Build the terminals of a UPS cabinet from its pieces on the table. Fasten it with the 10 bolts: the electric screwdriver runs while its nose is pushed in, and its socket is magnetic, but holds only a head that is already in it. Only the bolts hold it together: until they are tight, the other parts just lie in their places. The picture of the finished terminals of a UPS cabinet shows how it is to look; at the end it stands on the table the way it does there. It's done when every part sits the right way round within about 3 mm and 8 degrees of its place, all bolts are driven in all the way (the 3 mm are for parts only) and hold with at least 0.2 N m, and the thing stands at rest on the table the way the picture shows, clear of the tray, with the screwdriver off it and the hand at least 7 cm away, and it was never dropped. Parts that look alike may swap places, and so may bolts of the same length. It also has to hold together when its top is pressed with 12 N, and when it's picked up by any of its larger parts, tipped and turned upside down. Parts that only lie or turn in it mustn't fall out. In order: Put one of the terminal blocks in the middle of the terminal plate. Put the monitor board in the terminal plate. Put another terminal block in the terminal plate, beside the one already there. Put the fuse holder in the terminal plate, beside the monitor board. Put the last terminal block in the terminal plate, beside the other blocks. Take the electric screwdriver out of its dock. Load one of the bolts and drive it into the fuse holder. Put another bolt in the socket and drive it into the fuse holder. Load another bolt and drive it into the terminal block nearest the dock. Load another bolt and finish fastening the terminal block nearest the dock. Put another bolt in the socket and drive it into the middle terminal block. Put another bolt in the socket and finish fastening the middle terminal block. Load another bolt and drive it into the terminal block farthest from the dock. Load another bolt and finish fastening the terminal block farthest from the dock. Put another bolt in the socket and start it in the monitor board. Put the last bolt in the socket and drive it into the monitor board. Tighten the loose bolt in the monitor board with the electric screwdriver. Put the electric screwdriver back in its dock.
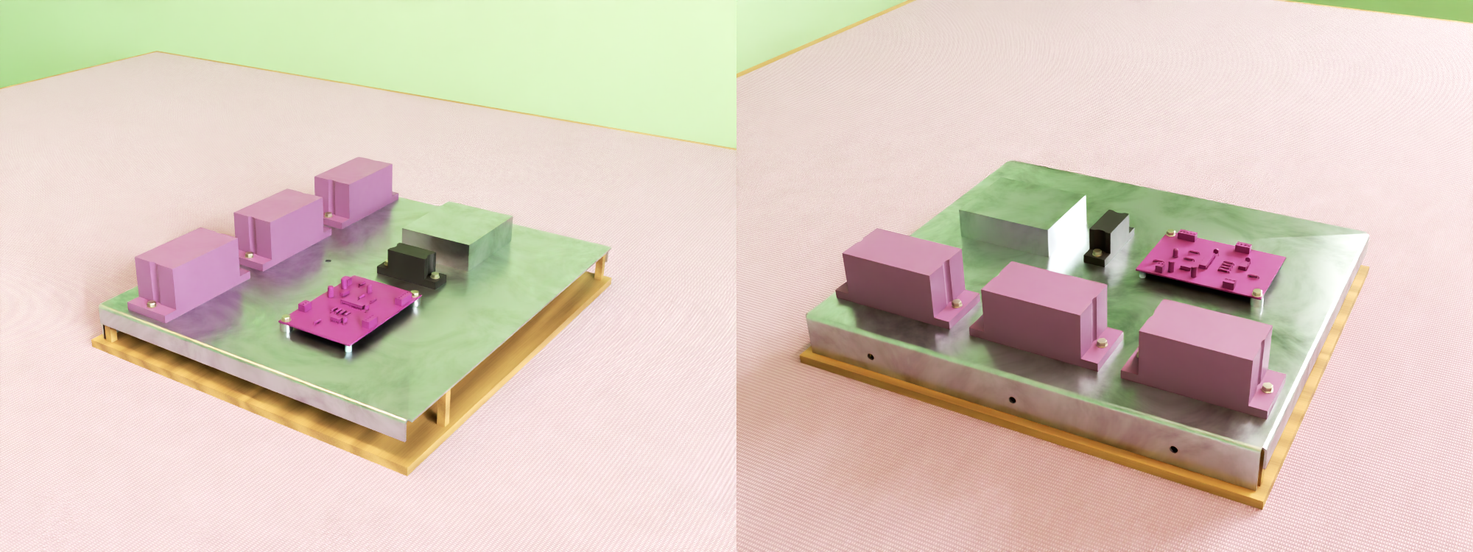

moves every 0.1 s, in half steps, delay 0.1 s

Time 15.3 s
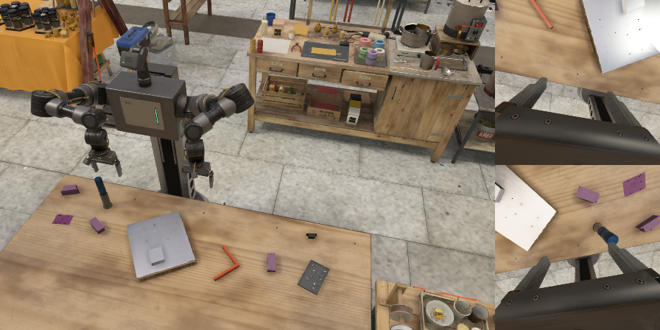C544 R348811554500600500403500523110e292731577 L454812539500600500402500522110e499718575

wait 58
R500498500 L500498500
R500492500 L500490500
R500480500e500480500 L500480500e500480500
R500468500 L499468501e500466497
R499458501e499456499 L499458501e500456497
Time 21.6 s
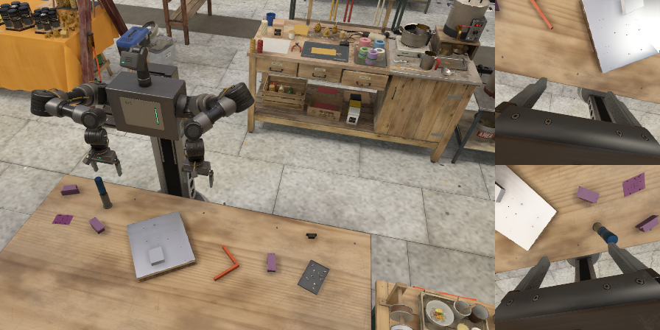C544 R348808554500600500403500523110e292727577 L454809539500600500402500522110e499715575

R499452501e499452499 L499452501e501450499
R500440500e500440500 L500442500e500440500
R500434500e501432499 L500434500e501432499
R501428501e500426497 L501428501e501426496
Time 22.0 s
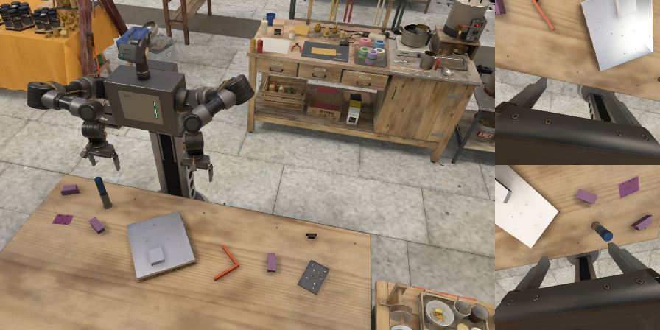C544 R348798554500600500403500523110e292716578 L454799539500600500402500522110e499704576

R500424503e499422493 L501422501e504418493
R499422501e497418489 L501422501e504414487
R499420499e497412486 L499420501e507408482
R500422500e496412482 L500422500e510406476
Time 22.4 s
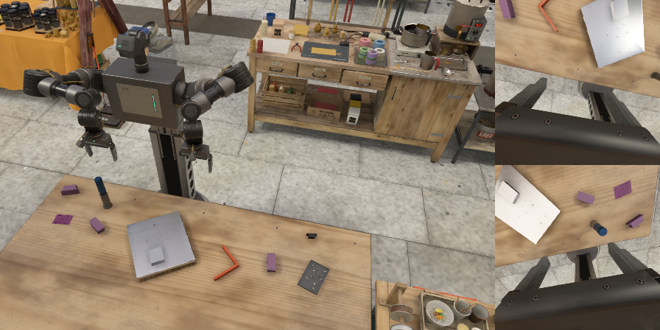C544 R348782554500600500403500523110e293702580 L454783539500600500403500522110e498690579

R500426500e493412476 L500426500e513404470
R500432500e491414472 L501430501e514406466
R500436500e491416469 L501436501e518406462
R500444500e490424465 L501446501e520412457
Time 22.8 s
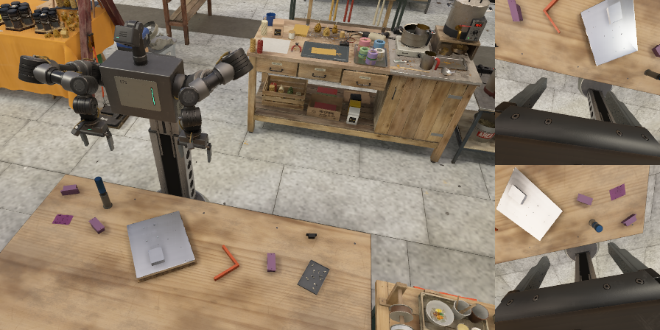C544 R348768554500600500403500523110e293689582 L454768539501600500402501522110e497678581

R500454500e490432462 L501454501e521418456
R500466500e490442462 L500464500e520428455
R500476500e489452463 L500476500e520440457
Re490466465 L501488501e518454459
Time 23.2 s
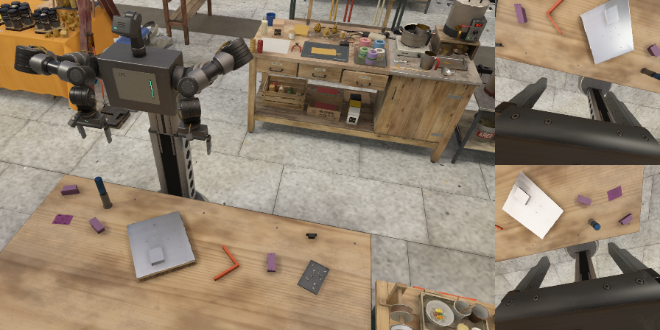C544 R348759554500600500403500523110e293681581 L454760539501600500402501522110e497669579

R500496500e490478470 Le518468465
Re493486476 L500498500e514480472
hold
hold
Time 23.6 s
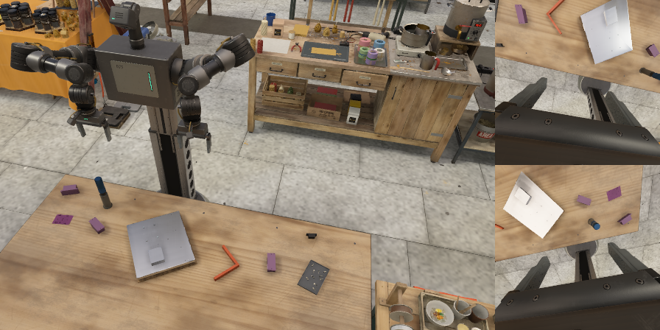C544 R348758554500600500403500522110e292678578 L454759539500600500402500522110e499666576

R499500501
hold
hold
hold
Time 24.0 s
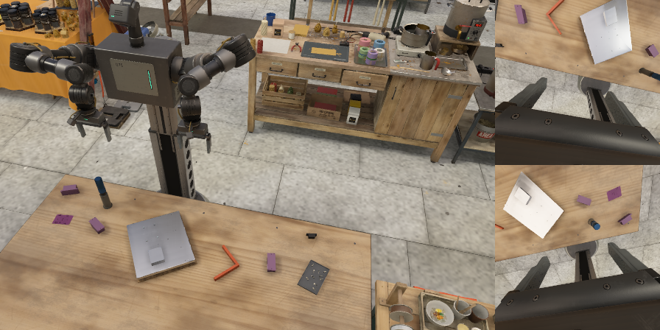C544 R348758554500600500403500523110e292678578 L454759539500600500402500522110e499666576

hold
hold
hold
hold
hold
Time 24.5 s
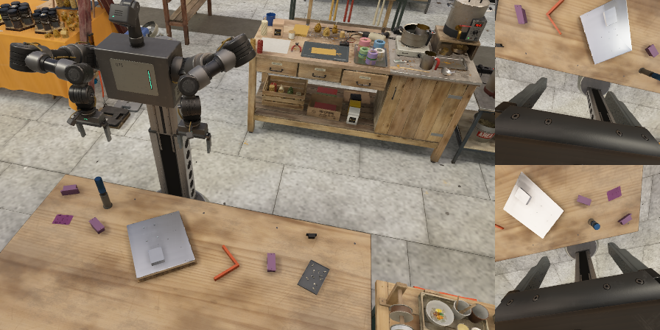C544 R348758554500600500403500523110e292678578 L454759539500600500402500522110e499666576

hold
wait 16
R499504499500504500500
R497514497500514500500e501496501
R491528494500528500500e501492504
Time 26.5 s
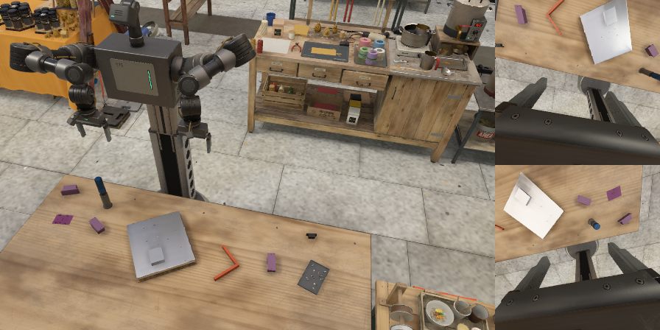C544 R348759554500600500404500526110e292678578 L454759539500600500402500522110e499665576

R487544490500548500500e504490504
R483562486500566500500e501506496
R482578482500584500500
R479588479500594500500
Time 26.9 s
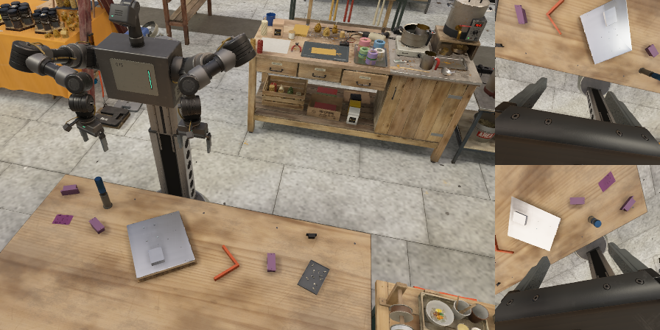C544 R345771551500600500423500564110e293680577 L454758539500600500402500522110e499665576

R477594477500598500500
R474592477499598499500
R476590479497598500500
R474590480499598501500
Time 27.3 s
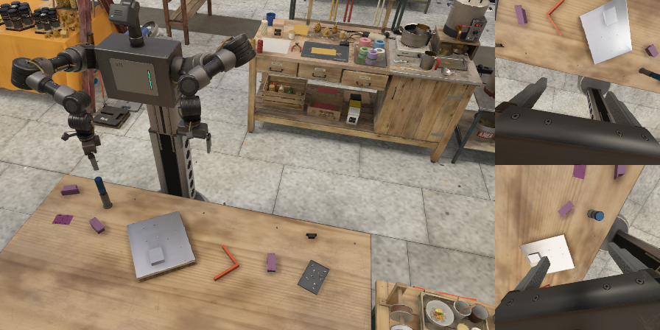C544 R340789546500600500481500598110e289697571 L454759539500600500402500522110e499665576

R477588480499598501500
R477586477500598500500e491574492
R479584476500598500500
R477584477499596501500
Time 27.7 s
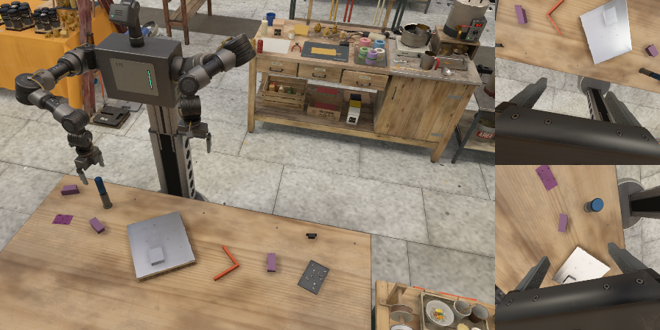C544 R336807541500600501548499588110e288713569 L454759539500600500402500522110e499666576

R477588480499596501500
R477590480497598500500
R476594479497598500500
R477592477497598500500
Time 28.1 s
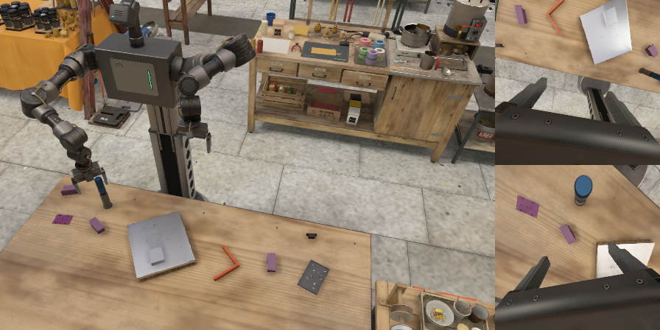C544 R331825537500600501593500537110e287729570 L454759539500600500402500522110e499666576

R477590477500598500500
R480586477500596500500
R482588479499596501500
R483586480497590500500
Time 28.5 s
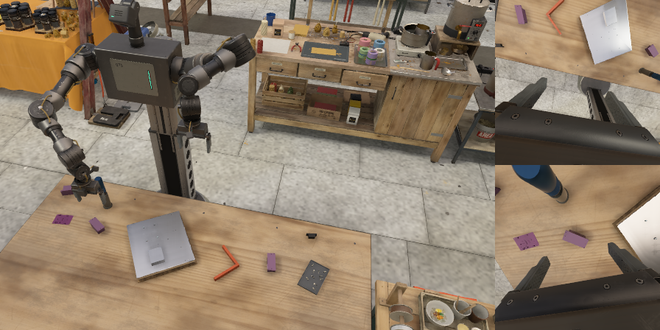C544 R327844532500600501596500471110e291745572 L454759539500600500402500522110e499666576

R483580483497576500500
R487568487497556500500
R494556492499536501500
R497542494500520500500
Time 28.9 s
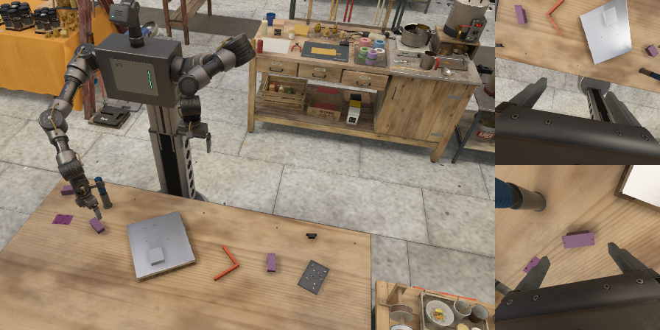C544 R324858530500600501575500434110e297757574 L454759539500600500402500522110e499666576

R500528497
R500514497
R500506500
hold
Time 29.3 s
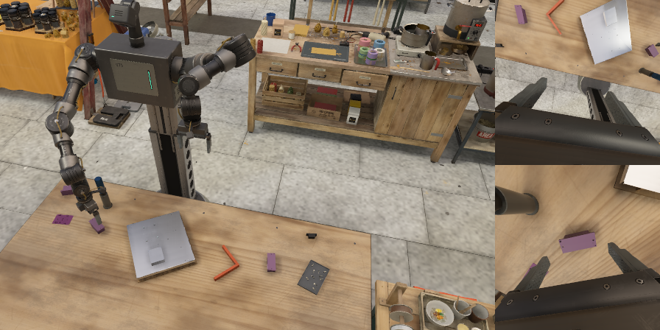C544 R324862529500600501573500431110e300760575 L454759539500600500402500522110e499666576

R499500501
hold
hold
Re499508504
Re497520511
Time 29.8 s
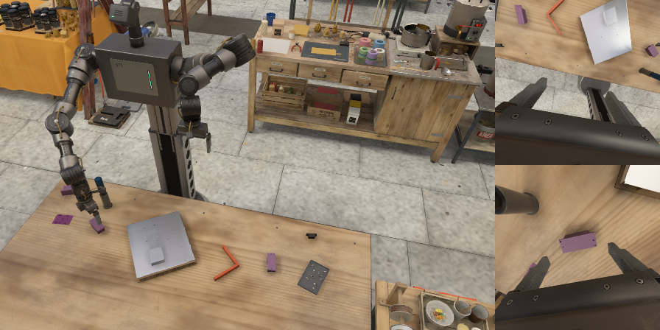C544 R324862529500600501573500431110e300760575 L454759539500600500402500522110e499666576

Re497528514
Re499530516
Re500528517
Re501528518
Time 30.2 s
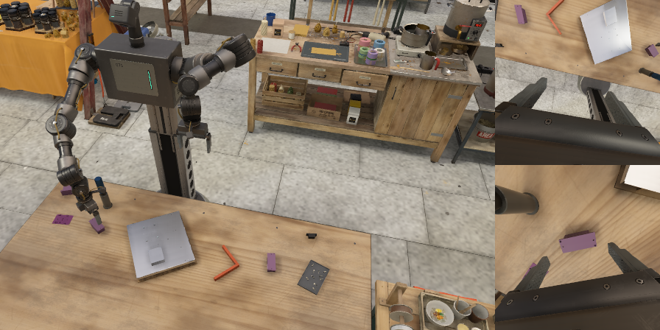C544 R324862530500600501573500431110e299766578 L454759539500600500402500522110e499666576

Re501528518
Re501528518
Re501528518
Re503528520
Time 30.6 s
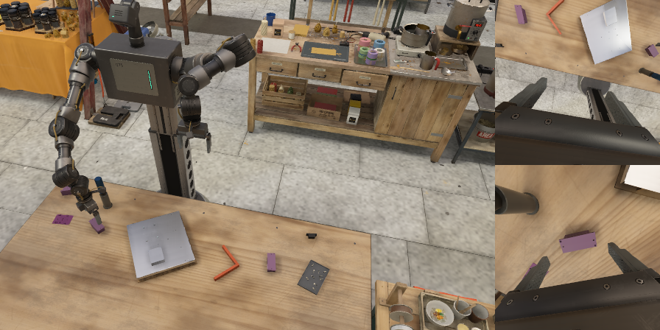C544 R323862530500600501573500431110e300771581 L454759539500600500402500522110e499666576

Re504530521
Re504530521
Re506532523
Re507532524
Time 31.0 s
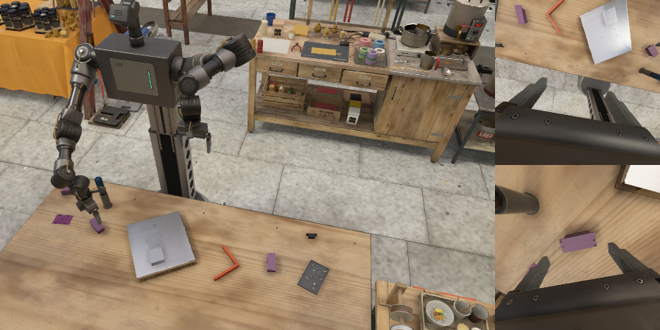C544 R324862530501600501573500431110e301776584 L454759539500600500402500522110e499666576

Re510534527
Re514534528
Re516536530
Re519536530
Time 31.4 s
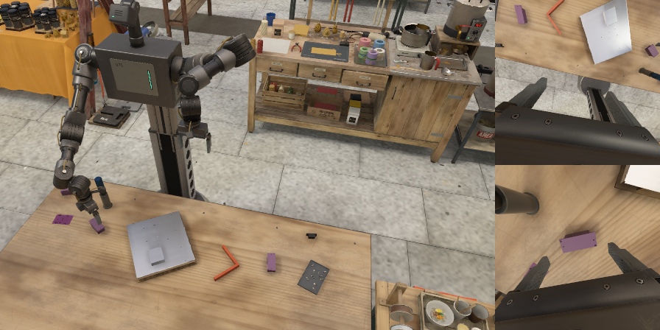C544 R324862530501600501573500431110e304784591 L454758539500600500402500522110e499665576

Re514530525
hold
hold
hold
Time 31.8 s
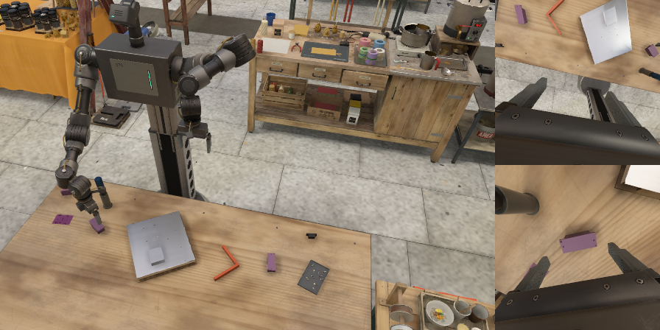C544 R324862530500600501573500431110e306788594 L454759539500600500402500522110e499666576

hold
hold
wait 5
R500504500
R500510500
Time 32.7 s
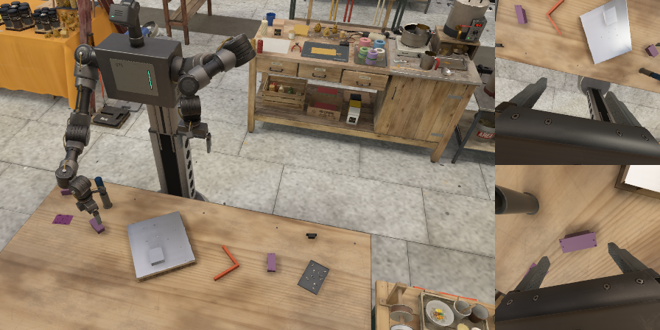C544 R324862530500600501573500431110e306788594 L454759539500600500402500522110e499666576

R499520499
R499530499
R501538499497500500495
R501546499
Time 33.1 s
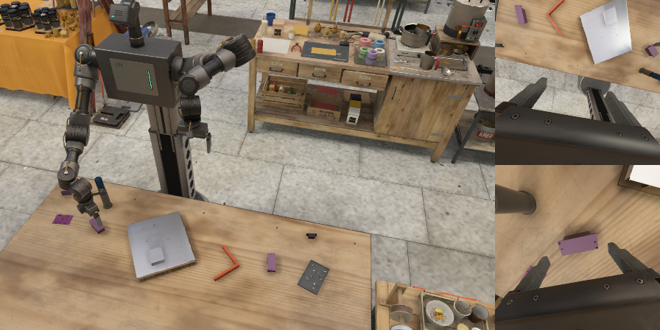C544 R323868529500600500573500431105e306787593 L454759539500600500402500522110e499666576

R501546499499500499495
R500540497500500500500
R501532499
R500526500
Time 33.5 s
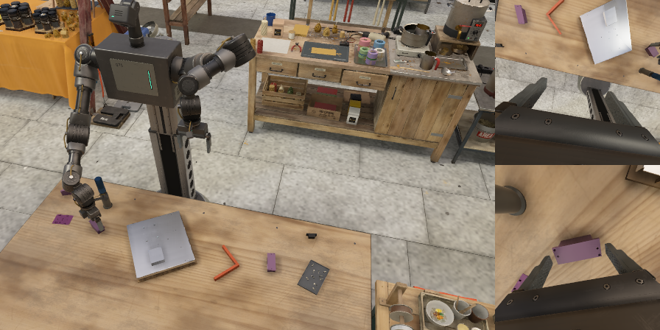C544 R324876529500600500573500431100e308785591 L454759539500600500402500522110e499666576

R500516500
R500508500
R500502500500500500503
R500500500
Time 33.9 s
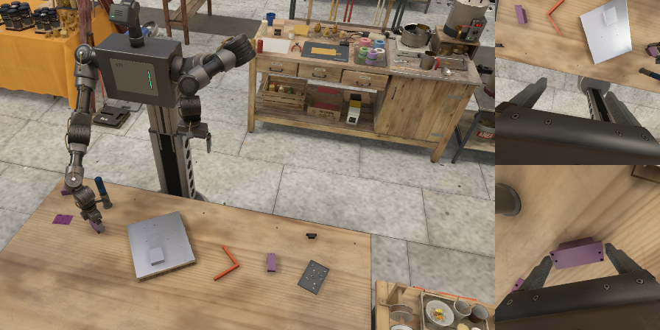C544 R324879529500600500573500431100e309785591 L454759539500600500402500522110e499666576

hold
R500500500500500500495
R500500500500500500460
R500500500500500500460
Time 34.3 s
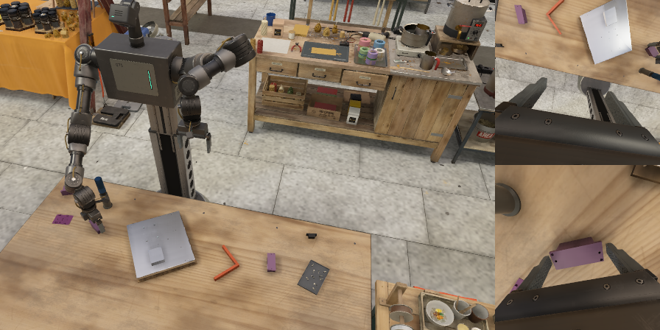C544 R324879529500600500573500431089e309785590 L454759539500600500402500522110e499666576

R499500501500500500460
R499500501500500500490
R499500501500500500490
R500500500500500500490
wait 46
R500496500 L500500500500502503500
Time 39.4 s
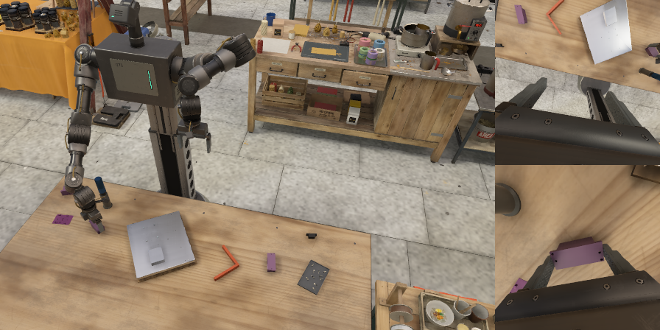C544 R324879529500600500573500431088e309784590 L454759539500600500402500522110e499666576

R500490500 L501500496500504508500
R500476500 L504500490499510518500
R503458500 L508500483496518530500
R504442499496502499500 L513500476493524541500
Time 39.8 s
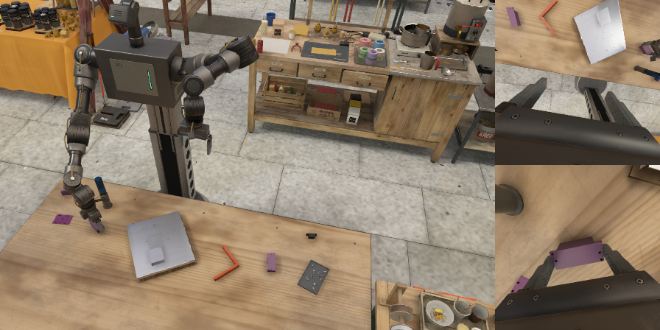C544 R324875529500600500573500431088e307786592 L454758537489599499405489529110e506670579

R508428497489504497500 L517500469490530550500
R513420493480506497500 L520498463483534557500
R520416486469508494500e495546557 L521500462475536557500
R525416483460510492500 L525502460465536555492
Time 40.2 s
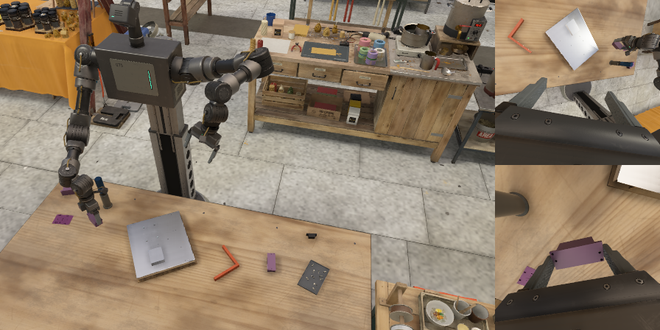C544 R326859527502599486570489429088e304793600 L458758530453588495423462552110e523689589

R535414481455510486500 L530506462456536553500
R547414484452506480500 L534508463446534551473
R557418491452500475500 L534516466438532548500
R565422500455494472500 L532522467432530546473
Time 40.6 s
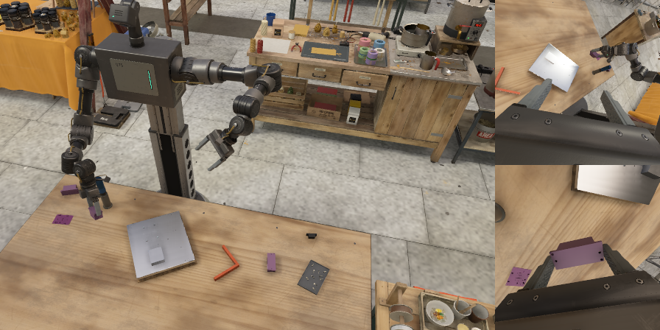C544 R335842524513589456563459435088e301801613 L465760523423562484454464581083e532712598

R572426510457488469500 L528530469425528541500
R565436514466488472500 L525532474431520533500
R540462511480492480500 L516524487456510519500
R516484504 L504508496
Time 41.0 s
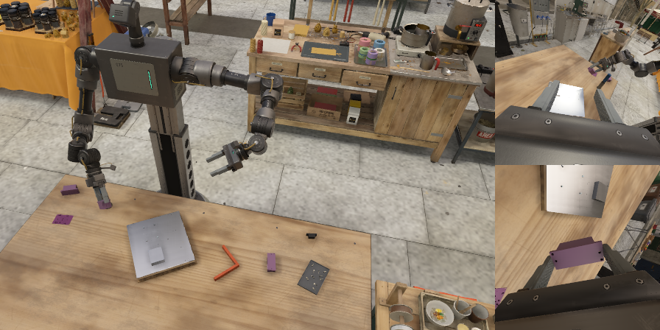C544 R346830527531573439558435450088e297805624 L470766518409534475472495596066e534723603

L497500497497500500500
L496498499e500512500
Re506502503 L499498501500500500495
R520482508493494490500 L503514497477504506500e499548507
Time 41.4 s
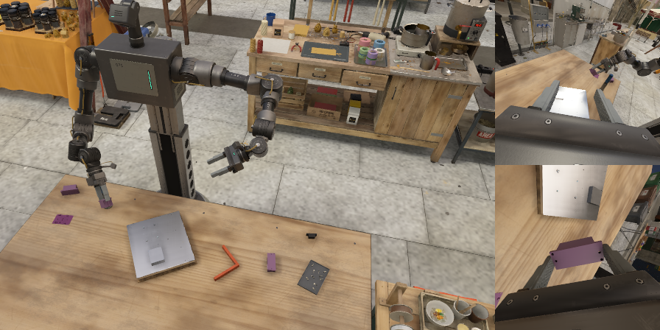C544 R346830527532573439557434451088e298806624 L470766518409533475472497596065e534725603

R550454524484486476500e507508532 L507538493441510517500
R572440544480478463500 L500562492414514524500
R579432551481474459500 L491570494404512523500
R578442560486472458500 L472580500403508519500
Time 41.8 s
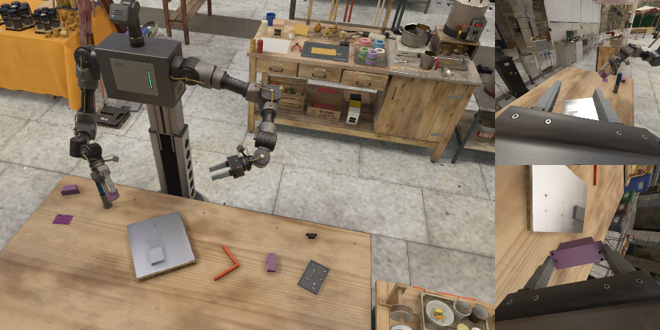C544 R359819534553557437547418466088e299808630 L470776516404508472478542588061e531744603

R575446566491470455500 L456580504401506515500
R567454569496470456500 L441576512402504510500
R558460563497472460500 L431570516405502510500
R544470552500478469500 L421566520408500510500
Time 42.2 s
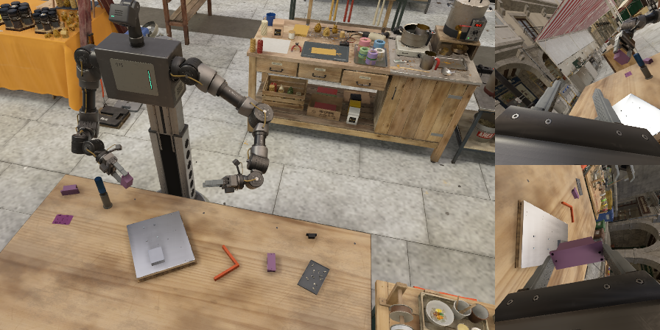C544 R372810547578535448527407476088e299810637 L460791518404483479475586544061e521763597

R530478538501484479500 L411562524412500509500
R516488521501490487500 L404556529414500507500
L404546532417500507500
R500500503 L403540536417502507500
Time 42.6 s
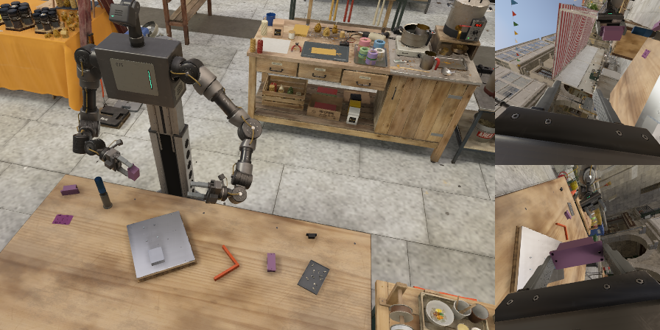C544 R376807552585527455519404477088e300810638 L441803523405470494470595487061e508776589

L398534537417504510500
L397530539418504512500
L397528541417506513500
L398526546417508516500
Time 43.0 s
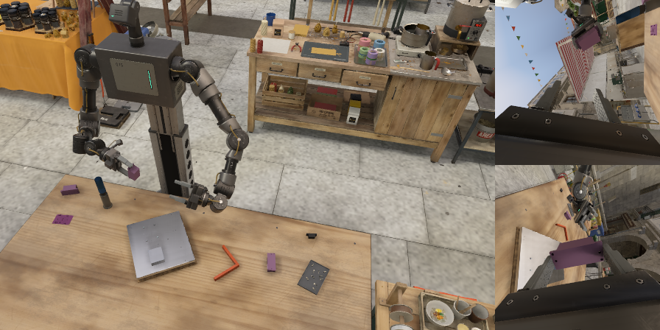C544 R376807552585527455519404477088e299810638 L420809530407466516464570438061e493782579

L398522549417508519500
L403516550424508520500
L410510548435508517500
L422504541453508513500
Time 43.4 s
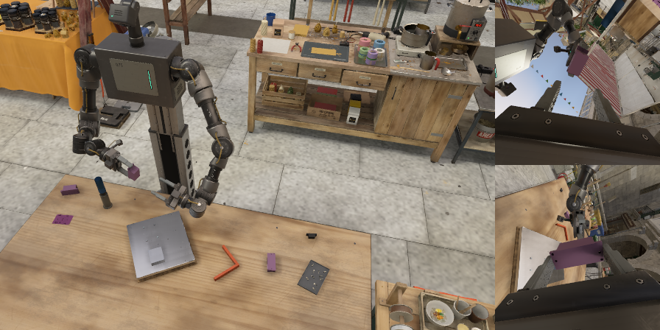C544 R376807552585527455519404477088e299810638 L401813540413470539454524415061e478784570

L438496534472506509500
R500498500 L456492524487502504500
L473492516496500501500
L487496507
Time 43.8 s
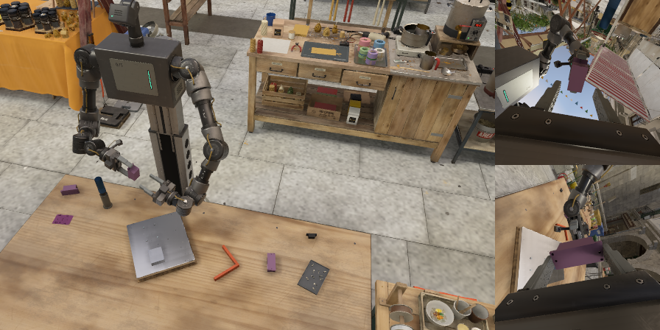C544 R376807552585527455519404477088e299810638 L390812545415472545451510413061e473782566

L496498501
hold
hold
hold
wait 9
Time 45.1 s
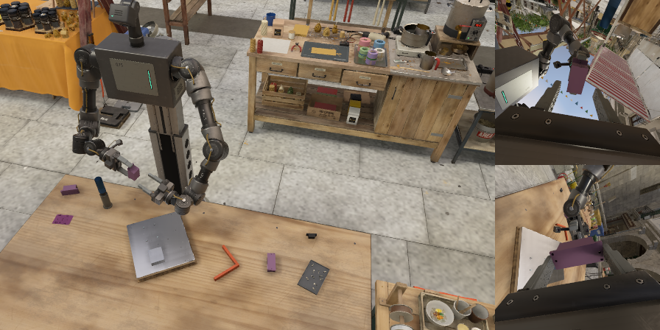C544 R376807552585527455519404477088e299810638 L390812545415472545451511414061e473782565

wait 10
L497498503
L492496506
L482494510500500500503
L470490516500502500500
L462484521500502500490
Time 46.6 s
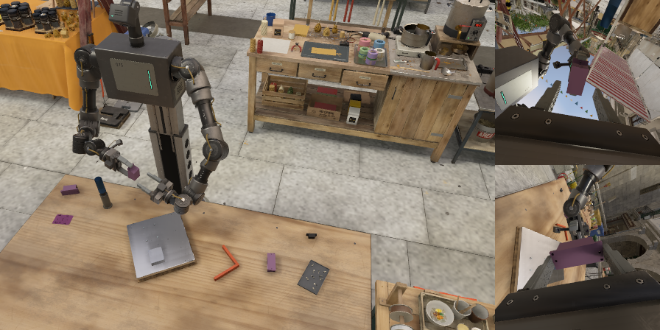C544 R376807552585527455519404477088e299810638 L387811546415472545451511414064e472781564

L459482524
L462484524500500500486
L469488520
L477492514
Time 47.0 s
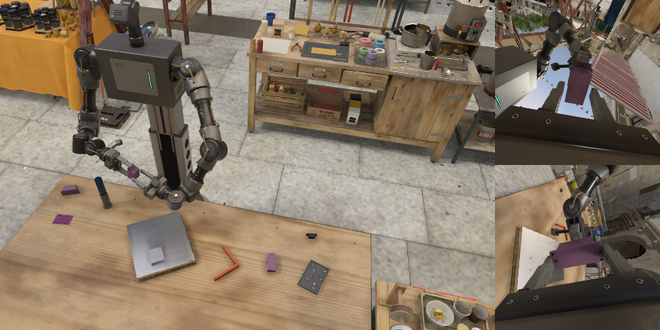C544 R376807552585527455519404477088e299810638 L380807551415472545450511414048e470777560

L487498507
L494498503
hold
L500498500500500500503
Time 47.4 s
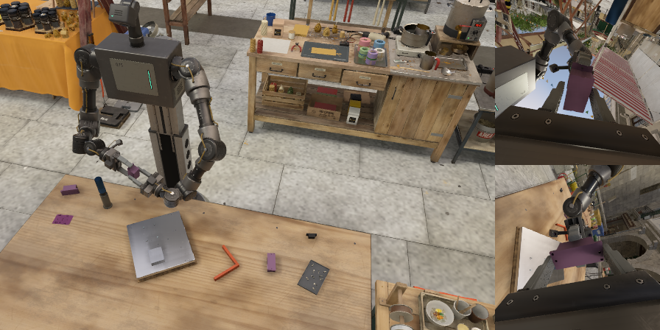C544 R376807552585527455519404477088e299810638 L377807552415472545450511414048e470777559

L500500500500500500460
L499500501500500500460
L499500501500500500460
L500500500500500500460
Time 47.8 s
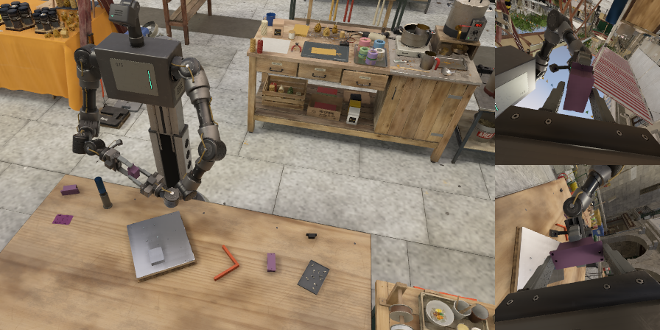C544 R376807552585527455519404477088e299810638 L377807552415472545450511414036e470777559

L500500500
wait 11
R500500500500500500518
hold
hold
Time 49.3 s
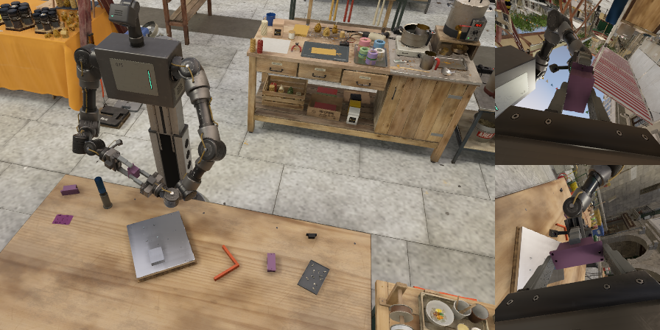C544 R376807552585527455519404477097e299810638 L377807552415472545450511414036e470777559

hold
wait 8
R497498503e504502504
R492498506
R482496510
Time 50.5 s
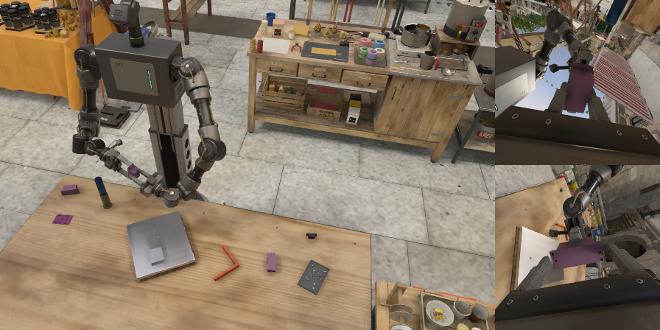C544 R376807552585527455519404477106e300811638 L377807552415472545450511414036e470777559

R472494514
R466492517
R466492517
R473490516
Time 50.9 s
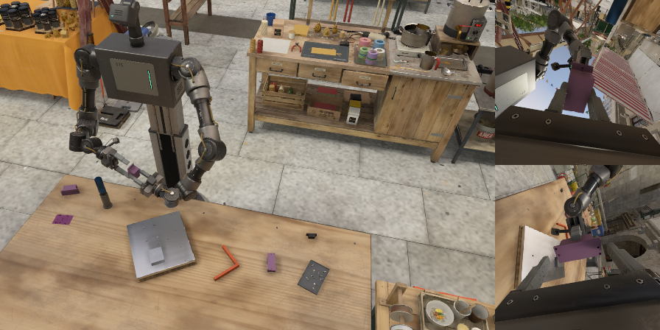C544 R371806555585528455519404477106e296810640 L377807552415472545450511414036e470777559

R480492511
R489496506
R494498503
hold
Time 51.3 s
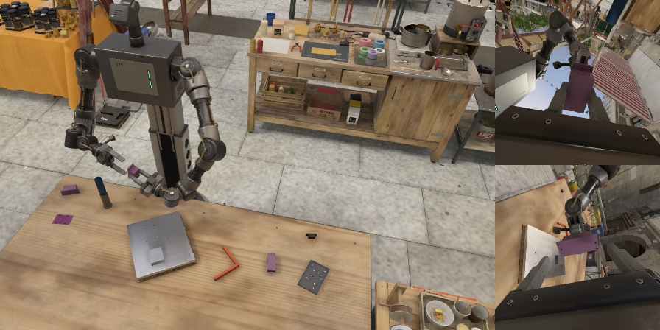C544 R367804557585528455519404477106e292810642 L377807552415472545450511414036e470777559

hold
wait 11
L500500500501500499500
R493498504 L494504492506498494500
R486496509 L489510480511494489500
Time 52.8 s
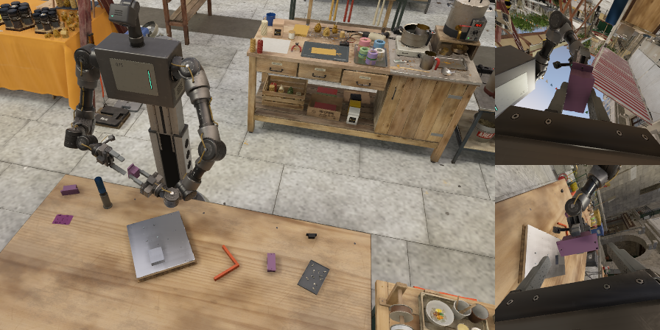C544 R366804557585527455519404477106e291809642 L377807552415473545451513414036e470776559

R472492514500502500500 L477520461523490477500
R459490516503504500500 L467532442534484466500
R443488509511510497500 L460544427545478455500
R429488495523520494500e465490510 L460558418552472447500
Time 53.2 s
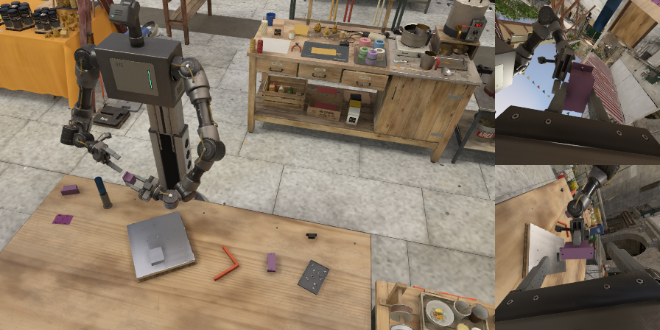C544 R358802560583529453518405474106e285808646 L371813541406483531465541416036e468775558

R418490475534532491500 L469568415556470443500
R409494461542544488500 L481576417556468443500
R404494452548554483500 L495582422553466443500
R398498450549562479500 L508584432551466443500
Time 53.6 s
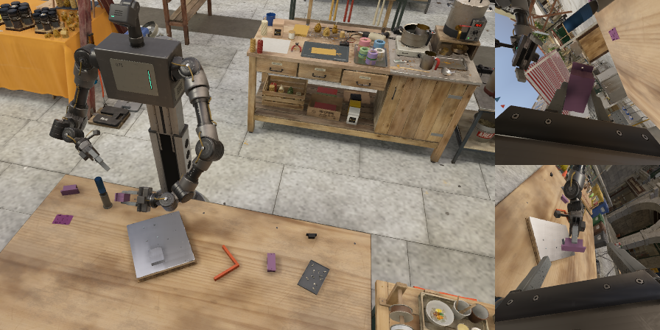C544 R341801553571537440499416446106e278805645 L367828525401511509503577436036e467771554

R397500448545566477500 L522584443549466442500
R397500451539568474500 L537580452545466443500
R395500452535570470500e497496492 L548576460541464445500
R395498455530572467500 L558570470538466445500
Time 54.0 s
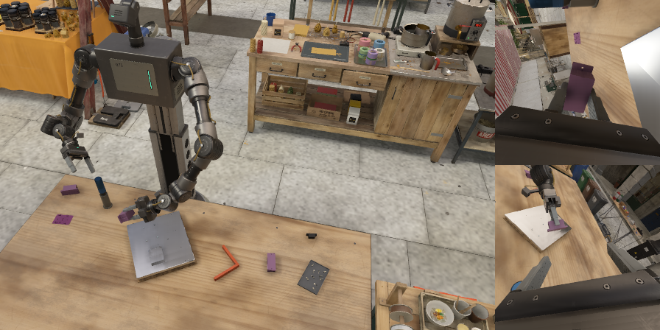C544 R320801542547547425457438434106e274803643 L373844514412547496546583469036e467765550

R392494458522574466500 L568566480537466443500
R392492464517574466500 L576558486532468445500
R388490468511576463500 L586550493527468445500
R387488472507576462500 L595542495524470445500
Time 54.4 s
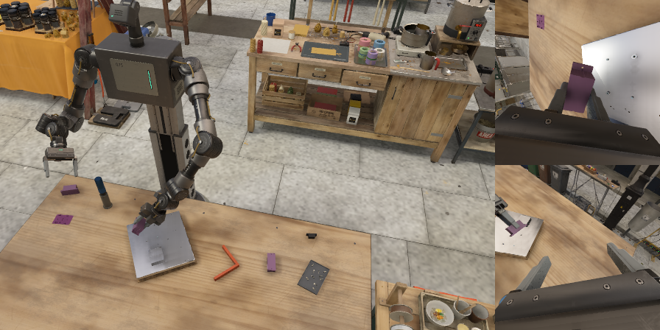C544 R298799534517550415416462461106e276804642 L388857511437577493578563502036e466758547

R385486476501574462500 L600528498522472446500
R385484479496574462500 L606516501521474445500
R394486485491568463500 L609506507515474445500
R409488489490560470500 L606500509512478448500e479464482
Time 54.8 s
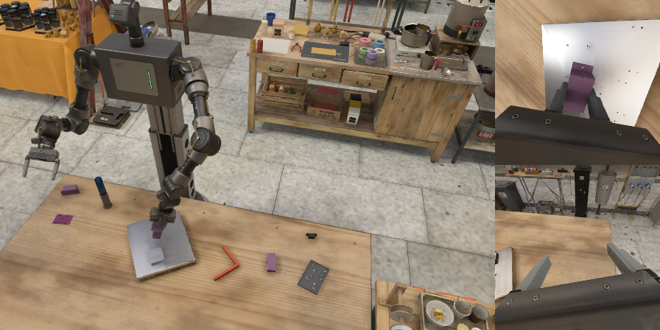C544 R276797529488548413401487507106e285807641 L409861512471596496592529525036e465751543

R432492495491546477500 L595502509508482455500
R456496499494530486500 L574508505505486463500
R476498502496516493500 L548520505504492476500
R490500501 L525528506503496486500
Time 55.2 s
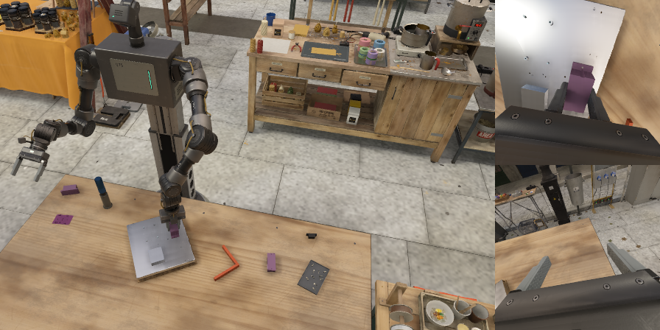C544 R266796528473547416405500530106e290809640 L425862513497600499593503536036e461748541

L510528504
L501520501
L497510500500500500500
hold
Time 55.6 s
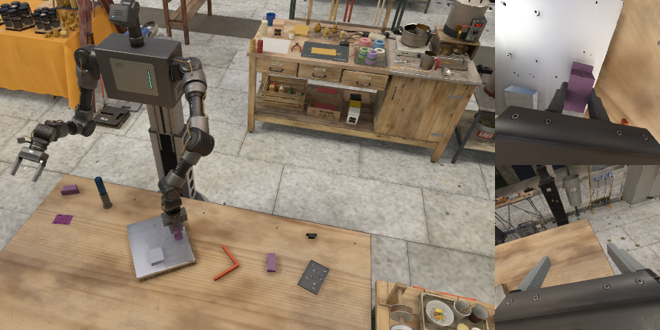C544 R265796528473547416405500531106e290809640 L426867514500600500593500537036e458752542

R500500500 L500500500
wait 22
L500500500
L500504500
L501508499
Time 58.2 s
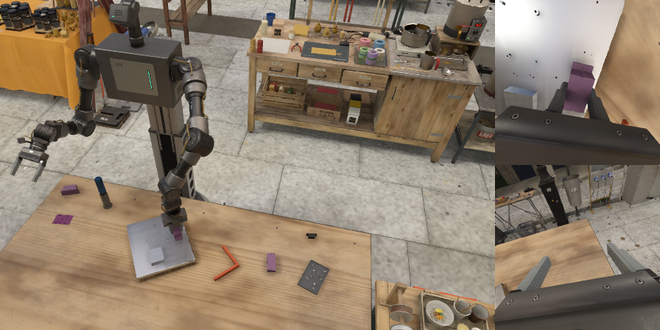C544 R265796528473547416405500531106e290809640 L427867514500600500593501537036e458752542

L501514499
L500518497
L500520500499500499500
L500516500
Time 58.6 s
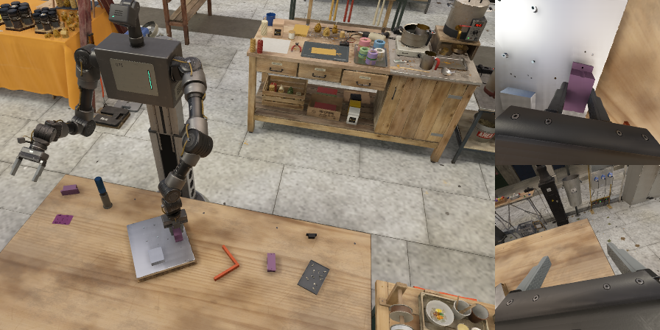C544 R265796528473547416405500531106e290809640 L427870513500600500593501537036e456755543

L500512500
L501508499
L500506500
L500504500
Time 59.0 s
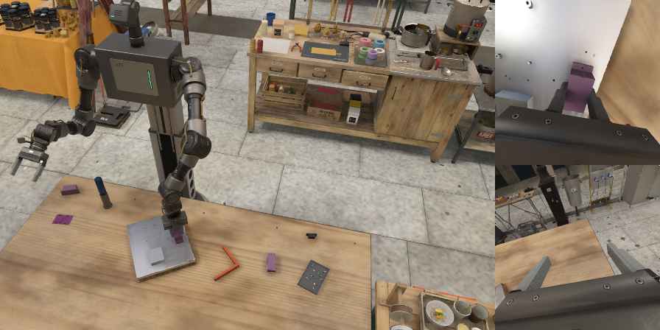C544 R265796528473547416405500531106e290809640 L427873513500600499593500537036e455757544

hold
L500504500
hold
hold
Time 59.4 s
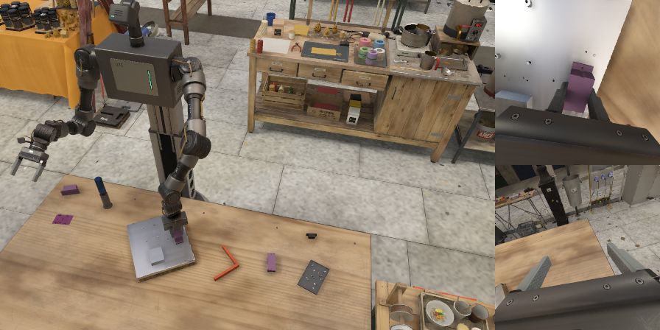C544 R265796529473547416405500531106e290809640 L427873513500600499593500537036e454757544

hold
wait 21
L500504500499500501514
L500504500499500501513
hold
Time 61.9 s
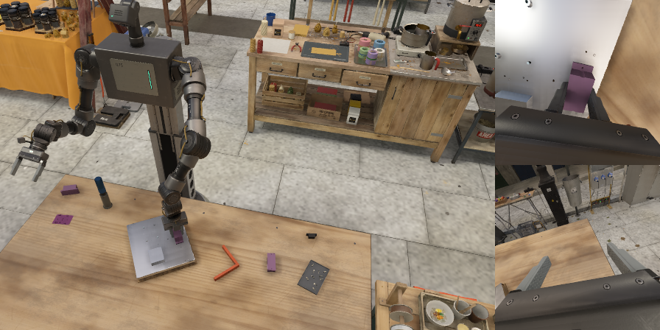C544 R265796529473547416405500531106e290809640 L427873513500600499593500537048e454757544

hold
hold
hold
hold
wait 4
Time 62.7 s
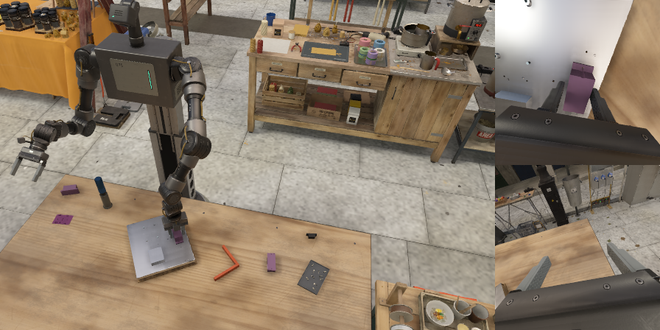C544 R265796528473547416405500531106e290809640 L427874513500600499593501537049e455757544

L501494501
L500486500
L500470500
L499458501
L500450500
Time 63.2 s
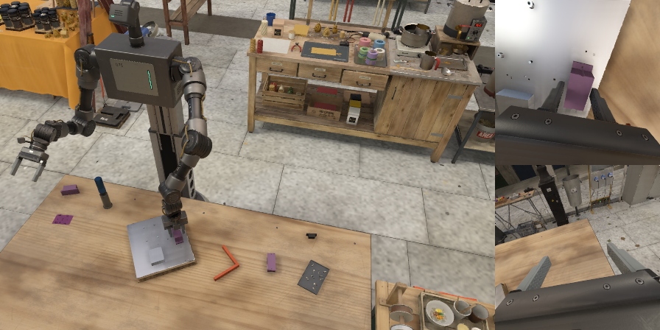C544 R265796528473547416405500531106e290809640 L427870513500600499593501537049e458753543

L500452500
L500462500
L500474500e513488499
Re507502499 L500486500
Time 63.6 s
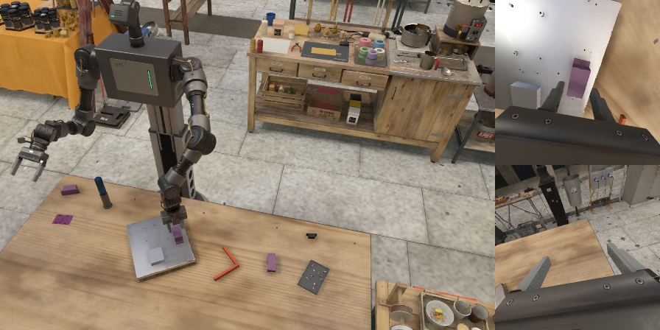C544 R265796528473547416405500531106e290809640 L427861513500600498593501537049e461747541

hold
hold
hold
hold
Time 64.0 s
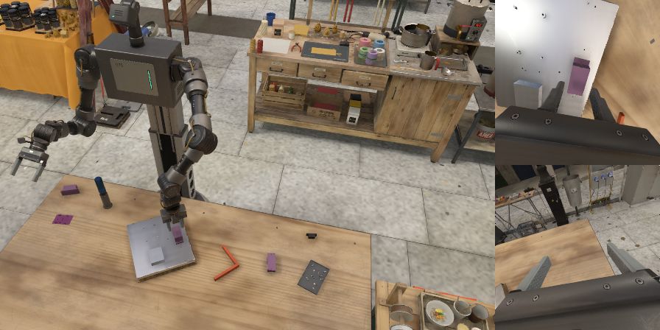C544 R265796528473547416405500531106e291809640 L427860513500600499593501537049e462747541

hold
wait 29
R499508499504498504500 L500494500
R494520497511496508500 L501486501
R486540494521492515500 L501470501500498500500
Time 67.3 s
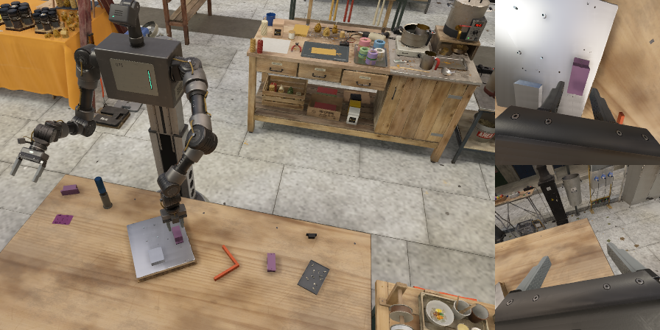C544 R265797528472549417405497530106e290809640 L427859513500600499593501537049e462747541

R482560493533484524490 L501456499500496500500
R477584494545474534500 L500442494496486501500
R479602499557466539480 L500436492489472503500
R486612506561458538500 L503434486482454507500
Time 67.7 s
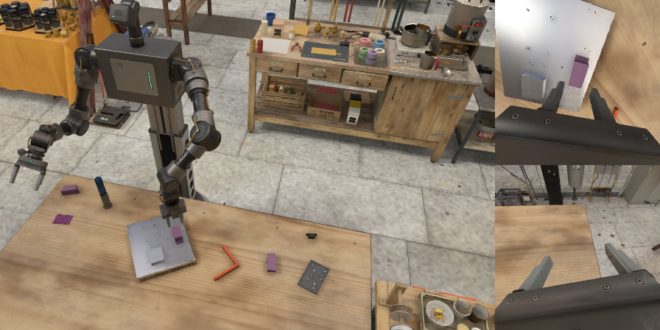C544 R261813527472565429405469509086e280805637 L427848512499600495589503546049e468740541

R496612513564450535497 L504436479476436513500
R506610517564442529500 L506440475473424519500
R516608518564436524500 L507444473470416524500e557488520
R527604524564430515500 L506444472470414530500
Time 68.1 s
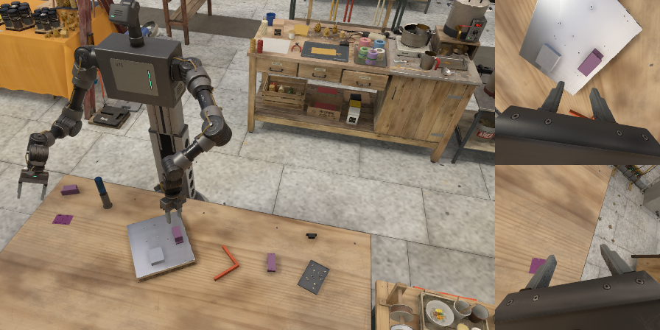C544 R261836530478585453421456457083e277800628 L428836508495597475555523580049e480736544

R534598531561426510500 L504442470469416534500
R540590537555424504500 L504444473472418540500
R544584541551422497500 L506442475472420545500
R544574538544430493500 L507440473473424550500e547504527
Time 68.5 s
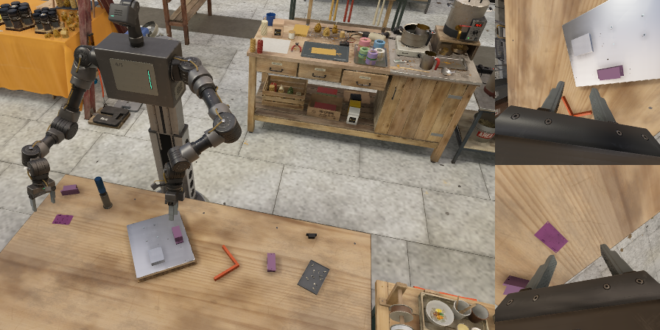C544 R268855537491598481460479411083e278794615 L429824502492587452494548588049e490737550

R540566534535440490500 L507440473472426554500
R530556527525456491500 L506436472473428561500
R514544517514474494500 L506438472473432564500
R507532507506488497500 L506436472475438568500e544512535
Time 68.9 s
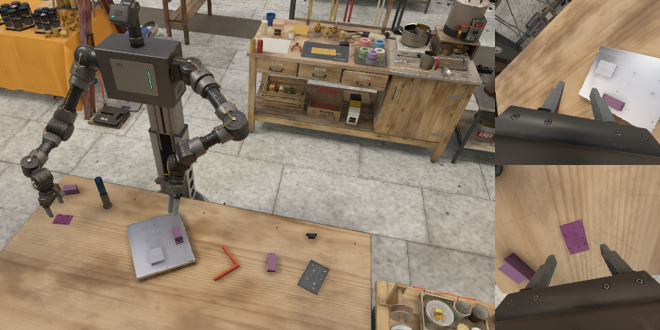C544 R274867542499600499491499400083e278790608 L430811496490572431436548560049e499739556

R501520501 L506438475475442571500
R501510499 L507440479478448571500
R500504500 L507446482479456564500
L504458484483468551500
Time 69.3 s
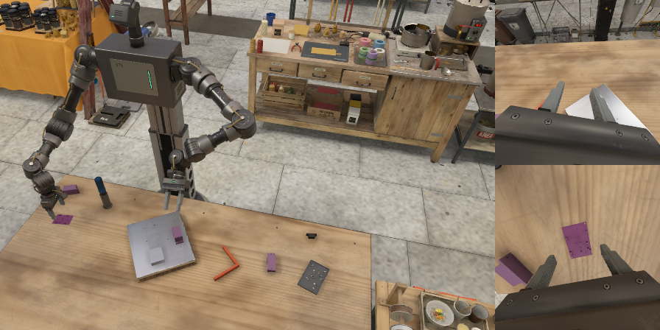C544 R275870542500600499492499400083e278789607 L432799492488554417404516524049e506743563

L501472490487480535500
L500482494493490521500
L500492497
hold
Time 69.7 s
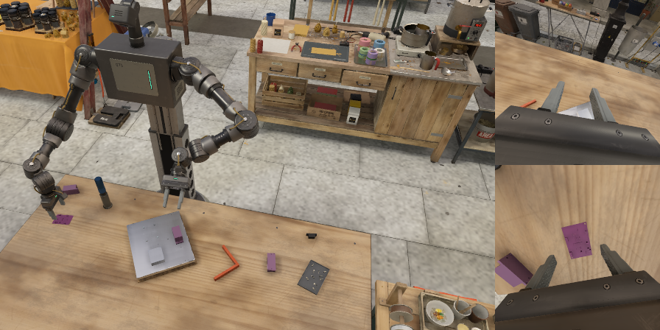C544 R275870542500600499492499400083e278790607 L432795490488547413401499513049e508745565

hold
hold
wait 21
R500502500
R500508500
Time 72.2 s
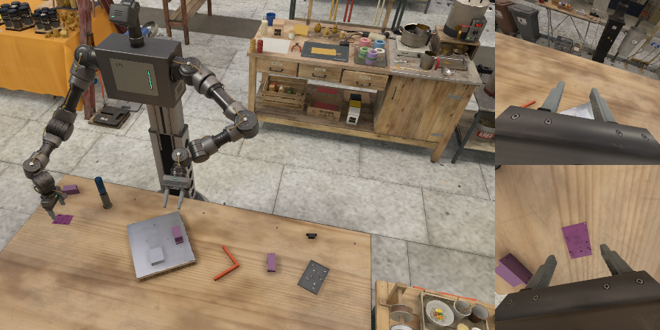C544 R275870542500600499492499400083e278790607 L432795490488547413401500514049e508745565

R500518500501500499503
R500530500
R501538499500500500494
R503544497500500500500
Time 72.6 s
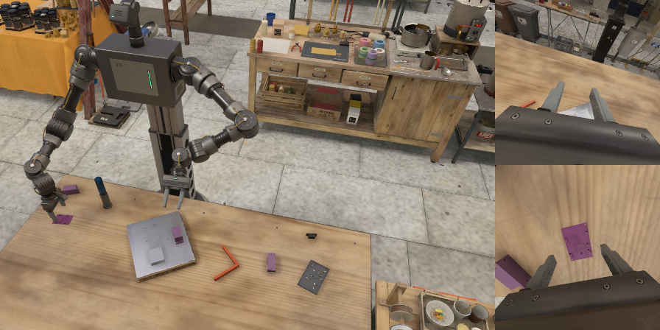C544 R275874542501600500492500400086e279789606 L432795490488547413401500514049e508745565

R501542499500500500485
R499536499
R499528501499500501497
R499518501
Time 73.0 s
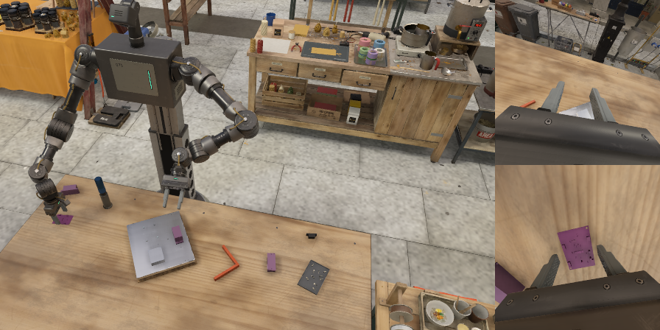C544 R275882542501600500492500400068e282788603 L432796490488547413401500514049e508745565

R500510503
R500504500500500500500
hold
hold
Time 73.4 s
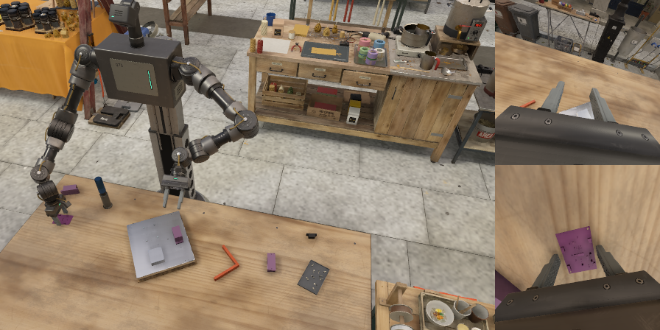C544 R275884542500600500492500400068e282788602 L432795490488547413401500514049e508745565

hold
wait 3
R500502500
R500506500
R499506499
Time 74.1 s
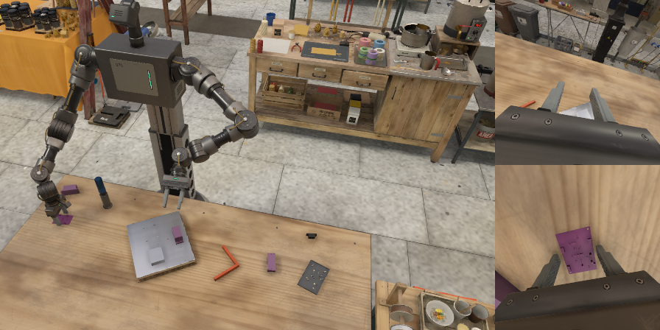C544 R275885542500600500492500400068e282787602 L432795490488547413401500514049e508745565

R499506499
R500504500
R501504501
R500500500
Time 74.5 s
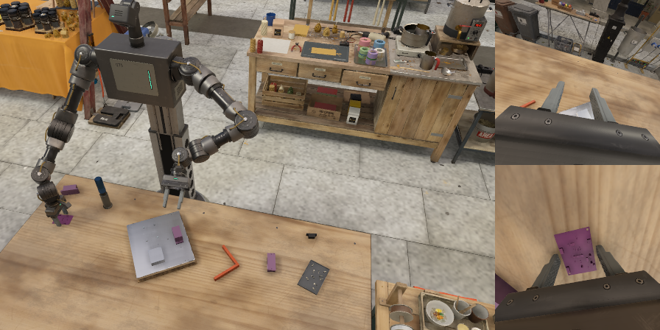C544 R275885542500600500492500400068e283787601 L432795490488547413401500514049e508745565

hold
hold
R500500503
hold
hold
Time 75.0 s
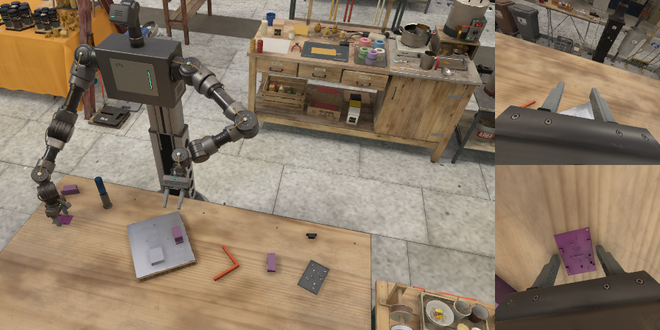C544 R275885542500600500492500400068e283787602 L432796490488547413401500514049e508745565

R500500500500500500497
hold
hold
R500500500500500500497
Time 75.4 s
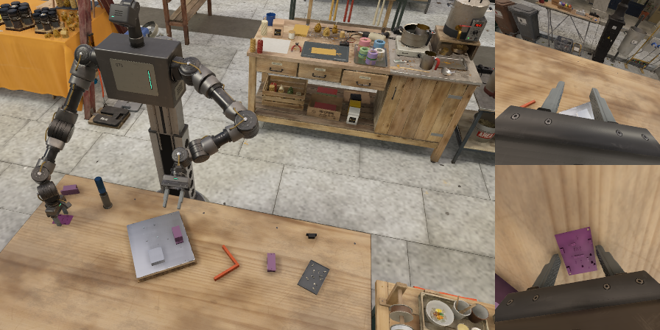C544 R275885542500600500492500400065e283787601 L432795490488547413401500514049e508745565

hold
R500500500500500500497
hold
R500500500500500500497
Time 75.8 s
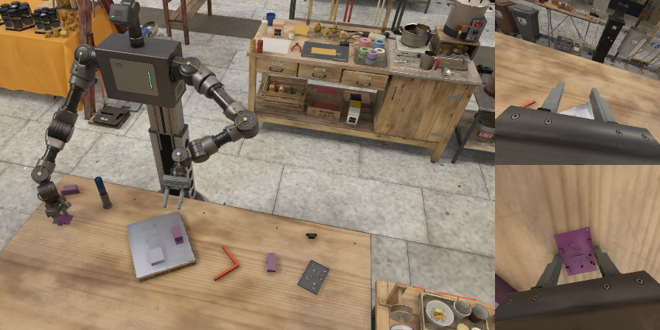C544 R275885542500600500492500400058e283787601 L432795490488547413401500514049e508745565

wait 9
R499498501
R499492501
R496484501
R489476503
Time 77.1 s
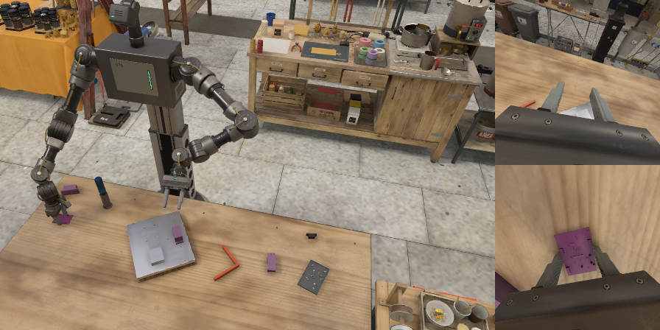C544 R274884542500600500492500400058e282788603 L432796490488547413401500514049e508745565

R477474506
R460474511
R446476514
R429480517
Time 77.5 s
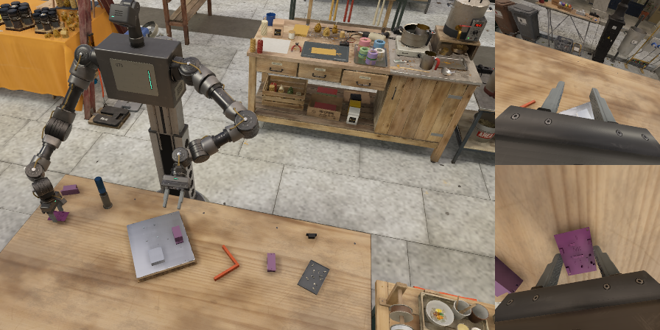C544 R267879544500600500492500400058e276787605 L432795490488547413401500514049e508745565

R422484519
R428486519
R442488513
R463494509
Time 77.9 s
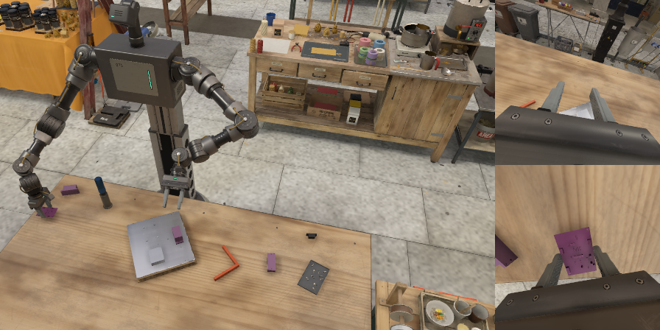C544 R253876547501600500492500400058e270782605 L432795490488547413401500514049e508745565

R477496506
hold
hold
hold
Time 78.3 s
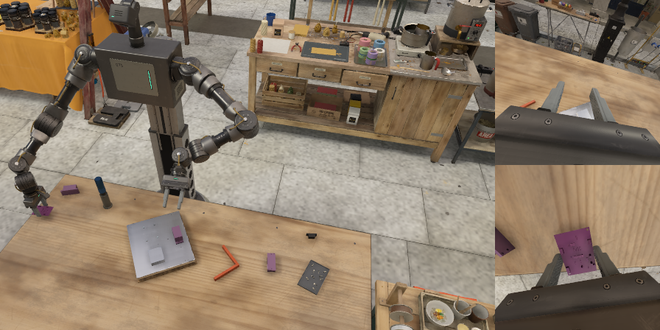C544 R250875548500600500492500400058e268781605 L432795490488547413401500514049e508745565

R500500500
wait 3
R503500497 L504500501 B500500505
R511500486500498500500 L517500506500498500500 B500500516
R530500467500492500500 L541500513500492500500 B500500532
R548498452500488500500 L568500519500488500500 B500500547
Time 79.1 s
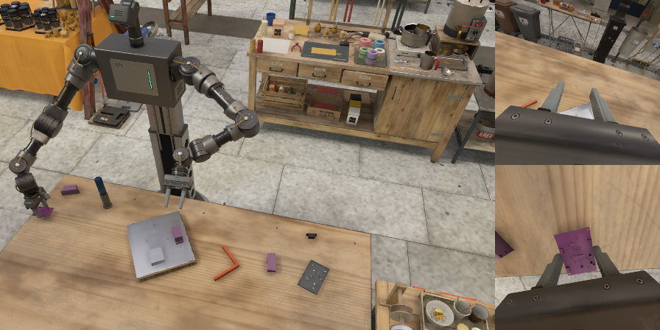C544 R255876542501600500496500400058e273780597 L438795492491547412401500510049e514744572

R561496442501486501500 L584502527500488500500 B500500559
R559494449500488503500e555476450 L579502531500488500500 B500500566
R552496462499490501500e547488470 L560500531500490500500 B500500572
R537500477500492500500e535500487 L538496527500492500500 B500500575
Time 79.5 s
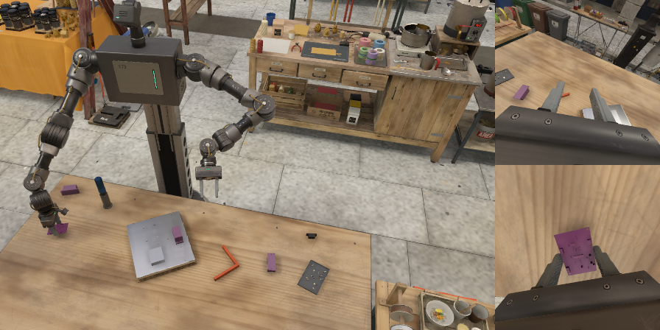C544 R285875516500600500519500402058e292775575 L476796508511548413401500488049e529742598

R525502483 L521496521500494500500 B500500576
R513502493 B500500572
R497500500e493510507 L497500497500500500500 B500500565
R475500509499504501500 L483500480500504500500 B500500553
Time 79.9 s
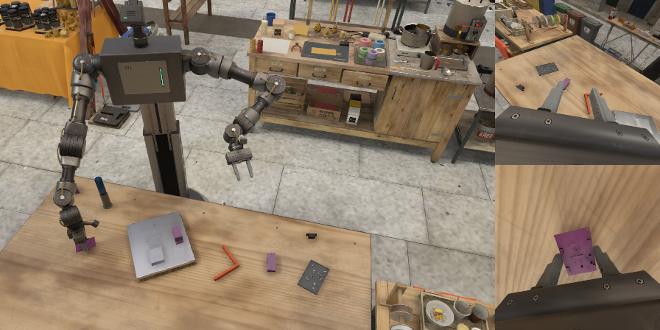C544 R325875497501600501543501410058e319774556 L511795537533548418407500463049e541741635

R452502514499508501500 L464498465499508499500 B500500541
R432502520500510500500e441518520 L450496451499510499500 B500500527
R422502522501512499500 L442498442500512500500
R421502523500514497500 L442498439500514500500e484508439
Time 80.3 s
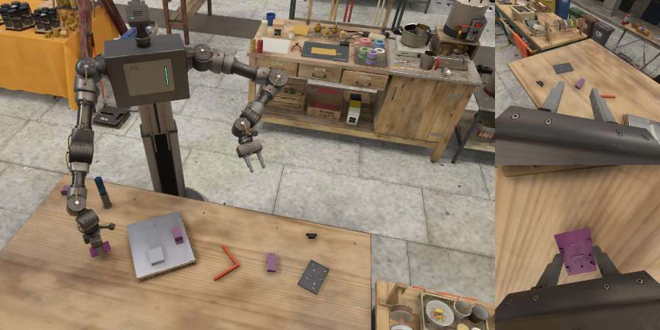C544 R337875493499600500550500413058e321779552 L520795547539547421410500456049e542744648

R432502523500512497500e439516521 L450500448500512500500
R455500517500508500500 L467500468500508500500
R480498509 L484500487
L497500497
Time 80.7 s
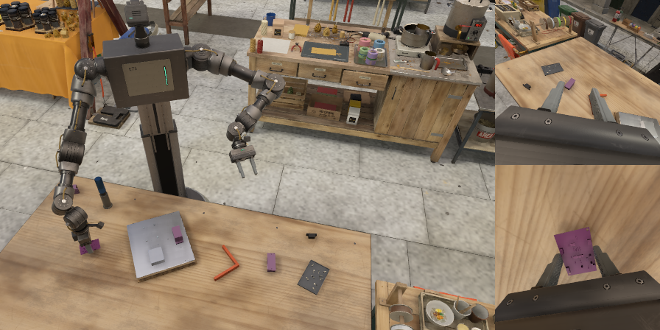C544 R325876496500600500543500410058e312782556 L511795537533547418407500463049e540745640

hold
R500498500
hold
L497500500
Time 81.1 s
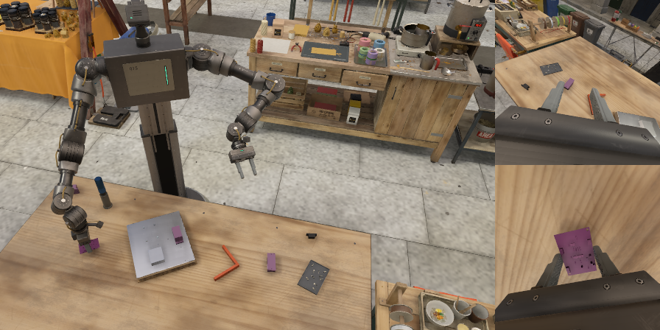C544 R325875496500600500543500410058e312782556 L511795537533547418407499463049e539745639

hold
L501500501
hold
hold
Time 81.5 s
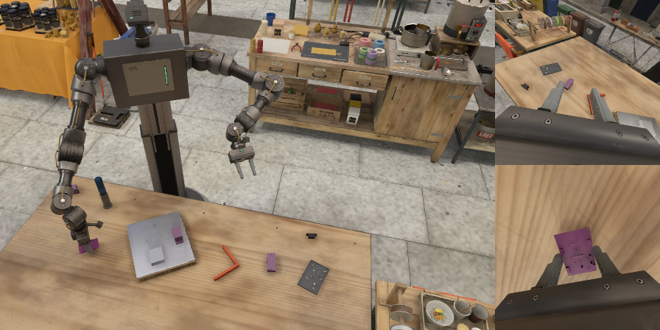C544 R325875497500600500543500410058e312782556 L511795537533547418407500463049e539745639

hold
R510500501500494500500
R524498504500486500500
R547498510501472499500
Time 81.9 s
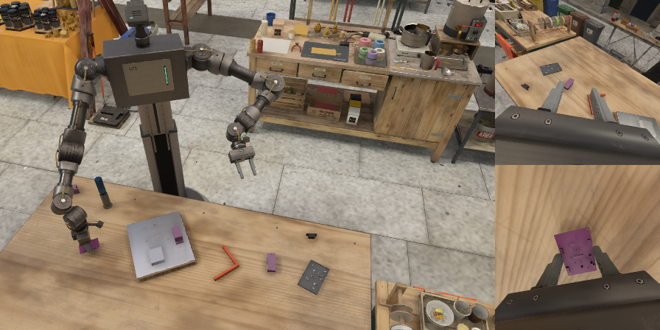C544 R327875497500600500547500412058e313782556 L511795537533547418407500463049e539745639

R567498512503462500500
R588496517503450500500
R599494519503442500500
R605492525503436500500
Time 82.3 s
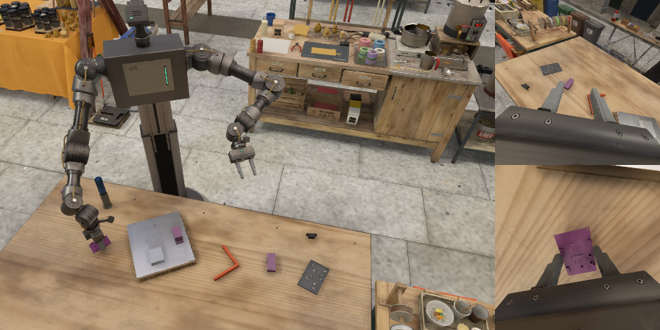C544 R343875500500600502572501431058e320783556 L511795537533547418407500463049e539745639

R606488526501436499500
R605484528501436499500
R608480531500436497500
R603476532500436497500
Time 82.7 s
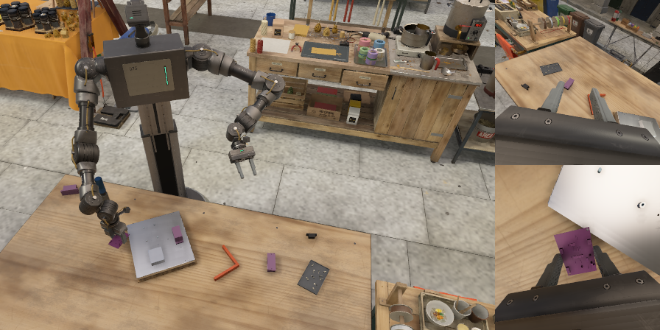C544 R361872505499600502594502465058e328783555 L511795537533547418407500463049e539745639

R598474535501436499500
R596468534499436499500
R593468534499438499500
R578476532499446499500
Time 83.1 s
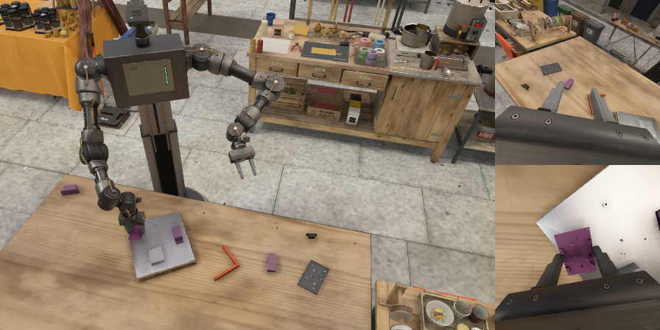C544 R383866513500600501599500514058e340782556 L511795537533547418407500463049e539745639

R564486527499456499500e538498507
R541500518499472499500
R523508511501484499500
R507512504
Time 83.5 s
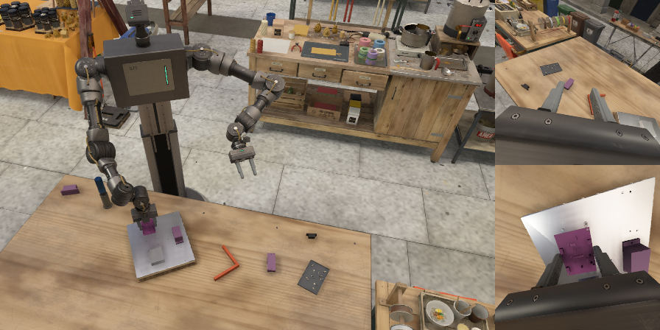C544 R393865517500600500593500536058e345781557 L511795537533547418407500463049e539745639

R501510501500498500500
R500506500
R500502500
hold
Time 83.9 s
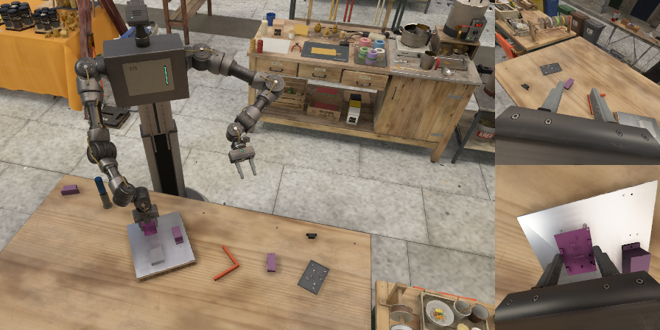C544 R393866517500600500593500537058e346781557 L511795537533547418407500463049e539745639

hold
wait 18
R500504500
R499508501
R499516501
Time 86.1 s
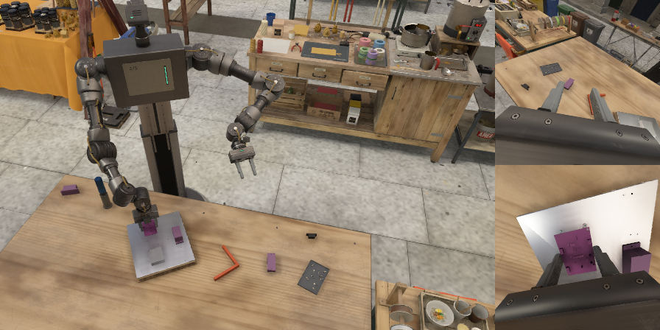C544 R393867517500600500593500537058e346782557 L511795537533547418407500463049e539745639

R499522501
R500528500499500501500
R500526500
R500522500
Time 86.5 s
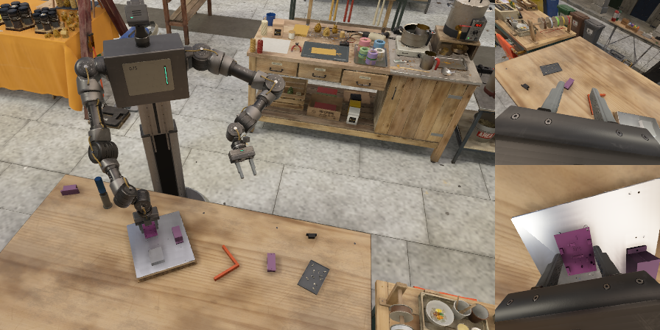C544 R393872518499600500593501537058e348782558 L511795537533547418407500463049e539745639

R497516500
R499510501
hold
R500502500
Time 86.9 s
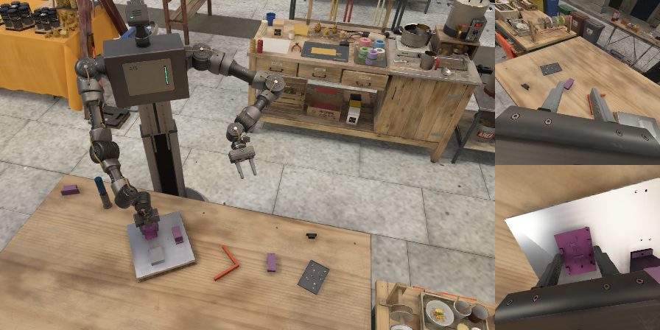C544 R393874518499600500593501537058e349782558 L511795537533547418407500463049e539745639

hold
hold
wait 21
R500502500
hold
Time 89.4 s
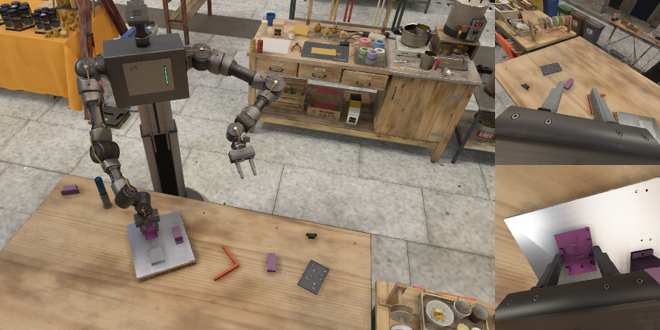C544 R393875518499600500593501537058e349782558 L511795537533547418407500463049e539745639

R500502500499500501500
hold
hold
hold
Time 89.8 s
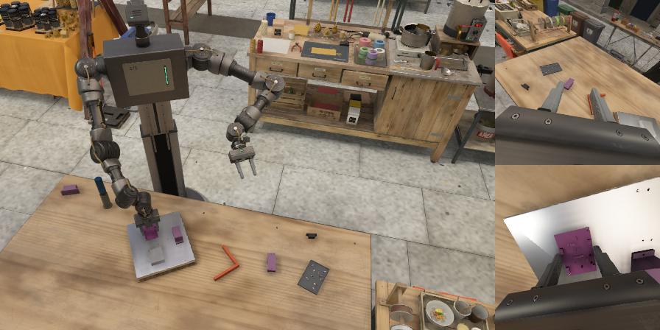C544 R393875518499600499593502537058e349782559 L511795537533547418407500463049e539745639

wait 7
R501500499
hold
hold
hold
hold
hold
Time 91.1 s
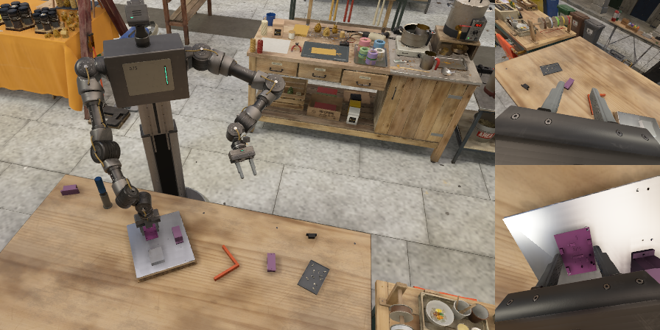C544 R393875517499600499593502537058e350782559 L511795537533547418407500463049e539745639

hold
hold
hold
R500500500501500501513
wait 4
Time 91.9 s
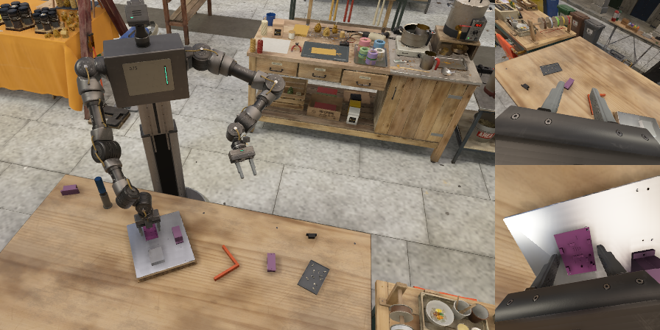C544 R393875517498600500593502537071e351781558 L511795537533547418407500463049e539745639

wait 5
R499498501
R499492501
R499482501
R500468500
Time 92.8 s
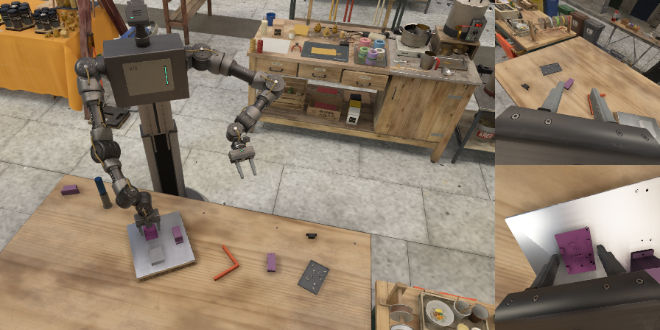C544 R393873517498600499593502537071e349782558 L511795537533547418407500463049e539745639

R500456500
R500450500
R500452500
R500462500
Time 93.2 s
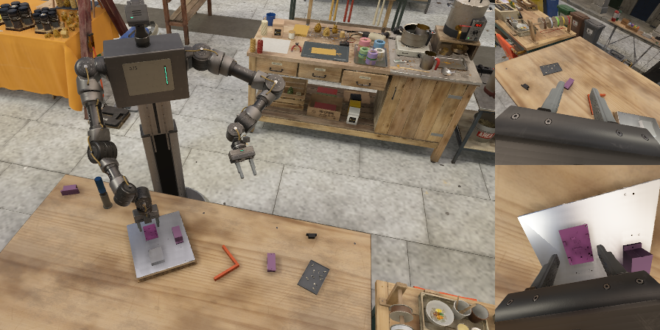C544 R393864517498600499593502537071e346781557 L511795537533547418407500463049e539745639

R499476499
hold
hold
R499500501
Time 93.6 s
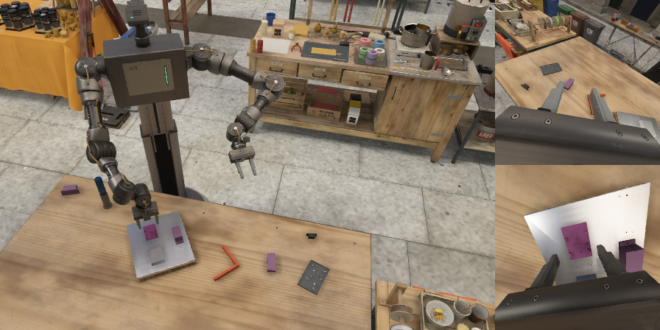C544 R393861517498600500593502537071e346780556 L511795537533547418407500463049e539745639

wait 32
R497500500
R487502496500502497500
R473506490500504497500
R452508483499510496500
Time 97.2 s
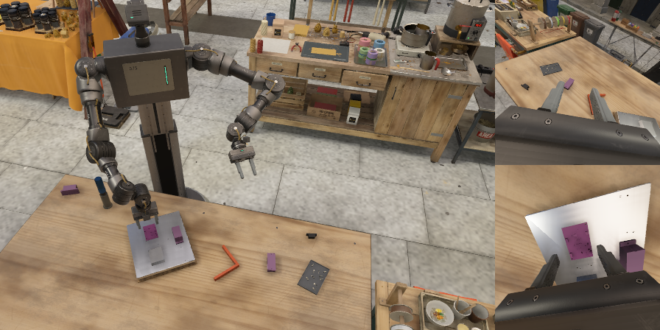C544 R391861517499600500593501536071e343781556 L511795537533547418407499463049e539745639

R433510476497514494500
R409516469497516494500e422520507
R398518467497518494500
R394516468496518493500
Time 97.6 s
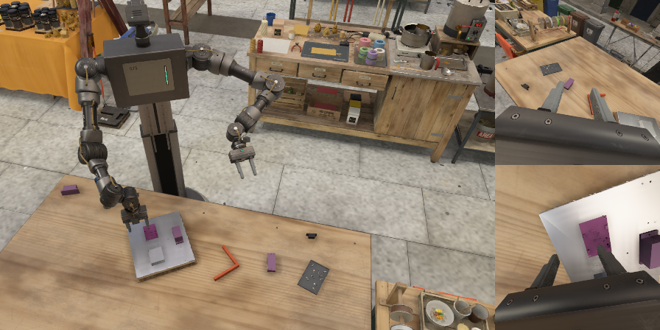C544 R377864511502600498596498527071e330784556 L511795537533547418407500463049e539745640

R395514469494518494500
R395516472493516496500
R398516475491516494505
R398518483491516494500
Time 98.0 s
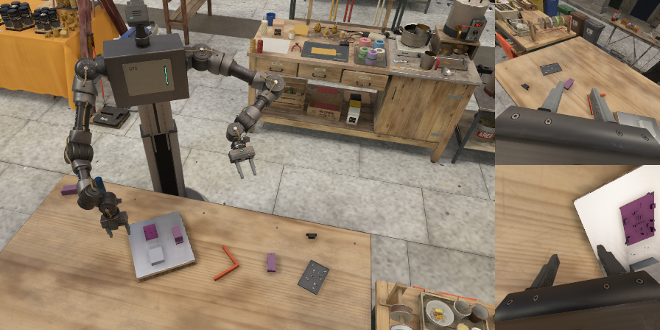C544 R356867505506600494599495515071e313785559 L511795537533547418407500463049e539745640

R400520493489516494506
R400522508487514496500
R405520522484512496508e411520567
R405520536483512497500
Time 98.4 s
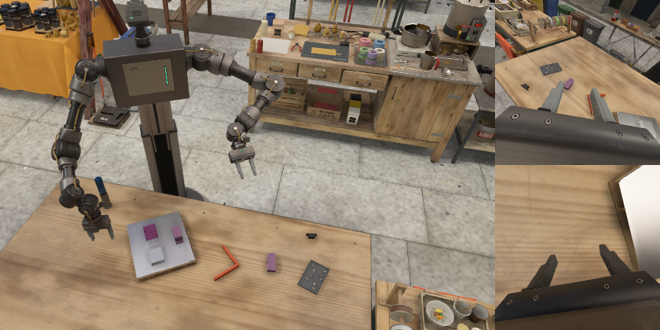C544 R336871504508599485600493506086e295788568 L511795537533547418407500463049e539745640

R408520547483512497503
R411518553482510496500
R410514554480508497500
R410508557479506499500
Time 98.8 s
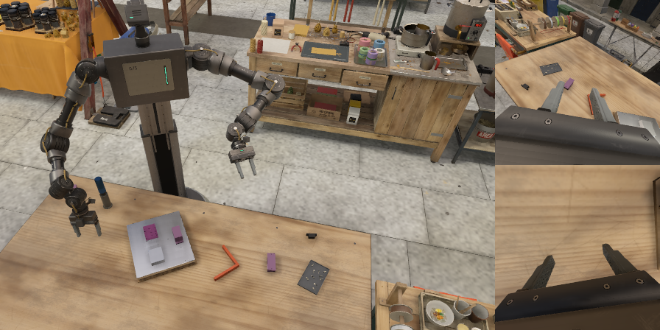C544 R317875513509596473600490499091e276788585 L511795537533547418407500463049e539745639

R408504558480504500500
R413500560480502500500e421470588
R411498561477500500500
R415494563477498500500
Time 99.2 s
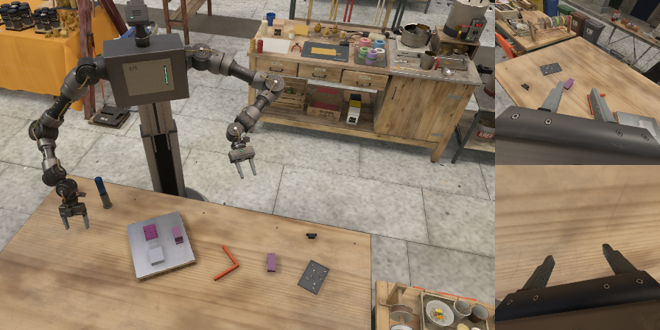C544 R299875524508591460599490498091e259782603 L511795537533547418407500463049e539745640

R414488561479496502500
R414486564477496503500
R418486568477496503500
R430488577479494502500
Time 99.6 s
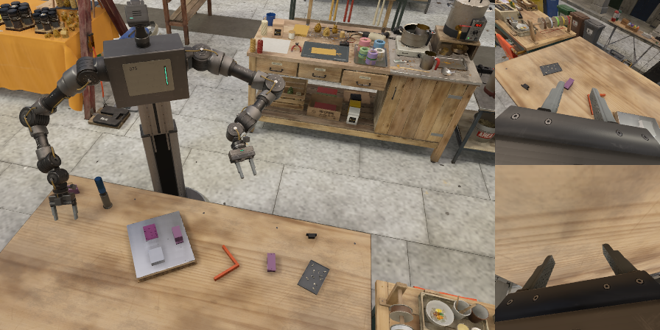C544 R282873537509584447600491502091e248771616 L511795537533547418407500463049e540745640

R442486584480492503500
R461488594480492503500
R475488599482494504500
R485488603483494503500e496484578
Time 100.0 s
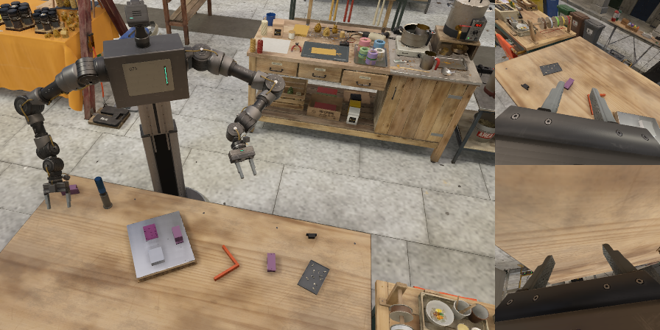C544 R271870554511576436599493508091e243764628 L511795537533547418407500463049e539745640

R491486606483492503500
R493486606486492503500
R493486606486492503500
R495490608486492503500
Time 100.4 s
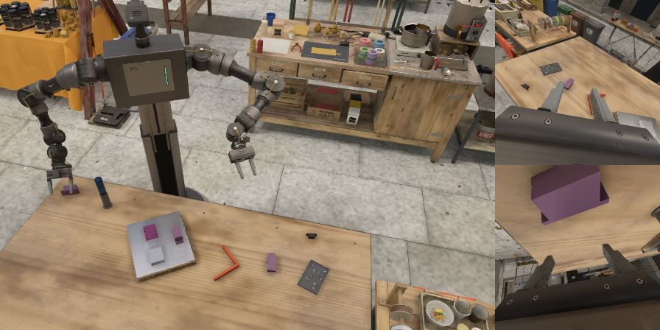C544 R269866574513570429599496514091e242760642 L511795537533547418407500463049e540745640

R498496605486492503500
R500502588487494504500
R499510569490496501500
R500520542494498500500
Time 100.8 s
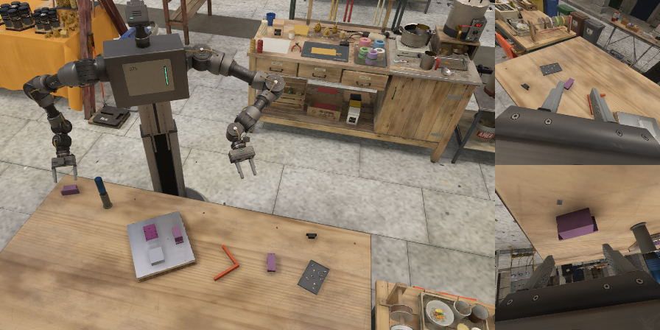C544 R268865593515563424598500520091e246761655 L511795537533547418407500463049e540745640

R500524523497498500500
R501522507
R501514501
R501508499
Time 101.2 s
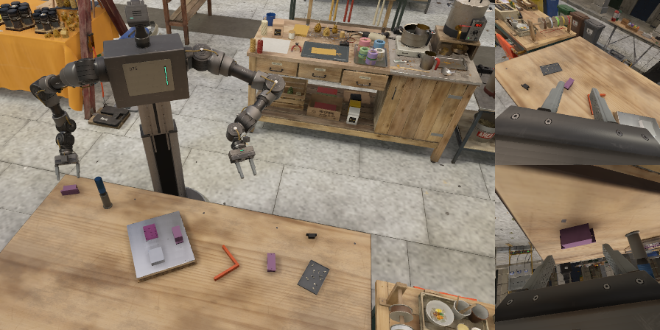C544 R268870598516561423598500521091e249765657 L511795537533547418407500463049e540745640

hold
R500500500
hold
hold
hold
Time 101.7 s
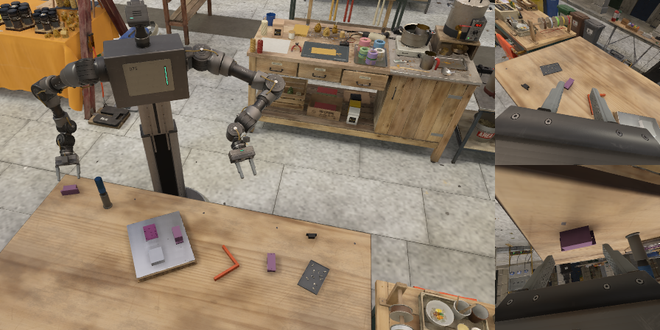C544 R268870598516562423598500521091e249765657 L511795537533547418407500463049e540745640

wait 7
R501502499
R503508494
R503520489500500500496
R504530482
R506538477499500501490
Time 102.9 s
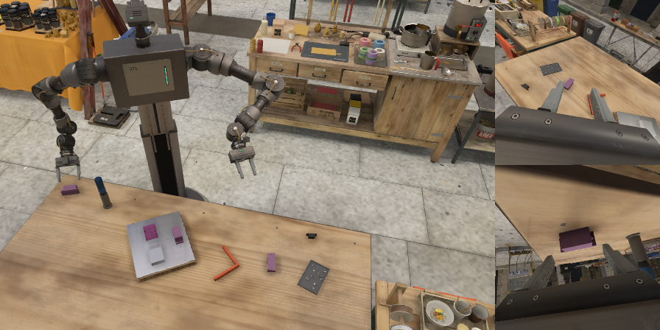C544 R268873596516562423598500521089e251768657 L511795537533547418407500463049e540745640

R504540470
R504536470499500499496
R503526475
R503516483
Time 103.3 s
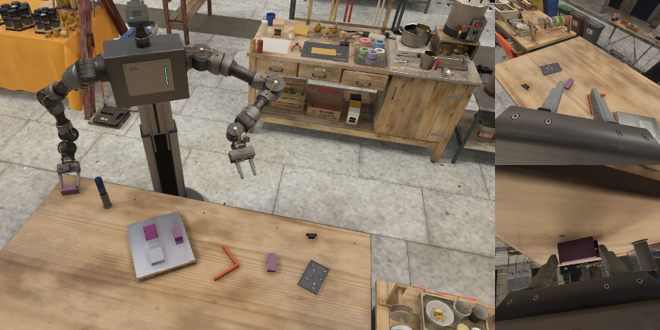C544 R269880590517560422598500521077e255776654 L511795537533547418407500463049e540745640

R501508490501500501500
R501504496
hold
hold
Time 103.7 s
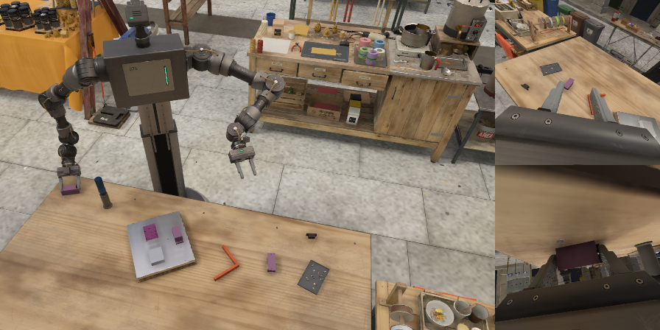C544 R270882589516561422598500521077e256777653 L511795537533547418407500463049e540745640

R500500500500500500460
R500500500500500500460
R500500500500500500460
R500500500500500500460
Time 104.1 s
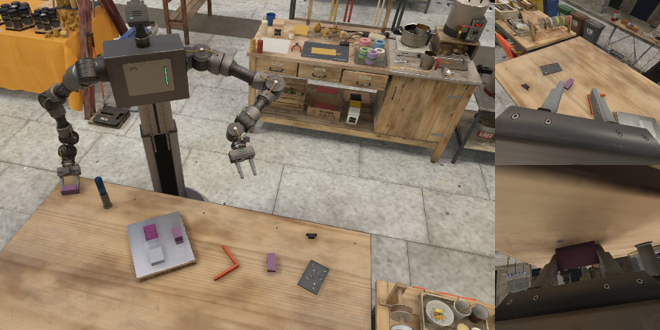C544 R270882589516561422598500521066e256777653 L511795537533547418407500463049e540745640

R500500500500500500490
R500500500500500500490
R500500500500500500490
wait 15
R500498500
R500490500
R496480499
R483470494
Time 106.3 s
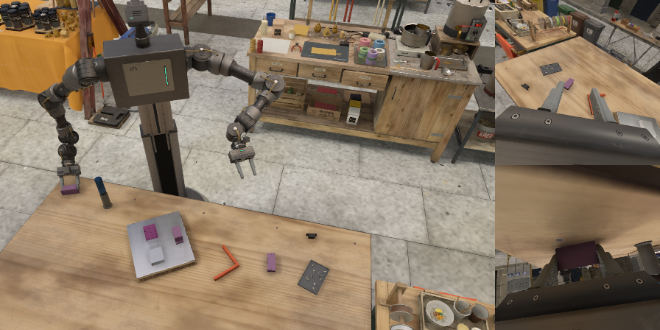C544 R269880589516561423598500521066e254775653 L511795537533547418407500463049e540745640

R467462490
R448458485
R432456481
R416458476
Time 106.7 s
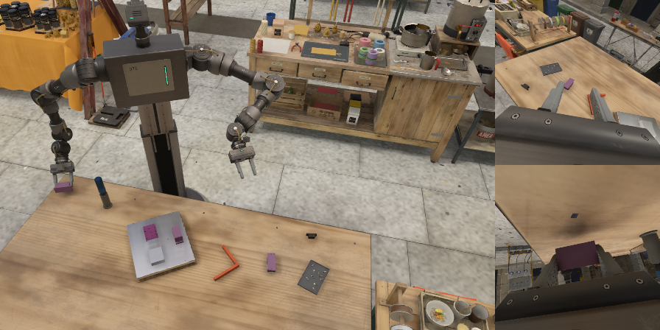C544 R260872586516561423598500521066e248767650 L511795537533547418407500463049e540745640

R408458474
R404458472
R405460474
R412464475
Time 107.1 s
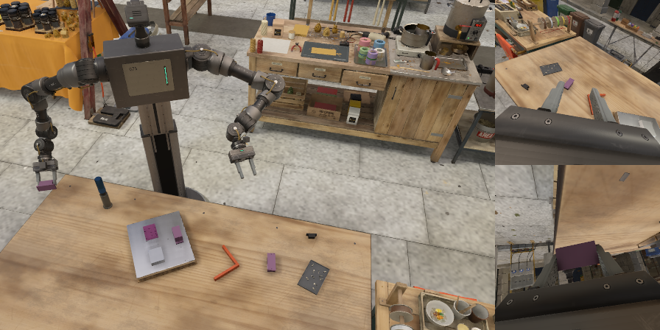C544 R241864580517561423598500521066e242760645 L511795537533547418407500463049e540745640

R426470481
R448478485
R467486490
R484494496
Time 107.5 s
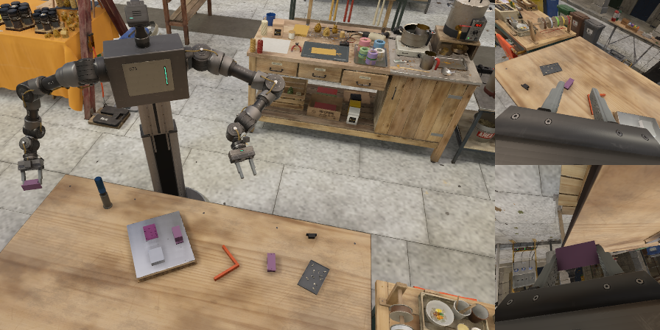C544 R230859576516561423598500521066e241757642 L511795537533547418407500463049e540745640

hold
hold
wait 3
B500500501
R503498494 L504500504 B500500506
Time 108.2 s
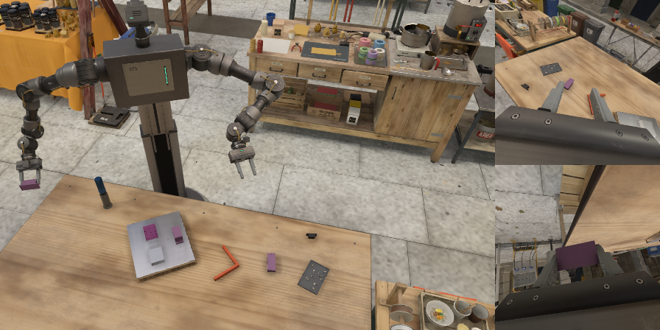C544 R229859576516561423598500521066e241757642 L511795537533547418407500463049e540745640

R508498483500498500500 L513500513500498500500 B500500515
R518498467500494500500 L527500527500494500500 B500500526
R528498457500490500500 L537500539500492500500 B500500536
R532498453500490500500 L540500545500490500500 B500500545
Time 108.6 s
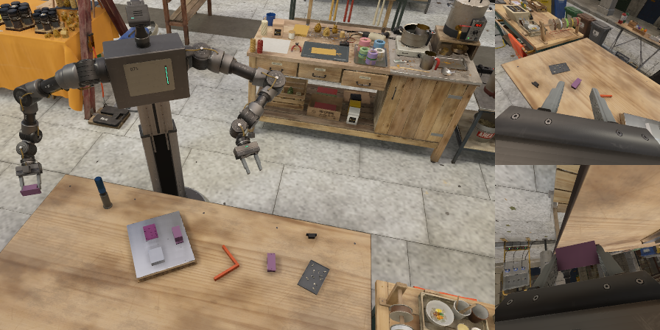C544 R239859561524561425595500531066e242757628 L523795550541547422411500454049e542744655

R532498453500492500500 L537500545500490500500 B500500553
R532500459500492500500 L533502544500490500500 B500500561
R534500463500492500500 L528500542500492500500 B500500568
R532498470500492500500 L523500539500494500500 B500500572
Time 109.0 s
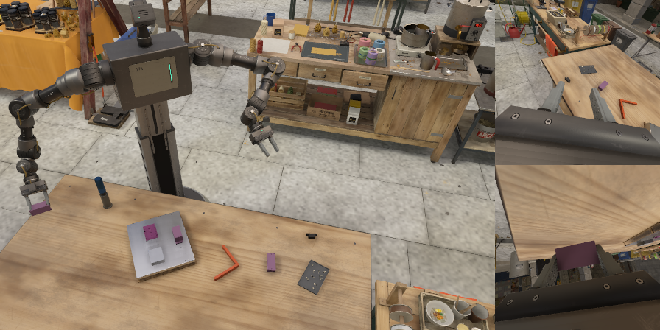C544 R266859530541561432586500551066e251758599 L545795585558547433425500434049e541742689

R530498473500494500500 L517500537500494500500 B500500578
R527498479500494500500 L514500534500494500500 B500500582
R524498484 L510500527 B500500584
R517498491500496500500 L506500520500496500500 B500500584
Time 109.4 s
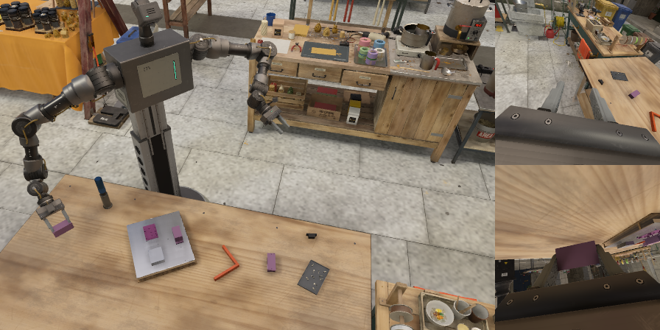C544 R306859503558561446569500573066e271758566 L560795632573547451445500417049e528741730

R510500496 L501500513 B500500584
B500500584
R499500501 B500500581
R493498504 L499500493 B500500578
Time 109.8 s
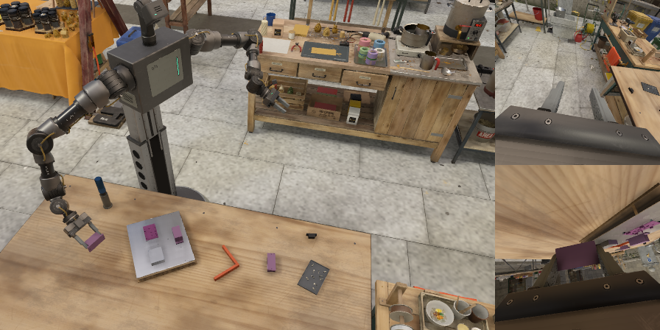C544 R347859489569561462548500588066e297758542 L562795676583547471467500405049e507741764

R484498504500502500500 L500500486499502499500 B500500573
R476500504500504500500 L503500475499504499500 B500500567
R469500503500506500500 L506500469500506500500e517500480 B500500560
R463500503499506499500 L508498463500506500500 B500500552
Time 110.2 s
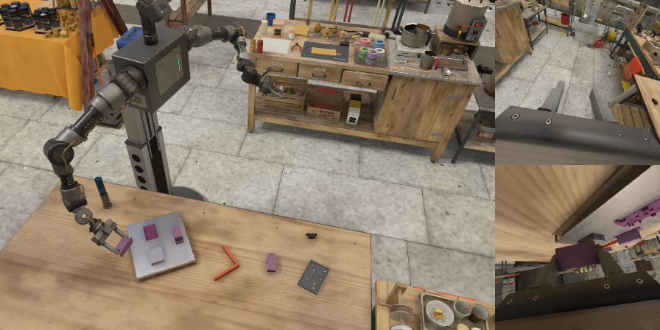C544 R378859485575561474532500595066e321757528 L557796707587547486484499401049e487742783

R458500503499508499500 L510498459500506500500 B500500544
R452500503500508500500 L510500453500508500500 B500500535
R448498502500508500500 L513498450500508500500 B500500525
R442500502500508500500 L515500445500510500500 B500500515
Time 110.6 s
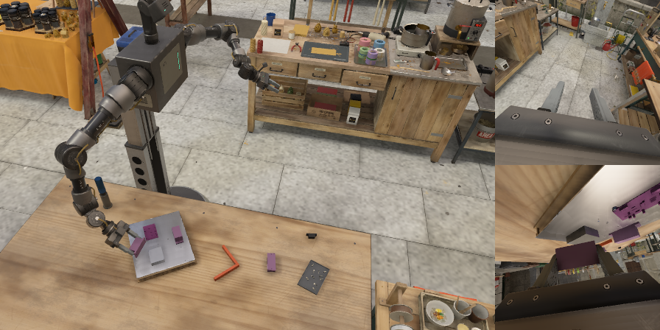C544 R388859485576561478527500596066e331757525 L554795716588547491490499401049e478743789

R442500502500510500500 L515500442500510500500 B501500506
R443500500500510500500 L512498445500508500500 B505500500
R458500500499508499500 L510498456500506500500e525500474 B512500499
R475500500 L508502472 B519500499
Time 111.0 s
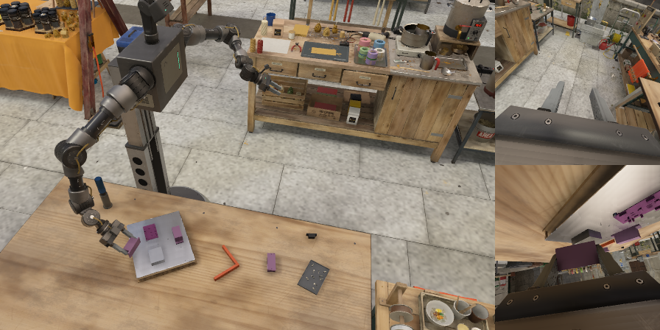C544 R380859485575561474532500595066e330757528 L558795707587546486485499401049e485745784

R492500500500502500500 L510504487501502501500 B527500500
B534500500
B541500500
B547500500
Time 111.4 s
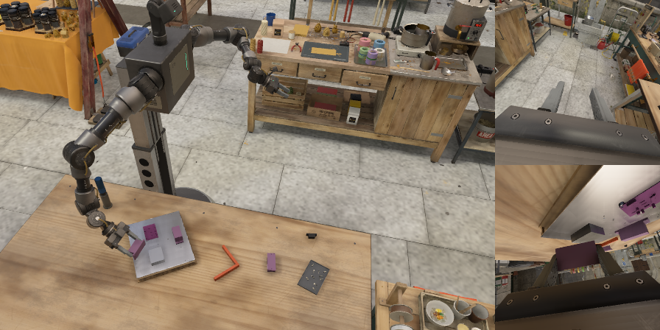C544 R392859481575561474533500594066e342758525 L572795702587547486484500401049e499745779

B553500500
L503502500 B559500500
B563500500
B567500500
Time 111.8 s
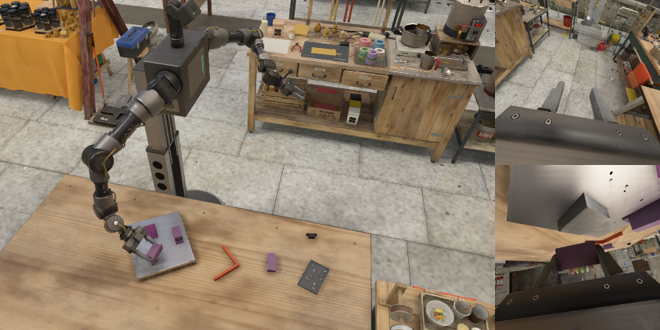C544 R415859475575561474533500594066e365758519 L595795696587547486484500401049e522745773

B571500500
B572500500
B574500500
B575500500
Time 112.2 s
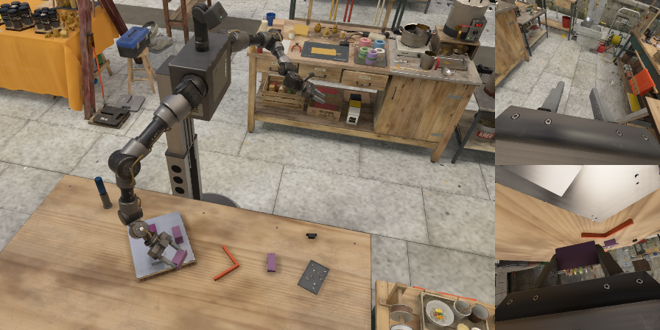C544 R444859468575561474533500594066e394758512 L624795689587547486484500401049e551745766

B576500500
B574500500
B574500500
B572500500
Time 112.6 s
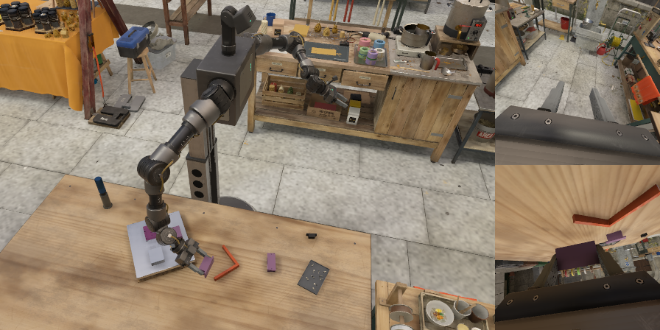C544 R474859460575561474533500594066e425758504 L654795681587547486484500401049e581745758

B568500500
B564500500
B560500500
B555500500
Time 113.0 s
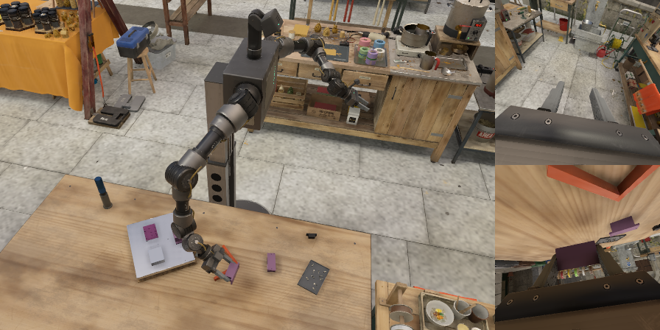C544 R501859453575561474533500594066e451758497 L681795674587547486484500401049e608745751

B548500500
B543500500
B537500500
B529500500
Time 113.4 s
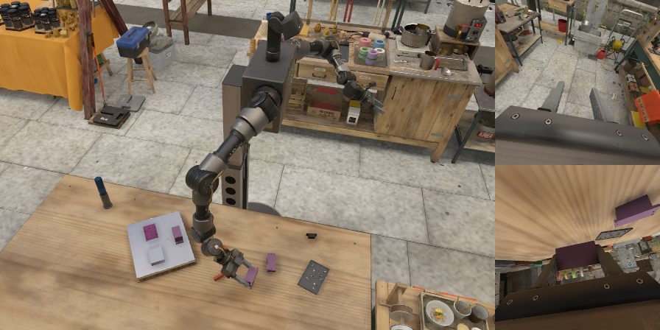C544 R517859449575561474533500594066e465758494 L697796670587547486484500401049e622745748

B522500500
B515500500
hold
R493498501 L497498497499502499500 B501500493
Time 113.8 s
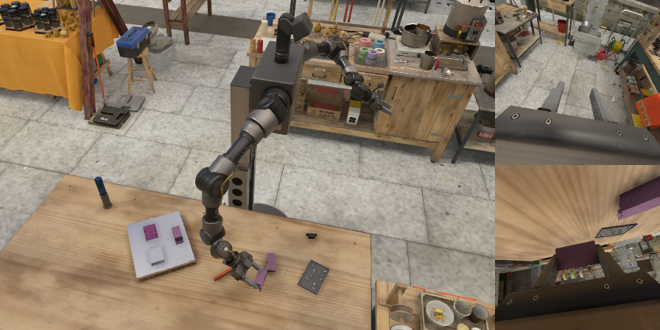C544 R525859447575561474533500594066e475758491 L706796668587547486484500401049e632745745

R475498503500504500500 L501496479499504499500 B499500479
R443500506500510500500 L507498448500508500500 B500500461
R418502509500514500500 L512498417500514500500 B500500445
R415502512500514500500 L512500408500514500500 B500500436
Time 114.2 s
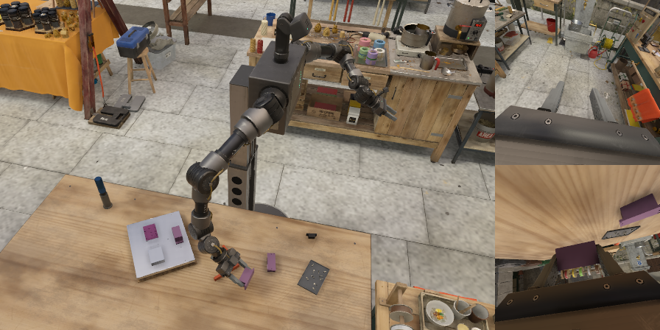C544 R498859450570561463547500588066e459758501 L709795642584547472469499405049e647747729

R429500514499512499500 L505500424500512500500 B500500432
R452500517499508499500 L497498452500508500500e517502463 B500500433
R480498511 B500500438
R510496496500498500500 L500498514500498500500 B500500450
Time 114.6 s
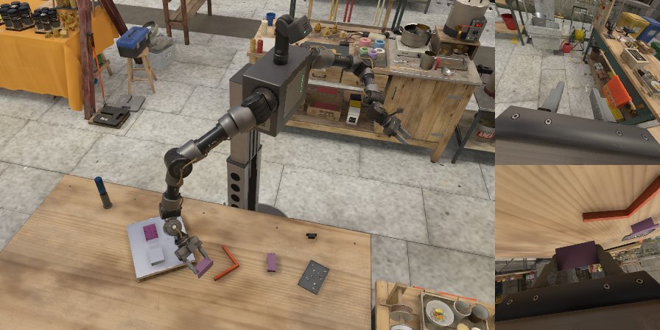C544 R456859464559561447567500574066e435759524 L708795596575547452446500416049e667748697

R538498481500494500500 L507502541500494500500 B500500464
R563498467500490500500e513494467 L514504568500490500500 B500500483
R578498461500486500500 L519502586500486500500
R575496464500486500500 L516500586500486500500
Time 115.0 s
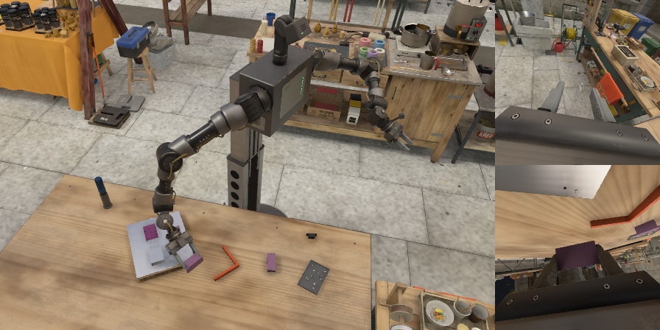C544 R456859464559561446567500574066e430758524 L708795596575547453446500416049e669746697

R554498477500490500500 L510500561500490500500
R527500490 L503500531
R513502496500498500500 L501498510
hold
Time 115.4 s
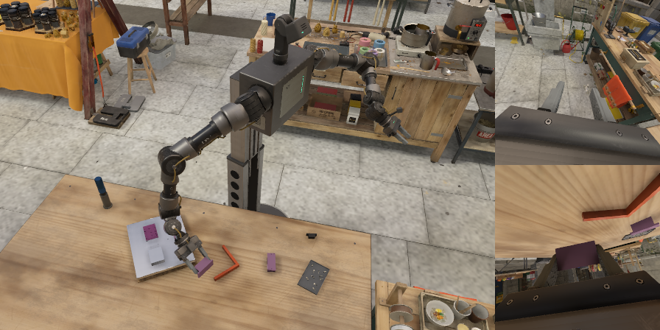C544 R464859461561561449564500577066e432758520 L709795605577547456450500413049e667745703

R500498500
hold
hold
hold
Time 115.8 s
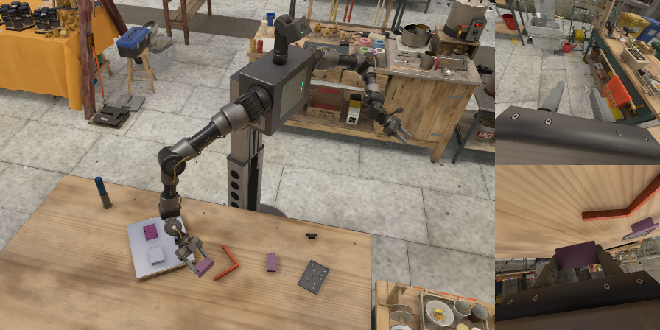C544 R464859461561561449564500577066e432758520 L709795605577547456450500413049e667745703

hold
hold
hold
hold
hold
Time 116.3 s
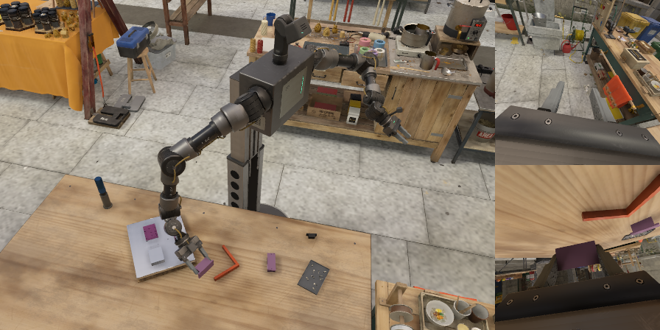C544 R464859461561561449564500577066e432758520 L709795605577547456450500413049e667745703

hold
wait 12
R492500497501500501500
R482498490504500504500
R462500479509500508500
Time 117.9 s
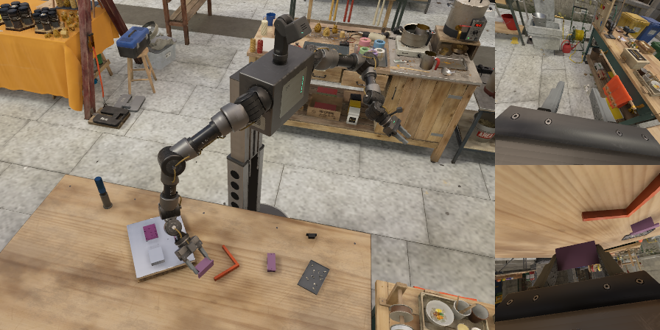C544 R463859460561561450564500577066e433757519 L709795605577547456450500413049e667745703

R443500469511500511500
R422502459514498517500
R409504455517498520500
R404504455520496525500
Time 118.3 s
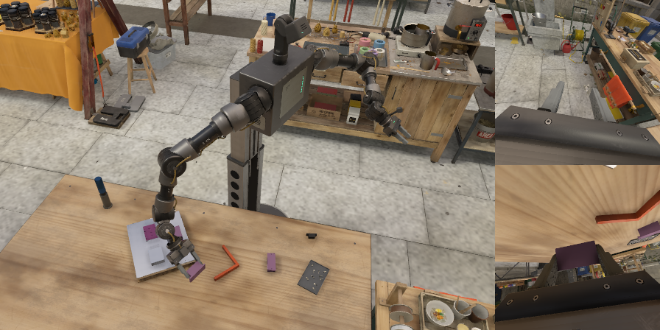C544 R451859453555571456563500578066e435756514 L709795605577547456450500413049e667745703

R407506464520494528500
R419508479519490535500
R428512499521486541500
R442512519521480549500
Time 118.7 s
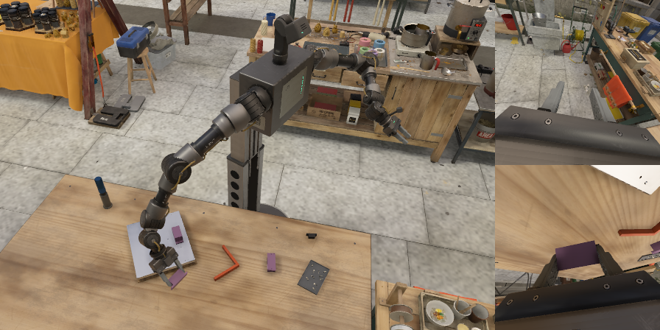C544 R433861447540586469559502581066e440756506 L709795605577547456450500413049e667745703

R451510536521474552500
R456506547520468556500
R456500550517464559500
R456492550516458561500
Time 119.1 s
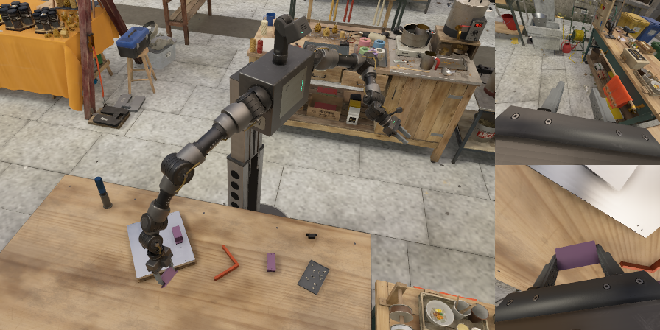C544 R423863453510598485540509591066e445743494 L709795605577547456450500413049e667745703

R459488550514456559500
R478486554513456555500
R499488564510456552500
R527490572509458545500
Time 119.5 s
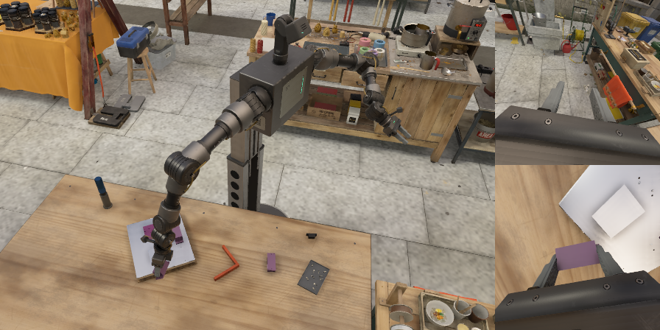C544 R417861463474596490507512599066e451735487 L709795605577547456450500413049e667745703

R548492576506462540500
R560492579506466534500
R565494579504466533500
R560504568504470527500
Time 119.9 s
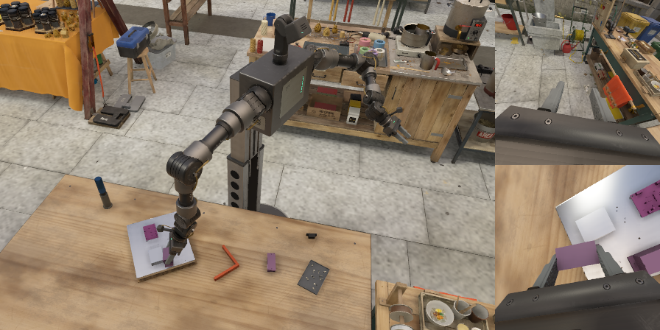C544 R426859478452586484479507597066e452736487 L709795605577547456450500413049e667745703

R553516552503476523500
R536526535501486516500
R523532523501492510500
R509528508501496504500
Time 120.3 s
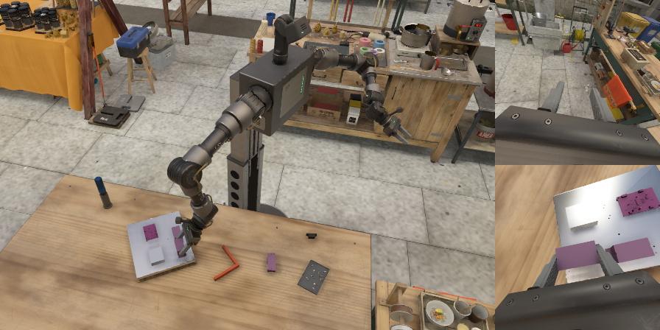C544 R434863488444579477464501593066e451748491 L709795605577547456450500413049e667745703

R504522501
R500512500
hold
R500500500
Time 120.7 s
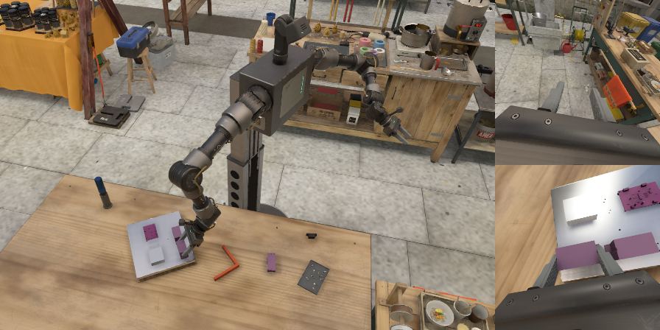C544 R435867489443579477463500593066e451751493 L709795605577547456450500413049e667745703

hold
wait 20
R500502500
R501506501
R501512501
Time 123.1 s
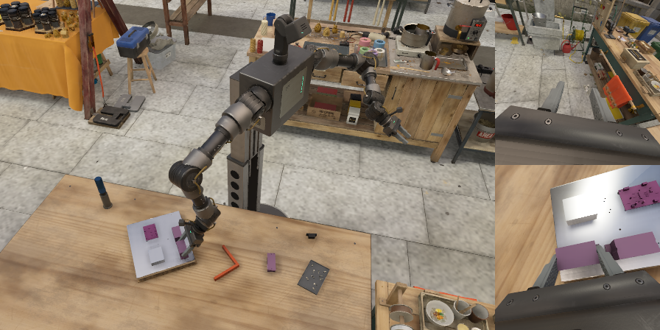C544 R435867489443579477463500593066e451752493 L709795605577547456450500413049e667745703

R501516501
R500516500500498497500
R500516500
R500514500
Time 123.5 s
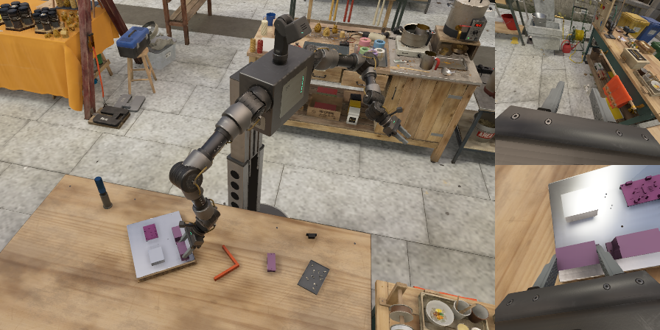C544 R435871489444580477462500593066e450754494 L709795605577547456450500413049e667745703

R501510501
R500506500
R500504500
hold
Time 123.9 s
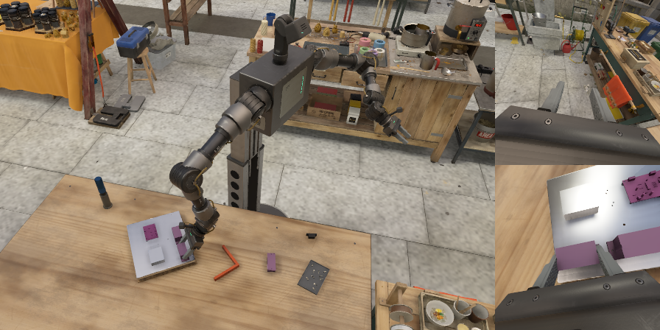C544 R435872489444580477462500593066e451756495 L709795605577547456450500413049e667745703

R503504500
hold
hold
hold
hold
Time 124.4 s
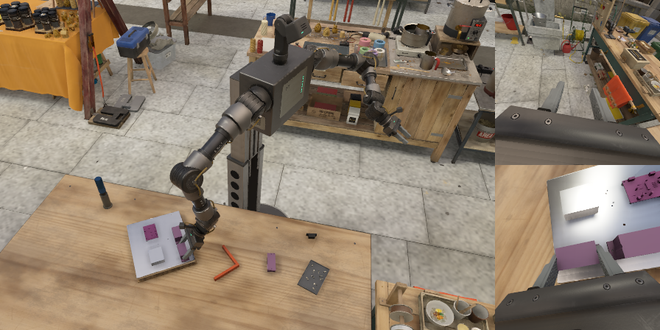C544 R435872489444579477462500593066e451756495 L709795605577547456450500413049e667745703

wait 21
R501504501501500499514
R501504501501500499512
hold
hold
hold
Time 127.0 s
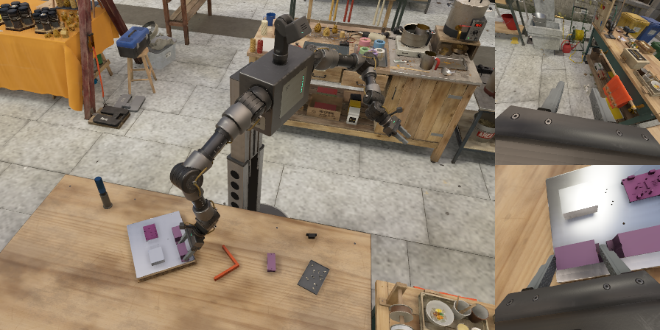C544 R436873489444580477462500593078e451756495 L709795605577547456450500413049e667745703

hold
hold
hold
hold
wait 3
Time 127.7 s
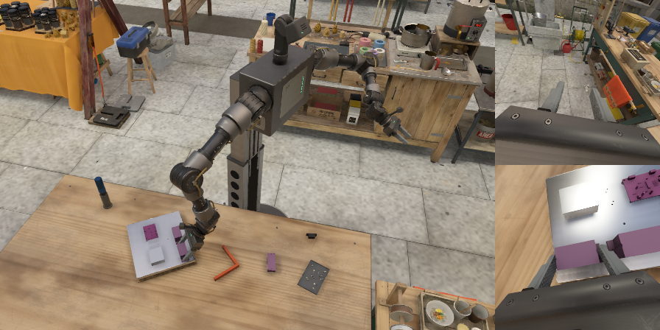C544 R436873489444580477462500593078e451756495 L709795605577547456450500413049e667745703

R500496500
R500488500
R500476500
R499462499
R499454499
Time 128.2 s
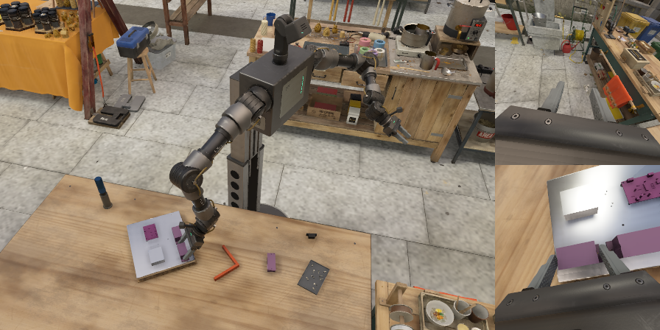C544 R436870489444580477462500593078e451752493 L709795605577547456450500413049e667745703

R500450500
R500458500
R497470500
R499484501
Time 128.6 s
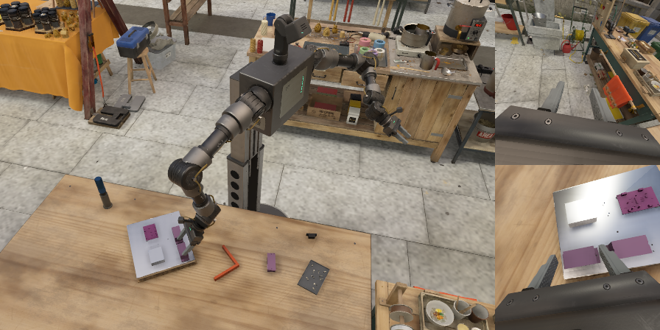C544 R436861489444580477462500593078e451744489 L709795605577547456450500413049e667745703

R499492501
hold
hold
hold
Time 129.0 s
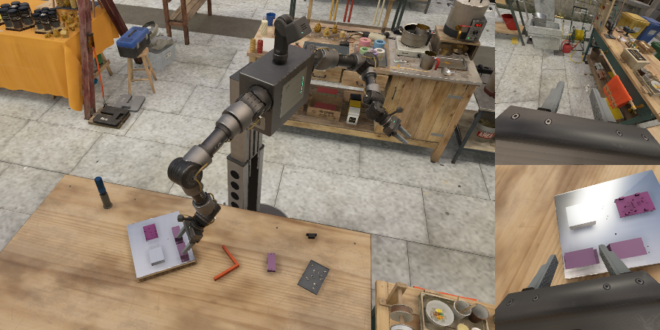C544 R435859489444580477462500593078e451743489 L709795605577547456450500413049e667745703

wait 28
R501500499
R511502500499504499500
R525502503497508494500
R548502508497516492500e500514506
R571500511496524490500
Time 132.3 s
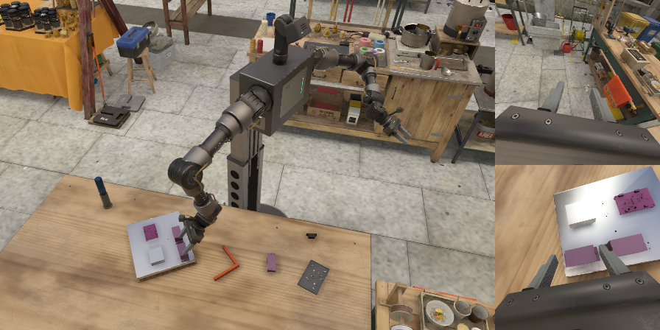C544 R439859489445581479466502594078e452745489 L709795605577547456450500413049e667745703

R589502515496532487500
R603506515494536483503
R606506518496538484500
R609504518496538484492
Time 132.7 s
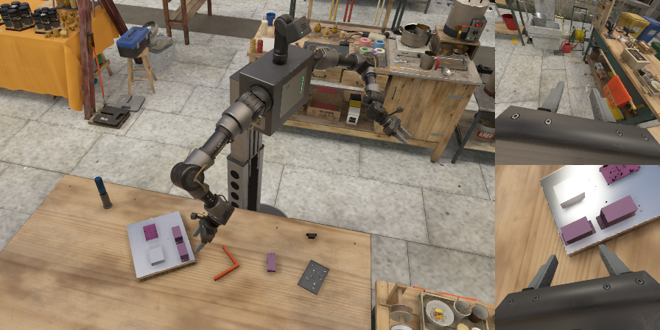C544 R457860492450586488488507599078e454753491 L709795605577547456450500413049e667745703

R610504519497540486500e544546490
R610506519499540487480e558540479
R613506516497540489500e566534473
R613504516499540490496e569528473
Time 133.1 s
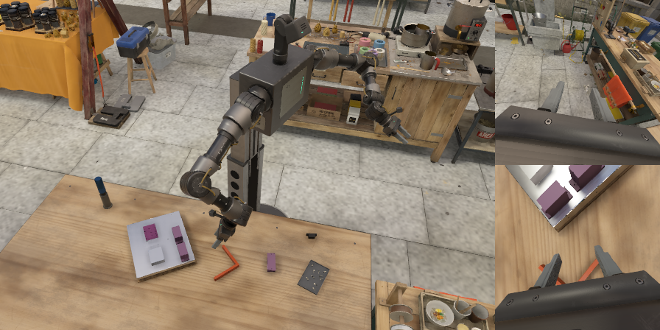C544 R479861497457590499516509598061e465761488 L709795605577547456450500413049e667745703

R613502516500542489500e571520471
R612502518501542490500e572516473
R610502516501542493500e573512474
R612502515501542493500e576508477
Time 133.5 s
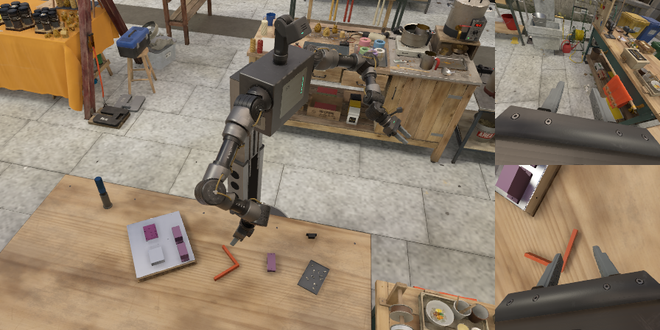C544 R502861500464593510544507590057e479765482 L709795605577547456450500413049e667745703

R613502514503542494500e576504477
R612502515503542494500e578500478
R613502516504542496500e579498480
R615502518507542496500e582496483
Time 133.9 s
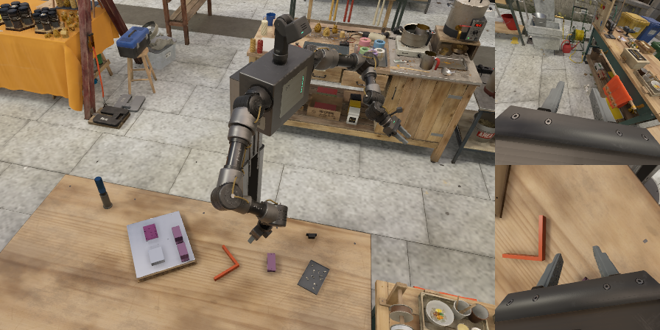C544 R524862504473594521568503573057e495765478 L709795605577547456450500413049e667745703

R615502518507542496500e582494485
R612500518507542499500
R612500518507542499500
R613500519508540500500
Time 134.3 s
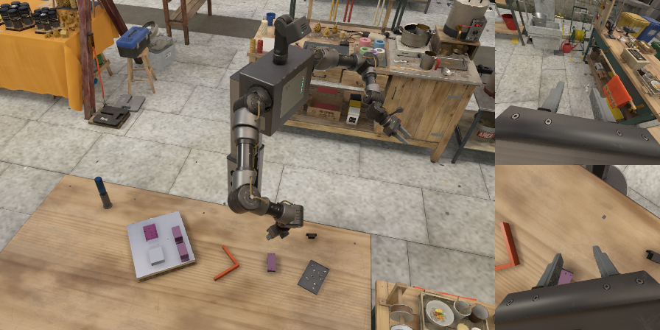C544 R547862508482593533587499550057e511766478 L709795605577547456450500413049e667745703

R612500515510540501500
R610502514510540501500
R609504512510540504500
R606506515510540504500
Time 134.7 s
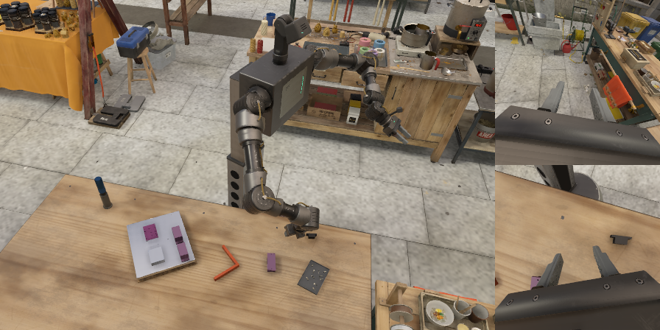C544 R570862511492590543597498523057e525771482 L709795605577547456450500413049e667745703

R593510514510534504500
R575514510508526503500
R550520507506518500500
R528526506503510500500
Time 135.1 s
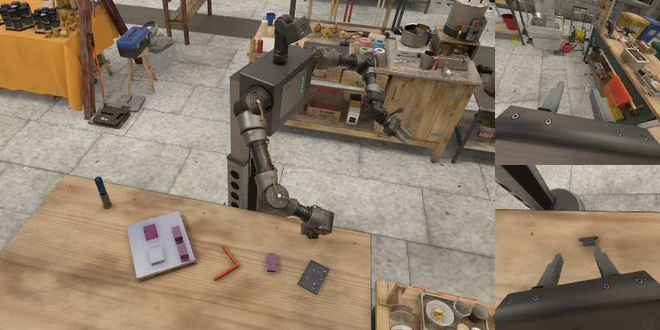C544 R587865514499587550600501502057e537774488 L710795605577547456450500413049e667745703

R511524503
R504518501
hold
hold
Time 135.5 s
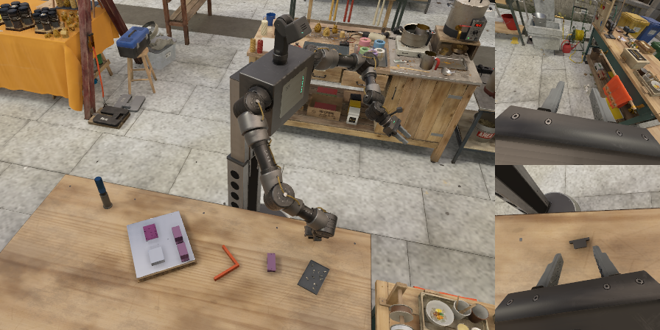C544 R590869515500586551600501499057e540775490 L709795605577547456450500413049e667745703

hold
hold
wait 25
R500502500500502500500
R501506501
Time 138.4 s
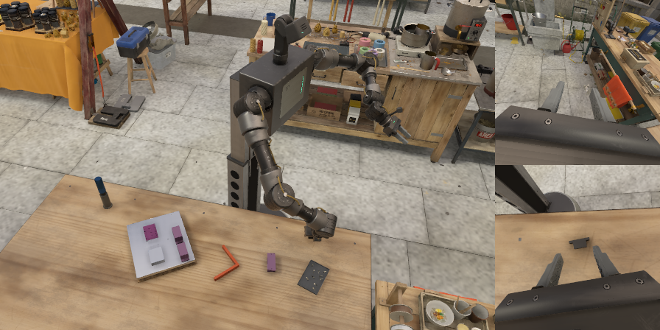C544 R590869515500586550600500498057e540775490 L709795605577547456450500413049e667745703

R501514504500502500503
R504524507
R504534510500502500493
R504540513499502499500
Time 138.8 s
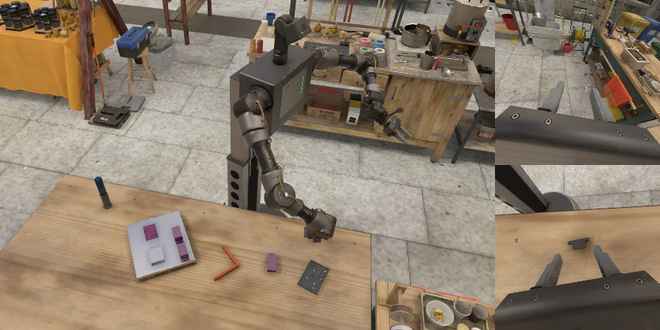C544 R590874516501586551600500497059e542778493 L709795605577547456450500413049e667745703

R503542514497502500485
R501538516
R503530514
R503522511
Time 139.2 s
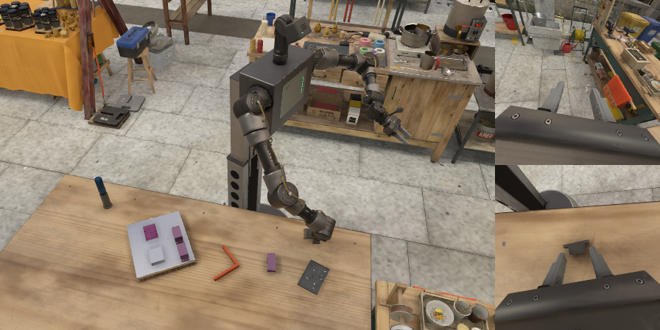C544 R591881519501587550600501496044e545781498 L709795605577547456450500413049e667745703

R501516507
R500510506
R499506501500502500503
hold
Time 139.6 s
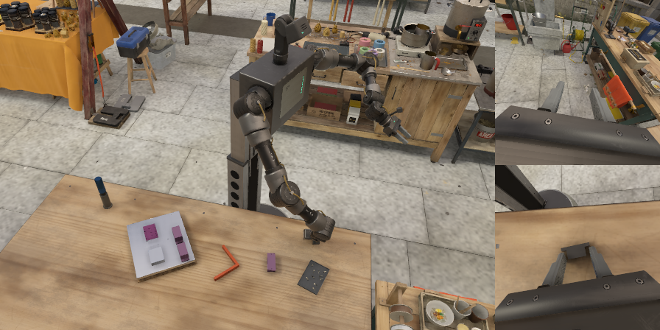C544 R591884520502587550600500496044e547782500 L709795605577547456450500413049e667745703

hold
R500500500500500500460
R500500500500500500460
R499500501500500500460
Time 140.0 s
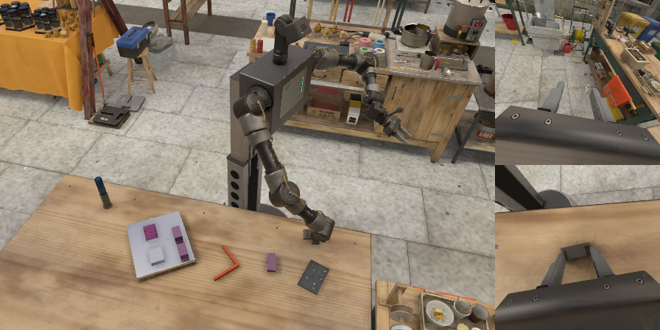C544 R591884520502587550600500496036e547782500 L709795605577547456450500413049e667745703

R500500500500500500464
hold
hold
hold
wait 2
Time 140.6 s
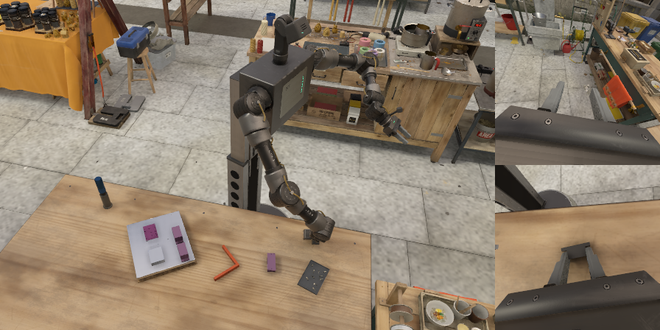C544 R591884520502587550600500496031e547782500 L709795605577547456450500413049e667745703

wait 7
R500498500
R500494500
R499490501
R497480500
R499472501
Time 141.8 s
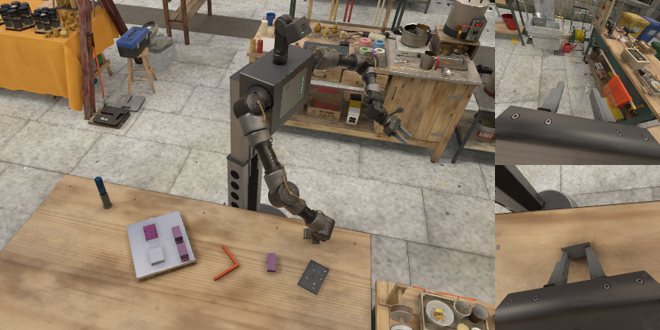C544 R591882520502587550600500496031e545782498 L709795605577547456450500413049e667745703

R500464500
R501464501
R500470500
R500478500
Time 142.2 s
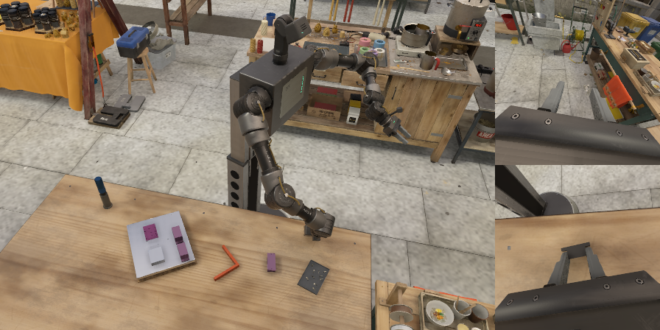C544 R591875520502587550600500496031e541779494 L709795605577547456450500413049e667745703

R500488500
hold
R500498500
hold
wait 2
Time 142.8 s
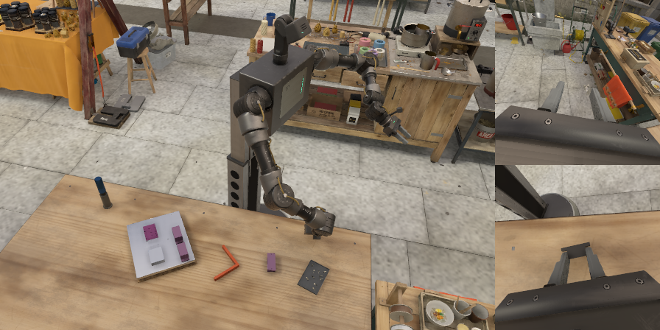C544 R591873520502587550600500496031e540779493 L709795605577547456450500413049e667745703

B500500499
R496500499 L499500496 B500500494
R489500494500502500500 L497500483500502500500 B500500486
R479500487500506500500 L494500463500506500500 B500500475
R469502483501508499500 L491498449500508500500 B500500465
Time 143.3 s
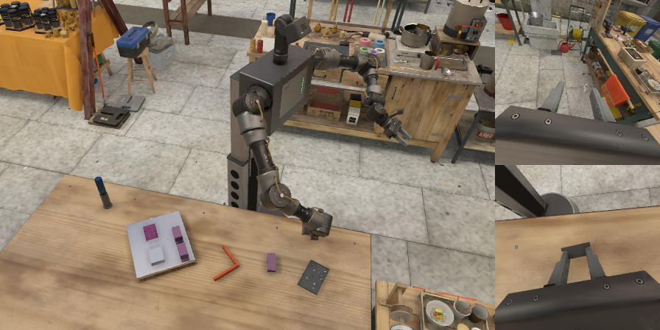C544 R585873517504587549600501490031e533779492 L708796596574547452446500416049e671746696

R463502483501508499500 L486498441500510500500 B500500456
R462500485500510500500 L484498442500510500500 B500500447
R465500487500510500500 L481498448500508500500 B500500440
R466500492500508500500 L481498453500508500500e504502459 B500500433
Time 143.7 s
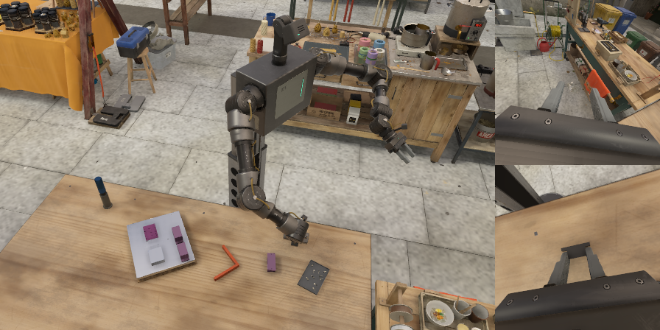C544 R562873508515587547595501470031e504779492 L698795559562547437429500429049e680748667

R472500494501506499500 L480500460500508500500 B500500428
R473500496500506500500 L481500465500506500500 B500500422
R476500499500506500500 L481500470500506500500 B500500419
R480498500500506500500 L482498476 B500500417
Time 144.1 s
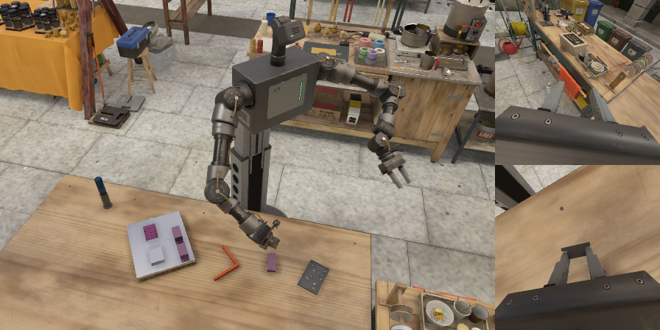C544 R530873504527587542584500446031e469778502 L676795517544547423413500450049e685749627

R484500501 L484498485500504500500 B500500415
R490500501 L489498492 B500500415
R494500503 B500500415
R501498501 L501500501 B500500419
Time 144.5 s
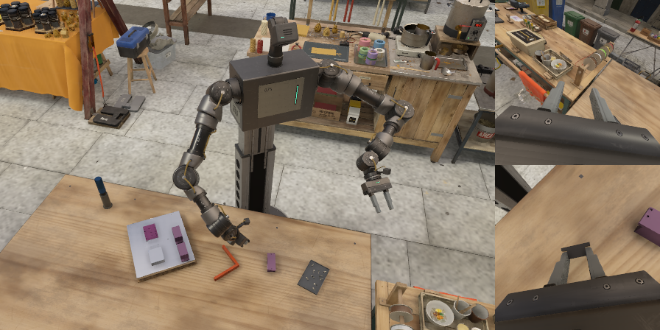C544 R499874509537587534567500426031e439778522 L642795484522547415403500475049e680750588

R506498500 L509500506 B500500422
R511498497500498500500 L514500511500498500500 B500500427
R516500496500496500500 L520498514500496500500 B500500432
R520500491500494500500 L527500515500494500500 B500500440
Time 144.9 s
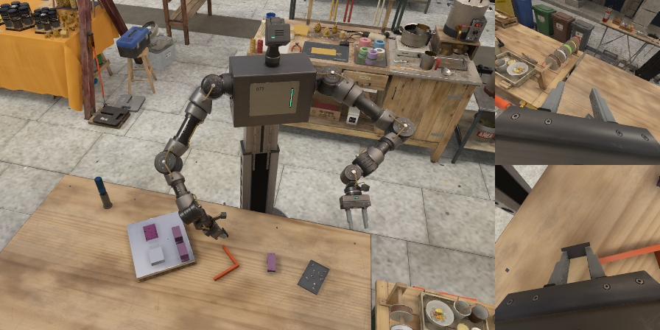C544 R477873518543586526551500414031e421779543 L612795465505547412400500495049e670749559

R523500489500494500500 L534500517500494500500 B500500448
R525498486499494501500 L541500518500494500500e521490521 B500500456
R528498483499492501500 L548500520500492500500 B500500465
R531498480500492500500 L550500521500492500500 B500500474
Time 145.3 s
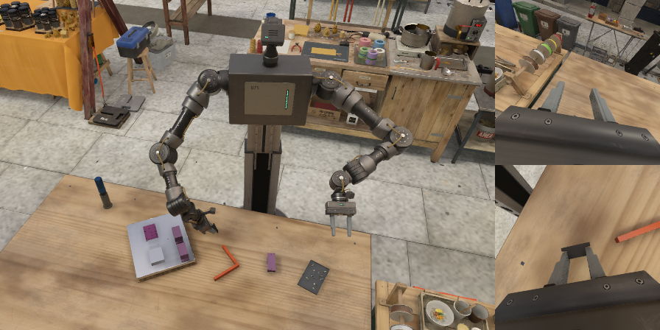C544 R468873523545587522543500410031e416779554 L598795458497547412400500503049e665748545

R534500480500490500500 L552500521500490500500 B500500485
R535500479500490500500 L557500522500490500500
R534500480501490501500 L554502522500492500500e530486530
R527498484 L544500518500494500500
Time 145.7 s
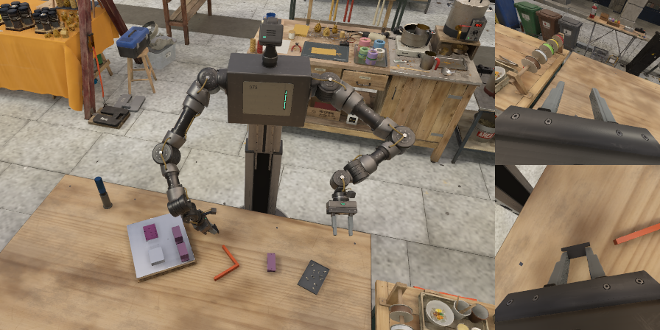C544 R472873520544586524547500412031e422779550 L605795461500547412400500500049e668746547

R517498491499496501500 L526498511500496500500
R506500497 L511500506
hold
hold
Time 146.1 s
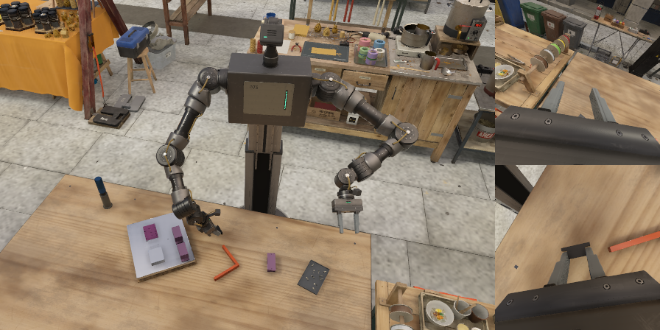C544 R474873519543587524549500413031e424779549 L608795462502547412400500498049e670745550

hold
L500500500
hold
hold
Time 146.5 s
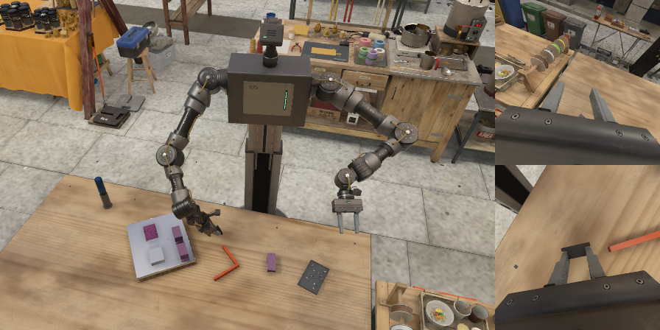C544 R474873519543587524549500413031e424779549 L608795462502547412400500498049e670745550

L500500500
L500500500
R497496500497498500500
R489490497493496499500
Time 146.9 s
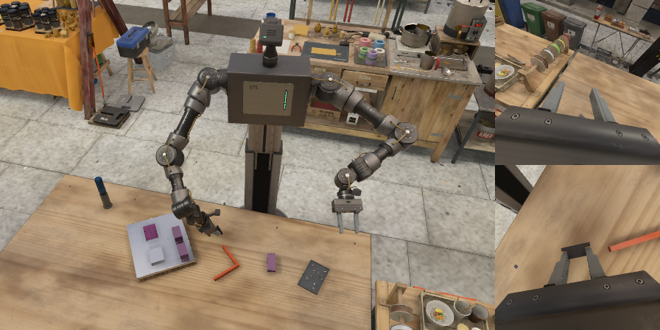C544 R474873519543587524549500413031e424779549 L608795462502547412400500498049e670745550

R477480494484492496500
R462466490472484494500
R443452486459478493500
R428444482448472493500
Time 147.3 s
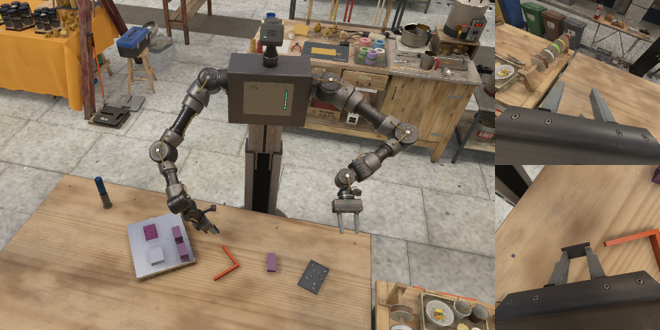C544 R467867517544589512557483420031e411775556 L608795462502547412400500498049e670745550

R418444478441468495500
R411450474435464500500
R405460474431462505500
R399470471428460510500
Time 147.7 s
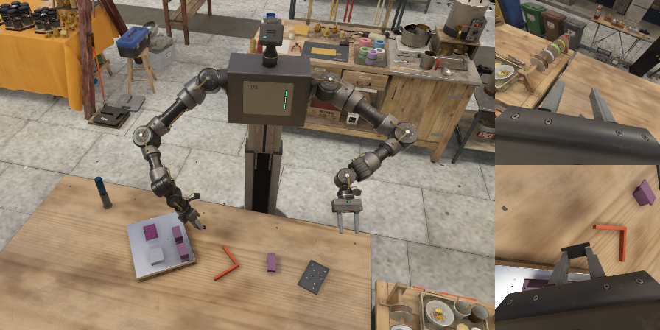C544 R449857512545588484573453450031e393766571 L608795462502547412400500498049e670745550

R395478472427462514500
R392482475427464520500
R391486476425466527500
R392492475428468533500
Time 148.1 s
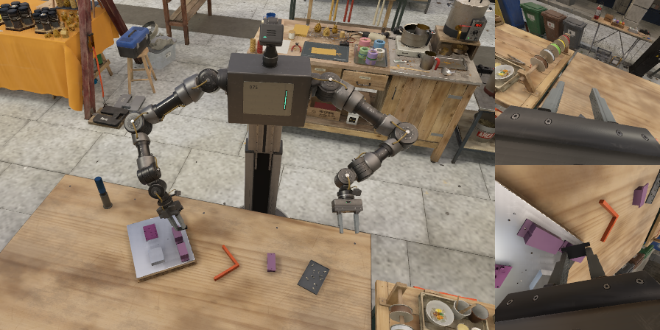C544 R428853506543578453587451498031e383760586 L608795462502547412400500498049e670745550

R398502475431472536500
R402516476434476538500
R409530481439480538500
R422542482451486533500
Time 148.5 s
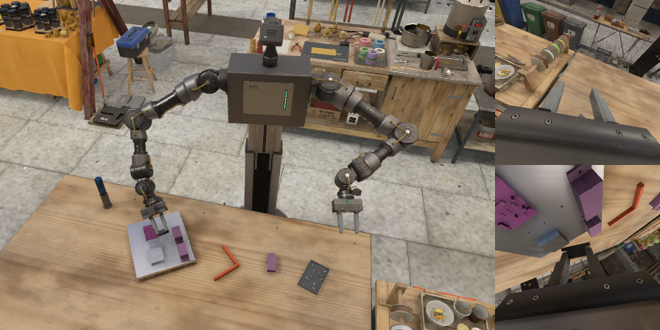C544 R409855501536560429593481531031e384764593 L608795462502547412400500498049e670745550

R443546486463492526500
R466548492477496517500
R483544497489498509500
R494534500496500504500
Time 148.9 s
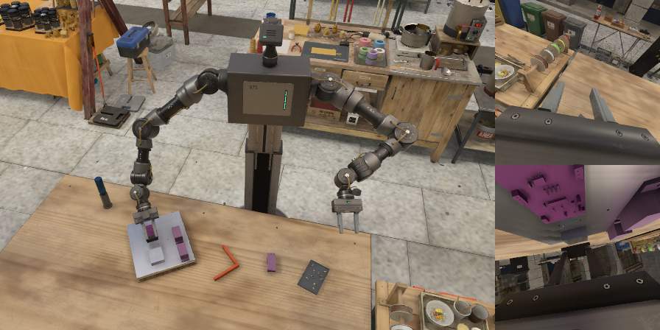C544 R400863499533550420593499538031e392776591 L608795462502547412400500498049e670745550

R499522501
hold
R500504500
hold
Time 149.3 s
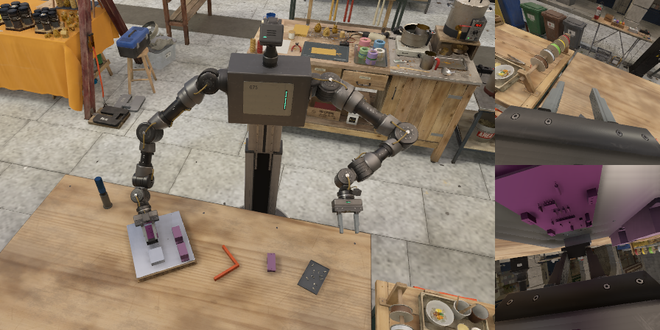C544 R400866499532550420593500537031e394778590 L608795462502547412400500498049e670745550

hold
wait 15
R501502501
R501506501
R501514501
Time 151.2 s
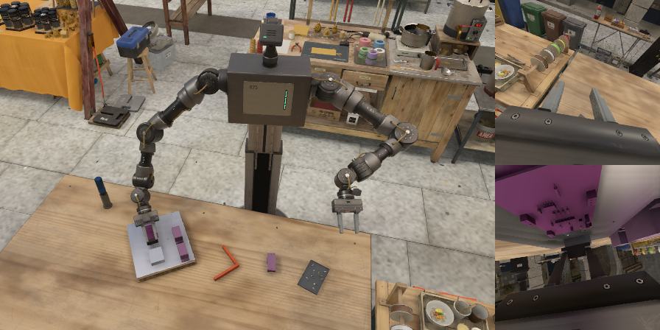C544 R400866499532550420593500537031e394779590 L608795462502547412400500498049e670745550

R501518501
R503520500
R500520500
R500516500
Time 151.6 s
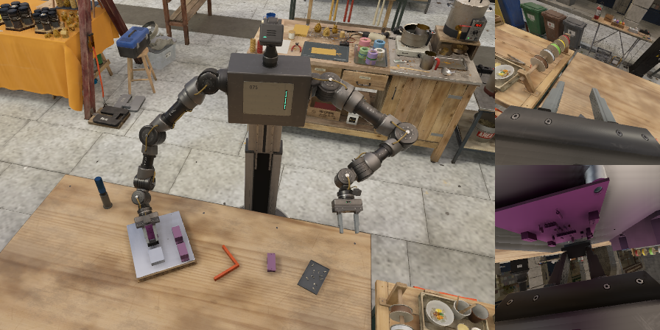C544 R400871499532550420593500537031e398782589 L608795462502547412400500498049e670745550

R500512500
R501508501
R501506501
R500506500
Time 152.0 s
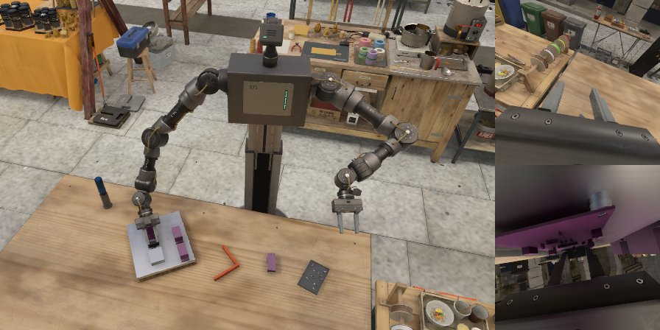C544 R400872499532550420593500537031e400784588 L608795462502547412400500498049e670745550

R500506500501500499500
hold
R500508500
hold
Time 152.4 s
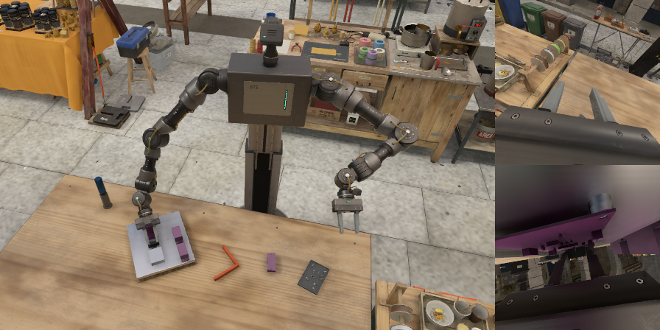C544 R400872499533550420593499537031e401785587 L609795463502547412400500498049e670745550

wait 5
R500506500
R500506497
hold
R501506499
R503504500
hold
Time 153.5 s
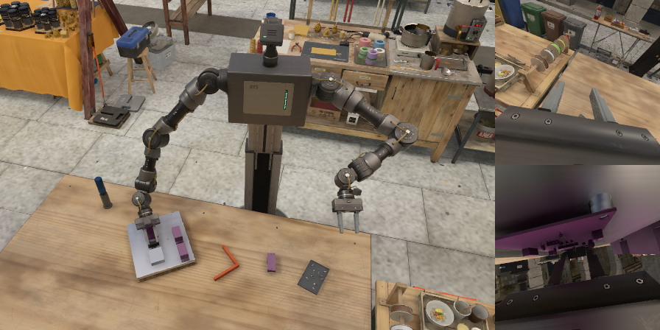C544 R400872499533550420593499537031e400785588 L608795463502547412400500498049e670745550

R503506503
hold
R501504504
hold
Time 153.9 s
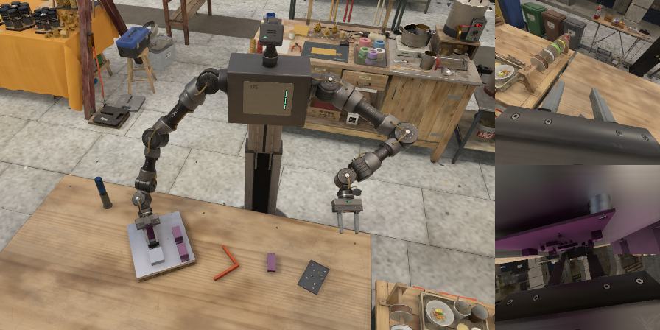C544 R400872499532550419593499537031e400785588 L608795463502547412400500498049e670745550

R500506503
R499506501
hold
R497506500
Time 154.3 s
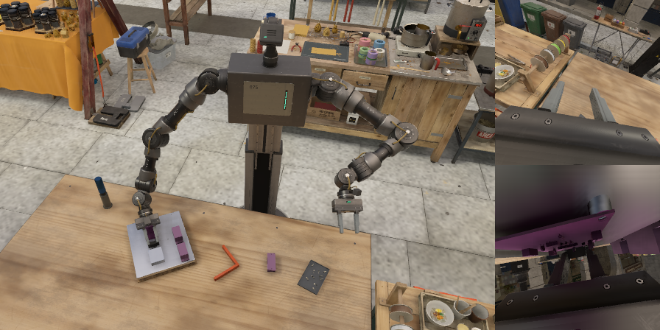C544 R400872499532550419593499537031e400785588 L609795463502547412400500498049e670745550

hold
R499506499
hold
hold
R500506500
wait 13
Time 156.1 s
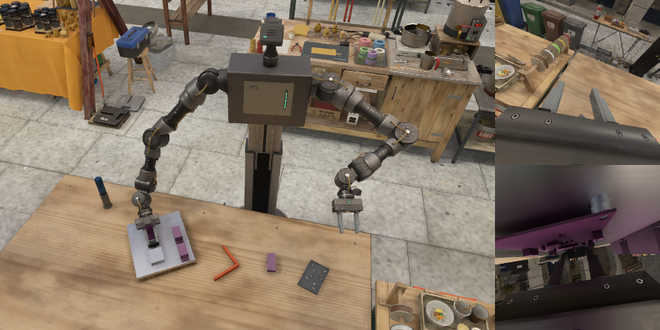C544 R400872499533550420593499537031e400785588 L609795463502547412400500498049e670745550

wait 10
R500504500500500500514
hold
hold
R500504500
hold
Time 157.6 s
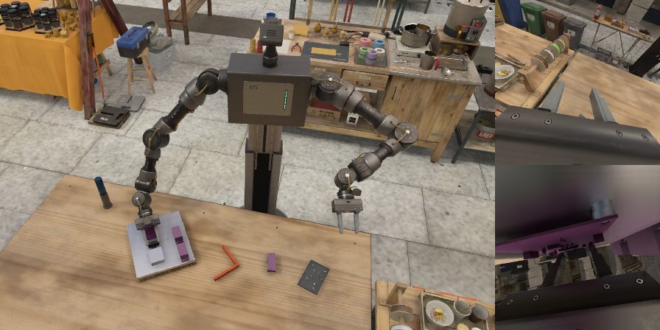C544 R400873499533549419593499537045e401785588 L608795462502547412400500498049e670745550

hold
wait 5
R500496500
R500488500
R500474500
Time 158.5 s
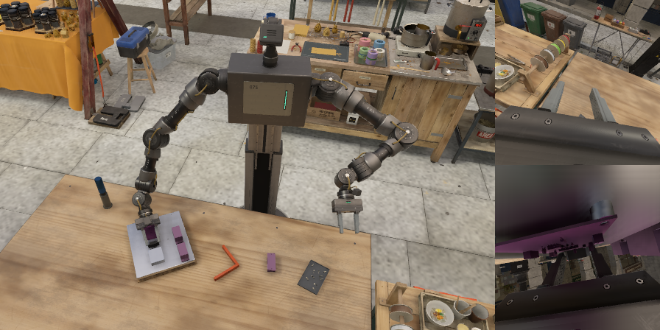C544 R400872499533550420593499537045e400784588 L608795462502547412400500498049e670745550

R497462500
R497452500
R500450500
R501456501
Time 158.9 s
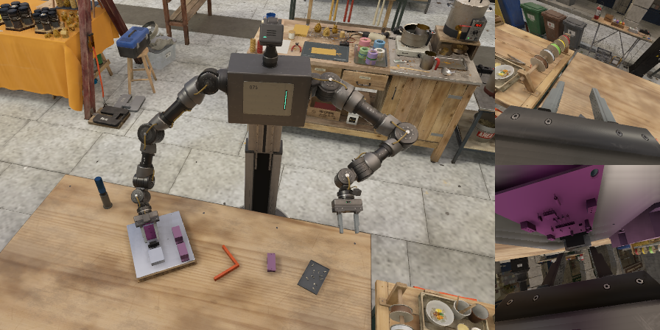C544 R400865499532550419593500537045e392776591 L608795462502547412400500498049e670745550

R501470501
R500484500
hold
R500498500
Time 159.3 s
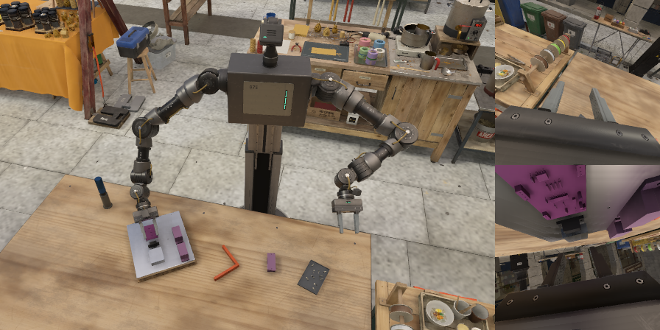C544 R400859499532550420593499537045e389773593 L608795462502547412400500498049e670745550

hold
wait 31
B500500499
R496500504 L494500497 B500500492
R485500518500504500500 L479500490500504500500 B500500479
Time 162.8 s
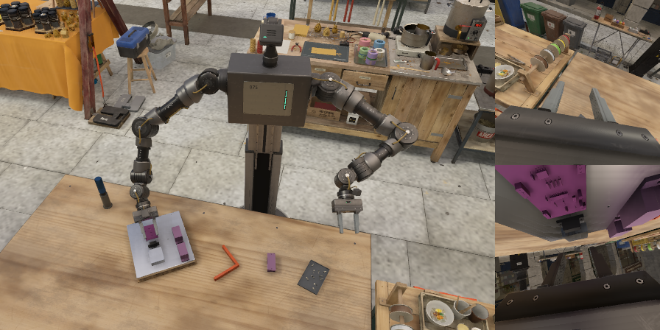C544 R400859500532550419593499537045e389773594 L608795462502547412400500498049e670745549

R465500541500508500500 L452498480500508500500 B500500463
R449502560500512500500 L428498476500512500500 B500500450
R448502567500512500500 L418498478500512500500 B500500440
R459502564500512500500 L425498482500512500500e456508462 B500500431
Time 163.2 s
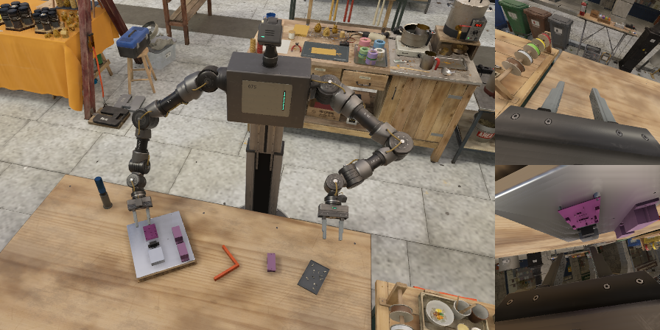C544 R380859524518550415598500521045e384771620 L579796451487547413401500515049e652748526

R469498557500510500500e493488527 L438498489500510500500 B500500425
R482498544499508499500 L456500496500508500500 B500500424
R489498526 L475500500 B500500426
R500502506 L496500501 B500500432
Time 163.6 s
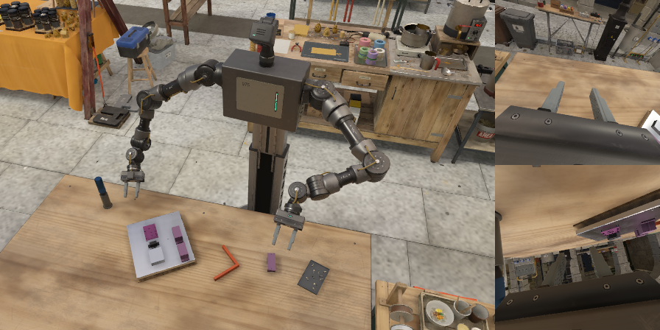C544 R359859570494550414600499493045e387769657 L529795445463547420409500542049e620749499

R504498484500498500500 L517498500500498500500 B500500440
R510498465500494500500 L537500497500494500500 B500500451
R512498445501492501500 L555502493500492500500 B500500464
R514498429501490501500 L571502488500490500500 B500500480
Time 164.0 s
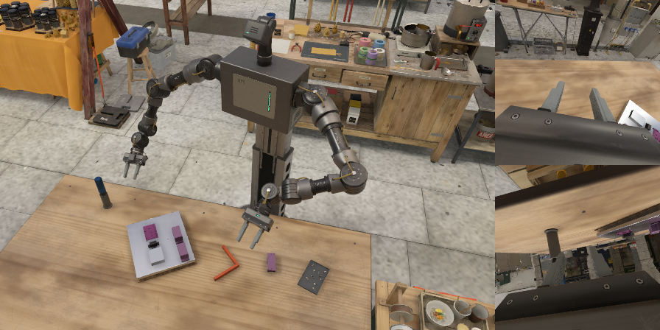C544 R353859595482550415598499479045e393770675 L504795448453547426416500554049e605748488

R515498416500488500500 L582500485500488500500
R515498419500488500500 L581500487500488500500
R512498439500490500500 L562500491500490500500e542486511
R508500466 L538500496
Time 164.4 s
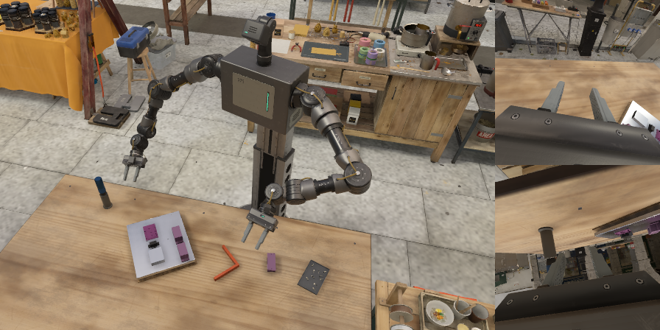C544 R355859585486550414599499483045e392772670 L514795446456548424413500550049e612747490

R503500486500496500500 L517498500500496500500
L504498501
R499500499
hold
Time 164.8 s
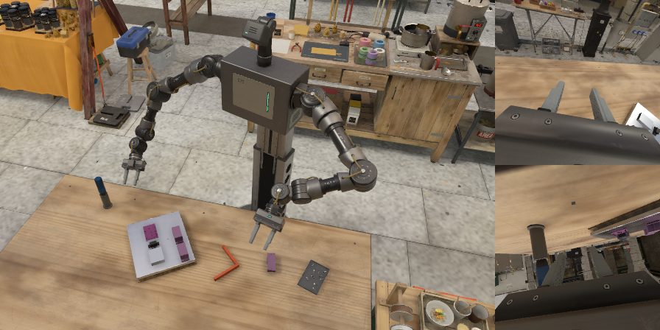C544 R356859581489550414599499487045e392772667 L519795446459547422412500547049e616745491

hold
hold
hold
hold
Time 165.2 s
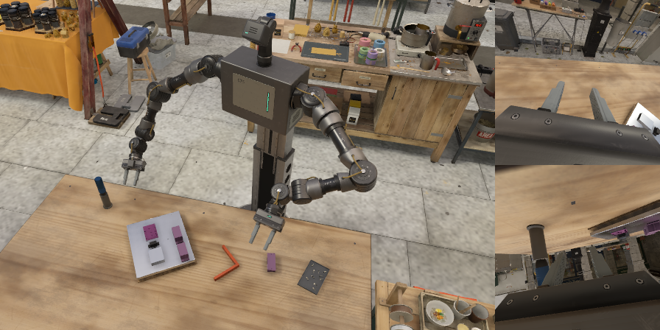C544 R356859580489550414599499487045e392772667 L519795446459548422412500547049e616745491

hold
hold
hold
hold
R501496504 L504508504501502496500
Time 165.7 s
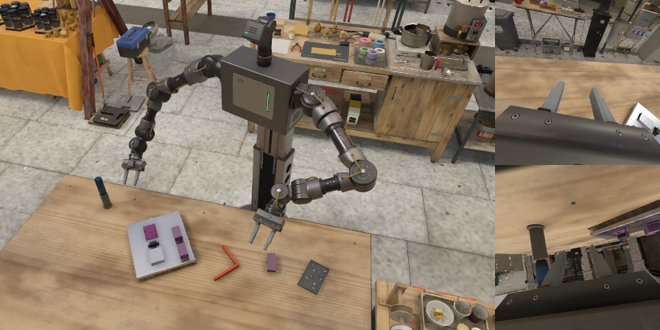C544 R356859580489550414599499487045e392772667 L519795446459548422412500547049e616745491

R503492511 L509520511503506492503
R504484524 L516538521507514484500
R506476534499502496500 L524556532513522476529
R509468528496510487500 L531574539515528470500
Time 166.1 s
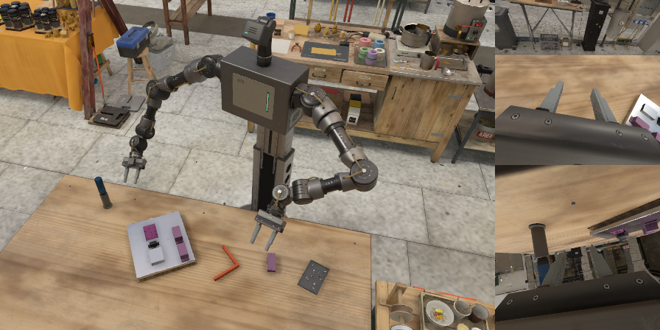C544 R356856584489550414599498486045e391769671 L521802450457555428417506555066e618745492

R511462514493520476500 L536588547518534465538
R515460484487532459500 L536596549521540465500e507492501
R518460459483540446500 L536596552520542466518
R521460439479548436500 L537594551520542469500
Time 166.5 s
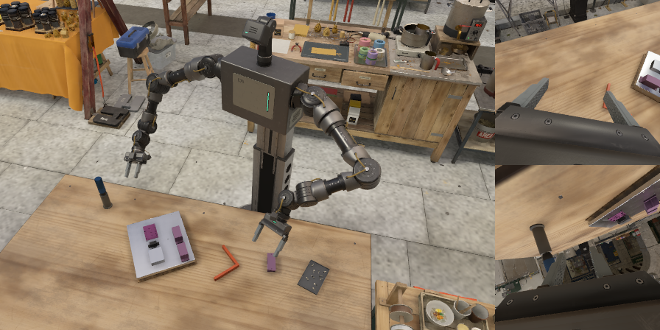C544 R359849583484547413591472468045e391765676 L528821459456574448437516576110e620744493

R521456431476550431500 L538594552521544470500
R522452429474550427500 L537590551521544473500
R522450429473550425500 L536590555521546476500e484510496
R522448435473550425500 L534588556521546479500
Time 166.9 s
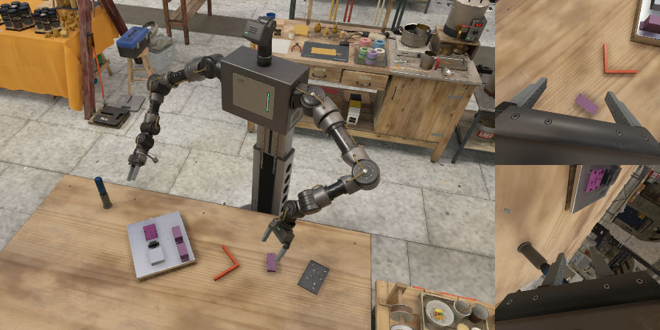C544 R364839569476542413550428451045e392768675 L536839470459587473466513593110e619746493

R521448436473550425500 L534586554520546480500
R520444441471550427500 L533580544517540486500
R521442442470548425500 L526572534514534489500
R518438448470548425500 L518558521510522493500
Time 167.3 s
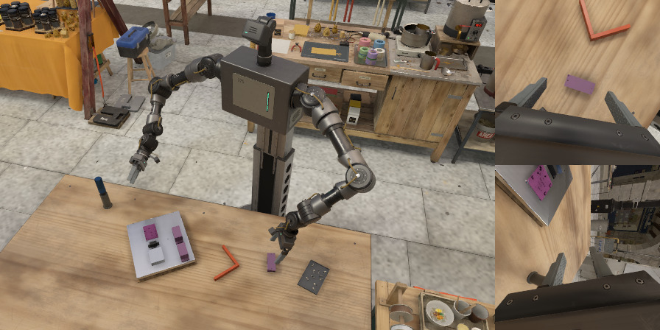C544 R368828557468541415489409460045e393771673 L542856479465593495495503600110e614751492

R515438450469548427500e501516476 L509544511507512496500
R514440455467550428500 L504530504
R514440458466550427500 L501520501500502500500
R510438462464552428500 L501510501
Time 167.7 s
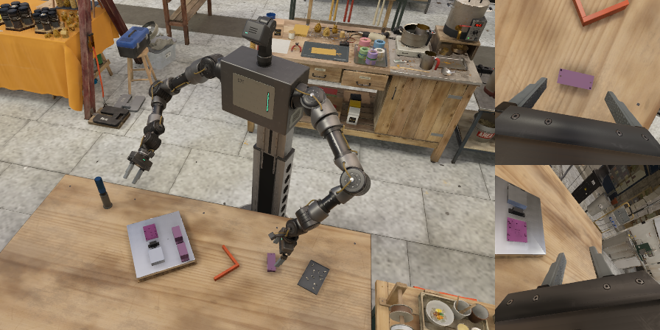C544 R371816547460542418436423492045e394775668 L543863481466594500501500600110e611755492

R510438465463552429500
R510442470463552432500
R508442475464554434500
R508446480467550439500e510524456
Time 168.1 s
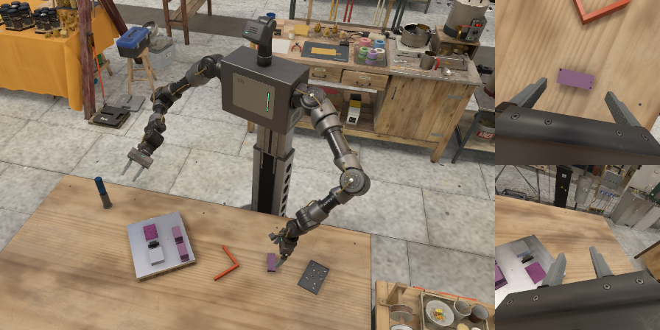C544 R373804541452544424413465535045e397782661 L543863481466594500501500600110e611755492

R507454484470544448500
R506466489476534462500
R504478493483524475500
R503488497493514487500
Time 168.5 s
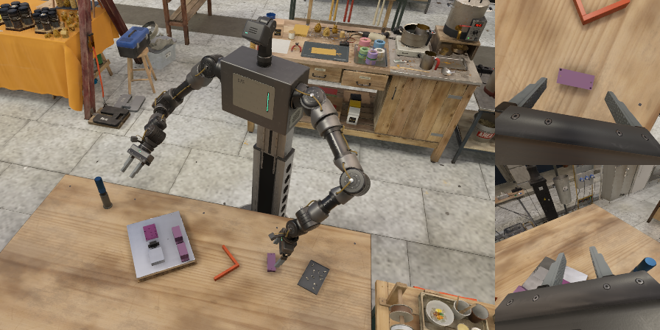C544 R375797539447546429420498559045e400786654 L543863481466594500501500600110e611755492

R501494499
hold
hold
hold
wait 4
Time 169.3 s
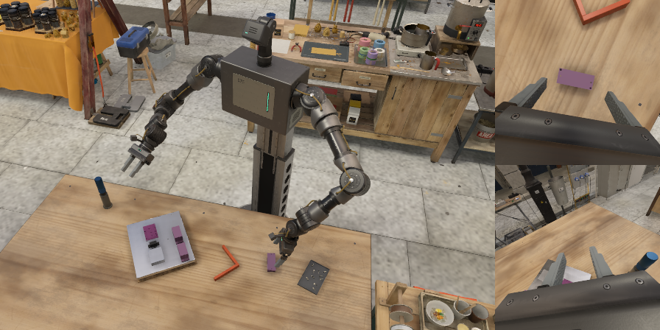C544 R375796539446547431421500562045e400786653 L543863481466594500501500600110e611755492

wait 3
L500502500
L499508499e490500496
L496518499
L493530499
L492540500501500499495
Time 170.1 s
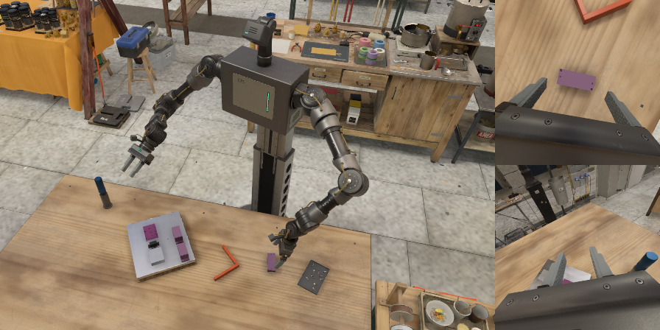C544 R375796539446547431421500562045e400786653 L542867481466594500501500600110e608757492

L490542499
L489542500500500500490
L490538499
L492532500
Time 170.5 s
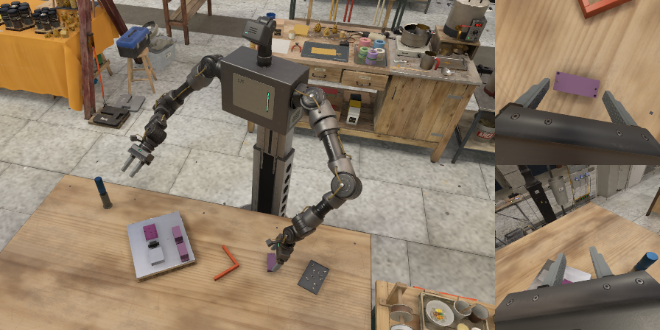C544 R375796538446547431421500562045e400786653 L540875480466594501501500600100e603762493

L492524500
L496514499
L499508499
L500504500500500500503
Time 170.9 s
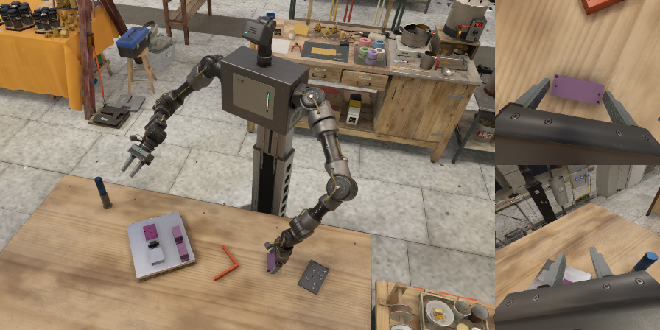C544 R375796538446547431421500562045e400786653 L539879480466594500501500600100e601765494

hold
L500498500500500500495
L500498500500500500460
L500500500500500500460
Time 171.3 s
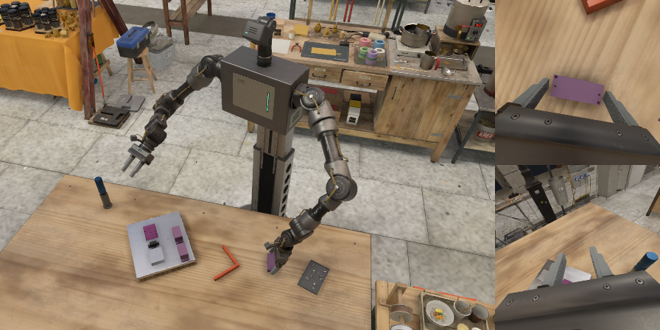C544 R375796539446547431421500562045e400786653 L539879480466594501501500600095e601765494

L500500500500500500460
L500500500500500500490
L500500500500500500490
L500500500500500500490
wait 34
R507502499503494500500 L501494501
R520504497507484501500 L501484501
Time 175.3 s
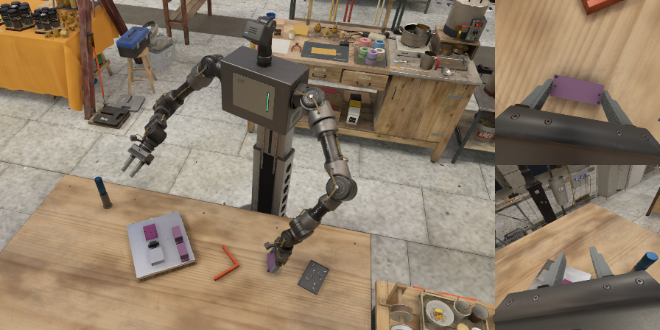C544 R375796539446547430421500561045e400786653 L539879480466594501501500600088e601765494

R538508493511470503500 L500468500
R559514488517456506505e475470500 L499452501500498503500
R578520487521442507500 L490444507503494508500
R592524487524430510510 L477440514506492517500
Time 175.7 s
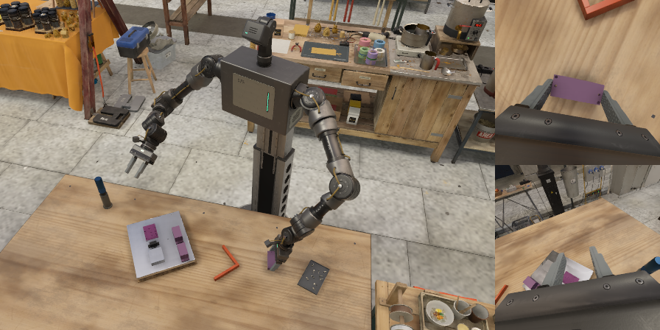C544 R384798537461552424409492541045e396781653 L539872481465594500500500600088e606760493

R599526488523424511500 L463446526509486528500
R600526490517422511505 L451448536511482540500e545498517
R600524492511420511500 L442454544517478548500
R600522495506420511500 L437454547520478554500
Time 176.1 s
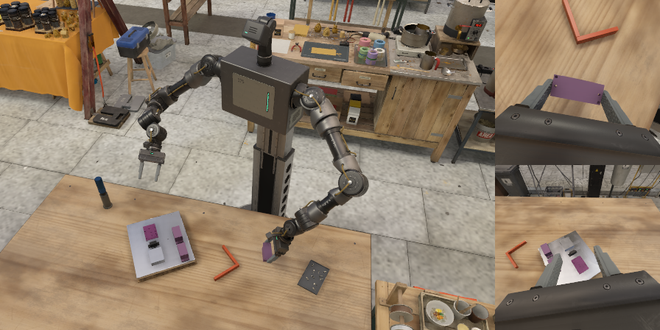C544 R403803535496561421402482490060e391776649 L531861486446584501490493599088e614759496

R600522495500418511500 L434456550524478558500
R599520491493420510500 L434454550524478558500
R600518490486418509500 L432454551527480558500
R599516494483420506500 L434456550529484556500e495558537
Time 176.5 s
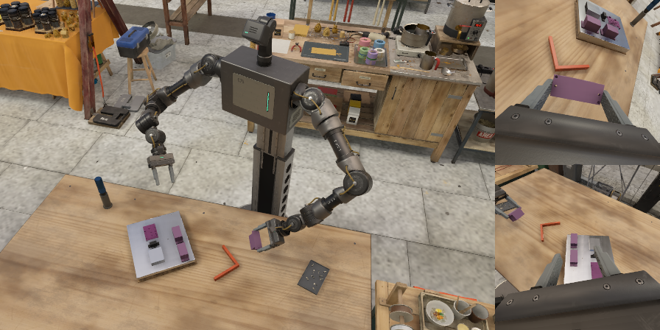C544 R420807534530562427420475446060e391776644 L519853494421562502482474595088e618766501

R598516495477422503500 L435456548531488556500
R595516495473426502500 L437454550531490556500
R595518495469428500500 L438454548531492556500
R593516497466432497500 L439454550533494555500
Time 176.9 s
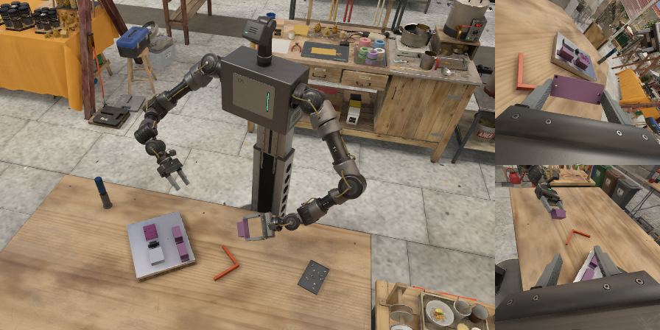C544 R442811533567552447464460416060e394778630 L504843505402522503491447584088e614782512

R586516495469442494500 L441454548533498555500
R579516494475454494500 L442454547533502555500
R568518491482468496500 L445454547534504556500
R554518488489482497500 L446454548533506555500
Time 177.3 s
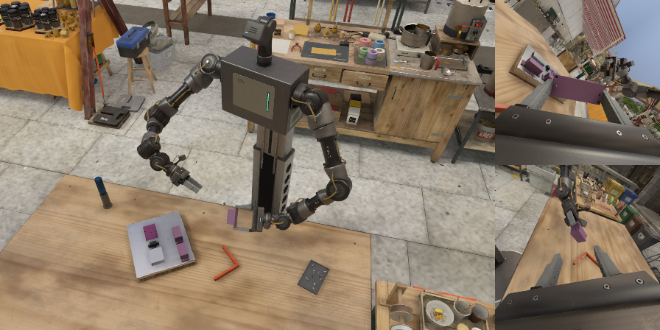C544 R460815532585540466494443418060e399779616 L492833514402482503515430570088e602798526

R535514490 L454458547529508551500
R521508493 L459462541524510544500
R510506496500500500500 L469472531519508532500
L477480520511506523500
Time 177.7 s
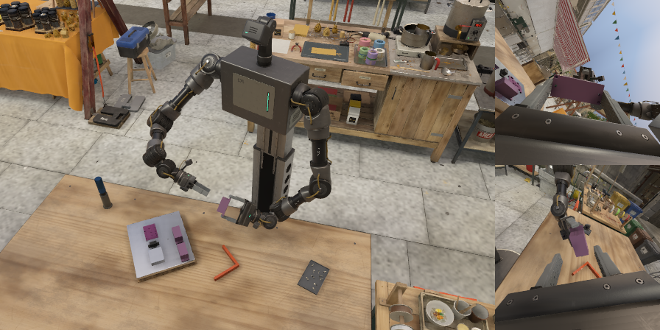C544 R466817530587538469498441420060e402781613 L483825523413450502543428554088e587809541

R501500499 L489490509506502511500
hold
hold
hold
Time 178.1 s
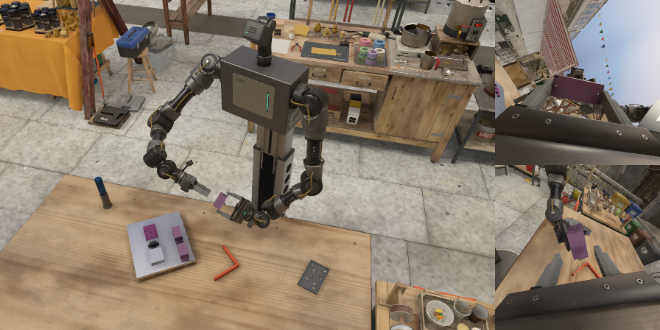C544 R467817530587538470498441420060e402781613 L481824524417444501549429551088e583810544

hold
hold
hold
hold
hold
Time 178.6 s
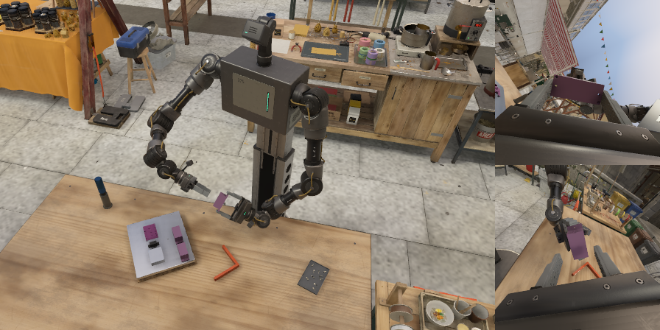C544 R467817530587538470498441420060e402781613 L481824524417444502549429551088e583810544

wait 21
R504502499
R511506494500500500503
R524510490
R534514486499500499493
R540518483
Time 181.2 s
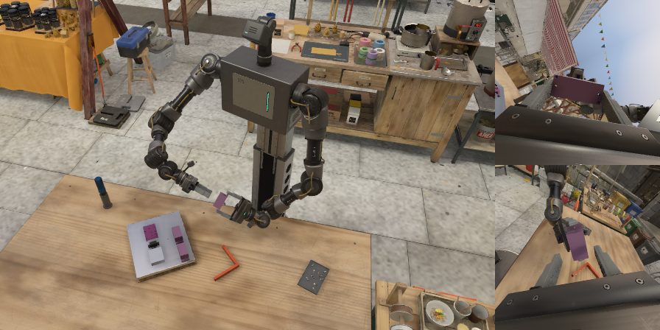C544 R469818529587538469498440420063e403782612 L481824524417444502549429551088e583810544

R541522481501500499484
R538520484501500499500
R531514489
R518508493
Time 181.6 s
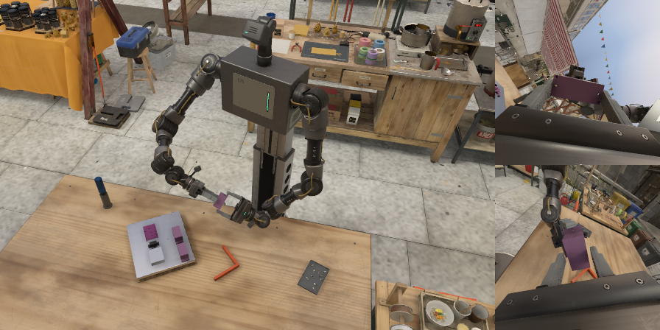C544 R478823525588537470497441420047e410785607 L481824524417444502549429551088e583810544

R511502497
hold
R501500501
R500500500500500500460
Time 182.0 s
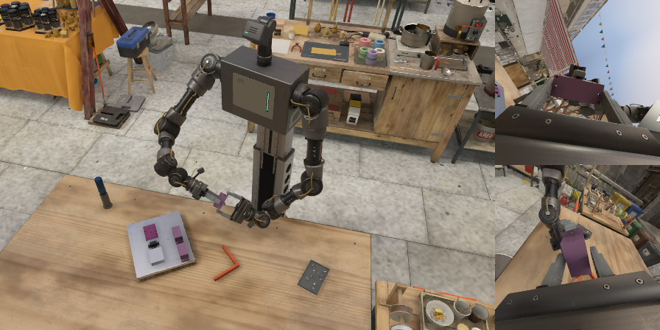C544 R480823525588537470497441420047e410786606 L481824524417444502549429551088e583810544

R500500500500500500460
R500500500500500500460
hold
R499500501500500500490
R499500501500500500490
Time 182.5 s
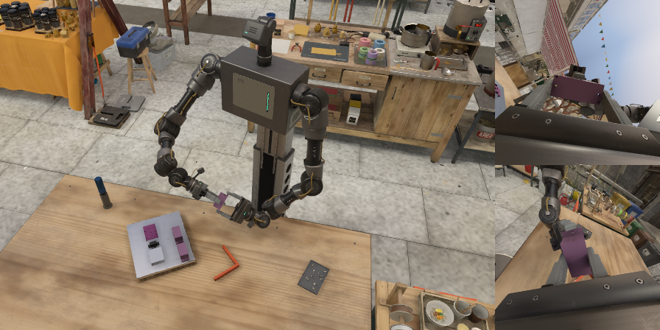C544 R480823525588537470497441420036e410786606 L481824524417444502549429551088e583810544

R500500500500500500490
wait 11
L501500501501500501518
hold
hold
hold
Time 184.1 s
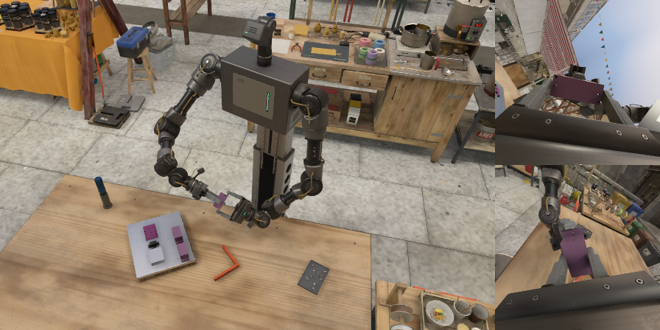C544 R480824525588537470497441420036e411786606 L481824524417444501549429551106e583810544

hold
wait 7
L503502500
L507504501
L516510501
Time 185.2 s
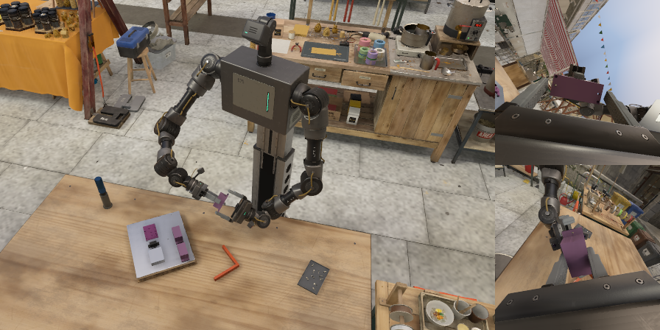C544 R480824525588537470497441420036e411786606 L482824525417444501549429551106e583810544

L525516500
L533522498
L534522497
L528520500
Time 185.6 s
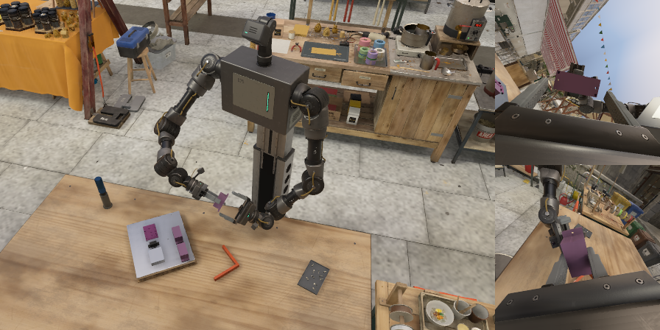C544 R480824525588537470497441420036e411786606 L487828524417444501549429551106e586811546

L520514500
L510508501
hold
L501500501
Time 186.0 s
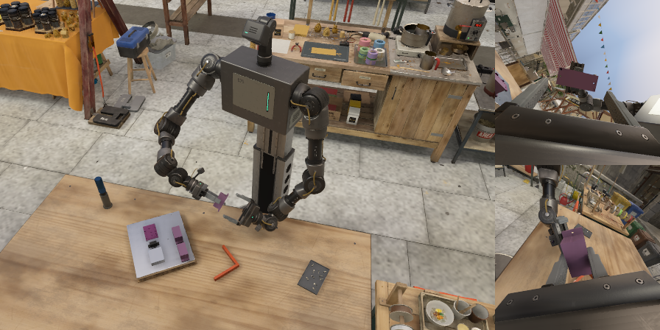C544 R480824525588537470497441420036e411786606 L490830525417444501549429551106e586811548

hold
hold
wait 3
R496502501497498503500 L503502500
R484508504493496513500 L508506500
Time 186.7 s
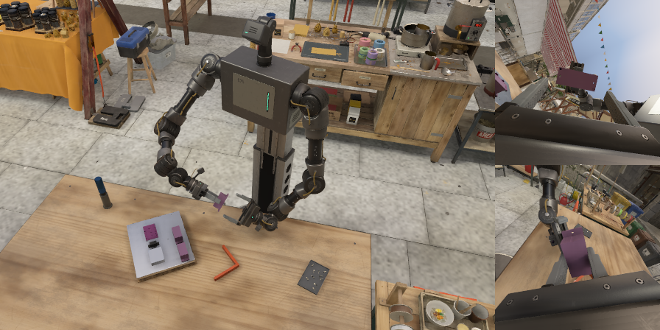C544 R480824525588537470497441420036e410785606 L490830525417444501549429551106e586811548

R468518507487490524500 L518510499
R445534513479480538500 L530516496499498499500
R424546517471470552500 L540520489497494497500
R408556522466460565500 L541514476497488492500
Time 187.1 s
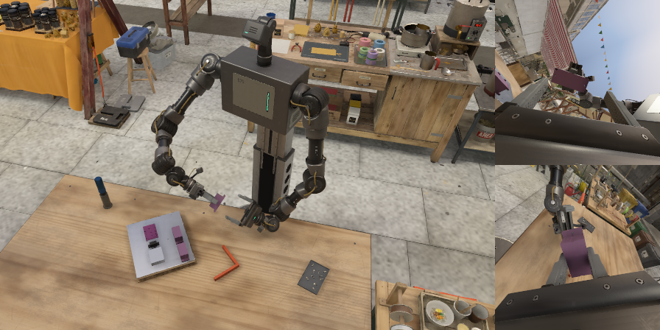C544 R471829526582550473518433428036e405779605 L495833524417444501548429552106e589811549

R400560522465450572500 L537500457496478484500e552488484
R393560520468444572500 L532480439493466476500
R394560522473438572500 L528464421490458470500
R394560522479434569500 L522456409489454466500
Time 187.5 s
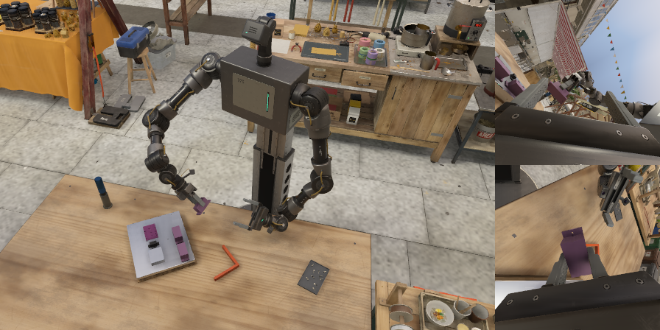C544 R451841530558579482569440460036e399767600 L502831515412455487529426561106e603806543

R393560523485430567500 L519454407489454460500
R391560525493426564500 L518454405487456456500
R398558523499430558500 L518454405487458453500
R412556517503440548500 L518456405487460453500
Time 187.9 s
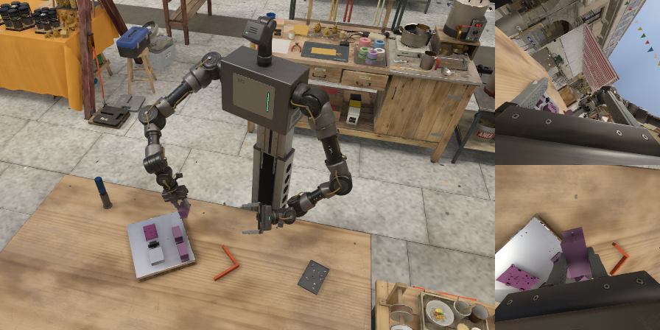C544 R429853535523597494597477508036e400760592 L506822495410478462487430570106e618795531

R435554514506454537500 L521454405490462451500
R460548509504470524500 L519452407490466448500
R480542506501482513500 L519450407491468446500e514446443
R494532503 L521452408493470445500
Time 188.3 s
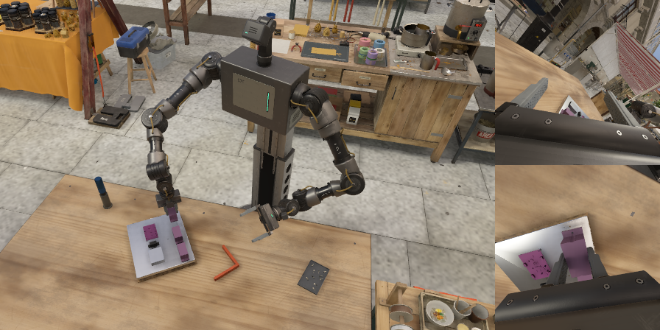C544 R417863537502600500593499536036e405761587 L510813477420505441448447566106e623784521

R500520500 L522454409494472443500
L524454411497476441500
R501502501 L525456415498478442500
L525456424501482448500
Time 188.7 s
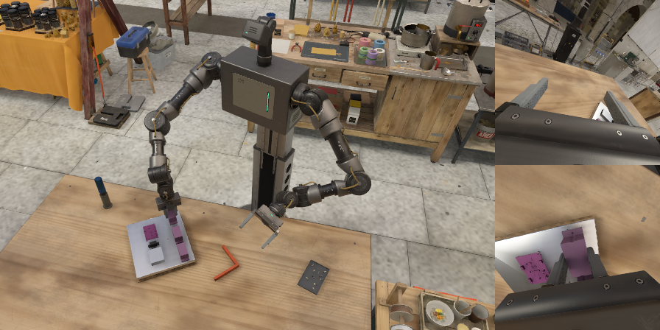C544 R417867537501600500593499538036e406763586 L515803459439531427421475556106e622774510

L521466436501484456500
L517474455500490469500
L510486473501494482500
L506492489503496492500
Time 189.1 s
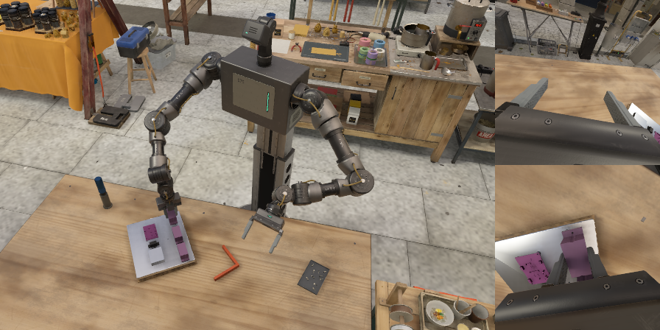C544 R417867537501600500593499538036e406763587 L519797447457545422412498548106e619766502

hold
hold
hold
hold
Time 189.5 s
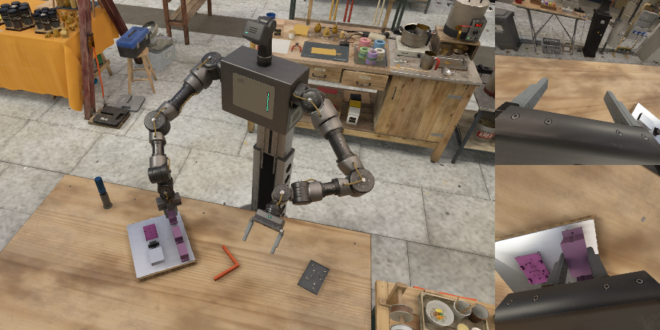C544 R417867537501600500593499538036e406763587 L519797446459547422412500547106e618765501

hold
hold
hold
hold
L500500500
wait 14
R500502500501500501500
R500506500
R501512501
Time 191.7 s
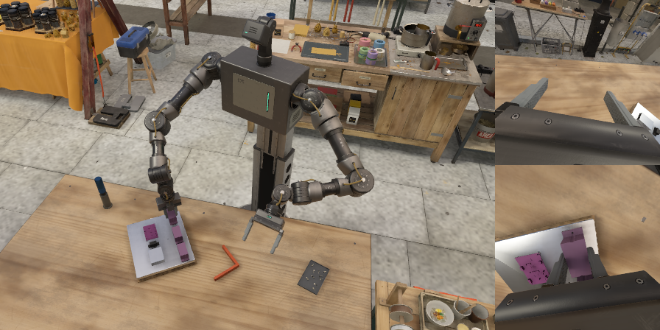C544 R417868537500600500593500538036e407763586 L519797446459547422412499547106e618765501

R501516501
R501516501500502503500
R501516501
R501512501
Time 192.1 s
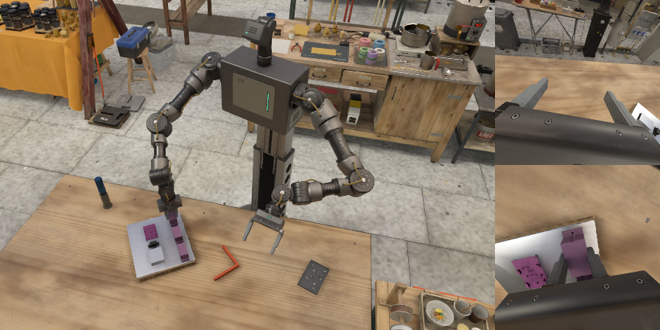C544 R417871537499600501593501537036e409765585 L519797446459547422412500547106e618765501

R501510501
R500506500
R500506500
hold
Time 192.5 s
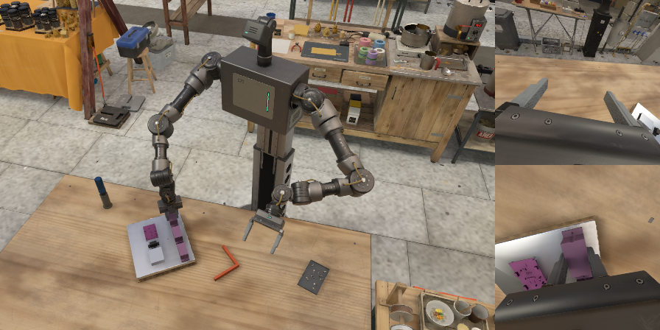C544 R417872537499600501593501537036e410766585 L519797446459547422412499547106e618765501

hold
hold
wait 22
R501502501500500500514
R501502501500500500513
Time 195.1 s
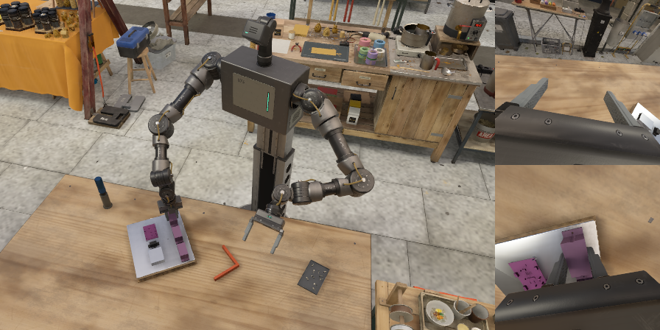C544 R417872537499600501593501537036e410766585 L519797446459547422412499547106e618765501

R500502500
hold
hold
hold
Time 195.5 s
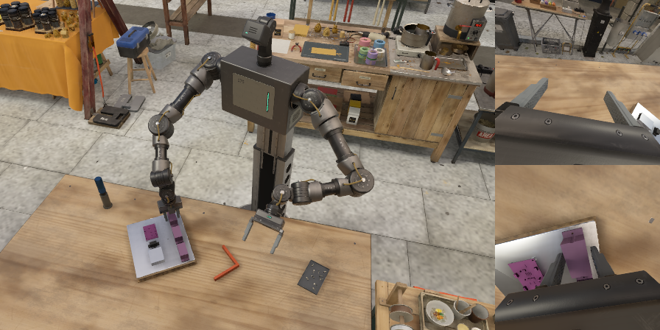C544 R417873537499600501593501537049e410766585 L519797446459547422412499547106e618765501

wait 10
R500496500
R500488500
R500472500
R499460499
R497452500
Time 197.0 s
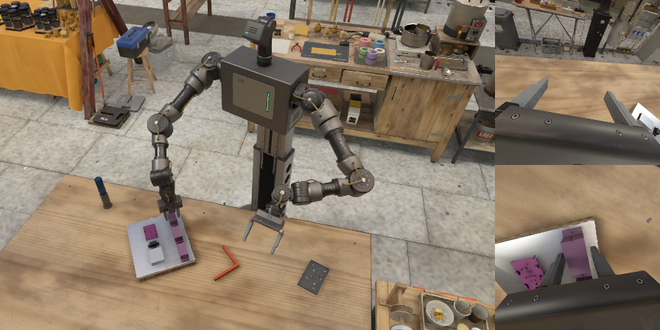C544 R417869537499600501593501537049e407763586 L519797446459547422412499547106e618765501

R500452500
R500458500
R500470500
R500484500
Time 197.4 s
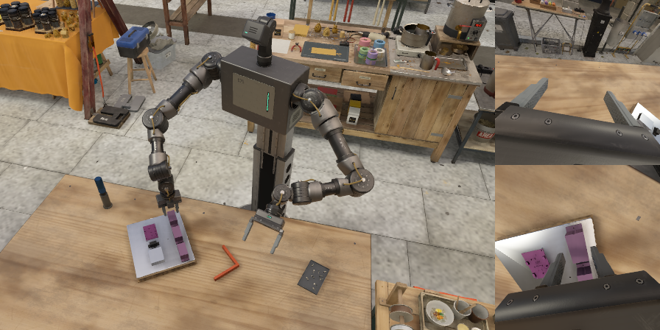C544 R417860537499600501593501537049e403759587 L519797446459547422412499547106e618765501

hold
hold
hold
hold
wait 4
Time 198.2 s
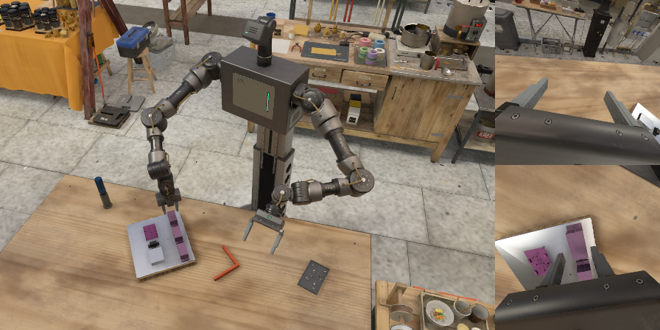C544 R417859537499600501593501537049e403758587 L519797446459547422412499547106e618765501

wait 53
R497494503499506499500
R492488506497516497500
R480478509497534494500
R472468511494552492500
R460456517494572489500
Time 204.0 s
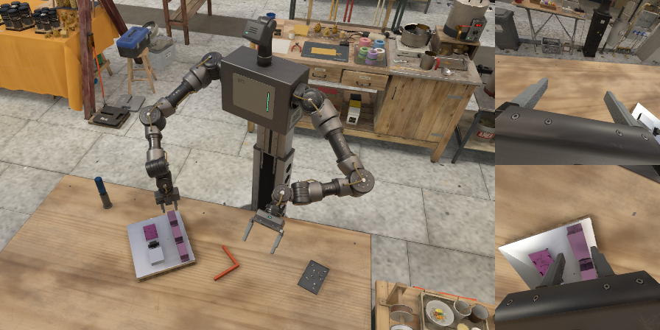C544 R414856538502600499598499521049e398757592 L519797446459547422412499547106e618765501

R452446520494586486504
R445444521493594484500
R442448524493596484514
R442458527494594483500
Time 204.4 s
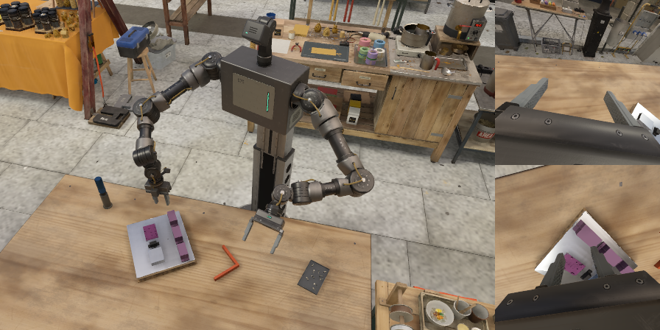C544 R404845542508599491592489462059e388755606 L519797446459547422412499547106e618765501

R441464526496594482508
R436470527496596482500
R435474526497596483500
R429476526496596482500
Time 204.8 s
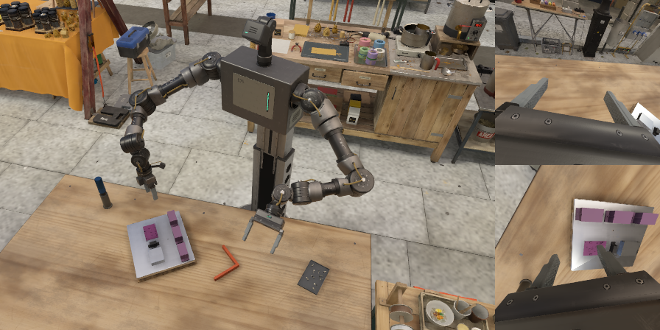C544 R392838547511598481547478414071e383754620 L519797446459547422412499547106e618765501

R428478527496594482500
R424478529496596479500
R424478531496596479504
R421476534493596479500
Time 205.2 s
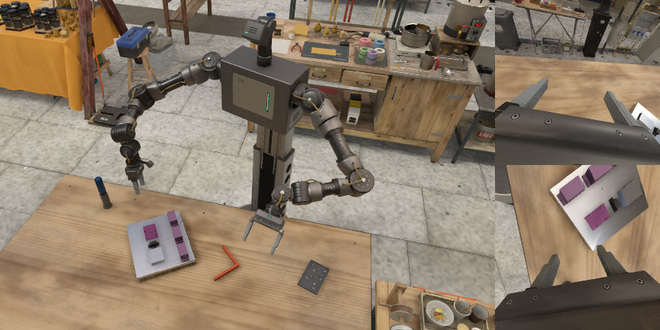C544 R377834552509595472481474405071e380754631 L519797446459547422412499547106e618765501

R420476539491596480500
R420476539491594480497
R415476540490594479500
R415482540487592479500
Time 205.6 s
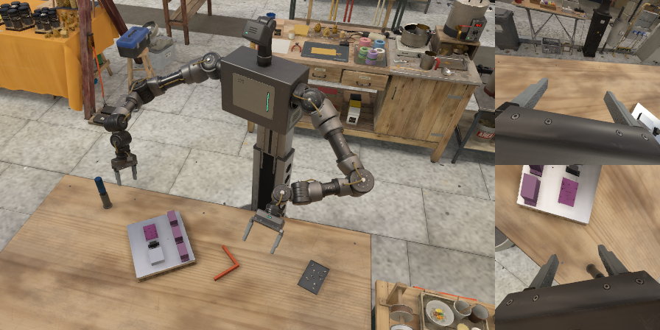C544 R361829560501593463423477440073e379754643 L519796446459547422412499547106e618765501

R414490544484594479500
R418496546483592480500e503498548
R415500548483592480500
R421508543482582482500
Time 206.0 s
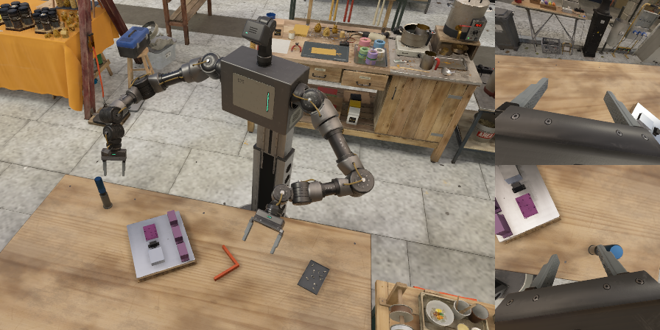C544 R343827568488590457401488501072e379753652 L519796446459547422412499547106e618765501

R431518530483568486500
R448524516487548490500
R465526502491530494500
R480522494496514499500
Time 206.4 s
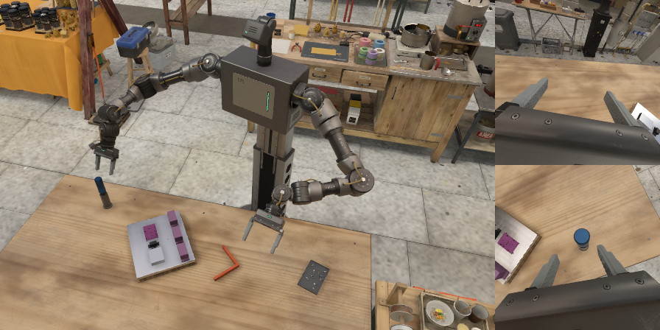C544 R330831573478587455410500544072e381757653 L519797446459547422412499547106e618765501

R490518493
R497510494
hold
hold
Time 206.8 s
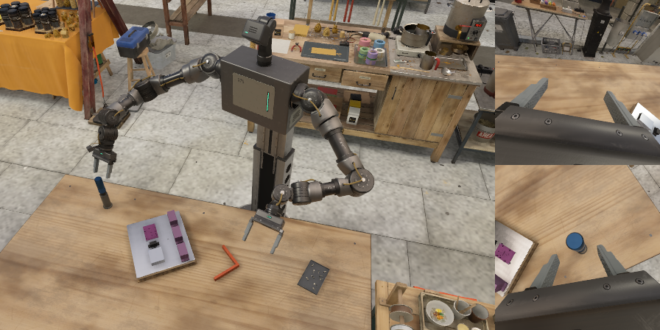C544 R329834572477586455412501547072e381758650 L519797446459547422412499547106e618765501

hold
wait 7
R499504499
R496510496500500500503
R494522489
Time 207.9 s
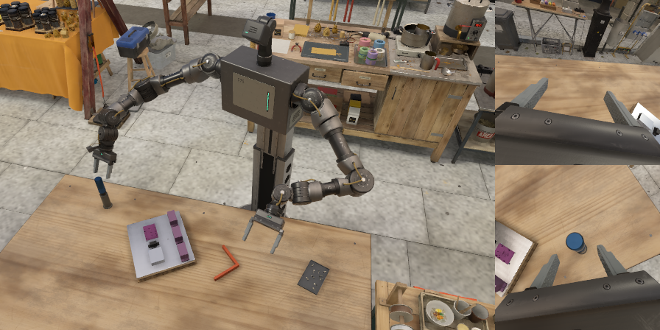C544 R328835572477586455412500547074e381759650 L519797446459547422412499547106e618765501

R491532483500500500489
R490540479
R487546476500500500480
R489546477
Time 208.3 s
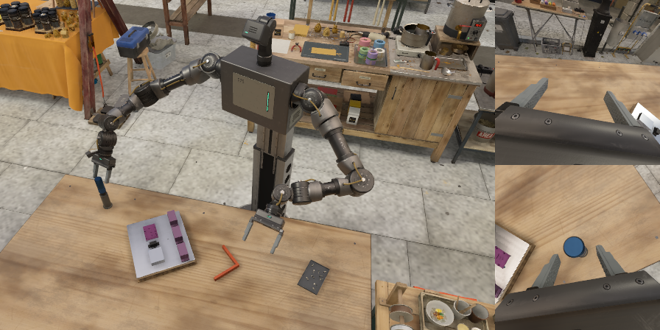C544 R326842568477586455412501547055e383762641 L519797446459547422412500547106e618765501

R490540479501502501497
R491534483
R493526487
R493518493500500500500
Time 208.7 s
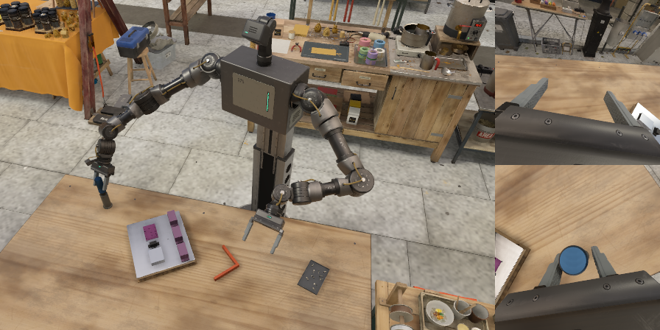C544 R325850564477587456412500547052e385764630 L519797446459547422412500547106e618765501

R496508496
hold
hold
R500500500
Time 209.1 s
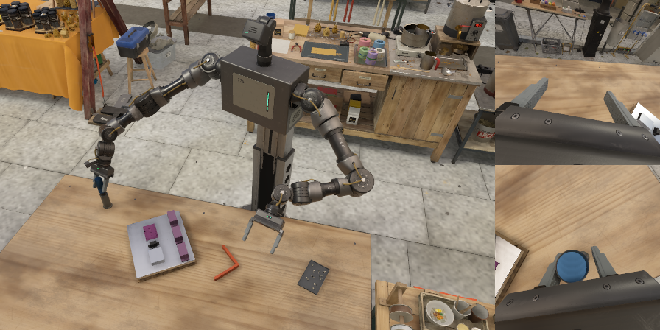C544 R324851564477587456412500547052e386764628 L519797446459547422412499547106e618765501

R500500500500500500460
R500500500500500500460
R500500500500500500460
R500500500500500500460
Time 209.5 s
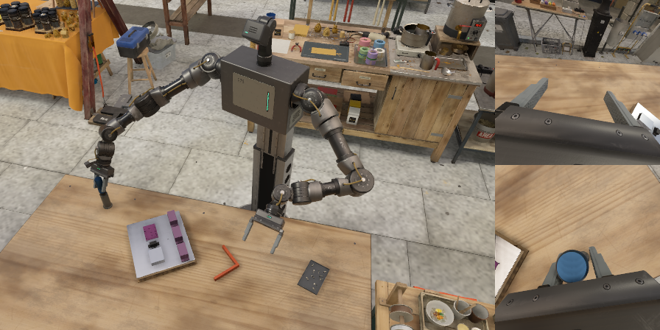C544 R324851563477587456412501547035e386764627 L519797446459547422412499547106e618765501

R499500501500500500490
R499500501500500500490
R499500501500500500490
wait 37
R500494500 L507506501501500499500
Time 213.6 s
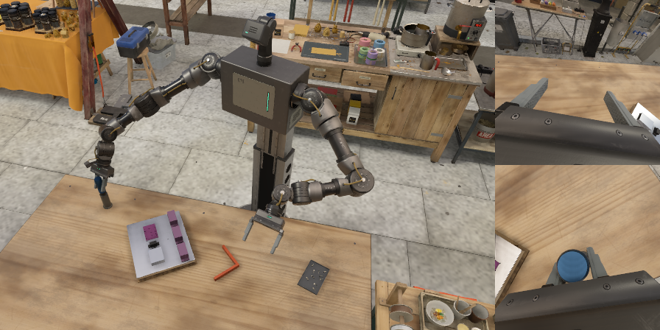C544 R324851563477587455412501547035e386764627 L519797446459547422412499547106e618765501

R500484500 L516516504507498499500
R499466501 L534532506513496499500e520486500
R501446501499500501500 L550546507521492498487
R504430501 L568562508528490497500
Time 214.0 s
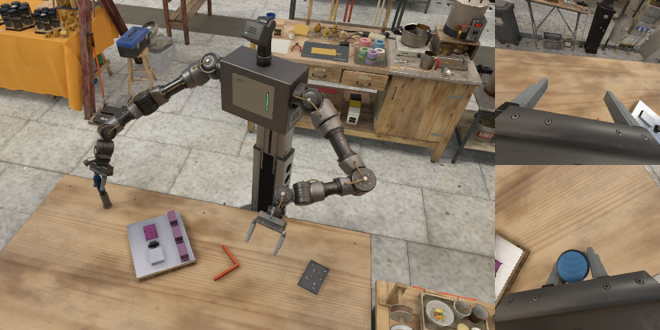C544 R324846564476587456412500547035e384763633 L524803447461554425410497544106e622763502

R504420501 L578572512533488496467
R504420499 L585580514535486493500
R507422496499498499500e483462526 L586582515537484494469
R520428489497492500500 L586582515537482494500
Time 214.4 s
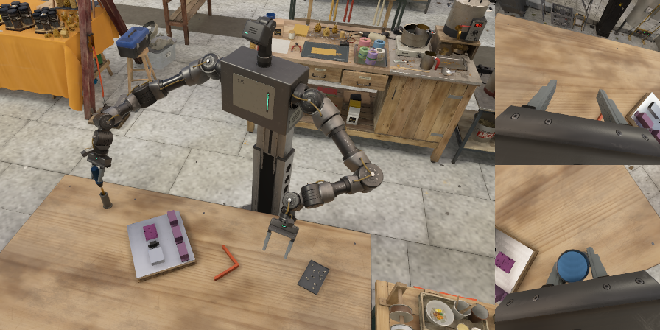C544 R325830564476586455412500547035e380757640 L540818450469571437406490534062e628760504

R537438483494486500500 L585580517535482493500
R562454474492480500500 L585580517535482490500
R580466467489474500500 L585578517534482491500
R596476463486468500500 L584578515532482490500
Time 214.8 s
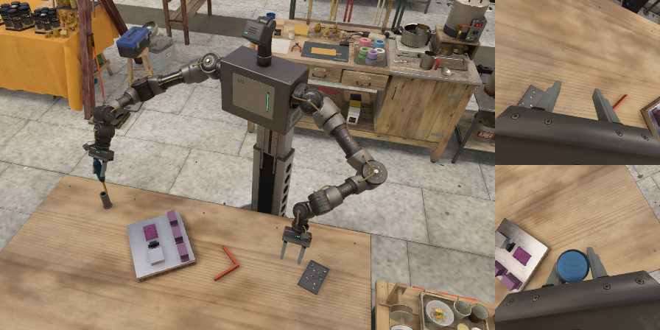C544 R335820559482584449407502536035e379755647 L557834453480586453403488519060e631758505

R607482457484464501500 L582576514532480490500
R610486457483464503500 L581574512532480487500
R610490457482466504500 L582574514532480487500e486508494
R610496460480466503500 L578570515530482487500
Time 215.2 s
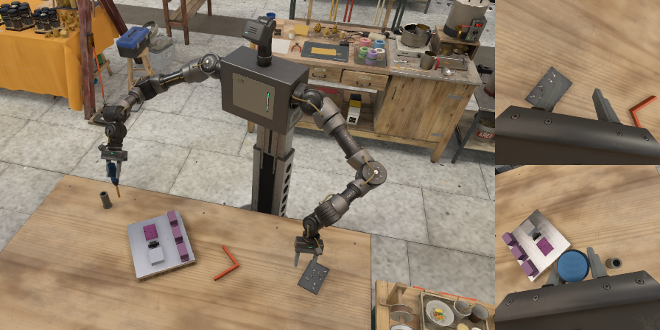C544 R357818551494577437401503512035e381758653 L574849456492596472400493503060e630760506

R609502461479466504500 L568562514524484490500
R609510461479466504500 L552548512518486490500
R607514460479468507500 L537530508513490493500
R609514459479468507500e518536499 L521514504
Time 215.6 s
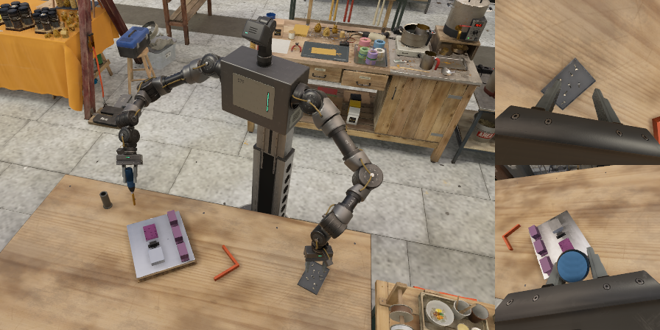C544 R379819544507568427401499489035e385765655 L585859459500599485400499493060e627763505

R604512460477470509500 L510506501
R606514464476472507500
R609516464475472509500
R612514464475472509500
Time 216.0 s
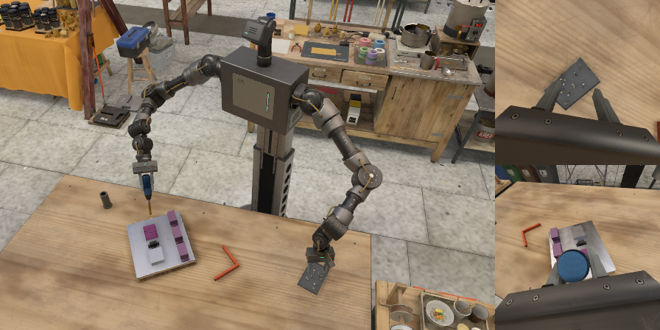C544 R400823536520556419405490470035e389773654 L586860459501599486400500492060e627763505

R612510464473474510500
R609510464473474510500
R607512466473476510500e535544476
R605516466473476510500
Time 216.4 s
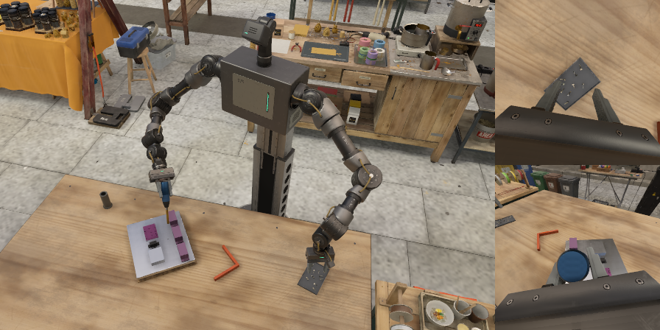C544 R422825529532542415413477456035e397783650 L586860459501599486400500492060e627763505

R605518466472478511500
R603522464470480510500
R600524464470480510500
R599528466470482510500
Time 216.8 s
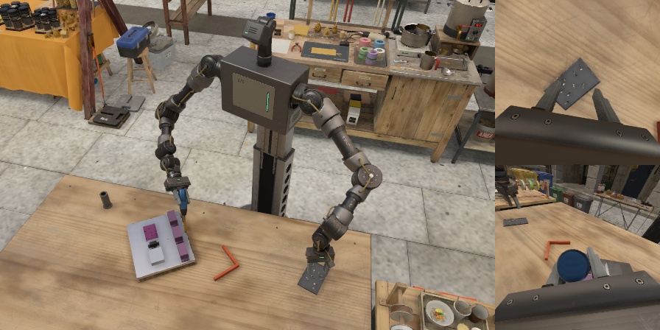C544 R441829523541529413421463451035e404790645 L586860459501599486400500492060e627763505

R597534467470484510500
R599540468470484510500
R596542466470484510500
R595542464470486510500
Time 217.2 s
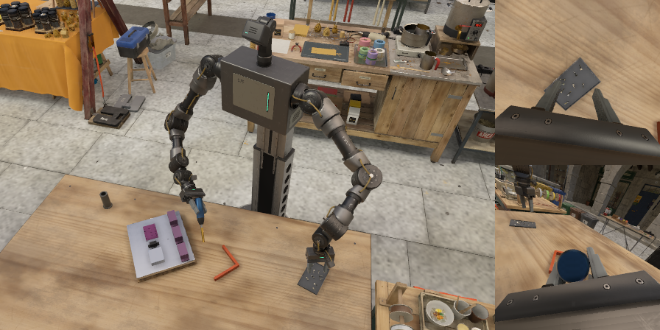C544 R463838515551512415431446452035e419801632 L586860459501599485400500492060e627763505

R592544467470488510500
R582542469475490509500
R569536467479492507500
R552528467486496506500
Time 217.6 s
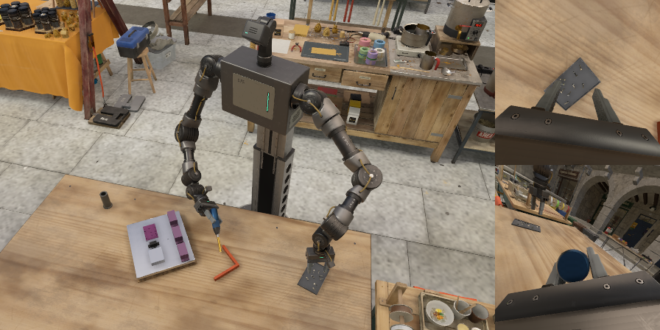C544 R480846508557499418438434458035e434805618 L586860459501599486400500492060e627763505

R534522469492498503500
R518516476
R508506483
R503502492
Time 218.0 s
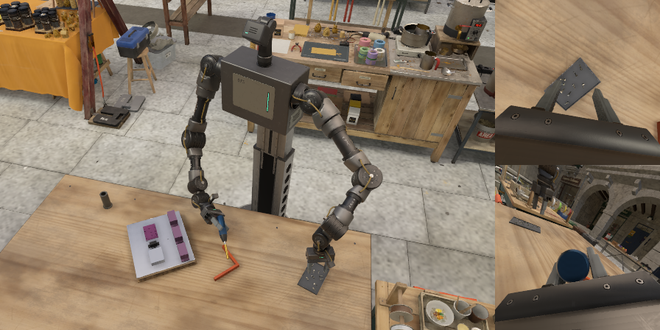C544 R485850503558497418439431460035e441805610 L586860459501599486400500492060e627763505

hold
hold
hold
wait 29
L500504506501504499490
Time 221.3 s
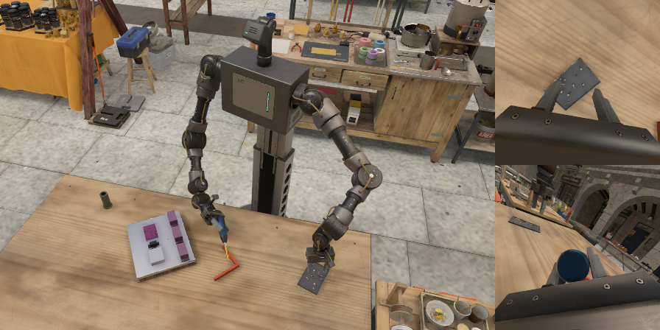C544 R485850503558497418439432460035e442804609 L586860459501599486400500492060e627763505

L500514511504510499500
L500530523507522499470
L502546533511536497500
L502560541514546497478
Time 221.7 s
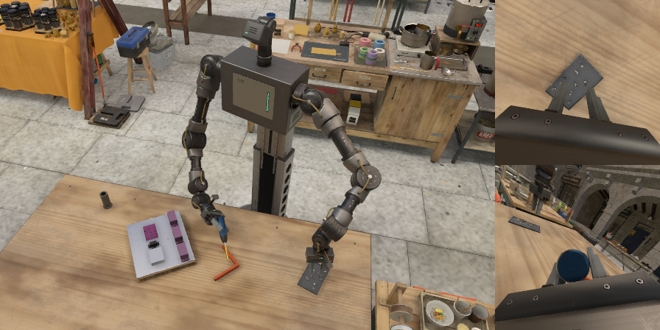C544 R485850503558497418439432460035e442804609 L586866463500600490400501507029e625765505

L503562540514550497500
L504556535513544499500
L504538527510532499500
L503522517506518500500
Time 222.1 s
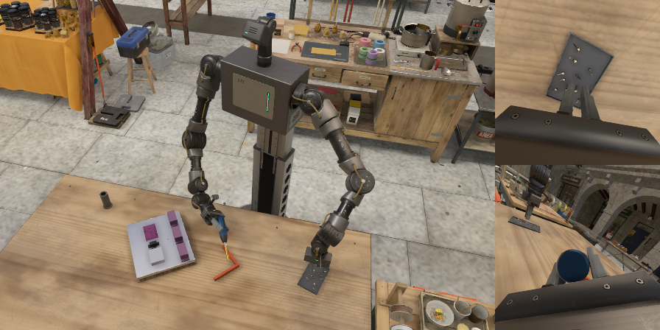C544 R485850503558497418439432460035e442804609 L587877470500600499407500536014e621770506

L501508507501508499500
hold
hold
hold
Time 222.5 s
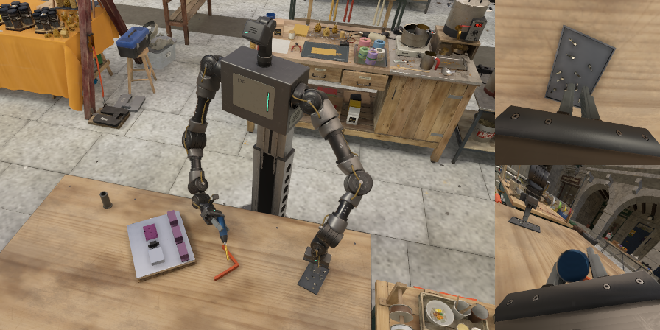C544 R485850503558497418439432460035e442804609 L587878471501600500408500539014e620771506

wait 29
L501502501
L501506501500498500503
L500512500500494500500
L500514500499494501494
L499516501499496501500
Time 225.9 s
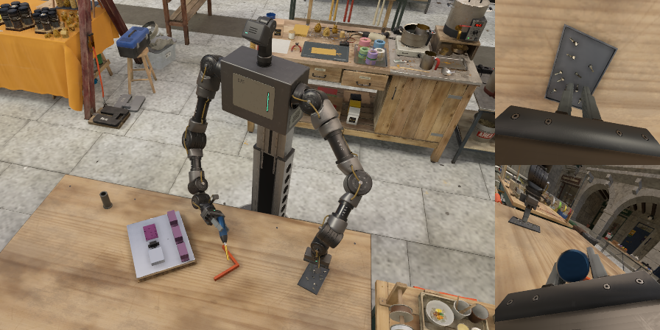C544 R485850503558497418439432460035e442804609 L587880471500600500407500537017e619772506

L500514500500496500500
L499512501
L500506500
hold
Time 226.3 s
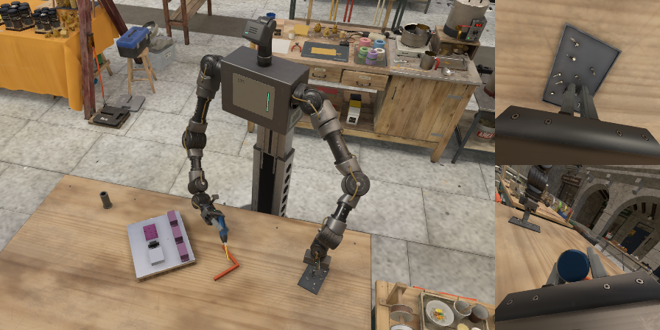C544 R485850503558497418439432460035e442804609 L587883471500600500406500535011e618773507

hold
L499500501
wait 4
L501502501
hold
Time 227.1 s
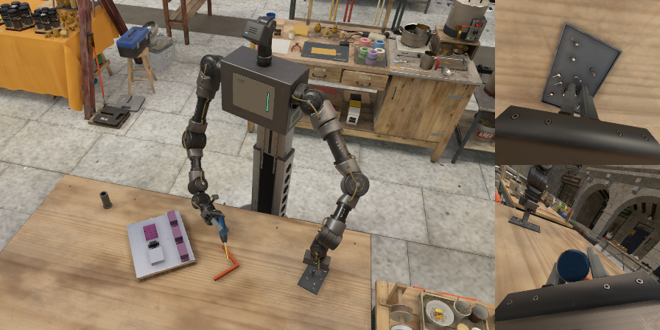C544 R485850503558497418439432460035e442804609 L587883471500600500406500535011e618774507

L501504501
L501504501
L500504503
L499504501
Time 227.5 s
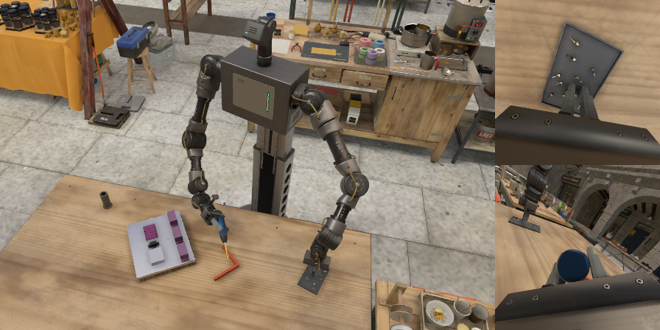C544 R485850503558497418439432460035e442804609 L587884471500600500406500535011e617774507

L500504500
L500504500
L500504500
L500500500
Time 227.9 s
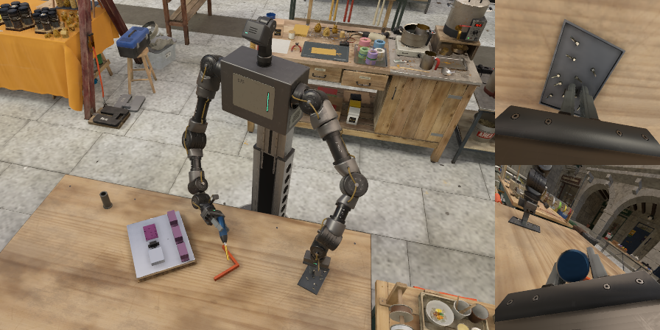C544 R485850503558497418439432460035e442804609 L587885471500600500406500535010e617775507

hold
hold
hold
hold
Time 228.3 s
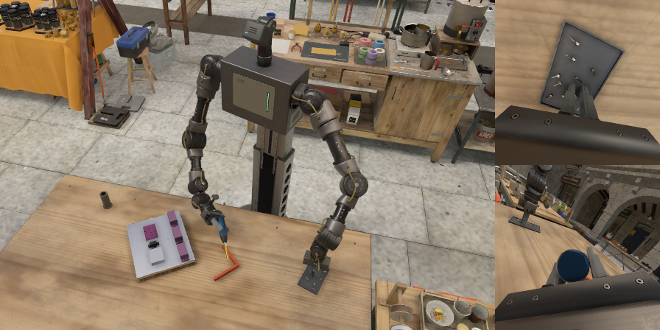C544 R485850503558497418439432460035e442804609 L587885471500600500406500535011e617775507

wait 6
L500500500500500500497
hold
L499500501500500500504
hold
hold
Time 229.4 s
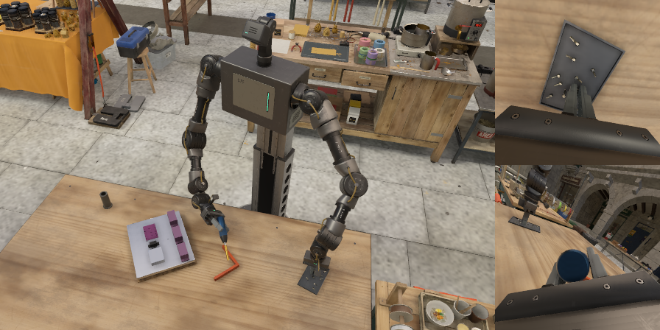C544 R485850503558497418439432460035e442804609 L587885471500600500406500535005e617775507

hold
L501500501
L501500504
L503500506
L501498507
L503498506
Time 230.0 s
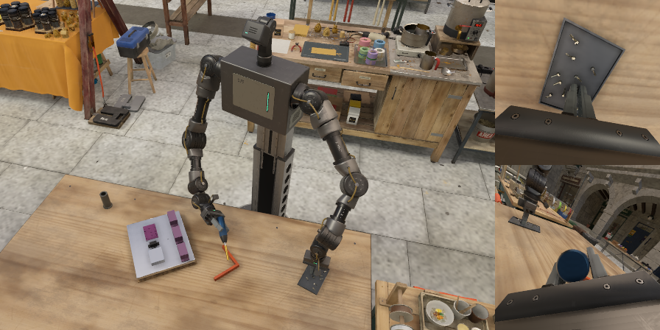C544 R485850503558497418439432460035e442804609 L587884472500600500406500535005e617774507

hold
L500500500
L497500500500500500495
hold
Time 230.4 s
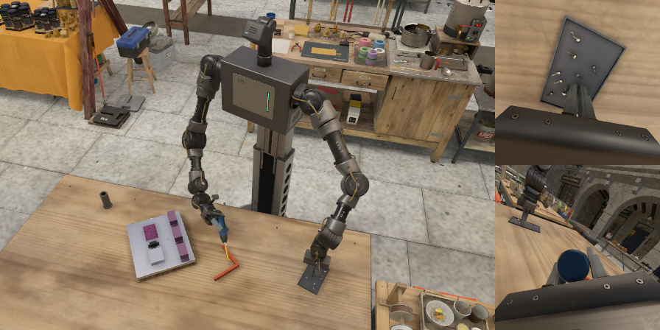C544 R485850503558497418439432460035e442804609 L587884472500600500406500535005e618774507

hold
hold
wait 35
L501496501
L501492501
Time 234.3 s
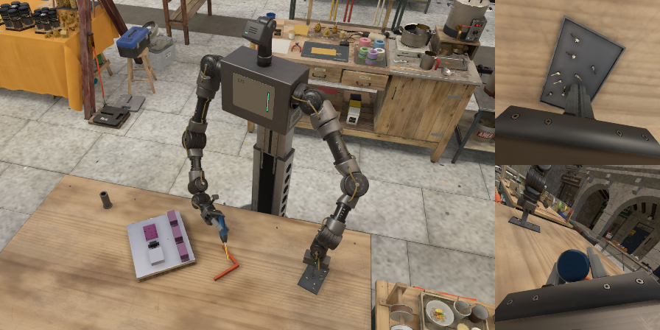C544 R485850503558497418439432460035e442804609 L587884472500600500406500535002e618774507

L500484500499500501500
L496476499
L487472496493500504500
L472470492486498509500
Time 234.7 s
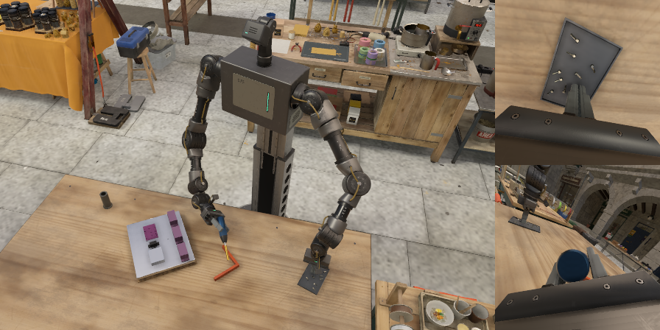C544 R485850503558497418439432460035e442804609 L587881472499600499406500535002e621772507

L452474489477496514500
L431478482468492519500
L412484478462488521500
L399488476459482524500
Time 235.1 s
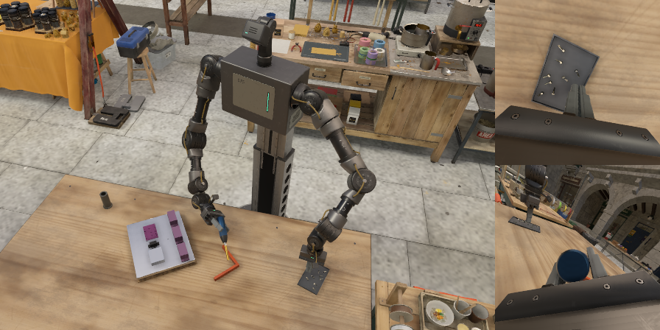C544 R485850503558497418439432460035e442804609 L578877469492599485406497533002e625771510

L392488475462476521500
L391490476469472520500
L391488476477468517500e446548509
L391490479487466516500
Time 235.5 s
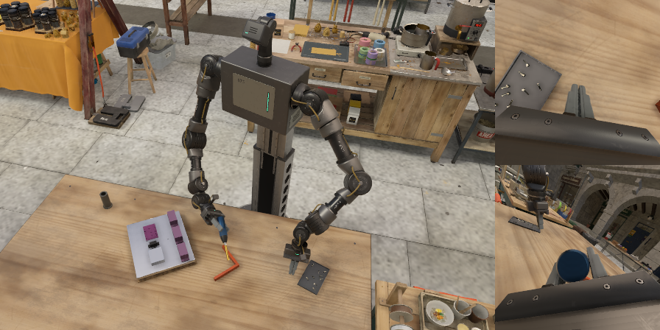C544 R485850503558497418439432460035e442804609 L555874463483589457402489517002e619781514

L392490481497466514500
L394492485509468511500
L397494488518472510500
L394494491528476511500
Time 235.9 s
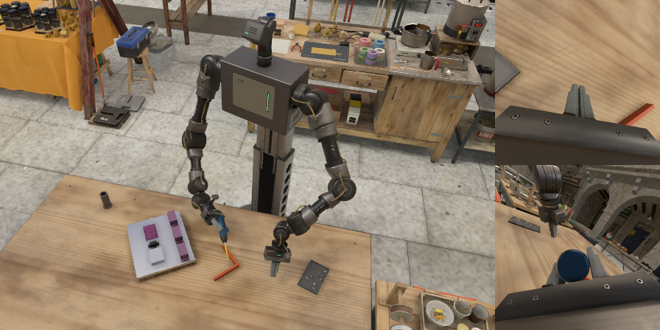C544 R485850503557497418439432460035e442805609 L534872459485587454402481494002e600790514

L395496492538480513500
L392496495545486514500e357486468
L398494498548492514500
L417492502544498513500
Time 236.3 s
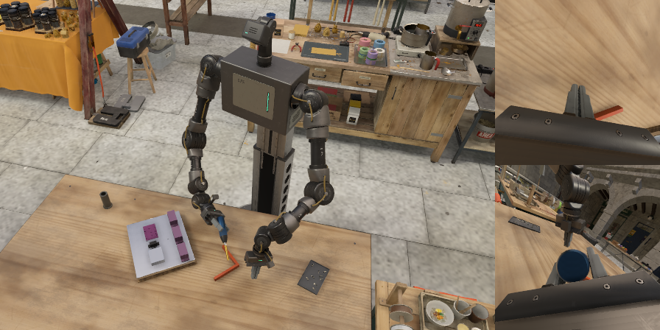C544 R485850503557497418439432460035e442804609 L513872457481595476406476476002e574788508

L434492505537500511500
L449492503530500510500
L460492506523500508500e399434476
L470492504516502507500e419442485
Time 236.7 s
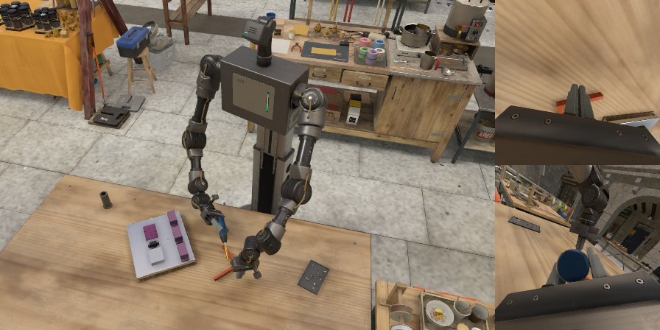C544 R485850503557497418439432460035e442804609 L500871457474597498408474470002e556780503

L475494503511502506500e450464493
L476496518516502504500
L480496531516502504500e494504506
L482492533511502503500e507522513
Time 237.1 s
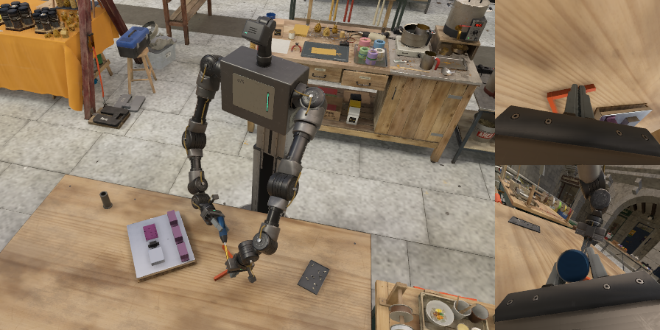C544 R485850503558497418439432460035e442804609 L493869459469594510409474468002e544771501

L492490523
L494492517
hold
hold
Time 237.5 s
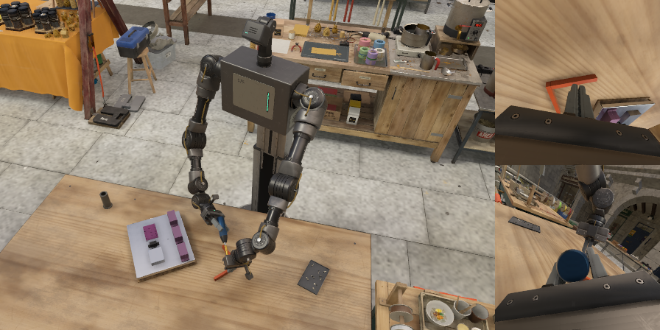C544 R485850503558497418439432460035e442804609 L491868464468594513409474468002e546775503

hold
hold
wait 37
L500498503
L499496507
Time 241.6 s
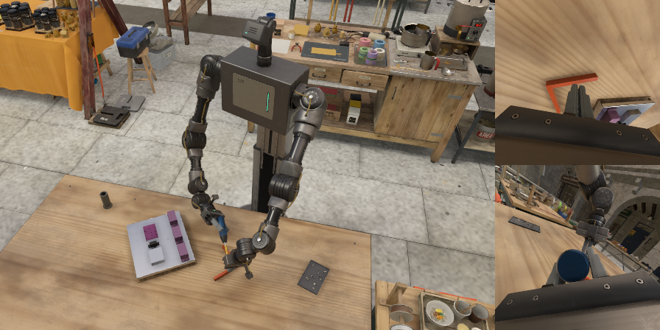C544 R485850503558497418439432460035e442804609 L491868464468594513409474468002e546775503

L499494513
L499492518
L499488524503502500500
L499488524
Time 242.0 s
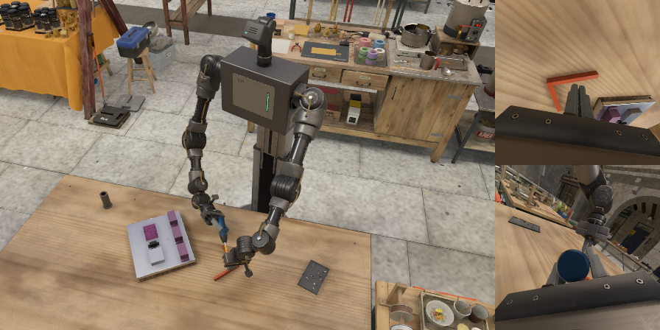C544 R485850503558497418439432460035e442804609 L491866466468594513409474468002e549780505

L497490520
L497494514
L497494508
L499496507
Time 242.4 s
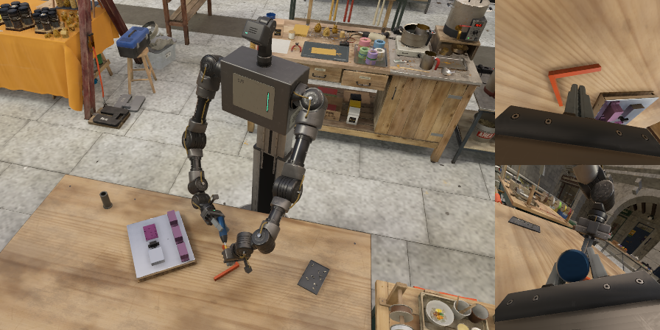C544 R485850503558497418439432460035e442804609 L490865470469594515409474468002e551782507

L499498507
L499498507
L497498508
hold
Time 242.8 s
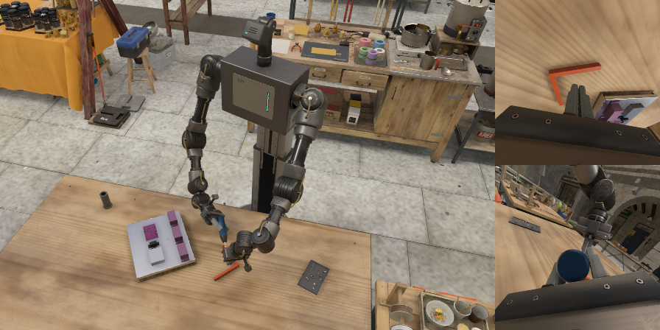C544 R485850503558497418439432460035e441805609 L490864470469594514409474468002e551783508

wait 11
L497498506
L497496508
hold
L497496508
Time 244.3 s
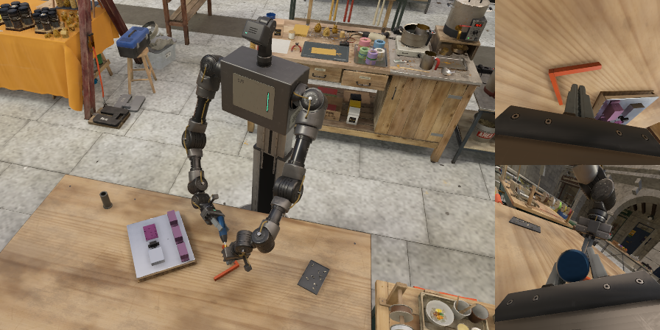C544 R485850503558497418439432460035e441805610 L490864471469594514409475468002e552784508

L497498508
L497498508
hold
L499496507
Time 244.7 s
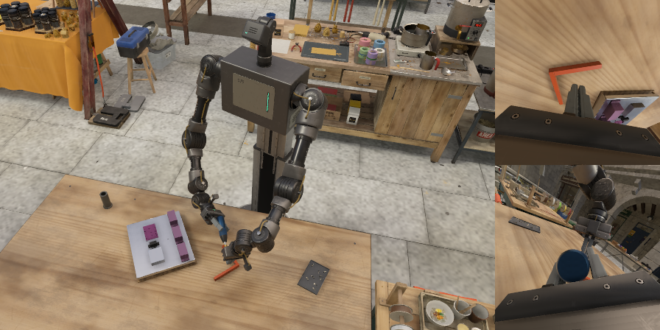C544 R485850503558496418439432460035e441805610 L490864471469594514409475468002e552784508

L499498504
hold
L500500500
L500500497
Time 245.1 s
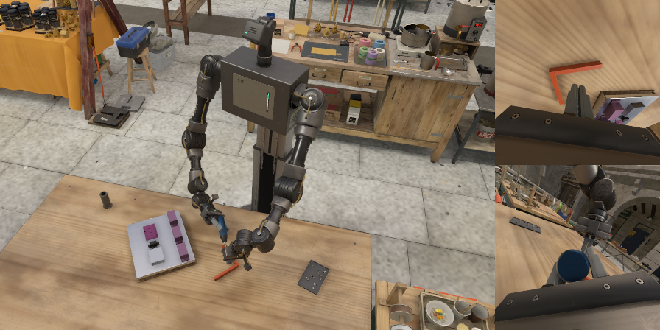C544 R485850503558497418439432460035e441805609 L490864471469594514409475468002e552784508

L500500494
hold
hold
hold
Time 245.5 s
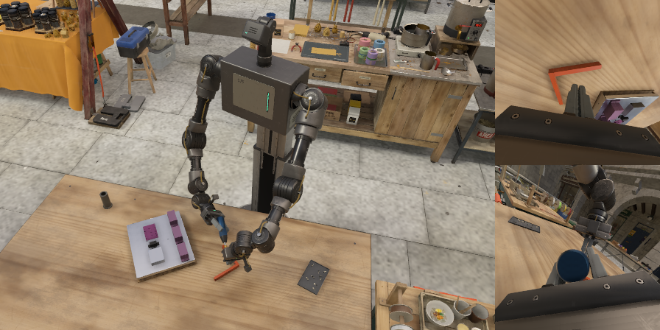C544 R485850503557497418439432460035e442804609 L490864470469594515409474468002e551783507

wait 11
L499498501
L500498503
hold
L500502503500500500515
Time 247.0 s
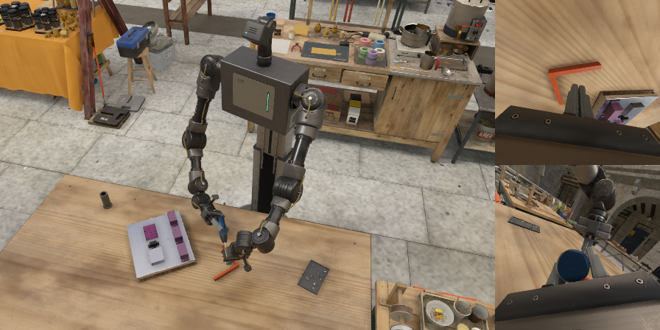C544 R485850503557497418439432460035e442805609 L490864470469594515409474468002e551783508

L499500501500500500512
L499500501
hold
hold
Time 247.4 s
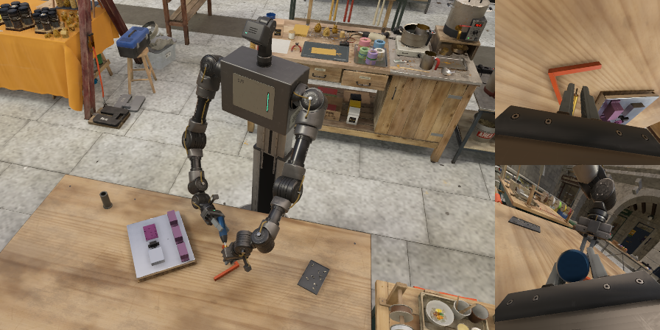C544 R485850503558497418439432460035e442804609 L490864471469594515409474468014e551783508

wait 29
R500498503 L501498499
R499496507 L503498494
R496492513 L506498486
R493488518500500500500 L511498477
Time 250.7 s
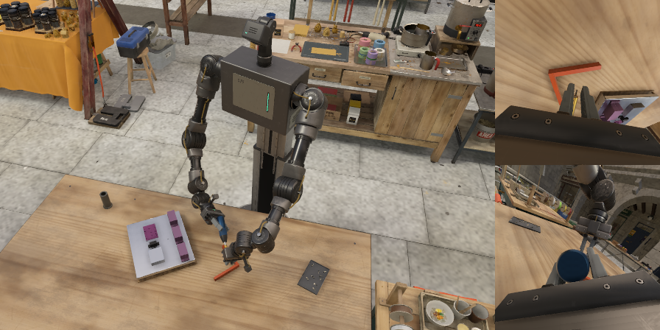C544 R484849504557497418439432460035e440805611 L490864469469594515409474468014e551782507

R486482520504502499500 L524500473494498500500
R475472517511502497500 L539502472490496499500
R459460510518504496500 L561506473486494497500
R442450502525508494500 L576508474479492496500
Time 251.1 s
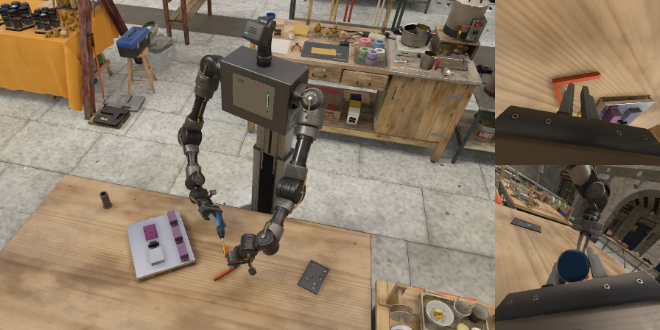C544 R479845507556503417438436455035e433805619 L498865464469595508409474467014e557784507

R429446495530510493500 L590512480476488493500
R421442489534512491500 L602512485477486492500
R418446486538514490500 L606508487480484489500
R408454485541518490500 L609510487483482486500
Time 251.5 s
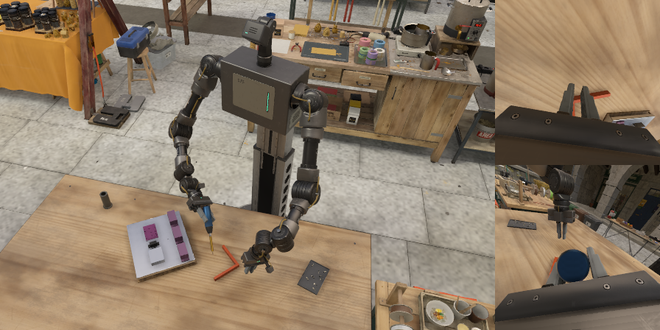C544 R464834505550521416430452447035e420799623 L518867460476597491411474463014e576795515

R402464485542520491500 L607512485487480484500
R397470485542524491500 L606512487493480484500
R395472483544526490500 L605512488497478486500
R397476482542528488500 L606510490500478486500
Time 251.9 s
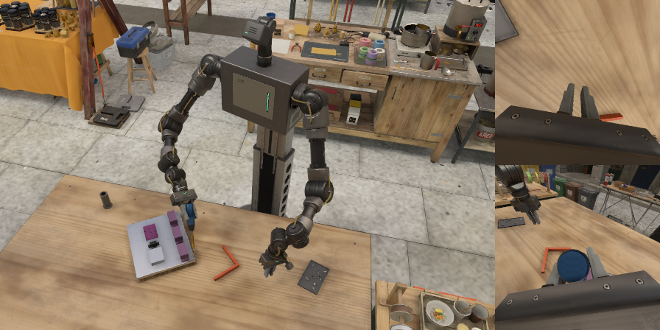C544 R444828502538544419420473447035e409791620 L539869458488598483414481452014e589797519

R394476482542532491500 L609510492506476486500
R397480485541532493500 L610510491507476487500
R394484485540534494500 L610512494510474490500
R392494486538536496500 L610512494513474493500
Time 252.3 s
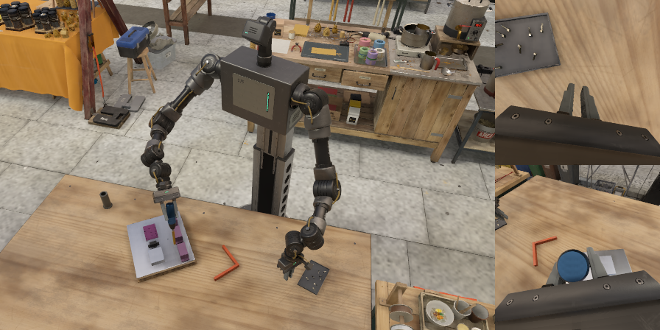C544 R423824498524565428408491461035e402780610 L561871457499599486422490438014e598796520

R394504485537538497500 L606512495516474496500
R398514486535540498500 L603512495516474499500
R412522489530536498500 L592512495513476501500
R429530495525530500500 L575512495510480501500
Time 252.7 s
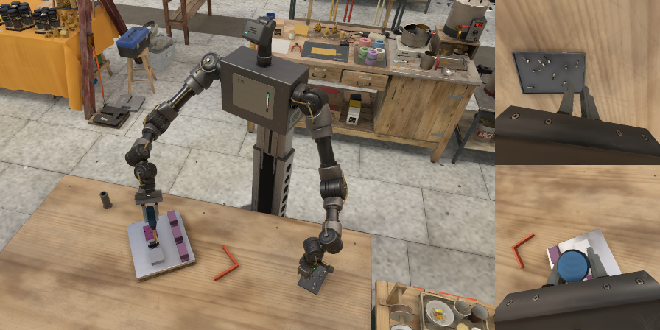C544 R403827495508581442401500485035e402770597 L581874456501600496435498424014e603792517

R449534497517522500500 L555514498507484501500
R470530499510514501500 L533514501
R486526500506506500500 L517514503500496500500
R496518501 L506512500
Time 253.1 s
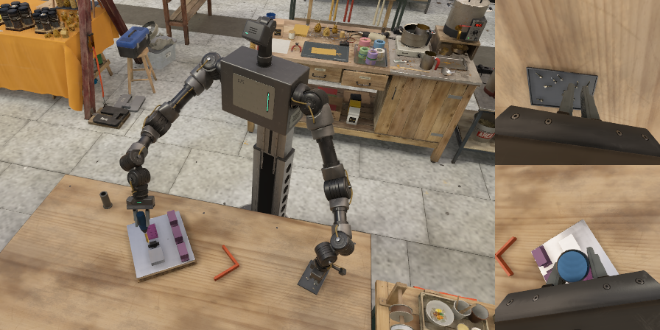C544 R395833494502586449400500497035e405766591 L589877456500600500441500420014e605790516

R499510501500500500500
L500502500500500500500
hold
hold
hold
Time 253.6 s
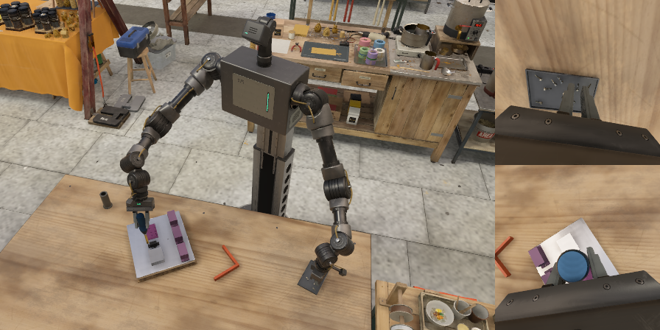C544 R395835494502586449400500497035e405767590 L590878456500600500441500419014e605790516

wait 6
R500496500501500501500
hold
hold
R501498501
hold
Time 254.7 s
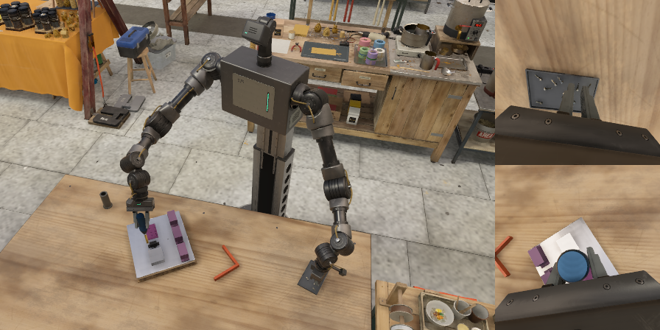C544 R395835494502586450400500497035e405766590 L590878456500600500441500419014e605790516

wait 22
R501500501
R503504503
R503510503
R503512503
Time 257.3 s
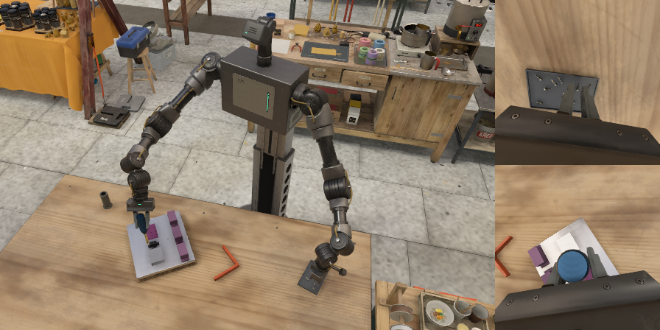C544 R395836494502586450400500497035e406767590 L590878456500600500441500419014e605790516

R501512504
R500510503
R500508503
R501504501
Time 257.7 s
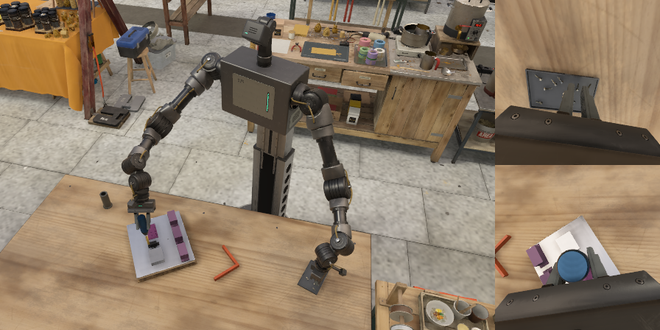C544 R395838495502586450400500496035e406768590 L590878456500600500441500419014e605790516

R500502503
R500500503
hold
hold
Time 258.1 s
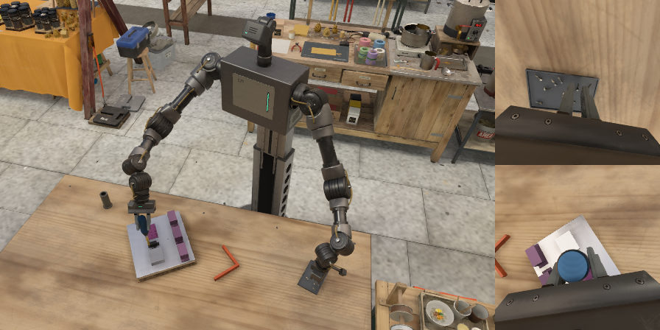C544 R396839495502586450400500497035e407769590 L590878456500600500441500419014e605790516

hold
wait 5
R501500501
R501504501
R501506501
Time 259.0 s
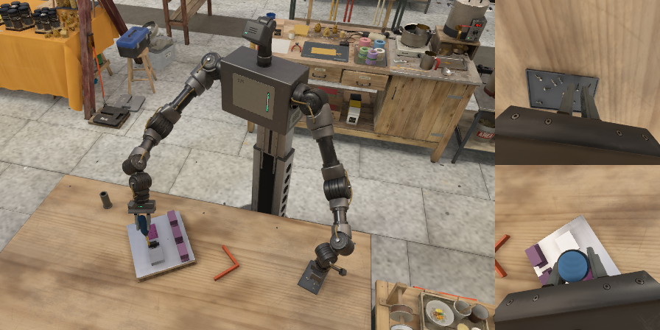C544 R396840495502586449400500497035e407769590 L590878456500600500441500419014e605790516

hold
hold
hold
hold
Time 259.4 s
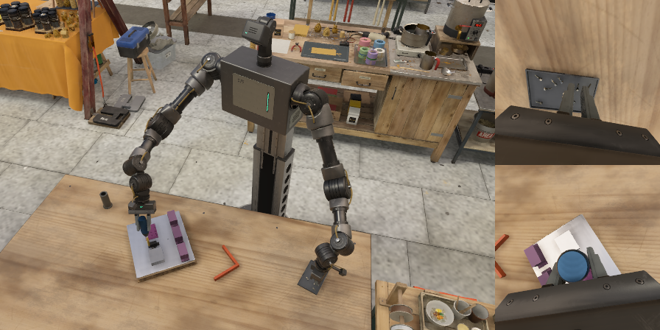C544 R396840495502586449400500497035e407769590 L590878456500600500441500419014e605790516

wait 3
R499498501
hold
R499500501
hold
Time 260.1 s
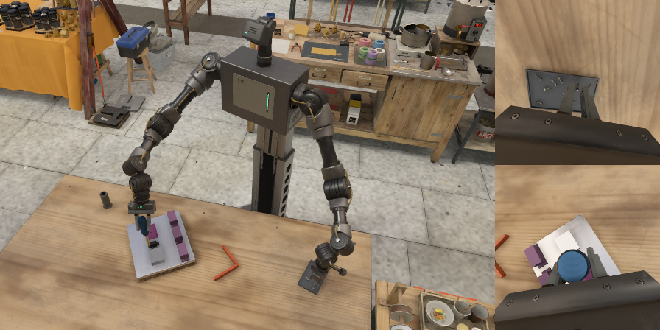C544 R396841495502586449400500497035e407769590 L590878456500600500441500419014e605790516

hold
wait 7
R500500503
hold
R500500506
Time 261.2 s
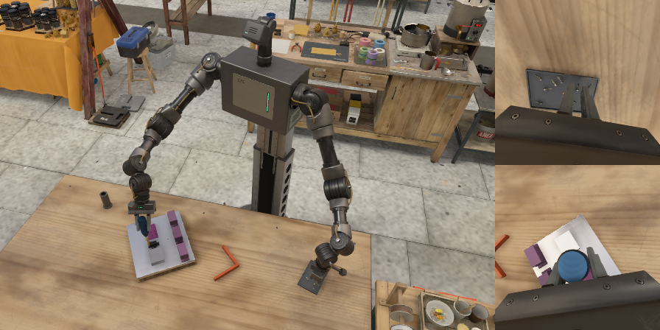C544 R396841495502586449400500497035e407769590 L590878456500600500441500419014e605790516

R499502504503500500500
hold
R499500501
R499500501
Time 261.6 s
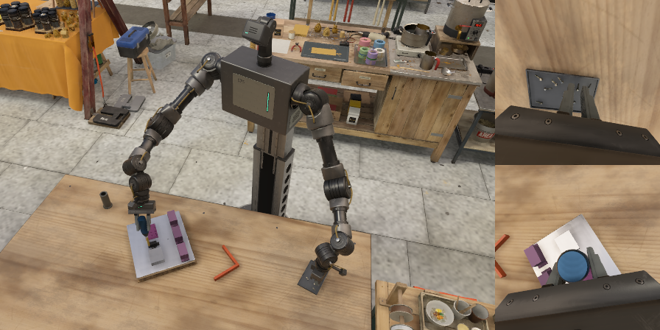C544 R395841495502586449400500497035e407769590 L590878456500600500441500419014e605790516

hold
R500500500
hold
hold
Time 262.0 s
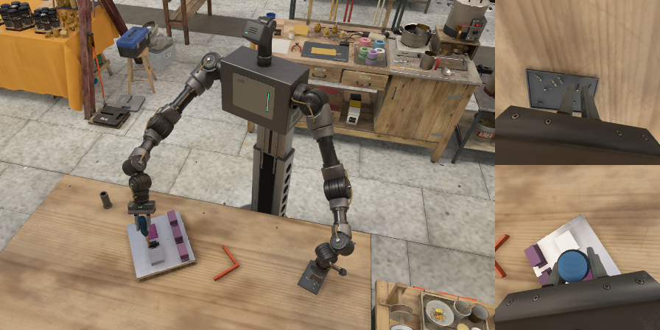C544 R395841495502586450400500497035e407769590 L590878456500600500441500419014e605790516

R501500501
hold
hold
R503500503
R501500504
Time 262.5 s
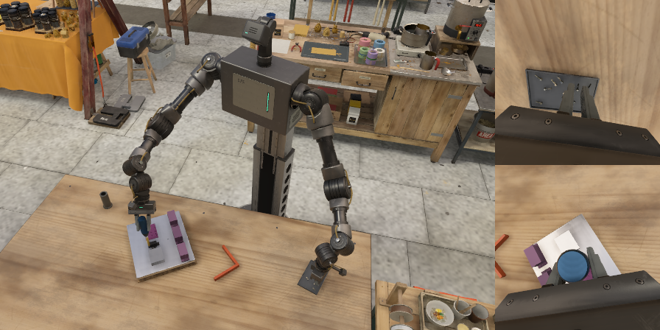C544 R396841495502586450400500497035e407769590 L590878456500600500441500419014e605790516

hold
R499500504
hold
hold
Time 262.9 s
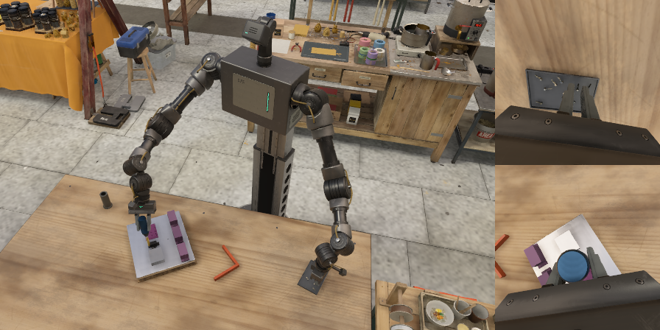C544 R396841495502586449400500497035e407769590 L590878456500600500441500419014e605790516

R499498501
hold
R500500500
hold
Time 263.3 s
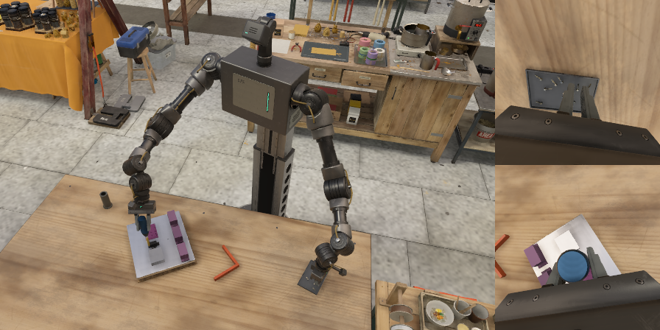C544 R395841495502586449400500497035e407769590 L590878456500600500441500419014e605790516

hold
R500500503
hold
hold
hold
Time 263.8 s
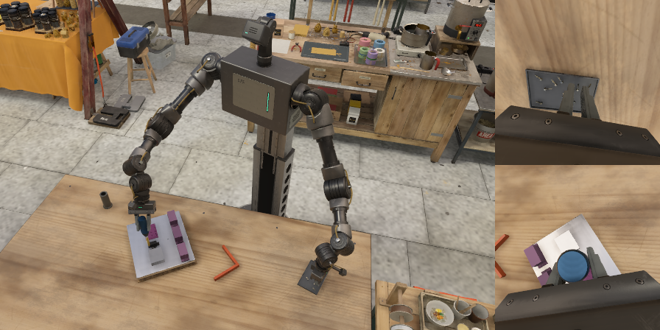C544 R396841495502586449400500497035e407769590 L590878456500600500441500419014e605790516

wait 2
R499504501
R500506500
R501506501
R501506501
R500508503
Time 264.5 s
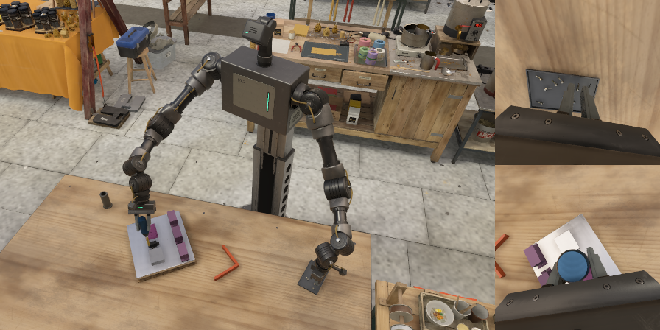C544 R396841495502586449400500497035e407769590 L590878456500600499441500419014e605790516

hold
R499508504
hold
hold
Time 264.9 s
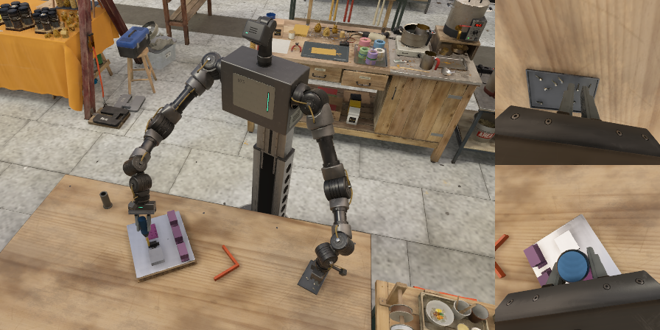C544 R396841495502586449400500496035e407769590 L590878456500600499441500419014e605790516

R499508501
R499510501
hold
hold
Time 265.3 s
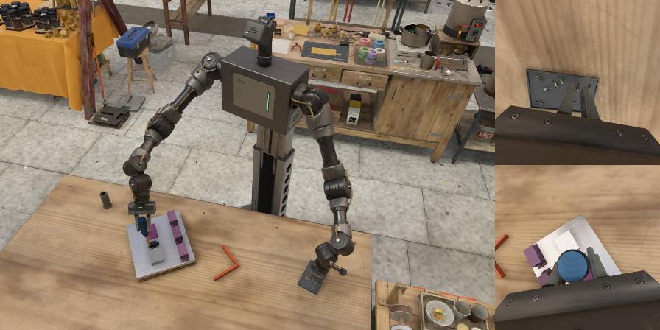C544 R395841495502586449400501497035e408769589 L590878456500600499441500419014e605790516

R500508503
hold
hold
hold
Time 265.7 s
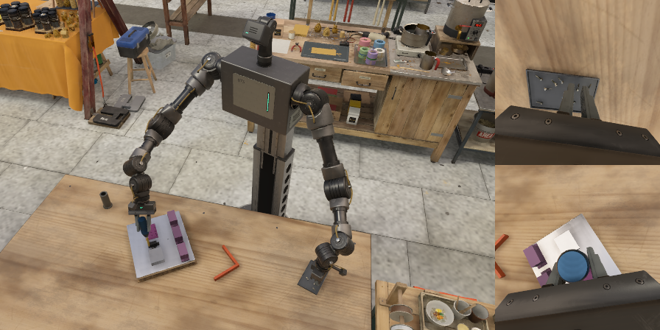C544 R396842495502586449400500497035e408769589 L590878456500600499441500419014e605790516

hold
Re513518501
R500508503
hold
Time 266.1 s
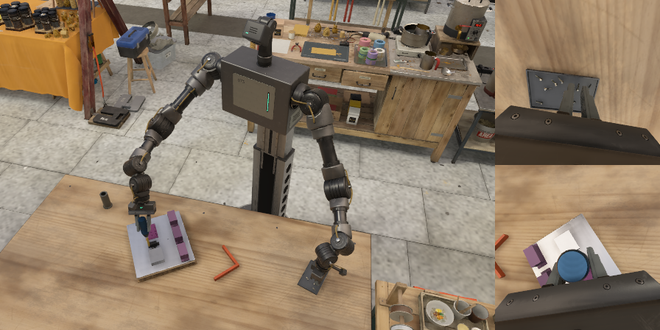C544 R396842495502586449400500497035e409771590 L590878456500600499441500419014e605790516

hold
hold
R500510503
hold
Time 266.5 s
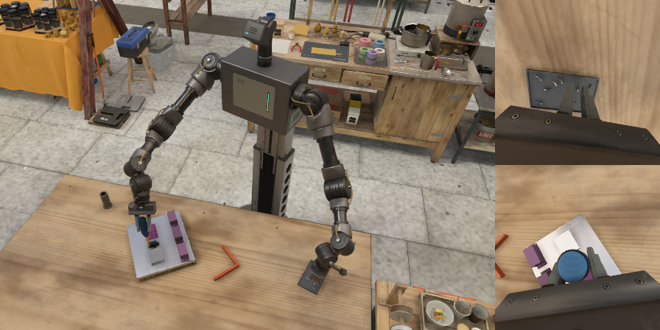C544 R396842495502586449400500497035e409771590 L590878456500600499441500419014e605790516

R500508503
hold
hold
R500510503
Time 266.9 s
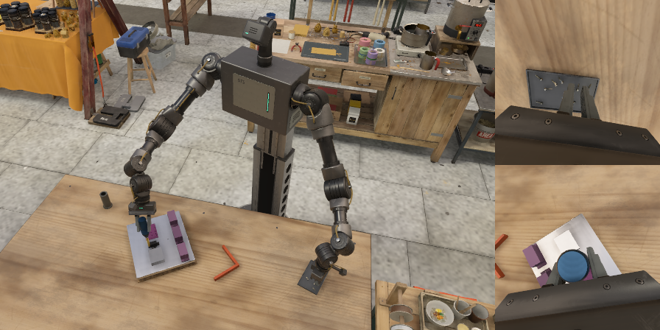C544 R396842495502586449400500497035e409772590 L590878456500600499441500419014e605790516

hold
hold
hold
hold
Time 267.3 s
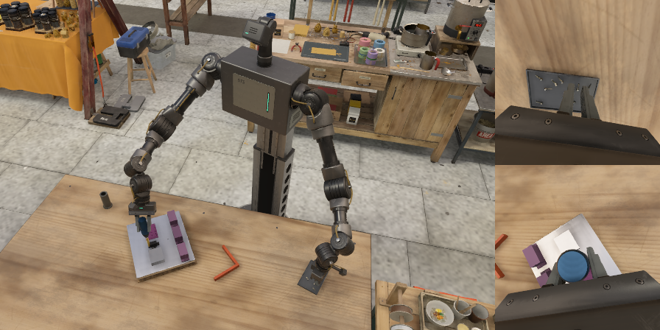C544 R396842495502586449400500497035e409772590 L590878456500600499441500419014e605790516

R500510503
hold
hold
hold
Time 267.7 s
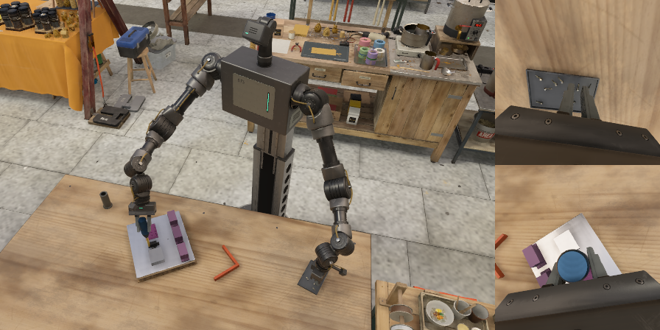C544 R396842495502586449400500497035e409772590 L590878456500600499441500419014e605790516

hold
R500510503
hold
hold
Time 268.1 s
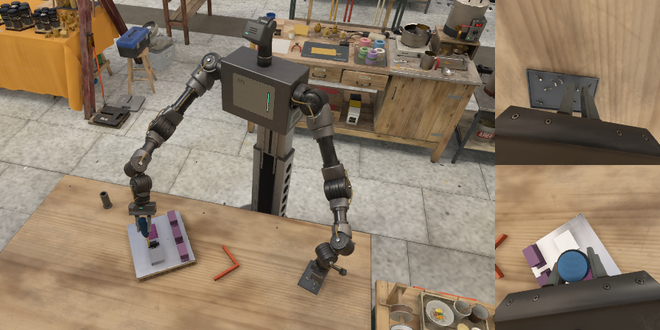C544 R396843495502586449400500497035e409772590 L590878456500600499441500419014e605790516

hold
hold
R499510504
hold
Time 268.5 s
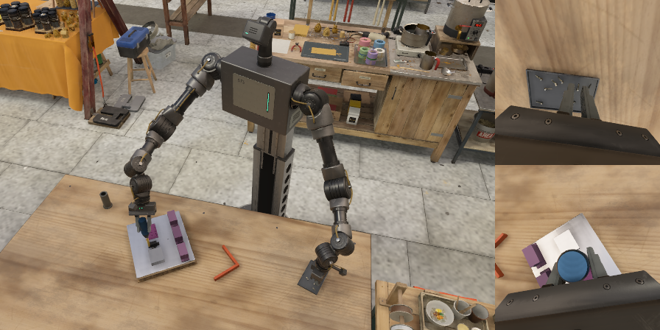C544 R396843495502586449400500496035e409771590 L590878456500600499441500419014e605790516

hold
hold
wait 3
R500510503 L499502499
L499506499
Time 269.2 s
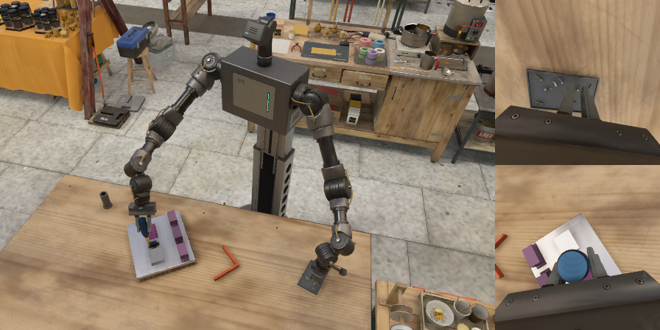C544 R396843495502586449400500496035e409772590 L590878456500600499441500419014e605790516

L499512499500502500503
L499518499
L500520497500500500497
L499520496
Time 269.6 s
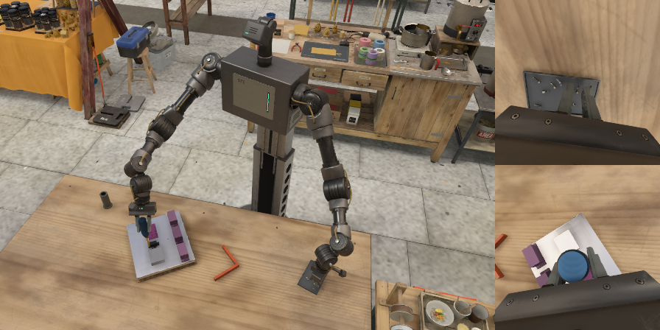C544 R396843495502586449400500496035e409772590 L590881456500600500440500420017e604790515

L499518496500502500500
L497514500
L499510501
L497506500
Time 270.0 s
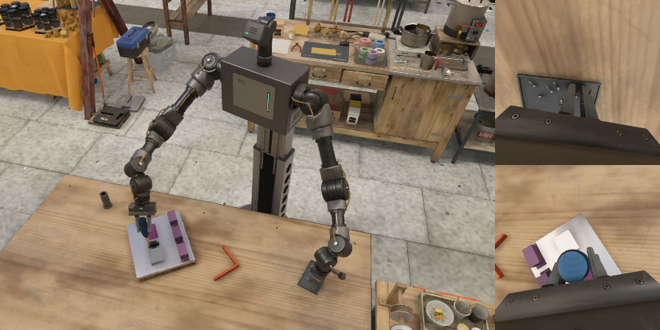C544 R396843495502586449400500497035e409772590 L590884455500600500440500420011e602790514

L497504500
hold
hold
L499502499501498499497
hold
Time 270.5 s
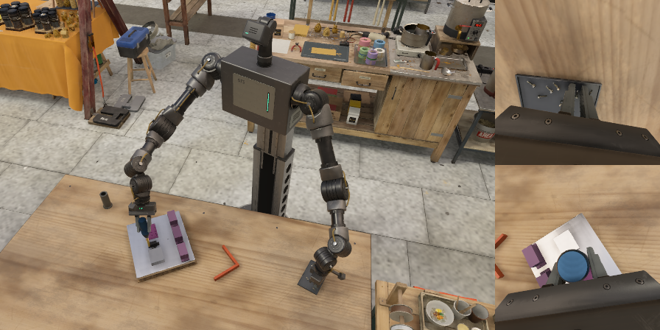C544 R396843495502586449400500497035e409772590 L590884455500600500440500420010e602790514

L499502499500500500500
hold
hold
hold
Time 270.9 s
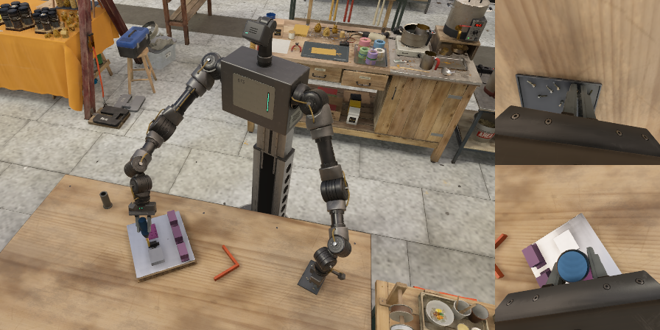C544 R396843495502586449400500496035e409772590 L590885455500600500440500420005e602790514

hold
L497502500
L496502501
L494502503
L494500503
L494500503500500500495
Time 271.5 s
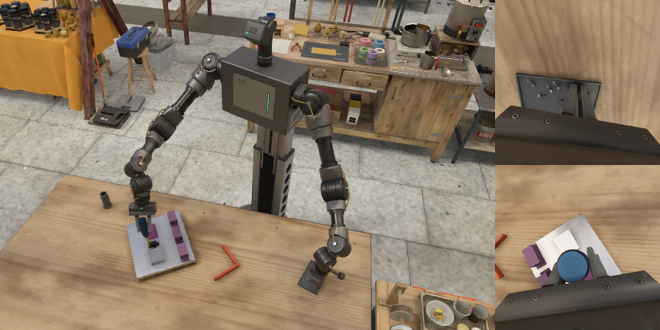C544 R396843495502586449400500497035e409772590 L589885456500600500440500420005e602790514

hold
hold
hold
hold
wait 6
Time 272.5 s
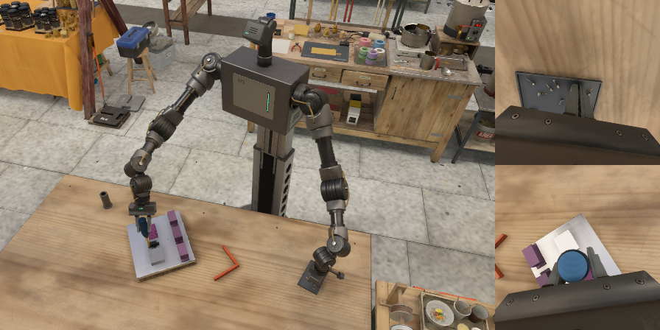C544 R396843495502586449400500497035e409772590 L589884456500600500440500420002e602790514

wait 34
R500508503 L500496500
R500504503 L499490499
R500498503 L497480500
R499492504 L489472500501502501500
R499476504 L470470502503506503500
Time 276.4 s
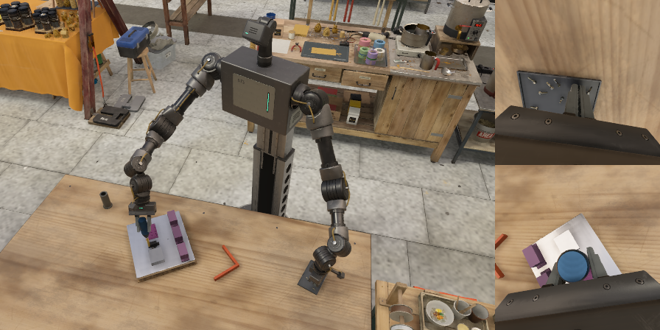C544 R396842495502586449400500497035e409772590 L588882456500600500440500420002e603791515

R501458504 L449470503503510506500
R510438504500496500500 L422476505503514508500
R525434503493490499500 L405482505504516510500
R545438505486482500500 L390488503503520511500
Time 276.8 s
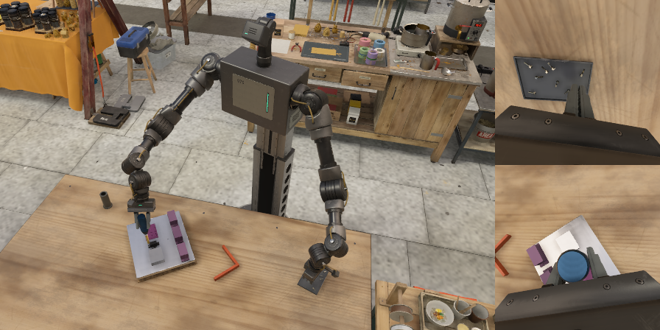C544 R397834496502586449400500495035e406771593 L577877456496600502434499425002e597791513

R566448504477474500500 L385488502503520511500
R588462505470466502500 L383490505503522511500
R602472508465460502500 L383488505501522513500
R608484511460460503500 L387492506501520513500
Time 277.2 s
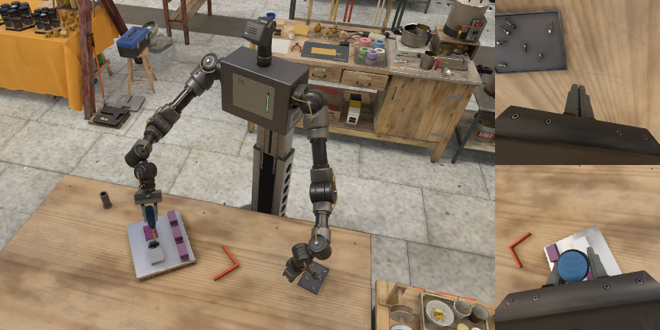C544 R411825497513577438403497476035e404778603 L553875456489599505424495435002e584790510

R613494511458460503500 L385492505503520514500
R613510511456462504500 L384494506501522513500
R610520511455464506500 L385492508500522514500
R610526514453466507500 L384492506500520514500
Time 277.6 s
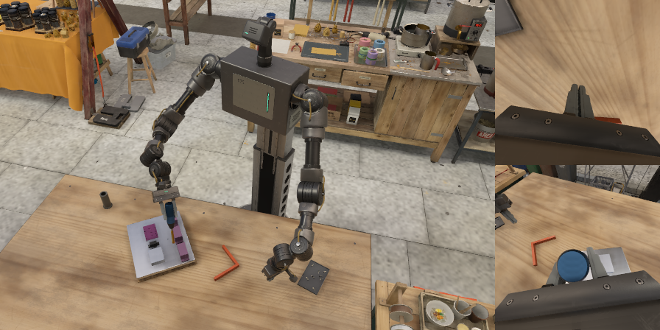C544 R433825499530558424413484454035e410790615 L530873457481598508416488447002e570786506

R610524516452470509500e547548544 L387488506499520513500e418458481
R610526516451472510500 L384486506499520513500
R605530519451476510500 L391486508499518513500e418458492
R599538519453478510500 L402486516499516513500e439486510
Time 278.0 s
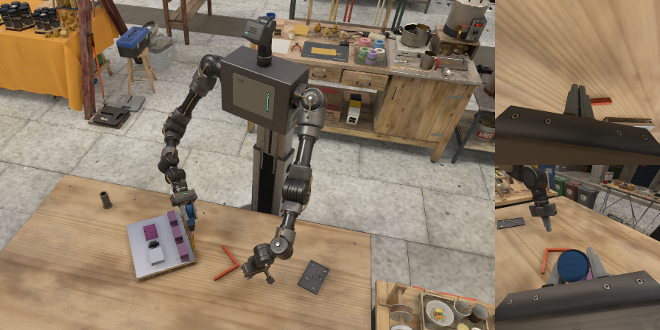C544 R455830502544533417425462445035e420799623 L507871458473596512411480460002e553777502

R595544518453480510500 L419486524499514510500e460506520
R586550515456484510500 L445484527497510506500
R582558514460488509500 L466486528499506504500
R569554504468490507500 L486492526
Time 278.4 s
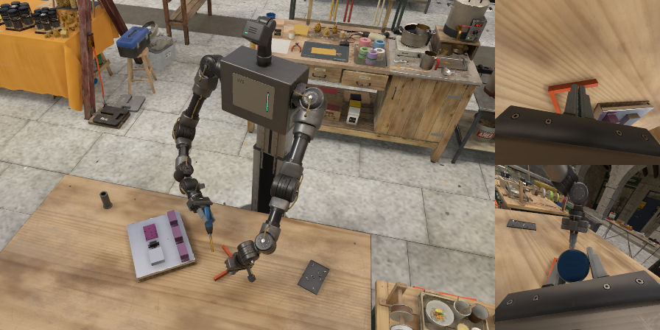C544 R471838506553512416434444450035e429804623 L493868461469594513409475467002e547778505

R559548497473492504500 L493496518
R540536486482496504500 L497498511
R524526482492498503500
R513512482496500501500
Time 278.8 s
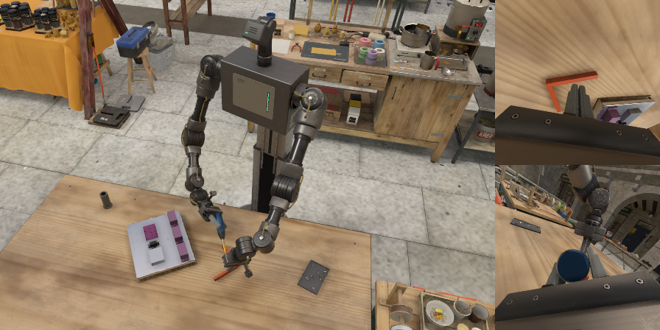C544 R483849505557497418439432460035e442805612 L491867465468594513409474468002e549783508

R507506487
R504502493
hold
R500498500
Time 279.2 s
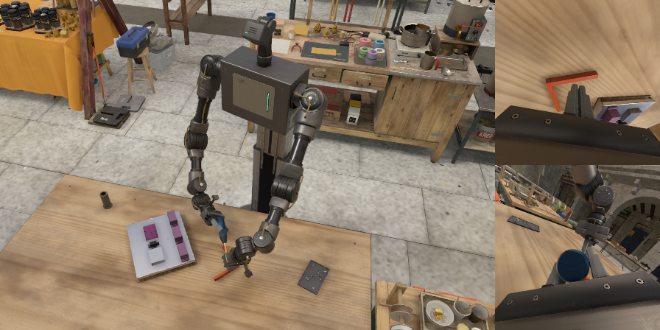C544 R485850502557497418439431460035e444805608 L491867465468594513409474468002e549782508

hold
hold
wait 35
L500498503
L500496508
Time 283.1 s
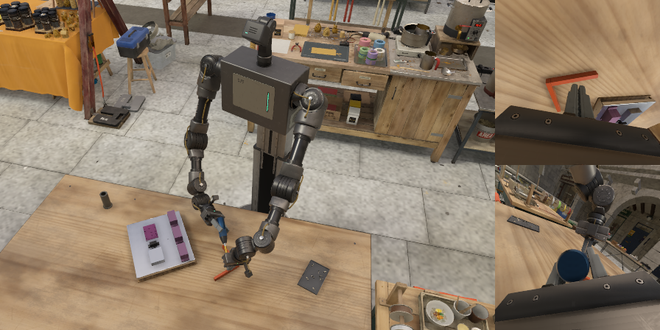C544 R485850502557497418439431460035e444805608 L491867465468594513409474468002e549783508

L501494513501500499500
L500492517
L497490514
L499492513500502500500
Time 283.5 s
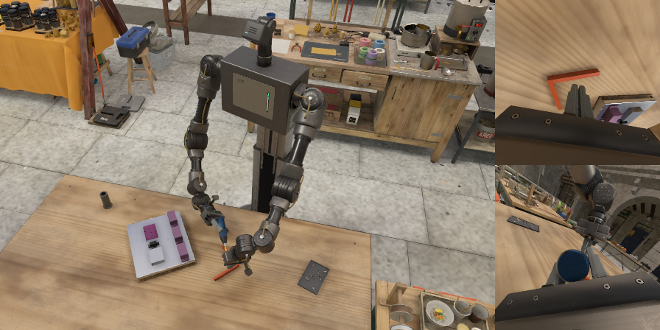C544 R485850502557497418439431460035e444805608 L490866467469594514409474468002e550785510

L499494510
L499496507
L497498506
L499498507
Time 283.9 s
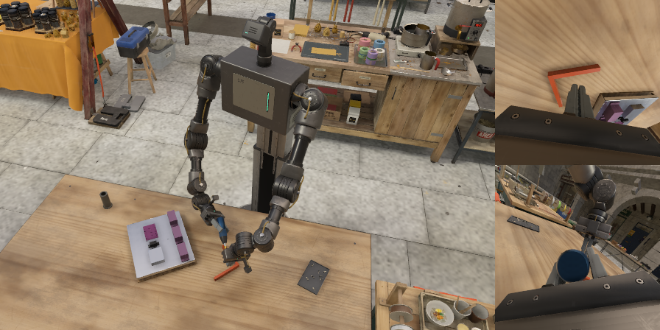C544 R485850502557497418439431460035e444805608 L490865469469594514409474469002e550786511

hold
L499498507
hold
hold
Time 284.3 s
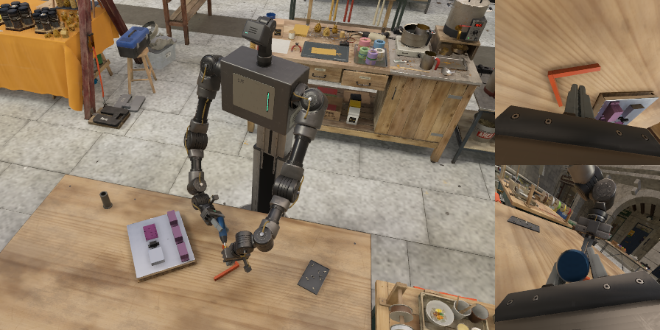C544 R484850503557496418439431460035e444805609 L490865470469594513409474468002e550787512

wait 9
L499498507
hold
L497498508
hold
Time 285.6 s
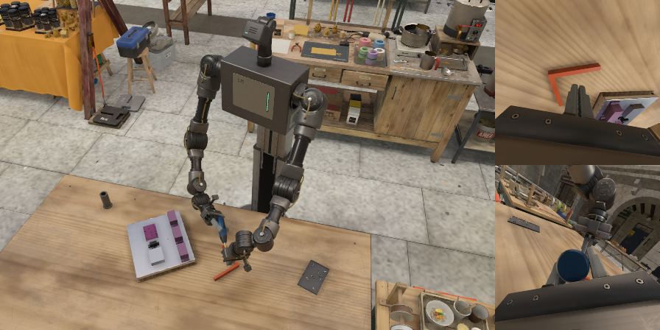C544 R484850503557496418439431460035e444805609 L490865470469594513409474468002e550788512

L497498508
hold
L497498508
R501498496500500500500
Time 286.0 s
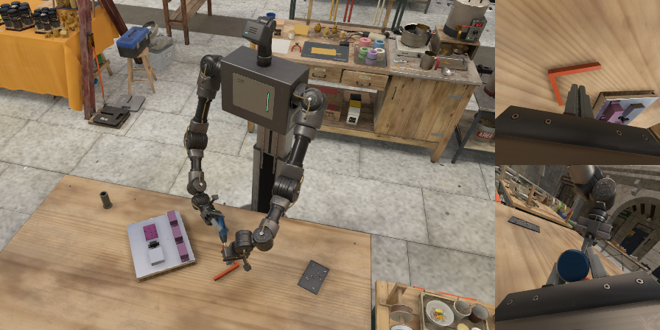C544 R484850503557496418439431460035e444805609 L490864470469594513409475469001e550788513

hold
hold
L499500501
L501500499
L501502496
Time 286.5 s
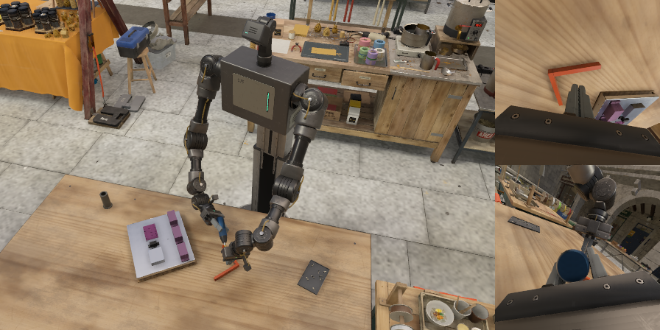C544 R484850503557496418439431460035e444805609 L490865470469594513409474469001e550788512

L501502496
hold
R500498500497500500500
hold
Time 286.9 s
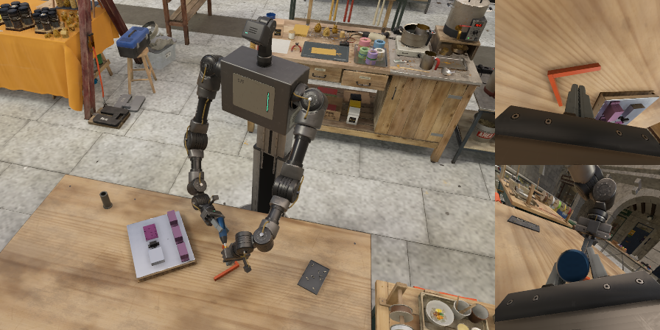C544 R485850502557497418439431460035e444805608 L490865470469594514409474469001e550787512

hold
L501500499
hold
hold
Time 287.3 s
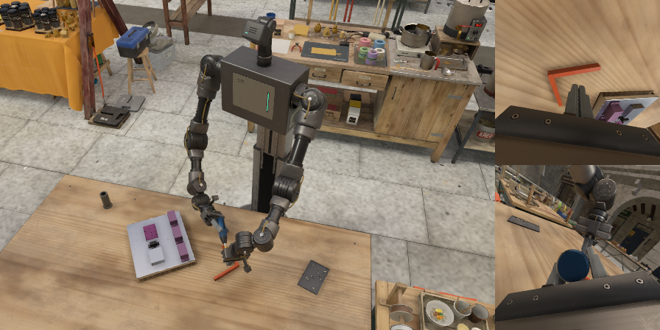C544 R485851502557496418439431460035e444805608 L490865470469594514409474469001e550787511

hold
hold
hold
hold
hold
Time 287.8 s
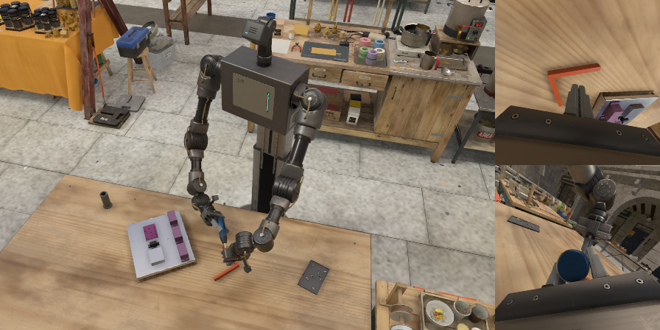C544 R485851502557496418439431460035e444805608 L490865469469594514409474469001e550786511

hold
L500498503
L500498506
hold
L499502504500500500514
L499502504500500500513
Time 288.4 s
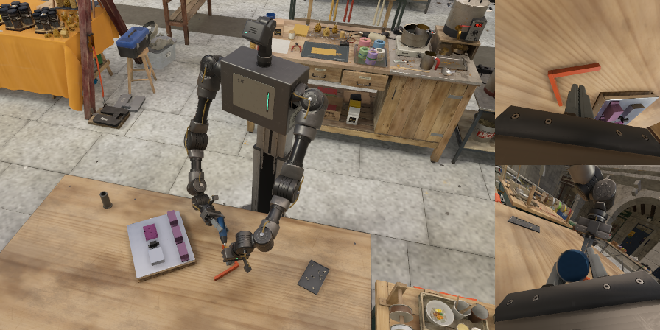C544 R485851502558496418439431460035e444805608 L490865470469594513409474468001e550787512

hold
hold
L500498500
hold
hold
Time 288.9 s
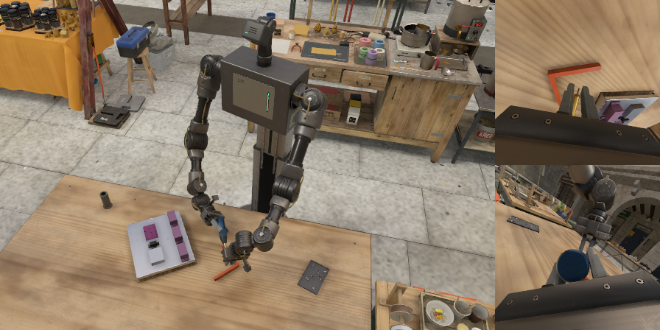C544 R484851502557496418439431461035e444805608 L490865470469594514409474468014e550787512

hold
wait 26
R500498503
R500496506 L501500496
R499496510 L506500489
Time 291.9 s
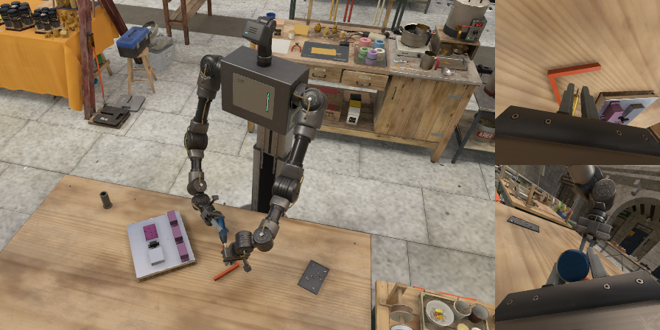C544 R485850503557496418439431461035e444805609 L490865470469594514409474468014e550787512

R494492517501500499500 L513498482499502501500
R489486520504502499500 L523498474494508500500
R479474518510504496500 L539500472484520499500
R466462514517506494500 L561504473473536496500
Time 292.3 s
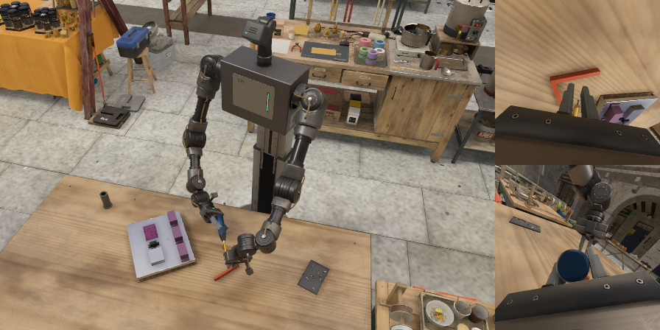C544 R482848506556499417438433459035e440806616 L494865465470595511407473476014e552786509

R452450509527512490500 L585510483460554495500
R439444502537518486500 L598510490453570493500
R428440493542522483500 L605510500452580489500
R419440488547526481500 L607510502453586485500
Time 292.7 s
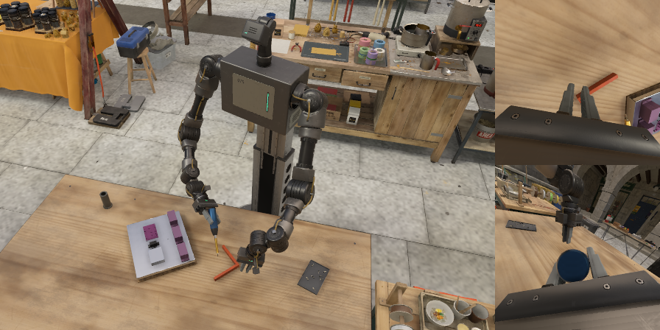C544 R471838506547516413428450451035e431806626 L513867463477597494406479526014e571794514

R411448485549532481500 L610514502459590482500
R405458488551538480500 L612514498466592480500
R400466491551544477500 L612510498472592477500
R392466489549548479500 L612510501476594476500
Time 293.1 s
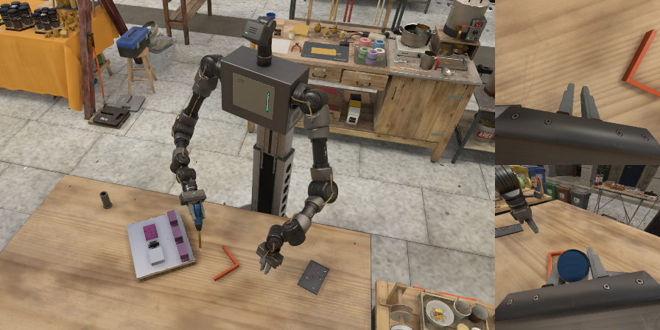C544 R452829504529543414411478459035e424802626 L535869463483597482440504580014e596793516

R390470489548552480500 L612510504483596475500
R390472489547556481500 L612512504489596475500
R391484491545560483500 L609512504494596475500
R390494492541564484500 L610514508500598475500
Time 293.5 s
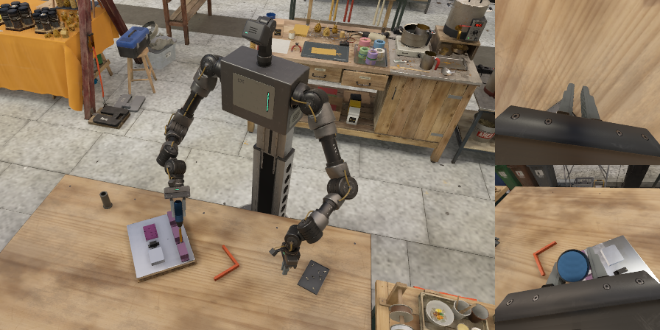C544 R429824501505568426400499493035e418795614 L557872464488598483505518598014e613784513

R394512493537564489500 L606512509507596476500
R400522493534562491500 L606514512511592477500
R418530495525554494500 L592512509513578482500
R439534499518542496500 L572514507511562486500
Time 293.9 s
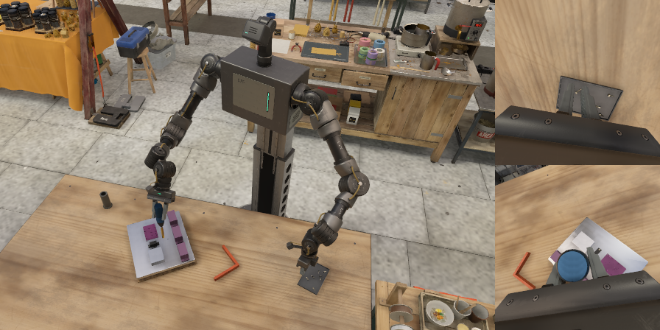C544 R409828500483583447406502534035e419789601 L578875467496600494564507577014e619776509

R463536500513528499500 L547516504510542490500
R480528500507514499500 L527516504506524494500
R494522500503506500500 L510512501503510497500
R499514501 L504508501
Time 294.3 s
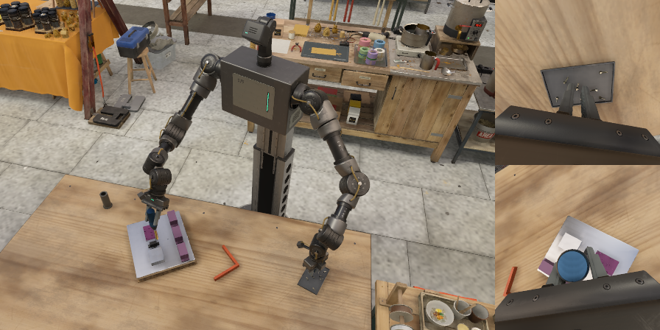C544 R404833499477586454412501547035e420788598 L585877467500600500578500562014e618775508

R503506500
hold
hold
R501498501
R501498501501500501500
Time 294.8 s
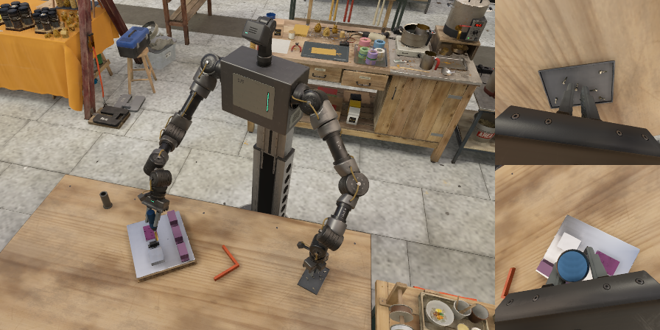C544 R404835499476586455412501547035e420788598 L585878467500600500578500562014e617775508

hold
hold
hold
hold
hold
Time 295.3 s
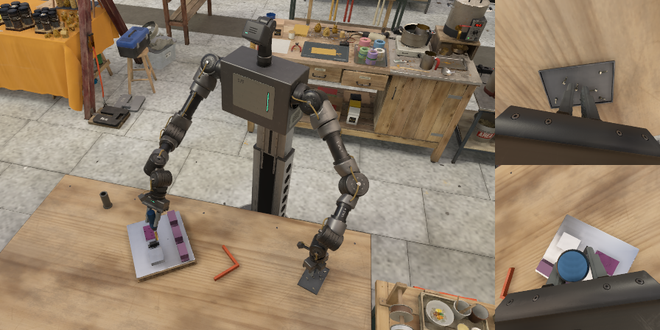C544 R404835499476586455412500547035e420787598 L585878467500600500578500562014e617775508

hold
hold
hold
hold
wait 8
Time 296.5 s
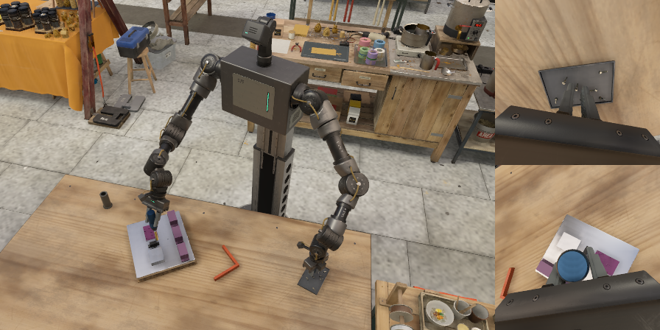C544 R404835499476586455412500547035e420787598 L585878467500600500578500562014e617775508

hold
hold
hold
hold
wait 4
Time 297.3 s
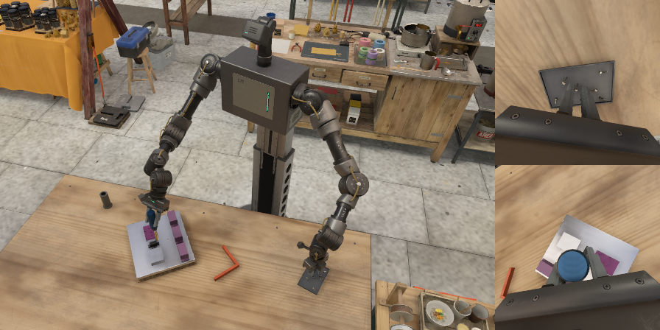C544 R404835499476586455412500547035e420787598 L585878467500600500578500562014e617775508

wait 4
R501500501
R500504500
R500510500
R499510499500500497500
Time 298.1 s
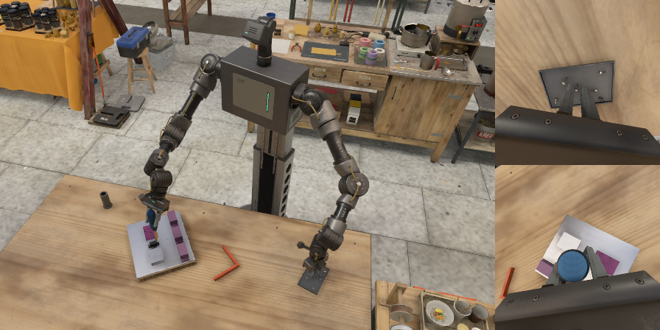C544 R404836499476586455412500547035e420787598 L585878467500600500578500562014e617775508

R500512500
R500510500
R501508501
R500504503
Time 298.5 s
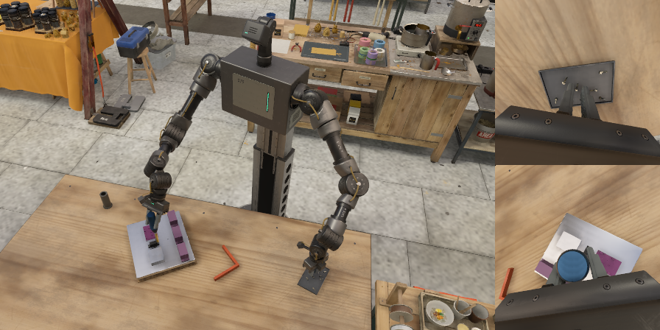C544 R404839499477586455412501547035e420787598 L585878467500600500578500562014e617775508

hold
R499502501
hold
hold
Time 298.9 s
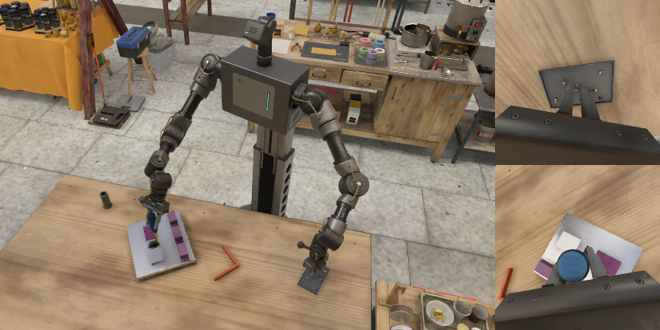C544 R404839499477586455412501547035e420788598 L585878467500600500578500562014e617775508

hold
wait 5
R499502501
R497500500
R496500501
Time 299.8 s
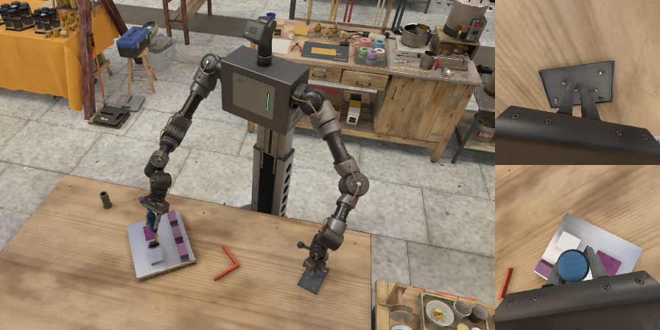C544 R404839499477586455412501547035e420788598 L585878467500600500578500562014e617775508

hold
R499496499
hold
R501496499
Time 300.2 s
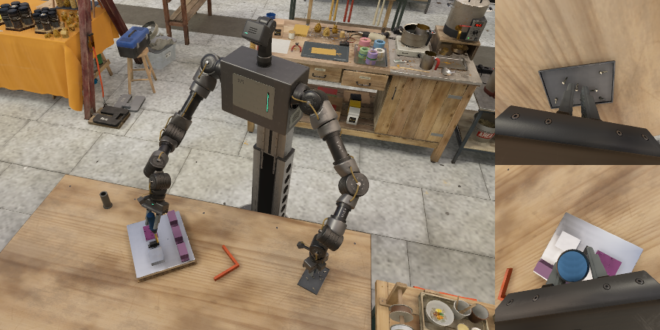C544 R403839499477587455412501547035e420787598 L585878467500600500578500562014e617775508

R501500499
R503502500
hold
R501500501
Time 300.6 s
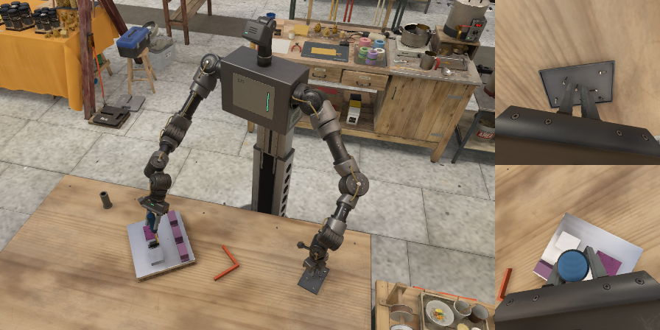C544 R404840499477587456412501547035e420787598 L585878467500600500578500562014e617775508

R501500501
R501502504
R501502504
R500502503
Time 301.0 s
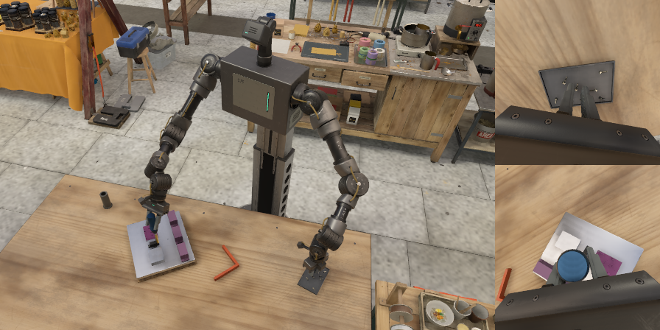C544 R404840499477586455412501547035e420788598 L585878467500600500578500562014e617775508

R500502503
R499502501
hold
R499502501
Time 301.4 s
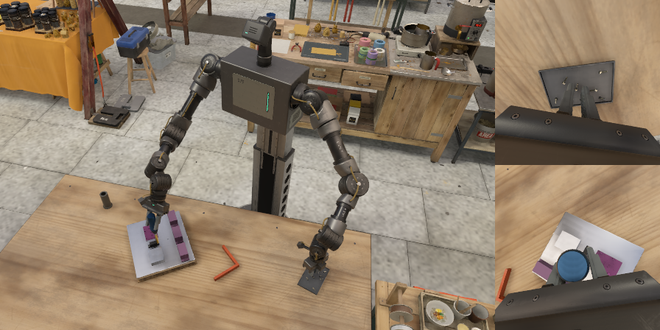C544 R403840499477586455412501547035e419788598 L585878467500600500578500562014e617775508

hold
R500502500
hold
hold
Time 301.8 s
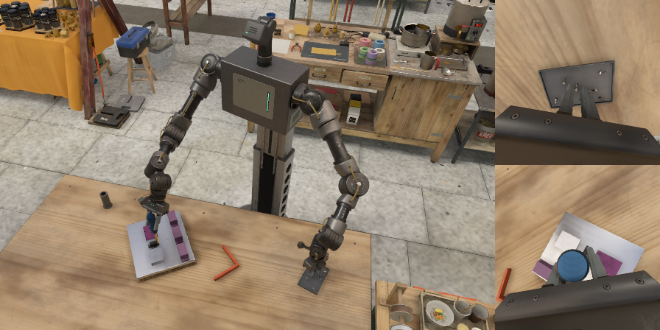C544 R403841499477586455412501547035e420788598 L585878467500600500578500562014e617775508

hold
hold
hold
R500500500
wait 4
R500502500
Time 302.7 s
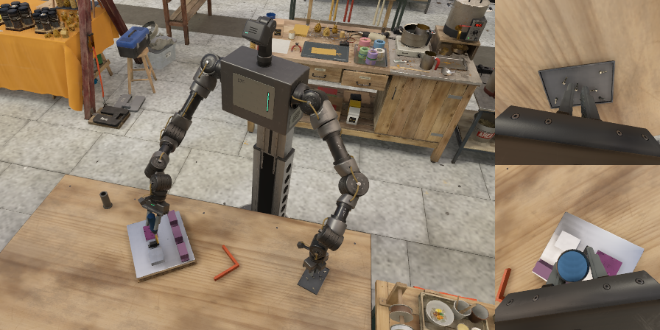C544 R404841499477586455412501547035e420788598 L585878467500600500578500562014e617775508

R500504500
R500506500
R500508500
hold
hold
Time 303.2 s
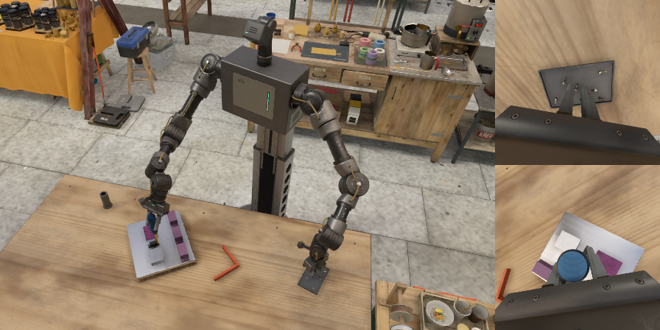C544 R404841499477586455412501547035e420788598 L585878467500600500578500562014e617775508

R500506503
R499508501
hold
hold
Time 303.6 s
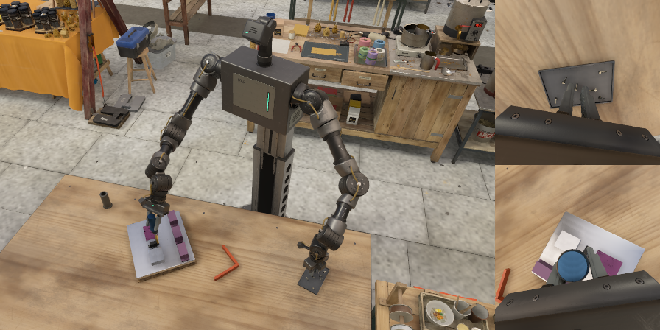C544 R404841499477586455412501547035e420788598 L585878467500600500578500562014e617775508

R500508500
hold
hold
R500508500
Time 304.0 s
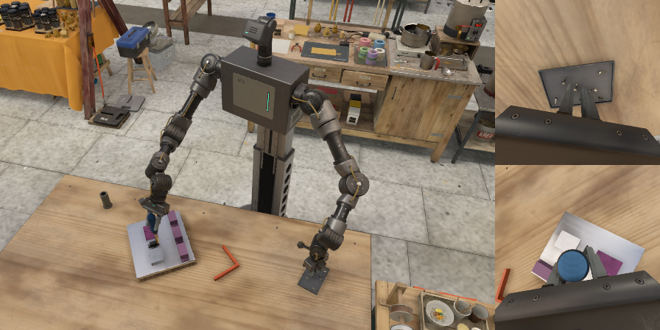C544 R404841499477586455412501547035e420788598 L585878467500600500578500562014e617775508

hold
hold
hold
hold
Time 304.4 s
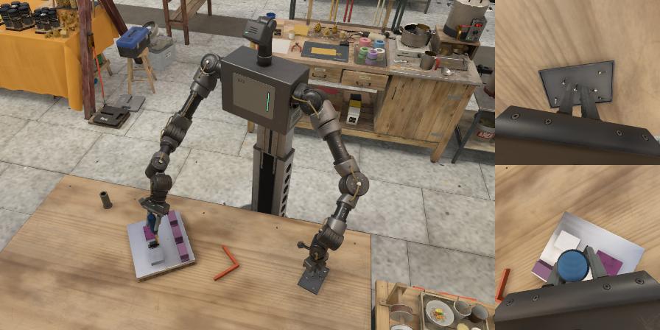C544 R404842499477586455412501547035e420788598 L585878467500600500578500562014e617775508

hold
hold
hold
R500508500
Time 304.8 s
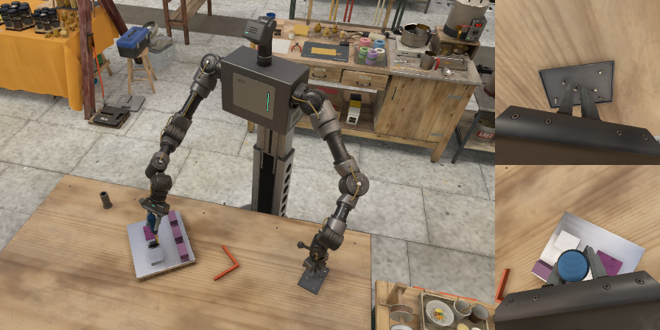C544 R404842499477586455412501547035e420788598 L585878467500600500578500562014e617775508

hold
hold
R499508501
hold
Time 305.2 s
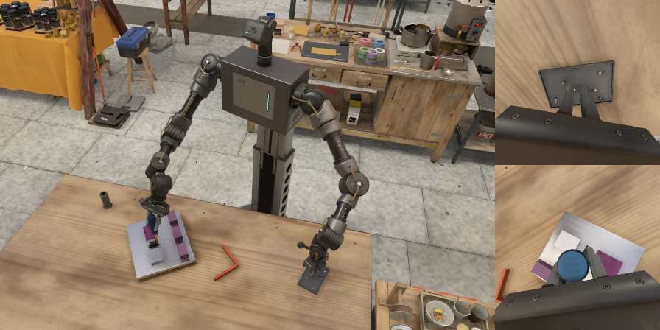C544 R404842499477586455412501547035e420788598 L585878467500600500578500562014e617775508

hold
hold
R500508500
hold
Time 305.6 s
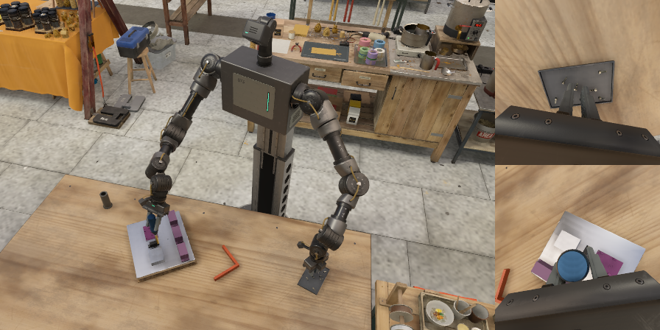C544 R404842499477586455412501547035e420788598 L585878467500600500578500562014e617775508

hold
hold
R500508500
hold
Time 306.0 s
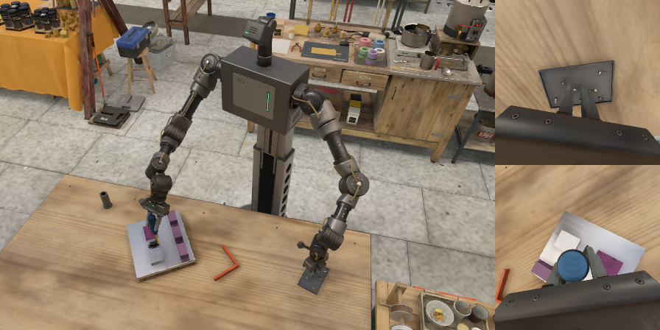C544 R404842499477586455412501547035e420788598 L585878467500600500578500562014e617775508

hold
hold
R500508500
hold
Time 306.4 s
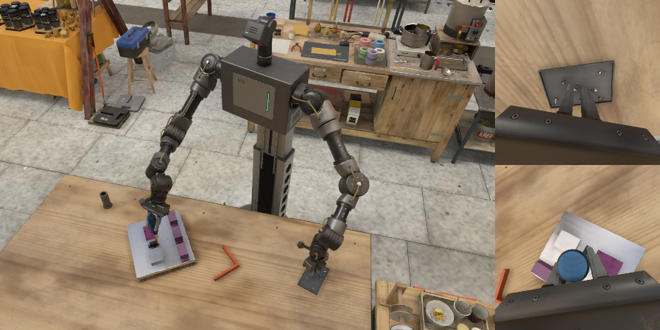C544 R404842499477586455412501547035e420788598 L585878467500600500578500562014e617775508

hold
hold
R499508501
hold
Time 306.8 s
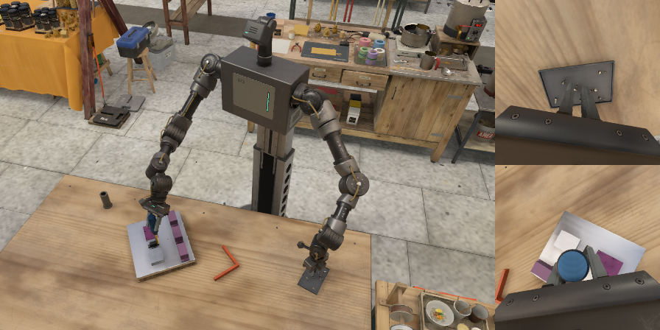C544 R404842499477586455412501547035e420788598 L585878467500600500578500562014e617775508

hold
R499508501
hold
hold
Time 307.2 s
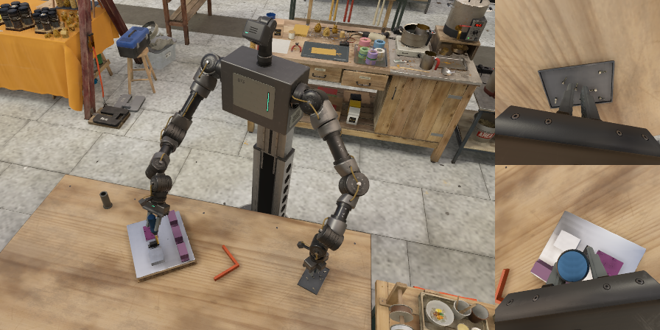C544 R404843499477586455412501547035e420788598 L585878467500600500578500562014e617775508

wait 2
R500510500 L497502500500500500503
L497504500
L499508501
L500514500500502500495
L500520500
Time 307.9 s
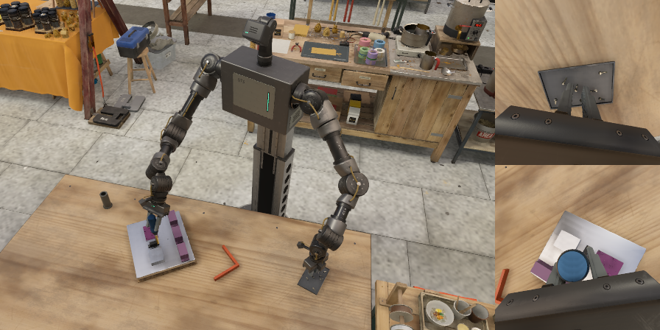C544 R404843499477586455412501547035e420788598 L585879468500600500579500562017e616776508

L499522499
L500522500500500500505
L499516499
L499510501
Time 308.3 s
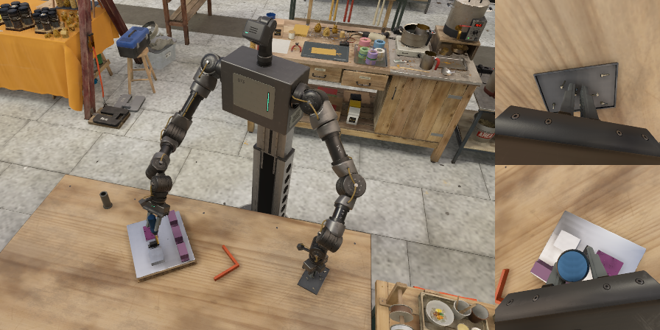C544 R404843499477586455412501547035e420788598 L585883468500600500579500561011e614778508

L499506499
hold
hold
L499500499500500500496
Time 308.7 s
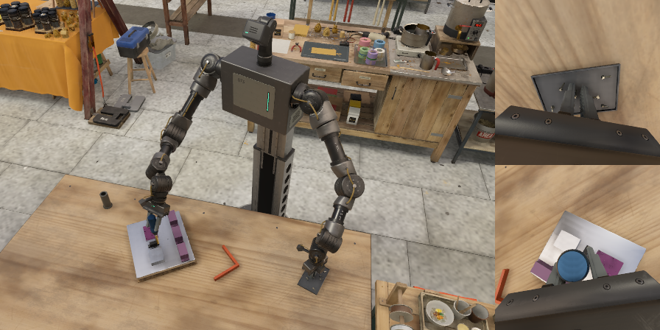C544 R404843499477586455412501547035e420788598 L585885468500600500579500561011e613778508

hold
hold
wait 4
L501500499
L503500497
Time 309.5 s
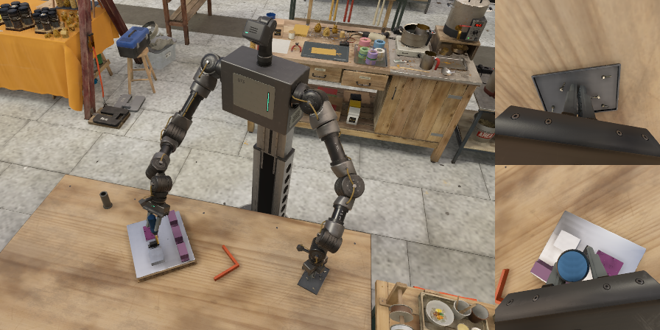C544 R404843499477586455412501547035e420788598 L585884468500600500579500561004e613778508

L503502494
hold
L500500497
hold
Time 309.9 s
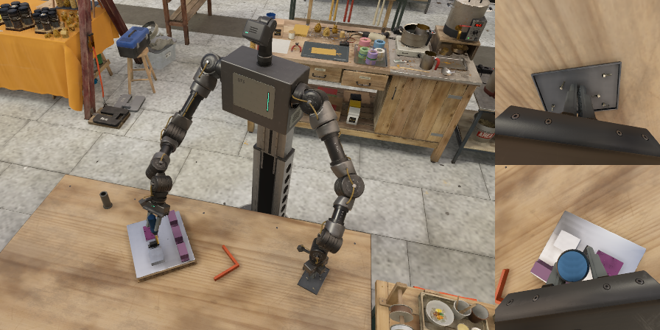C544 R404843499477586455412501547035e420788598 L585884467500600500579500561004e613778508

L500500497500500500495
hold
hold
hold
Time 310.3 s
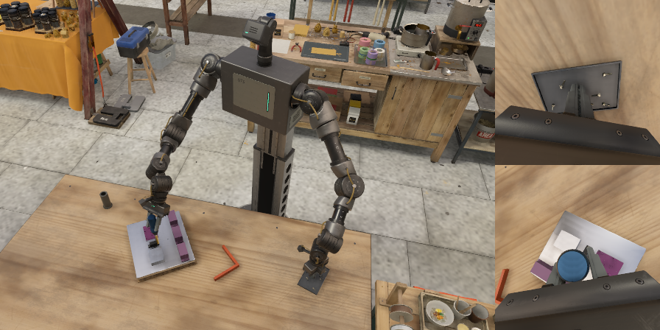C544 R404843499476586455412501547035e420788598 L586884467500600500579500561002e613778508

hold
hold
hold
hold
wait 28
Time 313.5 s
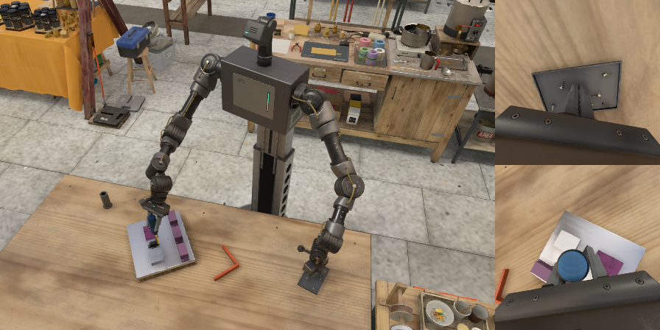C544 R404843499477586455412501547035e420788598 L586884467500600500579500561002e613778508

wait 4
L500500500
R500506500 L500496500
R500502500 L499488499
R500496500 L496478499500498500500
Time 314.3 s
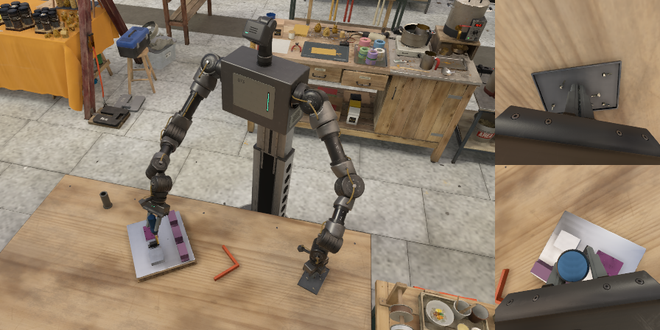C544 R404843499477586455412501547035e420788598 L586884467500600500579500561002e614778508

R500486500 L490472496497494503500
R500472500 L474468489493486507500
R504452501500498500500 L456468476487476510500
R516436501496492501500 L435472464480462517500
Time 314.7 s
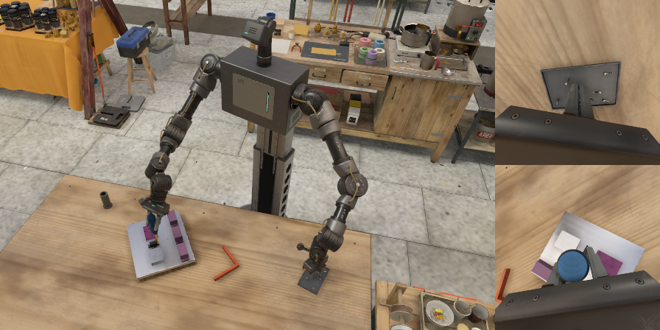C544 R403839499477587455412501547035e420788598 L582878465497600496575505566002e617776508

R530434501493482501500 L419478454476448521500
R548440503484466501500 L411480451475438526500
R568450503477452503500 L406480449476432530500
R591466505472440506500 L405478451482426533500
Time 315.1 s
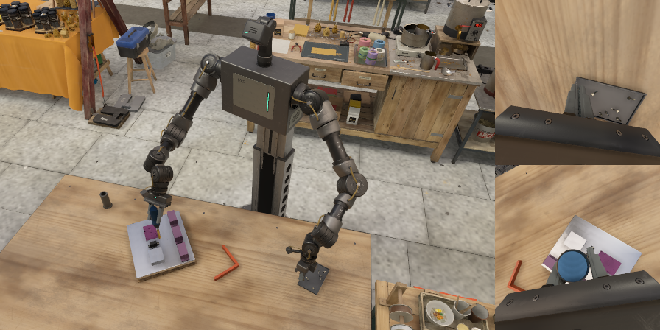C544 R411827499484583446405503532035e420791602 L566874455488597478543526586002e615781511

R606478507465434510500 L406474452486420534500
R616496508459432513500 L408474459492418534500
R619510511455432514500 L411478468499416535500
R616518511449436517500 L415484478507414535500
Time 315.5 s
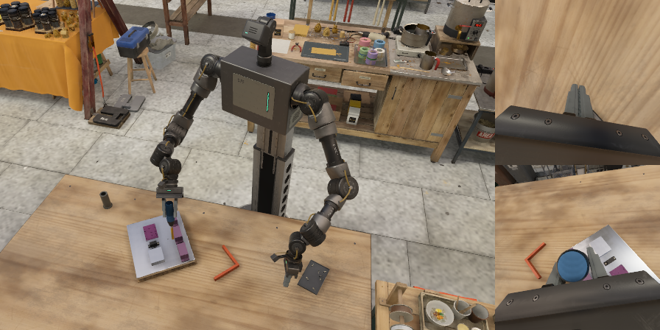C544 R432824501508567426401498488035e420797616 L548869446483591461485536592002e604789515

R615522509446440520500 L416490485514414537500
R613526511442446521500 L418496495521416532500
R610530514442452521500 L418500503527418532500
R602540517442460521500 L417506513534420531500
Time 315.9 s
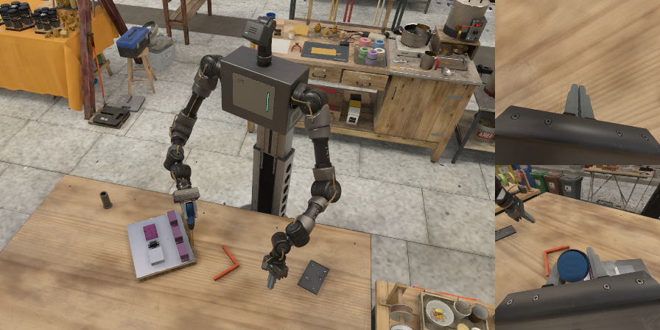C544 R454830503534539414415474455035e426804626 L531867443484591462428516568002e585796517

R598546515442464521500 L412508523541422530500
R595558515444468520500 L407506532548424528500
R586560512449474517500 L407504540552430524500
R575558504459482513500 L405506547555436521500
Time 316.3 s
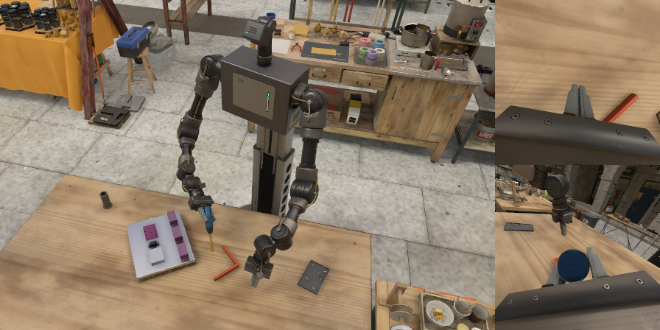C544 R473840506551511415432445452035e435807623 L513869447481596481403485520002e562795517

R559548494468488510500 L405504553555444518500
R540534486479492507500 L418498554548456514500
R523522483489496506500 L437492553538468510500
R513510484 L461490548525480506500
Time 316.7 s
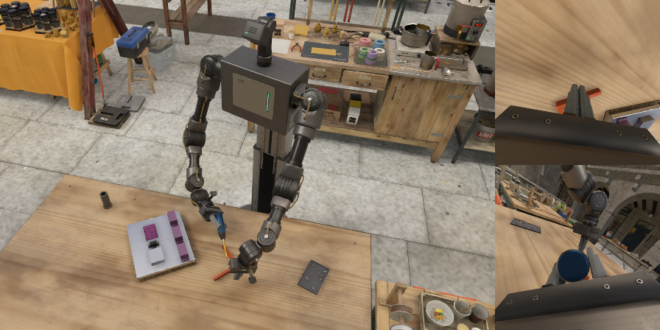C544 R484849505558497418439432460035e443806612 L495869457471596507406474477002e547787513

R506504489 L478488540514490503500
R503500494 L492490528504496501500
L497492520
hold
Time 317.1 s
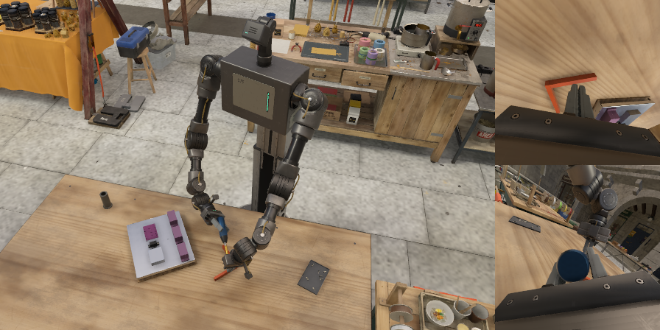C544 R485850503558497419440431460035e444805609 L491867465469594513409474468002e545790518

hold
R500498500499500499500
hold
hold
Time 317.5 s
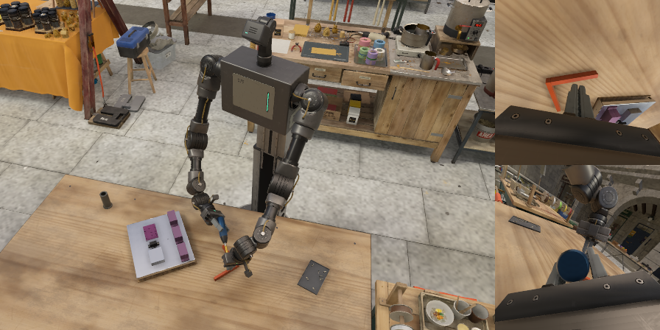C544 R485850503558497418439431460035e444805609 L491867465469594513409474468002e545790518

hold
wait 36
L500498503
L501496507
L501494513
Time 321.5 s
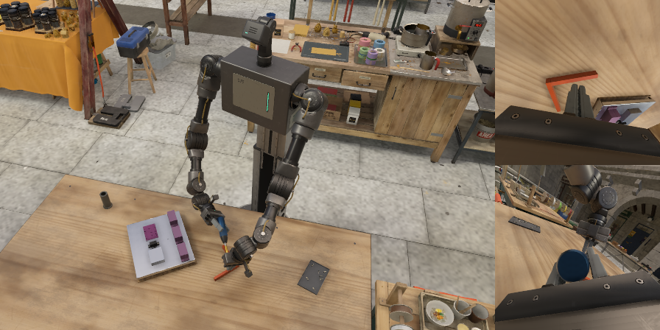C544 R485850503558497419439431460035e444805609 L491867465469594513409474468002e545791519

L503492517
L501490518
L501492516
L500492511
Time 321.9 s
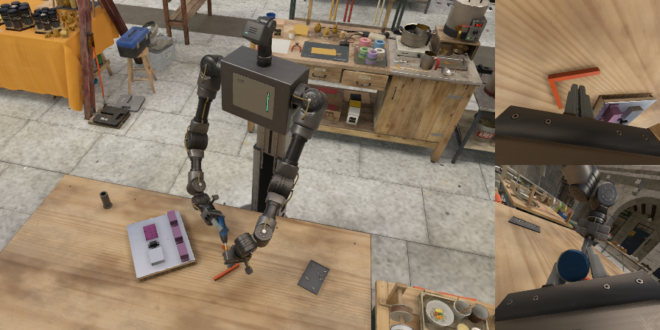C544 R485850503558497419439431460035e444805609 L491865468469594513409474468002e545794523

L499496510
L497496508
hold
L496498507
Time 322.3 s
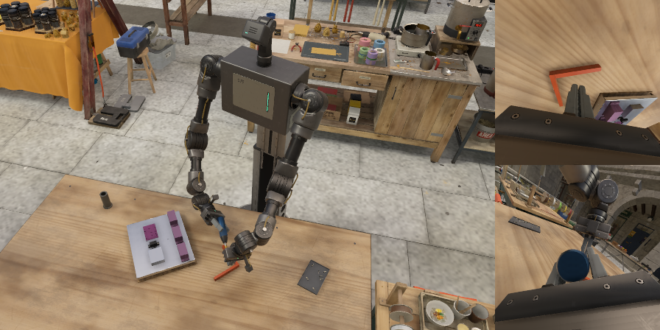C544 R485850503558496419439431460035e444805609 L491864470469594513409474468002e545795525

L496498507
R501500499
hold
hold
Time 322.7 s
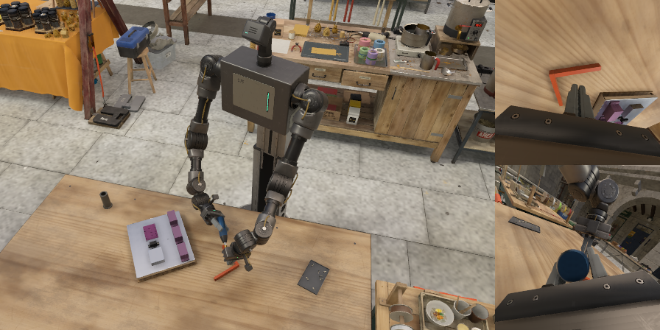C544 R485850503558496418439431460035e444805609 L491864470469594512409474468002e545795526

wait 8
L499498507
hold
L497498508
hold
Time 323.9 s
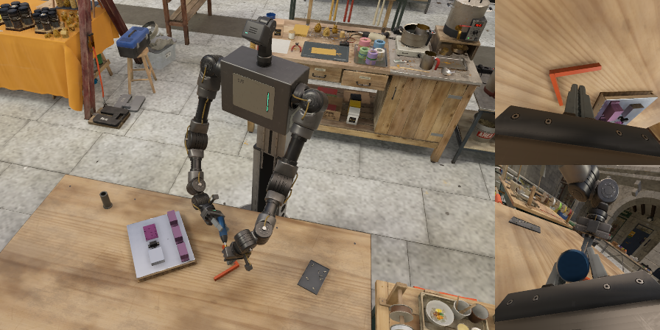C544 R485850503558496419439431460035e444805609 L491864470469594512409474468002e545796526

L497498508
hold
L499500510
hold
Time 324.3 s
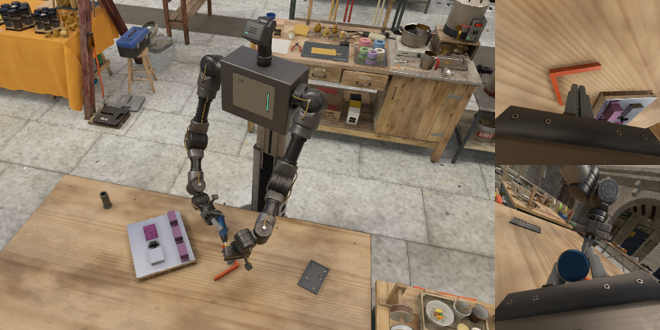C544 R485850503558496419439431460035e444805609 L491864471469594512409474468001e545796527

R501500496500500500500
R501498496 L499502504
L499500501
L499502499
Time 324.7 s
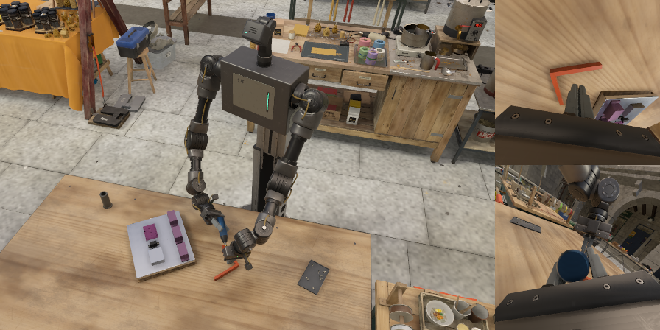C544 R485850503558496419440431460035e444805609 L491864471469594512409474468002e545796527

L500502497
L503502497
hold
L501500499
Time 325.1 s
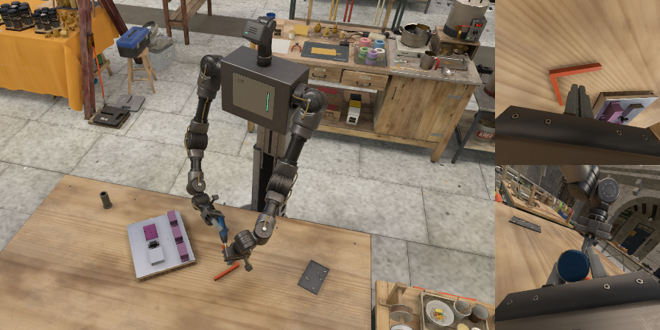C544 R485850503558497419440431459035e444805608 L491864470469594513409474468002e545795525

hold
hold
L500500500
hold
L500500500500500500500
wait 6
L499500501
L499498504
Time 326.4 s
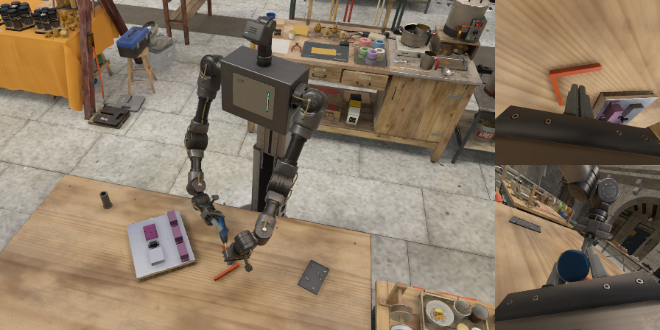C544 R485850503558497419440431460035e444805608 L491864470469594513409474468002e545795525

hold
L499500504500500500515
L499502501500500500512
hold
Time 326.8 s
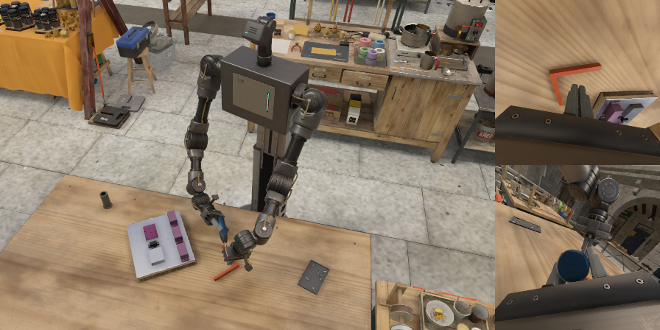C544 R485850503558497419440431460035e444805609 L491864470469594513409474468004e545795526

hold
hold
hold
hold
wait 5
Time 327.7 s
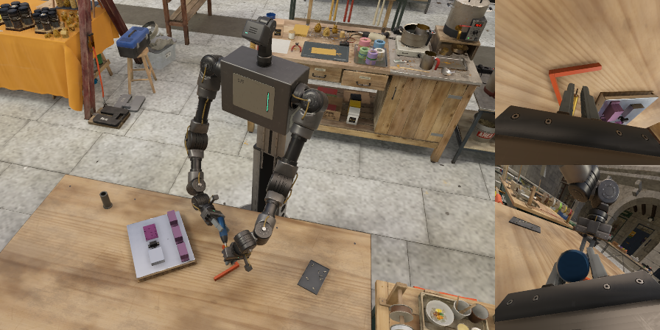C544 R485850503558496419440431460035e444805608 L490865470469594513409474468014e545795525

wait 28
R499498504 L501498499
R499496507 L504498493
R494492514 L507498484500502500500
R492488520500502500500 L511498477497504500500
R482484527507506499500 L524498473489512500500
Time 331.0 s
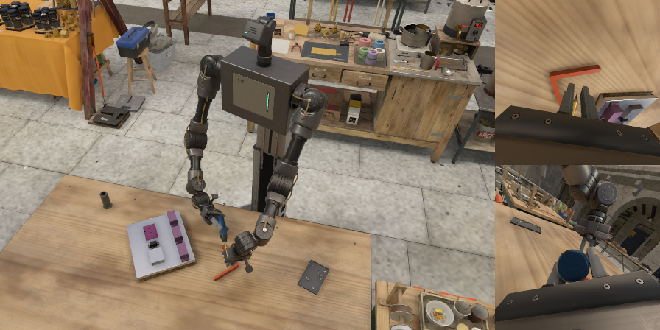C544 R484849505558497418439431460035e442806612 L492864467469594513409474469014e545794523

R470474533514512497500 L539500474479522499500
R451462536524520496500 L555504479466536497500
R435454540531528494500 L566508487455552495500
R422450541535536490500 L575510490449564492500
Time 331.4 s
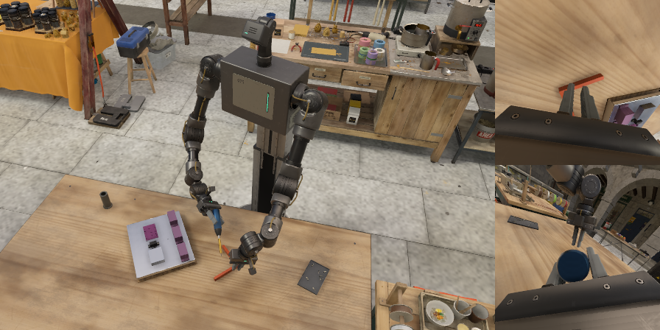C544 R475843511547510412433440457035e437809631 L502865463473596499404473497014e554798525

R415450540538542487500 L578508493448572488500
R414454539540546483500 L576508494450576485500
R412458540541550481500e496498555 L578510495453580482500
R415464540538554479500 L578510495459580479500
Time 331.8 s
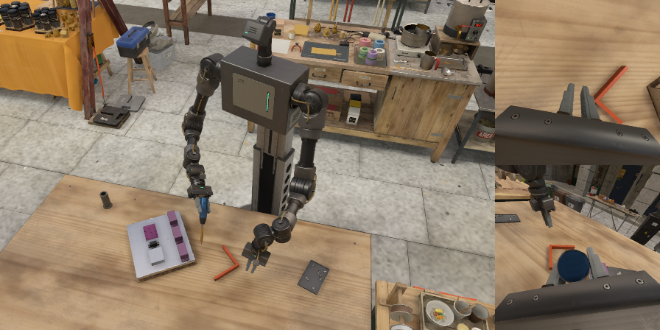C544 R457835520520534408415459466035e435809647 L517867462477595478416492553014e577804529

R414468541537558477500 L581508495462582476500
R414474544534560474500 L581508498469584475500
R411476544534564472500 L583508501473586473500
R410480546532568470500 L582510502477586472500
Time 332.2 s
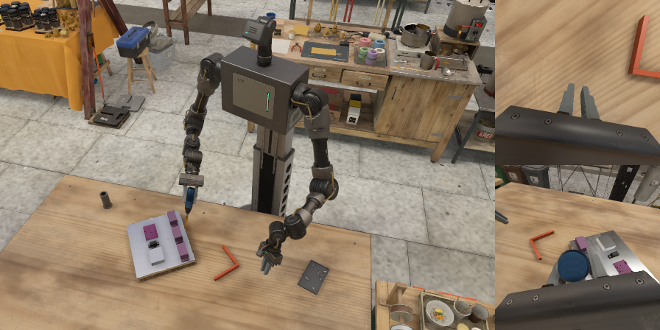C544 R439829529491556418402480497035e437810651 L534869462479593469461521590014e599799525

R408480547531570469500 L582510502480586469500
R413486548528572469500 L583510501487586468500
R413490548528572469500 L585512502493586468500
R424500543525566472500 L585512502498586467500
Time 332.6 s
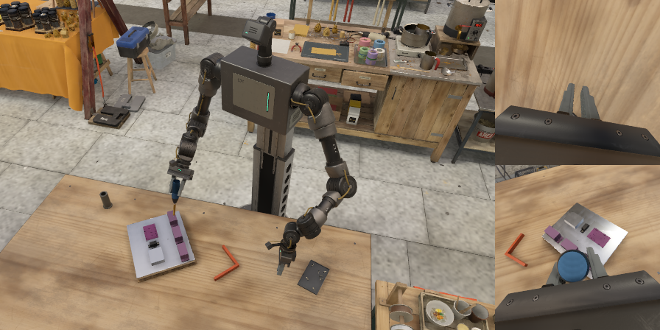C544 R421827539470576443409496542035e444812643 L550871463481594472524532592014e613789519

R437508536520556474500 L588512505504588467500
R456516524513540484500 L591510505513588467500
R475522514507522490500 L591510508517584469500
R489520506503510497500 L582512508518574473500
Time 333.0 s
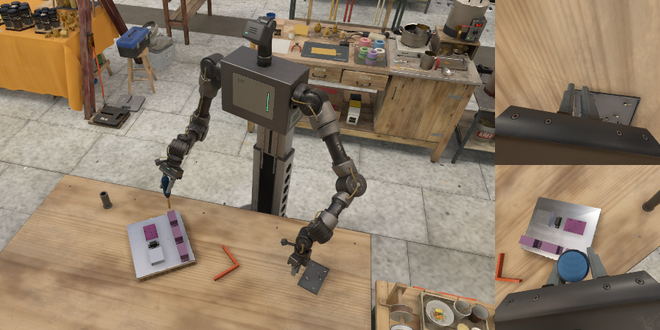C544 R411830545466586461426501567035e442811638 L568873464490599488578515561014e617780511

R500514500501504499500 L566514507518558479500
R503506500 L547516504515540484500
R501502499 L528516503510524490500
L514516503
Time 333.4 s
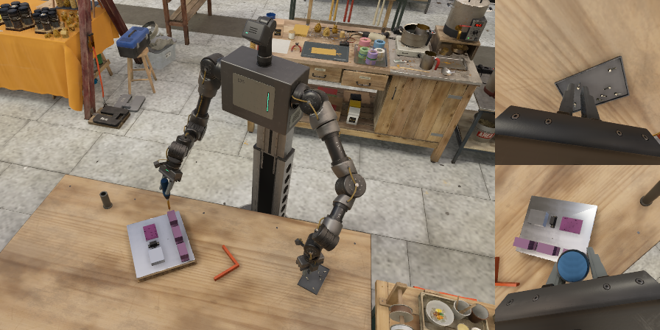C544 R411832545466586462427501568035e441811638 L579877465499600500594501535014e613777507

L504510501501504499500
L501506501
hold
hold
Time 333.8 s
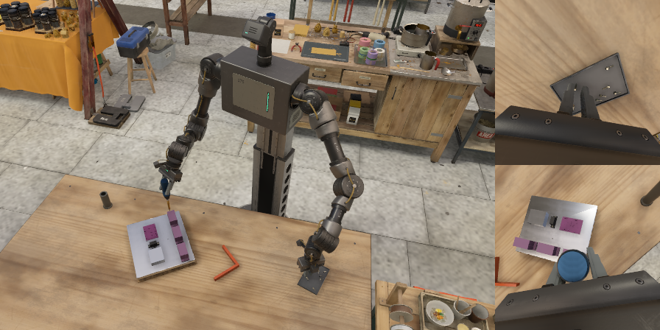C544 R411832545466586462427501568035e441811638 L579878465500600500594500533014e612777507

hold
hold
hold
hold
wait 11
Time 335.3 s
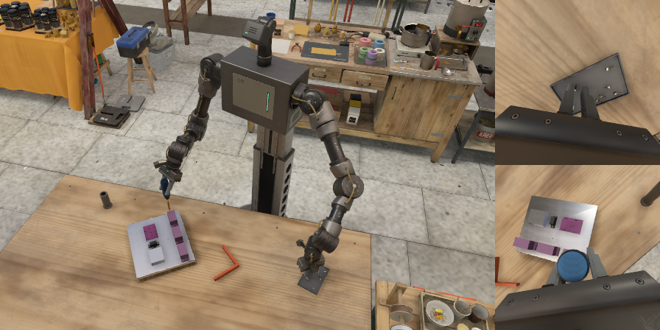C544 R411832545466586462427501568035e441811638 L579878465500600500594500533014e612777507

hold
hold
hold
hold
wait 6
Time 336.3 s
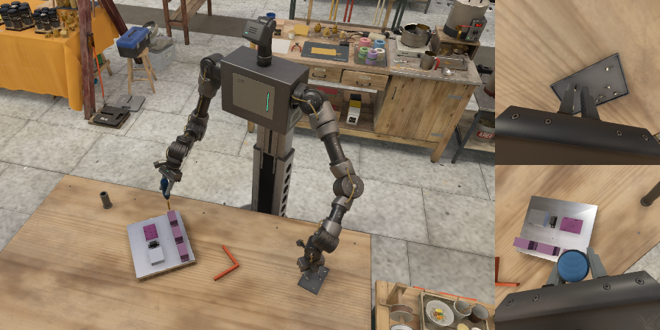C544 R411832545466586462427501568035e441811638 L579878465500600500594500533014e612777507

hold
hold
hold
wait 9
R503502500501500501500
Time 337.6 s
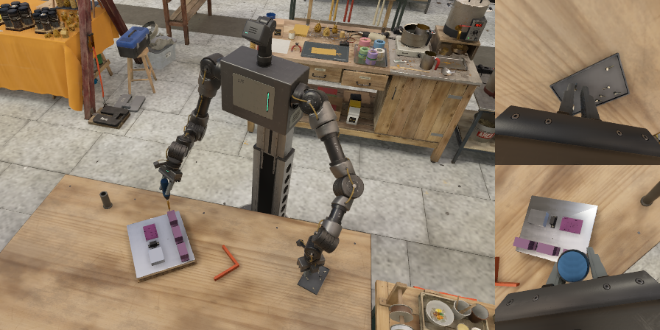C544 R411832545466586462427501568035e441811638 L579878465500600500594500533014e612777507

R503506500
R503512497
R503516497501500499500
R504518496
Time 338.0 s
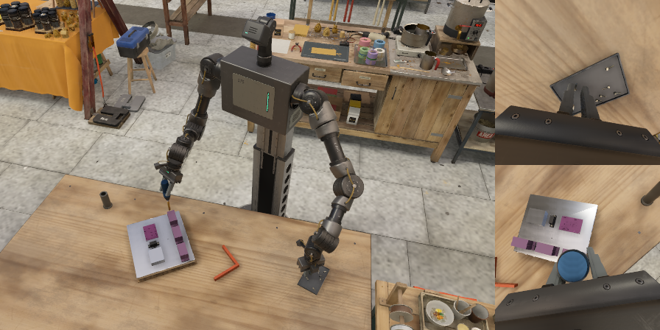C544 R411835544466586463427500568035e439810638 L579878465500600500594500533014e612777507

R503516497
R501514499
R501510501
R501506501
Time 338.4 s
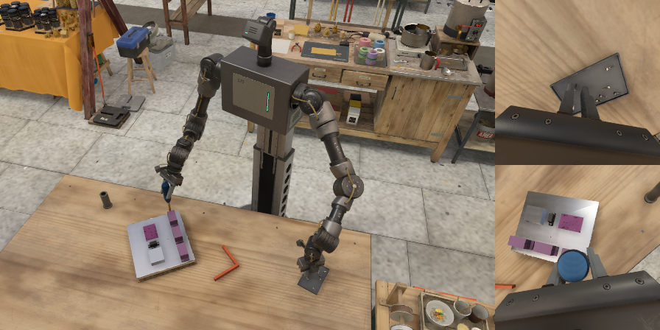C544 R411838544466587464427500568035e438810639 L579878465500600500594500533014e612777507

R500504500
R500502500
R501500501
hold
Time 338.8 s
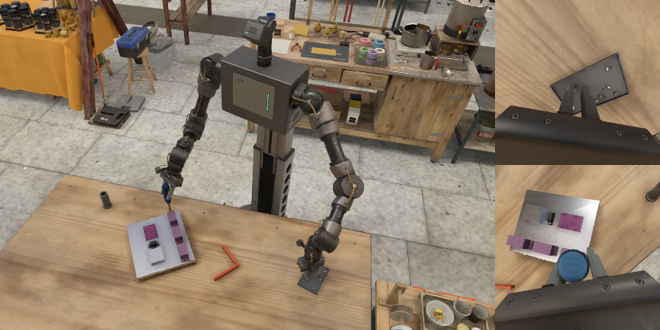C544 R411839544466587464427500568035e438810639 L579878465500600500594500533014e612777507

hold
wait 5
R500500500
R500504500
R501506501
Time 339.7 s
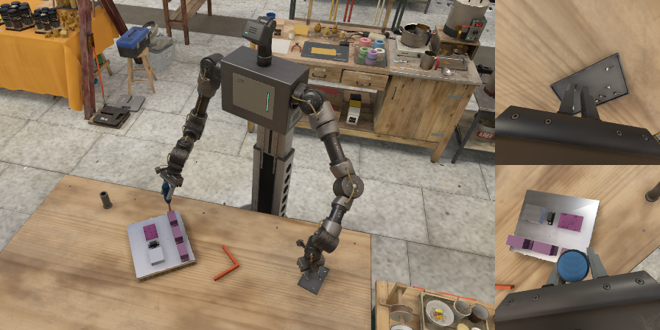C544 R411840544466587464427500568035e438810639 L579878465500600500594500533014e612777507

R501506501
hold
hold
hold
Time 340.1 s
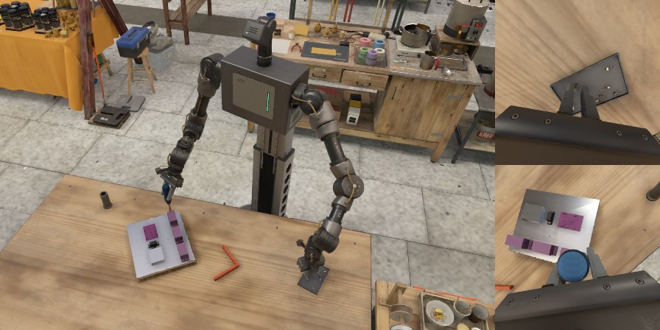C544 R412840544466586463427500568035e438810639 L579878465500600500594500533014e612777507

hold
hold
hold
hold
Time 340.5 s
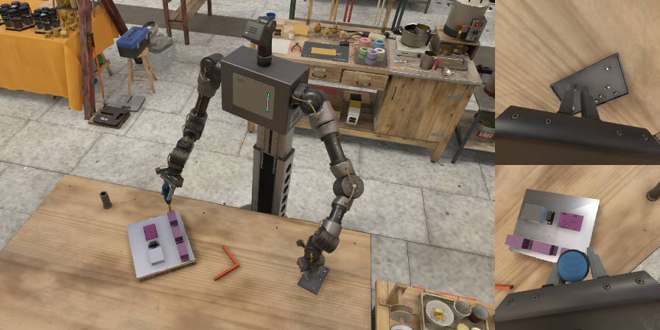C544 R412840544466586463427500568035e438810639 L579878465500600500594500533014e612777507

hold
hold
R500502500
R500504500
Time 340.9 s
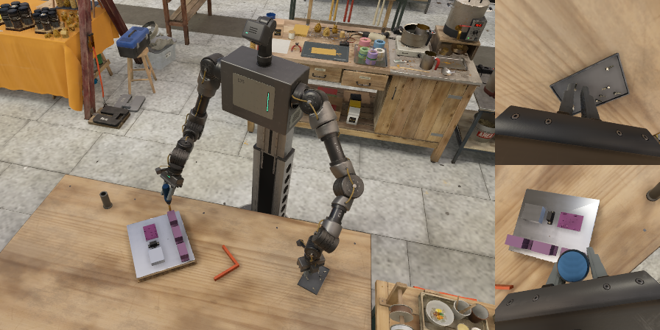C544 R412840544466586463427500568035e438810639 L579878465500600500594500533014e612777507

R500506500
R500506500
R500506500
R499506501
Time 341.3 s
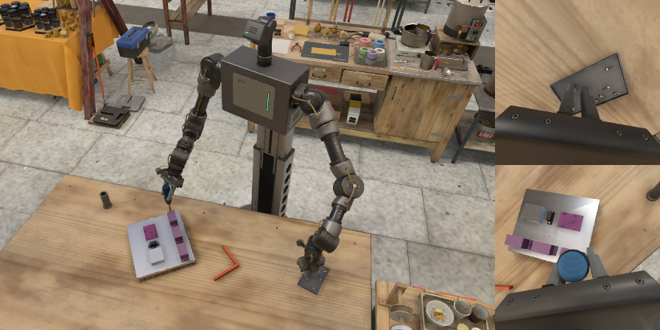C544 R412841544466586463427500568035e437810640 L579878465500600500594500533014e612777507

hold
R499506501
hold
R499508499
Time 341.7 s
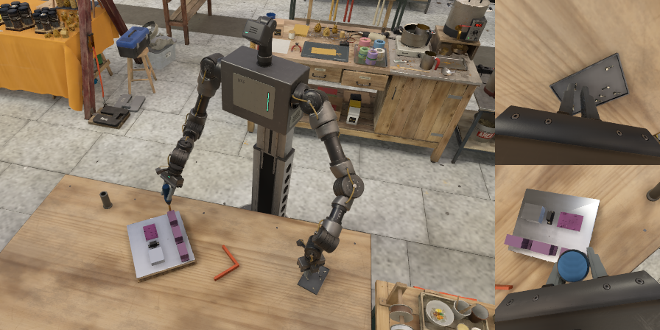C544 R412841544466586463427500568035e438810640 L579878465500600500594500533014e612777507

hold
hold
hold
R500508500
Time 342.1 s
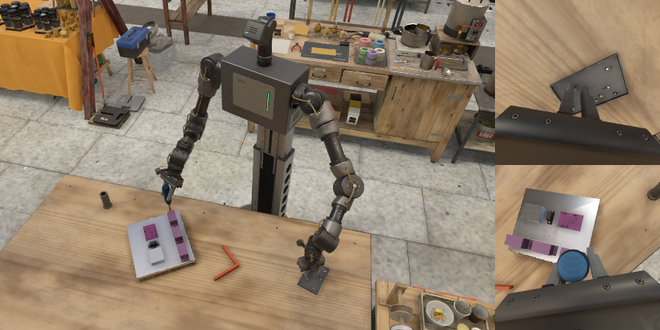C544 R412841544465586463427499568035e437810640 L579878465500600500594500533014e612777507

hold
R499506501
R501508501500500500500
R499506501
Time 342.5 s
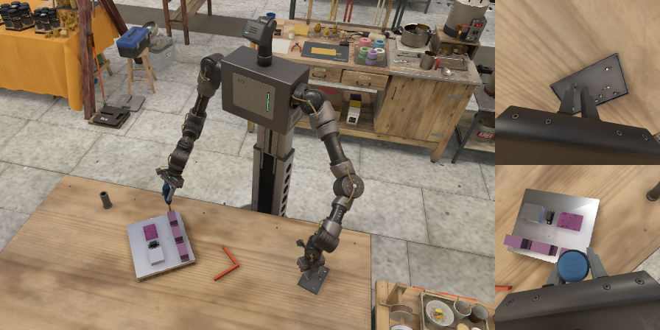C544 R412841544466587463427501568035e439811640 L579878465500600500594500533014e612777507

hold
hold
hold
R500508500
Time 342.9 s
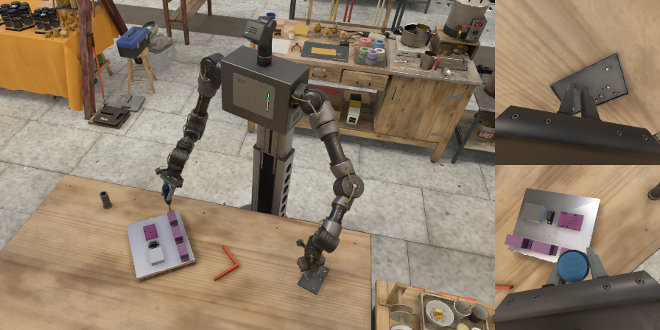C544 R412841544465586463426500568035e437810640 L579878465500600500594500533014e612777507

R500506500
R499500499
R500496500
R499492501
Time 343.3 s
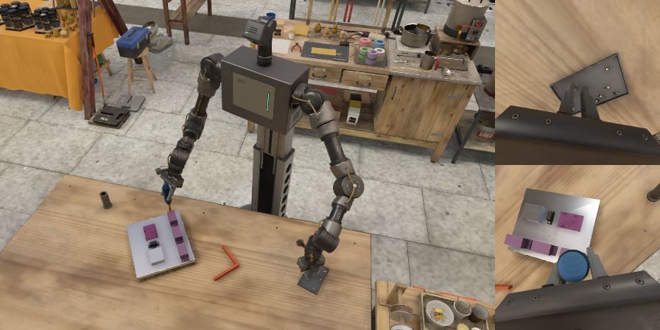C544 R412841544465586463427500568035e437810640 L579878465500600500594500533014e612777507

R499484501
R503474500
R501470501
R501476501
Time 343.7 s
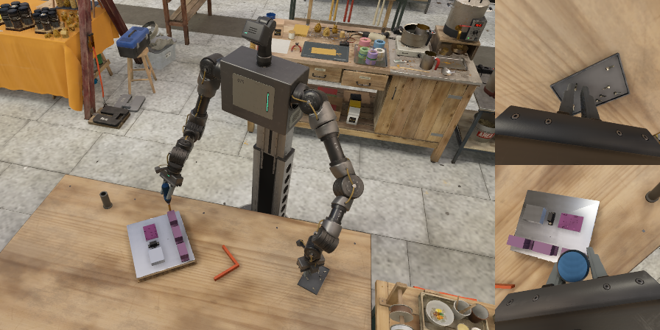C544 R412837544466587463427500568035e439811638 L579878465500600500594500533014e612777507

R500484500
R500490500
R500494500
hold
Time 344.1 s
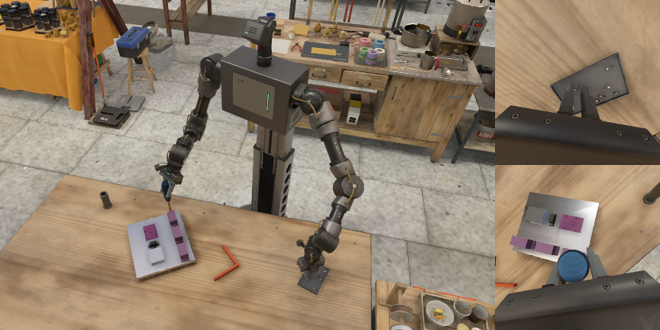C544 R411835544466587463427500568035e439811638 L579878465500600500594500533014e612777507

hold
hold
hold
hold
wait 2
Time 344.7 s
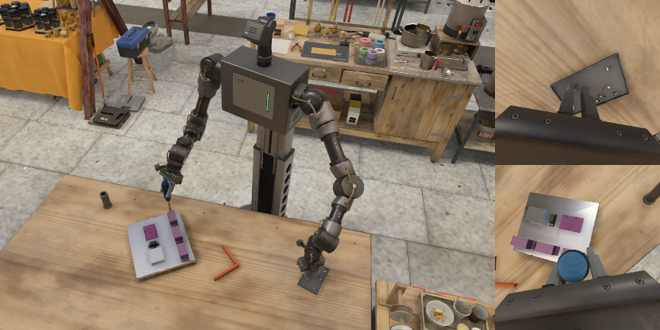C544 R412835544466587463427500568035e439811638 L579878465500600500594500533014e612777507

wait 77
R501500501
R501504501
R501510501
R501512501
R501514501
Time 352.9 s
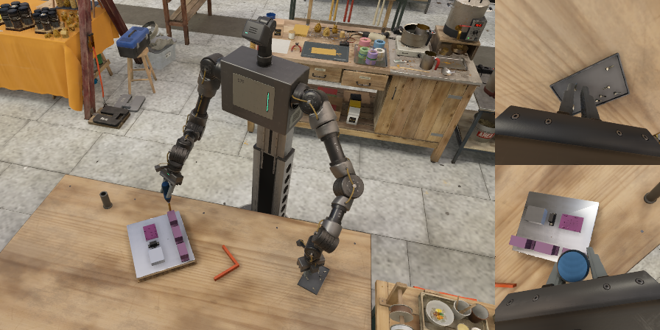C544 R412837544466587463427500568035e439810638 L579878465500600500594500533014e612777507

R500514500
R499512501
R499508501
R500504500
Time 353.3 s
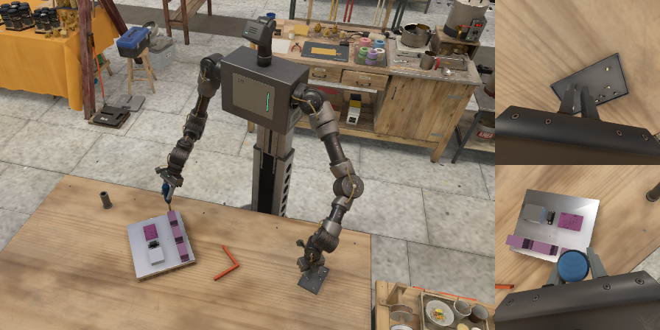C544 R411840544466587463427500568035e439810639 L579878465500600500594500533014e612777507

R500502500
R501502501
hold
R501498501
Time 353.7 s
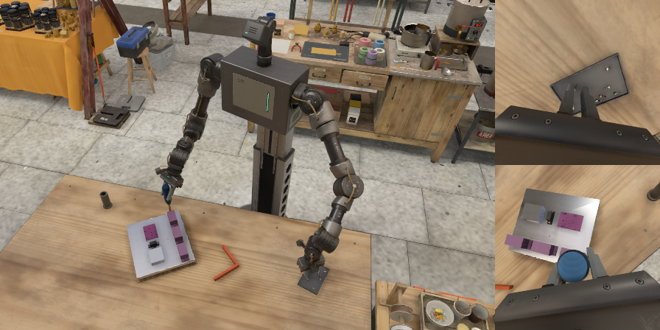C544 R412841544466586463427500568035e438810640 L579878465500600500594500533014e612777507

hold
hold
hold
hold
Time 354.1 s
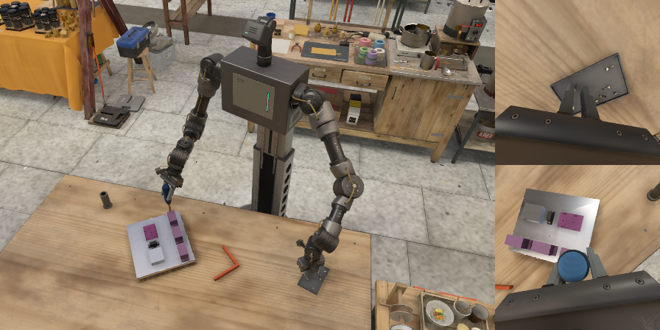C544 R412841544466586463427500568035e438810640 L579878465500600500594500533014e612777507

hold
hold
hold
R501502501
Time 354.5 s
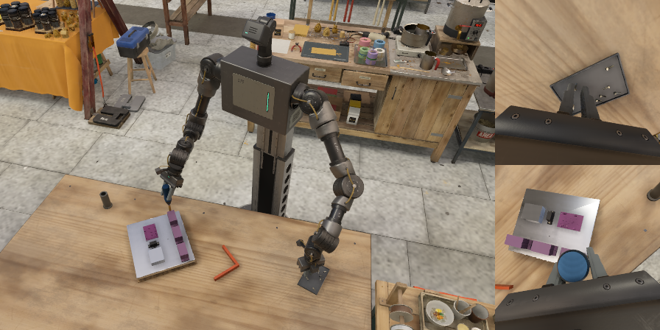C544 R412841544466586463427500568035e438810640 L579878465500600500594500533014e612777507

R501506501
R501510501
hold
hold
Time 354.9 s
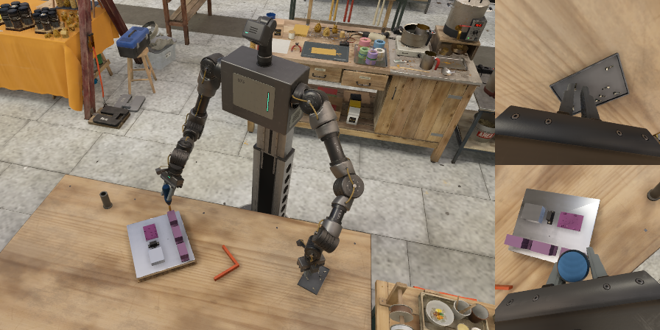C544 R412841544465586463427500568035e438810640 L579878465500600500594500533014e612777507

hold
R499508501
hold
hold
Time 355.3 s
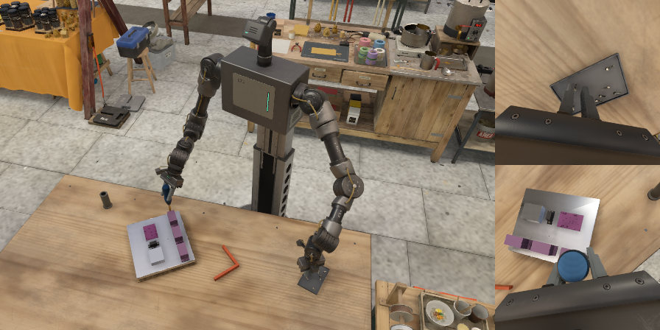C544 R412842544466586463426500568035e438810640 L579878465500600500594500533014e612777507

hold
R499508501
hold
hold
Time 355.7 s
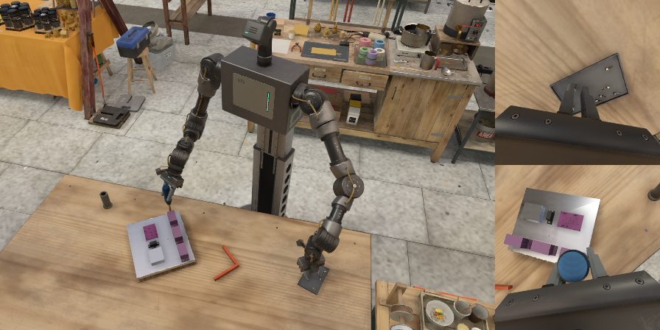C544 R412842544466586463427500568035e437810640 L579878465500600500594500533014e612777507

hold
hold
hold
hold
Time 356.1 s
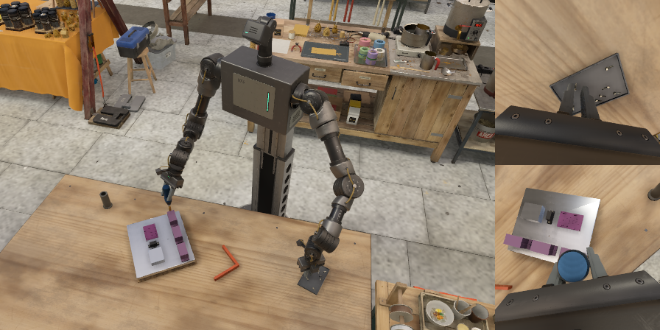C544 R412842544466586463427500568035e438810640 L579878465500600500594500533014e612777507

R500508500
hold
hold
R499508501
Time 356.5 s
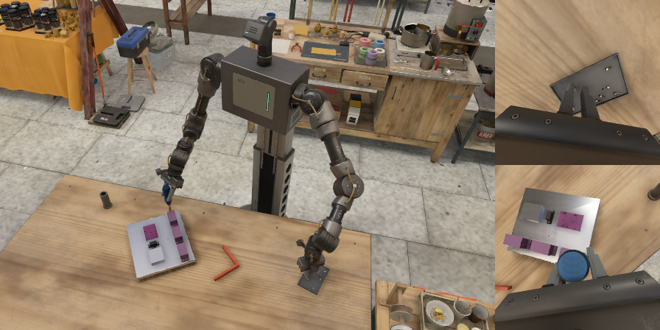C544 R412842544466586463427500568035e438810640 L579878465500600500594500533014e612777507

hold
hold
hold
hold
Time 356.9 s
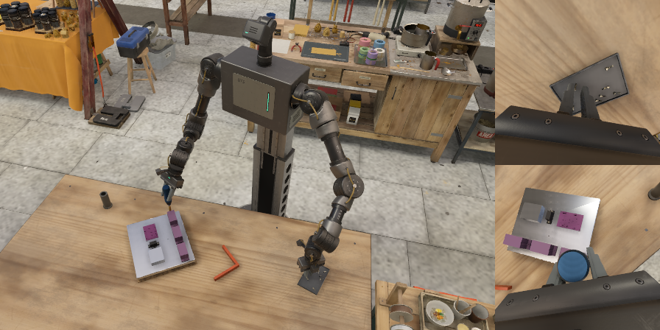C544 R412842544466586463427500568035e438810640 L579878465500600500594500533014e612777507

R501508501
R499508501
hold
hold
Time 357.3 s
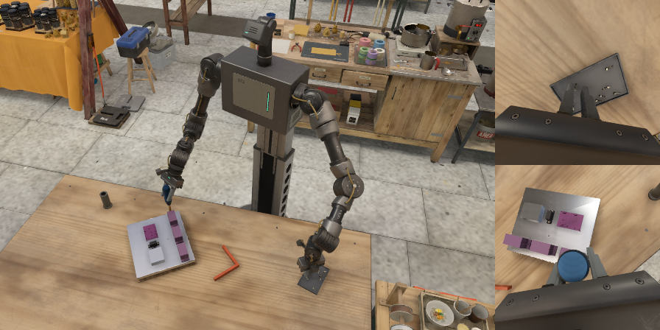C544 R412842544466586463427500568035e438810640 L579878465500600500594500533014e612777507

hold
hold
hold
hold
R501508501
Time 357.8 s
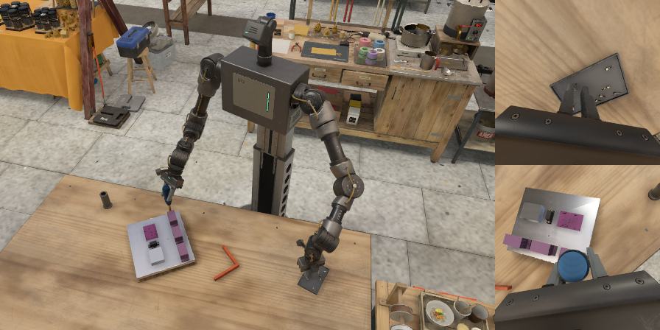C544 R412842544466586463427500568035e438810640 L579878465500600500594500533014e612777507

hold
hold
hold
hold
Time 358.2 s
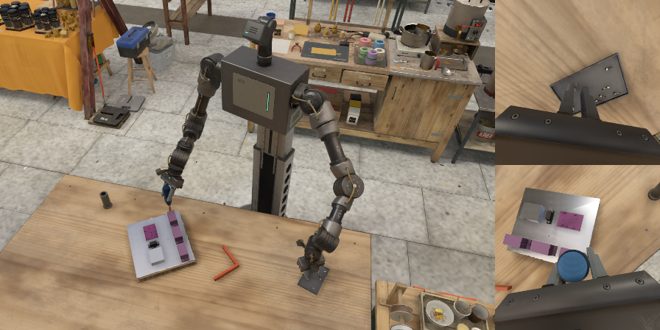C544 R412842544466586463427500568035e437810640 L579878465500600500594500533014e612777507

hold
hold
hold
hold
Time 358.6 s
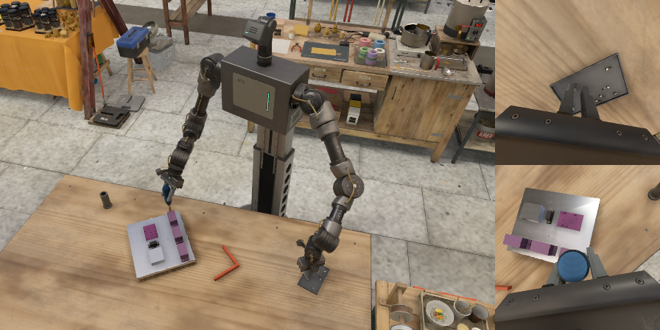C544 R412842544466586463427500568035e437810640 L579878465500600500594500533014e612777507

hold
hold
hold
hold
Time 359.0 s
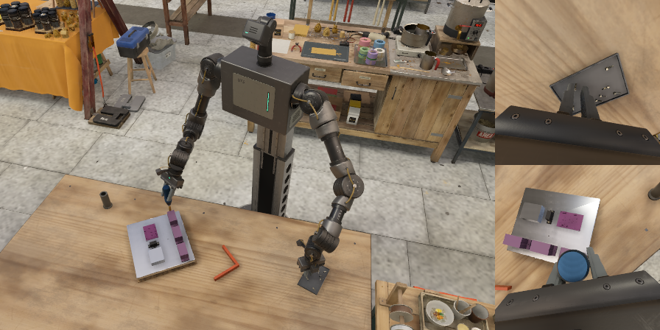C544 R412842544466586463427500568035e437810640 L579878465500600500594500533014e612777507

hold
hold
hold
hold
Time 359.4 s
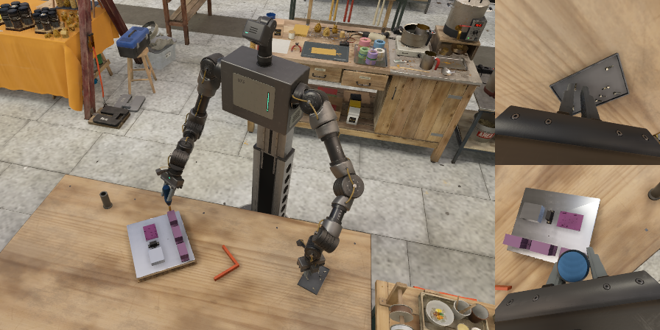C544 R412842544465586463427500568035e437810640 L579878465500600500594500533014e612777507

hold
hold
hold
hold
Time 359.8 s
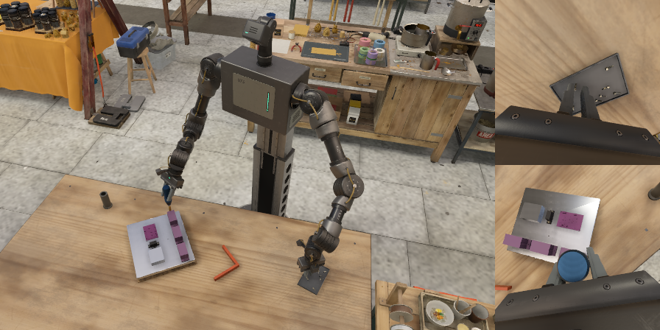C544 R412842544466586463427500568035e437810640 L579878465500600500594500533014e612777507

hold
hold
hold
hold
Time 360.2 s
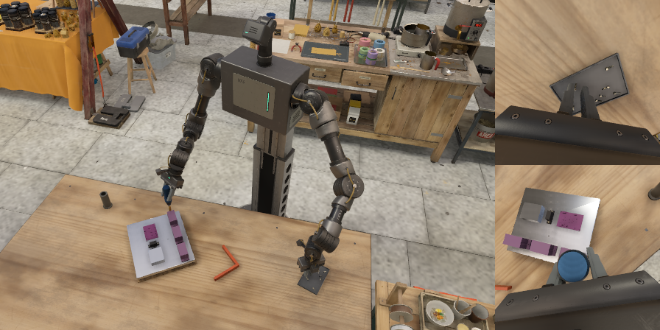C544 R412842544466586463427500568035e438810640 L579878465500600500594500533014e612777507

hold
hold
hold
hold
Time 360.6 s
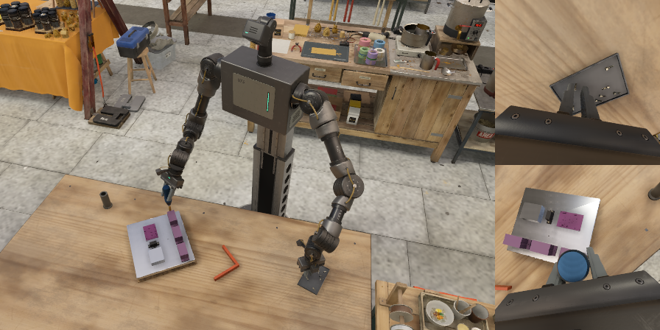C544 R412842544466586463427500568035e438810640 L579878465500600500594500533014e612777507

hold
hold
hold
hold
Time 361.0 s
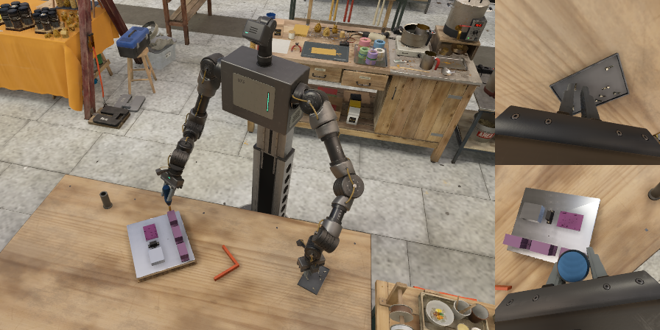C544 R412842544466586463427500568035e438810640 L579878465500600500594500533014e612777507

L499498499
R499506501 L500492500
R499502501 L500490500
R499496501 L500492500
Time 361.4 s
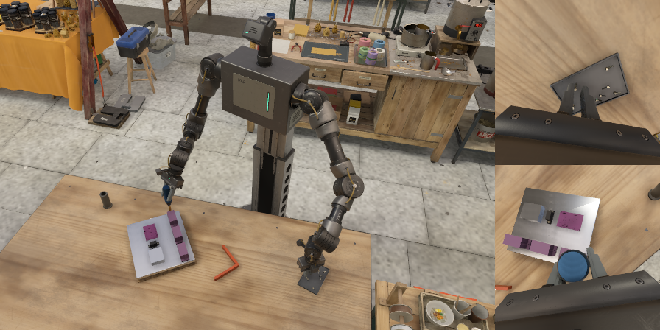C544 R412842544466586463427500568035e438810640 L579877465500600500594500533014e613777507

R500486500
R499474501 L499502499
R501452499500498500500 L500506500
R508438497497492503500e504500487 L501508501
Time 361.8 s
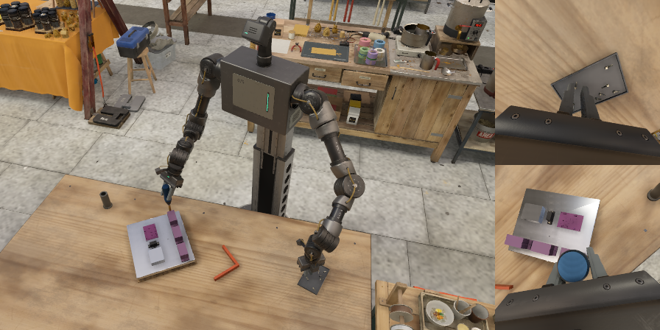C544 R411840544466587463427500568035e439811639 L579877465500600500594500533014e613777506

R520436489493484507500
R535440479486472511500
R552452467479458516500
R569462456473446521500
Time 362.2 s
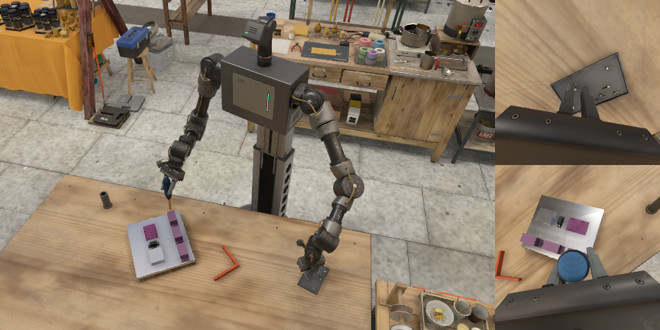C544 R416827541468582453418500557035e443812639 L579878465500600500594500533014e612777506

R583476450468438527500e589520526 L501500501
R587490449465436530500
R587504452463438528500
R590514452462438527500
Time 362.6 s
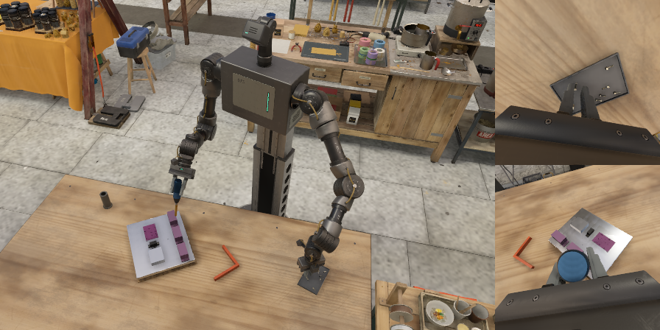C544 R432823531480564425402491519035e455814645 L580878465500600500594500533014e612777507

R590520454462438527500
R590524457461440528500
R592526459461444528500
R592530459459446527500
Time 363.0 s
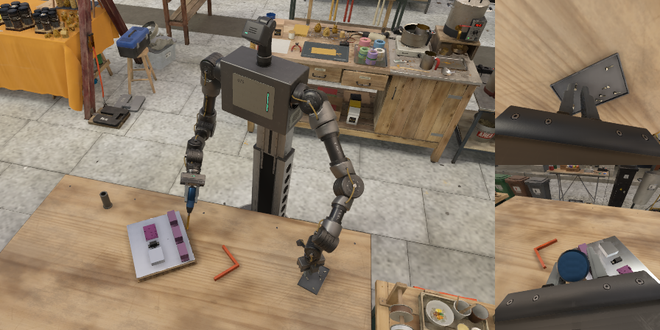C544 R450827522505539408405473483035e452814649 L579878465500600500594500533014e612777507

R589536459458448526500
R585544463459450524500
R583552467462452521500
R578560470463458520500
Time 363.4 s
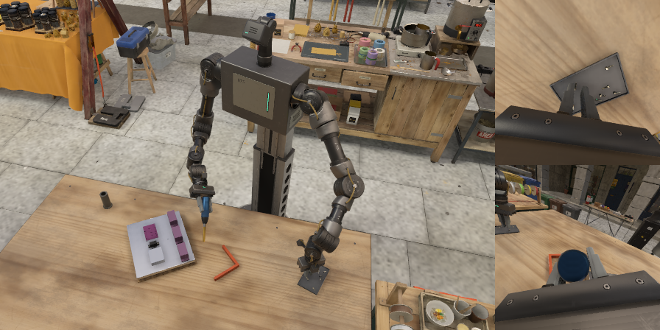C544 R466833515530517406419452465035e448813642 L579878465500600500594500533014e612777507

R569562470466464517500
R558558470472470511500
R538544470480478509500
R525532472489488506500
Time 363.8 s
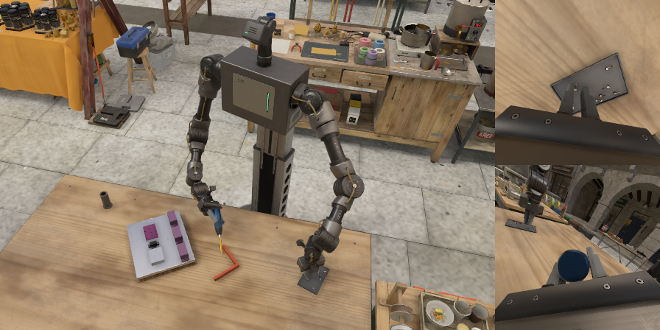C544 R482846508554498416436434460035e445808618 L579878465500600500594500533014e612777507

R514520474496494504500
R510512482
R503504489499500501500
hold
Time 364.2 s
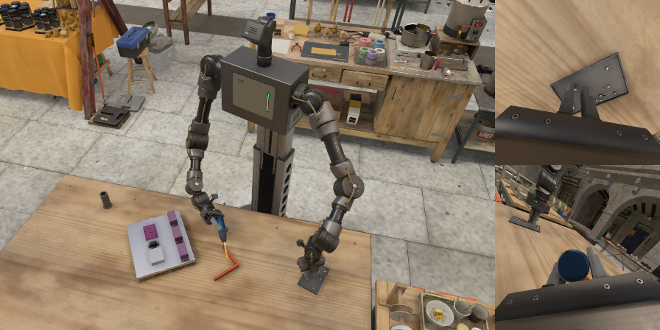C544 R484850503558497418439431460035e446806609 L579878465500600500594500533014e612777507

R499498499
hold
hold
hold
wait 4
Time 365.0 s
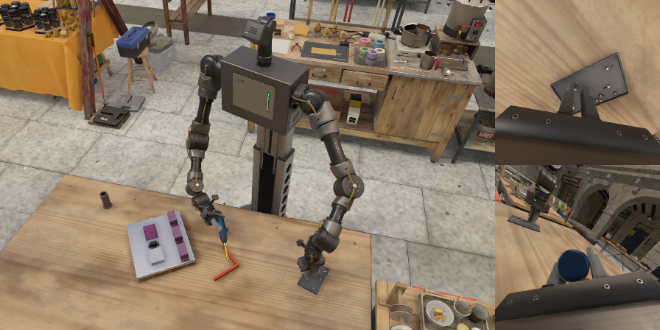C544 R484850503557497418440431460035e446805608 L579878465500600500594500533014e612777507

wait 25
L500500500499498499503
L500504500499494499500
L499508501500488500494
L499512501500484500500
L497516500499482501500
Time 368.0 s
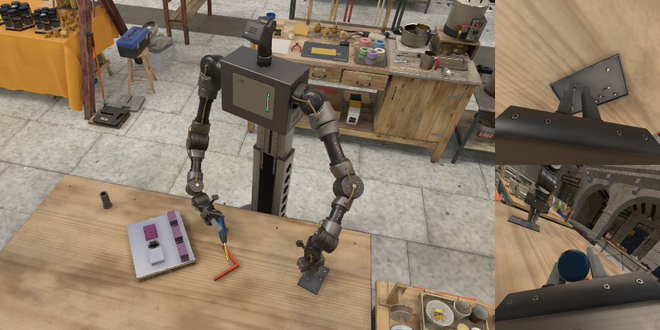C544 R484850503557497418440431460035e446805608 L579879465500600500592500538010e611778507

L499520501499484501500
L500520500500488500500
L501518501
L497512500
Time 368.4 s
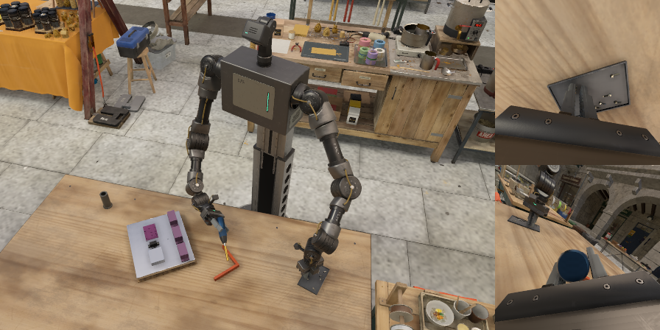C544 R484850503557497418440431460035e446805608 L579883465500600500588500547009e609781508

L499508501
hold
hold
L501502501500500500503
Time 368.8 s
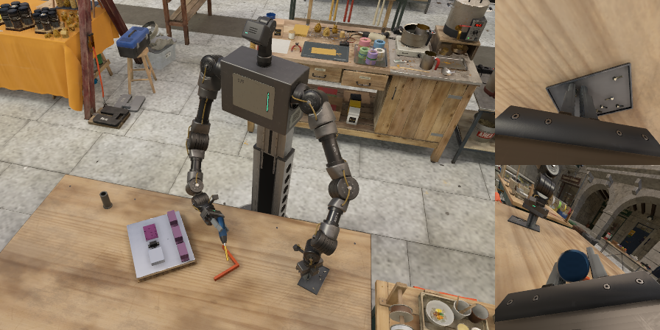C544 R484850503557497418440431460035e446805608 L579885465500600500588500547009e608781508

L500502500500500500503
L500502500500500500503
L500502500500500500503
L500502500500500500495
hold
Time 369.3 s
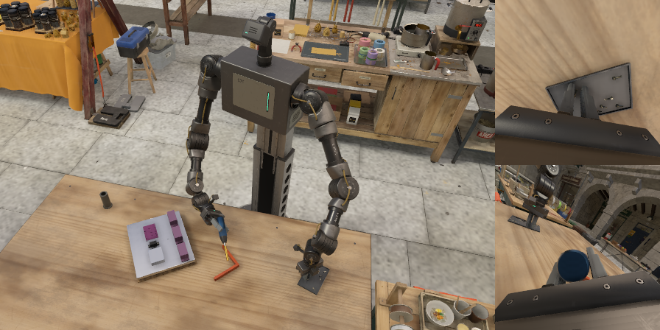C544 R484850503557497418440431460035e446805608 L579885465500600500588500547007e608781508

hold
hold
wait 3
L501500499
L501500496
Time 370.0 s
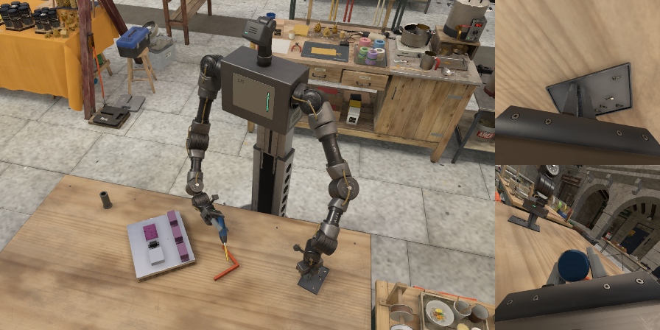C544 R484850503557497418440431460035e446805608 L579885465500600500588500547005e608781508

hold
L500500494
hold
L500500497500500500495
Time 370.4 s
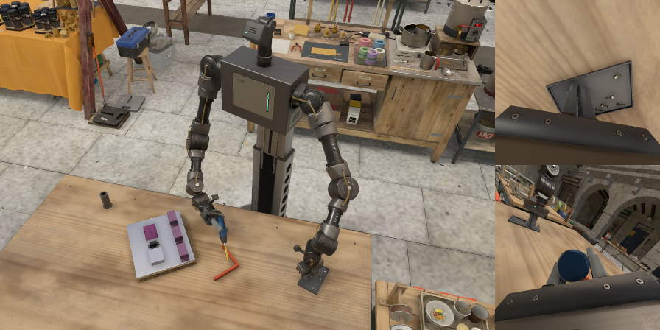C544 R484850503557497418440431460035e446805608 L579885464500600500588500547005e607781507

hold
hold
hold
hold
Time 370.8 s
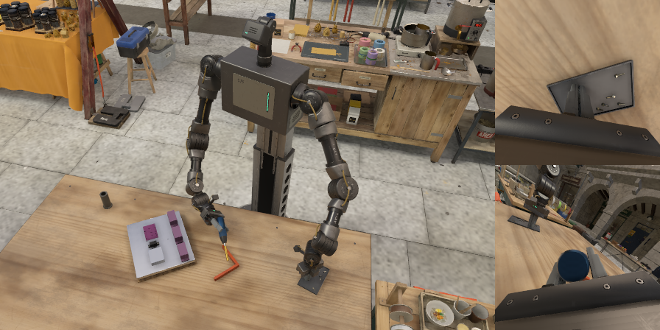C544 R484850503557497418440431460035e446805608 L579885464500600500588500547002e607781507

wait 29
L501496501
L501492501
L500482500499498501500
L494474497497496503500
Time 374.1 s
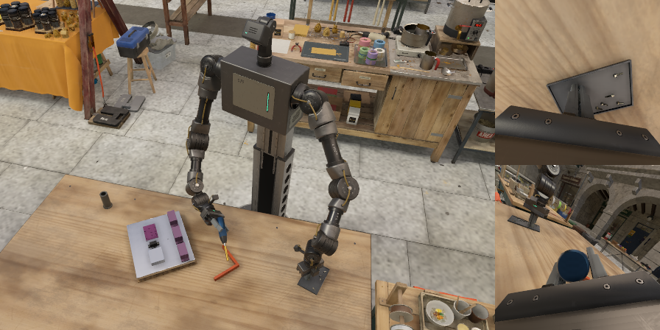C544 R484850503557497418440431460035e446805608 L579883464500600500588500548002e609780507

L482468490493486504500
L462468482489472509500
L436470468483454517500
L415474455479438524500
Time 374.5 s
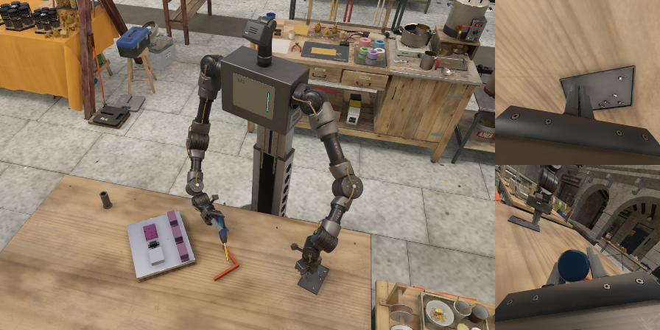C544 R484850503557497418440431460035e446805608 L572877460495600492577509563002e612780508

L402474448477424528500
L399474448479414533500
L404474452486410534500
L408476459490406535500
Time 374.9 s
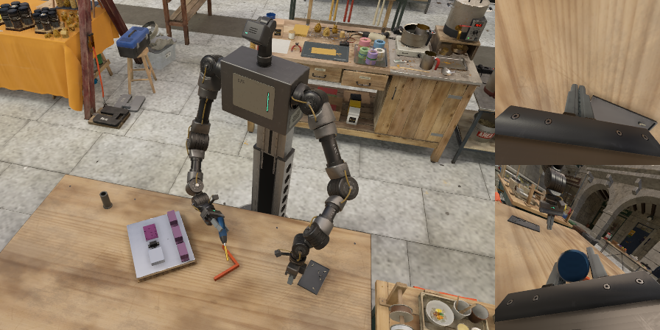C544 R484850503557497418440431460035e446805608 L553872450485595472527531591002e606786512

L412480469499406535500
L416484479506406534500
L421488486514406534500
L421492492520406534500
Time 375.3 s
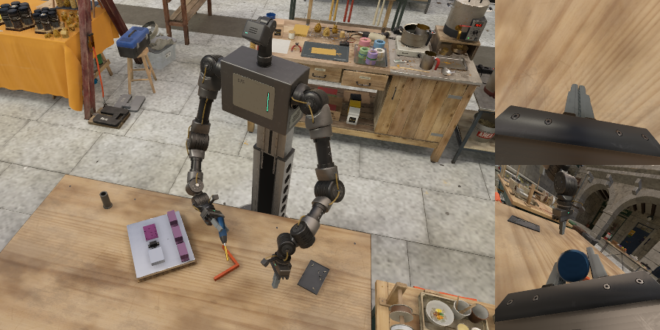C544 R484850503557497418440431460035e446805608 L536868444484592464459527587002e593794517

L418498500527408532500
L417500510534412531500
L412502520541414530500
L412504529547416527500
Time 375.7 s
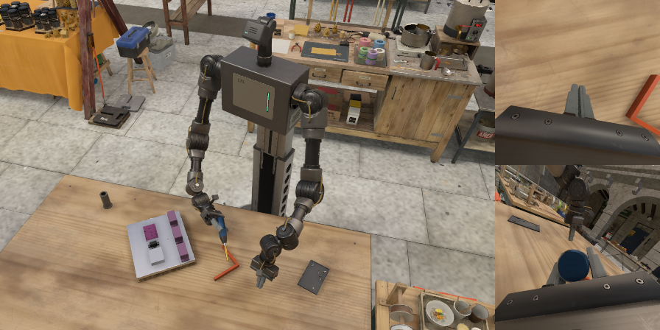C544 R484850503557497418440431460035e446805608 L520868445482595475412496547002e571797518

L408506539554418522500
L408506547557424520500
L410500554555436515500
L420494558550448513500
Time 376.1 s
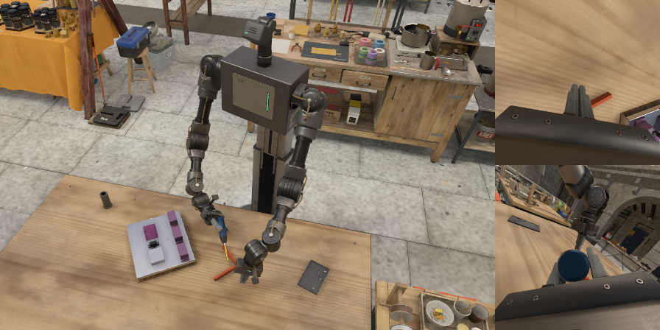C544 R484850503557497418439431460035e446805608 L501870454474597501404474490002e551790515

L439488553537464508500
L461488548523478506500
L479490535510490501500
L492494525503496500500
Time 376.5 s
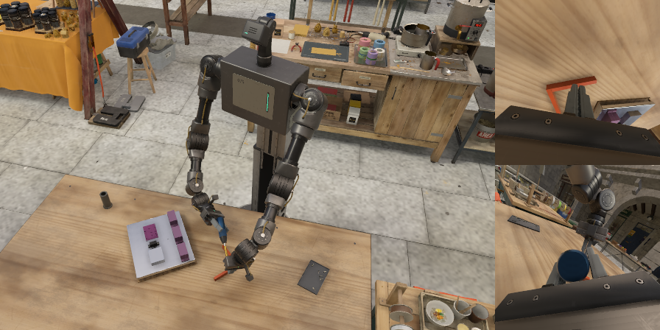C544 R484850503557497418440431460035e446805608 L491868463469594513409474468002e544790518

L497494511
hold
hold
hold
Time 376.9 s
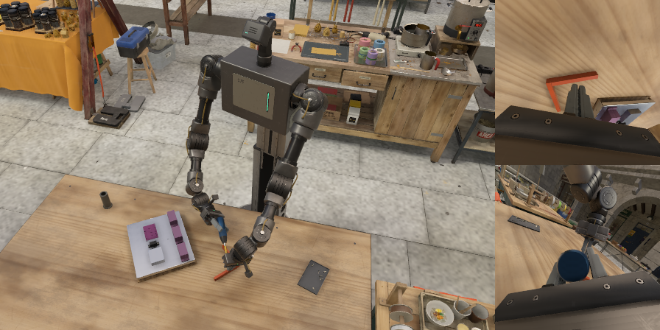C544 R484850503557497418440431460035e446805608 L491867465469594513409474467002e544791520

hold
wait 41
L500498506
L499496510
L497494514
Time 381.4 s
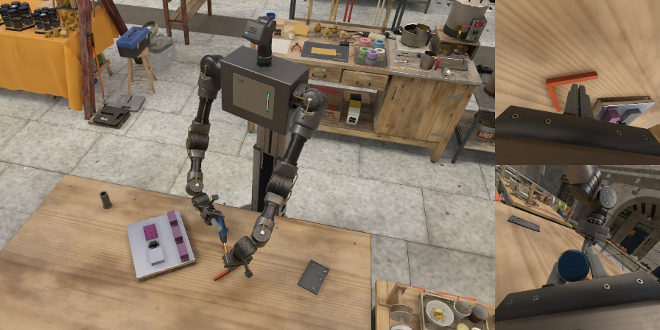C544 R484850503557497418440431460035e446805608 L491867465469594513409474468002e544792521

L496492518501502501500
L496492518
L497490514
L499494510
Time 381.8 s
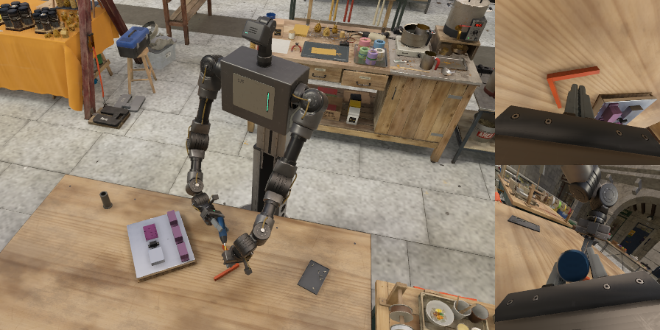C544 R484850503557497418440431460035e446805608 L490865468468594514409474468002e543794525

L499496510
L499496507
L499496507
L497496508500500500500
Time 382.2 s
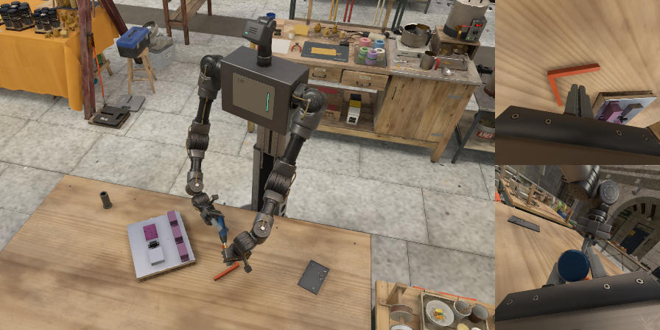C544 R484850503557497418439431460035e446805608 L490864469468594514409474468002e543795527

hold
hold
R500500497500500500500
hold
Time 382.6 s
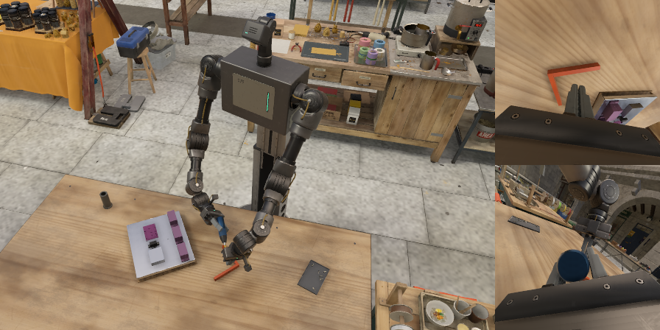C544 R484850503557496418439431460035e446806609 L490864470468594513409474468002e542796527

hold
R503498497
hold
hold
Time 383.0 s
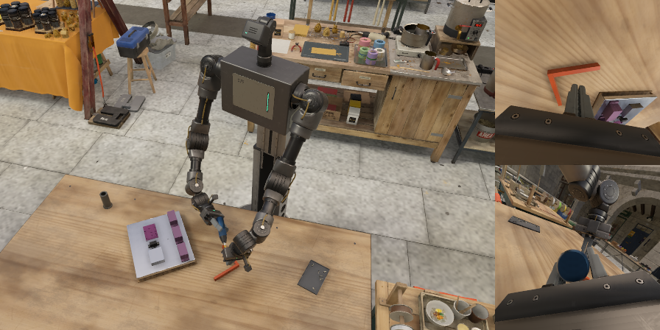C544 R484850503557496418439431460035e446806609 L490864470468594513409474468002e542796527

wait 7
L497498506
hold
L497498508
hold
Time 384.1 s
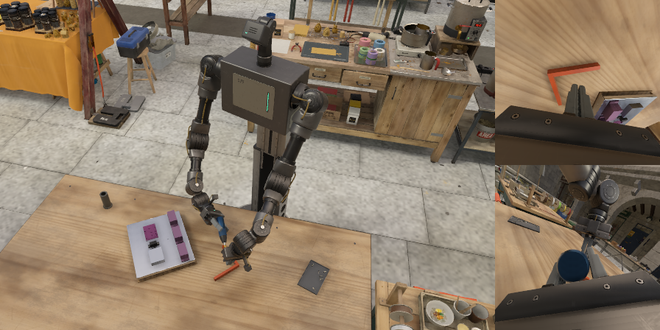C544 R484850503557496418439431461035e446806609 L490864470468594513409474468002e542796528

L497500508
L497500508
hold
hold
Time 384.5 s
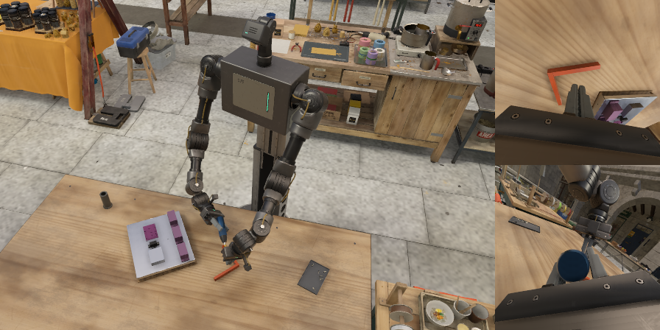C544 R484850503558496418439431460035e446806609 L490864471468594513409474468002e542796528

L499500501
L500502500
L500502497
L500502497
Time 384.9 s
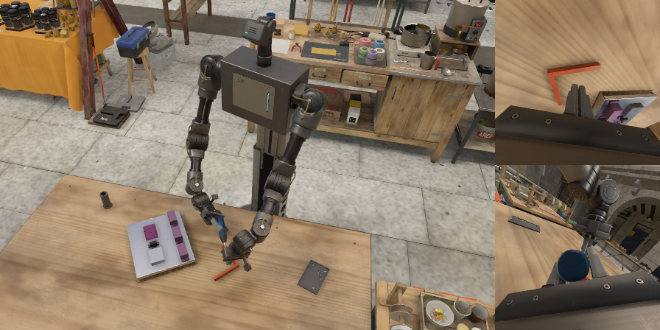C544 R484850503557497418439431460035e446806609 L490865470468594513409474468002e542796527

L500500497
L501498499
L501498499
hold
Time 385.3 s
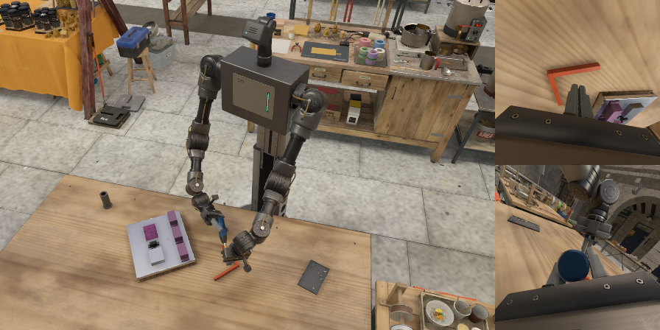C544 R484850503557497418439431460035e446805608 L490865470468594514409474468002e542795527

hold
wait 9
L500500503
L499498504
hold
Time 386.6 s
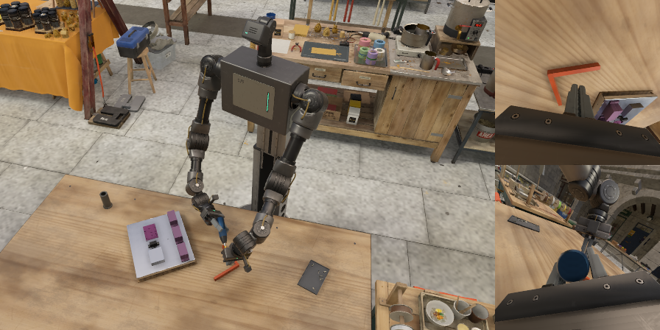C544 R484850503557497418439431460035e446806608 L490865470468594514409474468002e542795527

R500498500 L499500504500500500514
L500502503500500500512
hold
hold
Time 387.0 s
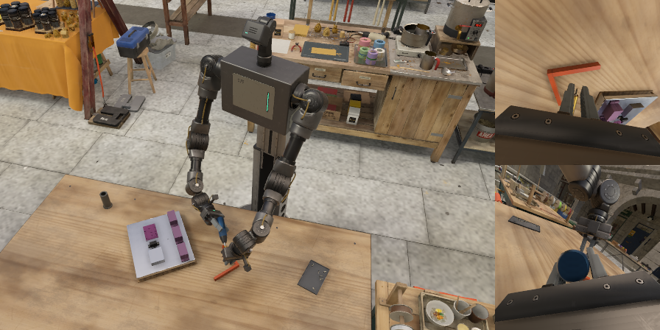C544 R484850503557497418439431460035e446805608 L489865470468594513409474468014e542796527

hold
hold
hold
hold
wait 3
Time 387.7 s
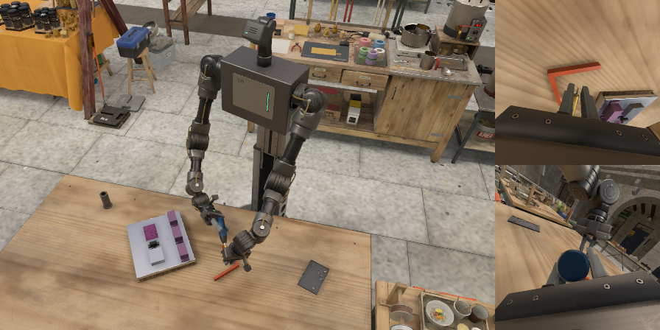C544 R484850503557497418439431460035e446805608 L490865470468594514409474468014e542795527

hold
hold
hold
hold
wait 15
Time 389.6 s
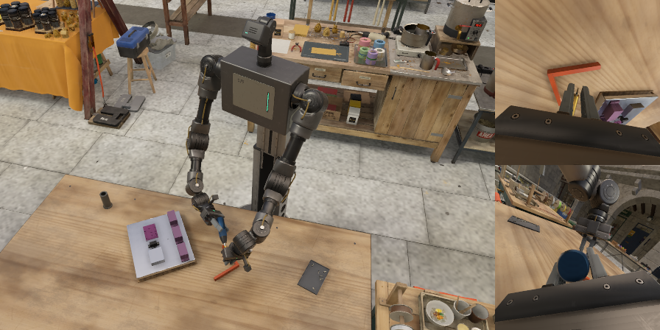C544 R484850503557497418439431460035e446805608 L490865470468594514409474468014e542795527

hold
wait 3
R500498503 L501498499
R500496506 L503498494
R497494511 L507498487
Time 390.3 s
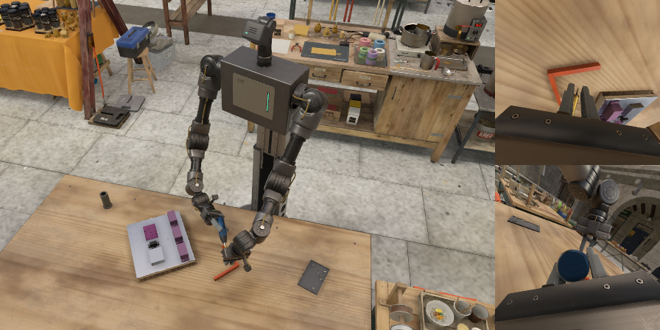C544 R484850503557497418439431460035e446806609 L490865470468594514409474468014e542795527

R493490518 L511498480
R489484523504502499500 L521500473497498500500
R480470526514504497500 L538506470494496497500
R468456524523508497500 L559512471489496494500
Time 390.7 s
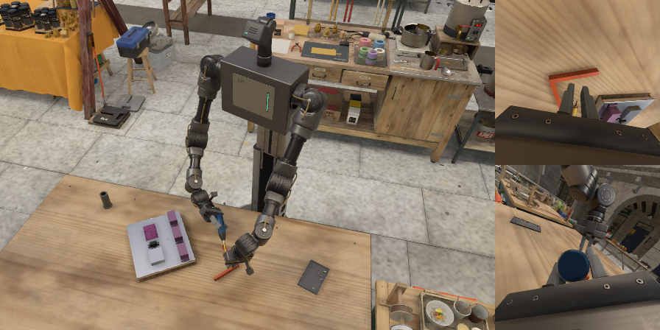C544 R482847507556500417438433458035e444808618 L494865465469594512409474467014e545794524

R453442521533514496500 L582518477484494490500
R444434517540520491500 L596522483480492489500
R435432514545528488500 L606524490479492487500
R432440517548534486500e497504540 L606522492476496487500
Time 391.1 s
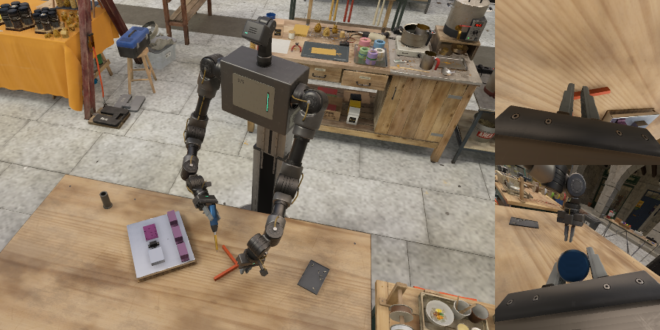C544 R471836511545522414430450450035e440810633 L512869461476597499409477466014e555802530

R427450517549542484500 L612522492477498486500
R424458517548550483500 L612518492477500486500
R419464516547556481500 L613514494477504486500
R417468519545562480500 L615510495474508486500
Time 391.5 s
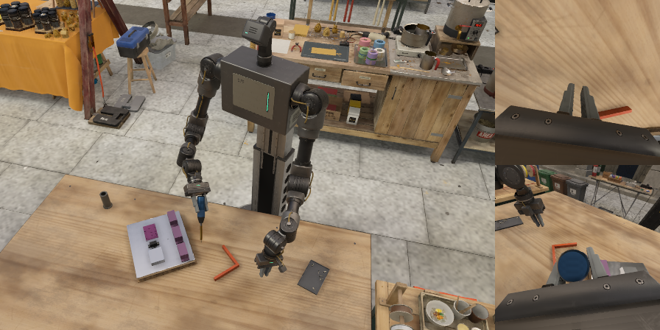C544 R455827514521549416411475463035e440811635 L535873460485597483407481470014e572808539

R417470522541566479500 L615506501476510485500
R418474523537570477500 L613504505476512485500
R421482523534574477500 L612504509477518486500e610498536
R419492524531580477500 L615504512477522486500
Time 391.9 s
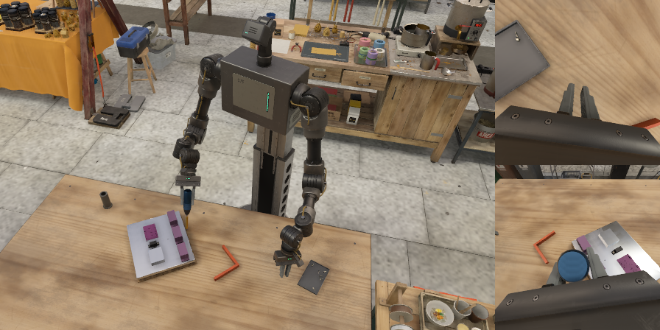C544 R438823519491570430400494506035e443810626 L557874461494595468403487481014e592810547

R425506524528582477500 L610500516480526486500
R429518523524580482500 L608498519482530487500
R438528520520568486500 L601496521484534490500
R448534519513552490500 L592498524487536490500
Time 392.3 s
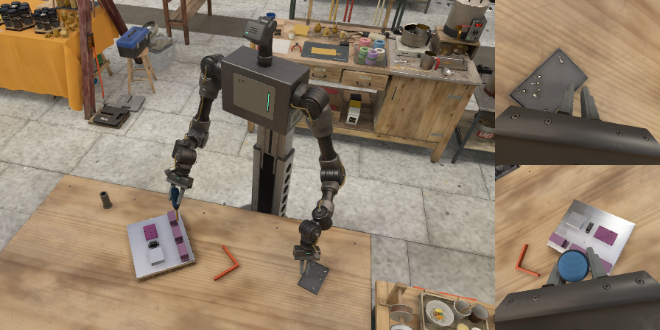C544 R424826524469584455417500556035e441808619 L579874465494590457400495503014e614806555

R470532513507532493500 L576504522490534493500
R486524506503516497500 L562510520494526494500
R499516501501506499500 L540514514497516497500
R499510501 L520514508499510499500
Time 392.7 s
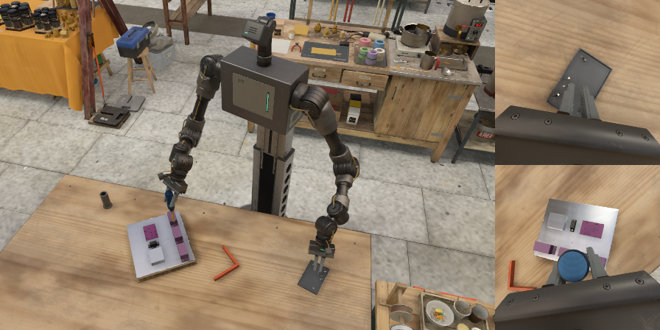C544 R419832525466586462427501569035e436806619 L592875469490588455402500522014e626800559

L507510504
R499500501 L501506501
hold
R503498500501500501500
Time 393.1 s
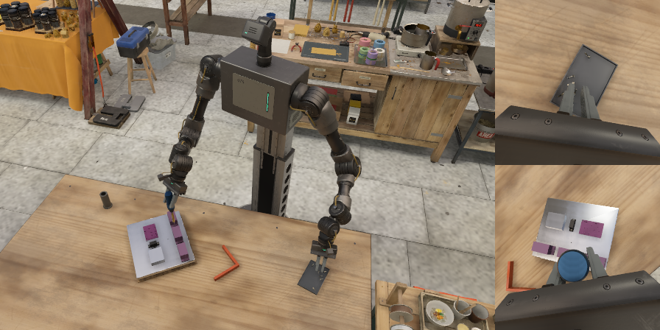C544 R419833525466586463427501569035e436806619 L593877470489588454403500524014e627800560

hold
hold
hold
hold
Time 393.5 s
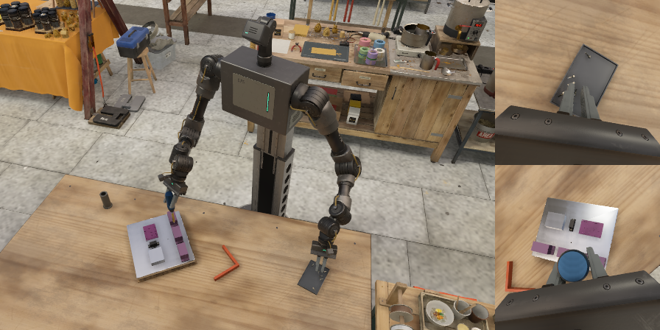C544 R419833525465586463427500569035e435806619 L593877470489588454403500524014e627800560

hold
hold
hold
hold
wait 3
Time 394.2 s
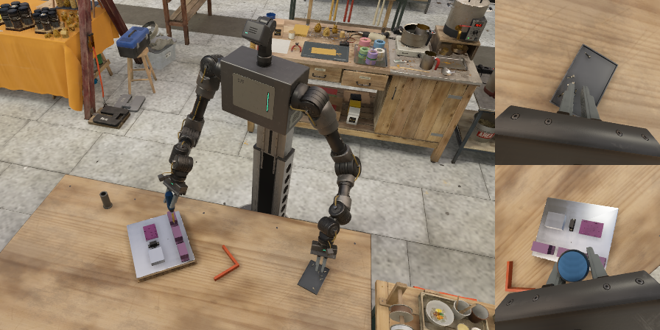C544 R419833525465586463427500569035e435806619 L593877470489588454403500524014e627800560

hold
hold
hold
hold
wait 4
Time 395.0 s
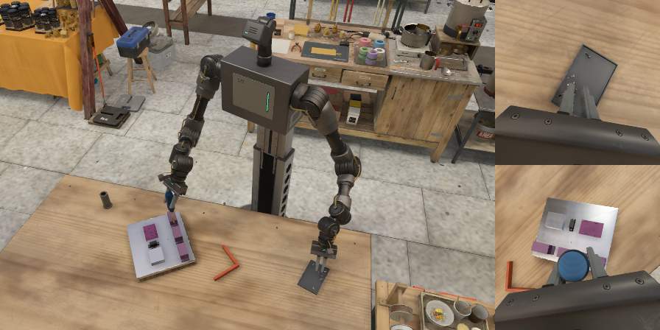C544 R419833525465586463427500569035e435806619 L593877470489588454403500524014e627800560

hold
hold
hold
hold
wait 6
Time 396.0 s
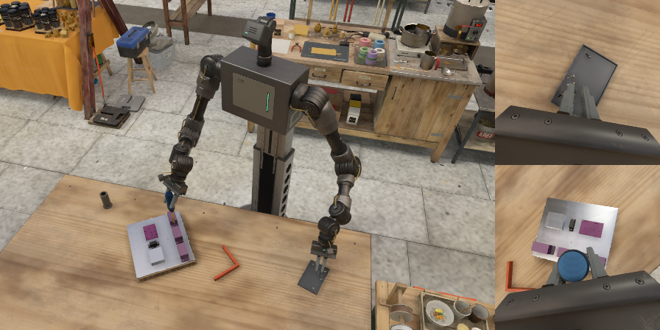C544 R419833525465586463427500569035e435806619 L593877470489588454403500524014e627800560

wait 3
R500500503
R500504503
R500510503
R499514504
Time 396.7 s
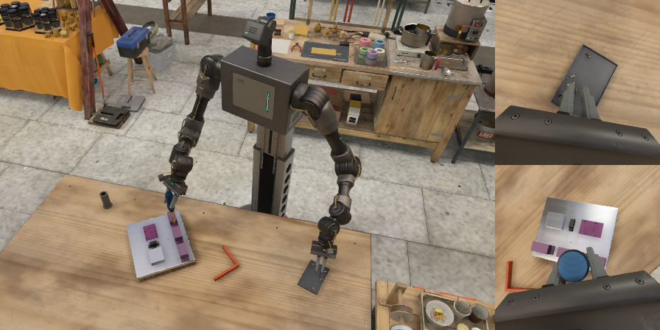C544 R419833525465586463427500569035e435806620 L593877470489588454403500524014e627800560

R499516504
R497516503
R499514501
R500510503
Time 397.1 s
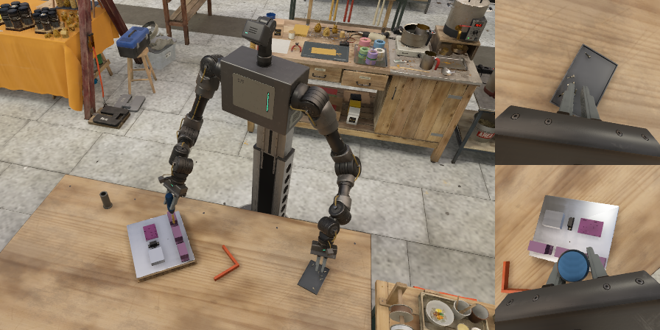C544 R418837526465586463427500569035e433805621 L593877470489588454403500524014e627800560

R500508503
R500504503
R501504501
hold
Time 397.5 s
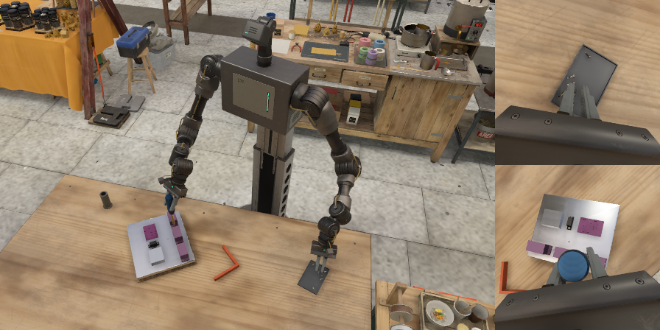C544 R419839526466586463427500569035e432805622 L593877470489588454403500524014e627800560

hold
hold
L501500501
hold
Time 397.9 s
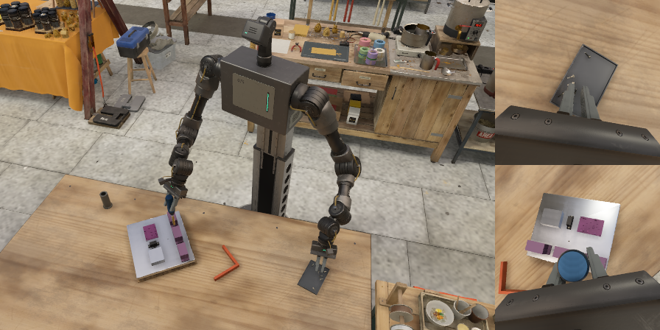C544 R419839526466586463427500569035e432805622 L593877470489588454403500524014e627800560

hold
hold
hold
R500500500
R500502500
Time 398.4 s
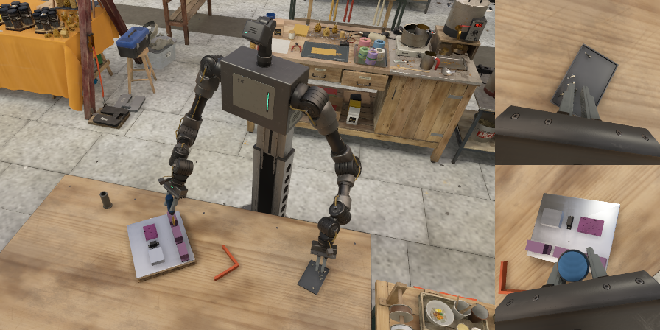C544 R419839526466586463427500569035e432805622 L593877470489588454403500524014e627800560

R500504500
R499504501
R499504501
R499502501500500500500
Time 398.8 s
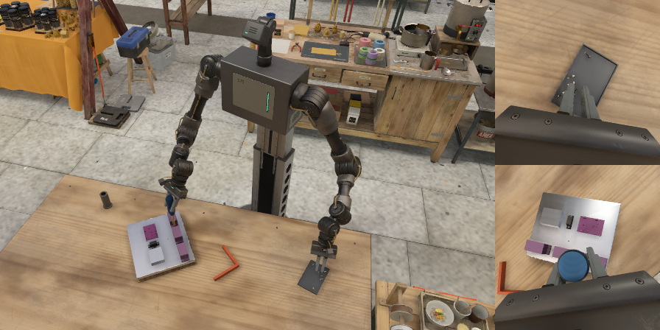C544 R418840526466586463427501569035e431805622 L593877470489588454403500524014e627800560

hold
hold
hold
hold
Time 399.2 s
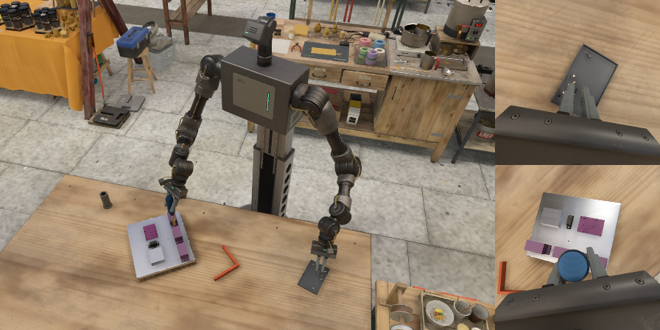C544 R418840526466586463427501569035e431805622 L593877470489588454403500524014e627800560

hold
hold
hold
hold
R497500500
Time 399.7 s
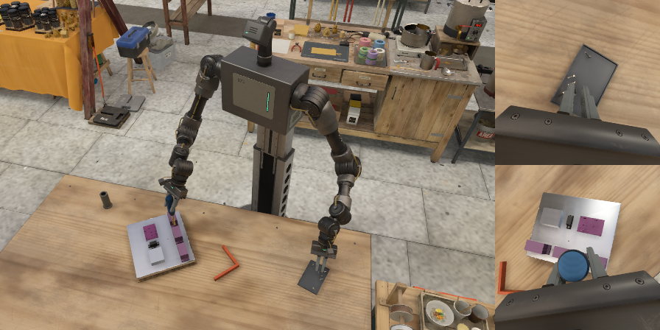C544 R418840526466586463427501569035e431805622 L593877470489588454403500524014e627800560

hold
R497500500
hold
hold
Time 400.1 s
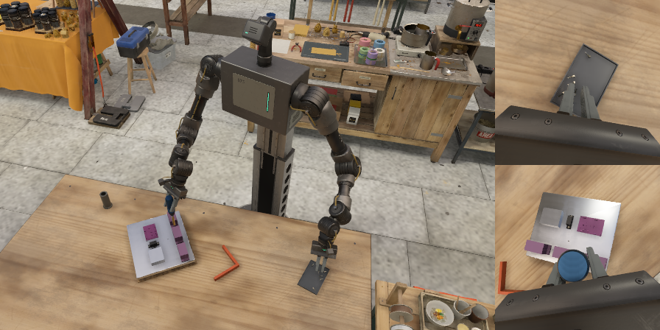C544 R418840526466587463427501569035e432805622 L593877470489588454403500524014e627800560

R499498499
R499500499
R501500499
hold
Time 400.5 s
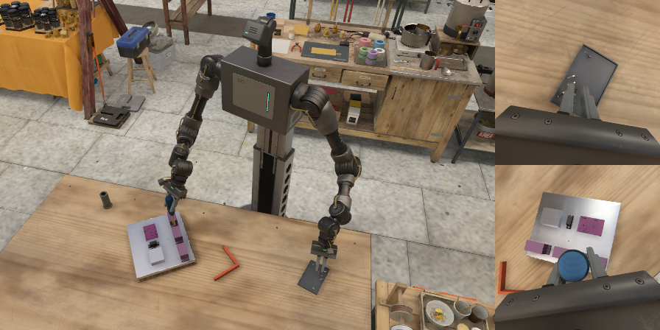C544 R418840526466587463427501569035e432805621 L593877470489588454403500524014e627800560

R501498501
hold
R500500503
hold
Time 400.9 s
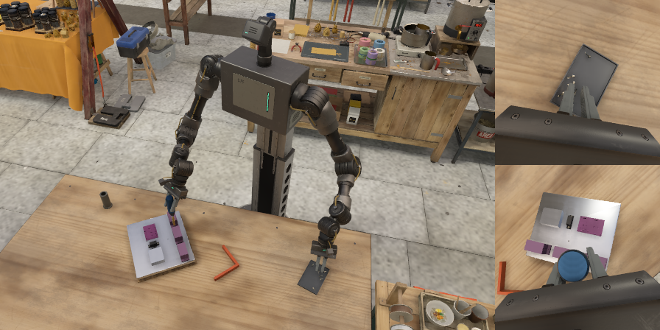C544 R418840526466586463427501569035e431805622 L593877470489588454403500524014e627800560

hold
R497500503
hold
R497500500
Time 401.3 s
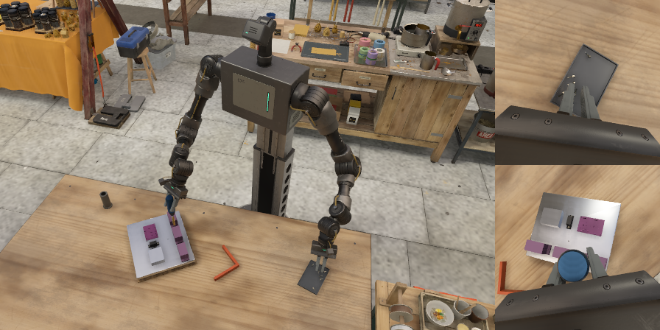C544 R418840526466586463427501569035e432805622 L593877470489588454403500524014e627800560

hold
hold
R500500500
hold
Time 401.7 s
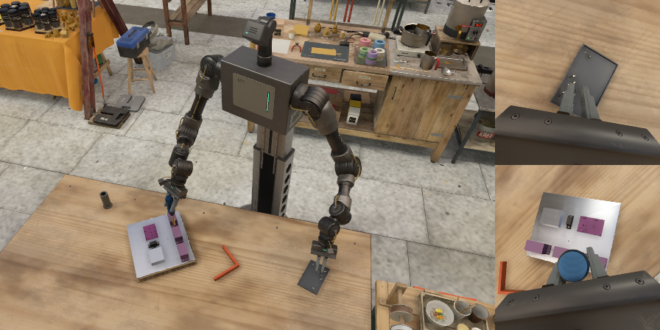C544 R418840526466587463427501569035e432805622 L593877470489588454403500524014e627800560

hold
hold
hold
hold
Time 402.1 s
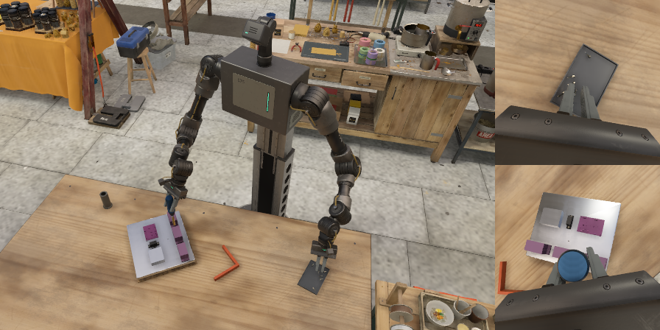C544 R418840526466586463427501569035e432805622 L593877470489588454403500524014e627800560

hold
hold
hold
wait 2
R497504500
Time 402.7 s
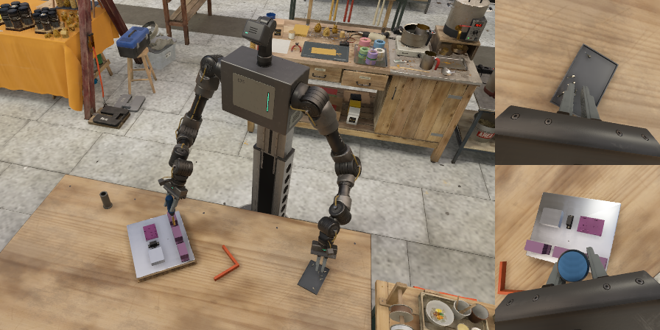C544 R418840526466586463427501569035e432805622 L593877470489588454403500524014e627800560

R499506499
R500506500
hold
R499506501
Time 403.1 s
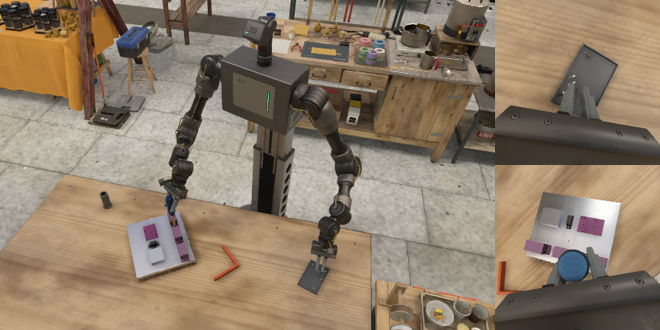C544 R418841526466586463427500569035e431805622 L593877470489588454403500524014e627800560

R499506501
hold
R497506500
hold
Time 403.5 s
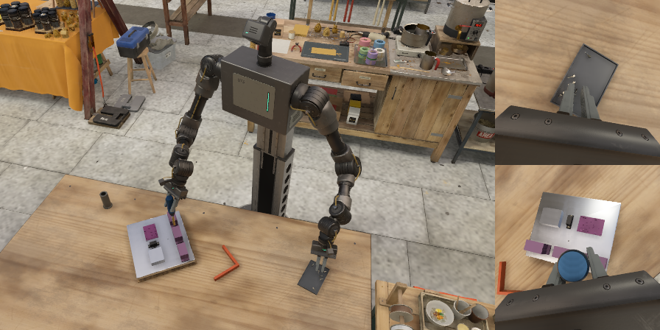C544 R418841526466586463427501569035e431805622 L593877470489588454403500524014e627800560

R497508500
hold
hold
hold
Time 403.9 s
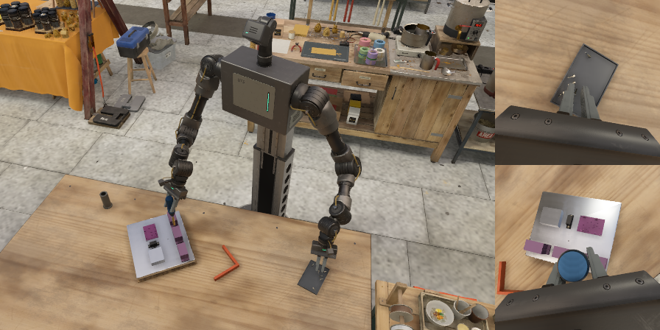C544 R418841526466587463427501569035e431805622 L593877470489588454403500524014e627800560

R497506500
hold
hold
hold
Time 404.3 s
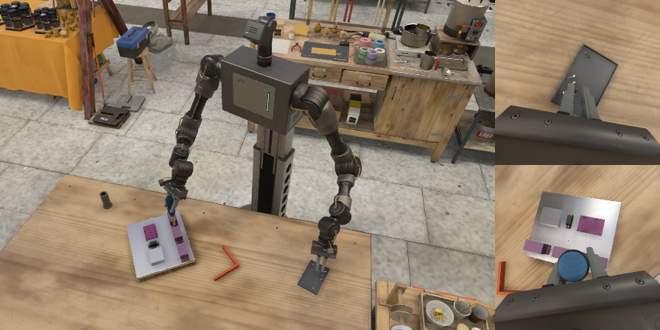C544 R418841526466587463427501569035e431805622 L593877470489588454403500524014e627800560

hold
Re507504507
R497506500
hold
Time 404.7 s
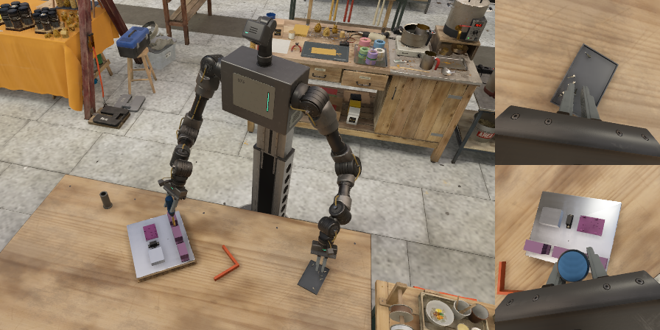C544 R419841526466586463427500569035e432805623 L593877470489588454403500524014e627800560

R497506500
hold
R499508501
hold
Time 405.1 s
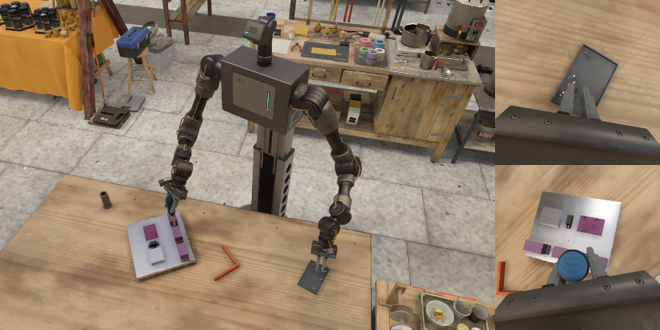C544 R418842526466587463427501569035e433806623 L593877470489588454403500524014e627800560

hold
R497506500
R497508500
hold
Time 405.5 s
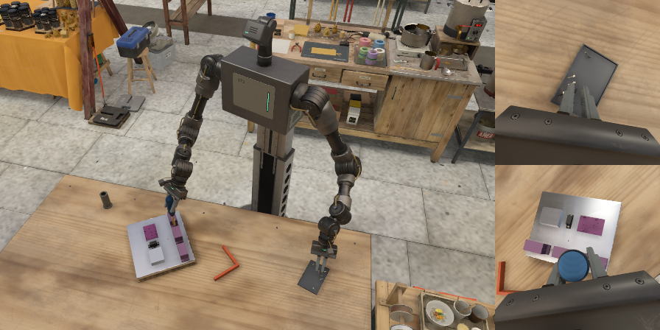C544 R418842526466586463427501568035e432806623 L593877470489588454403500524014e627800560

hold
hold
hold
R497508500
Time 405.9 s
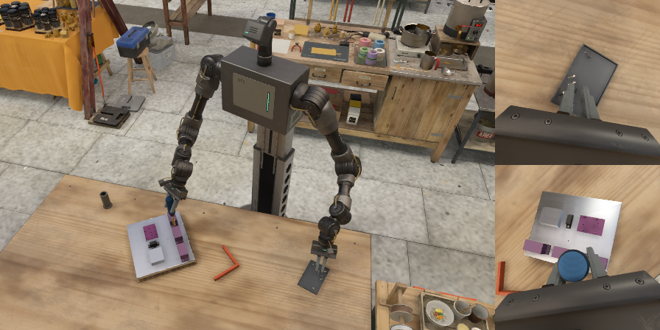C544 R418842526466586463427501569035e432805623 L593877470489588454403500524014e627800560

hold
hold
hold
R499508501
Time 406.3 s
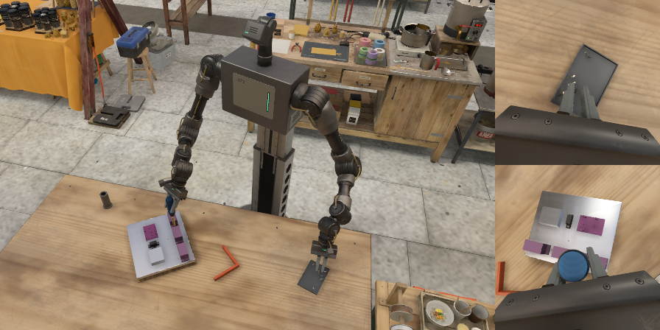C544 R418842526466586463427501569035e432806623 L593877470489588454403500524014e627800560

hold
hold
hold
hold
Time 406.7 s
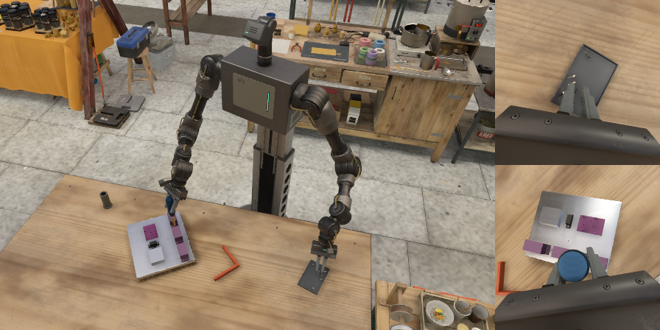C544 R418842526466586463427501569035e432805623 L593877470489588454403500524014e627800560

hold
R497508500
hold
hold
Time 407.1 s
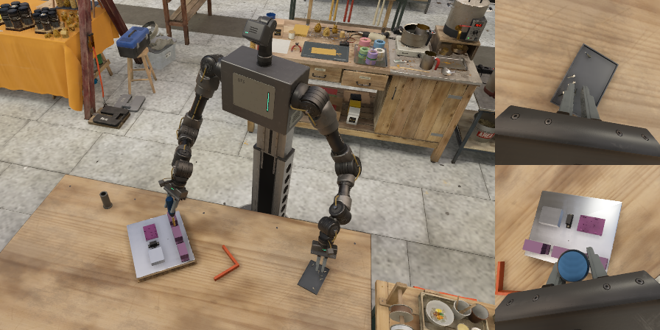C544 R418842526466586463427501569035e432805623 L593877470489588454403500524014e627800560

hold
hold
hold
hold
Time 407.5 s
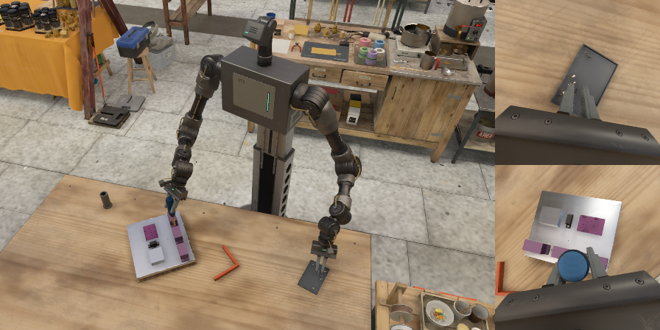C544 R418842526466586463427501569035e432805623 L593877470489588454403500524014e627800560

hold
hold
L499504499500494500500
L500508500500486500503
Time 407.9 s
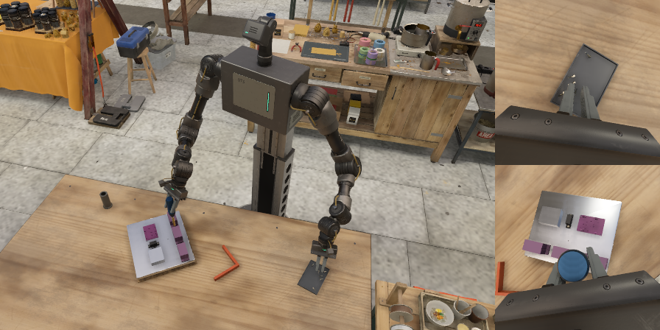C544 R418842526466586463427501569035e432805623 L593877470489588454403500523014e626800560

L499514501500480500500
L500516500500478500497
L499520499500480500500
L500520497500486500500
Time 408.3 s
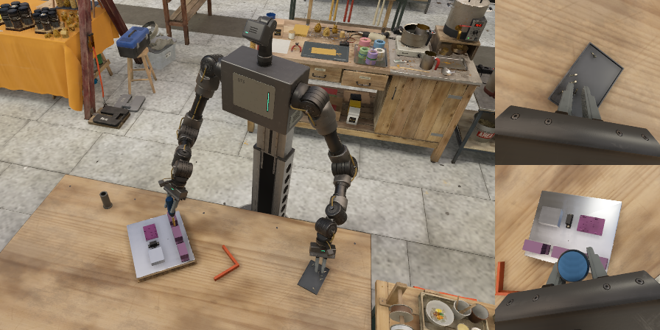C544 R418842526466586463427501569035e432805623 L593880470495588453400499509016e622803561

L499518499501492499500
L500514500
L500508500
L500504500
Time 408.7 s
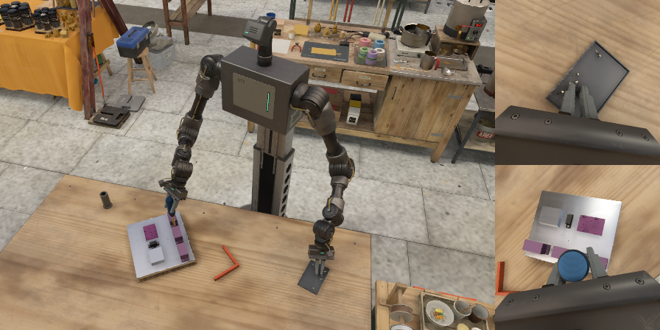C544 R418842526466586463427500569035e432805623 L593883470497589454400500505011e620804561

L499502499500500500497
L499502499500500500504
hold
hold
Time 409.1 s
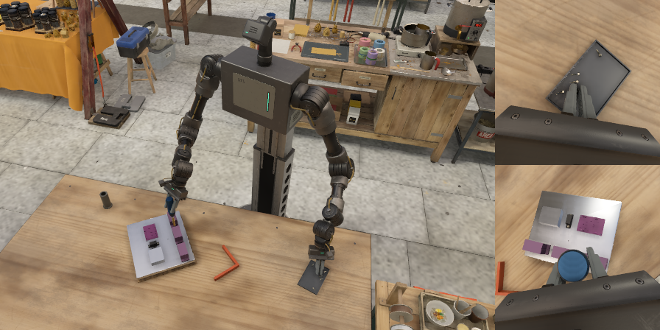C544 R418842526466586463427501569035e432805623 L593883470498589454400500505006e620804561

hold
hold
hold
L499502501
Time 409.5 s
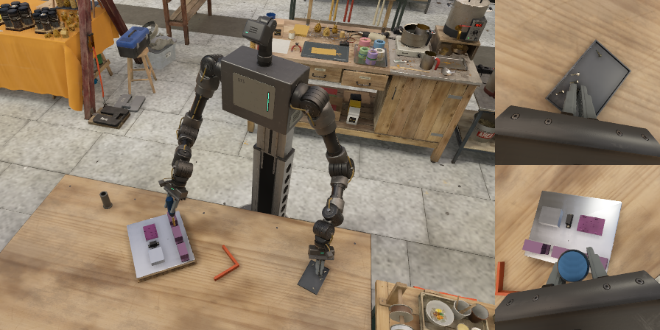C544 R418842526466586463427501569035e432805623 L593883470497589454400500505006e620804561

L499500501
L499500504
L499500504
L499500504506500500500
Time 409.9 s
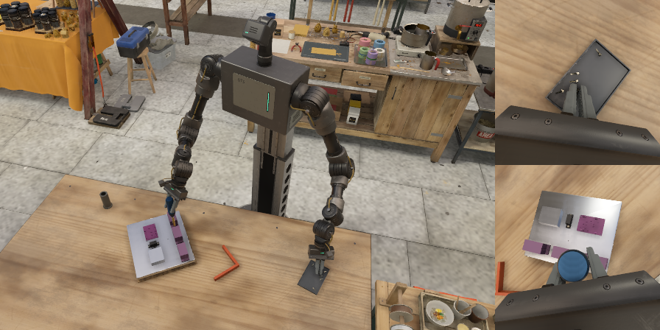C544 R418842526466586463427501569035e432805623 L593883470497589454400500505006e620804562

L499502504514500500500
L499502501525500497500
L500504500535500496500
L500504500541500496500
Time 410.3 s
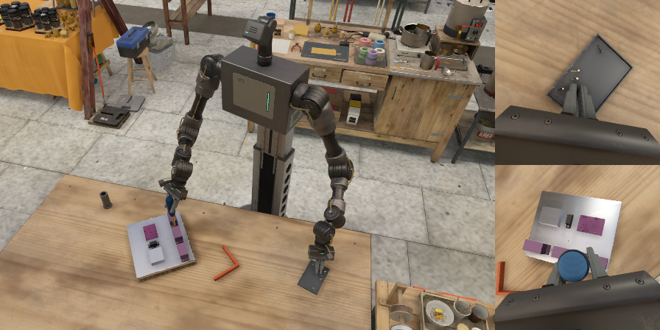C544 R418842526466586463427501569035e432805623 L593884471498595468400500505006e617804555

L501504501542500497500
L500506503542500497500
L500506503540500497500
L497504503527500498500
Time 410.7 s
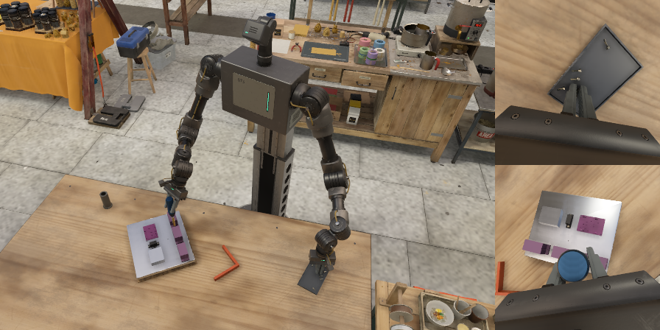C544 R418842526466586463427501569035e432805623 L593884472500600495400500505006e608803538

hold
hold
L499500501500500500490
hold
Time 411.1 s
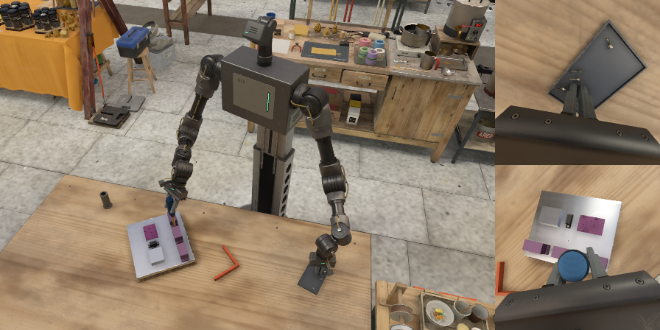C544 R418842526466586463427501569035e432805623 L593884472500600500400500505006e606802535

hold
hold
hold
hold
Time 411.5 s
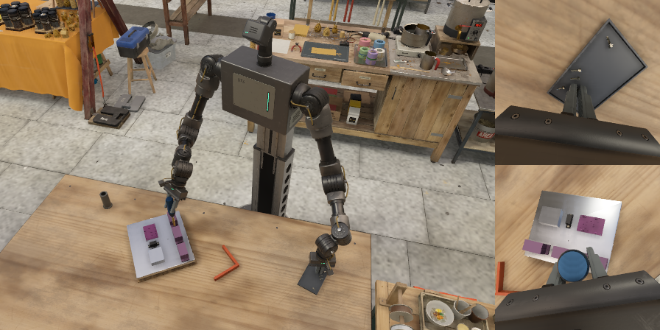C544 R418842526466586463427501569035e432805623 L593884472500600500400500505006e606802535

L499502499
hold
hold
hold
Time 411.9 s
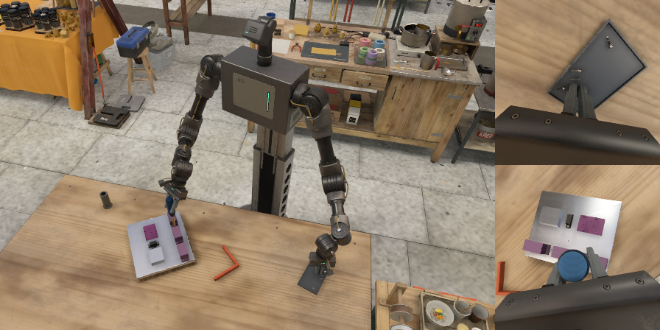C544 R418842526466586463427501569035e432805623 L593885472500600500400500505006e606802535

hold
hold
L499500499500500500515
L499500499500500500508
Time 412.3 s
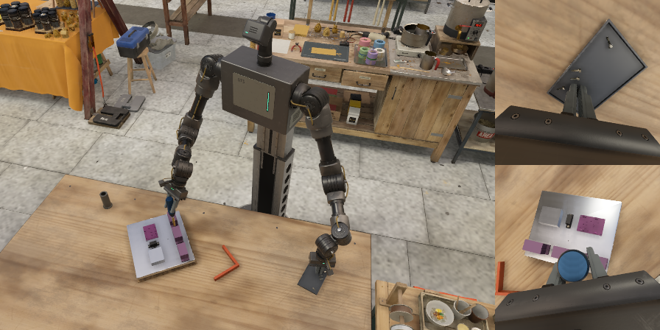C544 R418842526466586463427501569035e432805623 L593884472500600500400500505011e606802535

hold
hold
hold
hold
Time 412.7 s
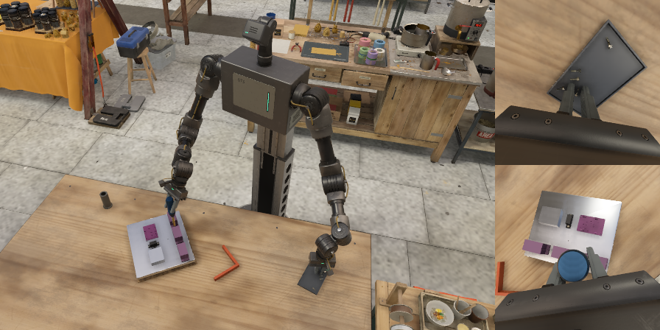C544 R418842526466586463427501569035e432805623 L593884472500600500400500505014e606802535

hold
hold
hold
hold
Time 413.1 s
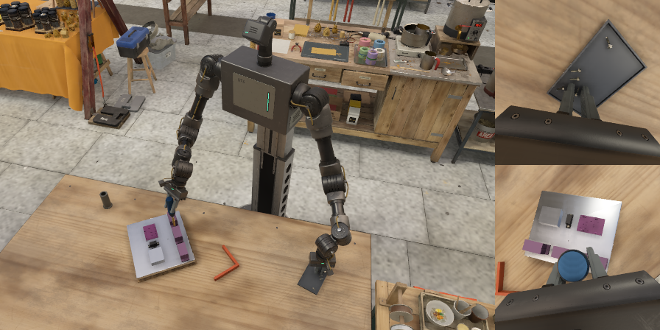C544 R418842526466586463427501569035e432806623 L593884472500600500400500505014e606802535

hold
hold
hold
L500496500
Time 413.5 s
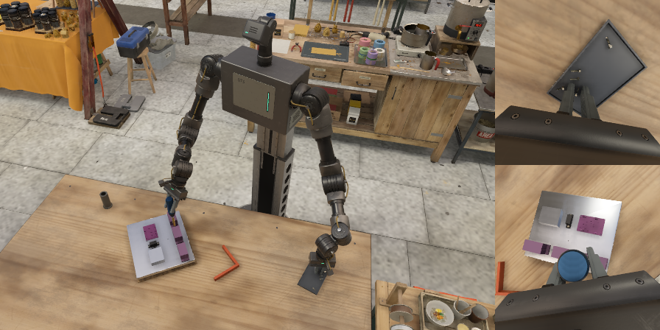C544 R418842526466586463427501569035e432805623 L593884472500600500400500505014e606802535

L500490500
L499482499
L497478497
L497476497
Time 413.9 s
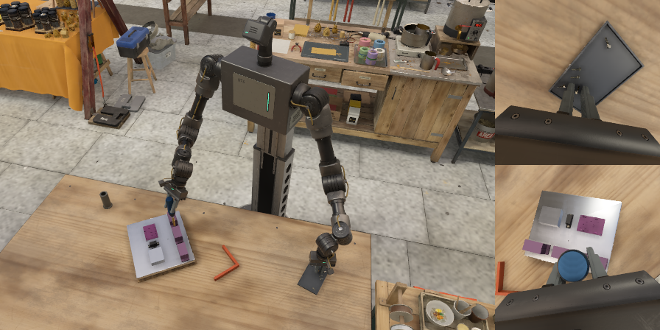C544 R419842526466586463427500569035e432805623 L593881472500600500400500505014e606802535

L499480496
L500484497
L501490499
hold
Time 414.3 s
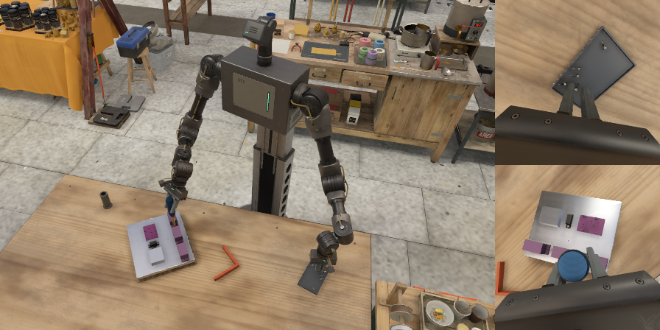C544 R418842526466586463427501569035e432805623 L593878471500600500400500505014e605802535

hold
hold
hold
L499500499
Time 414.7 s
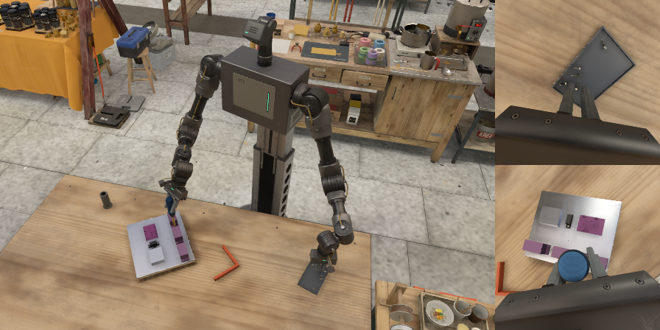C544 R418842526466586463427501569035e432806623 L593878471500600500400500505014e605802535

hold
hold
hold
hold
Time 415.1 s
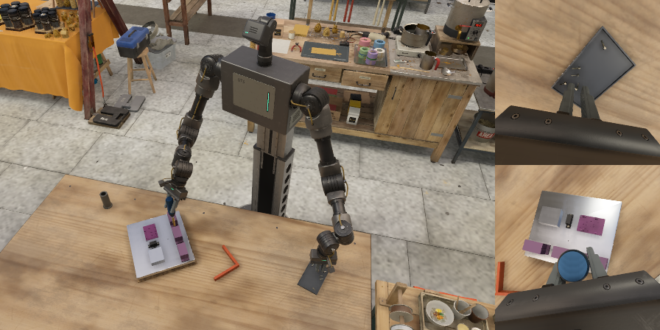C544 R418842526466586463427501569035e432805623 L593878471500600500400500505014e605802534

hold
hold
hold
hold
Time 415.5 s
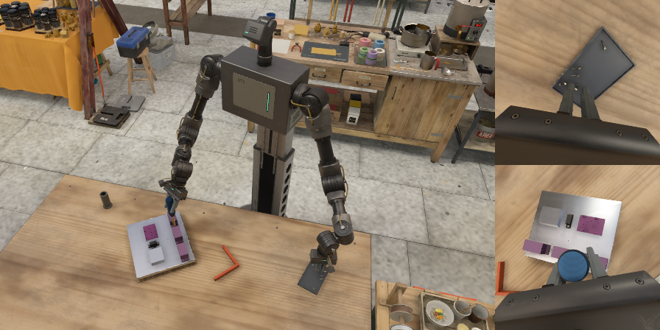C544 R418842526466586463427500569035e432805623 L593878471500600500400500505014e605802534

hold
hold
hold
hold
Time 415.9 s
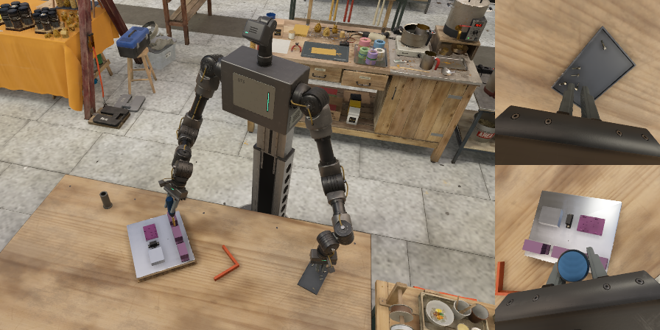C544 R418842526466586463427501569035e432805623 L593878471500600500400500505014e605802534

hold
hold
hold
hold
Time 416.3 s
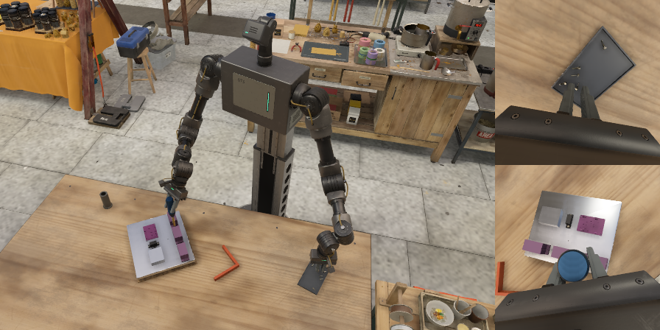C544 R418842526466586463427501569035e432805623 L593878471500600500400500505014e605802534

hold
hold
hold
hold
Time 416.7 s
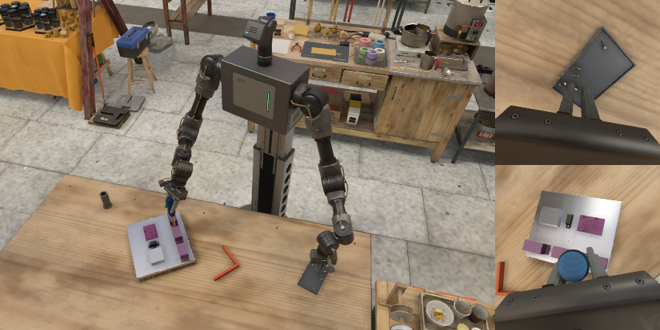C544 R418842526466586463427501569035e432805623 L593878471500600500400500505014e605802534

hold
hold
hold
hold
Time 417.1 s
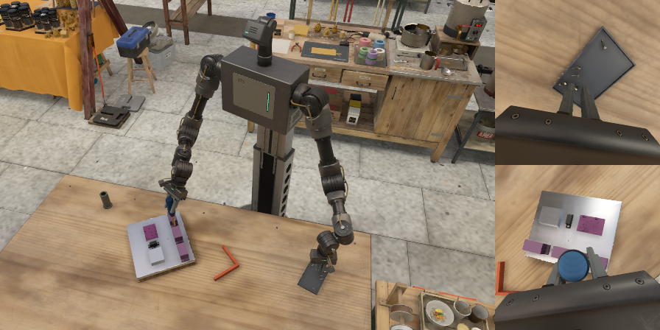C544 R418842526466586463427501569035e432805623 L593878471500600500400500505014e605802534

hold
hold
hold
hold
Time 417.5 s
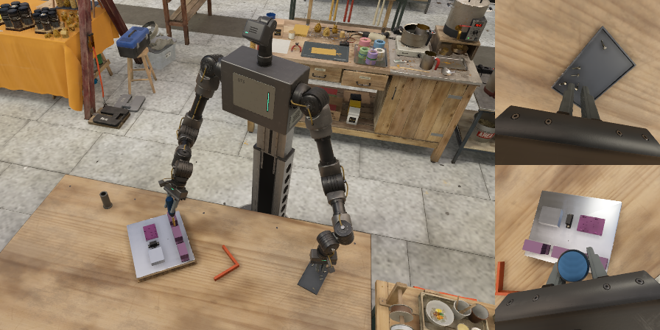C544 R418842526466586463427500569035e432805623 L593878471500600500400500505014e605802534

hold
L500502500
L499506501500498500500
L497512500500496500503
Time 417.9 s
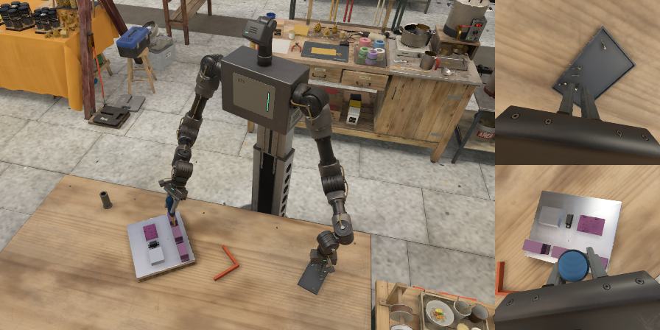C544 R418842526466586463427501569035e432805623 L593878471500600500400500505014e605802535

L496516499500496500500
L496520499500496500497
L497520497500496500500
L499520499
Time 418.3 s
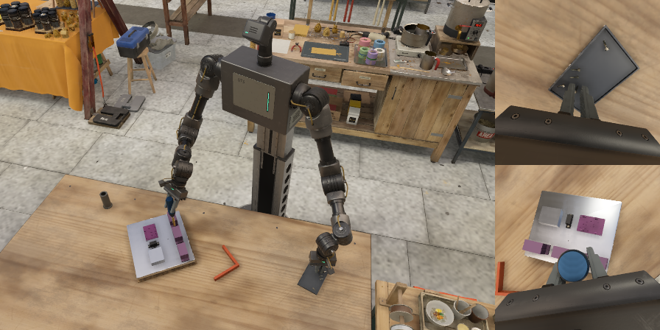C544 R418842526466587463427501569035e432806623 L593882471500600500400500502011e605802534

L500514497
L500510500
hold
hold
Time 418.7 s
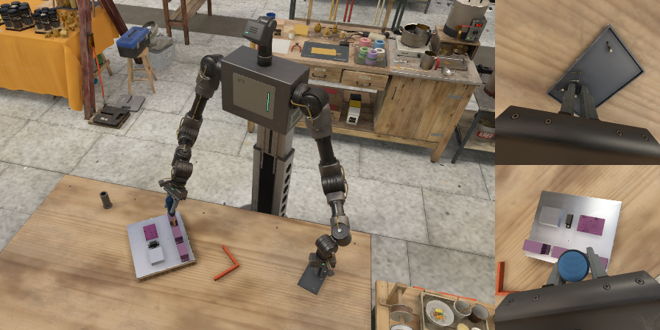C544 R418842526466586463427501569035e432805623 L593884471500600500400500502011e605802534

L497500500499500499497
L497500500500500500504
hold
hold
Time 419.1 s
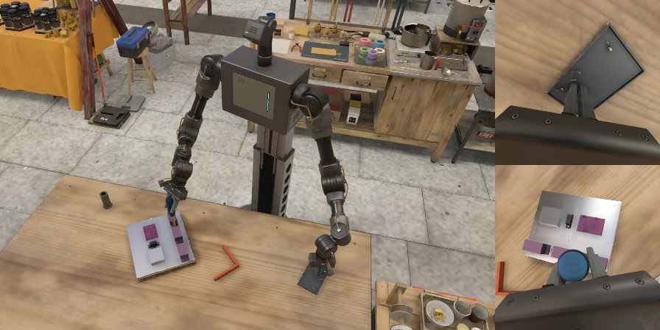C544 R418842526466586463427501569035e432805623 L593884471500600500400500502005e605802534

hold
hold
hold
L501500501
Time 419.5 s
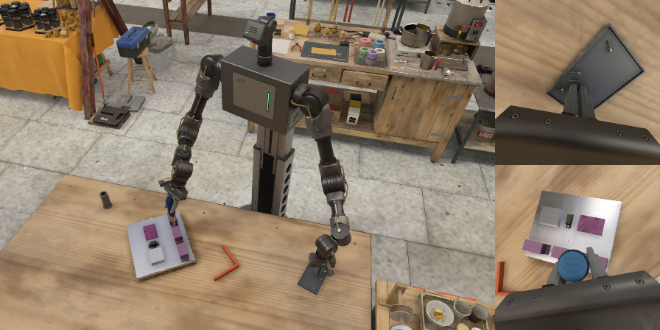C544 R418842526466586463427501569035e432805623 L593884471500600500400500502005e605802534

L501500504
L501500504
L499500504
hold
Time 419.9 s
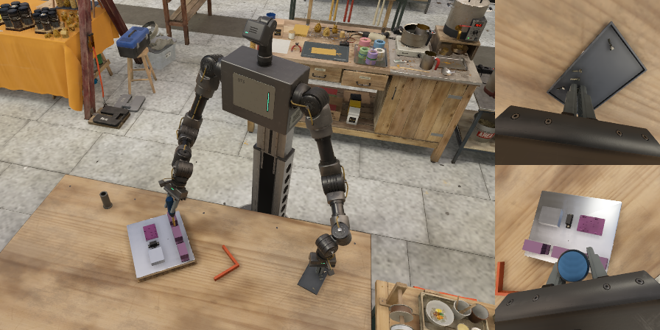C544 R418842526466586463427501569035e432805623 L593884472500600500400500502005e606802535

L499502501
L500500500500500500495
hold
hold
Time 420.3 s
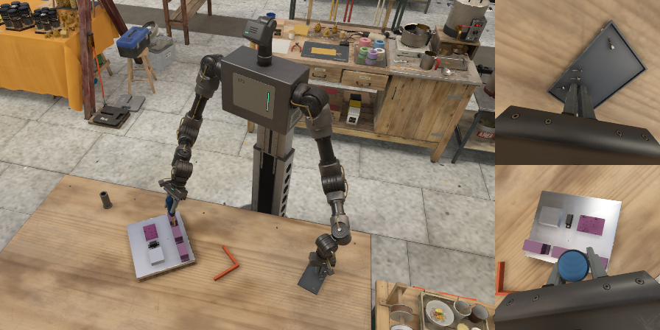C544 R418842526466586463427501569035e432805623 L593884472500600500400500501003e606802535

hold
hold
hold
hold
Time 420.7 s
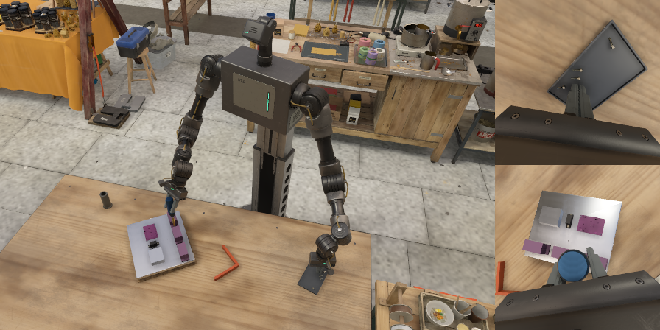C544 R418842526466586463427501569035e432806623 L593884472500600500400500502001e606802535

hold
hold
hold
hold
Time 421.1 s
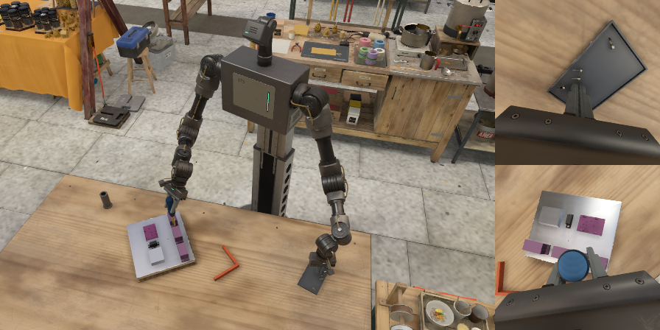C544 R418842526466586463427501569035e432805623 L593884472500600500400500502001e606802535

hold
hold
hold
hold
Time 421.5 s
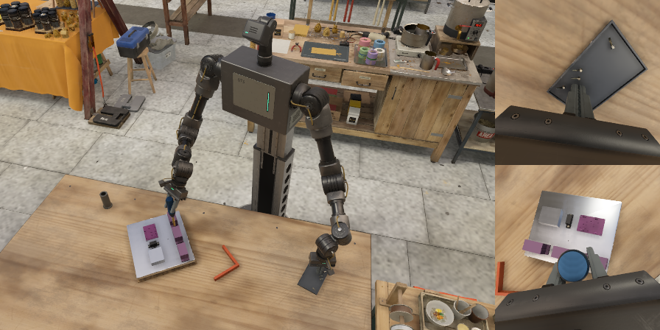C544 R418842526466586463427501569035e432805623 L593884472500600500400500502002e606802535

hold
hold
hold
hold
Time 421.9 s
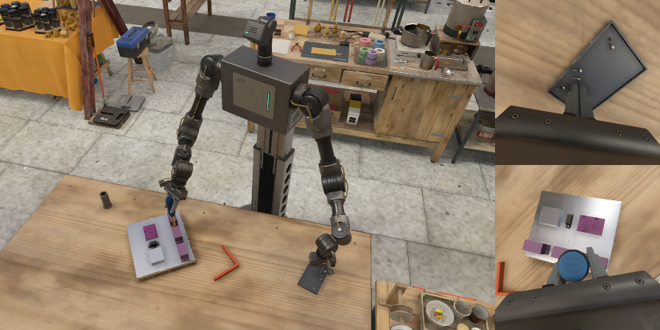C544 R418842526466586463427501569035e432806623 L593884472500600500400500502002e606802535

hold
hold
hold
hold
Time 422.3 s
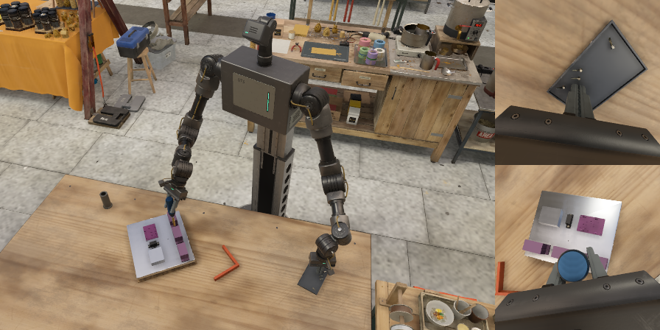C544 R418842526466586463427501569035e432805623 L593884472500600500400500502002e606802535

hold
hold
hold
hold
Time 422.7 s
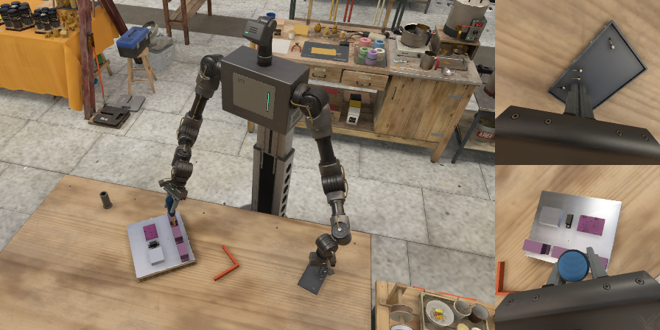C544 R418842526466586463427500569035e432805623 L593884472500600500400500502002e606802535

hold
hold
hold
hold
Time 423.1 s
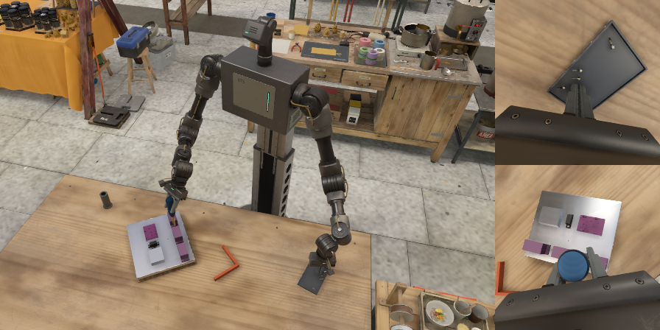C544 R418842526466586463427501569035e432805623 L593884472500600500400500502002e606802535

hold
hold
hold
hold
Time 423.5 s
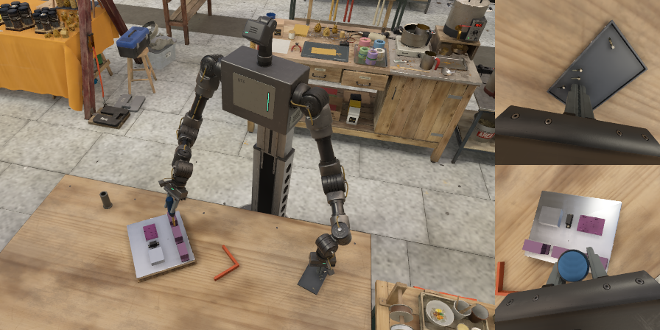C544 R418842526466586463427501569035e432805623 L593884472500600500400500502002e606802535

hold
hold
hold
hold
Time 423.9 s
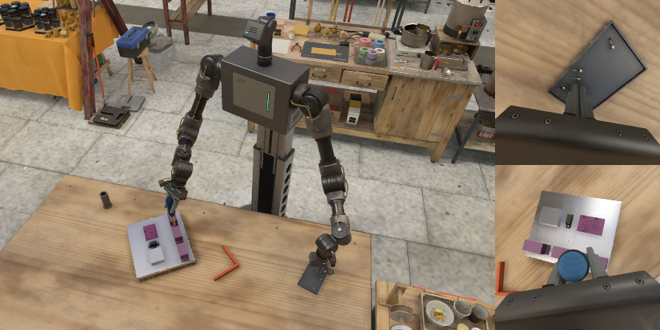C544 R418842526466586463427501569035e432805623 L593884472500600500400500502002e606802535

R499506501 L499496501
R497502500 L499492501
R499498501 L496484499
R499492501 L492476497500498500500
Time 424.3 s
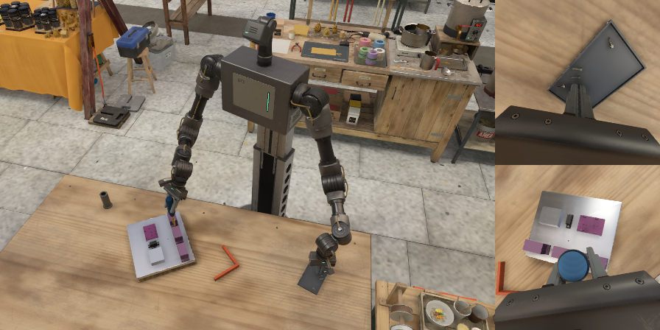C544 R418842526466586463427500569035e432805623 L593883472500600500400500502002e606802536

R497478503 L479470493501496501500
R497462503 L462470487503494506500
R506444497500494503500 L438476480501490510500
R514440489497484503500 L418482475503486514500
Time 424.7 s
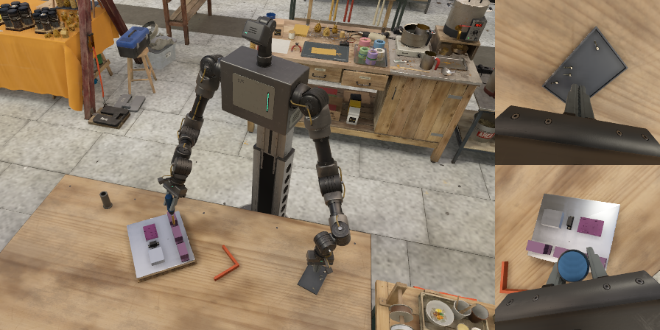C544 R419836526466586463426500568035e435806622 L586877469496600501400496497002e600803533

R528442474492466506500 L402488471503486514500
R544450464487450510500 L394492468504486516500
R562464454482434516500 L388498471506486514500
R576480449476422516500 L390498475506486514500
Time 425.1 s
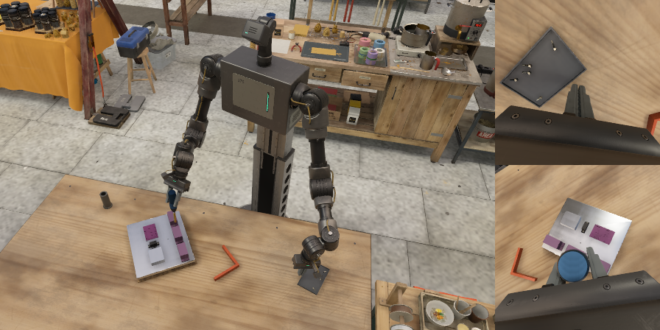C544 R427826520476581446409499541035e444809620 L565876463486599503402486487002e588801526

R589498450472416517500e541514513 L388496479504488513500
R595508456466416520500 L390494481504488513500
R593520466462422521500 L390492484504490510500
R595528473459426519500e479504538 L387490486506490508500
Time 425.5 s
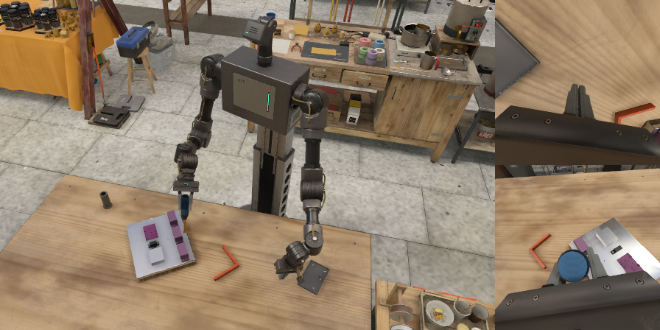C544 R445827510503565424402489486035e446810625 L543875459477597505405479478002e576798520

R593528480455432520500 L388486493506492508500
R593526483452436520500 L391484496506492508500
R590528488446442520500 L393484498507494507500
R588534494444450517500 L393484500507494507500
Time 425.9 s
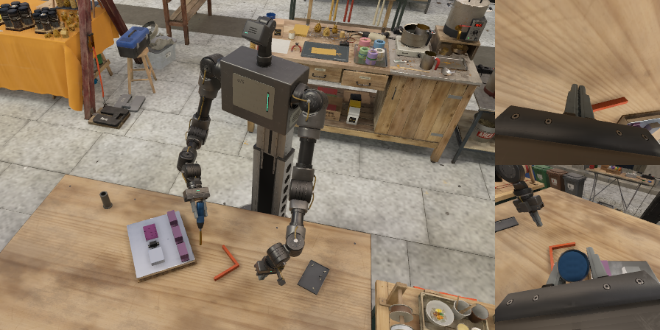C544 R464833507533539414419465452035e444811629 L520872457472596508407475472002e563794515

R581544501441458514500 L393484506507496504500
R576552502439464513500 L394486510506496503500
R564554501446474512500 L407488515504498501500
R552552496458482509500 L422490522504498501500
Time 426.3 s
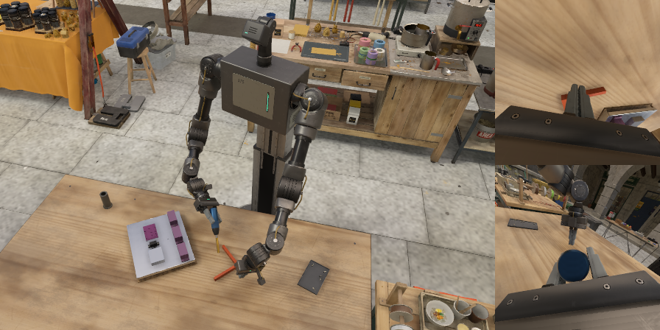C544 R479843507553508416436439454035e445810623 L499869458469594512409474468002e550786511

R537540489472488506500 L445488527
R524528482482494504500 L463488531
R513516482 L483492528
R508508486 L492492520
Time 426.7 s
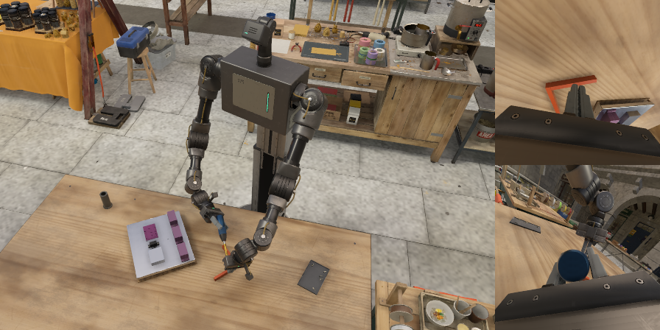C544 R485849504558497418440431460035e447806610 L491867463469594512409474468002e546788516

R503502492500500500500 L499494513
hold
hold
hold
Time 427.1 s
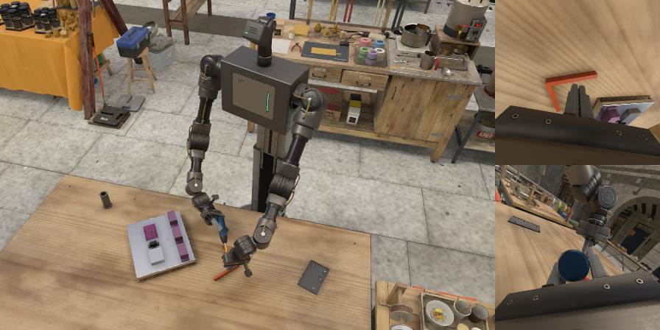C544 R485850502558497418440431460035e447805608 L490867465469594513409474468002e546790517

L500500500
hold
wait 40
L501498504
L500494508501500501500
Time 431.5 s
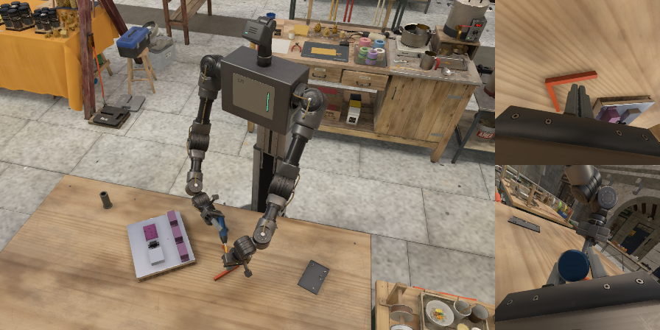C544 R485850502558497418440431460035e447805608 L490867465469594513409474468002e546790517

L501492513
L501490516501502501500
L501492516
L500492511
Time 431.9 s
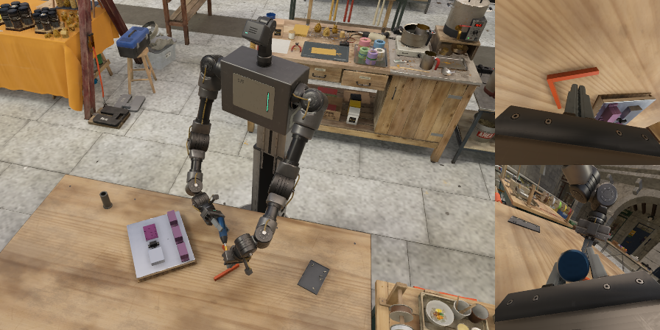C544 R485850502558497418440431460035e447805608 L491865468468594514409473468002e546792520

L499494510
R500498500499500499500 L499496507
L497498506
L499498507
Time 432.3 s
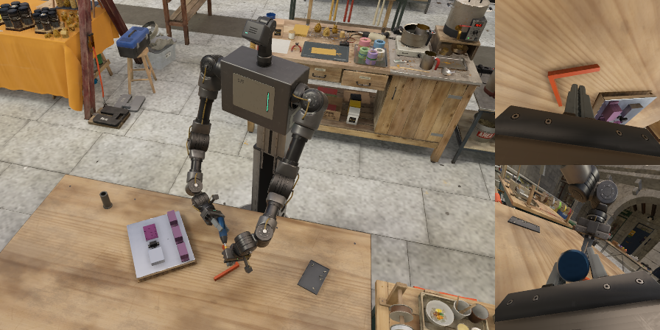C544 R485850503558497418439431460035e447805608 L490864469468594514409473468002e546793522

L499498507
L500498508
L499498507
L499498507503500500500
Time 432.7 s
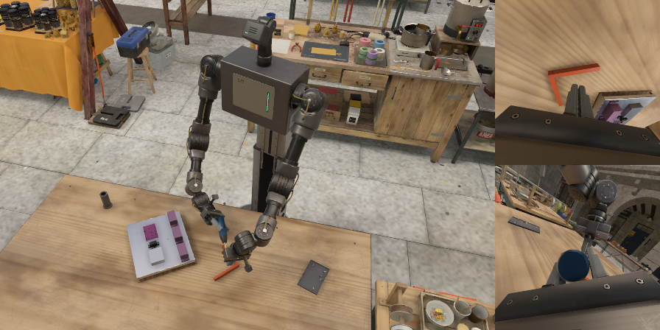C544 R485850503558496418439431460035e447805608 L490864469468594513409473468002e546794523

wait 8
L499498504
hold
hold
hold
L499498507
hold
L497498508
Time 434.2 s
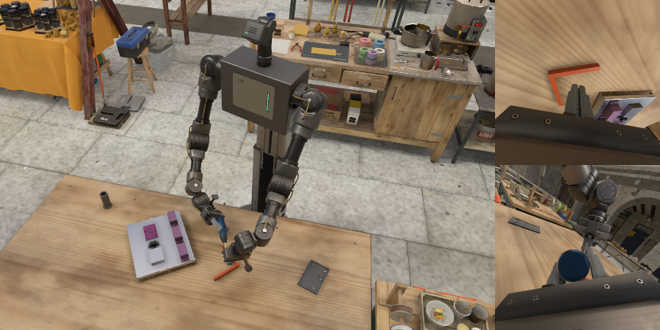C544 R485849503558496418439431460035e447805608 L490864470468594513409474468002e545794523

hold
R501498496
R501500496499500501500
L499500501
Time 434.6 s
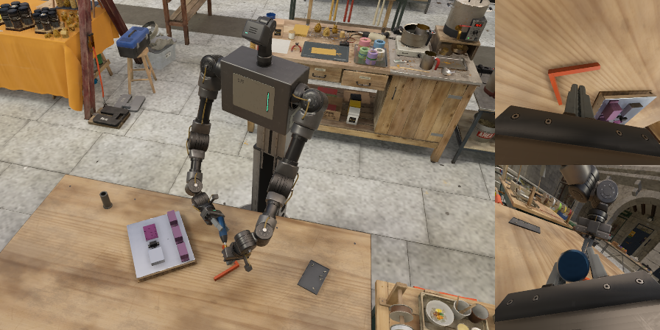C544 R485849503558496419439431460035e447805607 L490864470468594513409474468002e545794523

L500502497
L500502497
L500500497
L500500497
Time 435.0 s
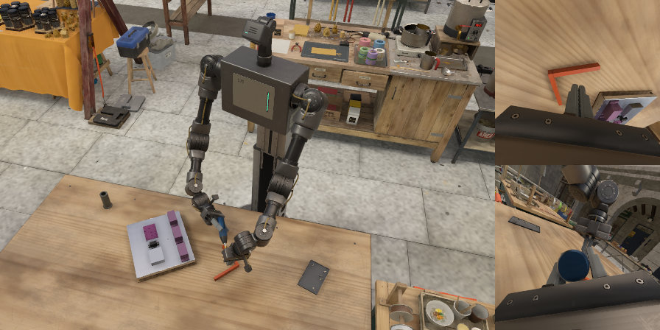C544 R485850502558497419440431460035e447805607 L490864469468594514409474468001e545793522

hold
hold
hold
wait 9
L500498503
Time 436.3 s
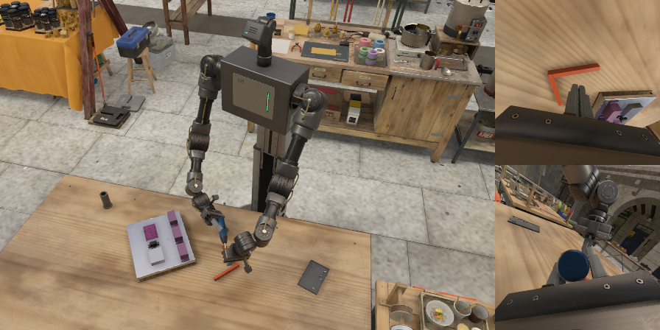C544 R485850502558497418440431460035e447805607 L490864469468594514409474468001e545793522

L500498506
L499498507
L499498504500500500514e503500497
L499500504500500500513
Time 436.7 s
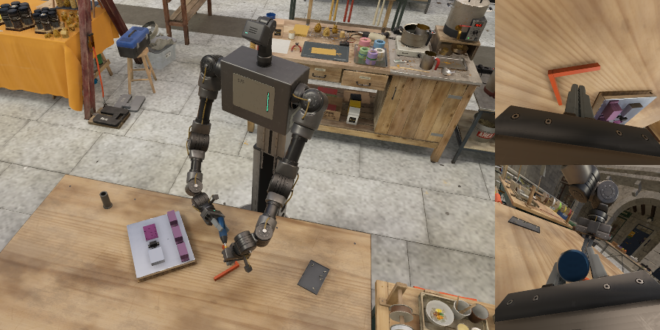C544 R485850503558496419440431460035e447805607 L490864470468594514409474468001e546794522

hold
hold
hold
hold
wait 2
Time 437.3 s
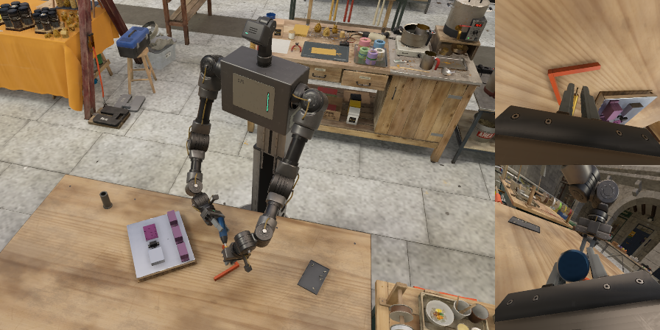C544 R485850502558496419440431460035e447805607 L490864470468594514409474468014e546794522

L500500500
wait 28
R500498503 L501498499
R499496507 L503498494
R496494513 L506498486
R494488520501500499500 L511498477497504500500
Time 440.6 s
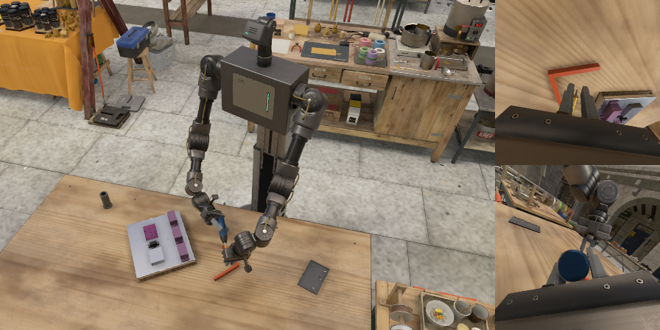C544 R485850503558497419440431460035e447806608 L490864469468594514409474468014e546793522

R490482521508500497500 L521498470492512500500
R480470520520502494500 L537500466482524499500
R469454514534504489500 L556500463470538496500
R459442507549510484500 L572502464458556495500
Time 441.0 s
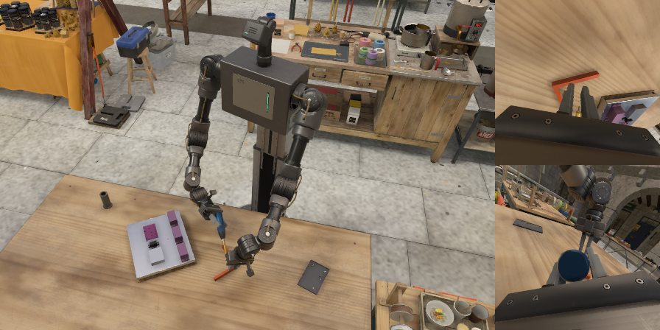C544 R481844507557506418437440451035e444809621 L497864462471595508405472485014e551792517

R448440502559516483500 L582502471452570492500
R436442499565524480500 L583500476450578487500
R428452502568532480500 L583500478452582483503
R425464502565540480500e482488479 L578502484456586482500
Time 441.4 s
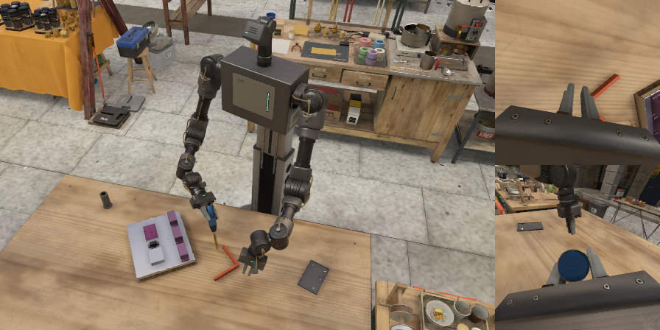C544 R468834508547538420423474442035e440809625 L514864457479597488411486543017e568798519

R424472503559548483500 L575502490460586478495
R424474506557556486500 L576502494463588475500
R422476513552562487500 L575502498467590473500
R418474517545566488500 L572502501472590472500
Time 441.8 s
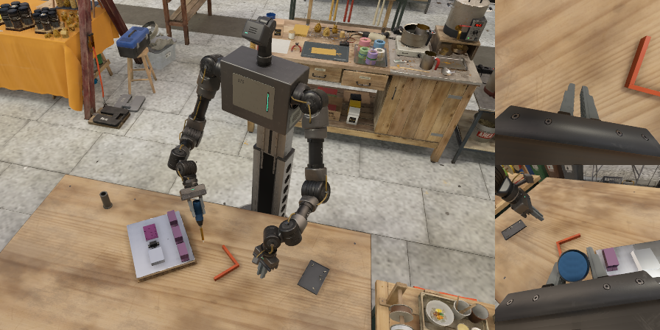C544 R453829509523566428405501470035e437806619 L529865455484595474453516587012e588796518

R417478522540570491500 L569502507474588472500
R415482526534576494500e528488438 L569504512479590470500
R417490530528580497500e563498445 L572508518483592469500
R421502531524580501500e554506471 L571510519486592469500
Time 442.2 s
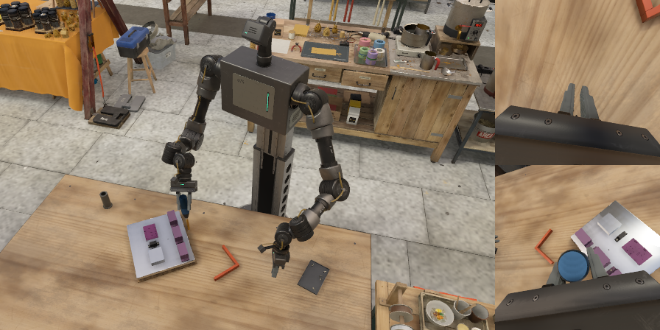C544 R435825514492581442403507522035e442804608 L543866458486594469517533593012e606790516

R429512534521576501500 L571512522489592469500
R439520533514564503500 L569514527491594469500
R455522523506546503500 L568514531494594469500
R472526514503530503500 L571516536500594469500
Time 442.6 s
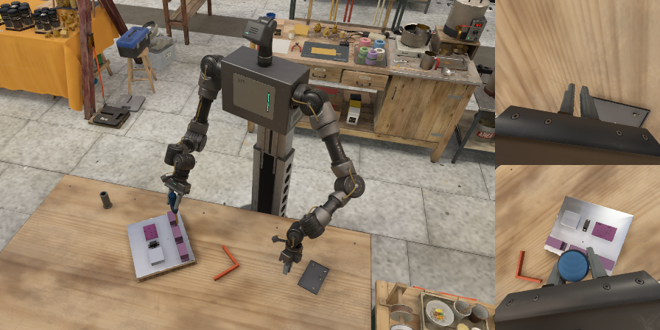C544 R422829520468586460422501563035e439804609 L557869463487595472576528559012e618781513

R489522506501516501500 L577518542504594470500
R499516501 L582520545507594473500
R501508501 L585518551511594474500
R503504503 L587514555515594476500
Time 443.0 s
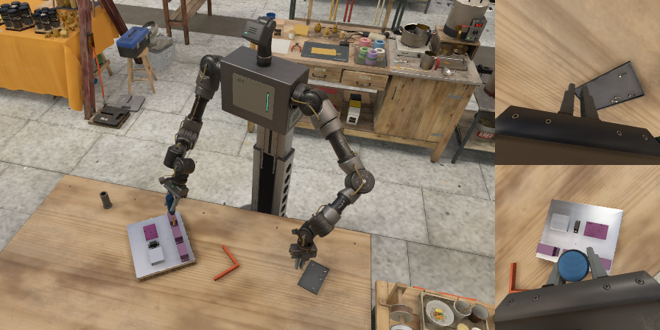C544 R421833520465586463427500569035e433802611 L573873472492598484600508499012e626773512

L579512551517586480500
L568514545515572484500
L551518534514554489500
R500498500 L535518521510534493500
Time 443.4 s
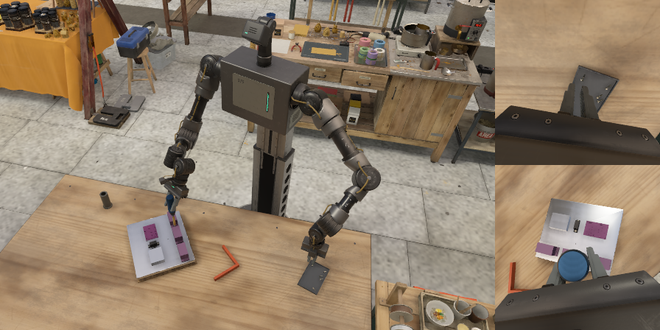C544 R421833521465586463427500568035e433802611 L587875482498600497587500451012e629768511

L517516511504518496500
L506512506501506499500
hold
L500502500
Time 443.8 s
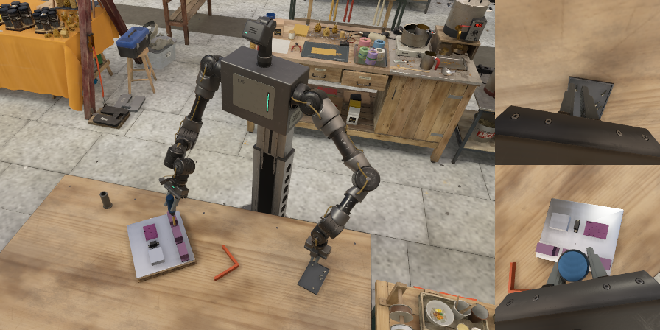C544 R421833521465586463427500568035e433802611 L589878483500600500583500444012e628769511

hold
hold
L500500500
hold
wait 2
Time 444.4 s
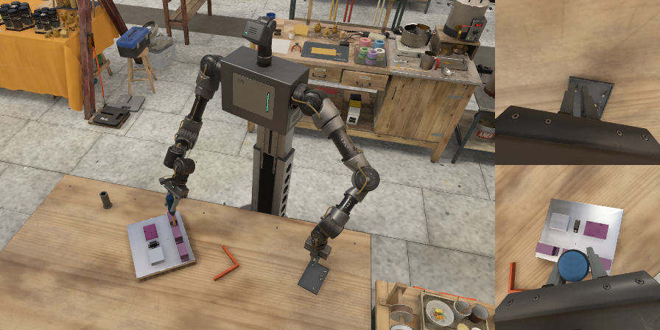C544 R421833521465586463427500568035e433802611 L589878483500600500583500444012e628769511

hold
hold
hold
hold
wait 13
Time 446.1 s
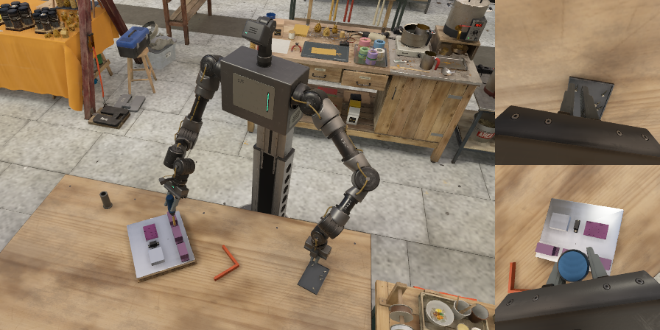C544 R421833521465586463427500568035e433802611 L589878483500600500583500444012e628769511

hold
hold
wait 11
R501500501
R503502500499500499500
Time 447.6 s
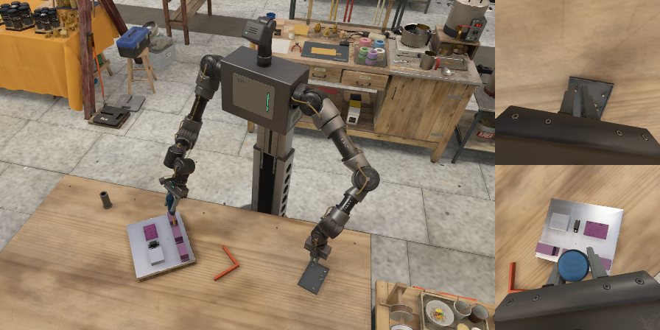C544 R421833521465586463427500568035e433802611 L589878483500600500583500444012e628769511

R501506499
R500510497
R499512499
R500512497
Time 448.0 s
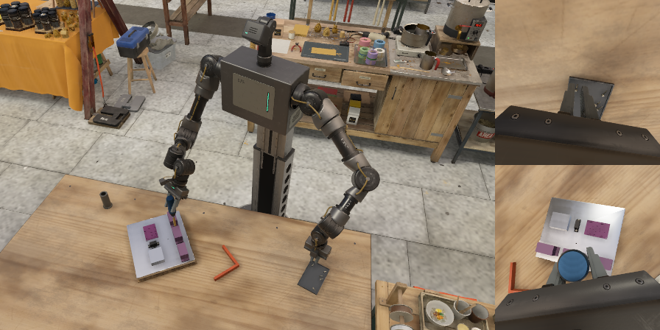C544 R421835520466586463427500568035e430801611 L589878483500600500583500444012e628769511

R501512499
R501510501
R501508501
R500504500
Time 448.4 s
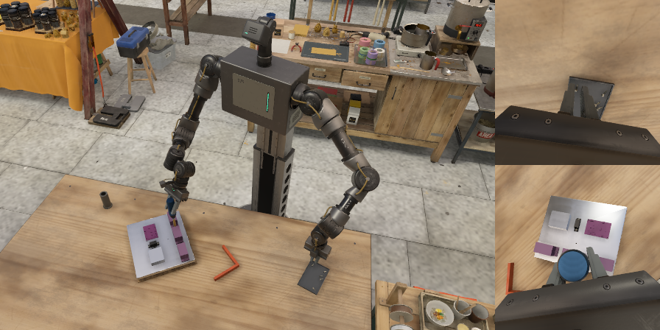C544 R421838520466586463427501568035e428800612 L589878483500600500583500444012e628769511

R500502500
R501500501
R501500501
hold
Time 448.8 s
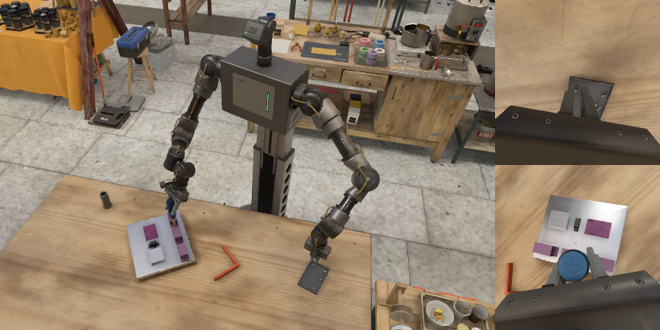C544 R421838520466586463427501568035e427800612 L589878483500600500583500444012e628769511

hold
hold
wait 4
R500502500
R500506500
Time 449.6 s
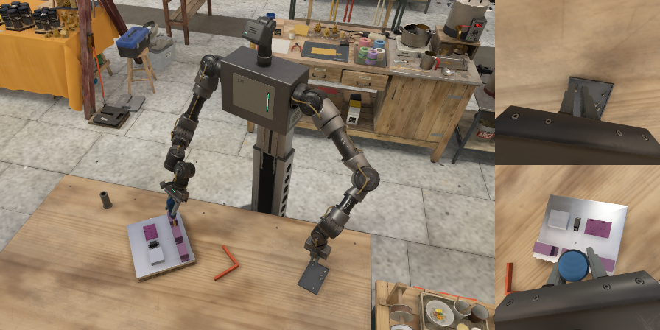C544 R421839520466586463427501568035e427800612 L589878483500600500583500444012e628769511

R499508501
R499504501
hold
R501500501
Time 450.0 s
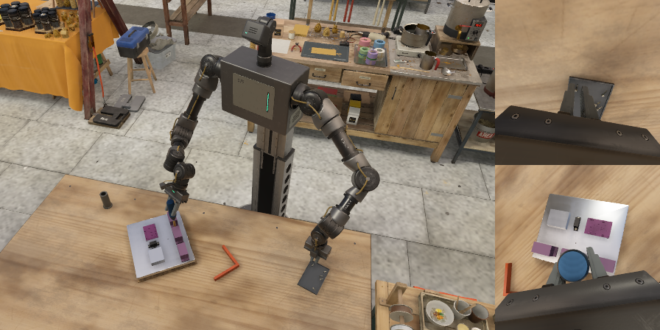C544 R421840520466586463427501568035e426799612 L589878483500600500583500444012e628769511

hold
hold
hold
hold
hold
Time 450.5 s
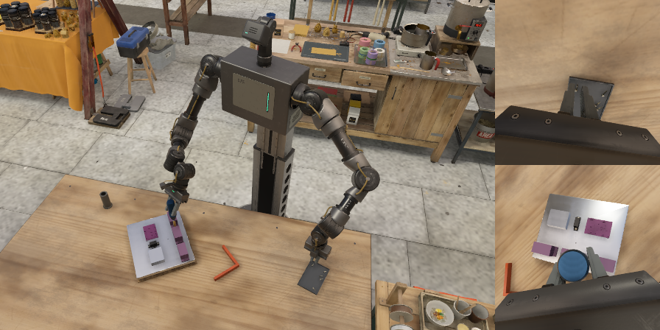C544 R421840520466586462427501568035e426799612 L589878483500600500583500444012e628769511

hold
R500504500
R500506500
R501508501
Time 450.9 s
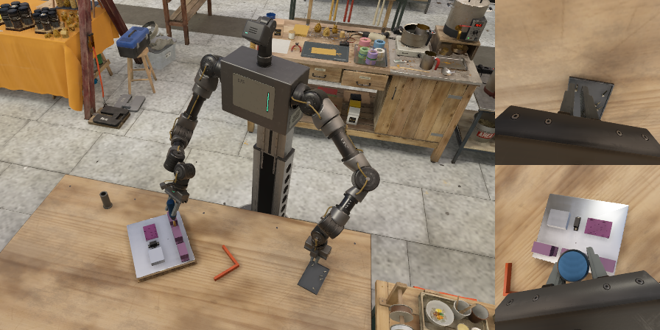C544 R421840520466586463427501568035e425799612 L589878483500600500583500444012e628769511

hold
hold
hold
R499508501
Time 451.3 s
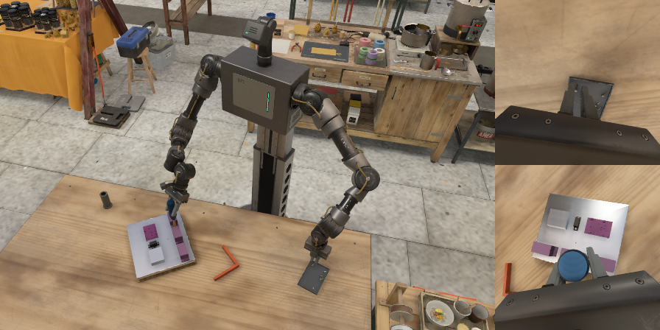C544 R421841520465586462427501568035e425799612 L589878483500600500583500444012e628769511

hold
hold
hold
R500508500
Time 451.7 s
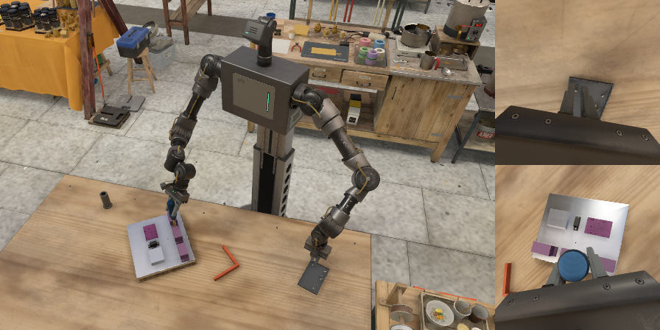C544 R421841520466586462427501568035e425799613 L589878483500600500583500444012e628769511

hold
hold
hold
hold
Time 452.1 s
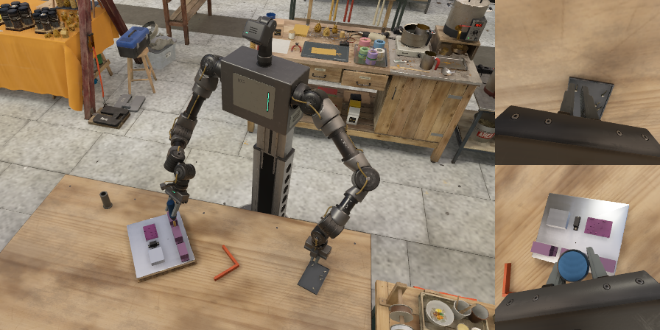C544 R421841520465586462427501568035e425799612 L589878483500600500583500444012e628769511

hold
hold
hold
hold
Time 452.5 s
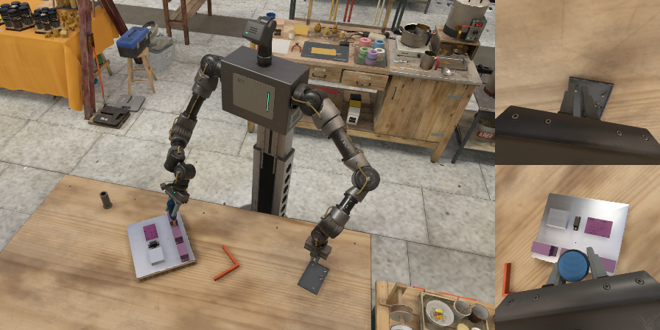C544 R421841520465586462427501568035e425799612 L589878483500600500583500444012e628769511

R499506501
R500508500
hold
hold
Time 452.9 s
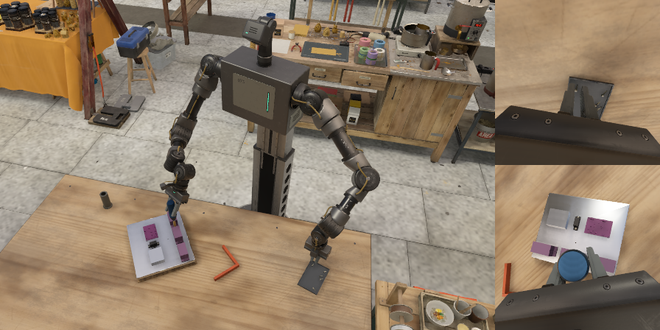C544 R421841520466586462427501568035e425799612 L589878483500600500583500444012e628769511

hold
R499508501
hold
hold
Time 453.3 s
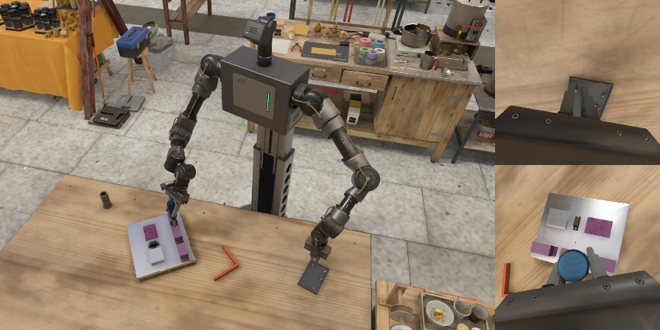C544 R421841520466586462427501568035e424799613 L589878483500600500583500444012e628769511

hold
hold
R500508500
hold
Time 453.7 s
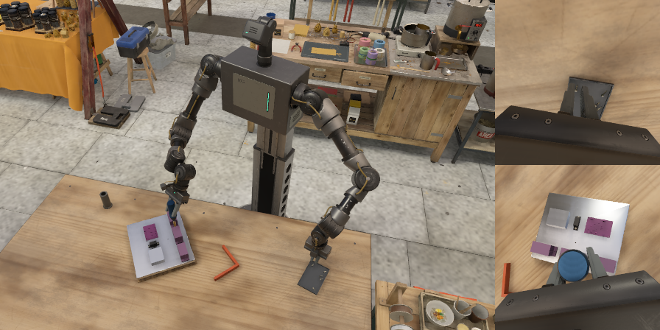C544 R421842520466586462427501568035e424798613 L589878483500600500583500444012e628769511

hold
hold
R499508501
hold
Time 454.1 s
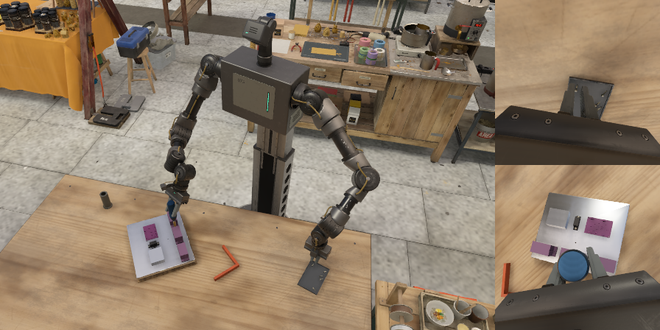C544 R421842520465586462427500568035e424798613 L589878483500600500583500444012e628769511

hold
hold
hold
hold
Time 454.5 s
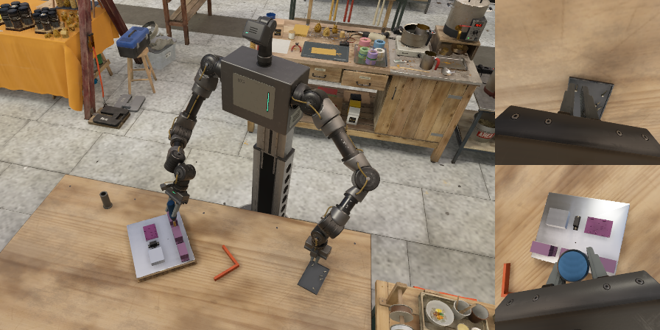C544 R421842520465586462427501568035e424798613 L589878483500600500583500444012e628769511

R500510500
hold
hold
hold
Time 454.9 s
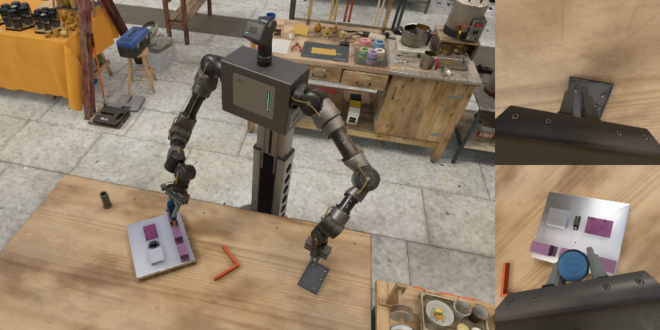C544 R421842520466586462427500568035e424798613 L589878483500600500583500444012e628769511

R499506501
hold
R499510501
R499508501
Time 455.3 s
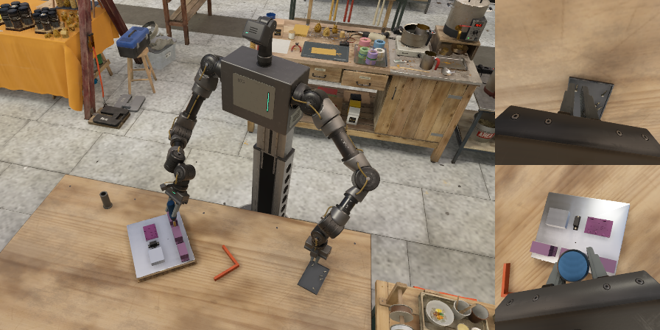C544 R421842520465586462427501568035e424798613 L589878483500600500583500444012e628769511

hold
hold
hold
hold
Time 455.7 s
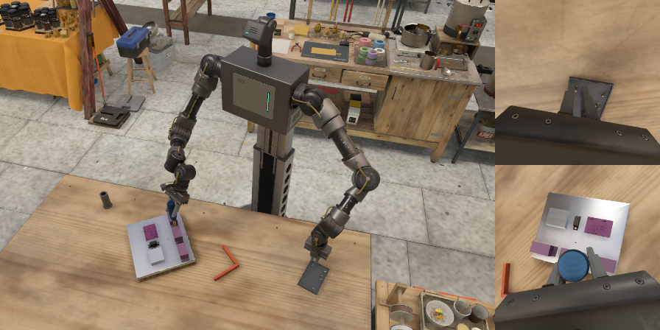C544 R421842520466586462427501568035e424798613 L589878483500600500583500444012e628769511

hold
hold
hold
hold
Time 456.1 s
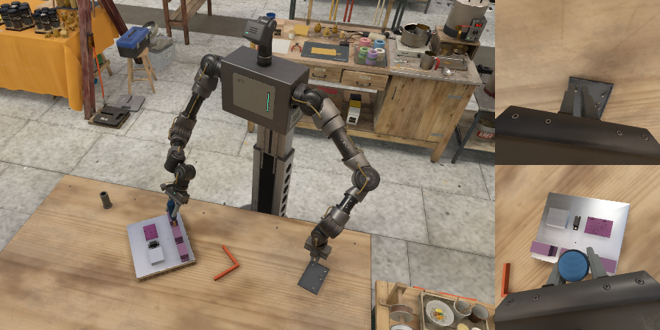C544 R421842520465586462427501568035e424798613 L589878483500600500583500444012e628769511

hold
hold
hold
hold
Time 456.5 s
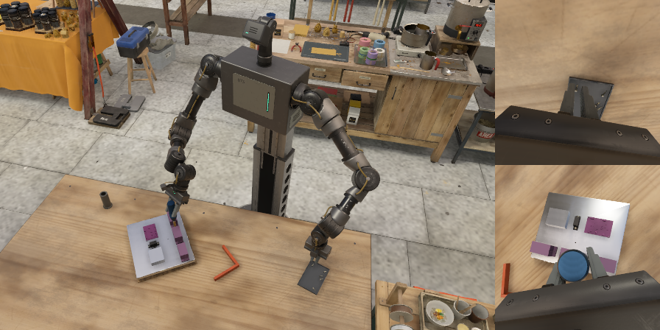C544 R421842520465586462427501568035e424798613 L589878483500600500583500444012e628769511

hold
L500500500503500497500
L500502500507502496500
L499504499513502490500
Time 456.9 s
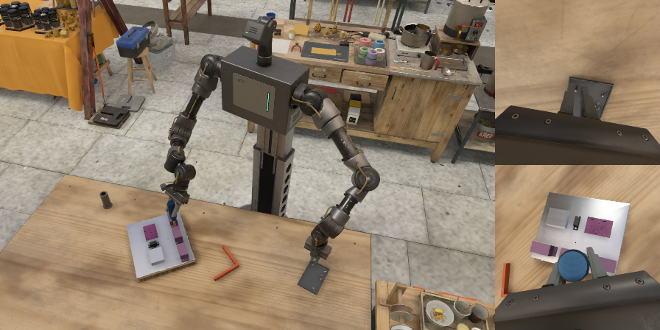C544 R421842520465586462427501568035e424798613 L589878483501600501583500444012e627770510

L500506497523502483500
L500508497530502479500
L500510497531504477500
L499512499527504479500
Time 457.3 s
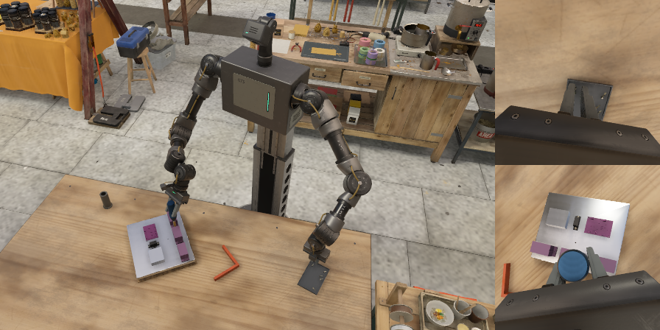C544 R421842520465586462427501568035e424798613 L590880483511598517582500443012e612774504

L497514497521504484500
L497514500513502490500
L500512500
L501510501
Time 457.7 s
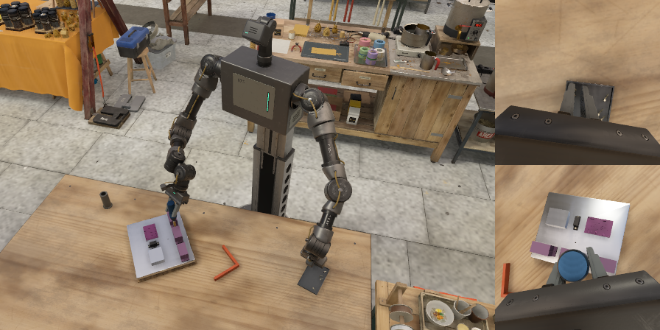C544 R421842520466586462427501568035e424798613 L589882483521594529581500441012e598777501

L500508500
hold
R500510500 L499502499
L499502499501500499496
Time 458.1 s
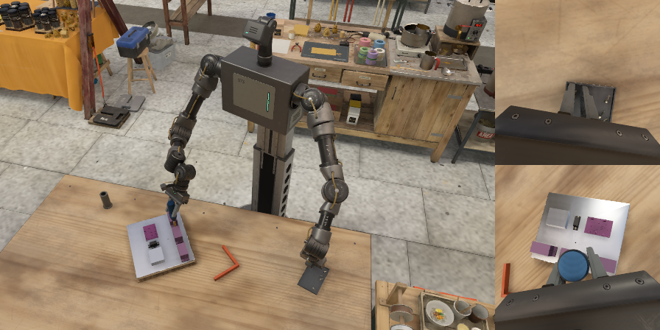C544 R421842520465586462427501568035e424798613 L590884483521594528581500441012e597778501

hold
L499502499500500500500
hold
hold
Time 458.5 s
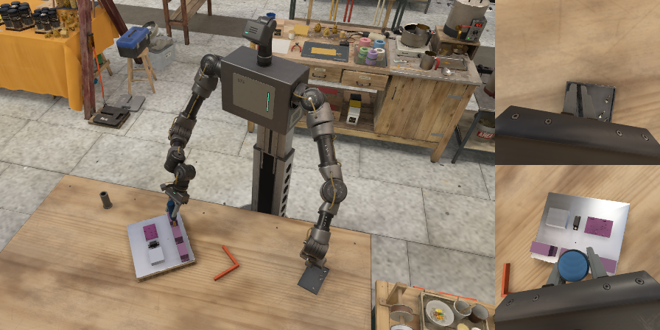C544 R421842520465586462427501568035e424798612 L589884483521593529581500441006e596778501

hold
hold
hold
L499500499
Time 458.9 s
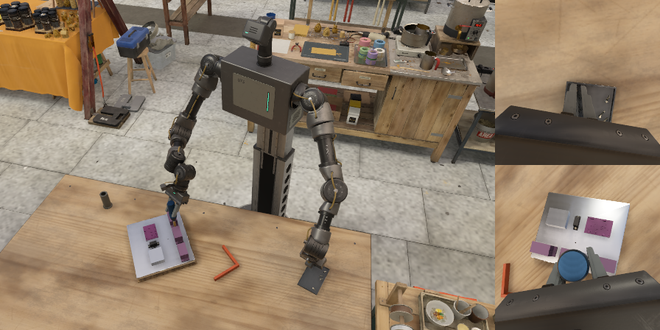C544 R421842520465586462427501568035e424798612 L589884483521593529581500441006e596778501

L499500496
L499500496499500501500
L497502497493500504500
L499502499487500510500
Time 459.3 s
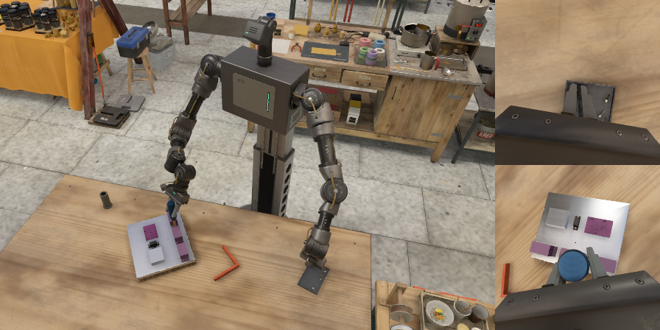C544 R421842520465586463427500568035e424798612 L589884482521594528581500441006e598778501

L499502499482500516500
L500504497477500517500
L499504496476500518500
L497504497476500518500
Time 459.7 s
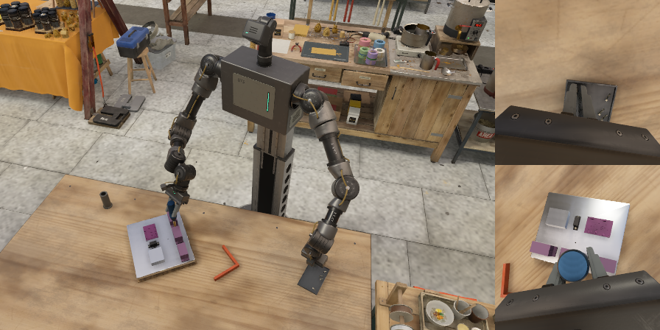C544 R421842520465586462427500568035e424798612 L589884482511598515581500441006e614775506

L496504496476500518500
L497504497482500516500
hold
L499502499497500503500
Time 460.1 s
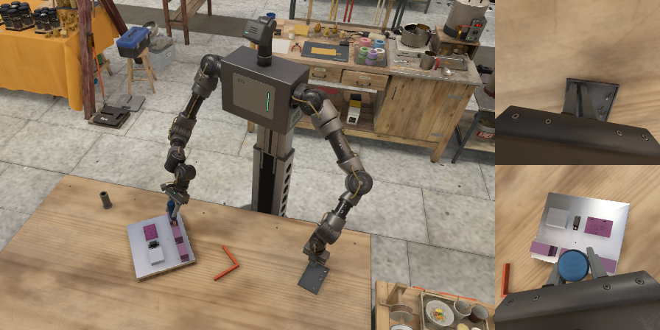C544 R421842520465586462427500568035e424798613 L589884481500600500581500441006e624773510

hold
L499502499500500500494
hold
hold
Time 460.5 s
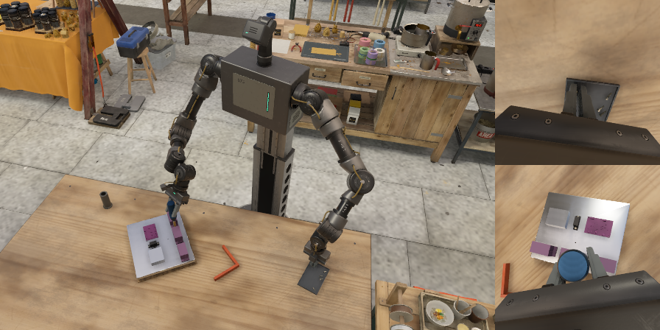C544 R421842520465586462427501568035e424798613 L589885481500600500581500441004e624773510

hold
hold
hold
hold
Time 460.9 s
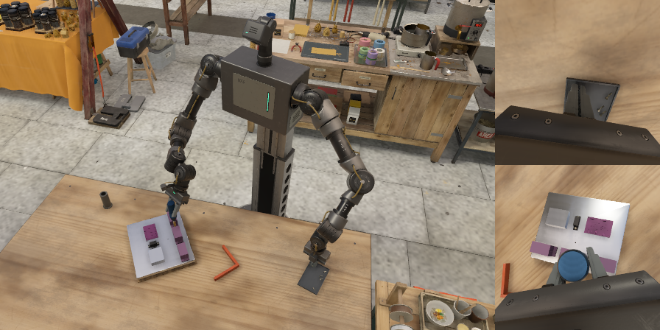C544 R421842520465586462427501568035e424798612 L589884481500600500581500441002e624773510

hold
hold
hold
hold
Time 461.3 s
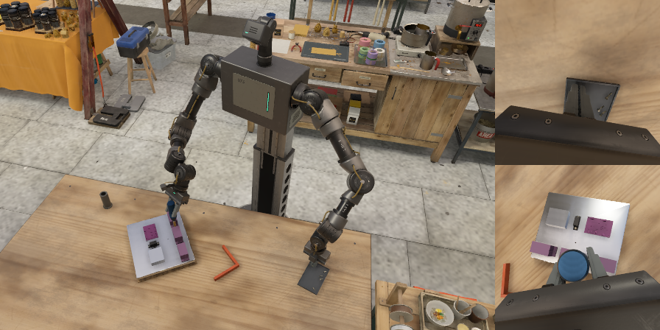C544 R421842520465586462427501568035e424798612 L589884481500600500581500441002e624773510

hold
hold
hold
hold
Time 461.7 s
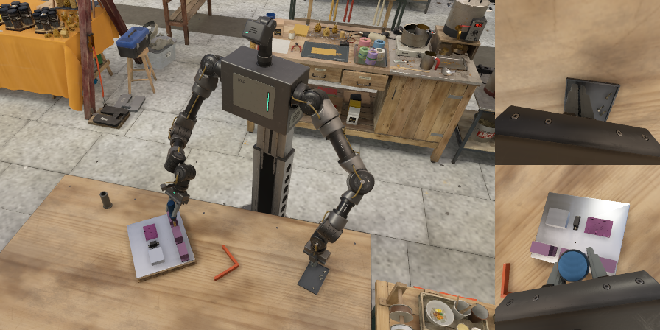C544 R421842520465586462427501568035e424798613 L589884481500600500581500441002e624773510

hold
hold
hold
hold
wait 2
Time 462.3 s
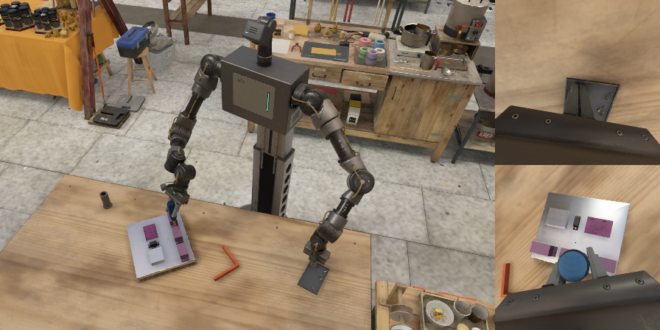C544 R421842520465586462427501568035e424798612 L589884481500600500581500441002e624773510

hold
hold
hold
hold
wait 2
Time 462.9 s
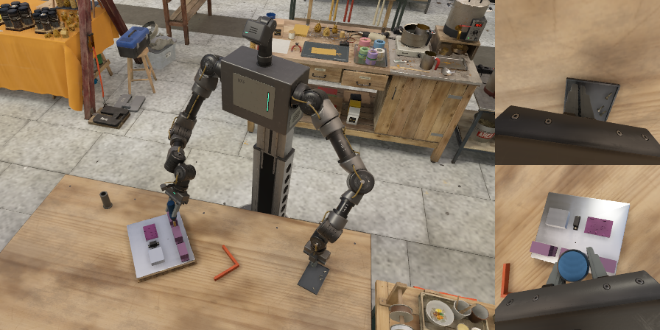C544 R421842520465586462427501568035e424798612 L589884481500600500581500441002e624773510

hold
hold
hold
hold
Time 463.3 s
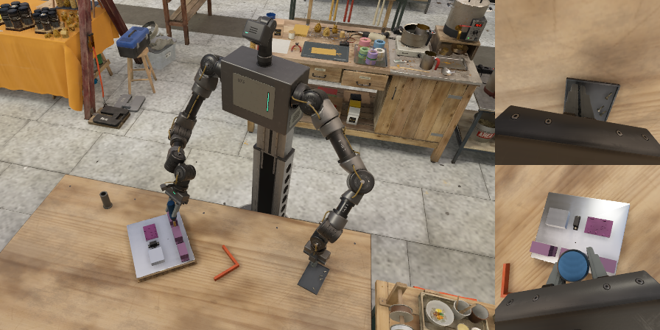C544 R421842520465586462427501568035e424798612 L589884481500600500581500441002e624773510

hold
hold
hold
hold
hold
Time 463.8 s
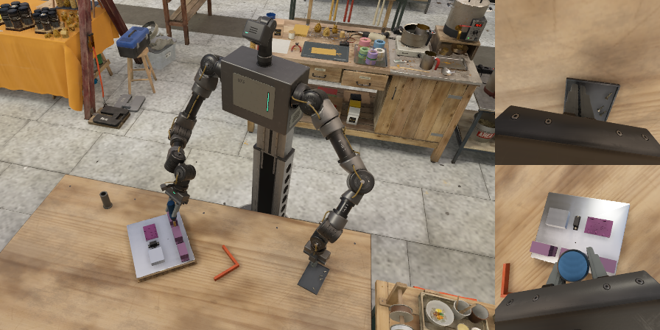C544 R421842520465586462427501568035e424798612 L589884481500600500581500441002e624773510

hold
hold
R499506501 L500498500
L500492500
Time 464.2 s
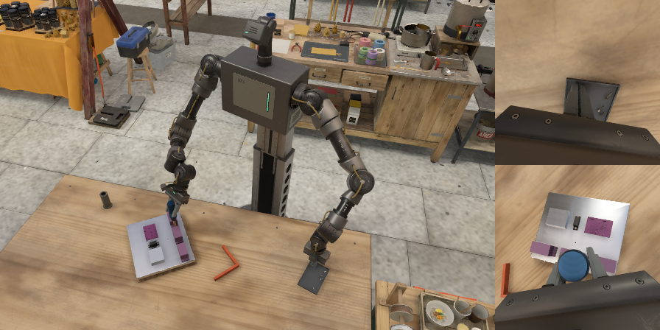C544 R421842520465586462427501568035e424798613 L589884481500600500581500441002e624773510

R499500501 L497482497500498500500
R499492501 L493474496499496501500
R500480500 L482468487494486503500
R501462499 L470466476490474507500
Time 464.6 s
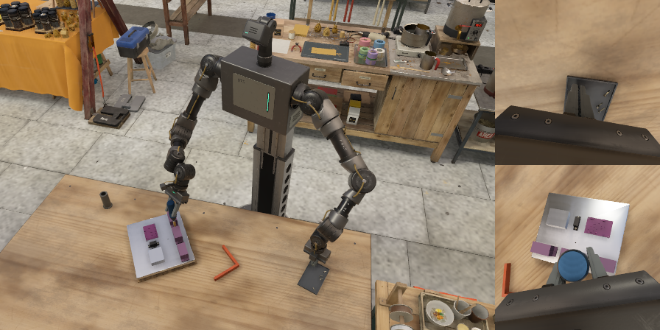C544 R421841520466586462427501568035e425799613 L588881481499600499582500442002e626771510

R508444494499496499500 L450468462483456514500
R518442493497488494500 L433476448479440521500
R538454484494476492500 L422480440477426526500
R556470474487464487500 L421480438477420528500
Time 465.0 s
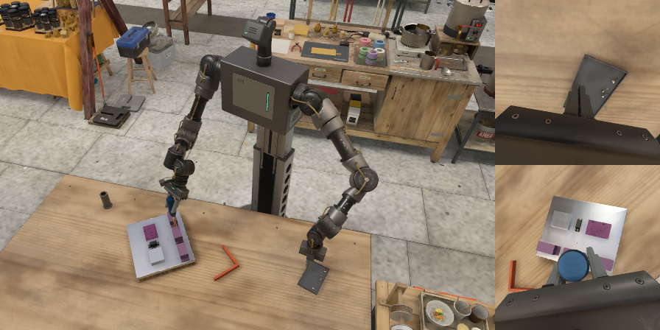C544 R423831519470587460423503564035e439804609 L577875472492599486596504473002e626772511

R576488466482452487500e534510497 L419478440480414531500
R590502463477442486500 L422478442485412533500
R599514463470434490500 L426478447489412537500
R599522466465434493500 L433480454493414538500
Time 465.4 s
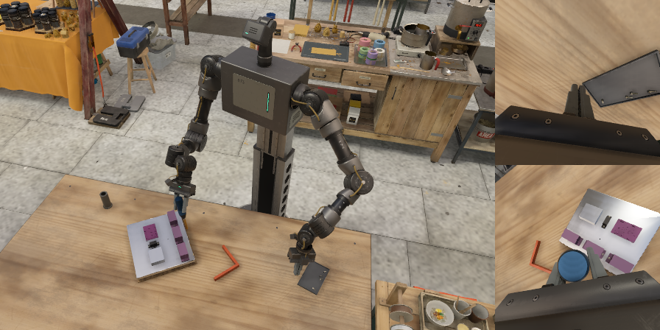C544 R439830512495582443407516533035e441805611 L562871459485593467592525530002e620780514

R597526470455436500500 L438482458497414540500
R596526474448438507500 L438482458500412540500
R586526478439442519500 L439486465506412540500
R576522483435448526500 L440490472509414540500
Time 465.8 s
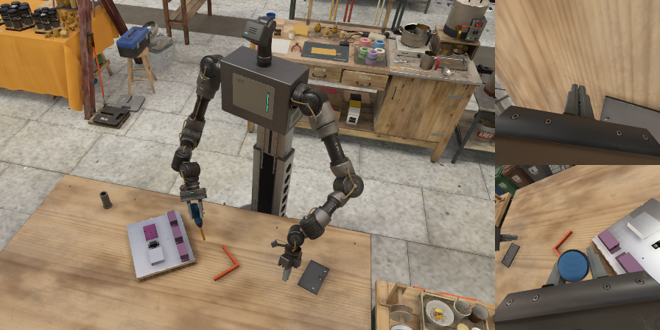C544 R458835506523561424403517484035e437808623 L549867450484588456549546574002e611789517

R571526491428452533500 L439492479513414541500
R566526498425454539500 L441494486517416540500
R564532510424458543500 L442496490521416538500
R559532514421462546500 L441498495524416538500
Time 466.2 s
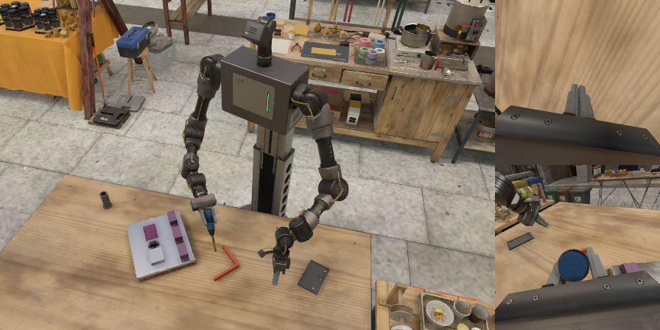C544 R471840504539532413412486455035e439809627 L539866446486588455494544589002e600795520

R552534512429468543500 L439502499528418537500
R542534505442474536500 L435506503531418537500
R531528497462482524500 L434510510535420532500
R520520489476490516500 L431510516540420531500
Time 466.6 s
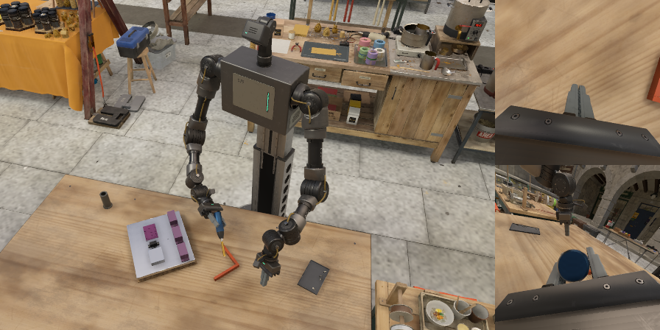C544 R482848506556500417435437456035e441807616 L524866446485593466429514569002e575801524

R510510484487496507500 L427510523544422527500
R507504487 L424510529548424525500
R503502492 L418508534552426521500
L415506540555428518500
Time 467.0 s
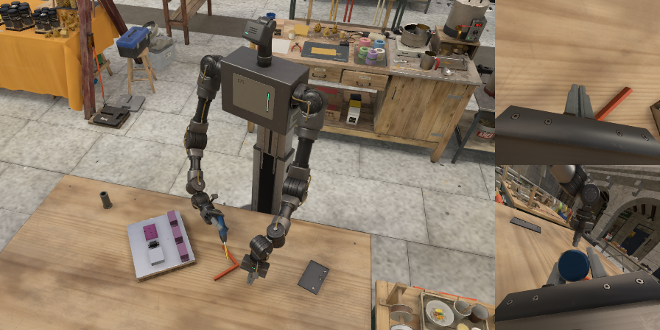C544 R485850504558496419440431460035e444805609 L510869450479597488404482521002e554796522

L420500544551440514500
R499498501 L431494550544452510500
L449490548531466506500
L468490541518480504500
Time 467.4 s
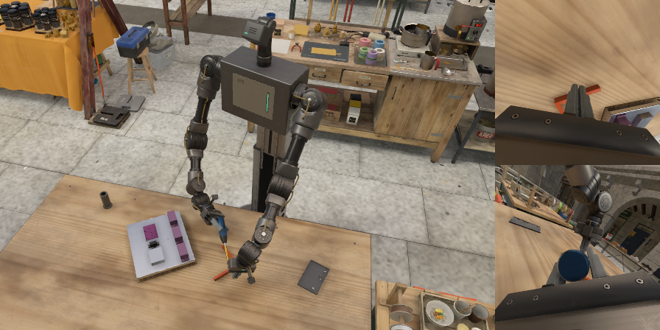C544 R484850503558496419439431460035e444805609 L494869459470595510407473475002e542790519

L485490530508492503500
L493492521
L499496513
hold
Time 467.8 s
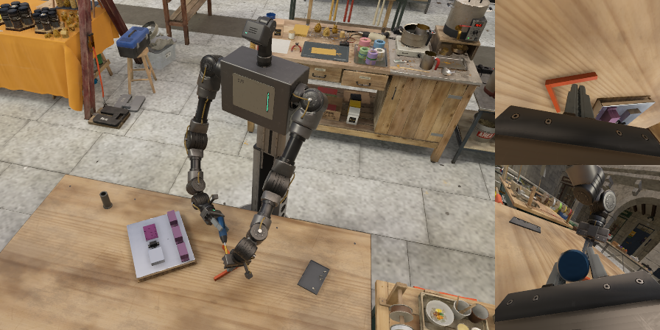C544 R485850503558496419439431460035e444805609 L491867465468594514409474468002e540792524

hold
hold
hold
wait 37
L500496506
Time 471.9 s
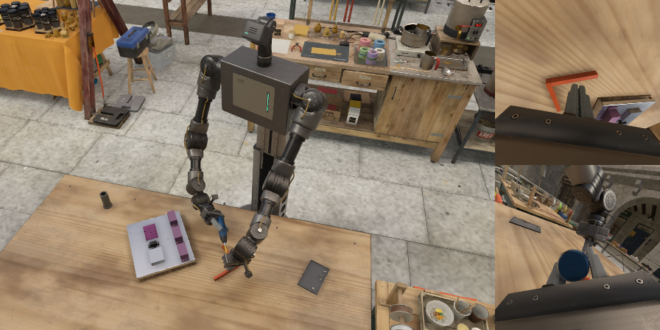C544 R485850503558496419439431460035e444805609 L491867465468594514409474468002e540792524

L500494508
L499494516
L499492518500498500500
L499492518
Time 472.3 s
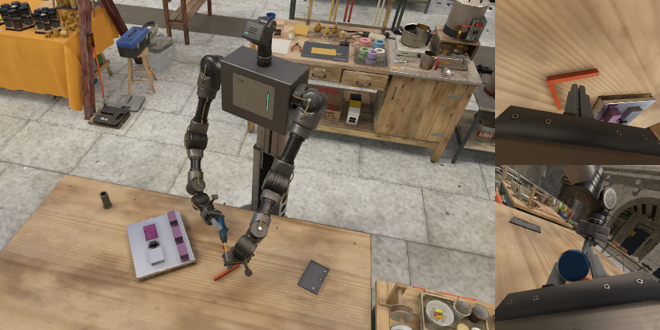C544 R485850503558496419439431460035e444805609 L490866467468594514409474468002e540794527

L499494516
L497494508
L497496508
L499496507
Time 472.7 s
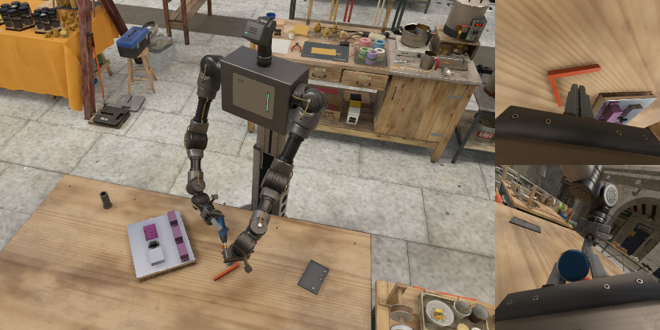C544 R484850503558496419439431460035e444805609 L490865470468594514409474467002e539796530

L499496507
L499496507
L497496508
hold
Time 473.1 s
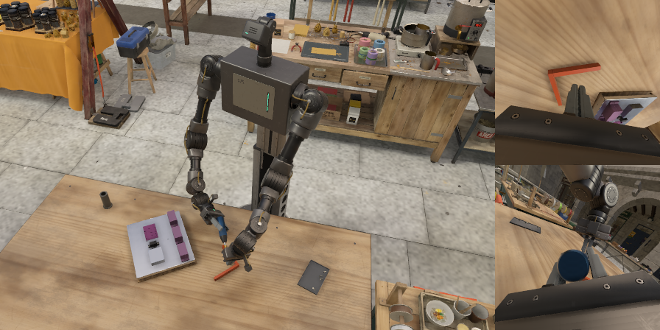C544 R484850504558496419439431460035e443805610 L490864470468594513409474467002e539797532

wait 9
L497498503
hold
L499498504
L499498507
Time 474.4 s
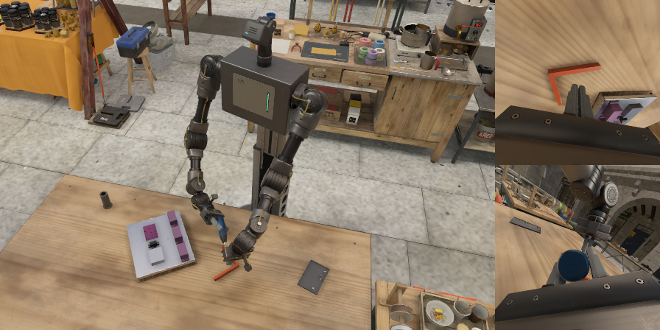C544 R484850504558496419439431460035e443805610 L490864470468594513409474467002e539797532

hold
hold
L497498508
hold
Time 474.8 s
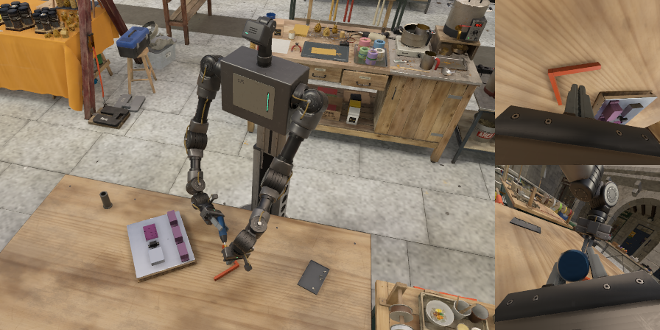C544 R484850504558496419439431460035e443805610 L490864471468594513409474467002e539797532

hold
hold
L499500501
R503500497500500500500 L501500499
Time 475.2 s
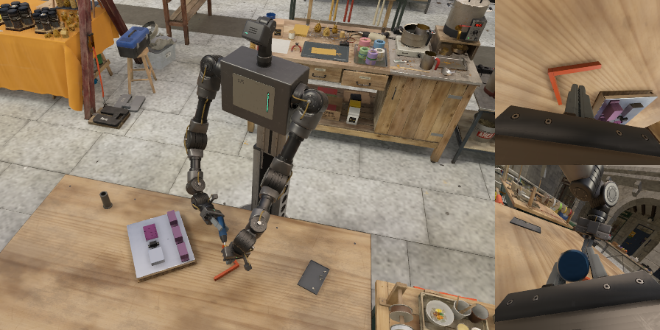C544 R484850504558496419439431460035e443805610 L490865471468594513409474467001e539797532

L500500497
L501500496
R501498499
hold
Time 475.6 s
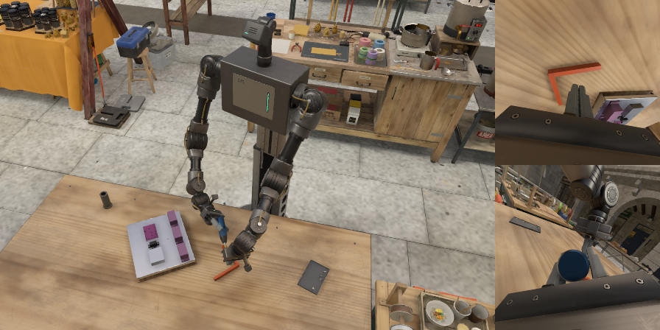C544 R485850503558496419439431460035e444805609 L490865470468594514409474467001e539796531

L501498499
hold
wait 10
L500498503
hold
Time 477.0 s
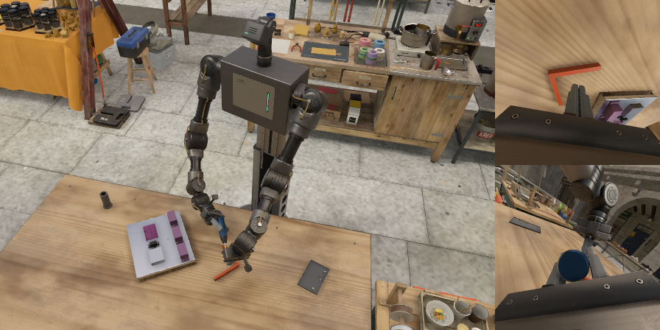C544 R485850503558496419439431460035e444805609 L490865470468594514409474467001e539796531

L499498504
L499500501500500500514
L499500501500500500513
hold
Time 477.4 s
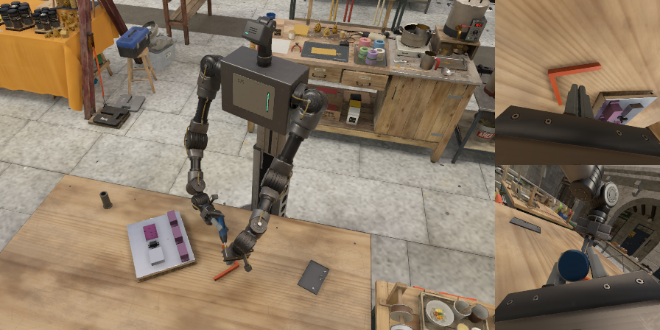C544 R485850503558496419439431460035e444805609 L490865470468594514409474467015e539796531

hold
hold
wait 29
R499496504 L501500499
R499494507 L504500493
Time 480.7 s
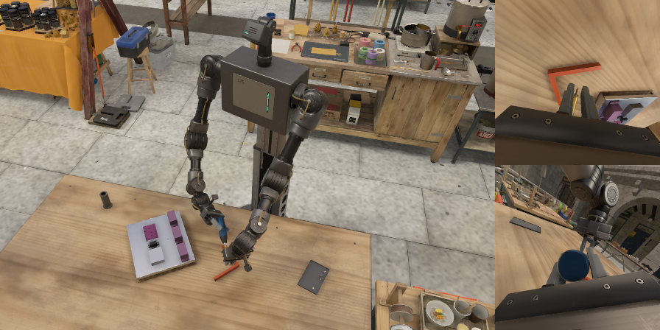C544 R485850503558496419439431460035e444805609 L490865470468594514409474467014e539796531

R496492513500500500500 L508500483
R493490518504502499500 L513498476
R482486518514506494500 L531500472500498497500
R470482516525512489500 L549500470500496494500
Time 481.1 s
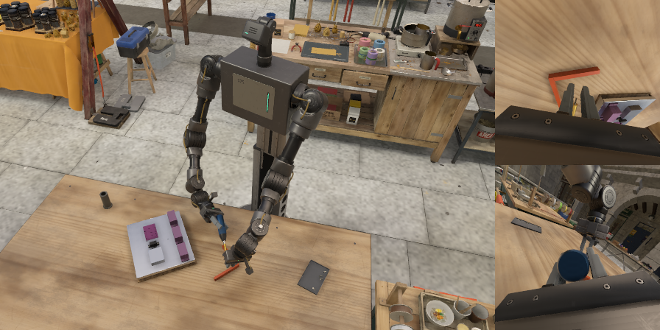C544 R483848506557500418438434457035e441807616 L493865466469594514409474467014e541795527

R456476507540520483500 L572506473500494492500
R443474497552528479500 L590508474499492490503
R433470490559538474500 L605512477497490489500
R428470488562544471500 L610514477497488489500
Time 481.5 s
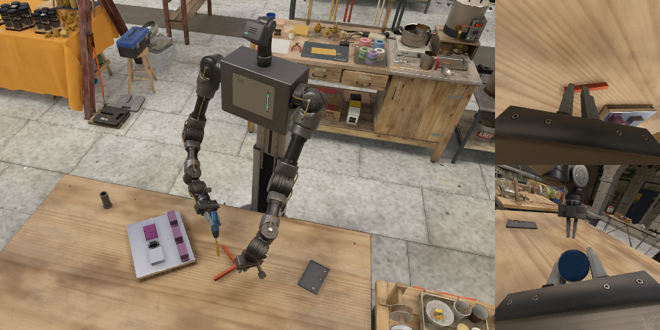C544 R472844506542523412422460452035e438809627 L510866461474596511410480462014e548797526

R425472488562550471500 L614516478499488487500
R424472489558556473500 L616514480497490486495
R424470489554562474500 L614514478496490487500
R425468490549566476500 L614514481496488487500
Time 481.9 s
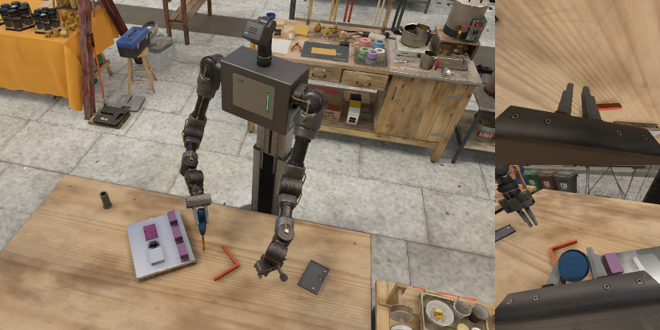C544 R456839504516555418403493476035e439809626 L533869457482598508411487456012e558801527

R424468492544570479500 L614510478496488487500
R425468493541574481500 L614510481497488489500
R428468493535576484500 L612508481497488489500
R428468493534578489500 L613508483496488487500
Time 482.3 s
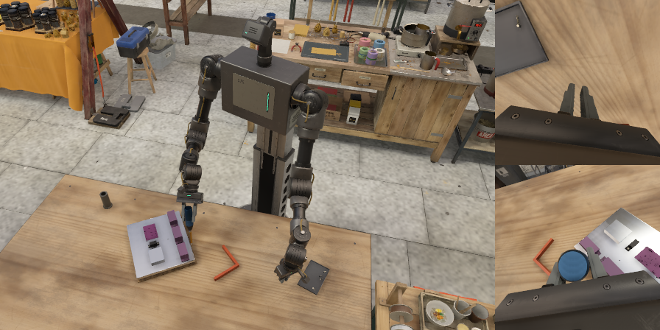C544 R441833503488576436404506526035e445807613 L556872453489599505415493449012e569802526

R435476495528570494500 L613508483496488487500
R507502501496490501500e504506510 L486498503501502501500
R533512504
hold
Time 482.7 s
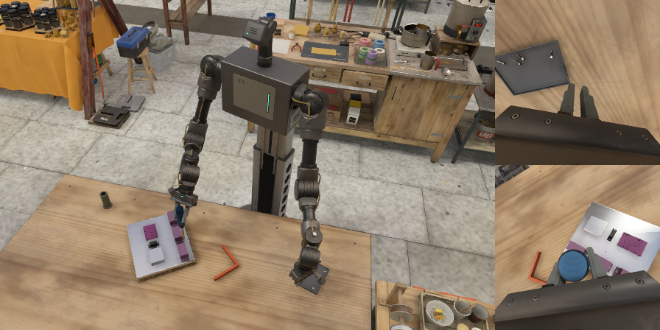C544 R439833503482580442407506536035e444806611 L560872452490599504415494448012e570802526

hold
hold
R507498496
hold
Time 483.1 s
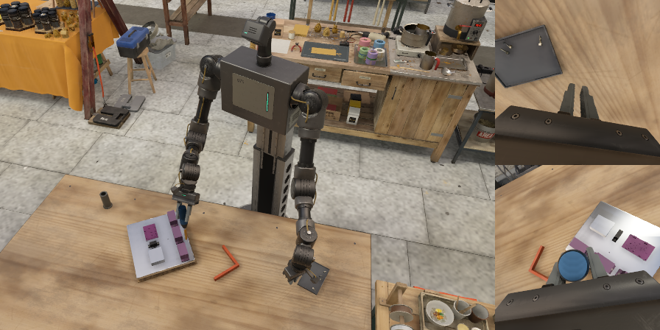C544 R438832503483579441407506535035e444806610 L560872452491599504415494447012e571802526

hold
hold
hold
hold
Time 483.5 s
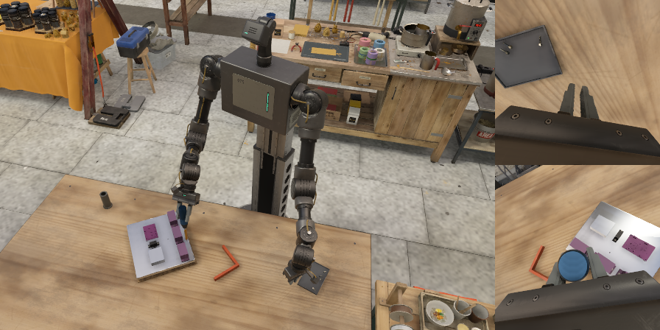C544 R438832503483579441407506535035e444806610 L560871453491599504415494447012e571802526

hold
hold
hold
hold
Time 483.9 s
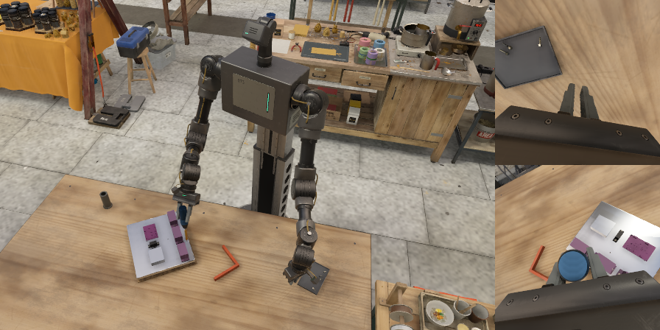C544 R438832503483579441407506535035e444806610 L560872452491599504415494447012e571802526

hold
hold
hold
hold
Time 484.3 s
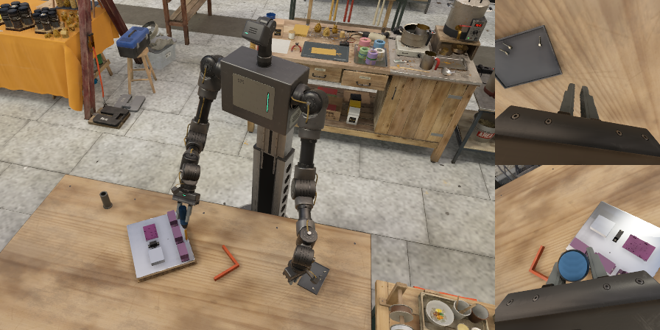C544 R438832503483579441407506535035e444806610 L560872452491599504415494447012e571802526

hold
hold
hold
hold
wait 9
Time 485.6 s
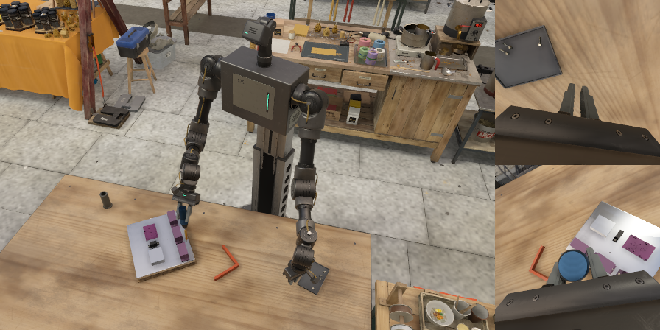C544 R438832503483579441407506535035e444806610 L560872452491599504415494447012e571802526

hold
hold
hold
hold
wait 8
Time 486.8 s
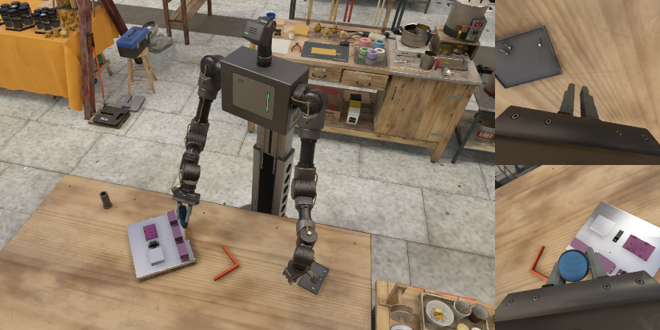C544 R438832503483579441407506535035e444806610 L560872452491599504415494447012e571802526

hold
hold
hold
hold
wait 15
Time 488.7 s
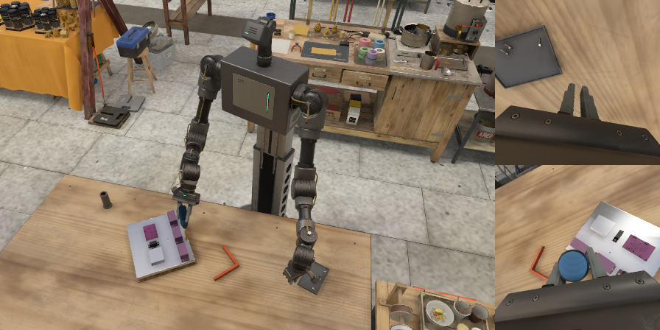C544 R438832503483579441407506535035e444806610 L560872452491599504415494447012e571802526

hold
hold
hold
hold
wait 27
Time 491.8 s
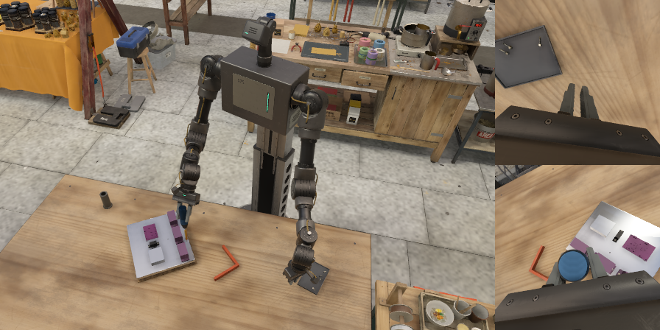C544 R438832503483579441407506535035e444806610 L560872452491599504415494447012e571802526

hold
hold
hold
hold
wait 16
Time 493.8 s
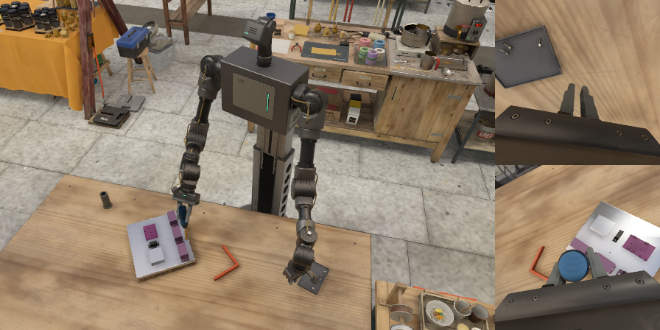C544 R438832503483579441407506535035e444806610 L560872452491599504415494447012e571802526

hold
hold
hold
hold
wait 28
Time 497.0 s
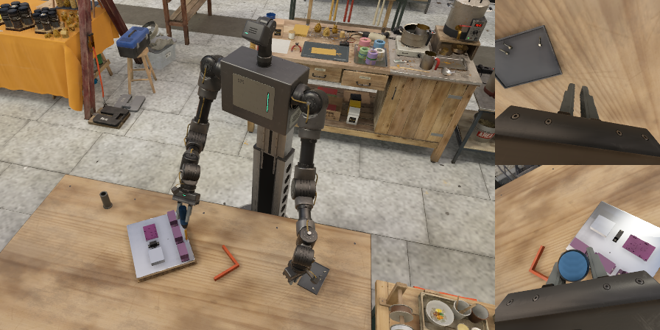C544 R438832503483579441407506535035e444806610 L560872452491599504415494447012e571802526

hold
hold
hold
hold
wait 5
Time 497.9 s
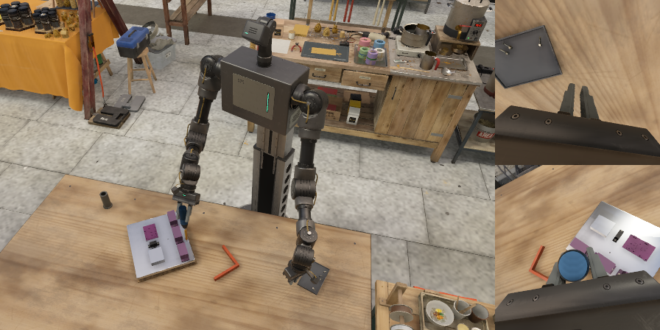C544 R438832503483579441407506535035e444806610 L560872452491599504415494447012e571802526

hold
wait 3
R501496501 L510500499499498499500
R501492501 L521502498
R500488500 L544504496499496496500
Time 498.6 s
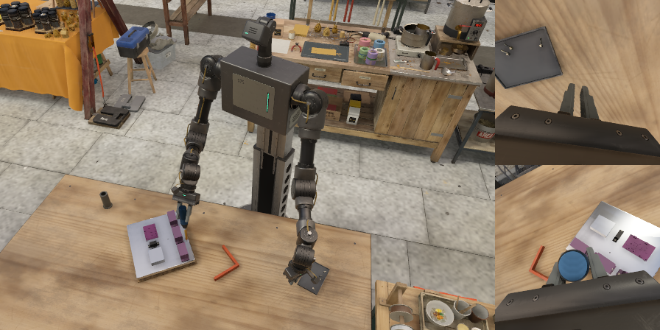C544 R438831503483579441407506535035e444806610 L562872452491600504416495447012e572802526

R500484500500502500500 L562506491497494494500
R494482500503510500500 L582508488496492493500
R486480497506518500500 L592510487496492490500
R472484497510530499500 L585514488497492492500
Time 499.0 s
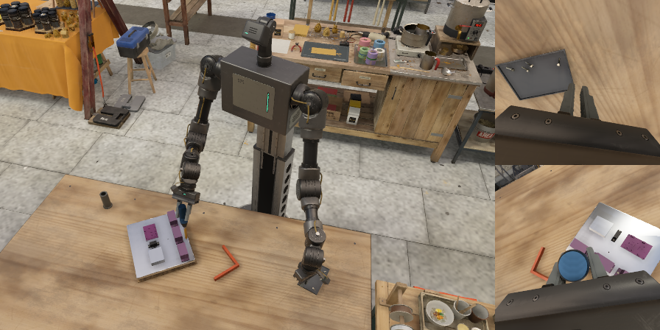C544 R437828503479580444409505541035e443805608 L577874450496600501418498443012e579802525

R463490497511540497500 L568516491499492493500
R463500497513542499500 L542518494497494494500
R469508497511536500500 L523516497
R479514499508526500500 L508512500
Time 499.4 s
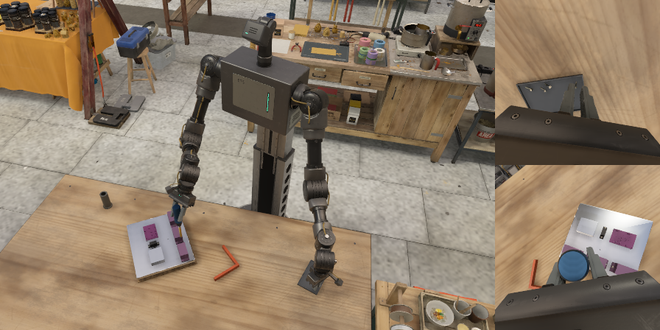C544 R430828502467585458423502564035e438799600 L587877449500600500420500440012e584801524

R487516501503514500500 L503506500
R497514500
R500510503
R501506501
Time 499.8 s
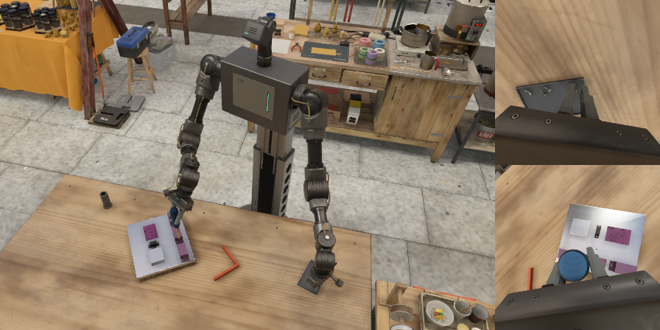C544 R428832501464585461427501569035e437798599 L587878449500600500420500440012e585801523

hold
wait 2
R501496501 L501500501
hold
hold
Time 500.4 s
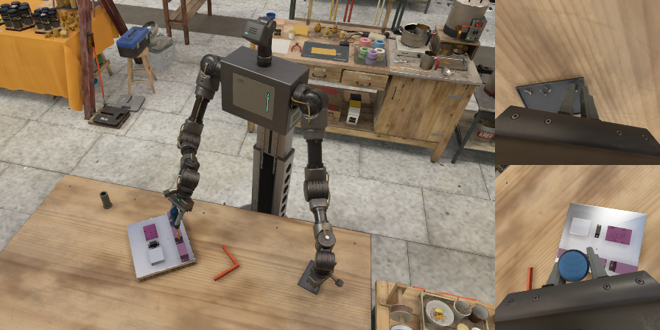C544 R429832501465585461427501569035e437798599 L587878449500600500420500440012e585801524

hold
hold
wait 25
R501500501
R500504503
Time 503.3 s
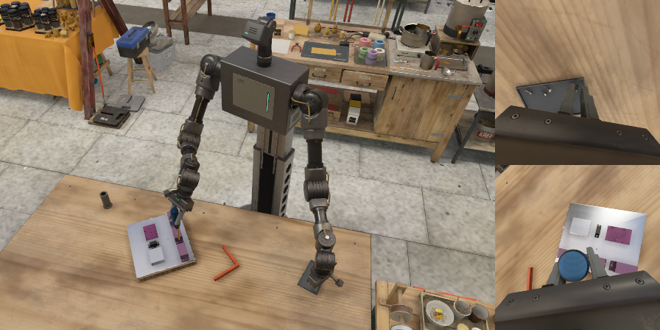C544 R428832501465585461427501569035e437798599 L587878449500600500420500440012e585801524

R500510503501500499500
R497512503
R499514501
R499514504
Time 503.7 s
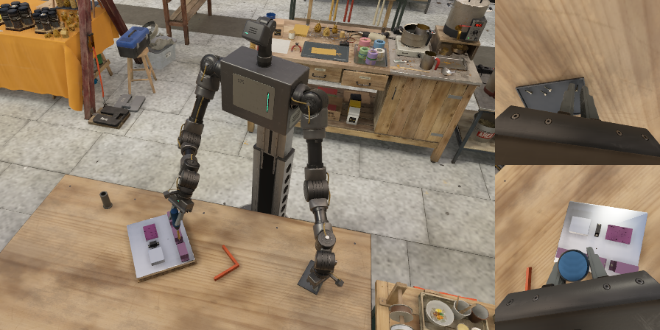C544 R428835502465586462427501568035e437798599 L587878449500600500420500440012e585801524

R500514503
R500510503
R500506503
R500502503
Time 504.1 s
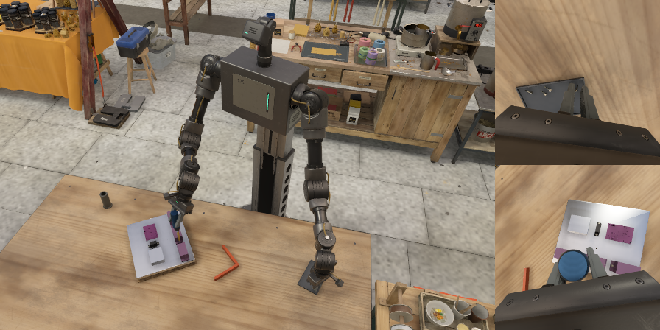C544 R428837502465586462427501569035e437799600 L587878449500600500420500440012e585801524

R500502500
hold
hold
hold
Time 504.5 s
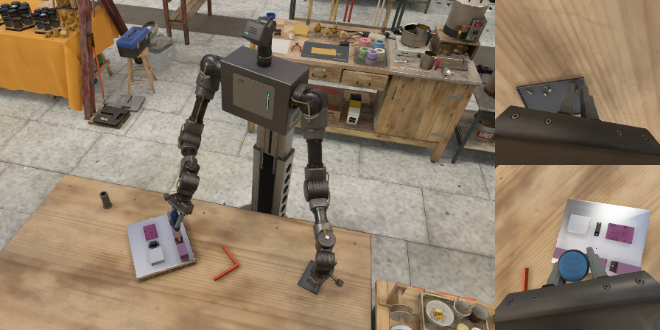C544 R428838502465586462427501569035e437799600 L587878449500600500420500440012e585801524

hold
hold
hold
hold
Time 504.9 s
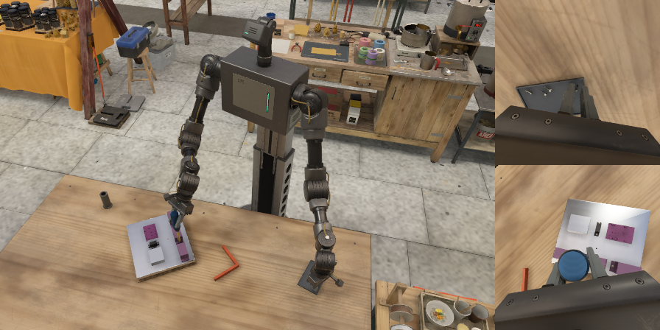C544 R428838502465586462427501569035e437799600 L587878449500600500420500440012e585801524

hold
R501498501
R503502500
R504504501
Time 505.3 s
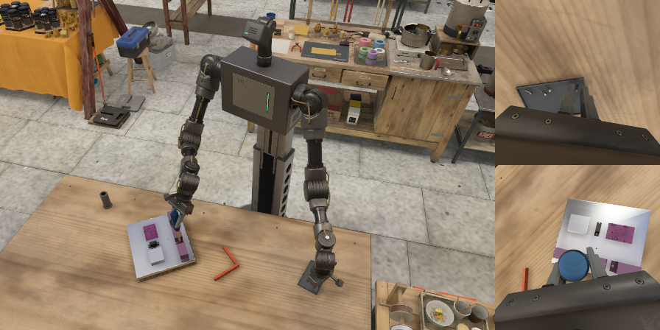C544 R428839502465586462427501569035e437799600 L587878449500600500420500440012e585801524

R503504503
R503504503
hold
hold
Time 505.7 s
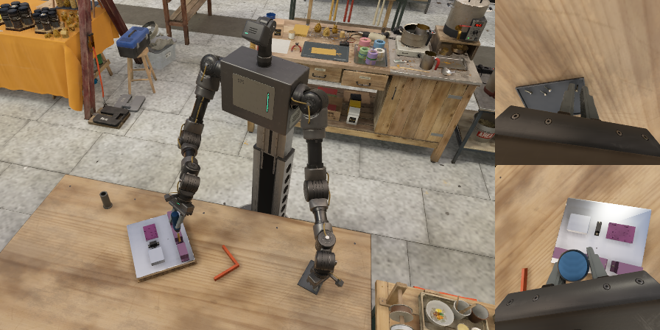C544 R428840502464585462427500569035e437799600 L587878449500600500420500440012e585801524

hold
R501498501501500499500
hold
hold
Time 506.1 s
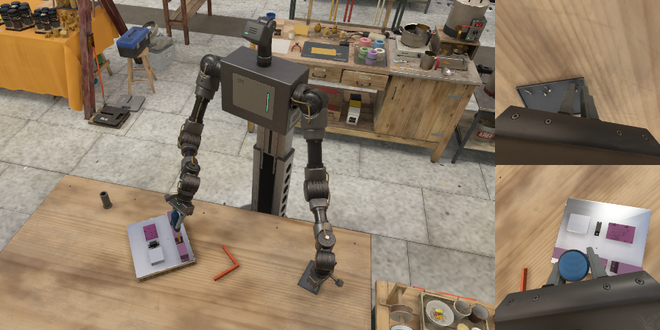C544 R428840502465585462427500569035e437799600 L587878449500600500420500440012e585801524

hold
hold
R503500503
hold
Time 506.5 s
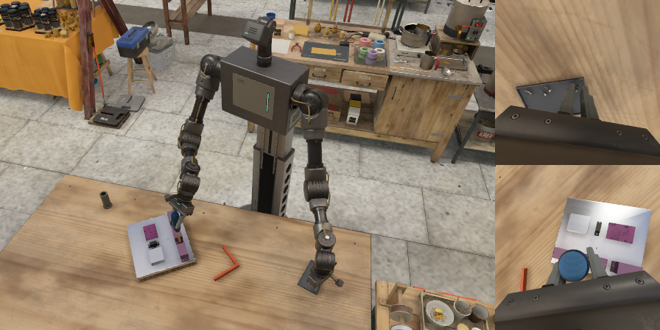C544 R428840502465585462427500569035e437799600 L587878449500600500420500440012e585801524

hold
hold
hold
hold
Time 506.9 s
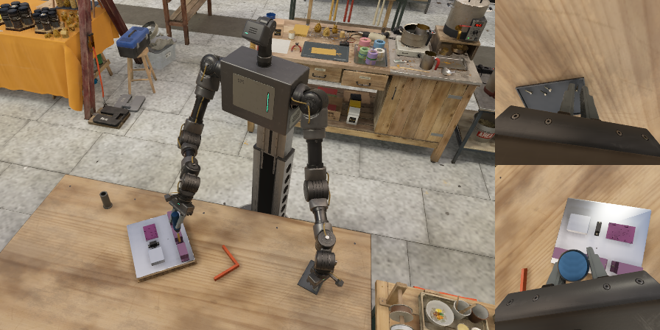C544 R428840502464585462427501569035e437799600 L587878449500600500420500440012e585801524

hold
hold
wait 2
R503500503
R503500503
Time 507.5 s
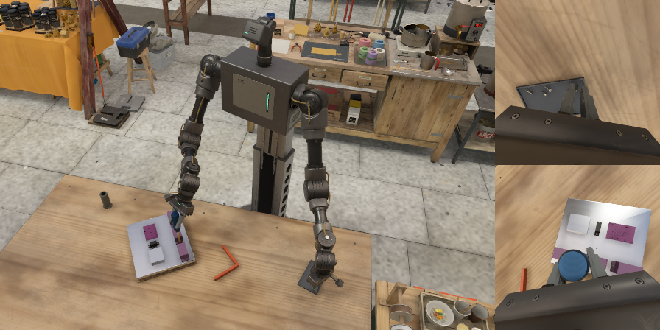C544 R428840502464585462427500569035e437799600 L587878449500600500420500440012e585801524

R504500504
R504500504
hold
R501500504
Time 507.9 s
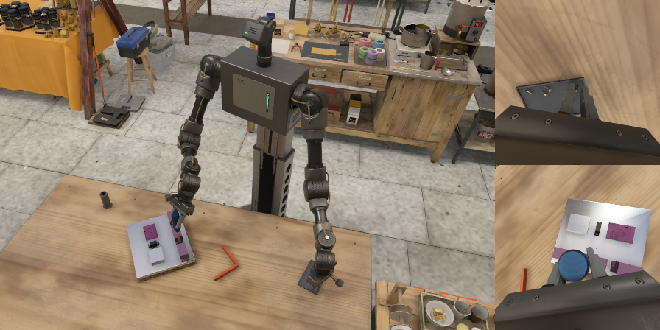C544 R428840502464585461427500568035e437799601 L587878449500600500420500440012e585801524

hold
R500500503
R501502501
hold
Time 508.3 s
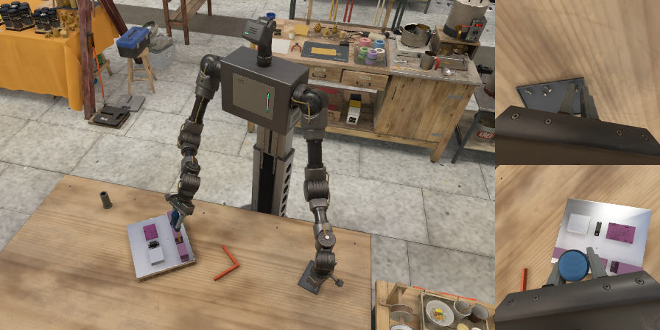C544 R428840502464585461427501568035e437799601 L587878449500600500420500440012e585801524

R501500501
R501500501
R503500500
hold
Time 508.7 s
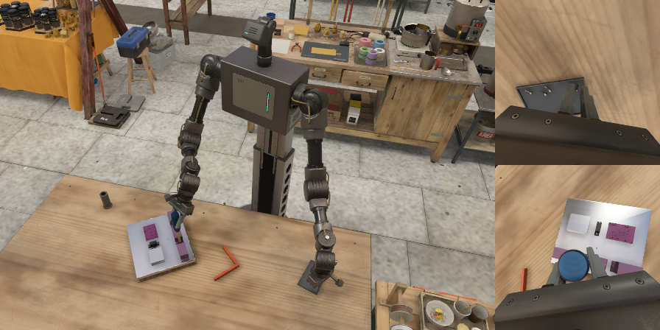C544 R428840502464585461427500569035e437799600 L587878449500600500420500440012e585801524

R504502501
R504500501
R504500501
R503500503
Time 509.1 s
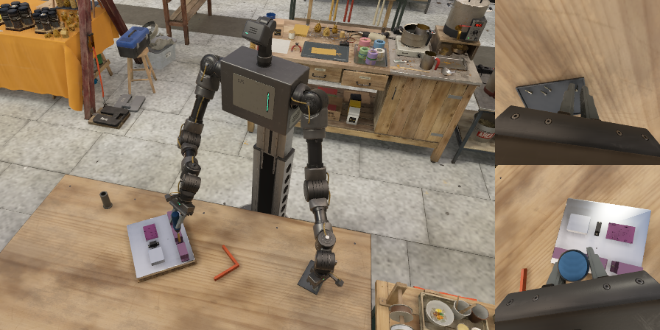C544 R428840502464585462427500569035e437799600 L587878449500600500420500440012e585801524

R504500504
hold
R503500503
R501500501
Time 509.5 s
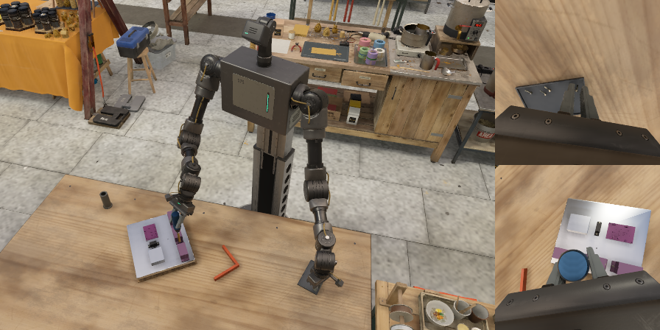C544 R428840502464585461427500569035e437799600 L587878449500600500420500440012e585801524

hold
hold
hold
hold
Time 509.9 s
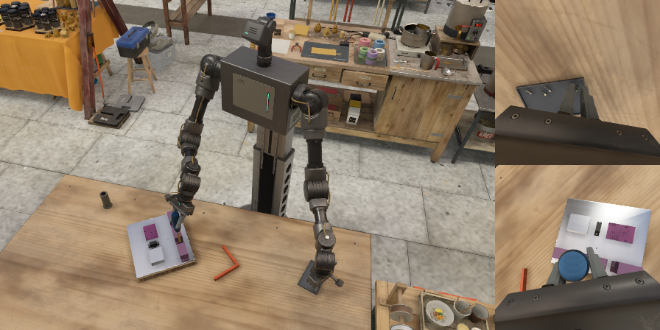C544 R428840502464585461427500569035e437799600 L587878449500600500420500440012e585801524

hold
hold
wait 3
R503502503
R503506503
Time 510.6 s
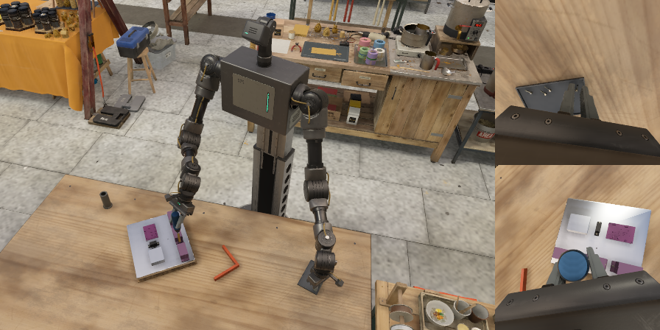C544 R428840502464585461427500569035e437799600 L587878449500600500420500440012e585801524

hold
R504506501
R503506503
R503508503
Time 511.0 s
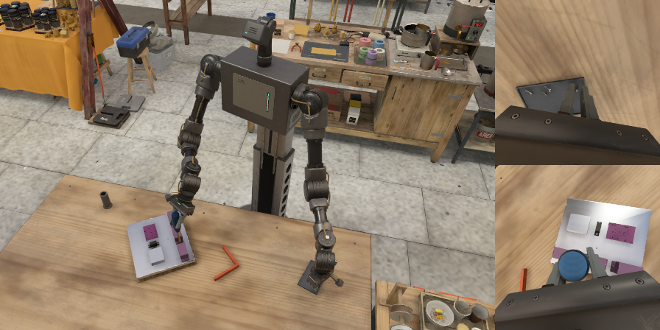C544 R428840502464585461427500569035e437799600 L587878449500600500420500440012e585801524

hold
hold
hold
R501508501
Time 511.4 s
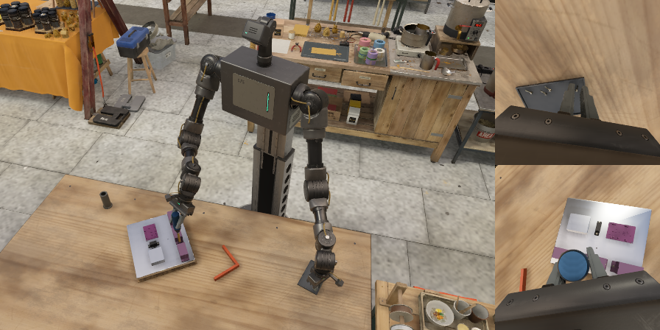C544 R428840502464585461427500569035e437799600 L587878449500600500420500440012e585801524

R501508501
hold
R501506501
hold
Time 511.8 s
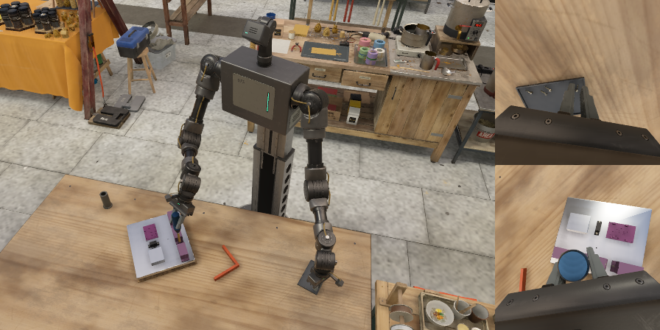C544 R429841502464585462427500569035e437799600 L587878449500600500420500440012e585801524

hold
hold
hold
hold
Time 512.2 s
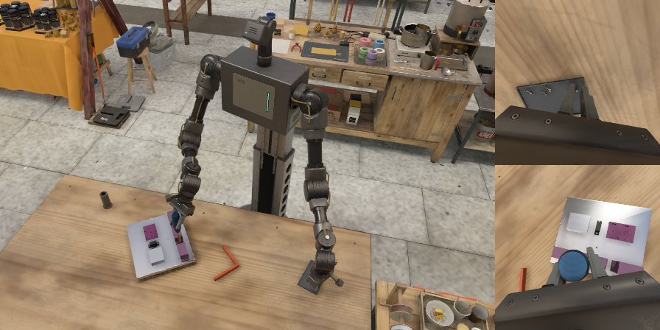C544 R429841502464585462427500568035e437799600 L587878449500600500420500440012e585801524

hold
R501508501e520508500
R501508501
hold
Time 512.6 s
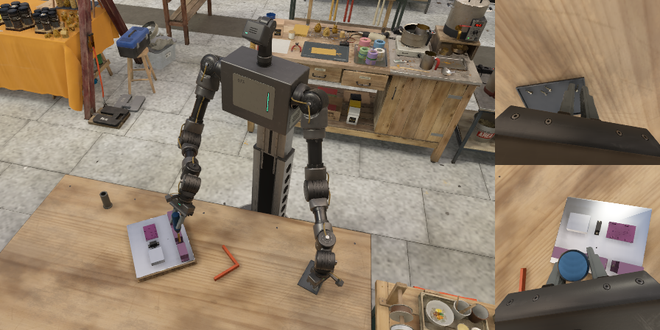C544 R429841502464585462427500569035e439799600 L587878449500600500420500440012e585801524

hold
R501508501
hold
hold
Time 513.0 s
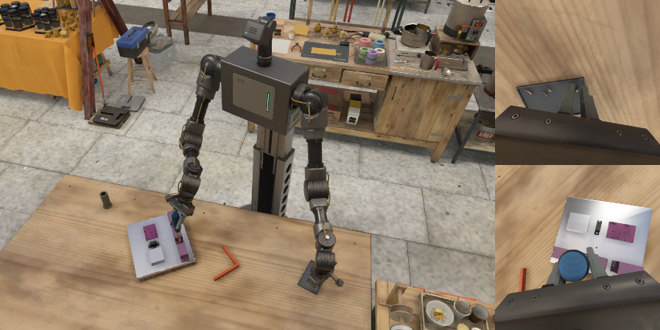C544 R429841502464585462427500569035e439799600 L587878449500600500420500440012e585801524

hold
R501508501
hold
hold
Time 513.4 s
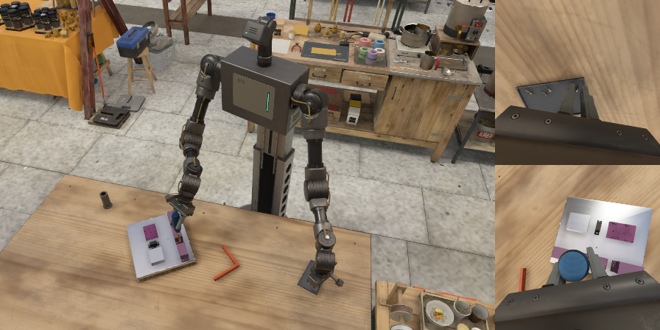C544 R429841502464585462427500569035e439799600 L587878449500600500420500440012e585801524

R501508501
hold
hold
hold
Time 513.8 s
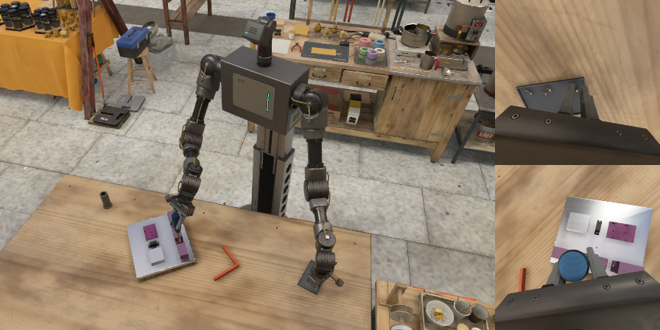C544 R429841502464585462427500569035e439799600 L587878449500600500420500440012e585801524

R501508501
hold
hold
R501508501
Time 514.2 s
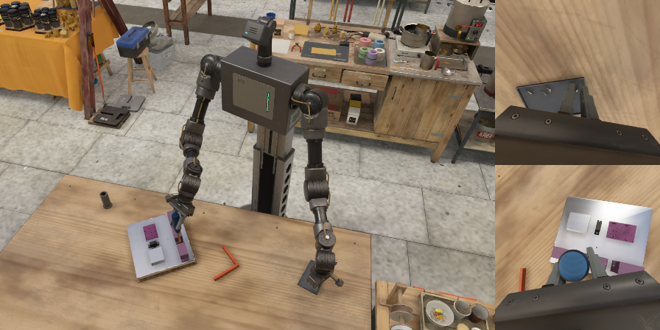C544 R429841502464585462427500569035e439799600 L587878449500600500420500440012e585801524

hold
hold
R501508501
hold
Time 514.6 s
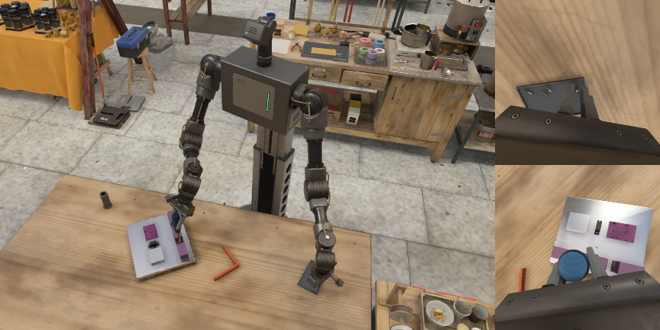C544 R429842502464585462427500569035e439800600 L587878449500600500420500440012e585801524

hold
R501508501
hold
hold
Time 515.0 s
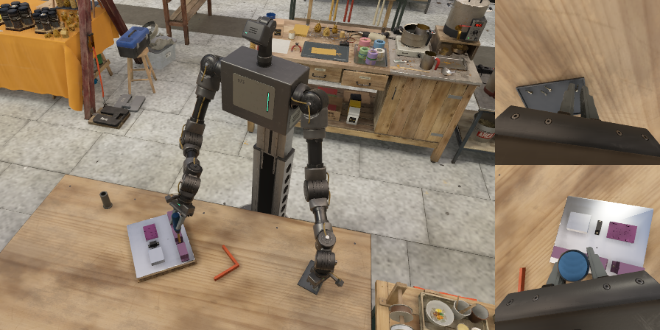C544 R429842502464585461427500568035e439800600 L587878449500600500420500440012e585801524

R501508501
hold
hold
hold
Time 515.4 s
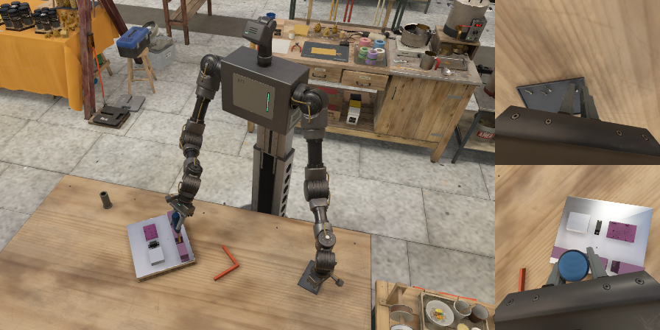C544 R429842502464585461427500569035e439800600 L587878449500600500420500440012e585801524

hold
L497500500500500500503
L494502503
L492506509500498500500
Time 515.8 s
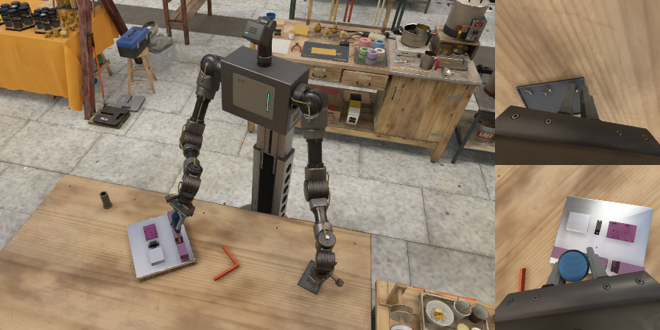C544 R429842502464585461427500569035e439800600 L587878449500600500420500440012e584801524

L490508513500496500495
L487510516500496500494
L487514516
L489520514501498501500
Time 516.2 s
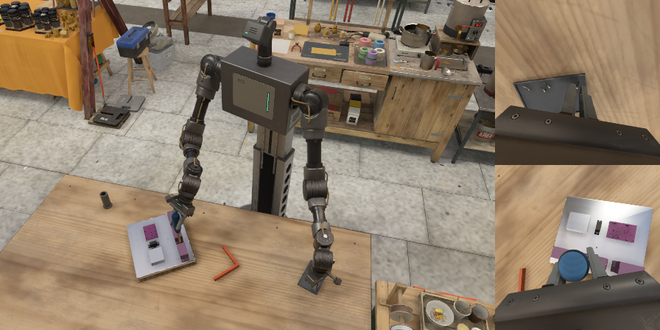C544 R429842502464585461427500569035e439800600 L585880452500600499422500438008e583803527

L493520510
L496518504500498500500
L499514501
L500510500
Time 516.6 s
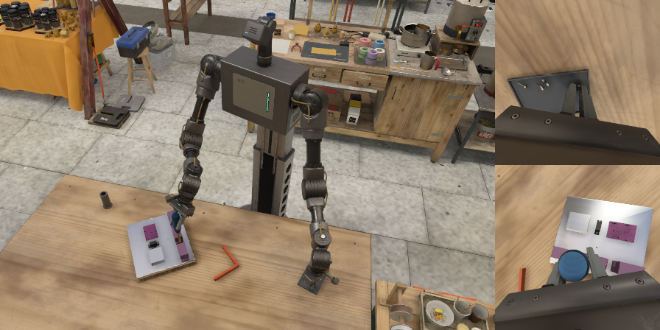C544 R429842502464585462427500569035e439800600 L584884454500600500422500437008e583803527

hold
hold
hold
L499500499500500500492
hold
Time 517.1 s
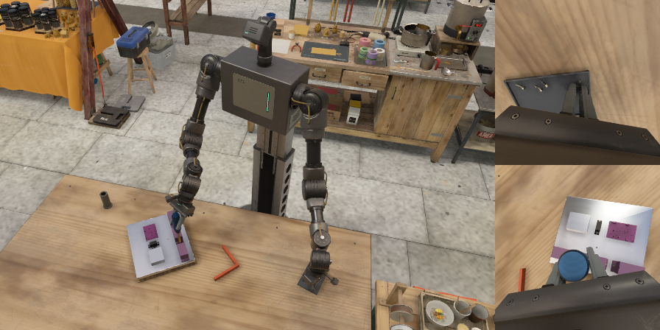C544 R429842502464585461427500569035e439800600 L584884454500600500422500437008e583803527

hold
hold
hold
hold
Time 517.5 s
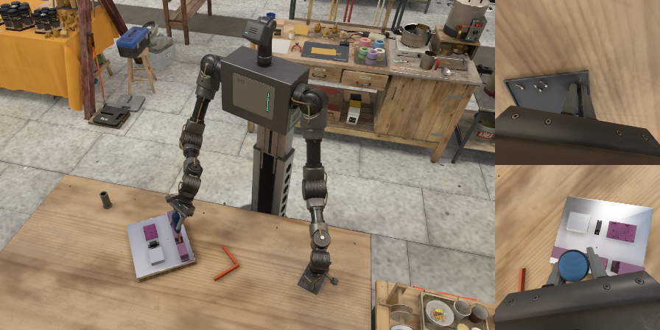C544 R429842502464585461427500569035e439800600 L584884453500600500422500437006e583803526

hold
hold
hold
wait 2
R501508501
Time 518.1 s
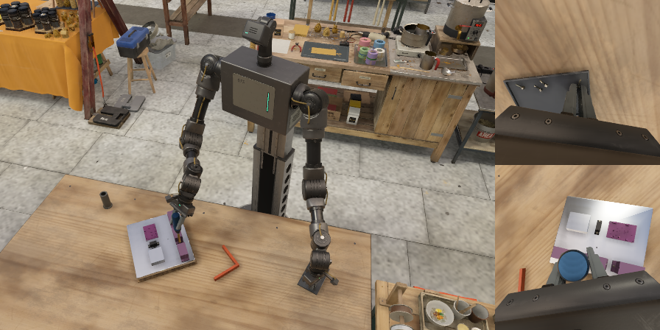C544 R429842502464585462427500569035e439800600 L584884453500600500422500437006e583803526

L499498504
L499498507
L497498511
L497500514
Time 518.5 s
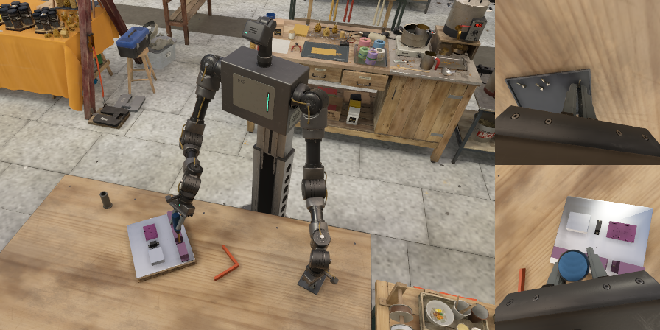C544 R429842502464585462427500569035e439800600 L583884455500600500422500437006e582804528

L497502517
L499502516
L499502510
L497502506
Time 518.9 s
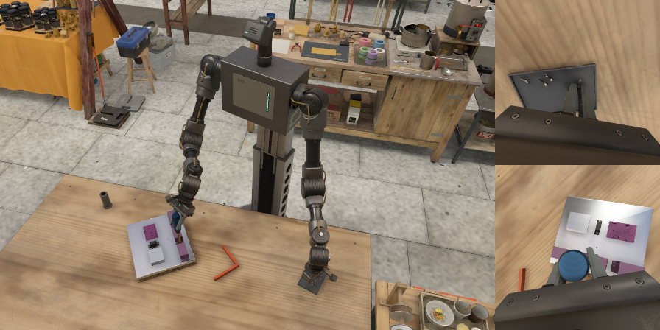C544 R429842502464585461427500569035e439800600 L583884458500600500422500437006e582805532

L499502501
hold
hold
hold
hold
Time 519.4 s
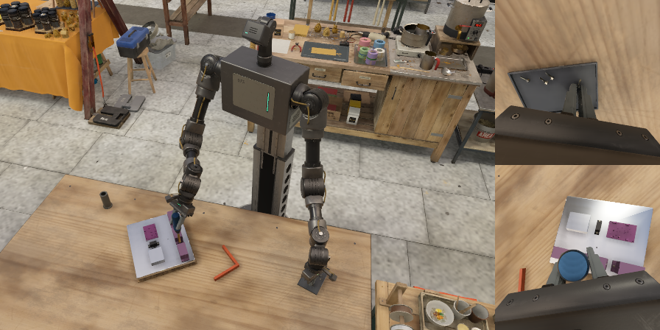C544 R429842502464585461427500569035e439800600 L583884458500600500422500437006e582806532

hold
L500500500500500500515
L500500500500500500504
hold
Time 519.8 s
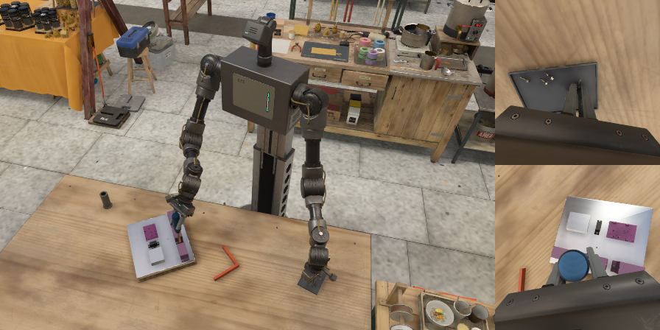C544 R429842502464585462427500569035e439800600 L583884458500600500422500437014e582806532

hold
hold
hold
hold
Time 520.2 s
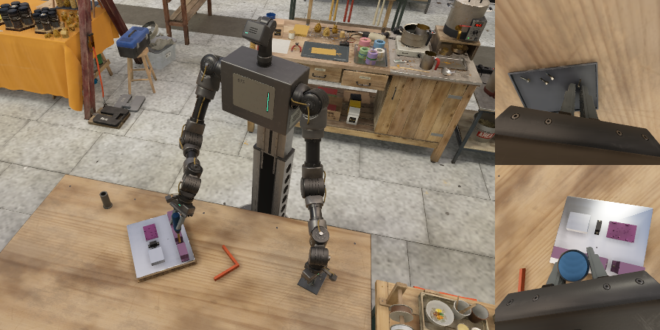C544 R429842502464585462427500569035e439800600 L583884458500600500422500437010e582806532

hold
hold
hold
hold
hold
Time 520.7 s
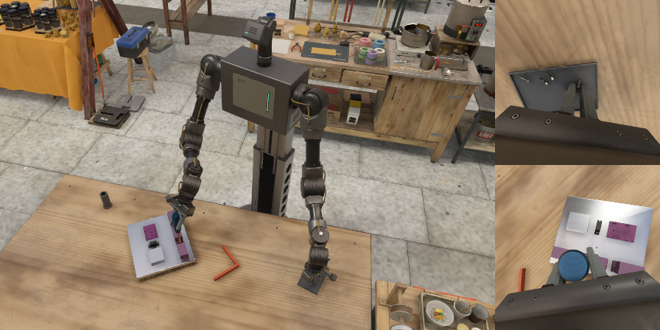C544 R429842502464585462427500569035e439800600 L583884458500600500422500437010e582806532

hold
hold
L500498500
L500494500
L500490500
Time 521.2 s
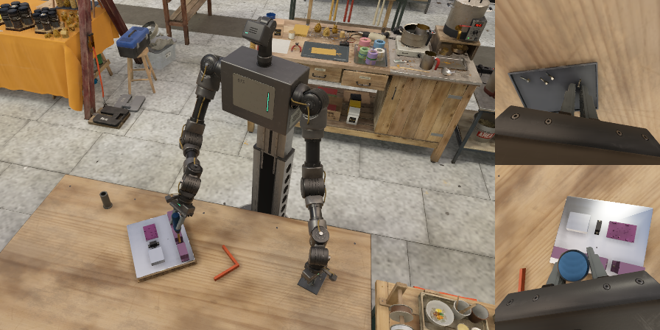C544 R429842502464585461427500569035e439800600 L583884458500600500422500437010e582806532

L501488499501500499504
L504484493
L507482487
L511482483
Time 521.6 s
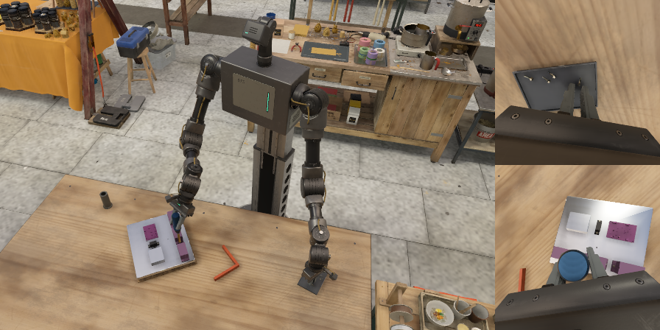C544 R429842502464585461427500569035e439800600 L583881457500600500422500437014e582805532

L511484483
L510488484
L507492487
hold
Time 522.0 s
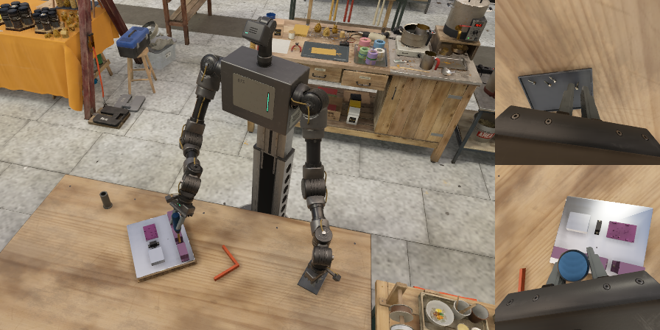C544 R429842502464585462427500569035e439800600 L586878454500600500422500437014e583804529

hold
hold
L500500500
hold
hold
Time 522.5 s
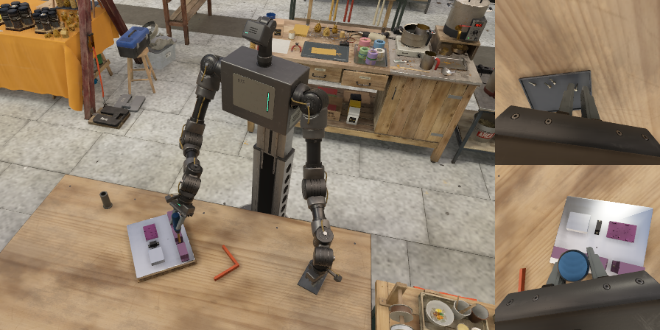C544 R429842502464585461427500569035e439800600 L586878454500600500422500437014e583804529

hold
hold
hold
hold
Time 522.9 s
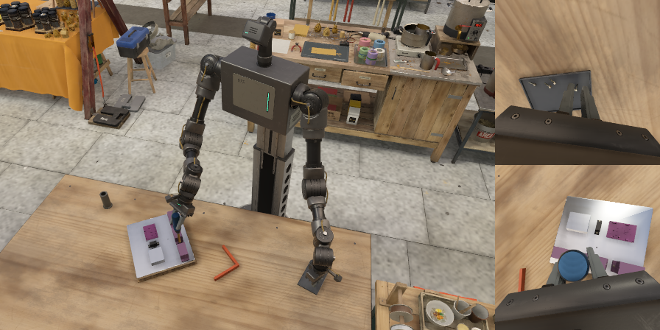C544 R429842502464585462427500569035e439800600 L586878454500600500422500437014e583804529

hold
hold
hold
hold
hold
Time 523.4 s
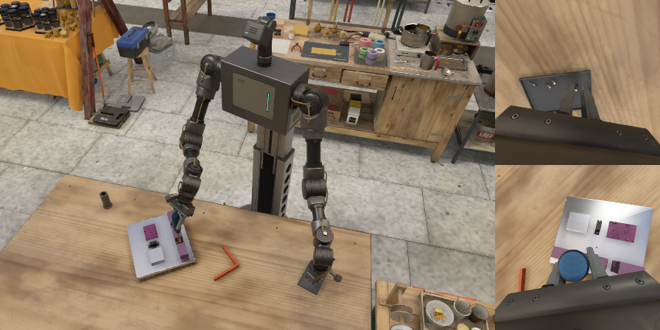C544 R429842502464585461427500569035e439800600 L586878454500600500422500437014e583804529

hold
hold
hold
hold
hold
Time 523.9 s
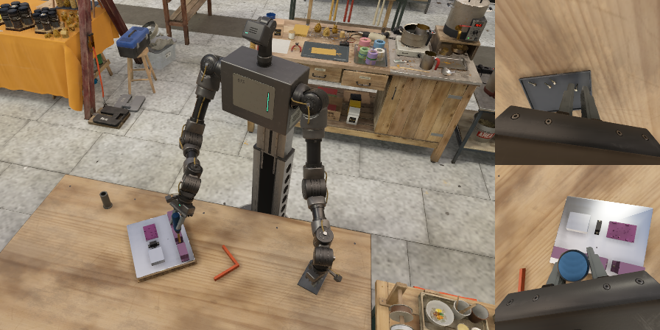C544 R429842502464585462427500569035e439800600 L586878454500600500422500437014e583804529

hold
hold
hold
hold
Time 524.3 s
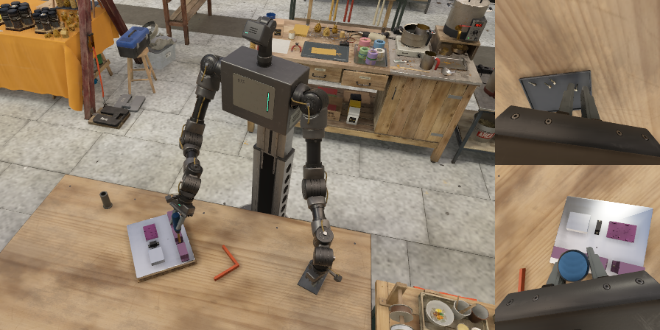C544 R429842502464585461427500569035e439800600 L586878454500600500422500437014e583804529

hold
hold
hold
hold
hold
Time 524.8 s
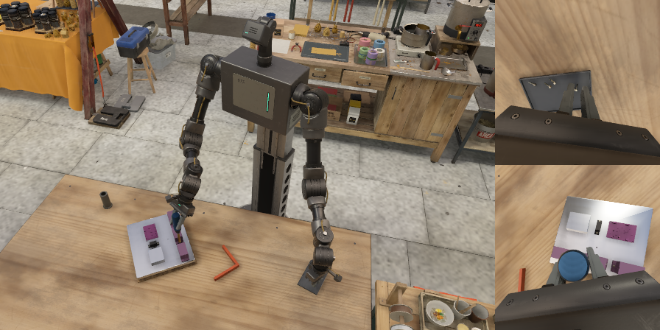C544 R429842502464585462427500569035e439800600 L586878454500600500422500437014e583804529

hold
hold
hold
L500500500500500500503
L500502500500502500500
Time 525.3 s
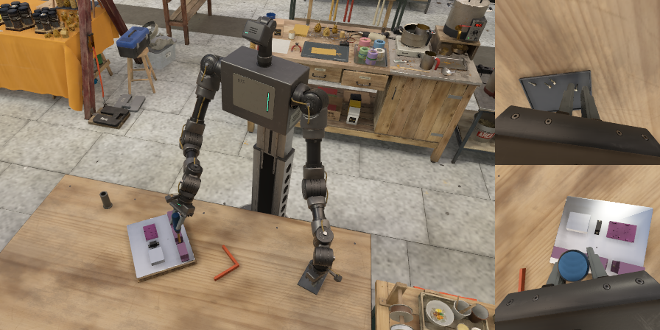C544 R429842502464585461427500569035e439800600 L586878454500600500422500437014e583804529

L500508500500504500500
L500514500500506500495
L499518499500506500494
L499520499
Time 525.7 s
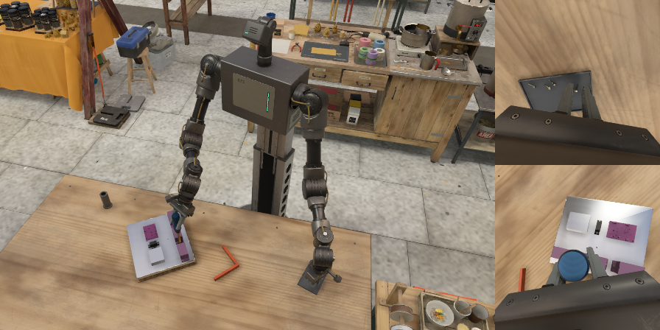C544 R429842502464585461427500569035e439800600 L586880454500600500421500439015e584803528

L500522500500504500500
L500518500
L499514499
L499508499
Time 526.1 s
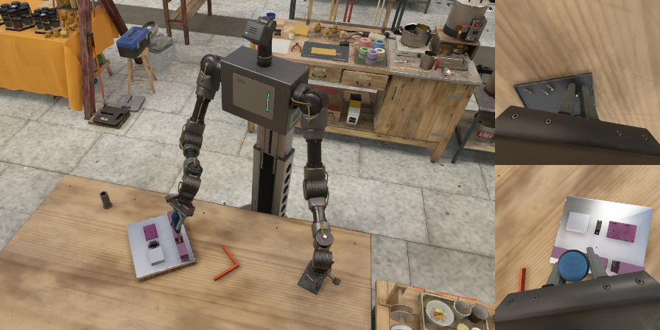C544 R429842502464585461427500569035e439800600 L586884454500600500419500441011e584803527

L499504499
hold
hold
L500500500500500500496
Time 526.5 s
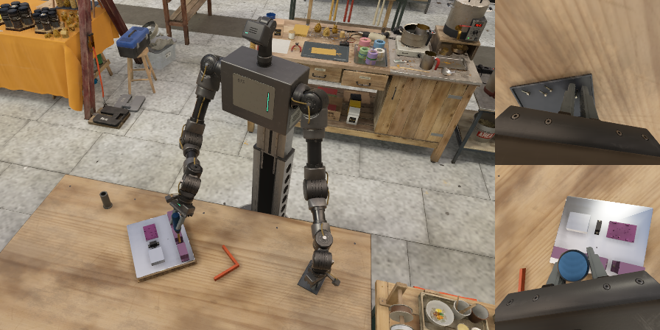C544 R429842502464585461427500569035e439800600 L586884454500600500419500441011e584802526

hold
hold
L500502500500500500505
hold
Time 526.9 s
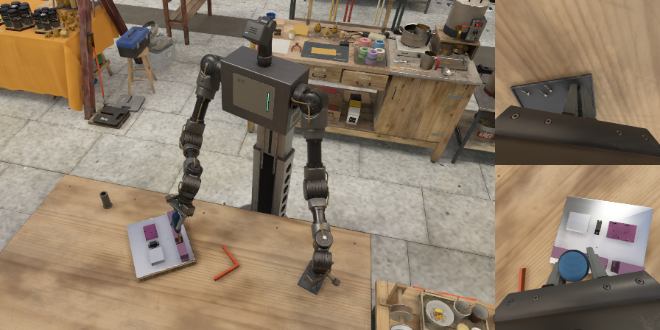C544 R429842502464585462427500569035e439800600 L586884454500600500419500441004e584802526

hold
hold
L499500501
L497500503
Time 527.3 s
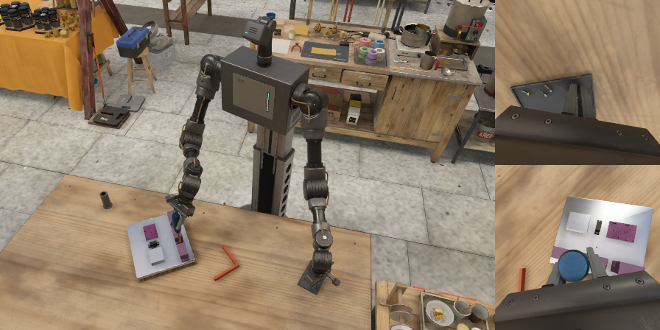C544 R429842502464585461427500569035e439800600 L586885454500600500419500441005e584803526

L497500503
L497500503
L497500503
hold
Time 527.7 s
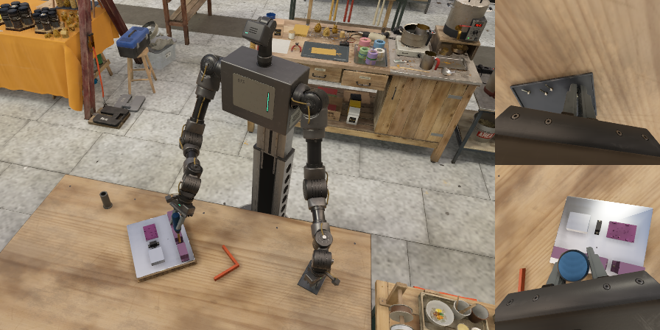C544 R429842502464585462427500569035e439800600 L586884455500600500419500441005e584803527

hold
L500502500500500500495
hold
L500500500
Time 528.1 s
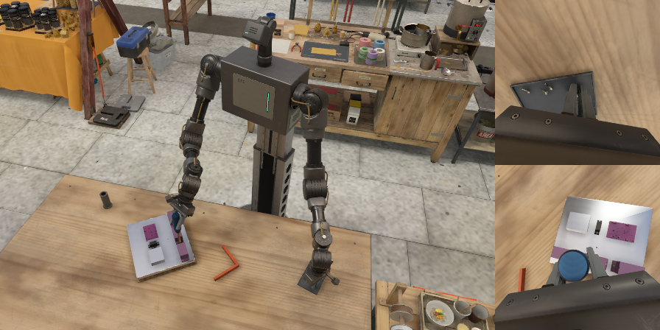C544 R429842502464585461427500569035e439800600 L586885455500600500419500441002e584803528

hold
hold
hold
hold
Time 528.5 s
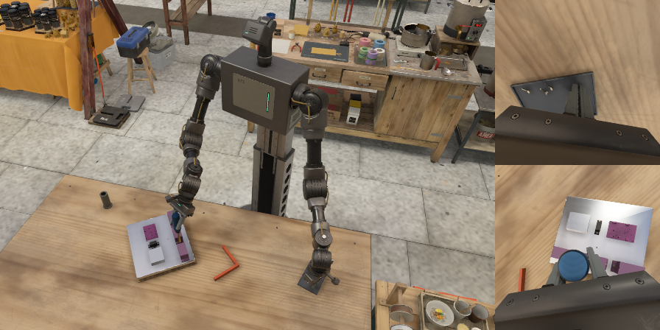C544 R429842502464585462427500569035e439800600 L586884455500600500419500441002e584803528

hold
hold
hold
hold
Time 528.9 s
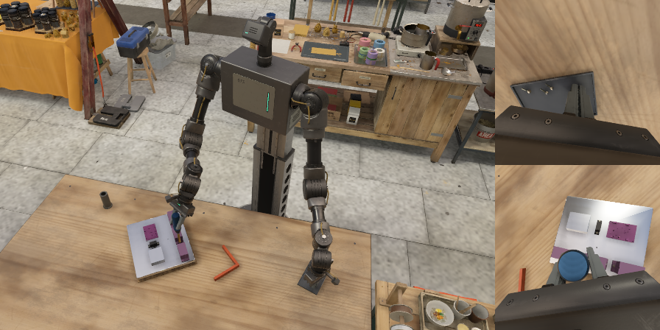C544 R429842502464585461427500569035e439800600 L586884455500600500419500441002e584803528

hold
hold
hold
hold
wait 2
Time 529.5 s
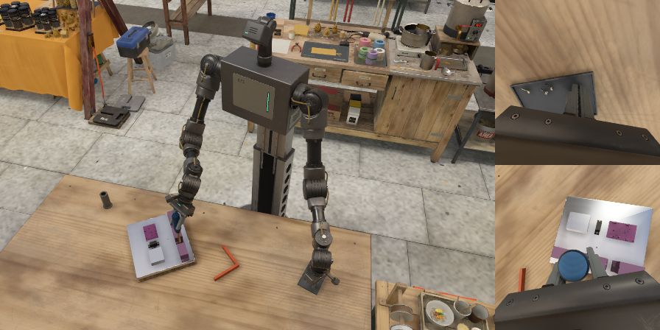C544 R429842502464585462427500569035e439800600 L586884455500600500419500441002e584803528

hold
hold
hold
hold
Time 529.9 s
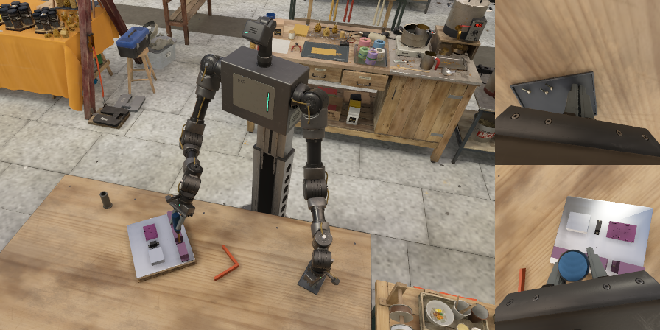C544 R429842502464585461427500569035e439800600 L586884455500600500419500441002e584803528

hold
hold
hold
hold
hold
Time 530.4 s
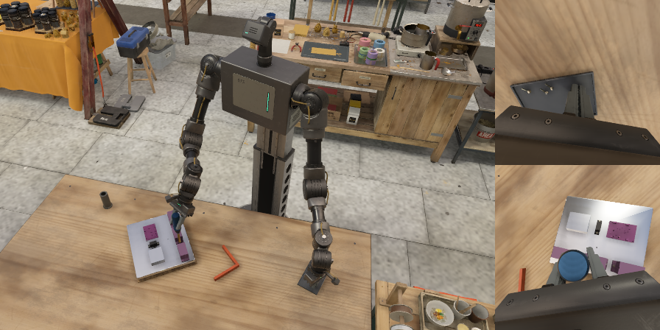C544 R429842502464585461427500569035e439800600 L586884455500600500419500441002e584803528

hold
hold
hold
hold
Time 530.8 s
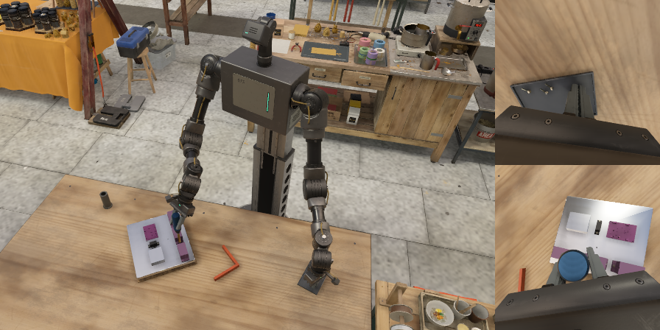C544 R429842502464585461427500569035e439800600 L586884455500600500419500441002e584803528

hold
hold
hold
hold
hold
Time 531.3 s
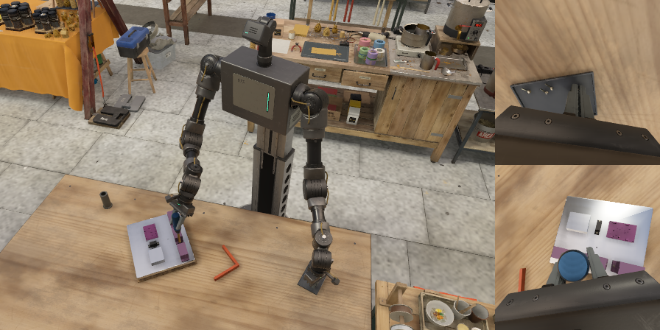C544 R429842502464585461427500569035e439800600 L586884455500600500419500441002e584803528

hold
hold
hold
hold
R501506501 L500494500
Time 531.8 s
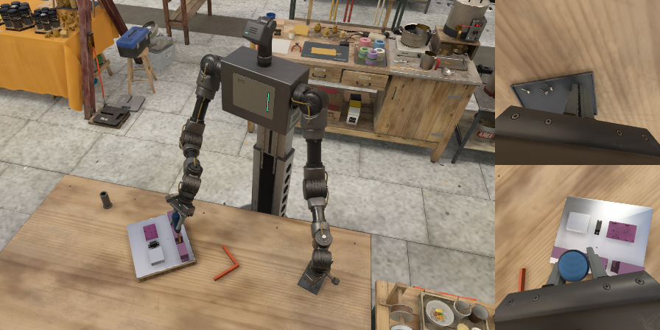C544 R429842502464585462427500569035e439800600 L586884455500600500419500441002e584803528

R501502501 L500488500
R501496501 L496480499
R501486501 L489474500501502501500
R501472501 L470470502503502503500
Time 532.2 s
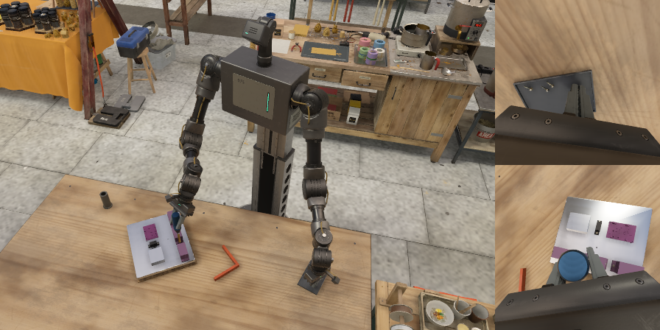C544 R429841502464585462427500569035e439800601 L585881454500600500419500441002e583804529

R503454500501498499500 L451472504503504506500
R508440497500492503500 L425476505503508508500
R513438496494480509500 L405484507504510510500
R521442487490462516500 L391488505504510510500
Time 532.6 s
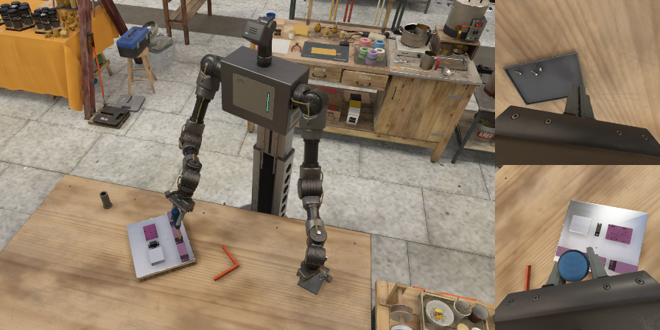C544 R430831502465584459423499564035e438799600 L571876455495600502416497445002e576804529

R530456481486444520500 L388492505503510511500
R545472477482428527500 L387492506503512511500
R561486481476418530500 L388490508504512513500
R572502484472416531500e463510557 L388488508504512513500
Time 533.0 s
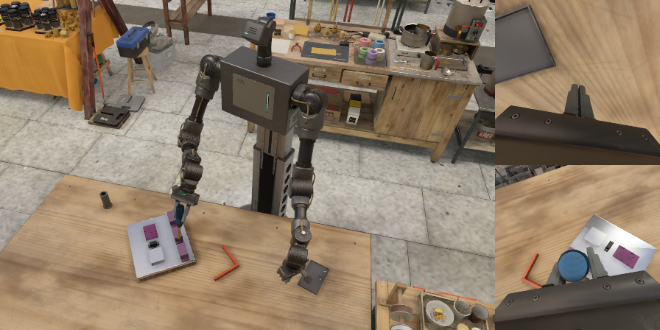C544 R439825498476573435403489523035e435802608 L548875456488599506413492452002e565803528

R575514490469418531500 L390490509503510514500
R576526497468420530500 L388492508501510513500
R581530504465424524500 L384490509501510513500
R582530511462430521500 L388490508503512511500
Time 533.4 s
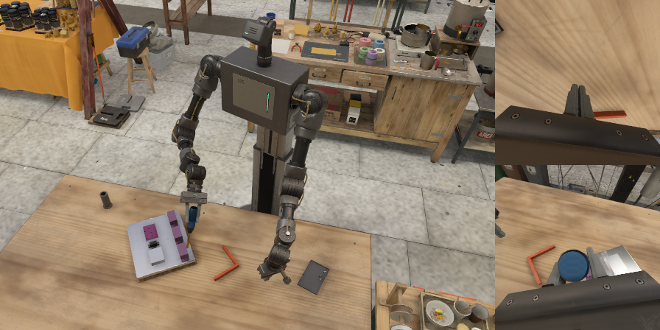C544 R454829497506553415408469475035e426801617 L526873457480598509410485458002e555799525

R584528518458436517500 L388492508501512513500
R581530524455442514500 L388490508501510513500
R578536527452448512500 L390488512501510513500
R575546532448456507500 L405486516501508510500
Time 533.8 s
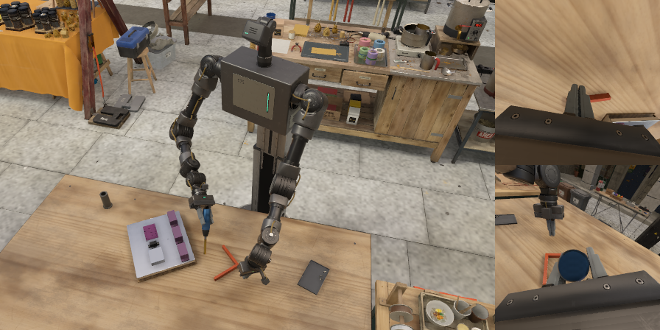C544 R470835501538528412428449453035e425802621 L503871458472595512409478465002e545792519

R571554534449462503500 L425486522500506508500
R562556528455472500500 L451486527501504507500
R545550514463480500500 L470486527
R531538500475488500500 L489492523
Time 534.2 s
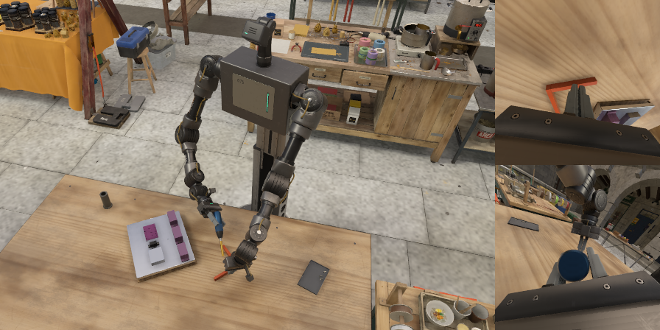C544 R482846506556501417438434457035e435805616 L491868463468594513409474468002e539791522

R518524490486494500500 L494496520
R508512486494498500500 L499498510
R503506489
R501500493
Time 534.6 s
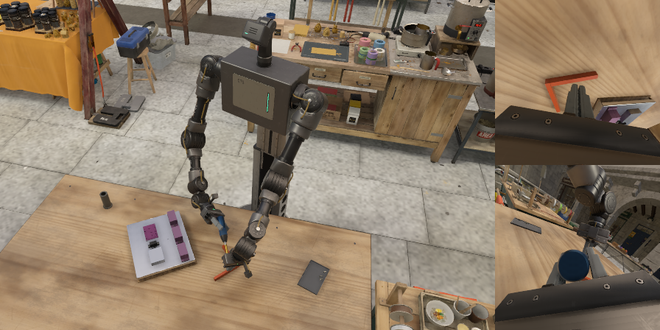C544 R485850504559496419439431460035e441805609 L490867465468594513409474468002e539792525

hold
hold
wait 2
R500498500499500499500
hold
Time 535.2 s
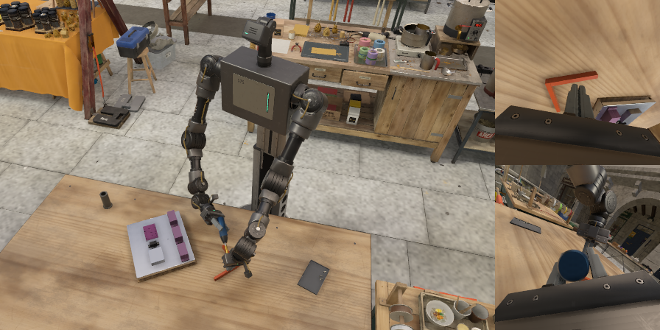C544 R485850504559496419439431460035e441804609 L490867465468594514409474468002e539792525

hold
hold
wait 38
L501496504
L503494508
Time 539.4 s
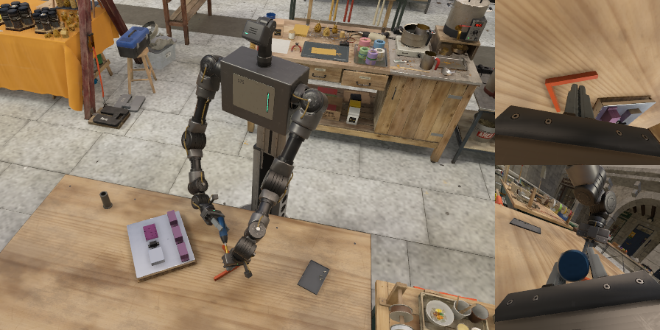C544 R485850503558495419439432460035e441804609 L490867465468594514409474468002e539793525

L504492513
L504488516499502499500
L503488517
L500492517
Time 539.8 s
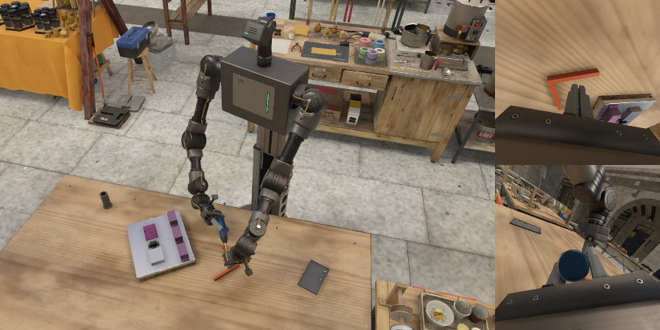C544 R485850503559495419439432460035e441804609 L491866467469594513409474469002e539796530

L497492511
L499494510
L500496506
L499498507
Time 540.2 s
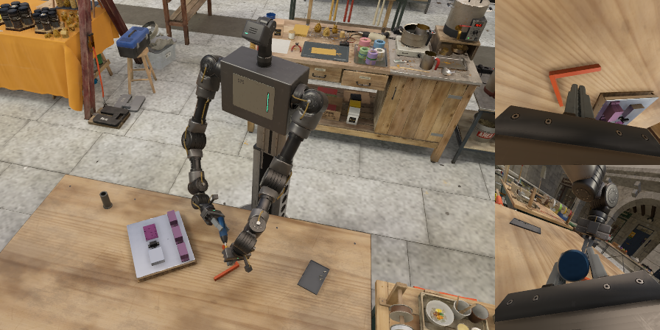C544 R485850504559495419439432460035e441804609 L491864470469594513409474469002e538797532

L499498507
L499498507
hold
R500500497
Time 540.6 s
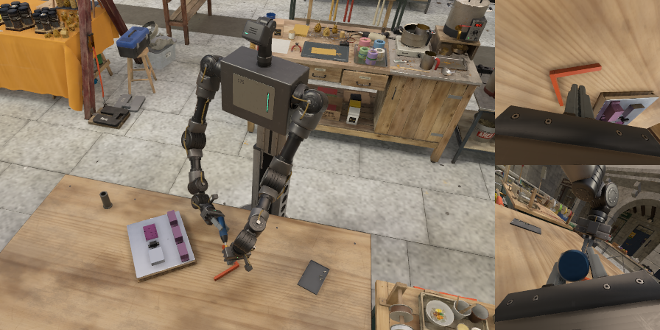C544 R485850504559495419439432460035e441805609 L491864470469594513409474468002e538797533

hold
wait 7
L497500506
hold
hold
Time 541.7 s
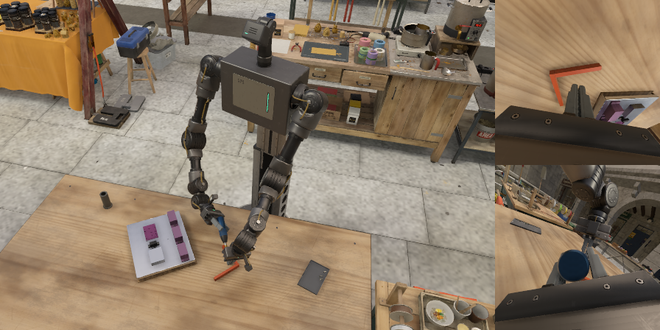C544 R485850504559495419439432460035e441805609 L491864470469594513409474468002e538797533

L499498507
hold
L497498508
L497498508
hold
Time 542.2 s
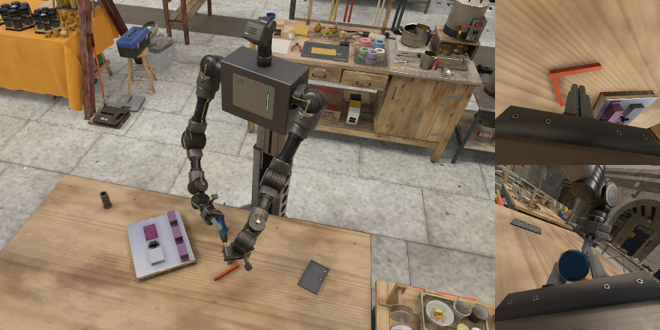C544 R485850504559495419439432460035e441805609 L491864470469594512409474468002e538797534

L499498507
hold
L500500503
L500500500
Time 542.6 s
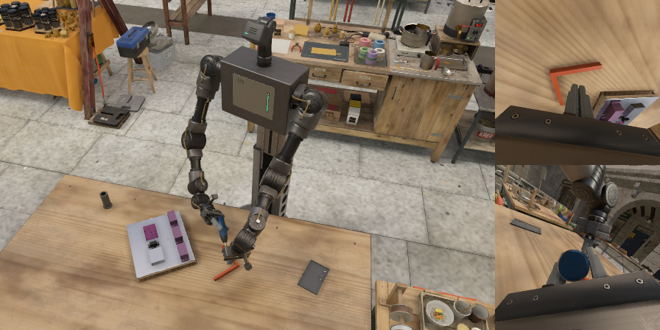C544 R485850504559494419439431460035e441805609 L491864471469594512409474469002e538797534

L500500497
L500500497
hold
L501500499
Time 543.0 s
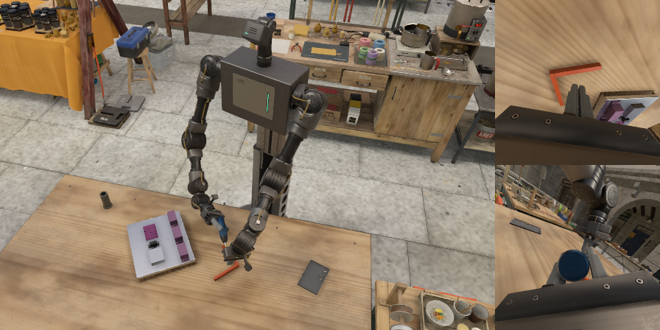C544 R485850504559495419439432460035e441804608 L491864470469594513409475469002e538797533

L501500499
hold
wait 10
L500498503
hold
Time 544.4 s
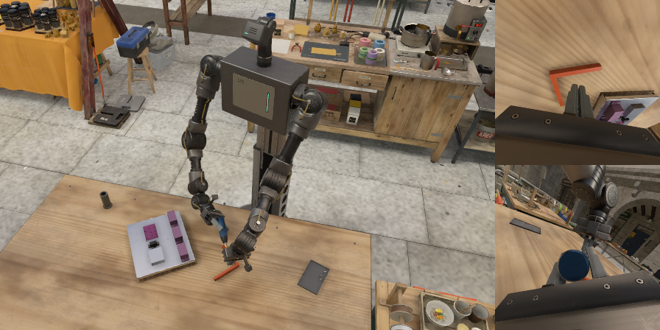C544 R485850503559495419439432460035e442804608 L491864470469594513409474469002e538797532

hold
L500502503501500501514
L500502503501500501512
hold
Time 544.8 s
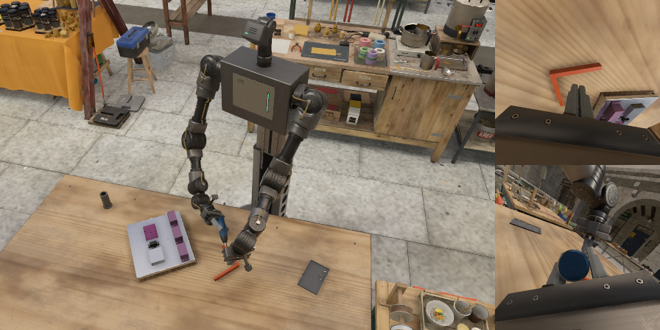C544 R485850504559495419439432460035e441804608 L491865470469594514409474468010e538797533

hold
hold
hold
hold
hold
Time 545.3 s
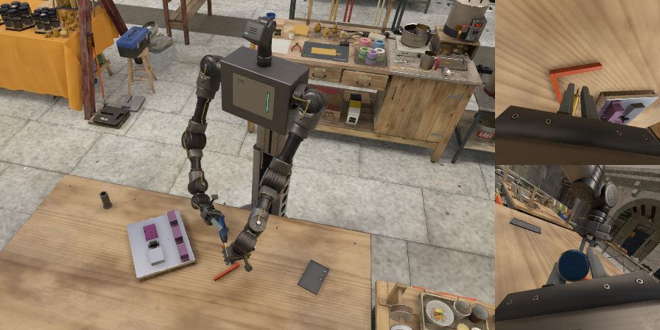C544 R485850504558495419439432460035e441804608 L491865470469594514409474468014e538797533

hold
hold
hold
L500498500
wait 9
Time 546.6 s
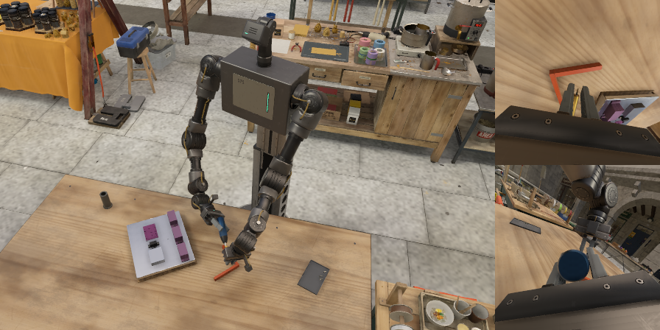C544 R485850504558495419439432460035e441804608 L491865470469594514409474468014e538797533

hold
hold
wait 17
R500496506 L501500496
R499494510 L503498492
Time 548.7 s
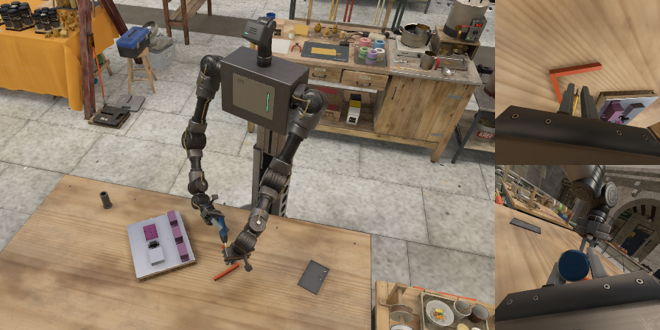C544 R485850504559495419439432460035e441805609 L491865470469594514409474468014e538797532

R493492516500500500500 L510498482500498497500
R487486518506500500500 L518498476500496497500
R473478516517500500500 L535500473503488497500
R458470509530502498500 L554500477506480494500
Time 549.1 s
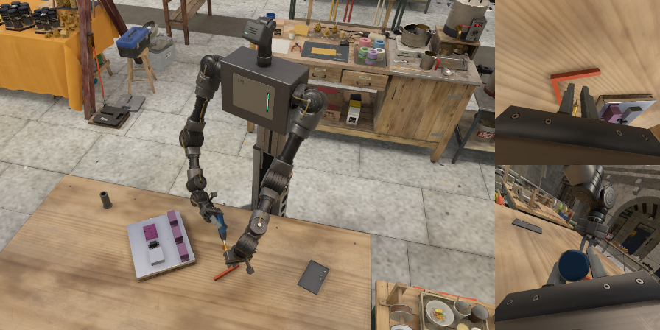C544 R482848507558500419439434456035e435805615 L494864466469594513410476465014e540795529

R436462496544504498500 L576504483507468490500
R424458486555508498500 L592508490507458487500
R411452476564512498500 L607512500508452483500
R411454476568516497500 L613512502508450483500
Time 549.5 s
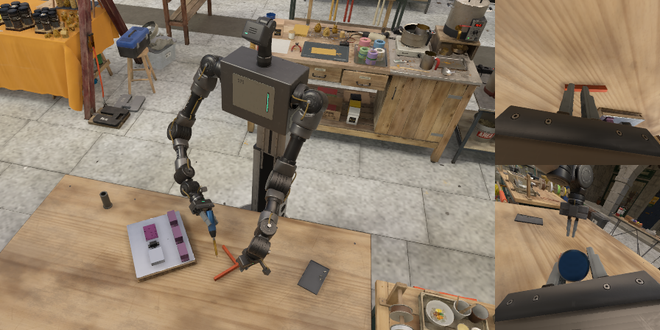C544 R468840504554530421436454438035e418797617 L512866464474596511421485441014e546800532

R408450476568520500500 L613512502507448484500
R408450479568524503500 L612510501507448484500
R409450481564526504500 L610510500507448484500
R407450478562530505500 L616510497506448486500
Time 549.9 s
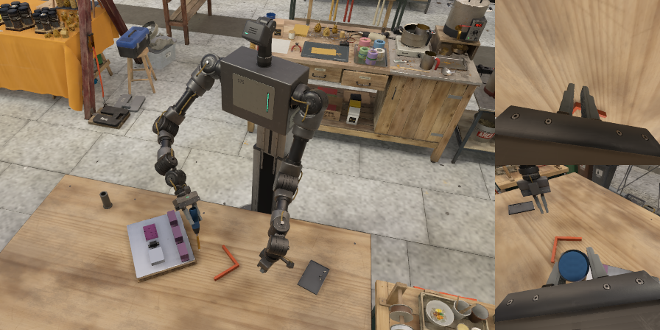C544 R449831500542565436426484435035e406781605 L534868464481598508446496416014e555805536

R418466481554528505500 L616512499506448486500
R435486483544524507500 L615512501504448487500
R460508492528516506500 L613512502503446486500
R476518496517510503500 L615512504501446487500
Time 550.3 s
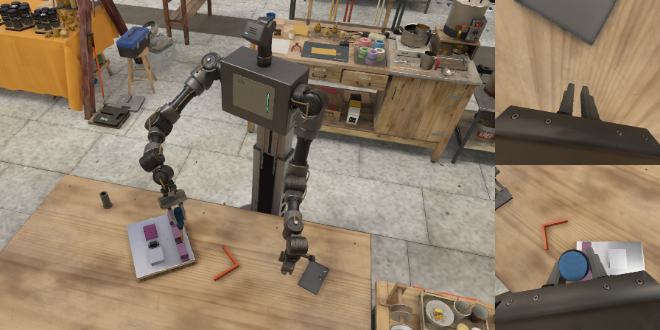C544 R436827496529584454416499445035e406767589 L557870464487599505480503402014e565808539

R490524501 L615510501501446487500
R496520501503502500500 L613508500500448489500
R501512501 L610510500499448487500
L609514501499450487500e545502505
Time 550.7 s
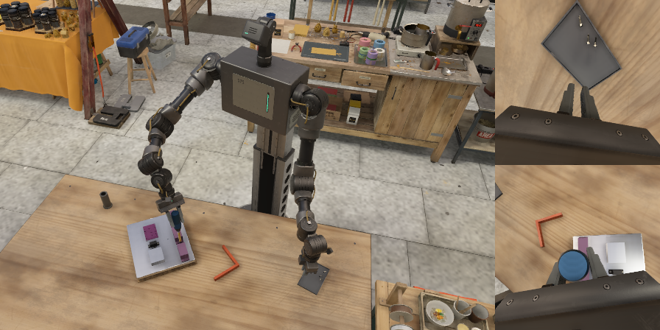C544 R434832497528585456415500447035e408767587 L580872465494600502518503402014e574809539

R501498499 L593518502499456490500
L575518504499464493500
L545518503499476496500
R499498501 L525516500499488496500
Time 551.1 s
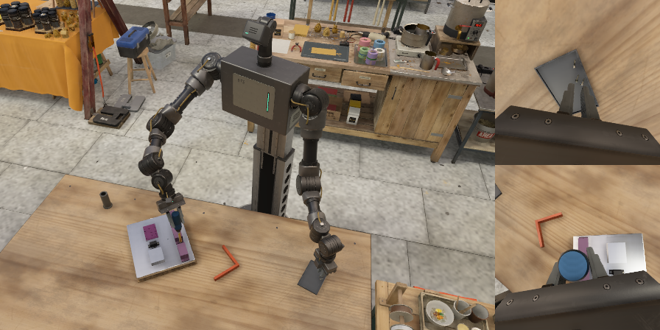C544 R435832496528586456415500447035e408767587 L596876466499600501542501409014e579809539

L510512499
L504506499499498499500
L503502500
hold
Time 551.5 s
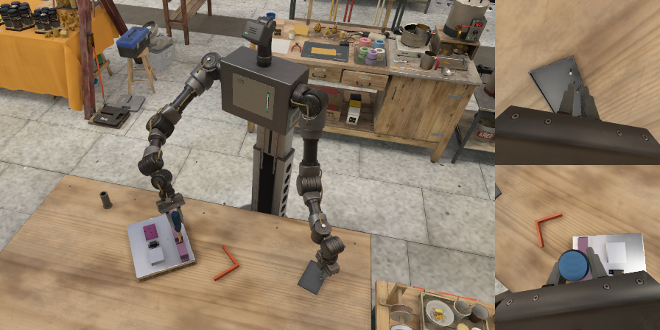C544 R434832496528585456415500447035e408767587 L597878465500600500545500411014e580809539

hold
hold
hold
hold
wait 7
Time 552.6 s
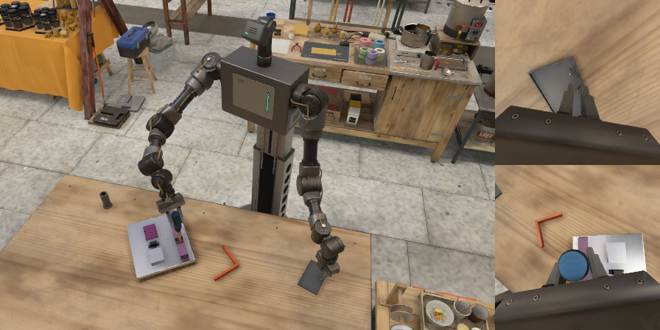C544 R434832496528585456415500447035e408767587 L597878465500600500545500410014e580809539

hold
hold
hold
hold
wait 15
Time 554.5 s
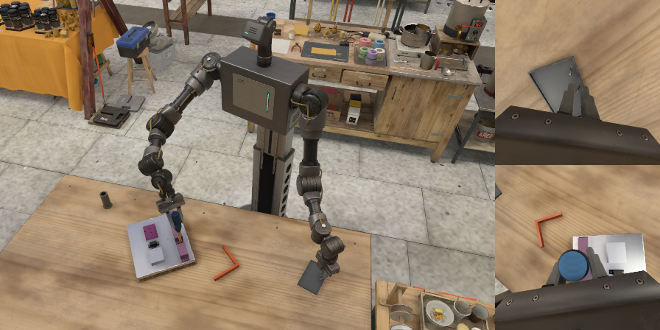C544 R434832496528585456415500447035e408767587 L597878465500600500545500410014e580809539

hold
R500500500
R500504500
R500508500
R499512499
R499514499
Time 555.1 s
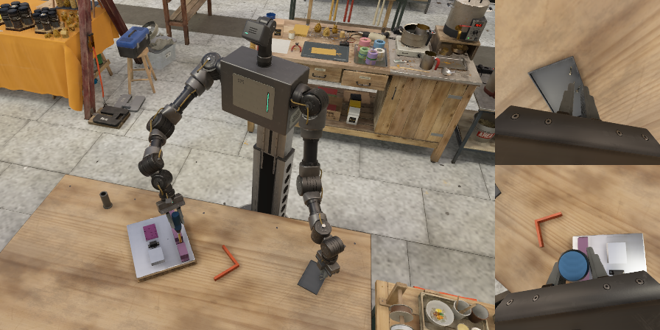C544 R434833496528585456415500447035e409768587 L597878465500600500545500410014e580809539

R500516500501500501500
R501514499
R501512499
R501508499
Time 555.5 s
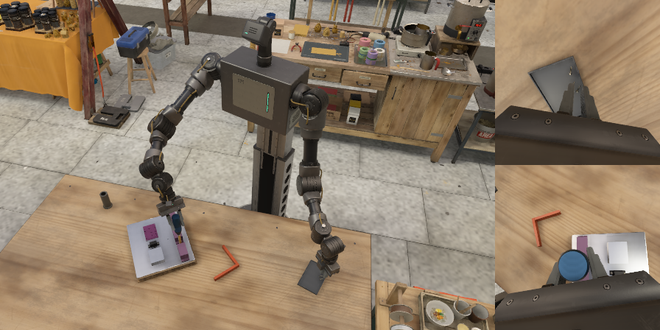C544 R434837496527586457415500447035e410769586 L597878465500600500545500410014e580809539

R500504500
R501502501
hold
hold
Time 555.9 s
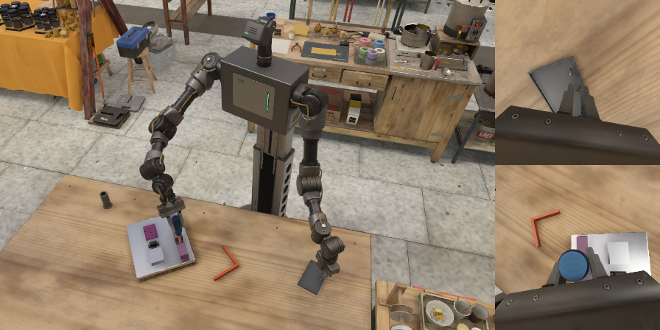C544 R435838496527586457415500447035e411769586 L597878465500600500545500410014e580809539

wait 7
R499502501
R499504501
R499506501
R500504500
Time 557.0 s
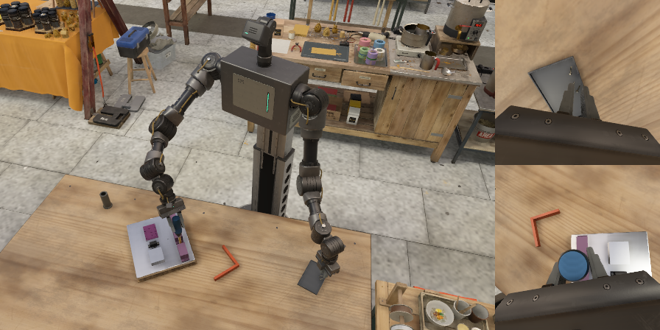C544 R434839496528586457415500447035e411769586 L597878465500600500545500410014e580809539

hold
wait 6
R501500501
R501506501
R501510501
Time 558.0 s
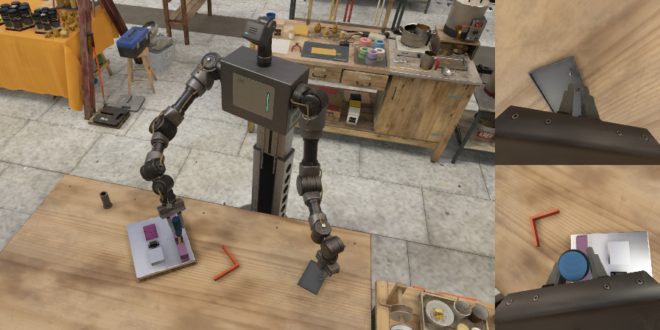C544 R434840496527586457415500447035e411770586 L597878465500600500545500410014e580809539

R501510501
hold
R501508501
R501510501
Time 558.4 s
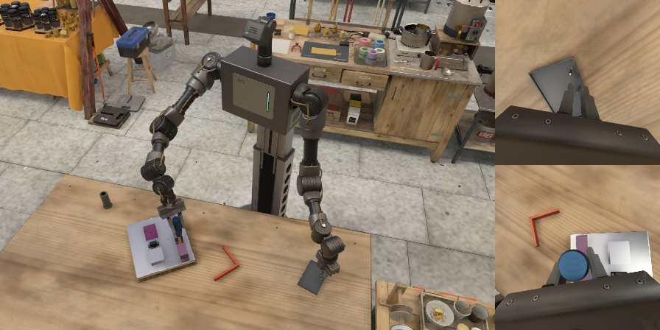C544 R434840496527586457415500447035e412770586 L597878465500600500545500410014e580809539

hold
R500508503
hold
R500510500
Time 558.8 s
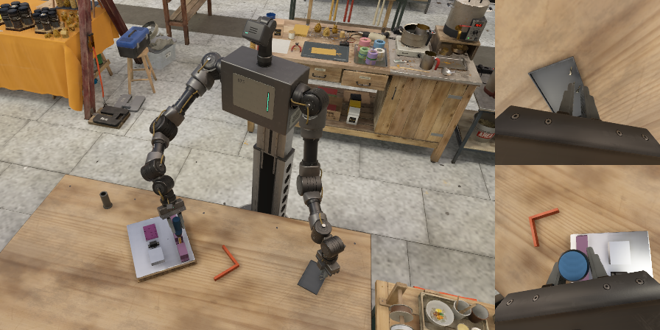C544 R434840496527586456415500447035e412770586 L597878465500600500545500410014e580809539

hold
hold
R501508501
hold
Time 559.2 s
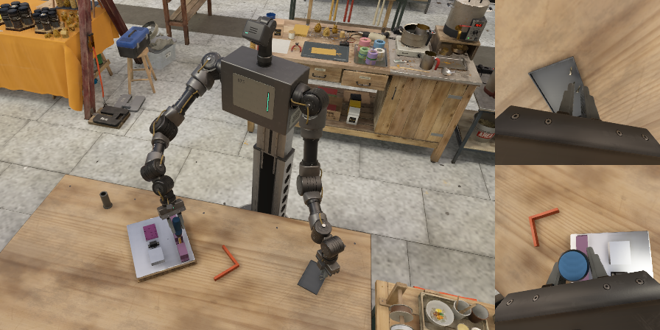C544 R434841496527586457415500447035e412770586 L597878465500600500545500410014e580809539

hold
hold
R501508501
hold
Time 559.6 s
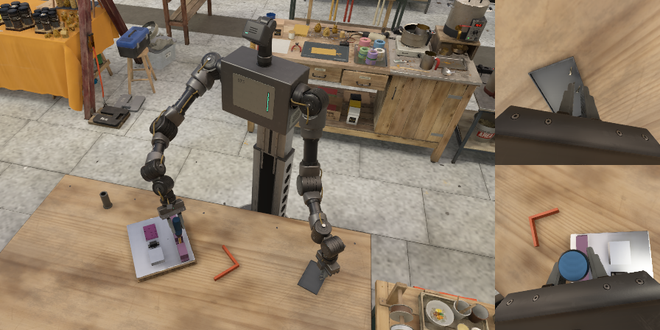C544 R434841496527586457415500447035e412770586 L597878465500600500545500410014e580809539

Re510518504
R501508501
R501510501
hold
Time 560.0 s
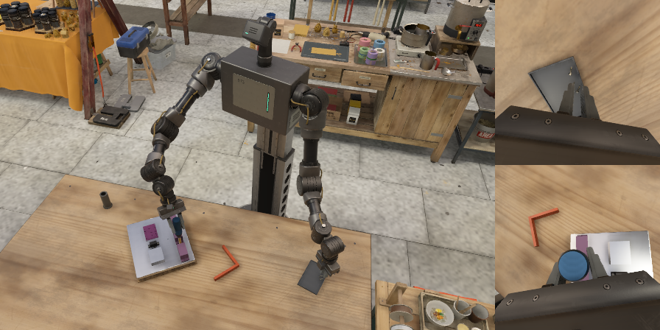C544 R434841496527586457415500447035e413772586 L597878465500600500545500410014e580809539

hold
R501508501
R501510501
hold
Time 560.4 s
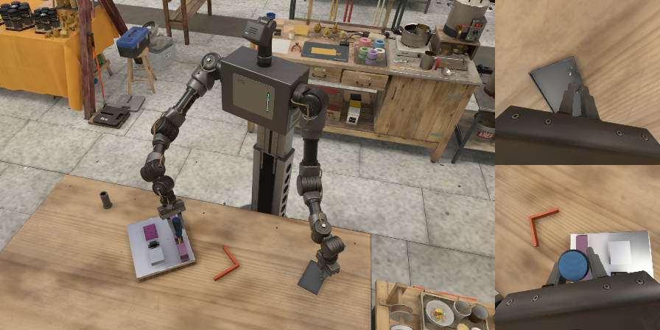C544 R434841496527586457415500447035e413772586 L597878465500600500545500410014e580809539

hold
hold
hold
R501510501
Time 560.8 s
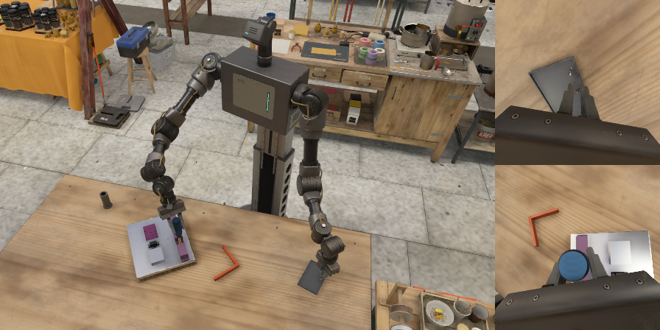C544 R434841496527586456415500447035e413772586 L597878465500600500545500410014e580809539

hold
hold
hold
hold
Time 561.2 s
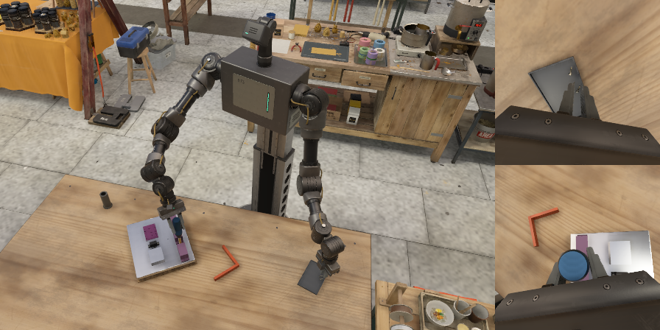C544 R434842496527586456415500447035e413772586 L597878465500600500545500410014e580809539

R501510501
hold
hold
hold
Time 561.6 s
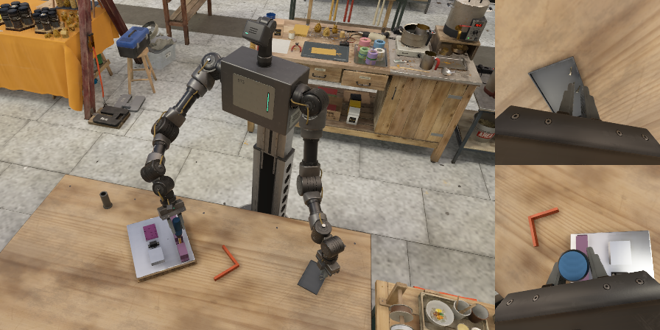C544 R434842496527586456415500447035e413772586 L597878465500600500545500410014e580809539

hold
R501510501
hold
hold
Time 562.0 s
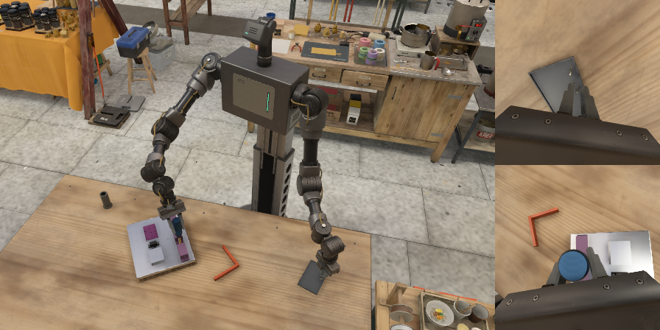C544 R434842496527586457416500446035e413772586 L597878465500600500545500410014e580809539

hold
hold
hold
hold
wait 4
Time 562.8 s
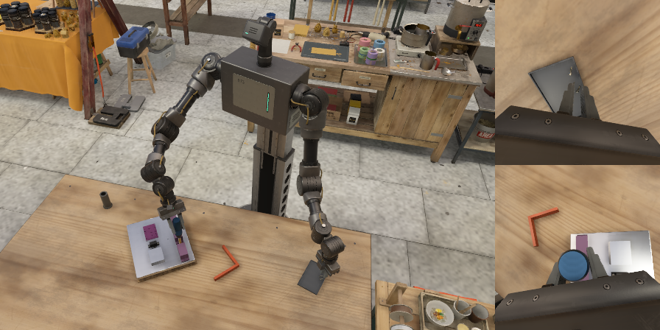C544 R434842496527586456415500447035e413772586 L597878465500600500545500410014e580809539

L499502499
L494502497
L489504494500502500503
L483508492
L480512489500504500500
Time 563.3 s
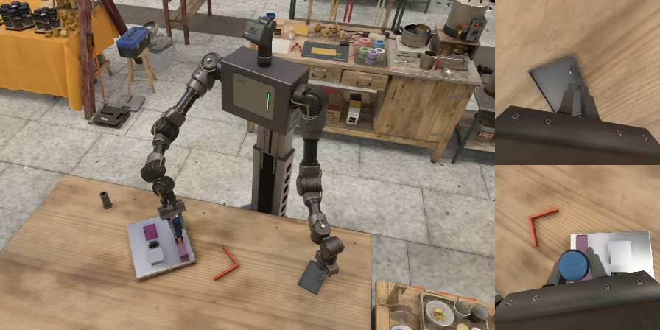C544 R434842496527586456415500447035e413772586 L596879464500600500544500410017e579809538

L480514489500504500495
L483518492
L487518493
L493518496
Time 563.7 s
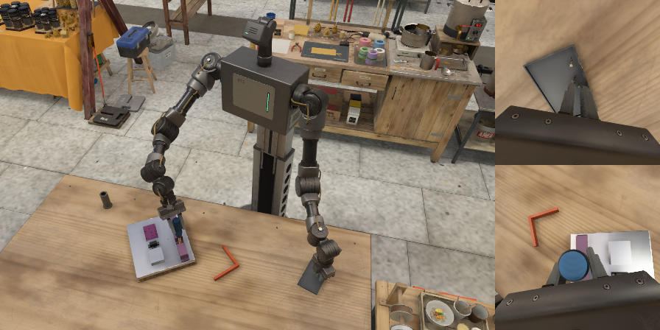C544 R434842496527586456415500447035e413772586 L592882463500600500542500409012e577808536

L497514497
L500510500
L500506500
hold
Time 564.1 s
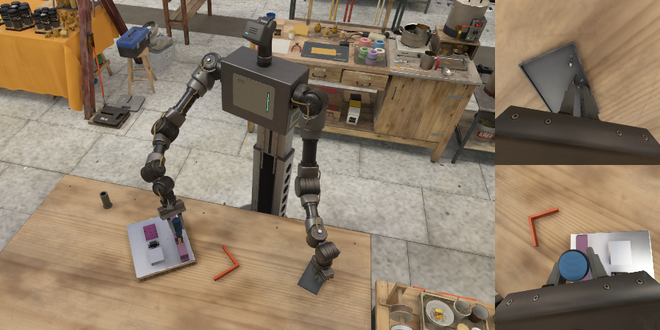C544 R434842496527586456415500447035e413772586 L592884463500600500542500409012e577807535

hold
L500500497500500500488
hold
hold
hold
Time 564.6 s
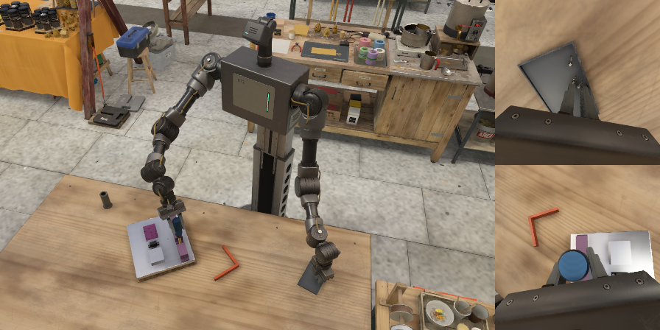C544 R434842496527586456415500447035e413772586 L592884462500600500542500409006e577807534

hold
hold
hold
hold
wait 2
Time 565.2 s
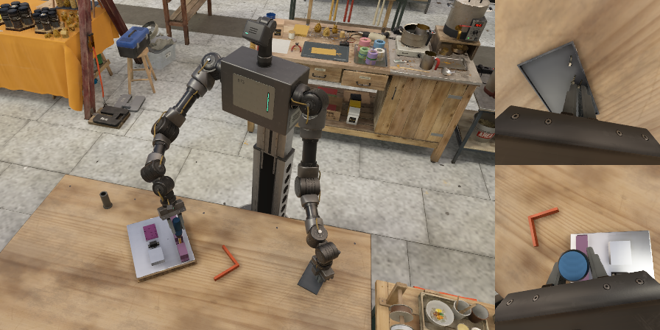C544 R434842496527586456415500447035e413772586 L592884462500600500542500409006e577807534

hold
hold
L497498500
L493498499
L487498499
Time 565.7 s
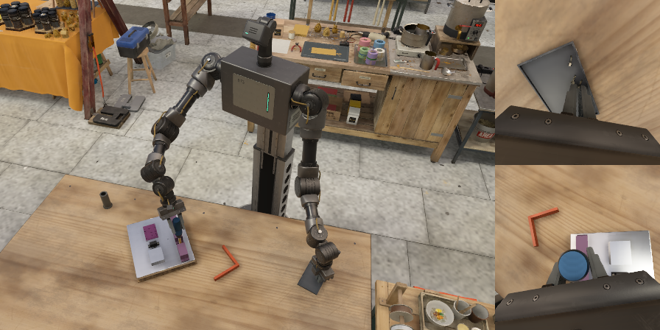C544 R434842496527586456415500447035e413772586 L592884462500600500542500409006e576807535

R501510501 L483498497
L477498497
L475500497
L475502497
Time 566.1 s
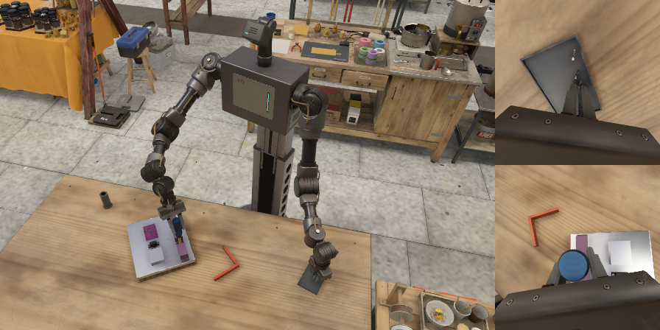C544 R434842496527586456415500447035e413772586 L588884462500600500542500409006e575807535

L479504496
L484504496
L492502497
L496502499
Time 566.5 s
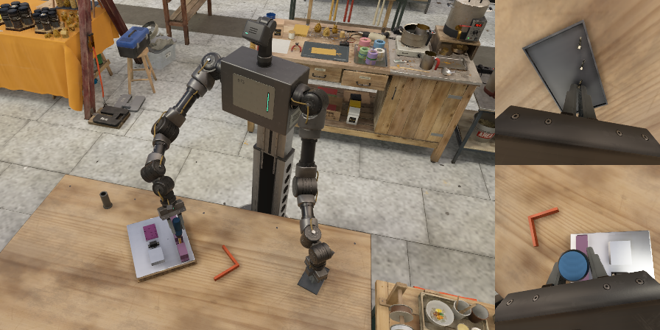C544 R434842496527586456415500447035e413772586 L585884461500600500542500409006e573807534

hold
hold
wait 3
L500500500500500500514
L500500500500500500506
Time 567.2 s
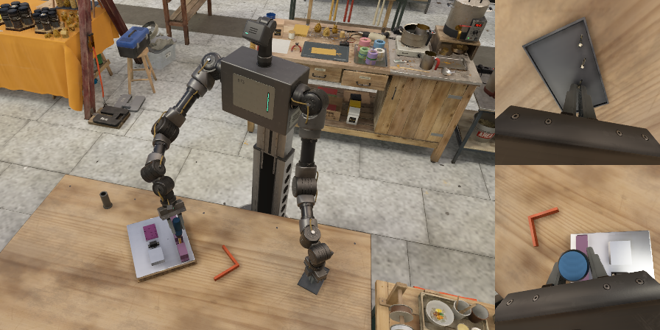C544 R434842496527586456415500447035e413772586 L584884461500600500542500409008e573807534

hold
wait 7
L499500499
L499498499
L499496499
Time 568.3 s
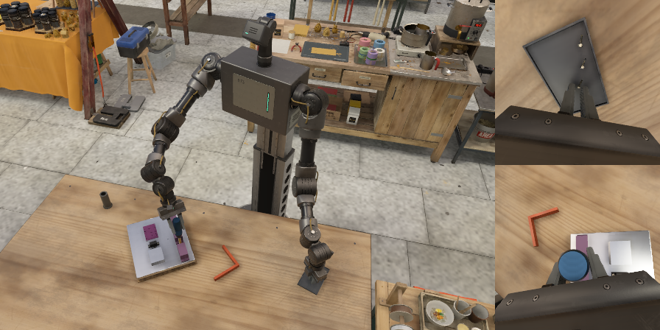C544 R434842496527586456415500447035e413772586 L584884461500600500542500409012e573807534

L500492500
L500490500501502499504
L506484500501508499500
L513482501500514500500
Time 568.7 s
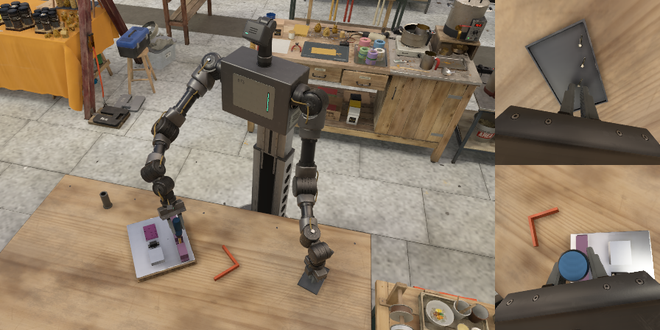C544 R434842496527586456415500447035e413772586 L585882461500600500540500408016e574807535

L518482504501520501500
L520484506501524501500
L517486503500522500500
L513492501500516500500
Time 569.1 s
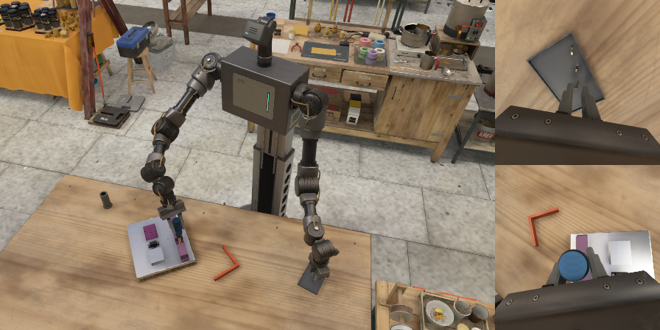C544 R434842496527586456415500447035e413772586 L588879462500600500526500404016e577808537

L507496499500508500503
L503500500500504500500
hold
L499500499500500500495
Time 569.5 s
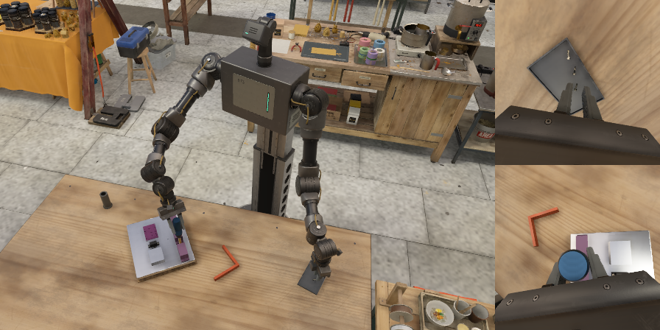C544 R434842496527586456415500447035e413772586 L589878462500600500522500403019e578808537

hold
hold
L500502500500500500505
hold
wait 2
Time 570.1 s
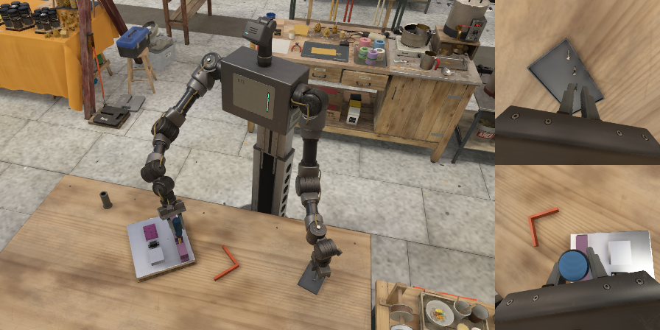C544 R434842496527586456415500447035e413772586 L589878462500600500522500403014e578808537

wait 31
L499502499500500500503
L499504499
L499510499500502500500
L500518500500504500495
L500522500500504500494
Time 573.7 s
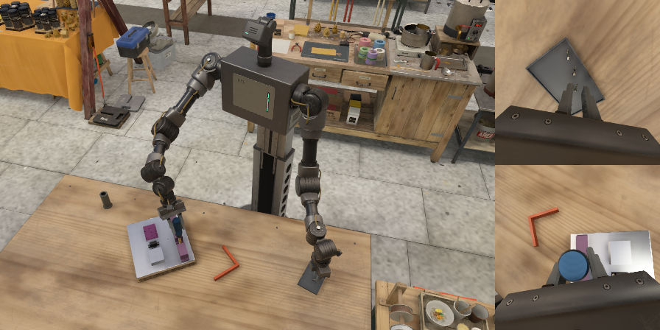C544 R434842496527586456415500447035e413772586 L589880462500600500521500402017e577808537

L500522500
L500520500
L500516500
L500510500
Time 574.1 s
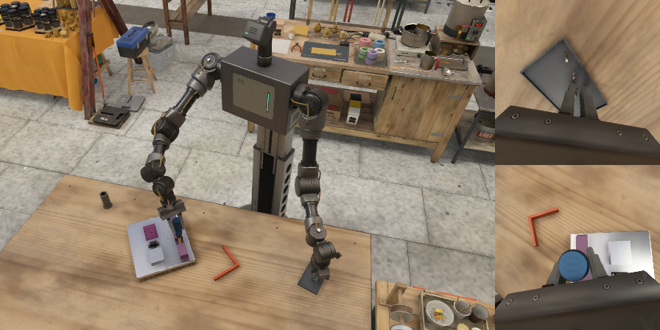C544 R434842496527586456415500447035e413772586 L589884462500600500520500402011e577808536

L500506500
hold
hold
L500502500501500499497
hold
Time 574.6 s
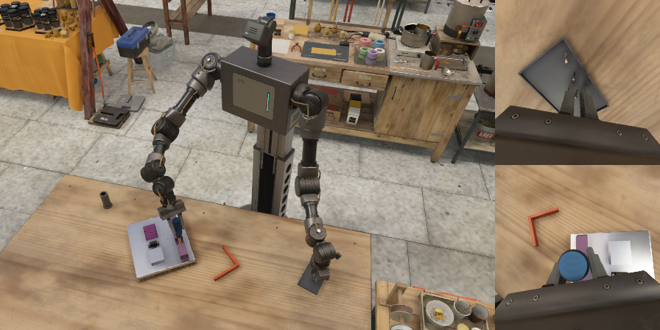C544 R434842496527586456415500447035e413772586 L590884463500600500520500402006e577808535

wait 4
L499502499
L496502499
L494500497
L492500497
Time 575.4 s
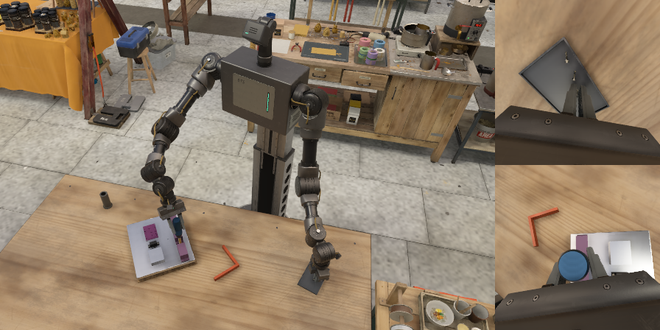C544 R434842496527586456415500447035e413772586 L589884463500600500520500402006e577808535

hold
hold
L499500499500500500494
hold
hold
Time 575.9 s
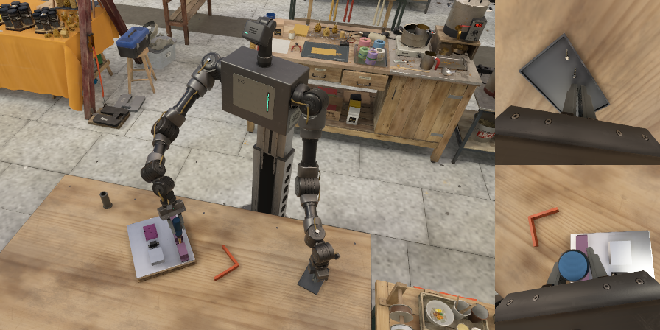C544 R434842496527586456415500447035e413772586 L588884462500600500520500402006e577807535

hold
hold
L500500500
hold
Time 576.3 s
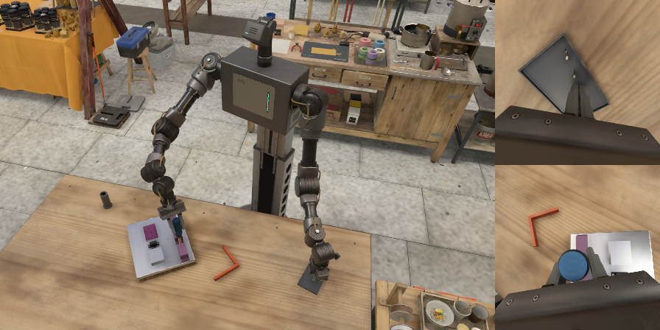C544 R434842496527586456415500447035e413772586 L588884462500600500520500402001e577807535

hold
hold
hold
hold
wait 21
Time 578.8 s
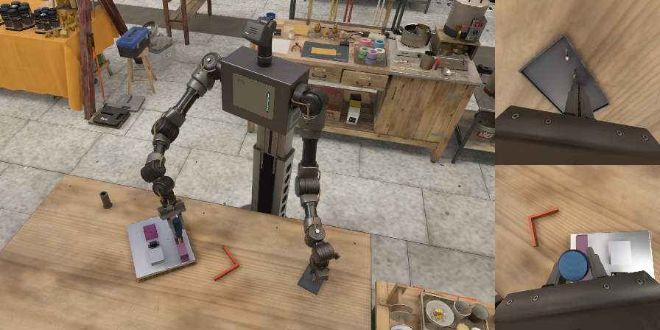C544 R434842496527586456415500447035e413772586 L588884462500600500520500402002e577808535

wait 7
R501508501 L500496500
R501504501 L499490499
R500498500 L499480499500502500500
R499492501 L494474497501504501500
R499478501 L479470493500510503500
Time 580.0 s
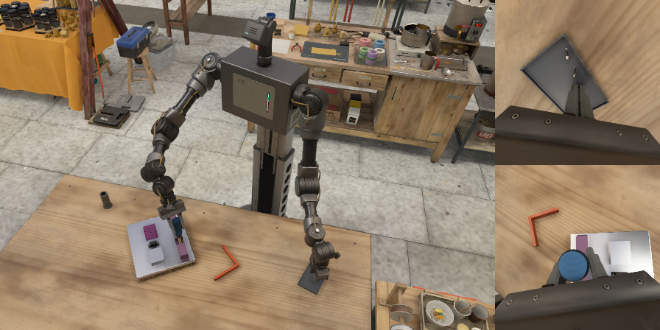C544 R434841496527586457415500447035e413772586 L588882462500600500519500402002e577808536

R501462501499500499500 L460472486500518503500
R507440501496498499500 L436476482500528506500
R516432504490494499500 L419480476500534506500
R533434504479488496500 L404486475500540508500
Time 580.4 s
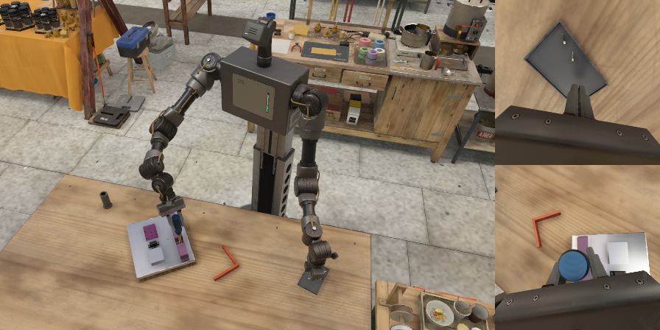C544 R435833496527585456416499446035e410770588 L579876459497600501505501400002e573807534

R548444508469480494500 L397488474500542508500
R567464515456474493500 L398492478499542510500
R581482521446472492500 L397494482496544510500
R588504525439472493500 L392498486497544511500
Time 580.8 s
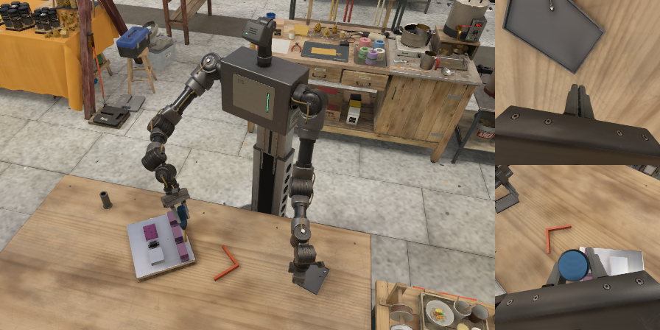C544 R446824498538572441424488436035e407780601 L559875453492600502476500403002e565803528

R589518524436474496500 L390498489497544511500
R588532522435478497500 L392494492496544513500
R585540522436482499500 L395492498496544513500
R581548524438486500500 L394486502496544513500e466476480
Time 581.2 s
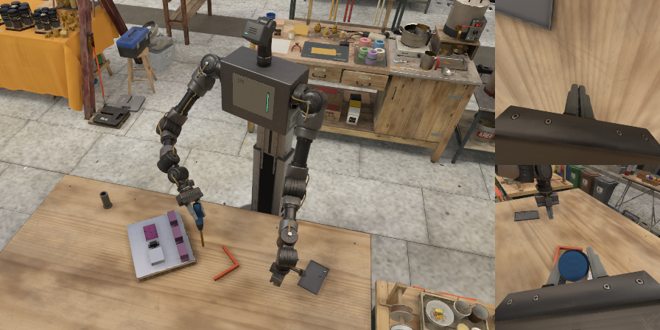C544 R463828502552540425434462435035e416796618 L537874451485599503447494415002e557799523

R572554524442490502500 L395484506496544513500
R565564520448492502500 L394486513496546516500
R558568515456494502500 L391488519497548517500
R547562507465498502500 L395492523497546517500
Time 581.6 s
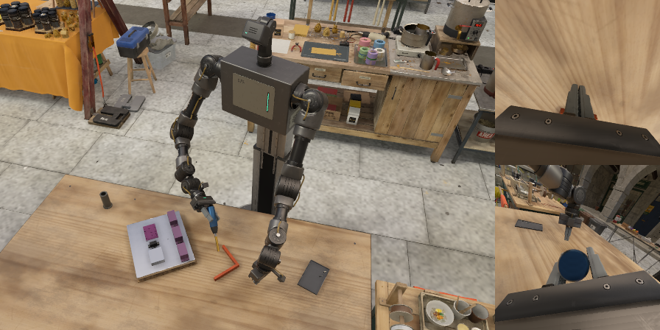C544 R476837507557513419439441447035e427803621 L518871452479598505427487433002e551795520

R535552498473500502500 L401492529496544516500
R525536489484500501500 L417490536497540514500
R515520482492500500500 L435486540497532511500
R510510482 L455486540500520508500
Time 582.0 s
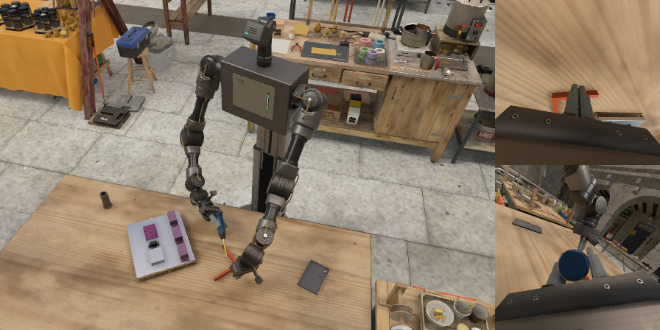C544 R483849506558496419439431460035e440806612 L497869458470595511411477462002e543789518

R504506487 L473490535500510503500
R501502493 L487492527
L493494518
L497496508
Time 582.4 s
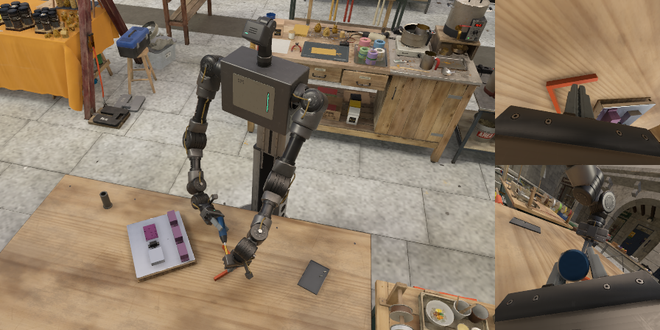C544 R484850504558496419439431460035e442805609 L491867464469594513409475468002e541793524

L500500503501500501500
R500498500 L503500500
hold
hold
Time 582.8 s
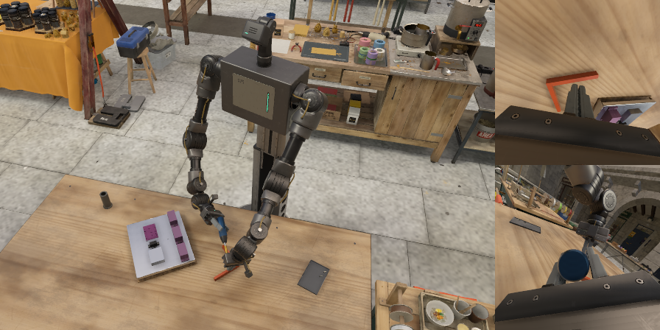C544 R484850504558496419439431460035e442805609 L491867465468594513409474468002e541793524

hold
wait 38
L500498503
L500496506
L499494510
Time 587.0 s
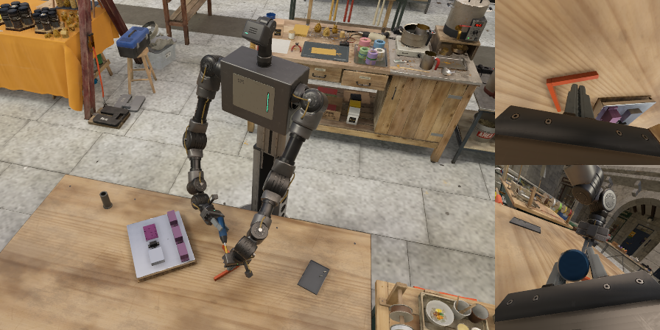C544 R484850504558496419439431460035e442805609 L491867465469594513409474468002e541793525

L499492516
L497490517
L497492517499502499500
L496492513
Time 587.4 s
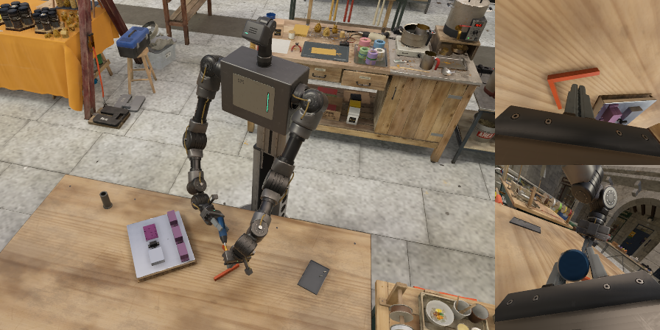C544 R484850504558496419439431460035e442805609 L491865468469594513409474468002e540795529

L497494508
L499496507
L500498506
L499498507
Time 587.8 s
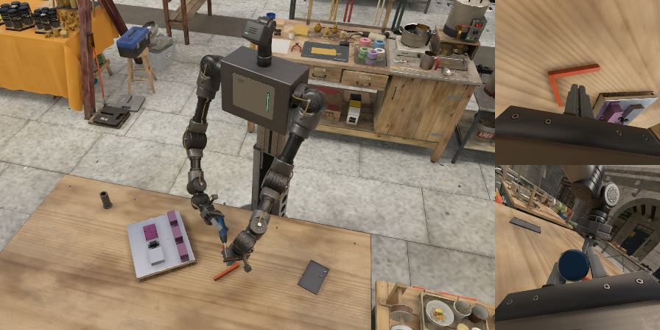C544 R484850504558496419439431460035e442805609 L490864469469594513409474469002e540796531

L497498508501500501500
hold
hold
hold
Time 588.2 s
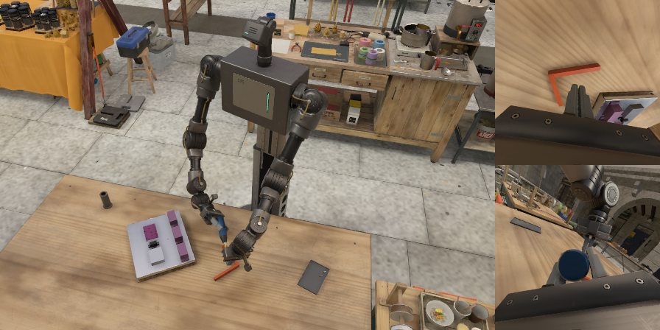C544 R484850504558496419439431460035e442805610 L490864470469594512409474468002e540797531

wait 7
L499500504
L499502501
L500502500
R501498496497500500500 L500502497
L501502496
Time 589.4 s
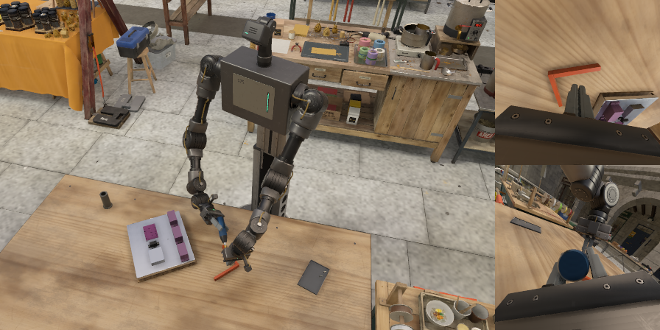C544 R484850504558496419439431460035e442805609 L490865470469594513409474468002e540796530

L501500499
hold
L500498506
L499496507
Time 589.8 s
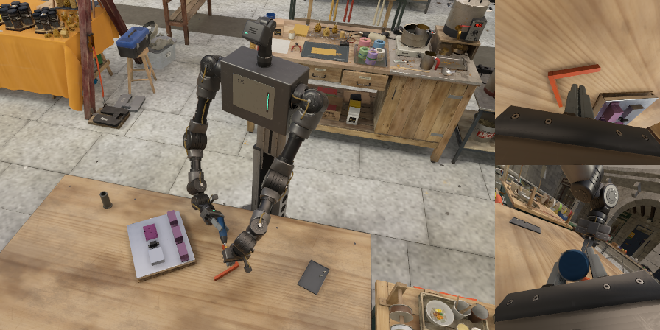C544 R484850503558495419439431460035e443805609 L490865469469594513409474468002e540796530

R499498501 L497496508
L497496508
hold
hold
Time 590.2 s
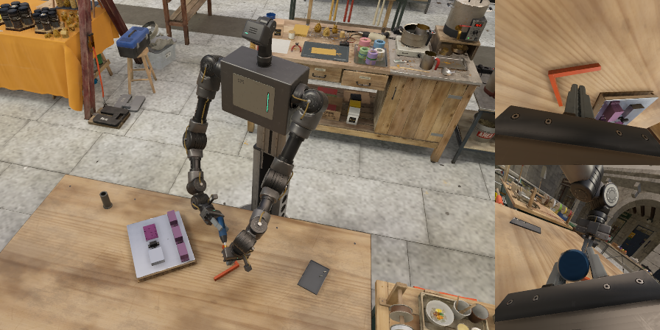C544 R484850504559495419439431460035e442805609 L490865470469594513409474468002e540797531

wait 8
L499500504
hold
hold
L500498506
L499498507
hold
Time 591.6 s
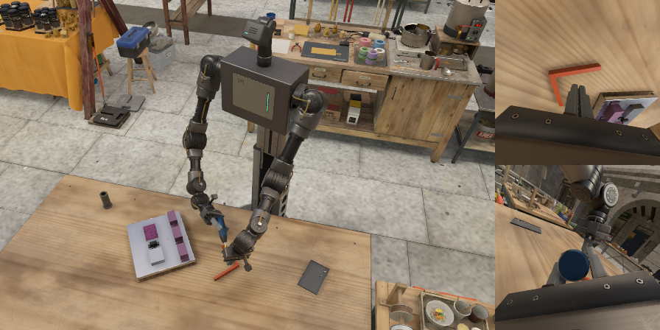C544 R484850504559495419439431460035e442805609 L490865470469594512409474468002e540797532

L496498507
hold
L499498507
hold
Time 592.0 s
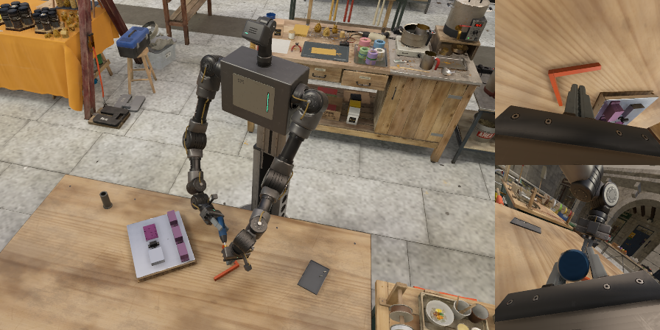C544 R484850504559495419439431460035e442805609 L490865470469594512409474468002e540797532

L500500503
L497500500
L499500499
L499500499
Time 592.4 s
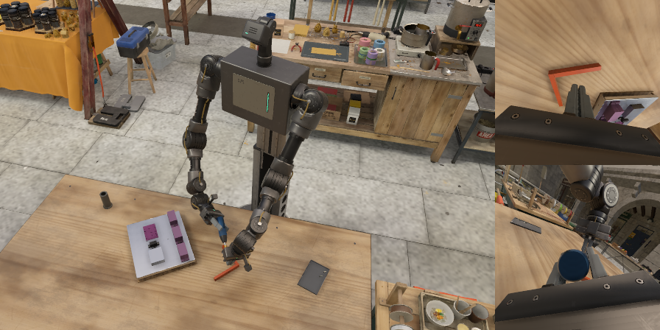C544 R484850504559495419439431460035e442805609 L490865470469594513409474468002e540797531

hold
L500500500
hold
hold
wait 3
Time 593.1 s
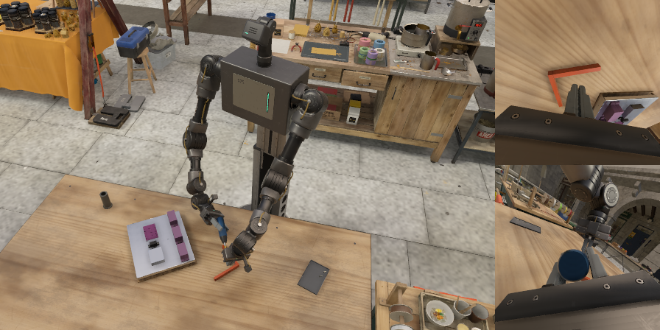C544 R484850504559495419439431460035e442805609 L490865470469594513409474468002e540796531

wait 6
L501498501501500501500
L500498506508502503500
L497498508513504504500
R501498499
L499498507
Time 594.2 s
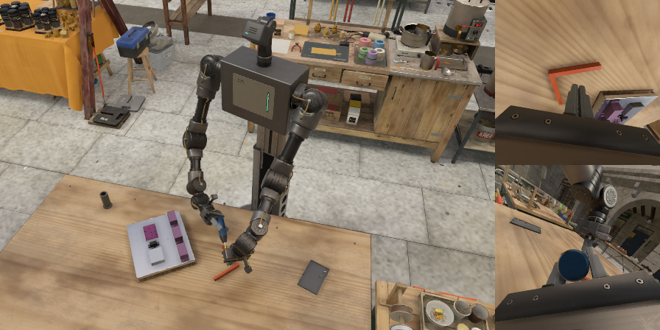C544 R484850504559495419439431460035e442805609 L490865470467593517409474468002e539795529

hold
hold
L499498507
L497498508
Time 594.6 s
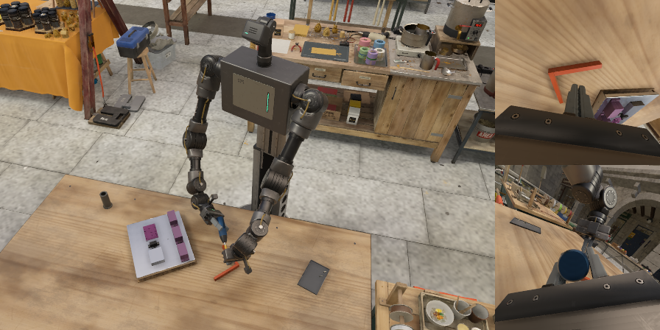C544 R484850504559495419439431460035e442805609 L490865470467593518409474468002e539795528

hold
hold
L500500503
L501502499
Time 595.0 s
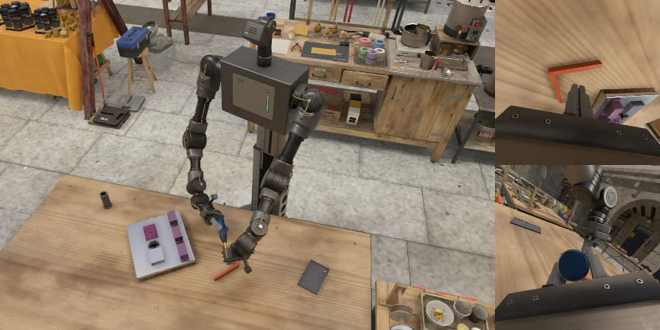C544 R484850504559495419439431460035e442805609 L490865471467593518409474468002e539795529

L501502496
L501502496
hold
L501500499
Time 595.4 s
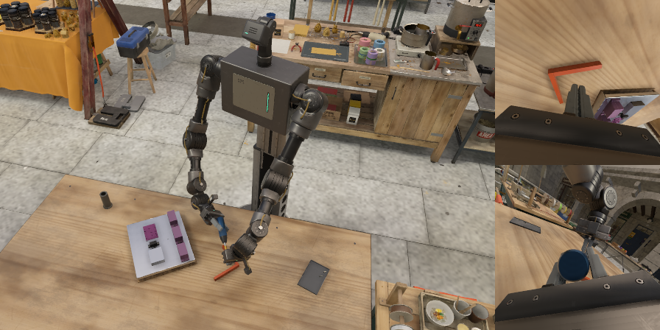C544 R484850504558496419439431460035e442805609 L490865470467592519409474468002e539794527

L501500499500500500500
hold
hold
hold
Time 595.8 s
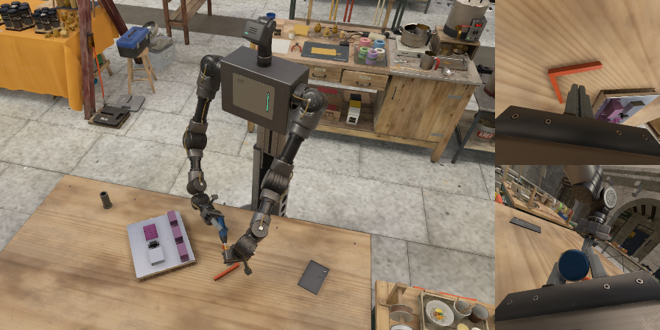C544 R484850503558496419439431460035e442805609 L490865470467592520409474468002e539794527

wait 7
L500498500
L499498504
L500498506
hold
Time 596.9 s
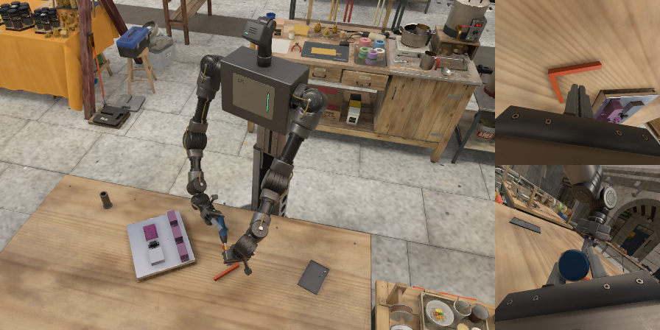C544 R484850504558495419439431460035e442805609 L490865470467592519409474468002e539794528

L499502504500500500514
L499502504500500500512
L500502503
hold
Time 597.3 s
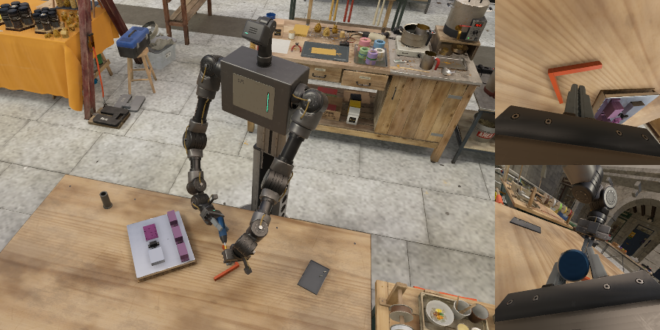C544 R484850504558495419439431460035e442805609 L490865470467593519409474468010e539794528

hold
hold
hold
hold
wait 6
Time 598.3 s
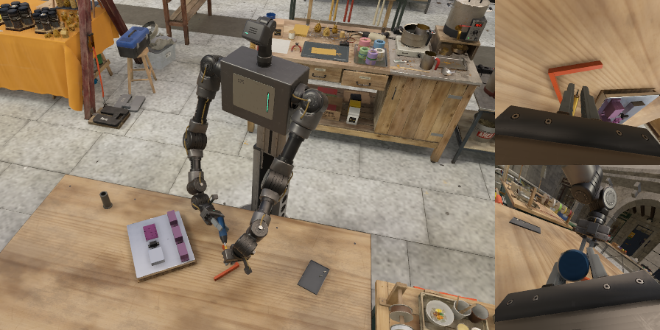C544 R484850504558495419439431460035e443805609 L490865470467592519409474468014e539794528

hold
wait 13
R500498503 L501498499
R500496506 L503498494
R499496510500500500500 L504498487
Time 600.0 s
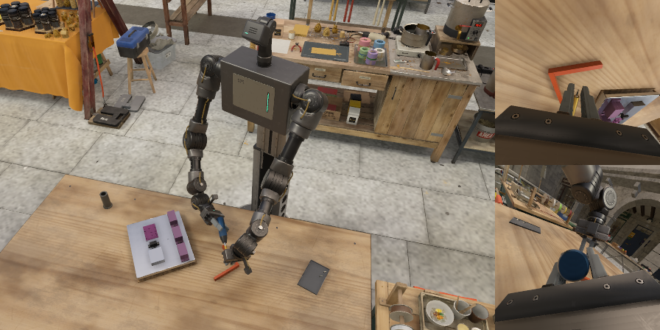C544 R484850504558495419439431460035e442805609 L490865470467592519409474468014e539794527

R494492514 L510498482501500499500
R486488514506502500500 L523496474501496496500
R477482506516502499500 L539498474500490492500
R469474494527504496500 L559502480501484484500
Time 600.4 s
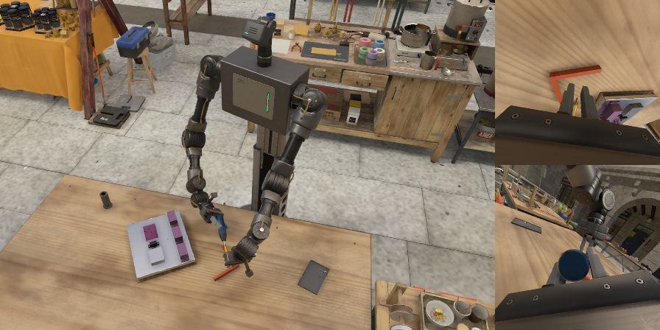C544 R483849506558498418439432459035e438806615 L493865466468593519409476467014e541792524

R455468478541508493500 L585506488503476477500
R442462462552514493500 L600508495501470473500
R433460451559518491500 L612512501501466470500
R429458447561522493500 L615512501500464469500
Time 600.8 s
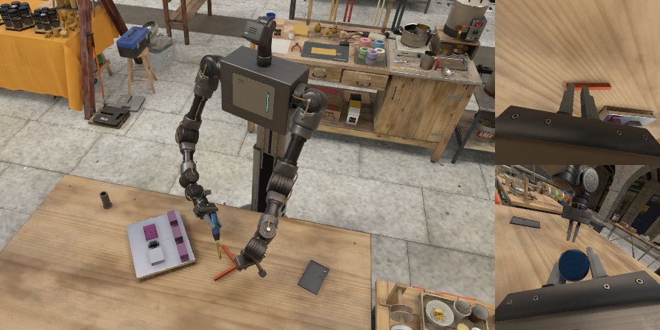C544 R473843501552522418433450444035e428802615 L511866464480597516414490451014e549798528

R429460447561526493500 L613512500497464469500
R426456444562532494500e461440420 L616514499496464467500
R429454444561534495500 L616514499494464469500
R430454445557536497500 L616514502491462469500
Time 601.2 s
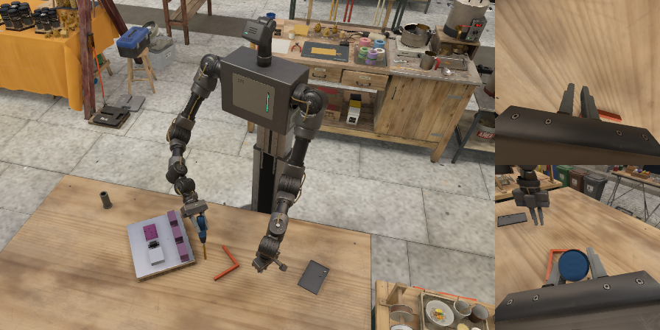C544 R459835490539555426421479443035e421790600 L534869465498599512429507430014e561804532

R430458448554538500500 L615512504490462470500
R436466454550538501500 L616512505490462470500
R448480465540534503500 L615510504489464472500
R463496478530526501500 L616508502486464472500
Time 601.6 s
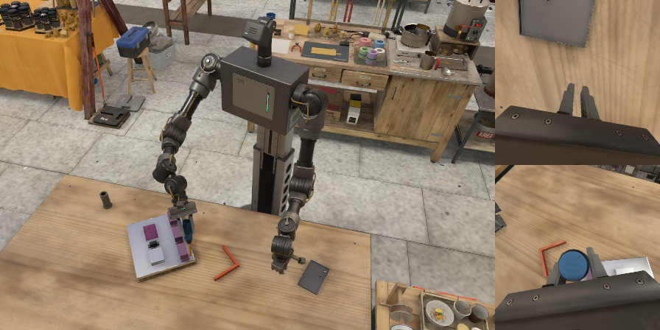C544 R445827479522579443408497461035e423773579 L557871465516598507452514413014e576807535

R477514489517516500500 L617504501483464472500
R489522494508508500500 L617504501480466472500
R496524501 L610504502480468475500
R499514501 L603508504482468476500
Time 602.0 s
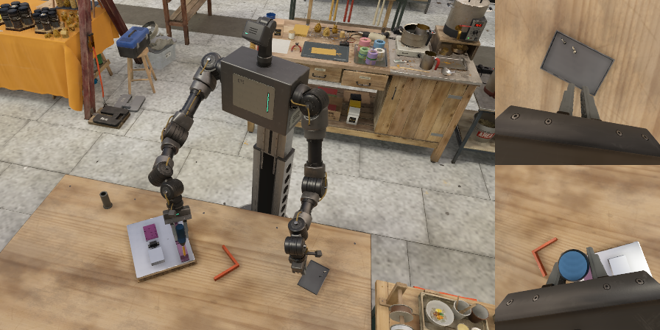C544 R441830477516585450404500470035e427769574 L580873466534594502477510403014e591807536

L586512501483474480500
L565514500486480483500
L538514501490488490500
L520512503494494494500
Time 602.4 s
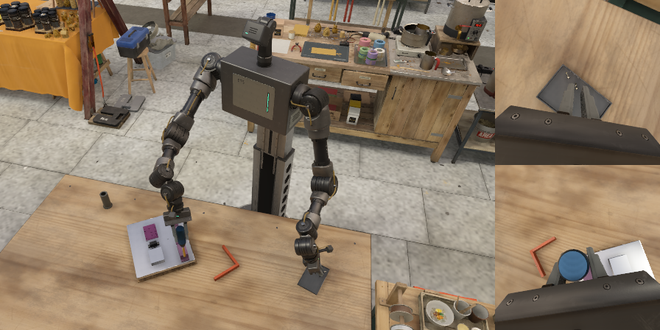C544 R441832477516585450404500470035e427769574 L596875466546589499495501400014e598805536

L506510503
hold
L499502501
hold
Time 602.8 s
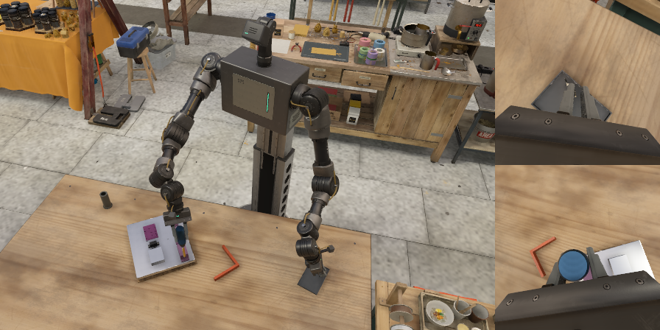C544 R441832477516585450404500470035e427769574 L598877467547588498496500400014e598805536

hold
hold
hold
hold
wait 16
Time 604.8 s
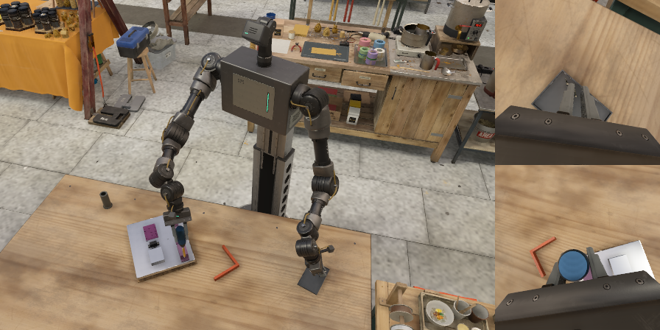C544 R441832477516585450404500470035e427769574 L598877467547588498496500400014e597805537

hold
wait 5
R500500500501500501500
R500504500
R500508503
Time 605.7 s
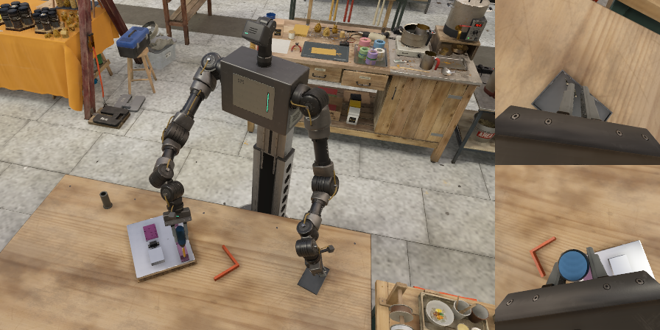C544 R441832477515586451404500470035e428769573 L598877467547588498496500400014e597805537

R499512504
R497514506
R499514504
R499514504
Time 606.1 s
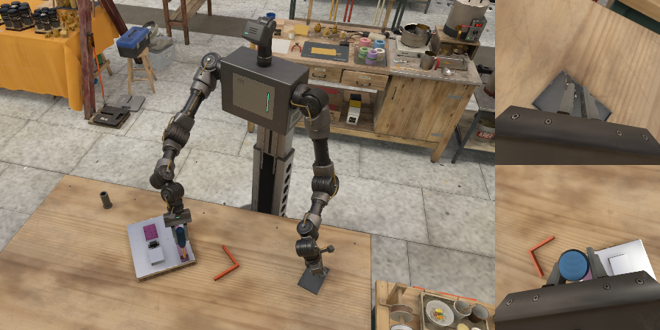C544 R441835477515586451404500470035e428770574 L598877467547588498496500400014e597805537

R500512503
R501508501
R501504501
R500502500
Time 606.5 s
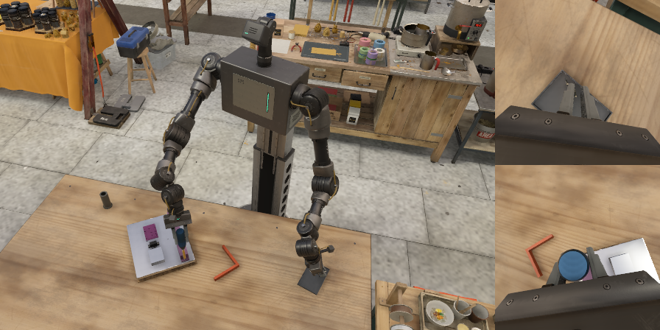C544 R441838478515586451404500470035e429771574 L598877467547588498496500400014e597805537

hold
hold
R501496501501500501500
hold
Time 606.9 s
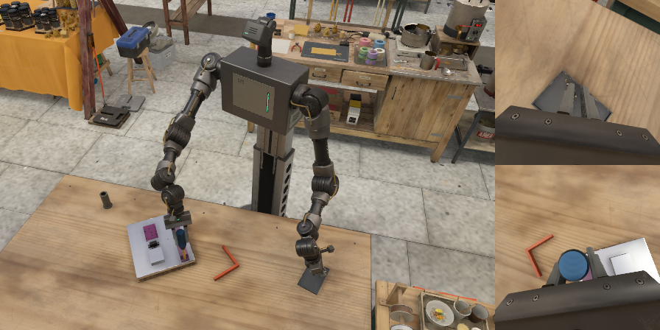C544 R441838477515586451404500470035e429771574 L598877467547588498496500400014e597805537

hold
hold
R499498501
hold
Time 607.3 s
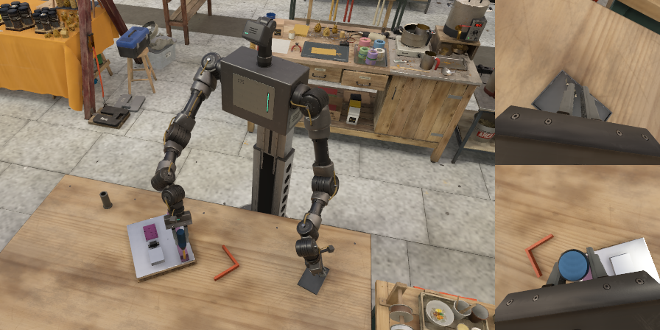C544 R441838477515586451404500470035e429771574 L598877467547588498496500400014e597805537

hold
R500502500
R500504500
R499506501
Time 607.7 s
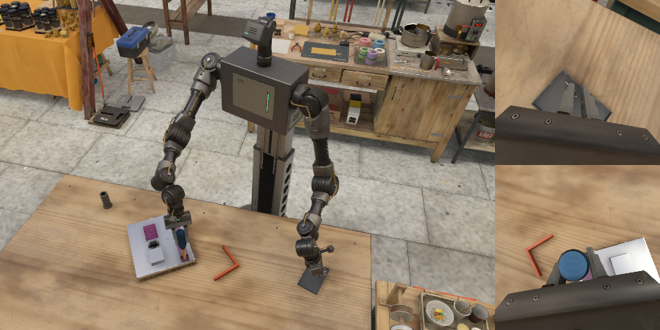C544 R441839477515586452404500470035e429770573 L598877467547588498496500400014e597805537

R499504501
hold
hold
hold
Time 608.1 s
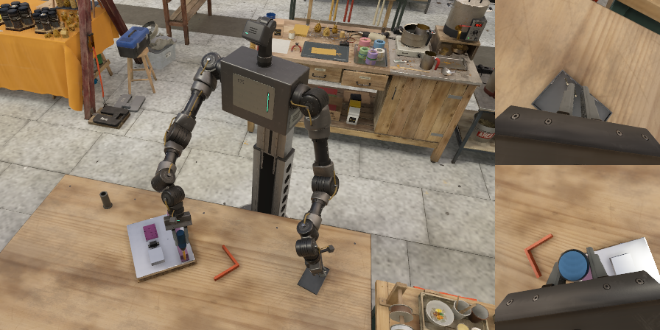C544 R441840477515586451404500470035e430770573 L598877467547588498496500400014e597805537

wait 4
R499502501
R499504501
R499508501
R500508500
hold
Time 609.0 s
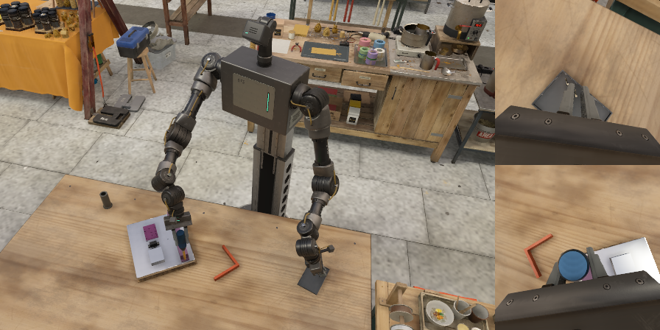C544 R441840477515586451404500470035e430771573 L598877467547588498496500400014e597805537

R499506501
R499508501
R497510503
hold
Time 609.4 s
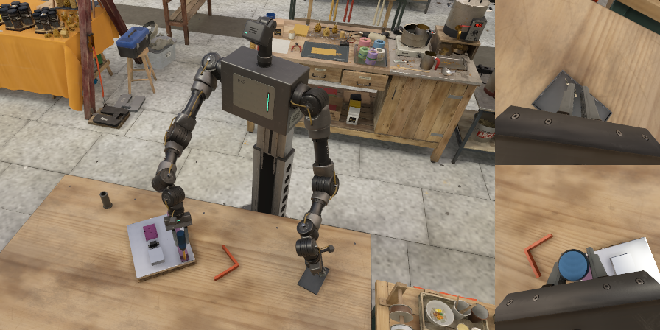C544 R441840477515586451404500470035e430771573 L598877467547588498496500400014e597805537

hold
hold
R499508499
R500510500
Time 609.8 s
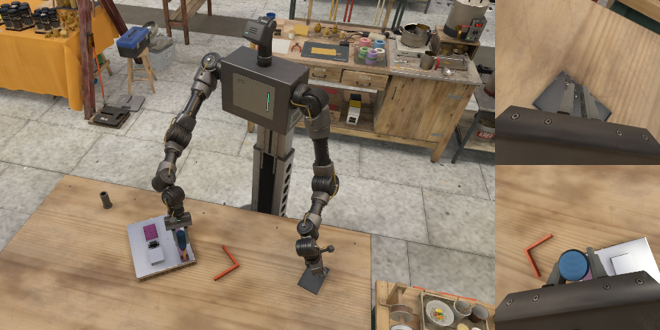C544 R441841477515586451404500470035e430771573 L598877467547588498496500400014e597805537

R499508501
hold
hold
R499508501
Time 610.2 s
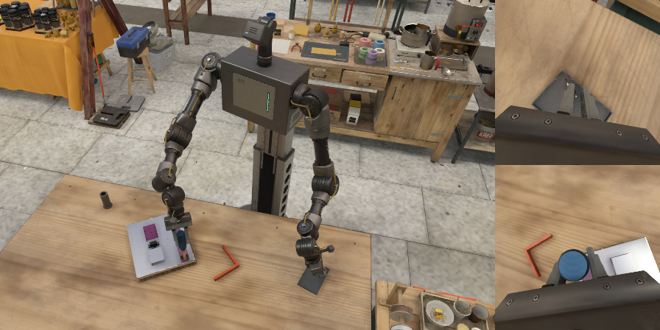C544 R441841477515586451404500470035e430771573 L598877467547588498496500400014e597805537

hold
hold
Re511512503
R499508501 Le506498500
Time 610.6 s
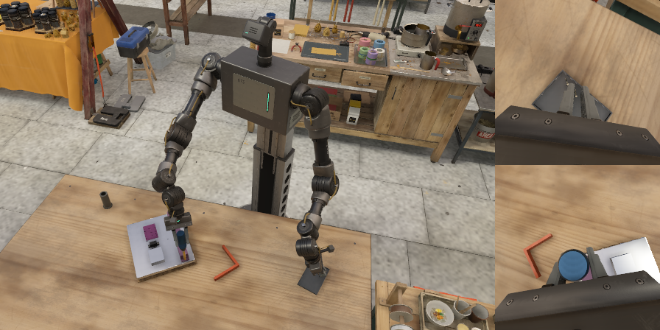C544 R441841477515586451405500470035e431771573 L598877467547588498496500400014e597805537

R499510501
hold
R499508501
hold
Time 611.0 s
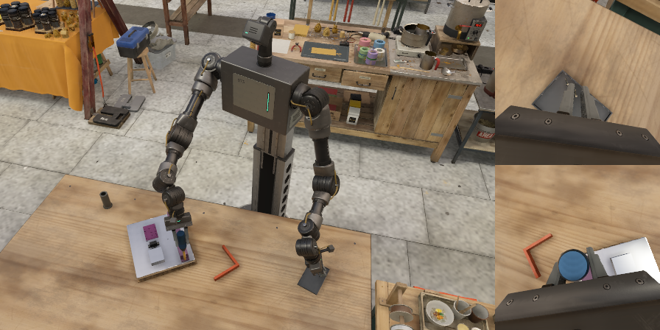C544 R441841477515586451404500470035e431772574 L598877467547588498496500400014e598805537

R499510501
hold
hold
hold
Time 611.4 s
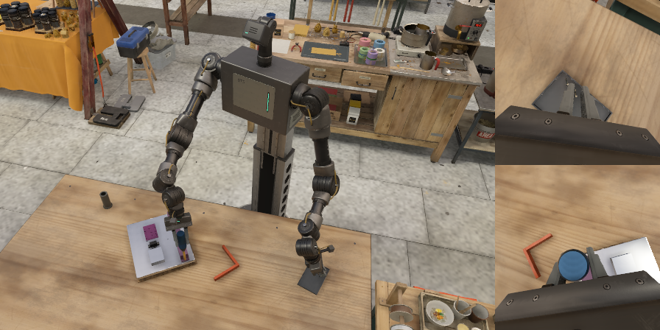C544 R441841477515586451404500470035e431772574 L598877467547588498496500400014e598805537

hold
R499510501
hold
hold
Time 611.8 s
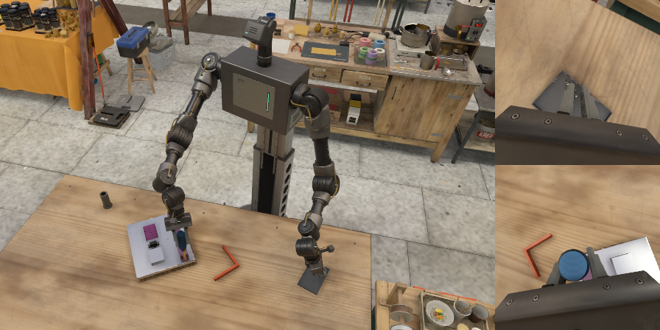C544 R441841477515586451404500470035e431772574 L598877467547588498496500400014e598805537

hold
hold
R499510501
hold
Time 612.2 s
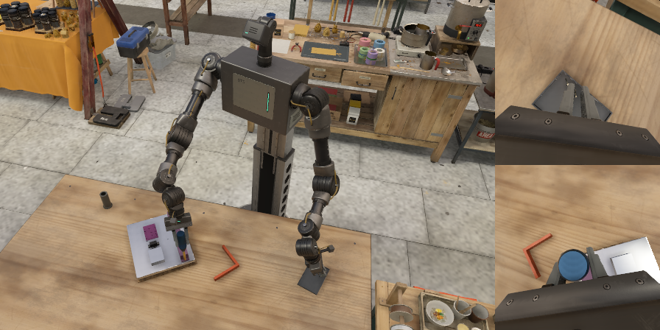C544 R441842477515586451404500470035e431772574 L598877467547588498496500400014e598805537

hold
hold
hold
R499510501
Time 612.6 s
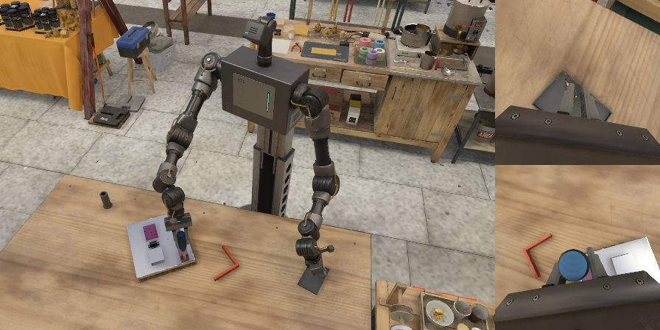C544 R441842477515586451404500470035e431772574 L598877467547588498496500400014e598805537

hold
hold
hold
hold
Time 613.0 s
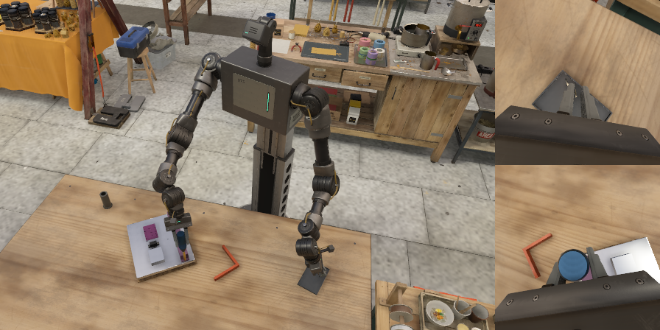C544 R441842477515586451405500470035e432772573 L598877467547588498496500400014e598805537

R499510501
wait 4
L499500499500500500503
L499504499
L499508501500500500496
L499516501
L500520500501502501500
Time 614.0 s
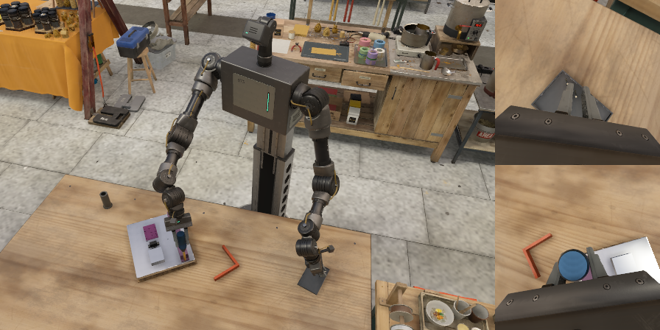C544 R441842477515586451404500470035e432772573 L598878467547588498496500400017e598805537

L499524499
L497522500
L499516501
L500510500
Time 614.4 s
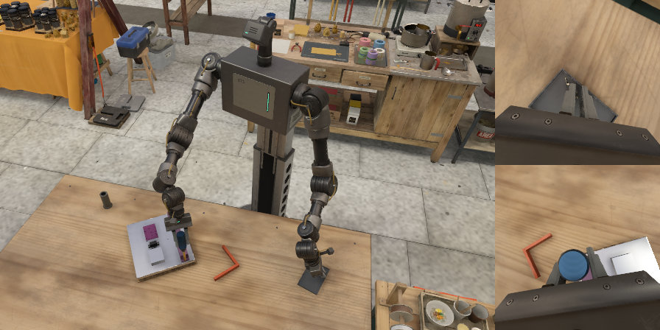C544 R441842477515586451404500470035e432772573 L598882467547588499496501400009e595806536

L500506500
L499504499
hold
hold
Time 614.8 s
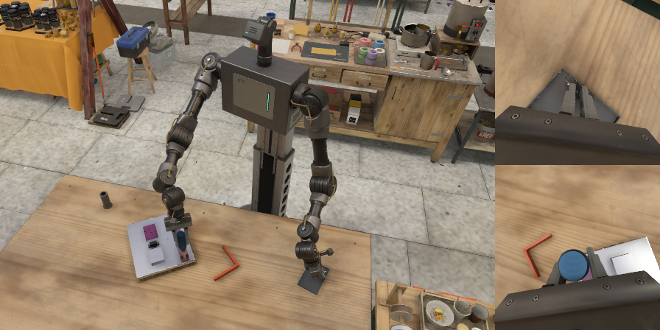C544 R441842477515586451404500470035e432772573 L598883467547588498496501400009e595806536

L497500500500500500503
L497500500500500500503
L499500499500500500503
L500500500500500500495
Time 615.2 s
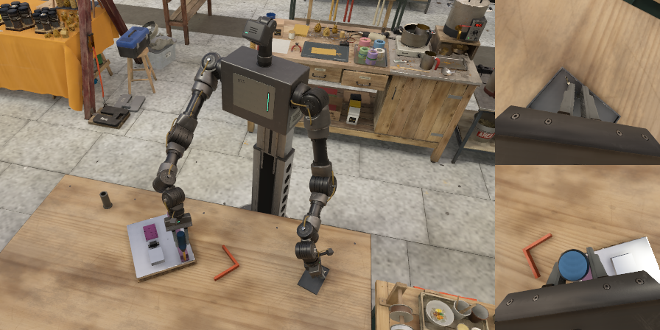C544 R441842477515586451404500470035e432772573 L598883467547588498495500400012e595806536

hold
hold
hold
hold
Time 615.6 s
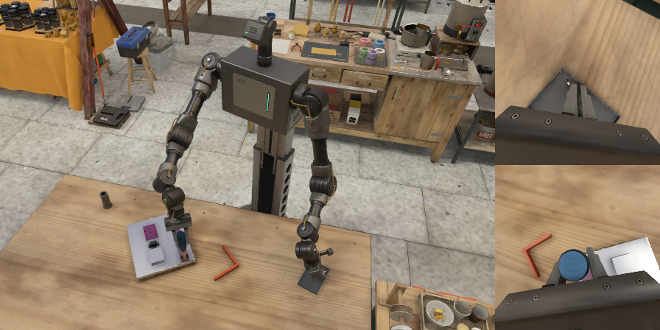C544 R441842477515586451404500470035e432772573 L598883467547589498495500400005e595806536

hold
L499500499
L496500499
L494500497
L493500499
L493500499500500508500
L494500500500500517500
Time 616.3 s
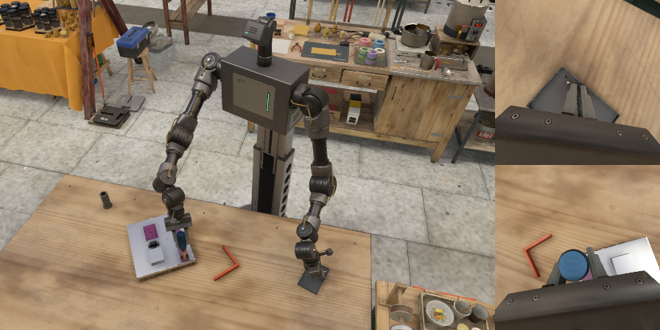C544 R441842477515586451404500470035e432772573 L597883467546589498495500400005e594806536

L496502501502500527500
L497504500503500534500
L499504499503500540500
L499504499503500540500
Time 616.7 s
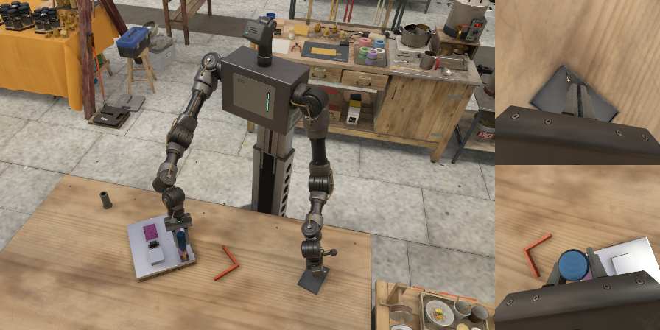C544 R441842477515586451404500470035e432772573 L596884467527596499495500400005e591809542

L497504500502500538500
R499510501 L494504500502500535500
L496504501502500524500
hold
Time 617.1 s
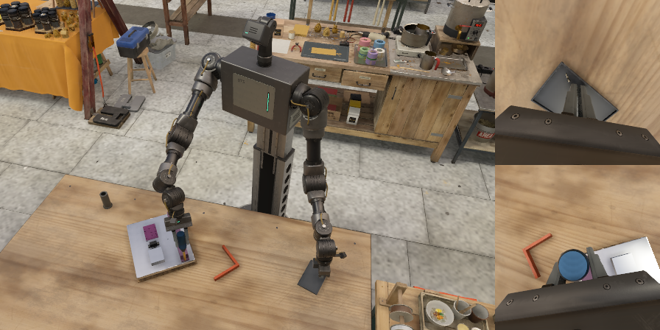C544 R441842477515586451404500470035e432772573 L595884467502600500495500400005e584810542

hold
L499500499500500500495
hold
hold
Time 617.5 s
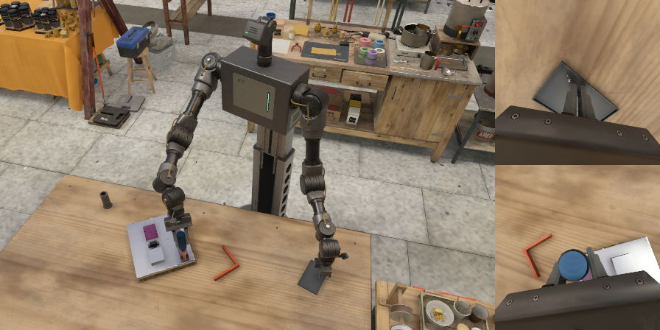C544 R441842477515586451404500470035e432772573 L595884467499600500495500400002e583809541

hold
hold
hold
hold
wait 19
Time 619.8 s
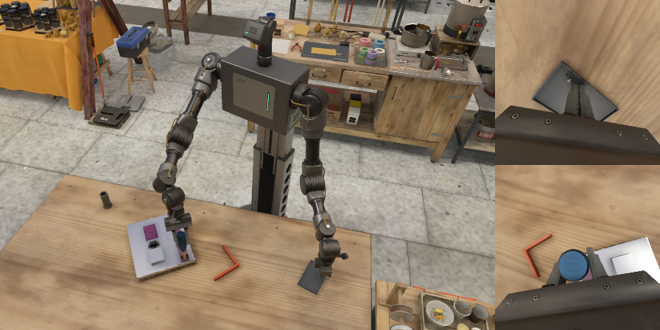C544 R441842477515586451404500470035e432772573 L595884467499600500495500400002e583809541

hold
hold
hold
hold
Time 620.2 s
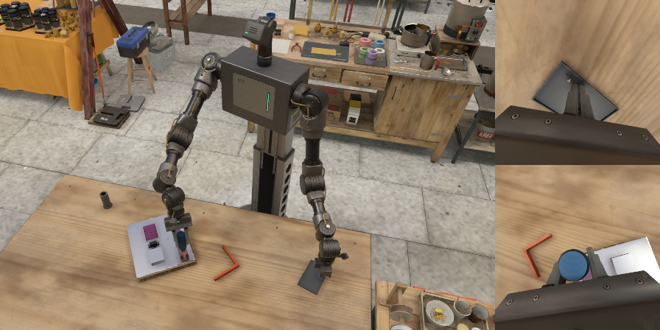C544 R441842477515586451404500470035e432772573 L595884467499600500495500400002e583809541

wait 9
L500498500
R499508501 L501494499
R500504500 L499488499
R499498501 L494478497
R499488501 L484474499501504501500
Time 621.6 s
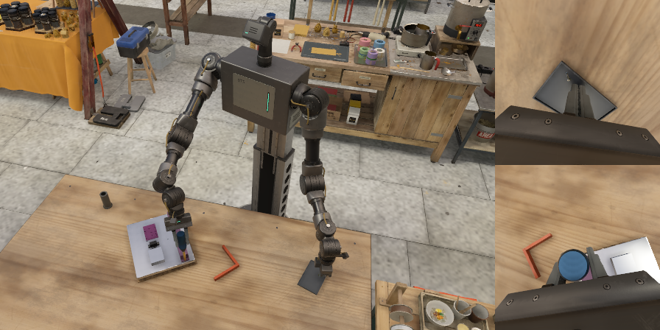C544 R441841477515586451404500470035e431772573 L595882467499600500495500400002e583810542

R497472503 L469470497501510501500
R501456504500498500500 L446472497501518504500
R509444508494494500500 L424476495501526507500
R521454515487488499500 L407484495504532510500
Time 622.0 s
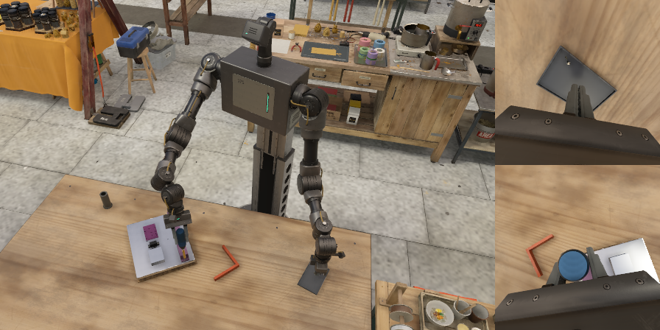C544 R441834478516586451405499469035e428773576 L585877466497600501484501401002e579810542

R535474524476480499500 L395490495503536511500
R548498531463470497500 L390492495503538511500
R562520542452462497500 L387494495501538513500
R571530551443458500500 L391492493500536511500
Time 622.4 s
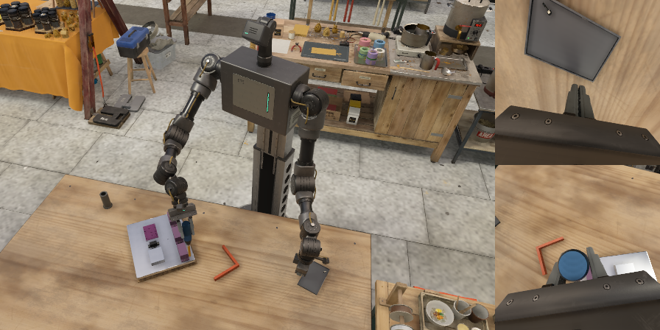C544 R450833484527572437412492453035e424785591 L564875464490599505459500409002e570808538

R579536556436458502500 L388490493499538513500
R581536555435462503500 L390486492499538513500
R578536555432468506500 L388488491500538514500
R574532553431472507500 L387492492499536513500e460476466
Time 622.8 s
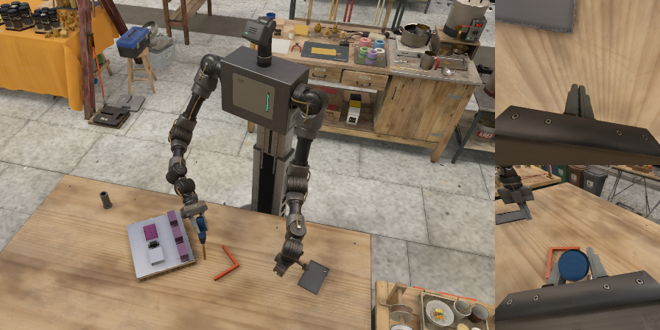C544 R466840495546541421427466440035e427800611 L541873462483598508437495423002e561805533

R574534556429476509500 L388492493497536514500
R571530551434480507500 L390492498496536516500
R562530539445486507500 L388494496496536516500
R550524521458492506500 L388494496496536516500
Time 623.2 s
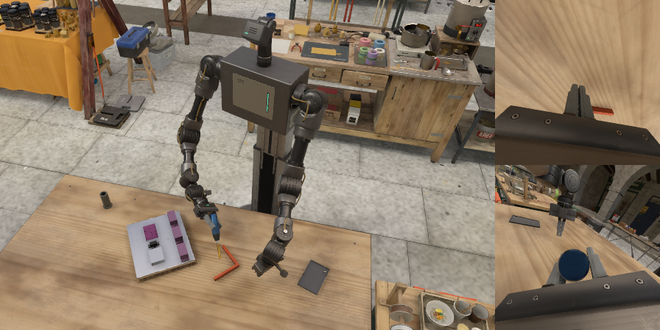C544 R479847505556506417438438453035e436806617 L518872461476597511420487441002e553799526

R533520501472496503500 L392492492494536514500
R521514490484496501500 L400490496494532514500
R510506484 L415488503494526511500
R506502489 L434486513496520510500
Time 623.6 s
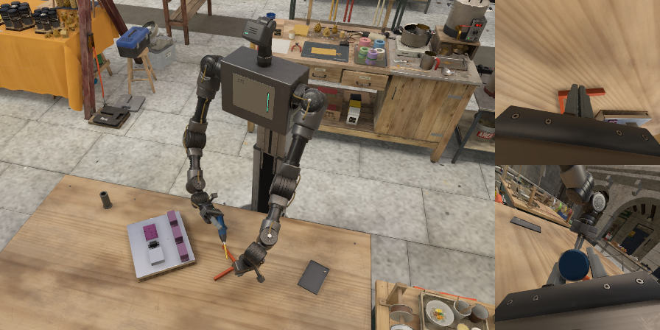C544 R484850504558496419440431460035e442805610 L498870460470595513411477461002e546790518

R503500497 L455484523497514506500
L472486528499508504500
L487490524
L496494516
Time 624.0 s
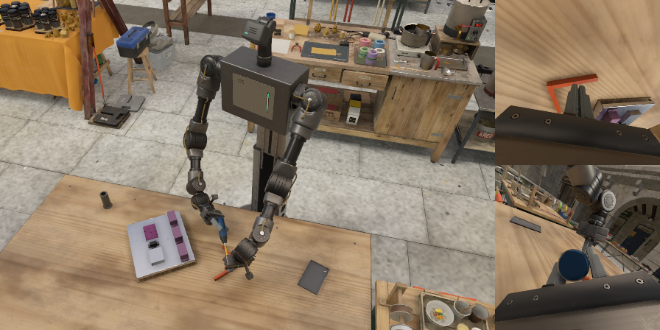C544 R484850504558497419440431460035e443805610 L491867464468594514409474468002e542792521

R500498500499500499500
hold
hold
hold
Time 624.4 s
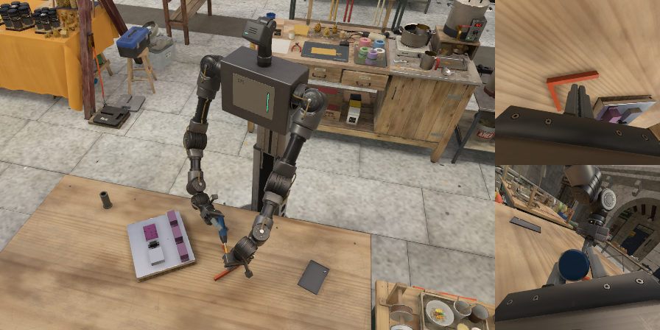C544 R484850504558496419439431460035e443805609 L491867465468594514409474468002e542792522

R500498500
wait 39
L500498503
L499496507
L499494513
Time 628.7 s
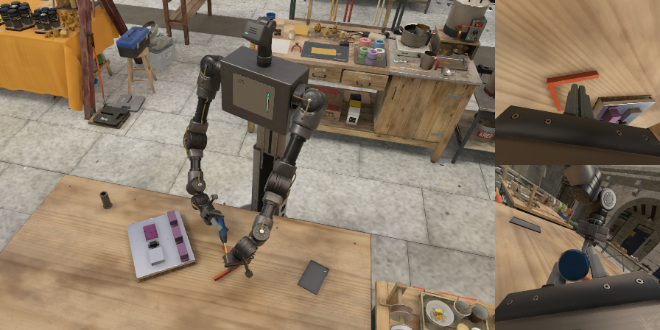C544 R484850504558496419439431460035e443805609 L491867466468594514409474468002e542793523

L499492518
L497492520
L496494516
L497496511
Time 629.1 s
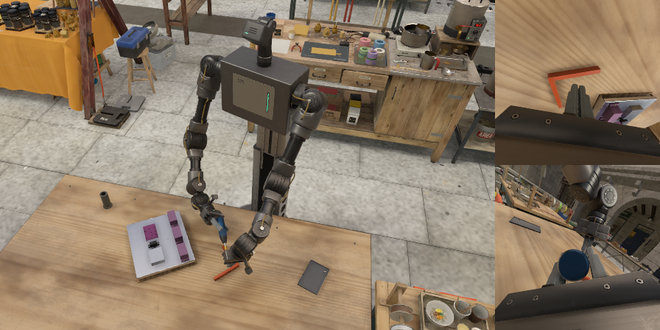C544 R484850504558496419439431460035e443805609 L491866469468594514409474468002e541795527

L497496506
L497496506
L499498507
L499498507
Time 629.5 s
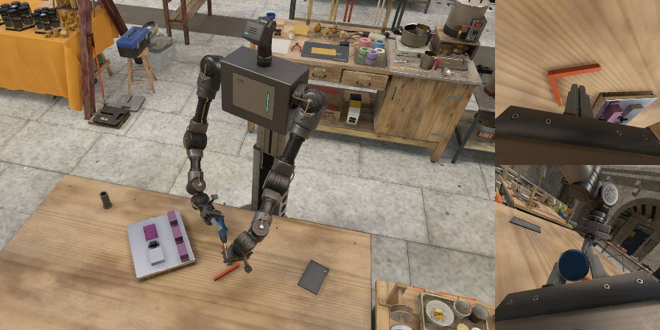C544 R484850504558496419439431460035e443805609 L490865470468594514409474468002e541796529

L499498507
L499498507
hold
hold
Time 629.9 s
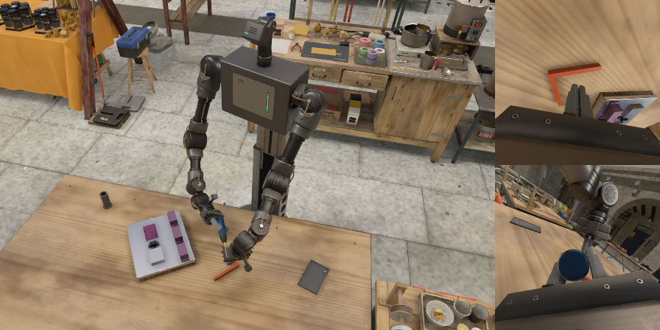C544 R484850504558496419439431460035e443805610 L490865470468594513409474468002e541796529

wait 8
L499498504
hold
L499498507
L497498508
hold
hold
L499498507
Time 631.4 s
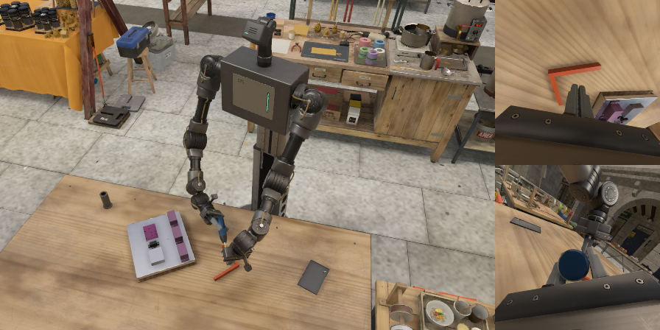C544 R484850504558496419439431460035e443805610 L490865470468594513409474468002e541796530

hold
hold
L500500503
L500500500
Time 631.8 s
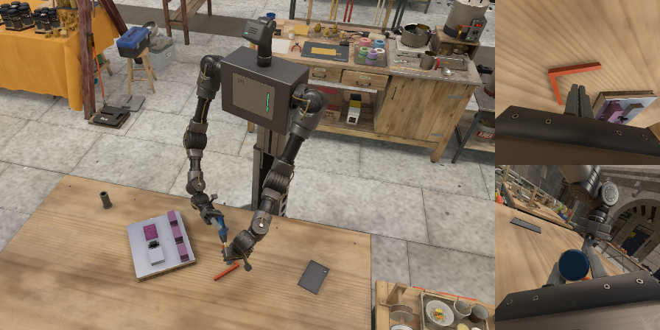C544 R484850504559495419439431460035e443805610 L490865471468594513409474468002e541797530

L501502499
L501500496
L503502497
hold
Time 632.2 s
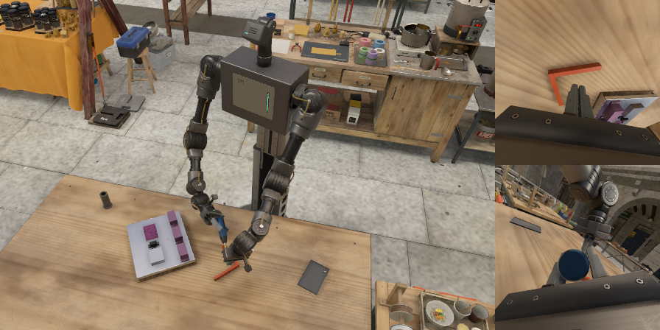C544 R484850504558496419439431460035e443805609 L490865470468594514409474468002e541796529

L501500499
R499498501497502500500
hold
hold
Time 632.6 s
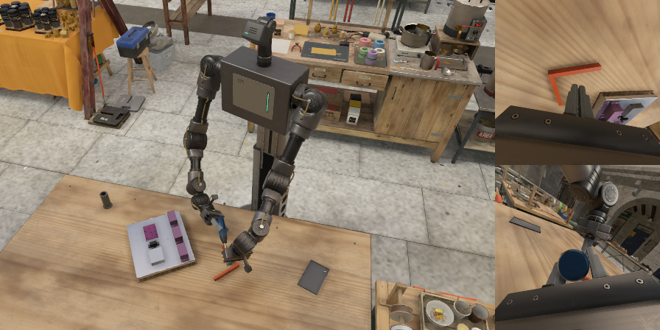C544 R484850503558496419439431460035e443805609 L490865470468594514409474468002e541796529

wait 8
L500498503
L499498504
L499498504
L499500504500500500515
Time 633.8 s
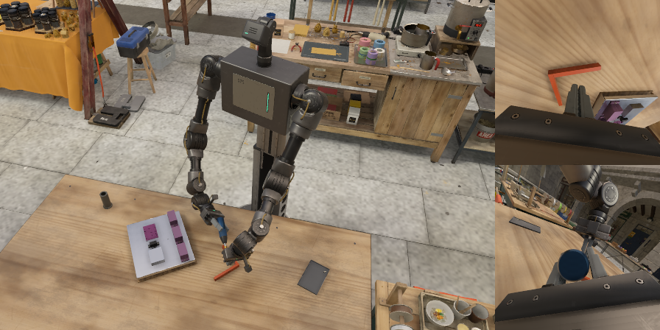C544 R484850504558496419439431460035e443805609 L490865470468594514409474468002e541796529

L500500503500500500512
hold
hold
hold
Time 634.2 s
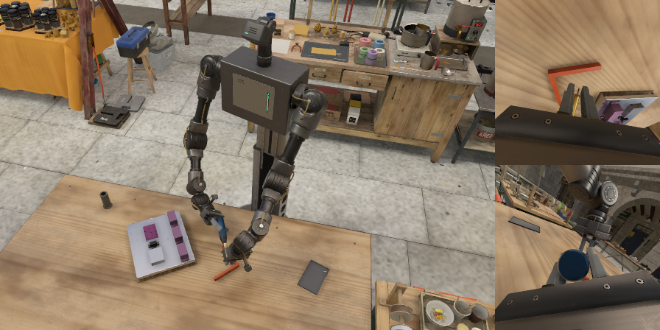C544 R484850503558496418439431461035e443805609 L490865470468594514409474468014e541796529

hold
hold
hold
hold
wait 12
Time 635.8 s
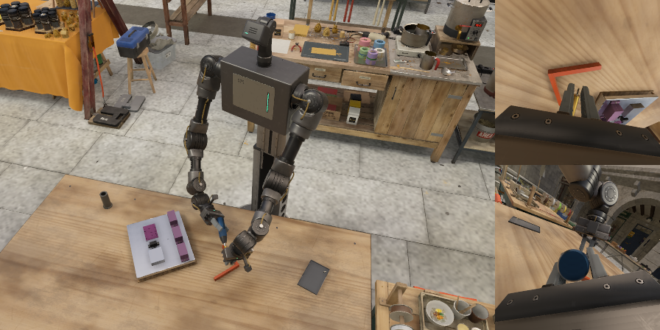C544 R484850503558496418439431461035e443805609 L490865470468594514409474468014e541796529

hold
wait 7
R501496504 L503500497
R500494508 L503500492
R497492514500500500500 L508498483
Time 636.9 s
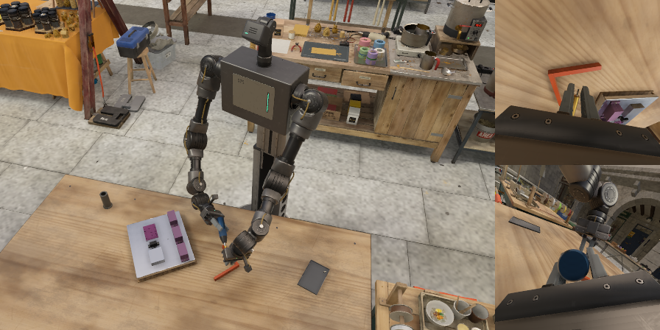C544 R484850504558496418439431461035e443806610 L490865470468594514409474468014e541796529

R492488517501500499500 L513498476501496499500
R482484504506502497500 L528504472503488497500
R470478487511504494500 L545510472504478496500
R459474459518508493500 L568520477507464493500
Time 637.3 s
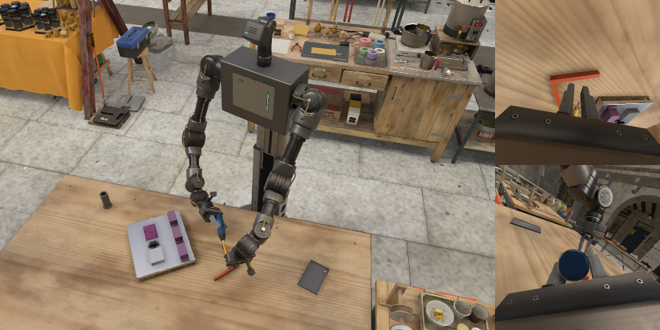C544 R481847505557499418438434458035e439806614 L495866465469594513411476460014e543794525

R447472437525510491500 L585526483511452491500
R443472421527512490500 L598530490514446489500
R435474415528516489500 L603530495513442487503
R430474414532518487500 L606528498511442486500
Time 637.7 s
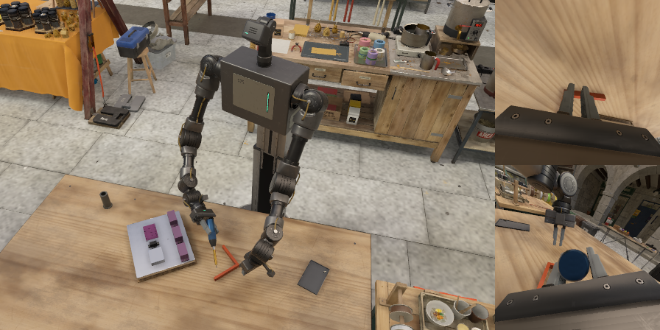C544 R470843490550511414430447452035e436801606 L514871462471595511430487430014e550799528

R425470414534520486500 L609526501511442486500
R418466427535524484500 L609520504510444487495
R412468444540530483500 L609520507510444487500
R402468468545538480500 L608516508508444486500
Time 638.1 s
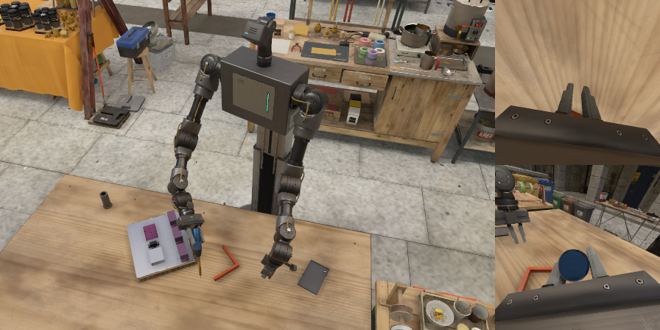C544 R454837475538530412418468454035e433794595 L536876463476597508462498407011e557804534

R395468486548546477500 L606510509508444486500
R388470505549554476500 L609508512506446486500
R388470516548560474500 L612506512506448486500
R388474527547566476500 L613504514506448486500
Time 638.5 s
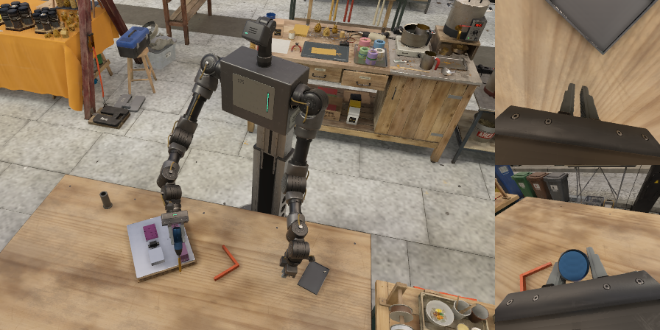C544 R432831474514556419402495480035e428790594 L558878465483598504500505400012e564808539

R391476533541568479500 L610500516504448487500
R400478547537566483500 L610496522503448486500
R408482564531562486500 L610492522503448486500
R424486582524556490500 L608490522500448486500
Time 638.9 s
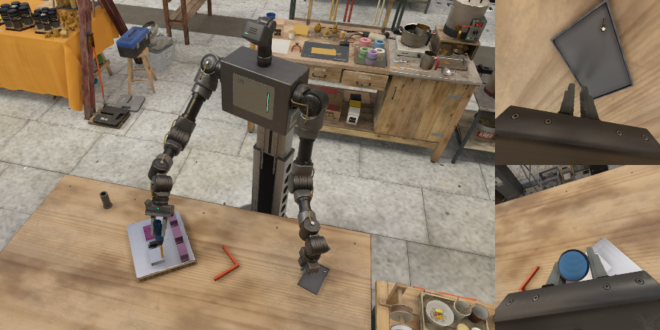C544 R411827483489576436404507526035e426788593 L580878469490600502537506407012e572811544

R438492596520550494500 L602488522500452486500
R451498606516546496500 L586492521500458489500
R458502610513542499500 L571496517500466492500e535504518
R465504612511538500500 L550504513499476493500
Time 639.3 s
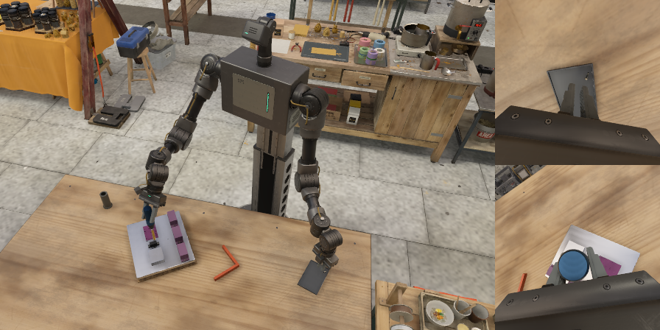C544 R400826503473583452418506556035e427795602 L598876474497600500563502422012e580812548

R467504613511536500500 L534508508500486494500
R474510603508532500500 L514510503
R479518586507526501500 L506508500
R486526562504518501500
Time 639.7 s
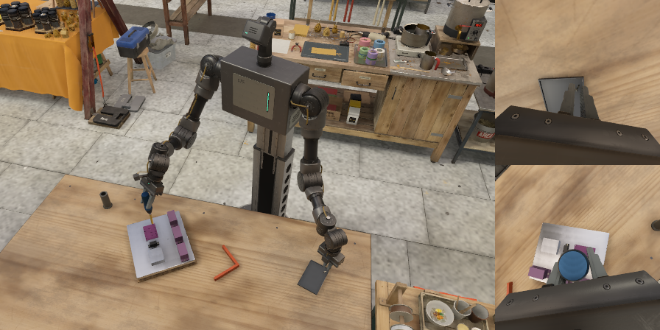C544 R394828523463586465433502574035e429801613 L602878475500600500568500427012e582812549

R493528538503510500500
R500526517 L500500500
R501520504501502501500
R503510500
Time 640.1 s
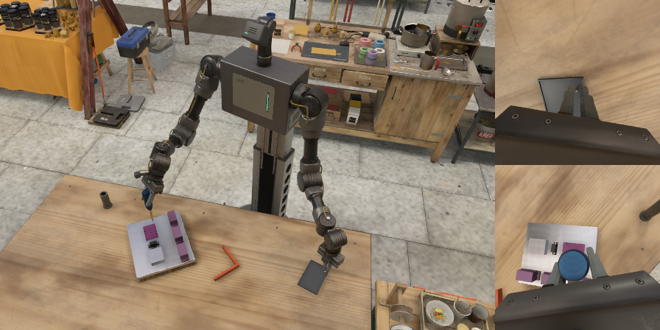C544 R392833528461586468436500577035e427802618 L602878475500600500568500426012e582812549

hold
R501498501
hold
hold
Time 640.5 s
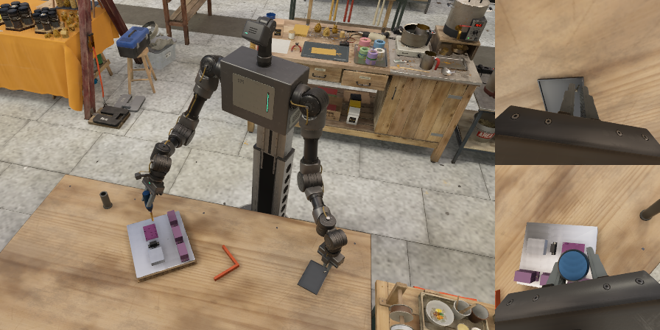C544 R393834528461586468436500577035e427802618 L602878475500600500568500426012e582812549

hold
hold
hold
hold
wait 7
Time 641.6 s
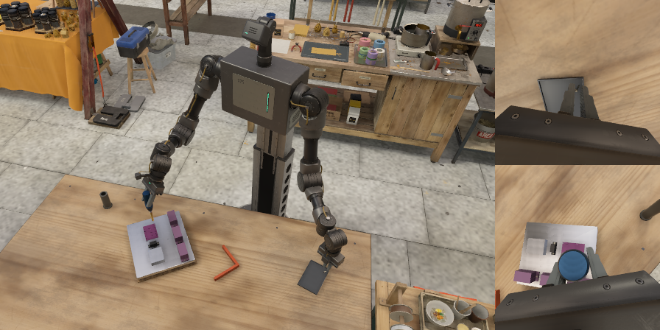C544 R393834528461586468436500577035e427802618 L602878475500600500568500426012e582812549

hold
hold
hold
hold
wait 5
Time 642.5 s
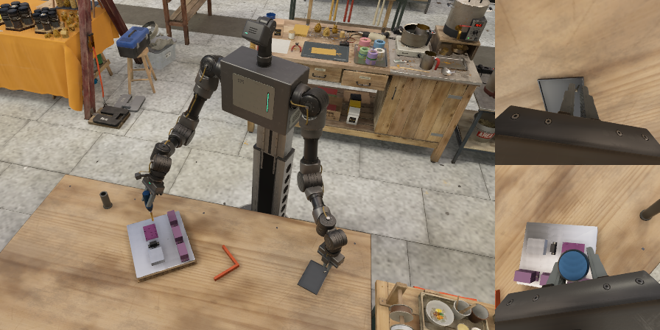C544 R393834528461586468436500577035e427802618 L602878475500600500568500426012e582812549

hold
hold
hold
hold
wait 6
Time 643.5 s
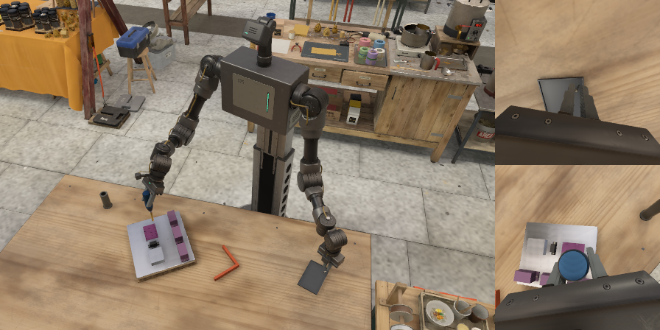C544 R393834528461586468436500577035e427802618 L602878475500600500568500426012e582812549

hold
R500500500
hold
R499504499
R499508499
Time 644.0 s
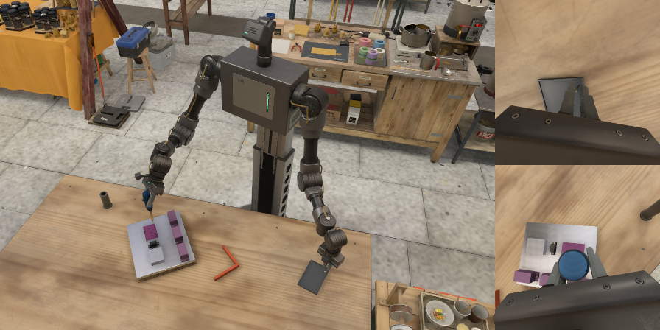C544 R392834527461586468436500577035e426802618 L602878475500600500568500426012e582812549

R499512499
R500510500
R501508499
R500506500
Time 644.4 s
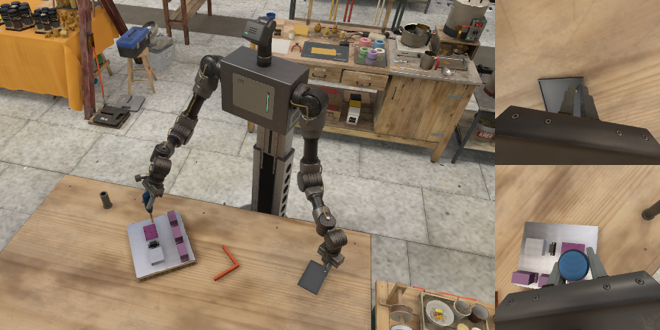C544 R392837527461586468437500577035e425801619 L602878475500600500568500426012e582812549

R500504500
hold
hold
hold
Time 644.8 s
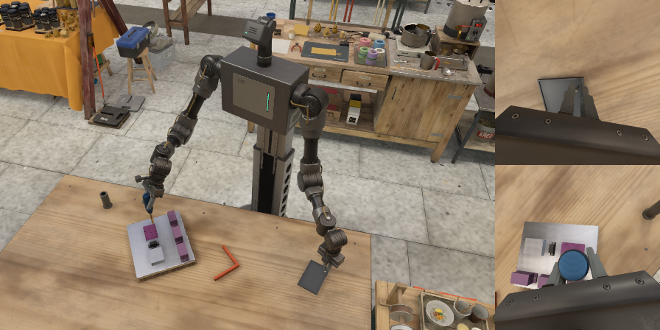C544 R392837527461586468436500577035e425801619 L602878475500600500568500426012e582812549

R500502500499500499500
hold
hold
hold
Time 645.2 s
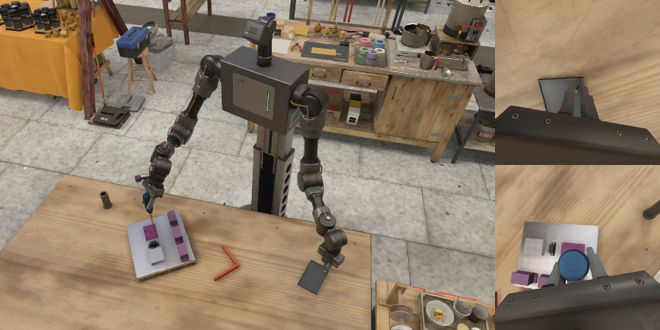C544 R392837527461586467436500577035e425801619 L602878475500600500568500426012e582812549

hold
hold
hold
hold
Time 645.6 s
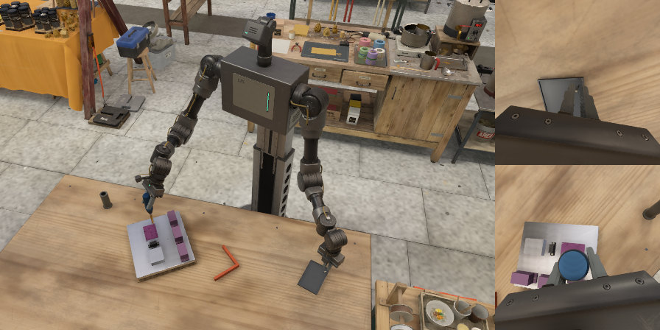C544 R392837527461586467437500577035e425801619 L602878475500600500568500426012e582812549

hold
hold
hold
hold
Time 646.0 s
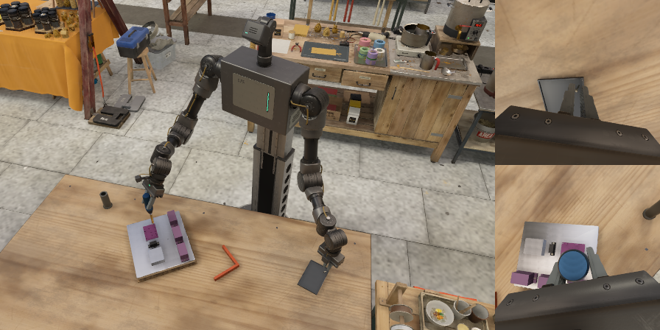C544 R392837527461586467436500577035e425801619 L602878475500600500568500426012e582812549

hold
hold
hold
R500500500
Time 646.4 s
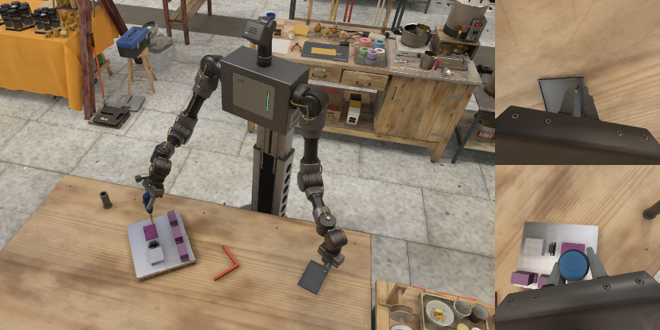C544 R392837527461586467436500577035e425801619 L602878475500600500568500426012e582812549

R501496499
R501492499
R504492501
R507494504
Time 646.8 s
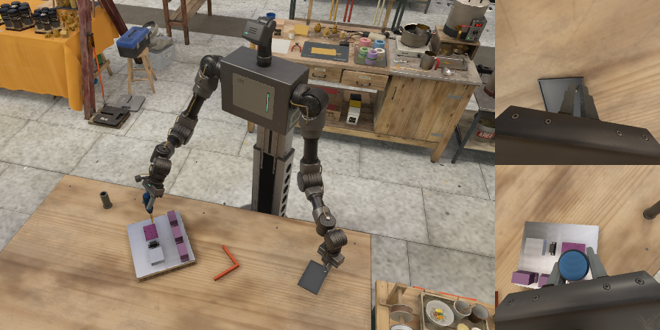C544 R392837527461586467436501577035e425802619 L602878475500600500568500426012e582812549

hold
hold
hold
R500500500
hold
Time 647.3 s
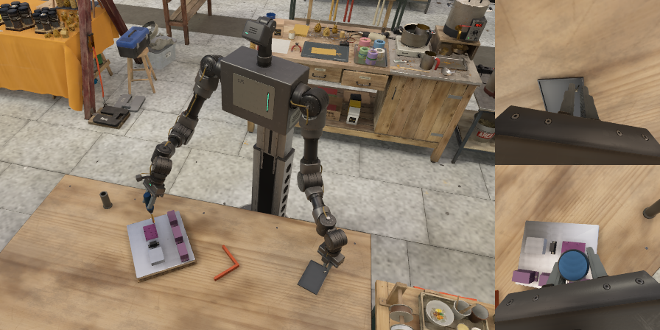C544 R393837528461586467436501577035e426802620 L602878475500600500568500426012e582812549

R501502501
R501502501
hold
R500500500
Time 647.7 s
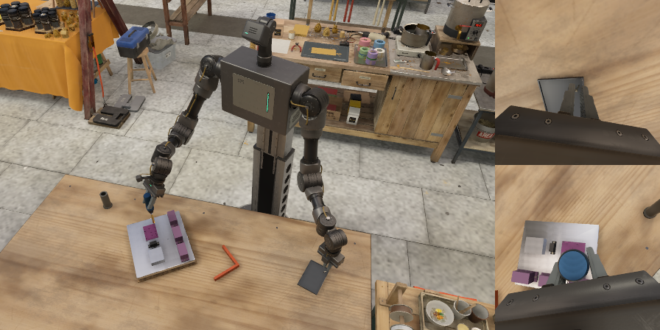C544 R393838528461586467436501577035e425802620 L602878475500600500568500426012e582812549

hold
hold
hold
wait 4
R500502503e492496500
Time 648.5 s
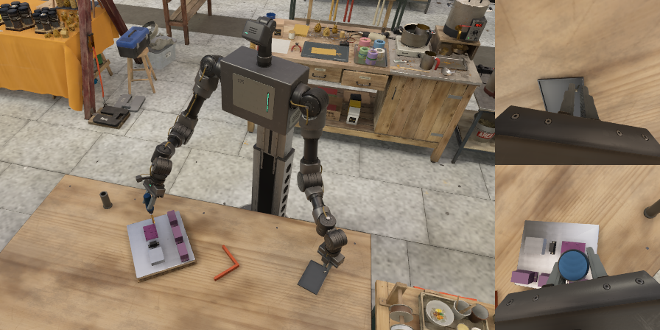C544 R393838527461586467436501577035e425802620 L602878475500600500568500426012e582812549

R500506503
R500506503
R501506501
hold
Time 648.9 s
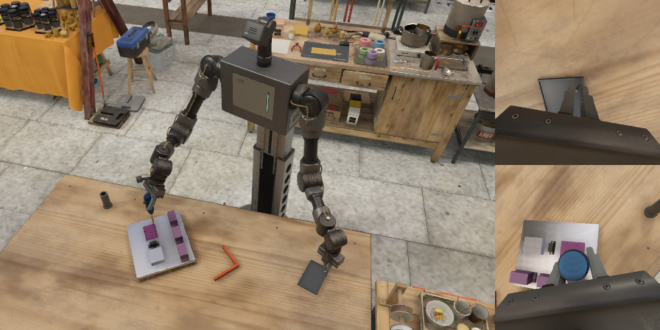C544 R393839528461586467436501577035e423801620 L602878475500600500568500426012e582812549

hold
hold
hold
hold
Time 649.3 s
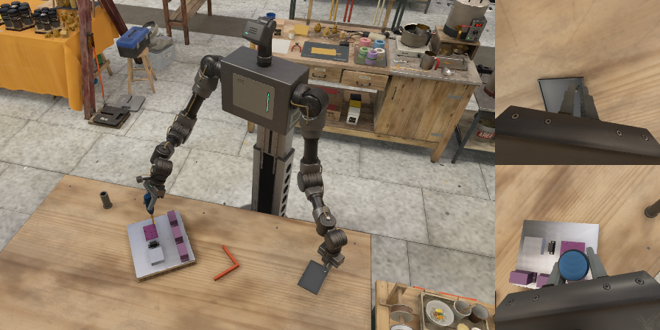C544 R393839528461586467436501577035e423801621 L602878475500600500568500426012e582812549

hold
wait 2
R500504500
R500506500
R500510500
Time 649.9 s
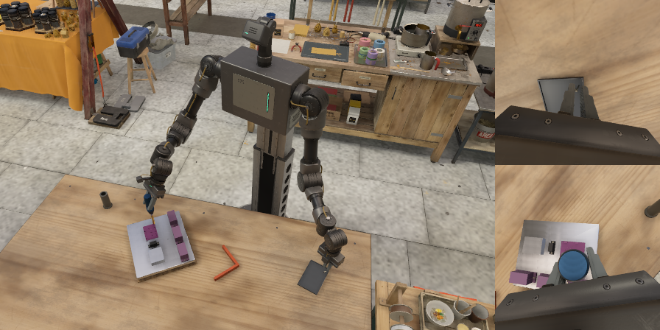C544 R393839528461586467436501577035e423801621 L602878475500600500568500426012e582812549

R500510500
R500508500501500499500
hold
R500506503
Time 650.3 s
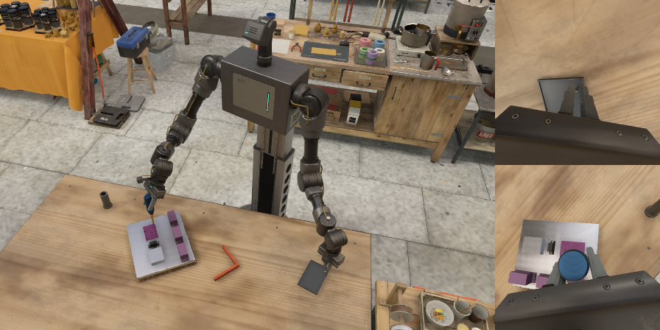C544 R393840528461586467436500577035e423801620 L602878475500600500568500426012e582812549

hold
hold
hold
hold
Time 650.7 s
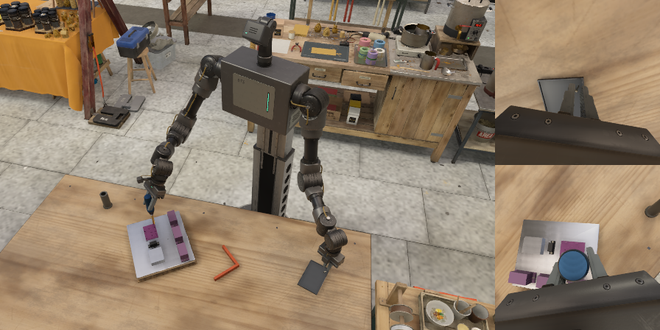C544 R393840528461586467436501577035e423801621 L602878475500600500568500426012e582812549

R499506501
hold
hold
R500506500
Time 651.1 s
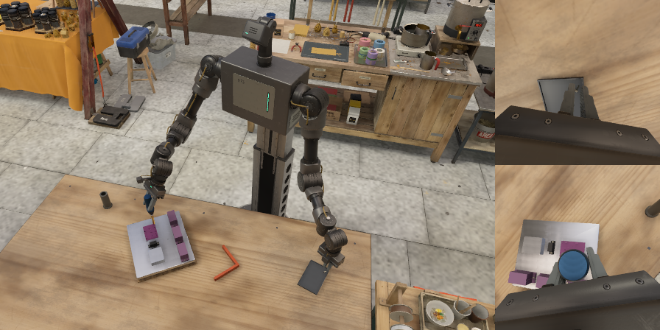C544 R393840528461586467436501577035e423801621 L602878475500600500568500426012e582812549

hold
hold
hold
hold
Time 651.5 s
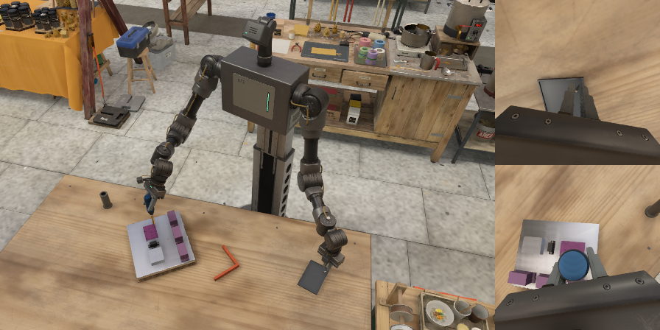C544 R393840528461586467436501577035e423801621 L602878475500600500568500426012e582812549

hold
hold
hold
hold
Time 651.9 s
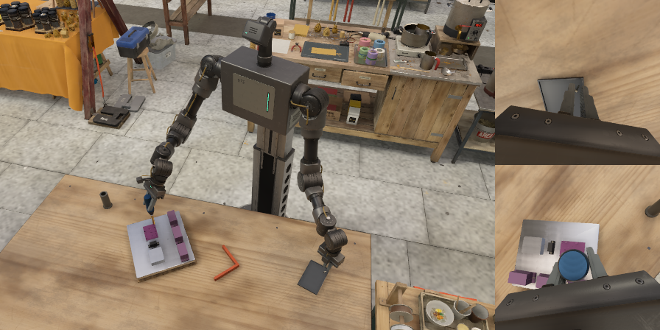C544 R393840528461586467436500577035e423801621 L602878475500600500568500426012e582812549

hold
hold
hold
hold
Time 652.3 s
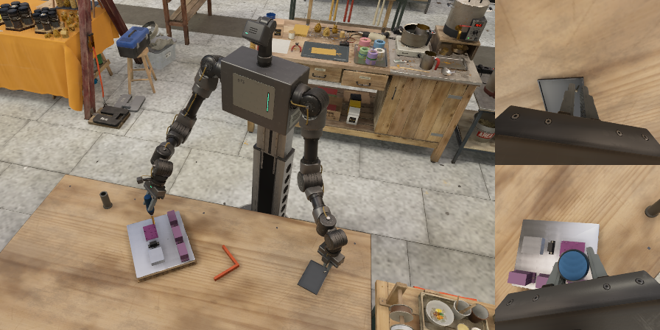C544 R393840528461586467436501577035e423801621 L602878475500600500568500426012e582812549

hold
hold
hold
hold
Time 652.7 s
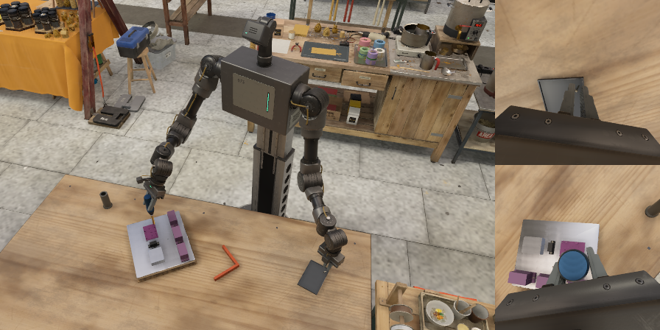C544 R393840528461586467436500577035e423801621 L602878475500600500568500426012e582812549

hold
hold
hold
hold
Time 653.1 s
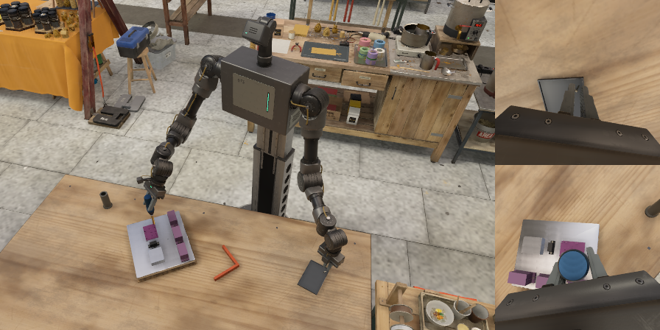C544 R393840528461586467436501577035e423801621 L602878475500600500568500426012e582812549

hold
hold
hold
hold
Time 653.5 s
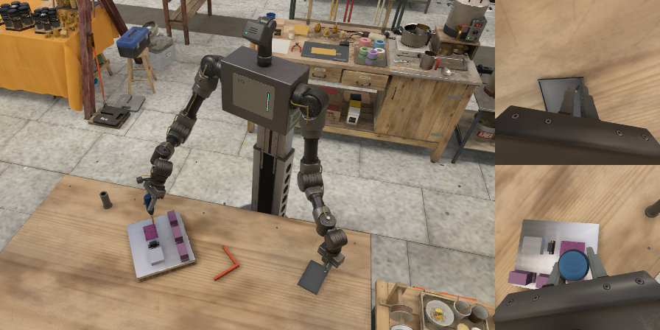C544 R393840528461586467436501577035e423801621 L602878475500600500568500426012e582812549

hold
hold
hold
hold
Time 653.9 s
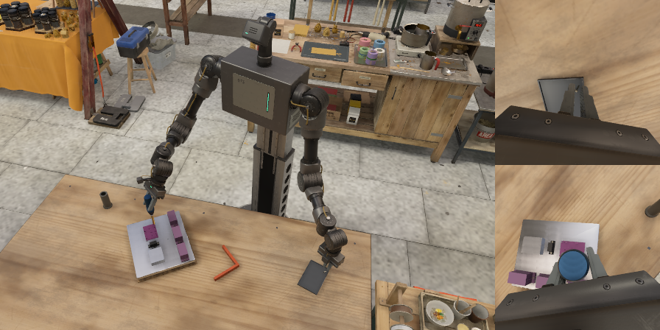C544 R393840528461586467436501577035e423801621 L602878475500600500568500426012e582812549

hold
hold
hold
hold
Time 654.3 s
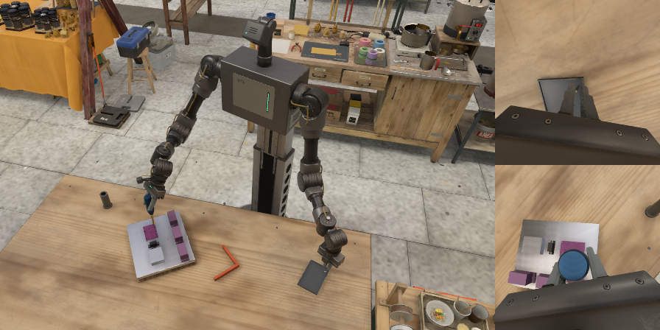C544 R393840528461586467436500577035e423801621 L602878475500600500568500426012e582812549

hold
hold
hold
hold
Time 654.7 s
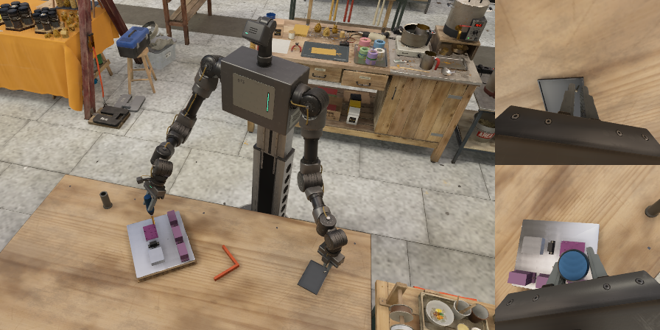C544 R393840528461586467436501577035e423801621 L602878475500600500568500426012e582812549

hold
hold
hold
hold
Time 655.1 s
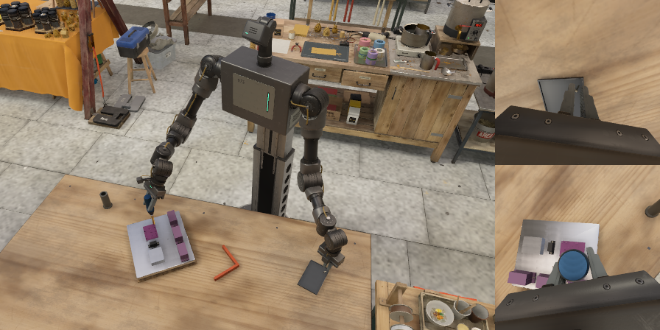C544 R393840528461586467436500577035e423801621 L602878475500600500568500426012e582812549

L496502499500506500500
L491504494500514500503
L486508489500524500500
L483510486500530500500
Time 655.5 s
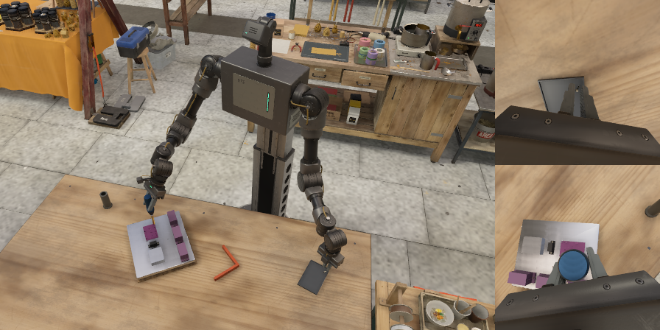C544 R393840528461586467436501577035e423801621 L601879474500600500563500422012e582812548

L483514486500532500500
L486518489500528500495
L490518493500520500500
L496516496499512501500
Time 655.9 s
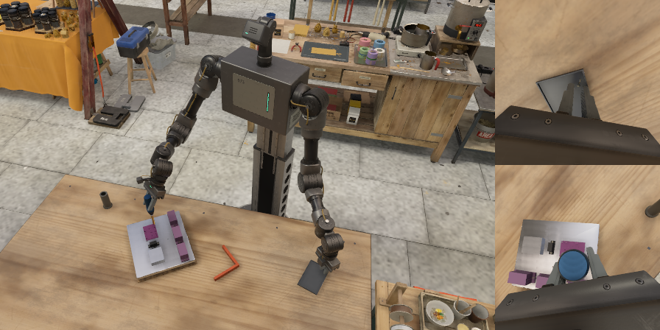C544 R393840528461586467436500577035e423801621 L598882472500600501546501411015e582811546

L499514499
L500510500
L500506500
L500504500
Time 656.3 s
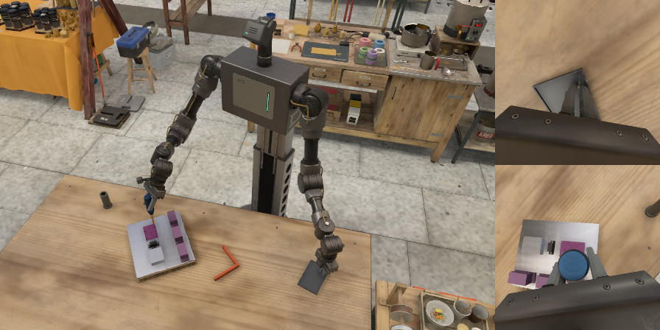C544 R393840528461586467436501577035e423801621 L598884471499600500543500410009e582811545

hold
L500500500500500500491
hold
hold
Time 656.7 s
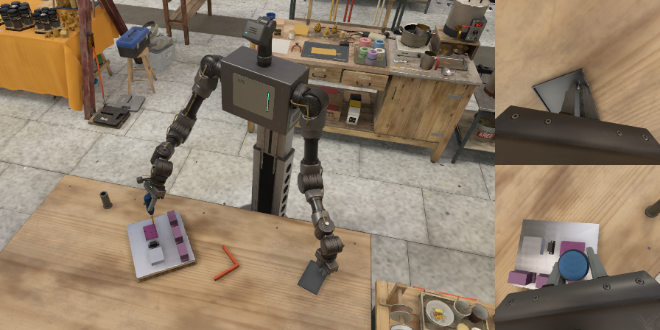C544 R393840528461586467436501577035e423801621 L598884471499600500543500410009e582811545

hold
hold
hold
hold
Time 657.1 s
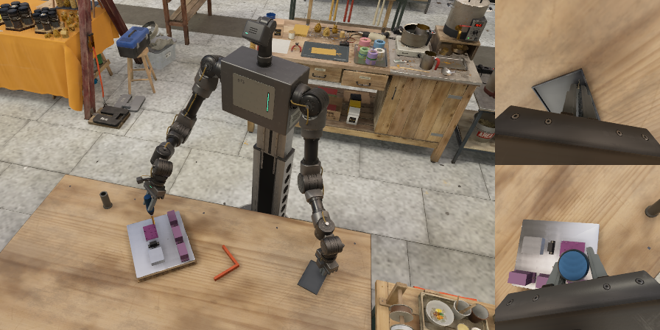C544 R393840528461586467436501577035e423801621 L598884471499600500543500410006e582811545

hold
hold
hold
hold
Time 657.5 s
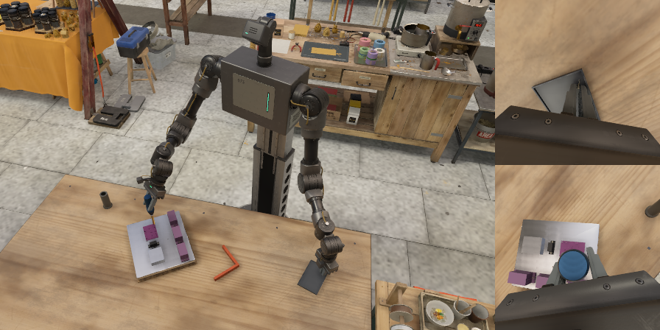C544 R393840528461586467436500577035e423801621 L598884471499600500543500410006e582811545

hold
L497500500
L496498499
L493498499
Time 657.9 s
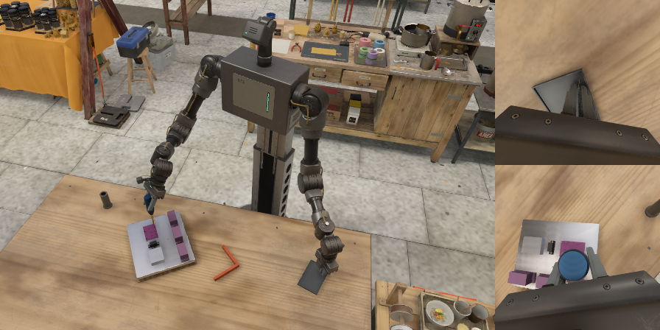C544 R393840528461586467436501577035e423801621 L598884471499600500543500410006e582811545

L489498497
L483498497
L480498497
L477500497
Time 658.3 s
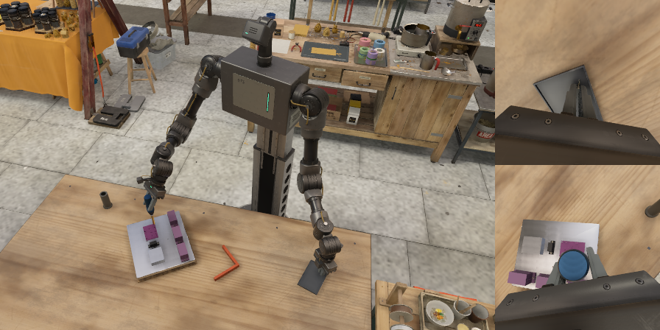C544 R393840528461586467436500577035e423801621 L595884471499600500543500410006e581811545

L480500497
L486500497
L493502499
L496502499
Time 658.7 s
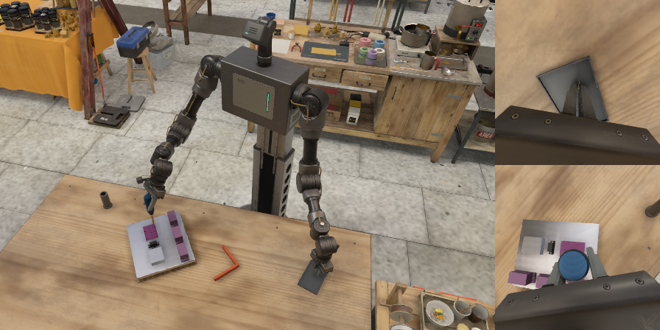C544 R393840528461586467436500577035e423801621 L592884470499600500543500410006e580811545

hold
hold
hold
hold
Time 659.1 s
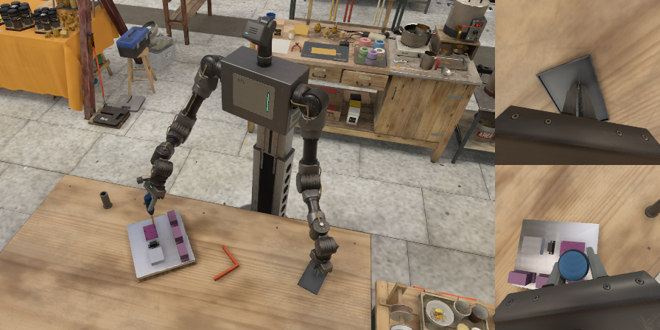C544 R393840528461586467436501577035e423801621 L592884470499600500543500410006e579811545

hold
L500500500501500499514
L500500500501500499504
hold
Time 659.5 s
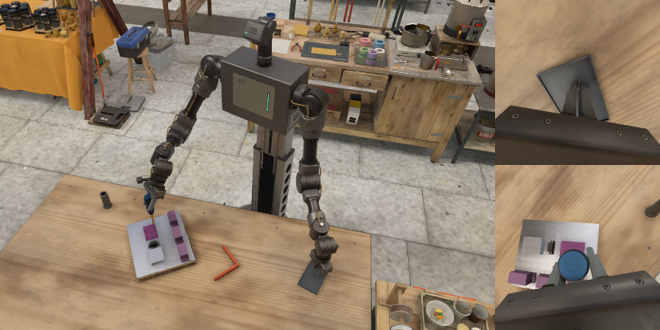C544 R393840528461586467436500577035e423801621 L592884470500600500543500410017e580811544

hold
L500500500
hold
hold
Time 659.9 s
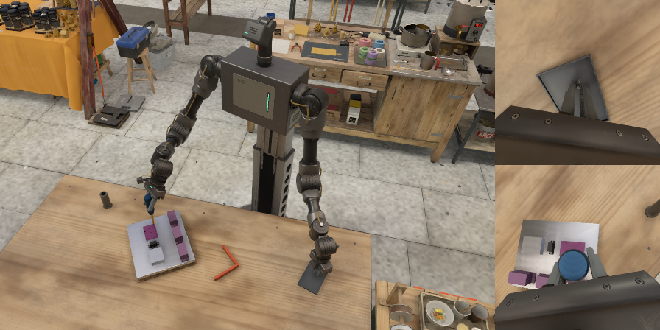C544 R393840528461586467436501577035e423801621 L592884470500600500543500410010e580811544

hold
hold
hold
hold
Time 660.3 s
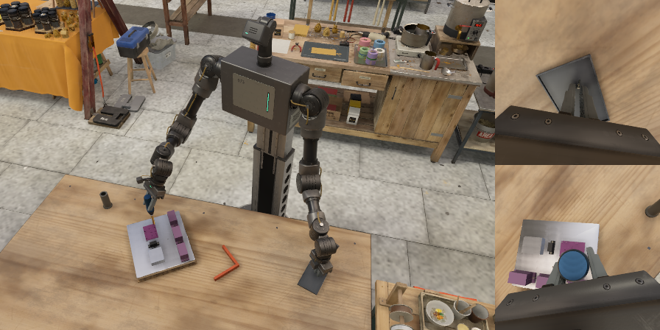C544 R393840528461586467436500577035e423801621 L592884470500600500543501410010e580811544

hold
hold
hold
hold
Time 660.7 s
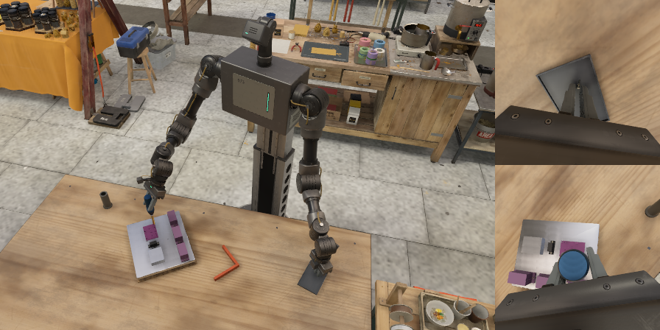C544 R393840528461586467436501577035e423801621 L592884470500600500543501410010e580811544

L500498500
L500494500
L500490500
L504486501500500500504
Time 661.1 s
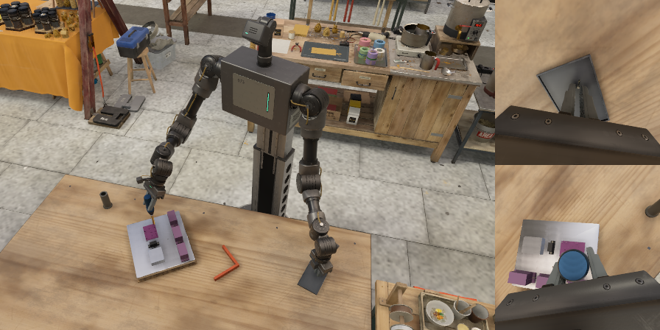C544 R393840528461586467436500577035e423801621 L592884470500600501543501410010e580811545

L510482504
L516480507
L517482508
L518486510
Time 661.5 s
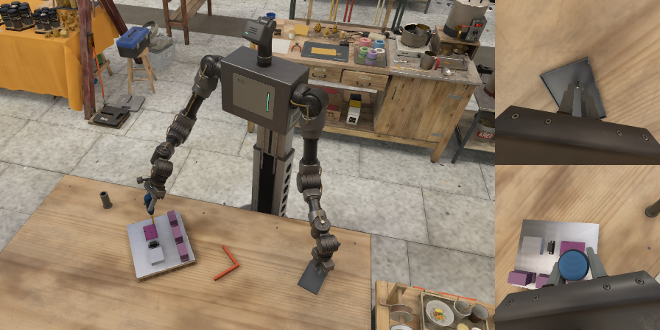C544 R393840528461586467436501577035e423801621 L594880471500600500543500410014e581811546

L514490508
L510494504
hold
hold
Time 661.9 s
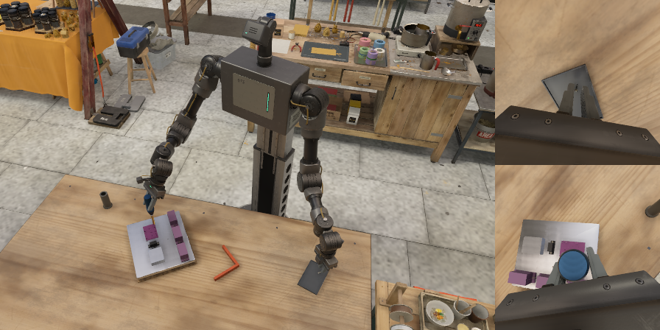C544 R393840528461586467436500577035e423801621 L597878472500600500543501410014e581812548

L500500500
hold
hold
hold
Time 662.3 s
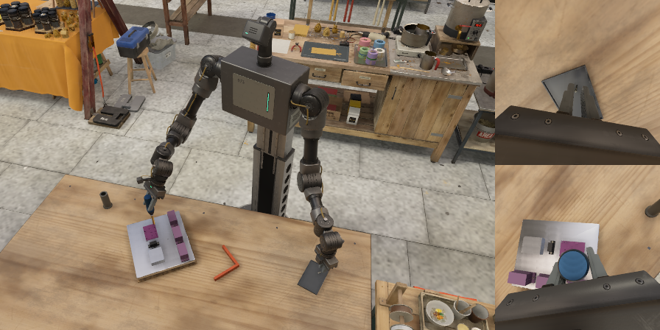C544 R393840528461586467436501577035e423801621 L597878473500600501543501410014e581812548

hold
hold
hold
hold
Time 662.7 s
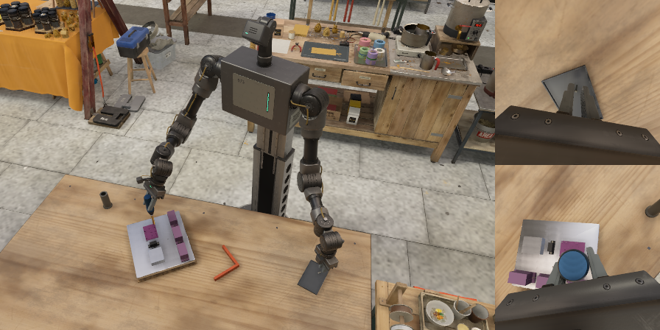C544 R393840528461586467436500577035e423801621 L597878473500600501543501410014e581812548

hold
hold
hold
hold
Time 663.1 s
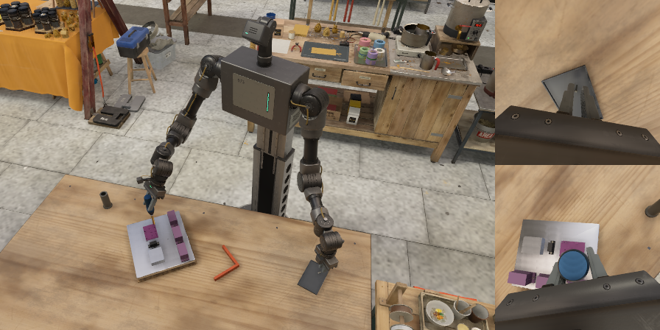C544 R393840528461586467436501577035e423801621 L597878473500600501543501410014e581812548

hold
hold
hold
hold
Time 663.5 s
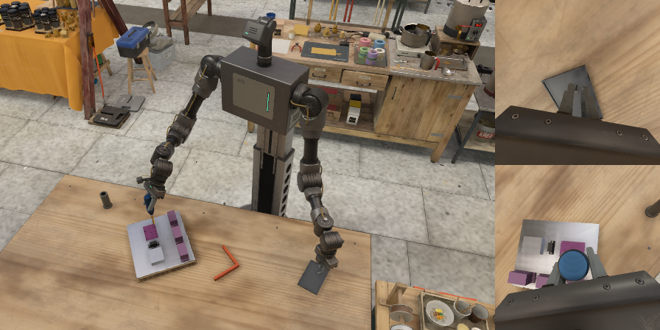C544 R393840528461586467436500577035e423801621 L597878473500600501543501410014e581812548

hold
hold
hold
hold
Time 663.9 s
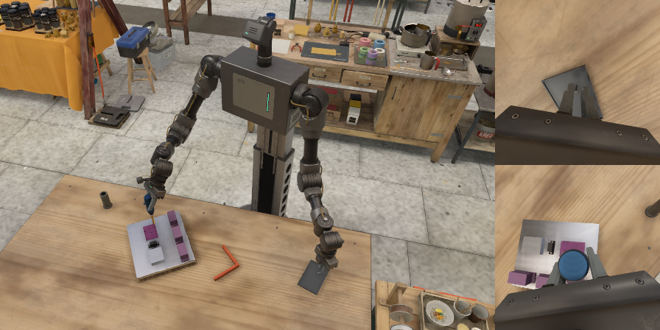C544 R393840528461586467436501577035e423801621 L597878473500600501543501410014e581812548

hold
hold
hold
hold
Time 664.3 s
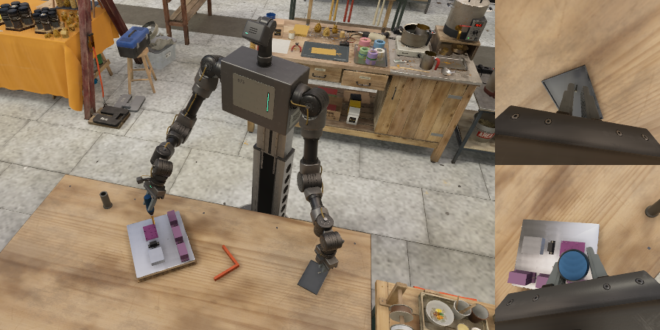C544 R393840528461586467436501577035e423801621 L597878473500600501543501410014e581812548

hold
hold
hold
hold
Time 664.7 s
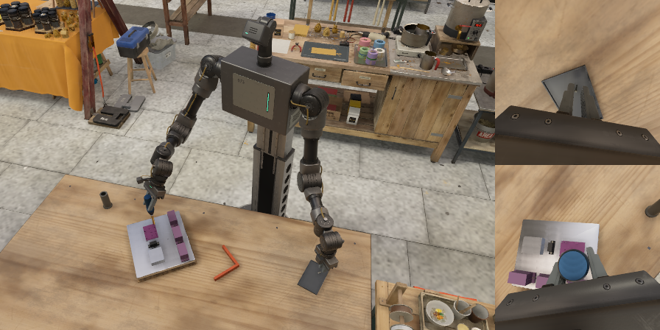C544 R393840528461586467436501577035e423801621 L597878473500600501543501410014e581812548

hold
L500500500499500499503
L500502500499498499500
L499506501500496500500
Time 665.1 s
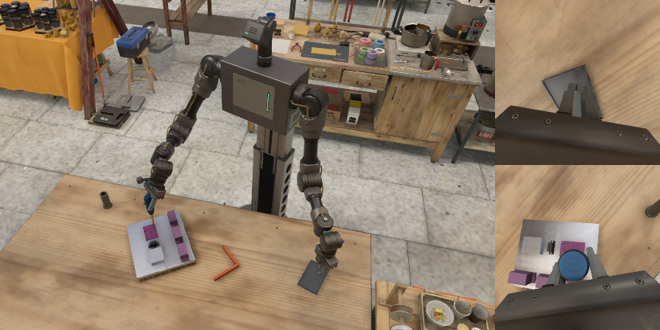C544 R393840528461586467436500577035e423801621 L597878473500600500543500410017e581812548

L497512500500494500495
L497516500500492500494
L499520499500492500500
L499522499
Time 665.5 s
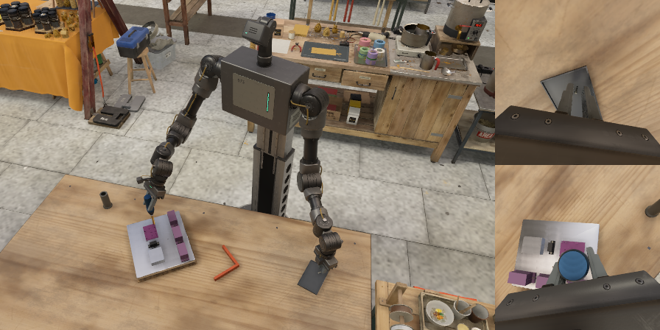C544 R393840528461586467436501577035e423801621 L597881473500600500547500412011e581812547

L500520500500498500500
L499514501
L499508501
hold
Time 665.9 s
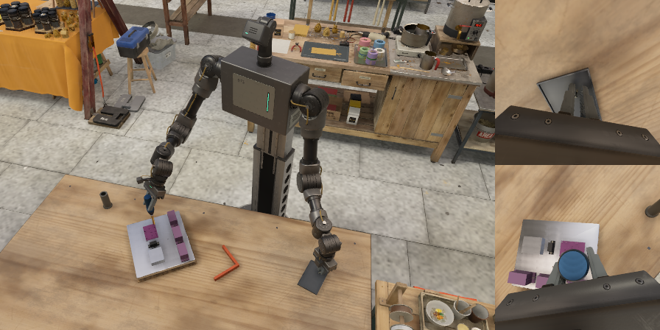C544 R393840528461586467436500577035e423801621 L596884473500600500548500412011e581811547

hold
L500502500500500500496
hold
hold
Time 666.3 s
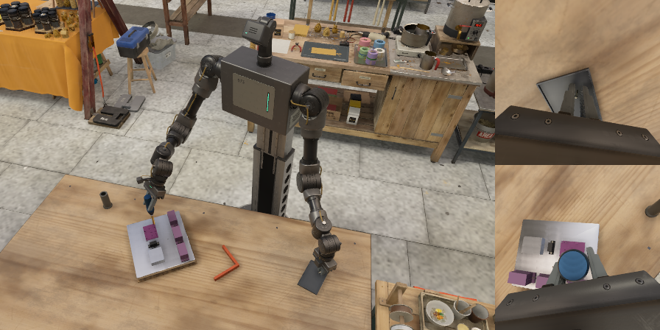C544 R393840528461586467436501577035e423801621 L596885473500600500548500412011e581811546

L500502500500500500504
hold
hold
hold
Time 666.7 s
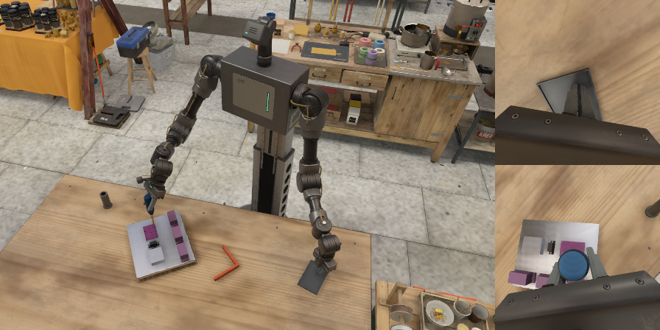C544 R393840528461586467436501577035e423801621 L596885473500600500548500412005e580811546

L499502499
L496502499
L494502497
L493502496
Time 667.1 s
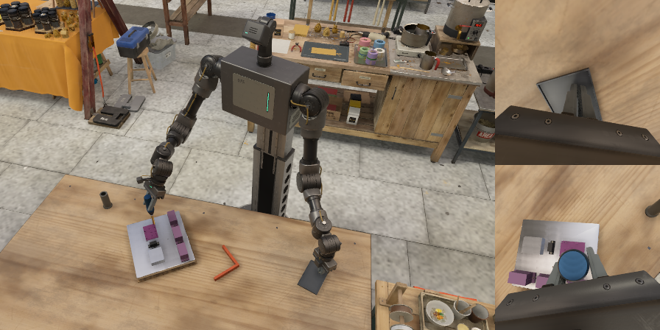C544 R393840528461586467436501577035e423801621 L596885473500600500548500412005e580811546

hold
hold
L499502499500500500495
hold
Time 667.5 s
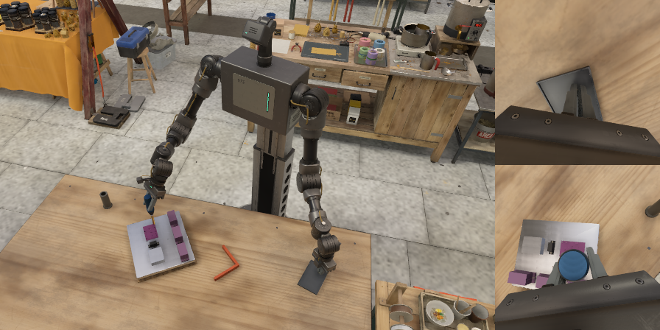C544 R393840528461586467436500577035e423801621 L596885472500600500548500412005e580811546

hold
hold
hold
hold
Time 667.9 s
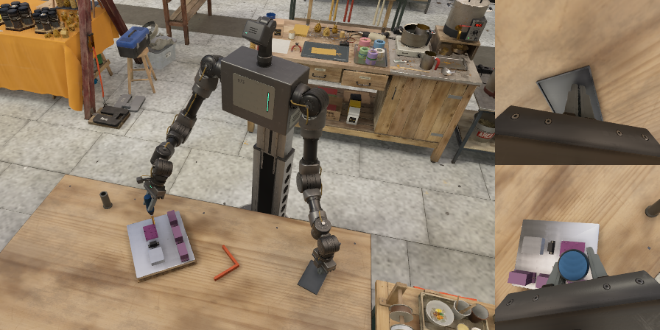C544 R393840528461586467436501577035e423801621 L595884472500600500548500412002e580811546

hold
hold
hold
hold
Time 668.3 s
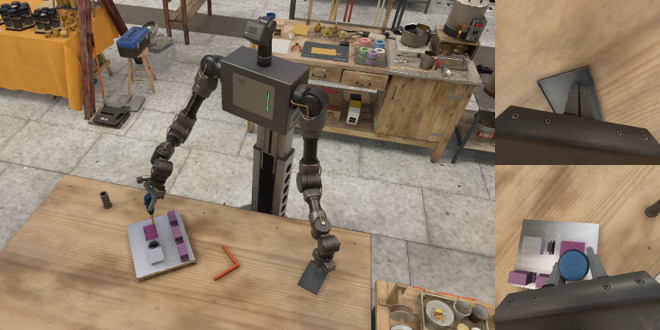C544 R393840528461586467436501577035e423801621 L595884472500600500548500412002e580811546

hold
hold
hold
hold
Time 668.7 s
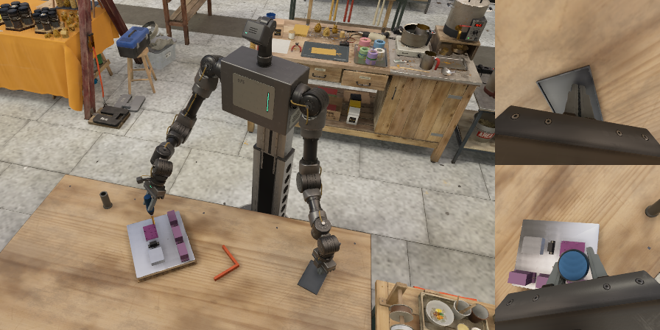C544 R393840528461586467436501577035e423801621 L595884472500600500548500412002e580811546

hold
hold
hold
hold
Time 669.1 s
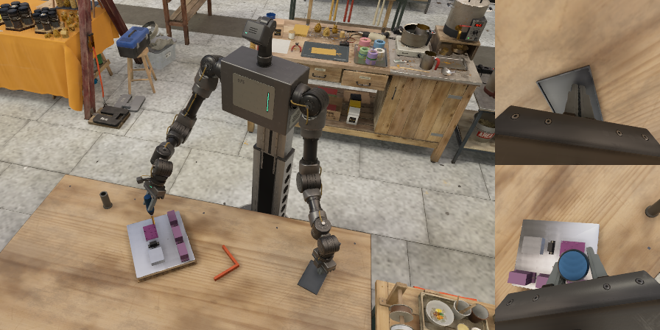C544 R393840528461586467436501577035e423801621 L595884472500600500548500412002e580811546

hold
hold
hold
hold
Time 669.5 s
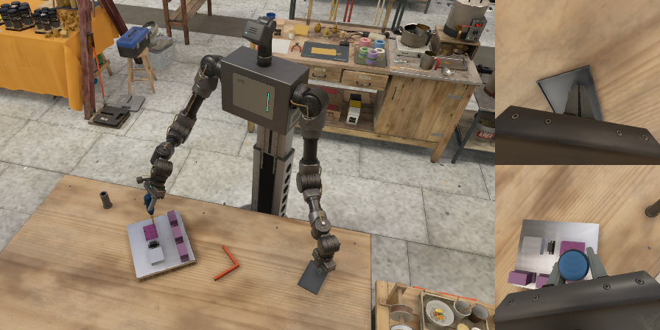C544 R393840528461586467436501577035e423801621 L595884472500600500548500412002e580811546

hold
hold
hold
hold
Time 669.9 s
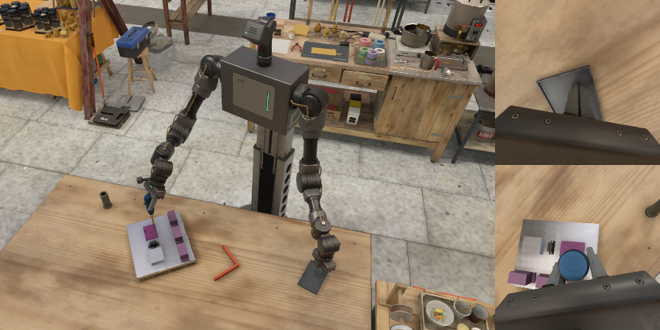C544 R393840528461586467436501577035e423801621 L595884472500600500548500412002e580811546

hold
hold
hold
hold
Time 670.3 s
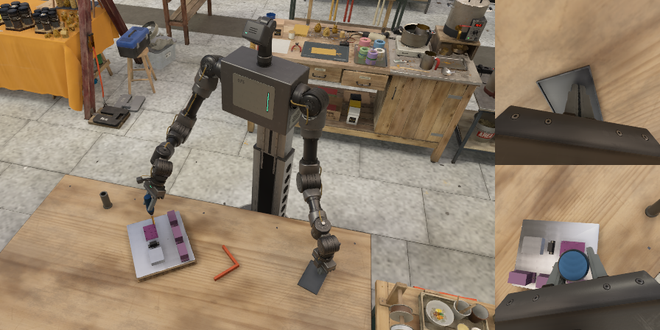C544 R393840528461586467436500577035e423801621 L595884472500600500548500412002e580811546

hold
hold
hold
hold
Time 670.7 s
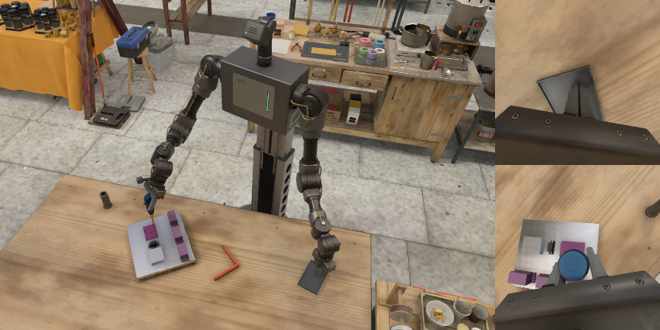C544 R393840528461586467436501577035e423801621 L595884472500600500548500412002e580811546

hold
hold
hold
hold
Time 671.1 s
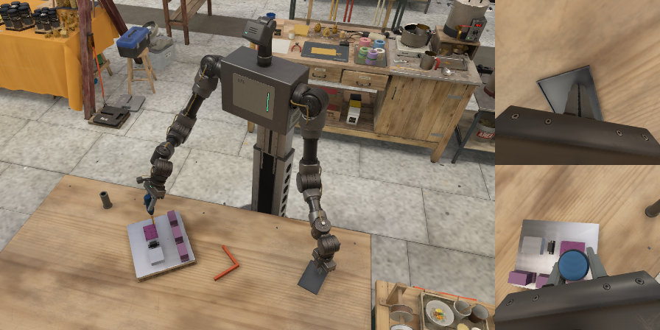C544 R393840528461586467436501577035e423801621 L595884472500600500548500412002e580811546

hold
R500502500 L500496500
R499498501 L500490500
R501494501 L496480499
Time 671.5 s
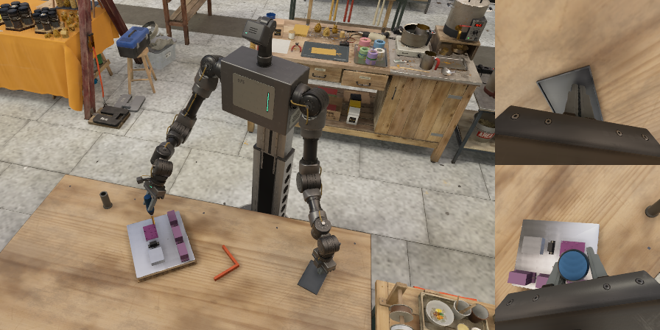C544 R393840528461586467436500577035e423801620 L595884472500600500548500412002e580811546

R500486503 L489472497499504501500
R501470501 L473470493501512504500
R501454499 L455474489501522507500
R506448489500496500500 L428482479501534510500
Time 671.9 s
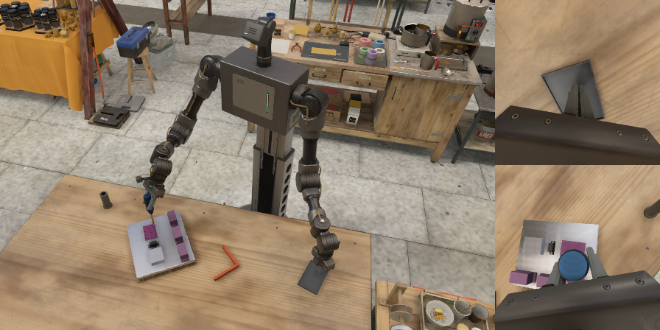C544 R393837528461586467436501577035e426802619 L592879471499600501543501410002e579811546

R506450475499492501500 L408490474501542513500
R511460452497486500500 L392494472501546513500
R517470429494478500500 L384496475500550514500
R525484409493470499500 L383498476497550514500
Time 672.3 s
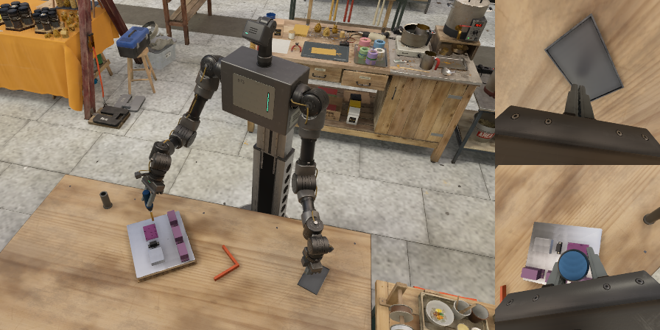C544 R395828521464586464431502572035e429800610 L573877466491600503515504401002e571809540

R529490397490466499500 L387498478497550514500
R533494390489464500500 L390498481497550514500
R536496390487462501500 L390496484496552516500
R541498397486460503500 L388494485493552516500
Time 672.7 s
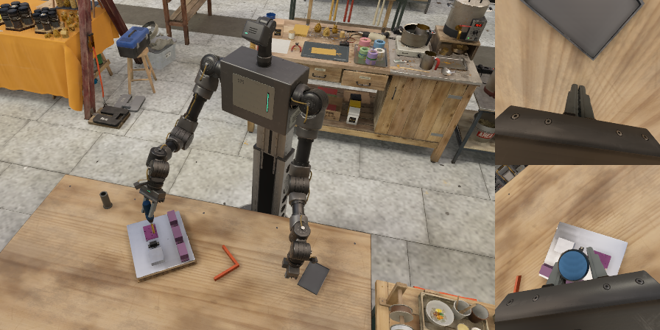C544 R401827500474583451416506554035e426793599 L550877461483598506479502402002e562805533

R548498404482454504500 L388488488493552516500
R563504419477448509500 L391486491492552514500
R580510433472442511500 L390482492492554514500
R596516451466438514500 L391484493490554513500
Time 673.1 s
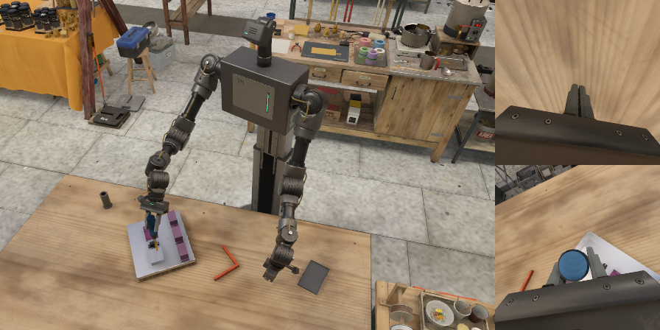C544 R412827482490575435403507523035e425788593 L527875458476597508446494416002e555800526

R606518464460434517500 L390482495489556514500
R610524474456434521500 L395486500489556514500
R613524480452436523500 L398484506489554514500e469450452
R612524487449442526500 L412486515490546513500
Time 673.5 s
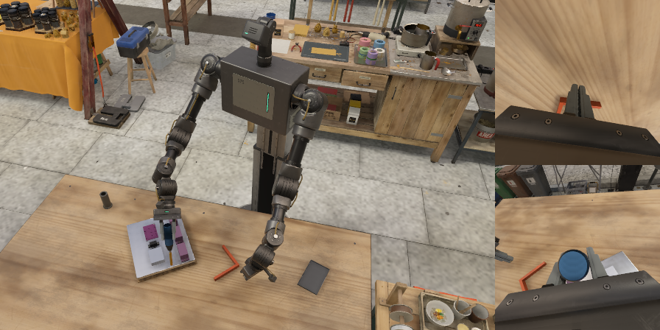C544 R433832474515555418403494478035e428791595 L505872457471595511419482445002e548790517

R609524498449448526500 L427486523492538511500
R602526519451454524500 L449486531493526507500
R592524538455462520500 L468484533496514504500
R584526560459472516500 L486488528499506501500
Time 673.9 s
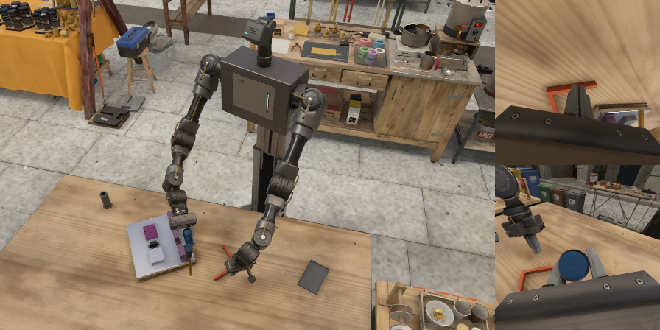C544 R454837475538530412418467453035e433794596 L492869461469594513409474466002e543790518

R578526577463478514500 L494492520
R574524585466480514500 L501496510
R571522585468482513500
R567522580469484511500
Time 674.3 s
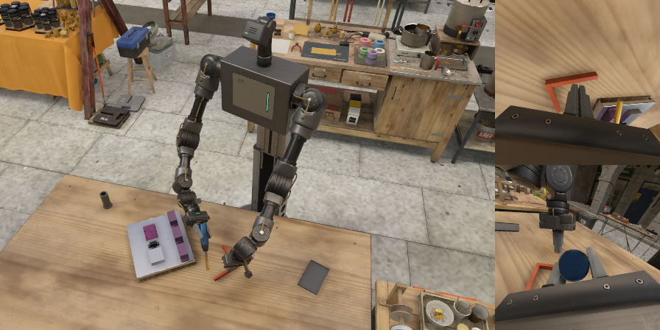C544 R469842490550512414430447452035e436802608 L491867465468594513409474468002e543792521

R561524578470486510500
R553520561473490507500 L500500500
R545522542480492506500
R534518514487494504500
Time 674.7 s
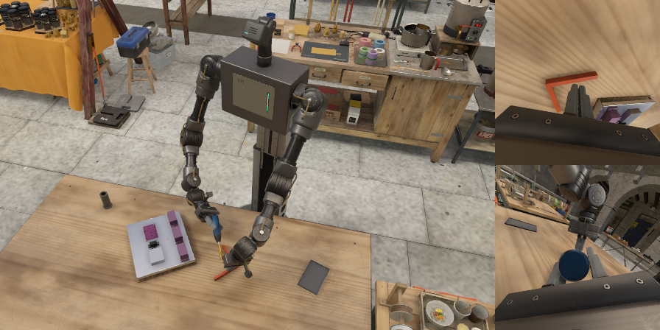C544 R480847504556499417437434458035e439806615 L491867465468594513409474468002e543792521

R524514496492496503500
R513508487
R506506489
R500502494
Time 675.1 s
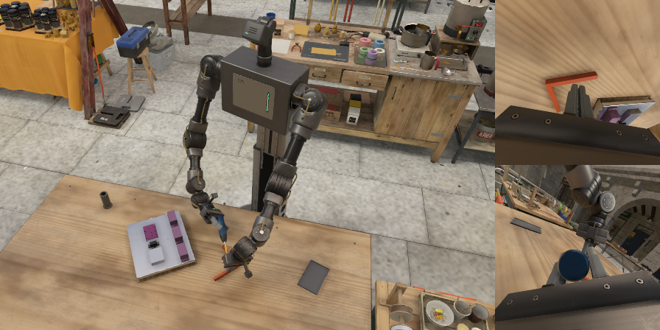C544 R484850504558496419440431460035e443805610 L491868465468594513409474468002e543792521

hold
hold
hold
hold
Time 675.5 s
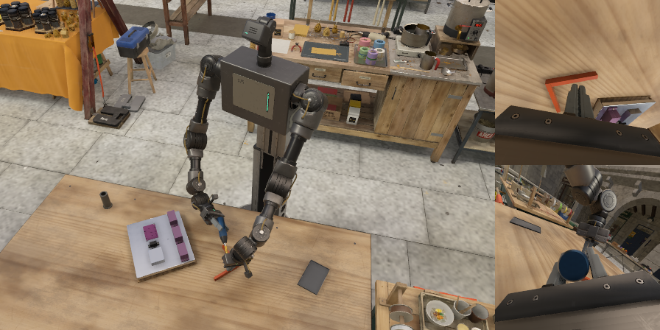C544 R484850504558496419440431460035e443805609 L491868465468594513409474468002e543792521

hold
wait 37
L500496506
L501492513
L501488518
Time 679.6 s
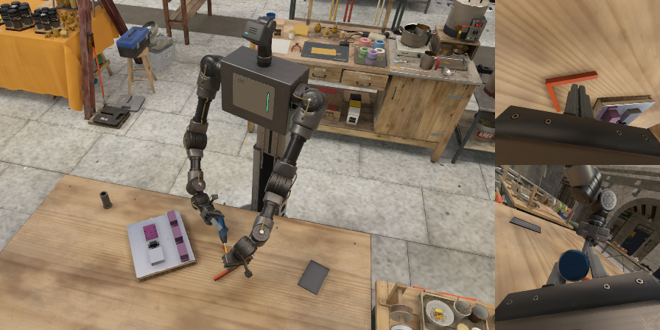C544 R484850503558496419440431460035e443805609 L490867466468594513409474468002e543793523

L500488520
L499490516
L499494513
L499496510
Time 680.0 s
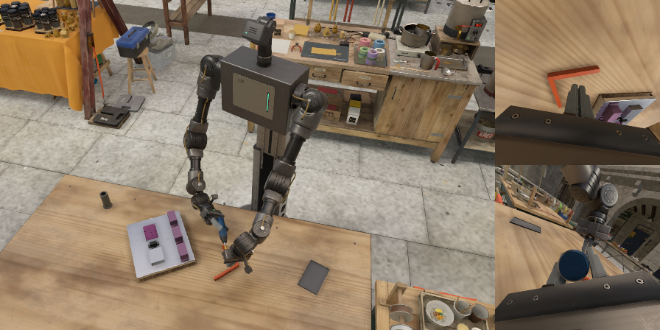C544 R484850504558496419440431460035e443805609 L490865469468594513409474468002e542795527

L499496507
L499498507
L499498507
R501498499 L499498507
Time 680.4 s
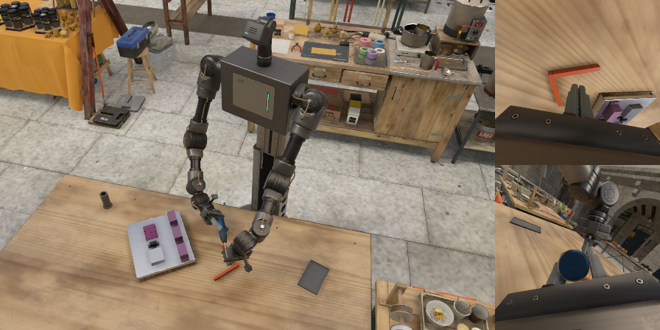C544 R484850504558496419440431460035e443805610 L490864470468594513409474468002e542796529

L499498507
hold
L499500507
hold
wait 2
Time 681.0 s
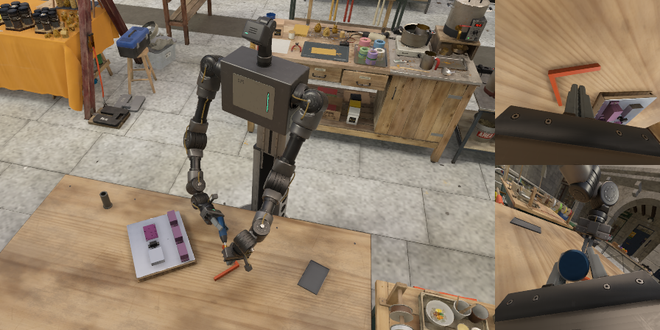C544 R484850504559496419440431460035e443805610 L490864470468594512409474468002e542796529

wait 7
L499498507
L497498508
hold
L497498508
L497498508
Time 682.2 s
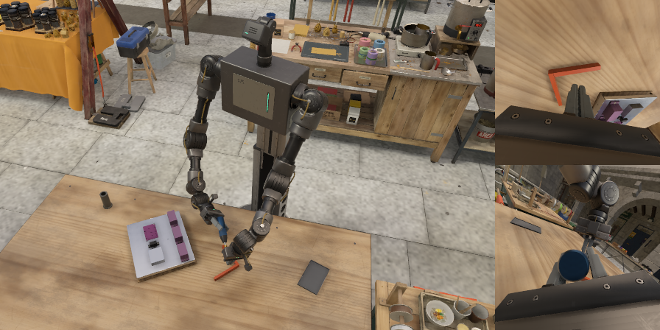C544 R484850504559495419440431460035e443805610 L490864470468594512409474467002e542797530

hold
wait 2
L499500501
L500500500
L500500497
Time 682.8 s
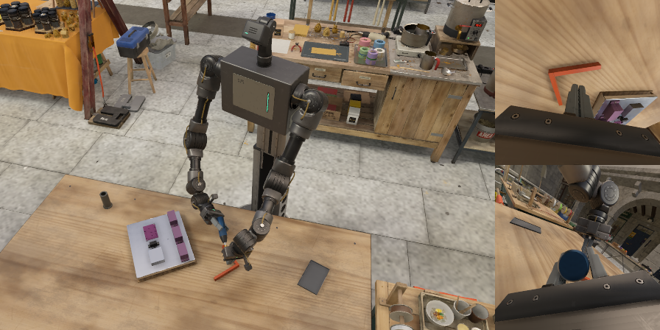C544 R484850504559496419440431460035e443805610 L490864470468594513409474468001e542797529

L500500497
L500500497
hold
hold
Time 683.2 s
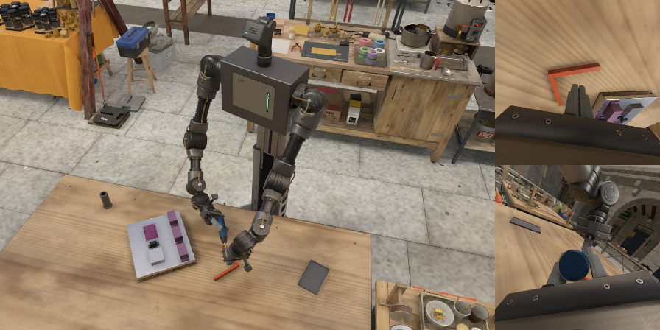C544 R484850503558496419440431460035e443805609 L490865470468594513409474468001e542796528

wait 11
L500500503
hold
L500502503500500500514
L499500501500500500513
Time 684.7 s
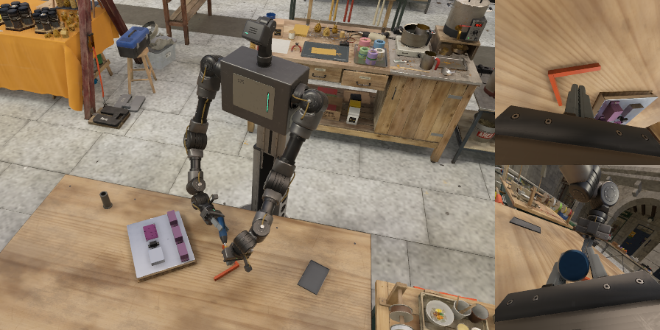C544 R484850504558496419440431460035e443805609 L490865470468594513409474468001e542796529

hold
hold
hold
hold
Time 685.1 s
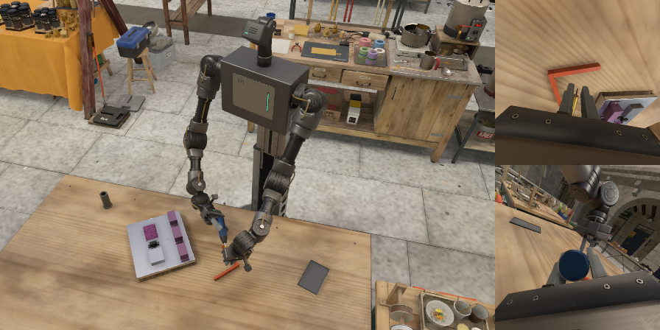C544 R484850503558496419440431460035e443805609 L490865470468594513409474468014e542796528

hold
hold
hold
L501500501
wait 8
R500496506 L501498496
R497494511 L506498489
R493492518501500499500 L510496479
R486486520506502497500 L515492470496500499500
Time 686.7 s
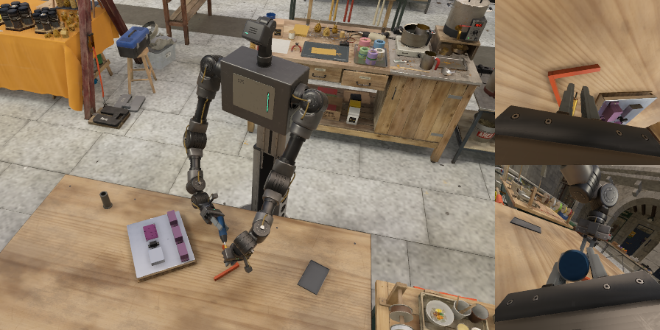C544 R484849505558496419439431460035e442806612 L491865468468594513409474468014e542795527

R473476521514506494500 L522480457487498499500
R458462517524510490500 L534470452476500496505
R439450510534516486500e454500567 L545456446466500492500
R425442502541522481500 L551444446458502492519
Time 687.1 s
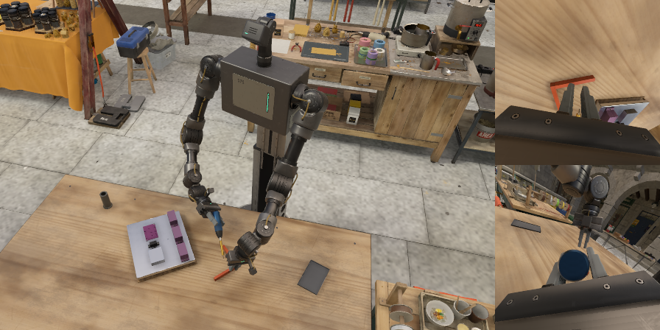C544 R476843508553507415433442453035e434807624 L498859459472596499408473471019e546797527

R415438495547528479500 L554432446450504490500
R411440490549534476500 L555426450448506490521
R408448491551540474500 L551418455446510489500
R404458492551544474500 L545412460446514489513
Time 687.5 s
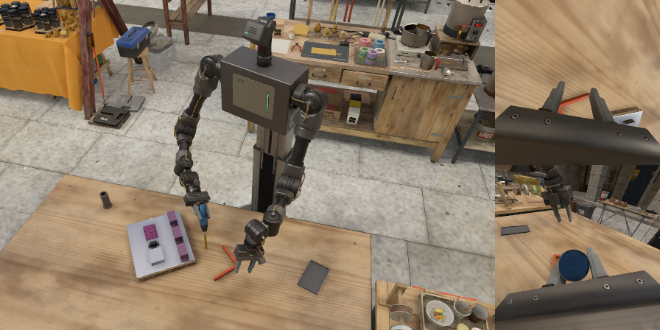C544 R460833507538528412418467454035e428805630 L507847450477593471406472483053e556802531

R397464493552550473500 L539404463446518489500e605504480
R394472493549554473500 L534400472449522489500
R391476493545562474500 L530394479448528490500
R391478493542566477500 L524392487448532490500
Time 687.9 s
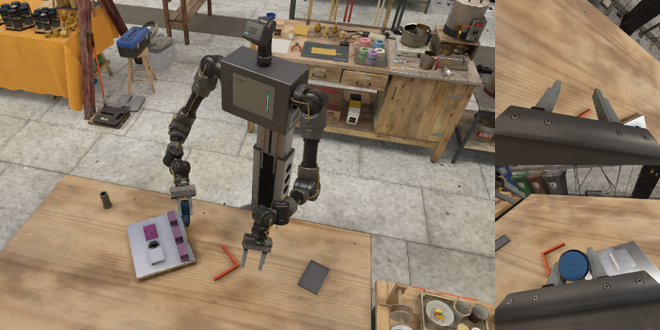C544 R437826505511558419401499485035e421800624 L515824443478576439403479509060e581803527

R394480496540568480500 L517396497450534490500e620456456
R390482498535570481500 L513400507452534492500
R388488499532574484500 L507412513459534493500
R390496500528576489500 L504430516467530496500
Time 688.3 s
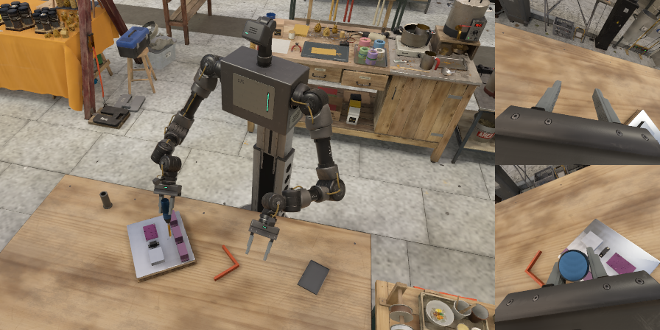C544 R414823505485577438407509535035e421795609 L518804443467556424407493536060e603793519

R394508499525578491500 L500448514477522497500
R401520500521574496500 L501466510484514499500
R418532500516562499500
R439536502510546501500
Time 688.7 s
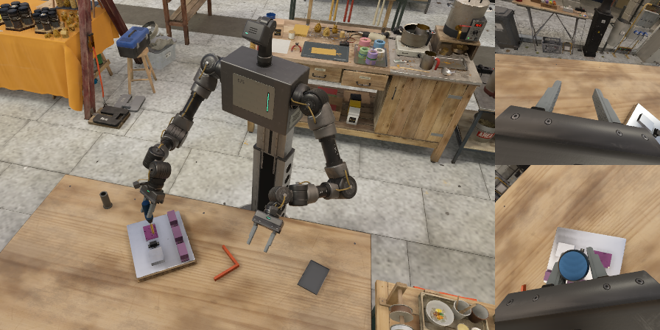C544 R395826504463585464435504576035e420788598 L518797445459547422412500547060e610790518

R462534502507530501500 L499500501
R479528502504516501500
R493520501
R500512500
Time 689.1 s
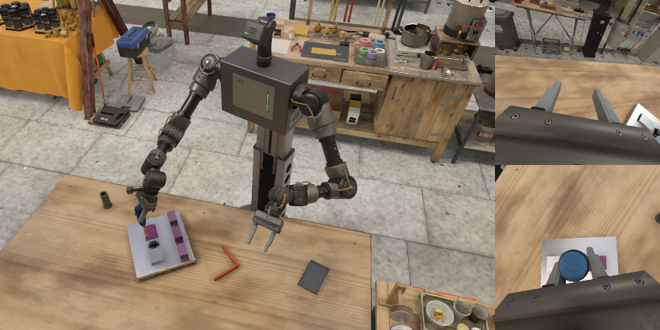C544 R389832504457586472447501585035e418785595 L518797445459547422412499547060e610790518

hold
hold
hold
hold
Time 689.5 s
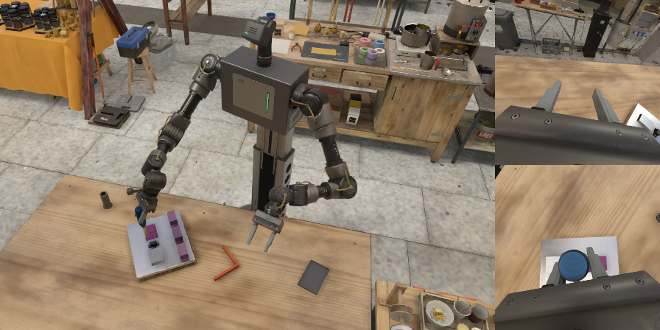C544 R389833504457586472447501585035e418785595 L518797445459547422412499547060e610790518

R501498501
hold
hold
R500498500501500501500
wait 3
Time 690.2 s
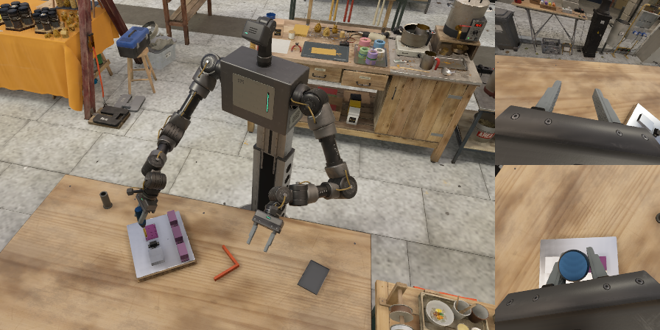C544 R389833504457586473447500585035e418784595 L518797445459547422412499547060e610790518

hold
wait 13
R501500501
R501502501
R503506503
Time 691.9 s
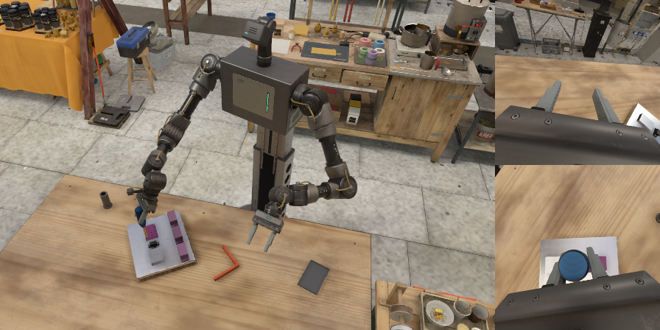C544 R389834504457586473447500585035e418785595 L518797445459547422412499547060e610790518

R504508501e496498501
R504512501
R501510501
R503510503
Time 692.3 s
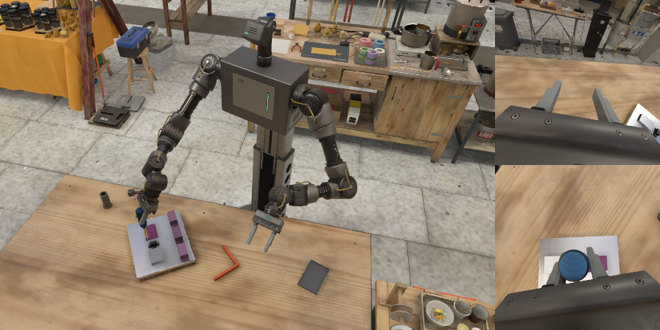C544 R389836504457586473447500585035e418784595 L518797446459547422412499547060e610790518

R501504501
R500502503
hold
hold
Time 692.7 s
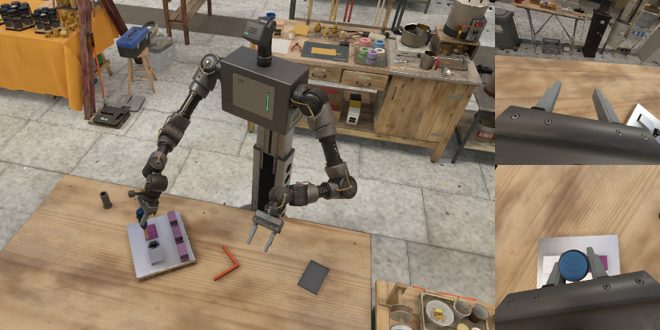C544 R389837505457586473447500585035e418785595 L518797446459547422412499547060e610790518

hold
hold
hold
hold
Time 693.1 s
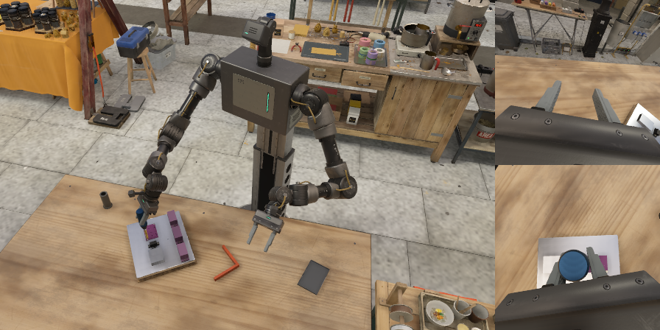C544 R390837505457586473447500585035e418785595 L518797446459547422412499547060e610790518

hold
hold
hold
hold
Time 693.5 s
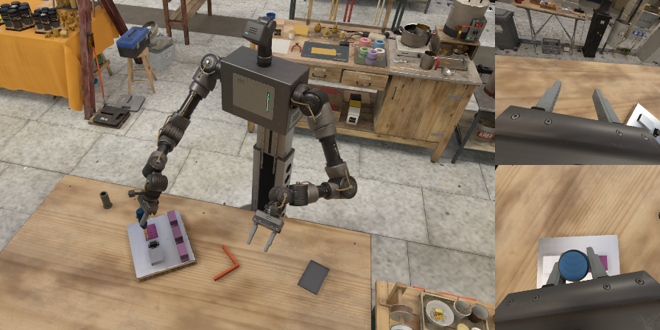C544 R389837505457586473447500585035e418785595 L518797446459547422412499547060e610790518

hold
hold
hold
hold
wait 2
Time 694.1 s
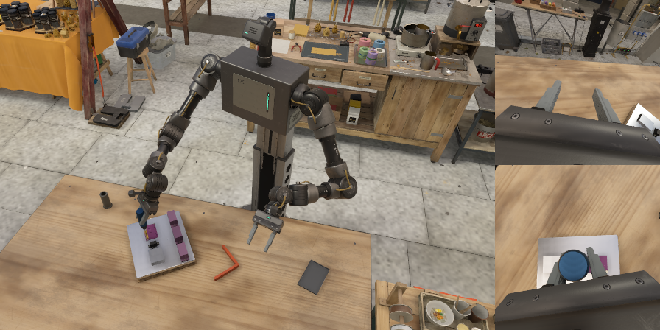C544 R389837505457586473447500585035e418785595 L518797446459547422412499547060e610790518

hold
hold
R500496500
R500494500
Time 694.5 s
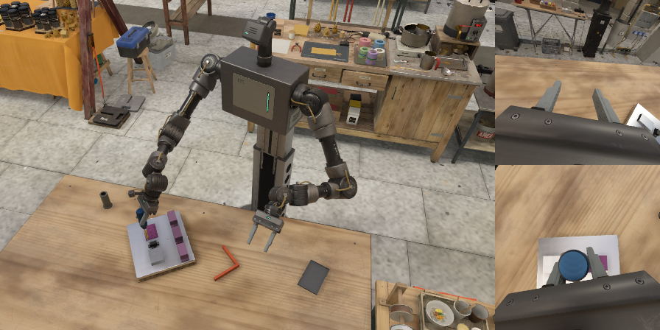C544 R389837505457586473447500585035e418785595 L518797446459547422412499547060e610790518

R496492499
R493492496
R494494497
hold
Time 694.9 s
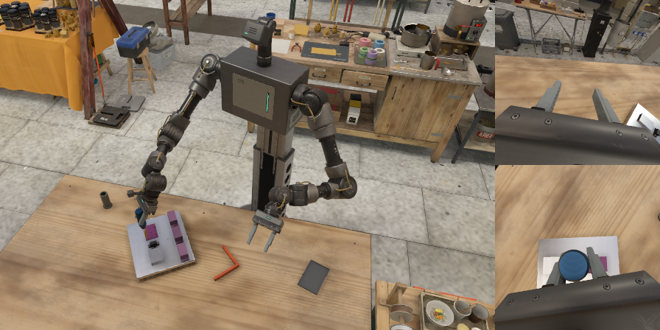C544 R388836504457586473447500585035e418784595 L518797445459547422412499547060e610790518

R500498500
R500500500
hold
R501502501
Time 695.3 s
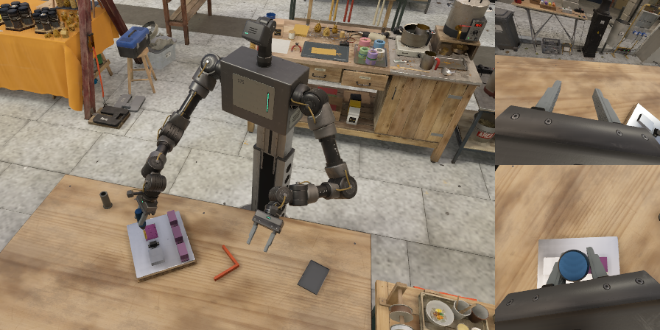C544 R388837504457586473447500585035e418784595 L518797445459547422412499547060e610790518

hold
R500502503
hold
hold
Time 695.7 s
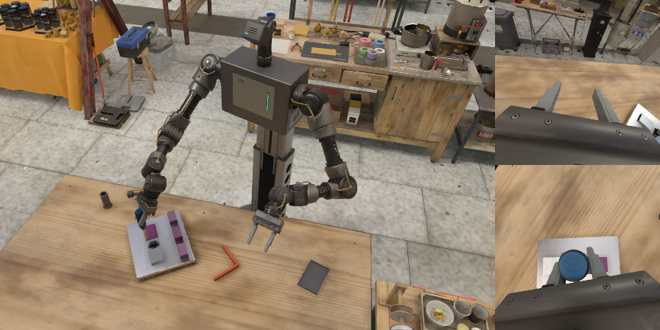C544 R388837504457586473447500585035e417784595 L518797445459547422412499547060e610790518

hold
hold
hold
hold
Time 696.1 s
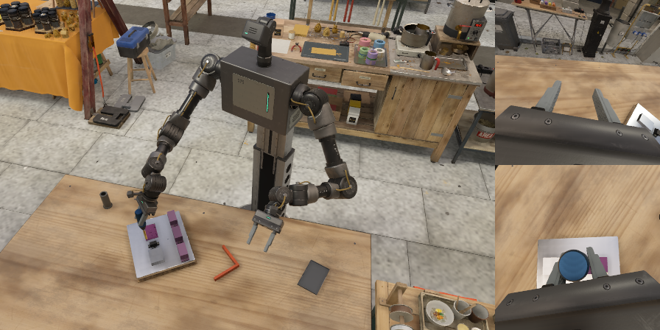C544 R388838504457586473447500585035e417784595 L518797445459547422412499547060e610790518

hold
R501500501
R500502500
R499506501
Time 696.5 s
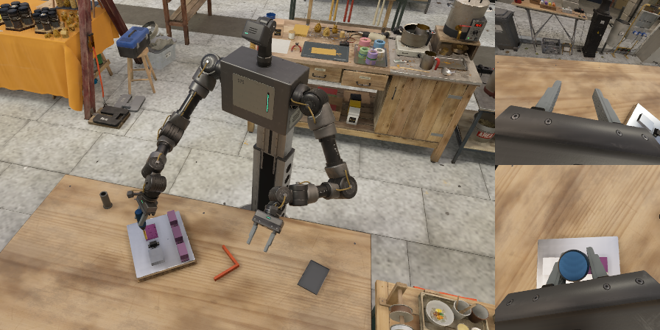C544 R388838504457586473447500585035e417784595 L518797445459547422412499547060e610790518

R499508501
R500506500
hold
hold
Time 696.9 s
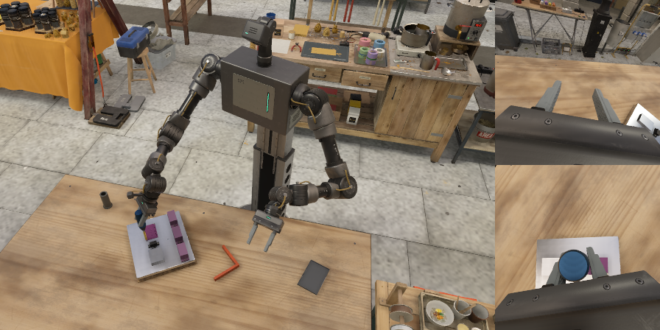C544 R388839504457586473447500585035e417784594 L518797446459547422412499547060e610790518

hold
L500500500
hold
hold
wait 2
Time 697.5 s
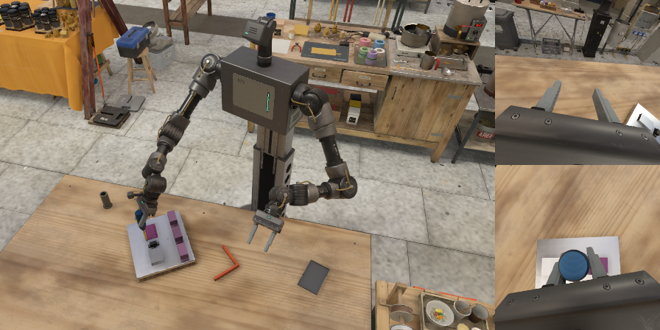C544 R388839504457586473447500585035e417784595 L518797446459547422412499547060e610790518

hold
R501500499
hold
hold
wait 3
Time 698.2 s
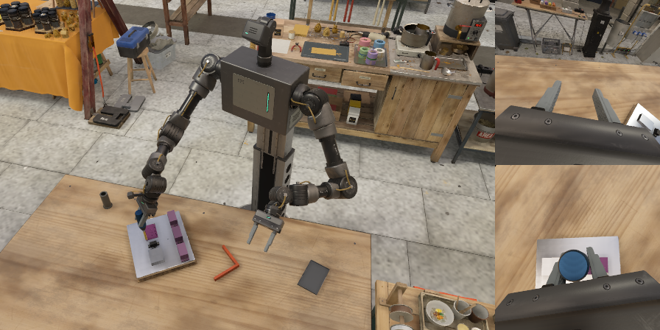C544 R388839504457586473447500585035e418784594 L518797446459547422412499547060e610790518

hold
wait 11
R499498499
R497500497
R500500497
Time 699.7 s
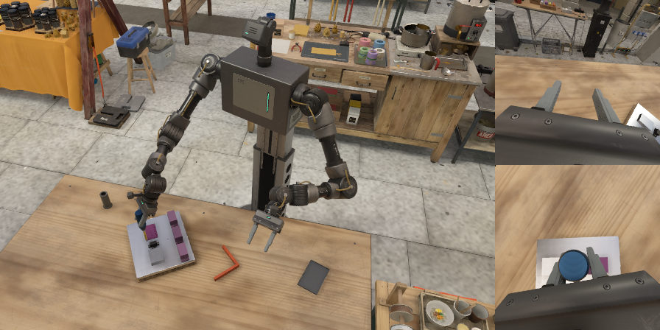C544 R388839504457586473447500585035e418784594 L518797446459547422412499547060e610790518

hold
hold
R501498501
R501500501
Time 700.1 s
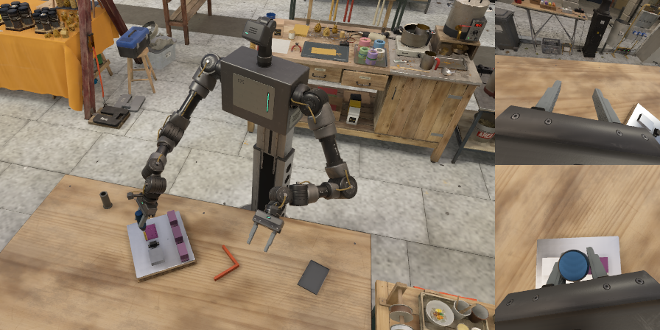C544 R388839504457586473447500585035e418784594 L518797446459547422412499547060e610790518

R501500501
R500500503
hold
hold
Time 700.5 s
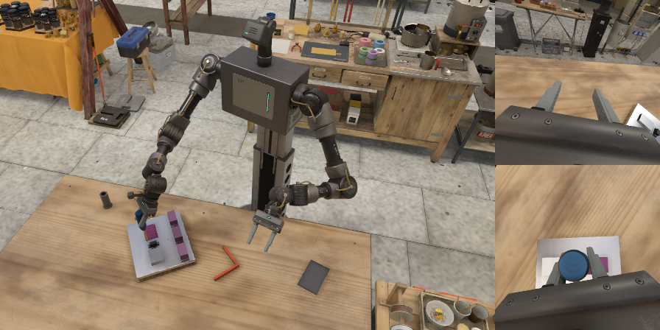C544 R388839504457586473447500585035e418784595 L518797446459547422412499547060e610790518

R499500501
hold
R497502500
hold
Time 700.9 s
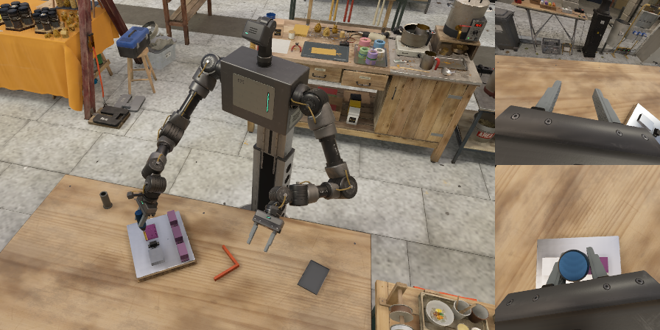C544 R388839504457586473447501585035e418784594 L518797446459547422411499547060e610790518

R499500499
hold
R499500499
hold
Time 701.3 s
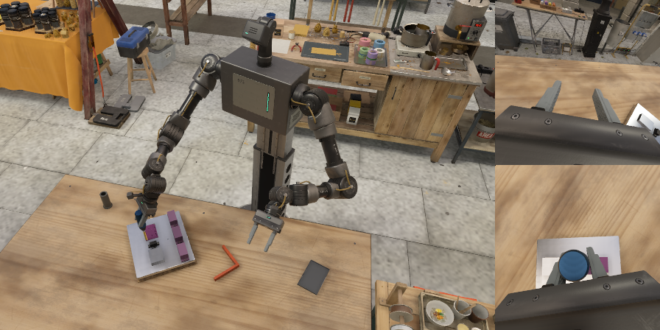C544 R388839504457586473447500585035e418784594 L518797446459547422412499547060e610790518

R500500500
hold
hold
hold
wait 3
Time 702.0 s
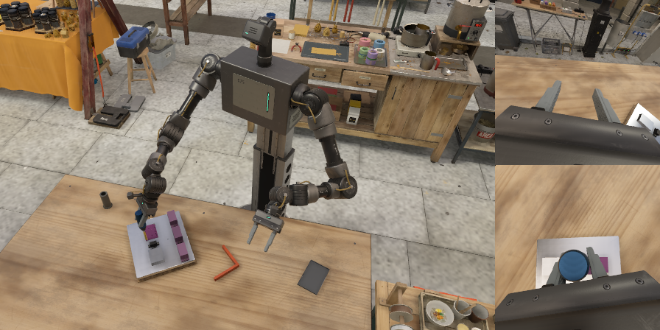C544 R388839504457586473447500585035e418784594 L518797446459547422412499547060e610790518

Re548544511
hold
hold
hold
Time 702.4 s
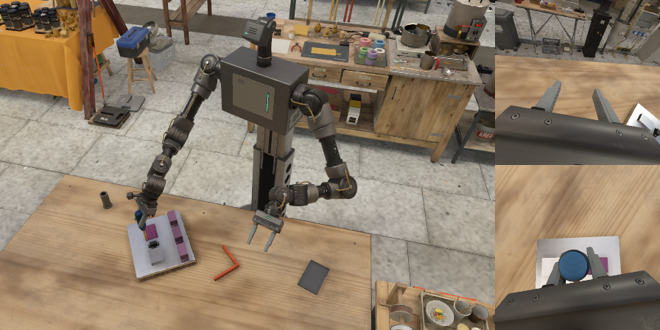C544 R388839504457586473447500585035e424789595 L518797446459547422411499547060e610790518

R501502501
R499504501
R500506500
R500508500
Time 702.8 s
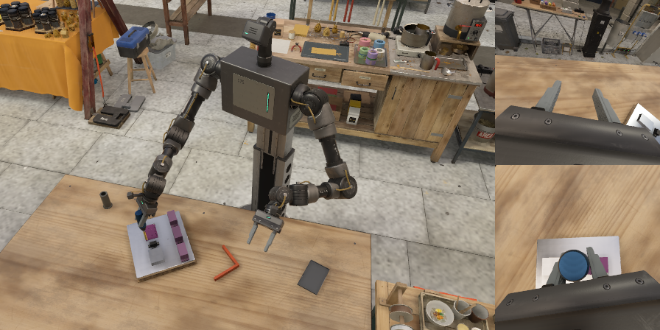C544 R388839504457586473447501585035e424789596 L518797446459547422412499547060e610790518

R501508501
hold
R499508501
R499508501
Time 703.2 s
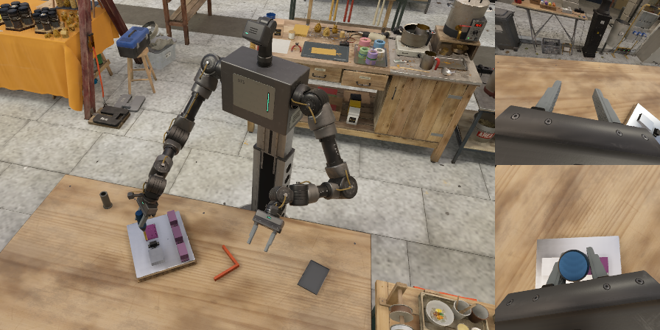C544 R388840504457586473447500585035e424789596 L518797446459547422412499547060e610790518

R499508501
R499508501500500500500
R499508499
R499510499
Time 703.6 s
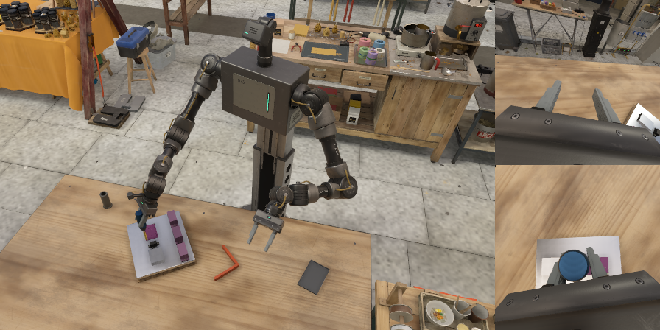C544 R388840504457586472447501585035e424789596 L518797446459547422412499547060e610790518

R500508500
hold
hold
hold
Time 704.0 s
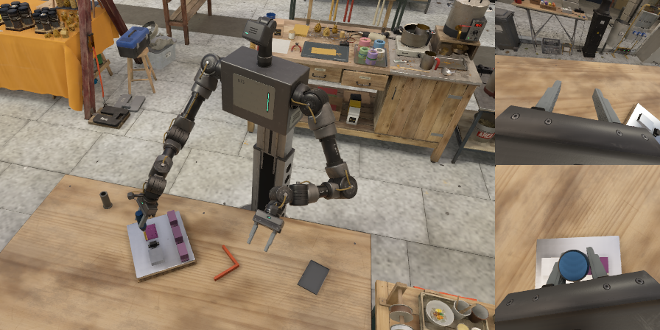C544 R388840504457586472447501585035e424789596 L518797446459547422412499547060e610790518

hold
hold
Re523512497
R500508500
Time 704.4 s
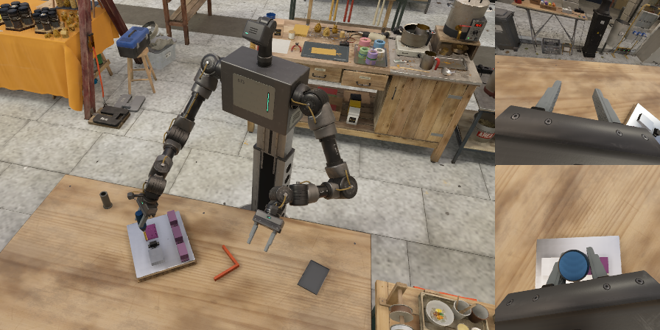C544 R388840504457586473447500585035e425790595 L518797446459547422411499547060e610790518

R500510500
R499508501
hold
hold
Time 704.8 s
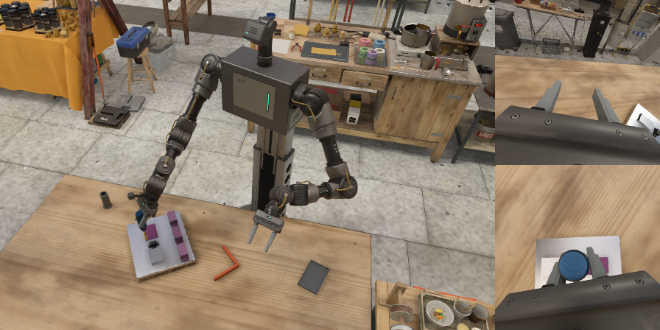C544 R388840504457586472447501585035e427791596 L518797446459547422412499547060e610790518

R500510500
hold
hold
hold
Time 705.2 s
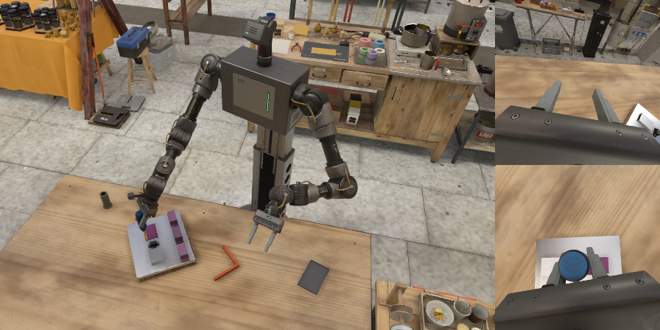C544 R388840504457586472447500585035e427791595 L519797446459547422412499547060e610790518

hold
R499510501
hold
hold
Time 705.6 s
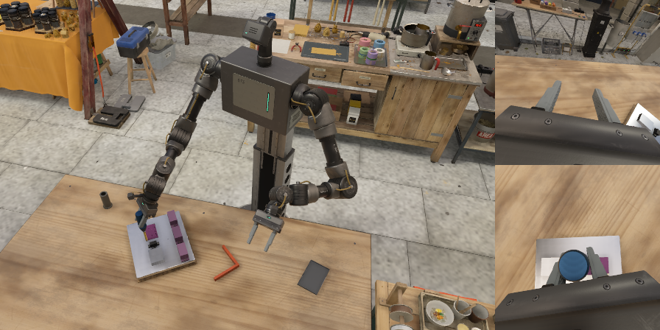C544 R388841504457586472447501585035e427791595 L518797446459547422412499547060e610790518

hold
R500510500
hold
hold
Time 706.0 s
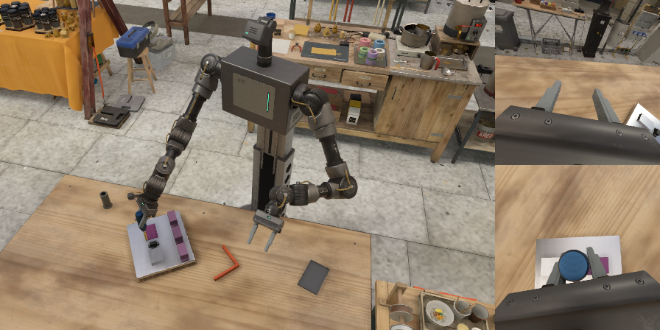C544 R388841504457586472447500585035e427791595 L518797446459547422412499547060e610790518

hold
R499510501
hold
hold
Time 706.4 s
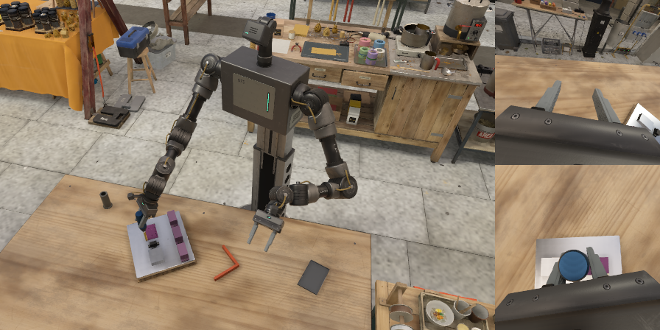C544 R388841504457586472447501585035e427791595 L518797446459547422412499547060e610790518

R500510500
hold
hold
hold
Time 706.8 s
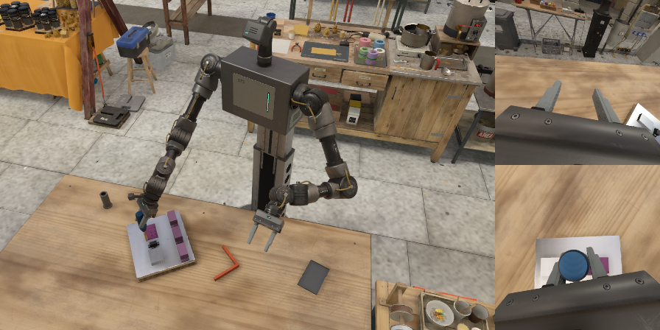C544 R388841504457586472446500584035e427791595 L518797446459547422412499547060e610790518

hold
hold
hold
R499510501
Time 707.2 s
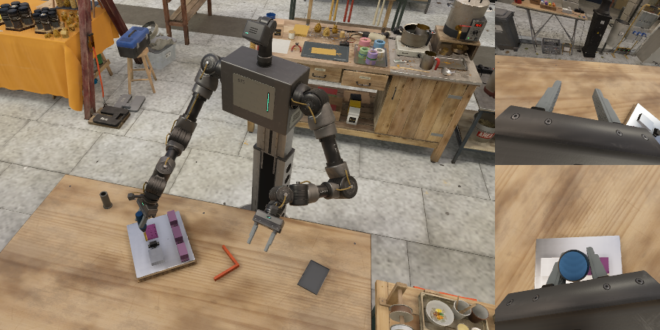C544 R388841504457586472447500585035e427791595 L518797446459547422412499547060e610790518

hold
hold
hold
hold
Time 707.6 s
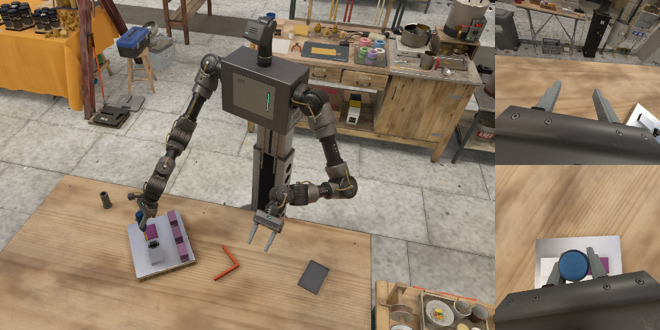C544 R388841504457586472447501585035e427791595 L518797446459547422412499547060e610790518

hold
hold
hold
hold
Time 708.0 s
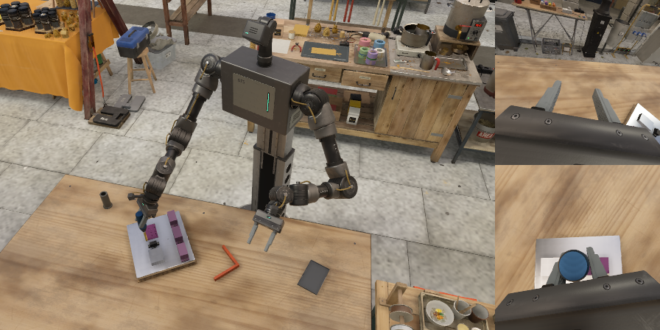C544 R388841504457586472447501585035e427791595 L519797446459547422412499547060e610790518

hold
hold
hold
hold
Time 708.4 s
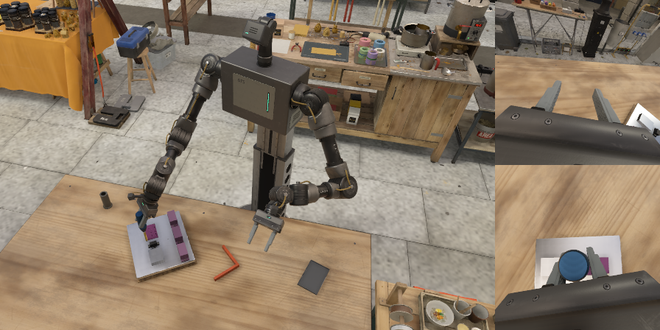C544 R388841504457586472447501585035e427791595 L518797446459547422412499547060e610790518

hold
hold
hold
hold
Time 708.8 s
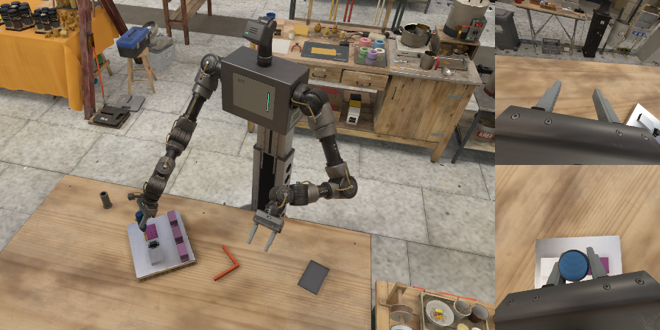C544 R388841504457586472447501585035e427791595 L518797446459547422412499547060e610790518

hold
hold
hold
hold
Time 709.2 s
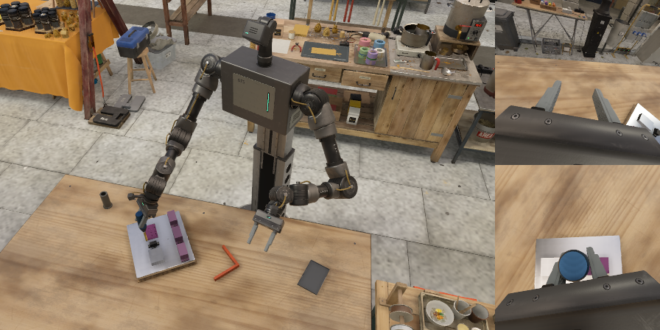C544 R388841504457586472447501585035e427791595 L518797446459547422412499547060e610790518

hold
hold
hold
hold
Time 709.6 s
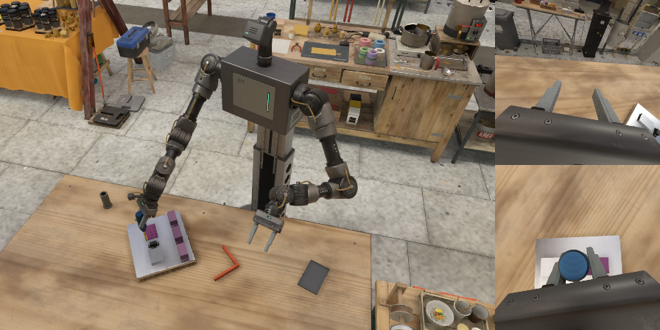C544 R388841504457586472447501585035e427791595 L518797446459547422412499547060e610790518

hold
hold
hold
hold
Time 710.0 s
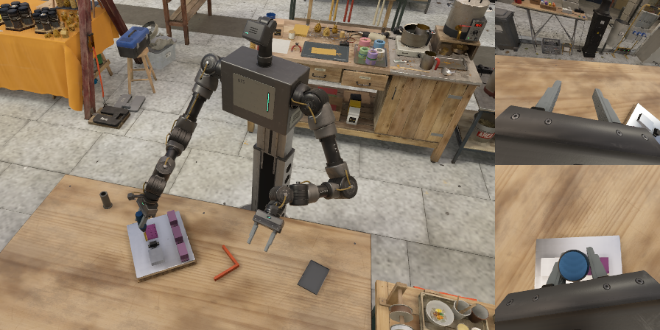C544 R388841504457586472447501585035e427791595 L518797446459547422412499547060e610790518

hold
hold
hold
hold
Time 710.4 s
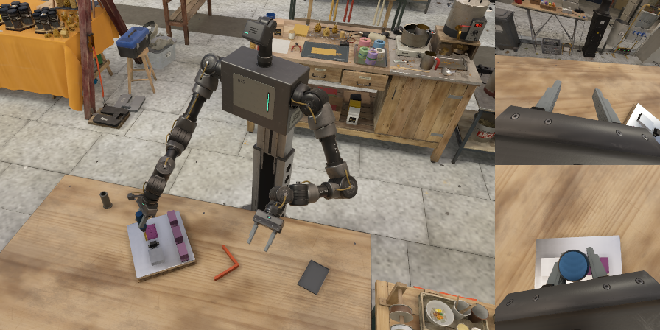C544 R388841504457586472447501585035e427791595 L518797446459547422412499547060e610790518

hold
hold
hold
hold
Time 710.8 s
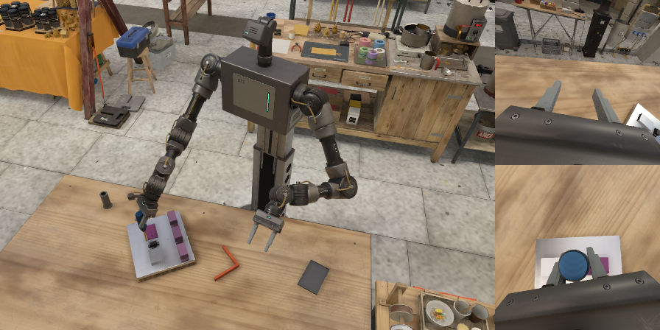C544 R388841504457586472447501585035e427791595 L518797446459547422412499547060e610790518

R499506501
R500504500
R500500500
R500498500
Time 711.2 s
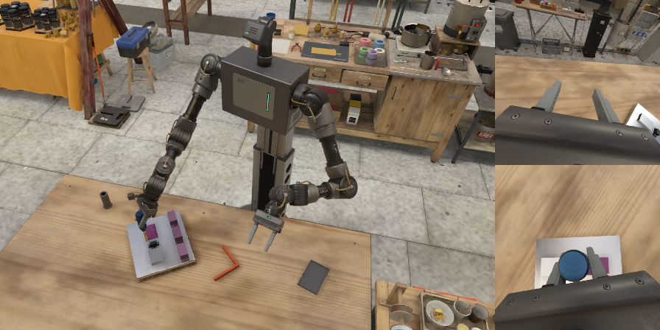C544 R388841504457586472447500585035e427791595 L518797446459547422412499547060e610790518

R499494501
R500490503
R501480507
R503468514
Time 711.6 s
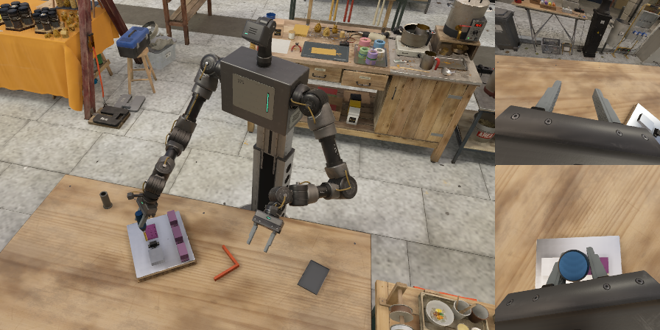C544 R388839504457586472447501585035e426791596 L518797445459547422412499547060e610790518

R507460530
R509460545
R513464564
R516474575
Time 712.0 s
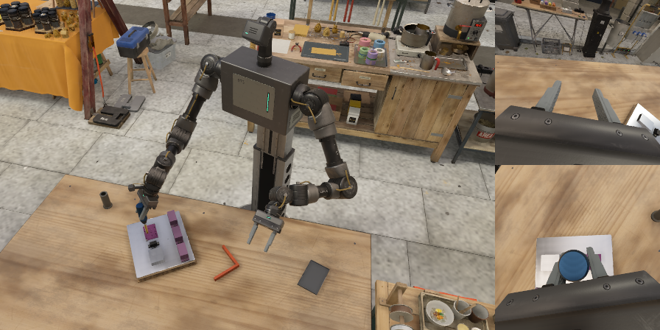C544 R390832513457586472447501585035e426795604 L518797446459547422412499547060e610790518

R516490578500502500500
R514504568
R510512549
R509512531
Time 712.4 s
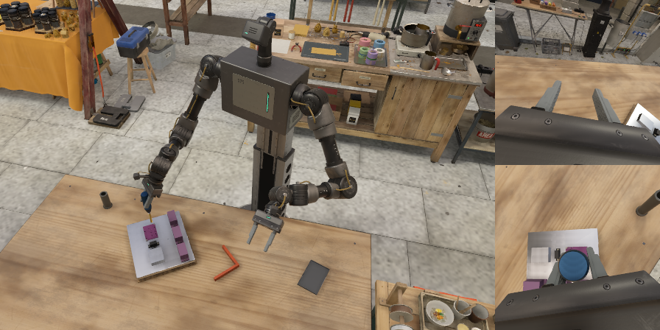C544 R392832526457586473447501585035e427801616 L518797446459547422412499547060e610790518

R504508513
hold
hold
hold
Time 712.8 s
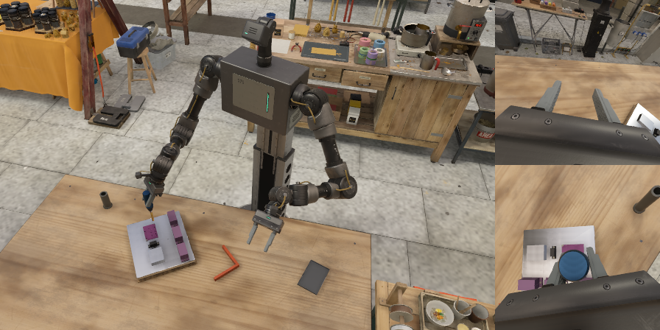C544 R393833528457586473448501585035e427802618 L518797445459547422412499547060e610790518

R501496501
hold
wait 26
R501502501
R501506501
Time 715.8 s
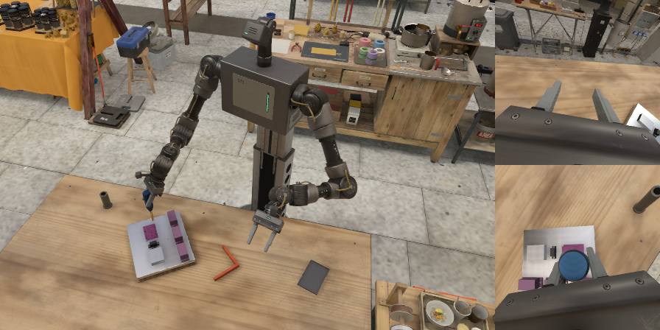C544 R393833528457586473447501585035e427802618 L518797446459547422412499547060e610790518

R501512501
R501514501
R501518501
R500516500
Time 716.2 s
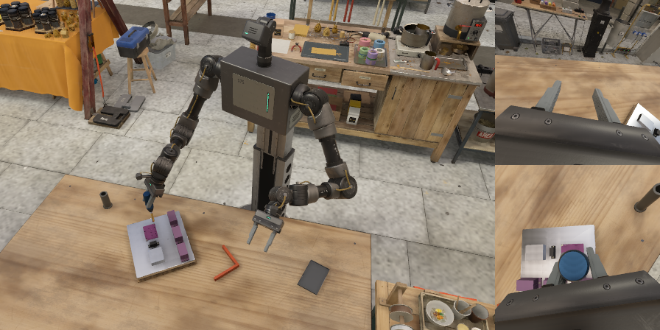C544 R393836528457586473447501585035e427802619 L518797446459547422412499547060e610790518

R501514501
R501508501
R501506501
R499504501
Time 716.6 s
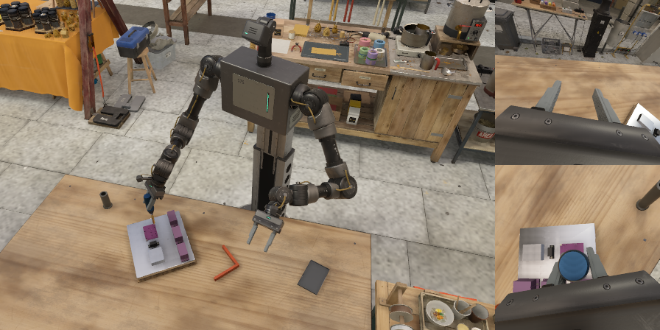C544 R393839528457586473447501585035e427802619 L518797446459547422412499547060e610790518

hold
hold
R501498501
hold
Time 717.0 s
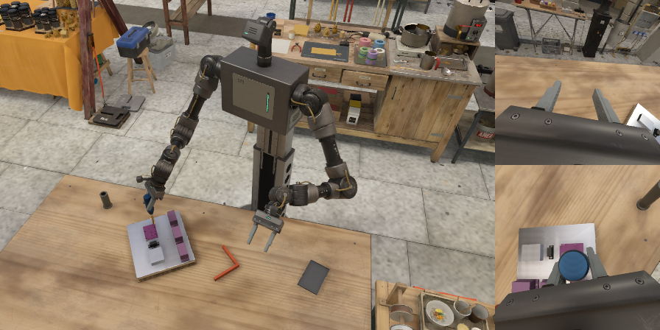C544 R392839528457586473448501585035e427802619 L518797446459547422412499547060e610790518

hold
hold
hold
hold
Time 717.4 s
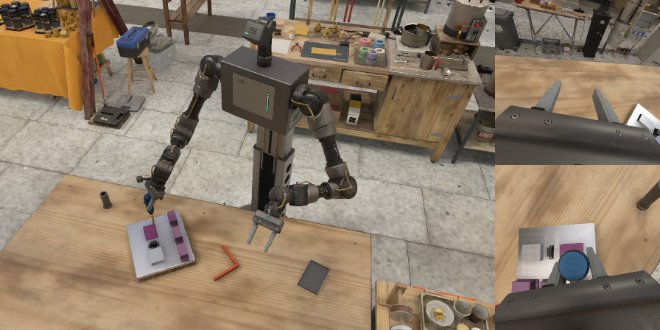C544 R393839528457586473447501585035e427802619 L518797446459547422412499547060e610790518

hold
hold
R501504501
R501508501
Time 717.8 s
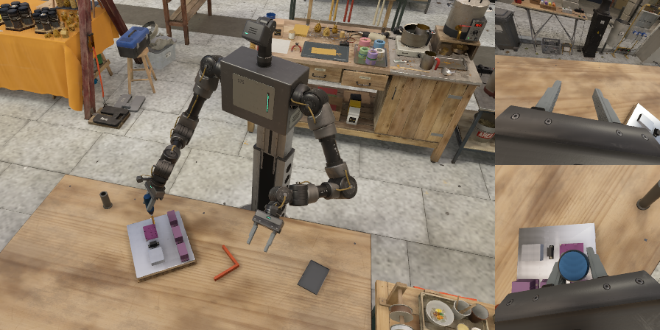C544 R393839528457586473447501585035e426802620 L518797446459547422412499547060e610790518

R501510501
R501510501
hold
R500508500
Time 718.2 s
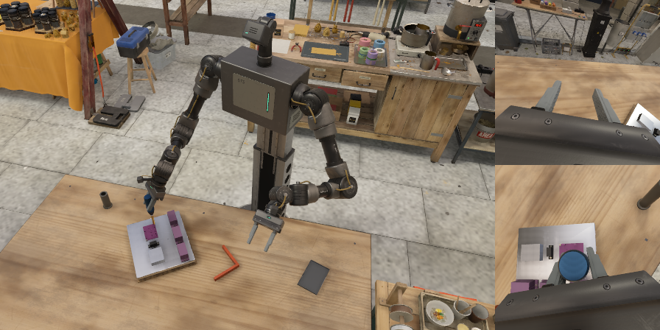C544 R393840528456586472448501585035e426802620 L518797446459547422412499547060e610790518

R500508500
hold
R501508501
R499508501
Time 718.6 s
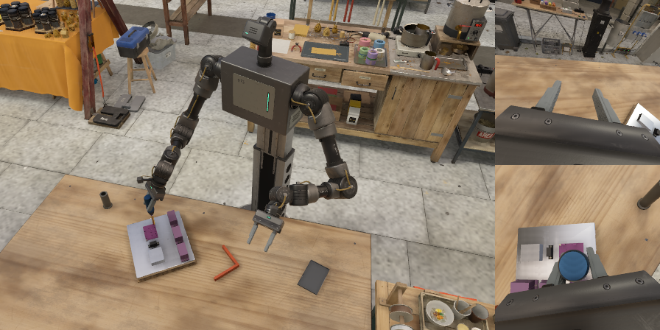C544 R393840528456586473448501585035e426802620 L518797446459547422412499547060e610790518

hold
hold
hold
hold
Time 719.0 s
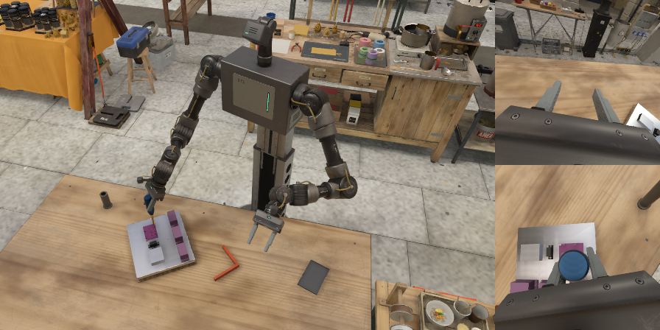C544 R393841528457586472448501585035e426802620 L518797446459547422412499547060e610790518

hold
R501508501
hold
R500510500
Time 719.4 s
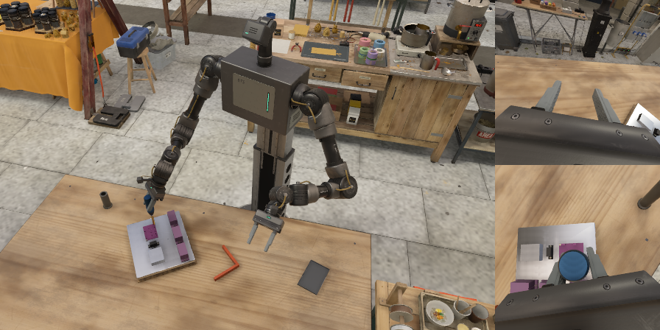C544 R393841528456586472447501585035e426802620 L518797446459547422412499547060e610790518

hold
hold
hold
hold
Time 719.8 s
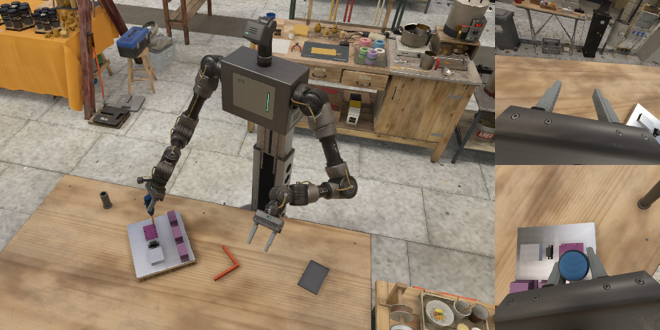C544 R393841528457586473447500585035e427802619 L518797446459547422412499547060e610790518

R500510503
hold
hold
hold
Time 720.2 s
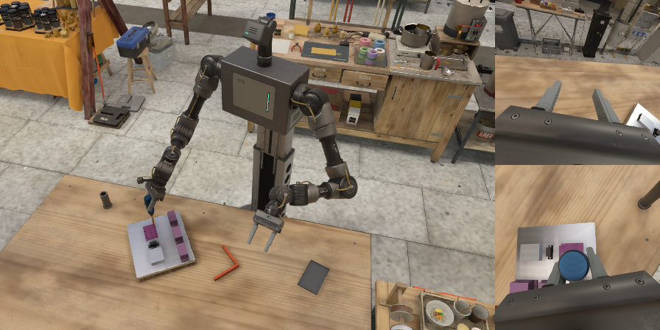C544 R393841528456586472447501585035e426802620 L518797446459547422412499547060e610790518

hold
R500510500
hold
hold
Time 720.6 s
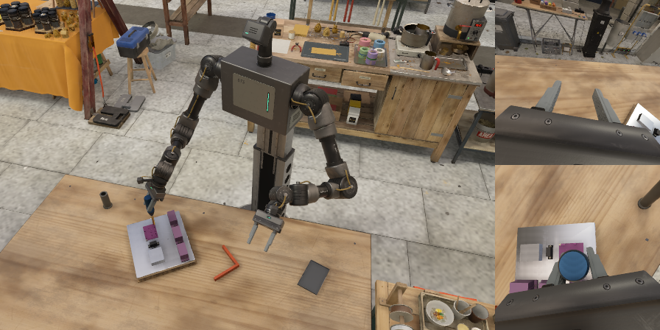C544 R393841528457586473448501585035e426802619 L518797446459547422412499547060e610790518

hold
hold
hold
hold
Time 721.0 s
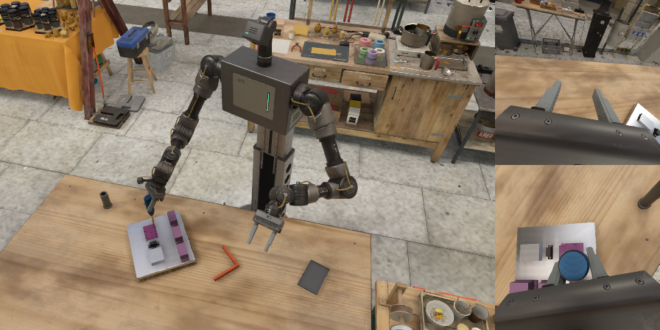C544 R393841528457586473448501585035e426802619 L518797446459547422412499547060e610790518

hold
hold
hold
hold
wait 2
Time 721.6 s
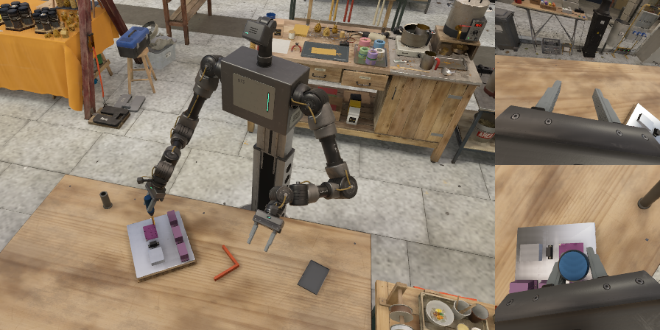C544 R393841528456586473448500585035e426802619 L518797446459547422412499547060e610790518

hold
hold
hold
hold
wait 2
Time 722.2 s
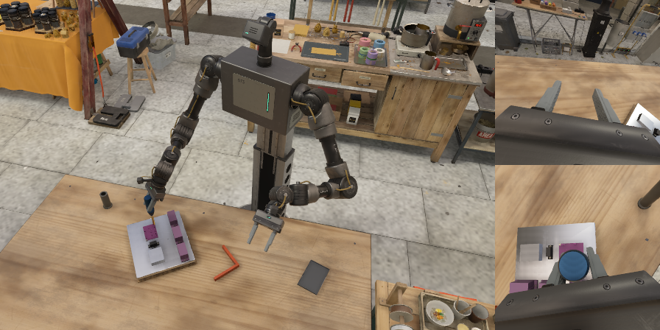C544 R393841528456586473447500585035e426802619 L518797446459547422412499547060e610790518

hold
hold
hold
hold
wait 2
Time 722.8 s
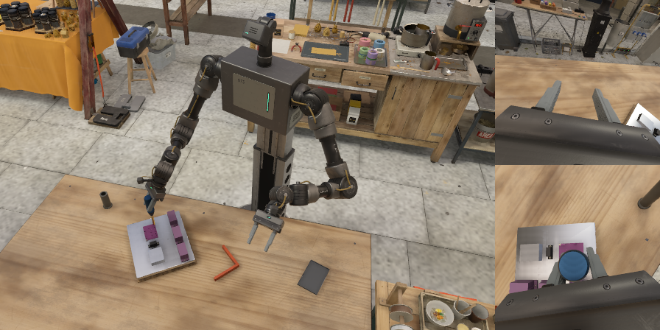C544 R393841528456586473448500585035e426802619 L518797446459547422412499547060e610790518

hold
hold
hold
hold
hold
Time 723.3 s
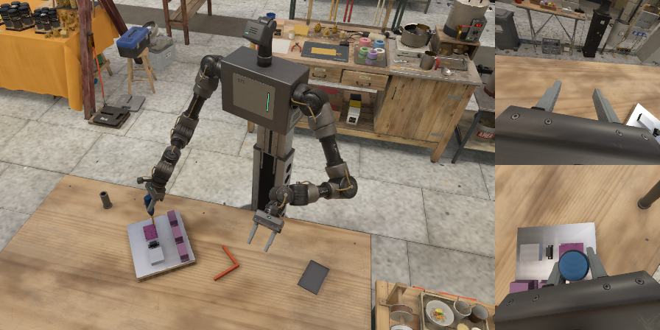C544 R393841528456586473447501585035e426802619 L518797446459547422412499547060e610790518

hold
hold
R499508501
R499504501
R500500503
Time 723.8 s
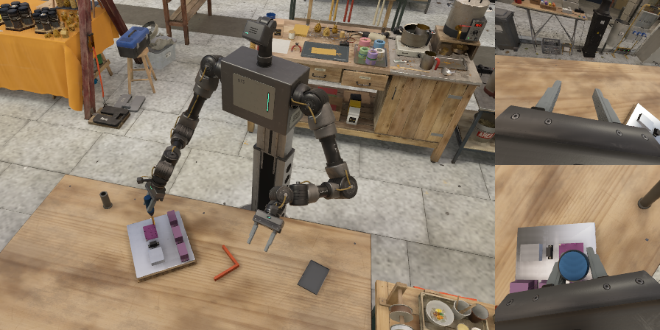C544 R393841528457586473447501585035e426802619 L518797446459547422412499547060e610790518

R500492503
R500480503
R499462504
R494444506501502501500
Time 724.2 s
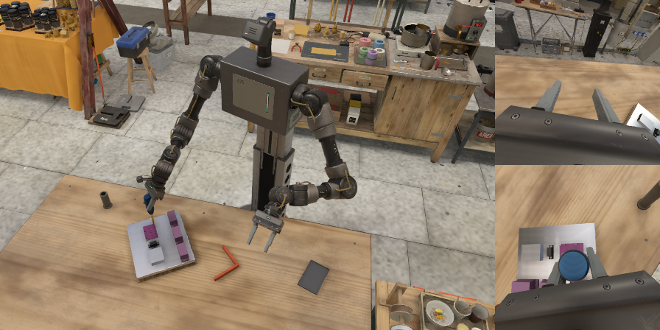C544 R392837528457586473447501585035e427803619 L518797445459547422411499547060e610790518

R486440509500504500500
R468448519500508500500
R451462527501514499500
R428476539500520500500
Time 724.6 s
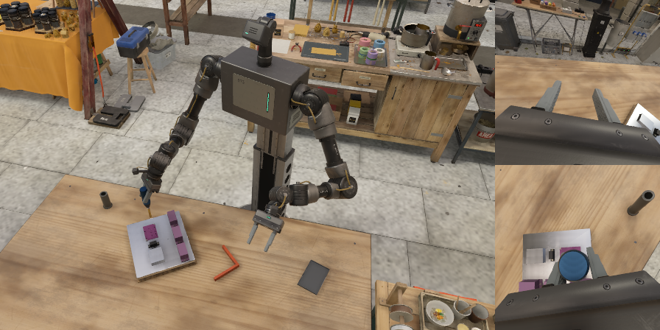C544 R387827531456586475452500588035e425802618 L518797446459547422412499547060e610790518

R415486548501522499500
R410488554501524499500
R408484553500526500500
R407484551500526500500
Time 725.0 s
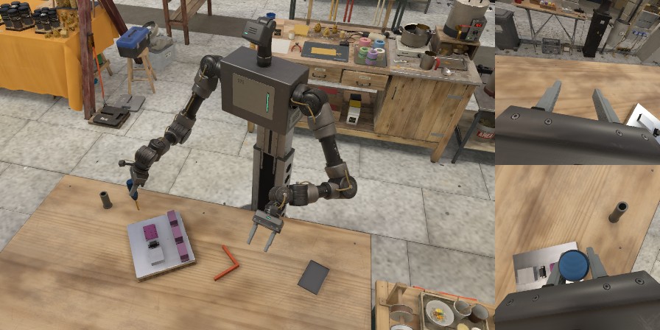C544 R369825541453587483467501594035e421799620 L518797446459547422412499547060e610790518

R405488553500526500500
R405488553500526500500
R407488554500524500500
R408486556500524503500
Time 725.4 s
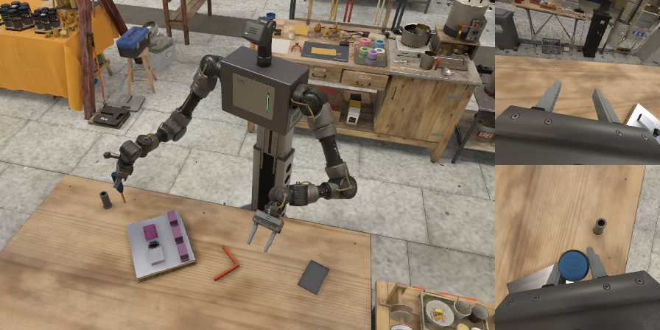C544 R349823551452587492484500599035e414795620 L518797446459547422412499547060e610790518

R411486556500524503500
R415486554500526503500
R418486548500524503500
R428494541500520503500
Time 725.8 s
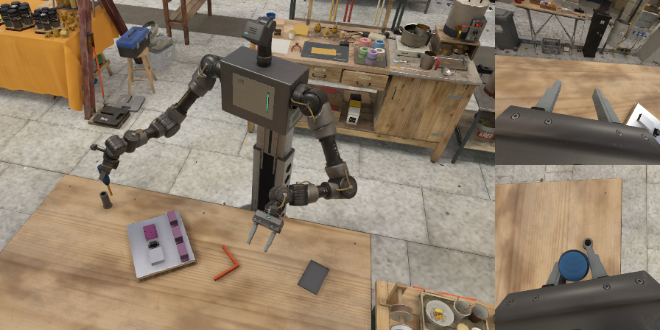C544 R331821562450586501502500600035e406789621 L518797446459547422412499547060e610790518

R442502533500516503500
R463506523
R482508513500506500500
R494506506500502500500
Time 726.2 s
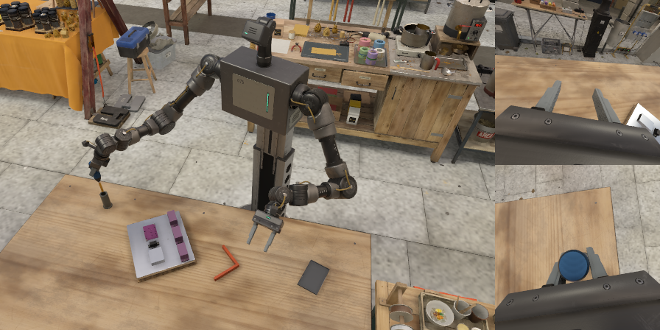C544 R322823567449586505510500600035e403785620 L518797446459547422412499547060e610790518

R500504500
hold
hold
hold
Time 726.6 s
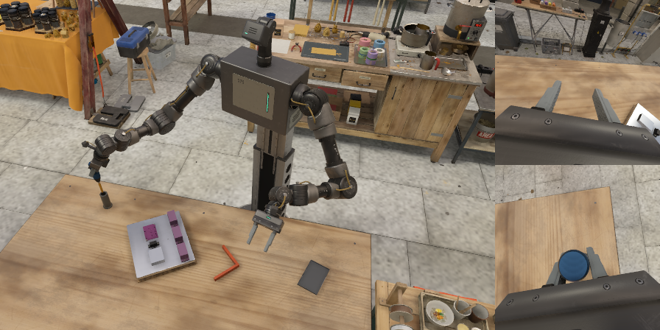C544 R322823566449586505510500600035e403785620 L518797446459547422412499547060e610790518

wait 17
R501500501
R501504501
R501514501
R501524501499500501500
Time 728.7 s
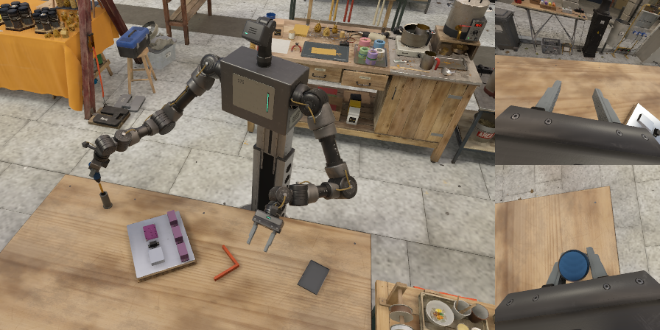C544 R322825567449586505510500600035e403786620 L518797446459547422412499547060e610790518

R501536501
R500544503
R500552503
R501556501
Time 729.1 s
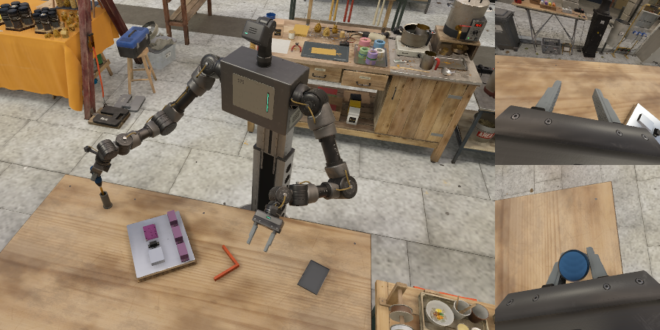C544 R322834567449586504510501600035e404787620 L518797446459547422412499547060e610790518

R504556501
R503554500
R503546500
R501536499
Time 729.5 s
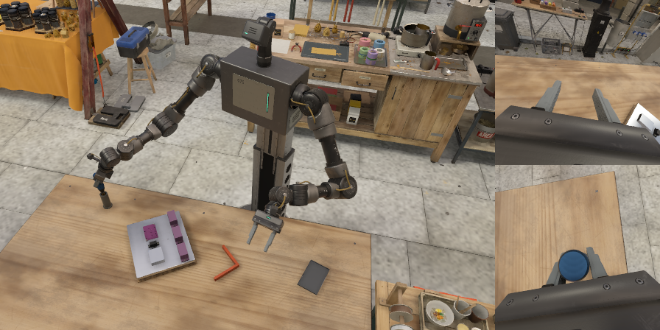C544 R322846567449586504510501600035e406788618 L518797446459547422412499547060e610790518

R503524500
R501514501
R501508501
R499504501
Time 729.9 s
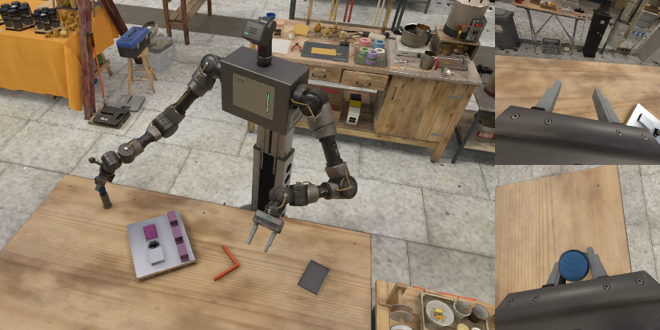C544 R322849567449586504510501600035e406787616 L518797445459547422411499547060e610790518

R499502501
R499502501
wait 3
R499502501501500501531
R499504501
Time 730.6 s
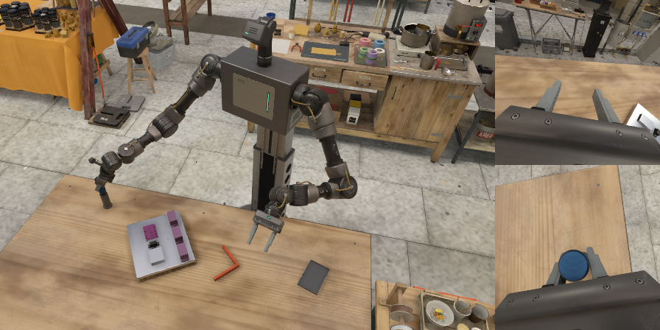C544 R322849567449586504510501600035e406787616 L518797446459547422412499547060e610790518

hold
R499500501500500500500
hold
hold
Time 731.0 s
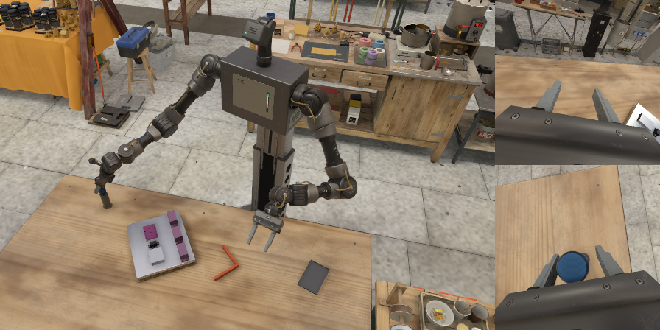C544 R322850567449586504510501600066e406787616 L518797446459547422412499547060e610790518

hold
hold
hold
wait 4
R503496500
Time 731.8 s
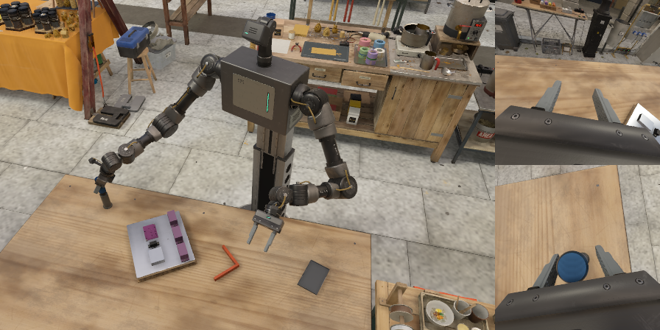C544 R322850567449586504510501600066e406787616 L518797446459547422412499547060e610790518

R506490500
R513478499
R518466499
R525456497
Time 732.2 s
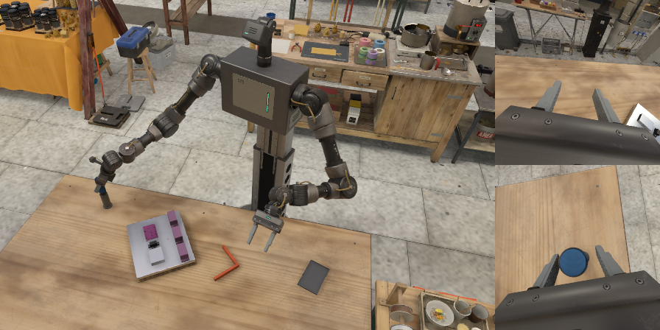C544 R324846567448586504510501600066e407789619 L518797446459547422412499547060e610790518

R531450497
R531450497
R527454498
R520464497
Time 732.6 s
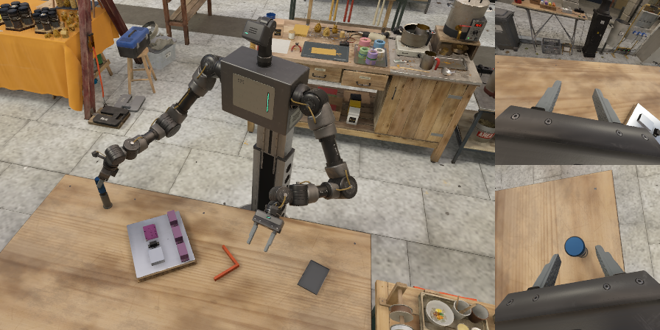C544 R330837566448586504510501600066e408791622 L518797446459547422412499547060e610790518

R514476497
R507486499
hold
hold
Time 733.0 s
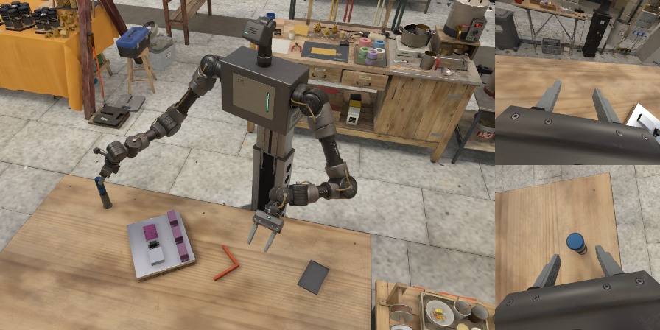C544 R332833566448586504510501600066e409792624 L518797446459547422412499547060e610790518

hold
hold
hold
hold
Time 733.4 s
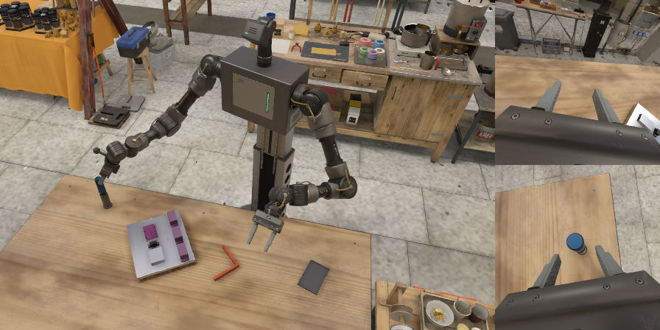C544 R332833566449586504510501600066e409792624 L518797446459547422412499547060e610790518

hold
hold
hold
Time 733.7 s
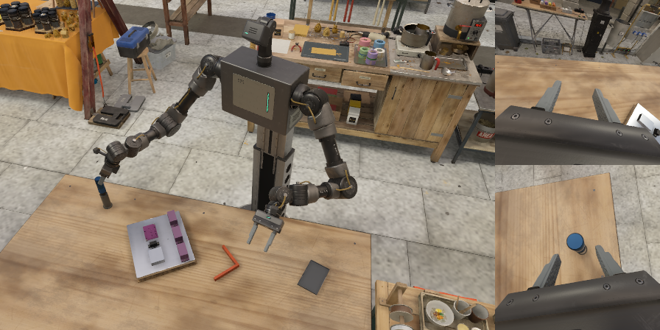C544 R332833566449586504510501600066e409792624 L518797446459547422412499547060e610790518

hold
hold
R500500500
done
